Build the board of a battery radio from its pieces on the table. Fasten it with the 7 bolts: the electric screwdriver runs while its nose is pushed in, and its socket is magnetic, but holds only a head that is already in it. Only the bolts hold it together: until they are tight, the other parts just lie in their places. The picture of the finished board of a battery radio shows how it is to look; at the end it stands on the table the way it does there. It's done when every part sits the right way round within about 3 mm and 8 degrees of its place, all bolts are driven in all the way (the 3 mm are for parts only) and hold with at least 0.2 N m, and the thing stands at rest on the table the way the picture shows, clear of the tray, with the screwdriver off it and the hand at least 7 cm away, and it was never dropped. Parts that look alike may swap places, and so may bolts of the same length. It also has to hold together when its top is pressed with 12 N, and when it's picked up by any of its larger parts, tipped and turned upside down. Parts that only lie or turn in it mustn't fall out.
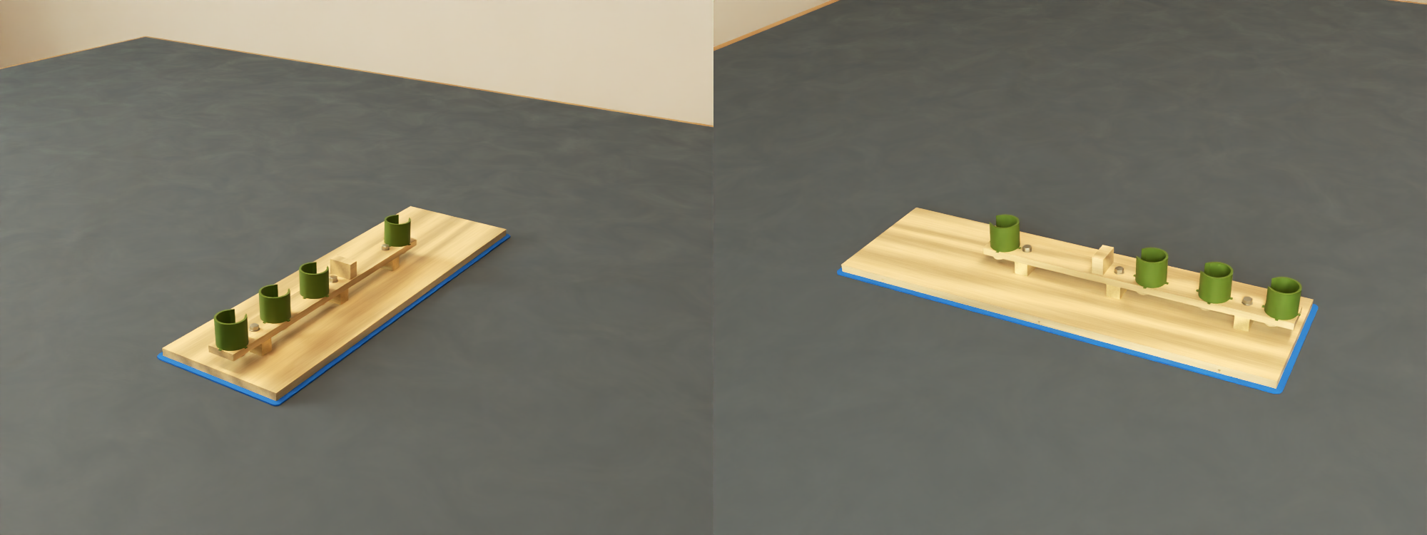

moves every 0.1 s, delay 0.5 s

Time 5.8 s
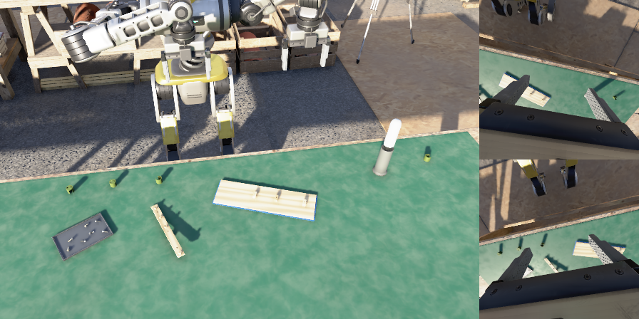C545 R460666503500600500599500515110e392632495 L548663516501600500599499515110e570606585

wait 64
B500500501
R501500500 L501500502 B500500507
R505500501500498500500 L504500506500498500500 B500500518
R511500502500496500500 L509500512500496500500 B500500531
R515500503500495500500 L513500517500495500500 B500500543
R516500503500495500500 L512500519500495500500 B500500553
R515500504500495500500 L510500519500495500500 B500500562
R513500504500496500500 L508500518500496500500 B500500569
R511500504499496500500 L506500516501496500500e499509514 B500500574
R508500504499497500500 L504500512501497500500e496501511 B500500578
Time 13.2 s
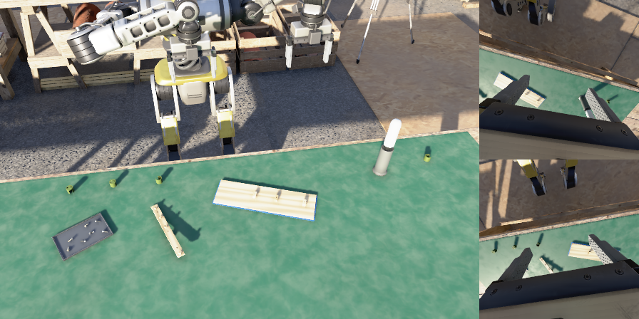C545 R466666504500600500597500523110e398631492 L553663524501600500597499523110e571608594

R505500503500498500500 L502500509501498500500e494497509 B500500579
R503500503 L501500506500499500500e494495506 B500500578
R501500501 L500500502 B500500575
R499499499 L500499498e497491497 B500500571
R497500496500501500500 L500500494501501500500 B500500564
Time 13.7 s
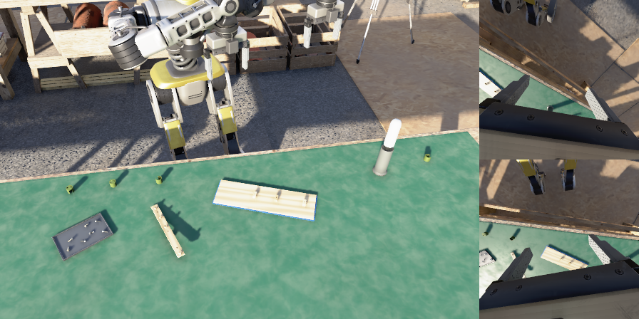C545 R492666514500600500585500552110e429631485 L569663559501600499585500552110e567617631

R494500494500502500500 L500500490501502500500 B500500555
R493500492500503500500 L501500485500503500500 B500500545
R492500491500504500500 L502500482500504499500 B500500534
R491500489500505500500 L502500480500505500500 B500500522
R490500488500505500500 L502500478500506500500 B501500510
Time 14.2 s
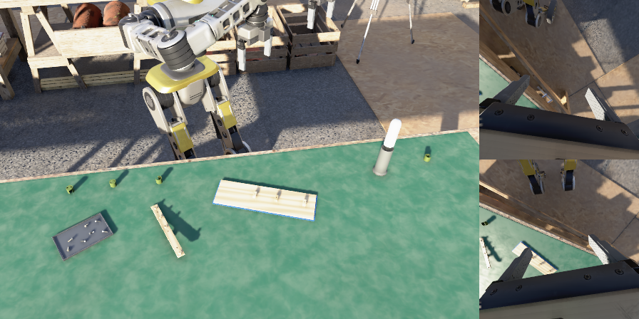C545 R513666530500600500566500575110e461631484 L572663596501600500566500575110e548615664

R490500488500506500500 L502500478500505500500e510491483 B509500502
R491501490500505500500 L502500481500504500500 B523500500
R496501492 L503501486500503500500 B538500500
R500501495501501500500 L503501492 B544500500
R500500498 L501500497e503503500 B539500500
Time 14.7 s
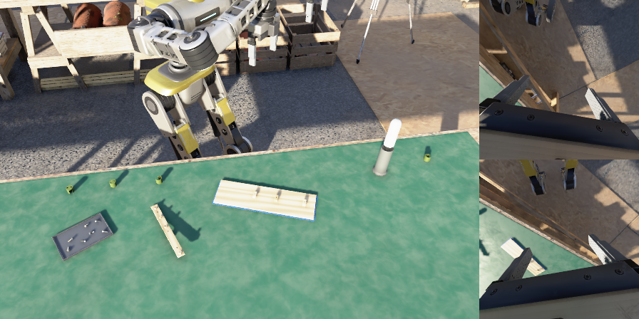C545 R518666535500600499559501581110e473631483 L571663607501600501559499581110e539609671

B525500500
R498499502 B509500498
R496499500499501500500 L499499498499501500500 B499500489
R493499496499503500500 L499499491499503500500 B497500477
R491500490500504500500 L500500482500504500500 B499500463
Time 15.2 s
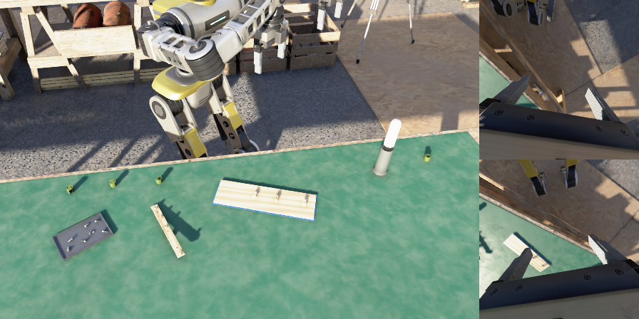C545 R525666522500600500564500577110e479632471 L582664590501600501564499577110e552605656

R489501487501505500500 L501501476501505500500 B500500451
R487501488501506500500 L499500475500506500500 B500500440
R487500491500505500500 L497499478499505500500 B500500433
R489499494500504500500 L497500482499504500500 B501500427
R492500495500503500500 L497501487500503500500 B501500424
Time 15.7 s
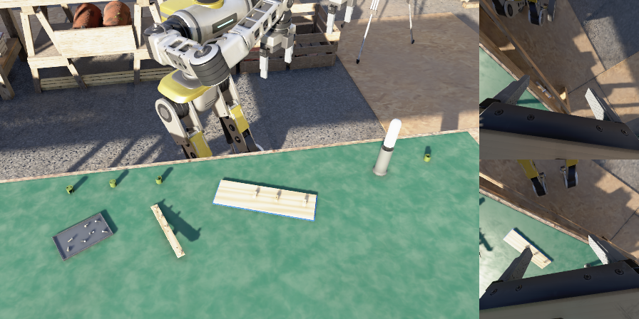C545 R526666516500600499568501573110e479632465 L587663581501600500568500574110e561605648

R494500497500503500500 L497500491500503500500 B500500423
R496500499 L497499495 B500500424
L499500499 B500500428
R503500501500499501500 L503500503499499500500 B500500435
R507500501500498501500 L506500508500498500500 B500500444
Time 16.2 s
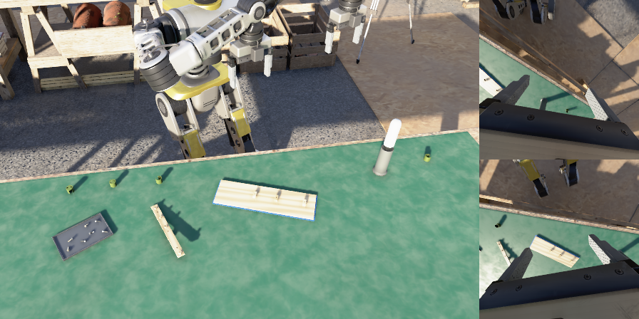C545 R505666500500600500587500549110e447633462 L583663543500600500587499549110e574600614

R510500502500496500500 L508500513500496500500 B500500454
R513500502500496500500 L510500515500496500500 B500500465
R515500502500495500500 L512500517500495500500 B500500478
R517500503499494500500 L514500519500494500500
R517500503499494500500 L513501520500494500500
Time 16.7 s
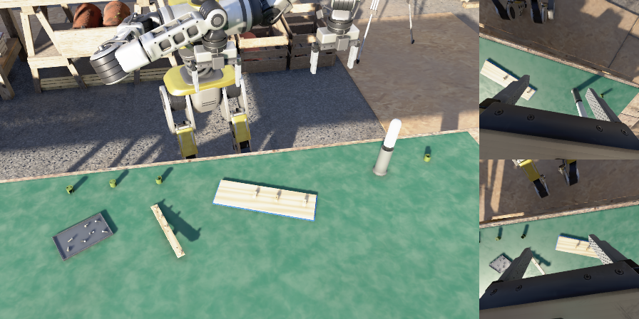C545 R481666492500600500598500522110e416633472 L568663510501600500598499522110e580600581

R514500502500496500500 L511500516500496500500
R508500501500498500500 L506500509500498500500
R502500500500499500500 L502500504
R500500500 L501500502
hold
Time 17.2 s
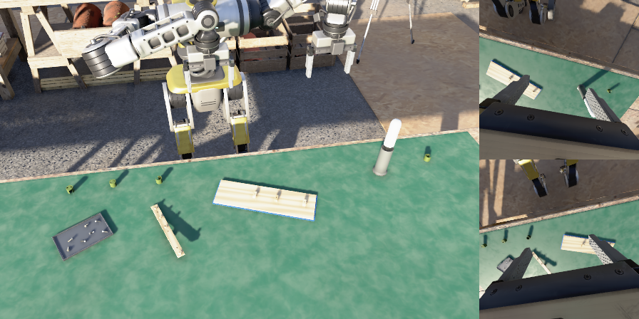C545 R479666491500600500598500519110e411633477 L566663507501600500598499519110e583603577

hold
hold
hold
hold
hold
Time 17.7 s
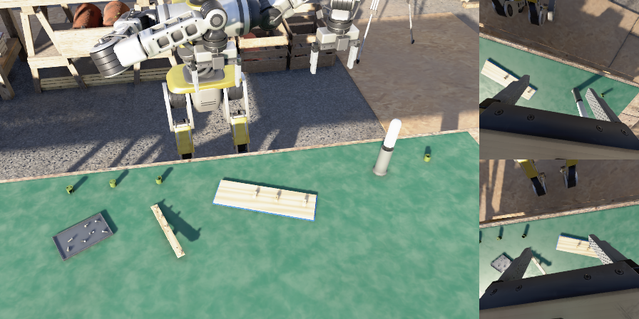C545 R483666492500600500597500523110e415632477 L569663512500600500597500523110e585607583

hold
R498502497500503500500e496497501
R495506494500508500460e490492502
R491512487500516500460e482487504
R487517479499525499460e477490504
R483523473499533499466
R481527470499537499500
R480531467499540499500
R479531465499543498500
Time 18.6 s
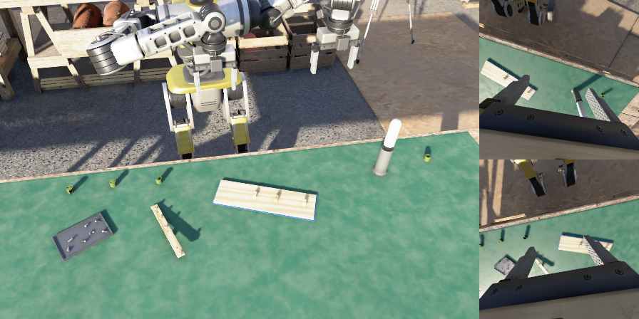C545 R481668490500600500599500515077e413631478 L569663512501600500597500523110e585607583

R478533464499544498500
R479533462499544498500
R480534460500544498500
R479534459500545498500
R478534460499545498500
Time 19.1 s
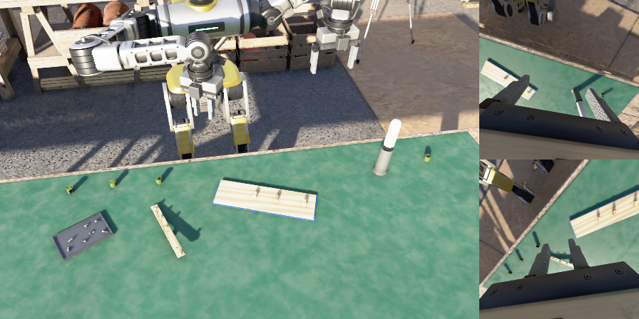C545 R472681475501600498588499452036e401632478 L569663512501600500597500523110e585607583

R479532462499544498500
R479532463499544497500
R478531464500544497500
R478529465500543497500
R480528466499541497500
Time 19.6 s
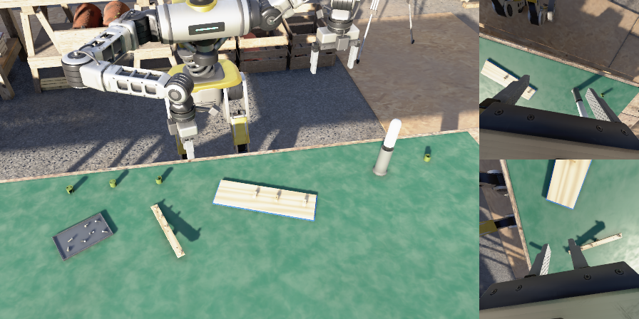C545 R461699454502600497524496403036e392642479 L569663512501600500597500523110e585607583

R482526469499538497500
R485522473500533497500
R489516479500525498500
R493510486500517499500
R496505493500509499500
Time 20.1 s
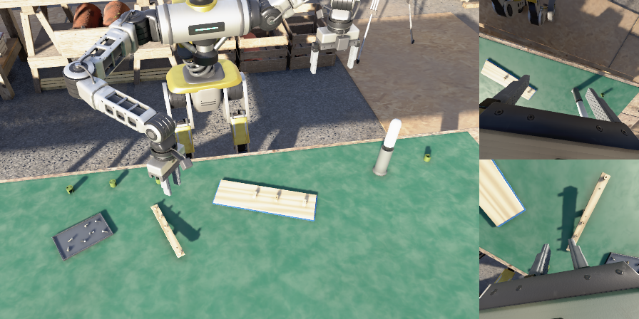C545 R450716434503600495447497415036e390651480 L569663512501600500597500523110e585607583

hold
R500500499499500500500
hold
R500500500
hold
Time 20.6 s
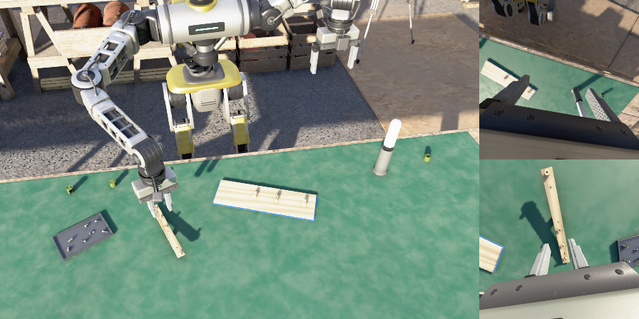C545 R443725423504600493414500450036e394656479 L569663512501600500597500523110e585607583

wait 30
R500501500
R501504499
R501509498
R500515498
R499520498
R500522497
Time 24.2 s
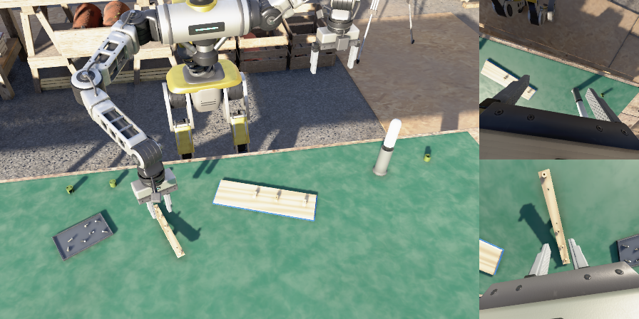C545 R443725423504600493413500450036e394657479 L569663512501600500597500523110e585607583

R500521497
R500515499
R501510500
R501506499
R500503499
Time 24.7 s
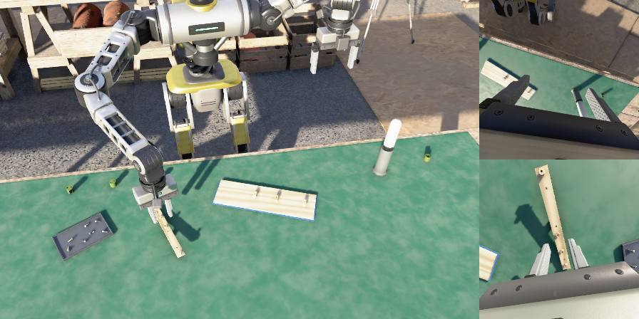C545 R443731422504600493413500450036e396660479 L569663512501600500597500523110e585607583

hold
hold
hold
hold
hold
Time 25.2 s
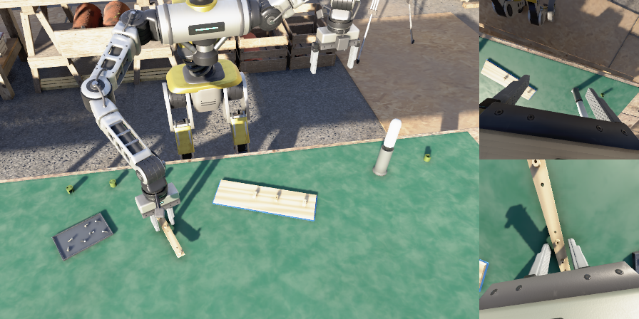C545 R443739421504600493413500450036e399663479 L569663512501600500597500523110e585607583

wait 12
R500501500500500500481
hold
R500500500
hold
R500498500
R500495500
R500489501
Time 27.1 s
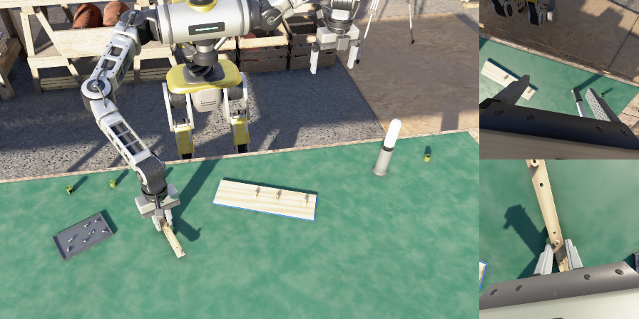C545 R443739421504600493413500450020e399663479 L569663512501600500597500523110e585607583

R500481501
R500475500
R500473500
R500476500
R501484500
R500491500
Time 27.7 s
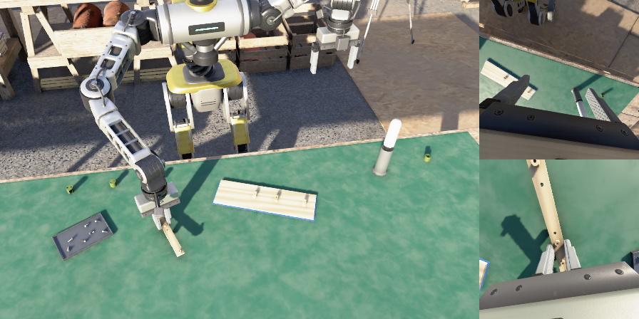C545 R443737421504600493413500450020e398662479 L569663512501600500597500523110e585607583

R500497500
hold
hold
hold
hold
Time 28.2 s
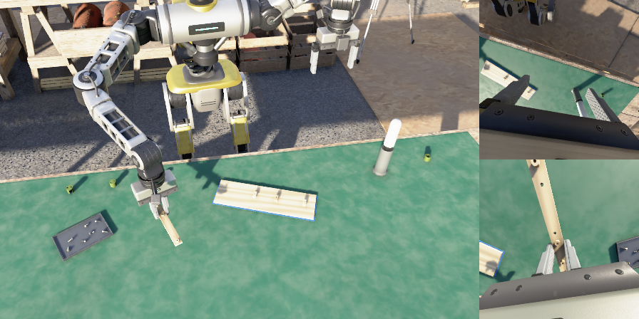C545 R443724421504600492413500450020e395656479 L569663512501600500597500523110e585607583

L501501499
L502502496498500500500
L505504492495499500500
L508506488492499500500
L510509484490499500500
L513510479488499500500e506511504
L515511475486499500500
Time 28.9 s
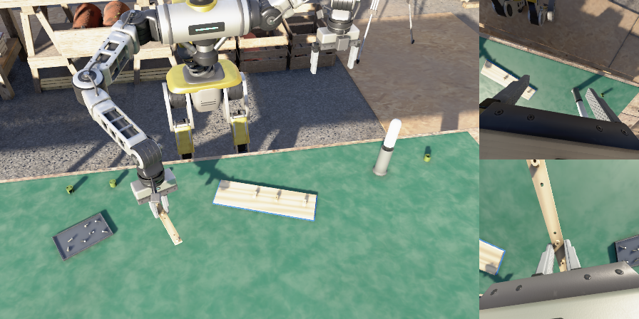C545 R443724421504600493413500450020e395656479 L570664512501600500597500523110e585607582

L517511472483499500500e508517505
L518512469481500500500
L519511467478500499500e509523507
L519511465477501498500
L518509465475502498500e509528506
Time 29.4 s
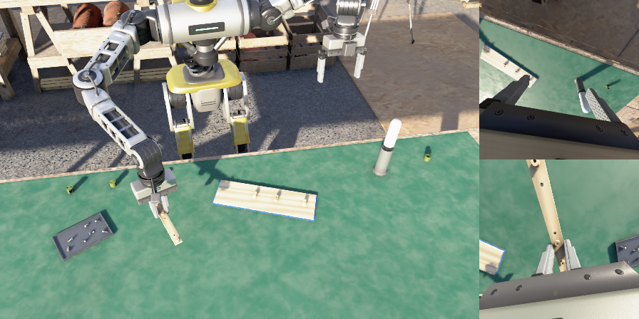C545 R443724421504600493413500450020e395656479 L575668503501598482597504524110e588611584

L516508465474503498500
L511505466473504497500e507534505
L506504468473506497500e505534504
Re501497499 L500501471472507497500e504536504
L496497474470508496500
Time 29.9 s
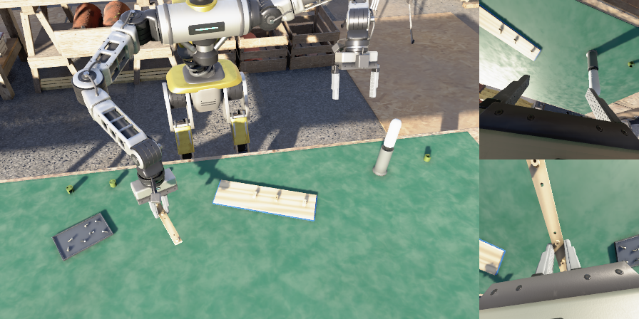C545 R443724421504600493413500450020e395656479 L585674487502585448597510521110e592622586

L492491477469509496500
L492485480468509496500
L493480484468509495500
L492477488469509494500e496535493
L488478491472511494500e495535489
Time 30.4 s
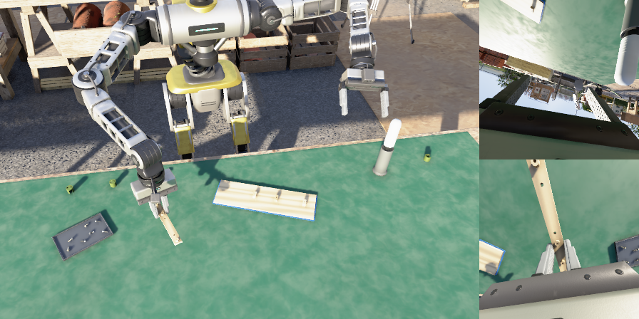C545 R443724421504600493413500450020e395656479 L588676470498551414599511505110e596639589

L480485495475514493500
L472491497478516492500e494529483
L464497500482518491500e493527481
L457505502486521490500
L453512504489522490500e493520477
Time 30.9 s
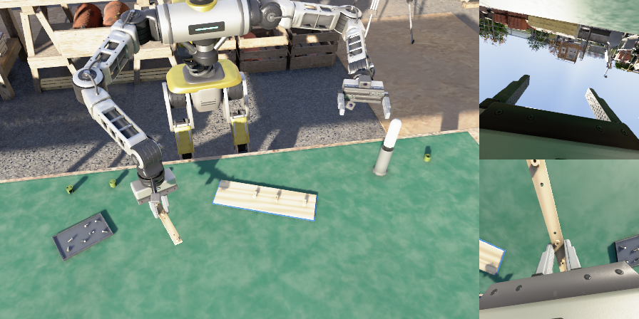C545 R443724421504600493413500450020e395655479 L584666461484497401599498484110e595659588

L452517506491523489500e491520477
L452521509494523489500
L455524510496523488500e492511477
L459526511498522488500
L463526511500520488500e492509479
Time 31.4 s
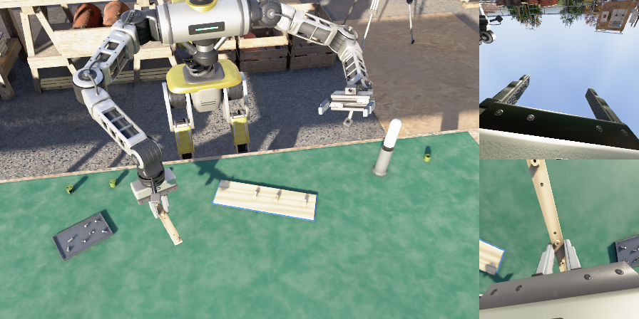C545 R443724421504600493413500450020e395655479 L566665461450472418586473457110e592673579

L468525511501518489500
L473524511502516490500
L479521510502514490500e494503485
L484517508502512491500
L488514506502509494500
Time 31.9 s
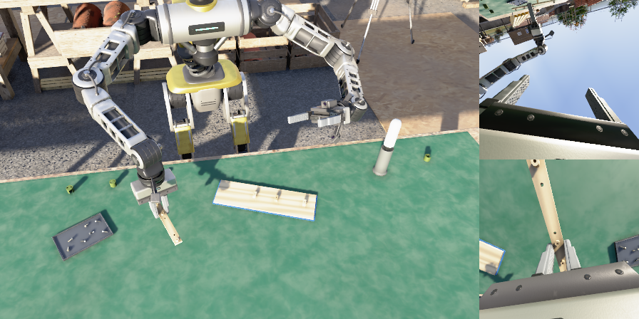C545 R443724421504600493413500450020e395656479 L542677465416480449554454430110e588681566

L492510504501506496500
L496505503500503497500
hold
L500500500
hold
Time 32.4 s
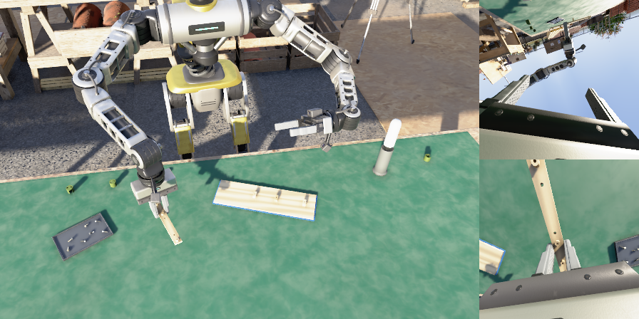C545 R443724421504600493413500450020e395655479 L530688470404497472525450417110e585684558

L500500500
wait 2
R504499503501499497500 L500504500
R508498507502499493500 L500509500501501500460
R517496516503497486500 L499515500501501500460
R527493525504496479500 L499519501500500500460
R534491531505495472500 L499519501500500501460
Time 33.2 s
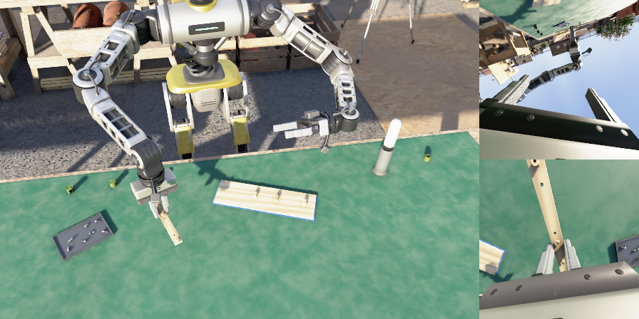C545 R443724421504600493413500450020e395656479 L528690471403501476520449416110e585683556

R536489535506494468500 L500515500500500501464
R538488538507494466500 L499509499
R541485540507494464500 L498503499
R542483541506494463500 L492500497
R541482542505494462500 L485500495
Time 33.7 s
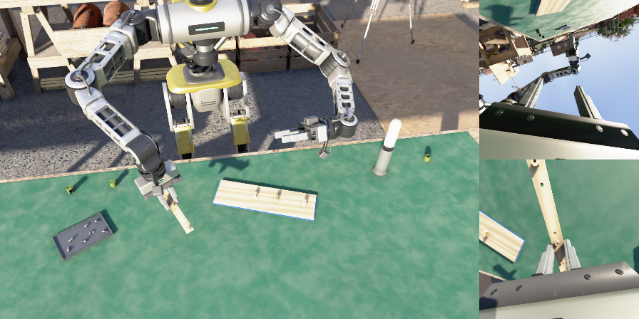C545 R452722429528596498418523447020e389657481 L528697471403501477520450416048e583685555

R538482542505495462500 L478500494
R536482541505496463500 L472500493
R531484535504497468500 L469500493
R525488528504497474500 L468501493
R517492519503498481500 L469502494
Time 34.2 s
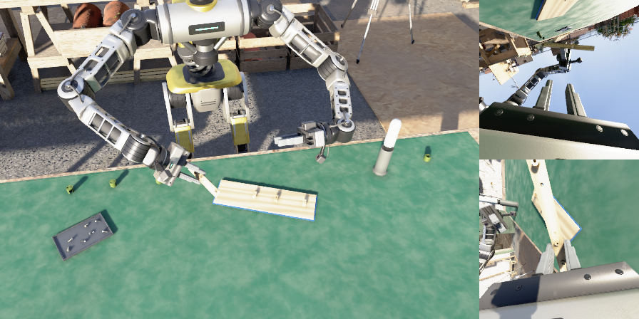C545 R473714450578560514455571445020e378670490 L526700470403500477520450416026e581687555

R511495512501499488500 L471501494
R505497506500500495500 L477500496
R502499503 L485500498
L493500499
hold
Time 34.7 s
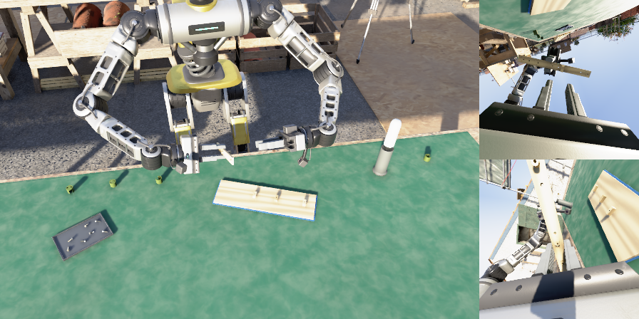C545 R489706469597508523505587451020e380690501 L510701467403500477520450416026e577690550

hold
hold
hold
hold
hold
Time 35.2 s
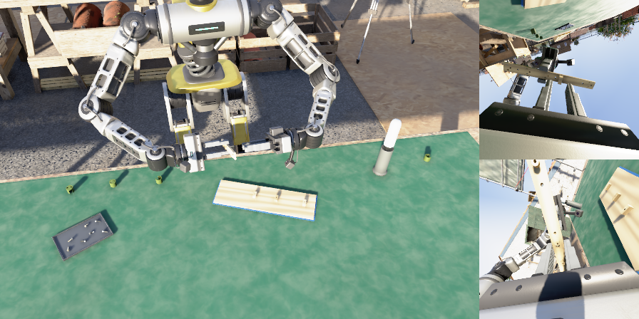C545 R491705471597501523511587451020e382695503 L502701465403500477520450416026e574692547

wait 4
L498499500
L495499499
L491499498500499500500
L488498496
L486498496
L485498495
L487499496501499500500
L491499497
L495499498
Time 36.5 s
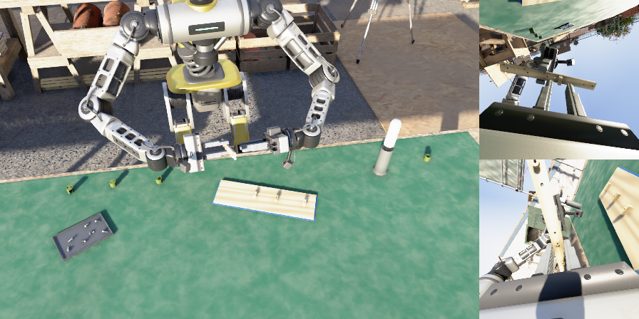C545 R491705471597501524511587451020e382695503 L499700464403500476521450416026e573693546

L497500499
hold
hold
hold
hold
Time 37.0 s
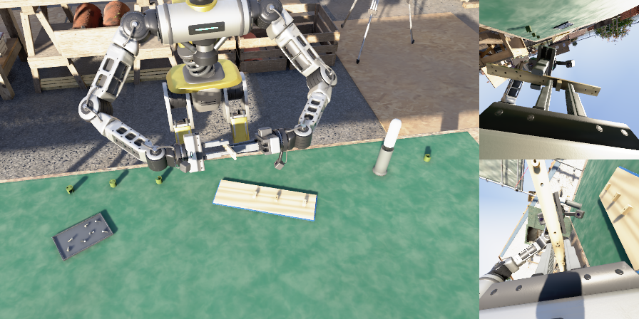C545 R491705471597501524511587451020e382695503 L493699462403500475522450416026e571693544

L500500500500500500481
hold
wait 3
L500499499500500500497
L500499499500500500506
hold
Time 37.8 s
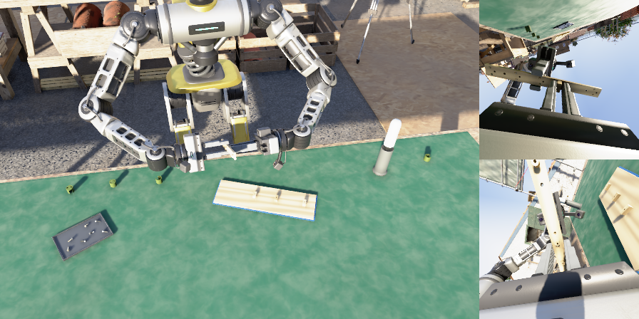C545 R491705471597501523511587451020e382695503 L492700462403500475522450416008e570693543

hold
hold
hold
hold
hold
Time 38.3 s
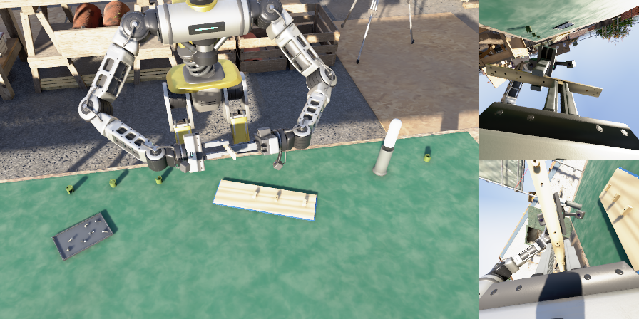C545 R491705471597500523511587451020e382695503 L492700462403501475521450416007e570693543

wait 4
R500501501500499500516
hold
hold
hold
R499499499
R496499499 L501500501
R492500498 L503500501
R485501496 L505500501
R477501493 L506501500499500497500
R467500491 L507503499498500492500
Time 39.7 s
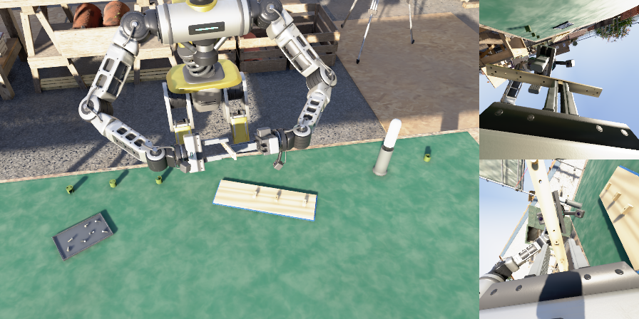C545 R491706471597500524512587451036e382695503 L492699462403500475522450416007e570693543

R461500490 L508505499497501485500
R461500491500500503500 L508508498495502478500
R463500493501500508500 L509510497494503472500
R466501494502501515500 L510510496494505468500
R469503496502501521500 L512511495494507465500
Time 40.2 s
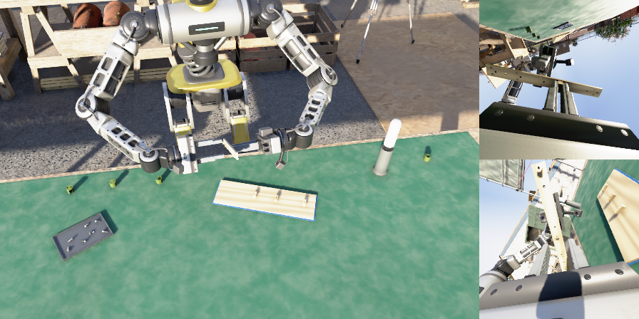C545 R485706469597501524511587451036e379694505 L494700462403502475521450416007e571693544

R474503498502502526500 L512511495495508466500
R477503500502503530500 L513511496496509467500
R478502502502504533500 L514510497497511466500
R477501501502505534500 L515509496498512465500
R476501500502507533500 L514507496500513466500
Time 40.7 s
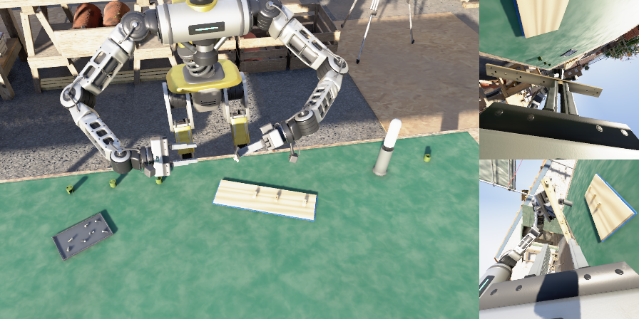C545 R463706464596516523497588453036e365682507 L499704460413545478488439421007e579675536

R476501499501508532500 L514507496501514468500
R475500499500508532500 L515506496502516470500
R473499498499509532500 L516506495502519473500
R474498498497510532500 L516505494501522479500
R475498499497509530500 L516506492501526486500
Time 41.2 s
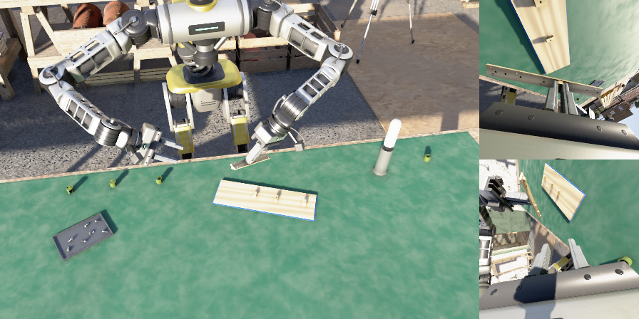C545 R452707464578560519451576456036e359667505 L506709459448584487444455430007e575662526

R478497499497508526500 L517507490500531493500
R481498499497507521500e510491488 L517509489500533497500
R487498500497505515500 L515511490500531500500
R493498500498503509500 L512514491500527500500
L508518492499522500500
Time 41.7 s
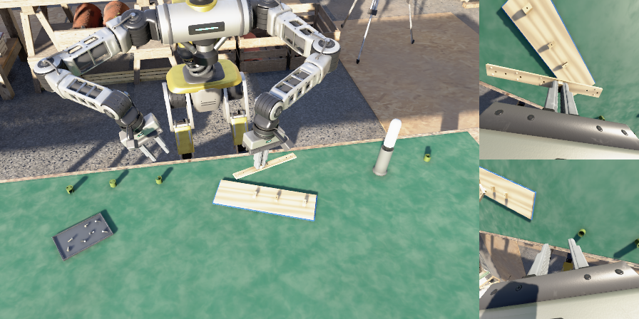C545 R438707463533594507412534467036e361659500 L514712456494600498411494454007e562652513

R499500500 L505522494499515500500
L503523497500508500500
L501519498
L500514500
L500508501
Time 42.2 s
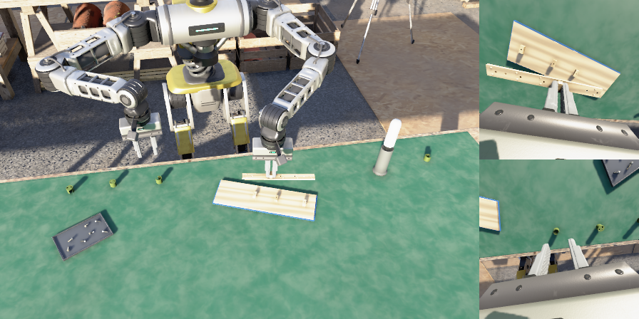C545 R429705463500600499403500477036e365655495 L523717451501600500400501507007e559654512

L500504501
hold
hold
hold
hold
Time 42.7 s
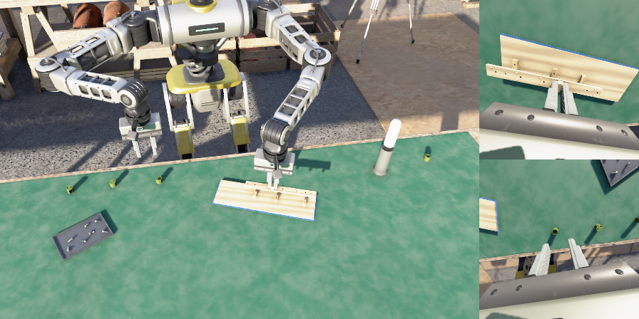C545 R429705463500600499403500477036e365655495 L524728449501600500402501522007e557659511

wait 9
L500501499
L500502497
L499504496500500501500
L499506495
L500508496
L500509498
L500508499
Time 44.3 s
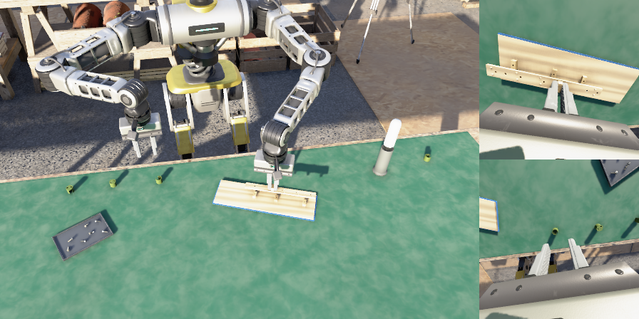C545 R429705463500600500403500477036e365655495 L524729449501600500402501521007e557659512

L501505500501500500500
L501502500
hold
hold
hold
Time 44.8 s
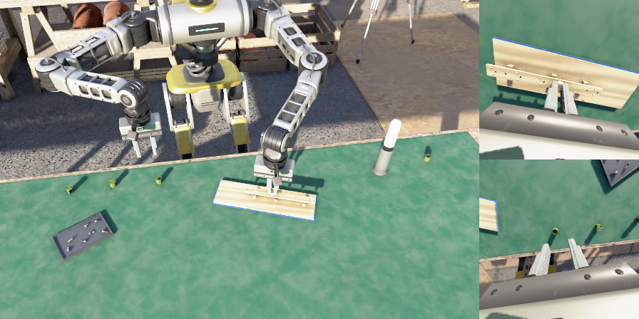C545 R429705463500600500403500477036e365655495 L524733447500600500402500521007e555661511

hold
hold
L500501499
L499503499
L499504500
hold
L500501500
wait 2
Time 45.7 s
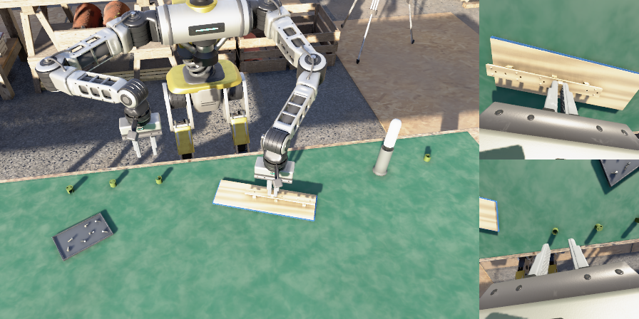C545 R429705463500600500403500477036e365655495 L524734447500600501402500521007e554662510

hold
L500501500500500500515
L500501500500500500513
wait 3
L500497500
L500493501
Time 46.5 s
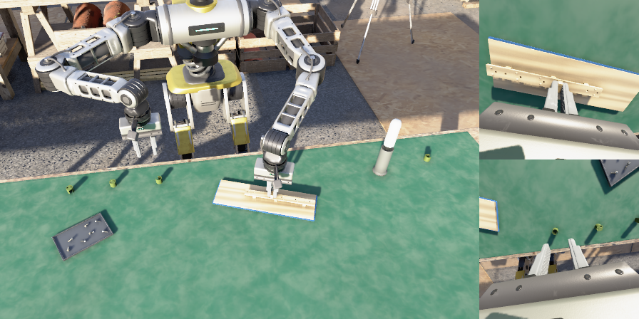C545 R429705463500600499403500477036e365655495 L524734447500600501402500521015e553663510

L500489500
L500487499
L501488499
L501492500
L500496500
hold
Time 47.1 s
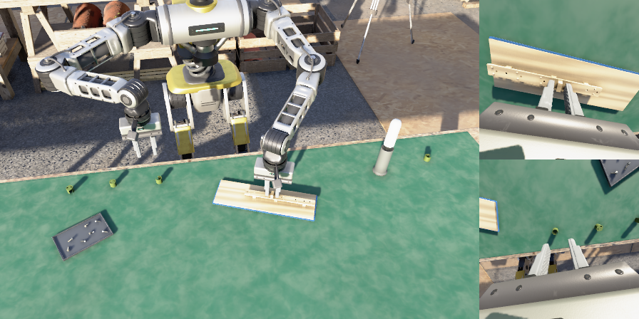C545 R429705463500600500403500477036e365655495 L524733447500600501402500521020e554662510

hold
hold
hold
hold
hold
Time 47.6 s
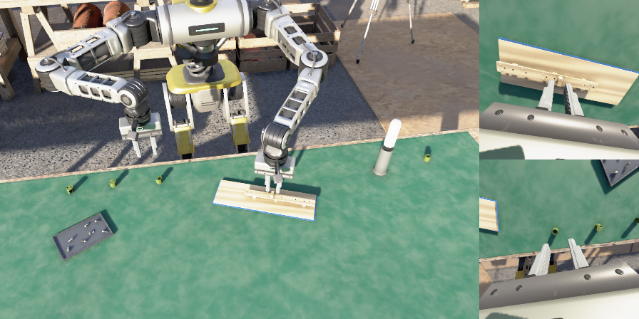C545 R429705463500600500403500477036e365655495 L524729447500600501402500521020e555660510

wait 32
L500496501
L501491502500499500530
L505484503500498500500
L510479504500497500500
L519474507500494500500
L528470509500490500500
L535469511500488500500
L536470511500488500500
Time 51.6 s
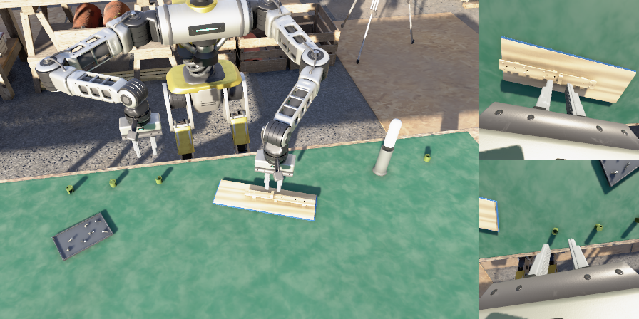C545 R429705463500600500403500477036e365655495 L524726447500600501402500520041e556659511

L538470512500487500500
L540469513501486500500
L540470513501486500500
L539472510500487499500
L540473511500487499500
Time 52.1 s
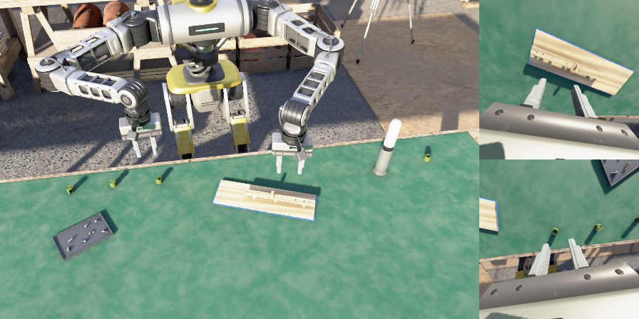C545 R429705463500600500403500477036e365655495 L538711452500600500400500505050e567652516

L541472513501487500500
L541472513500486500500
L539472511500487499500
L540475512500488499500
L542479514500490500500
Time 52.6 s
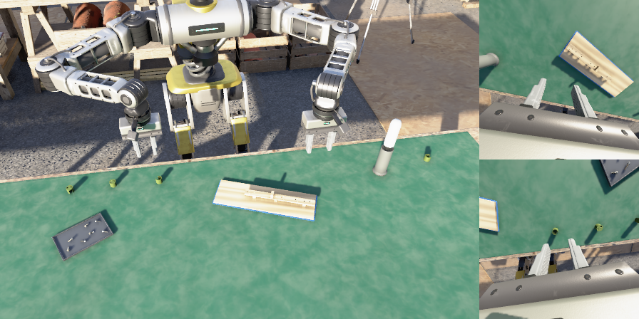C545 R429705463500600500403500477036e365655495 L558696458501600500402501480050e578645527

L545486516500493500500
L545492514500496500500
L546499513
L548503512500499499500
L544504512e503497505
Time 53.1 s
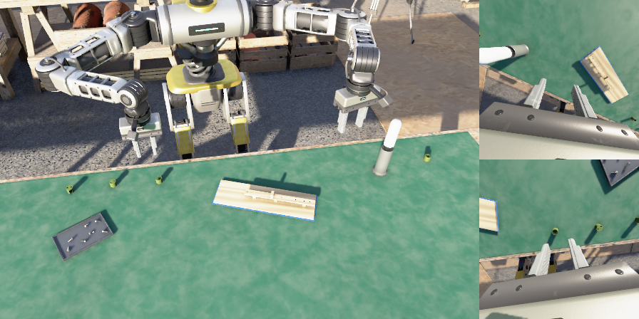C545 R429705463500600500403500477036e365655495 L580681466501600500409501458050e585639536

L535502511
L525500508500500500500
L517501506
L509501503
hold
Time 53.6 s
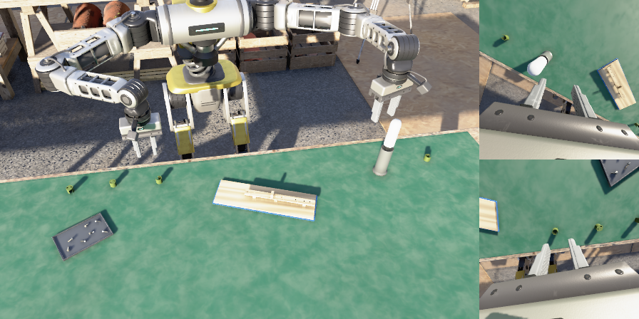C545 R429705463500600500403500477036e365655495 L604679474501600500412501453050e588639542

hold
hold
hold
hold
hold
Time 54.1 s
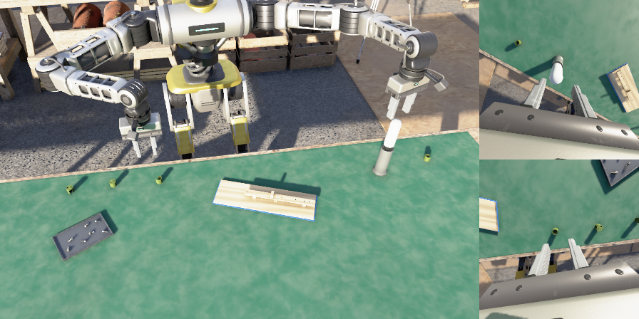C545 R429705463500600500403500477036e365655495 L615680477501600501412501452050e589638543

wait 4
L501501501
L501504501
L502509501
L504515501
L504524502
L502533503
L501536503
L500533502
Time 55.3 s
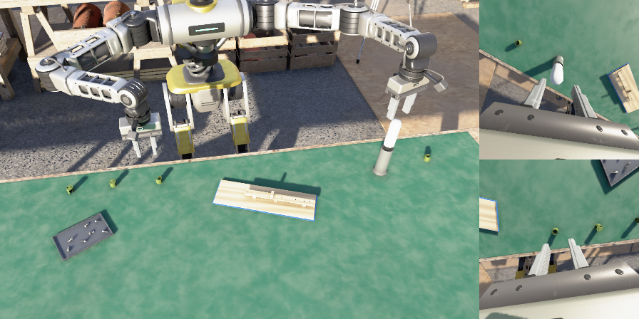C545 R429705463500600500403500477036e365655495 L615681477501600501412501453050e589638543

L500527501
L499521500
L500514499
L500507499
L500503499
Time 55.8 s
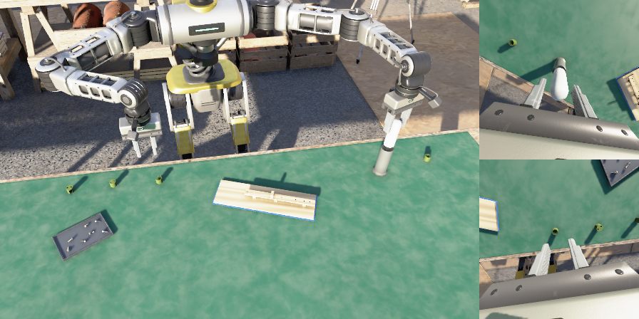C545 R429705463500600500403500477036e365655495 L616696479501600501412501453050e590644546

hold
hold
hold
hold
L500500500500500500460
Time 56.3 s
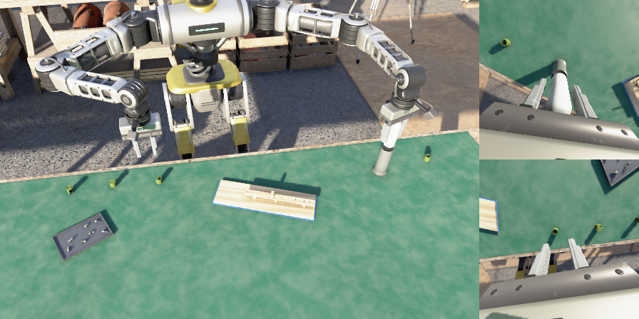C545 R429705463500600500403500477036e365655495 L616704478501600501412501453050e591647546

L500500500500500500460
L500500500500500500461
hold
L500499500
L500495500
L500487500
L500476500
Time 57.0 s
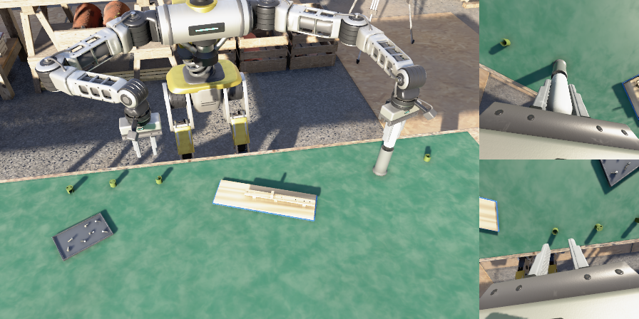C545 R429705463500600500403500477036e365655495 L616704478501600501412501453032e591648546

L500465501
L499456500
L498453499
L498458498
L500466498
L500478499
L500488500
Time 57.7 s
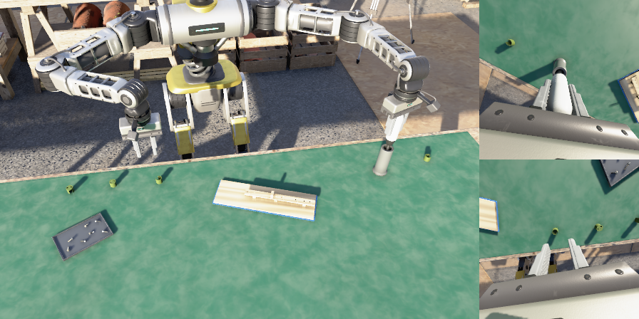C545 R429705463500600500403500477036e365655495 L616695479501600501412501453032e591644546

L500494500
hold
hold
L500500500
hold
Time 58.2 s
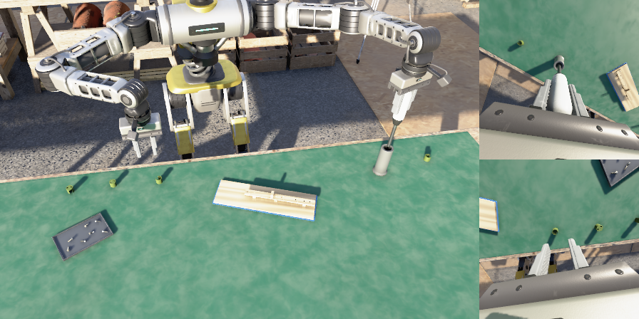C545 R429705463500600500403500477036e365655495 L616676478501600501412501452032e588637543

hold
hold
hold
hold
hold
hold
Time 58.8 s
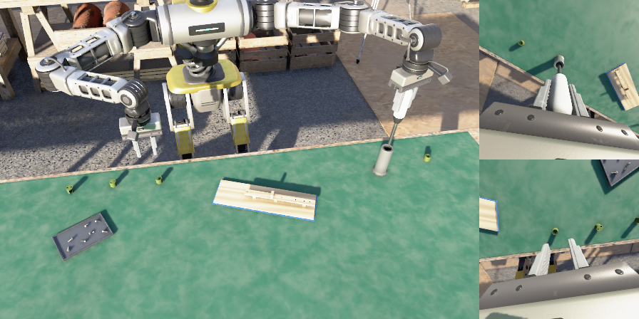C545 R429705463500600500403500477036e365655495 L616675478501600501412501452032e588636542

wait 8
R497502498500499500500 L496499501
R493504495500497500473 L491499503
R486507489499495499500 L483500505
R479510484499493498500 L474502506
R470514478498490498500 L466507508
R464517474497488498500 L460512510
R463517473497487498500 L458518511e507505517
R464515475497487498500 L458521509
R464515474496487498500 L457519506
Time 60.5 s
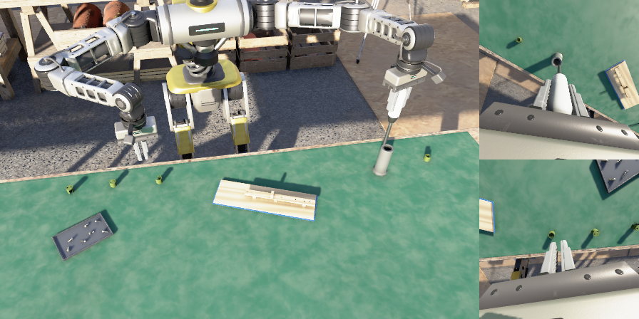C545 R425707459501600499404500471008e364655497 L611675479501600500412501452032e590637545

R463516471496487498500 L455514502500501501500
R461518469496486498500 L453507497
R461519469496486498500e503502498 L451501492500502500500
R462518471496487498500 L451498490501502500500
R465517473496488499500 L453498490501502500500
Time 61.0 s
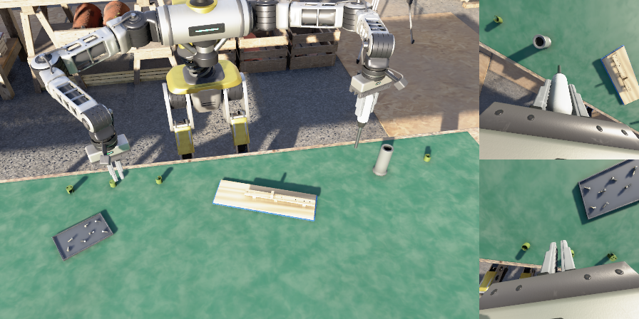C545 R407716446505600496413502451008e358657503 L589684483501600500412501453032e593640554

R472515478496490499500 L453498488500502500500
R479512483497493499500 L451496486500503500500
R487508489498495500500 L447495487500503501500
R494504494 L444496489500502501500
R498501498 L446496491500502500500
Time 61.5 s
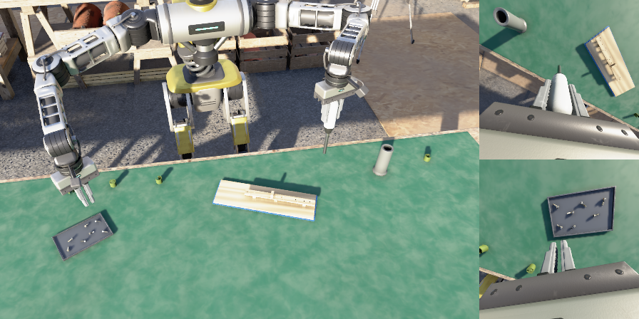C545 R387725430511599491427502431008e358658503 L564687480501600500411501455032e591640548

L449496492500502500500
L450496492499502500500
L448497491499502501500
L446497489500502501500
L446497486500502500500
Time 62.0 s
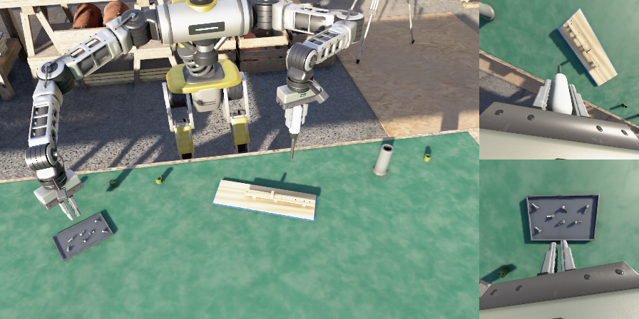C545 R379730423513599489435500424008e362661499 L537685473501600500409501459032e582639531

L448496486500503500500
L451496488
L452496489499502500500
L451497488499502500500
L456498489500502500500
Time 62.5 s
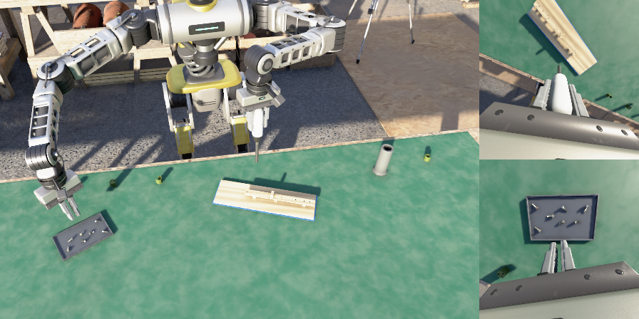C545 R379730423513599489435500424008e362661499 L509684468500600500407500462032e565637516

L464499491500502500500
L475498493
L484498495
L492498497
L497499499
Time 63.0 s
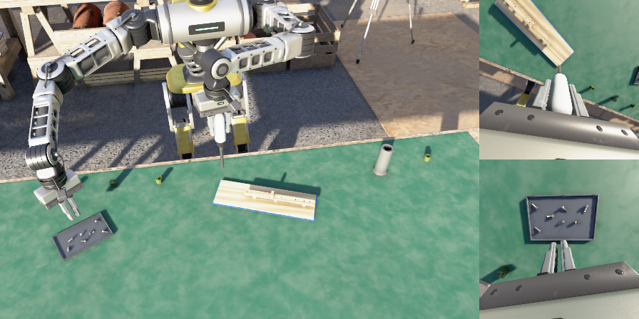C545 R379730423513599489435500424008e362661499 L482683461501600501406501466032e541635505

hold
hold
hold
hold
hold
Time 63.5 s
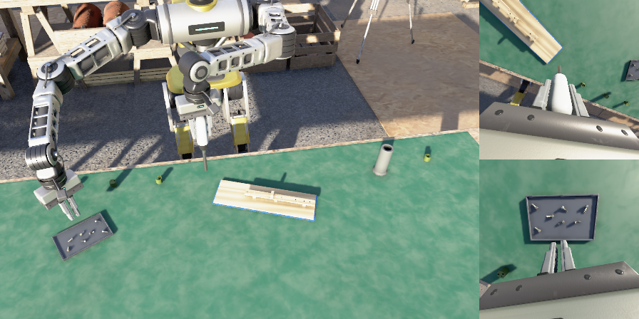C545 R379730423513599489435500424008e362661499 L472682458501600500406501467032e528635503

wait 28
R501501499501505500500
R502502498502511500500
R503503496504519500500
R504503495505526500500
R506504494506534501500
R507505492507539502500
R508506492507542502500
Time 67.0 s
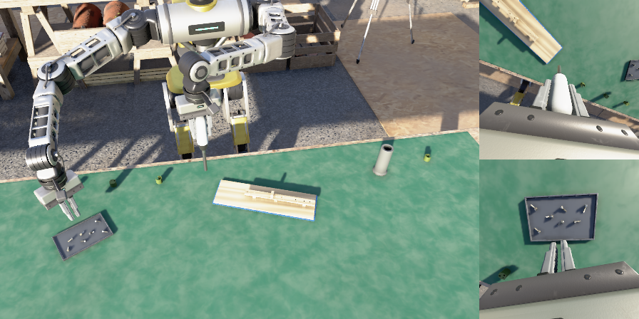C545 R379730423512599489431501428008e363661499 L472682458501600500406501467032e528635503

R508506492506544502500
R507504493505539503500
R506503493504532503500
R504502495502522502500
R502501497501512501500
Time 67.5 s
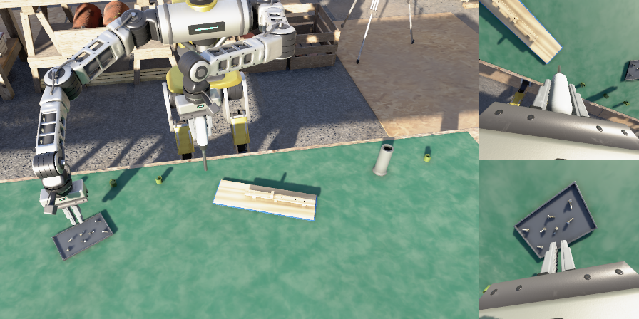C545 R382732420506600495403504477008e369663494 L472682458501600500406501467032e528635503

R500500499500505501500
hold
hold
hold
hold
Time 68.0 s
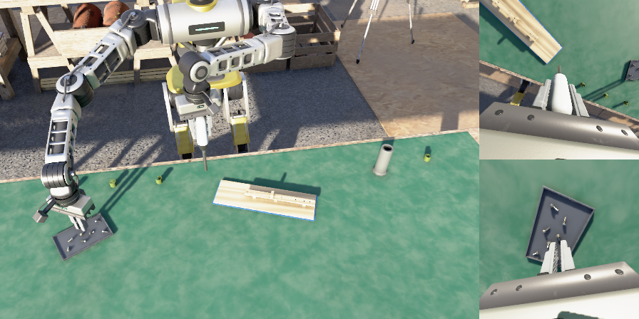C545 R385735417500600500406500534008e379664487 L472682458501600500406501467032e528635503

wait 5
R500501500
R500503501500499500500
R499505501500498500500
R499508502500497500500
R499510502500497500500
R500509501500497500500
R499507500
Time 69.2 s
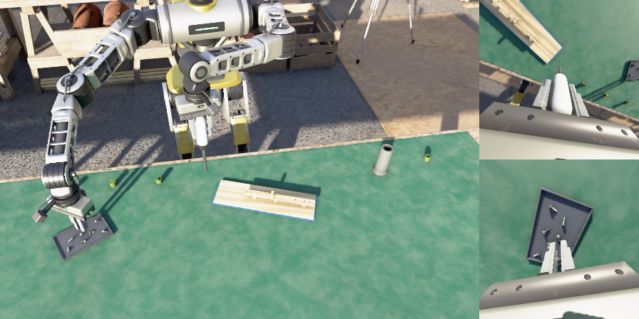C545 R385735417499600500407500536008e380664487 L472682458501600500406501467032e528635503

R500504500
R500502500
hold
hold
hold
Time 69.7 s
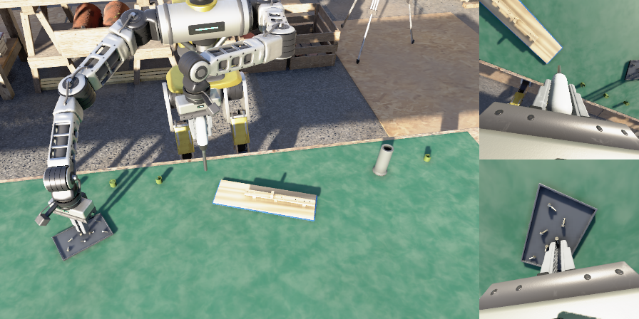C545 R385739417500600500405500532008e381666487 L472682458501600500406501467032e528635503

hold
hold
R500502500500500500492
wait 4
R499498500
R499493500
R501484500500499499500
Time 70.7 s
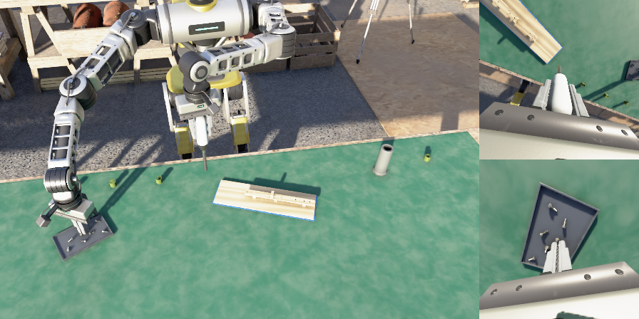C545 R385739417500600500405500531002e381666487 L472682458501600500406501467032e528635503

R503477502500497498500
R512476506499492494500
R522480511498486489500
R532487516497479484500
R539494519495474480500
R546498523491470477500
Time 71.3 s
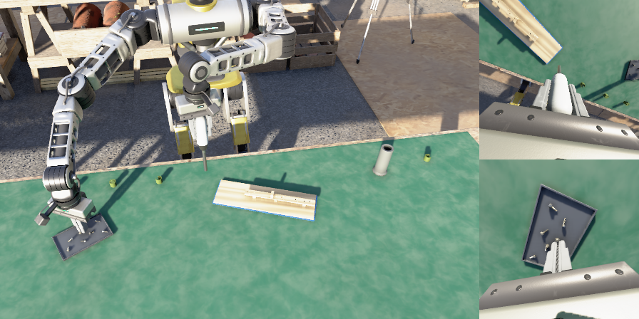C545 R385736417500600500405500531002e380665487 L472682458501600500406501467032e528635503

R551498526487467475500
R554497527484467474500
R555496526481469474500e488510517
R553495527478471474500
R551494528475473474500
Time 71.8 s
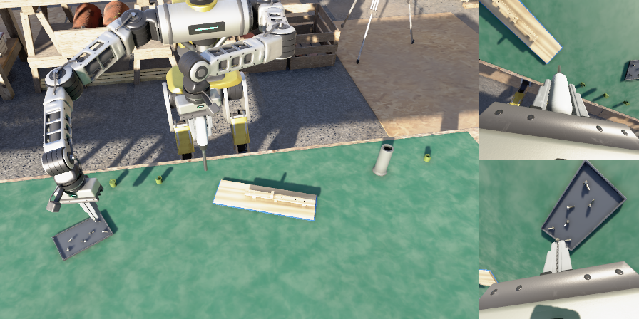C545 R397728423522598498402522501002e369663494 L472682458501600500406501467032e528635503

R551495527473476474500
R551495525471479474500
R550495525470482475500
R549495525470485477500
R546495522473489480500
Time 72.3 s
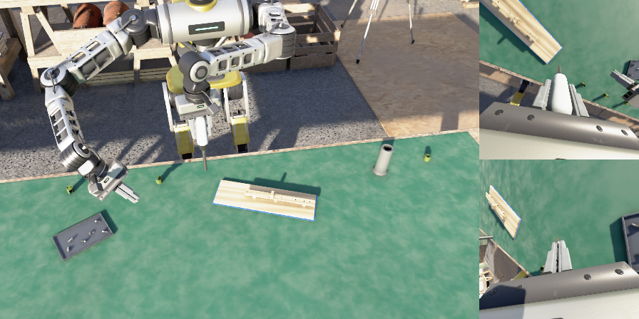C545 R425726438564576497438550440002e361669504 L472682458501600500406501467032e528635503

R543496519476492483500
R536498514483495488500
R528500508490497493500
R517501502495499497500
R509502500
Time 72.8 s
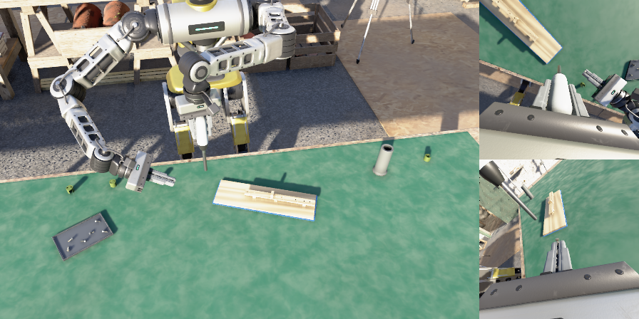C545 R451723452593538497487525404002e362683511 L472682458501600500406501467032e528635503

R504502500
hold
R500500500
hold
hold
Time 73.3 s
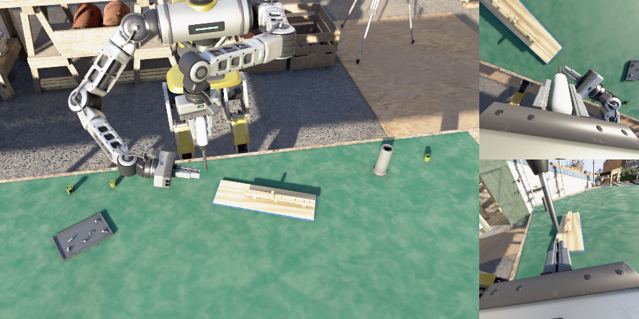C545 R469722458598518498498500400002e371695514 L472682458501600500406501467032e528635503

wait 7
L498499501
L495499502
L493500502
L493501501
L494502501
L496501501
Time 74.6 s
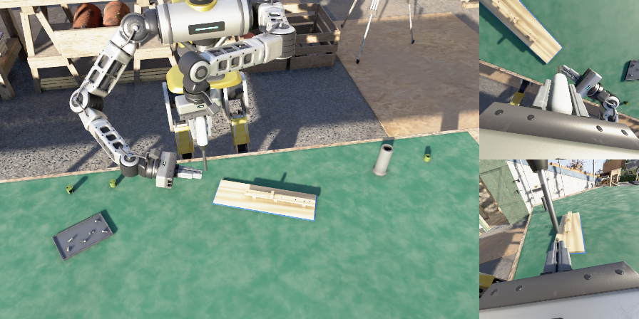C545 R470723458598518498498500400002e372695514 L472682458501600500406501467032e528635503

L499501500
hold
L501501500
hold
R500499500 L501500499
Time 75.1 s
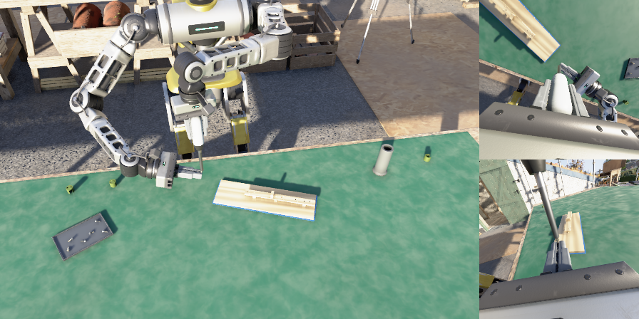C545 R469723458598518498498500400002e372695514 L469683458501600500406501467032e525635503

L501499498
L502499499
L502500501
L502500502
L500500503
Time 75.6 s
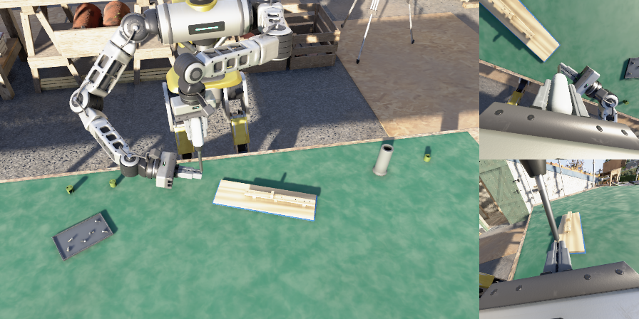C545 R470723458598518498498500400002e372695514 L469684458500600500405501467032e525636503

L499500502
L498500501500501499500
L498500499
L499500498
L500500498
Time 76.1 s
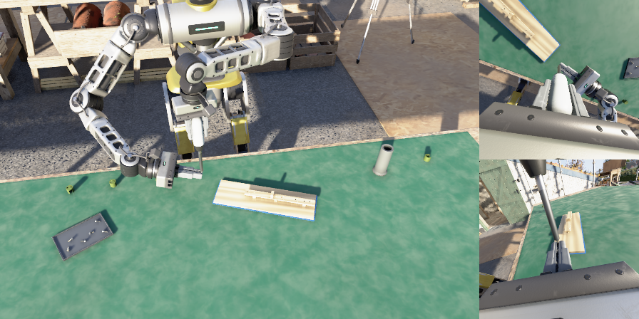C545 R470723458598518498498500400002e372695514 L470684458500600500406500467032e526636503

L502500498
L503500500
L502500501
hold
L500500501
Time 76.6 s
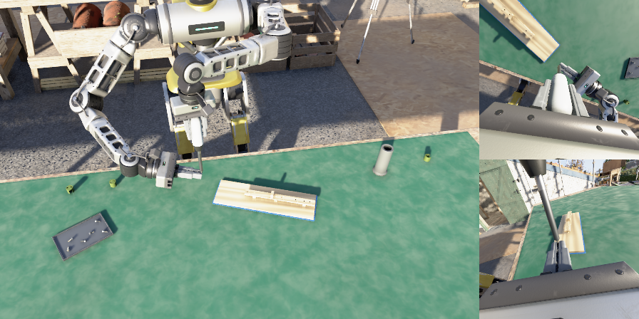C545 R469723458598518498498500400002e372695514 L469684458501600500405501468032e525636503

hold
L499500501
L500500500
L500500499
hold
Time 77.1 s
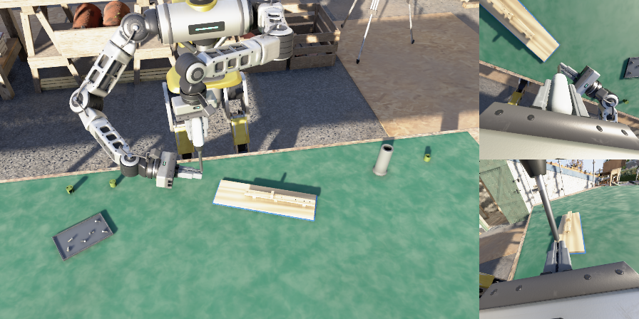C545 R470723458598518498498500400002e372695514 L469684458500600500405500468032e526636503

L501500500
hold
hold
hold
hold
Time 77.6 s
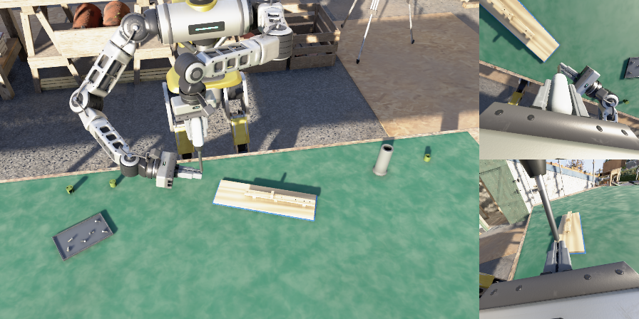C545 R470723458598518498498500400002e372695514 L469684458500600500405500468032e526636503

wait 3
L501499500
L501499500500491499500
L501499500500476499500
L500500500500466499500
L501500500500463499500
L501500501500463499500
L500500501500465499500
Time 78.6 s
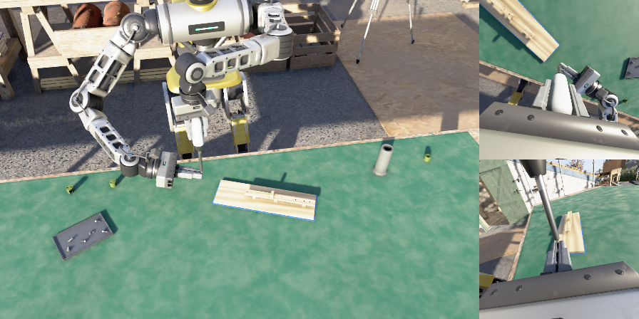C545 R470723458598518498498500400002e372695514 L469684458500600500405500468032e526636503

L500500501500482499500
L500500500500510499500
L501500500500532499500
L501500500500541499500
L501500501500542499500
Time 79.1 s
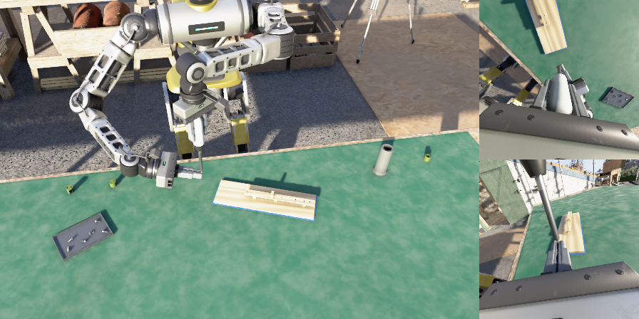C545 R470723458598518498498500400001e372695514 L469684458499600500437499422032e527635503

L501500501500542499500
L500499500500542499500
L500499500500540499500
L500499500500537499500
L501500500500535499500
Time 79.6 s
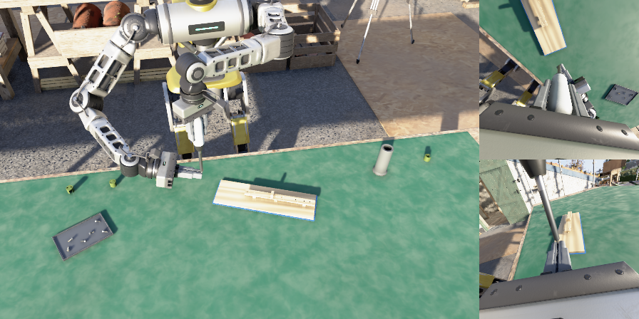C545 R470723458598518498498500400001e372695514 L469684458499600500418500443032e526635503

L501500500500527499500
L501500500500513499500
hold
hold
hold
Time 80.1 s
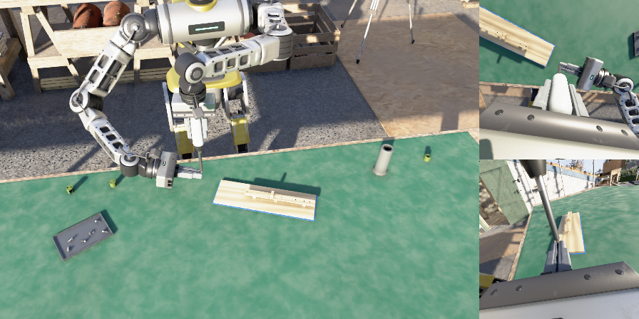C545 R470722458598518498498500400001e372695514 L469684458500600500400500506032e526636503

hold
hold
hold
hold
hold
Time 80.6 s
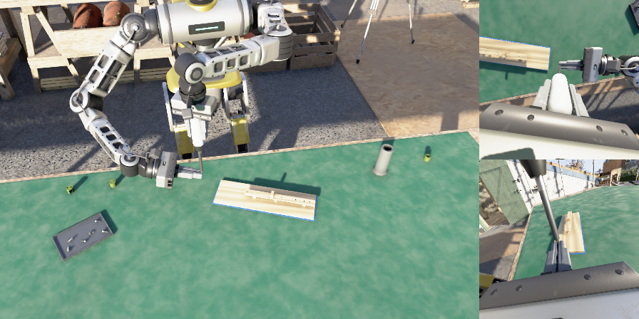C545 R470723458598518498498500400001e372695514 L469684458501600500404501530032e526636503

L501499500500504499500
L501499500500517499500
L501500500500530500500
L500500500500537500500
L500500499500538500500
R500500500 L500500500500536500500
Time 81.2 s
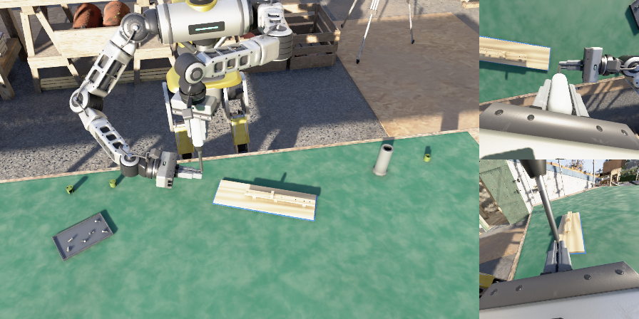C545 R470723458598518498498500400002e372695514 L470684458501600500405501530032e526636503

L500500500500527500500
L500500500500501500500
L499500500500475500500
L499500500500462500500
L499499500500458500500
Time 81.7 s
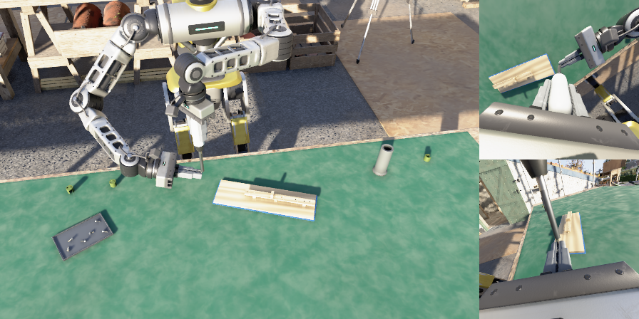C545 R469723458598518498498500400002e372695514 L470684458502600500441501581032e525636503

L500500500499457500500
R500499501 L500500500499458500500
L500500501500460500500
L500499501500462500500
L500499501500464500500
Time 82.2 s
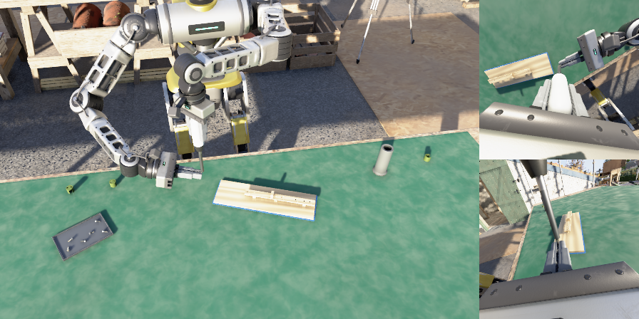C545 R469723458598518498498500400002e372695514 L470684458502600500420501560032e525636503

L500500501500469500500
L500501501500481500500
hold
hold
hold
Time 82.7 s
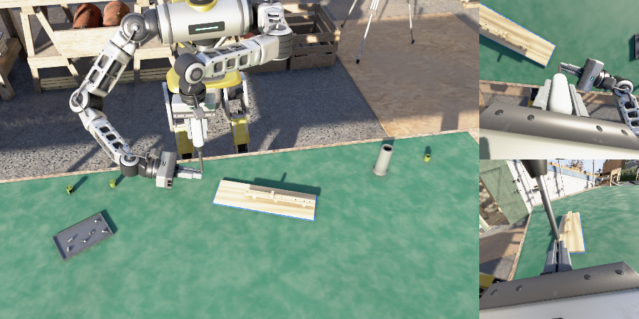C545 R469723458598518498498500400002e372695514 L470684458501600500400501490032e526636503

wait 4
L500500500
L500499500
L501497499
L504495499
L506494499
L508494500
L507495500
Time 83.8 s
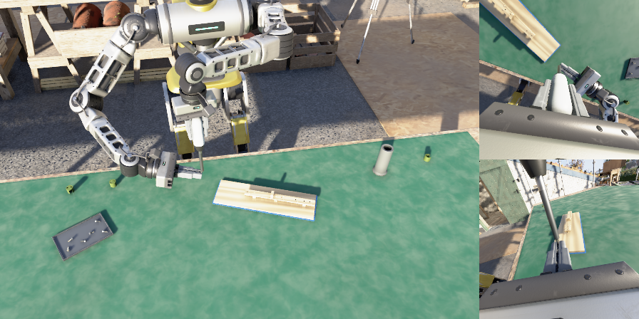C545 R469723458598518498498500400002e372695514 L470684459500600500405501468032e526635503

R500501500 L506497499
L503498499
hold
hold
hold
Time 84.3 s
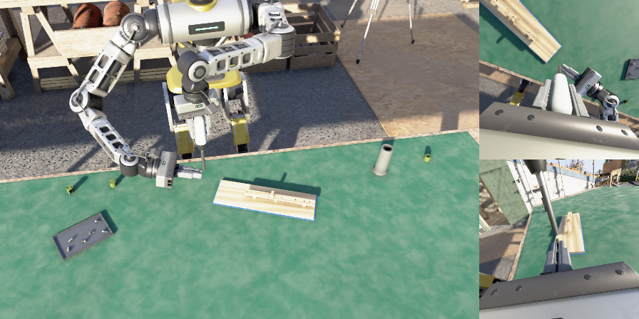C545 R469722458598518498498500400002e372695514 L472682458501600500405501468032e528634503

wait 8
L498499501
L495500501
L493501501
L492502501
L493502501
L494502501
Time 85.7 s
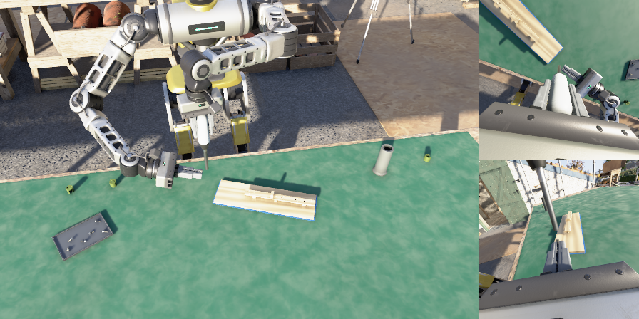C545 R469723458598518498498500400002e372695514 L473682458501600500405501468032e529634503

L497502501
L499502500
hold
L501501499
L501501498
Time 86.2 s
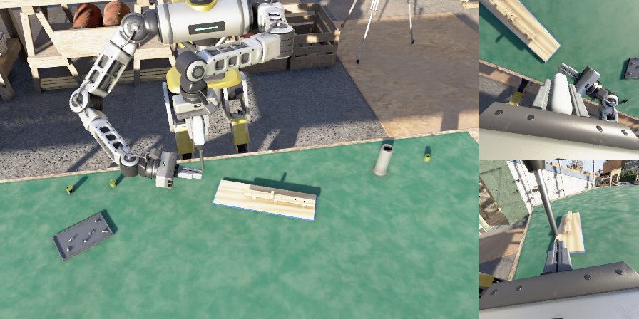C545 R469723458598518498498500400002e372695514 L470683458500600500405501468032e526635503

L501500497
L502499498
L503500501
L502500502
L499499503
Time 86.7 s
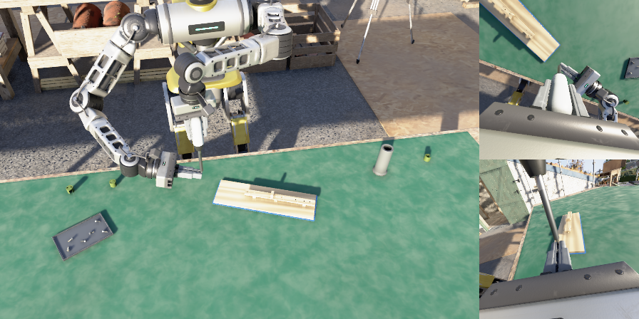C545 R469723458598518498498500400002e372695514 L469684458500600500405501468032e525635503

L497499503
L496500502
L497500500
L498500498
L500500498
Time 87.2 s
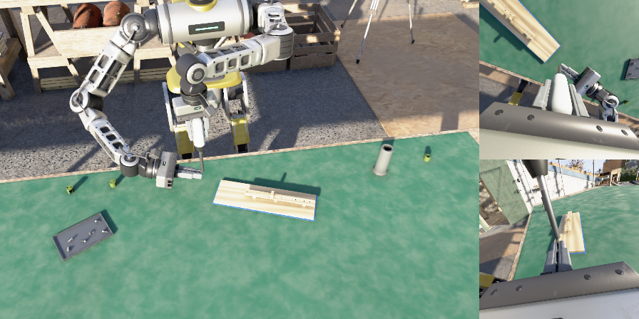C545 R470723458598518498498500400002e372695514 L470684458500600500405500468032e526635503

L502500498
hold
L502500500
L501500501
L501500502
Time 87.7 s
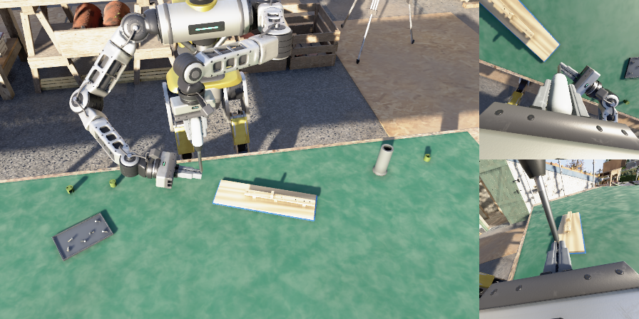C545 R469723458598518498498500400002e372695514 L469684458501600500405501468032e525635503

L500500501
hold
L499500500
hold
L500500500
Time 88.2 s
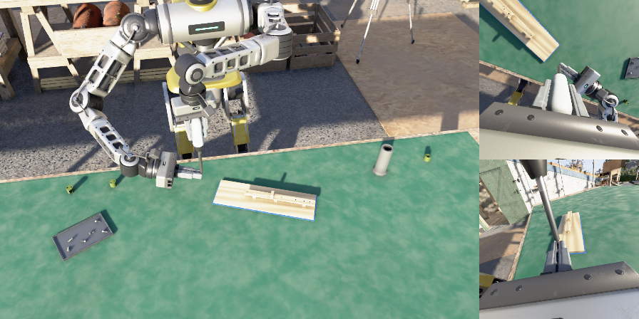C545 R470723458598518498498500400002e372695514 L469684458500600501405500468032e526636503

L501500500
hold
L501500500
hold
hold
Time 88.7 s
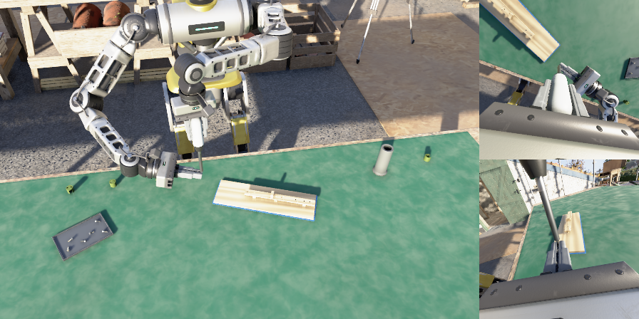C545 R470723458598518498498500400002e372695514 L469684458500600500405501468032e525635503

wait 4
L501500500500494499500
L501500500500480499500
L501500500500468499500
L501500500500463499500
L500500501500463499500
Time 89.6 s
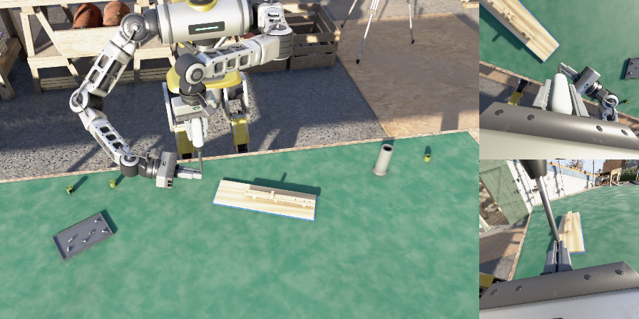C545 R470723458598518498498500400002e372695514 L469684458500600500405500468032e526636503

L500500501500464499500
L500500501500477499500
L500500501500504499500
L501500501500528499500
L501500500500540499500
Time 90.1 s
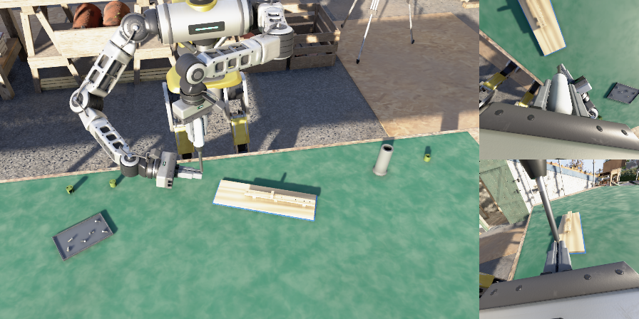C545 R470723458598518498498500400002e372695514 L469684458499600500430500429032e526635503

L501500500500542499500
L501500499500542499500
L501499499500542499500
L500499500500541499500
L500499500500538499500
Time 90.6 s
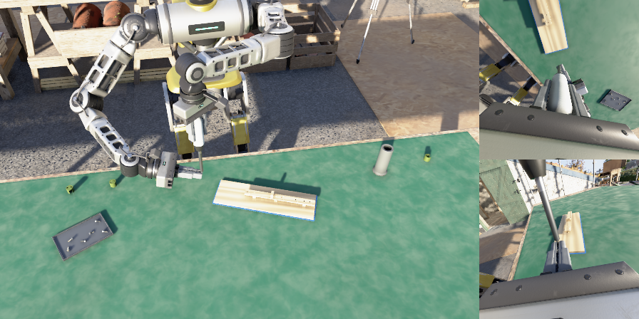C545 R470723458598518498498500400002e372695514 L469684459500600500430499429032e526635503

L500499499500535499500
L500499499500529500500
L500500499499516500500
hold
hold
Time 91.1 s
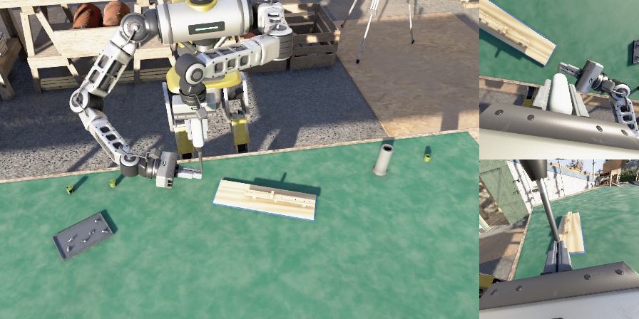C545 R470722458598518498498500400002e372695514 L469684458501600500400501497032e526636503

hold
hold
hold
hold
hold
hold
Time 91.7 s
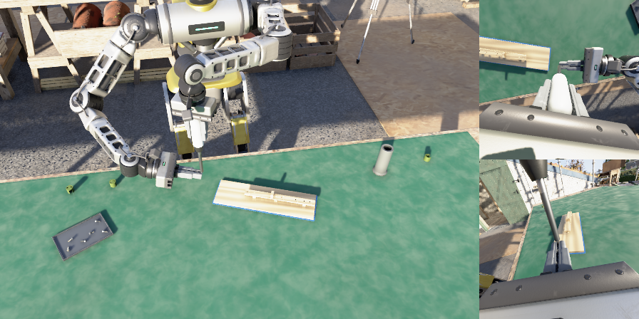C545 R469723458598518498497500400002e372695514 L469685458501600501404501529032e525636503

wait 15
R500500501500499500514
R500500501500499500510
R500500500500500500500
hold
R498500500
R496499500 L500498501
R494499501500500501500 L501498500
R494499502500500502500 L504497499
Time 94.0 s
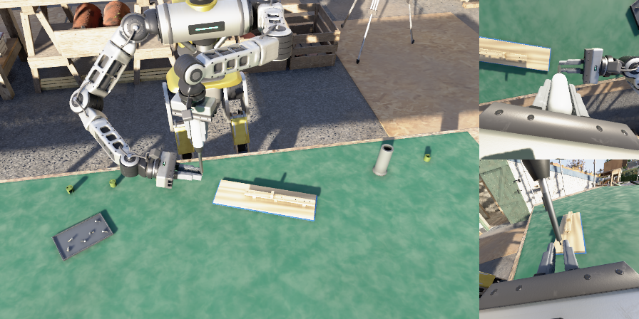C545 R470723458598518498498500400012e372695514 L469685458501600500404501529032e525636503

R501499503500499506488 L511498497
R512499504500498511500 L521498495500499500500
R524500505500498515500 L532500493500497500500
R536501506500497519500 L541501492500497500500
R542502507500496520500 L546502491501497500500
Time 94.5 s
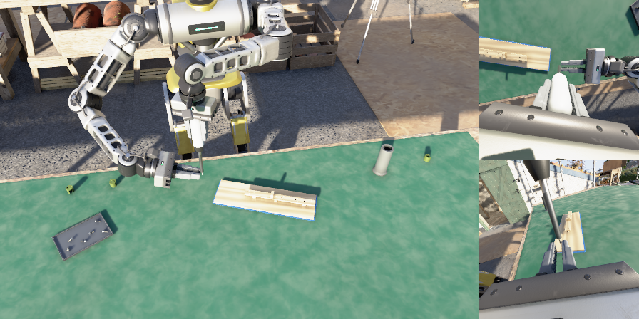C545 R468722458598519498498500400012e371695514 L470684458501600500404501529032e526636503

R542504505500497520500 L548502491501497500500
R536508504500498518500e531481464 L546504491500496500500
R528512503499498515500 L542505491
R520516503500499511500 L535507492500497499500
R514519502500499506500 L527510494
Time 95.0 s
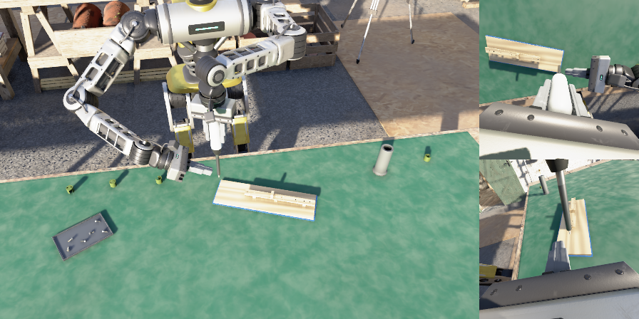C545 R479722461590543502502500400000e372688505 L485684455501600500403501526032e535636504

R509520500 L519513497500498500500
R504517500 L510514499
R502511500 L503513501
R501505500 L499508501
R501502500 L499504501
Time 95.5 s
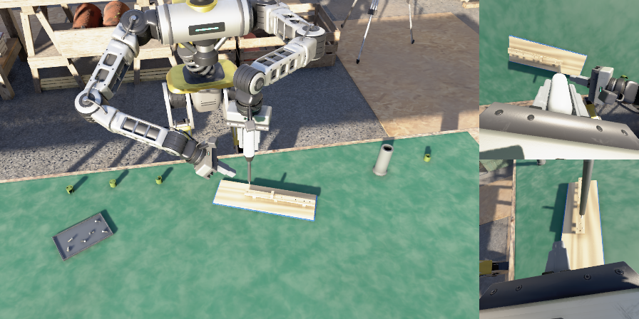C545 R495729463576565505506500400000e387680490 L507688451502600500402501520032e549638507

hold
hold
L500499500
hold
hold
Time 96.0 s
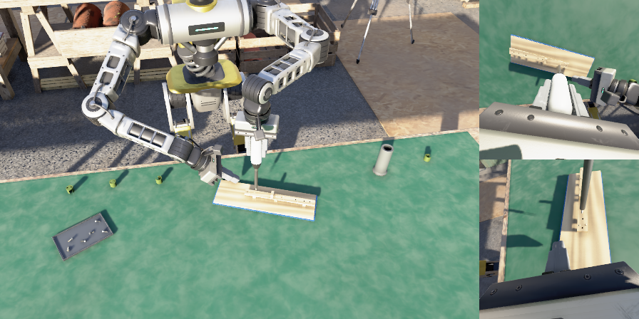C545 R497735463575566505507500400000e391684490 L511694450501600500402501519032e553642509

hold
hold
hold
hold
hold
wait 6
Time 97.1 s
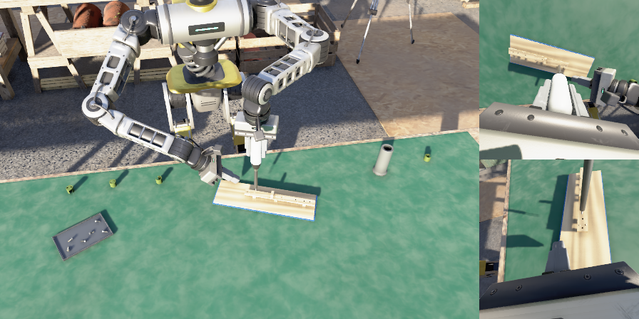C545 R497735463575566505507500400000e391684490 L511695450501600500402501519032e553642509

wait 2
R500501500 L499500500
R500503500 L498502500
R500505500 L498505499
R500505500 L498505499
R500504500 L498503499
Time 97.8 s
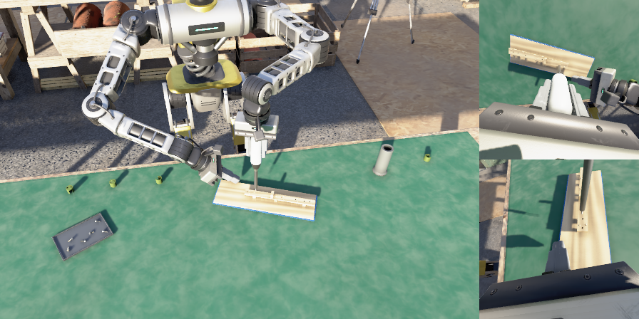C545 R497735463575566505507500400000e391684490 L511694450501600500402501519032e553642508

R500503500
hold
hold
hold
hold
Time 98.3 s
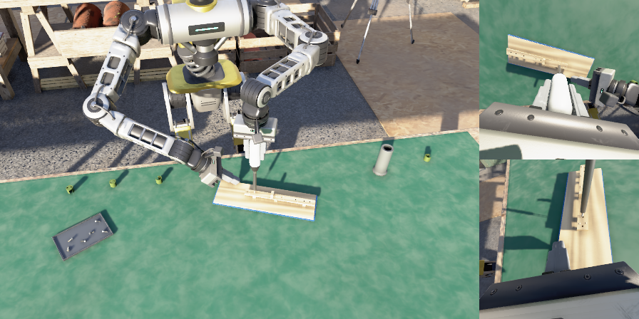C545 R497737463576565505507500400000e392684490 L510697450501600500402501519032e552643508

hold
hold
hold
L501500500
hold
L500501500
L500501500
L500501500
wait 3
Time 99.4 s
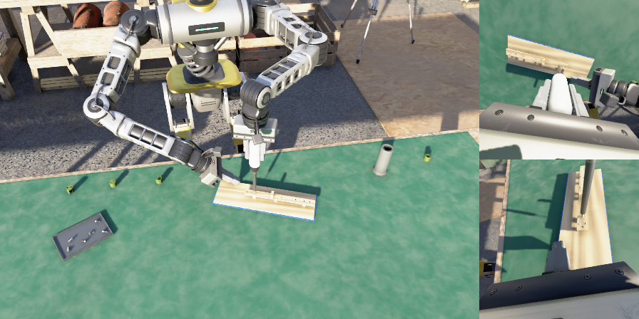C545 R497737463576565505507500400000e392685490 L510697450501600500402501519032e552643508

hold
hold
L500499500
L500498500
hold
L500498499
L499499499
L499500499
L500501500
L500502500
L500502500
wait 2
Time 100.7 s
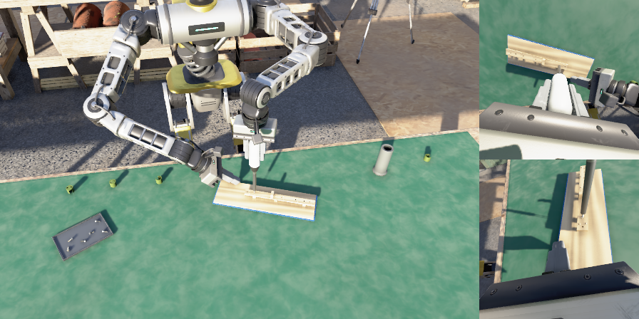C545 R497737463576565505507500400000e392685490 L510697450501600500402501519032e552643508

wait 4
L501500500
L502501500
L501502500
L500502500
hold
L500501499
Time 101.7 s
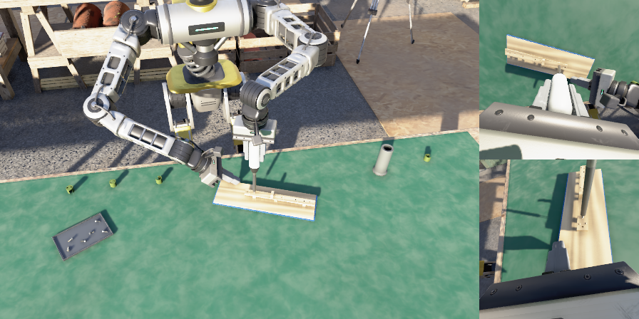C545 R497737463576565505507500400000e392685490 L510698450501600500402501519032e552644508

L500501498
hold
L501501499
L501501500
L501501501
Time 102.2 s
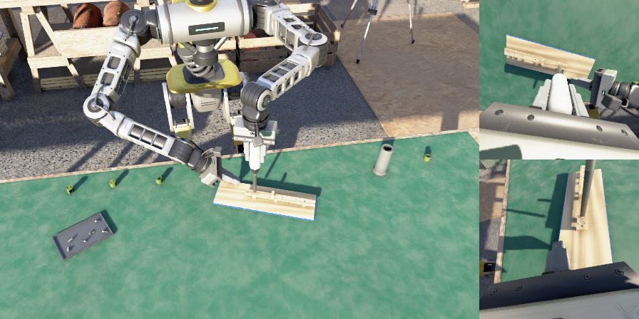C545 R497737463576565505507500400000e392685490 L510699450501600500402501519032e552644508

L500501501
L498501501
L498501500
L498501499
hold
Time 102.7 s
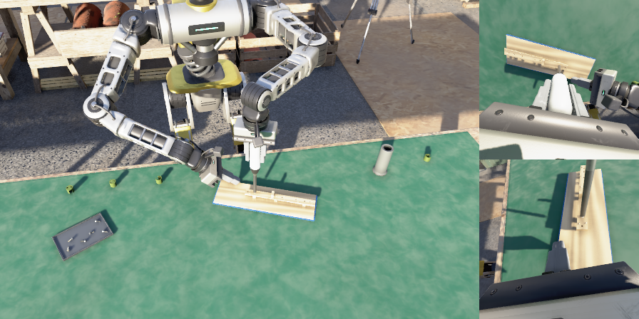C545 R497737463576565505507500400000e392685490 L510699450501600501402501519032e552644508

hold
L500500499
L501500499
L501500500
hold
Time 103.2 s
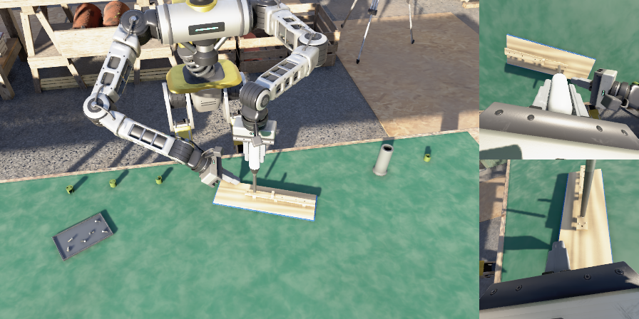C545 R497737463576565505507500400000e392685490 L510699450502600500402502519032e552644508

L500500501
hold
hold
L499500499
hold
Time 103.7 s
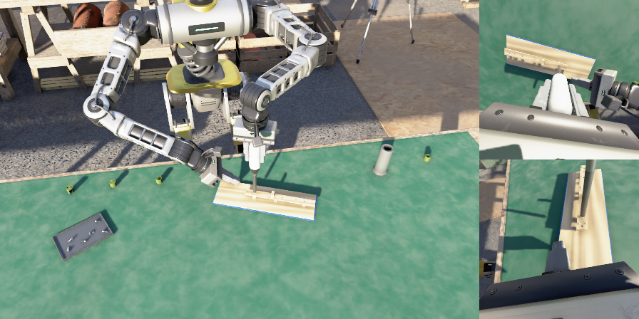C545 R497737463576565505507500400000e392685490 L510699450501600500402501519032e552644508

L500500499
hold
hold
L500500500
hold
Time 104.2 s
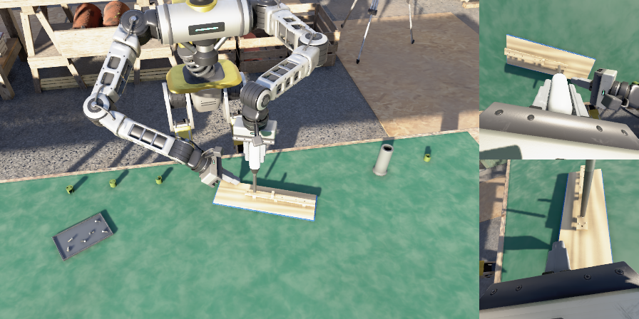C545 R497737463576565505507500400000e392685490 L510699450502600500402501519032e552644508

hold
hold
hold
L500501500
L500502500
L500504500
L500505500
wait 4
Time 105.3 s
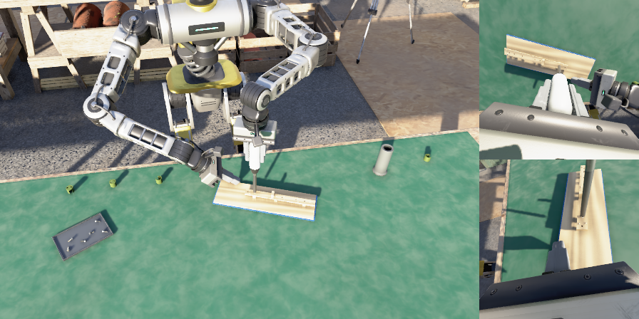C545 R497737463576565505507500400000e392685490 L510699450501600500402501519032e552644508

hold
hold
hold
hold
hold
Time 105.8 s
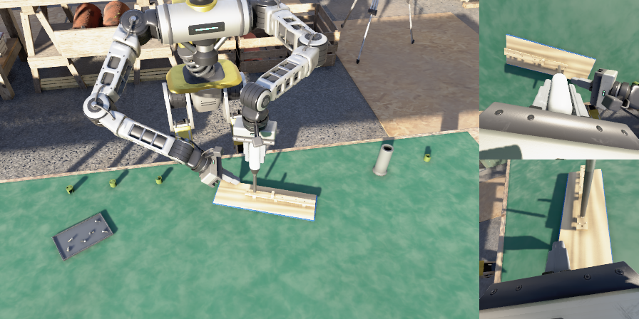C545 R497737463576565505507499400000e392685490 L510699450502600500402501519032e552645508

hold
L500502499
L500500499
hold
hold
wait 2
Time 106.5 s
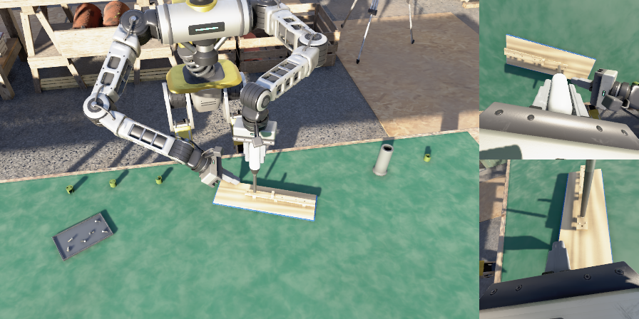C545 R497737463576565505507499400000e392685490 L510699450502600500402501519032e552645508

hold
hold
hold
hold
L501503500
L501505500
L500506500
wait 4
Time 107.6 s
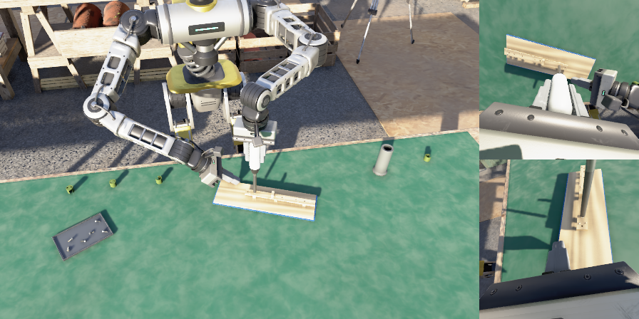C545 R497737463576565505507500400000e392685490 L510699450501600500402501519032e552644508

hold
hold
hold
L500503499
L500501499
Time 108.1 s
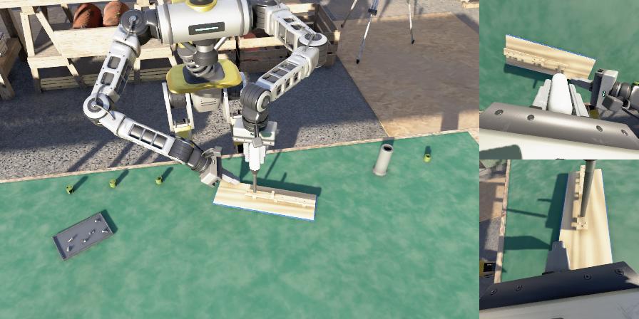C545 R497737463576565505507499400000e392685490 L510700450501600500402501519032e552645508

L500499500
hold
hold
hold
hold
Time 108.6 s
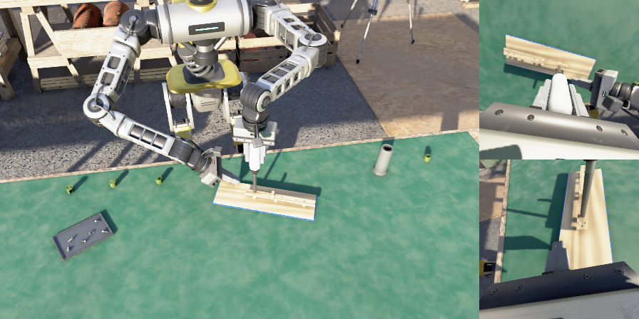C545 R497737463576565505507499400000e392685490 L510700450501600500402501519032e552645508

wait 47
L500499499
L500498499
L500494499
L500489499
L499481500
L499475501
R498500500 L500473500
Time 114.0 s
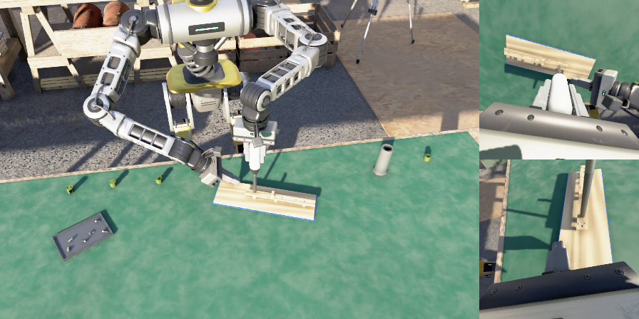C545 R497737463576565505507500400000e392685490 L510699450501600500402501519032e552645508

R497495500 L501476500
R496487500500501501500 L501483500
R495479499501501501500 L501491501
R488477497504503502514 L498496501500499500500
R480477492508507504510 L494497502500497500500
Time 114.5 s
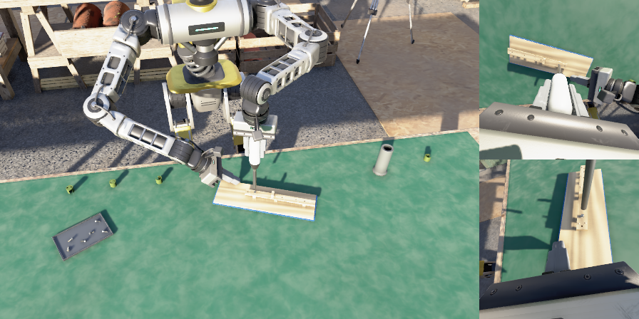C545 R497737463576565505507500400000e392685490 L510692450501600500402501519032e552641508

R469483488513513507500 L484497504500494500500
R460492483518519510500 L473497507500490500500
R452499479521523512500 L462496509500485500500
R449502475522526512500 L454494511500482500500
R448504475521528513500 L451494511500481500500
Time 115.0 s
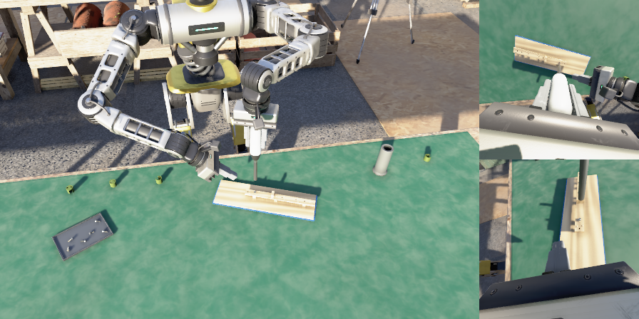C545 R494729462574567505504502400006e388680489 L510685450501600500402501519032e551638508

R449505477520529513500 L451494510500480500500
R449505479519530513500 L457495509500482500500
R449503479518531513500 L466496508500486500500
R449502478516532514500 L478497505500491500500
R449502478515532514500e495486499 L489498503499495500500
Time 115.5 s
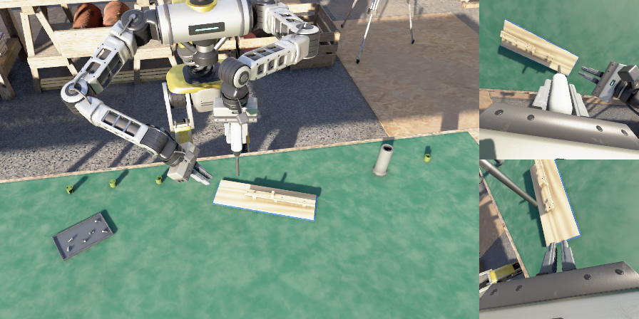C545 R472725453562578503467531411010e379672490 L494683454501600500400501497032e543636506

R449501478513533513500
R449501477511534513500
R451502478510533513500 L500499500
R453503479508532512500
R453502479506533512500
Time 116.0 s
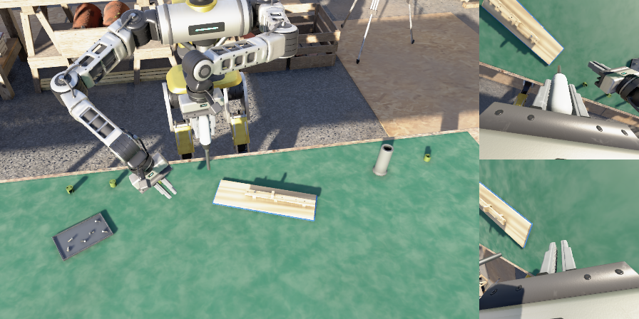C545 R445727440543590502419540457010e373665491 L474681458501600501405501469032e529634503

R451500479505534512500
R452502480504533512500 L500499500
R457507482503530511500
R466511486501523509500
R478513491500515506500
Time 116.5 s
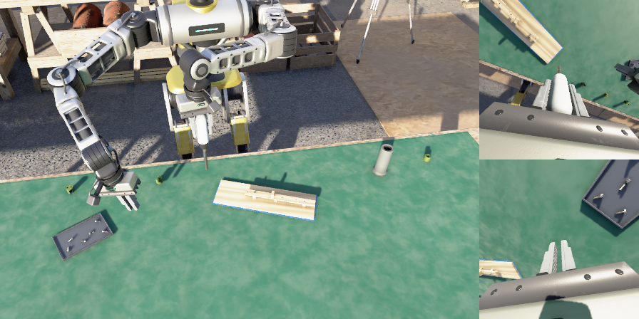C545 R419728428522598501404521520010e373661490 L473681458501600500405501468032e528635503

R488513496500509503500
R495510499
R498506500
hold
hold
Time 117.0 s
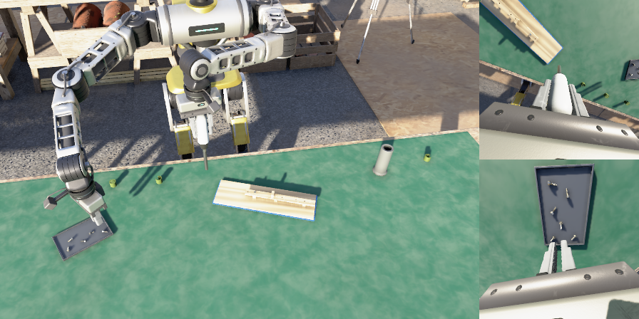C545 R396730418503600501428502569010e378660486 L473681458501600500405501468032e528635503

hold
hold
hold
hold
hold
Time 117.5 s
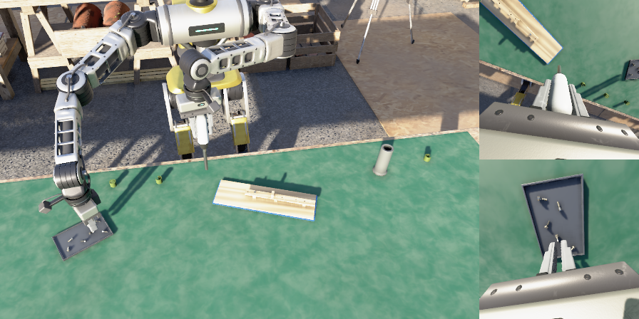C545 R392735417500600501434500575010e380662486 L473681458501600500405501468032e528635503

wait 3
R501501499
R501503499
R500506499
R499509499
R500509499
R500507499
R499505500
R499503500
hold
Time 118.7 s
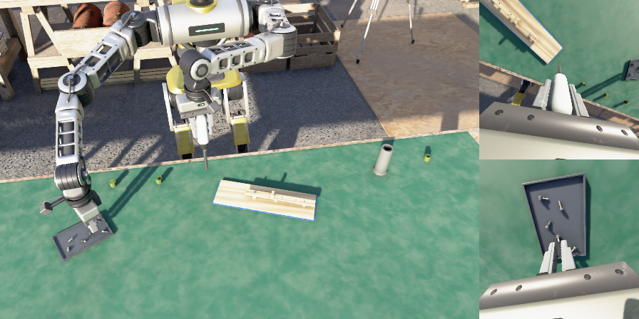C545 R393736417500600500433500575010e381663485 L473681458501600500405501468032e528635503

hold
hold
hold
hold
R500501500
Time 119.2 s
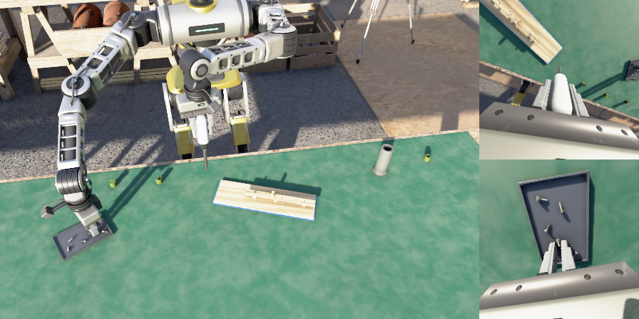C545 R392739416500600501433500575010e383665485 L473681458501600500405501468032e528635503

hold
R500501501
hold
R500501501500500501500
hold
R500501501500500500500
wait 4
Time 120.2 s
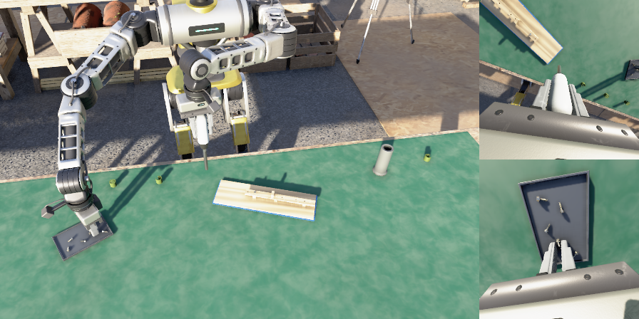C545 R392739416499600500433500575010e383664485 L473681458501600500405501468032e528635503

R500501500500500500490
hold
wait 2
R500500501
R500497500
R501491500
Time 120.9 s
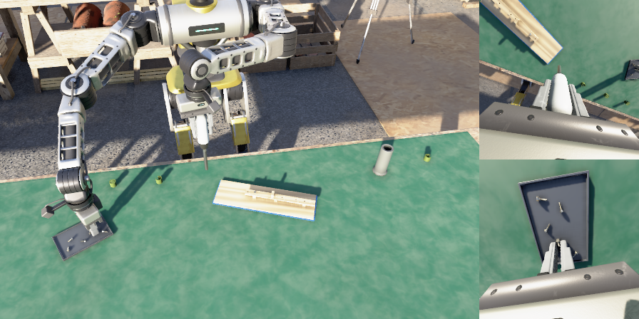C545 R392739417500600500433500575002e383664485 L473681458501600500405501468032e528635503

R502483500500499499500
R505478503500496498500
R511479506499490494500
R519482510498482490500
R528488516496474485500
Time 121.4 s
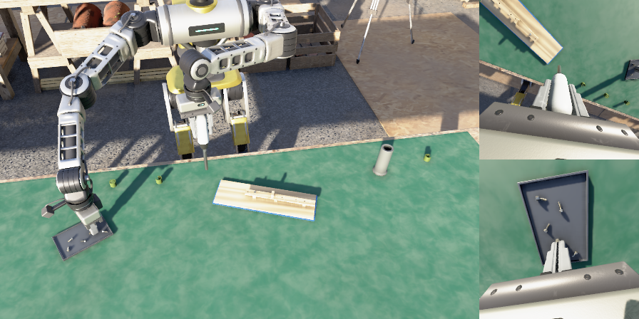C545 R392739417500600500433500575002e382664485 L473681458501600500405501468032e528635503

R536493521493467481500
R541498524490463478500e479504518
R542499524487462477500
R542498524483463477500
R540496524480465477500
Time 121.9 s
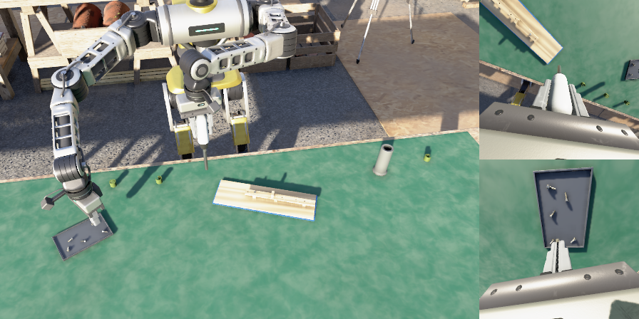C545 R397729419508600499423507564002e376660488 L473681458501600500405501468032e528635503

R539495523478467478500
R539496521476470479500
R540496521473472479500
R540495522470473478500
R540494523467475478500
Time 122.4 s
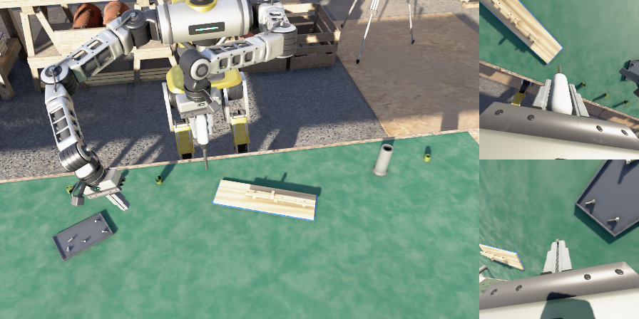C545 R418727431546589497411546501002e365663497 L473681458501600500405501468032e528634503

R540493523465478478500
R540493523463482479500
R538494521464485480500
R535496518469489483500
R530498515477492487500
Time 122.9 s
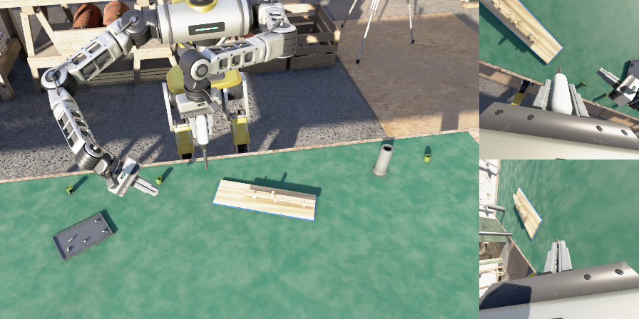C545 R439725443578562497451558435002e361671505 L473681458501600500405501468032e528634503

R526500511485496492500
R521502507491498495500
R515502504
R508501501
hold
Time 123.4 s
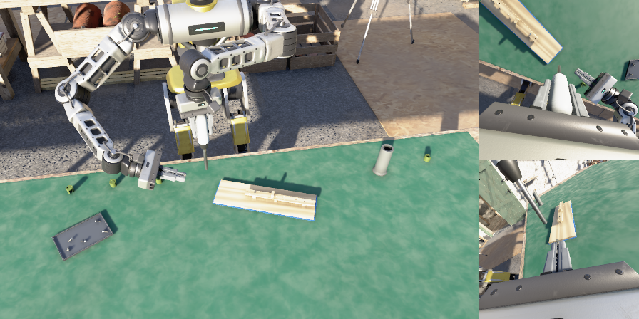C545 R460722456597524497494511401002e366689513 L473681458501600500405501468032e528634503

R501500500
hold
hold
hold
hold
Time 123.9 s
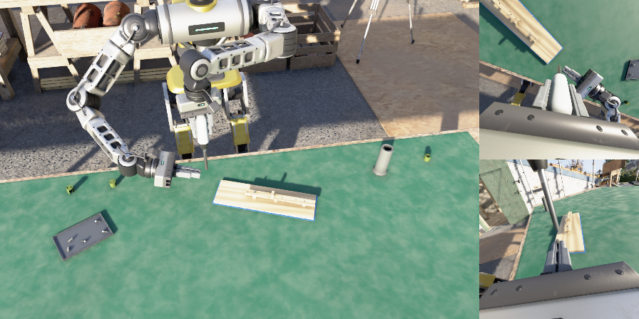C545 R469722458598518498498500400002e370694513 L473681458501600500405501468032e528634503

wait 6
L497500501
L493501501
L490502501
L490503502
L492503502
L495502501
L498501500
L500501500
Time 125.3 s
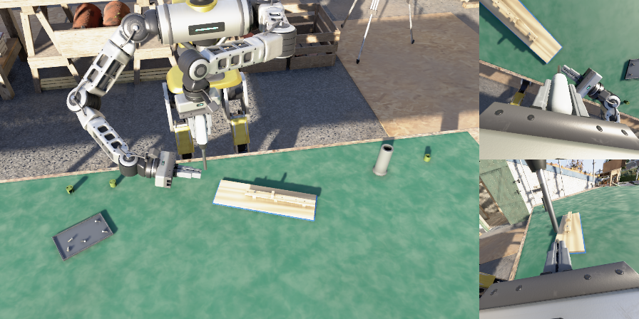C545 R469722458598518498498500400002e370694513 L472682458501600500405501468032e527634503

L500501500
L500501500
L500501499
R500499500
L501500499
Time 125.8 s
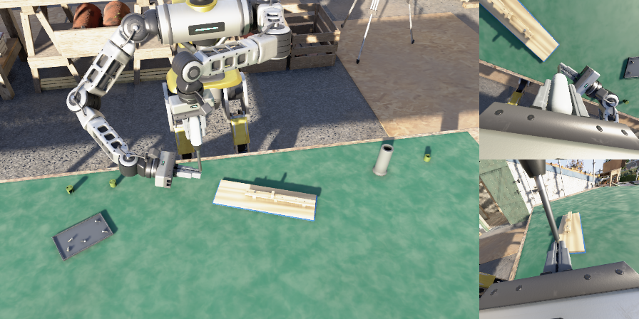C545 R469722458598518498498500400002e370694513 L468683459501600500405501468032e524635503

L502500501
L501499502
L500499503
L499499502
L498500501501500500500
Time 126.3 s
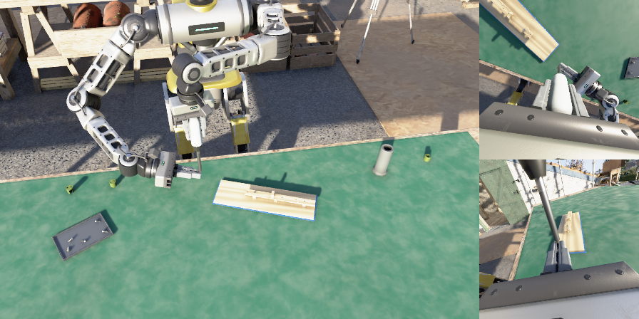C545 R469722458598518498497500400002e370694513 L468684459501600500405501468032e524636503

L498500499
L498500498
hold
L501500499
hold
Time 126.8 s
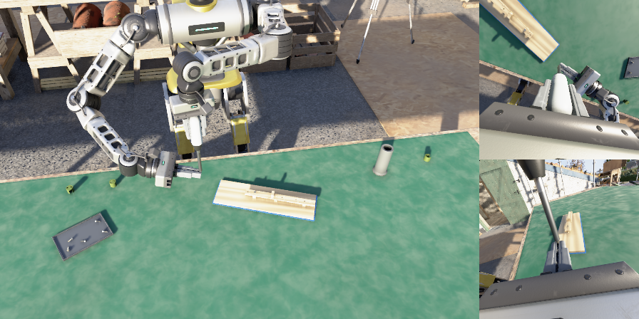C545 R469722458598518498498500400002e370693513 L468684459501600499405500468032e525635503

L502500501
L501500502
L500500502
hold
L499499501
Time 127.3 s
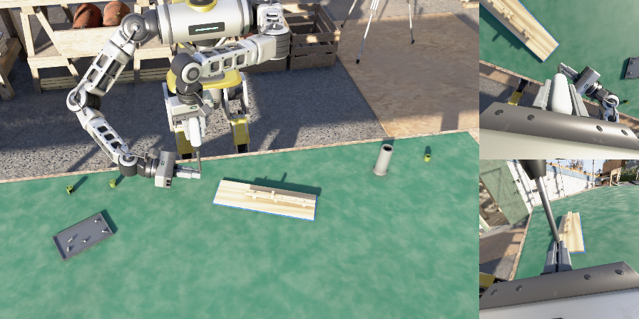C545 R469722458598518498498500400002e370693513 L468684458501600500405501468032e524635503

L499500500
hold
L500501500
L501501500
hold
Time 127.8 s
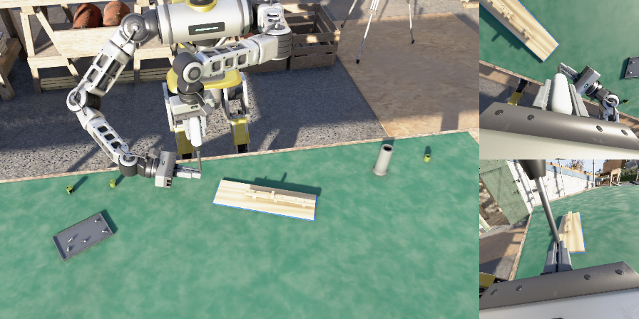C545 R469722458598518498498500400002e370693513 L468684459501600500405501468032e525635503

hold
hold
hold
hold
hold
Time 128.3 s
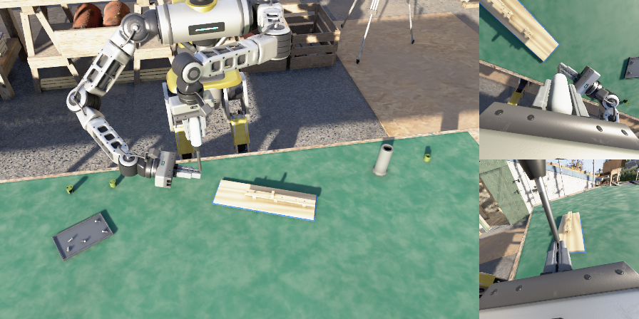C545 R469722458598518498498500400002e370693513 L468684459501600500405501468032e525635503

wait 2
L500500500500491500500
L500500500500477500500
L499500500500466500500
L499500500500462500500
L499500500500463500500
L500500501500465500500
L500500501500482500500
L500500501500510500500
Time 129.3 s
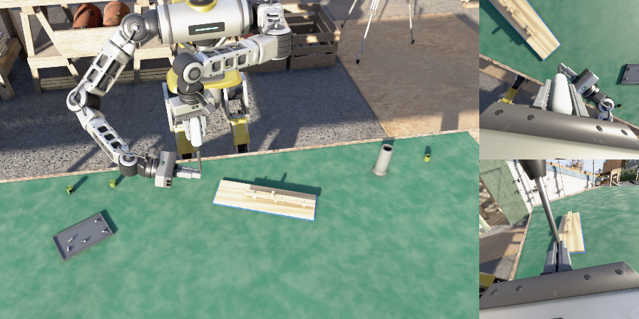C545 R469722458598518498498500400001e370693513 L468684459500600500411500454032e525635503

L501500501501532500500
L501500501501541500500
L500500501500542500500
L500500500500542500500
L500500500501542500500
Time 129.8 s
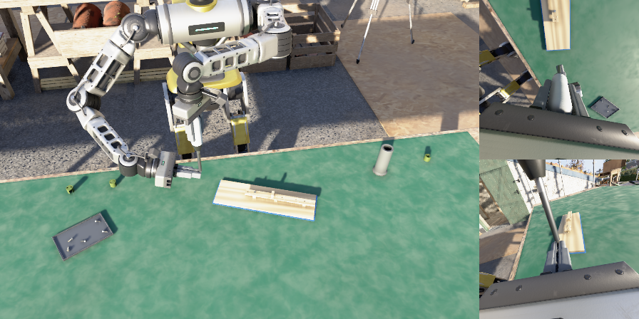C545 R469722458598518498498500400002e370693513 L468684459500600499451500413032e525634503

L501500500501540500500
L500499501500538500500
L500499500500535500500
L500499500500526500500
L500499500500513500500
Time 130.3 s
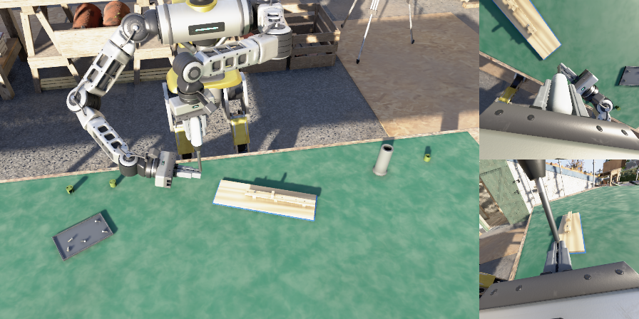C545 R469722458598518498498500400002e370693513 L468684459501600499407500463032e525635503

hold
hold
hold
hold
hold
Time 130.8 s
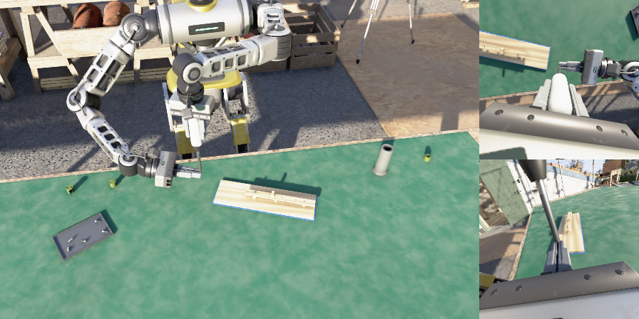C545 R469722458598518498498500400001e370694513 L468684459501600500404501526032e525636503

hold
hold
hold
hold
hold
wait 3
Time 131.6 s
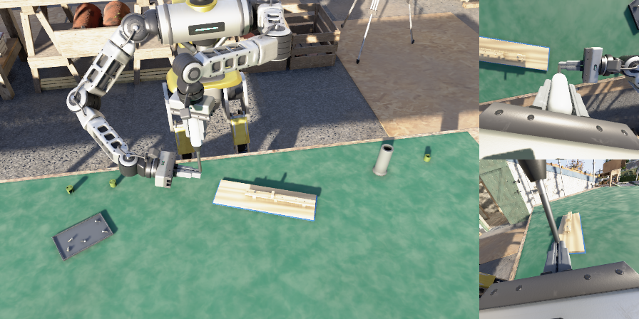C545 R469722458598518498498500400001e370694513 L468684459501600500404501530032e525636503

hold
hold
hold
hold
hold
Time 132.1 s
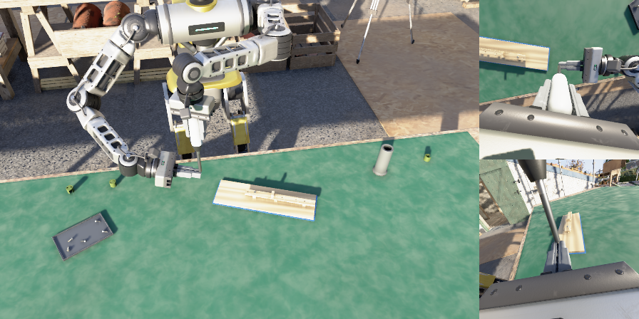C545 R469722458598518498498500400001e370694513 L468684459501600500404501529032e525636503

hold
hold
hold
hold
hold
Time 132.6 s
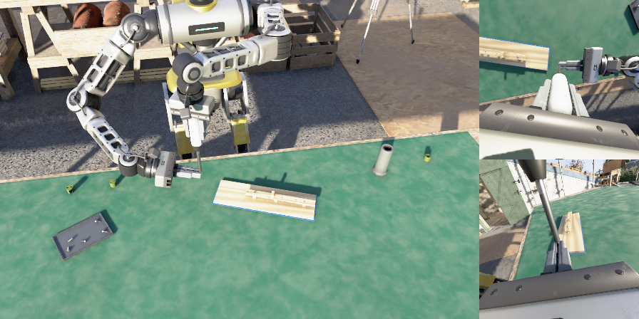C545 R469722458598518498498500400002e370694513 L468684459501600500404501529032e525636503

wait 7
R500500500500500500515
R500500500500500500510
hold
hold
R499500500
R496499500
R495499500500500501500 L502498500
R497498500500499502500 L507498499
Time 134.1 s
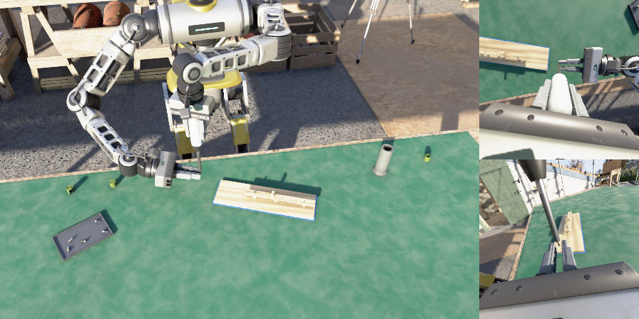C545 R469722458598518498498500400012e370694513 L468684459501600500404501529032e525636503

R505499499499499504488 L516498497
R519500499499499506500 L526500496500499500500
R533501498500499508500 L535501494501498500500
R543502497500499510500 L542501492
R549503497500499511500e528489466 L546501490500498500500
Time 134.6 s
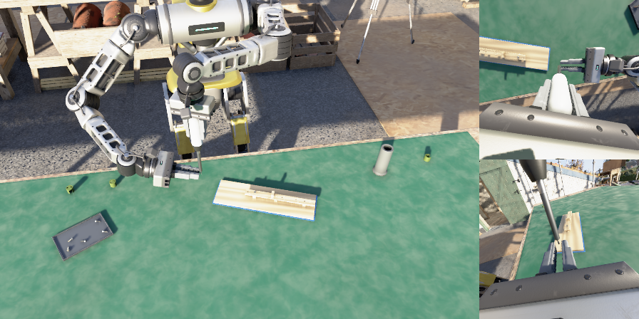C545 R467722458598519498498500400012e369693513 L469684459501600500404501529032e525636503

R553503496500498511500 L549501489
R554504496500498512500 L551501488500498500500
R552505497500499512500 L552502489500498499500
R551504496500499512500 L552502489500498499500
R551504495500498512500 L552500489500498500500
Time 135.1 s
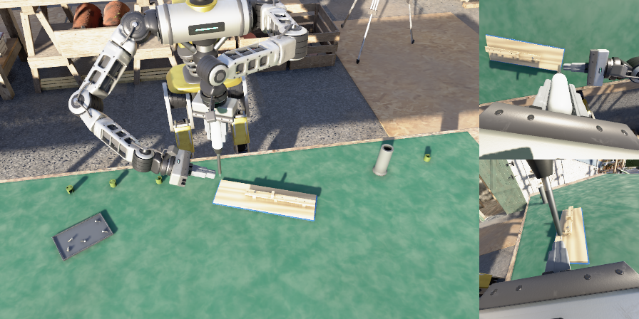C545 R482722457595532500500499400000e375691505 L486684456501600500404501528032e536636504

R550502494500498511500 L552499488500498500500
R547501496500499511500 L552500488500498500500
R540502497499499510500 L550501489500498500500
R531506498499499507500 L548501490500498500500
R522512499500499505500 L541503491
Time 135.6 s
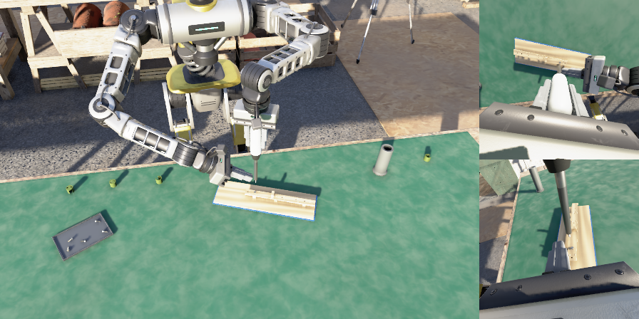C545 R511725456586551503504500400000e397683488 L513686450502600500403501524032e552638509

R515517499 L532508493499499499500
R510520499 L522513495499499499500
R505517499 L513515497
R502511501 L505514499
R500505501 L501509500
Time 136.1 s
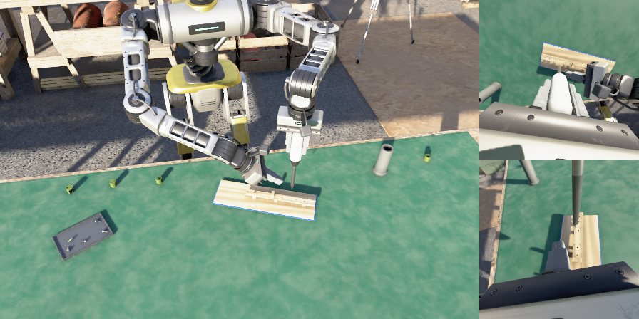C545 R532727454576565505507500400000e425676482 L540686445501600501402501520032e560639513

L500505500
hold
hold
hold
hold
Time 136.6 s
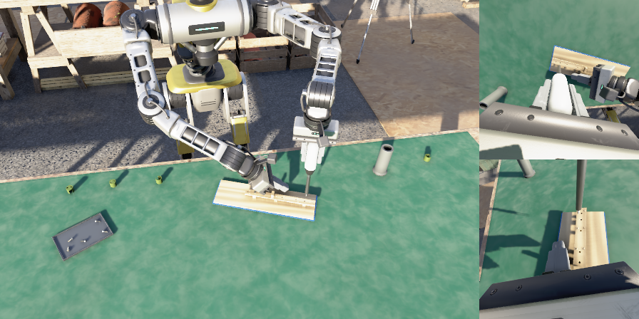C545 R536735454575566505507500400000e434680486 L549693443502600500402502520032e562642513

hold
hold
hold
hold
hold
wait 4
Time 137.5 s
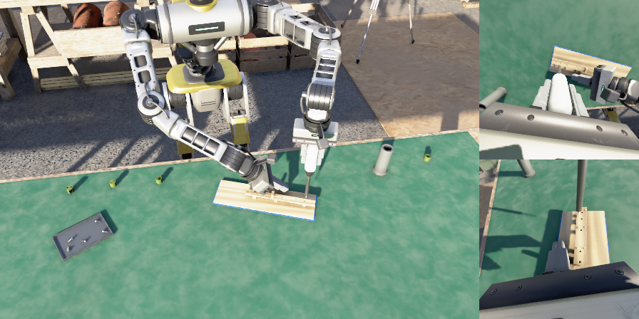C545 R535735454575566505507500400000e434680486 L549694443502600500402502520032e562643513

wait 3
R500501500 L500500499
R500503500 L499502498
R500504500 L498504497
R500504500 L498504497
R499503501 L499503497
L500502498
R499503501
L500500500
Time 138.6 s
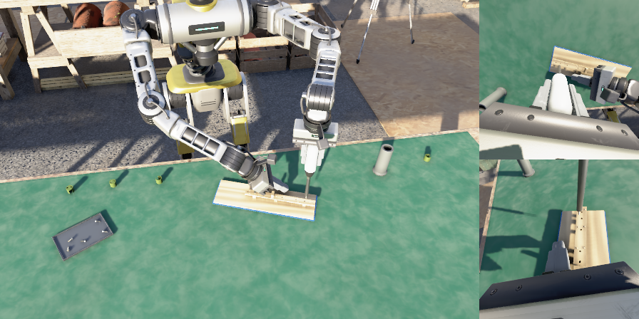C545 R535736454575566505507500400000e434680487 L548695442502600500402502520032e562643513

hold
hold
hold
hold
hold
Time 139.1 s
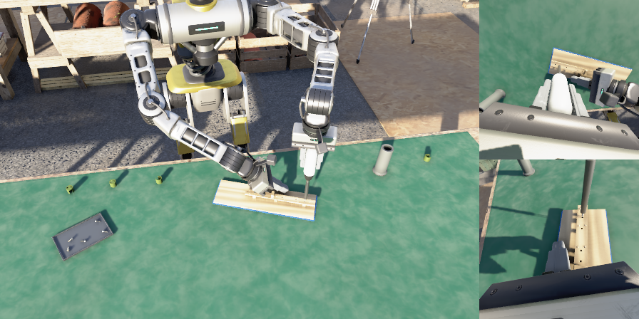C545 R536737454576565505507500400000e434681487 L548697441502600500402502520032e560644512

hold
L500501500
L500503500
L500503500
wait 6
L500501500
L500499500
L500499500
hold
L499499500
L499500500
L499501500
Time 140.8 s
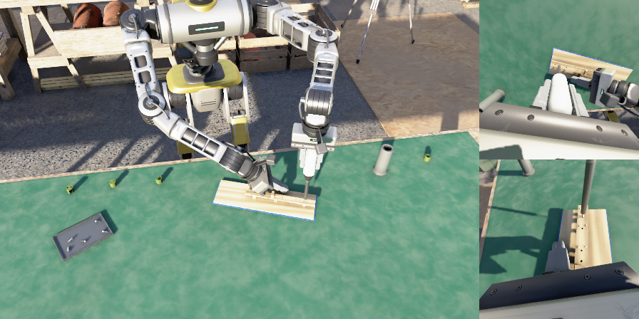C545 R535737454576565505507500400000e434681487 L548697441502600500402502520032e560644512

L500502500
L500501500
hold
hold
hold
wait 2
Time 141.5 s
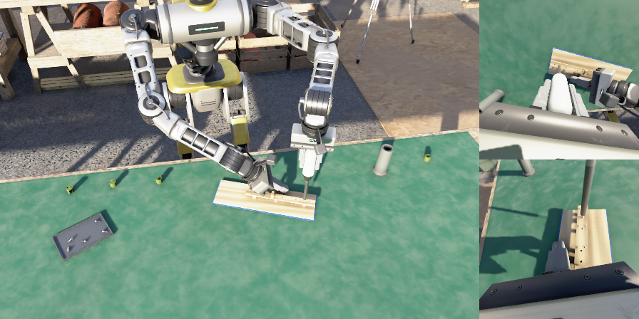C545 R536737454576565505507500400000e434681487 L548698441502600500402502520032e560644512

hold
L501501500
L501502500
L501502500
L500501499
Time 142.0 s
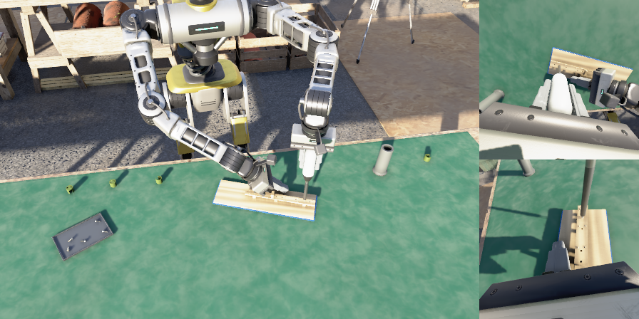C545 R536737454576565505507500400000e434681487 L548698441502600500402502520032e560644512

L500501499
L500501499
L500501498
L501501498
L501501499
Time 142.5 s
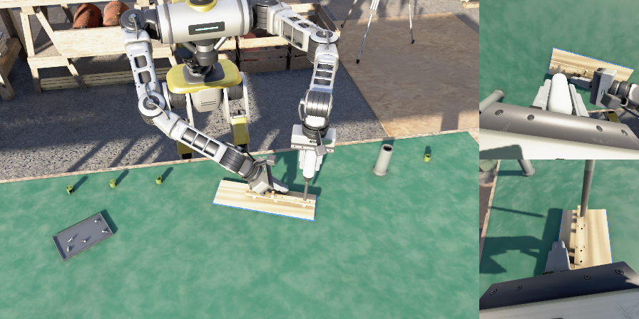C545 R536737454576565505507500400000e434681487 L548699442502600500402502520032e560645512

L502501500
L501501501
L500501501
L499501500
L499501499
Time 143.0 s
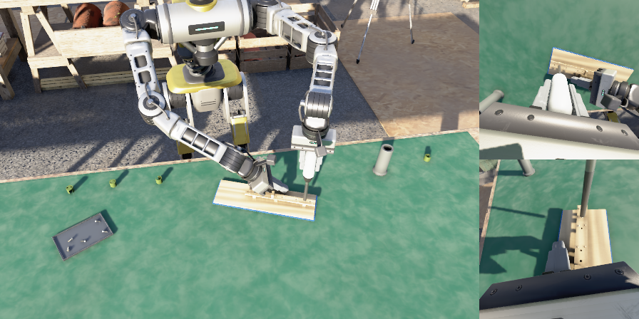C545 R535737454576565505507500400000e434681487 L548699441502600501402501520032e559645512

L499501498
hold
L501501498
hold
L502501499
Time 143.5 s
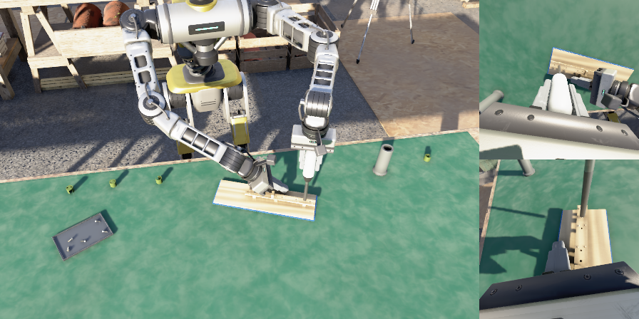C545 R535737454576565505507500400000e434681487 L548699442502600500402502520032e561645512

hold
L501501500
hold
hold
L500501499
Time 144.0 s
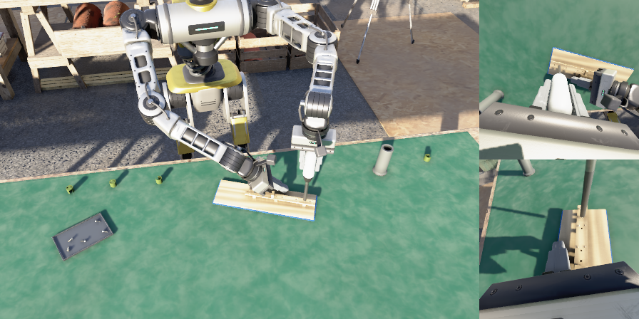C545 R535737454576565505507500400000e434681487 L548699441502600501402501520032e559645512

L499501498
hold
L500501499
hold
L501500499
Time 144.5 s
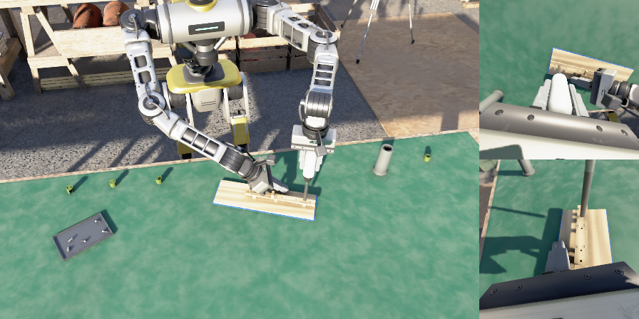C545 R535737454576565505507500400000e434681487 L548699441501600501402501520032e560645512

hold
hold
hold
hold
L500501499
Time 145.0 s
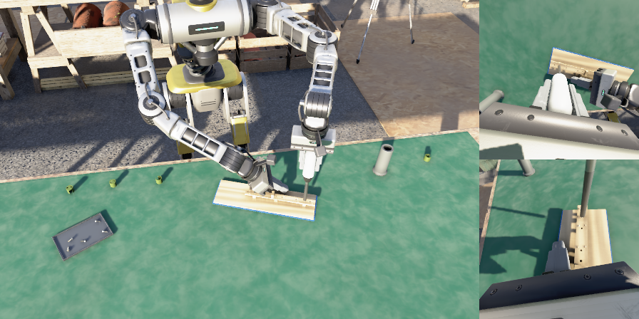C545 R535737454576565505507500400000e434681487 L548699441502600501402502520032e560645512

L500502499
L500504499
L500505499
L500506499
hold
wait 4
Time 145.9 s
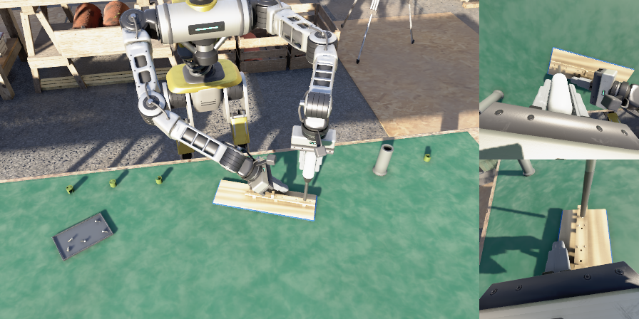C545 R535737454576565505507500400000e434681487 L548699441502600501402502520032e560645512

hold
hold
hold
hold
hold
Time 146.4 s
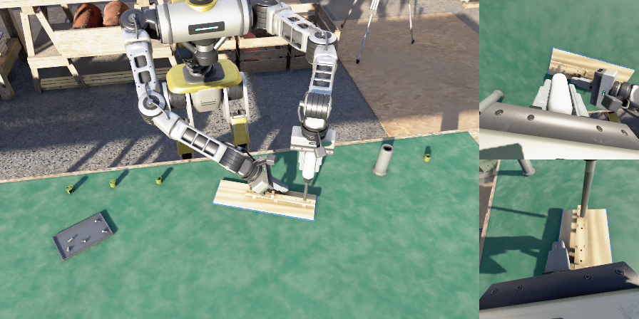C545 R535737454576565505507500400000e434681487 L548700441502600501402502520032e559645512

L500502499
L500500499
hold
L501501499
hold
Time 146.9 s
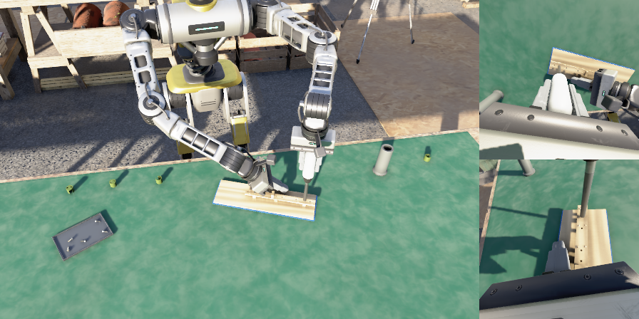C545 R535737455576565505507500400000e434681487 L548700441502600501402502520032e559645512

hold
L500501499
hold
L500502499
L500503499
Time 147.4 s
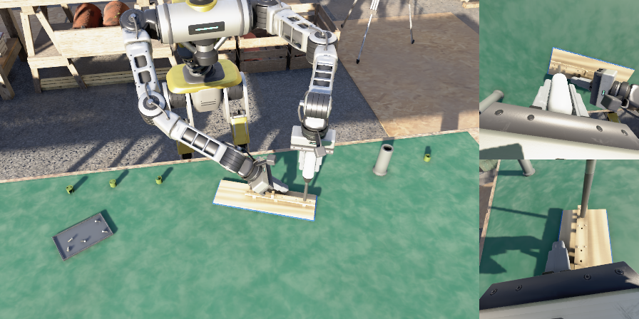C545 R535737454576565505507500400000e434681487 L548699441502600501402502520032e560645512

L500504499
L500505499
hold
L500505499
hold
L500505499
L500505499
hold
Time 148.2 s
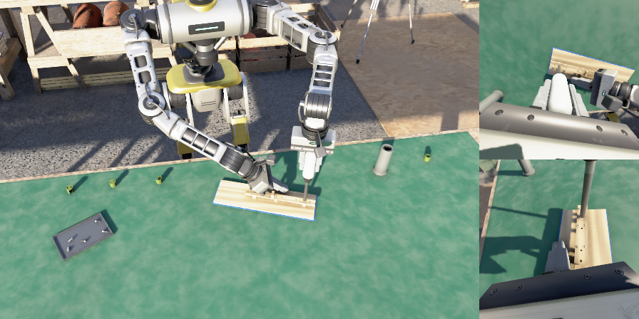C545 R535737454576565505507500400000e434681487 L548700441502600501402502520032e560645512

L500505499
hold
L500505499
L500506499
hold
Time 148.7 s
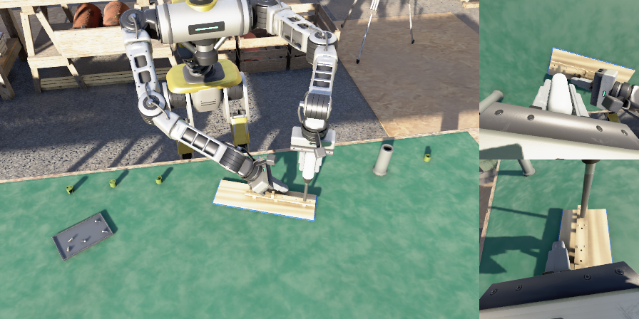C545 R535737454576565505507500400000e434681487 L548700441502600501402502520032e560646512

hold
hold
L500506499
hold
hold
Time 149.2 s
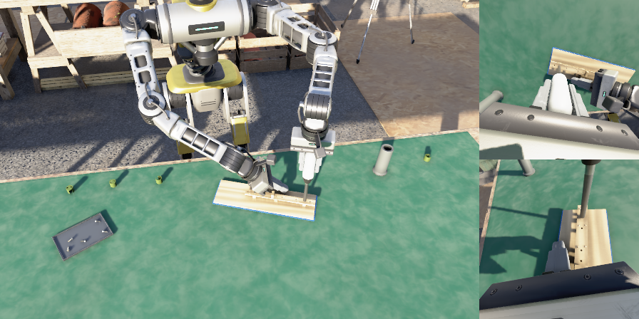C545 R535737455576565505507500400000e434681487 L548700441502600501402502520032e560646512

L500506499
hold
hold
L500506499
hold
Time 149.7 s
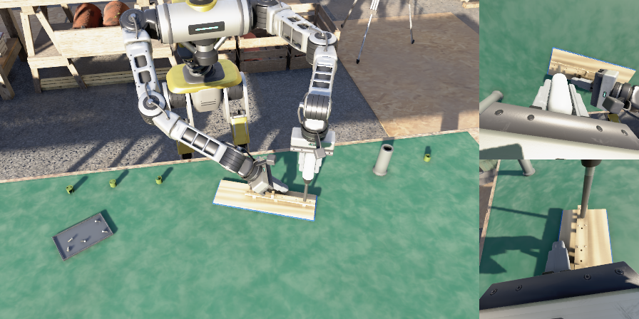C545 R535737455576565505507500400000e434681487 L548701441502600501402502520032e560646512

hold
L500506499
hold
L500507499
hold
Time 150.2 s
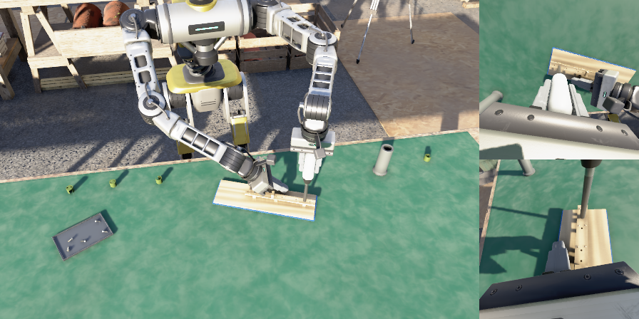C545 R535737455576565505507500400000e434681487 L548701441502600501402502520032e560646512

hold
R500503499
hold
hold
hold
Le502508501
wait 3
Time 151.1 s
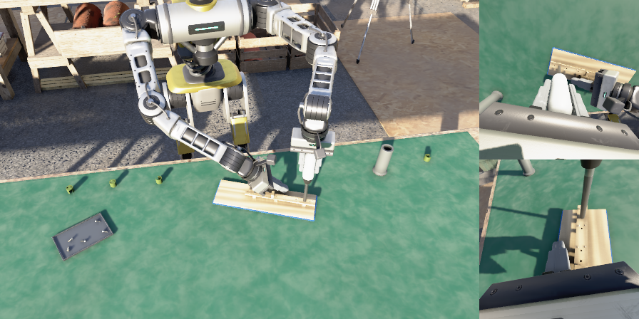C545 R535737454576565505507500400000e434681487 L548701441502600501402502520032e560646512

hold
hold
hold
hold
R500503500500500501500
hold
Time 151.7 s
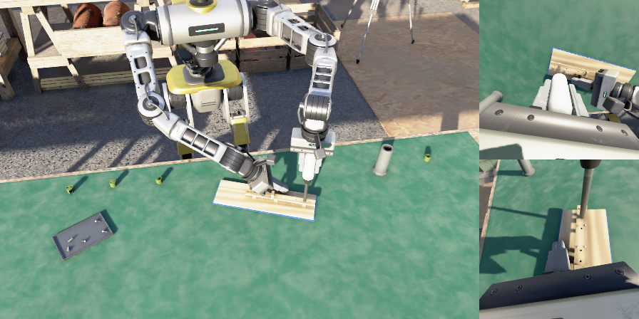C545 R535737454576565505507500400000e434682486 L548701441502600501402502520032e560647512

hold
hold
hold
hold
hold
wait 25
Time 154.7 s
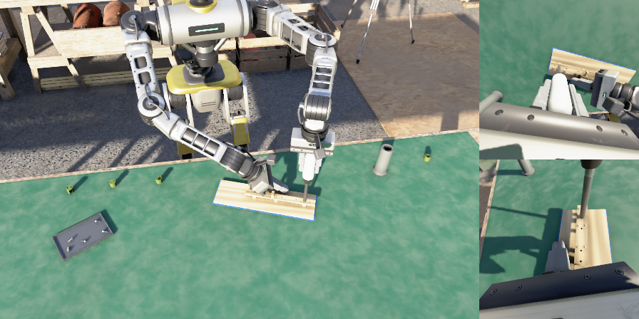C545 R535737454575565505507500400000e434682486 L548701441502600501402502520032e560647512

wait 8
L500505500
L500502500
L500497500
L499491500
R499502500 L499482499
R498501500 L499472499
R497498500 L499474500
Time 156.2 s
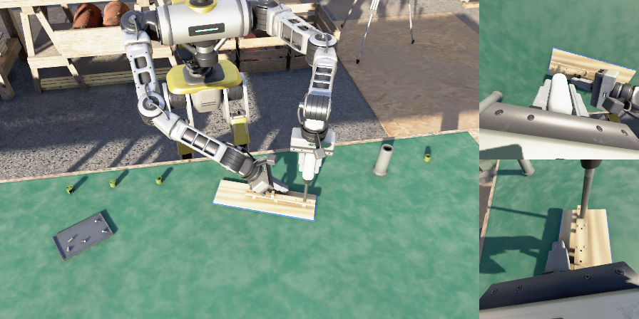C545 R536737454575565505507500400000e434682486 L548701441502600500402502520032e560647512

R497492500 L500481500
R496482501 L501489500
R491476502 L500494501
R483476503 L496498502
R475480506 L489499503
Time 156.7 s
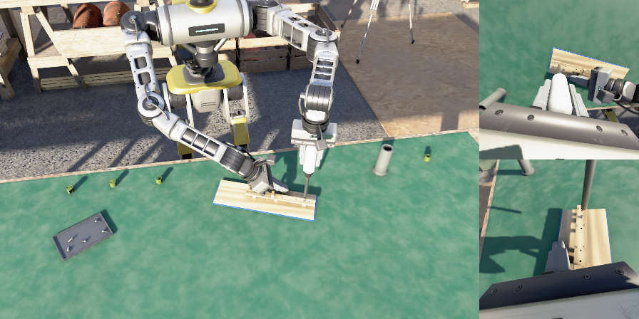C545 R535737454575566505507500400000e434681486 L547693441502600500402502520032e560644512

R464487508 L478499506
R456494509 L468499510
R451500510 L457500512
R450502512 L450501513
R455504510 L452503512
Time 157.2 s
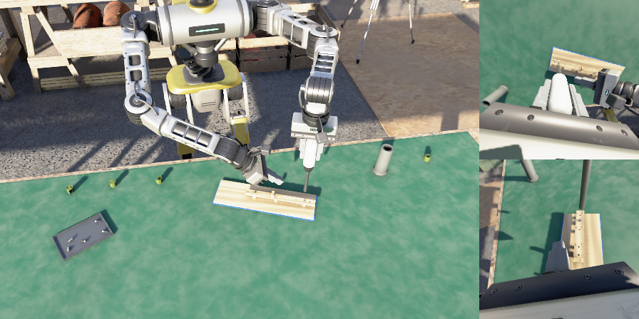C545 R530727455575566505506500400000e426676482 L546689442502600500402502520032e559641512

R463506508 L459504511
R476511505 L467507510
R487516504 L474510508
R497520503 L484512505
R502520501 L492511503
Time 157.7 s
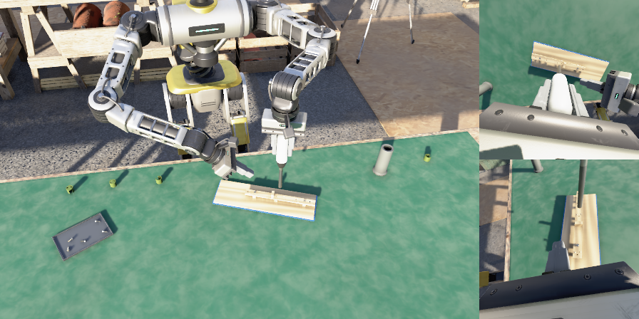C545 R506725460575566504506500400000e401673482 L526689447502600500402502520032e558641511

R503514501 L497506501
R502508501 L499502500
L500500500
hold
hold
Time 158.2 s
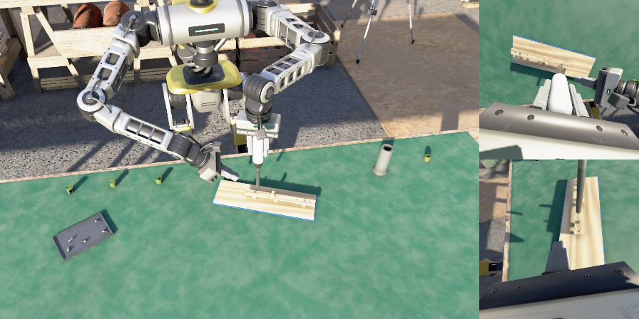C545 R497732462575566505507500400000e391676486 L512694451502600500402502520032e554644509

hold
R500500500
hold
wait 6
L499500500
R499502500 L496502499
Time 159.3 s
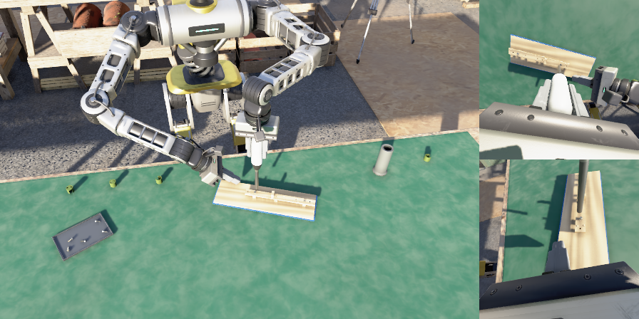C545 R498735462575566505507500400000e392678486 L511695451502600500402502520032e553645509

R499504500 L495504498
R499505501 L496505499
R500504501 L498504499
R500503501
R500503500
L500499501
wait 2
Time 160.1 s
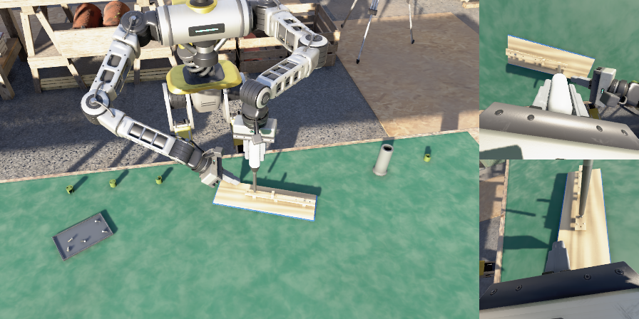C545 R497737462575566505507500400000e392679486 L510698450502600500402502520032e552645508

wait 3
L500501499
L501502500
L501503500
L500502500
L500501499
L501501498
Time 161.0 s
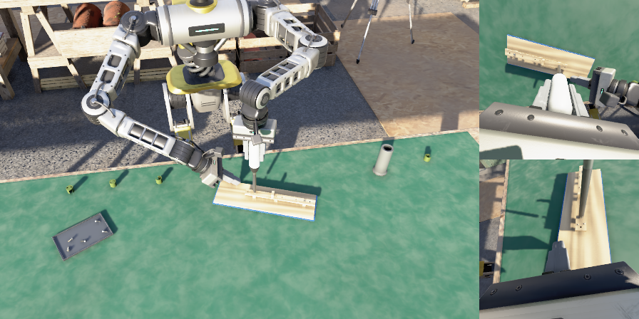C545 R498737462576565505507500400000e393680486 L510698450502600500402502520032e552646508

hold
L501501500
L500501502
L500501502
L499501501
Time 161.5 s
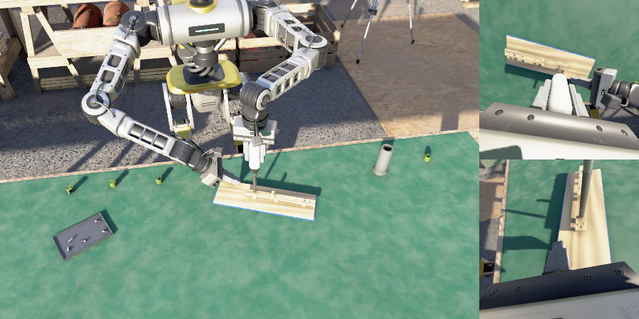C545 R498737462576565505507500400000e393680486 L510699450502600500402502520032e552646508

L498501500
hold
L499500499
L501501498
hold
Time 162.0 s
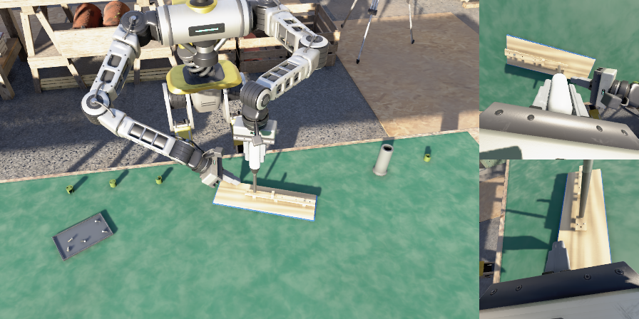C545 R498737462576565505507500400000e393680486 L510699450502600499402502520032e553646508

L502501499
L502501500
L501501501
L500501501
L499500501
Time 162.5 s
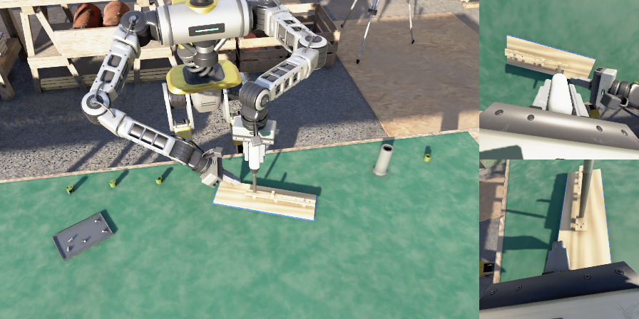C545 R498737462576565505507500400000e393680486 L510699450502600500402502520032e552646508

L499500500
hold
L499500499
L500500500
L501501500
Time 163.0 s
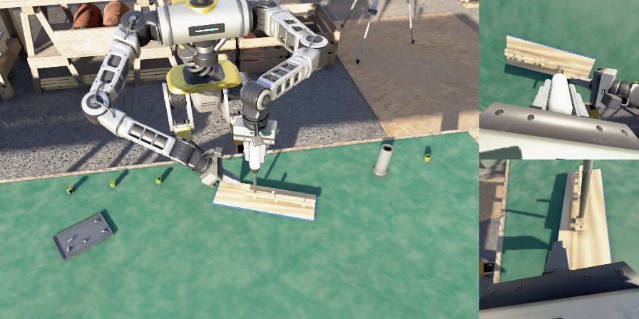C545 R498737462576565505507500400000e393680486 L510699450501600499402502520032e553646508

hold
hold
hold
hold
hold
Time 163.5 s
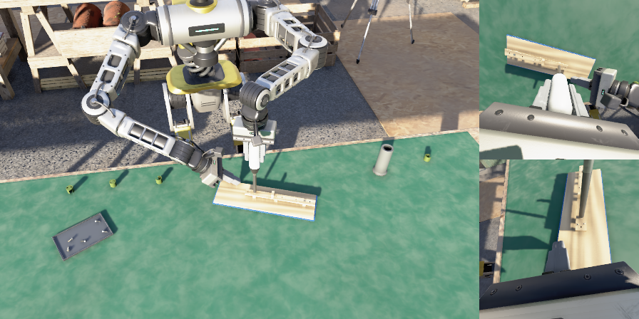C545 R498737462576565505507500400000e393680486 L510699450502600500402502520032e552646508

hold
L500502500
L500503500
L500504500
L500505500
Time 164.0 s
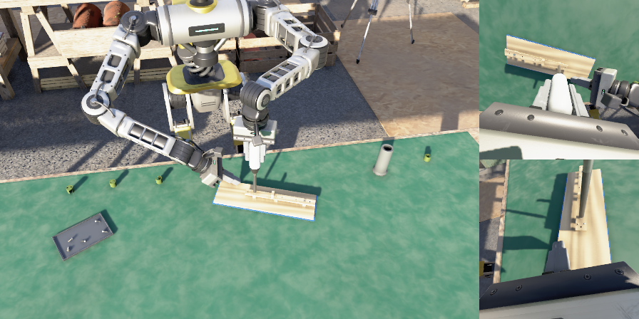C545 R498737462576565505507500400000e393680486 L510699450502600500402502520032e552646508

hold
L500505500
hold
L500504500
L500504500
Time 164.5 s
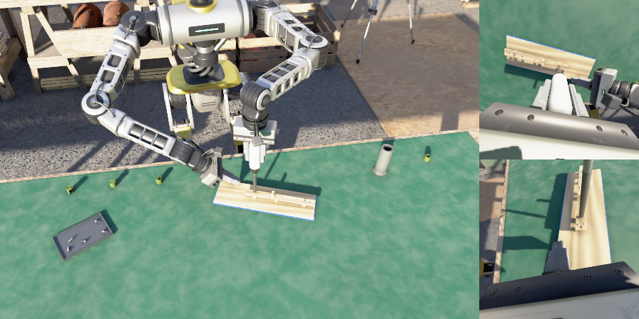C545 R498737462576565505507500400000e393680486 L510699450502600500402502520032e552646508

L500505500
hold
hold
L500505500
hold
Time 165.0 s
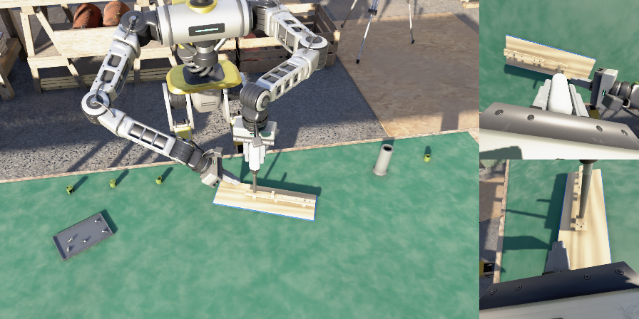C545 R498737463576565505507500400000e393680486 L510700450502600499402502520032e552647508

hold
L500505500
hold
L500505500
L500505500
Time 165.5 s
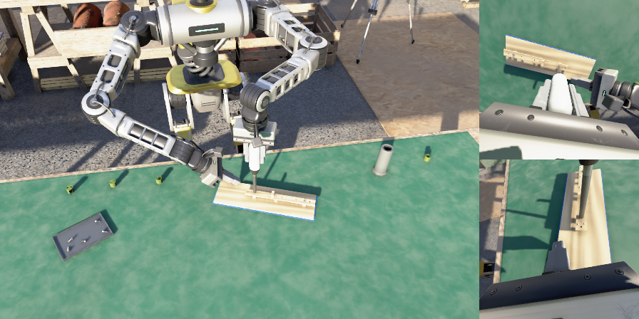C545 R498737463576565505507500400000e393680486 L510700450502600499402502520032e552647508

hold
L500506500
hold
hold
hold
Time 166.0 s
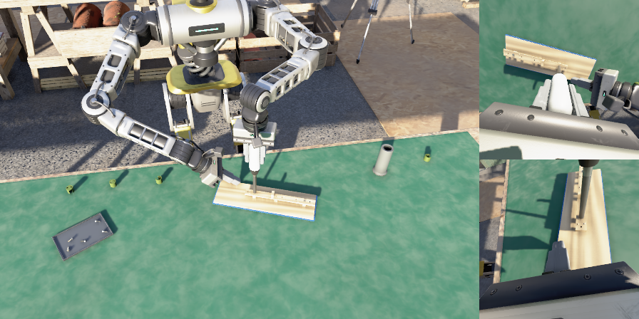C545 R498737463576565505507500400000e393680486 L510701450502600499402502520032e552647508

hold
L500506500
hold
L500505500
hold
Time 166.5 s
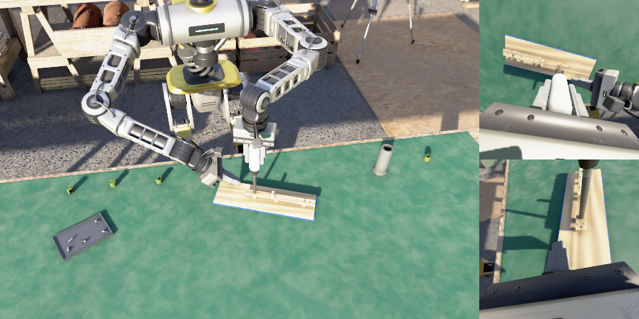C545 R498737463576565505507500400000e393680486 L510701450502600499402502520032e552647508

hold
L500506500
hold
hold
hold
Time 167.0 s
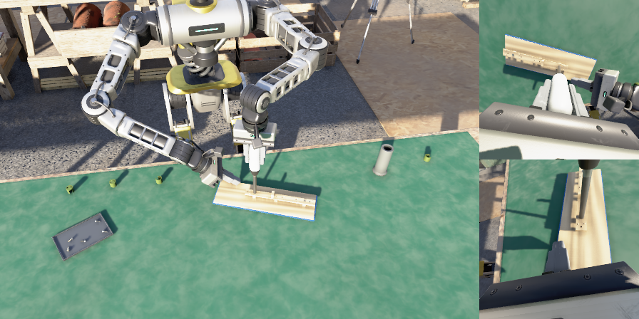C545 R498737463576565505507500400000e393680486 L510701450502600499402502519032e552647508

L500505500
hold
hold
hold
L500506500
hold
hold
hold
hold
hold
Le500508500
Re500498499
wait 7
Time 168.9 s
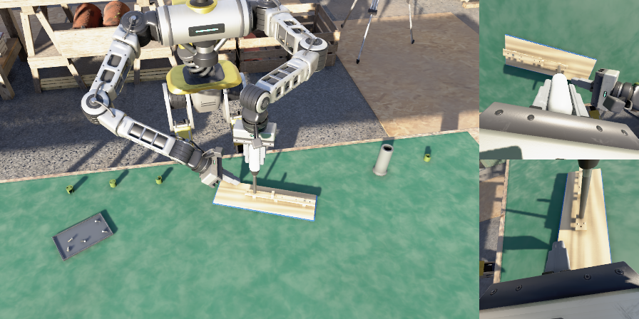C545 R498737462575565505507500400000e393679486 L510701450502600499402502520032e552648508

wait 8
L500505500
L500504500
L500501500
L500495500
L500489500
L499481500
R498501501 L498473500
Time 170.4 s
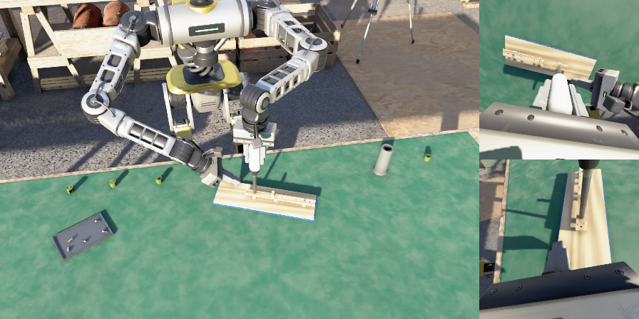C545 R498737463575565505507500400000e393679486 L510701450502600499402502520032e552648508

R498496501 L498475499
R496489500 L500480500
R493478500502502501500 L500488500
R488473498505505502514 L498494501500499500500
R480475493510510504511 L492497502500496500500
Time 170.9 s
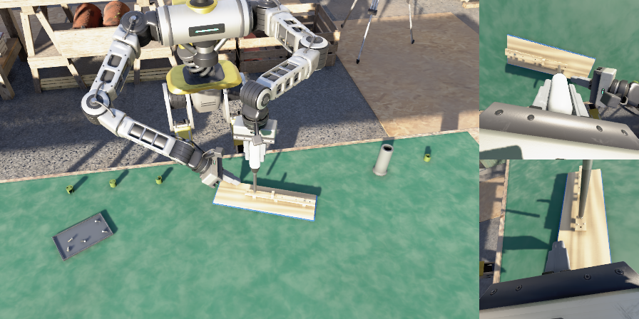C545 R498737462576565505507500400000e393679486 L510697450502600500402502520032e552646508

R473482488516516507500 L484496503500493500500
R465492484523524510500 L473494505500489500500
R460500481528530511500 L464492507500485500500
R456503478529533512500 L456491509500482500500
R455503477528535513500 L453491511500480500500
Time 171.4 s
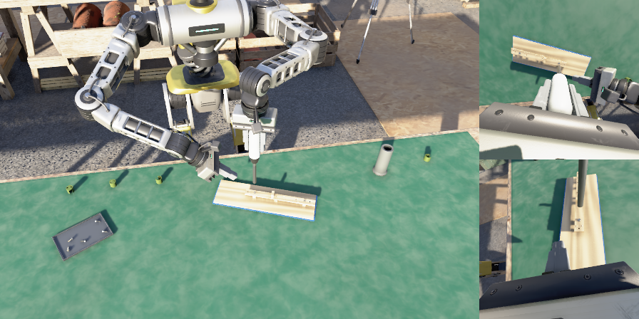C545 R494729462574567504503503400009e389674485 L509688450502600500402502519032e551642508

R454503478526537513500e491482501 L453492511500481500500
R455503478524538513500 L458493510500483501500
R455503476523539513500 L467494508500486501500
R456504476521540513500 L478496505500491500500
R457502477519541513500 L488497502500496500500
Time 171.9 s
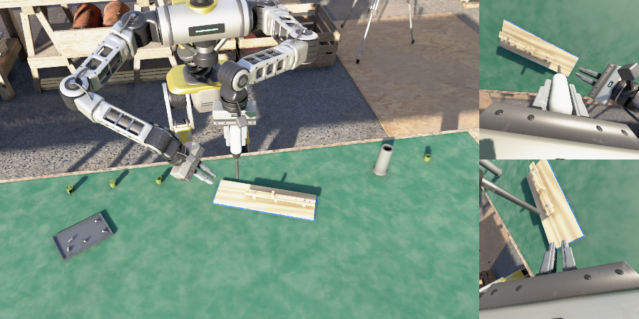C545 R473725452561579503451542424011e379663487 L491685454501600500400501493032e539639504

R456501478517542513500 L495498501500498500500
R455501478516543512500 L499499501
R453502479514544512500
R451502479512546513500
R450502478510547514500
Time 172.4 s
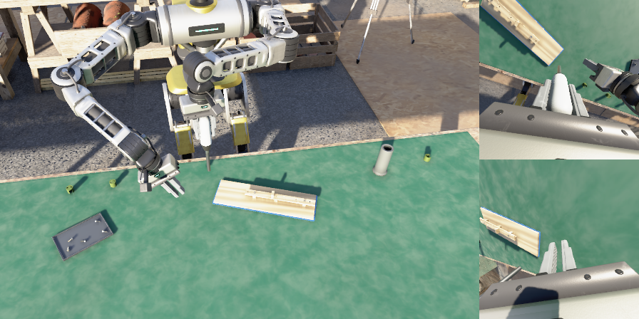C545 R452726440544590502411544488011e377657487 L474682457501600500405501469032e529638503

R452502478508547513500
R456502480506544512500e510495494
R461506482504539510500
R468509484502533509500
R478513489501523507500
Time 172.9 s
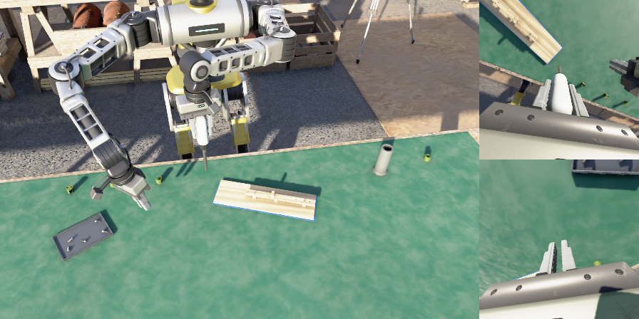C545 R427727429523597501428517567011e377653486 L473682458501600500405501467032e528637503

R486513493500514504500
R494511497
R499508499499502501500
hold
R500501500
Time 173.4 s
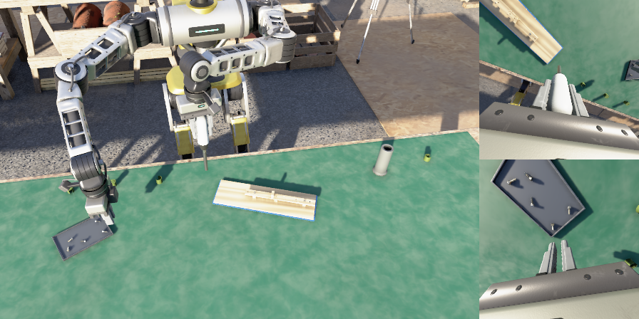C545 R405729418504600501493500600011e382653483 L473682458501600500405501468032e528638503

hold
hold
hold
hold
hold
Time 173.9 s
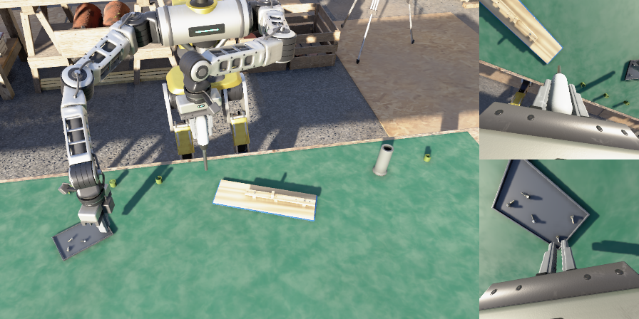C545 R402734416499600500506500600011e385656482 L473682458501600500405501468032e528638503

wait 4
R498501500
R497503500
R494506501
R491508501
R491509500
R494509500
R497506500
R499502500
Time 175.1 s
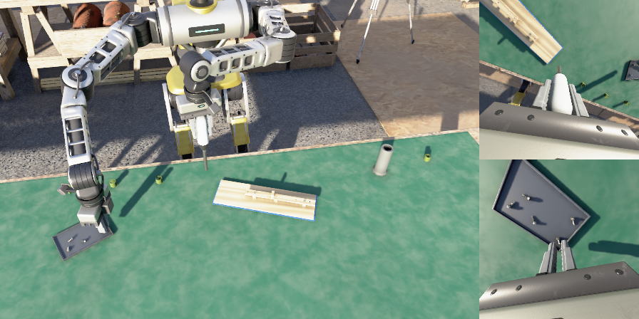C545 R401735416499600500506500600011e385656482 L473682458501600500405501468032e528638503

hold
R500500501
hold
hold
hold
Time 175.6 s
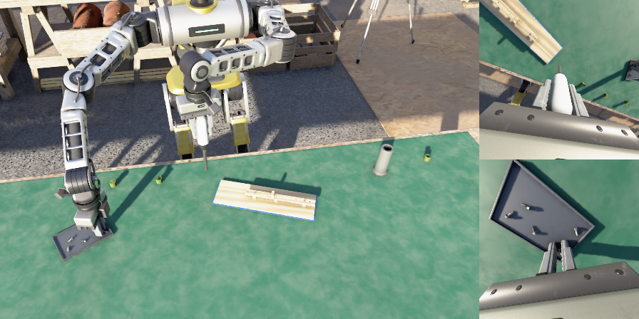C545 R397739416499600500506500600011e385659483 L473682458501600500405501468032e528638503

R500500500500500500489
hold
hold
hold
R500499500
R500498500
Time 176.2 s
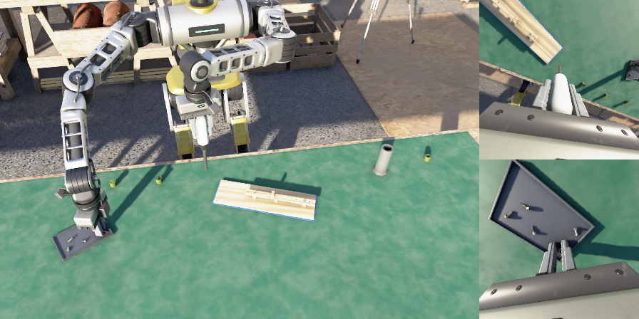C545 R397739417499600500506500600011e385658483 L473682458501600500405501468032e528638503

R498496500
R493494500
R489495500
R487498500
R488501500
R492504500
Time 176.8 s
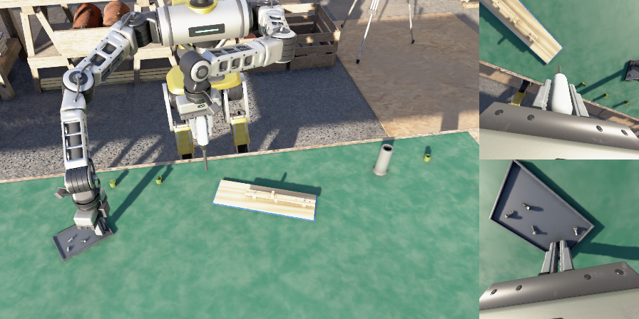C545 R397739416499600500506500600006e385658483 L473682458501600500405501468032e528638503

R496505500
R498504500
R499502500
R500501500
hold
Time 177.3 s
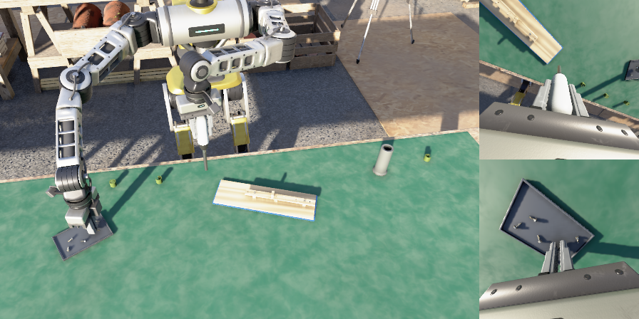C545 R392738416500600500506500600006e383658483 L473682458501600500405501468032e528638503

hold
hold
R500500500500500500514
R500500500500500500505
hold
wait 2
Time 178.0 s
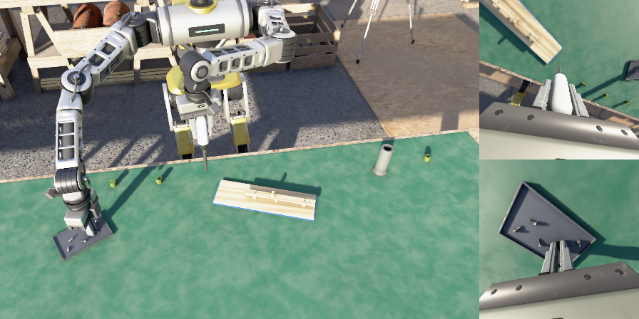C545 R391739416499600500506500600006e383659483 L473682458501600500405501468032e528638503

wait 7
R500498500
R500496500500500500503
R503494500
R507493499500500500495
R510492499
R510492499
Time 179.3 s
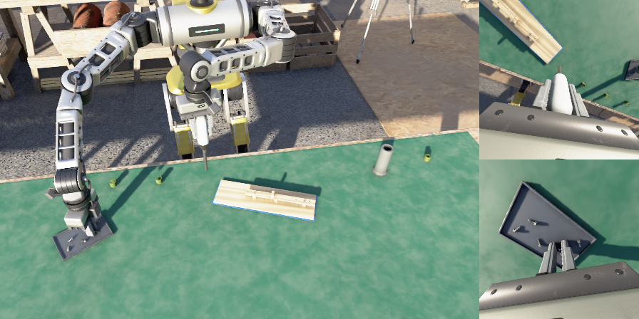C545 R391739416499600500506500600011e383659483 L473682458501600500405501468032e528638503

R508494499
R506497499
R503498500
hold
hold
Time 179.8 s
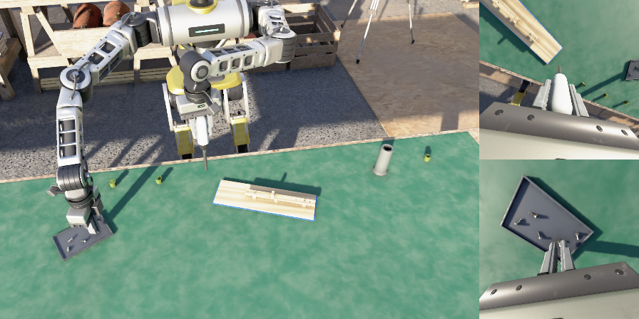C545 R394736416499600500506500600008e383657483 L473682458501600500405501468032e528638503

hold
hold
hold
hold
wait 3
R500501500
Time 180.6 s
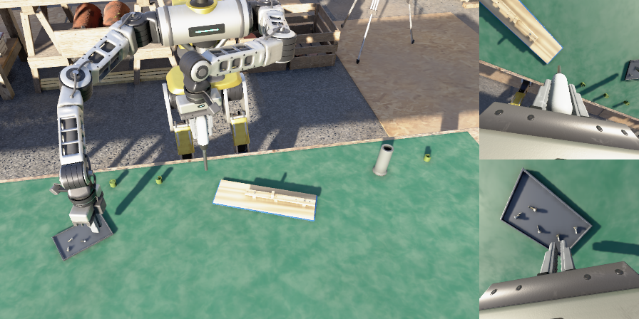C545 R396734416499600500506500600008e384656483 L473682458501600500405501468032e528638503

R500503500
R501506500
R501508501
R500510501
R500509500
R500507500
R499504500
R499503500
hold
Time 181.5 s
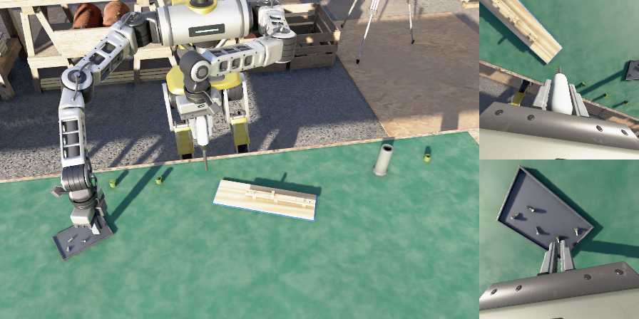C545 R396737416499600500506500600008e384657483 L473682458501600500405501468032e528638503

hold
hold
hold
hold
hold
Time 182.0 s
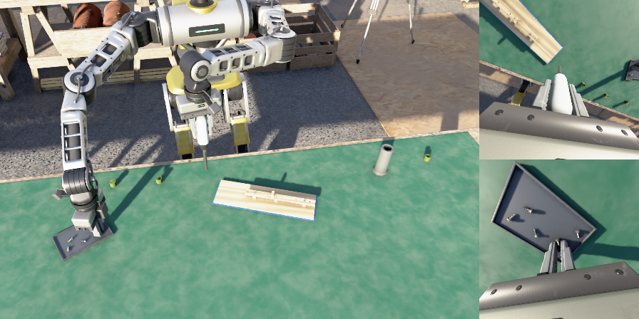C545 R396739416500600500506500600009e386659483 L473682458501600500405501468032e528638503

R499502500500500500491
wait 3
R500500501
R500497501
R501491500500499500500
R502483500500498499500
R505480502500495498500
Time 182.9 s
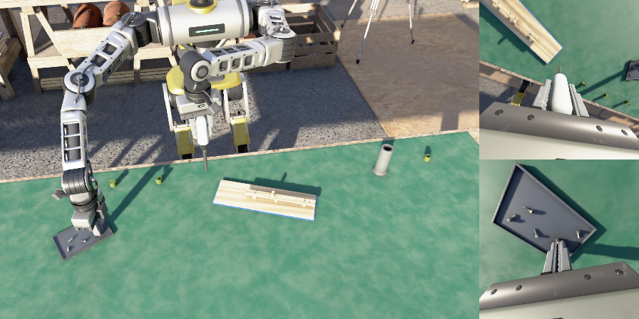C545 R396739416500600500506500600002e386659483 L473682458501600500405501468032e528638503

R509481504499489495500
R514484508498481492500
R521489513497471487500
R528494517494464484500
R531496519491460483500e479501514
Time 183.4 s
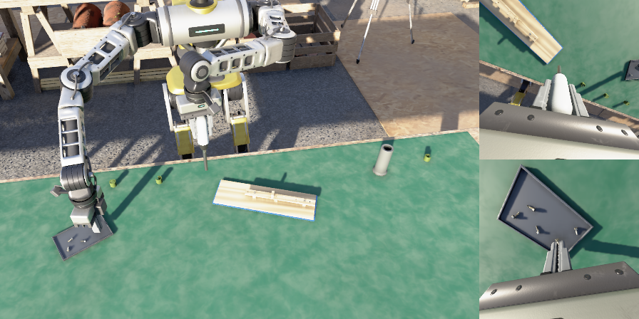C545 R397735416501600500504500600002e384657483 L473682458501600500405501468032e528638503

R532497519488459482500
R532497520485460482500
R532497521483461482500
R532496521480461482500
R531496519477463483500
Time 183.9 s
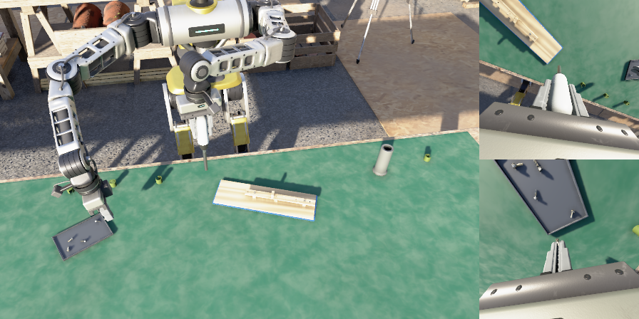C545 R407729422521598498458511590002e374654488 L473682458501600500405501468032e528638503

R529496517476467484500
R529496517474469484500
R531496519471469483500
R532496521468470483500
R532495521466472483500
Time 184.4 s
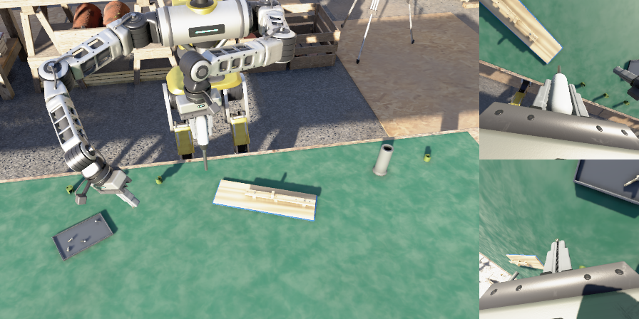C545 R424727433553584498420551532002e365658495 L473682458501600500405501468032e528638503

R531495521464475483500
R530495520463477483500
R529495520461480483500
R529495520460483483500
R528497518462486484500
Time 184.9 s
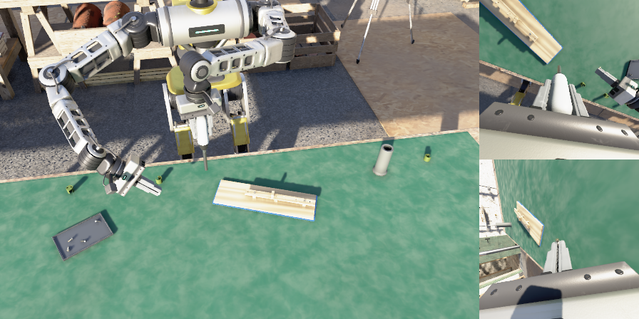C545 R440725443578562497443570457002e361666502 L473682458501600500405501468032e528638503

R528498515468489487500
R525499510476493491500e513520504
R522501507485496494500
R518502504491498497500
R513503502
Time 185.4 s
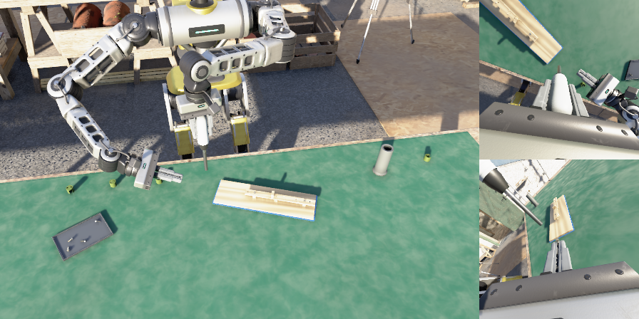C545 R456722454595532497486531406002e361678508 L473682458501600500405501468032e528638503

R507501500
R503501499500500500500
hold
hold
hold
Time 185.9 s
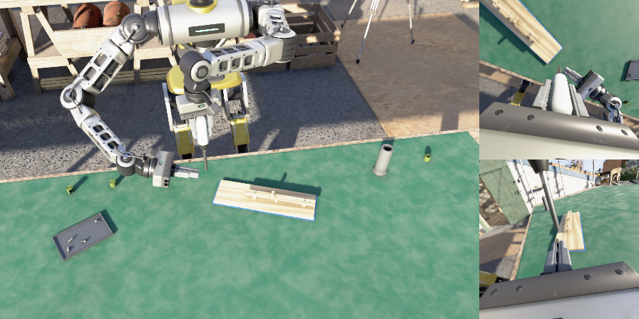C545 R468722459598518498498500400002e367689510 L473682458501600500405501468032e528637503

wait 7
L497499500
L493499501
L491500502
L491502502
L494503502
L496502501
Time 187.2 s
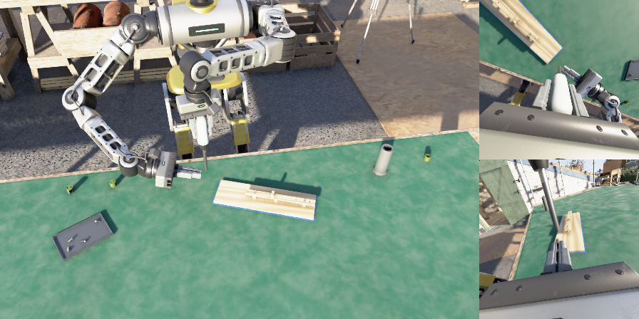C545 R469723458598518498498500400002e368690510 L473682458501600500405501468032e528637503

L498501501
L499501501
L500501501
L500501500
L500501499
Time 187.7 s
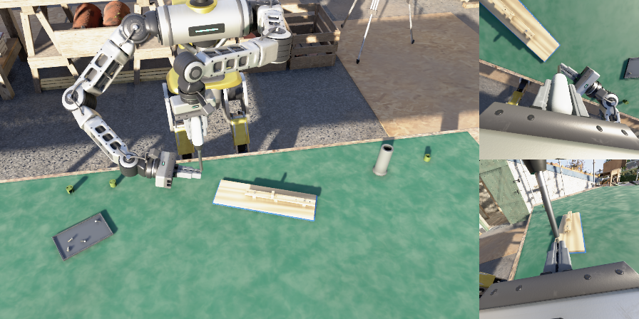C545 R469723458598518498498500400002e368690510 L469683458501600500405501467032e525638503

L500500498
L501499499
L502499501
L502499503
L500500503
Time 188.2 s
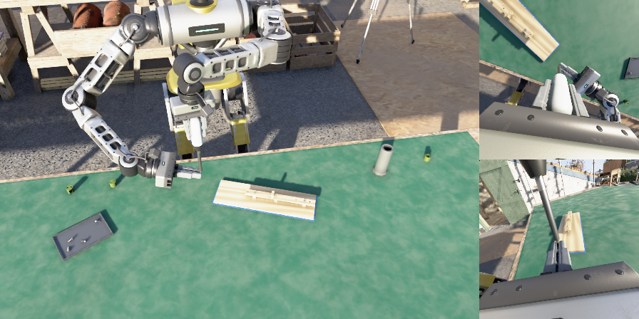C545 R469723458598518498498500400002e368690510 L468684459501600500405501468032e525638503

R499499500 L499500502
L497500501500500499500
L498499500
L499499498
L500500498
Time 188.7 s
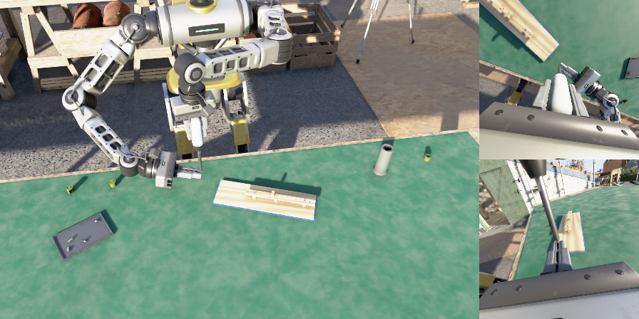C545 R469723459598518498498500400002e368690510 L469684459500600500405500468032e525639503

L501501498
L502500500
hold
L501499501
L500500501
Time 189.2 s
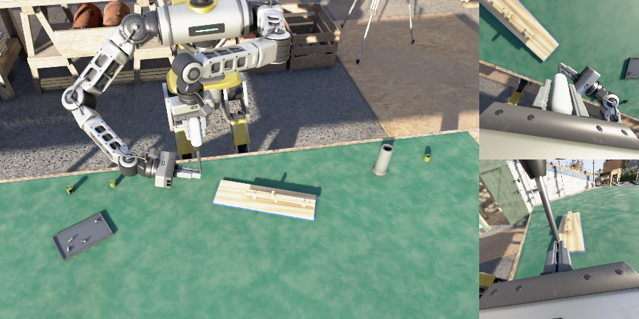C545 R469723458598518498498500400002e368690510 L468684459501600500405501467032e524638503

hold
L499500500
L499500499
hold
hold
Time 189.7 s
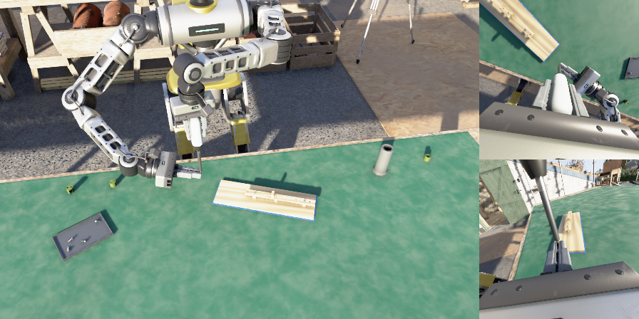C545 R469723458598518498498500400002e368690510 L468684459500600500405500468032e525638503

hold
L500500500
hold
hold
hold
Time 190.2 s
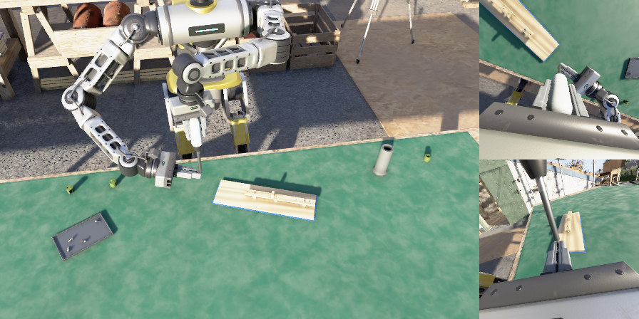C545 R469723458598518498498500400002e368690510 L468684459501600500405501467032e524638503

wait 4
L500500500499493500500
L501500500499479500500
L501500499500467500500
L501500499500462500500
L500500499500463500500
L500499500499465500500
L499499500499479500500
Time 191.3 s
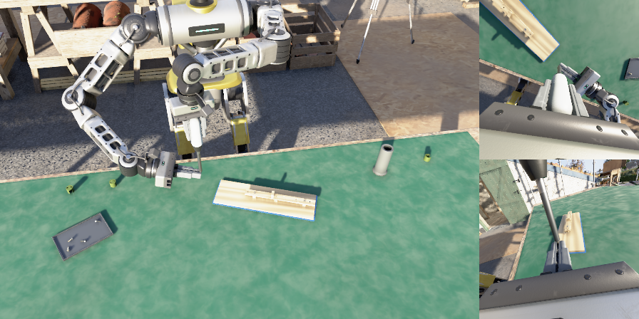C545 R469723458598518498498500400002e368690510 L468685459501600500407501464032e524638503

L499500499499507500500
L499500499500530500500
L500500500500540500500
L500500501499543500500
L500500501499543500500
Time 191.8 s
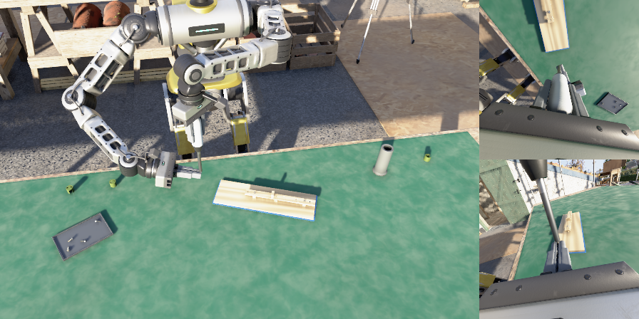C545 R469723458598518498498500400001e368690510 L468685459500600500446500416032e525638503

L500500500499542500500
L500500500500540500500
L500500500500538500500
L501500500499535500500
L501500500499527500500
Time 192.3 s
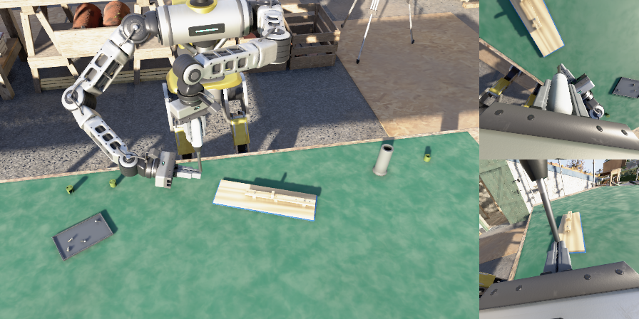C545 R469723458598518498498500400001e368690510 L468685459501600500414501448032e524638503

L500500499500514500500
hold
hold
L500500500499500500500
hold
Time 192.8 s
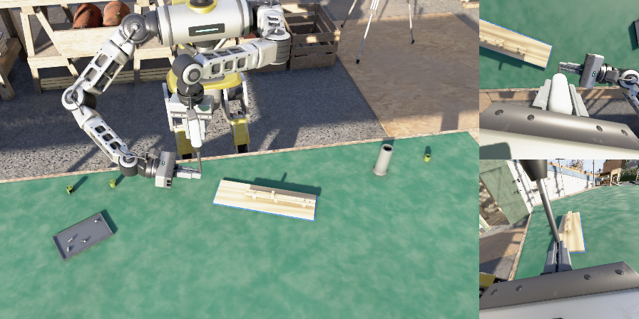C545 R469723458598518498498500400001e368690510 L468685459501600500402501517032e524639503

hold
hold
hold
hold
hold
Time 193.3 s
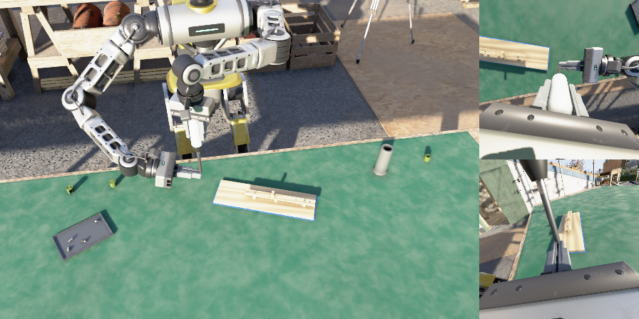C545 R469723458598518498498500400001e368690510 L468685459501600500404501530032e524639503

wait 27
R500500500500500500514
R500500500500500500511
hold
hold
hold
R497500500
R495499500 L501498500
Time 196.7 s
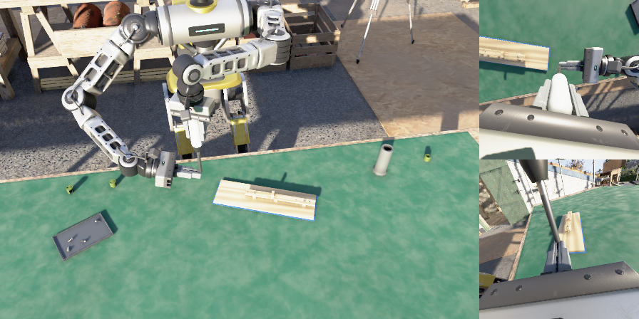C545 R469723458598518498498500400003e368690510 L468685459501600500404501529032e524639503

R495498500500500502500 L504498500
R500498501500499504488 L510498498
R513499501500499507500 L521499495500499500500
R527499502500498511500 L532500493500498500500
R540501501499498514500 L542501491500498500500
R547502500499498516500 L549501490500497500500
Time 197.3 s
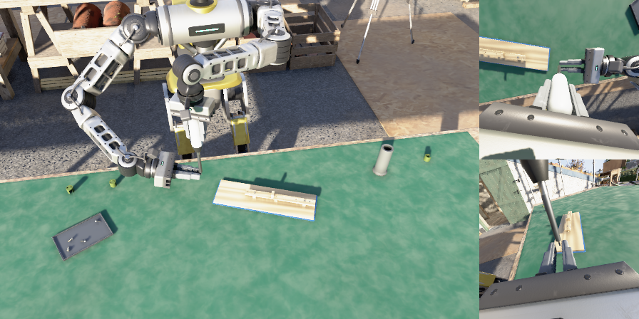C545 R468722458598518498498500400012e368690510 L468685458501600500404501529032e524639503

R551503500500497516500 L552501490500497500500
R551502500500497516500e544468456 L551501491500497500500
R549503499500498516500 L549501491e529506508
R545503498500499515500 L548502492500498500500
R537509499500499512500 L548503491500497500500
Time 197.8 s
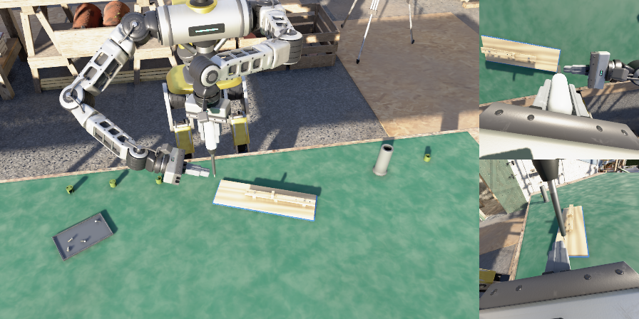C545 R477722459594533500500499400000e371685502 L481685456501600500404501527032e535639504

R529514500500499509500 L546504490500497500500
R519519500500499506500 L538507491
R512520501 L529511493500499499500
R506518501 L517513496500499499500
R504513500 L508514499
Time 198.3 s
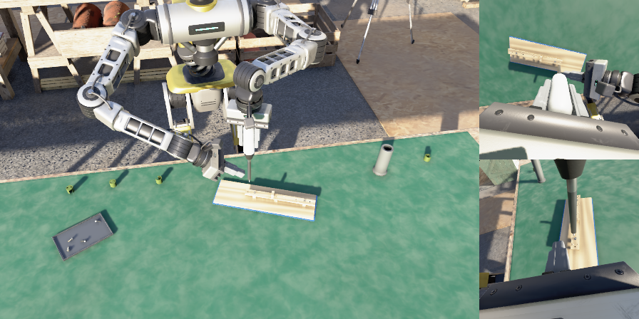C545 R504724459581558504505499400000e395670482 L508686451501600500403501523032e552641508

R502507500 L503511501
L501506501
hold
L500500500
R500500500
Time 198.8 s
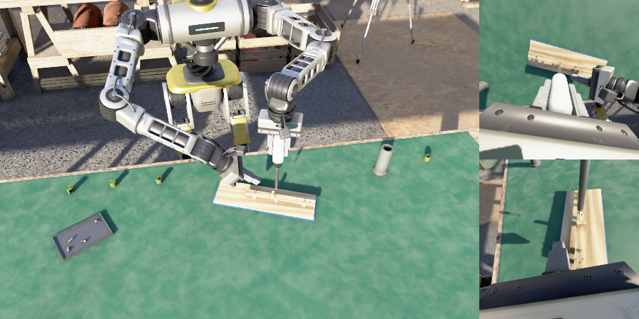C545 R514733459575566505507500400000e409671480 L526691447502600500402502520032e559644511

hold
hold
hold
hold
hold
hold
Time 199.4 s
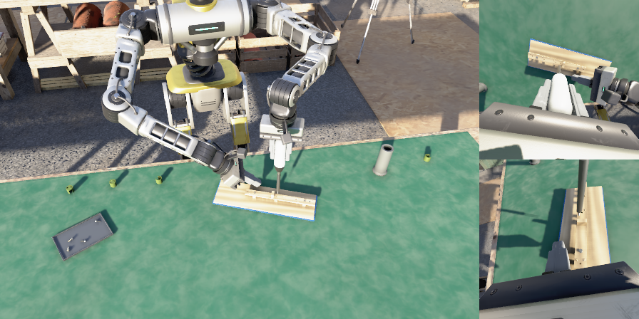C545 R514735459575566505507500400000e410673480 L527695448502600500402502520032e559646512

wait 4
R500502500 L499500499
R500503500 L499501498
R500505500 L499503497
R500506500 L499503497
R500506500 L499501497
R499505500
hold
hold
L500500500
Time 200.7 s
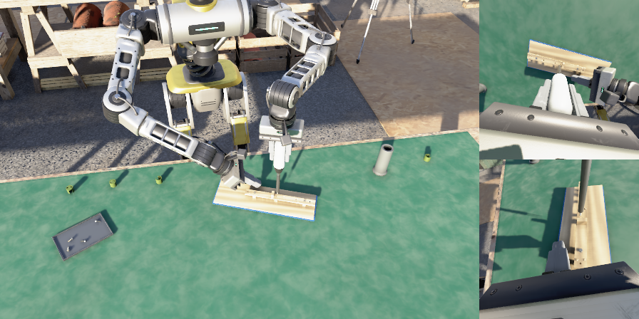C545 R514736459575566505507500400000e410674481 L527696447502600500402502520032e559646511

hold
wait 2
L500500499
L500502499
L500503499
L500503499
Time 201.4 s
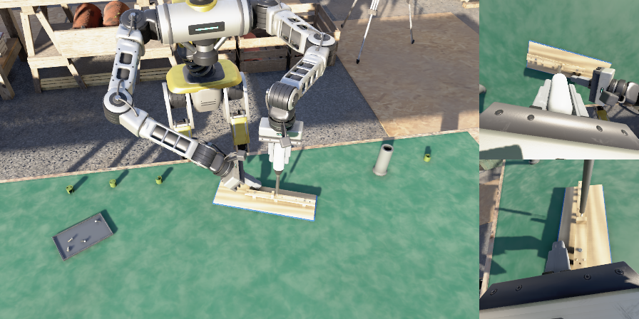C545 R514737459576565505507499400000e410675481 L527696446502600500402502520032e558646511

hold
hold
L500502499
hold
hold
hold
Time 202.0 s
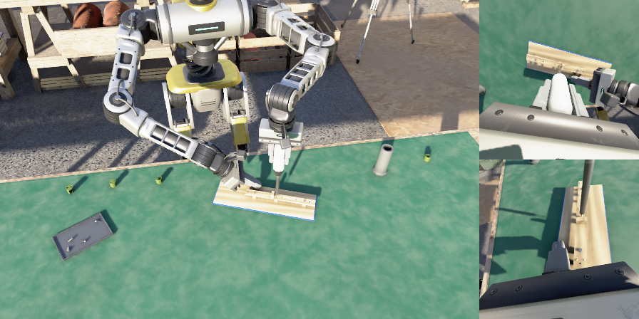C545 R514737459576565504507499400000e410675481 L527697446502600500402502520032e557647511

L500501499
L500498499
L500497499
L500498499
L500500499
L500501498
L501501498
L502500500
L502499502
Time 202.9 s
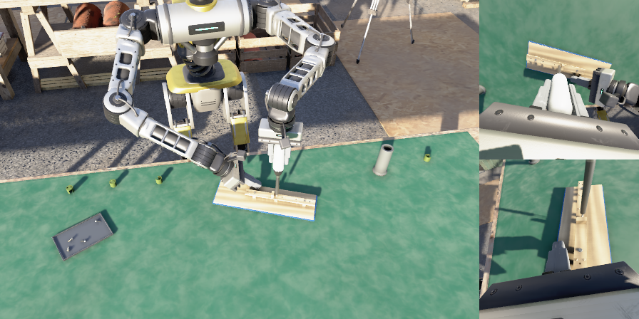C545 R514737459576565505507499400000e410675481 L527697446502600500402502520032e557647510

L501499503
L499499502
L497500500
L497500498
hold
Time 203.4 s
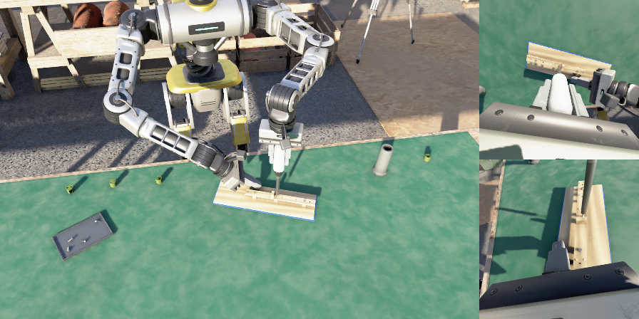C545 R514737459576565504506499400000e410675481 L527697446502600500402502520032e558647511

L500500498
L501500498
L502500499
L502500500
L502500501
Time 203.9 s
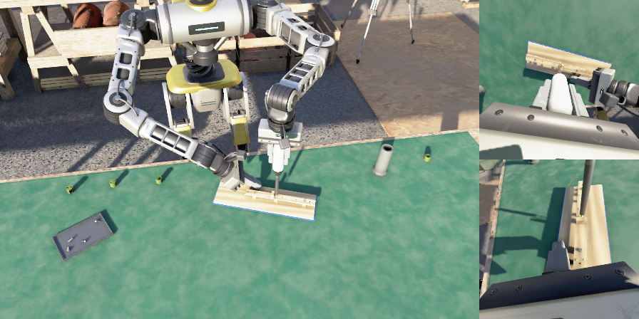C545 R514737459576565504506499400000e410675481 L526697446502600500402502519032e557647511

L501499501499500500500
hold
L499499500
L498499499
hold
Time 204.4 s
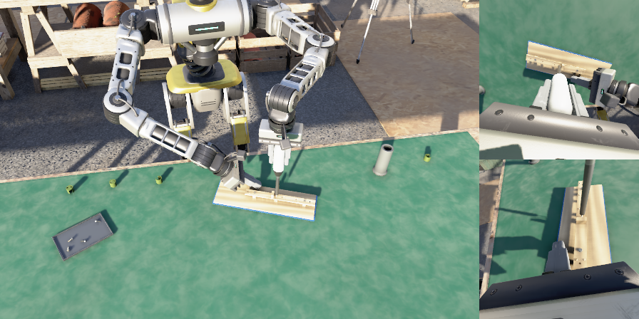C545 R514737459576565504506499400000e410675481 L527697446502600501402501520032e557647510

L500499498
L501500499
L501501499
hold
hold
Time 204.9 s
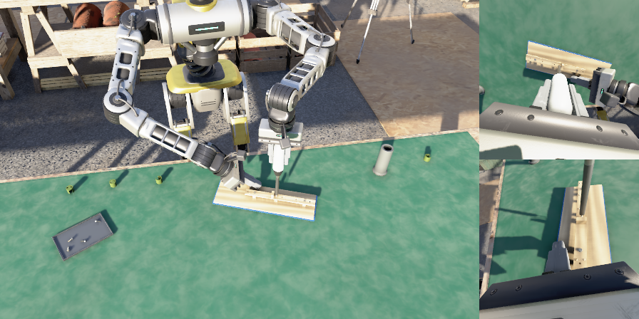C545 R514737459576565504506499400000e410675481 L527697446502600500402502519032e558647511

hold
hold
hold
hold
L500500500
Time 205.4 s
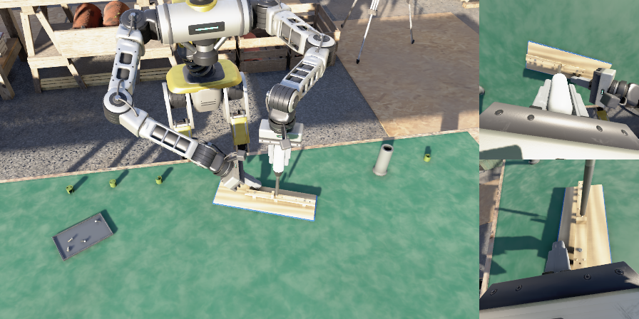C545 R514737459576565504506499400000e410675481 L527698446501600500402501520032e558647511

L500501500
L501502499
L501502499
L500502500
L499501500
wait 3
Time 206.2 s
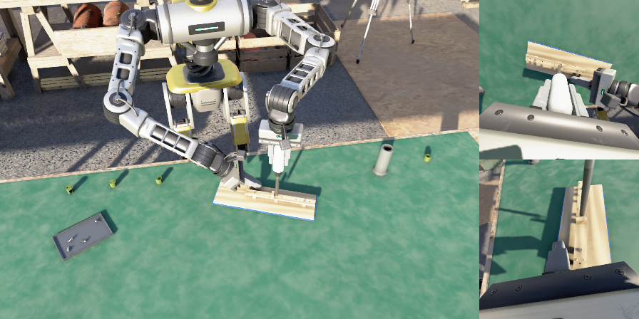C545 R514737459576565504506499400000e410675481 L527698446501600500402501520032e558647511

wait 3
L500500499
L500502499
L500503499
L500504500
L500505500
hold
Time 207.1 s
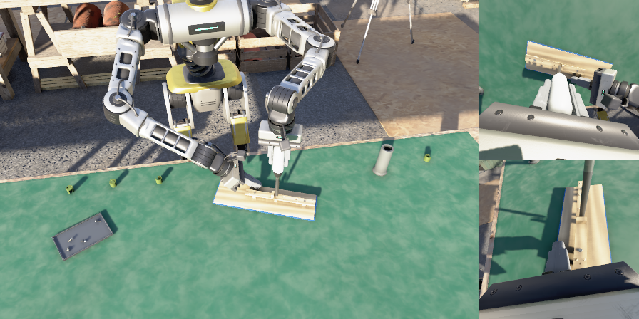C545 R514737459576565504506499400000e410675481 L527699446502600500402501520032e558648511

hold
hold
hold
hold
hold
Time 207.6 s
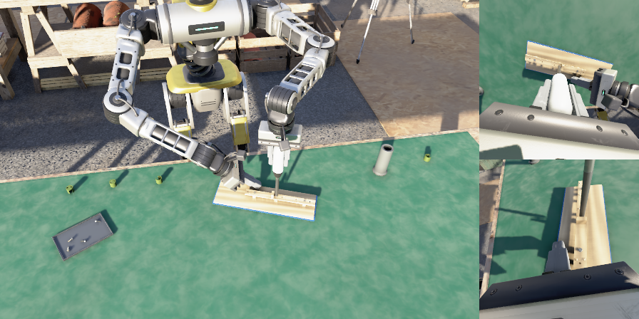C545 R514737459576565504506499400000e410675481 L526699446502600500402502520032e558648511

hold
hold
hold
L501503499
L501501499
L501500499
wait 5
L500501499
L500500499
L500498499
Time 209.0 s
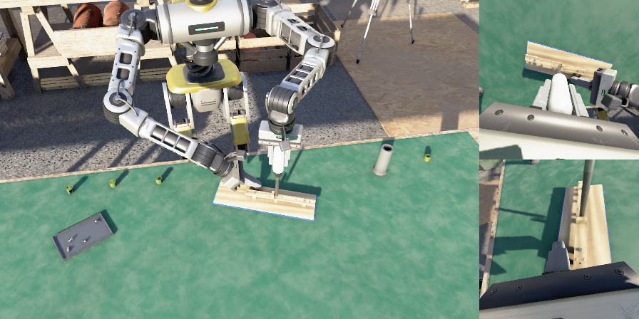C545 R514737459576565504506499400000e410675481 L527699446501600500402501520032e558648511

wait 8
L500500499
L500501499
hold
L501500498
L502500497
L502500498
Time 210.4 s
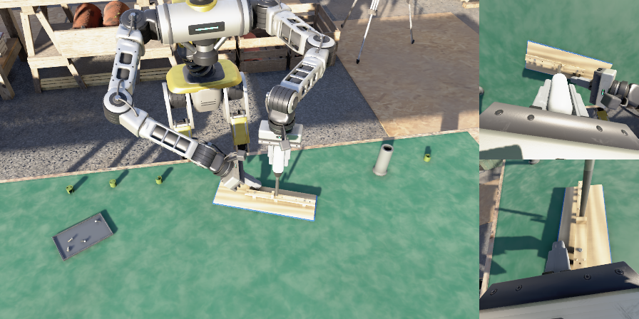C545 R514737459576565505506499400000e410675481 L527699446501600500402501520032e558647511

L502500500
L501500502
L500500502
L499500501
L498500499
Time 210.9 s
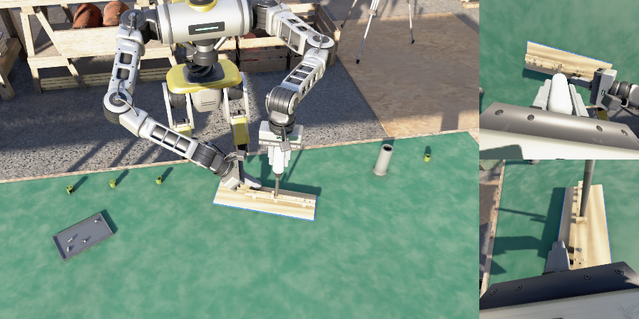C545 R514737459576565504506499400000e410675481 L527699446501600501402501520032e557648510

L499499498
L499499497
L501499497
L502499498
L502499499
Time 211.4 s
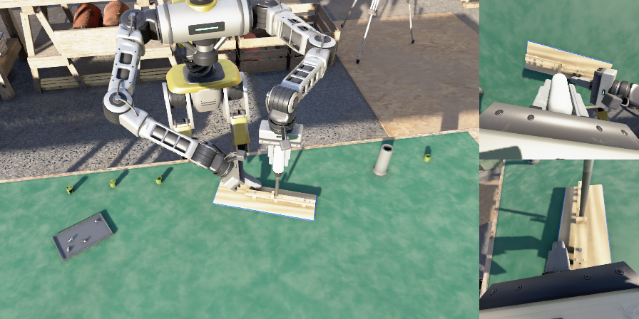C545 R514737459576565504506499400000e410675481 L527699446501600500402501520032e558648511

L501500500
L500500501
hold
hold
L499499499
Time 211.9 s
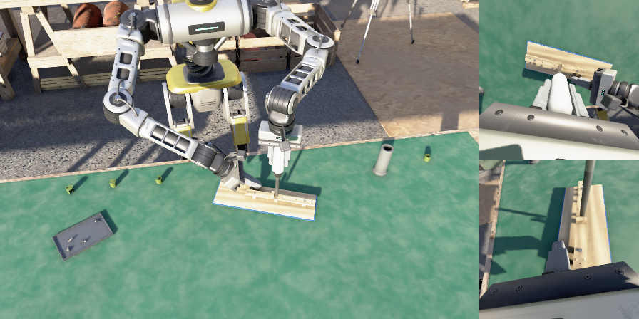C545 R514737459576565504506499400000e410675481 L527699446501600501402501520032e557648510

hold
L500500498
hold
L501500499
hold
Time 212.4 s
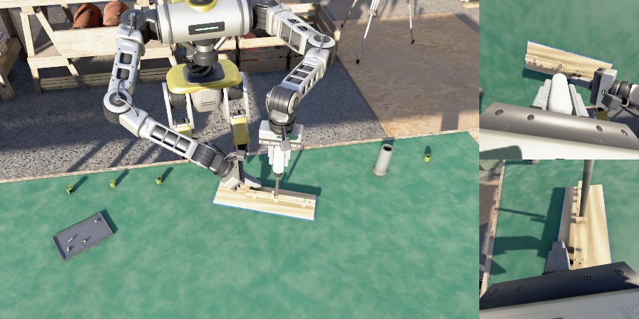C545 R514737459576565504506499400000e410675481 L527699446501600500402501520032e558648511

hold
hold
hold
hold
hold
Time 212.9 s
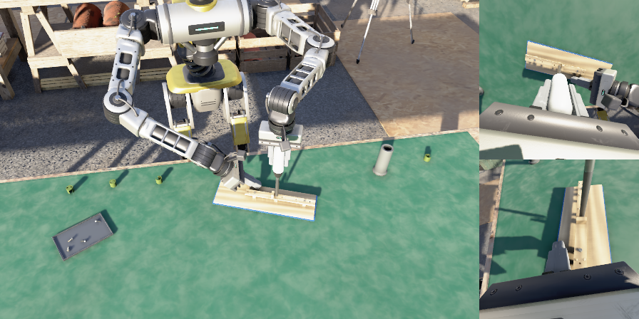C545 R514737459576565504506499400000e410675481 L527699446501600500402501520032e557648511

L500501499
L501503500
L501504500
L501505499
L501505499
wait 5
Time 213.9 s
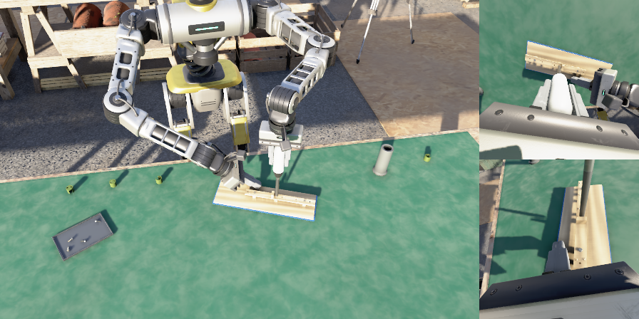C545 R514737459576565504506499400000e410675481 L527699446501600500402501520032e558648511

hold
hold
hold
hold
L501502499
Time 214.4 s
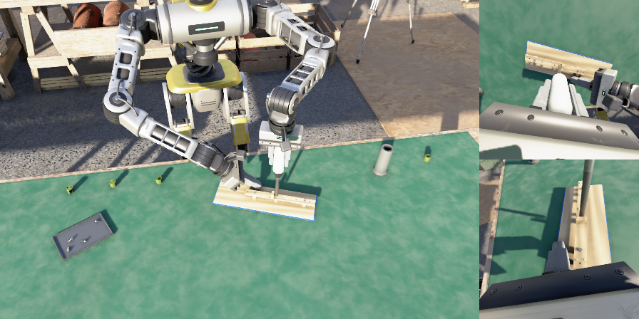C545 R514737459576565504506499400000e410675481 L527699446501600500402501520032e558648511

L501500499
L501500499
hold
hold
hold
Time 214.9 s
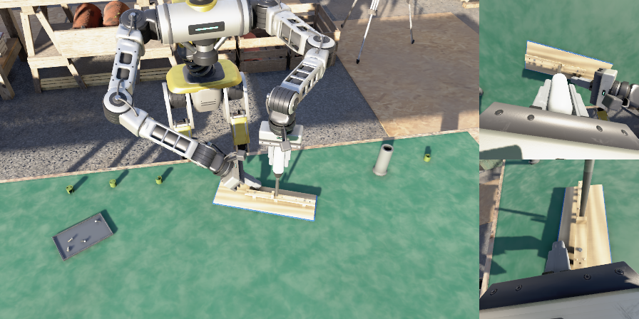C545 R514737459576565504506499400000e410675481 L527699446501600500402501520032e558648511

L500500499
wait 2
L501499499
L501498498
hold
L500497499
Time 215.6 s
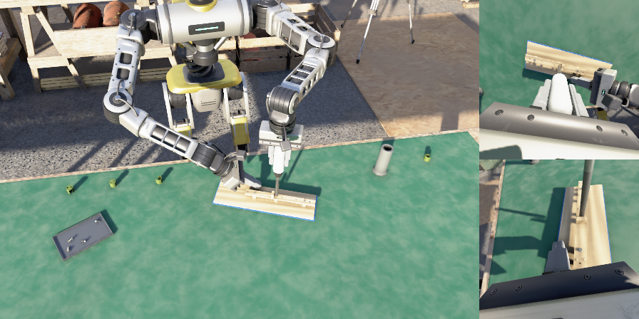C545 R514737459576565504507499400000e410675481 L527699446501600500402501520032e558648511

hold
hold
hold
hold
L500501500
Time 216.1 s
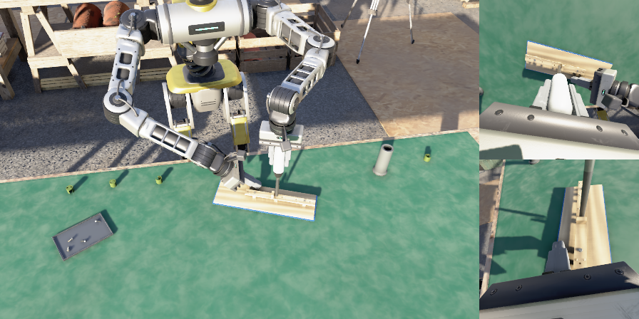C545 R514737459576565505507499400000e410675481 L527699446501600501402501520032e558648511

hold
L500502500
L500503500
L500503498
L500503497
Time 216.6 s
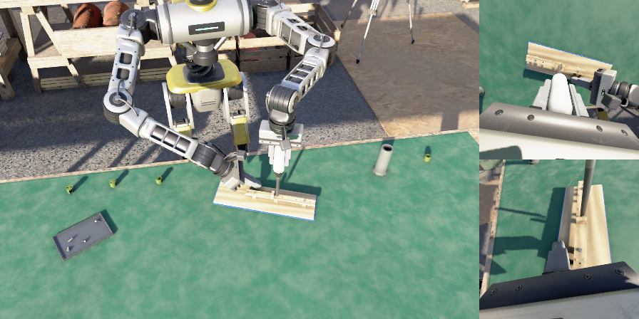C545 R514737459576565505507499400000e410675481 L527698446502600500402502520032e558647511

hold
L502502500
L501502502
L500502502
L498503502
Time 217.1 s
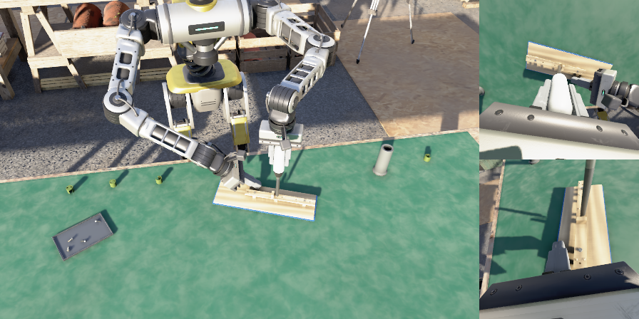C545 R514737459576565504506499400000e410675481 L527698446502600500402502520032e557647510

L497503501
L498503499
L498503498
L500502497
L502502498
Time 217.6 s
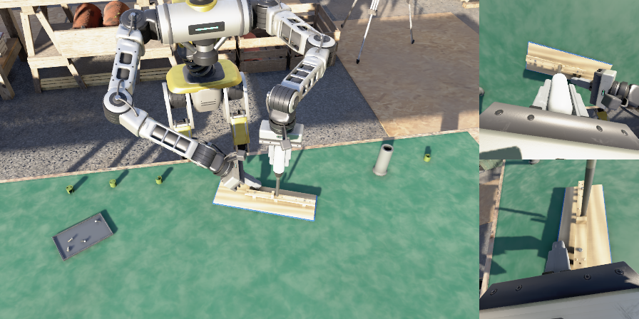C545 R514737459576565504506499400000e410675481 L527698446501600499402502520032e558647511

L503502499
L503503500
L502503501
L501502502
L500502501
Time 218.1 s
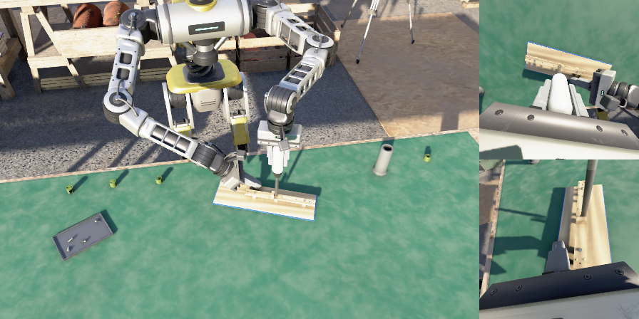C545 R514737459576565504506499400000e410675481 L526698445502600500402502520032e557647510

L499503501
L499503500
L499503500
hold
L500503500
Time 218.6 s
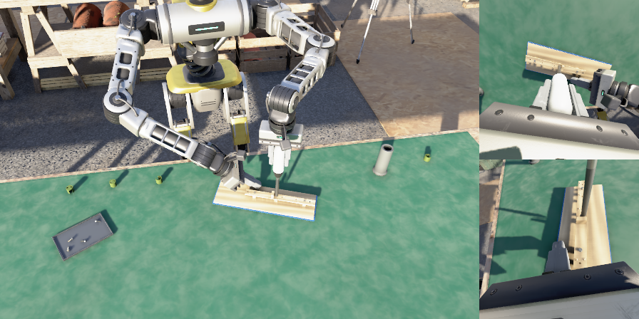C545 R514737459576565504506499400000e410675481 L527698446501600499402501520032e558647511

hold
hold
hold
hold
hold
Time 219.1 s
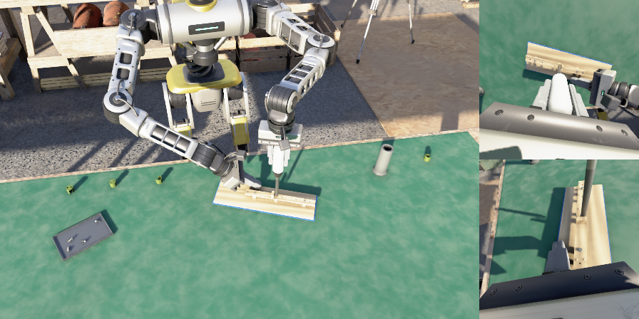C545 R514737459576565504506499400000e410675481 L526698446502600499402502520032e558647511

hold
L500503499
L500503498
L501502497
L502502499
L503502501
L502503502
L501503503
L499503503
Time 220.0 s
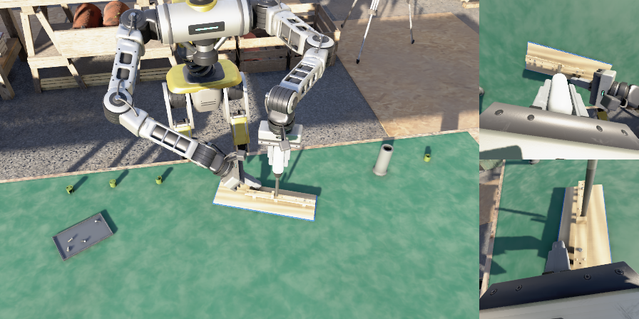C545 R514737459576565504506499400000e410675481 L526698445502600500402502520032e557647510

L498503502
L498503500
L498502499
L499502498
L500502497
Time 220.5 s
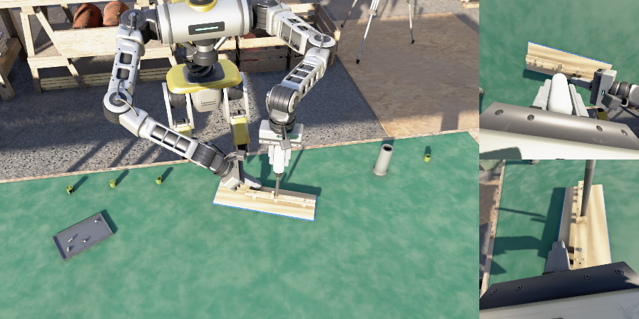C545 R514737459576565504507499400000e410675481 L527698446501600499402502520032e558648511

L501502497
hold
L502502499
L502502500
L502503501
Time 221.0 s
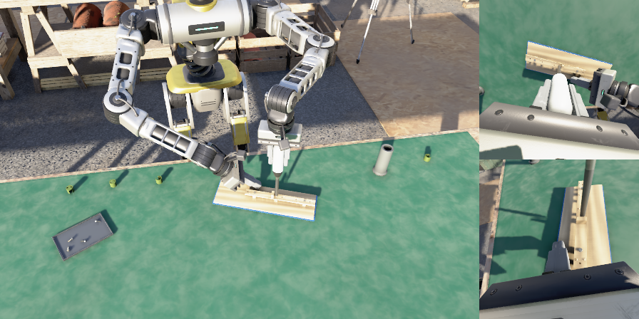C545 R514737459576565504506499400000e410675481 L526698446502600500402502520032e557647511

L501503501
L500503501
hold
L499503500
L500503499
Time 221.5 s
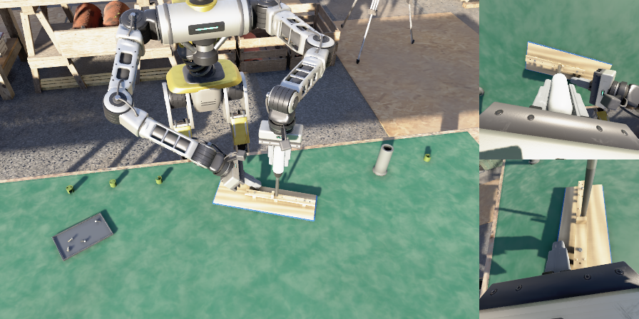C545 R514737459576565504506499400000e410675481 L527698446501600500402501520032e557647511

hold
hold
hold
hold
hold
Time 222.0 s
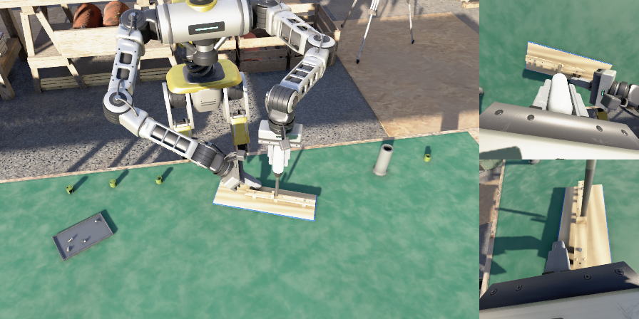C545 R514737459576565504506499400000e410675481 L526698446502600499402502520032e558648511

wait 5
L501503500
L501504500
L501505500
L500505500
L500505500
hold
hold
hold
hold
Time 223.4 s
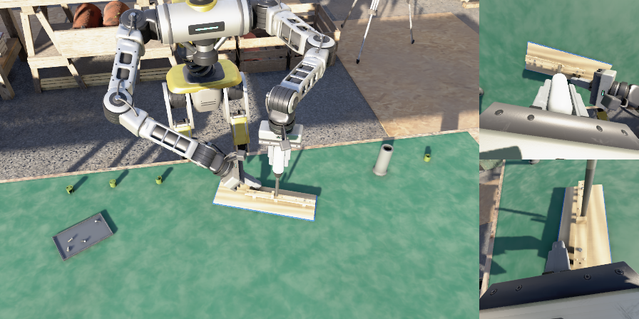C545 R514737459576565504506499400000e410675481 L527699446501600499402501520032e558648511

hold
hold
hold
hold
hold
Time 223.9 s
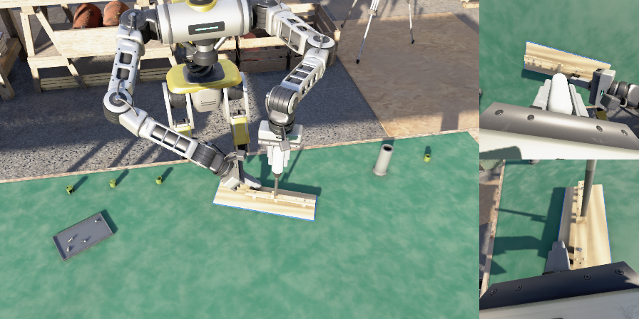C545 R514737459576565504506499400000e410675481 L526699446500600500402500520032e558648511

L502502499
L502500499
hold
hold
hold
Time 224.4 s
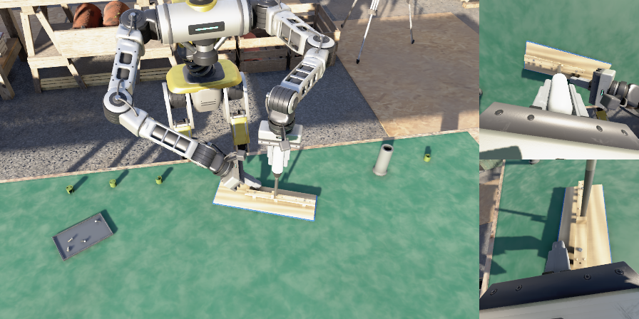C545 R514737459576565504506499400000e410675481 L526699446500600500402500520032e558648511

hold
hold
hold
L501501500
L501500500
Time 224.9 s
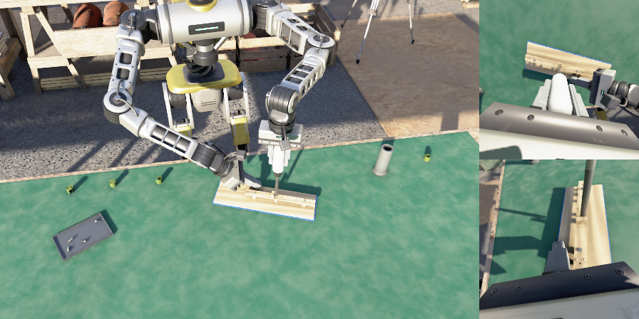C545 R514737459576565504507499400000e410675481 L526698446501600500402501520032e558647511

L501499500
hold
L500499499
hold
L500499499
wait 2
L500500500
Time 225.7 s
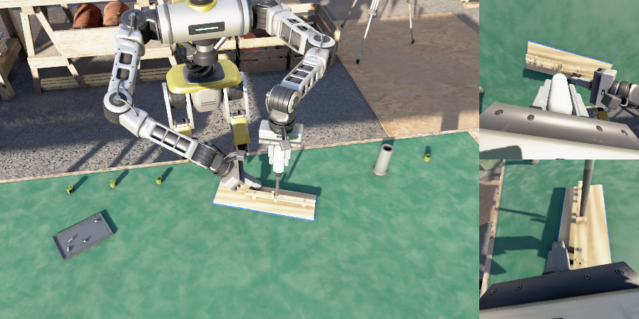C545 R514737459576565505507499400000e410675481 L527698446501600500402501520032e558647511

L500501500
L500502500
L500502500
L500502499
L500502497
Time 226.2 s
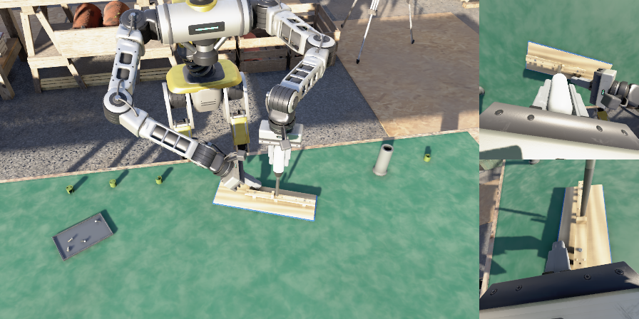C545 R514737459576565505507499400000e410675481 L527698446502600500402502520032e558647511

L501502498
L502502501
L502502503
L500502503
L498502502
L497502500
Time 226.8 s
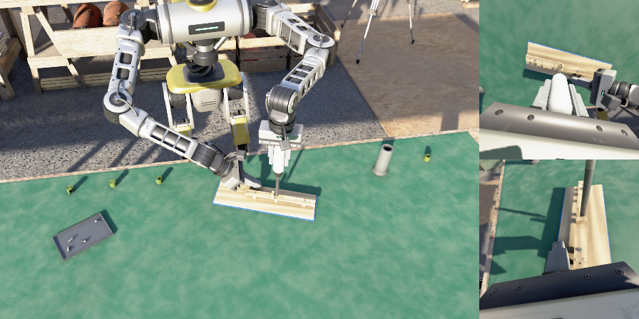C545 R514737459576565504506499400000e410675481 L527698446502600500402502520032e557647510

L497502498
L498499497
L500499497
L502499497
L503500498
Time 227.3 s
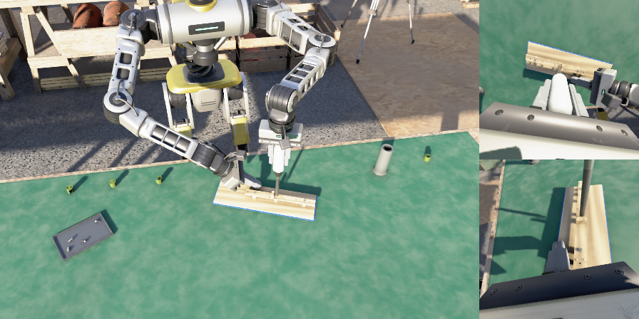C545 R514737459576565504506499400000e410675481 L527698446502600499402502520032e558647511

L502500500
L501500501
L500500501
L499499501
L499499500
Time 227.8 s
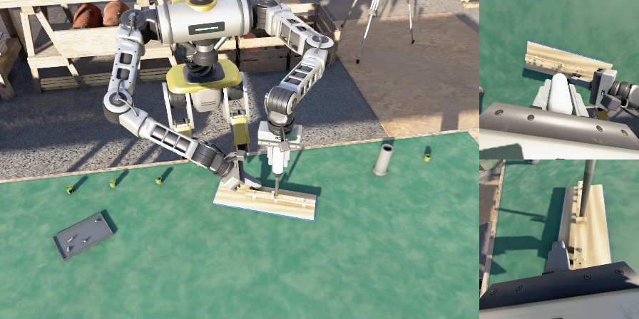C545 R514737459576565504506499400000e410675481 L526699446502600501402502520032e557648510

L499499499
hold
L500499499
L501499499
hold
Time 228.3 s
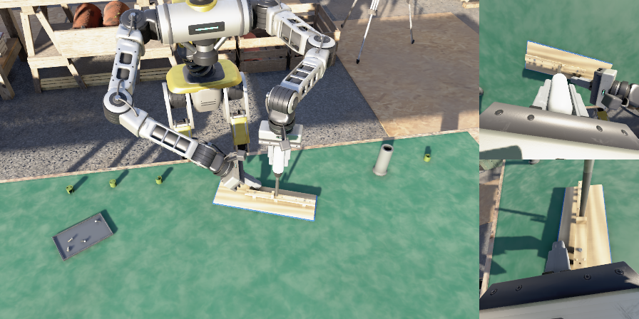C545 R514737459576565505506499400000e410675481 L526699446502600500402502520032e558648511

hold
hold
hold
hold
hold
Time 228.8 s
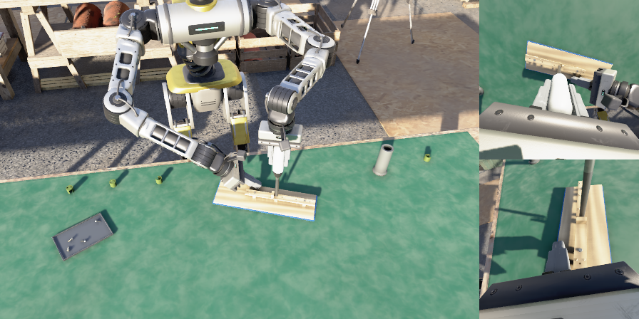C545 R514737459576565505507499400000e410675481 L527699446502600500402502520032e558648511

hold
L500501500
L500503499
L500504499
L500505499
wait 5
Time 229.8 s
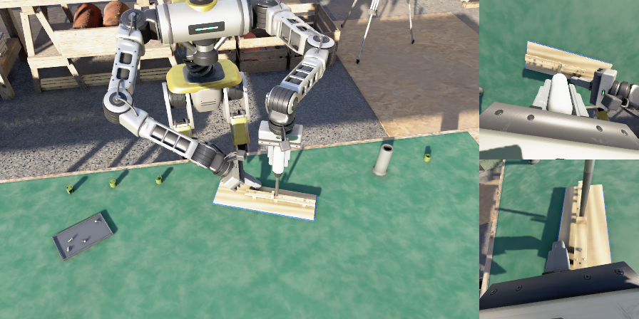C545 R514737459576565504506499400000e410675481 L527699446502600500402501520032e557648511

hold
hold
hold
hold
L500503499
L500500499
L500499499
L500499499
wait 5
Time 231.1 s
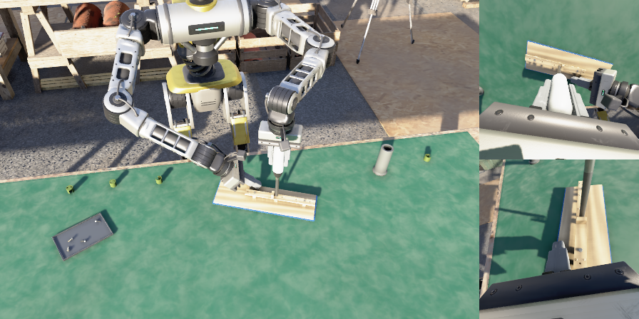C545 R514737459576565505507499400000e410675481 L526699446502600500402502520032e557648511

L500498500
L500497500
hold
hold
hold
hold
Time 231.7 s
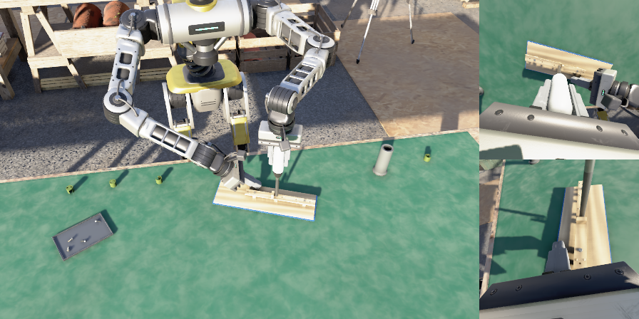C545 R514737459576565505507499400000e410675481 L527699446502600500402502520032e557648511

hold
hold
L500500500
L500501500
L500502500
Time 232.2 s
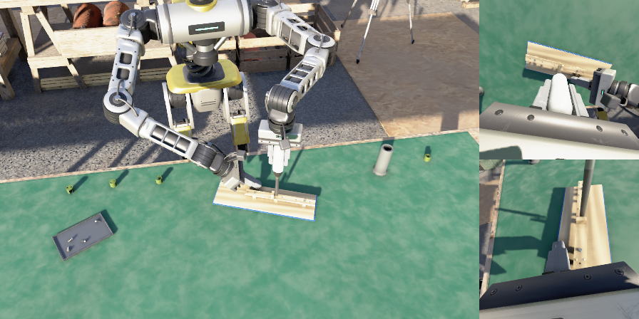C545 R514737459576565504506499400000e410675481 L526698446502600500402502520032e558647511

L501503500
L501503499
L501503497
L502503497
L503503499
L503504502
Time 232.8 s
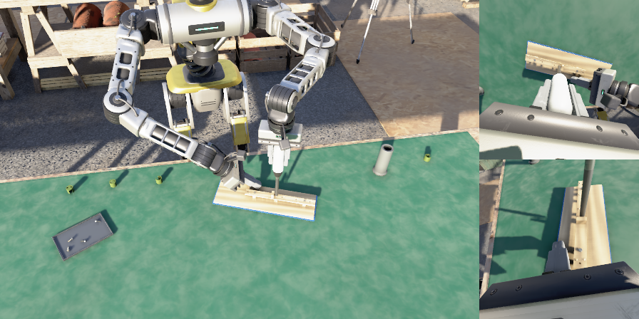C545 R514737459576565504506499400000e410675481 L526698446502600500402502520032e558647511

L501504504
L499503504
L497503502
L497503499
L497501498
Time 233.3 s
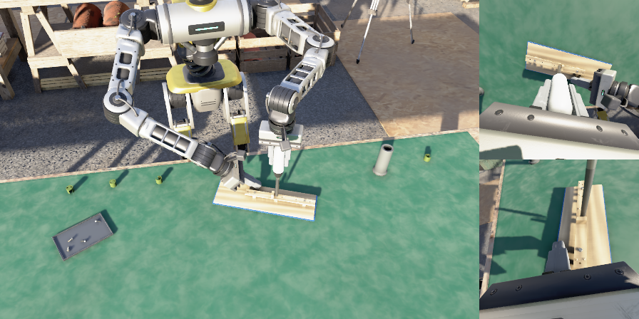C545 R514737459576565504506499400000e410675481 L527698446501600500402501520032e557647511

L498502497
L500502497
L502502498
L503502499
L503502500
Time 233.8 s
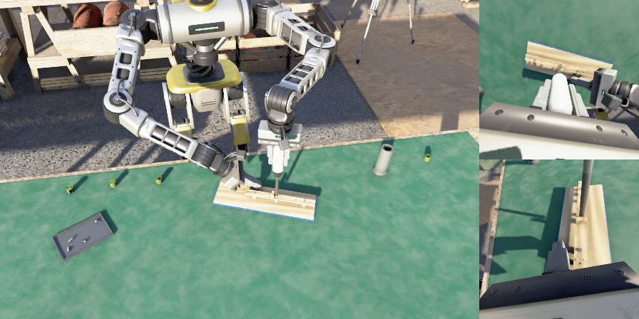C545 R514737459576565504507499400000e410675481 L526699447502600499402502519032e558648511

L501502501
L500502501
L499502501
L499502500
hold
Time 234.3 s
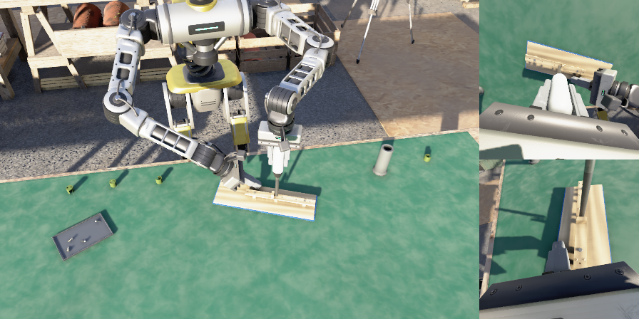C545 R514737459576565504506499400000e410675481 L526699446502600500402502520032e557648510

L500502499
L500501499
hold
L500501500
hold
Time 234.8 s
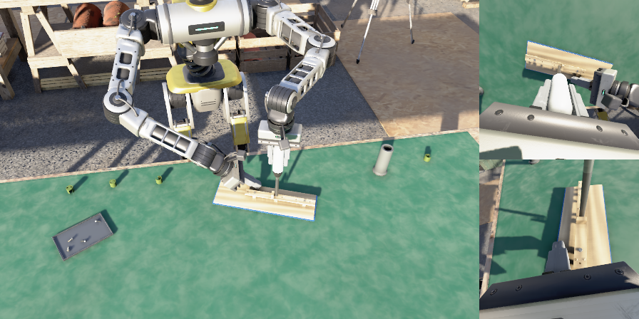C545 R514737459576565504506499400000e410675481 L526699446502600499402502520032e558648511

hold
hold
hold
hold
L500502499
L500504499
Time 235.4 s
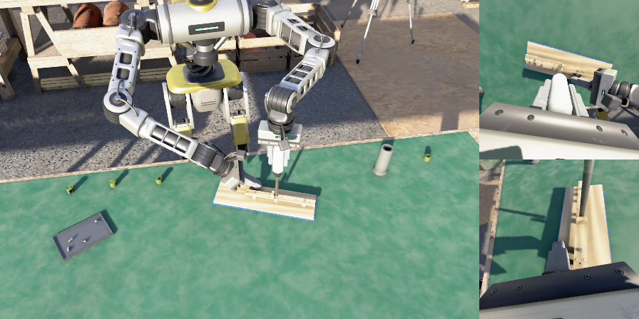C545 R514737459576565504507499400000e410675481 L526699446502600499402502520032e558648511

L500505500
L500506500
hold
hold
hold
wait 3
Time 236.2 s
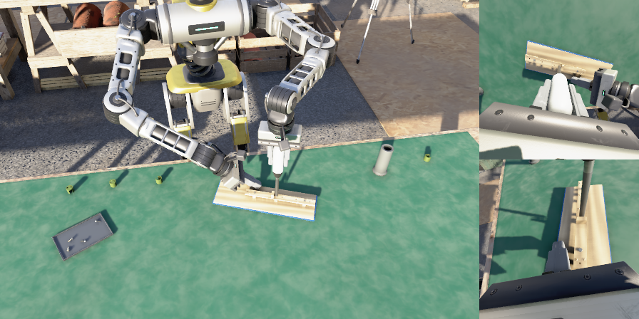C545 R514737459576565504506499400000e410675481 L526700446502600499402502520032e558648511

hold
hold
hold
hold
L500501499
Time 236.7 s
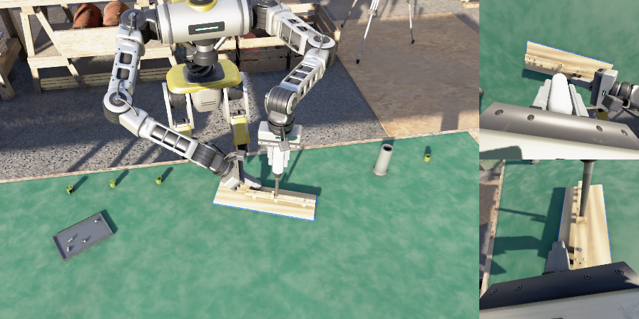C545 R514737459576565504506499400000e410675481 L526700446502600499402502520032e558648511

L500499499
L500499499
hold
hold
hold
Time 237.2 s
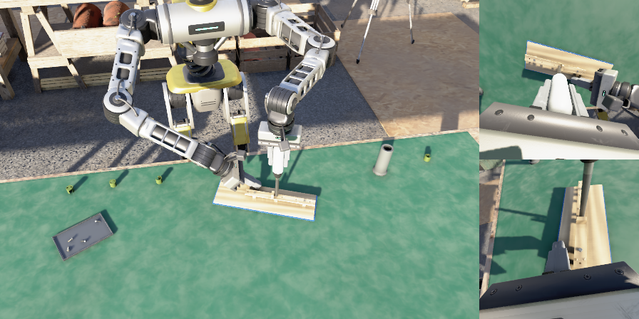C545 R514737459576565504506499400000e410675481 L526700446502600500402502520032e558648511

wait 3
L500502499
L500505499
L500507500
hold
hold
L500505499
L500506499
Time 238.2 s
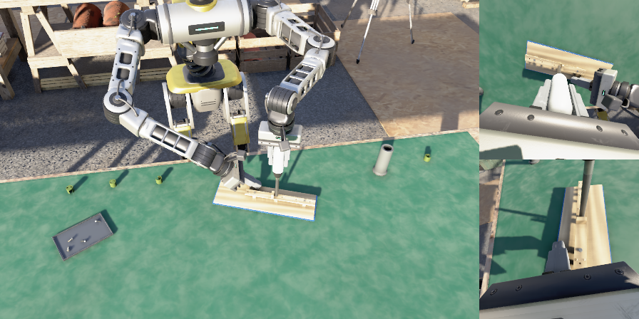C545 R514737459576565504507499400000e410675481 L526699446502600500402502520032e558648511

hold
L500506500
L500506500
hold
L500507499
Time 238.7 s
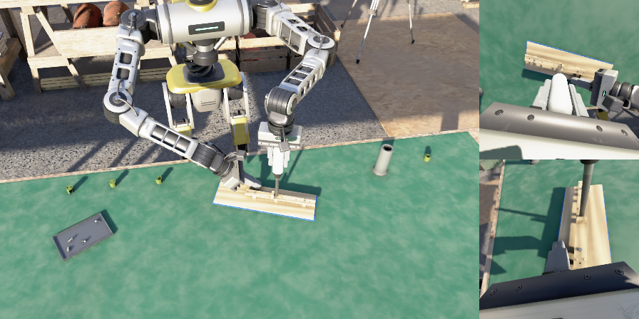C545 R514737459576565504506499400000e410675481 L526700446502600500402502520032e558648511

hold
hold
hold
hold
L500507500
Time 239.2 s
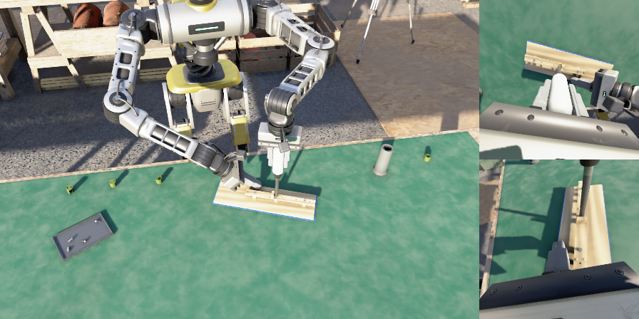C545 R514737459576565504506499400000e410675481 L526700446502600500402502520032e558648511

hold
hold
hold
hold
L500507499
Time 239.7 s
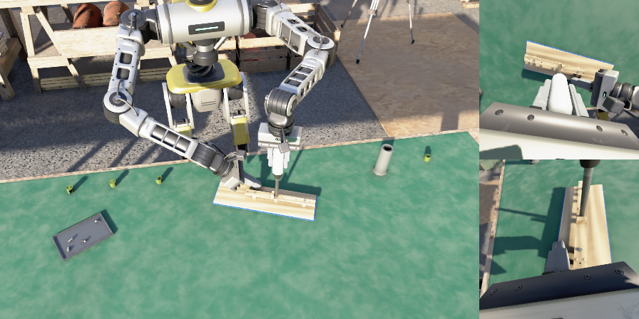C545 R514737459576565504506499400000e410675481 L526701446502600500402502519032e558649511

hold
L500508499
L500507500
hold
hold
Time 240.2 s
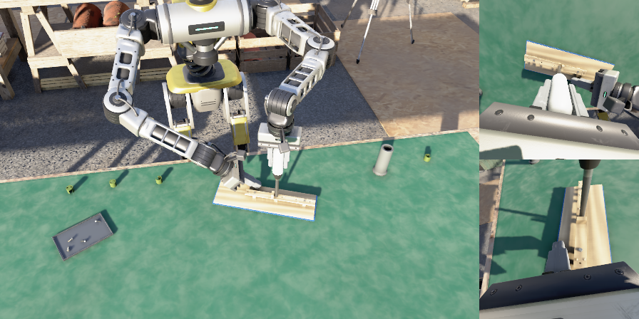C545 R514737459576565504506499400000e410675481 L526701446502600500402502520032e558649511

L500507499
hold
hold
hold
hold
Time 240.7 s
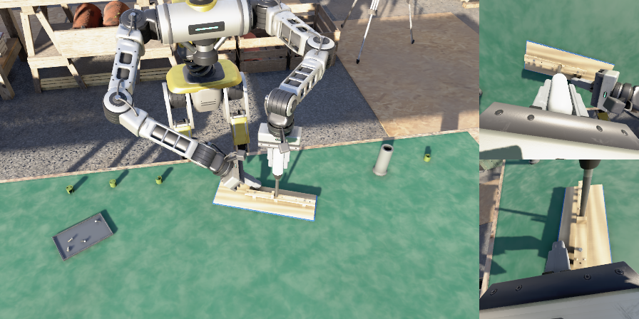C545 R514737459576565504506499400000e410675481 L526701446502600500402502520032e558649511

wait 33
L500505499
L500502499
L500498499
L501491499
L502481500500499501500
R499503501 L507471503500498500500
R499499501 L516471507500496500500
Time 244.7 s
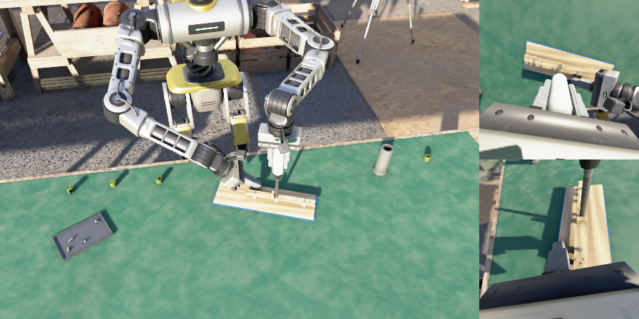C545 R514737459576565504506499400000e410675481 L526701446502600500402502520032e558649511

R498491501 L526477510500493500500
R497481500 L535483513500490500500
R495476500 L541488515500488500500
R495477501 L546489515500487500500
R496482501 L549490516500486500500
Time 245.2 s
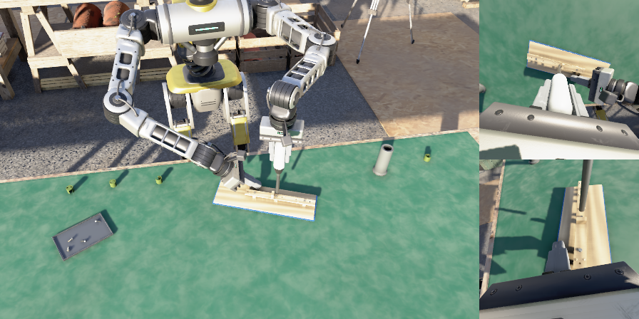C545 R514737459576565505506499400000e410675481 L528694447501600500402501518032e559645511

R497488499 L549491517500486500500
R498494499 L549492517501487500500
R499497499 L548490517501487500500
L547489516500487500500
L549489515500486500500
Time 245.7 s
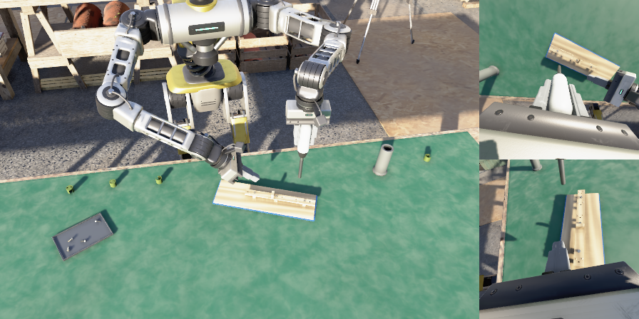C545 R512728459575566505507500400000e407668479 L546685454501600500400501500032e571642520

L550490514500487499500
L548490513500488499500
L545491514500489500500
L542493515500491500500
L541495515500494499500
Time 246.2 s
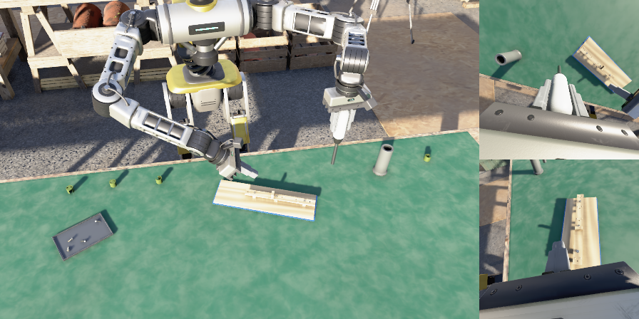C545 R511724459575566505507500400000e405666479 L572680463501600501403501475032e583641532

L539497514500496499500
L535498512
L529499509
L521499507
L513500504
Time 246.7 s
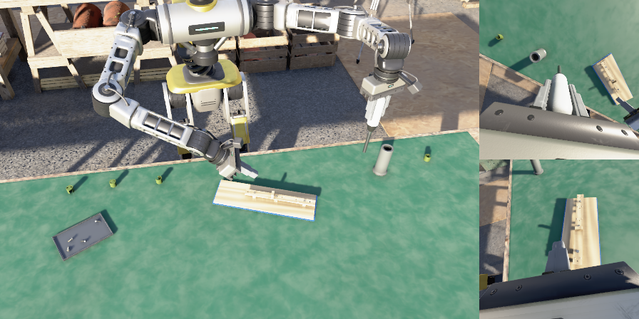C545 R511724459575566505507500400000e405666479 L597676471500600501411501455032e587639540

L508500503
hold
hold
L500499500
hold
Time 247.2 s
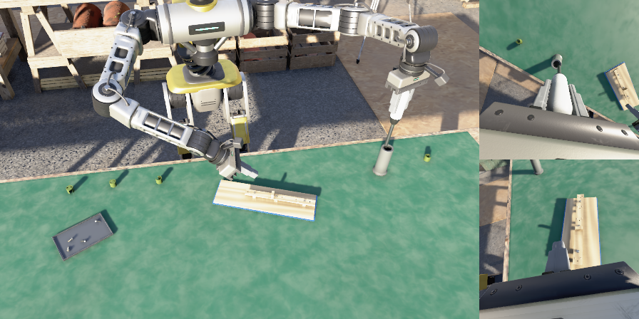C545 R512724459575566505507500400000e405666479 L614675477501600501412501452032e588638542

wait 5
L499500500
L499503499
L498510500
L498517500
L498527501
L499535501
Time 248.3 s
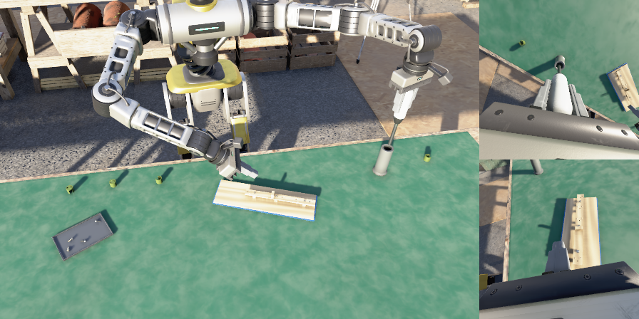C545 R512724459575566505507500400000e405666479 L616675478501600501412502452032e588638542

L500539501
L500539501
L500532500
L500524499
L500515499
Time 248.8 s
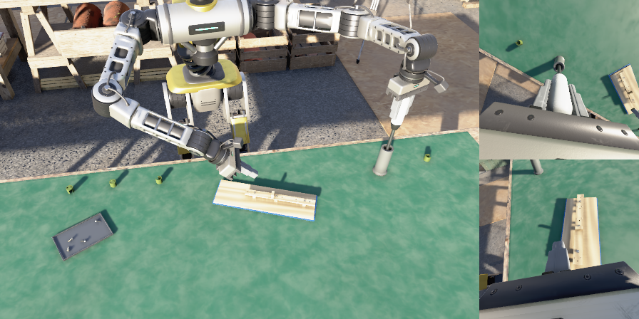C545 R512724459575566505507500400000e405666479 L615683478501600501412502452032e589642543

L500509499
L499504498
L499502498
hold
hold
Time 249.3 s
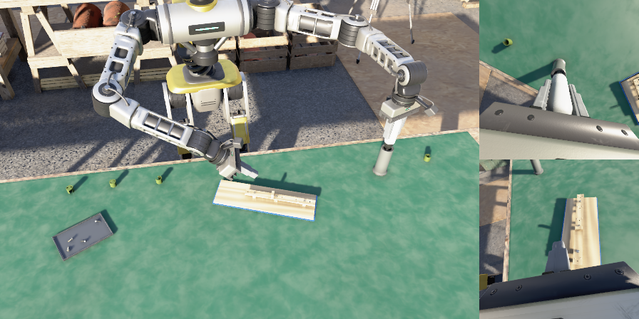C545 R512724459575566505507500400000e405666479 L615701478501600501412502452032e590649545

hold
hold
hold
L498502497499500501518
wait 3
L500498501
L500494501
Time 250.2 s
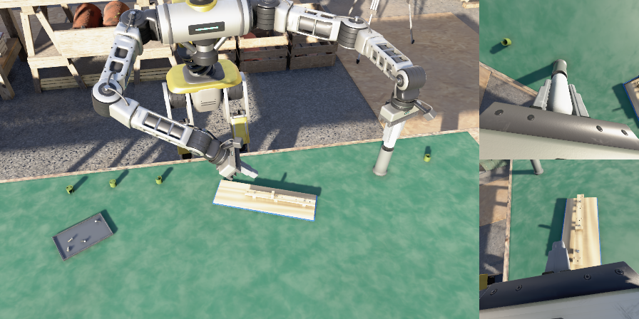C545 R511724459575566505507500400000e405666479 L616704478502600502412502452032e590650545

L500487500
L500478499
L500471499
L500466501
L500465502
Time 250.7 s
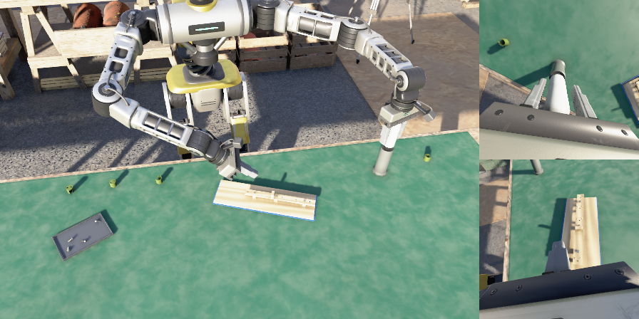C545 R511724459575566505507500400000e405666479 L615704477501600501412501452050e590650544

L501467501
L501474499
L500484499
L499492499
hold
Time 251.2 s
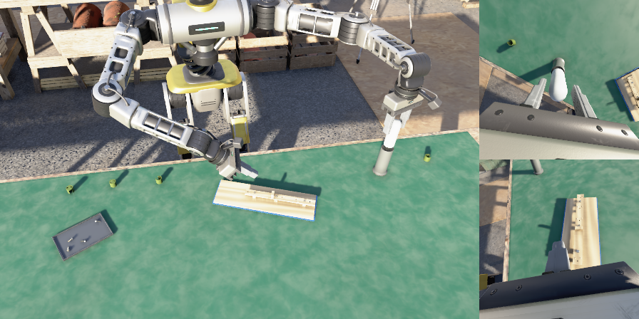C545 R511724459575566505507500400000e405666479 L615692477501600501412501452050e590645544

L500499499
hold
hold
hold
hold
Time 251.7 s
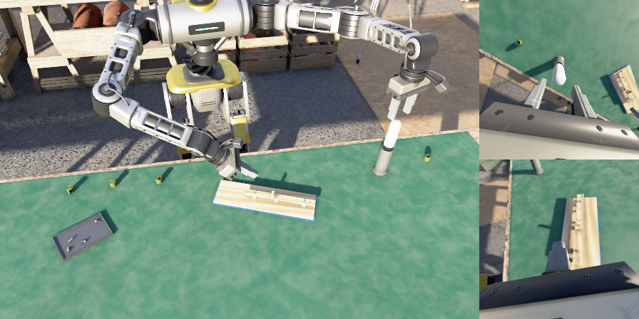C545 R511724459575566505507500400000e405666479 L615680477501600501412501452050e589641542

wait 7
R499500500 L499500501
R495500500501501501500 L495500502
R488500501501501503540 L488500504
R477501501502501504540 L479500507
R467502501503502506540 L470500510
R456503501503504507515 L460500513
R449503501503504509500 L453499514e508500519
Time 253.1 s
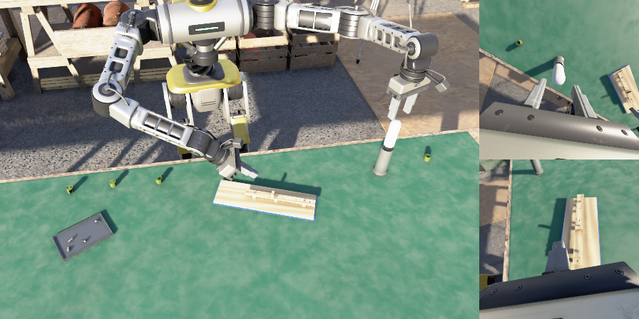C545 R511724459575566505507500400000e405666479 L615680477501600501412501452050e589641542

R444505500504504510500 L455500513
R444504499504505509500 L462502510
R444504499504505509500 L474503506
R445500499503504510500 L485499503
R446500500503504510500 L493499502
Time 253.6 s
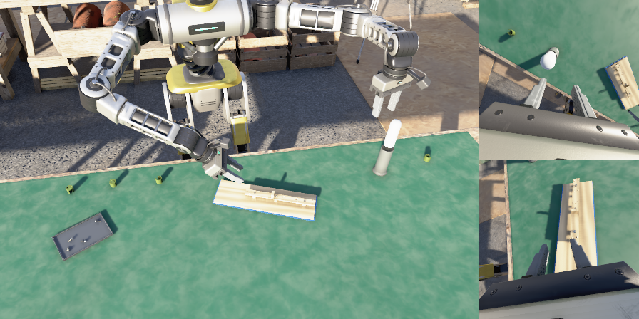C545 R497725459570572504502504400042e395661480 L602680481501600501412502452050e592643550

R448501499503505509500
R448502499503505509500
R447501499502505509500
R445502500502505510500
R444503500503506510500
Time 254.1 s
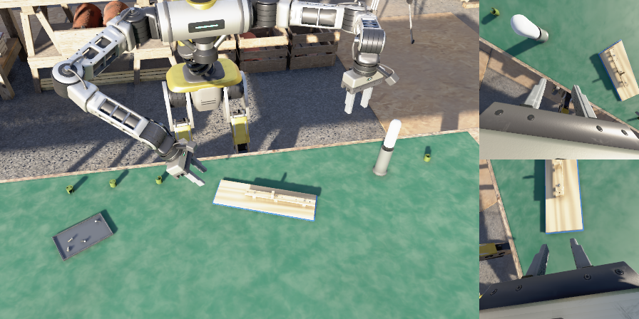C545 R468726458556582503493509401042e377653487 L585680485501600500412501452050e594643555

R445503500502506509500
R445503500502505509500
R446502500502505509500
R448501499501506509500
R447501499501506510500
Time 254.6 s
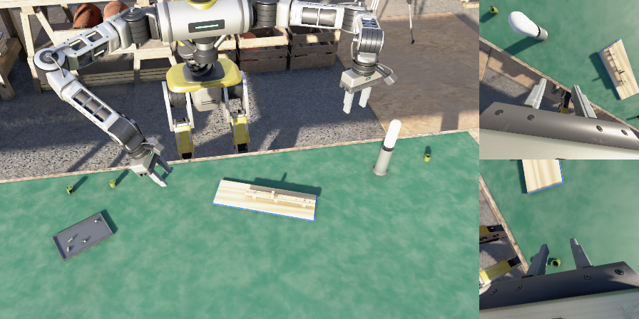C545 R439727458542591502481511402042e363649497 L585680486501600501412501452050e594643555

R446501500501506510500
R445502501501506510500
R444503501501506509500
R444504500501506509500
R446504500500505509500
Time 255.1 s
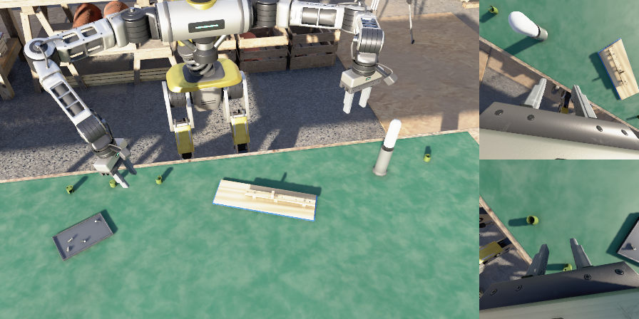C545 R410728457527596501469510405042e353648508 L585680486501600501412501452050e594643555

R454503500500505508500
R463501501500504507500
R475500500500503505500
R484500500
R493500500500501501500
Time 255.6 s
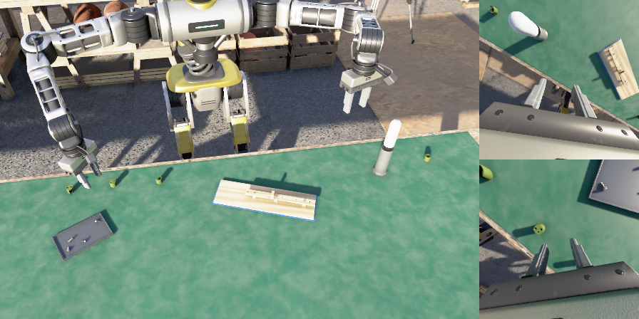C545 R380729457511599501458505410042e348647518 L585680486501600501412501452050e594643555

hold
hold
hold
hold
hold
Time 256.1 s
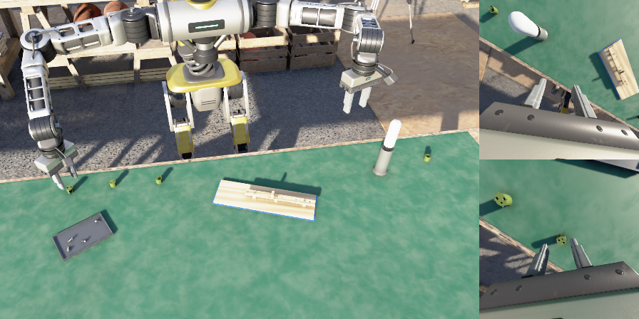C545 R363730457500600500452501412042e346647521 L585680486501600501412501452050e594643555

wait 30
R500502499500497500500
R501505499500493500492
R501508498500491500500
R500511498500489500500
R499513498500490500500
R499512498499493500500
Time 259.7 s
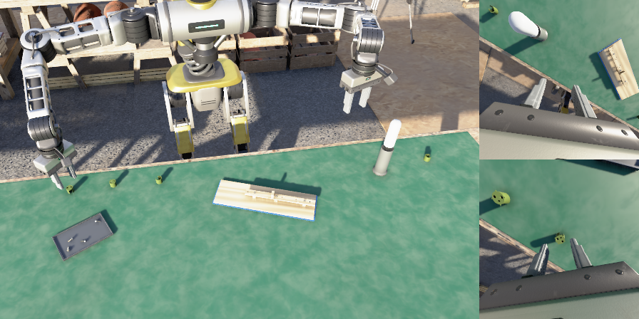C545 R363730457500600500451500413042e346647521 L585680486501600501412501452050e594643555

R500509499
R500505499
hold
hold
R500500500
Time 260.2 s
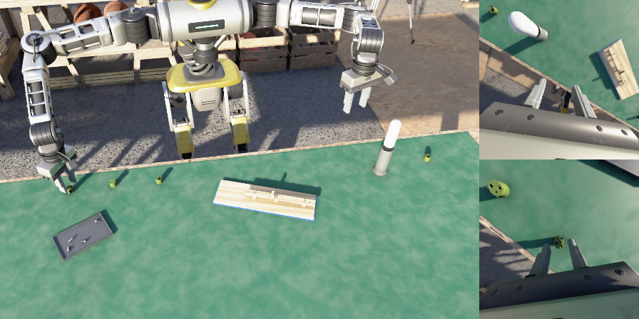C545 R363735456500600500466500406034e347648519 L585680486501600501412501452050e594643555

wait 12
R501500500500500500479
hold
R500500500
hold
R500498500 L497501500500501501500
R501495500500500500492 L491503499499501504500
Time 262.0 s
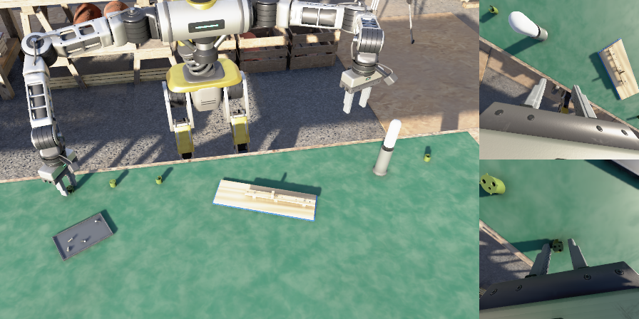C545 R363737456500600500468500405034e348649518 L585680486501600501412501452050e594643555

R501489500 L481507497497502510484
R501483501 L471511495496502515500
R506479502501499499500 L462515494495503520500
R513478502502498496500 L453519493493504525500
R525481503502497491500 L448521493492504528500
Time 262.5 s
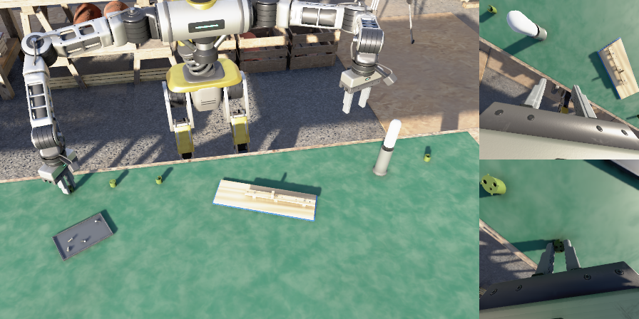C545 R363737456500600500468500405020e348649518 L584681485500600500412500452050e594643555

R537487505503496487500 L448521494491504529500
R547491506503494484500 L449520494490504529500
R552493507503494483500 L450520494490504528500
R555493507502494482500 L449519494490503527500
R556494506502494481500 L449519494490503528500
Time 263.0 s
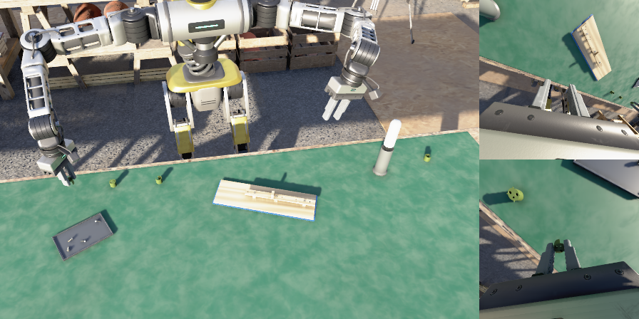C545 R367727456504600501470502405020e346647521 L565689482466594492415466459034e595648557

R557494505502493480500 L448518494489502529500e491530496
R557494505501493479500 L448517495488502529500
R556493506501494479500 L449516496488501527500
R553494507501495480500e508504486 L454516495490500525500
R552494507500495481500 L459513495492500521500
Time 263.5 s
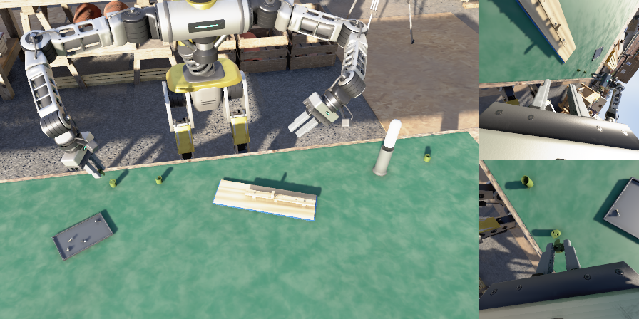C545 R393722460533594508483514403020e347648519 L537699479424563482442423475034e594659559

R552493506499496480500 L464510494493500517500
R553492506499496480500 L470506494495500511500
R555492505499496479500 L477503495497500505500
R554492505499496479500 L485500496499500502500
R551492505498497480500e517518483 L493501498
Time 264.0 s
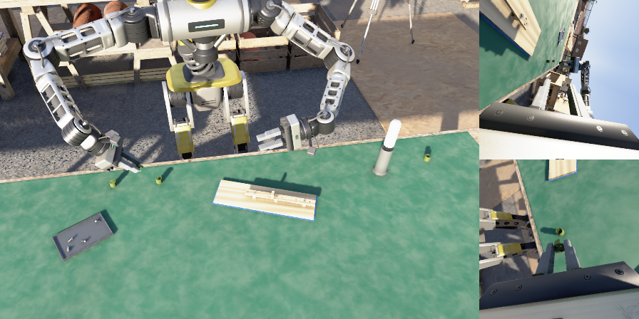C545 R422719464563576516500520402020e351650512 L511708476404516477485401494034e586679556

R550491505498497481500 L497500499
R552490505498498480500
R553492505498498479500
R554494505498499479500
R550495505498499481500
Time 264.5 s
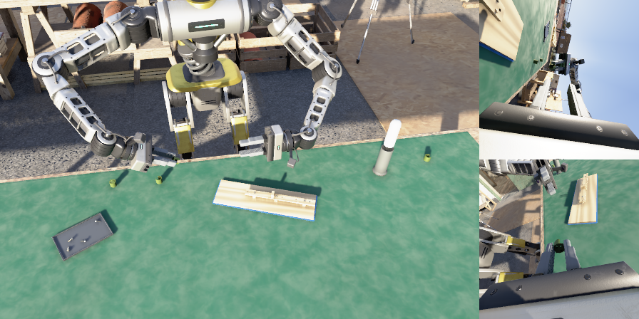C545 R451715467585548521515516402020e358657504 L498710473403500477500400500034e576690552

R541495505498500485500
R529496503498500489500
R519497501499500492500
R511498500
hold
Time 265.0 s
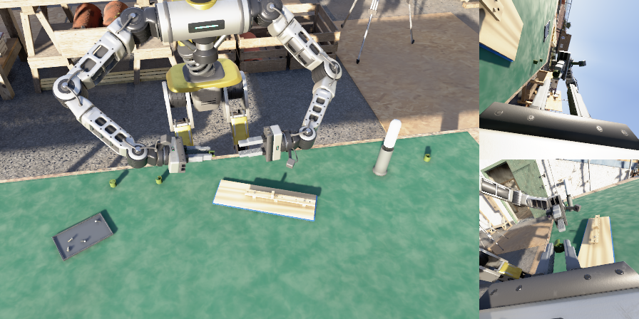C545 R479711470596515524523506403020e371672496 L498710473403500477500400500034e576691551

R501500500500500500500
hold
hold
hold
hold
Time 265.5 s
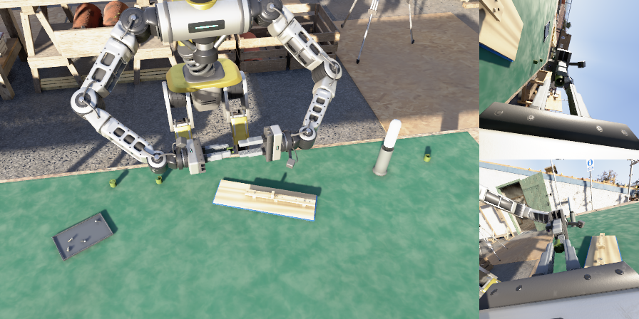C545 R491709471597500524524500403020e381683495 L498710473403500477500400500034e576691551

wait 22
L498499500
L496499500499500500500
L492499498
L490499497498500500500
L489499497
L490499498
L492500498499500500500
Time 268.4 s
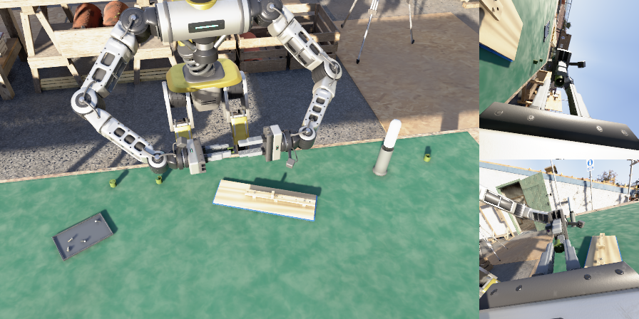C545 R491709471597500524524500403020e382683495 L498710473403500477500400500034e576691551

L496500499
L498500499
hold
L500500500
hold
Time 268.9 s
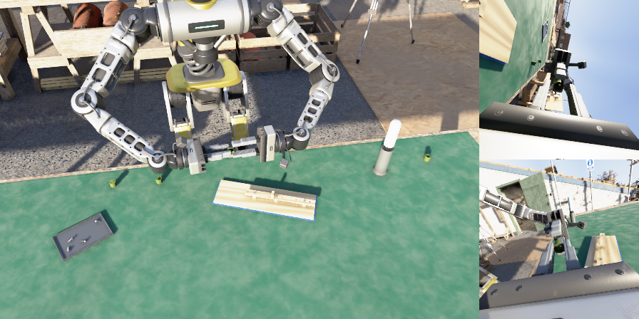C545 R491709471597500524524500403020e382683495 L493709472403500477500400503034e574692549

L500500500500500500479
hold
hold
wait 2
L500500500500500500492
hold
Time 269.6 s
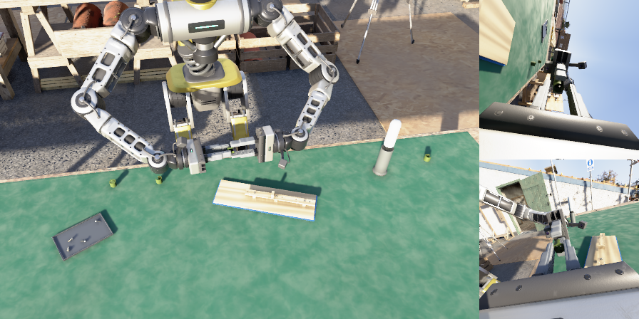C545 R491709471597500524524500403020e382683495 L492709472403500477500400503034e573692549

hold
hold
hold
hold
R500500500500500500514 L500499500
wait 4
R498500500 L502500501
R495500499e497495499 L505500501
R489500497501500501500 L510501499498500496500
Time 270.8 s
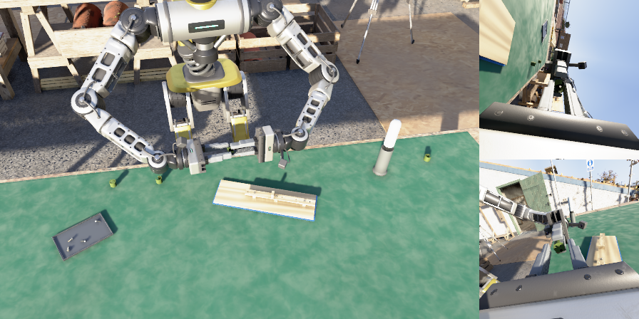C545 R491709471597500524524500403034e382683495 L492709472403500477499400503020e573692549

R484499496502500503500 L516503496496500491500
R479500496505501508500 L523505491493502483500
R476500496508501513500 L530506486490503476500
R473500496512503520500 L536507481486506469500
R472499497516504525500 L539510478485508465500
R472499497517506528500 L541510477486511463500
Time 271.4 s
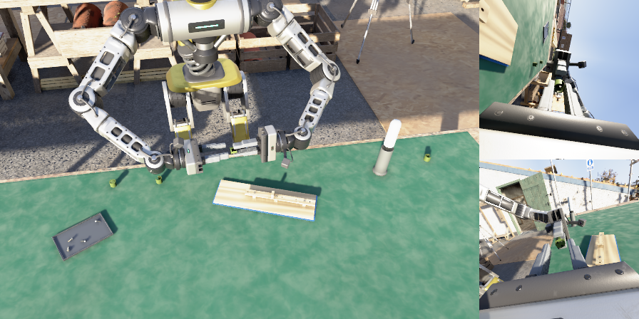C545 R488709471597501524524501403034e380682495 L495710471403503476496400505020e574691549

R471500496517508529500 L543510477487513462500
R471500496517511530500 L544509476488516463500
R471500496516513530500e496453498 L545508475490519463500
R471499497515515529500 L546508475493521464500
R470498497513517528500 L545509476496522465500
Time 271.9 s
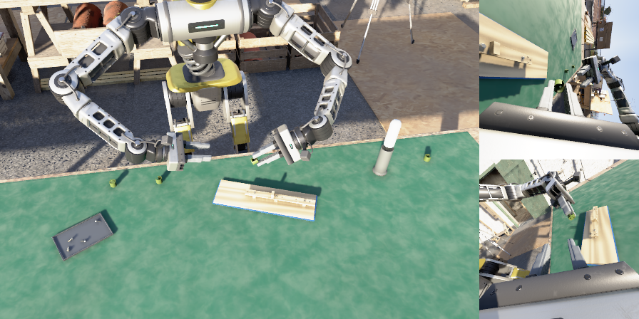C545 R474709469593529522514527405034e370667495 L513714463414547480450418528020e581677543

R469499498512519528500e499470504 L542511478498522466500
R468497498510520528500e498481505 L539509479500522469500
R467497498508521528500e498489505 L532510484501519475500
R467495496506522527500e501489502 L523512489502514481500
R468496497504523527500e503492499 L513516495501508489500
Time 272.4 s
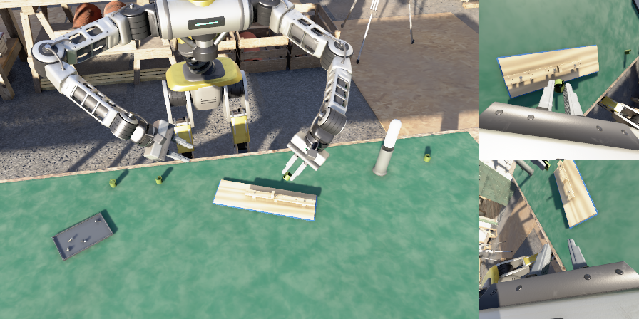C545 R459709467571568516471549418034e366643494 L537718450456589491427470561020e576661527

R470494496502524526500 L505514498501504495500
R473495498501522523500e507490496 L501510501
R477496499500519519500e506497496
R484497500499513514500
R490498500499508509500
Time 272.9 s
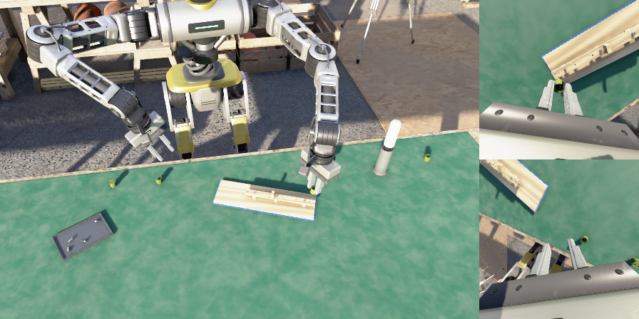C545 R441707465534594507423532445034e364633497 L555723442499600500443499582020e561656513

R496499500 L499500500
hold
hold
hold
hold
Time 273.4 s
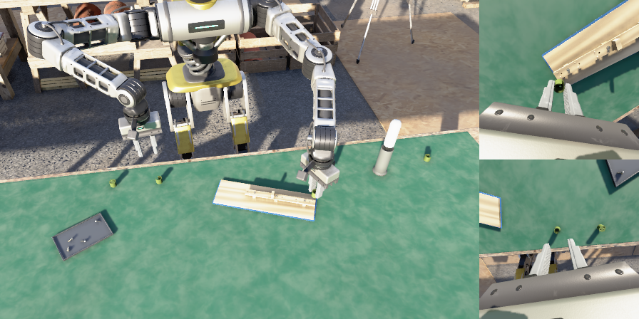C545 R429705464502600500403502475034e367629495 L555726442502600501445500584020e558658512

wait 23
L499503499500501500500
L498505498500502500500
L496508497500503500500
L496510497499504500500
L497510497500504500500
L498507497
L498503498500501500500
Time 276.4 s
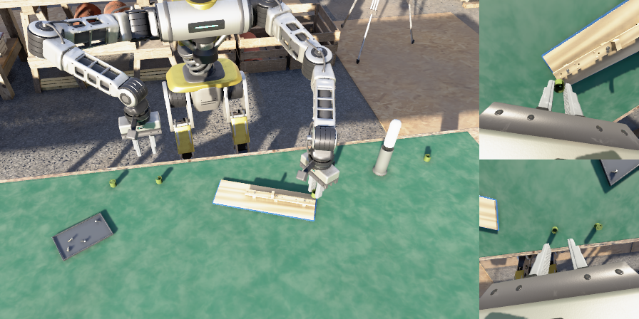C545 R429705464500600500403500476034e368629495 L555727442502600501445500584020e558658512

hold
L501500500
hold
hold
hold
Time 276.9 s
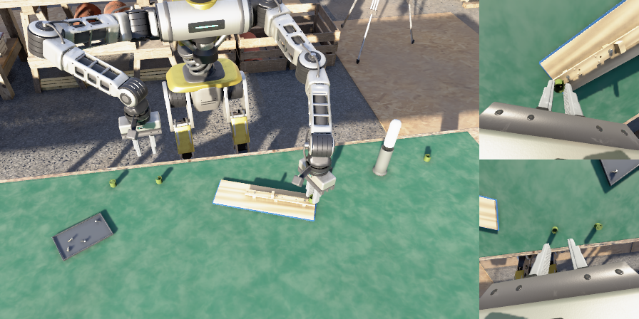C545 R429705464500600500403500476034e368629495 L553731440502600501450500587020e553660510

L500501501
L500502501
L500503501
L500502499
hold
L501501500
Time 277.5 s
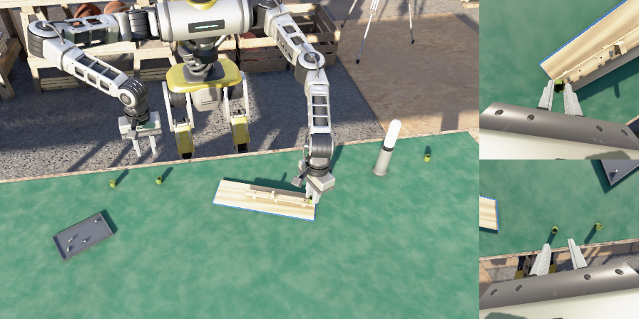C545 R429705464500600500403500476034e368629495 L553731440502600501451500587020e552660510

hold
L501501502
L500501502
L499501501
L498501500
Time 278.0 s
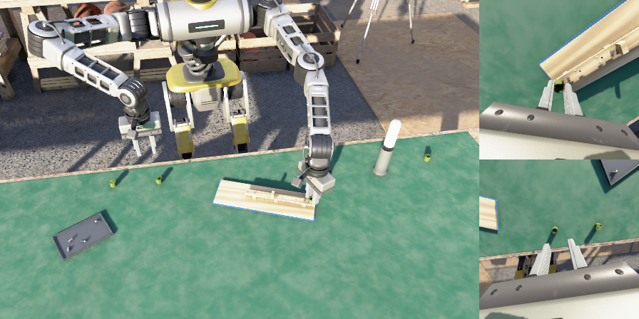C545 R429705464500600500403500476034e368629495 L553732440502600501451500587020e552661510

hold
L498501499
L499501499
L500501499
L501501500
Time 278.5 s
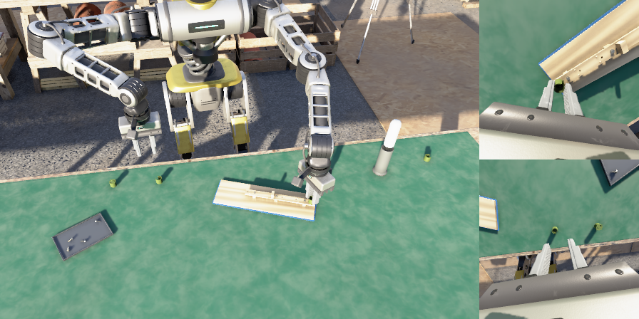C545 R429705464500600500403500476034e367629495 L553732440502600500451501587020e553661510

hold
L501501501
hold
L500501500
L500502499
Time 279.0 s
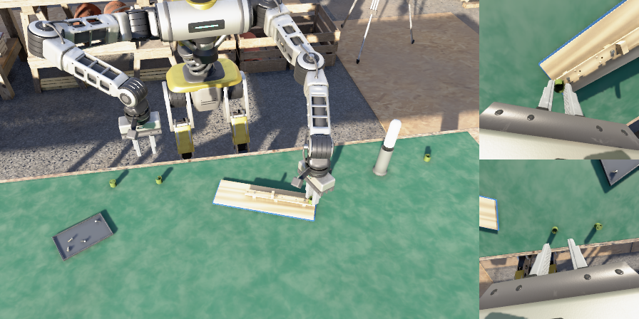C545 R429705464500600500403500476034e368629495 L553732440502600501451500587020e552661510

hold
hold
hold
hold
hold
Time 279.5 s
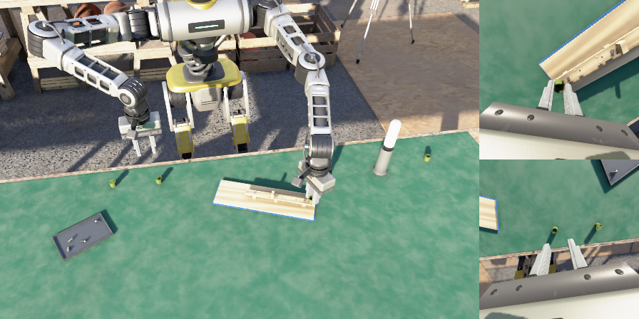C545 R429705464500600500403500476034e367629495 L553732440502600501451500587020e553661510

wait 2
L500502499500500500515
L500502499500500500511
hold
L500496500
L500492500
L501486500
L501483500
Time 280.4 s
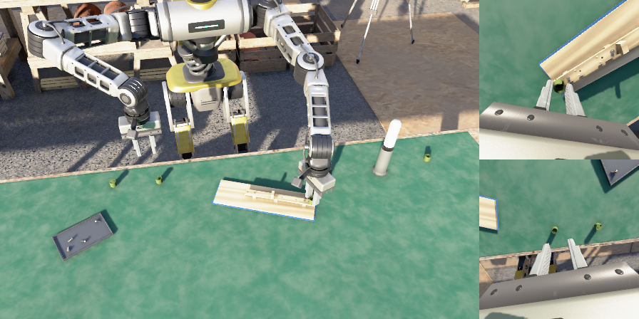C545 R429705464500600500403500476034e367629495 L554733440502600501451500587035e552661510

L500485500
L499490501
L499494501
hold
hold
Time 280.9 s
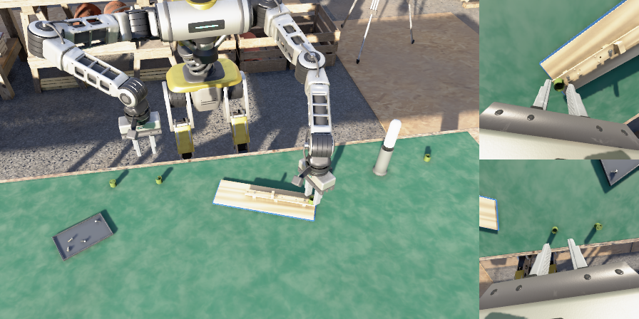C545 R429705464500600500403500476034e367629495 L554730440502600501451500587031e553660510

hold
hold
hold
hold
hold
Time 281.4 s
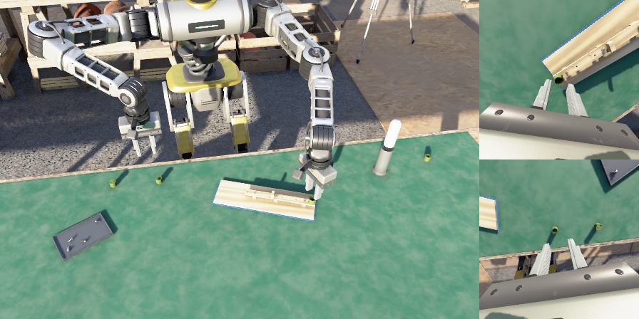C545 R429705464500600500403500476034e367629495 L553725440502600501451500587031e556657511

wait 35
R499501500500501500500 L500499500
R495504500500502500500 L500495499
R489508500500504500508 L500491499
R482513500500507500500 L500489500
R476519500500510500500e483519512 L501489500
R467525500500513500500 L501491500
R459530500500516500500e477524522 L500493500
R458531500500517500500
R460529500500516500500 L500499501
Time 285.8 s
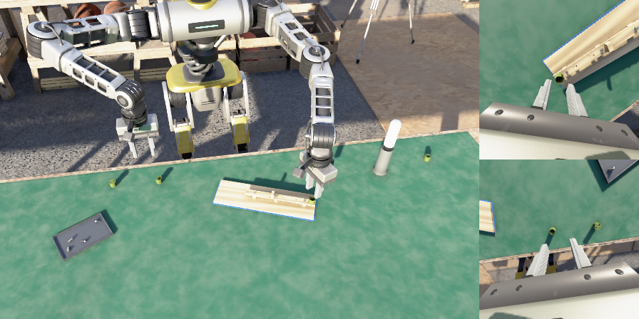C545 R426707463500600500402500481042e366630496 L553722440502600501451500587031e556656511

R466524499500513501500
R473520500500511501500
R481514500499507500500
R488509500500504500500
R495504500500502500500
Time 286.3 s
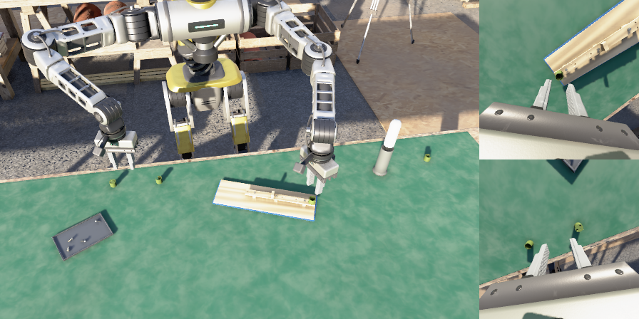C545 R407721463500600500400500507042e356640505 L553719440502600501451500587031e557654511

hold
hold
hold
hold
hold
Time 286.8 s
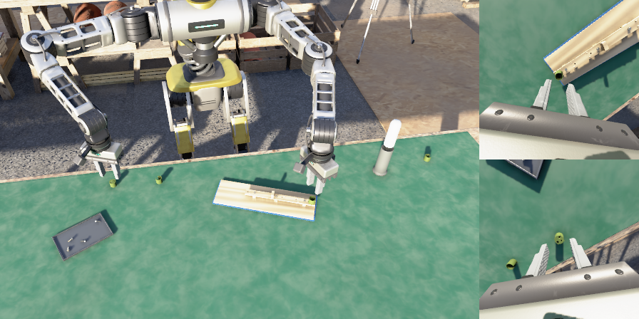C545 R395730463500600500402500522042e352644511 L553719440502600501451500587031e557654511

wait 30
R500502500500497500500
R500504499500493500492
R500506499500488500500
R500508500500484500500
R500511500500483500500
R500513500500484500500
R500511499500489500500
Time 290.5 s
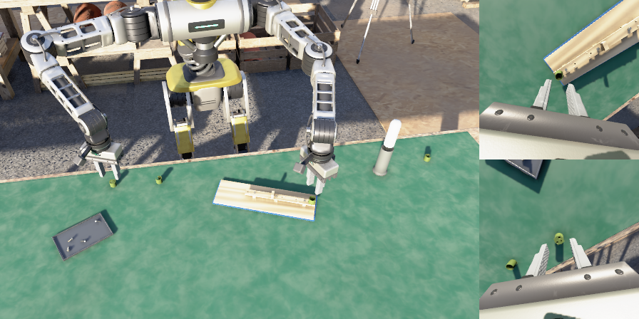C545 R396730463500600500402500520042e352644511 L553719440502600501451500587031e557654511

R499509499500495500500
R499506500
R500503501
hold
hold
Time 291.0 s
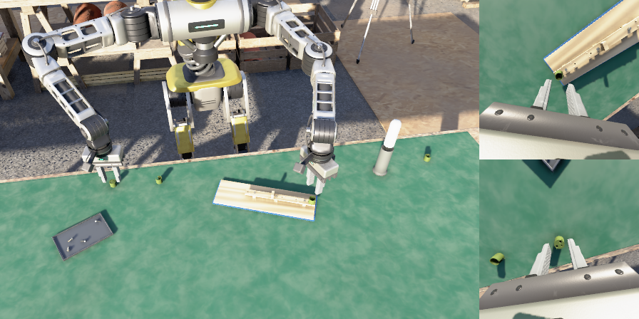C545 R396735463500600500400500494034e353645509 L553719440502600501451500587031e557654511

hold
hold
hold
hold
hold
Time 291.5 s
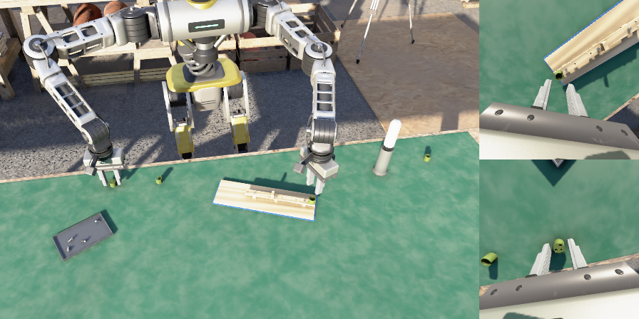C545 R395738463500600500401500489034e353646508 L553719440502600501451500587031e557654511

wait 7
R500500500500500500479
hold
hold
hold
R500500500500500500492
R500498499 L497500502499498503500
R501494499 L493499504499494507504
R501487500 L487499509498490512500
R501481501500499500500 L480499514498486518500
R507478501500496497500 L473498520500480525500
R517477501501492492500 L467497524501476530500
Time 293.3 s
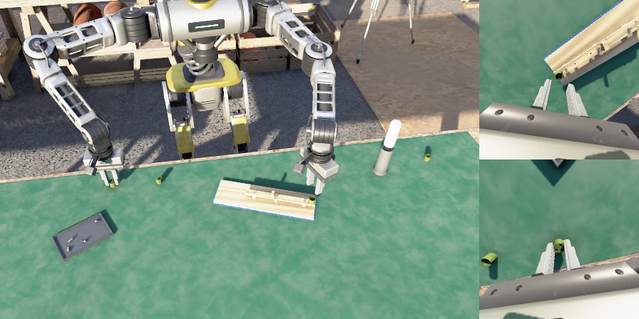C545 R395738463500600500401500489020e353646508 L553719440502600501451500587031e557654511

R530481502501485486500 L465495525503476533500
R544485504501479481500 L466494526506477535500e527520535
R551489505500476477500 L467493525509479535500
R553491505498476475500 L468493523510481535500
R554492504495475473500 L467492523512483535500
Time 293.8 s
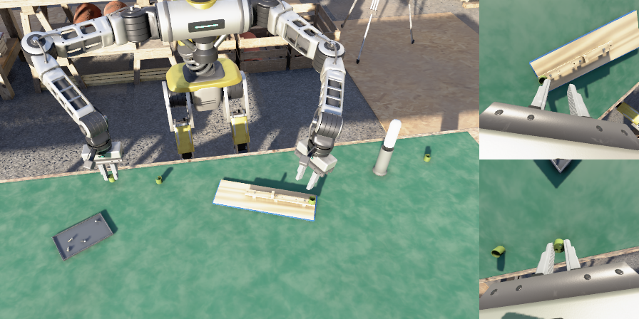C545 R397730463501600500401501487020e352644511 L545718446476597495435487575035e569657519

R557492504493474471500 L466491524514485536500
R559492503490475470500 L467492525516488537500
R560492503488477469500 L469493527517491537500
R557492504486480469500 L471493523515494532500
R553492504485483470500e515525487 L473493516512496525500
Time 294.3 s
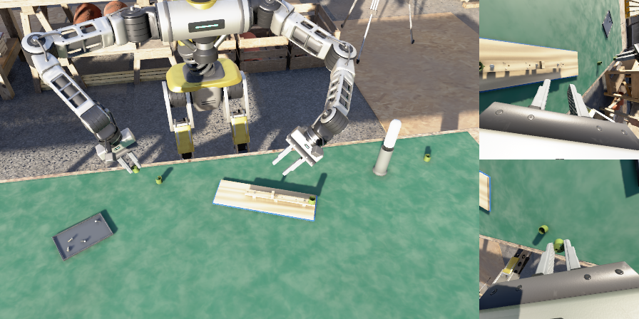C545 R419722465534594507418534453020e353645509 L527715459428567484433438542035e582668537

R552491505483485470500 L476495508508498517500
R554489505481486469500 L479498503505500511500
R554488505480489468500 L483498500
R553488504479491467500 L487499498501500502500
R547490504481494471500 L493499498
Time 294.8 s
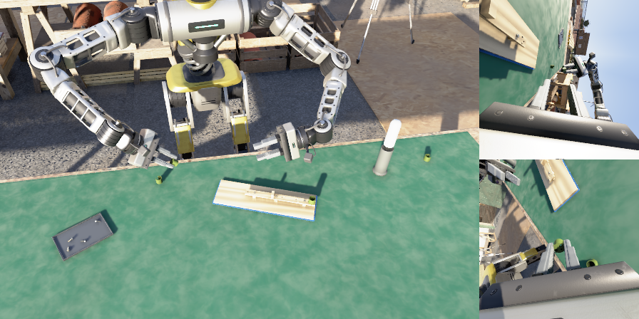C545 R450718468573566517472552419020e359653501 L509711472404517478481402509035e581683551

R538492503484497476500
R526494501489499483500
R516496500493500490500
R508498500496500495500
hold
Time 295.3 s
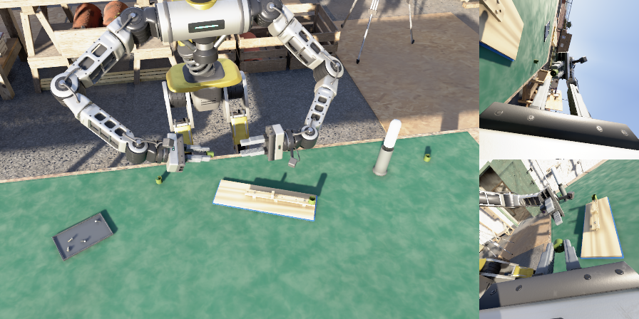C545 R478712471595523523517524404020e371674497 L499709473403501477499400500035e577690551

hold
hold
hold
hold
hold
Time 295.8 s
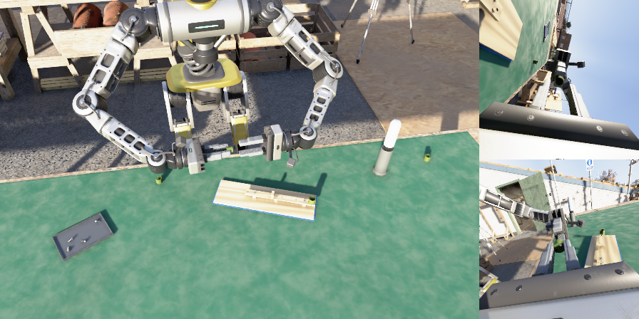C545 R491709472597500524524500403020e381687498 L498709473403501477499400500035e577690551

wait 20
L499500500
L497500500
L494500499
L490500498
L487499498
L487499498499500500500
L488500498
L492501499
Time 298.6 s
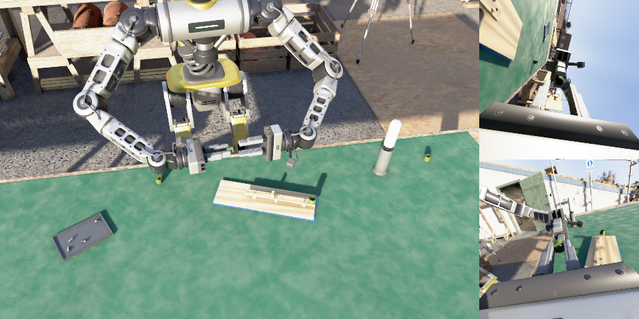C545 R491709472597500524524500403020e381687498 L498709473403501477499400500035e576690550

L496501499
L499500500
hold
hold
hold
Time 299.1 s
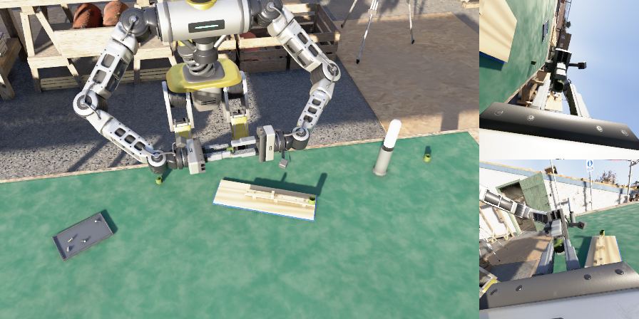C545 R491709472597500524524500403020e381687498 L492709472403500477500400501035e574691548

L500500500500500499479
hold
L500500500500500500500
hold
hold
hold
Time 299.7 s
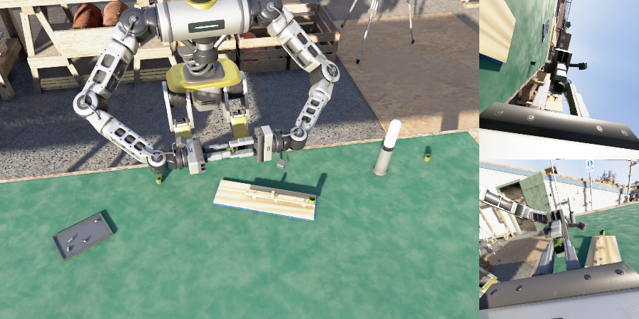C545 R491709472597500524524500403020e381687498 L491709472403500477499400501035e574691548

hold
hold
L500500500500500500492
hold
hold
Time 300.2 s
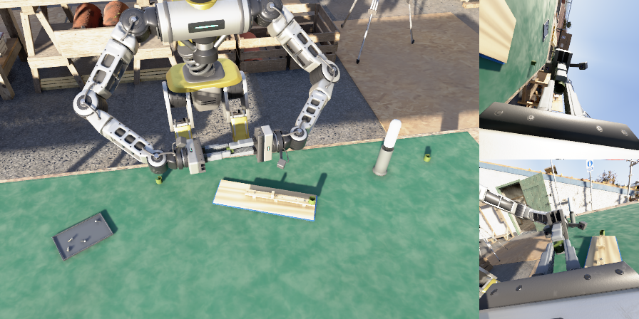C545 R491709472597500524524500403020e381687498 L491709472403501477499400501020e574691548

hold
hold
hold
hold
R500500500500500500514
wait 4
R498501499 L502500500
R494501498 L505500500
R488500497501500501500 L509500500497500497500
R484500497502500503500e489489499 L511501498493501494500
R480500496505500508500 L514502495487502488500
R477501495508501513500 L516504491481503483500
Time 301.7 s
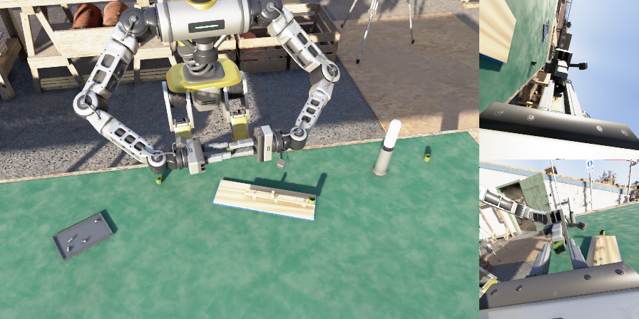C545 R491709472597500524524500403034e382687498 L491709472403501477499400501020e574691548

R476500496512502519500 L518506489476504478500
R476499497514504523500 L519508487473506476500
R474499497516506527500 L520508487472509474500e506479487
R472500498517508529500 L520508486472512473500
R470499499517510529500 L521507485472515473500
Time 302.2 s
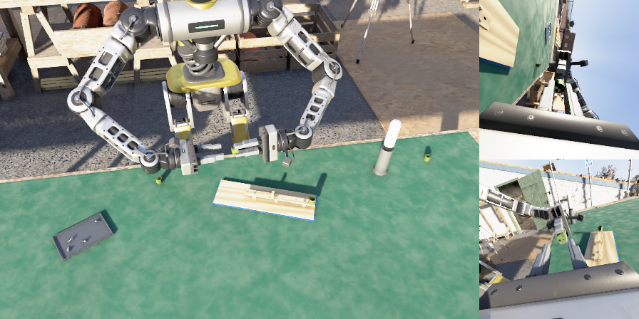C545 R484710470597505523523505403034e377683498 L496710471403508478490401511020e576689548

R470499499516512529500 L520507486473517473500
R471499498514514528500 L521506486475518474500
R471498497513515527500 L520505486478520476500
R470498497512517527500 L521505486479523476500
R470497496510519527500 L521506486480525475500
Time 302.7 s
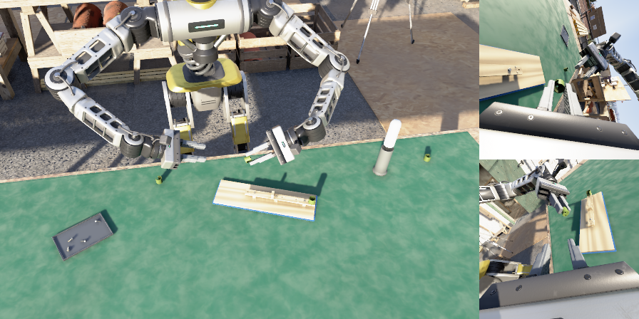C545 R471709468589540521505536407034e367662496 L506713464411540479456431558020e579679542

R471498496508520526500 L521505486482526476500
R472498496507520525500e506475498 L521505486485527477500
R471498497505522525500 L522504486486529477500e488484480
R469497497503523526500e506483497 L522503487487531477500
R470496498501523525500 L523502487490533477500
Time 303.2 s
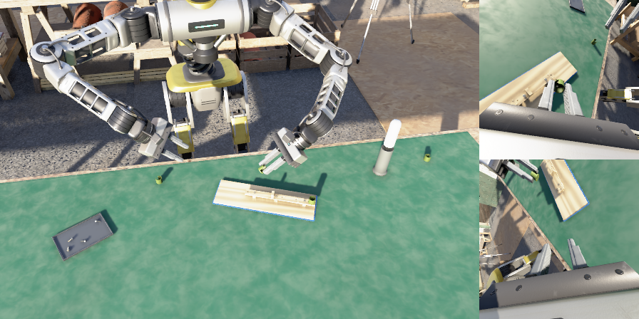C545 R455709467564576515460549422034e363644497 L518717457431570484465486592020e578671534

R473497498500521522500 L524505488493534477500
R480497498499517516500 L523504487495534479500
R486498499499511511500 L521503488497532481500
R492498500500506506500 L518505488499528483500
R497499500500503503500 L515509490500524486500
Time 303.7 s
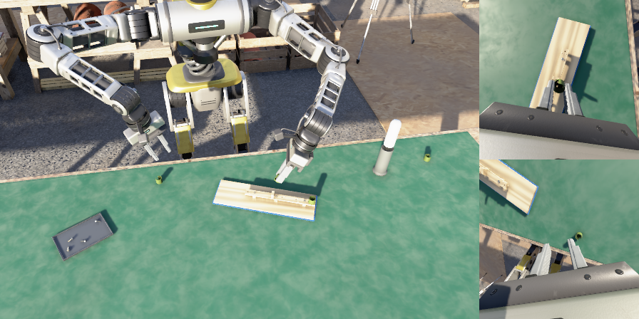C545 R439707464526596505416525451034e365632496 L529719450460591490518518597020e572663524

L509512493500516491500
L504513496500509495500
L502512498
L500508499500501499500
L500504500
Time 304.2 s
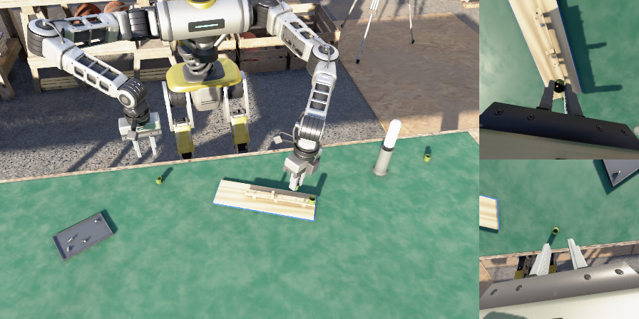C545 R429705463501600500403501476034e368627495 L541721443492600498573507568020e561657514

hold
hold
hold
hold
hold
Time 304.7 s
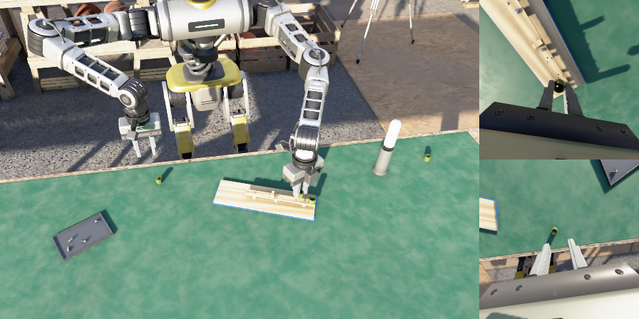C545 R429705463500600499403500477034e368627495 L544727441502600500584499555020e556659511

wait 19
L500501500
L500503500
L499506501500501500500
L498508502
L498510502500501500500
L500508501500501500500
L500505501
L500502500
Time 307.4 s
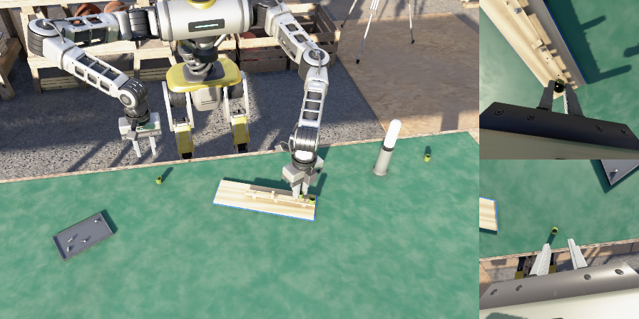C545 R429705463500600500403500477034e368627495 L544727441502600499584499555020e555659511

hold
L500500500
hold
hold
hold
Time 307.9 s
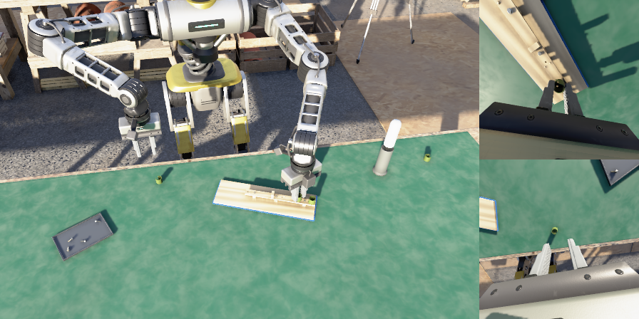C545 R429705463500600500403500477034e368627495 L543731442502600499585499553020e555661511

L500501500
L499502501
L499502500
L500502499
hold
L501501501
hold
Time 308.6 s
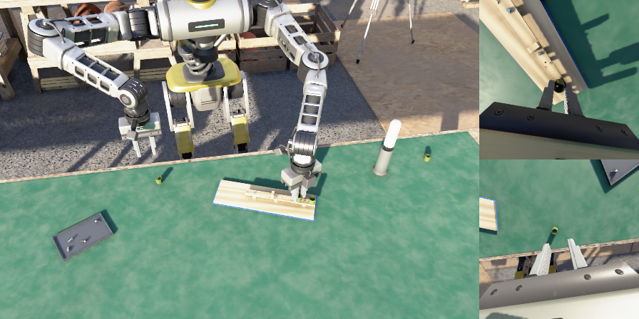C545 R429705463500600500403500477034e368627495 L543732442502600499585499553020e555661512

L501500502
L500500502
L499500501
L498501500
hold
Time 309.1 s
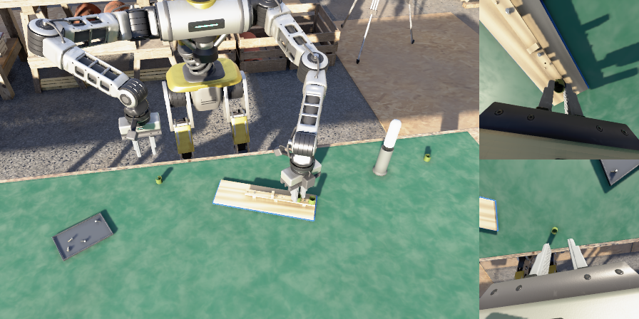C545 R429705463500600500403500477034e368627495 L543732442502600499585499553020e555662512

hold
L500501499
L501501500
hold
L501500501
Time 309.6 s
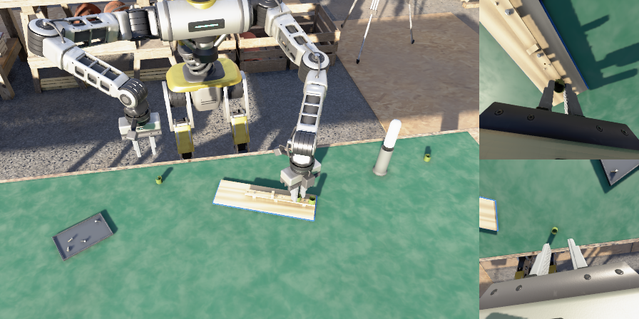C545 R429705463500600500403500477034e368627495 L543732442502600499585499553020e556662512

hold
L500500501
hold
L500501501
hold
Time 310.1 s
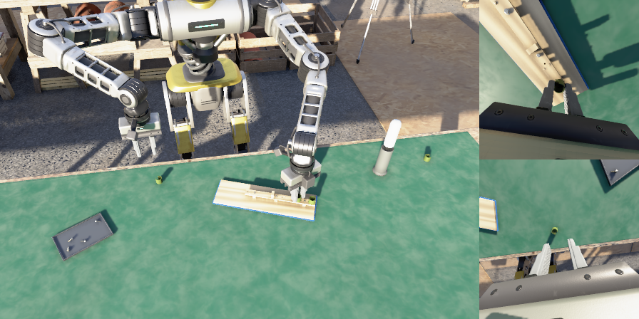C545 R429705463500600500403500477034e368627495 L543733442502600499585499553020e555662512

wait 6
L500501501500500500515
L500501501500500500511
hold
hold
hold
L499496500
L499492500
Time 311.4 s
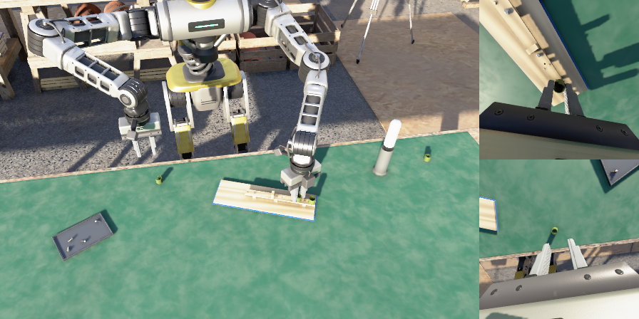C545 R429705463500600500403500477034e368627495 L543733443502600499585499553034e556662512

L500486500
L500482500
L500483500
L499489500
hold
hold
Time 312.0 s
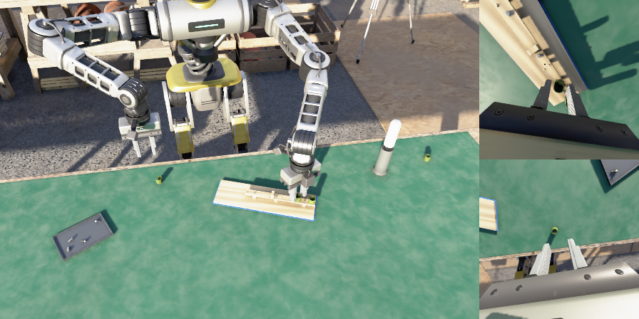C545 R429705463500600500403500477034e368627495 L543731443502600499585499553031e557661512

hold
hold
hold
hold
hold
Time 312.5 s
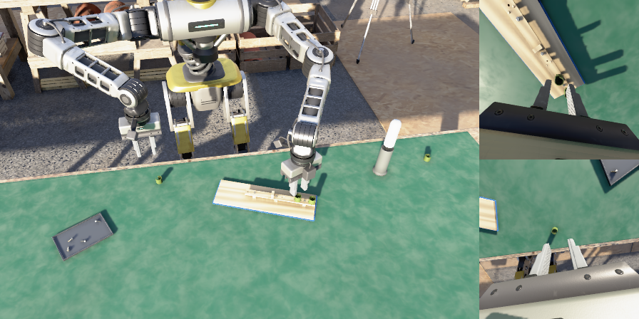C545 R429705463500600500403500477034e368627495 L543725443502600499585499553031e558658512

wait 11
L500497500
L500493500
L500490500
L500489500
L500490499
L501491499
L501494500
hold
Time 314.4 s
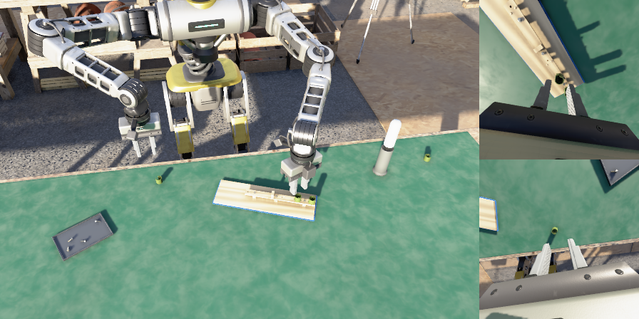C545 R429705463500600500403500477034e368627495 L543723443502600499585499553031e559657512

hold
hold
hold
B500500499
R498500501 L498500499500501500500 B500500495
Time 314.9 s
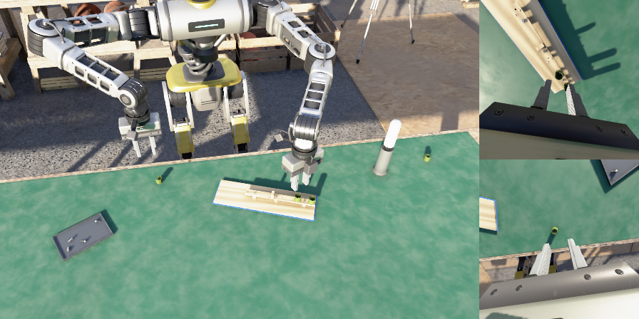C545 R429705463500600500403500477034e368627495 L543719442502600499585499553031e560655513

R495500502500501500500 L494500497 B500500489
R492500503500502500500 L489500495500502500500 B500500482
R490500504500503500500 L487500493500503500500 B500500475
R488500505500503500500 L485499493500503500500 B500500468
R488500505500503500500 L484499493500503500500 B500500461
R488500505500503500500 L484500494500503500500 B500500455
R489500506500503500500 L485500494500503500500 B500500450
R490500506500503500500 L486500496500503500500 B500500445
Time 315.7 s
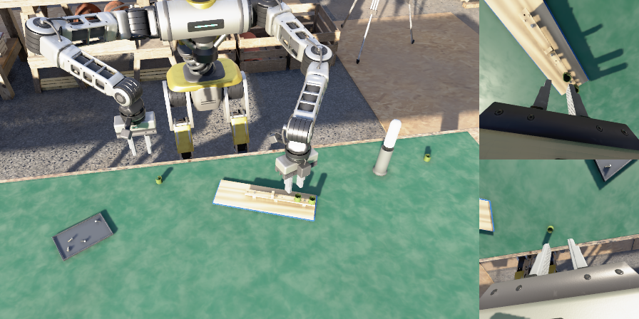C545 R424705465500600500402500481034e364628499 L537719439502600499587499549031e555655509

R491500506 L486500497500503500500 B500500439
R492500506500502500500 L487500497500503500500 B500500434
R493500507501503500500 L487500498 B500500430
R493500507 L488499499499502500500 B500500427
R494500506500502500500 L490500500499502500500 B500500423
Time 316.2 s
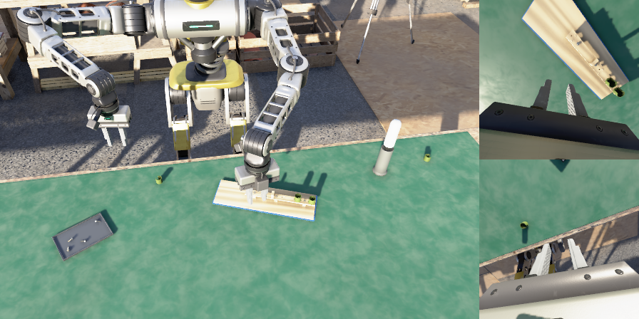C545 R402705476500600500400500501034e349630521 L507719427501600499595499530031e535655494

R496500505 L491500500500502500500 B500500420
R497500505500502500500 L491500501500502500500 B500500417
R497500505 L492500501 B500500415
R498500505 L495500501499501500500 B500500414
R499500503 L496500501 B500500414
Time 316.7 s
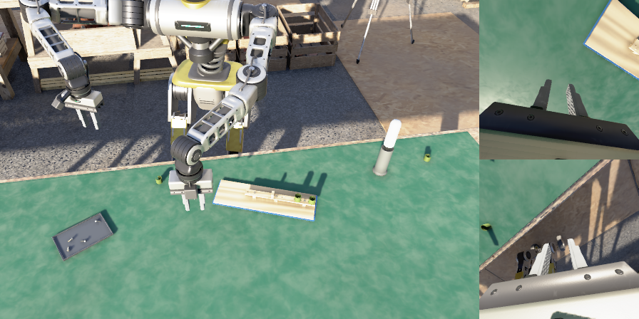C545 R376705499500600500405500530034e337632557 L463719422501600499600499502031e505655480

R499500502500501501500 L498500500 B500500414
B500500414
L499499501 B500500414
R500500499 L500499500 B500500416
R500500498 L501500499 B500500418
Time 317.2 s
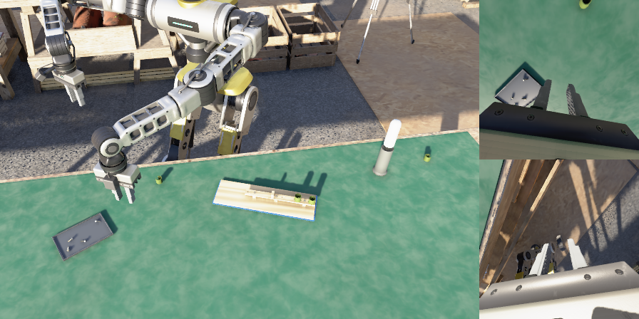C545 R356706533500600500420500560034e338633601 L412719432501600499595499468031e469655476

R500500497500499500500 L503500497 B500500420
R500500496 L504500496500499500500 B500500423
R500500495500499500500 L505500495 B500500427
R500500493500498499500 L506500494500498500500 B500500431
R499500492 L506500492 B500500436
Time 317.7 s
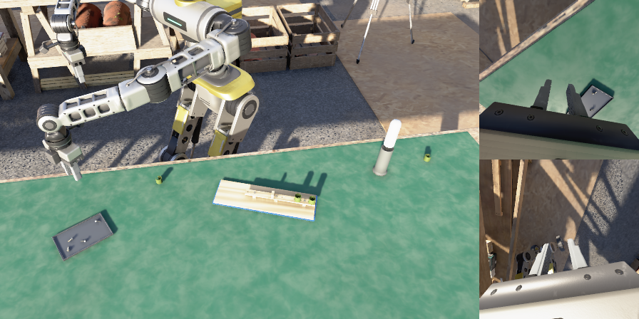C545 R348706570499600500443500582034e353633640 L369719456500600498580499440031e437655481

R498500492501498500500 L506500491500498500500 B500500441
R498500492501498500500 L506500490500498500500 B500500446
R497500491500498500500 L506500489501498500500 B500500451
R497500490500497500500 L507500488501497500500 B500500457
R497500490500497500500 L507501488500497500500 B500500463
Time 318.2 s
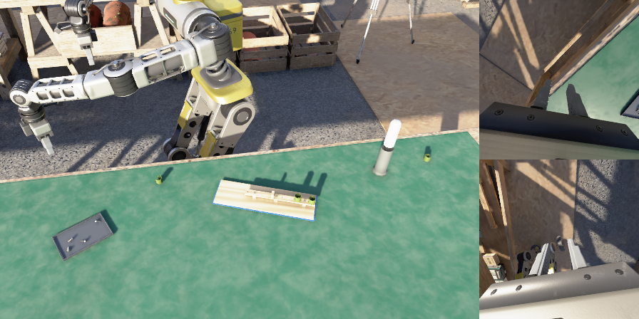C545 R351706601500600500466500594034e373632667 L342719485500600498562499421031e413655489

R496499489500497500500 L507501487500497500500 B500500470
R495499489500497500500 L507500486500497500500 B500500476
R495500488500497500500 L507500485500497500500 B500500483
R495500488500497500500 L507500485500497500500 B500500490
R495500488500497500500 L507500484500497500500 B498500497
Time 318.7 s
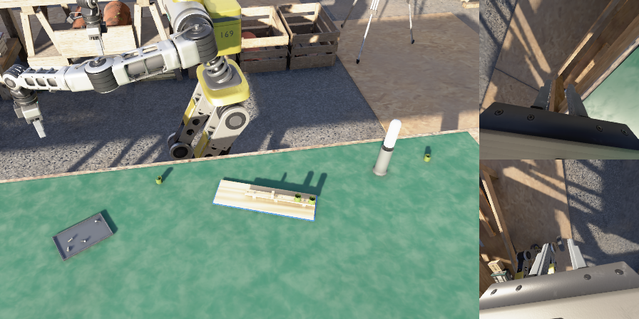C545 R356706618500600500481500598034e388631679 L329718505500600499549499413031e400655493

R495500489500497501500 L507500486500497500500 B488500500
R497500492500498501500 L506500490 B472500500
R500499496 L505498495 B457500499
B451500499
B454500499
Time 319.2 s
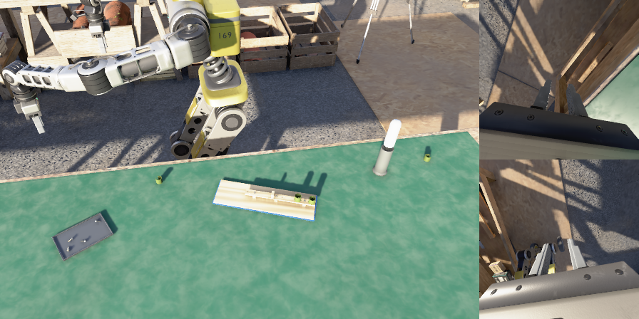C545 R357705621500600500484500599034e392629680 L327719509499600498547499412031e397655490

L499501499500499500500 B465500500
R499501499 B481500500
R498501498500499499500 L499502498 B496500503
R496501496 L501502496 B502500510
R496500492500498500500 L505501490500498500500 B502500520
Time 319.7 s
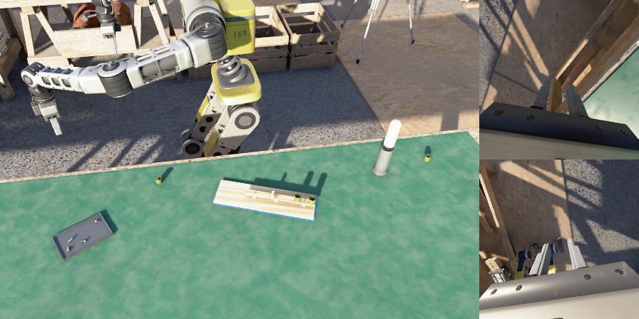C545 R371705621499600500481499598034e405629680 L345718508499600498549499413031e414655488

R497499487500497500500 L509499484500496500500 B500500529
R496499484500496500500 L511499480501496500500 B500500538
R495500483500496500500e490495484 L512501481501496500500 B500500547
R496500483500495500500 L513501482500496500500 B500500555
R497500484500496500500 L513500484500496500500 B499500562
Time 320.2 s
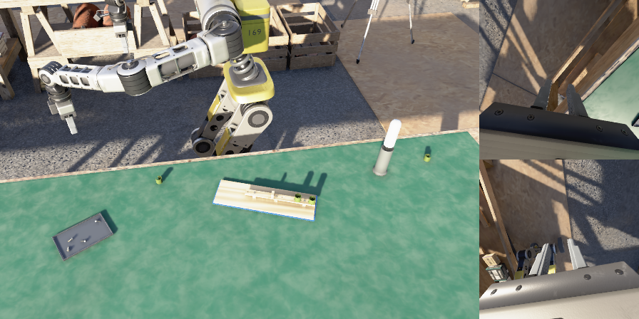C545 R379706621500600500479500598034e412628681 L355719507499600498550499414031e425655488

R498500485500497500500 L513500486500496499500 B499500567
R499500487500497500500 L512500488500497499500 B500500573
R500500489500497500500 L511500490500498500500 B500500577
R501500491499497501500 L510500492500498500500 B500500580
R502499493 L508500495500498500500 B500500582
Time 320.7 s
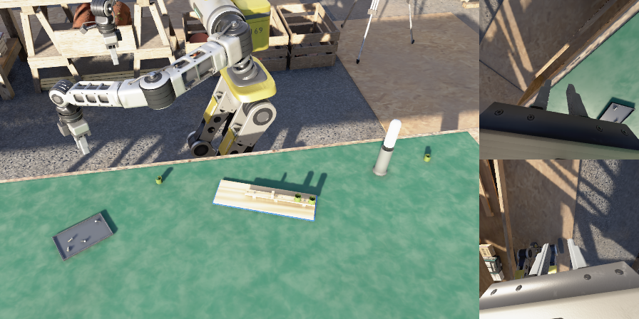C545 R373705595500600501458500591034e394627660 L375719479499600498568499427031e446655471

R502500495500499500500 L506499497 B500500584
R500500496 L504500498500499500500 B500500583
B500500582
R500500501 L499500500 B500500579
R499500503 L496500501500501500500 B500500576
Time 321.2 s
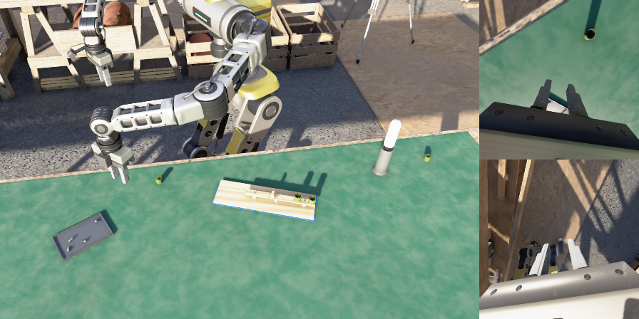C545 R375706557500600500431500572034e376627625 L414719447500600498588499453031e485654460

R497500505500501500500 L493500502 B500500571
R495500507500502500500 L491500502500502500500 B500500566
R495500508500502500500 L488499502500502500500 B500500559
R494500509499503500500 L485499501500503500500 B500500552
R492500510499503500500 L483500501500503500500 B500500544
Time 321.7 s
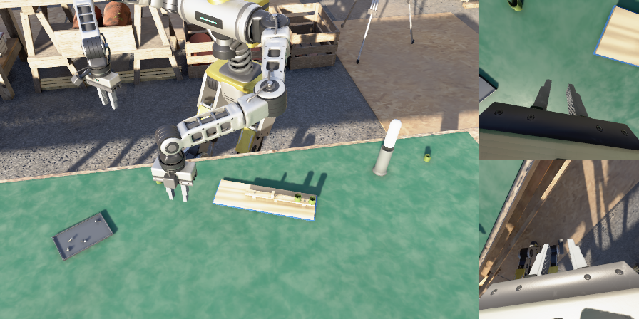C545 R388705522500600500412500547034e368627586 L459719430500600498599499483031e523654464

R490500511500503500500 L481500501500503500500 B500500535
R489500512500504500500 L480500501500504500500 B500500526
R489500513500504500500 L478500500500504499500 B500500517
R489500513500504500500 L477500500500504499500
R488500512500504500500 L477500500500504500500
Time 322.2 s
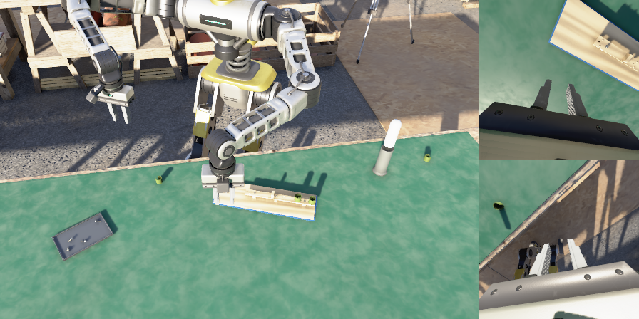C545 R402705503500600500404500529034e368627562 L490719427500600498600500503031e544655474

R490501511500504500500 L482500500500504500500
R494500507 L489500500
L496500500
hold
L499500500
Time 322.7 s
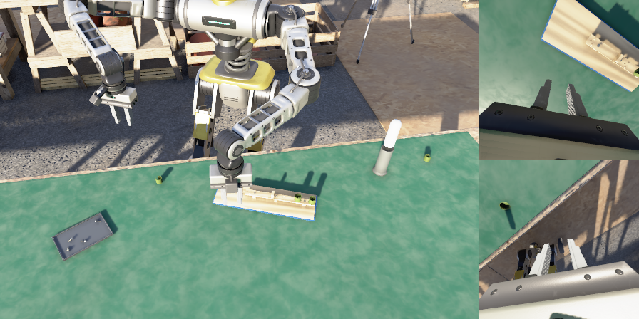C545 R403705501500600500404500527034e366628559 L492719427501600499600499505031e543655478

hold
hold
R500500501e501497500
R500500500
hold
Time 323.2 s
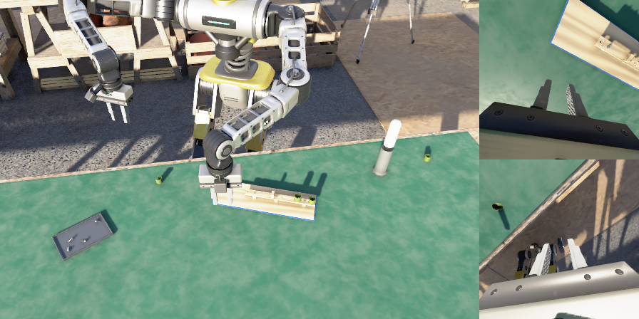C545 R400705504500600500405500530034e365629563 L487719427501600499600499501031e537655478

L497500502
L492502505
R500499501 L485504512500499500512
L477505520500498500500
L469506526500498500500
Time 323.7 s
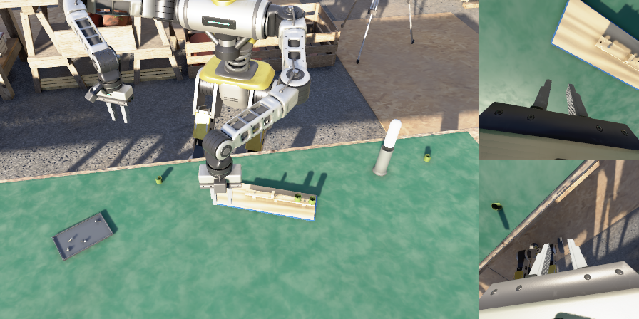C545 R400705505499600500405500530034e365628563 L487719427501600499600499501031e537655478

L462507529500497500500
L458508530500497500500
L456508531500497500500
L456508531500497500500
L457508532500497500500
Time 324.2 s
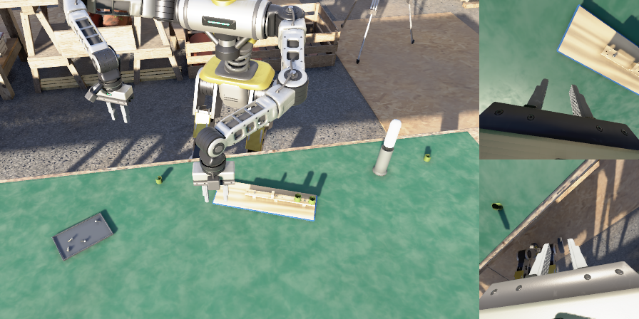C545 R400705505500600500405500530034e365628563 L480720432501600499600499503043e535656478

L458509532500497501500
L458509532500497501500
L461508529500497500500
L465507524500497500500
L473506518
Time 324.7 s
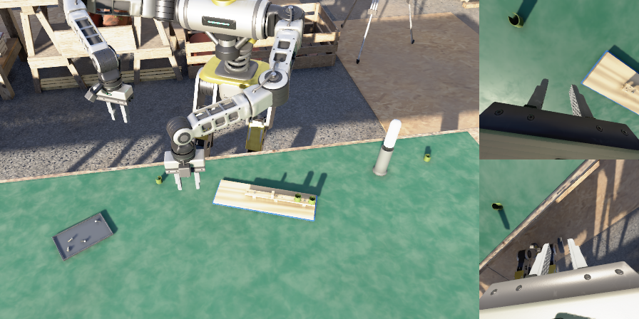C545 R400705505499600500405500530034e365628563 L458724447501600499600499508043e521659481

L483504512
L491502506
L497501502
hold
hold
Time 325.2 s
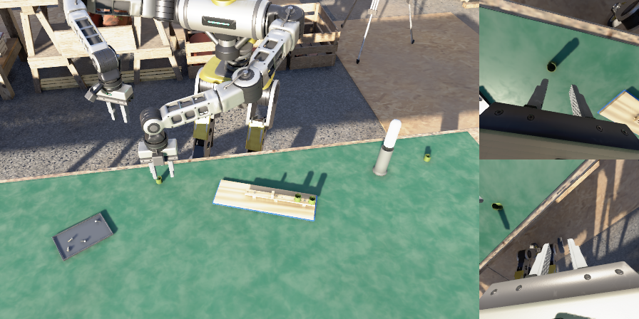C545 R400705505499600500405500530034e365628563 L437728463501600499599499514043e503661489

hold
hold
hold
hold
hold
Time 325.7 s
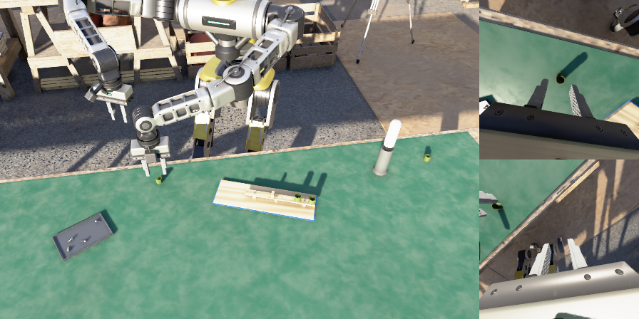C545 R400705505500600500405500530034e365628563 L432730466501600499599500514043e498662492

L500500500500499500500
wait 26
L500501500
L501504501
L501507501500501500492
L501510501
L501513502
L501514501
L501513500
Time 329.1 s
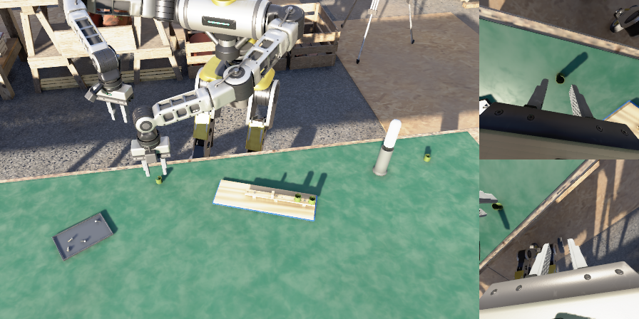C545 R400705505500600500405500530034e365628563 L432730466500600499599500515043e498662492

L500511501
L500508501
L501504500500501500500
hold
hold
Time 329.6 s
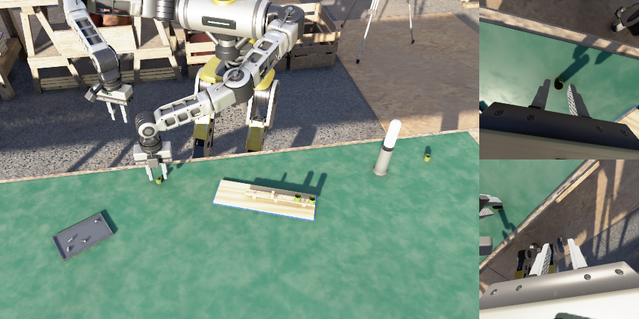C545 R400705505500600500405500530034e365628563 L433736467500600499599500514035e498665493

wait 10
L500500500500500500479
hold
hold
hold
hold
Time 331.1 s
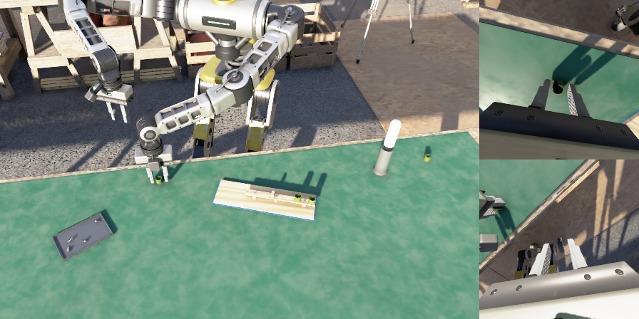C545 R400705505500600500405500530034e365628563 L433739467500600499599500513035e498666494

L500498500500500500492
L500495500
L500488500
L500480500
L504476499500499500500
L511477498501498500500
L522481495501497500500
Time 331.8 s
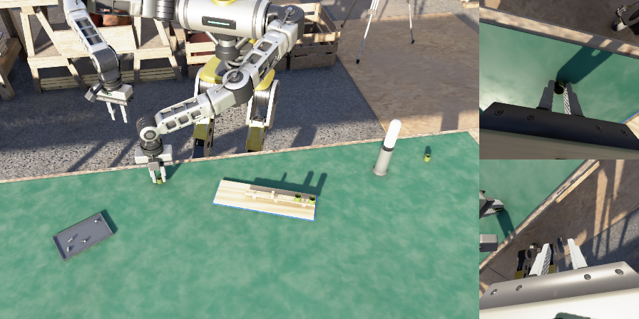C545 R400705505500600500405500530034e365628563 L433739467500600499599500513020e498666494

L533487492500496500500
L543492489500495500500
L549496487501494500500
L553498487501493499500
L554500487500493499500
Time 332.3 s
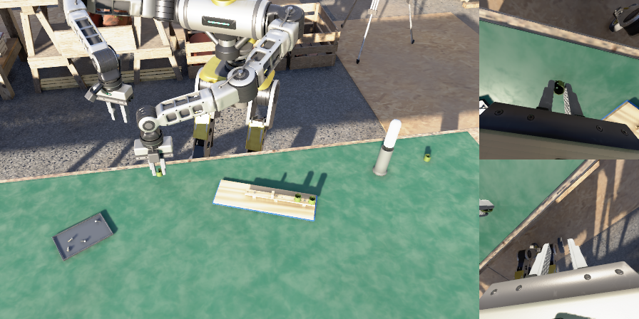C545 R400705505500600500405500530034e365628563 L435729466500600499599500514020e503662489

L554501487500494499500
L552500488500494500500
L552499488500493500500
L553498488500493500500
L554498486501494499500
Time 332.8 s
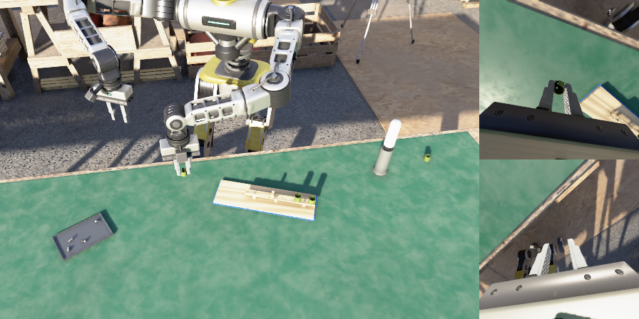C545 R400705505500600500405500530034e365628563 L458725461500600499597500524020e527659480

L552498485501494499500
L551498485500493500500
L551500485500493500500
L551500486500494499500
L549498487500494499500
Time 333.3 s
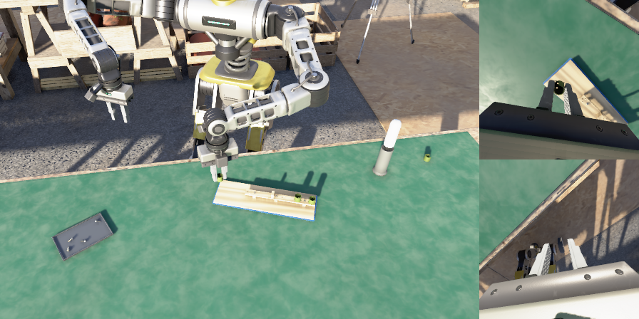C545 R400705505500600500405500530034e365628563 L486724455500600498593501536020e553658479

L545498489500494500500
L540502491500494500500
L531507493500496500500
L520511496500498499500
L510511497
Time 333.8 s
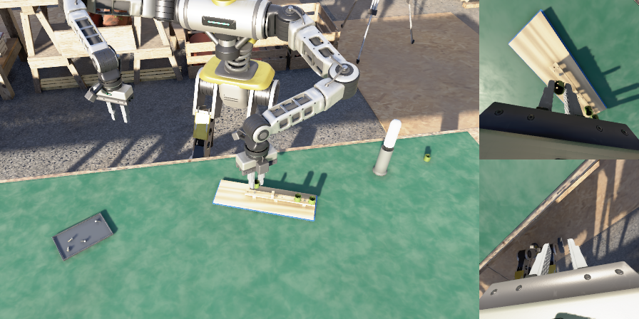C545 R400705505500600500405500530034e365628563 L514724447501600499589500546020e573656486

L504509498
L501505500
L500502501
hold
hold
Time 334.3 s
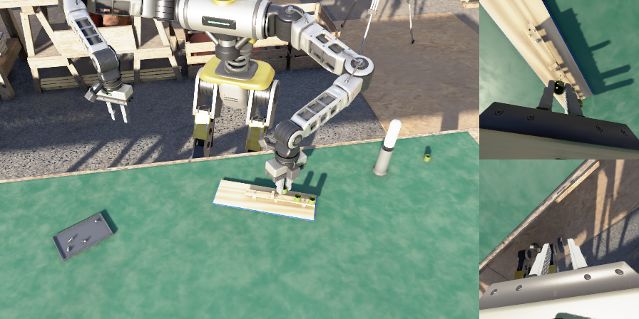C545 R400705505500600500405500530034e365628563 L532726444501600499584500554020e583655492

hold
hold
hold
hold
hold
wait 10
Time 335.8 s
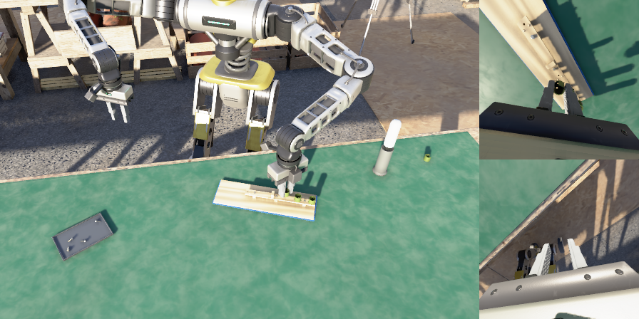C545 R400705505500600500405500530034e365628563 L533728443502600499584499554020e583656492

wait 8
L500501500500499501500
L499503501
L498505503
L497507504500499500500
L497508504
L497507504
hold
L500501501
hold
hold
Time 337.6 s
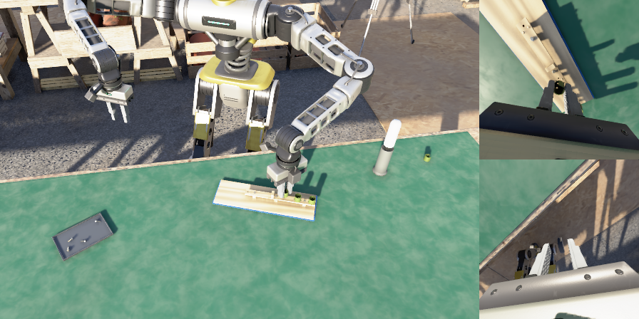C545 R400705505500600500405500530034e365628563 L533730444501600499583500555020e583657492

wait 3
L500502500
L501505499
L501505499
L501503498
L501502500
L501501501
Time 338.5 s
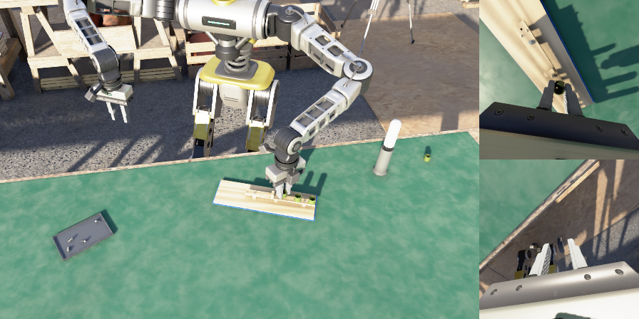C545 R400705505500600500405500530034e365628563 L532732445501600499583500555020e583657493

L501501502
L500501503
L499500503
L498500502
hold
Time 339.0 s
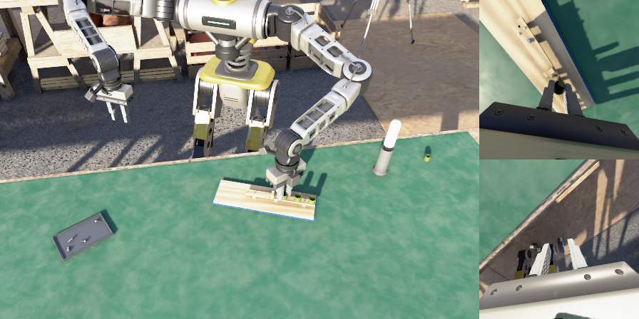C545 R400705505500600500405500530034e365628563 L532734445501600499583500555020e583658492

L498500501
L499501500
hold
L500501500
hold
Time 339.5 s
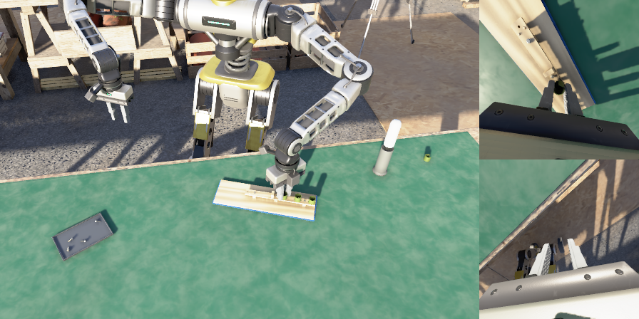C545 R400705504500600500405500530034e365628563 L532734445501600498583500555020e583658493

L500501501
L499501501
hold
L499502501
hold
L499502500
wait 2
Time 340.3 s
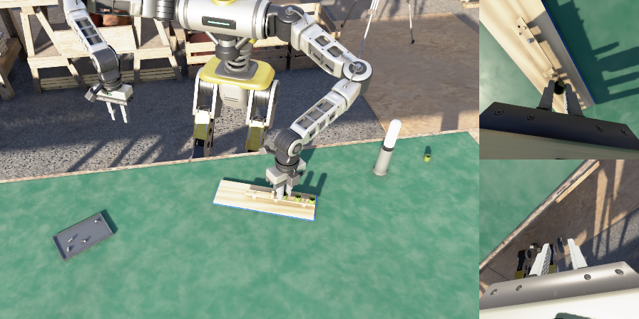C545 R400705505500600500405500530034e365628563 L532734445501600499583500555020e583658492

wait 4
L499502500500500500515
L499502500500500500511
hold
L500500500
L500499500
L500495500
L500490500
L500485500
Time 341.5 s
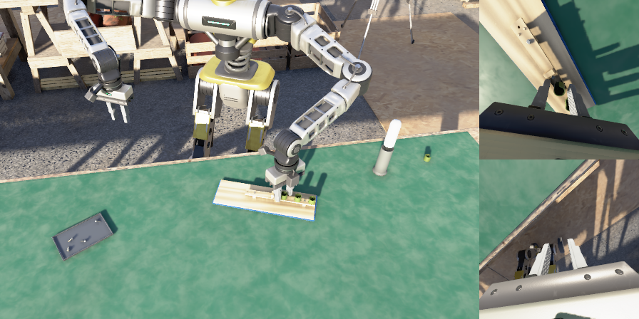C545 R400705505500600500405500530034e365628563 L532734445501600499583500555030e583658492

L500483500
L500486500
L499492500
L500496500
hold
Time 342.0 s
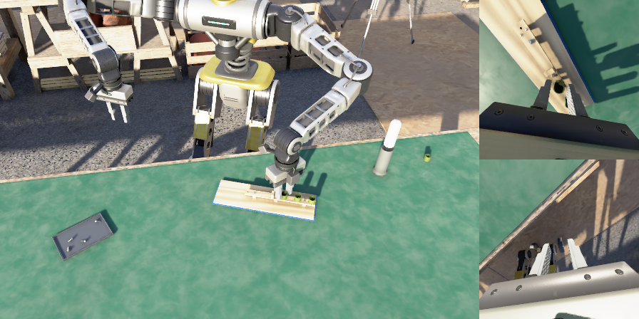C545 R400705505500600500405500530034e365628563 L532731445501600499583500555031e583658492

hold
hold
hold
hold
hold
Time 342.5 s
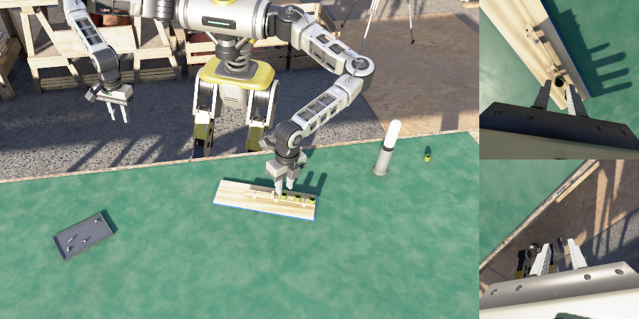C545 R400705505500600500405500530034e365628563 L532726445501600499583500555031e584656493

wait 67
L500498500
L501494500
L506489500500499500512
L515487499500497500500
L527487498500495500500
L539490499500494501500
L548494500500493501500
L553497501500492500500
L554498501500491500500
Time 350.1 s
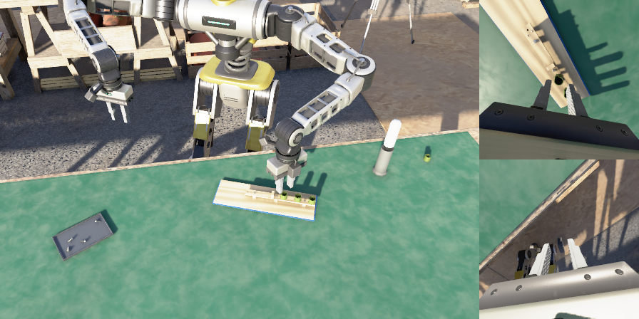C545 R400705505500600500405500530034e365628563 L533724445501600499583500556031e585655493

L554499499500491500500
L555500497500492499500
L555499497501492499500
L555498499500492500500
L555499501500492500500
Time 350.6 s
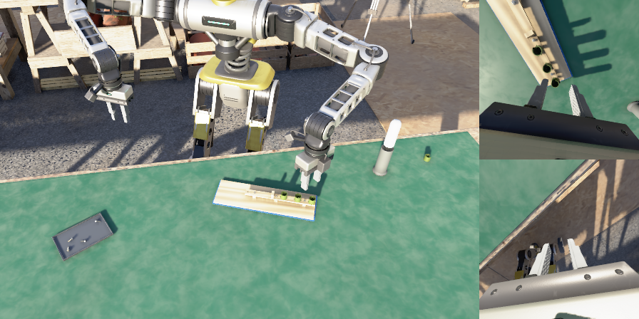C545 R400705505500600500405500530034e365628563 L554719445500600499576501565043e596651503

L555501502500491500500
L554502500500491500500
L554502499500492499500
L554501498500492499500
L552502500500489500500
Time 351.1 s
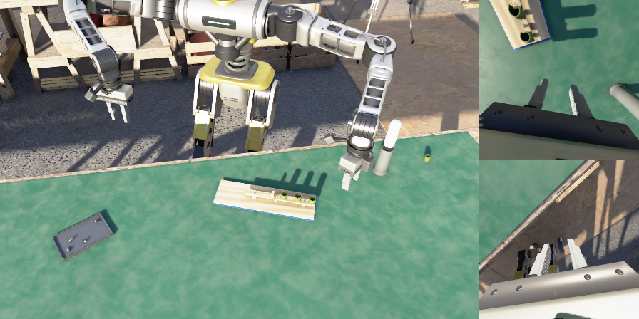C545 R400705505500600500405500530034e365628563 L583719445501600499565500576043e603649513

L548504506500485500500
L543506514500480499500
L538506524500472499500
L534507534500465500500
L532508540500461500500
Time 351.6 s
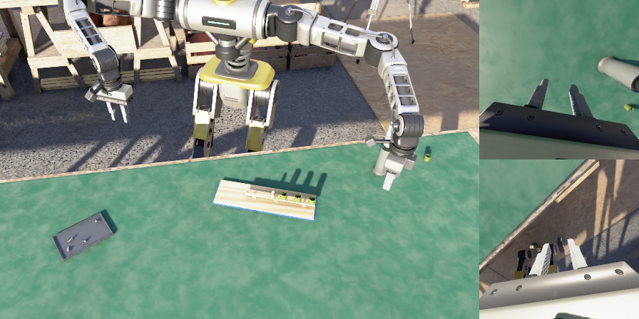C545 R400705505500600500405500530034e365628563 L613719445501600500552500585043e605649516

L530509542500459500500
L529510543500458500500
L529509543500458500500
L530509543500458500500e506493520
L529508540500460500500
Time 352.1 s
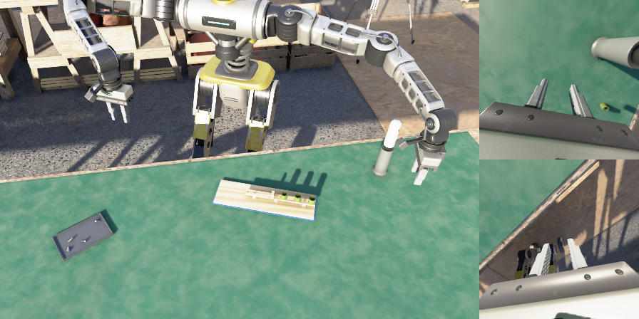C545 R400705505500600500405500530034e365628563 L635722456501600500511499599043e607649519

L526506535501466500500
L521504528500474500500
L513504518500483500500
L507502509500490500500
L503501503
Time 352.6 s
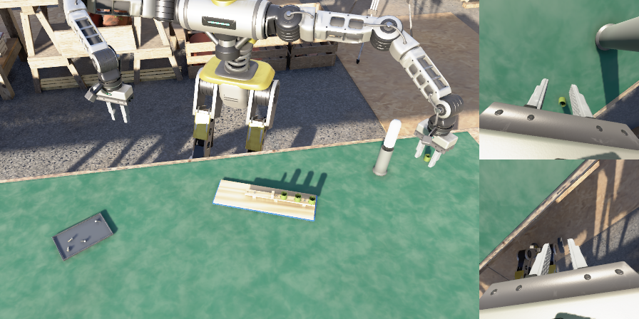C545 R400705505500600500405500530034e365628563 L650727479500600500439500579043e612643532

hold
hold
hold
hold
hold
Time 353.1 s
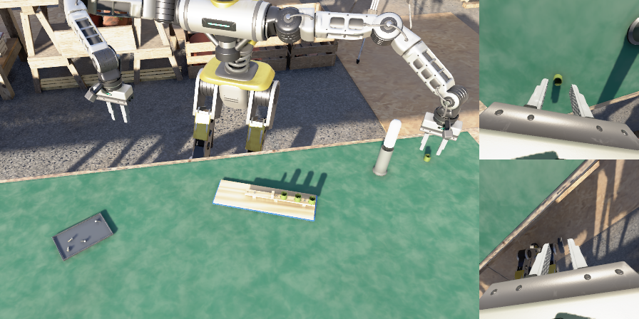C545 R400705505500600500405500530034e365629564 L659730491500600500411500546043e612642535

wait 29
L500500500500499500500
L499501501500495500500
L499502501500489500492
L500503500500480500500
L501503499500472500500
L500504498500465500500
L500504499501461500500
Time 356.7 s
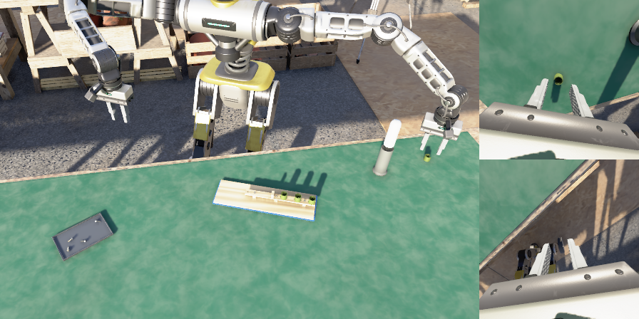C545 R400705505500600500405500530034e365629564 L659730492500600500410500545043e612642535

L500505499500459500500
L500505499500458500500
L500506499500459500500
L500506499500463500500
L500508500500472500500
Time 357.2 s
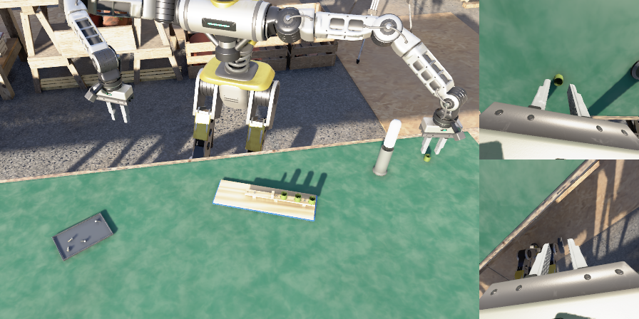C545 R400705505500600500405500530034e365629564 L659732491500600501400500499035e612643534

L500509500500482500500
L500510501500491500500
L500510500
L501507500
hold
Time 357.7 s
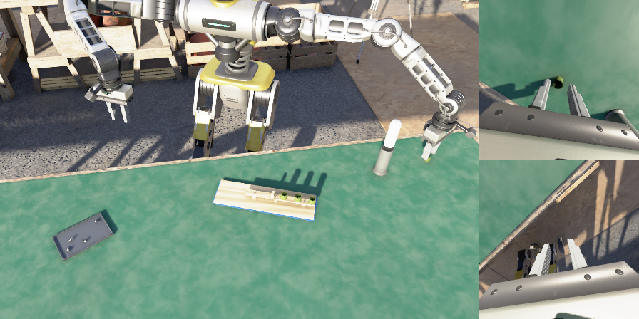C545 R400705505500600500405500530034e365629564 L659735491500600501425500433035e611644532

L500501500
hold
hold
hold
hold
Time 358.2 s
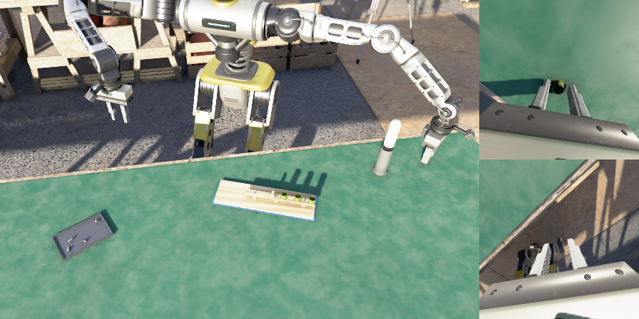C545 R400705505500600500405500530034e365629564 L659739491500600500434500425035e611647529

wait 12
L500500500500500500479
hold
hold
hold
L499499500
L499495500500500500492
L500489500
L501482500
L499477497
L495476493
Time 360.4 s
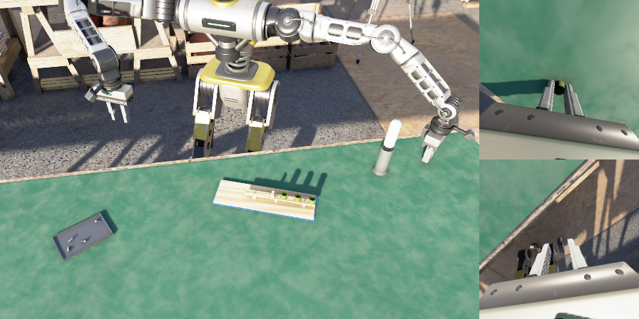C545 R400705505500600500405500530034e365629564 L659739491500600500434500425020e611647529

L489479487
L482485477
L476491468
L471494460
L468495457
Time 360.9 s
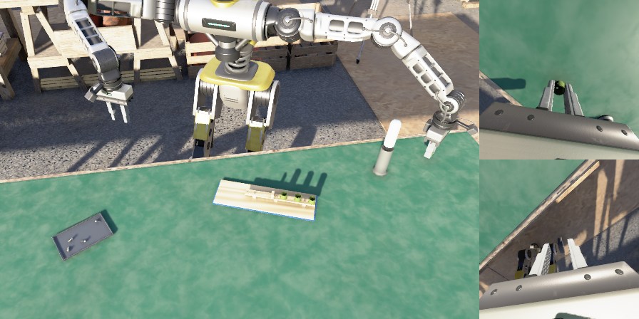C545 R400705505500600500405500530034e365629564 L659732491500600500434500425020e612643532

L466497456
L466499457
L467499459
L467498461500501500500
L465499464500506500500e486514475
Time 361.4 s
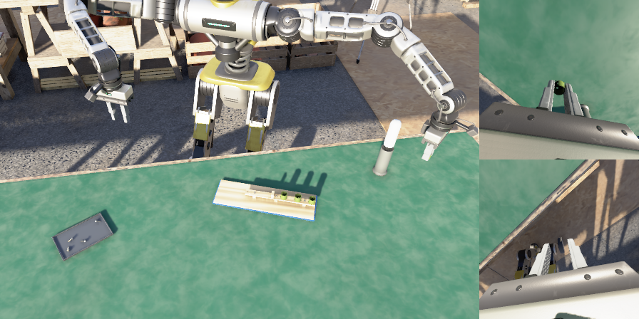C545 R400705505499600500405500530034e365629564 L649725477500600500434500425020e611642531

L462500470500513500500
L457499480500522500500
L453499490500530500500
L450499498500537500500
L450500502500541500500
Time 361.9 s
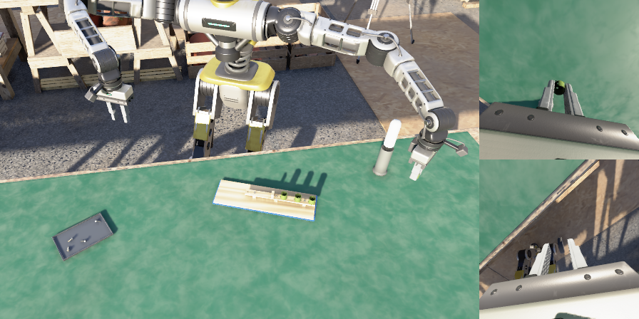C545 R400705505499600500405500530034e365629564 L632723454500600500434500425020e607652520

L450500502500542500500
L451500501500542501500
L449499501500542501500
L449498503500542500500
L448499504501542500500e493504489
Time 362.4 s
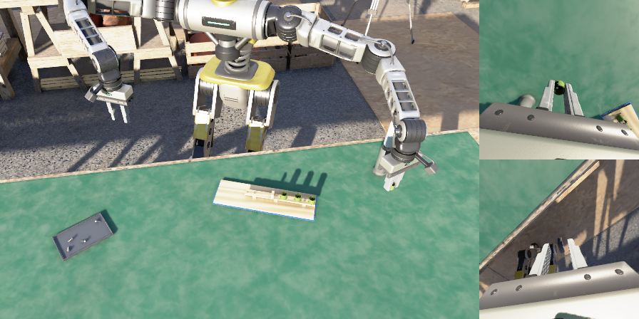C545 R400705505499600500405500530034e365628563 L609723445501600500408501461020e604654515

L450500504501542500500
L451500503501542501500
R500499500 L451500503500542501500
L451501503500542500500
L450501502500542500500
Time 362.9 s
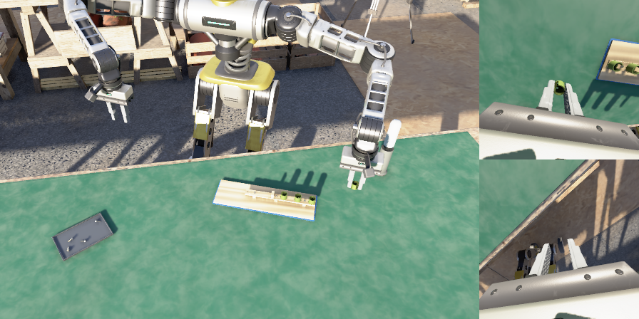C545 R400705505499600500405500530034e365628563 L582722445501600499407501538020e603655513

L449500501501543500500
L448500502501543500500
L448500504500542500500
L447501505500542501500
L447501505500542501500e469503479
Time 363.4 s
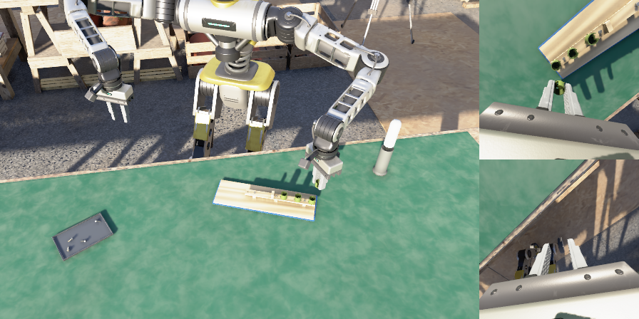C545 R400705505500600500405500530034e365629564 L555722446501600499461501592020e596659505

L450501504500540500500
L456504503500535500500
L466509501500528500500
L478512501500519501500
L489511501500510501500
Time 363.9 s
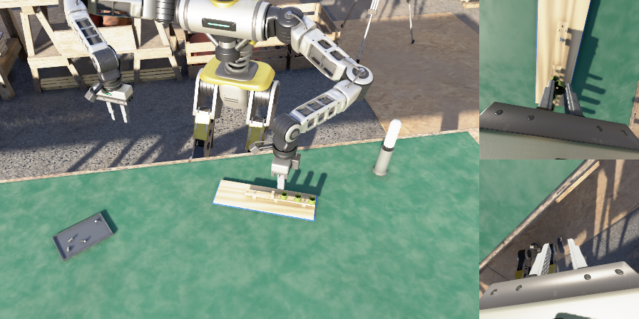C545 R400705505499600500405500530034e365629564 L528723448501600500537500593020e583664494

L497509501500504500500
L500506500
hold
hold
hold
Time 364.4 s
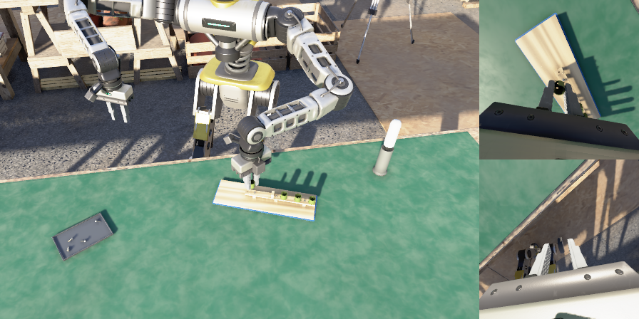C545 R400705505500600500405500530034e365629564 L507726449501600499582499557020e568666486

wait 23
L500502501
L500504502500501500500
L500507503500502500500
L501510504500502500500
L501510504500502500500
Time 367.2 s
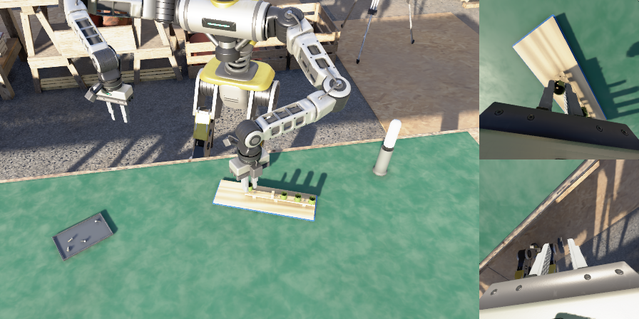C545 R400705505500600500405500530034e365629564 L506728449501600499584499554020e568667486

L501506503
L500502501
hold
hold
hold
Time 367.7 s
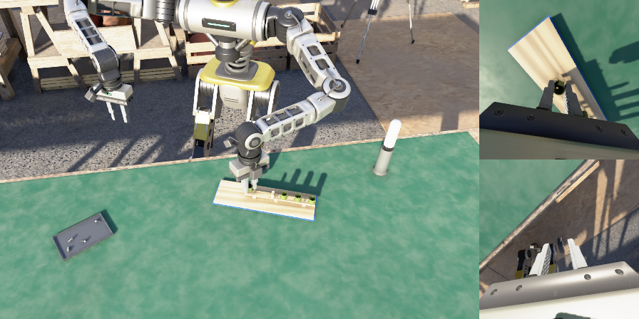C545 R400705505500600500405500530034e365629564 L506732450501600499585499552020e568669486

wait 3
L499501500
L499502500
L500502499
hold
L501501500
L501500502
hold
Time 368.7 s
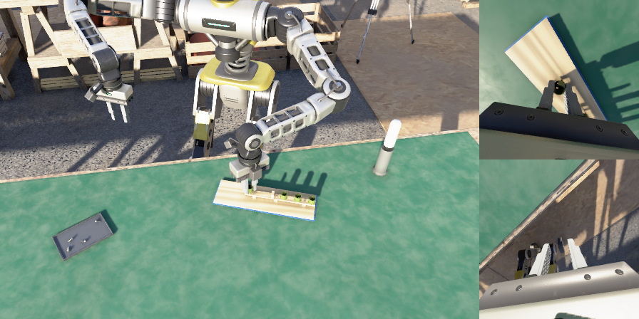C545 R400705505500600500405500530034e365629564 L506733451501600499586500551020e568669487

L500500502
L498500501
hold
L498501499
L499501498
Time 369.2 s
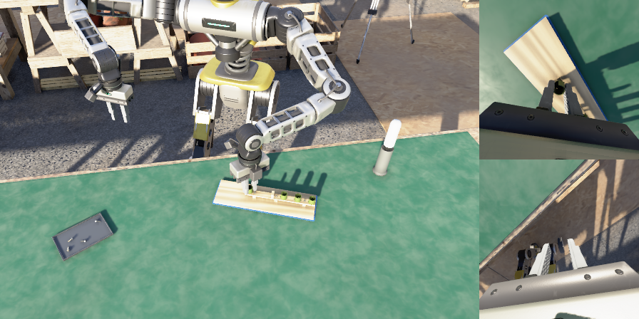C545 R400705505500600500405500530034e365629564 L506733451501600499586500552020e568669487

L501500499
hold
L502500500
hold
L500500501
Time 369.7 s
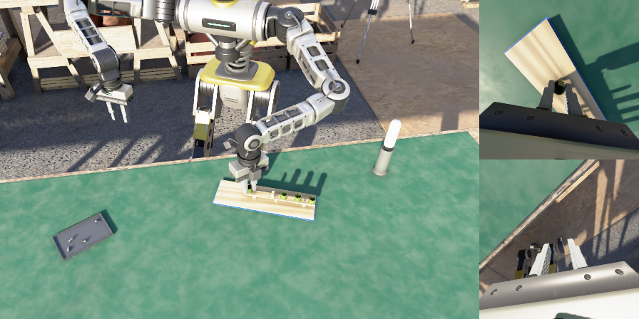C545 R400705505500600500405500530034e365629564 L506734451501600499586499552020e568670487

hold
hold
L500501500
hold
L500502500
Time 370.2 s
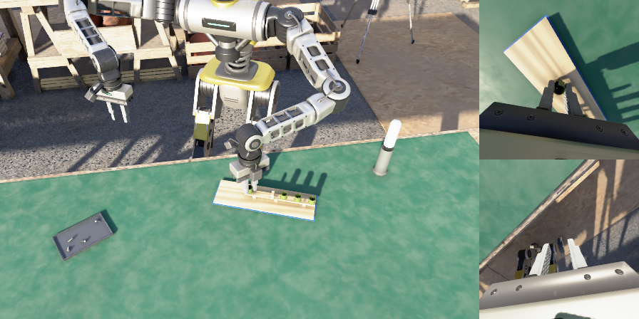C545 R400705505500600500405500530034e365629564 L506734451501600499586499552020e568669487

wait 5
L500502500500500500514
L500502500500500500511
hold
L499497500
L499493500
L499487500
L500483500
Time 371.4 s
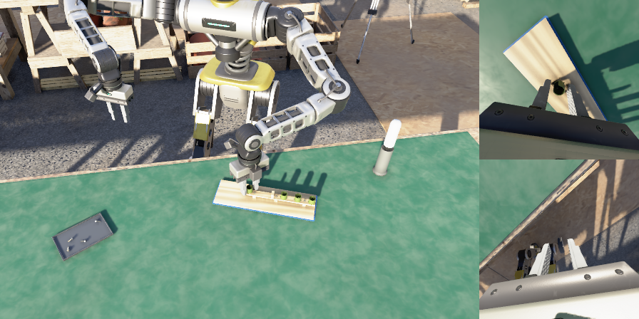C545 R400705505500600500405500530034e365629564 L506734451501600499586499552032e568670487

L500484500
L500489500
L500494500
hold
hold
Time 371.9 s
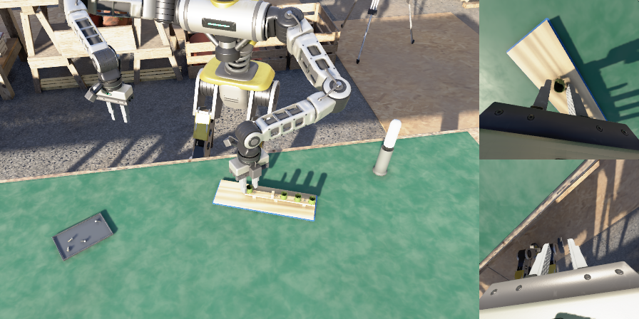C545 R400705505500600500405500530034e365629564 L506730451501600499586499552031e568669486

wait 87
L500501500
L500502500
L501505501
L501509500
L501512500
L500512500
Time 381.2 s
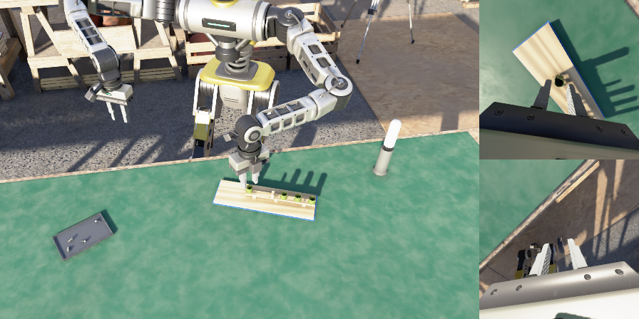C545 R400705505500600500405500530034e365629564 L506726451501600499586499552031e569667486

L500510500
L500506500
L500503500
hold
hold
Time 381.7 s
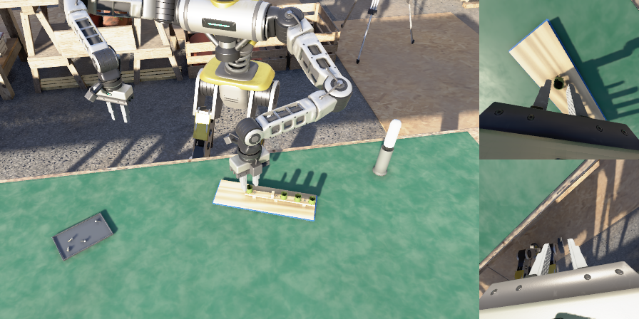C545 R400705505500600500405500530034e365629564 L506730451501600499586499552031e569668486

L500500500500500500483
hold
hold
hold
L500500500500500500492
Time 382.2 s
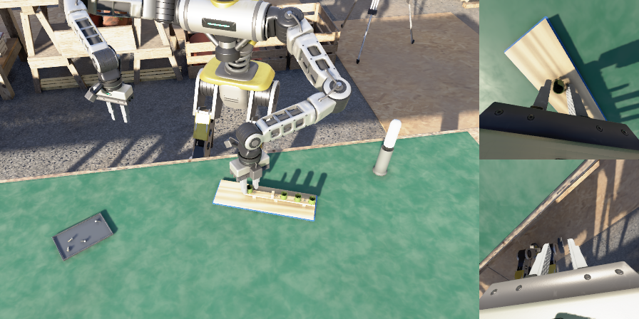C545 R400705505500600500405500530034e365629564 L506733451501600499586499552031e568669487

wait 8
L499500499
L499500498
hold
L500501498
L500502498
L501502499
L502501500
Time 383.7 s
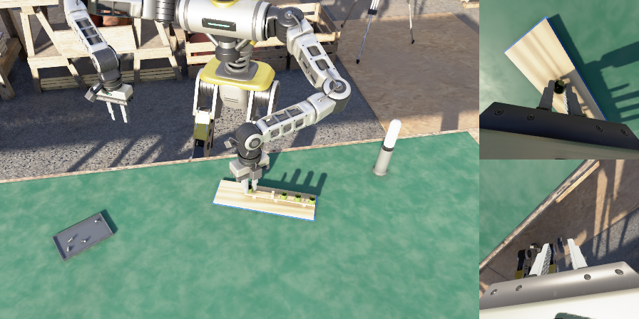C545 R400705505500600500405500530034e365629564 L506733451501600499586499551020e568669487

L502501501
L501500501500500500500
L500500501
L499500501
L499500500
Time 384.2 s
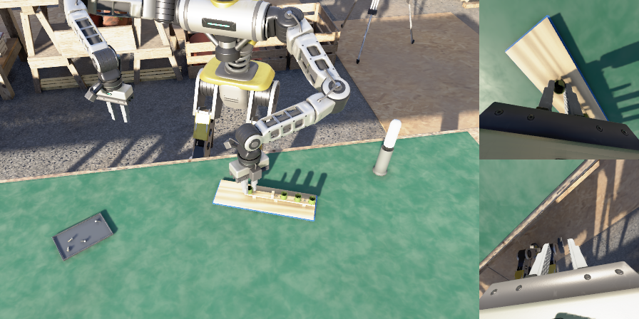C545 R400705505500600500405500530034e365629564 L506733450501600499586499551020e568669486

L499500499
hold
L500501499
hold
L501500499
hold
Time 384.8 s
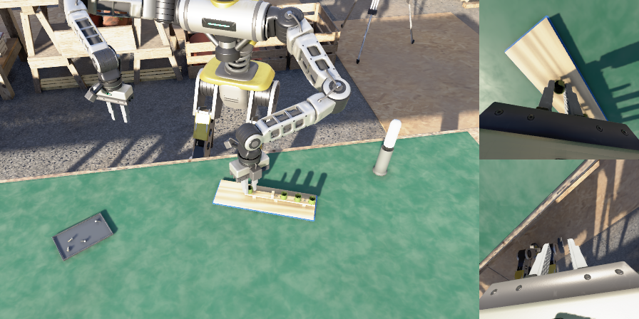C545 R400705505500600500405500530034e365629564 L506733451501600499586499551020e568669487

L500500500
hold
L500501500
L500502500
hold
hold
L500501500
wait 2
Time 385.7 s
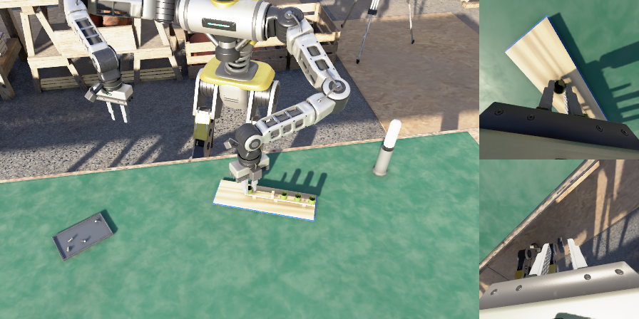C545 R400705505500600500405500530034e365629564 L506733450501600499586499551020e568669487

hold
hold
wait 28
L500501500500500500514
L500501500500500500511
hold
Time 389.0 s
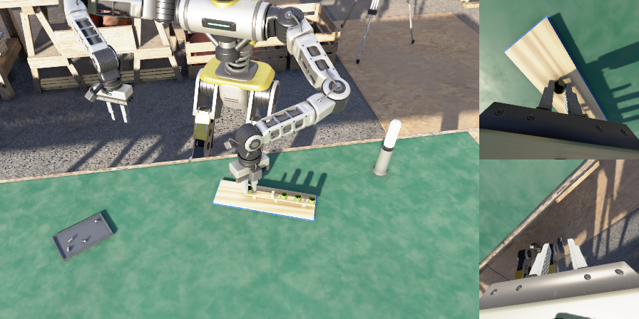C545 R400705505500600500405500530034e365629564 L506733451501600499586500551020e568669487

hold
L500498500
L500494500
L500489500
L499484501
L499483501
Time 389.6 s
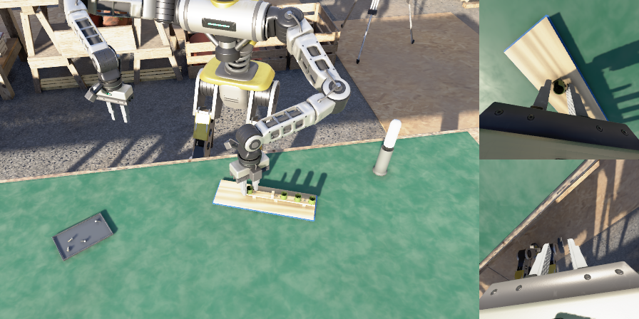C545 R400705505500600500405500530034e365629564 L506734451501600499586500551031e568670487

L500487500
L500493500
L500497500
hold
hold
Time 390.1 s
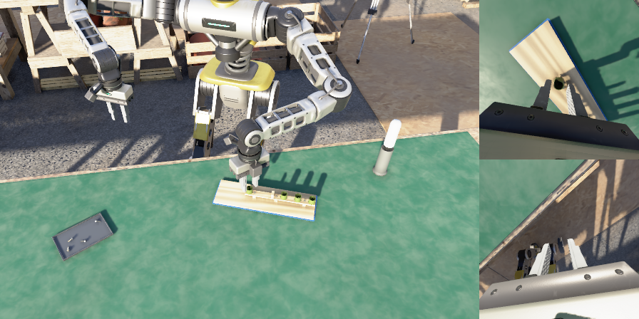C545 R400705505500600500405500530034e365629564 L506728451501600499586500552031e568668486

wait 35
L500498500
L501494500500499500500
L504489500500497500520
L508484501500493500500
L513481502500486500500
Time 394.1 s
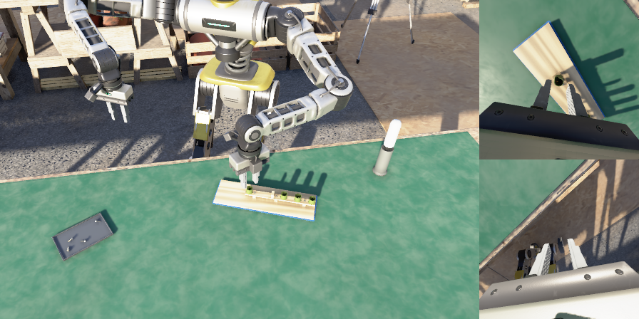C545 R400705505500600500405500530034e365629564 L506726451501600499586500552031e569667486

L520479505500478500500
L527479507500472500500
L532480508500467500500
L533482508500465500500
L534482508500465500500
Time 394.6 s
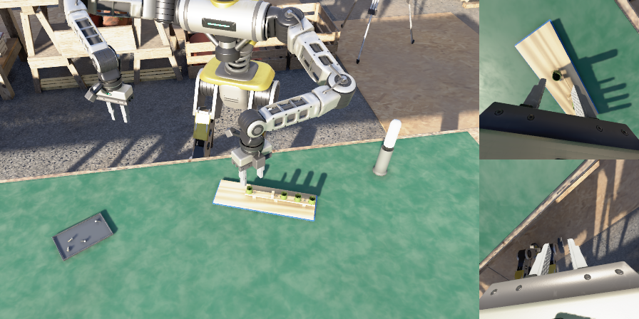C545 R400705505500600500405500530034e365629564 L508720451501600499582500558051e571665486

L533482508501466500500
L532483508501467500500
L531483508500467500500
L533483508500466499500
L534482508500465499500
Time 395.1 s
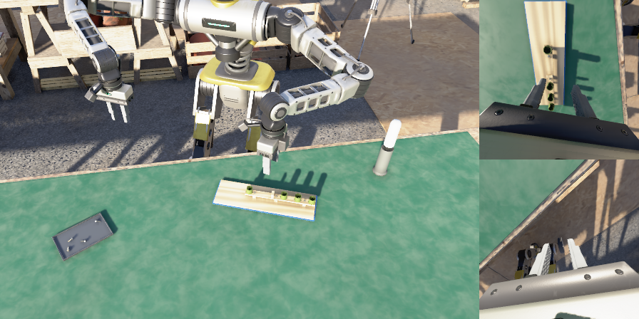C545 R400705505500600500405500530034e365629564 L524710455501600499538501592051e583660493

L534482508500465500500
L533482508500466500500
L532483506500467500500
L531483505501467500500
L532483505501466500500
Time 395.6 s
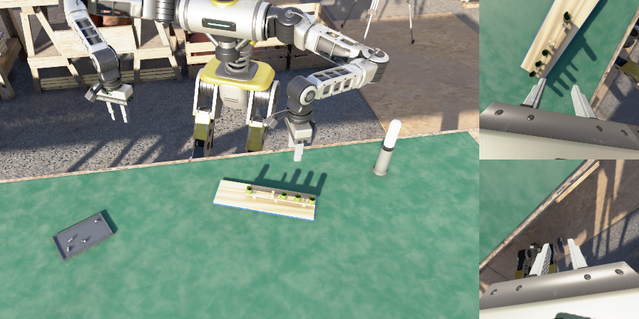C545 R400705505500600500405500530034e365629564 L541700460501600499477501597051e596655503

L533482506500466500500
L533483505500465500500
L532483504500465499500
L531484505500467499500
L532484506500469500500
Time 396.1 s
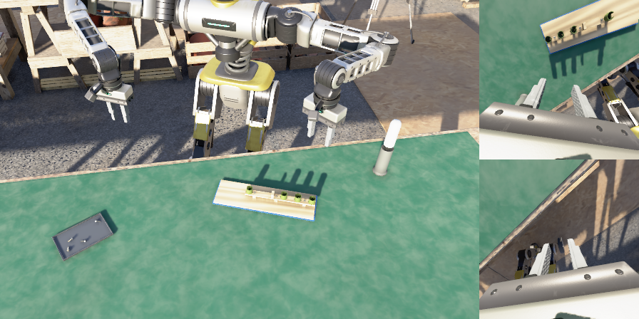C545 R400705505500600500405500530034e365629564 L559691464500600500424501565051e605649516

L535486508500472500500
L539488508500477500500
L543492510500484500500e506496523
L545497511500491500500
L547502512
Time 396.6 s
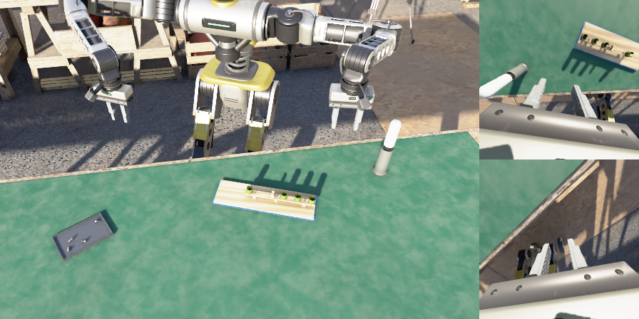C545 R400705505500600500405500530034e365629564 L576682467501600499400501508051e610644527

L547504512
L541504511500500499500
L532503509
L522502506
L513501504
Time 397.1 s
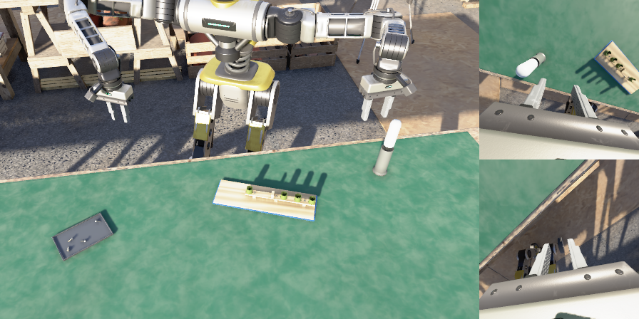C545 R400705505500600500405500530034e365629564 L598678472500600499403500476051e613641539

L506501502
hold
hold
hold
hold
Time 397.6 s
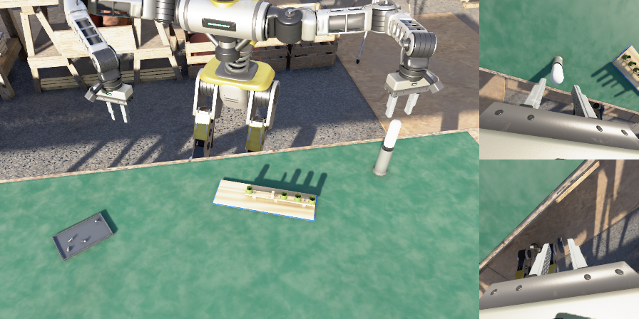C545 R400705505500600500405500530034e365629564 L616679477501600500403501476051e614639548

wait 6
L500503499
L499507499
L499515500
L500522500
L501530501e501503503
L501534501
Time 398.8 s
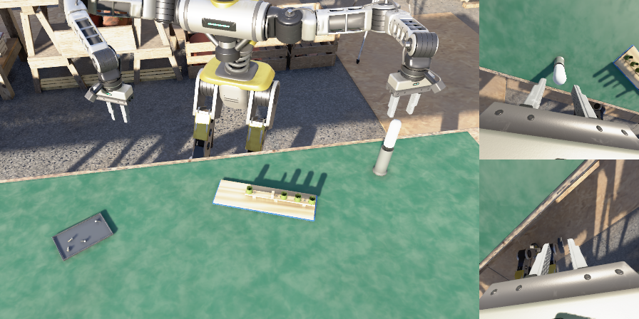C545 R400705505500600500405500530034e365629564 L616680478501600500403501476051e614638548

L499534500
L500530501
L500522500
L500515500
L500509500
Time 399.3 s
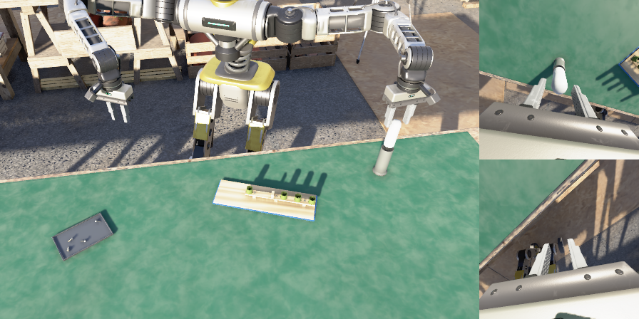C545 R400705505500600500405500530034e365629564 L616691478501600500403501476051e614639549

L500505499
hold
hold
hold
hold
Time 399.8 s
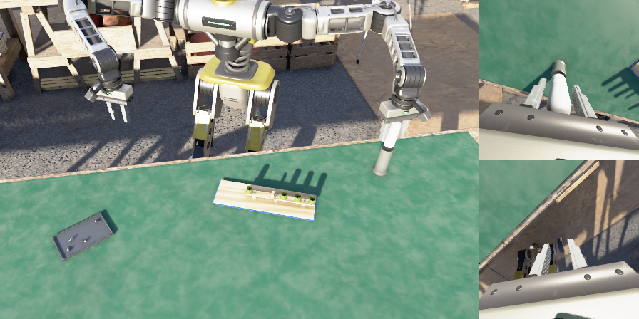C545 R400705505500600500405500530034e365628563 L616703478501600500403501476051e614639549

L500500500500500500460
L500500500500500500460
L500500500500500500460
L498500500500500501490
L498500500500500501490
L498496500500500501490
L498491500
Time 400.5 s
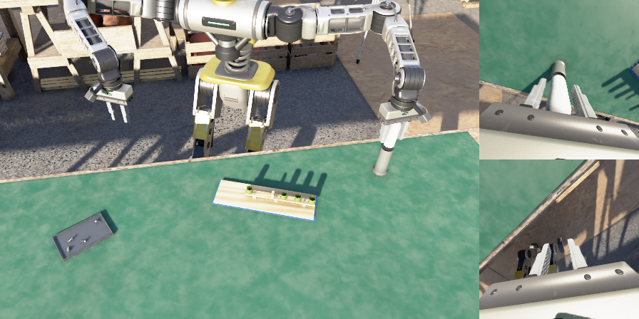C545 R400705505500600500405500530034e365628563 L616704477501600500403501476046e614639549

L499480500
L501468500500500500500
L502460501
L501456501
L500458501
L500463499e500503493
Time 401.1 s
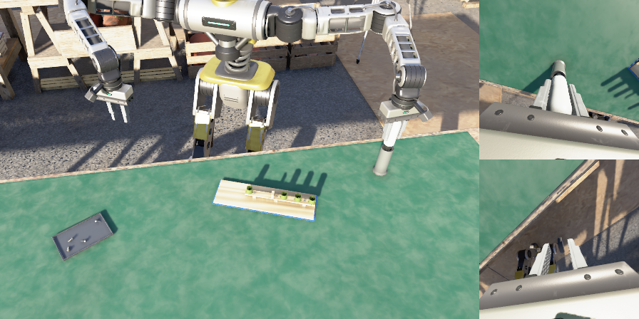C545 R400705505500600500405500530034e365628563 L616702477501600500403501476032e614639549

L500473499
L499483499
L499492501
hold
L500499500
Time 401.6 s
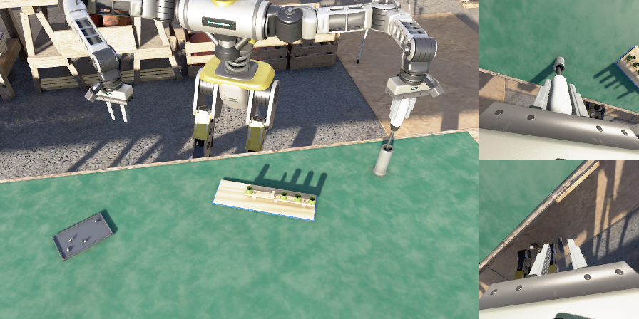C545 R400705505499600500405500530034e365628563 L616681478501600500403501476032e614638549

hold
hold
hold
hold
hold
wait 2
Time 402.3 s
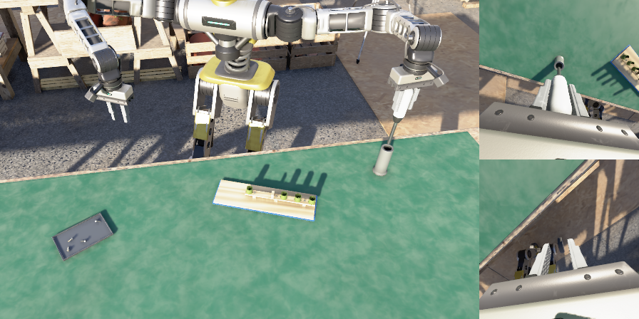C545 R400705505500600500405500530034e365628563 L616675477501600500403501476032e614639547

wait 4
L498499500
L493499499
L486499498
L475503497
L465508497
L458513497
L456517496
L456521496500501500500
L455521496500502500500
L453517496500505501500
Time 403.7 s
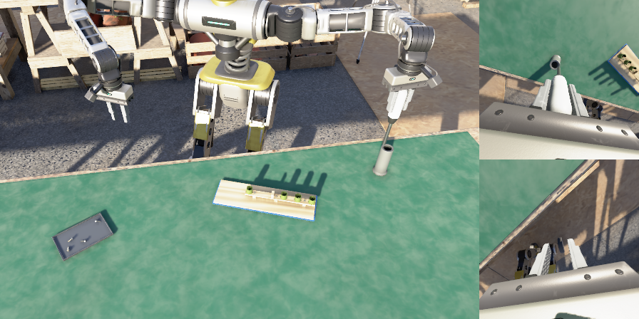C545 R400705505499600500405500530034e365628563 L608676476501600500403501476032e614639546

L450512496500508501500
L448506496500510500500
L446501495500512500500
L446498493500513500500
L446497492500514500500
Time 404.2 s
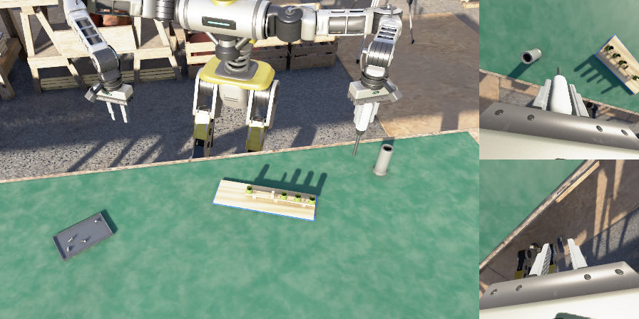C545 R400705505499600500405500530034e365628563 L587685474501600499403501477032e613639541

L446497491500514501500
L446496492500513501500e471509456
L446496493500513500500
L448496494500513500500
L454498496500511500500
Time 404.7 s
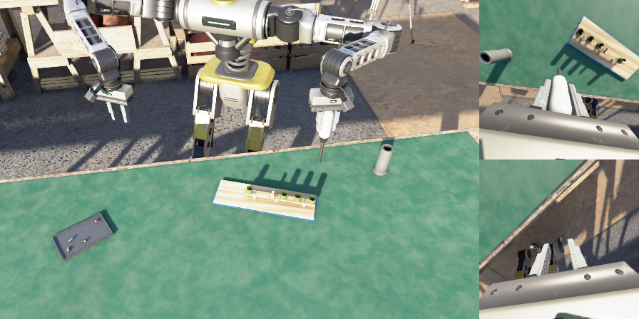C545 R400705505499600500405500530034e365628563 L556689470501600499400501499032e606646518

L464498497500509500500
L477499498500506501500
L488500499500504501500
L496500500e498497498
hold
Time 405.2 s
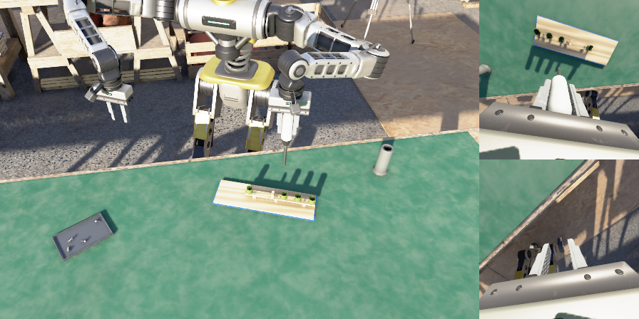C545 R400705505499600500405500530034e365628563 L531687466501600499402501521032e592650499

L500498500
hold
hold
R499500501 L498499500 B500500495
R496500504500502500500 L495499499500501500500 B500500487
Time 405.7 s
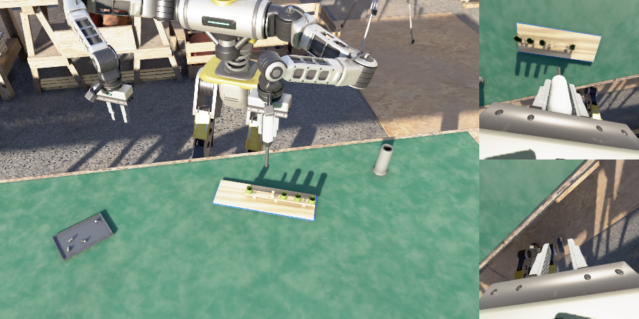C545 R400705505499600500405500530034e365628563 L519687465500600499405500531032e584651492

R493500509500503500500 L489499498500503500500 B500500477
R491501512500504500500 L485499497500504500500 B500500468
R490500514500504500500 L483499498500504500500 B500500459
R491500514500504500500 L484499498499504500500 B500500451
R492500514500504500500 L484499499499504500500 B500500444
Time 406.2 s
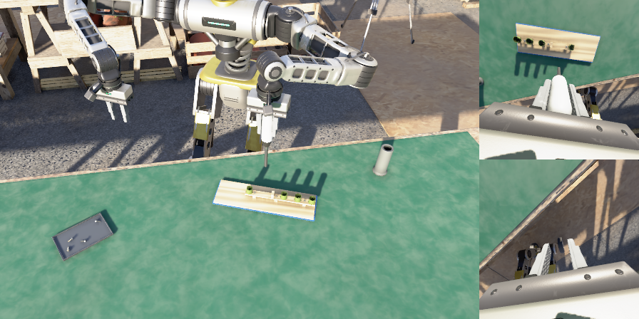C545 R399705506499600500405500532034e365628564 L518687465500600499405500532032e583651491

R493500514501503500500 L485499500500503500500 B500500437
R494500513500503500500 L486499501500503500500 B500500431
R496500512500503500500 L487499502500503500500 B500500426
R497500511500503500500 L489499502500503500500 B500500422
R498500509 L492499502500502500500 B500500420
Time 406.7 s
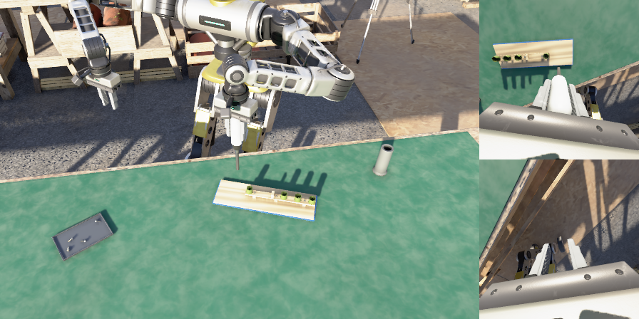C545 R386705526499600500414500551034e362630588 L493687462500600499414500551032e565651477

R499500507500502500500 L494499502500502500500 B500500418
R500500505 L495499502 B500500417
R500500504 L497499502 B500500417
B500500418
R500500499 L501499500 B500500421
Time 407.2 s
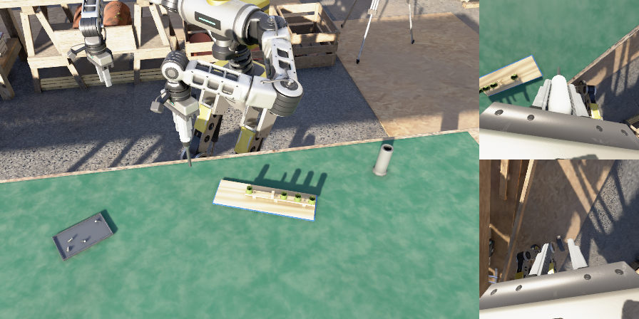C545 R374705563500600500435500576034e370633629 L455687467500600499435500576032e528652461

R499500496 L503499498 B500500425
R499500494500499500500 L505499496500499500500 B500500430
R498500492500498500500 L506499495500498500500 B500500435
R498500491500497500500 L507499494500497500500 B500500442
R497500490500497500500 L508499492500497500500 B500500449
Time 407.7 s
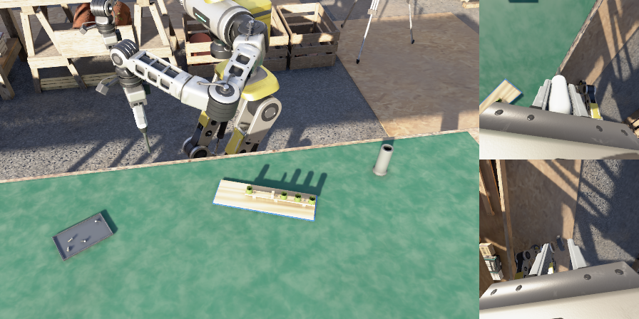C545 R375705604500600500465500594034e397634671 L418687486500600499465500594032e481652456

R495499488500497500500 L510499490500497500500 B500500457
R494499487500497500500 L510499489500497500500 B500500466
R494500485500496500500 L510499488500496500500 B500500475
R494500484500496500500 L511499486500496500500 B500500485
R493500484500496500500e485492485 L511499486500496500500 B501500493
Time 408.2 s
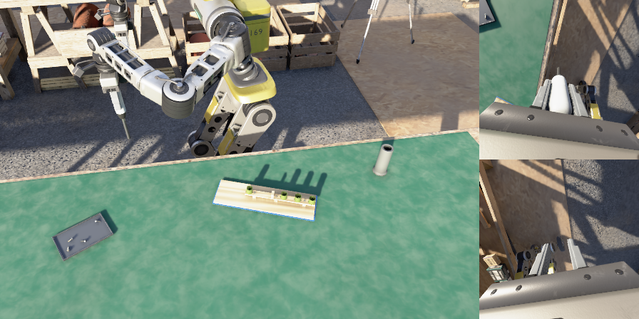C545 R381705625500600500482500598034e413633685 L402687501500600499482501598032e459652459

R493500485500496500500 L511499487500496500500 B509500499
R494500488500497500500 L508500490500497500500 B522500500
R496501492500498500500 L504501494500498500500 B538500500
R497501497 B550500499
B557500499
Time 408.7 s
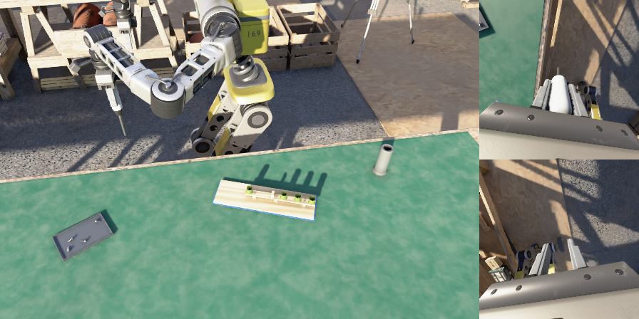C545 R383705628500600500486500599034e419631688 L400687504500600499486501599032e452652459

B557500499
B552500499
B542500499
L501498500 B527500499
B511500500
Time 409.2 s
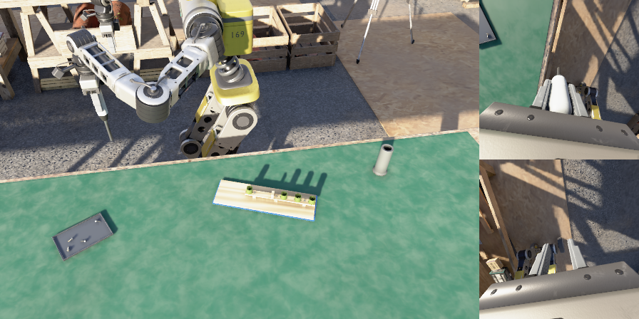C545 R364705621500600500482500598034e401628681 L386687497499600499482500598032e444651454

R502499499 L503498500 B501500503
R500499497500499500500 L505498498500499500500 B498500508
R497500493500498500500 L505499494500498500500 B499500515
R496500490500497500500 L506500492500497500500 B500500521
R496500489500497500500 L508499491500497500500 B501500527
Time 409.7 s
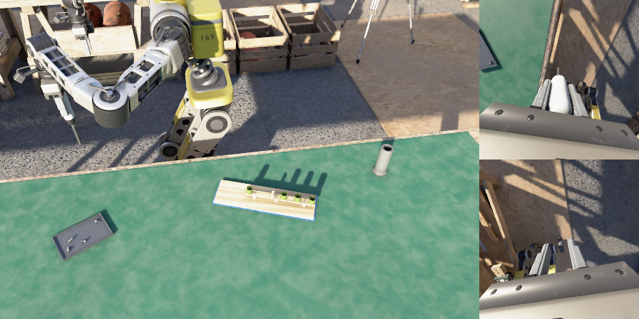C545 R342705617500600500482500598034e377628676 L363687493500600499482501598032e419651449

R497500489500497500500 L509499492500497500500 B501500533
R497500489500497500500 L509499492500497500500 B501500539
R497500489500497500500 L509499493500497500500 B500500545
R498500489500498500500 L509499493500497500500 B500500550
R499500490500498500500 L508499494 B500500555
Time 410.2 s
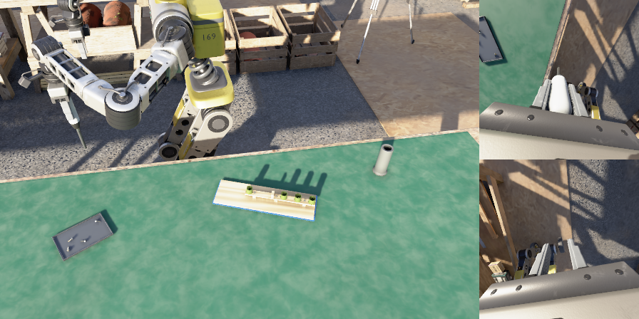C545 R339705606500600500473500596034e369628668 L372687485499600499473501596032e430651446

R499499490500497500500 L508499494500498500500 B500500559
R499499491 L508499495500498500500 B500500564
R500500491500498501500 L509499496500498500500 B500500568
R501500492500498501500 L508499497500498500500 B500500572
R501500492500498500500 L508499498500498500500 B500500575
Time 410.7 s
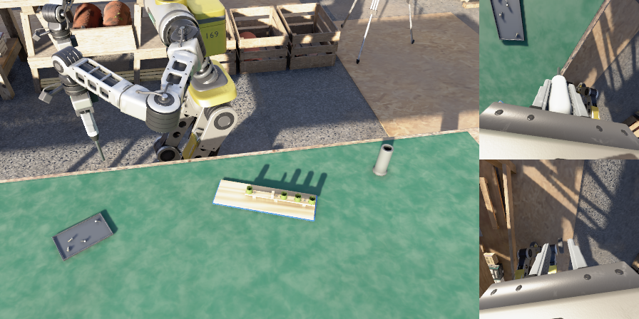C545 R335705584500600501455500589034e355628652 L391687471499600499454500589032e452650443

R501500493500498500500 L507499499500498500500 B500500578
R501500494 L506499499500498499500 B500500581
R502500495499499500500 L505499499 B500500583
R502500496 L505499499500499500500 B500500585
R502500496500499500500 L505499500 B500500586
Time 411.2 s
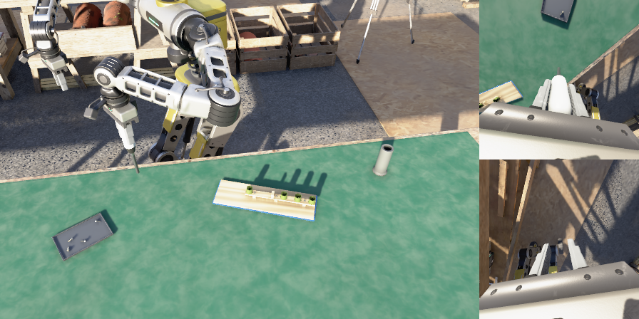C545 R336705550499600501431499572034e338627621 L422687458499600499431500572032e488649448

R502500497500499500500 L504499500500499500500 B500500587
R501500498500499500500 B500500587
L501499501 B500500587
B500500587
L500499500 B500500586
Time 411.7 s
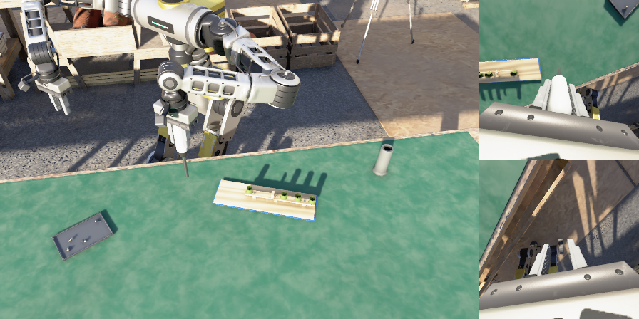C545 R350705513500600500411500546034e329627582 L462687455500600499411501546032e527649466

L499499499 B500500584
R499500502 L498499499 B500500582
R497500502 L497499499 B500500581
R496499502500501500500 L497499498500501500500 B500500578
R496499502 L496499498 B500500575
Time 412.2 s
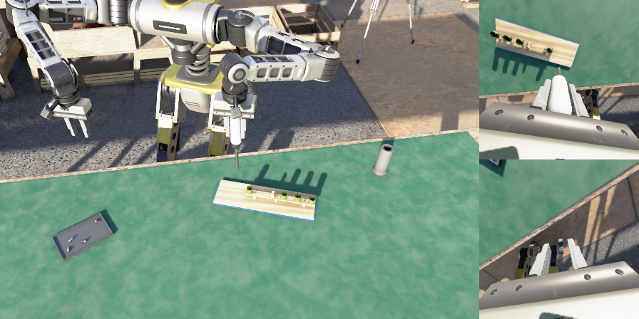C545 R376705483500600500401499515034e333627542 L500687464501600499401501515032e558649496

R495500503500502500500 L495499497500502500500 B500500571
R494500503 L495499496 B500500567
R493500503499502500500 L495499495500502500500 B500500563
R492500503 L494499495500502500500 B500500558
R492500502500502500500 L494499494500502500500 B500500553
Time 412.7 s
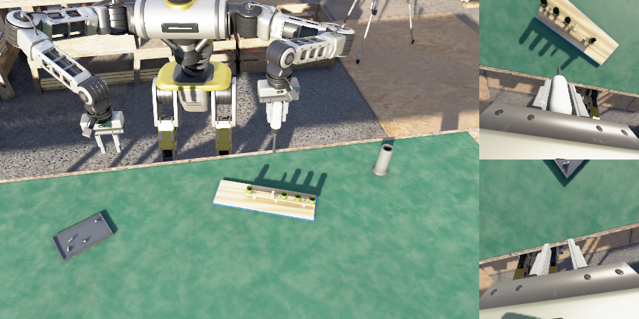C545 R404705465499600500401499485034e348627508 L529687482501600500401500485032e576649530

R491500502500502500500e494497505 L494499493500502500500 B500500548
R491500502500503500500 L494499493500502500500 B500500543
R491500502 L494499493500502500500 B500500538
R490500502500502500500 L494499492500502500500 B500500532
R489500502500503500500 L494499491500503500500 B500500526
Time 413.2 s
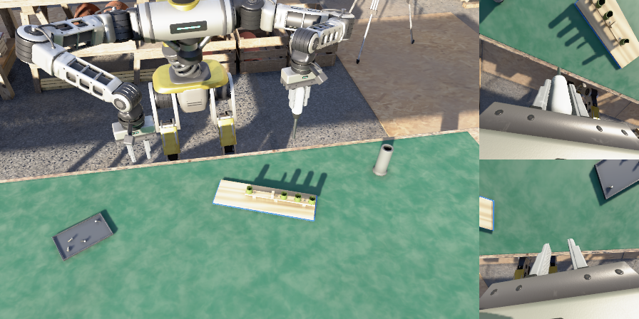C545 R427705458499600499406499465034e363628487 L546687500501600500406500466032e582650558

R488500502500503500500 L493499490500503500500 B500500519
R488500501500503500500 L493499490500503500500 B500500513
R488500501500503500500 L493499490500503500500 B500500507
R488500502500503500500 L494499490500503500500
R490500502 L494499492
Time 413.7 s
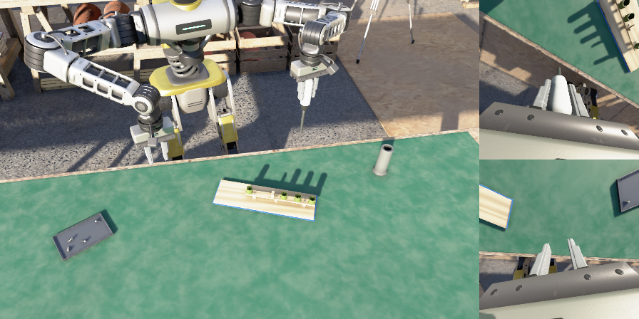C545 R439705456499600499410499456034e373627476 L553687510500600500410500456032e582651572

R493500501500502500500 L495499494500502500500
R496500500 L498499497
R498500500
hold
hold
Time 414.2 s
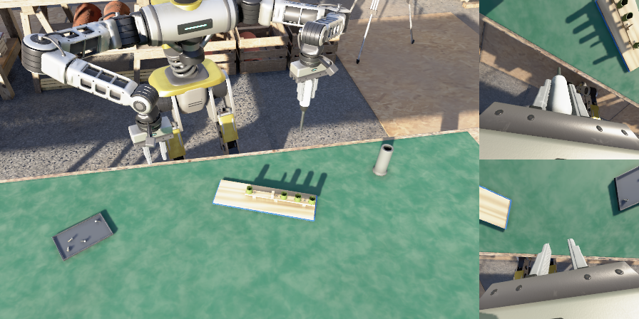C545 R437705456499600499409499458034e372628475 L551687508500600500409500458032e581651571

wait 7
R498501498 L498499498
R493502495 L495499494
R486505489500500500476 L490498486500499500500e497493485
R479508481500501500500 L483495477500498500500e494487475
R471511474e484516507 L476492467499498499500
R463513468 L469492460499497499500e482486455
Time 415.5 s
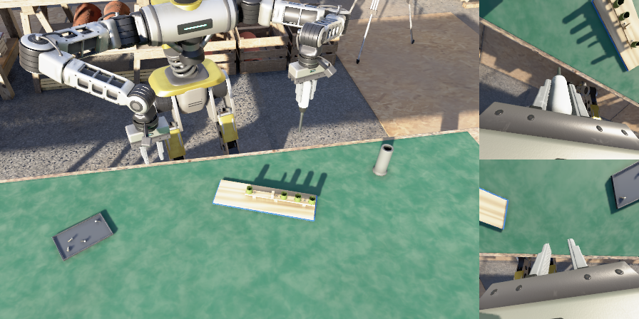C545 R435705456499600499409499459034e370629476 L551687507500600500409500459032e581652569

R458515465500501500500 L465493457499497500500e477485453
R458514464 L466493457499497500500
R460514465500501500500 L469493461499497499500
R462514466500501500500 L473494467499497500500
R463515465499501500500 L479495476499498500500
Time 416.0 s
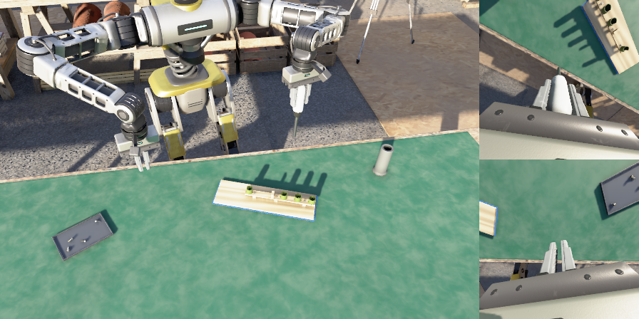C545 R427708449499600499408499460009e365633479 L544686497501600500410500457032e578648558

R463517463499501500500 L487497485
R463518463 L494498493
R464516465500501500500 L498499497
R466516468
R468518471499501500500
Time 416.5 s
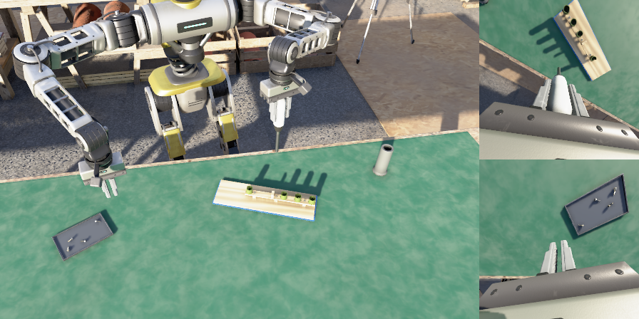C545 R406716430500600501408500462009e361638481 L527682476501600499412501452032e565643536

R472520475
R481519483499501501500
R490516490
R496511496 L500499501
R499507499
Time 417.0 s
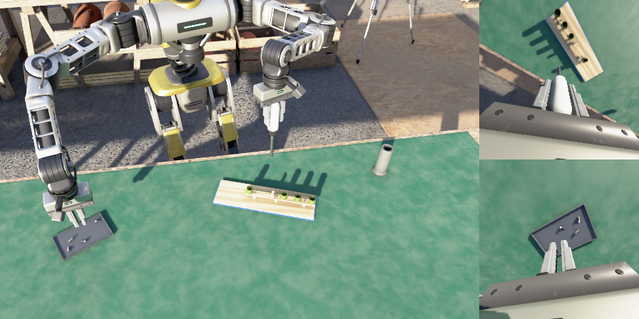C545 R386725411500600501407500463009e368644475 L524682471502600498412501452032e561642532

hold
hold
hold
R500500500
hold
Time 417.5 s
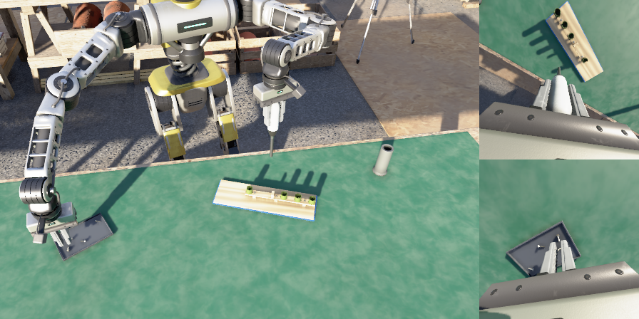C545 R377734403499600500406500465009e379655471 L524682471502600498412500452032e561642532

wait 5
R499502500500501500500
R499504501500502500500
R499506501500503500500
R499508502500503500500
R500508501500502499500
R500507501500502499500
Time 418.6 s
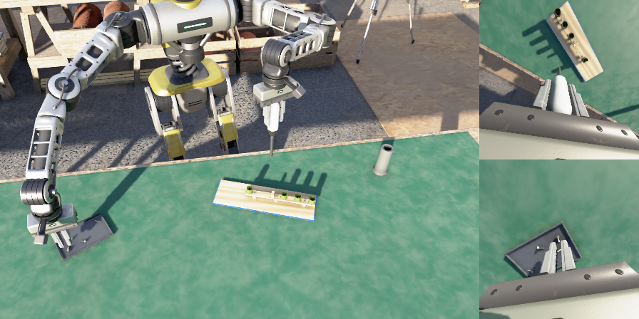C545 R377735403499600500406499465009e379655471 L524682472501600498412500452032e561642532

R500505501500501500500
R500503500
hold
hold
hold
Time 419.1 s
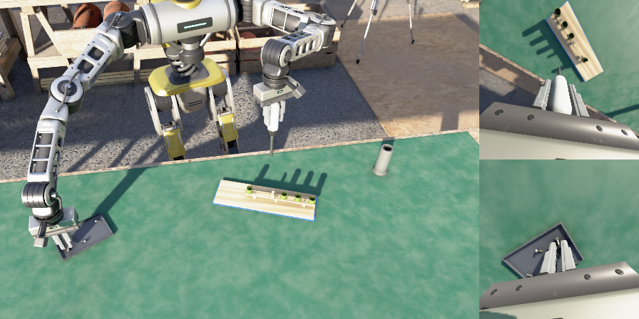C545 R377738404500600500405500469009e380657471 L524682472502600498412500452032e561642532

hold
hold
hold
R500500500500500500491
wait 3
R500498500
R500495500
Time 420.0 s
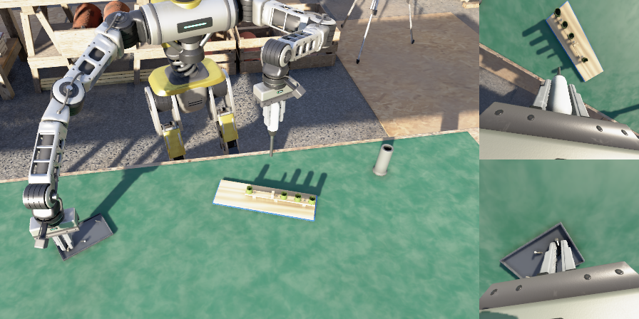C545 R377739404500600500405500469009e381658471 L524682472501600498412500452032e561642532

R501490501
R502485501
R506481503500499498500
R514480506501496496500
R523482511501493493500
R533489516501490490500
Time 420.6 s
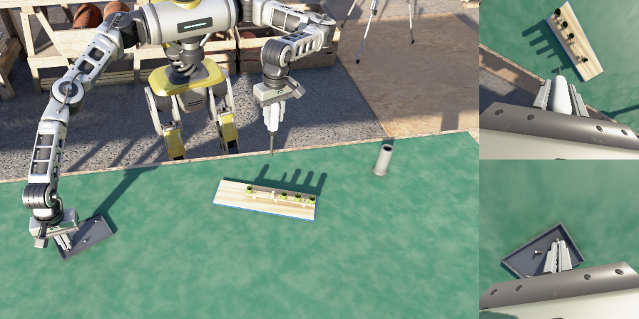C545 R377739404500600500405500469002e381658471 L524682472501600498412500452032e561642532

R541495521500488488500
R549497523500487486500
R553497524499486485500
R552498526499485484500
R549499526498485484500e492501506
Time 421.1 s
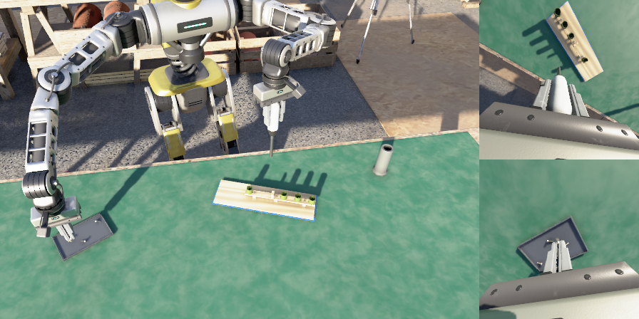C545 R383730406505600501407505464002e373650473 L524682472501600498412500452032e561642532

R545499525497487485500
R544499524496488485500
R546499523496487484500
R549498521495487484500
R549498519494488485500
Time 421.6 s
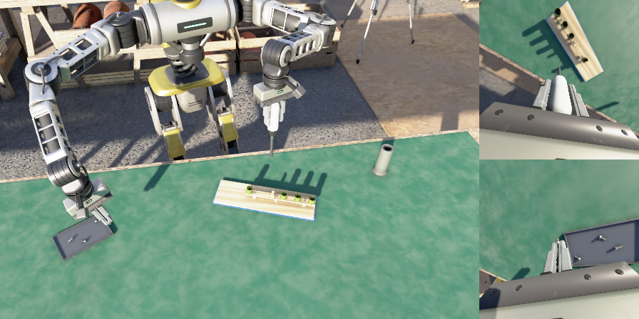C545 R408728419529596504422526443002e365649478 L524682472501600498412500452032e561642532

R548498520494489485500
R548498522493489484500
R549498524492489484500e508512497
R550495526491489484500
R550492525491490484500
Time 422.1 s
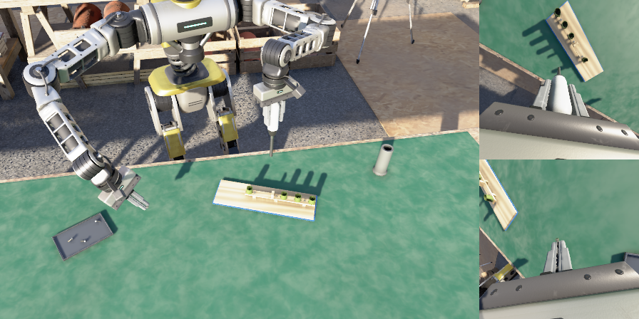C545 R433727431553584508448540424002e363651479 L524682472502600498412501452032e561642532

R549493523491491484500
R549495521491492484500
R550497522490492484500
R549498523489493483500
R547498524489494483500
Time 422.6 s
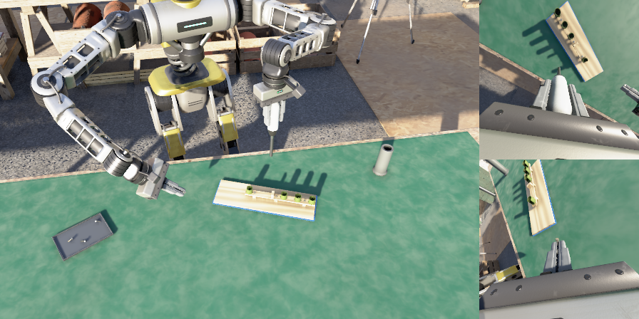C545 R459726444573568511477539411002e367658478 L524682472502600498412500452032e561642532

R545497524489494484500
R544495522489495484500
R543495520490496485500e528531509
R543497518491497488500
R539500515492498491500
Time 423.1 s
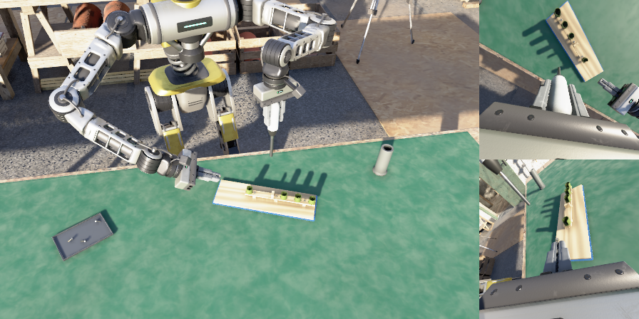C545 R485723456588546514502526403002e376672477 L524682472502600498412501452032e561642532

R530502511495499494500
R520502507498500497500
R512501504
R507501502
hold
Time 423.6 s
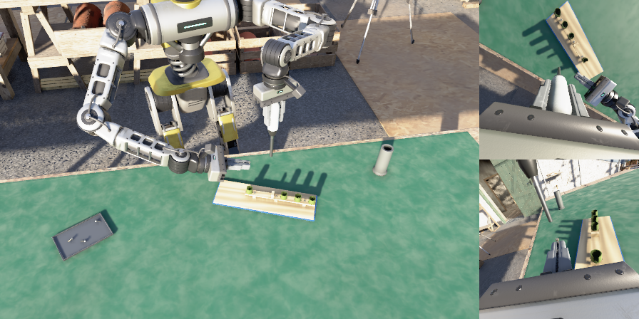C545 R509721468596523516515505401002e390689482 L524682472502600498412501452032e561642532

hold
hold
hold
hold
hold
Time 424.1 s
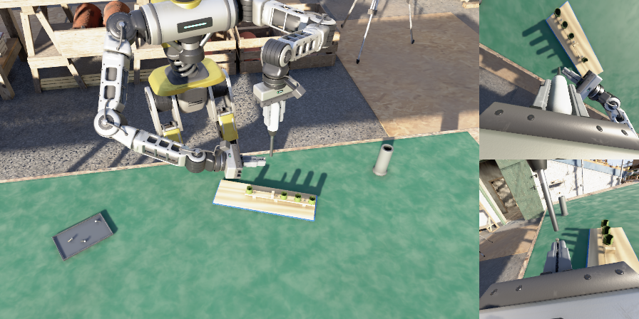C545 R519722472597518516516500401002e399694485 L524682472502600498412500452032e561642532

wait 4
L499499500
L496500499
L493500499
L491501499
L492501500
L493501500
L495501500
L498502500
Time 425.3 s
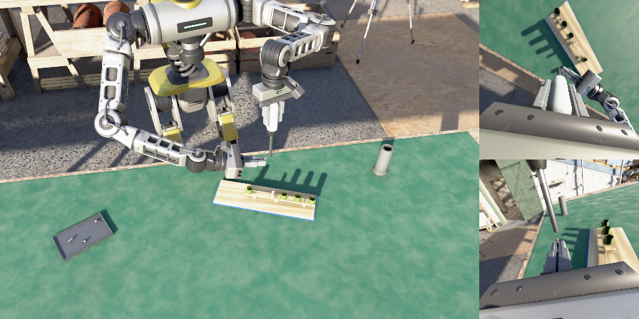C545 R519722472597518516516500401002e399694485 L522682471502600498412501452032e560642531

hold
L501501500
L500500499
L500500498
L500499497
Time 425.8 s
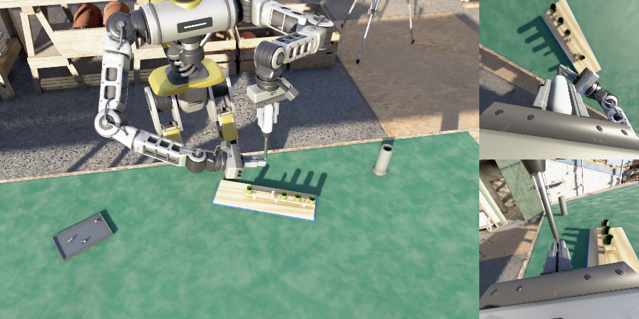C545 R519722472597518516516500401002e399694485 L519683471502600498412501452032e559643530

L502499499
L502499501
L501499503
L499500503
L497500501
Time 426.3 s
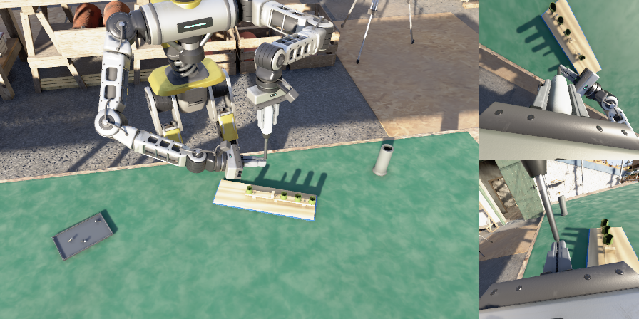C545 R519722472597518515515500401002e399694485 L519684471501600499412501452032e559643530

L497500500
L498499499
L499499498
L501500498
L502500498
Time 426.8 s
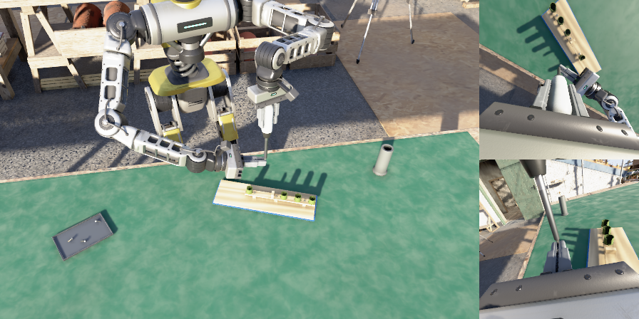C545 R519722472597518516516500401002e399694485 L519684471501600498412500452032e559643530

L502499500
L502499501
L501499502
L500500501
L499500501
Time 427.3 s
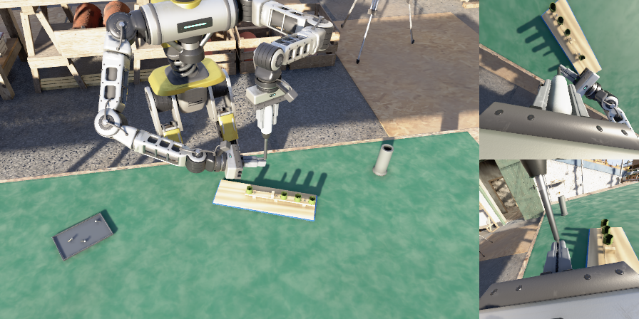C545 R519722471597518515516500401002e399694485 L519684471502600499412501452032e558643530

L498500500
hold
L499500499
L500500499
L501500500
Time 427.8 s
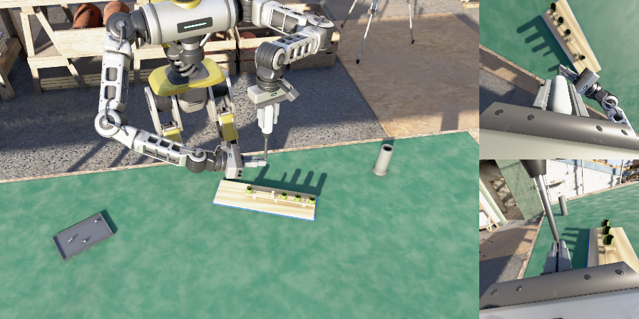C545 R519722472597518516516500401002e399694485 L519684471501600498412500452032e559643530

hold
hold
hold
hold
hold
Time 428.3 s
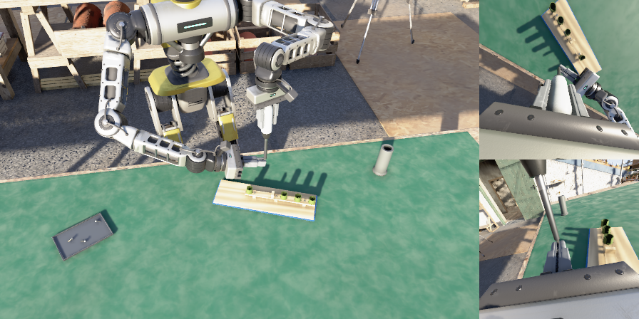C545 R519722472597518515516500401002e399694485 L519684471502600499412501452032e559643530

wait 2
L500499500500498500500
L500499500500486500500
L500500501499471499500
L500500501499464499500
L501500501500463500500
L501500501500464500500
L500500501500468500500
L500500500500493500500
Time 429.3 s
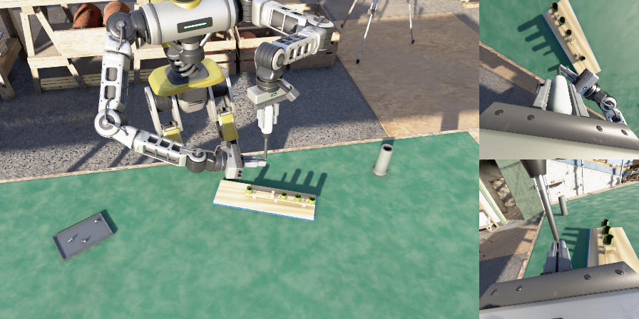C545 R519722472597518516516500401002e399694485 L519684471501600499417500445032e559643530

L500500499500521500500
L500500499500537500500
L500500499500541500500
L500500500500542500500
L499500500500542500500
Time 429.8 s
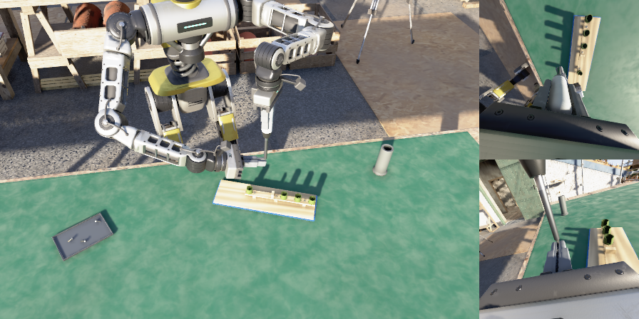C545 R519722472597518516516500401002e399694485 L519684472502600499466500406032e559643530

L499500500499541500500
L499500499500539500500
L499500499500537500500
L499499499500533500500
L499499500499521500500
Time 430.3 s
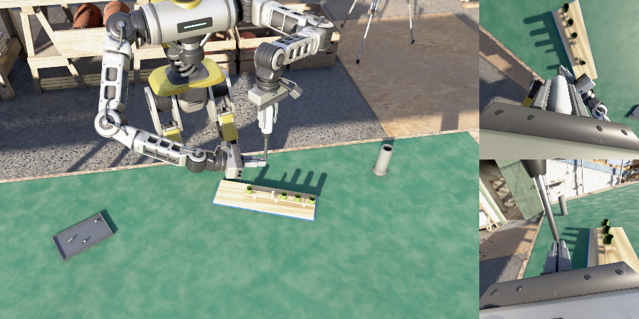C545 R519722472597518516516500401002e399694485 L519684471502600499420500440032e559643530

L500500500
hold
L500500499500500500500
hold
hold
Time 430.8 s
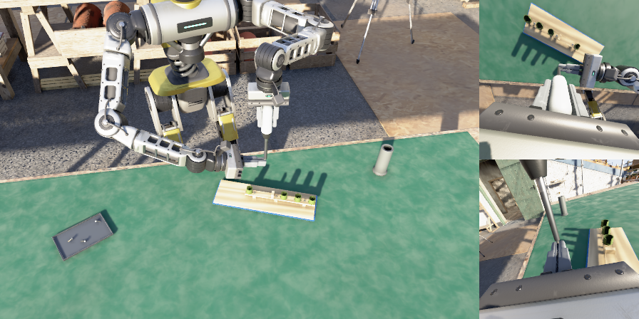C545 R519722472597518515516500401001e399694485 L519684471500600498400501505032e559643530

L500499500
hold
hold
hold
hold
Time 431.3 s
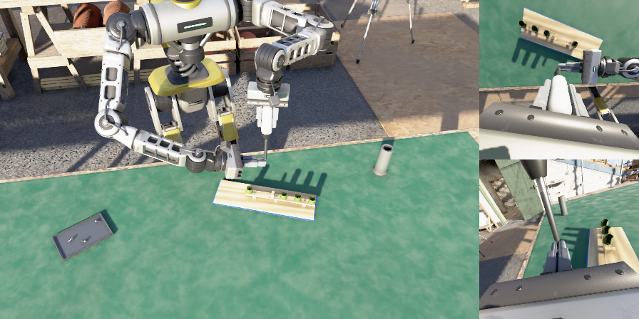C545 R519722472597518515516500401002e399694485 L519684471500600499401500512032e559643530

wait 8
R500500500500500500514
R500500500500500500510
hold
hold
R499500500
R497500500
R493500500 L499498500
R486499499499499502500 L497498498
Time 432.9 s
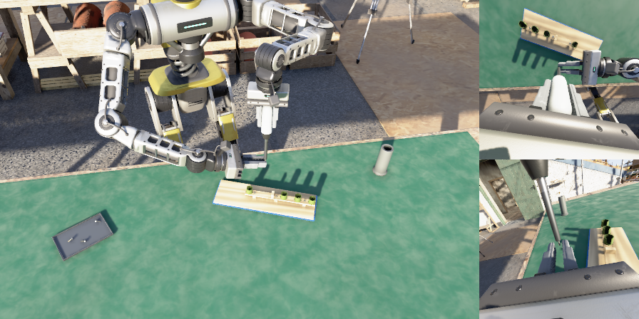C545 R519722472597518515516500401012e399694485 L519684471500600498401501512032e559643530

R480498497498499505488 L495499493500499500500
R471499490498498511500 L490500484500498499500
R462502485497496517500 L484501475500497499500
R460507483496495520500 L477502468500495500500
R464512485496495521500 L475505464499495500500
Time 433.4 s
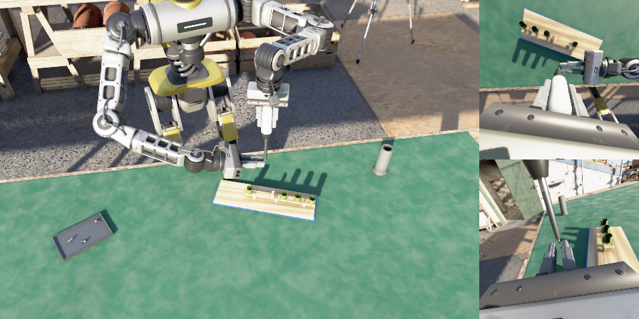C545 R517722472597518515516500401012e398694485 L519684471500600498401501512032e559643530

R474517489497497517500 L478508469499496500500
R485520492498498511500 L484510477499496500500
R496521498 L491510487
R504517501500499502500 L496509494
R504513502 L499506498
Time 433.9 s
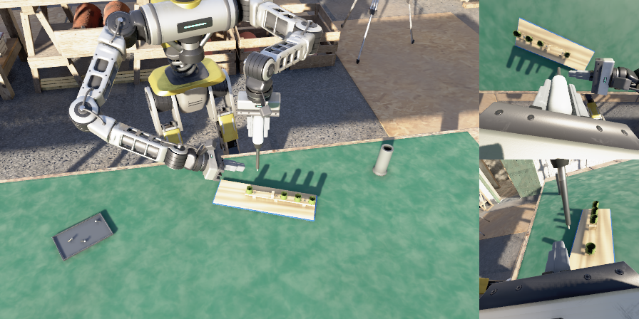C545 R500724465588544519522499402000e387678476 L511685459501600499400501506032e549642522

R503508502
L500500500
hold
hold
hold
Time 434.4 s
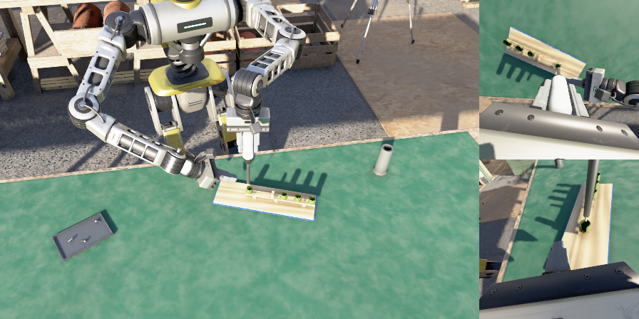C545 R496733463580556520524500403000e389673473 L505690450501600498400501502032e536643516

hold
hold
hold
hold
hold
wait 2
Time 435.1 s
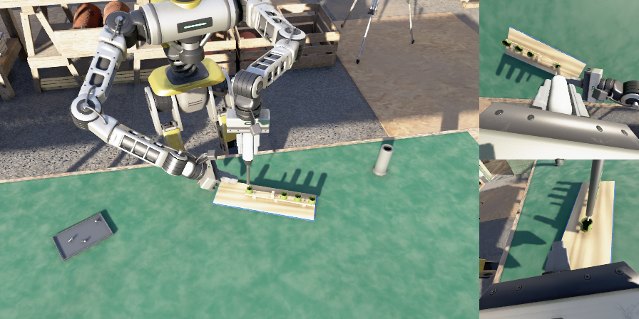C545 R496735463580556520524500403000e390674473 L505691450501600498400501502032e536644515

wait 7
R500501500 L500500500
R500502500 L500504501
R500504500 L500508502
R500505500 L500511502
R500505501 L499510501
R500503501 L499507501
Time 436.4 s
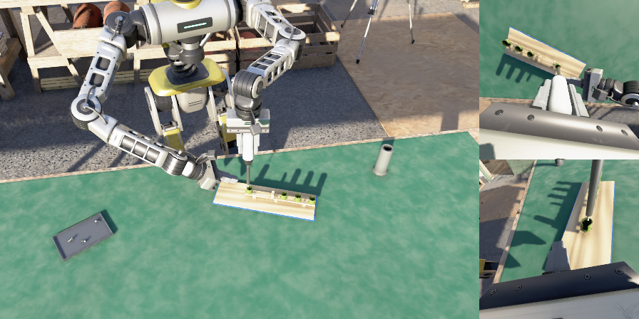C545 R496735463580556520524500403000e390674473 L505691450501600498400501502032e536644515

R500503501 L499503501
hold
hold
hold
hold
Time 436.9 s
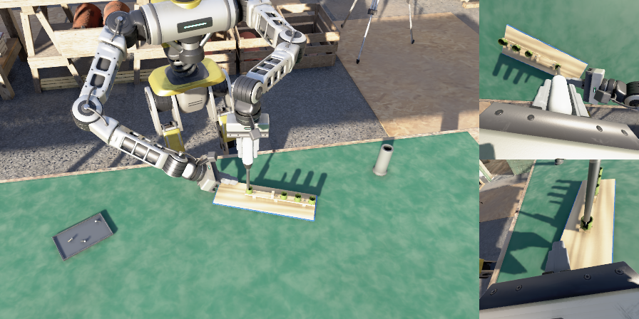C545 R496736463581556520524500403000e390675474 L505696450501600498400501502032e537646516

hold
hold
L500500499
hold
L500501499
L500502500
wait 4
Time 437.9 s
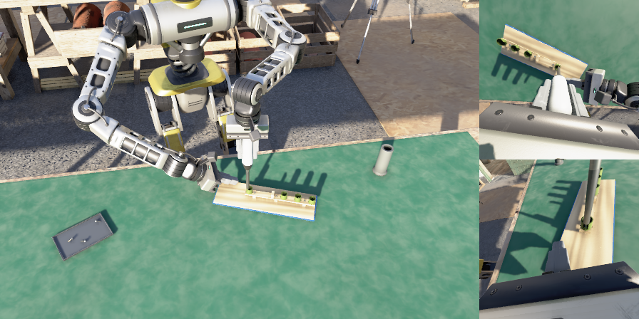C545 R496736463581555520524500403000e390675474 L505696450501600498400501502032e537647516

hold
hold
L500501500
L500505500
L500508500
L500509500
L500509500501500500500
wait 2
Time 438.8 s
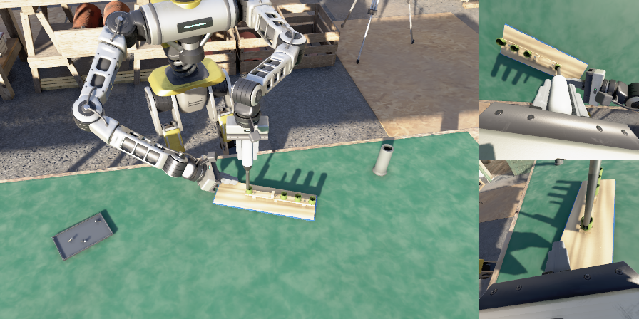C545 R496736463581555520524500403000e390675474 L505697450501600498400501502032e537647516

hold
hold
hold
hold
hold
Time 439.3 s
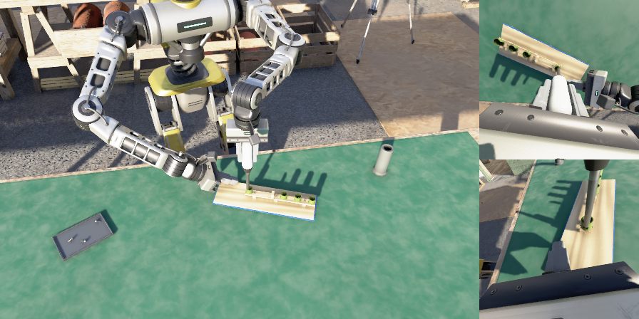C545 R496736463581555520524500403000e390675474 L504699450501600498400501502032e537648516

hold
hold
L500506500
hold
L500505500
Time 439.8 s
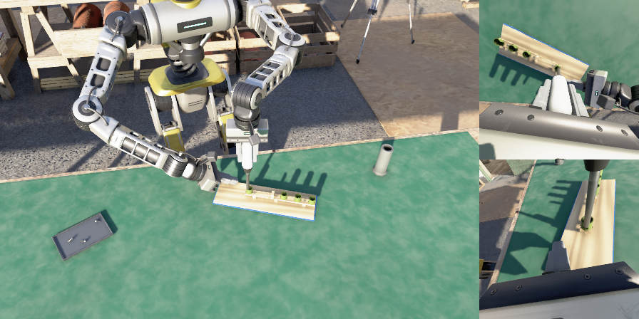C545 R496736463581555520524500403000e390676474 L504700450501600498400501502032e537648516

hold
hold
hold
L500505500
hold
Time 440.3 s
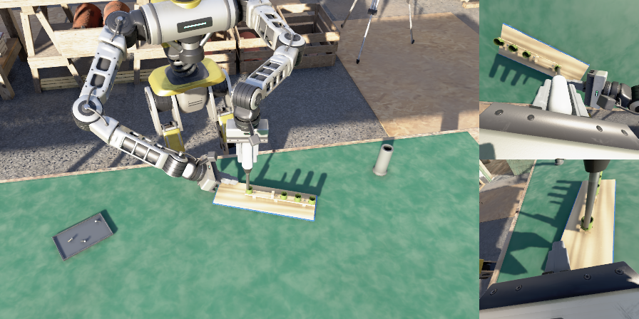C545 R496736463581555520524500403000e390675474 L504700450501600498400501502032e537648516

hold
L500506500
hold
hold
hold
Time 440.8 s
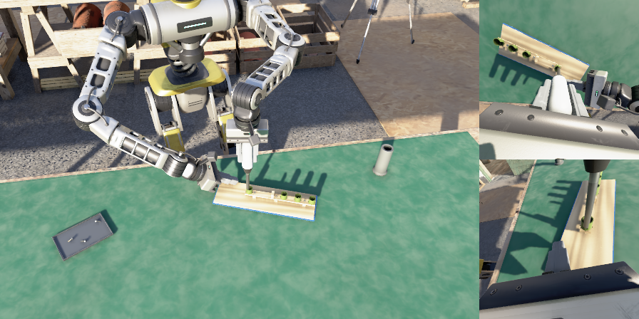C545 R496736463581555520524500403000e390675474 L504700450501600498400501502032e537648516

hold
hold
L500506500
hold
hold
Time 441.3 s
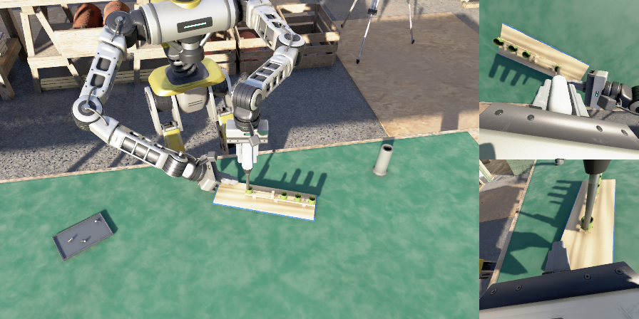C545 R496736463581555520524500403000e390675474 L504700450501600498400501502032e537649516

hold
L500506500
hold
hold
hold
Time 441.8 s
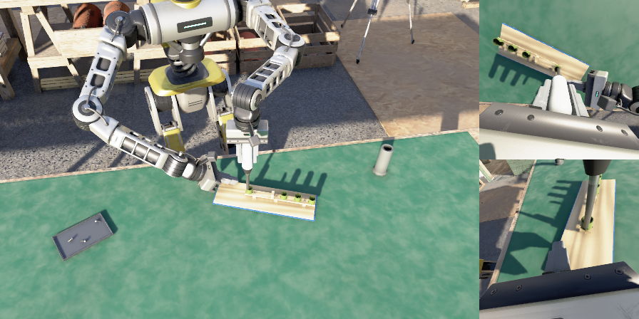C545 R496736463581555520524500403000e390675474 L504700450501600498400501502032e536649516

L500506500
hold
hold
hold
hold
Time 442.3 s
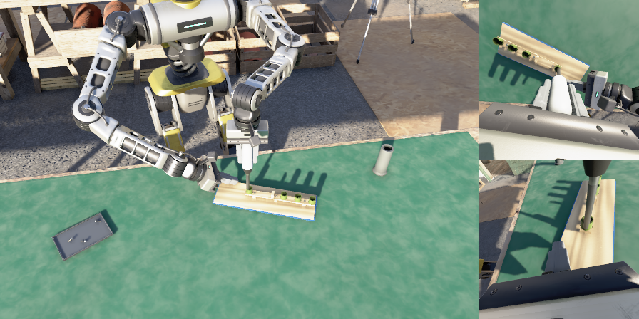C545 R496736463581556520524500403000e390675474 L505701450501600498400501501032e537649516

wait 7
Le502494500
hold
hold
hold
hold
hold
hold
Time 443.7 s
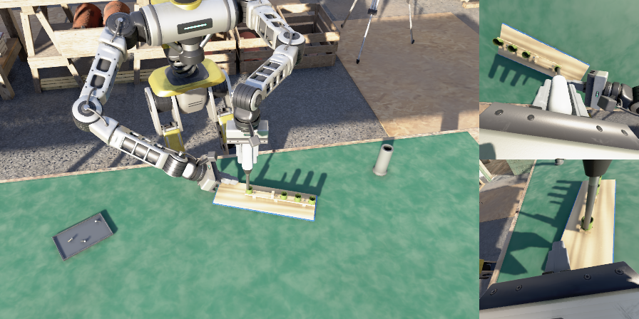C545 R496736463581555520524500403000e390676474 L505701450501600498400501502032e537647516

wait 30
L500505500
L500504500
L500500500
L500496500
L500489500
L501480500
R499500501 L505472503500497500500
R498496501 L511473507500493500500
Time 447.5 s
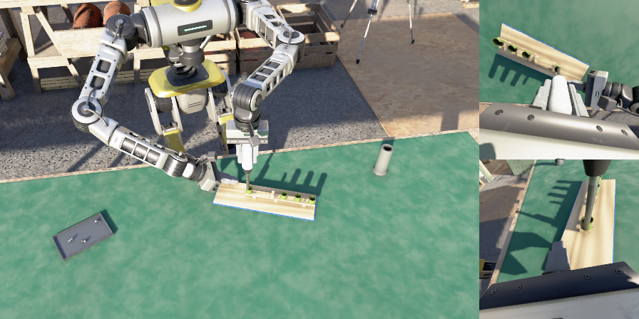C545 R496736463581555520524500403000e389676473 L505700450501600498400501502032e537647516

R497487500 L521476514500488500500
R494478499500500501514 L530479522500484500500
R488475496500500502510 L535484526500480500500
R481478493500501504500 L536489526500479500500
R470486488500501507500 L532492524501480500500
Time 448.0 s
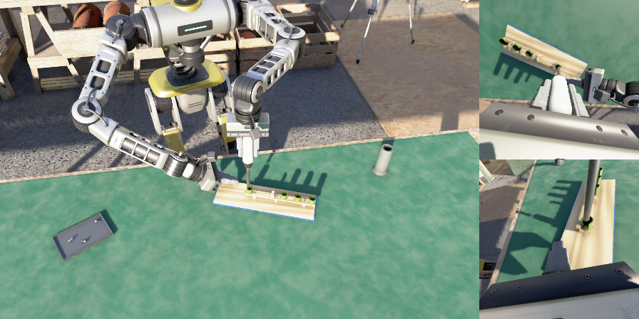C545 R496736463581556520524500403000e389676473 L505693451501600498400501501032e538643516

R461493482500501510500 L529494521501483500500
R454500477500502512500 L522495515500487500500
R450502475500503513500 L513497510500492500500
R449504475500503513500e482482505 L506498505
R450505476500503513500
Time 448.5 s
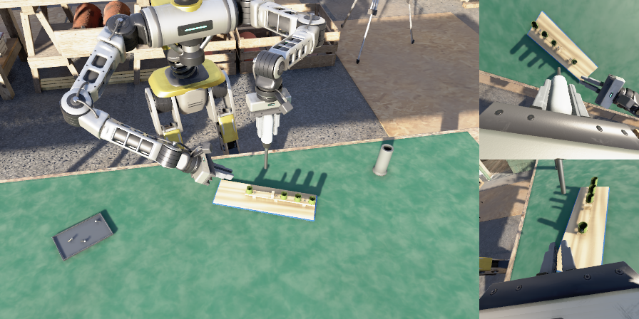C545 R491727462579558519523501403010e384667471 L520683462502600498404501470032e554638526

R452505476500503513500
R453503475499503513500
R452502474499503513500
R450502475499503514500
R448503475499503514500
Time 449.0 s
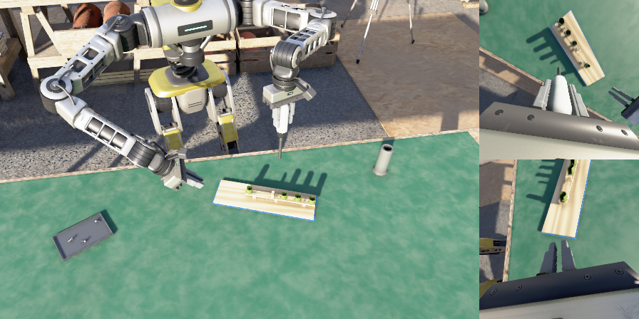C545 R467726450566574516519505402010e373657474 L530682469502600498412501452032e562638534

R449503474499504513500e497492502
R451502475499504513500
R453501477498503513500
R453501478498503513500
R451500477498504513500
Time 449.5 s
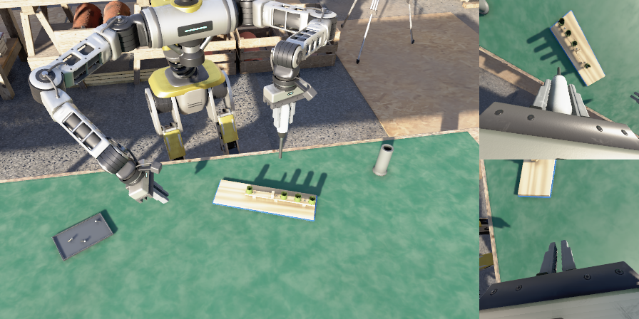C545 R441727436547588512512507401010e367652476 L530682469502600498412501452032e562638534

R450502477497504513500
R450504476497504513500
R453506478498504512500
R457507480498503511500
R468509485498502508500
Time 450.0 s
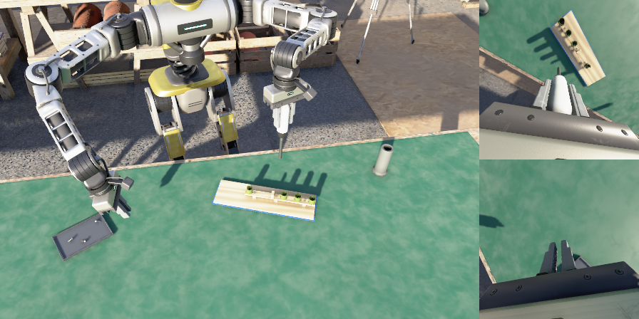C545 R415728423526596507504506400010e366649477 L530682469502600498412501452032e562637534

R480512491499501505500
R491512496
R497509498499500501500
R500505499
hold
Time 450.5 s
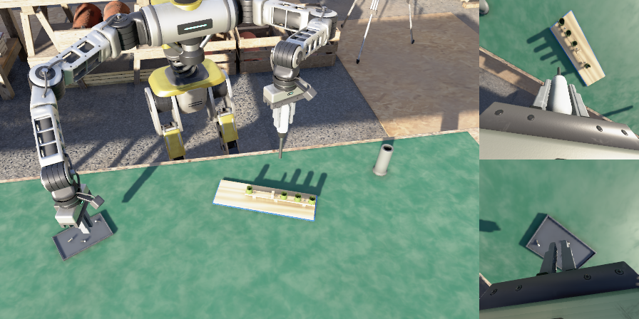C545 R390730411504600501496502400010e369650475 L530682469502600498412501452032e562637534

hold
hold
hold
hold
hold
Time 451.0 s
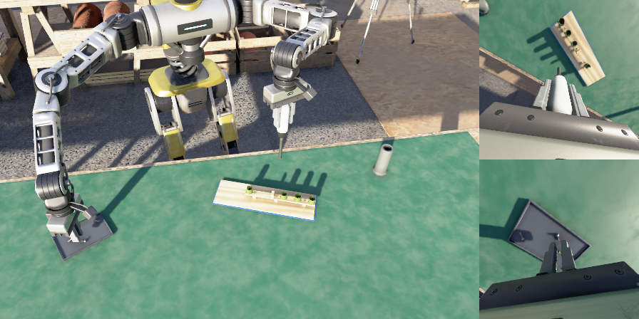C545 R384735408500600500495500400010e371653474 L530682469502600498412501452032e562637534

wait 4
R500502501
R500504501
R501507500
R502508499
R501508499
R500506500
hold
R500501499
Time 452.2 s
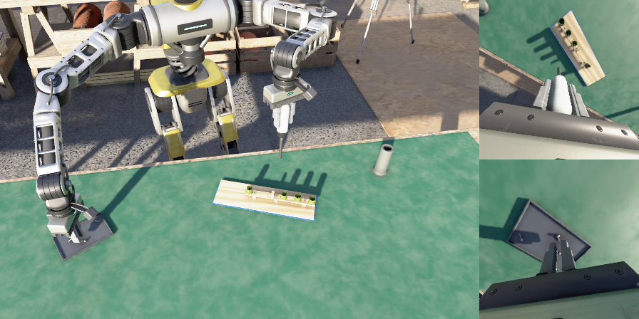C545 R384736408500600500495500400010e371654474 L530682469502600498412501452032e562637534

hold
hold
hold
hold
hold
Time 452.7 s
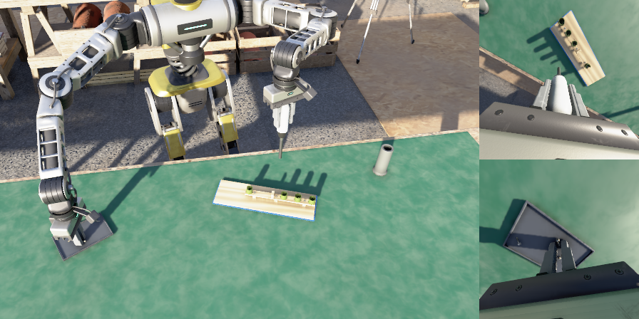C545 R385739408500600500495500400010e373656473 L530682469502600498412501452032e562637534

R500500500500500500490
hold
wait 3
R500497501
R500493500
R500487500
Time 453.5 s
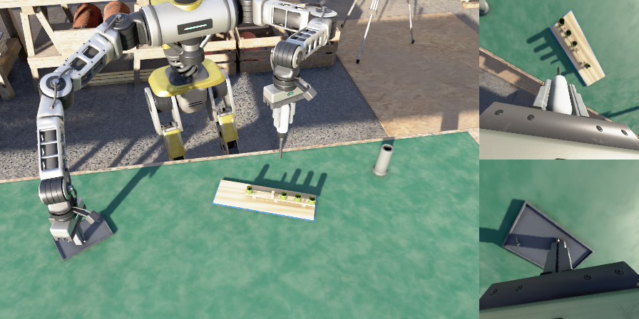C545 R385739408500600500495500400002e373656473 L530682469502600498412501452032e562637534

R502481501500500499500
R509478504501500497500
R519480508501500494500
R532486514501499491500
R542493519502498488500
R549498521502497485500
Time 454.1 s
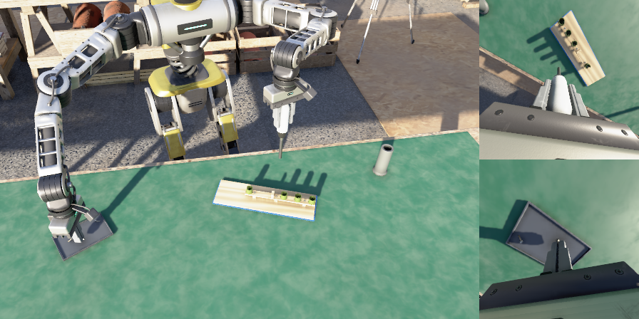C545 R385735408500600500495500400002e372654474 L530682469502600498412501452032e562637534

R553500522502498484500
R554500523502498484500
R554500524502498484500e499503501
R553500523502498484500
R552499522501498484500
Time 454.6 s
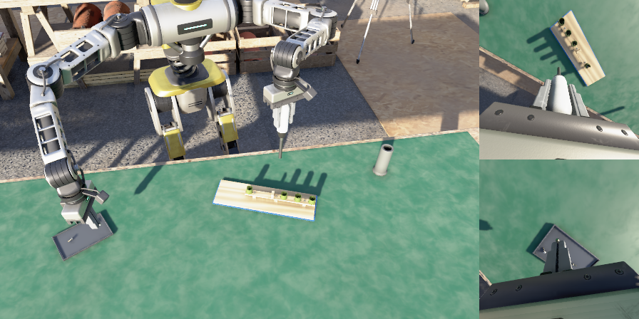C545 R400728415515599502497503400002e366650476 L530682469502600498412501452032e562637534

R553498522501497484500
R553496522501498484500
R551495522501498485500
R547495521501498485500
R548496522500498485500e509510496
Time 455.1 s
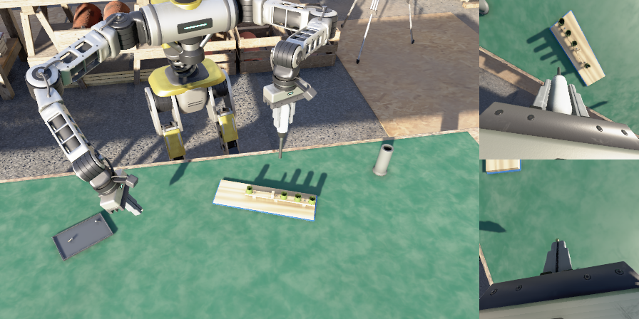C545 R428728427542590507502506400002e365652478 L530682469502600498412501452032e562637534

R552497524500499485500
R553497525501499485500
R552497524501498484500
R550496523500498484500
R549496523500499484500
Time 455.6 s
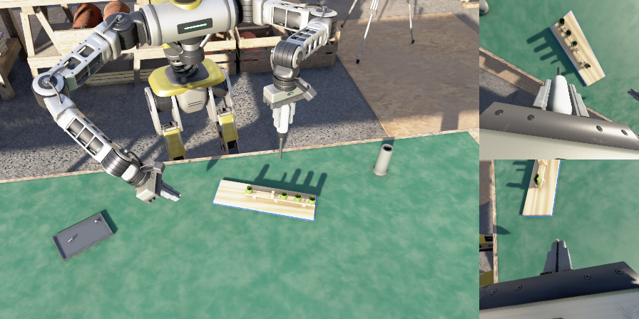C545 R455726439565575511508507401002e368658477 L530682469502600498412501452032e562637534

R549495523500499484500
R550495524500499484500
R551496523500500485500
R551497522500500485500
R548497519500500486500
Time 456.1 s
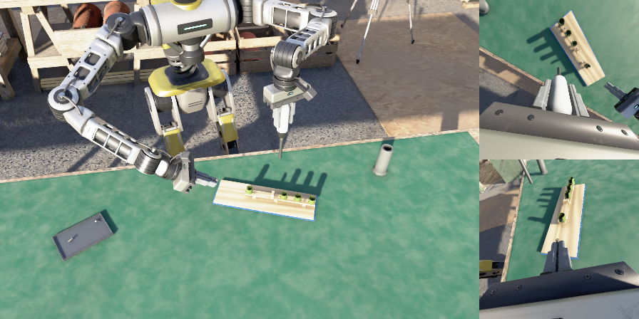C545 R483724452583554514513505401002e376667475 L530682469502600498412501452032e562637534

R543497517500500488500e534528513
R536498513500500492500
R529500509499500495500
R519501505
R511500502500500499500
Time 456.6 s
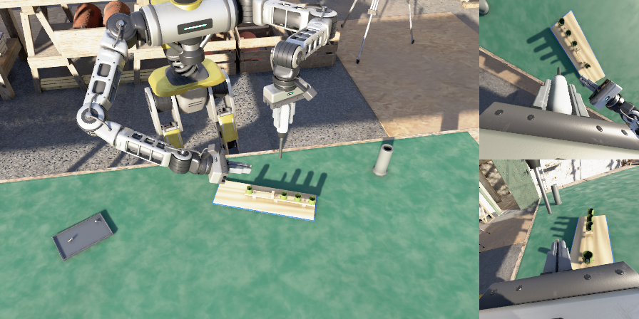C545 R509722465595529515515502401002e390685479 L530682469502600498412501452032e562637534

R505500500
hold
hold
hold
hold
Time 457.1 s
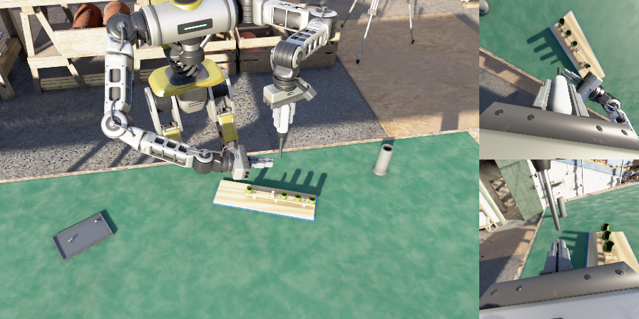C545 R525722470597518515516500401002e406695484 L530682469502600498412501452032e562637534

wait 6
L497500500
L493500501
L491501501
L491501501
L492502500
L494502500
L497502500
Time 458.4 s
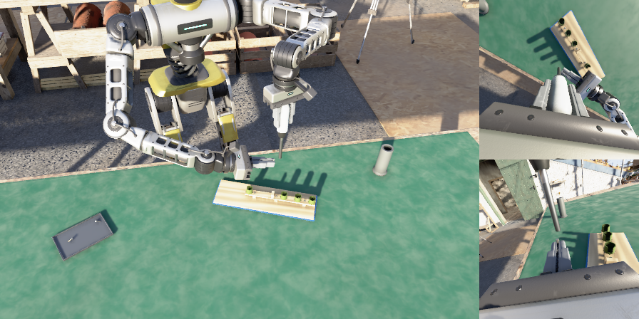C545 R526722470597518516516500401002e406695484 L530682469502600498412501452032e562637534

L499501501
L500501500
L500501499
R500499500 L500501498
hold
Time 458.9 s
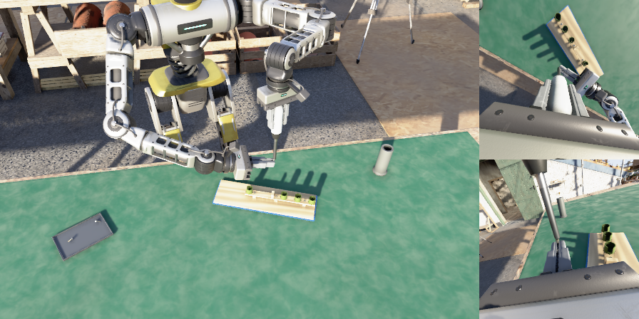C545 R526722470597518516516500401002e406695484 L526683469502600498412501452032e561638532

L501500499
L502500501
L501500502
L499500503
L498500502
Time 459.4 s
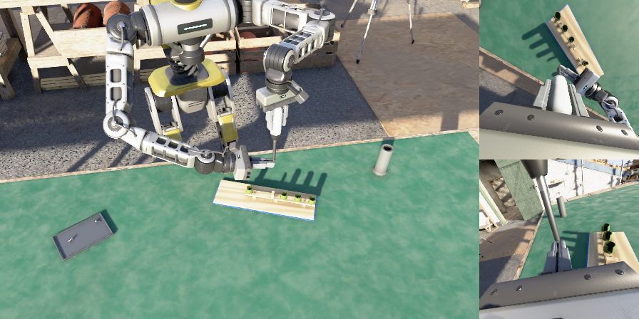C545 R526722470597518515516500401002e406695484 L526684469502600499412501452032e560638532

L497500501
L497501499
L498501498
L500500498
L501500498
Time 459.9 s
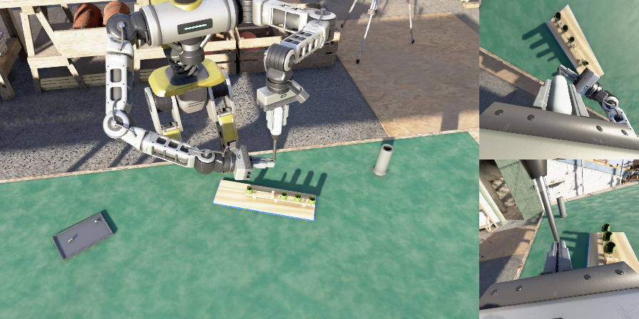C545 R526722470597518516516500401002e406695484 L526684470502600498412501452032e561638532

L502500500
R500499501 L502501501
L501501502
L500501502
L499500501
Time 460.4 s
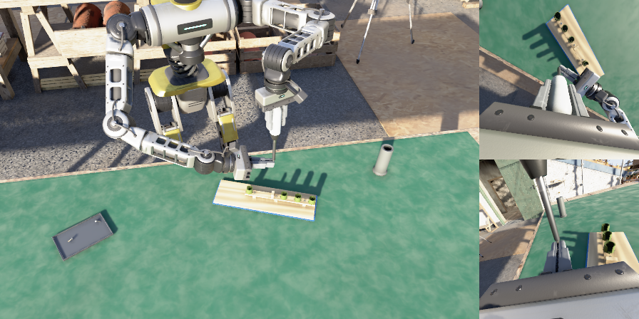C545 R526722470597518515516500401002e406695484 L525684469503600499412502452032e560638532

L498500501
L498500500
L499500499
hold
L500500500
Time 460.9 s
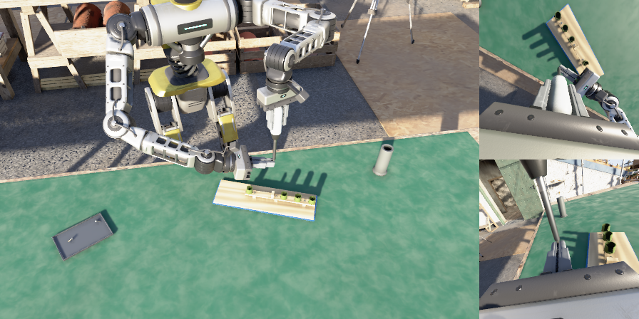C545 R526722470597518516516500401002e406695484 L526684470502600498412501452032e561638532

hold
hold
hold
hold
hold
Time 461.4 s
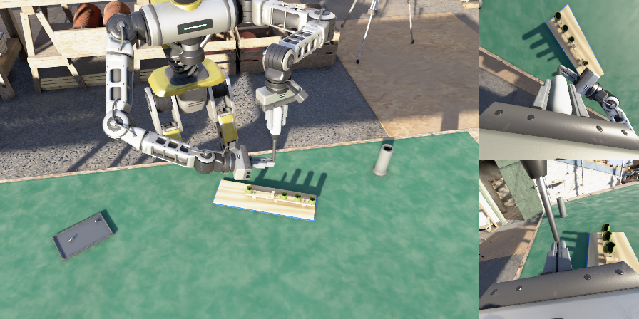C545 R526722470597518516516500401002e406695484 L525684469502600498412501452032e561638532

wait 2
L499500501
L499500501500492500500
L500500501500478501500
L501501500500467501500
L501501501500463501500
L500500501500463500500
L500499501500465500500
L500499500500479501500
L500500500500507501500
L499500499500530500500
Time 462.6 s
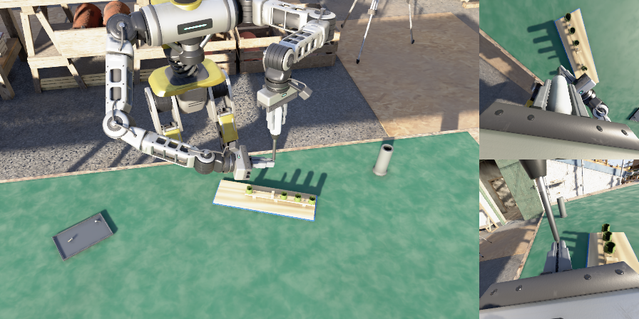C545 R526722470597518516516500401002e406695484 L526684470502600498429500430032e561638532

L499499499500540500500
L499499499500542500500
L499499500500543501500
L499499500500542500500
L499499500500540500500
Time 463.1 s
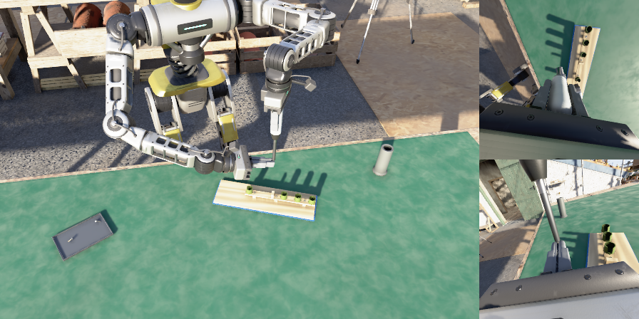C545 R526722470597518516516500401001e406695484 L526684470502600499461500408032e561638532

L499500500500538500500
L499500500500535500500
L499500500500527500500
L500500500500514500500
L500500500
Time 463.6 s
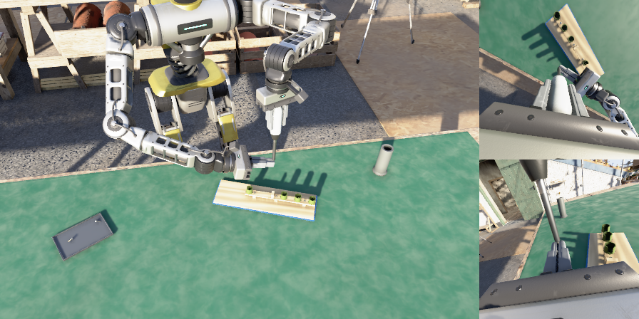C545 R526722470597518516516500401002e406695484 L525684470502600498408501460032e561639532

hold
L500500500500500500500
hold
hold
hold
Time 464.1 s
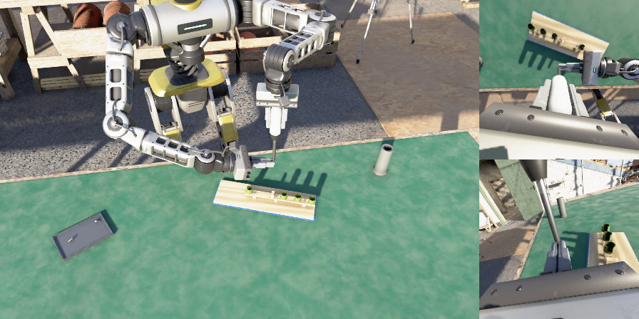C545 R526722470597518515516500401001e406695484 L525684469501600498401501512032e561640532

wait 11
R500500500500500500515
R500500500500500500511
hold
hold
hold
R497500500 L500498500
R494499499 L500497500
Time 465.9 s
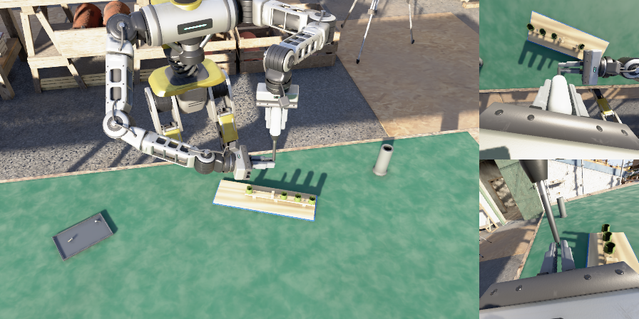C545 R526722470597518516516500401016e406695484 L525685469501600498401501512032e561640532

R491499497499500503500 L500497497
R488499495499499506488 L501498492
R488499491498498512500 L503499483500498500500
R489501489497497518500 L506500475500497500500
R492503485495497524500 L508503465500496500500
R493506483494496529500e525433471 L510506458500495500500
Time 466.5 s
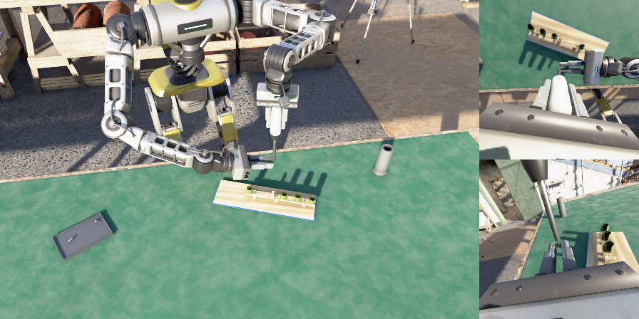C545 R524722470597518516516500401012e405695484 L525684469501600498401501512032e561640532

R494508482495497529500 L510509461499495499500
R495512485496498525500 L507512468499496499500
R498515490497498517500 L505512480
R501517495498498510500 L503510490
R502518499 L502506496499499500500
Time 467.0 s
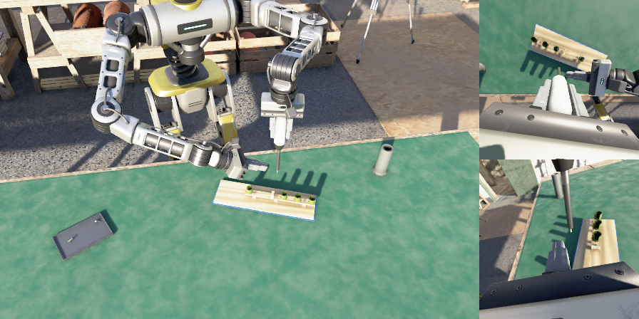C545 R519722464586548517520499402000e404675471 L528685457500600499400500507032e554639526

R502517500 L499503499
R502513500
R502508501
hold
R500501500
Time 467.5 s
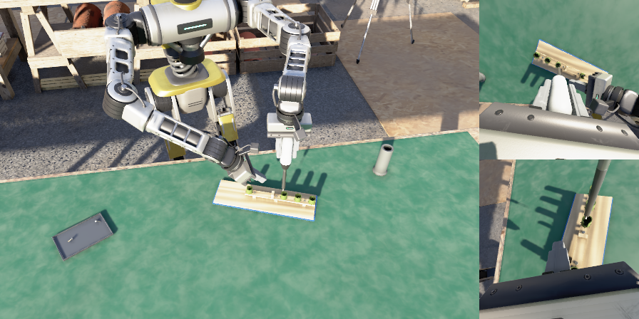C545 R518730458565574516524500403000e418658467 L531691445501600498400501502032e540641517

L500499500
R500500500
hold
hold
hold
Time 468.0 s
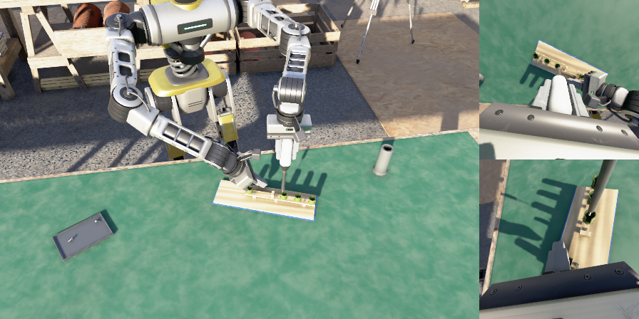C545 R519735458565574516525500403000e421662468 L531691445501600498400501502032e540641517

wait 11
L500500500
R500502500 L501503500
R500504500 L501506500
R500505501 L501508500
R500506501 L500508499
R500506500 L499506499
R500504500
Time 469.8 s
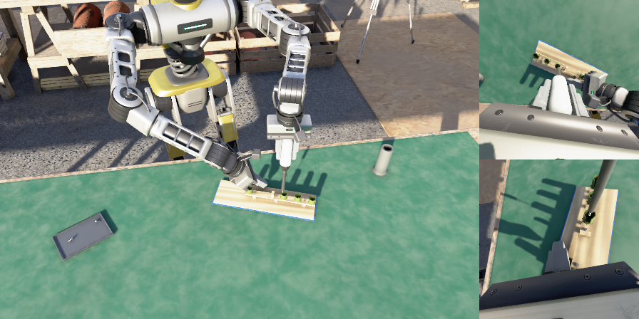C545 R519735458565574516525500403000e421663468 L531692445501600498400501502032e540642517

hold
L500500500
hold
hold
hold
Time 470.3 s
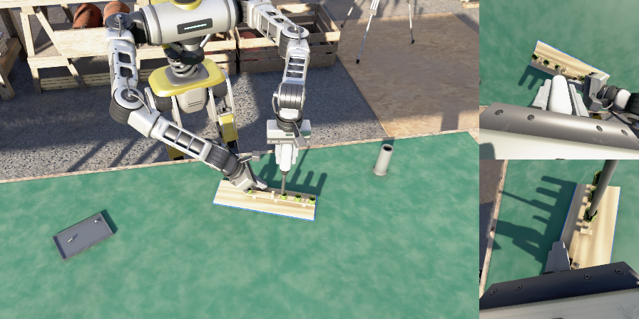C545 R519737458565574516525500403000e421664469 L531696444501600498400501502032e540644517

hold
L501498500
L501497499
hold
L500498499
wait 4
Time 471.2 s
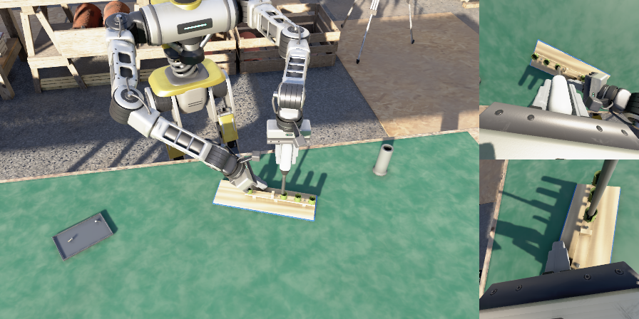C545 R519737458565574516525500403000e421664469 L531695444501600498400501502032e540644517

L500500500
L500502500
L500504501
hold
hold
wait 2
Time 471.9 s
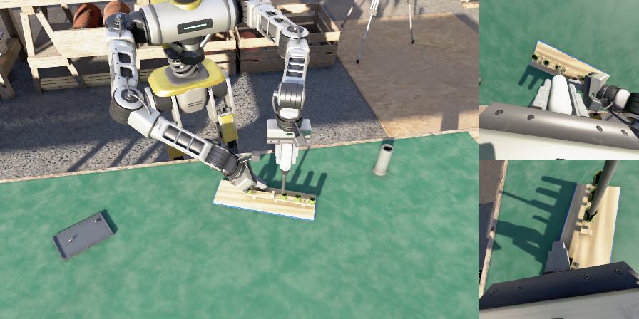C545 R519737458565574516525500403000e421664469 L531695444501600498400501502032e539643517

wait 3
L499500500
L500501500
L501503500
L501503500
L501502500
hold
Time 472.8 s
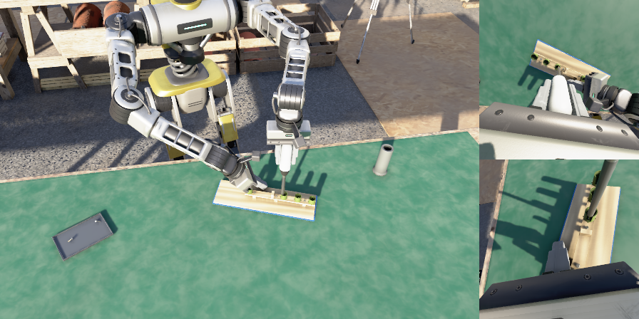C545 R519737458565574516525500403000e421664469 L531696444501600498400501502032e540644517

hold
hold
hold
L500500500
L500503500
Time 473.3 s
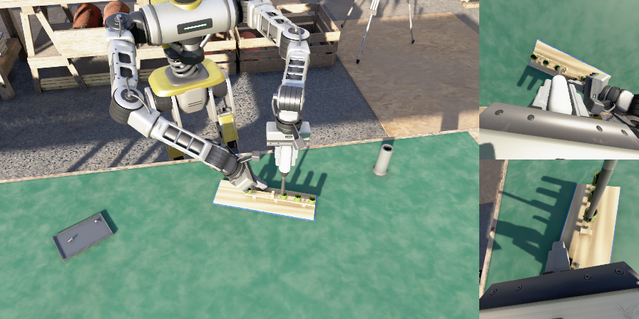C545 R519737458565574516525500403000e421664469 L531698445501600498400501502032e540645517

L500507499
L500509499
L500511500
R500504500500500501500
L501506500
L501506500501500500500
hold
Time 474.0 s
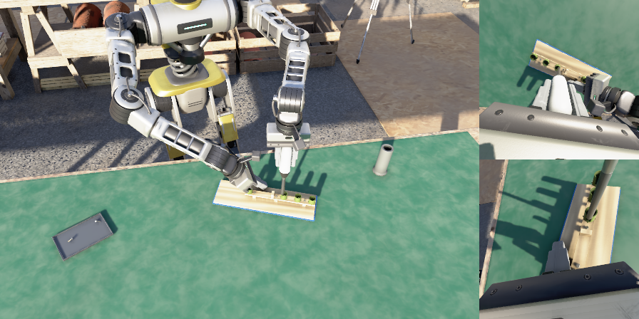C545 R519737458565574516525500403000e421665469 L531699444501600498400501502032e540645517

L500507500
hold
L501507500
L501507500
hold
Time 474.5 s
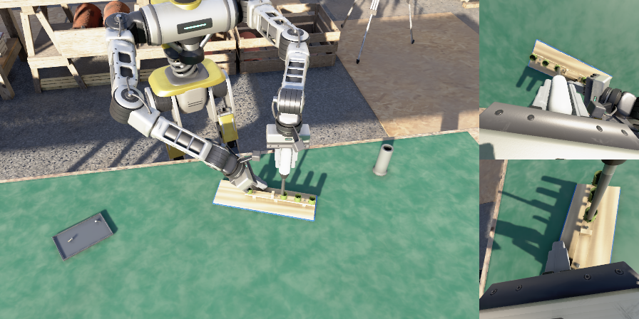C545 R519737458565574516525500403000e421664469 L531699444501600498400501502032e540646517

hold
L501508500
hold
hold
L501507500
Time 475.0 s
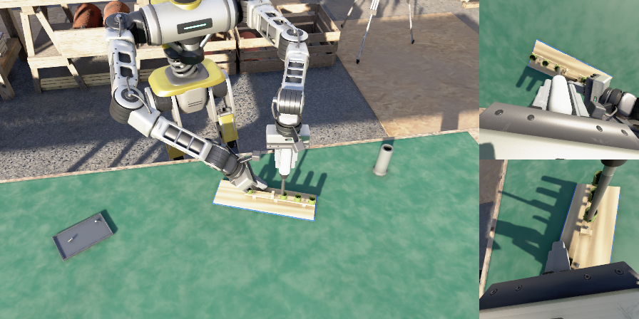C545 R519737458565574516525500403000e421664469 L531700444501600498400501502032e539646517

hold
hold
hold
L501507500
hold
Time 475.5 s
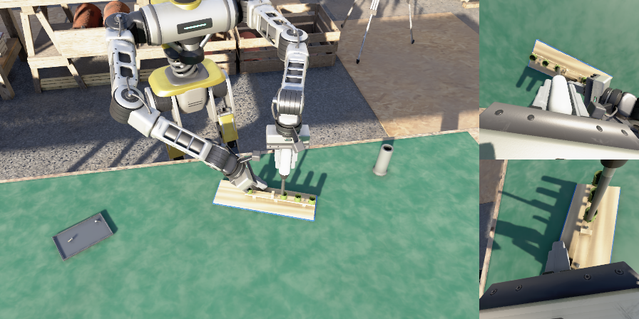C545 R519737458565574516525500403000e421664469 L531700444501600498400501502032e539646517

hold
L501507501
hold
L501508500
hold
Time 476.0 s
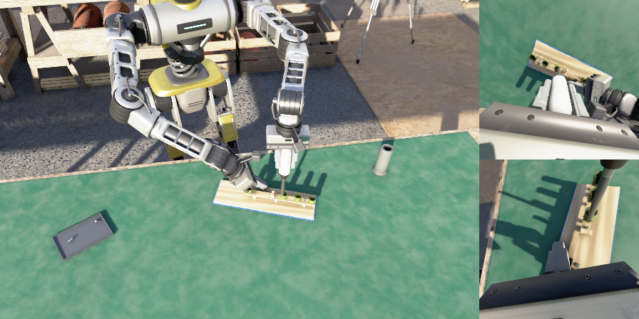C545 R519737458565574516525500403000e421664469 L531700444501600498400501502032e539646517

L500507500
hold
hold
hold
hold
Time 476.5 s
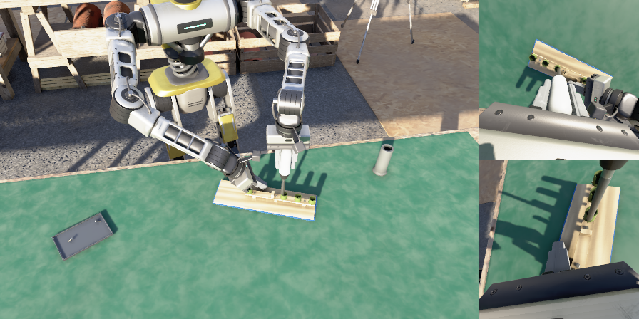C545 R519737458565574516525500403000e421664469 L531700444501600498400501502032e540646517

L501507500
hold
hold
hold
hold
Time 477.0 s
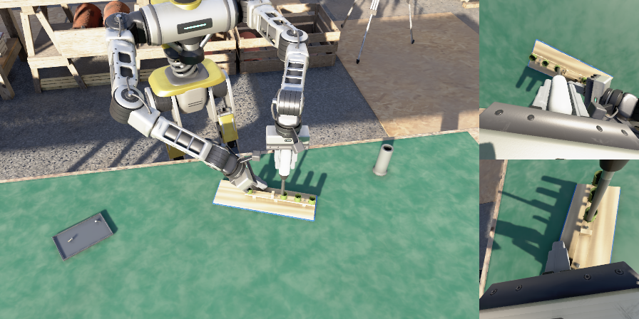C545 R519737458565574516525500403000e421664469 L531700444501600498400501502032e539646517

hold
L501507500
hold
L501508500
hold
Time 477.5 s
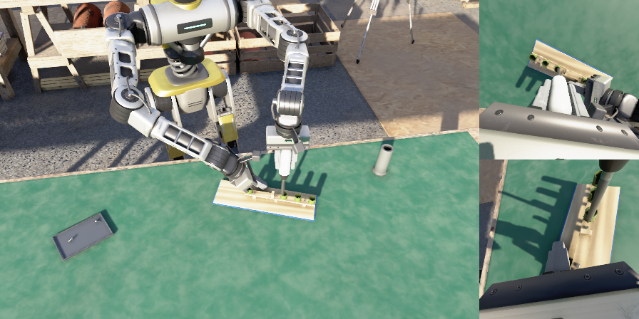C545 R519737458565574516525500403000e421664469 L531701444501600498400501501032e539646517

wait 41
L501507500
L501506500
L501502501
L501497501
L501490501
L502481502
R499501500 L501472508501497499500
R499496500 L500473515500492500500
R497487499 L499476525500485500500
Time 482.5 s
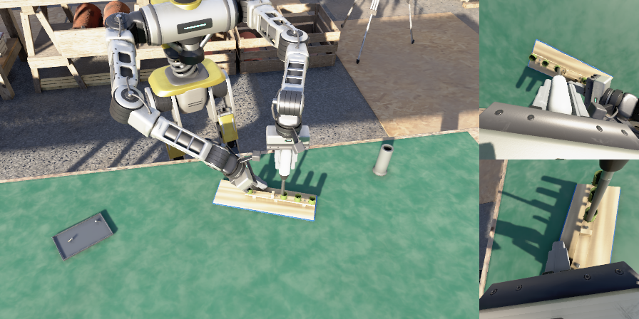C545 R519737458565574516525500403000e421664469 L531700444501600498400501502032e539646517

R493477498 L499478538500479500500
R486474495499500501514 L498482543500476500500e537490528
R478477492498499503510 L499488541501476501500
R468484489497497504500 L498493532501480501500
R458492486496496505500 L498496522501486500500
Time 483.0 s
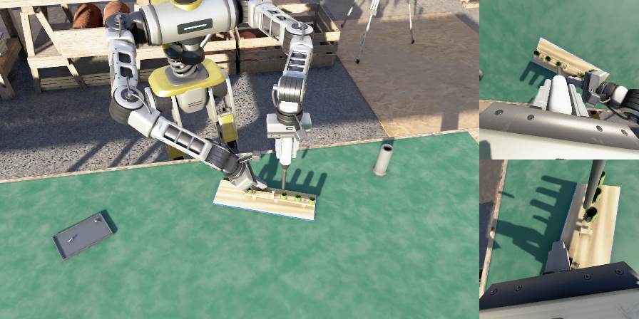C545 R519736458565574516525500403000e421664469 L531691447502600498400502496032e544641519

R451499484496496506500e468486499 L499498513501492500500
R448502483495495507500
R448502482495495507500 L500500501500499500500
R448503483496495507500
R448502483496495507500
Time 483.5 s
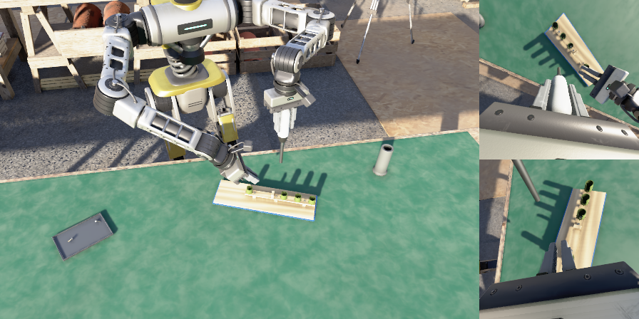C545 R509725455562577515526498403010e412653465 L531683467502600498409501458032e561637532

R448503483495495508500
R447503483495495508500
R446502483496494508500
R445502483496494508500e476493508
R445502482496494507500
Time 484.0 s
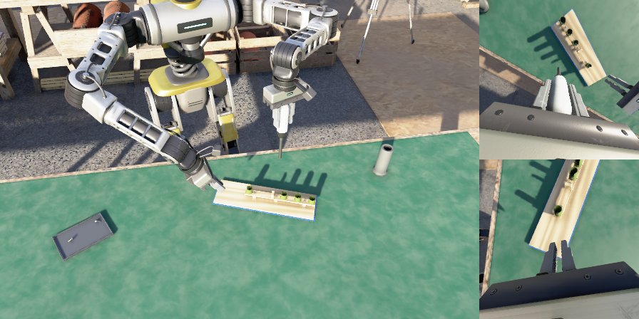C545 R482725446552585513535493406010e395648466 L530682470502600499412501452032e563637534

R446501482496495507500
R447501481496495508500
R447502480497495508500
R447501480497494508500
R447501481497494507500e490497505
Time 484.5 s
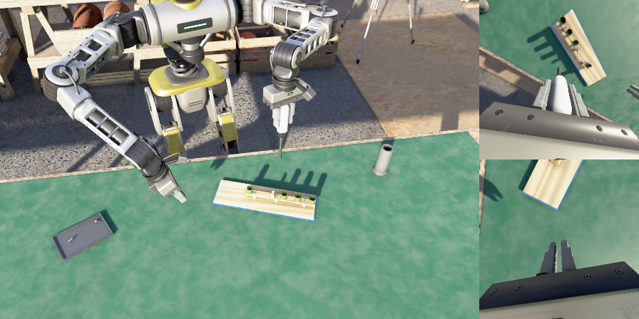C545 R454726436538592510545491411010e380645469 L530682470502600499412501452032e563637534

R448501480497495507500
R448501480497495508500
R448503481497494508500
R448503481497494508500
R448503482497495508500
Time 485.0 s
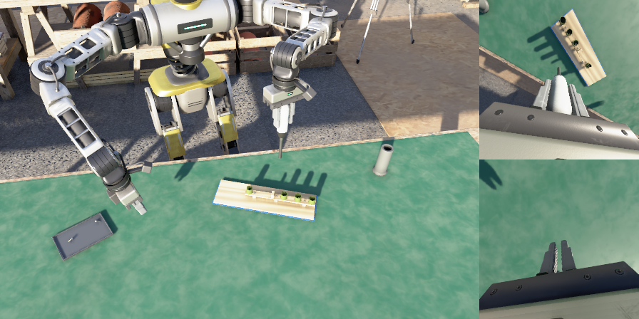C545 R425727425525597506555492417010e371645474 L530682470502600498412501452032e563637534

R451503483498495508500
R455505485498495507500
R465508488498496505500
R476512493499497504500
R487513496
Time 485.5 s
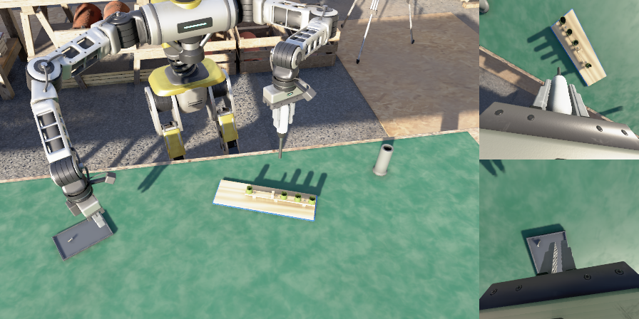C545 R398728415511599503564495423010e368645475 L530683470502600499412501452032e563637534

R495510498
R499506500
hold
hold
hold
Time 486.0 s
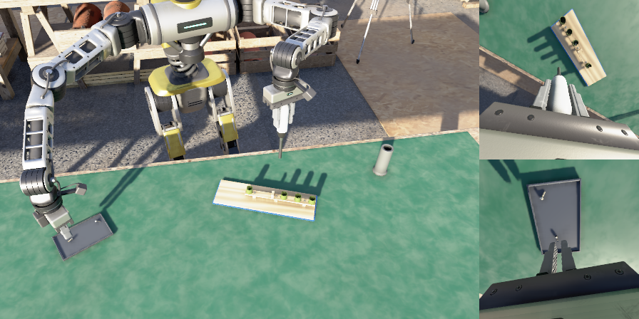C545 R377731408501600501570500429010e371650474 L530682470502600498412501452032e563637534

hold
hold
hold
hold
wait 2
R500501500
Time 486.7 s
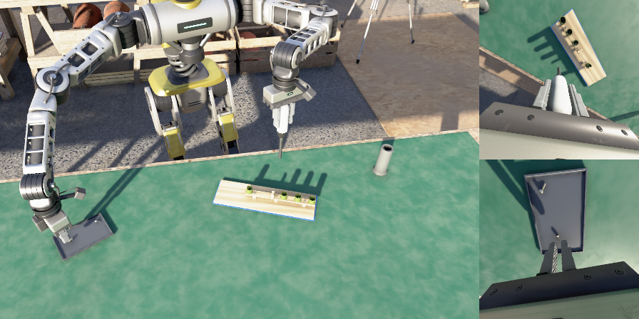C545 R376734407500600500570500429010e372652474 L530682470502600499412501452032e563637534

R500503500
R500506500
R500509500
R501510500
R501509500
R500506500
R499504500
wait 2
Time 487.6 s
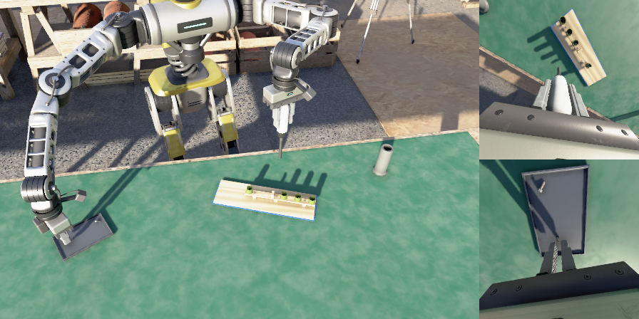C545 R375737407500600501570501429010e373653473 L530682470502600499412501452032e563637534

hold
hold
hold
hold
R500501500500500500490
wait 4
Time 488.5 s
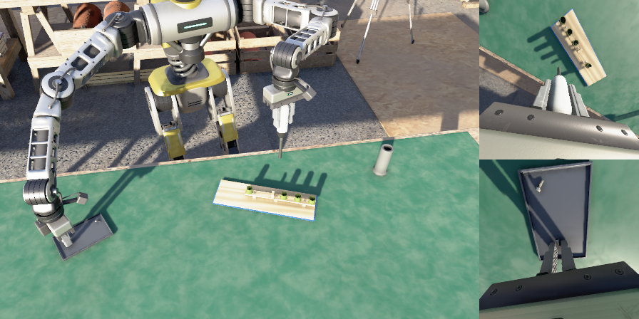C545 R376739407500600500570500429010e374655473 L530682470502600498412501452032e563637534

R499498501
R500494501
R502486502
R505480503500501499500
R514478506500502497500
R523480510501503494500
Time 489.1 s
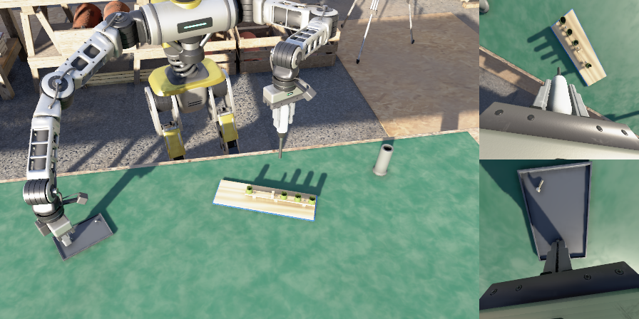C545 R376739407500600500570500429002e374655473 L530682470502600498412501452032e563637534

R532486513502503491500
R539493515503505489500
R546497518503506487500
R550497522503506486500
R552496523504506485500e494498504
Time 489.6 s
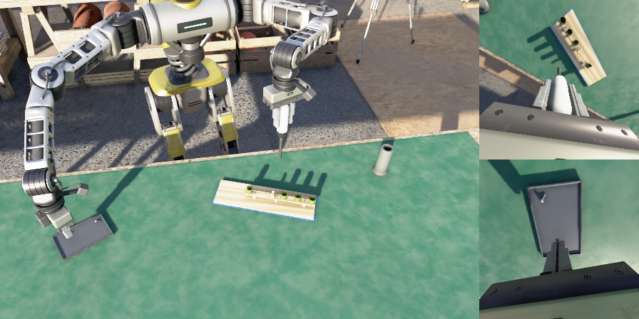C545 R380731409503600500569498428002e369650475 L530682470502600499412501452032e563637534

R553496521504506485500
R553498521504506486500
R553500522505506486500
R553500521505506485500
R553500521505505485500
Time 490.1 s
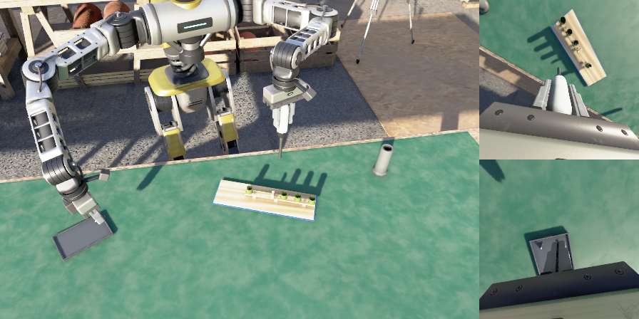C545 R403728419524597504560488421002e364647478 L530682470502600499412501452032e563637534

R551498520505505486500e507505495
R549497520505505487500
R549497520506505487500
R549499521506505487500
R550498521506505486500
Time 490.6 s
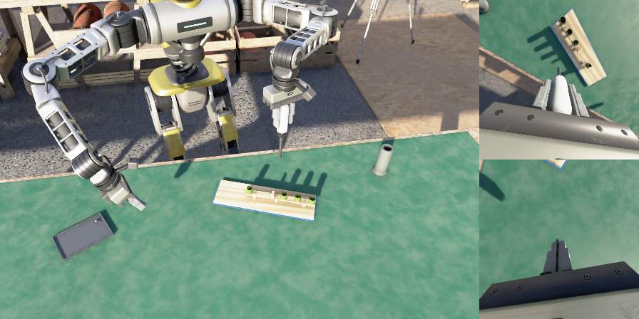C545 R434727432552585508546481413002e364650478 L530683470502600499412501452032e563636534

R552497521506504486500
R551496520507504486500
R550495521507504486500
R549495521507504486500e520522497
R550496521507503486500
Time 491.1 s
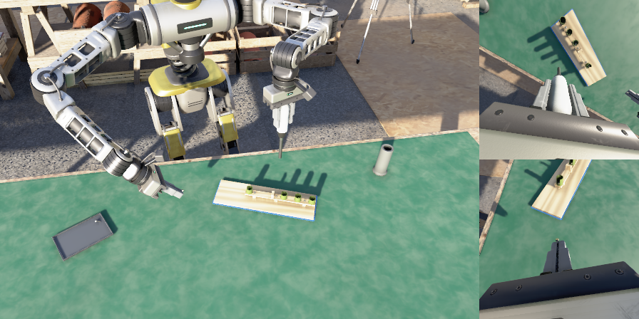C545 R457726442569571511534481408002e368654476 L530682470502600498412501452032e563637534

R551497520508503486500
R551499521508503487500
R552497521508503487500
R551496521508502487500
R546497518506502489500
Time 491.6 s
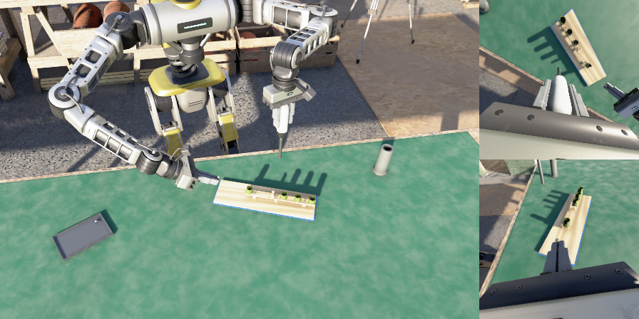C545 R484724454586550514523487404002e377664474 L530682470502600498412501452032e563637534

R539499515505502491500
R531499511503501494500
R525500508502500496500
R518500504
R510501503
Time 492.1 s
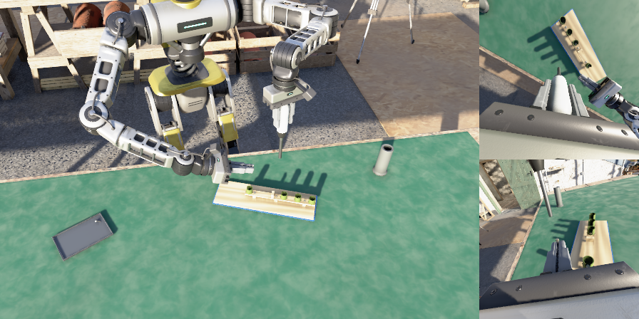C545 R511722465595526516517497402002e393682477 L530682470502600499412501452032e563637534

R504500501
hold
hold
hold
hold
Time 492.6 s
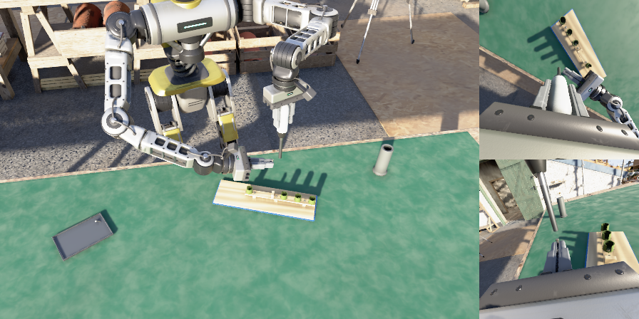C545 R525722470597517516516500401002e406691482 L530682470502600499412501452032e563637534

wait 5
L498499500
L495500499
L492501498
L491501498
L491501498
L493501499
L496501499
R500499500 L498501500
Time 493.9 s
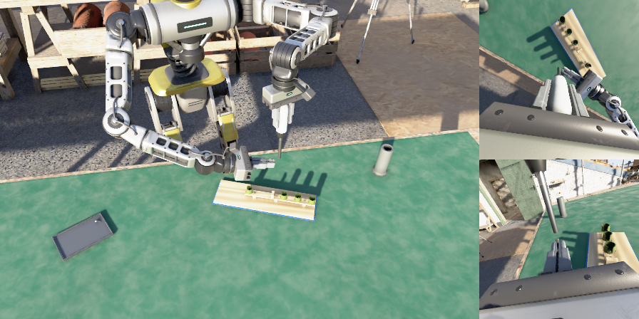C545 R526722470597518516516500401002e407691482 L529683470502600498412501452032e562637534

L500501500
L500501500
L501501499
L501501498
L501501499
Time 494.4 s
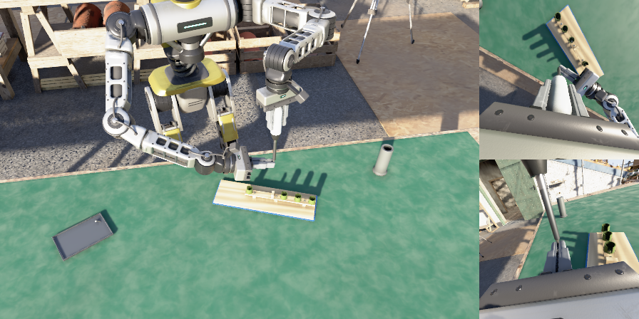C545 R526722470597518516516500401002e407691482 L526684469502600499412501452032e560637532

L502501501
L502501503499500500500
L501501503
L499502502
L497502500
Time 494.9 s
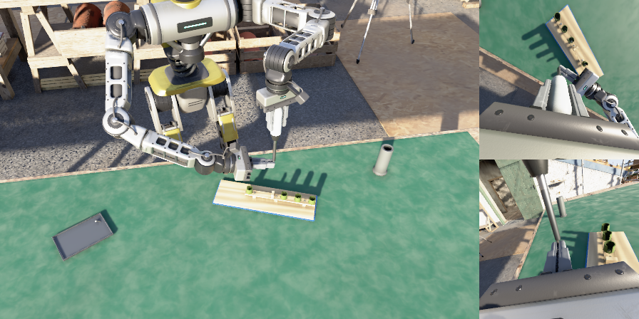C545 R526723470597518516516500401002e407691481 L526684468502600499412501452032e560637532

hold
L498501498
hold
L500501499
L501502500
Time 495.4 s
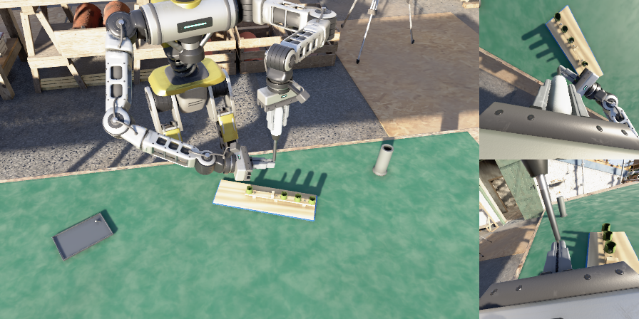C545 R526723470597518516516500401002e407691481 L526684469501600498413500452032e561637533

L502501501
hold
L500501502
L499502502
hold
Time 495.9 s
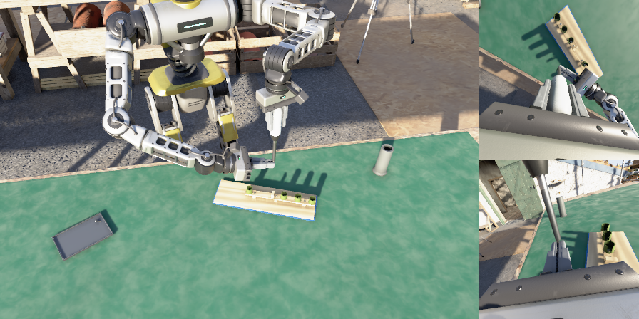C545 R526723470597518516516500401002e407691481 L525684468502600498412501452032e560637532

L499502500
hold
L499502500
hold
hold
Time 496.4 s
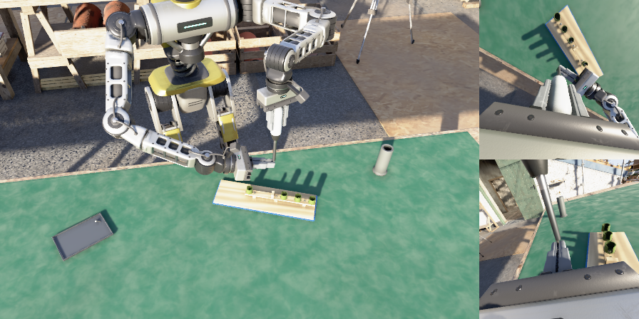C545 R526722470597518516516500401002e407691481 L526684469502600498412500452032e561637532

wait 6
L500501501
hold
hold
L500502500
L500502499
L500502499
L501502500
L502502502
L502502503
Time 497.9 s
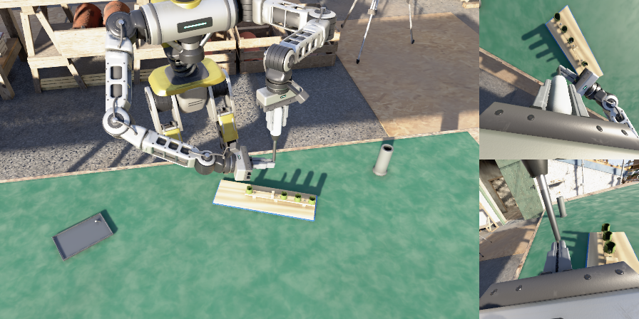C545 R526722470597518516516500401002e407691481 L526684469502600498412500452032e561637532

L500502503
L498502502
L497502501
L497502500
L498501498
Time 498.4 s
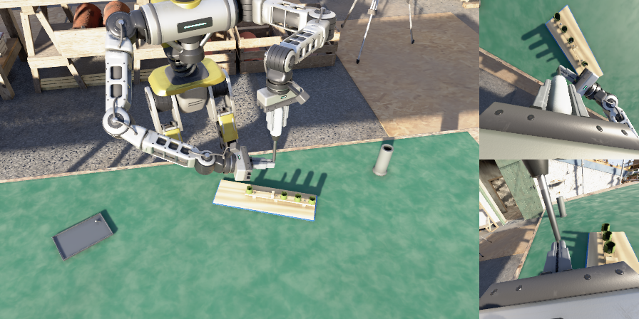C545 R526723470597518516516500401002e407691481 L526684469501600498412500452032e561637532

L500501498
L501501499
L502501501
hold
L501502501
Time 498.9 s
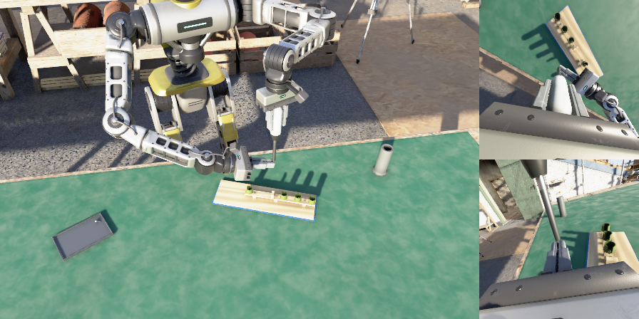C545 R526723470597518516516500401002e407691481 L525684469502600498413501451032e561637532

L500502501
L499502501
hold
L499501500
L499501499
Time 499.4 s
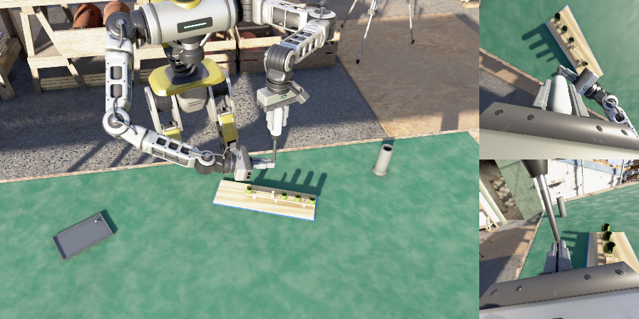C545 R526722470597518516516500401002e407691481 L526684469501600498412500452032e561637532

L499502499
L500503500
hold
hold
hold
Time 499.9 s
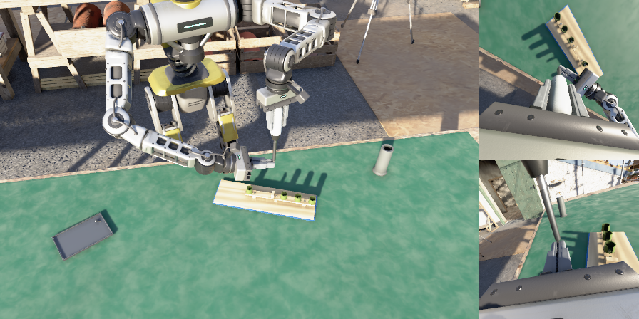C545 R526723470597518516516500401002e407691481 L526684469502600498412500452032e561637532

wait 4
L500501499
L500501500500490500500
L500501500500475500500
L500501501500465500500
L500501501500462500500
L500502501500463500500
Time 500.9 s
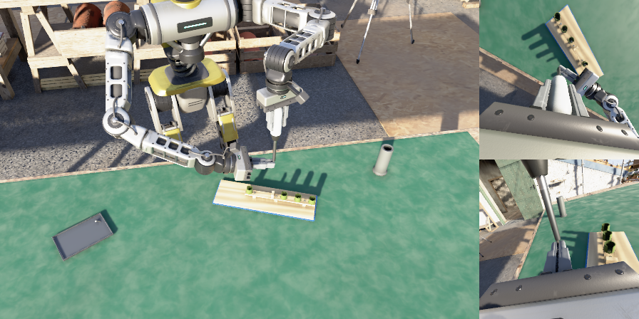C545 R526723470597518516516500401002e407691481 L526684469502600498412501452032e561637532

L499502501500465500500
L499502501499484500500
L499501500499513500500
L499501499500533500500
L499502499500541500500
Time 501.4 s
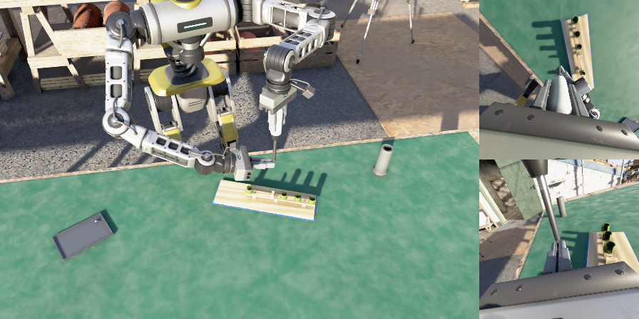C545 R526722470597518516516500401002e407691481 L526684469502600499441501419032e560637532

L499502500500543500500
L499502500500543500500
L499502500500542500500
L499502499500540500500
L499502499500538500500
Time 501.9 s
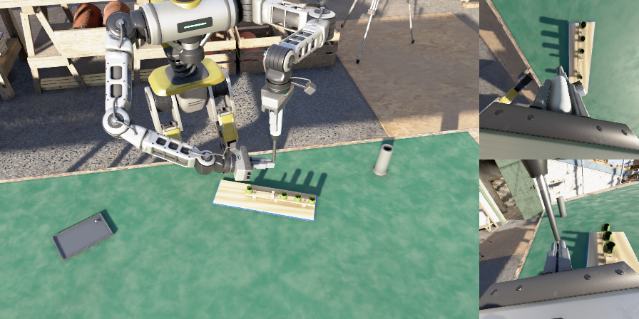C545 R526722470597518516516500401002e407691481 L526684469502600499446500416032e560637532

L499501499500536500500
L499501499499526500500
L500502500499512500500
hold
hold
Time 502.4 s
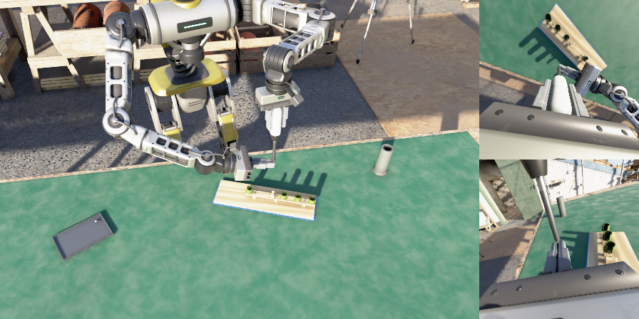C545 R526723470597518516516500401002e407691481 L525684469501600499403501476032e560638532

hold
hold
hold
hold
hold
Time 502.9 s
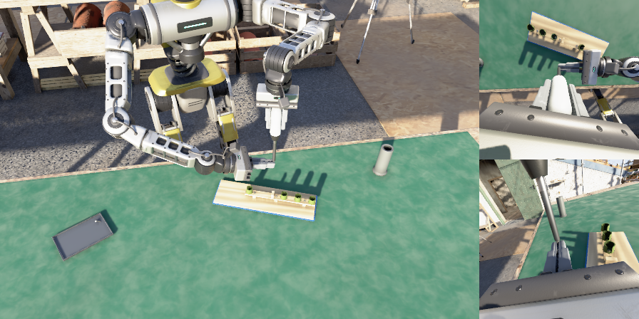C545 R526722470597518516516500401002e407691481 L525684469501600499401501512032e560638532

hold
L500502499499504500500
L499502499499517500500
L499501499499531500500
L498500500499537501500
L499500500499538501500
L498500501499536500500
L499500501499528500500
L499501500499502500500
L500501499499475501500
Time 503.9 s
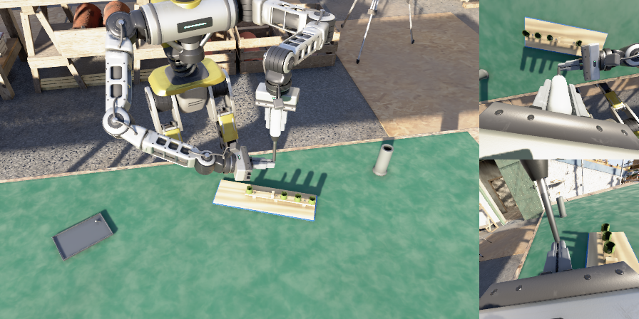C545 R526722470597518516516500401002e407691481 L525685469501600499406501535032e560639531

L501500498499461500500
L501500498499458500500
L501500499499458500500
L501500499499458500500
L501500499499459500500e501496502
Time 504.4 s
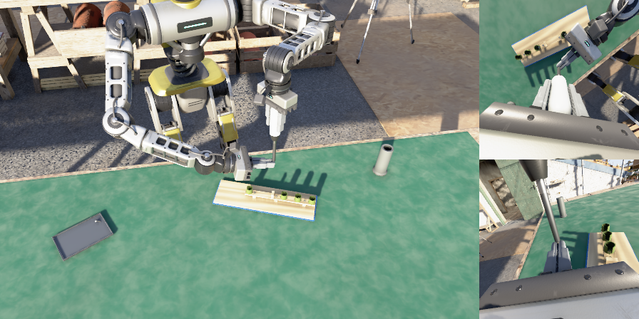C545 R526722470597518516516500401001e407691481 L524685469500600499432501573032e560639532

Re500498498 L501500499499461500500
L501500500499464500500
L501500500499469500500
L501501500499482500500
L501501499
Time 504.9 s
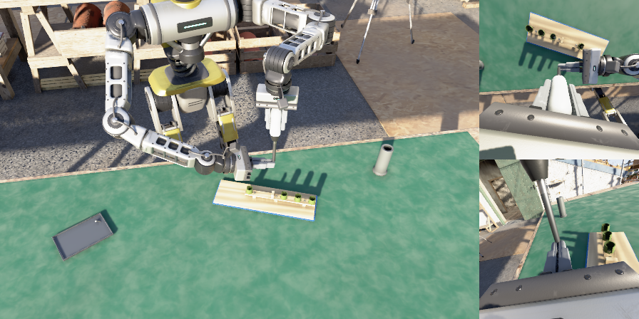C545 R526722470597518516516500401001e407691481 L525685469501600499400501508032e560639531

L500501500499499500500
hold
hold
L500500499
hold
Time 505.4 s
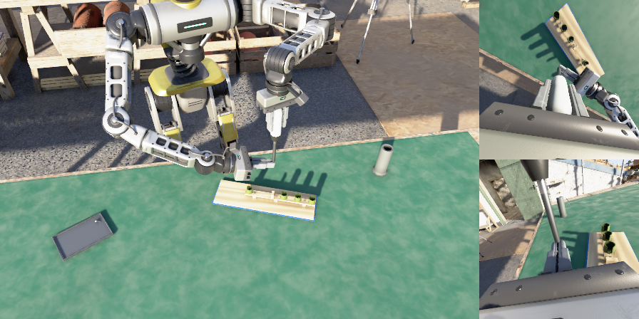C545 R526722470597518516516500401002e407690481 L526685469501600499412501452032e560637532

hold
hold
hold
R500500500500500500514
R500500500500500500510
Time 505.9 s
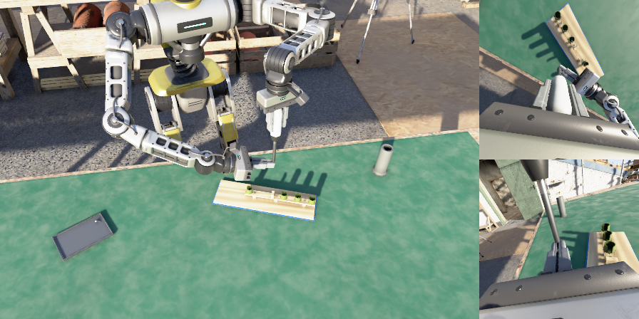C545 R526722470597518516516500401002e407690481 L526685469501600499413501451032e560637532

hold
R499501500
R497500500
R494500500 L500498500
R490499499 L500497500
R486499498 L501496500499500499500
R487498498
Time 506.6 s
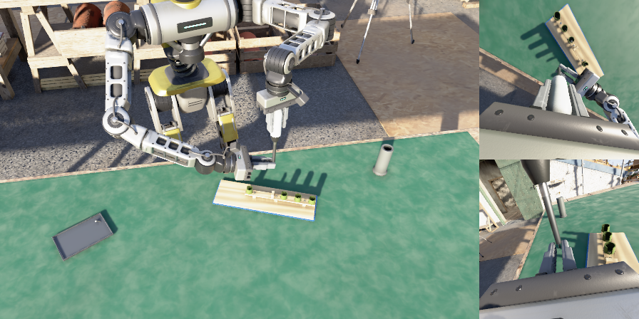C545 R526722470597518516516500401012e407690481 L526685469501600499413501452032e560638532

R491498499
R495498500
hold
hold
hold
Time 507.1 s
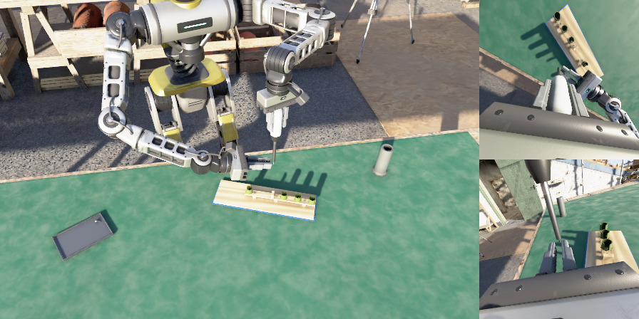C545 R522722469597518516516500401012e403689480 L526685469502600498413501452032e561637532

hold
R500500500
hold
R498500500
R494501499502501503500
R487502498505502508500
R477502498509503513500
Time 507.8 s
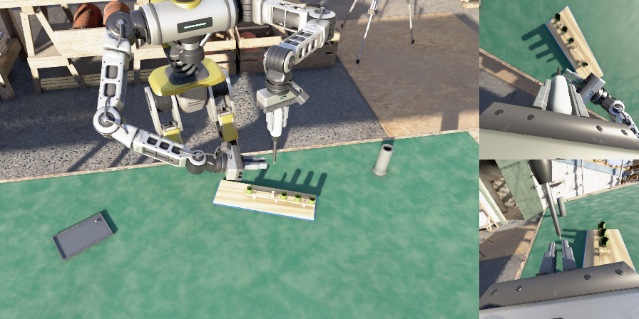C545 R520721469597518516516500401012e400689480 L526684469502600498413501452032e561637532

R467503497512505518500
R458504495515507523500
R451505494517509526500
R447506493517512528500
R446505493516514528500
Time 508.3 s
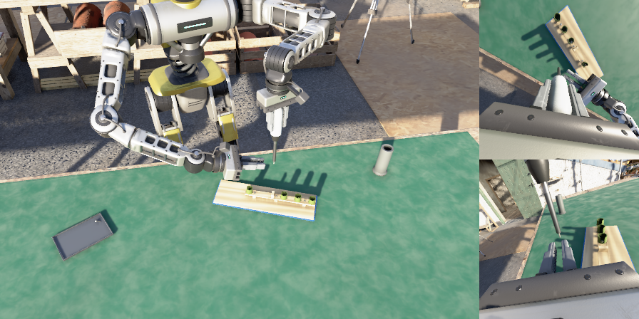C545 R517722469596523515515504401012e398686478 L526684469502600498412501452032e561637532

R449501492514515527500
R454497492511514524500e513438503
R466495494507511518500e504461506
R476495497505508513500e496481505
R481495498504506511500e493489504
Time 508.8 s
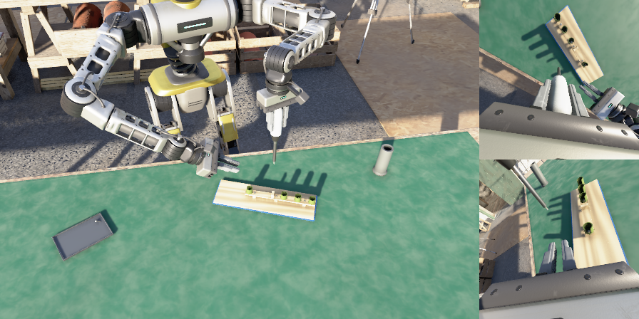C545 R495724466582556512492532406012e390653467 L526684469502600498413501452032e561637532

R482493497503506510500e492490504
R482494498503507510500e492491505
R473490497504511514500e488487508
R458483495505516520500e481482512
R449477493505520524500e478480514
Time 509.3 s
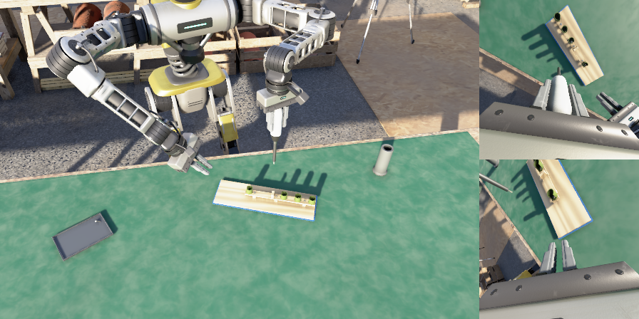C545 R473723462558581508458538418012e392627468 L526685469502600498412501452032e561637532

R447476493504522525500e479485514
R454478494502520522500e482492511
R464481495501517518500e487498507
R475486496500512514500e492500504
R483491498500508509500
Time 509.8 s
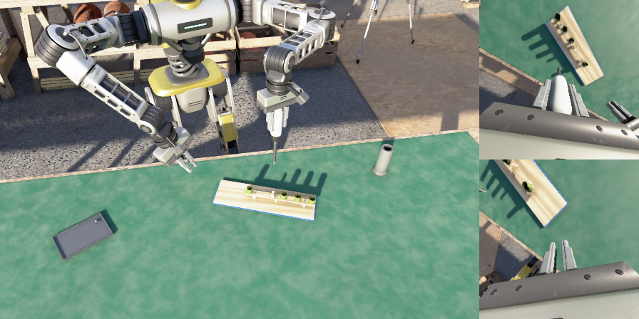C545 R456716460534594504432528432012e382618474 L526684469502600498413501452032e561637532

R491495499500504505500e497501501
hold
L500499500
hold
hold
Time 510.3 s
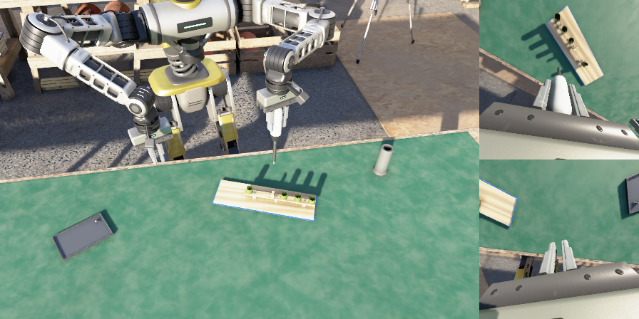C545 R438706457504600500410504456012e376616477 L526685469502600498413501452032e561637532

B500500501
R501500500 L502499501 B500500505
R505500499500499500500 L505499504500499500500 B500500513
R510500499500498500500 L509499507500497500500 B500500521
R514500499500497500500 L511499509500497500500 B500500529
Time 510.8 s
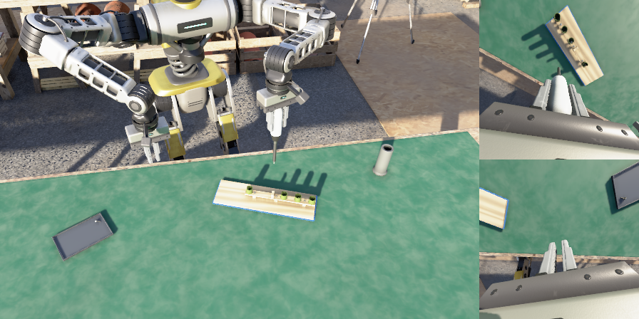C545 R435705456500600500409500459012e375616477 L526684469502600498412501452032e561637532

R514500499500497500500 L512499509500497500500 B500500536
R514499499500497500500 L512499510501497501500 B500500543
R514500500500496500500 L511499510501496501500 B500500549
R513500501500497500500 L510499510500496500500 B500500555
R512500502500497500500 L508499510 B500500561
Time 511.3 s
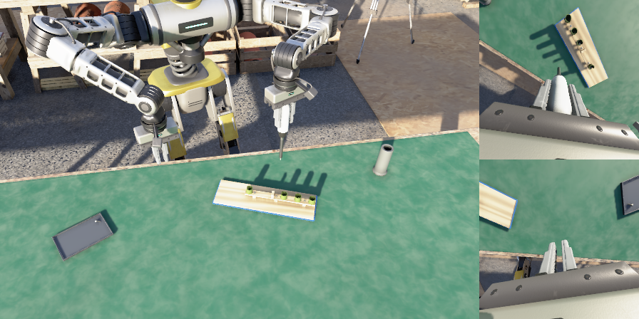C545 R443705456500600500412500453012e381616474 L533684474502600498416501445032e564637538

R511500502500497500500 L508499510500498500500 B500500566
R511500502499497500500 L507499510500497500500 B500500571
R510499502 L506499509500497500500 B500500575
R508499503500498499500 L504499509500498500500 B500500579
R507500503 L503499508500498500500 B500500582
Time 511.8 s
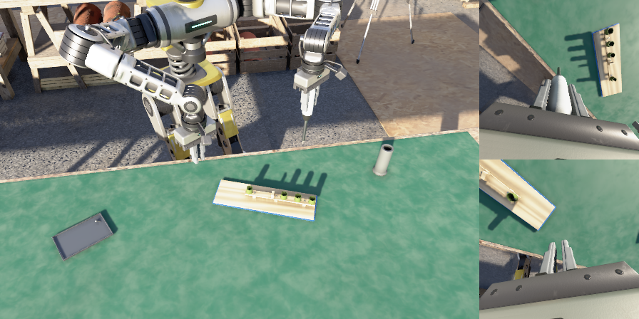C545 R472705457500600500425500434012e405616462 L554684496502600499431501427032e571638562

R505500503500498500500 L502499506 B500500583
R504500503 L502499505500499500500 B500500584
R503500502500499500500 L500499504 B500500585
L500499503 B500500586
R501499501 B500500585
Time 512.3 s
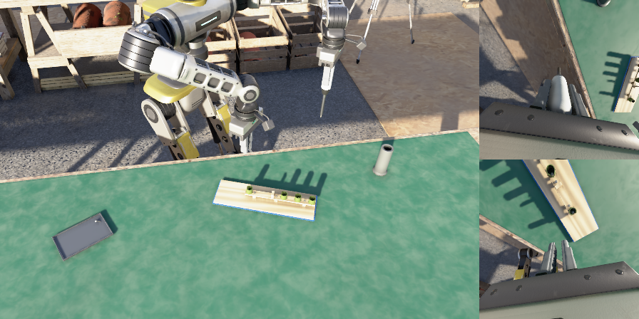C545 R507705469500600500450500414012e441616455 L573684532502600499458500409032e571638600

R499499500 L500499499 B500500583
R498500498 L499499497 B500500580
R498500497 L500499496 B500500578
R497500496500501500500 L500499495500501500500 B500500574
R497500495500502500500 L501499494 B500500570
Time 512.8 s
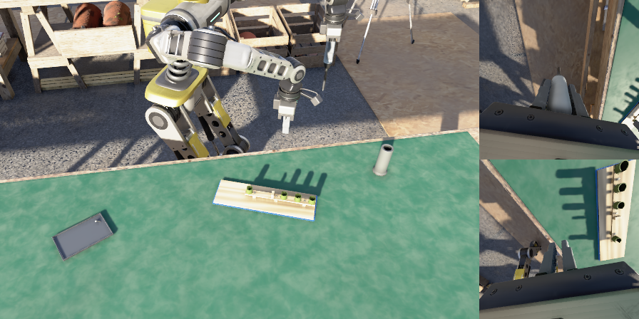C545 R538705493500600500481500402012e481616458 L580685574502600500489500401032e556638638

R496500493500502500500 L502498492500502500500 B500500565
R496500492500502500500 L503498491501502500500 B500500560
R496500491500502500500 L503499490500502500500 B500500554
R496500490500503500500 L503499489500503500500 B500500548
R495500489500503500500 L504499489500503500500 B500500541
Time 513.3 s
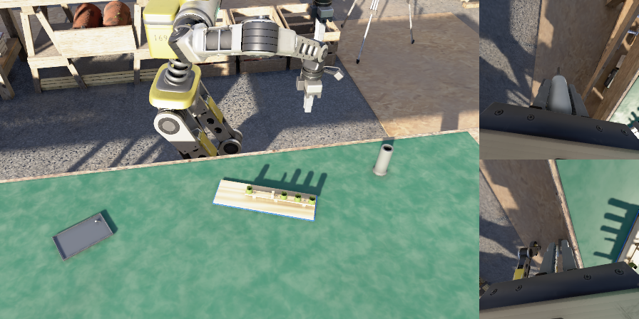C545 R557705519500600499509499400012e512616471 L575685609502600501517500401032e533638665

R495500489500503500500 L505499487500503500500 B500500534
R496500488500503500500 L506499487500503500500 B500500527
R496500487500503500500 L507499486500503500500 B500500519
R495500486500504500500e491498488 L507499486500503500500 B500500511
R495500485500504500500 L507499485500504500500 B502500504
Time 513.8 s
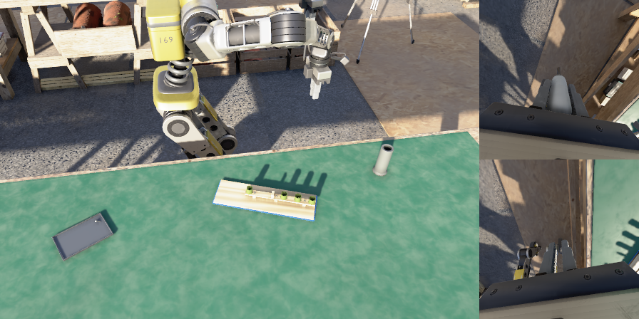C545 R565705537500600499525499403012e530616482 L567684629502600501533501406032e515638676

R496500487500503500500 L506499486500504499500 B513500501
R498500490500502500500 L505499490 B528500500
R500501495500501500500 L504501496500501500500 B541500500
L503501499 B544500501
B536500501
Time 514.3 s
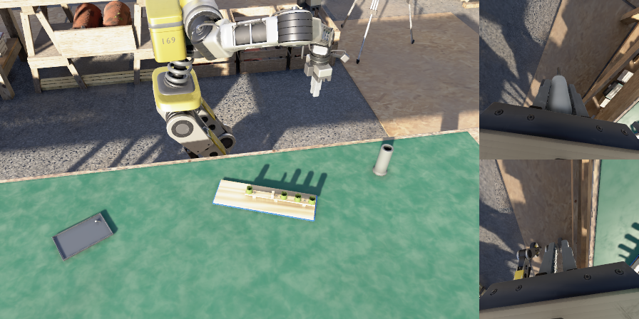C545 R565705539500600499526499403012e535616484 L567684630501600501535501406032e510638676

B519500500
R498499499 L498497499 B505500498
R497499496500501500500 L499497496500501500500 B498500493
R497499493500502500500 L502498493500502500500 B498500485
R497500490500503500500 L505500489500503500500 B499500478
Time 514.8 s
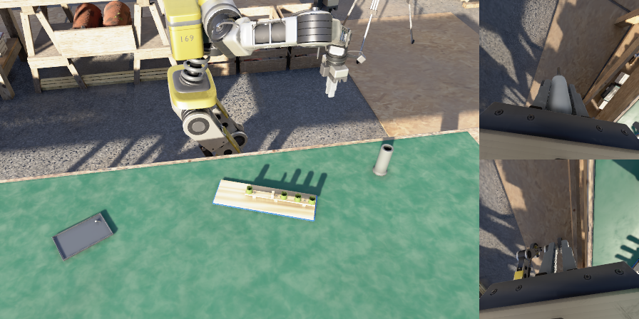C545 R581705540500600500524500403012e547617483 L585685631502600501532501405032e527638676

R495500488500503500500 L505499487500503500500 B500500471
R494500488500503500500 L504499486500503500500 B500500464
R494500488500503500500 L504499486500503500500 B501500458
R494500489500503500500 L504499486500503499500 B501500452
R494500489500503500500 L503499487500503499500 B500500446
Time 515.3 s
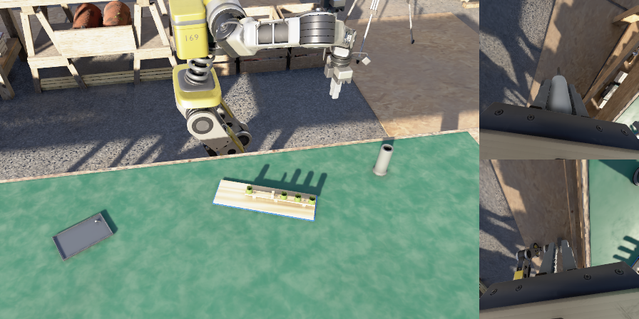C545 R581705535500600499519499402012e549617482 L590684626502600501527500404032e534638675

R493500490500503500500 L502499488500503500500 B500500440
R493500491500503500500 L500498488500503500500 B500500435
R494500492500503500500 L500499489500502500500 B500500431
R494500493500502500500 L500499490500502500500 B500500427
R493500494500502500500 L499499491500502500500 B500500423
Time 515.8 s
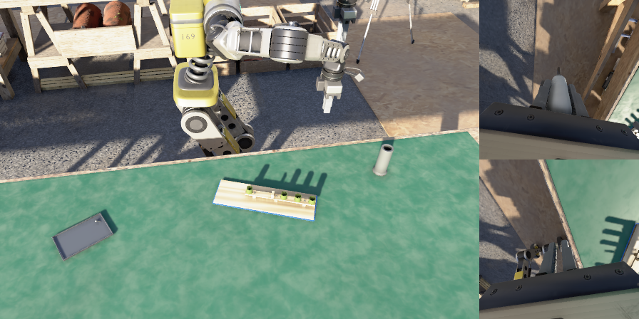C545 R570705513500600500498500400012e529618467 L598685600502600501507500400032e550638658

R494500495 L499499492500502499500 B500500420
R494500496500502500500 L499499493 B500500418
R495500497 L498499494500501500500 B500500416
R496500498 L498499495500501500500 B500500415
R497500499 L498499497500501500500 B500500414
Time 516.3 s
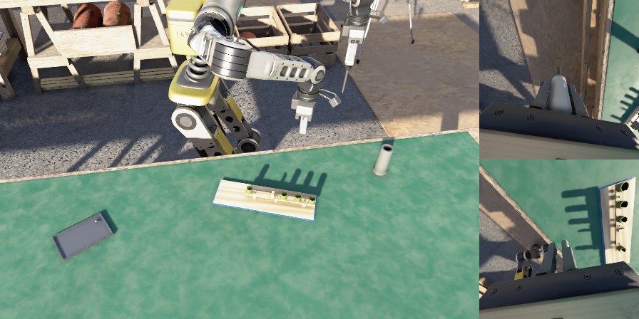C545 R547705487500600500469500405012e495620453 L598684562502600500477501403032e567637631

R498499500499501500500 L499499498 B500500413
R499499500 B500500414
B500500415
R501500500 L500499502 B500500417
R502500500500499500500 L501498503 B500500419
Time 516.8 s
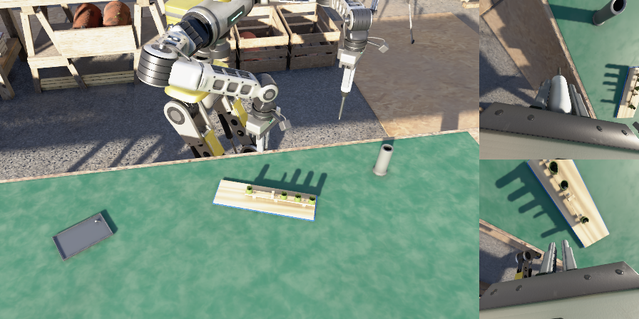C545 R512705467500600500439500421012e451623451 L586685521502600499446501416032e578637596

R504500501 L503498503 B500500422
R505500501500499500500 L504499504500499500500 B500500426
R506500500500499500500 L505499504500498500500 B500500430
R507500499500498500500 L506499505500498500500 B500500434
R507500499 L507499505500498500500 B500500438
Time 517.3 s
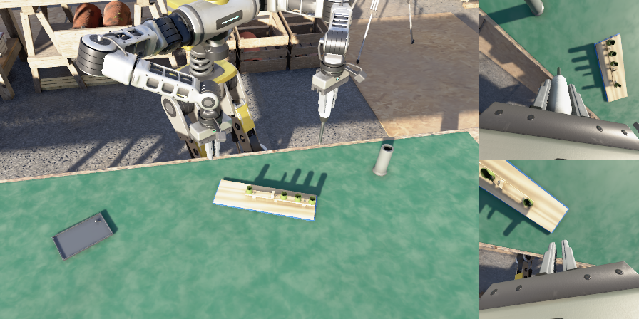C545 R476705460500600499417500444012e412623464 L563685488502600499423501437032e578637562

R508500499500498500500e511492495 L508499505500498500500 B500500444
R509500498500497500500 L509499505500498500500 B500500450
R510499497500497501500 L510499506500498500500 B500500456
R511500497500497500500 L511500506500497500500 B500500462
R511500497500497500500 L511499506500497500500 B500500468
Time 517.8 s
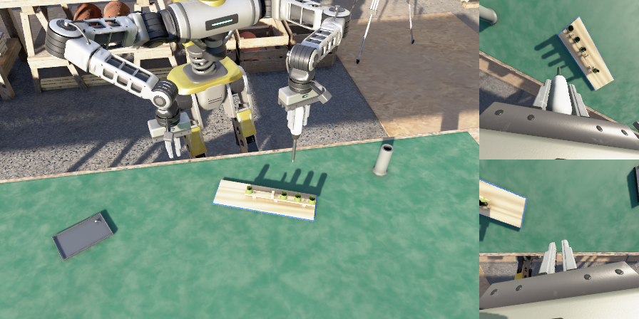C545 R448705462500600499406500465012e387622482 L539684469502600498410501457032e572637535

R512500496500497500500 L512499505500497500500 B500500475
R512500496500497500500 L512499506500497500500 B500500482
R513500496500497500500 L514499506500497501500 B500500490
R513499496500497500500e514494492 L514499506500497501500
R512499496500497500500 L513499506500496500500
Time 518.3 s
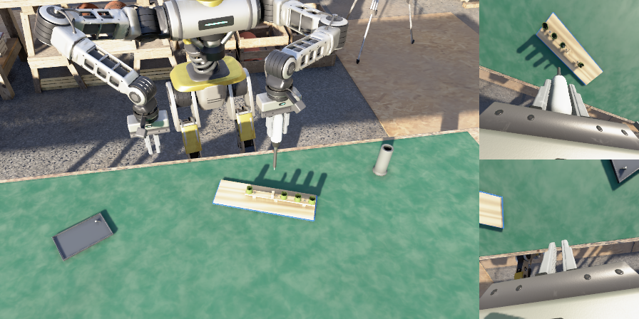C545 R434705466500600499403500476012e376619495 L525684461502600498405501468032e567637521

R509499497500498500500 L509499505
R504500498500499500500 L504499502
R501500499 L502499501
R501500500
hold
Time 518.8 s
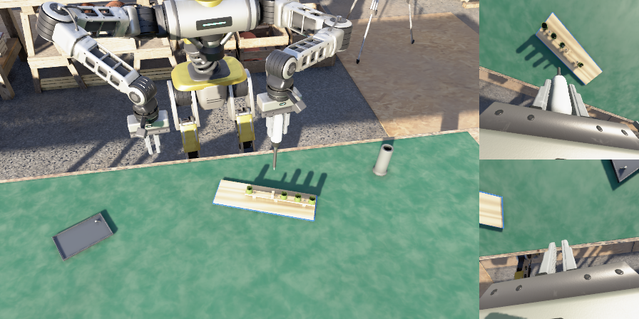C545 R435705465500600500403500476012e378617496 L526685462501600498405500467032e570638519

hold
hold
hold
hold
hold
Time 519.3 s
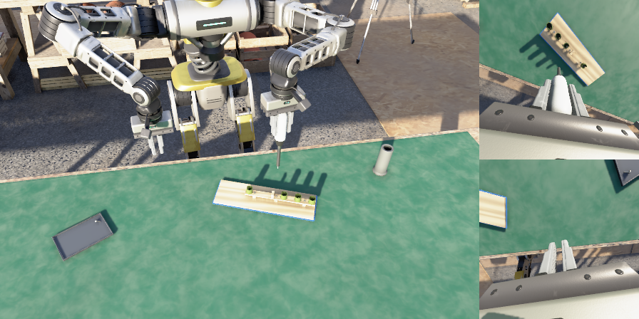C545 R437705465500600500403499474012e381616495 L528684463501600498406501466032e572638521

hold
hold
hold
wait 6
R505501500500498499500 L502499496
R511502499500495497488e501507496 L506500491
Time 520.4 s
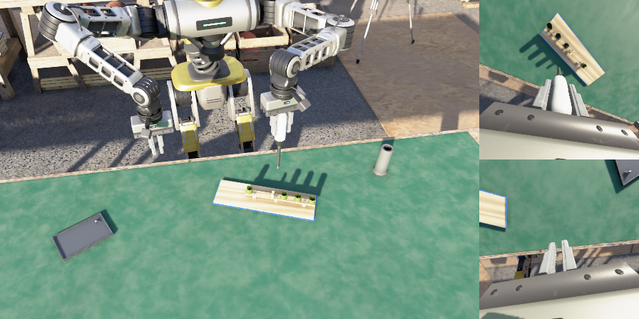C545 R437705465500600500403499474012e381616495 L528684463501600498406501466032e572638520

R522505497500490495500e503515491 L511501481
R533507496500485492500e506522487 L517502471
R542510495499481490500e511525484 L520503465
R547512495498479489500 L521505464
R552513496497478487500 L518507469
R556512496496477486500 L515509477
R557512494494476486500 L510510488
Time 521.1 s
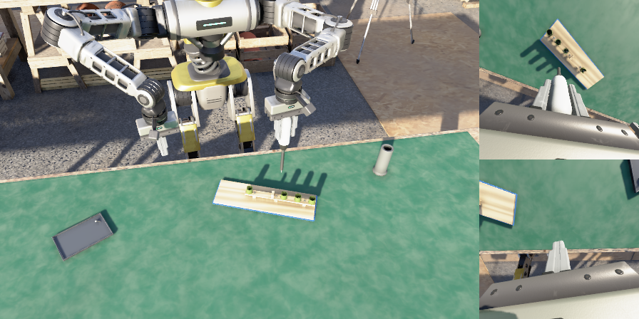C545 R446707464507600500408506461000e383622491 L533685456501600498406501466032e569638518

R558512492493476486500 L504508496
R555511492492477487500 L501505500
R552509493492479487500
R553509494491479486500e529522492 L500500500
R556510495489479486500
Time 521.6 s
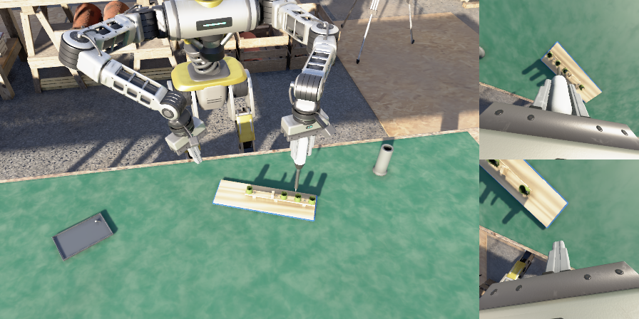C545 R471713462526597502431520430000e392630484 L541689442501600499406501466032e560639513

R556511494488479486500
R553511494487480486500
R547512494488482487500
R541514494489485488500
R531519495491489491500
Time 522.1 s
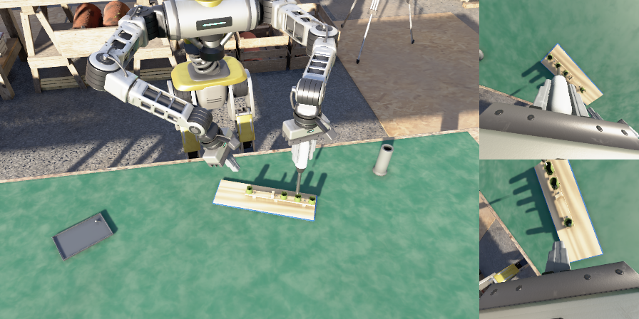C545 R499719459547588504470521407000e408643478 L542691442502600498406501466032e559640513

R520522498494494495500
R511520499497497498500
R506517499
R503513499
R502509500
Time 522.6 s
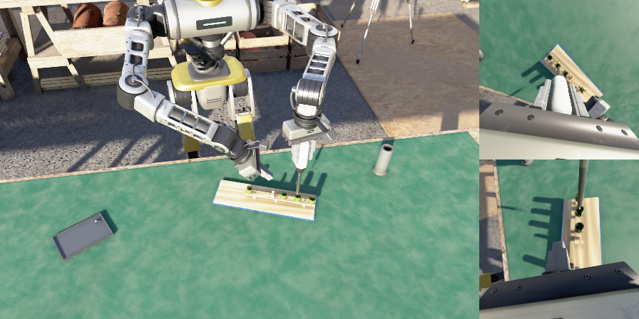C545 R525726456564576506505504400000e424659478 L542691442502600498406501466032e559640513

R501504500
hold
R500500500
hold
hold
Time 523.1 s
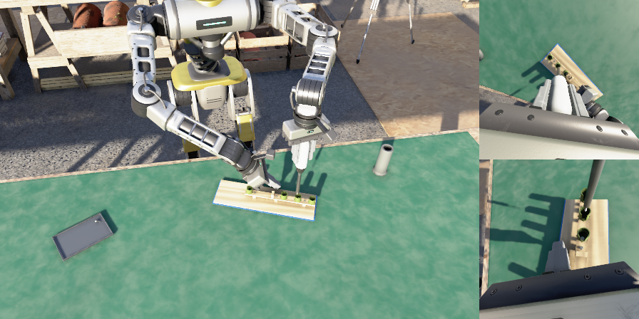C545 R529735456566575507509500400000e432668482 L542691442502600498406501466032e559640513

R500500500
hold
hold
hold
hold
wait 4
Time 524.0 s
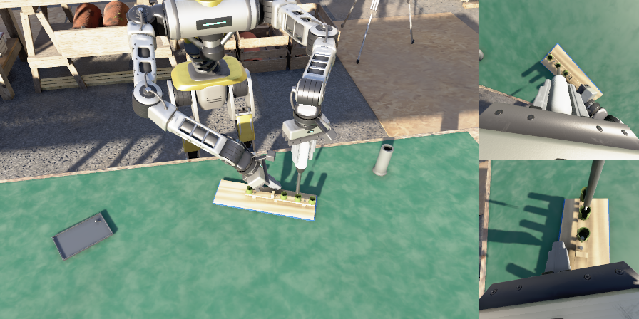C545 R529736456566575506509500400000e432669482 L542691442502600498406501466032e559640513

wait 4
L500501501
R500501500 L500504501
R500503500 L500508500
R500505500 L499511500
R500504500 L499509501
L500505501
R501502500
hold
hold
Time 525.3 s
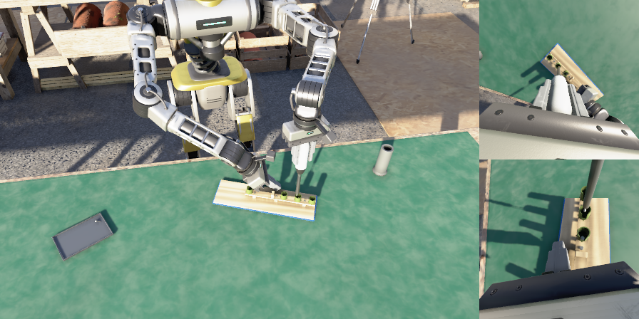C545 R529736456566575506509500400000e432670482 L542693442502600498406501466032e560641513

hold
hold
hold
hold
L500497500
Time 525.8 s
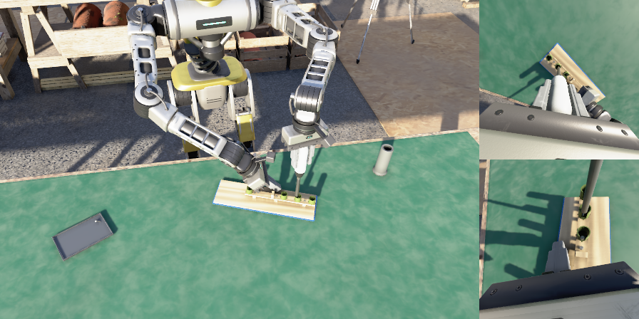C545 R530737456566575506509500400000e433670482 L542696442502600498406501466032e560643513

L500496499
hold
hold
hold
hold
hold
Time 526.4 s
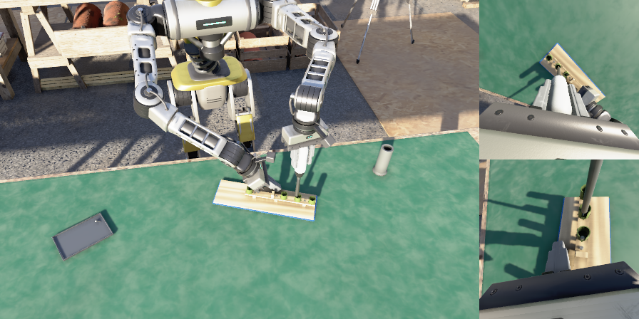C545 R530737456566575506509500400000e433670482 L542696442502600498406501466032e560643513

hold
L500501500
L499503500
L499503500
hold
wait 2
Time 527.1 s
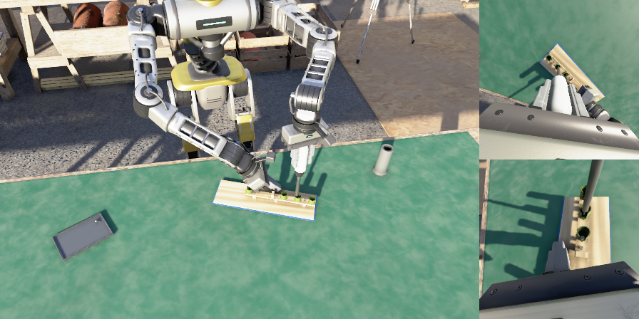C545 R530737456566575506509500400000e433670482 L542695442502600498406501466032e559642513

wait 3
L501500499
L501501499
L501502500
L500503500
hold
hold
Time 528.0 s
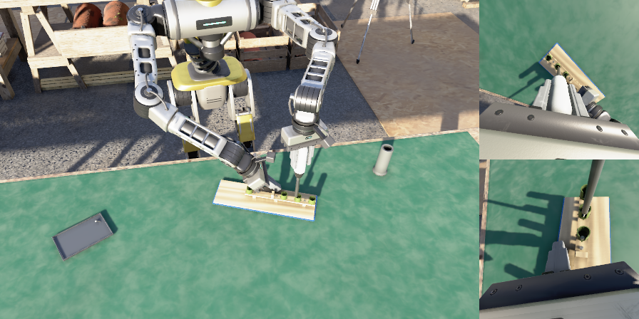C545 R530737456566575506509500400000e433670482 L541696442502600498406501466032e559643513

hold
hold
hold
hold
L501502500
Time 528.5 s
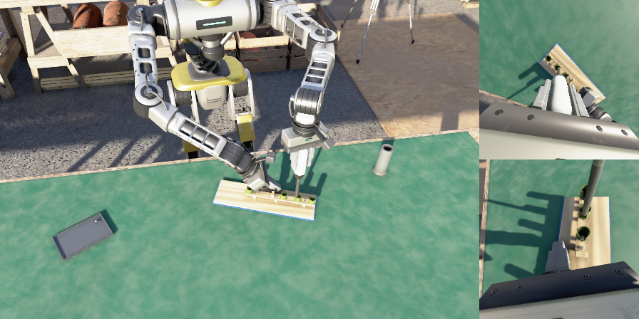C545 R530737456566575506509500400000e433670482 L542698442502600498406501466032e559644513

L501505500
L500508500
L500509500
L500510500
R500502500500500500500
L500506500
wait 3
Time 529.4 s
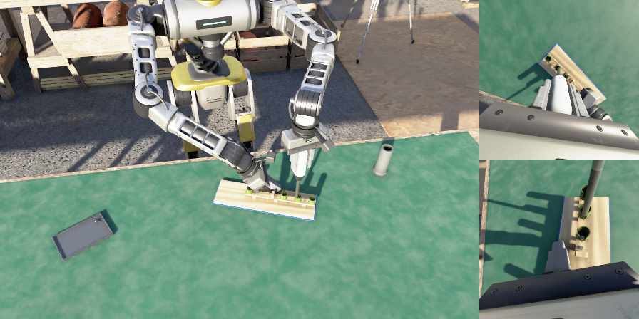C545 R530737456566575506509500400000e433670483 L542699442502600498406501466032e559645512

hold
L501506499
hold
hold
L500506500
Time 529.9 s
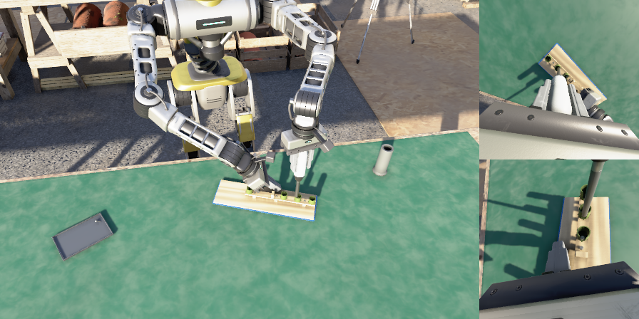C545 R530737456567574506509500400000e433670483 L542700442502600498406501466032e559645512

hold
hold
hold
hold
L501507500
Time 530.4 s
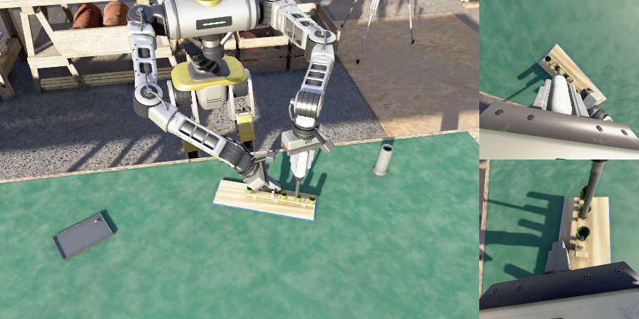C545 R530737456567574506509500400000e433670483 L542700442501600499406501466032e559645512

hold
hold
hold
hold
hold
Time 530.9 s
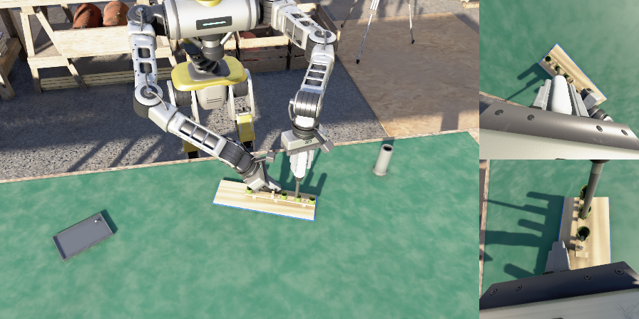C545 R530737456567574506509500400000e433670483 L542700442502600498406501466032e559645512

L500506499
hold
hold
L500506500
hold
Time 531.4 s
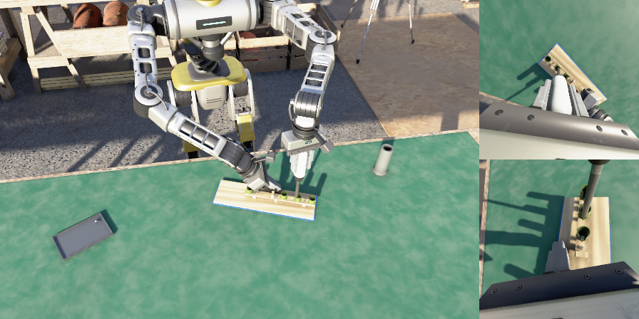C545 R530737456567574506509500400000e433670483 L542700442502600498406501466032e559645513

hold
L501507500
hold
hold
hold
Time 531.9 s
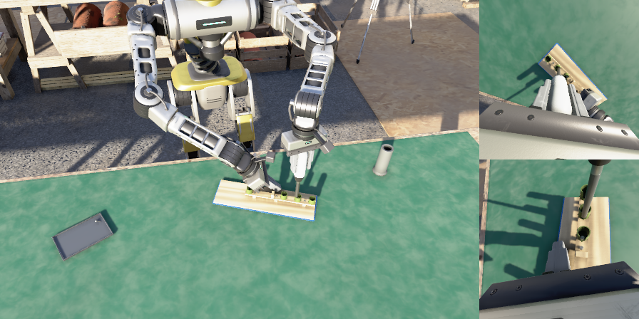C545 R530737456567574506509500400000e433670483 L542700442502600499406501466032e559645512

hold
hold
L500507499
hold
hold
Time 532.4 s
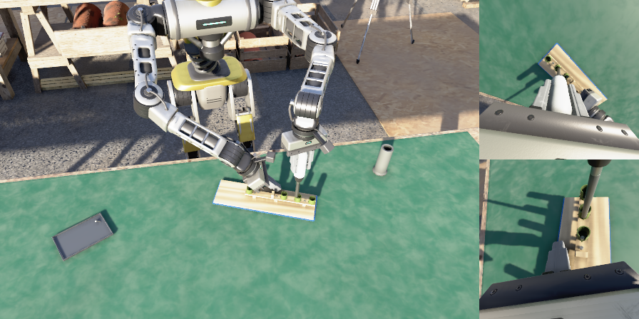C545 R530737456567574506509500400000e433670483 L542701442502600498406501466032e559645512

hold
L500507500
hold
hold
hold
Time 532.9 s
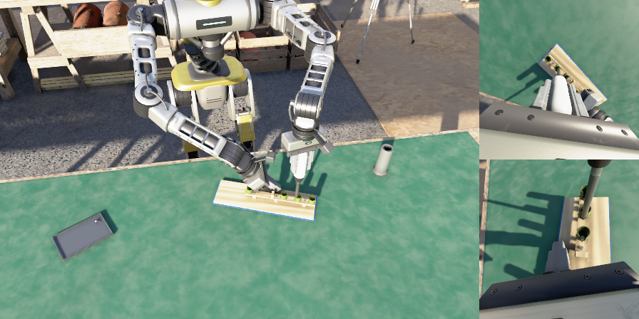C545 R530737456567574506509500400000e433670483 L542701442502600499406501466032e559645512

hold
hold
hold
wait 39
L501505499
L500502499
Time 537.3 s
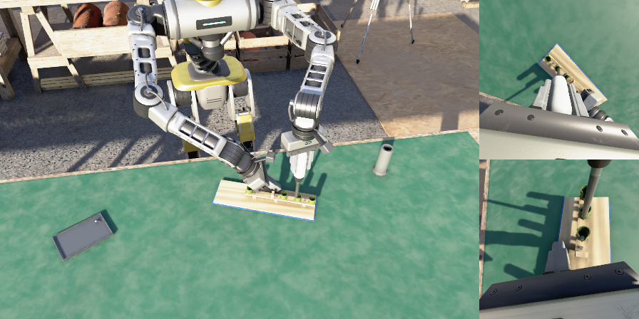C545 R530737456567574506509500400000e433670483 L542701442502600498406501466032e559645512

L500497499
L499491500
L499482500
R500500500 L498472503
R499495500 L494473509
R497487501 L488478517
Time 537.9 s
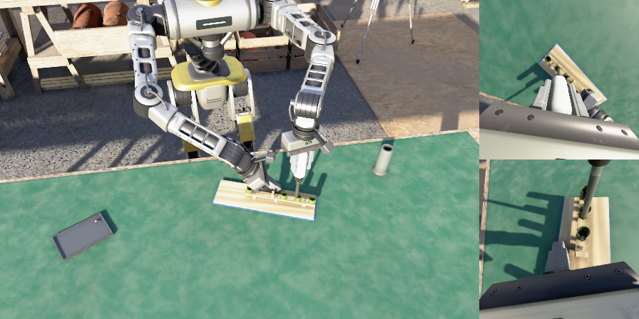C545 R530737456567574506509500400000e433670483 L542700442502600499406501466032e559645512

R493477500500501500500 L480482525
R486473498503504501514 L474485533
R477476496507508503511 L470489540
R468483494511513505500 L470492541
R459491492515520507500 L472493537
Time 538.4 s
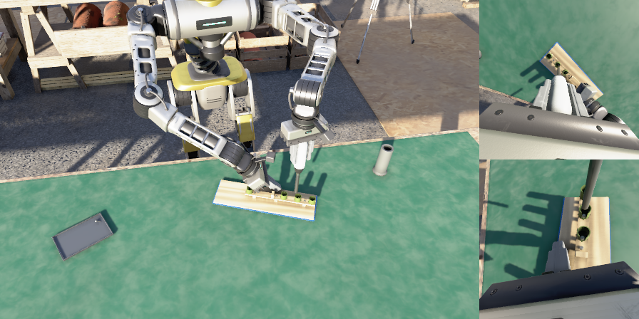C545 R530736456566575506509500400000e432670482 L541691443502600498406501466032e561640513

R452497490519524509500e470478497 L478494529
R447502488520527510500 L486496520
R446503487520529510500 L493497511
R446502487519530510500 L496497504
R447502488517530510500
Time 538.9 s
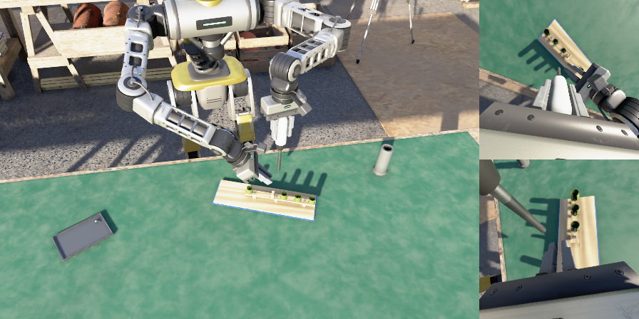C545 R520725454564577505497509400011e422660478 L527684461502600497406501466032e570638519

R449502490516529510500 L500500500
R449503490515529509500
R448504489514530509500
R446504488513531510500
R446502488512532510500
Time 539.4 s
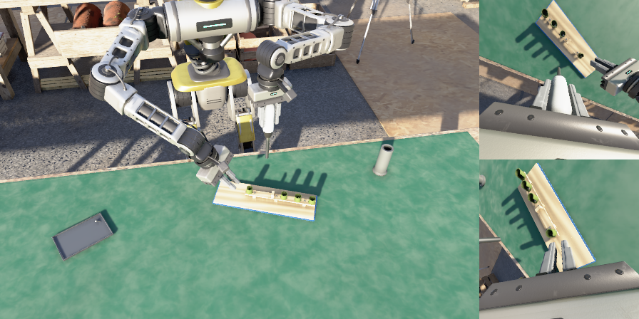C545 R493725448552585504447536423011e406650478 L520682470501600498406501466032e571638520

R446502489512533510500
R446502490511533510500e486489507
R446501489509534509500
R446501488508534509500e485498508
R445503488507534510500
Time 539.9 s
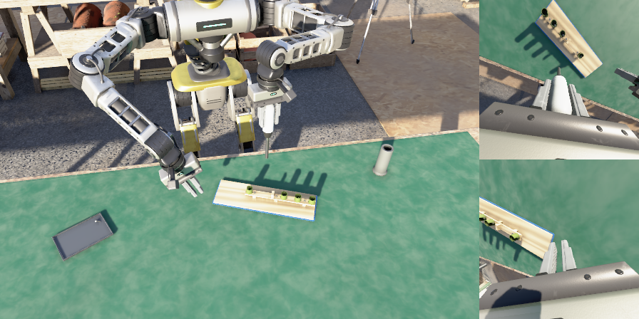C545 R465726441538592503411537474011e394644482 L520682470501600498406501466032e571638520

R445503488506534509500e487505508
R444502488505535509500
R445501489504535509500e489505506
R449500489503533509500
R452507492502530508500
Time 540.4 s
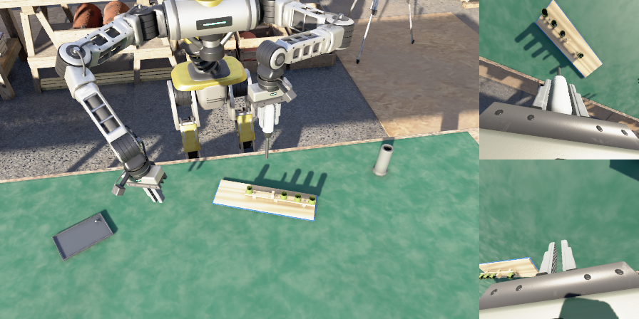C545 R436727435523597501410521538011e385640486 L520682470501600498406501466032e571637520

R461512494501525507500
R472512495500517505500 L500499500
R484512497500510503500
R494510499
R499507500
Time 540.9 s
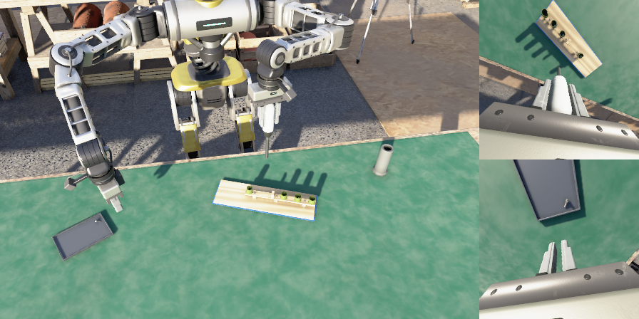C545 R407727429507600500448503586011e379642489 L520682470501600498406500466032e571637520

hold
hold
hold
hold
hold
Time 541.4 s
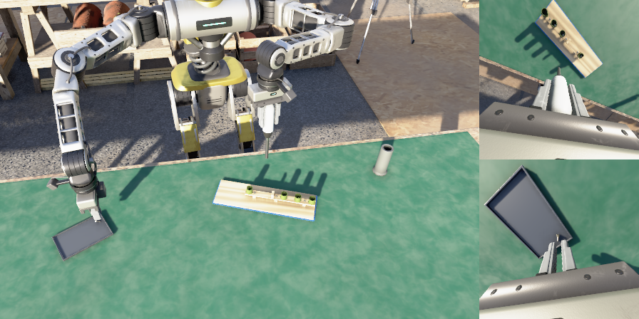C545 R394734426499600501475499597011e380646489 L520682470501600498406501466032e571637520

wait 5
R500501500
R498503499
R496505499
R494508499
R495509499
R497508499
R498506499
R499504500
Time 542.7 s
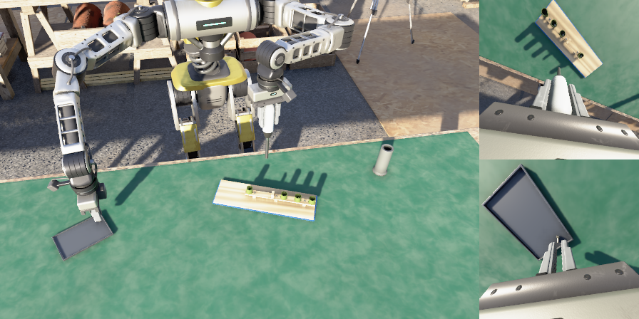C545 R394735426499600500474500597011e381647488 L520682470501600498406501466032e571637520

R500502500
R500501500
hold
hold
hold
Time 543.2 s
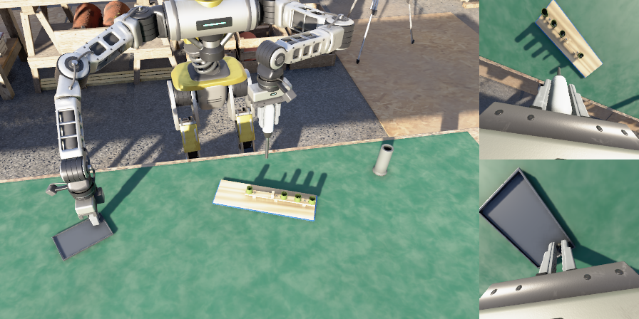C545 R392739426499600500474499597011e382649488 L520682470501600498406501466032e571637520

R500500500500500500489
hold
hold
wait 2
R500498500
R499496500
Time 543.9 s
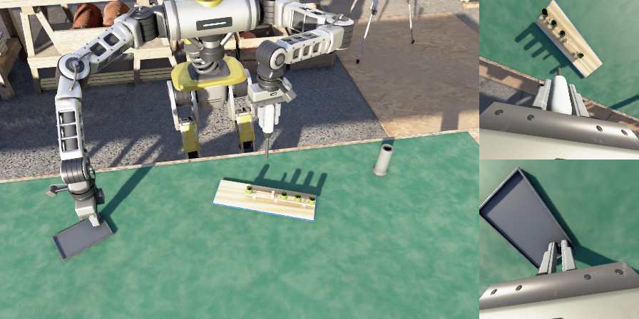C545 R392739425499600500474500597006e382650488 L520682470501600498406501466032e571637520

R496495498
R493495496
R492497495
R492500496
R494503497
R496505498
R498504499
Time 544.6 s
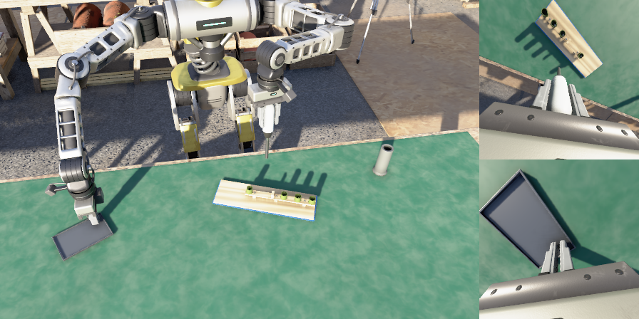C545 R391738425499600500474500597006e382649488 L520682470501600498406501466032e571637520

R499503499
hold
hold
hold
hold
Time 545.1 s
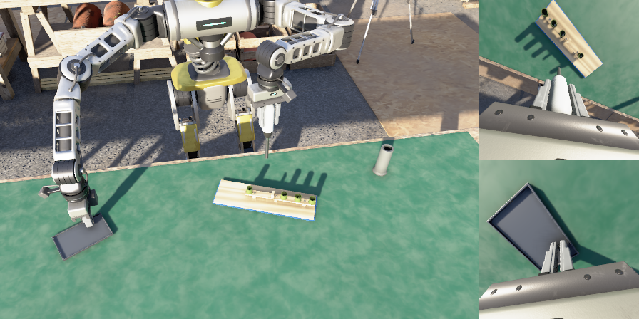C545 R388738423500600500474499597006e383651487 L520682470501600498406501466032e571637520

R500500500500500500515
R500500500500500500505
hold
hold
hold
hold
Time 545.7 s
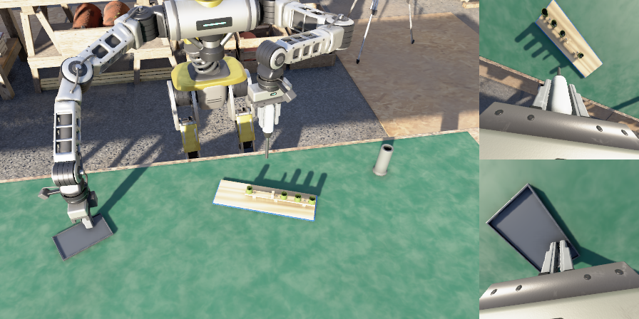C545 R387739423499600500474500597006e384652487 L520682470501600498406501466032e571637520

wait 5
R501497501
R502494502500500500503
R502491502
R504490502500500500495
R505491501
R505494501
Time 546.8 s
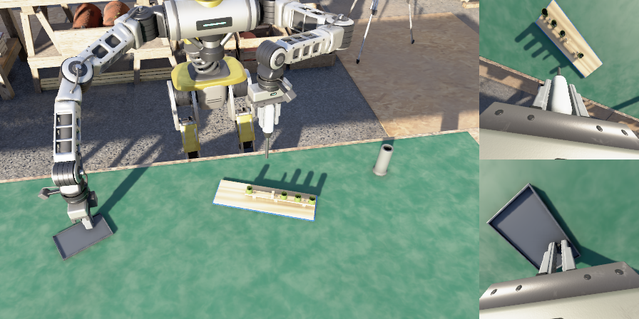C545 R387739423499600500474499597011e384652487 L520682470501600498406501466032e571637520

R503497501
hold
hold
hold
hold
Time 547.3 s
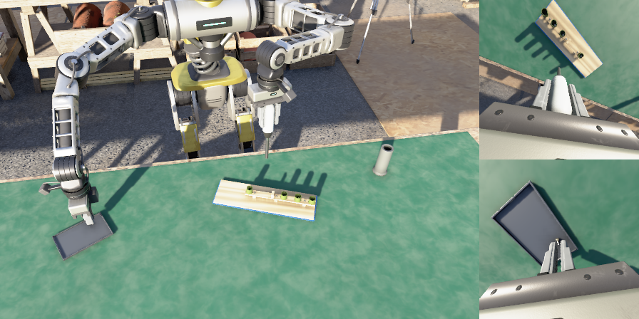C545 R389735424499600500474500597008e382649488 L520682470501600498406501466032e571637520

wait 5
R501501499
R501504499
R502507499
R502509499
R502508499
R501507500
R500505500
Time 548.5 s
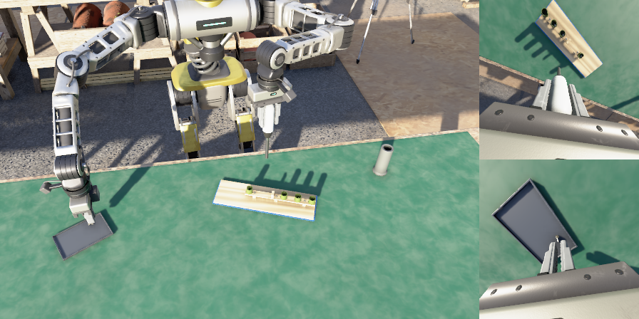C545 R390734424499600500474500597008e382648488 L520682470501600498406501466032e571637520

R500504499
hold
hold
hold
hold
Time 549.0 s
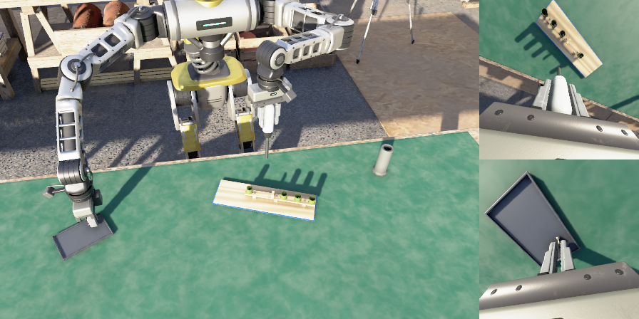C545 R391739423499600500474499597008e384651487 L520682470501600498406501466032e571637520

hold
hold
R499501500500500500492
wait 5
R500499501
R499495501
R500490500
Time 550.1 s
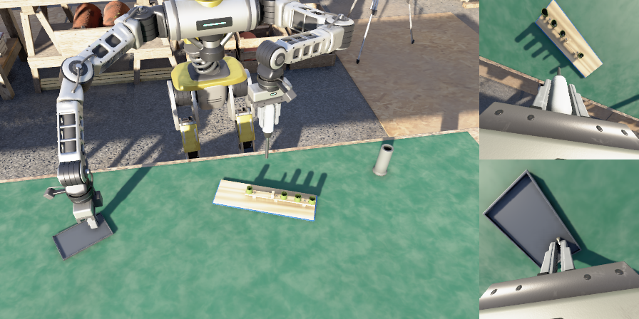C545 R391739423500600500474500597007e384652487 L520682470501600498406501466032e571637520

R502484500500499499500
R507481501500496498500
R516479505499491495500
R526482509499484492500
R534488514498477489500
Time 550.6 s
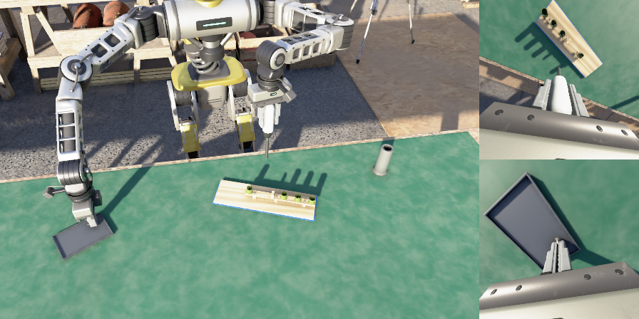C545 R390738423499600500474500597002e383651487 L520682470501600498406501466032e571637520

R542494517496471486500
R549497520493467484500
R553498521491466483500
R552498520490467483500
R550498518488468483500
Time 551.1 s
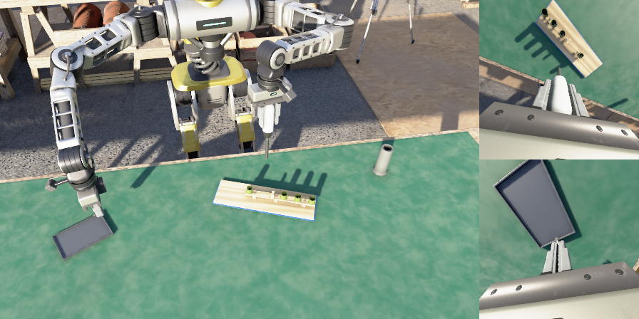C545 R399729426508600500458504591002e379645490 L520682470501600498406501466032e571637520

R550498518485468483500
R550498518483469483500
R549498517482471484500
R550498516480472484500
R552497518478472483500e505515499
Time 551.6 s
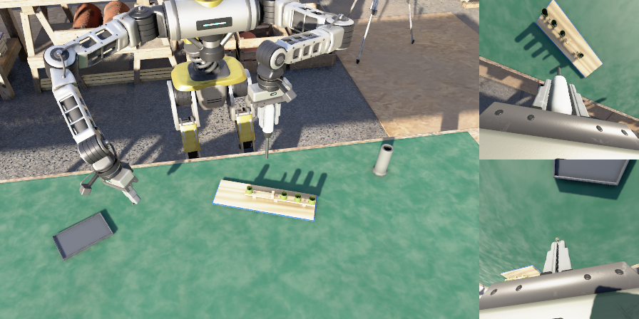C545 R425727437537593499419532549002e372647495 L520682470501600498406501466032e571637520

R553496520475473483500 Le500503500
R554496521473475483500
R553497522472476483500
R551495521472479483500
R548495520471481484500
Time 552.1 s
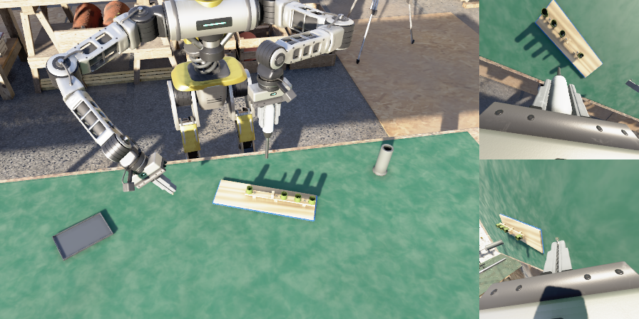C545 R451726446564577499423563487002e372654496 L520682470501600498406501466032e571637520

R547495520468483484500
R547496520467485483500
R546497520468487484500
R545497518470489486500
R543498516474492487500
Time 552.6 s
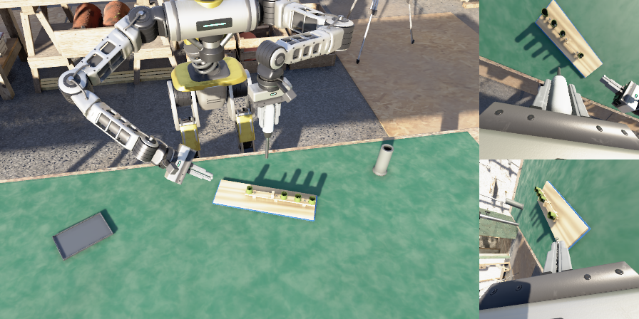C545 R479724458585553500462560429002e376667496 L520682470501600498406501466032e571638520

R538499513480495490500
R530500508487497494500
R521501503493499497500
R512502501497499499500
R506501500
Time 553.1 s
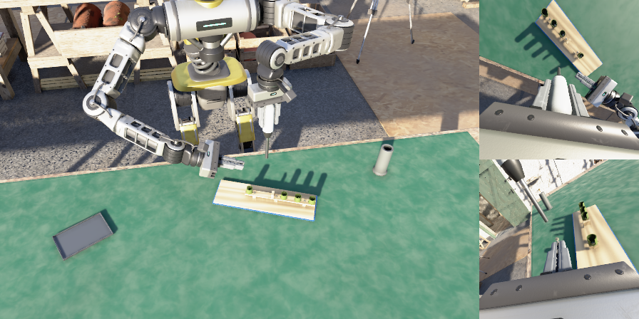C545 R504722468597526500496516401002e388689501 L520682470501600498406501466032e571638520

R502500500
hold
hold
hold
R500500500
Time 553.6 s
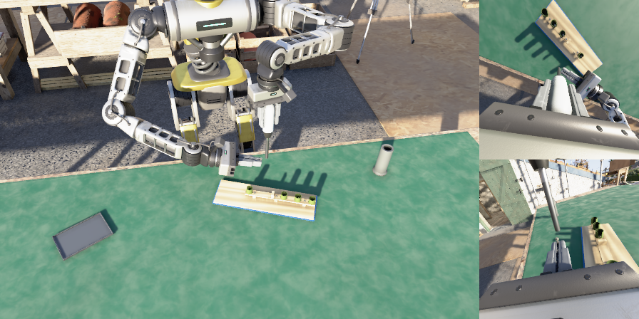C545 R516723471598518501501500400002e399699505 L520682470501600498406501466032e571638520

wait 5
L499499500
L497500501
L494500502
L493501502
L493502501
L494502501
L496501501
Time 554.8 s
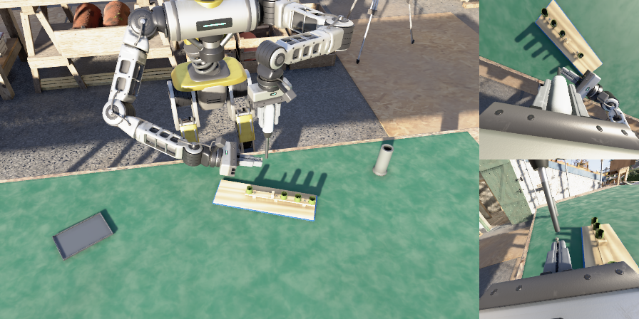C545 R516723471598518501501500400002e400699504 L520682470501600498406501466032e571638520

L499501500
L500501500
L501501500
hold
L500501499
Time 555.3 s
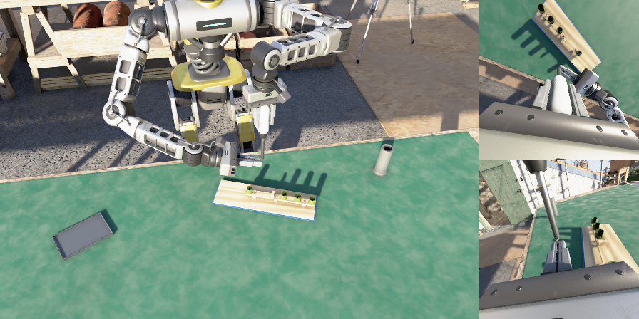C545 R516723471598518501501500400002e400699504 L516683470501600498406501466032e570638519

hold
L502500500
L503500502
L502501503
L500501502
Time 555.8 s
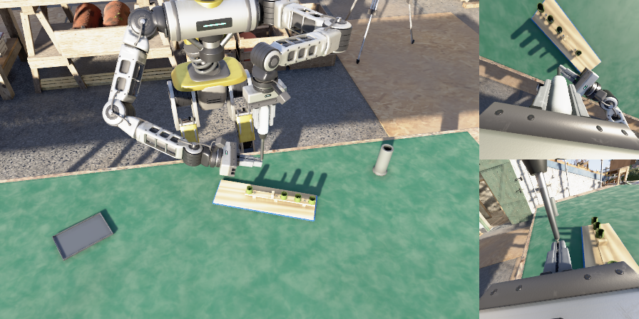C545 R516723471598518501501500400002e400699504 L516684470501600498406500466032e570639519

L498500501
L497500500
L498500499
L499500498
L500500498
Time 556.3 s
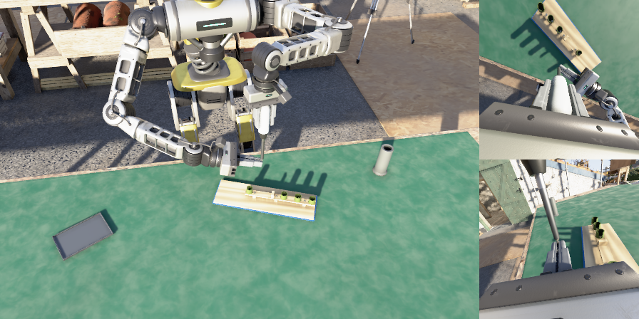C545 R517723471598518501501500400002e400699504 L517684471500600498406500466032e570639519

L501500499
L502500500
L502501501
L502500502
L501500502
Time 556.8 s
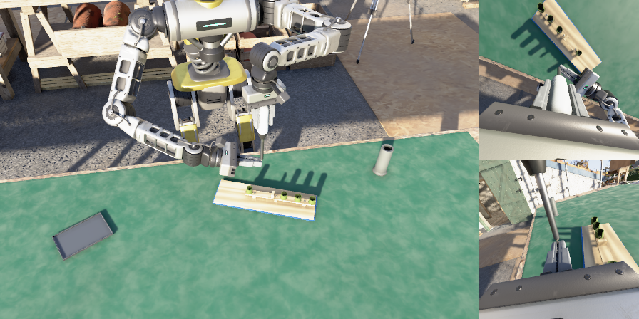C545 R516723471598518501501500400002e400699504 L516684470502600498406501466032e569639518

L500500501
hold
L499500500
L499500500
L499501500
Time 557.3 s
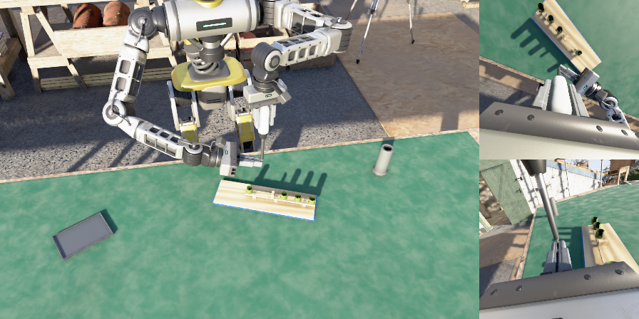C545 R517723471598518501501500400002e400699504 L517684471501600498406500466032e570639519

L500501500
hold
hold
hold
hold
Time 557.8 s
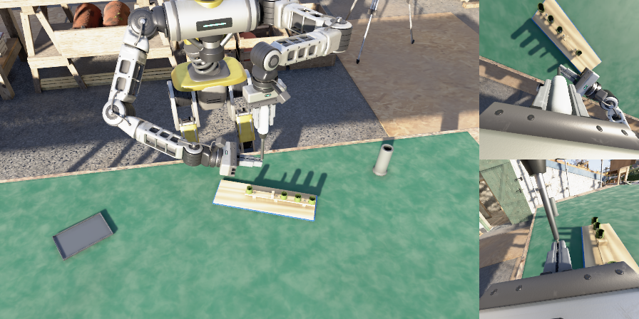C545 R516723471598518501501500400002e400699504 L516684471501600498406500466032e570639519

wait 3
L500501500500499500500
L501501500500487500500
L501501500500472500500
L501501501500464500500
L501501501500462500500
L501501501500463500500
L501501501500467500500
L500501500500490499500
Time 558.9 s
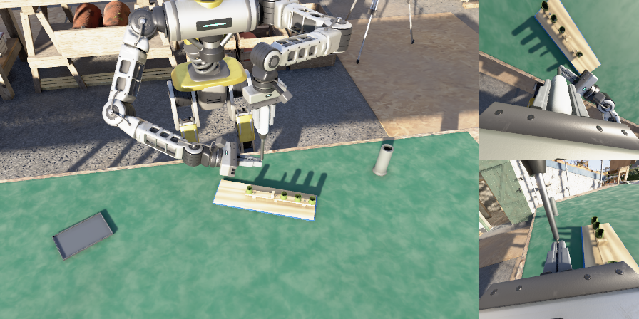C545 R516723471598518501501500400001e400699504 L517684471501600498411500454032e570639519

L500501500500518499500
L499500500500536500500
L500499500500541500500
L499499499500542500500
L499500499500543500500
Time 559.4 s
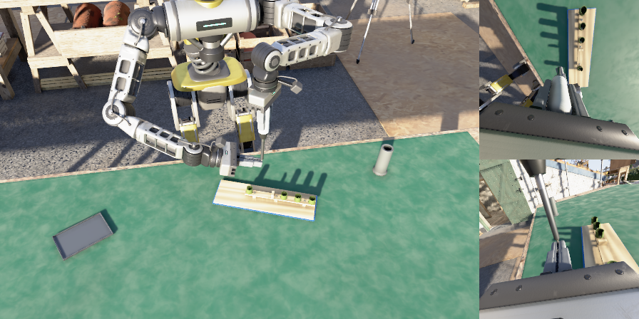C545 R516723471598518501501500400002e400699504 L517684471502600498454499411032e570639519

L498500499500542500500
L498500499500539500500
L499499500500536500500
L499499500500534500500
L500500500499523500500
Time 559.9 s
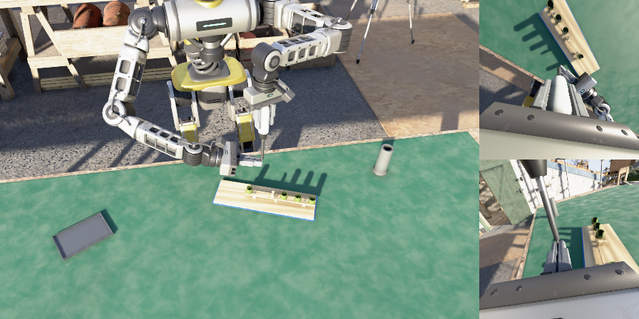C545 R516723471598518501501500400001e400699504 L517684471501600498409500458032e570639519

hold
hold
hold
hold
hold
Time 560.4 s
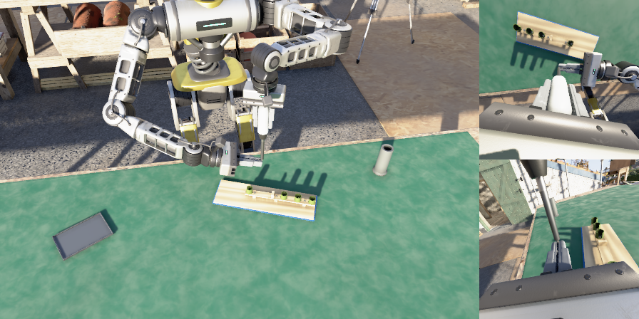C545 R516723471598518501501500400001e400699504 L516684471500600498403501524032e570640519

hold
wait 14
R500500500500500500514
R500500500500500500511
hold
hold
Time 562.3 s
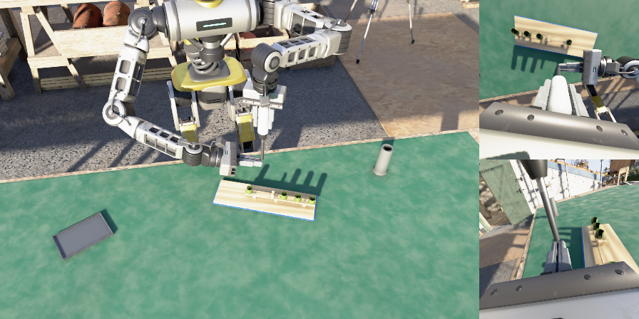C545 R516723471598518501501500400001e400699504 L516685471500600498404500527032e570640519

R498500500
R495499500
R492498500 L501498499
R489497500 L504498497
R489497500 L511498491
R490498500 L520500484500499500500
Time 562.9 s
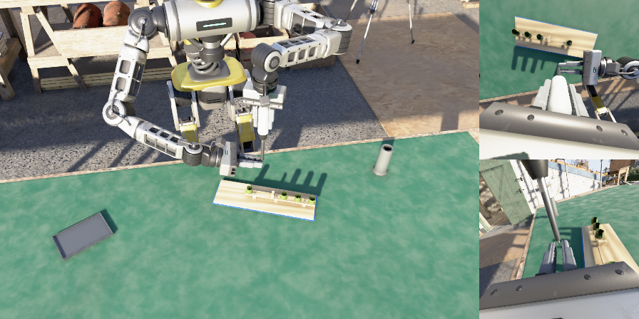C545 R516723471598518501501500400012e400699504 L516685470500600497404501527032e570640519

R493499500 L528501478500497500500
R497500500 L533502473500497500500
R503501498500500502488 L537501470500497500500
R509502494500499505500e508486484 L539502467500497499500
R517502489500498510500 L538501466499497499500
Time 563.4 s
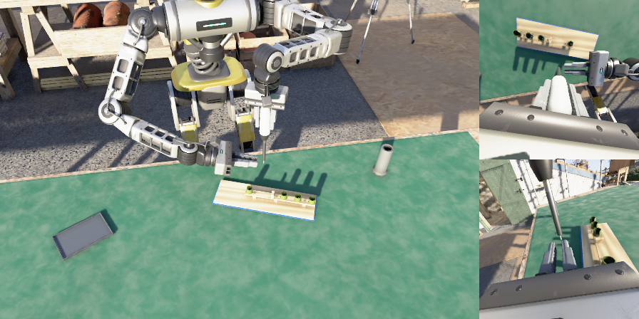C545 R512722471598518501501500400012e396698505 L518684469500600497404501527032e570640519

R525503484500498514500 L534501468499497500500
R532503480499497518500 L529503472499497500500
R536502476499497522500 L524506476
R535503475499497523500 L517509482500499499500
R532506477499498520500 L510510490500499499500
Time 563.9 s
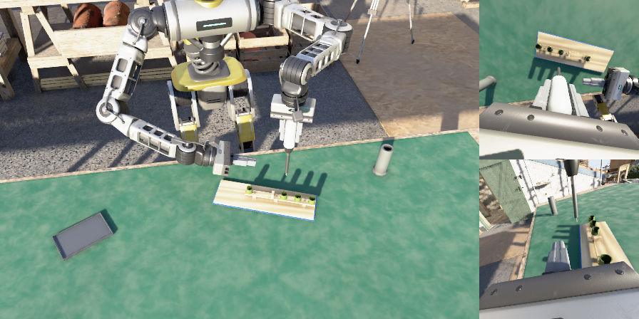C545 R512722470598521501501500400000e396695503 L536686455500600498402501522032e570640519

R526511483499498515500 L504507495
R520516490499498510500 L502504498
R514519495500499506500 L500502500
R509520497 L499500500
R506517498
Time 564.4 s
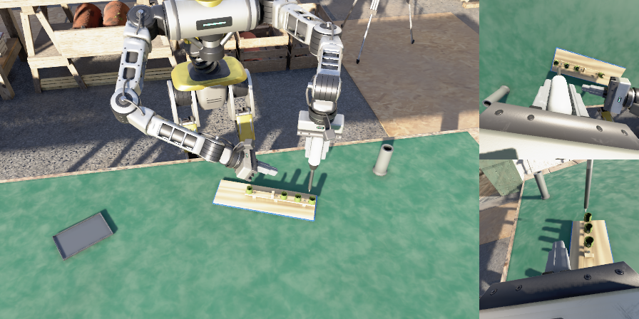C545 R529724460585552506507500400000e418675483 L551689441500600499402501518032e561640513

R504511499
R502506500
hold
hold
hold
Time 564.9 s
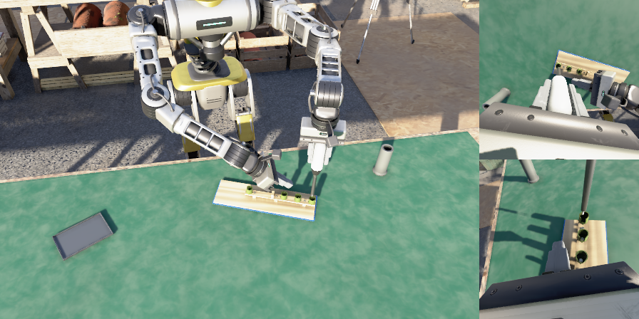C545 R539732454575566508510501400000e439673485 L553691440501600498401501517032e559641513

hold
hold
hold
hold
hold
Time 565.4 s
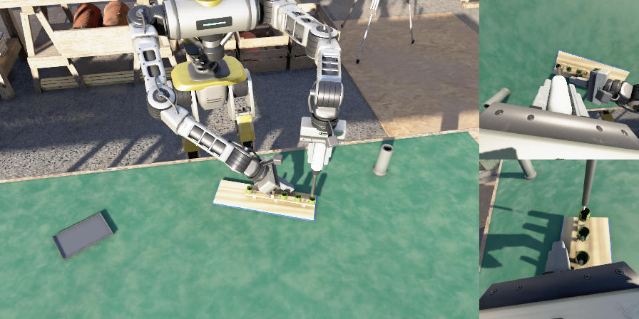C545 R540735454575566507509500400000e441675487 L552691440501600498401501517032e559641513

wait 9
L499501500
R500502500 L499504500
R500503500 L498508499
R501504500 L498511499
R500504500 L498510499
L500506500
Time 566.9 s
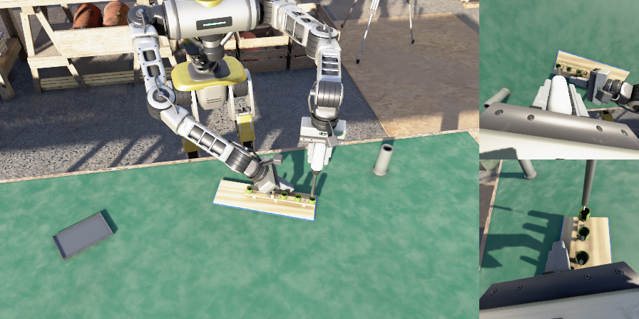C545 R540735454575566507509500400000e441675486 L552691440501600498401501517032e559641513

hold
L501500500
hold
hold
hold
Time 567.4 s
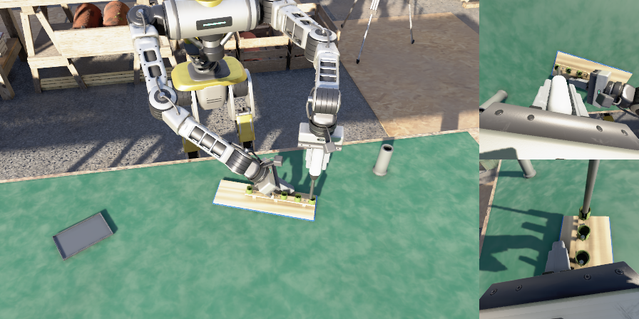C545 R540737454575565507509500400000e442676487 L552696439501600498402501517032e559643512

hold
hold
L499500500
L499501500
L500502500
L501502500
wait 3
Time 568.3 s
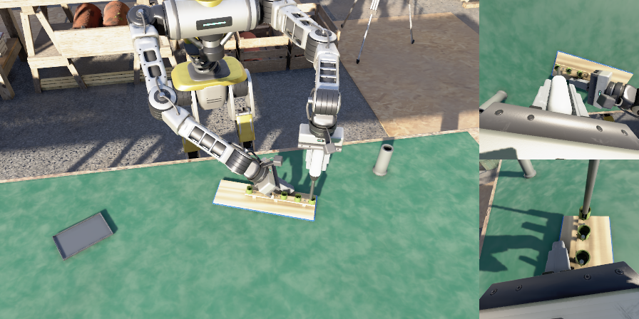C545 R540737454575565507509500400000e442676487 L552697440501600498402501517032e559644512

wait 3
L500502500
L500506500
L500508500
L500509500
L500509500
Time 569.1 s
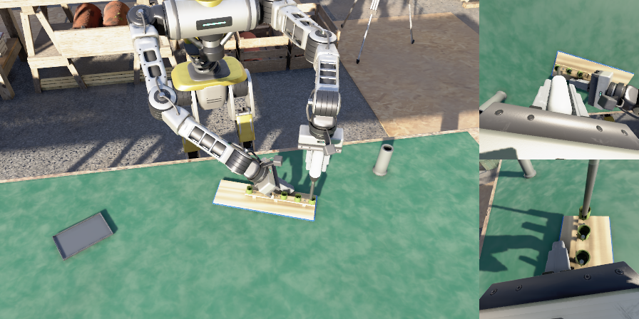C545 R540737454575565507509500400000e442676487 L552698440501600498402501517032e559644512

hold
hold
hold
hold
hold
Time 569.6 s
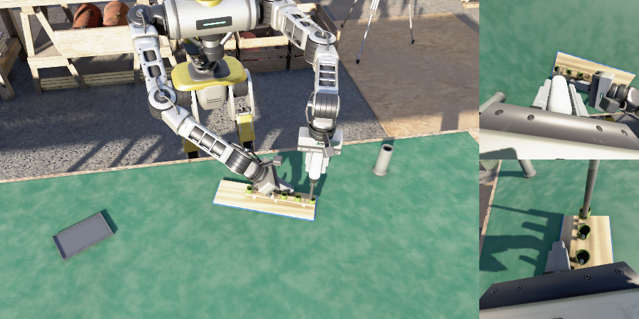C545 R540737454575565507509500400000e442676487 L552700440501600498402501517032e559645512

hold
L500507500
hold
hold
hold
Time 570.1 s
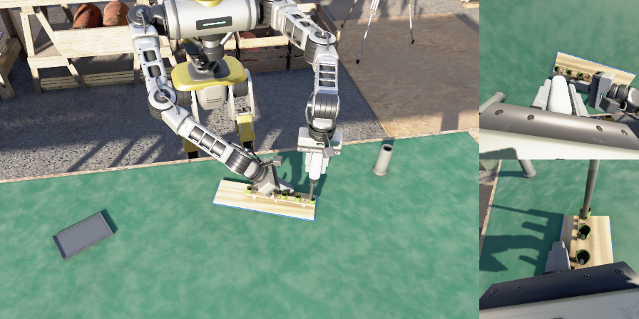C545 R540737454575565507509500400000e442676487 L552700440501600498402502517032e559645512

hold
hold
hold
hold
hold
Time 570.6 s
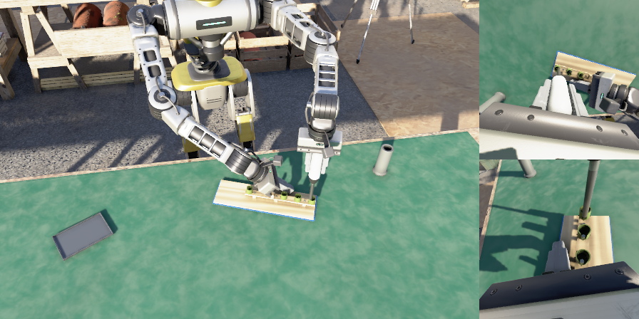C545 R540737454575565507509500400000e442676487 L552700440501600498401502517032e559646512

L501507500
hold
L500506500
hold
L500506500
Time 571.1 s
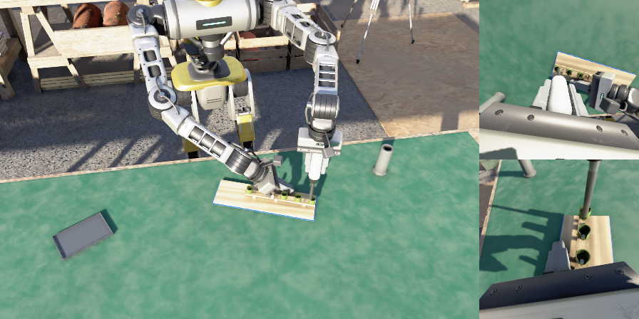C545 R540737454575565507509500400000e442676487 L552700440501600498401502517032e559646512

hold
hold
hold
L500507500
hold
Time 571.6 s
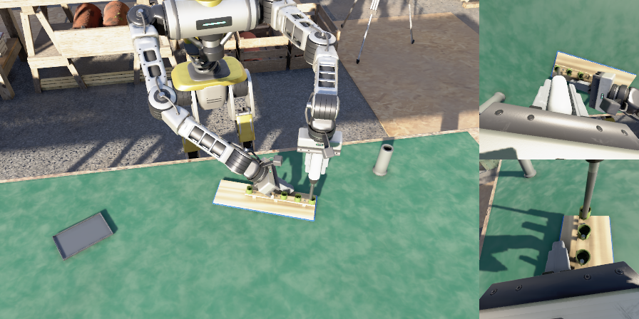C545 R540737454575565507509500400000e442676487 L552700440501600498401502517032e559646512

hold
hold
hold
hold
hold
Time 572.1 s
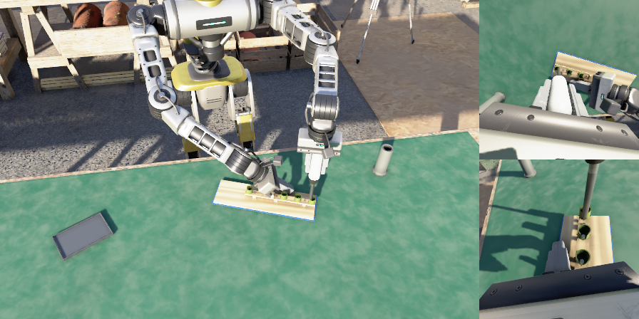C545 R540737454575565507509500400000e442676487 L552700440501600498401502517032e559646512

L500507500
hold
hold
hold
hold
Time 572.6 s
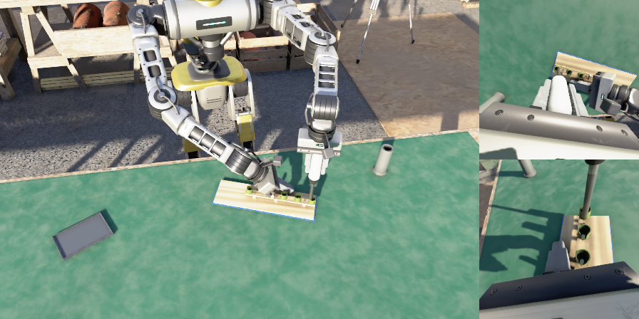C545 R540737454575565507509500400000e442676487 L552700440501600498401502517032e559646512

hold
L500507499
hold
hold
L500507500
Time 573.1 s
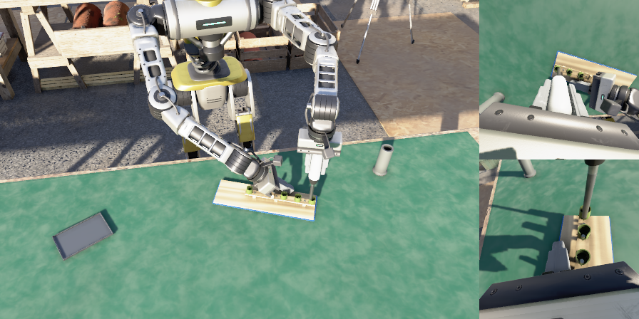C545 R540737454575565507509500400000e442676487 L552701440501600498401502517032e559646512

hold
hold
hold
hold
hold
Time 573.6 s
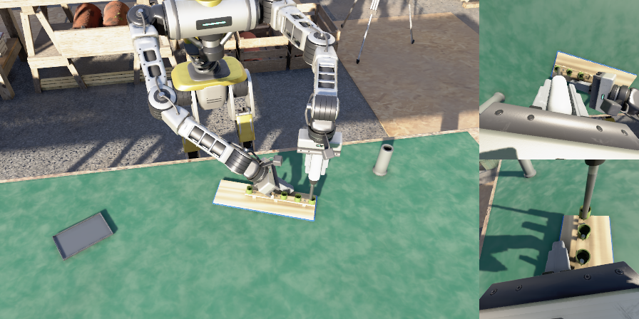C545 R540737454575565507509500400000e442676487 L552701439501600498401502517032e558646512

hold
hold
hold
hold
hold
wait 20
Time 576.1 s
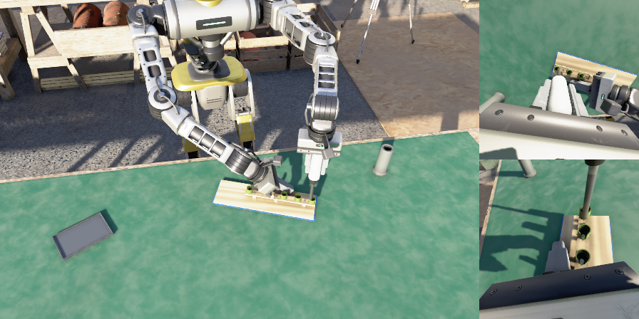C545 R540737454575565507509500400000e442676487 L552701440501600498402502517032e558646512

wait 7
L500505499
L500502499
L500497499
L500490500
L501482500
R499499500 L505473502500498500500
R498494500 L511472506500495500500
R497486499 L521475512500492500500
R496478499 L532479518500489500500
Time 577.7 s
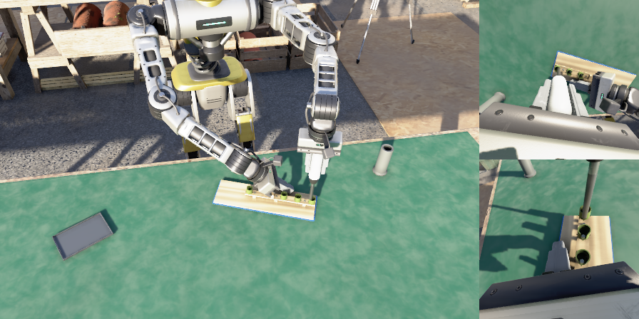C545 R540737454575565507509500400000e442676487 L552700439501600498401502517032e558645512

R495475499 L539484523500485501500
R496477500 L543486525500483501500
R497483500 L546486526500482500500
R498490500 L547486527501482500500
R499496501 L547487527501482500500
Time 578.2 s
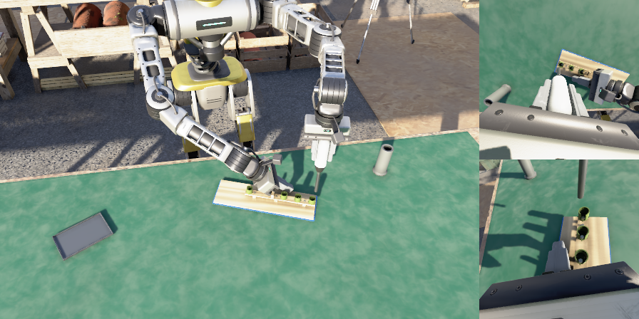C545 R539734454575566507509500400000e440674486 L556688442502600498401502511032e563640515

L546488525500482500500
R500499500 L544489524500484500500
L541491523500487500500
L539493522500491499500
L537495522500495499500
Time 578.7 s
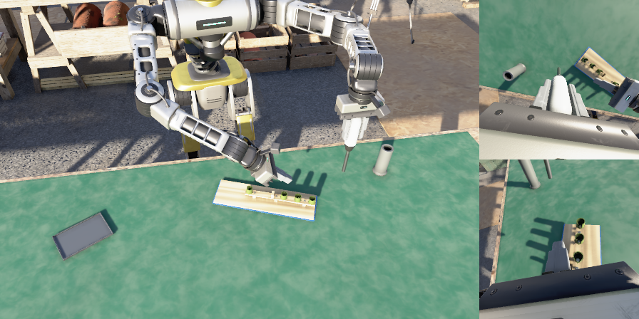C545 R537724453575566507509500400000e434668482 L579681455501600498402501480032e580637528

L533497520
L528499517
L521500512
L513500507
L507500503
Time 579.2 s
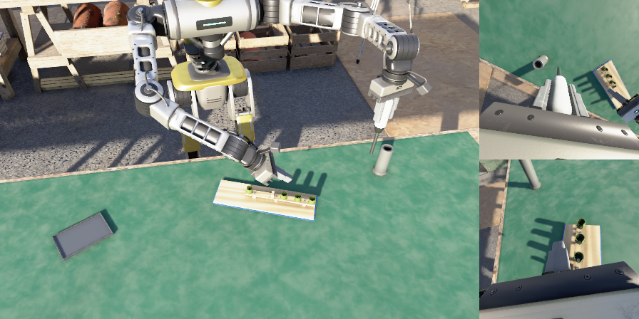C545 R537723454575566507509500400000e434668482 L602676468502600498411501455032e590636539

L503499502
hold
hold
hold
hold
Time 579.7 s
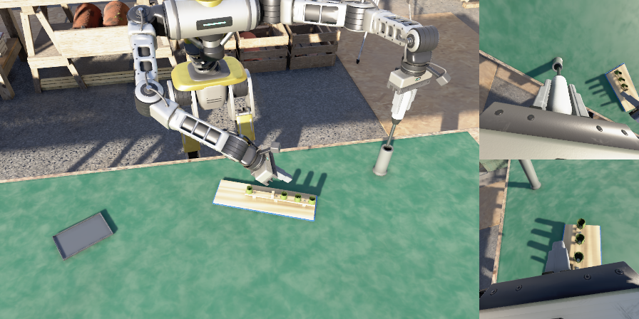C545 R537723454575566507509500400000e434668482 L615675476502600499411501454032e593636544

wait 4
L500501499
L500504499
L500510500
L500517502
L501527502
L501535502
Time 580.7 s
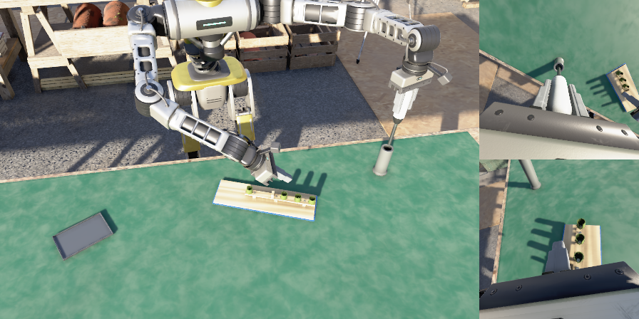C545 R537723454575566507509500400000e434668482 L616675477502600499411501454032e593636545

L500538501
L499537500
L499531499
L499523498
L500515498
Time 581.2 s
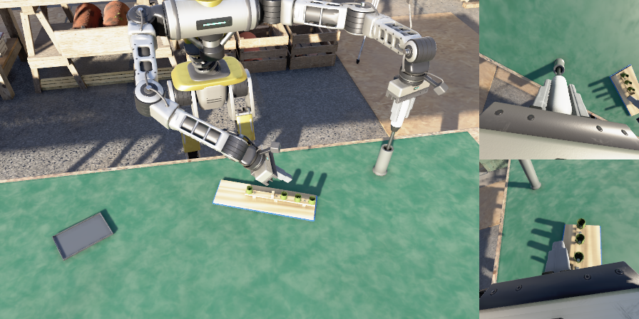C545 R537723454575566507509500400000e434668482 L616685477502600499411501454032e594639546

L499509499
L499505499
L499503498
L499502498499500501500
hold
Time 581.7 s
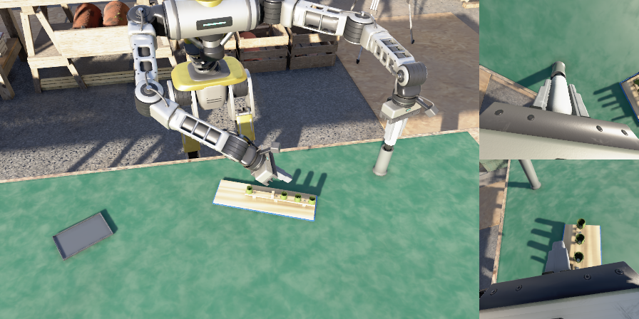C545 R537723454575566507509500400000e434668482 L616702477502600499411501454032e595647547

hold
hold
hold
L499502497499500500518
hold
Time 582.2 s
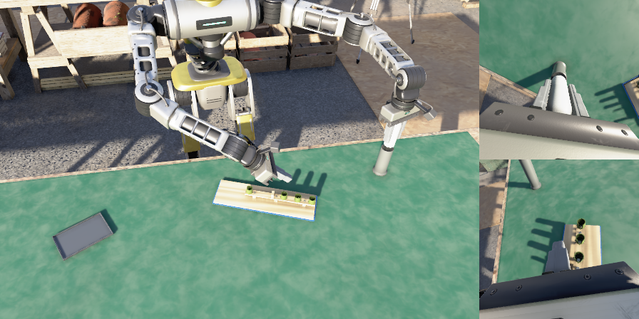C545 R537723454575566507509500400000e434668482 L616704477502600500411502454032e594648546

L499502498
hold
L500498501
L500494500
L499487500
L498478500
L498471500
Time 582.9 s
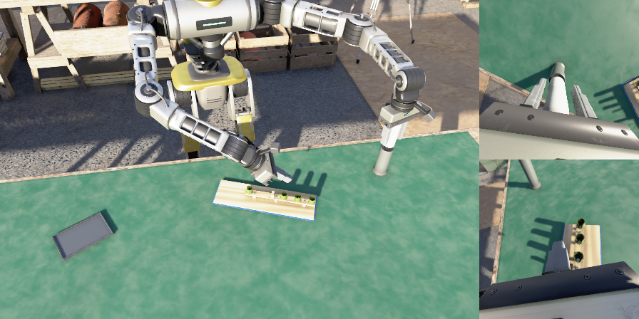C545 R537724453575566507509500400000e434668482 L616705476502600499411502454050e594648546

L500466500e499483499
L502466500
L502468500
L502475499
L501483499
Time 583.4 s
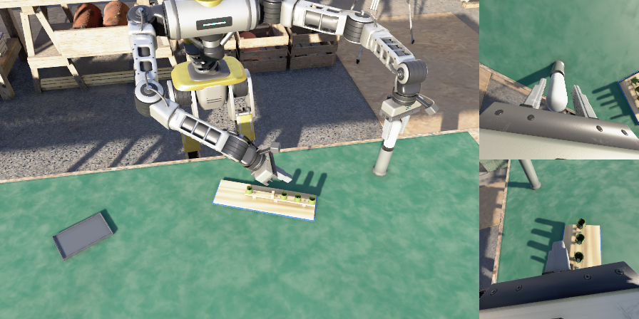C545 R537723454575566507509500400000e434668482 L615698477502600499411501454050e595646547

L500491500
hold
L500499500
L500500500
hold
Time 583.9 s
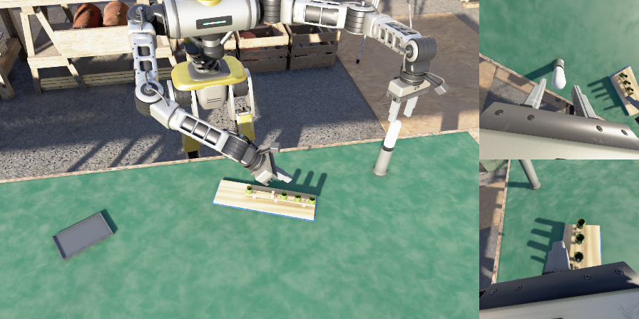C545 R537723454575566507509500400000e434668482 L616682477502600499411501454050e594638545

hold
R497500500500501501500
R491499501502503503500
R482496501505505505540
R473493503507507507500
R463492505509511510500
R453490507512514513500
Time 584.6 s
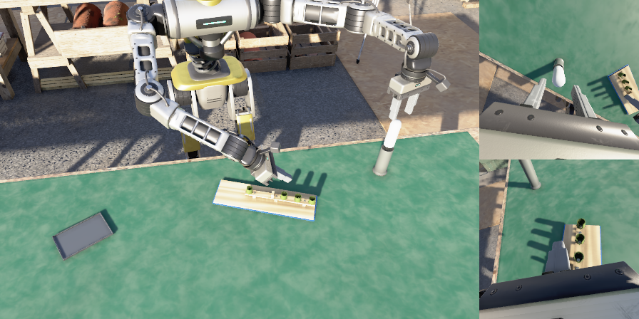C545 R537723454575566507509500400000e434668482 L616680477502600499411501454050e594637545

R448488508513516514500
R446487507513517514500
R445488507512518514500
R444489506511518515500
R445489507510518515500
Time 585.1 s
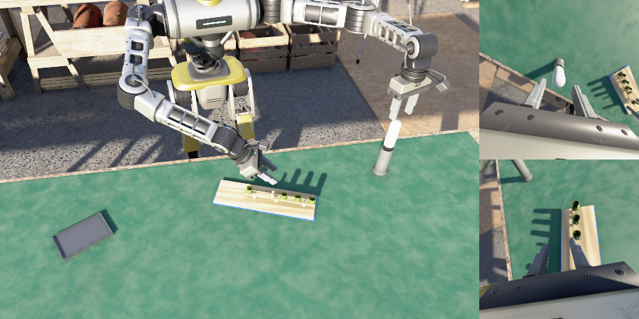C545 R523720455567574505494512401040e425659478 L616680477502600499411501454050e594637545

R446489507509518514500e473471510
R446488508508519514500
R446488508507520514500
R446488508506521514500
R446489507506521514500
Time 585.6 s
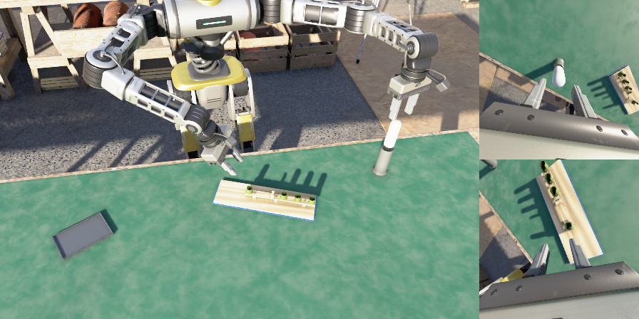C545 R494714458547588503458525413040e406641478 L616680477502600499411501454050e594637545

R447488506504521514500e474492516
R448487506503521515500e473499517
R453487506502519513500
R459489505502516511500
R468491503501512509500
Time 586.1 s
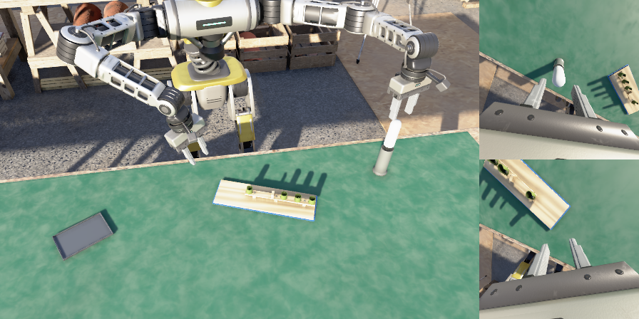C545 R466708462525597501424520438040e391628485 L616680477502600499411501454050e593638545

R478495502500508506500
R488498501500504503500
R495499500
hold
hold
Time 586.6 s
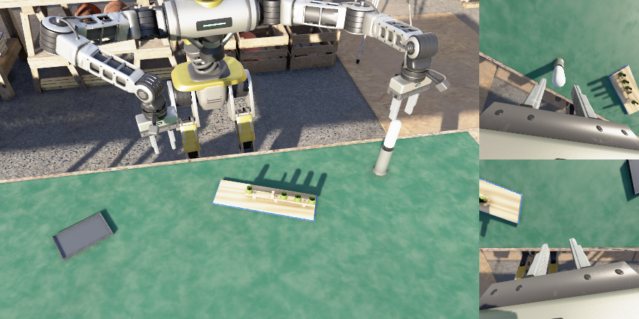C545 R440701465503600500405503470040e376625495 L616680477502600499411501454050e593638545

hold
hold
hold
hold
hold
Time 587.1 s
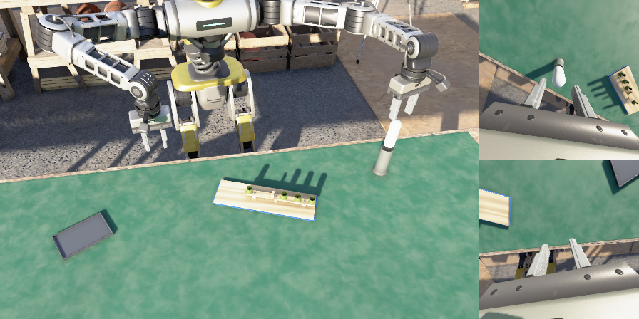C545 R437700465500600500404500473040e375625496 L616680477502600499411501454050e593638545

hold
hold
hold
hold
hold
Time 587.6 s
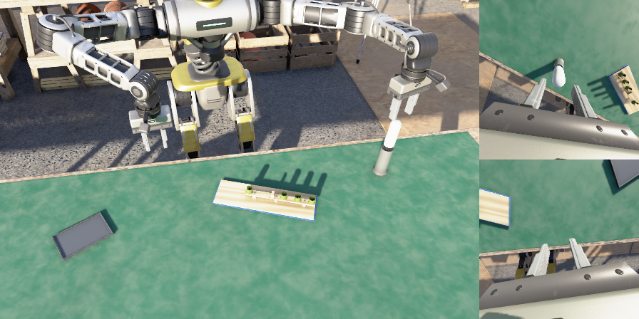C545 R437700465500600500404500473040e375625496 L616680477502600499411501454050e593638545

done
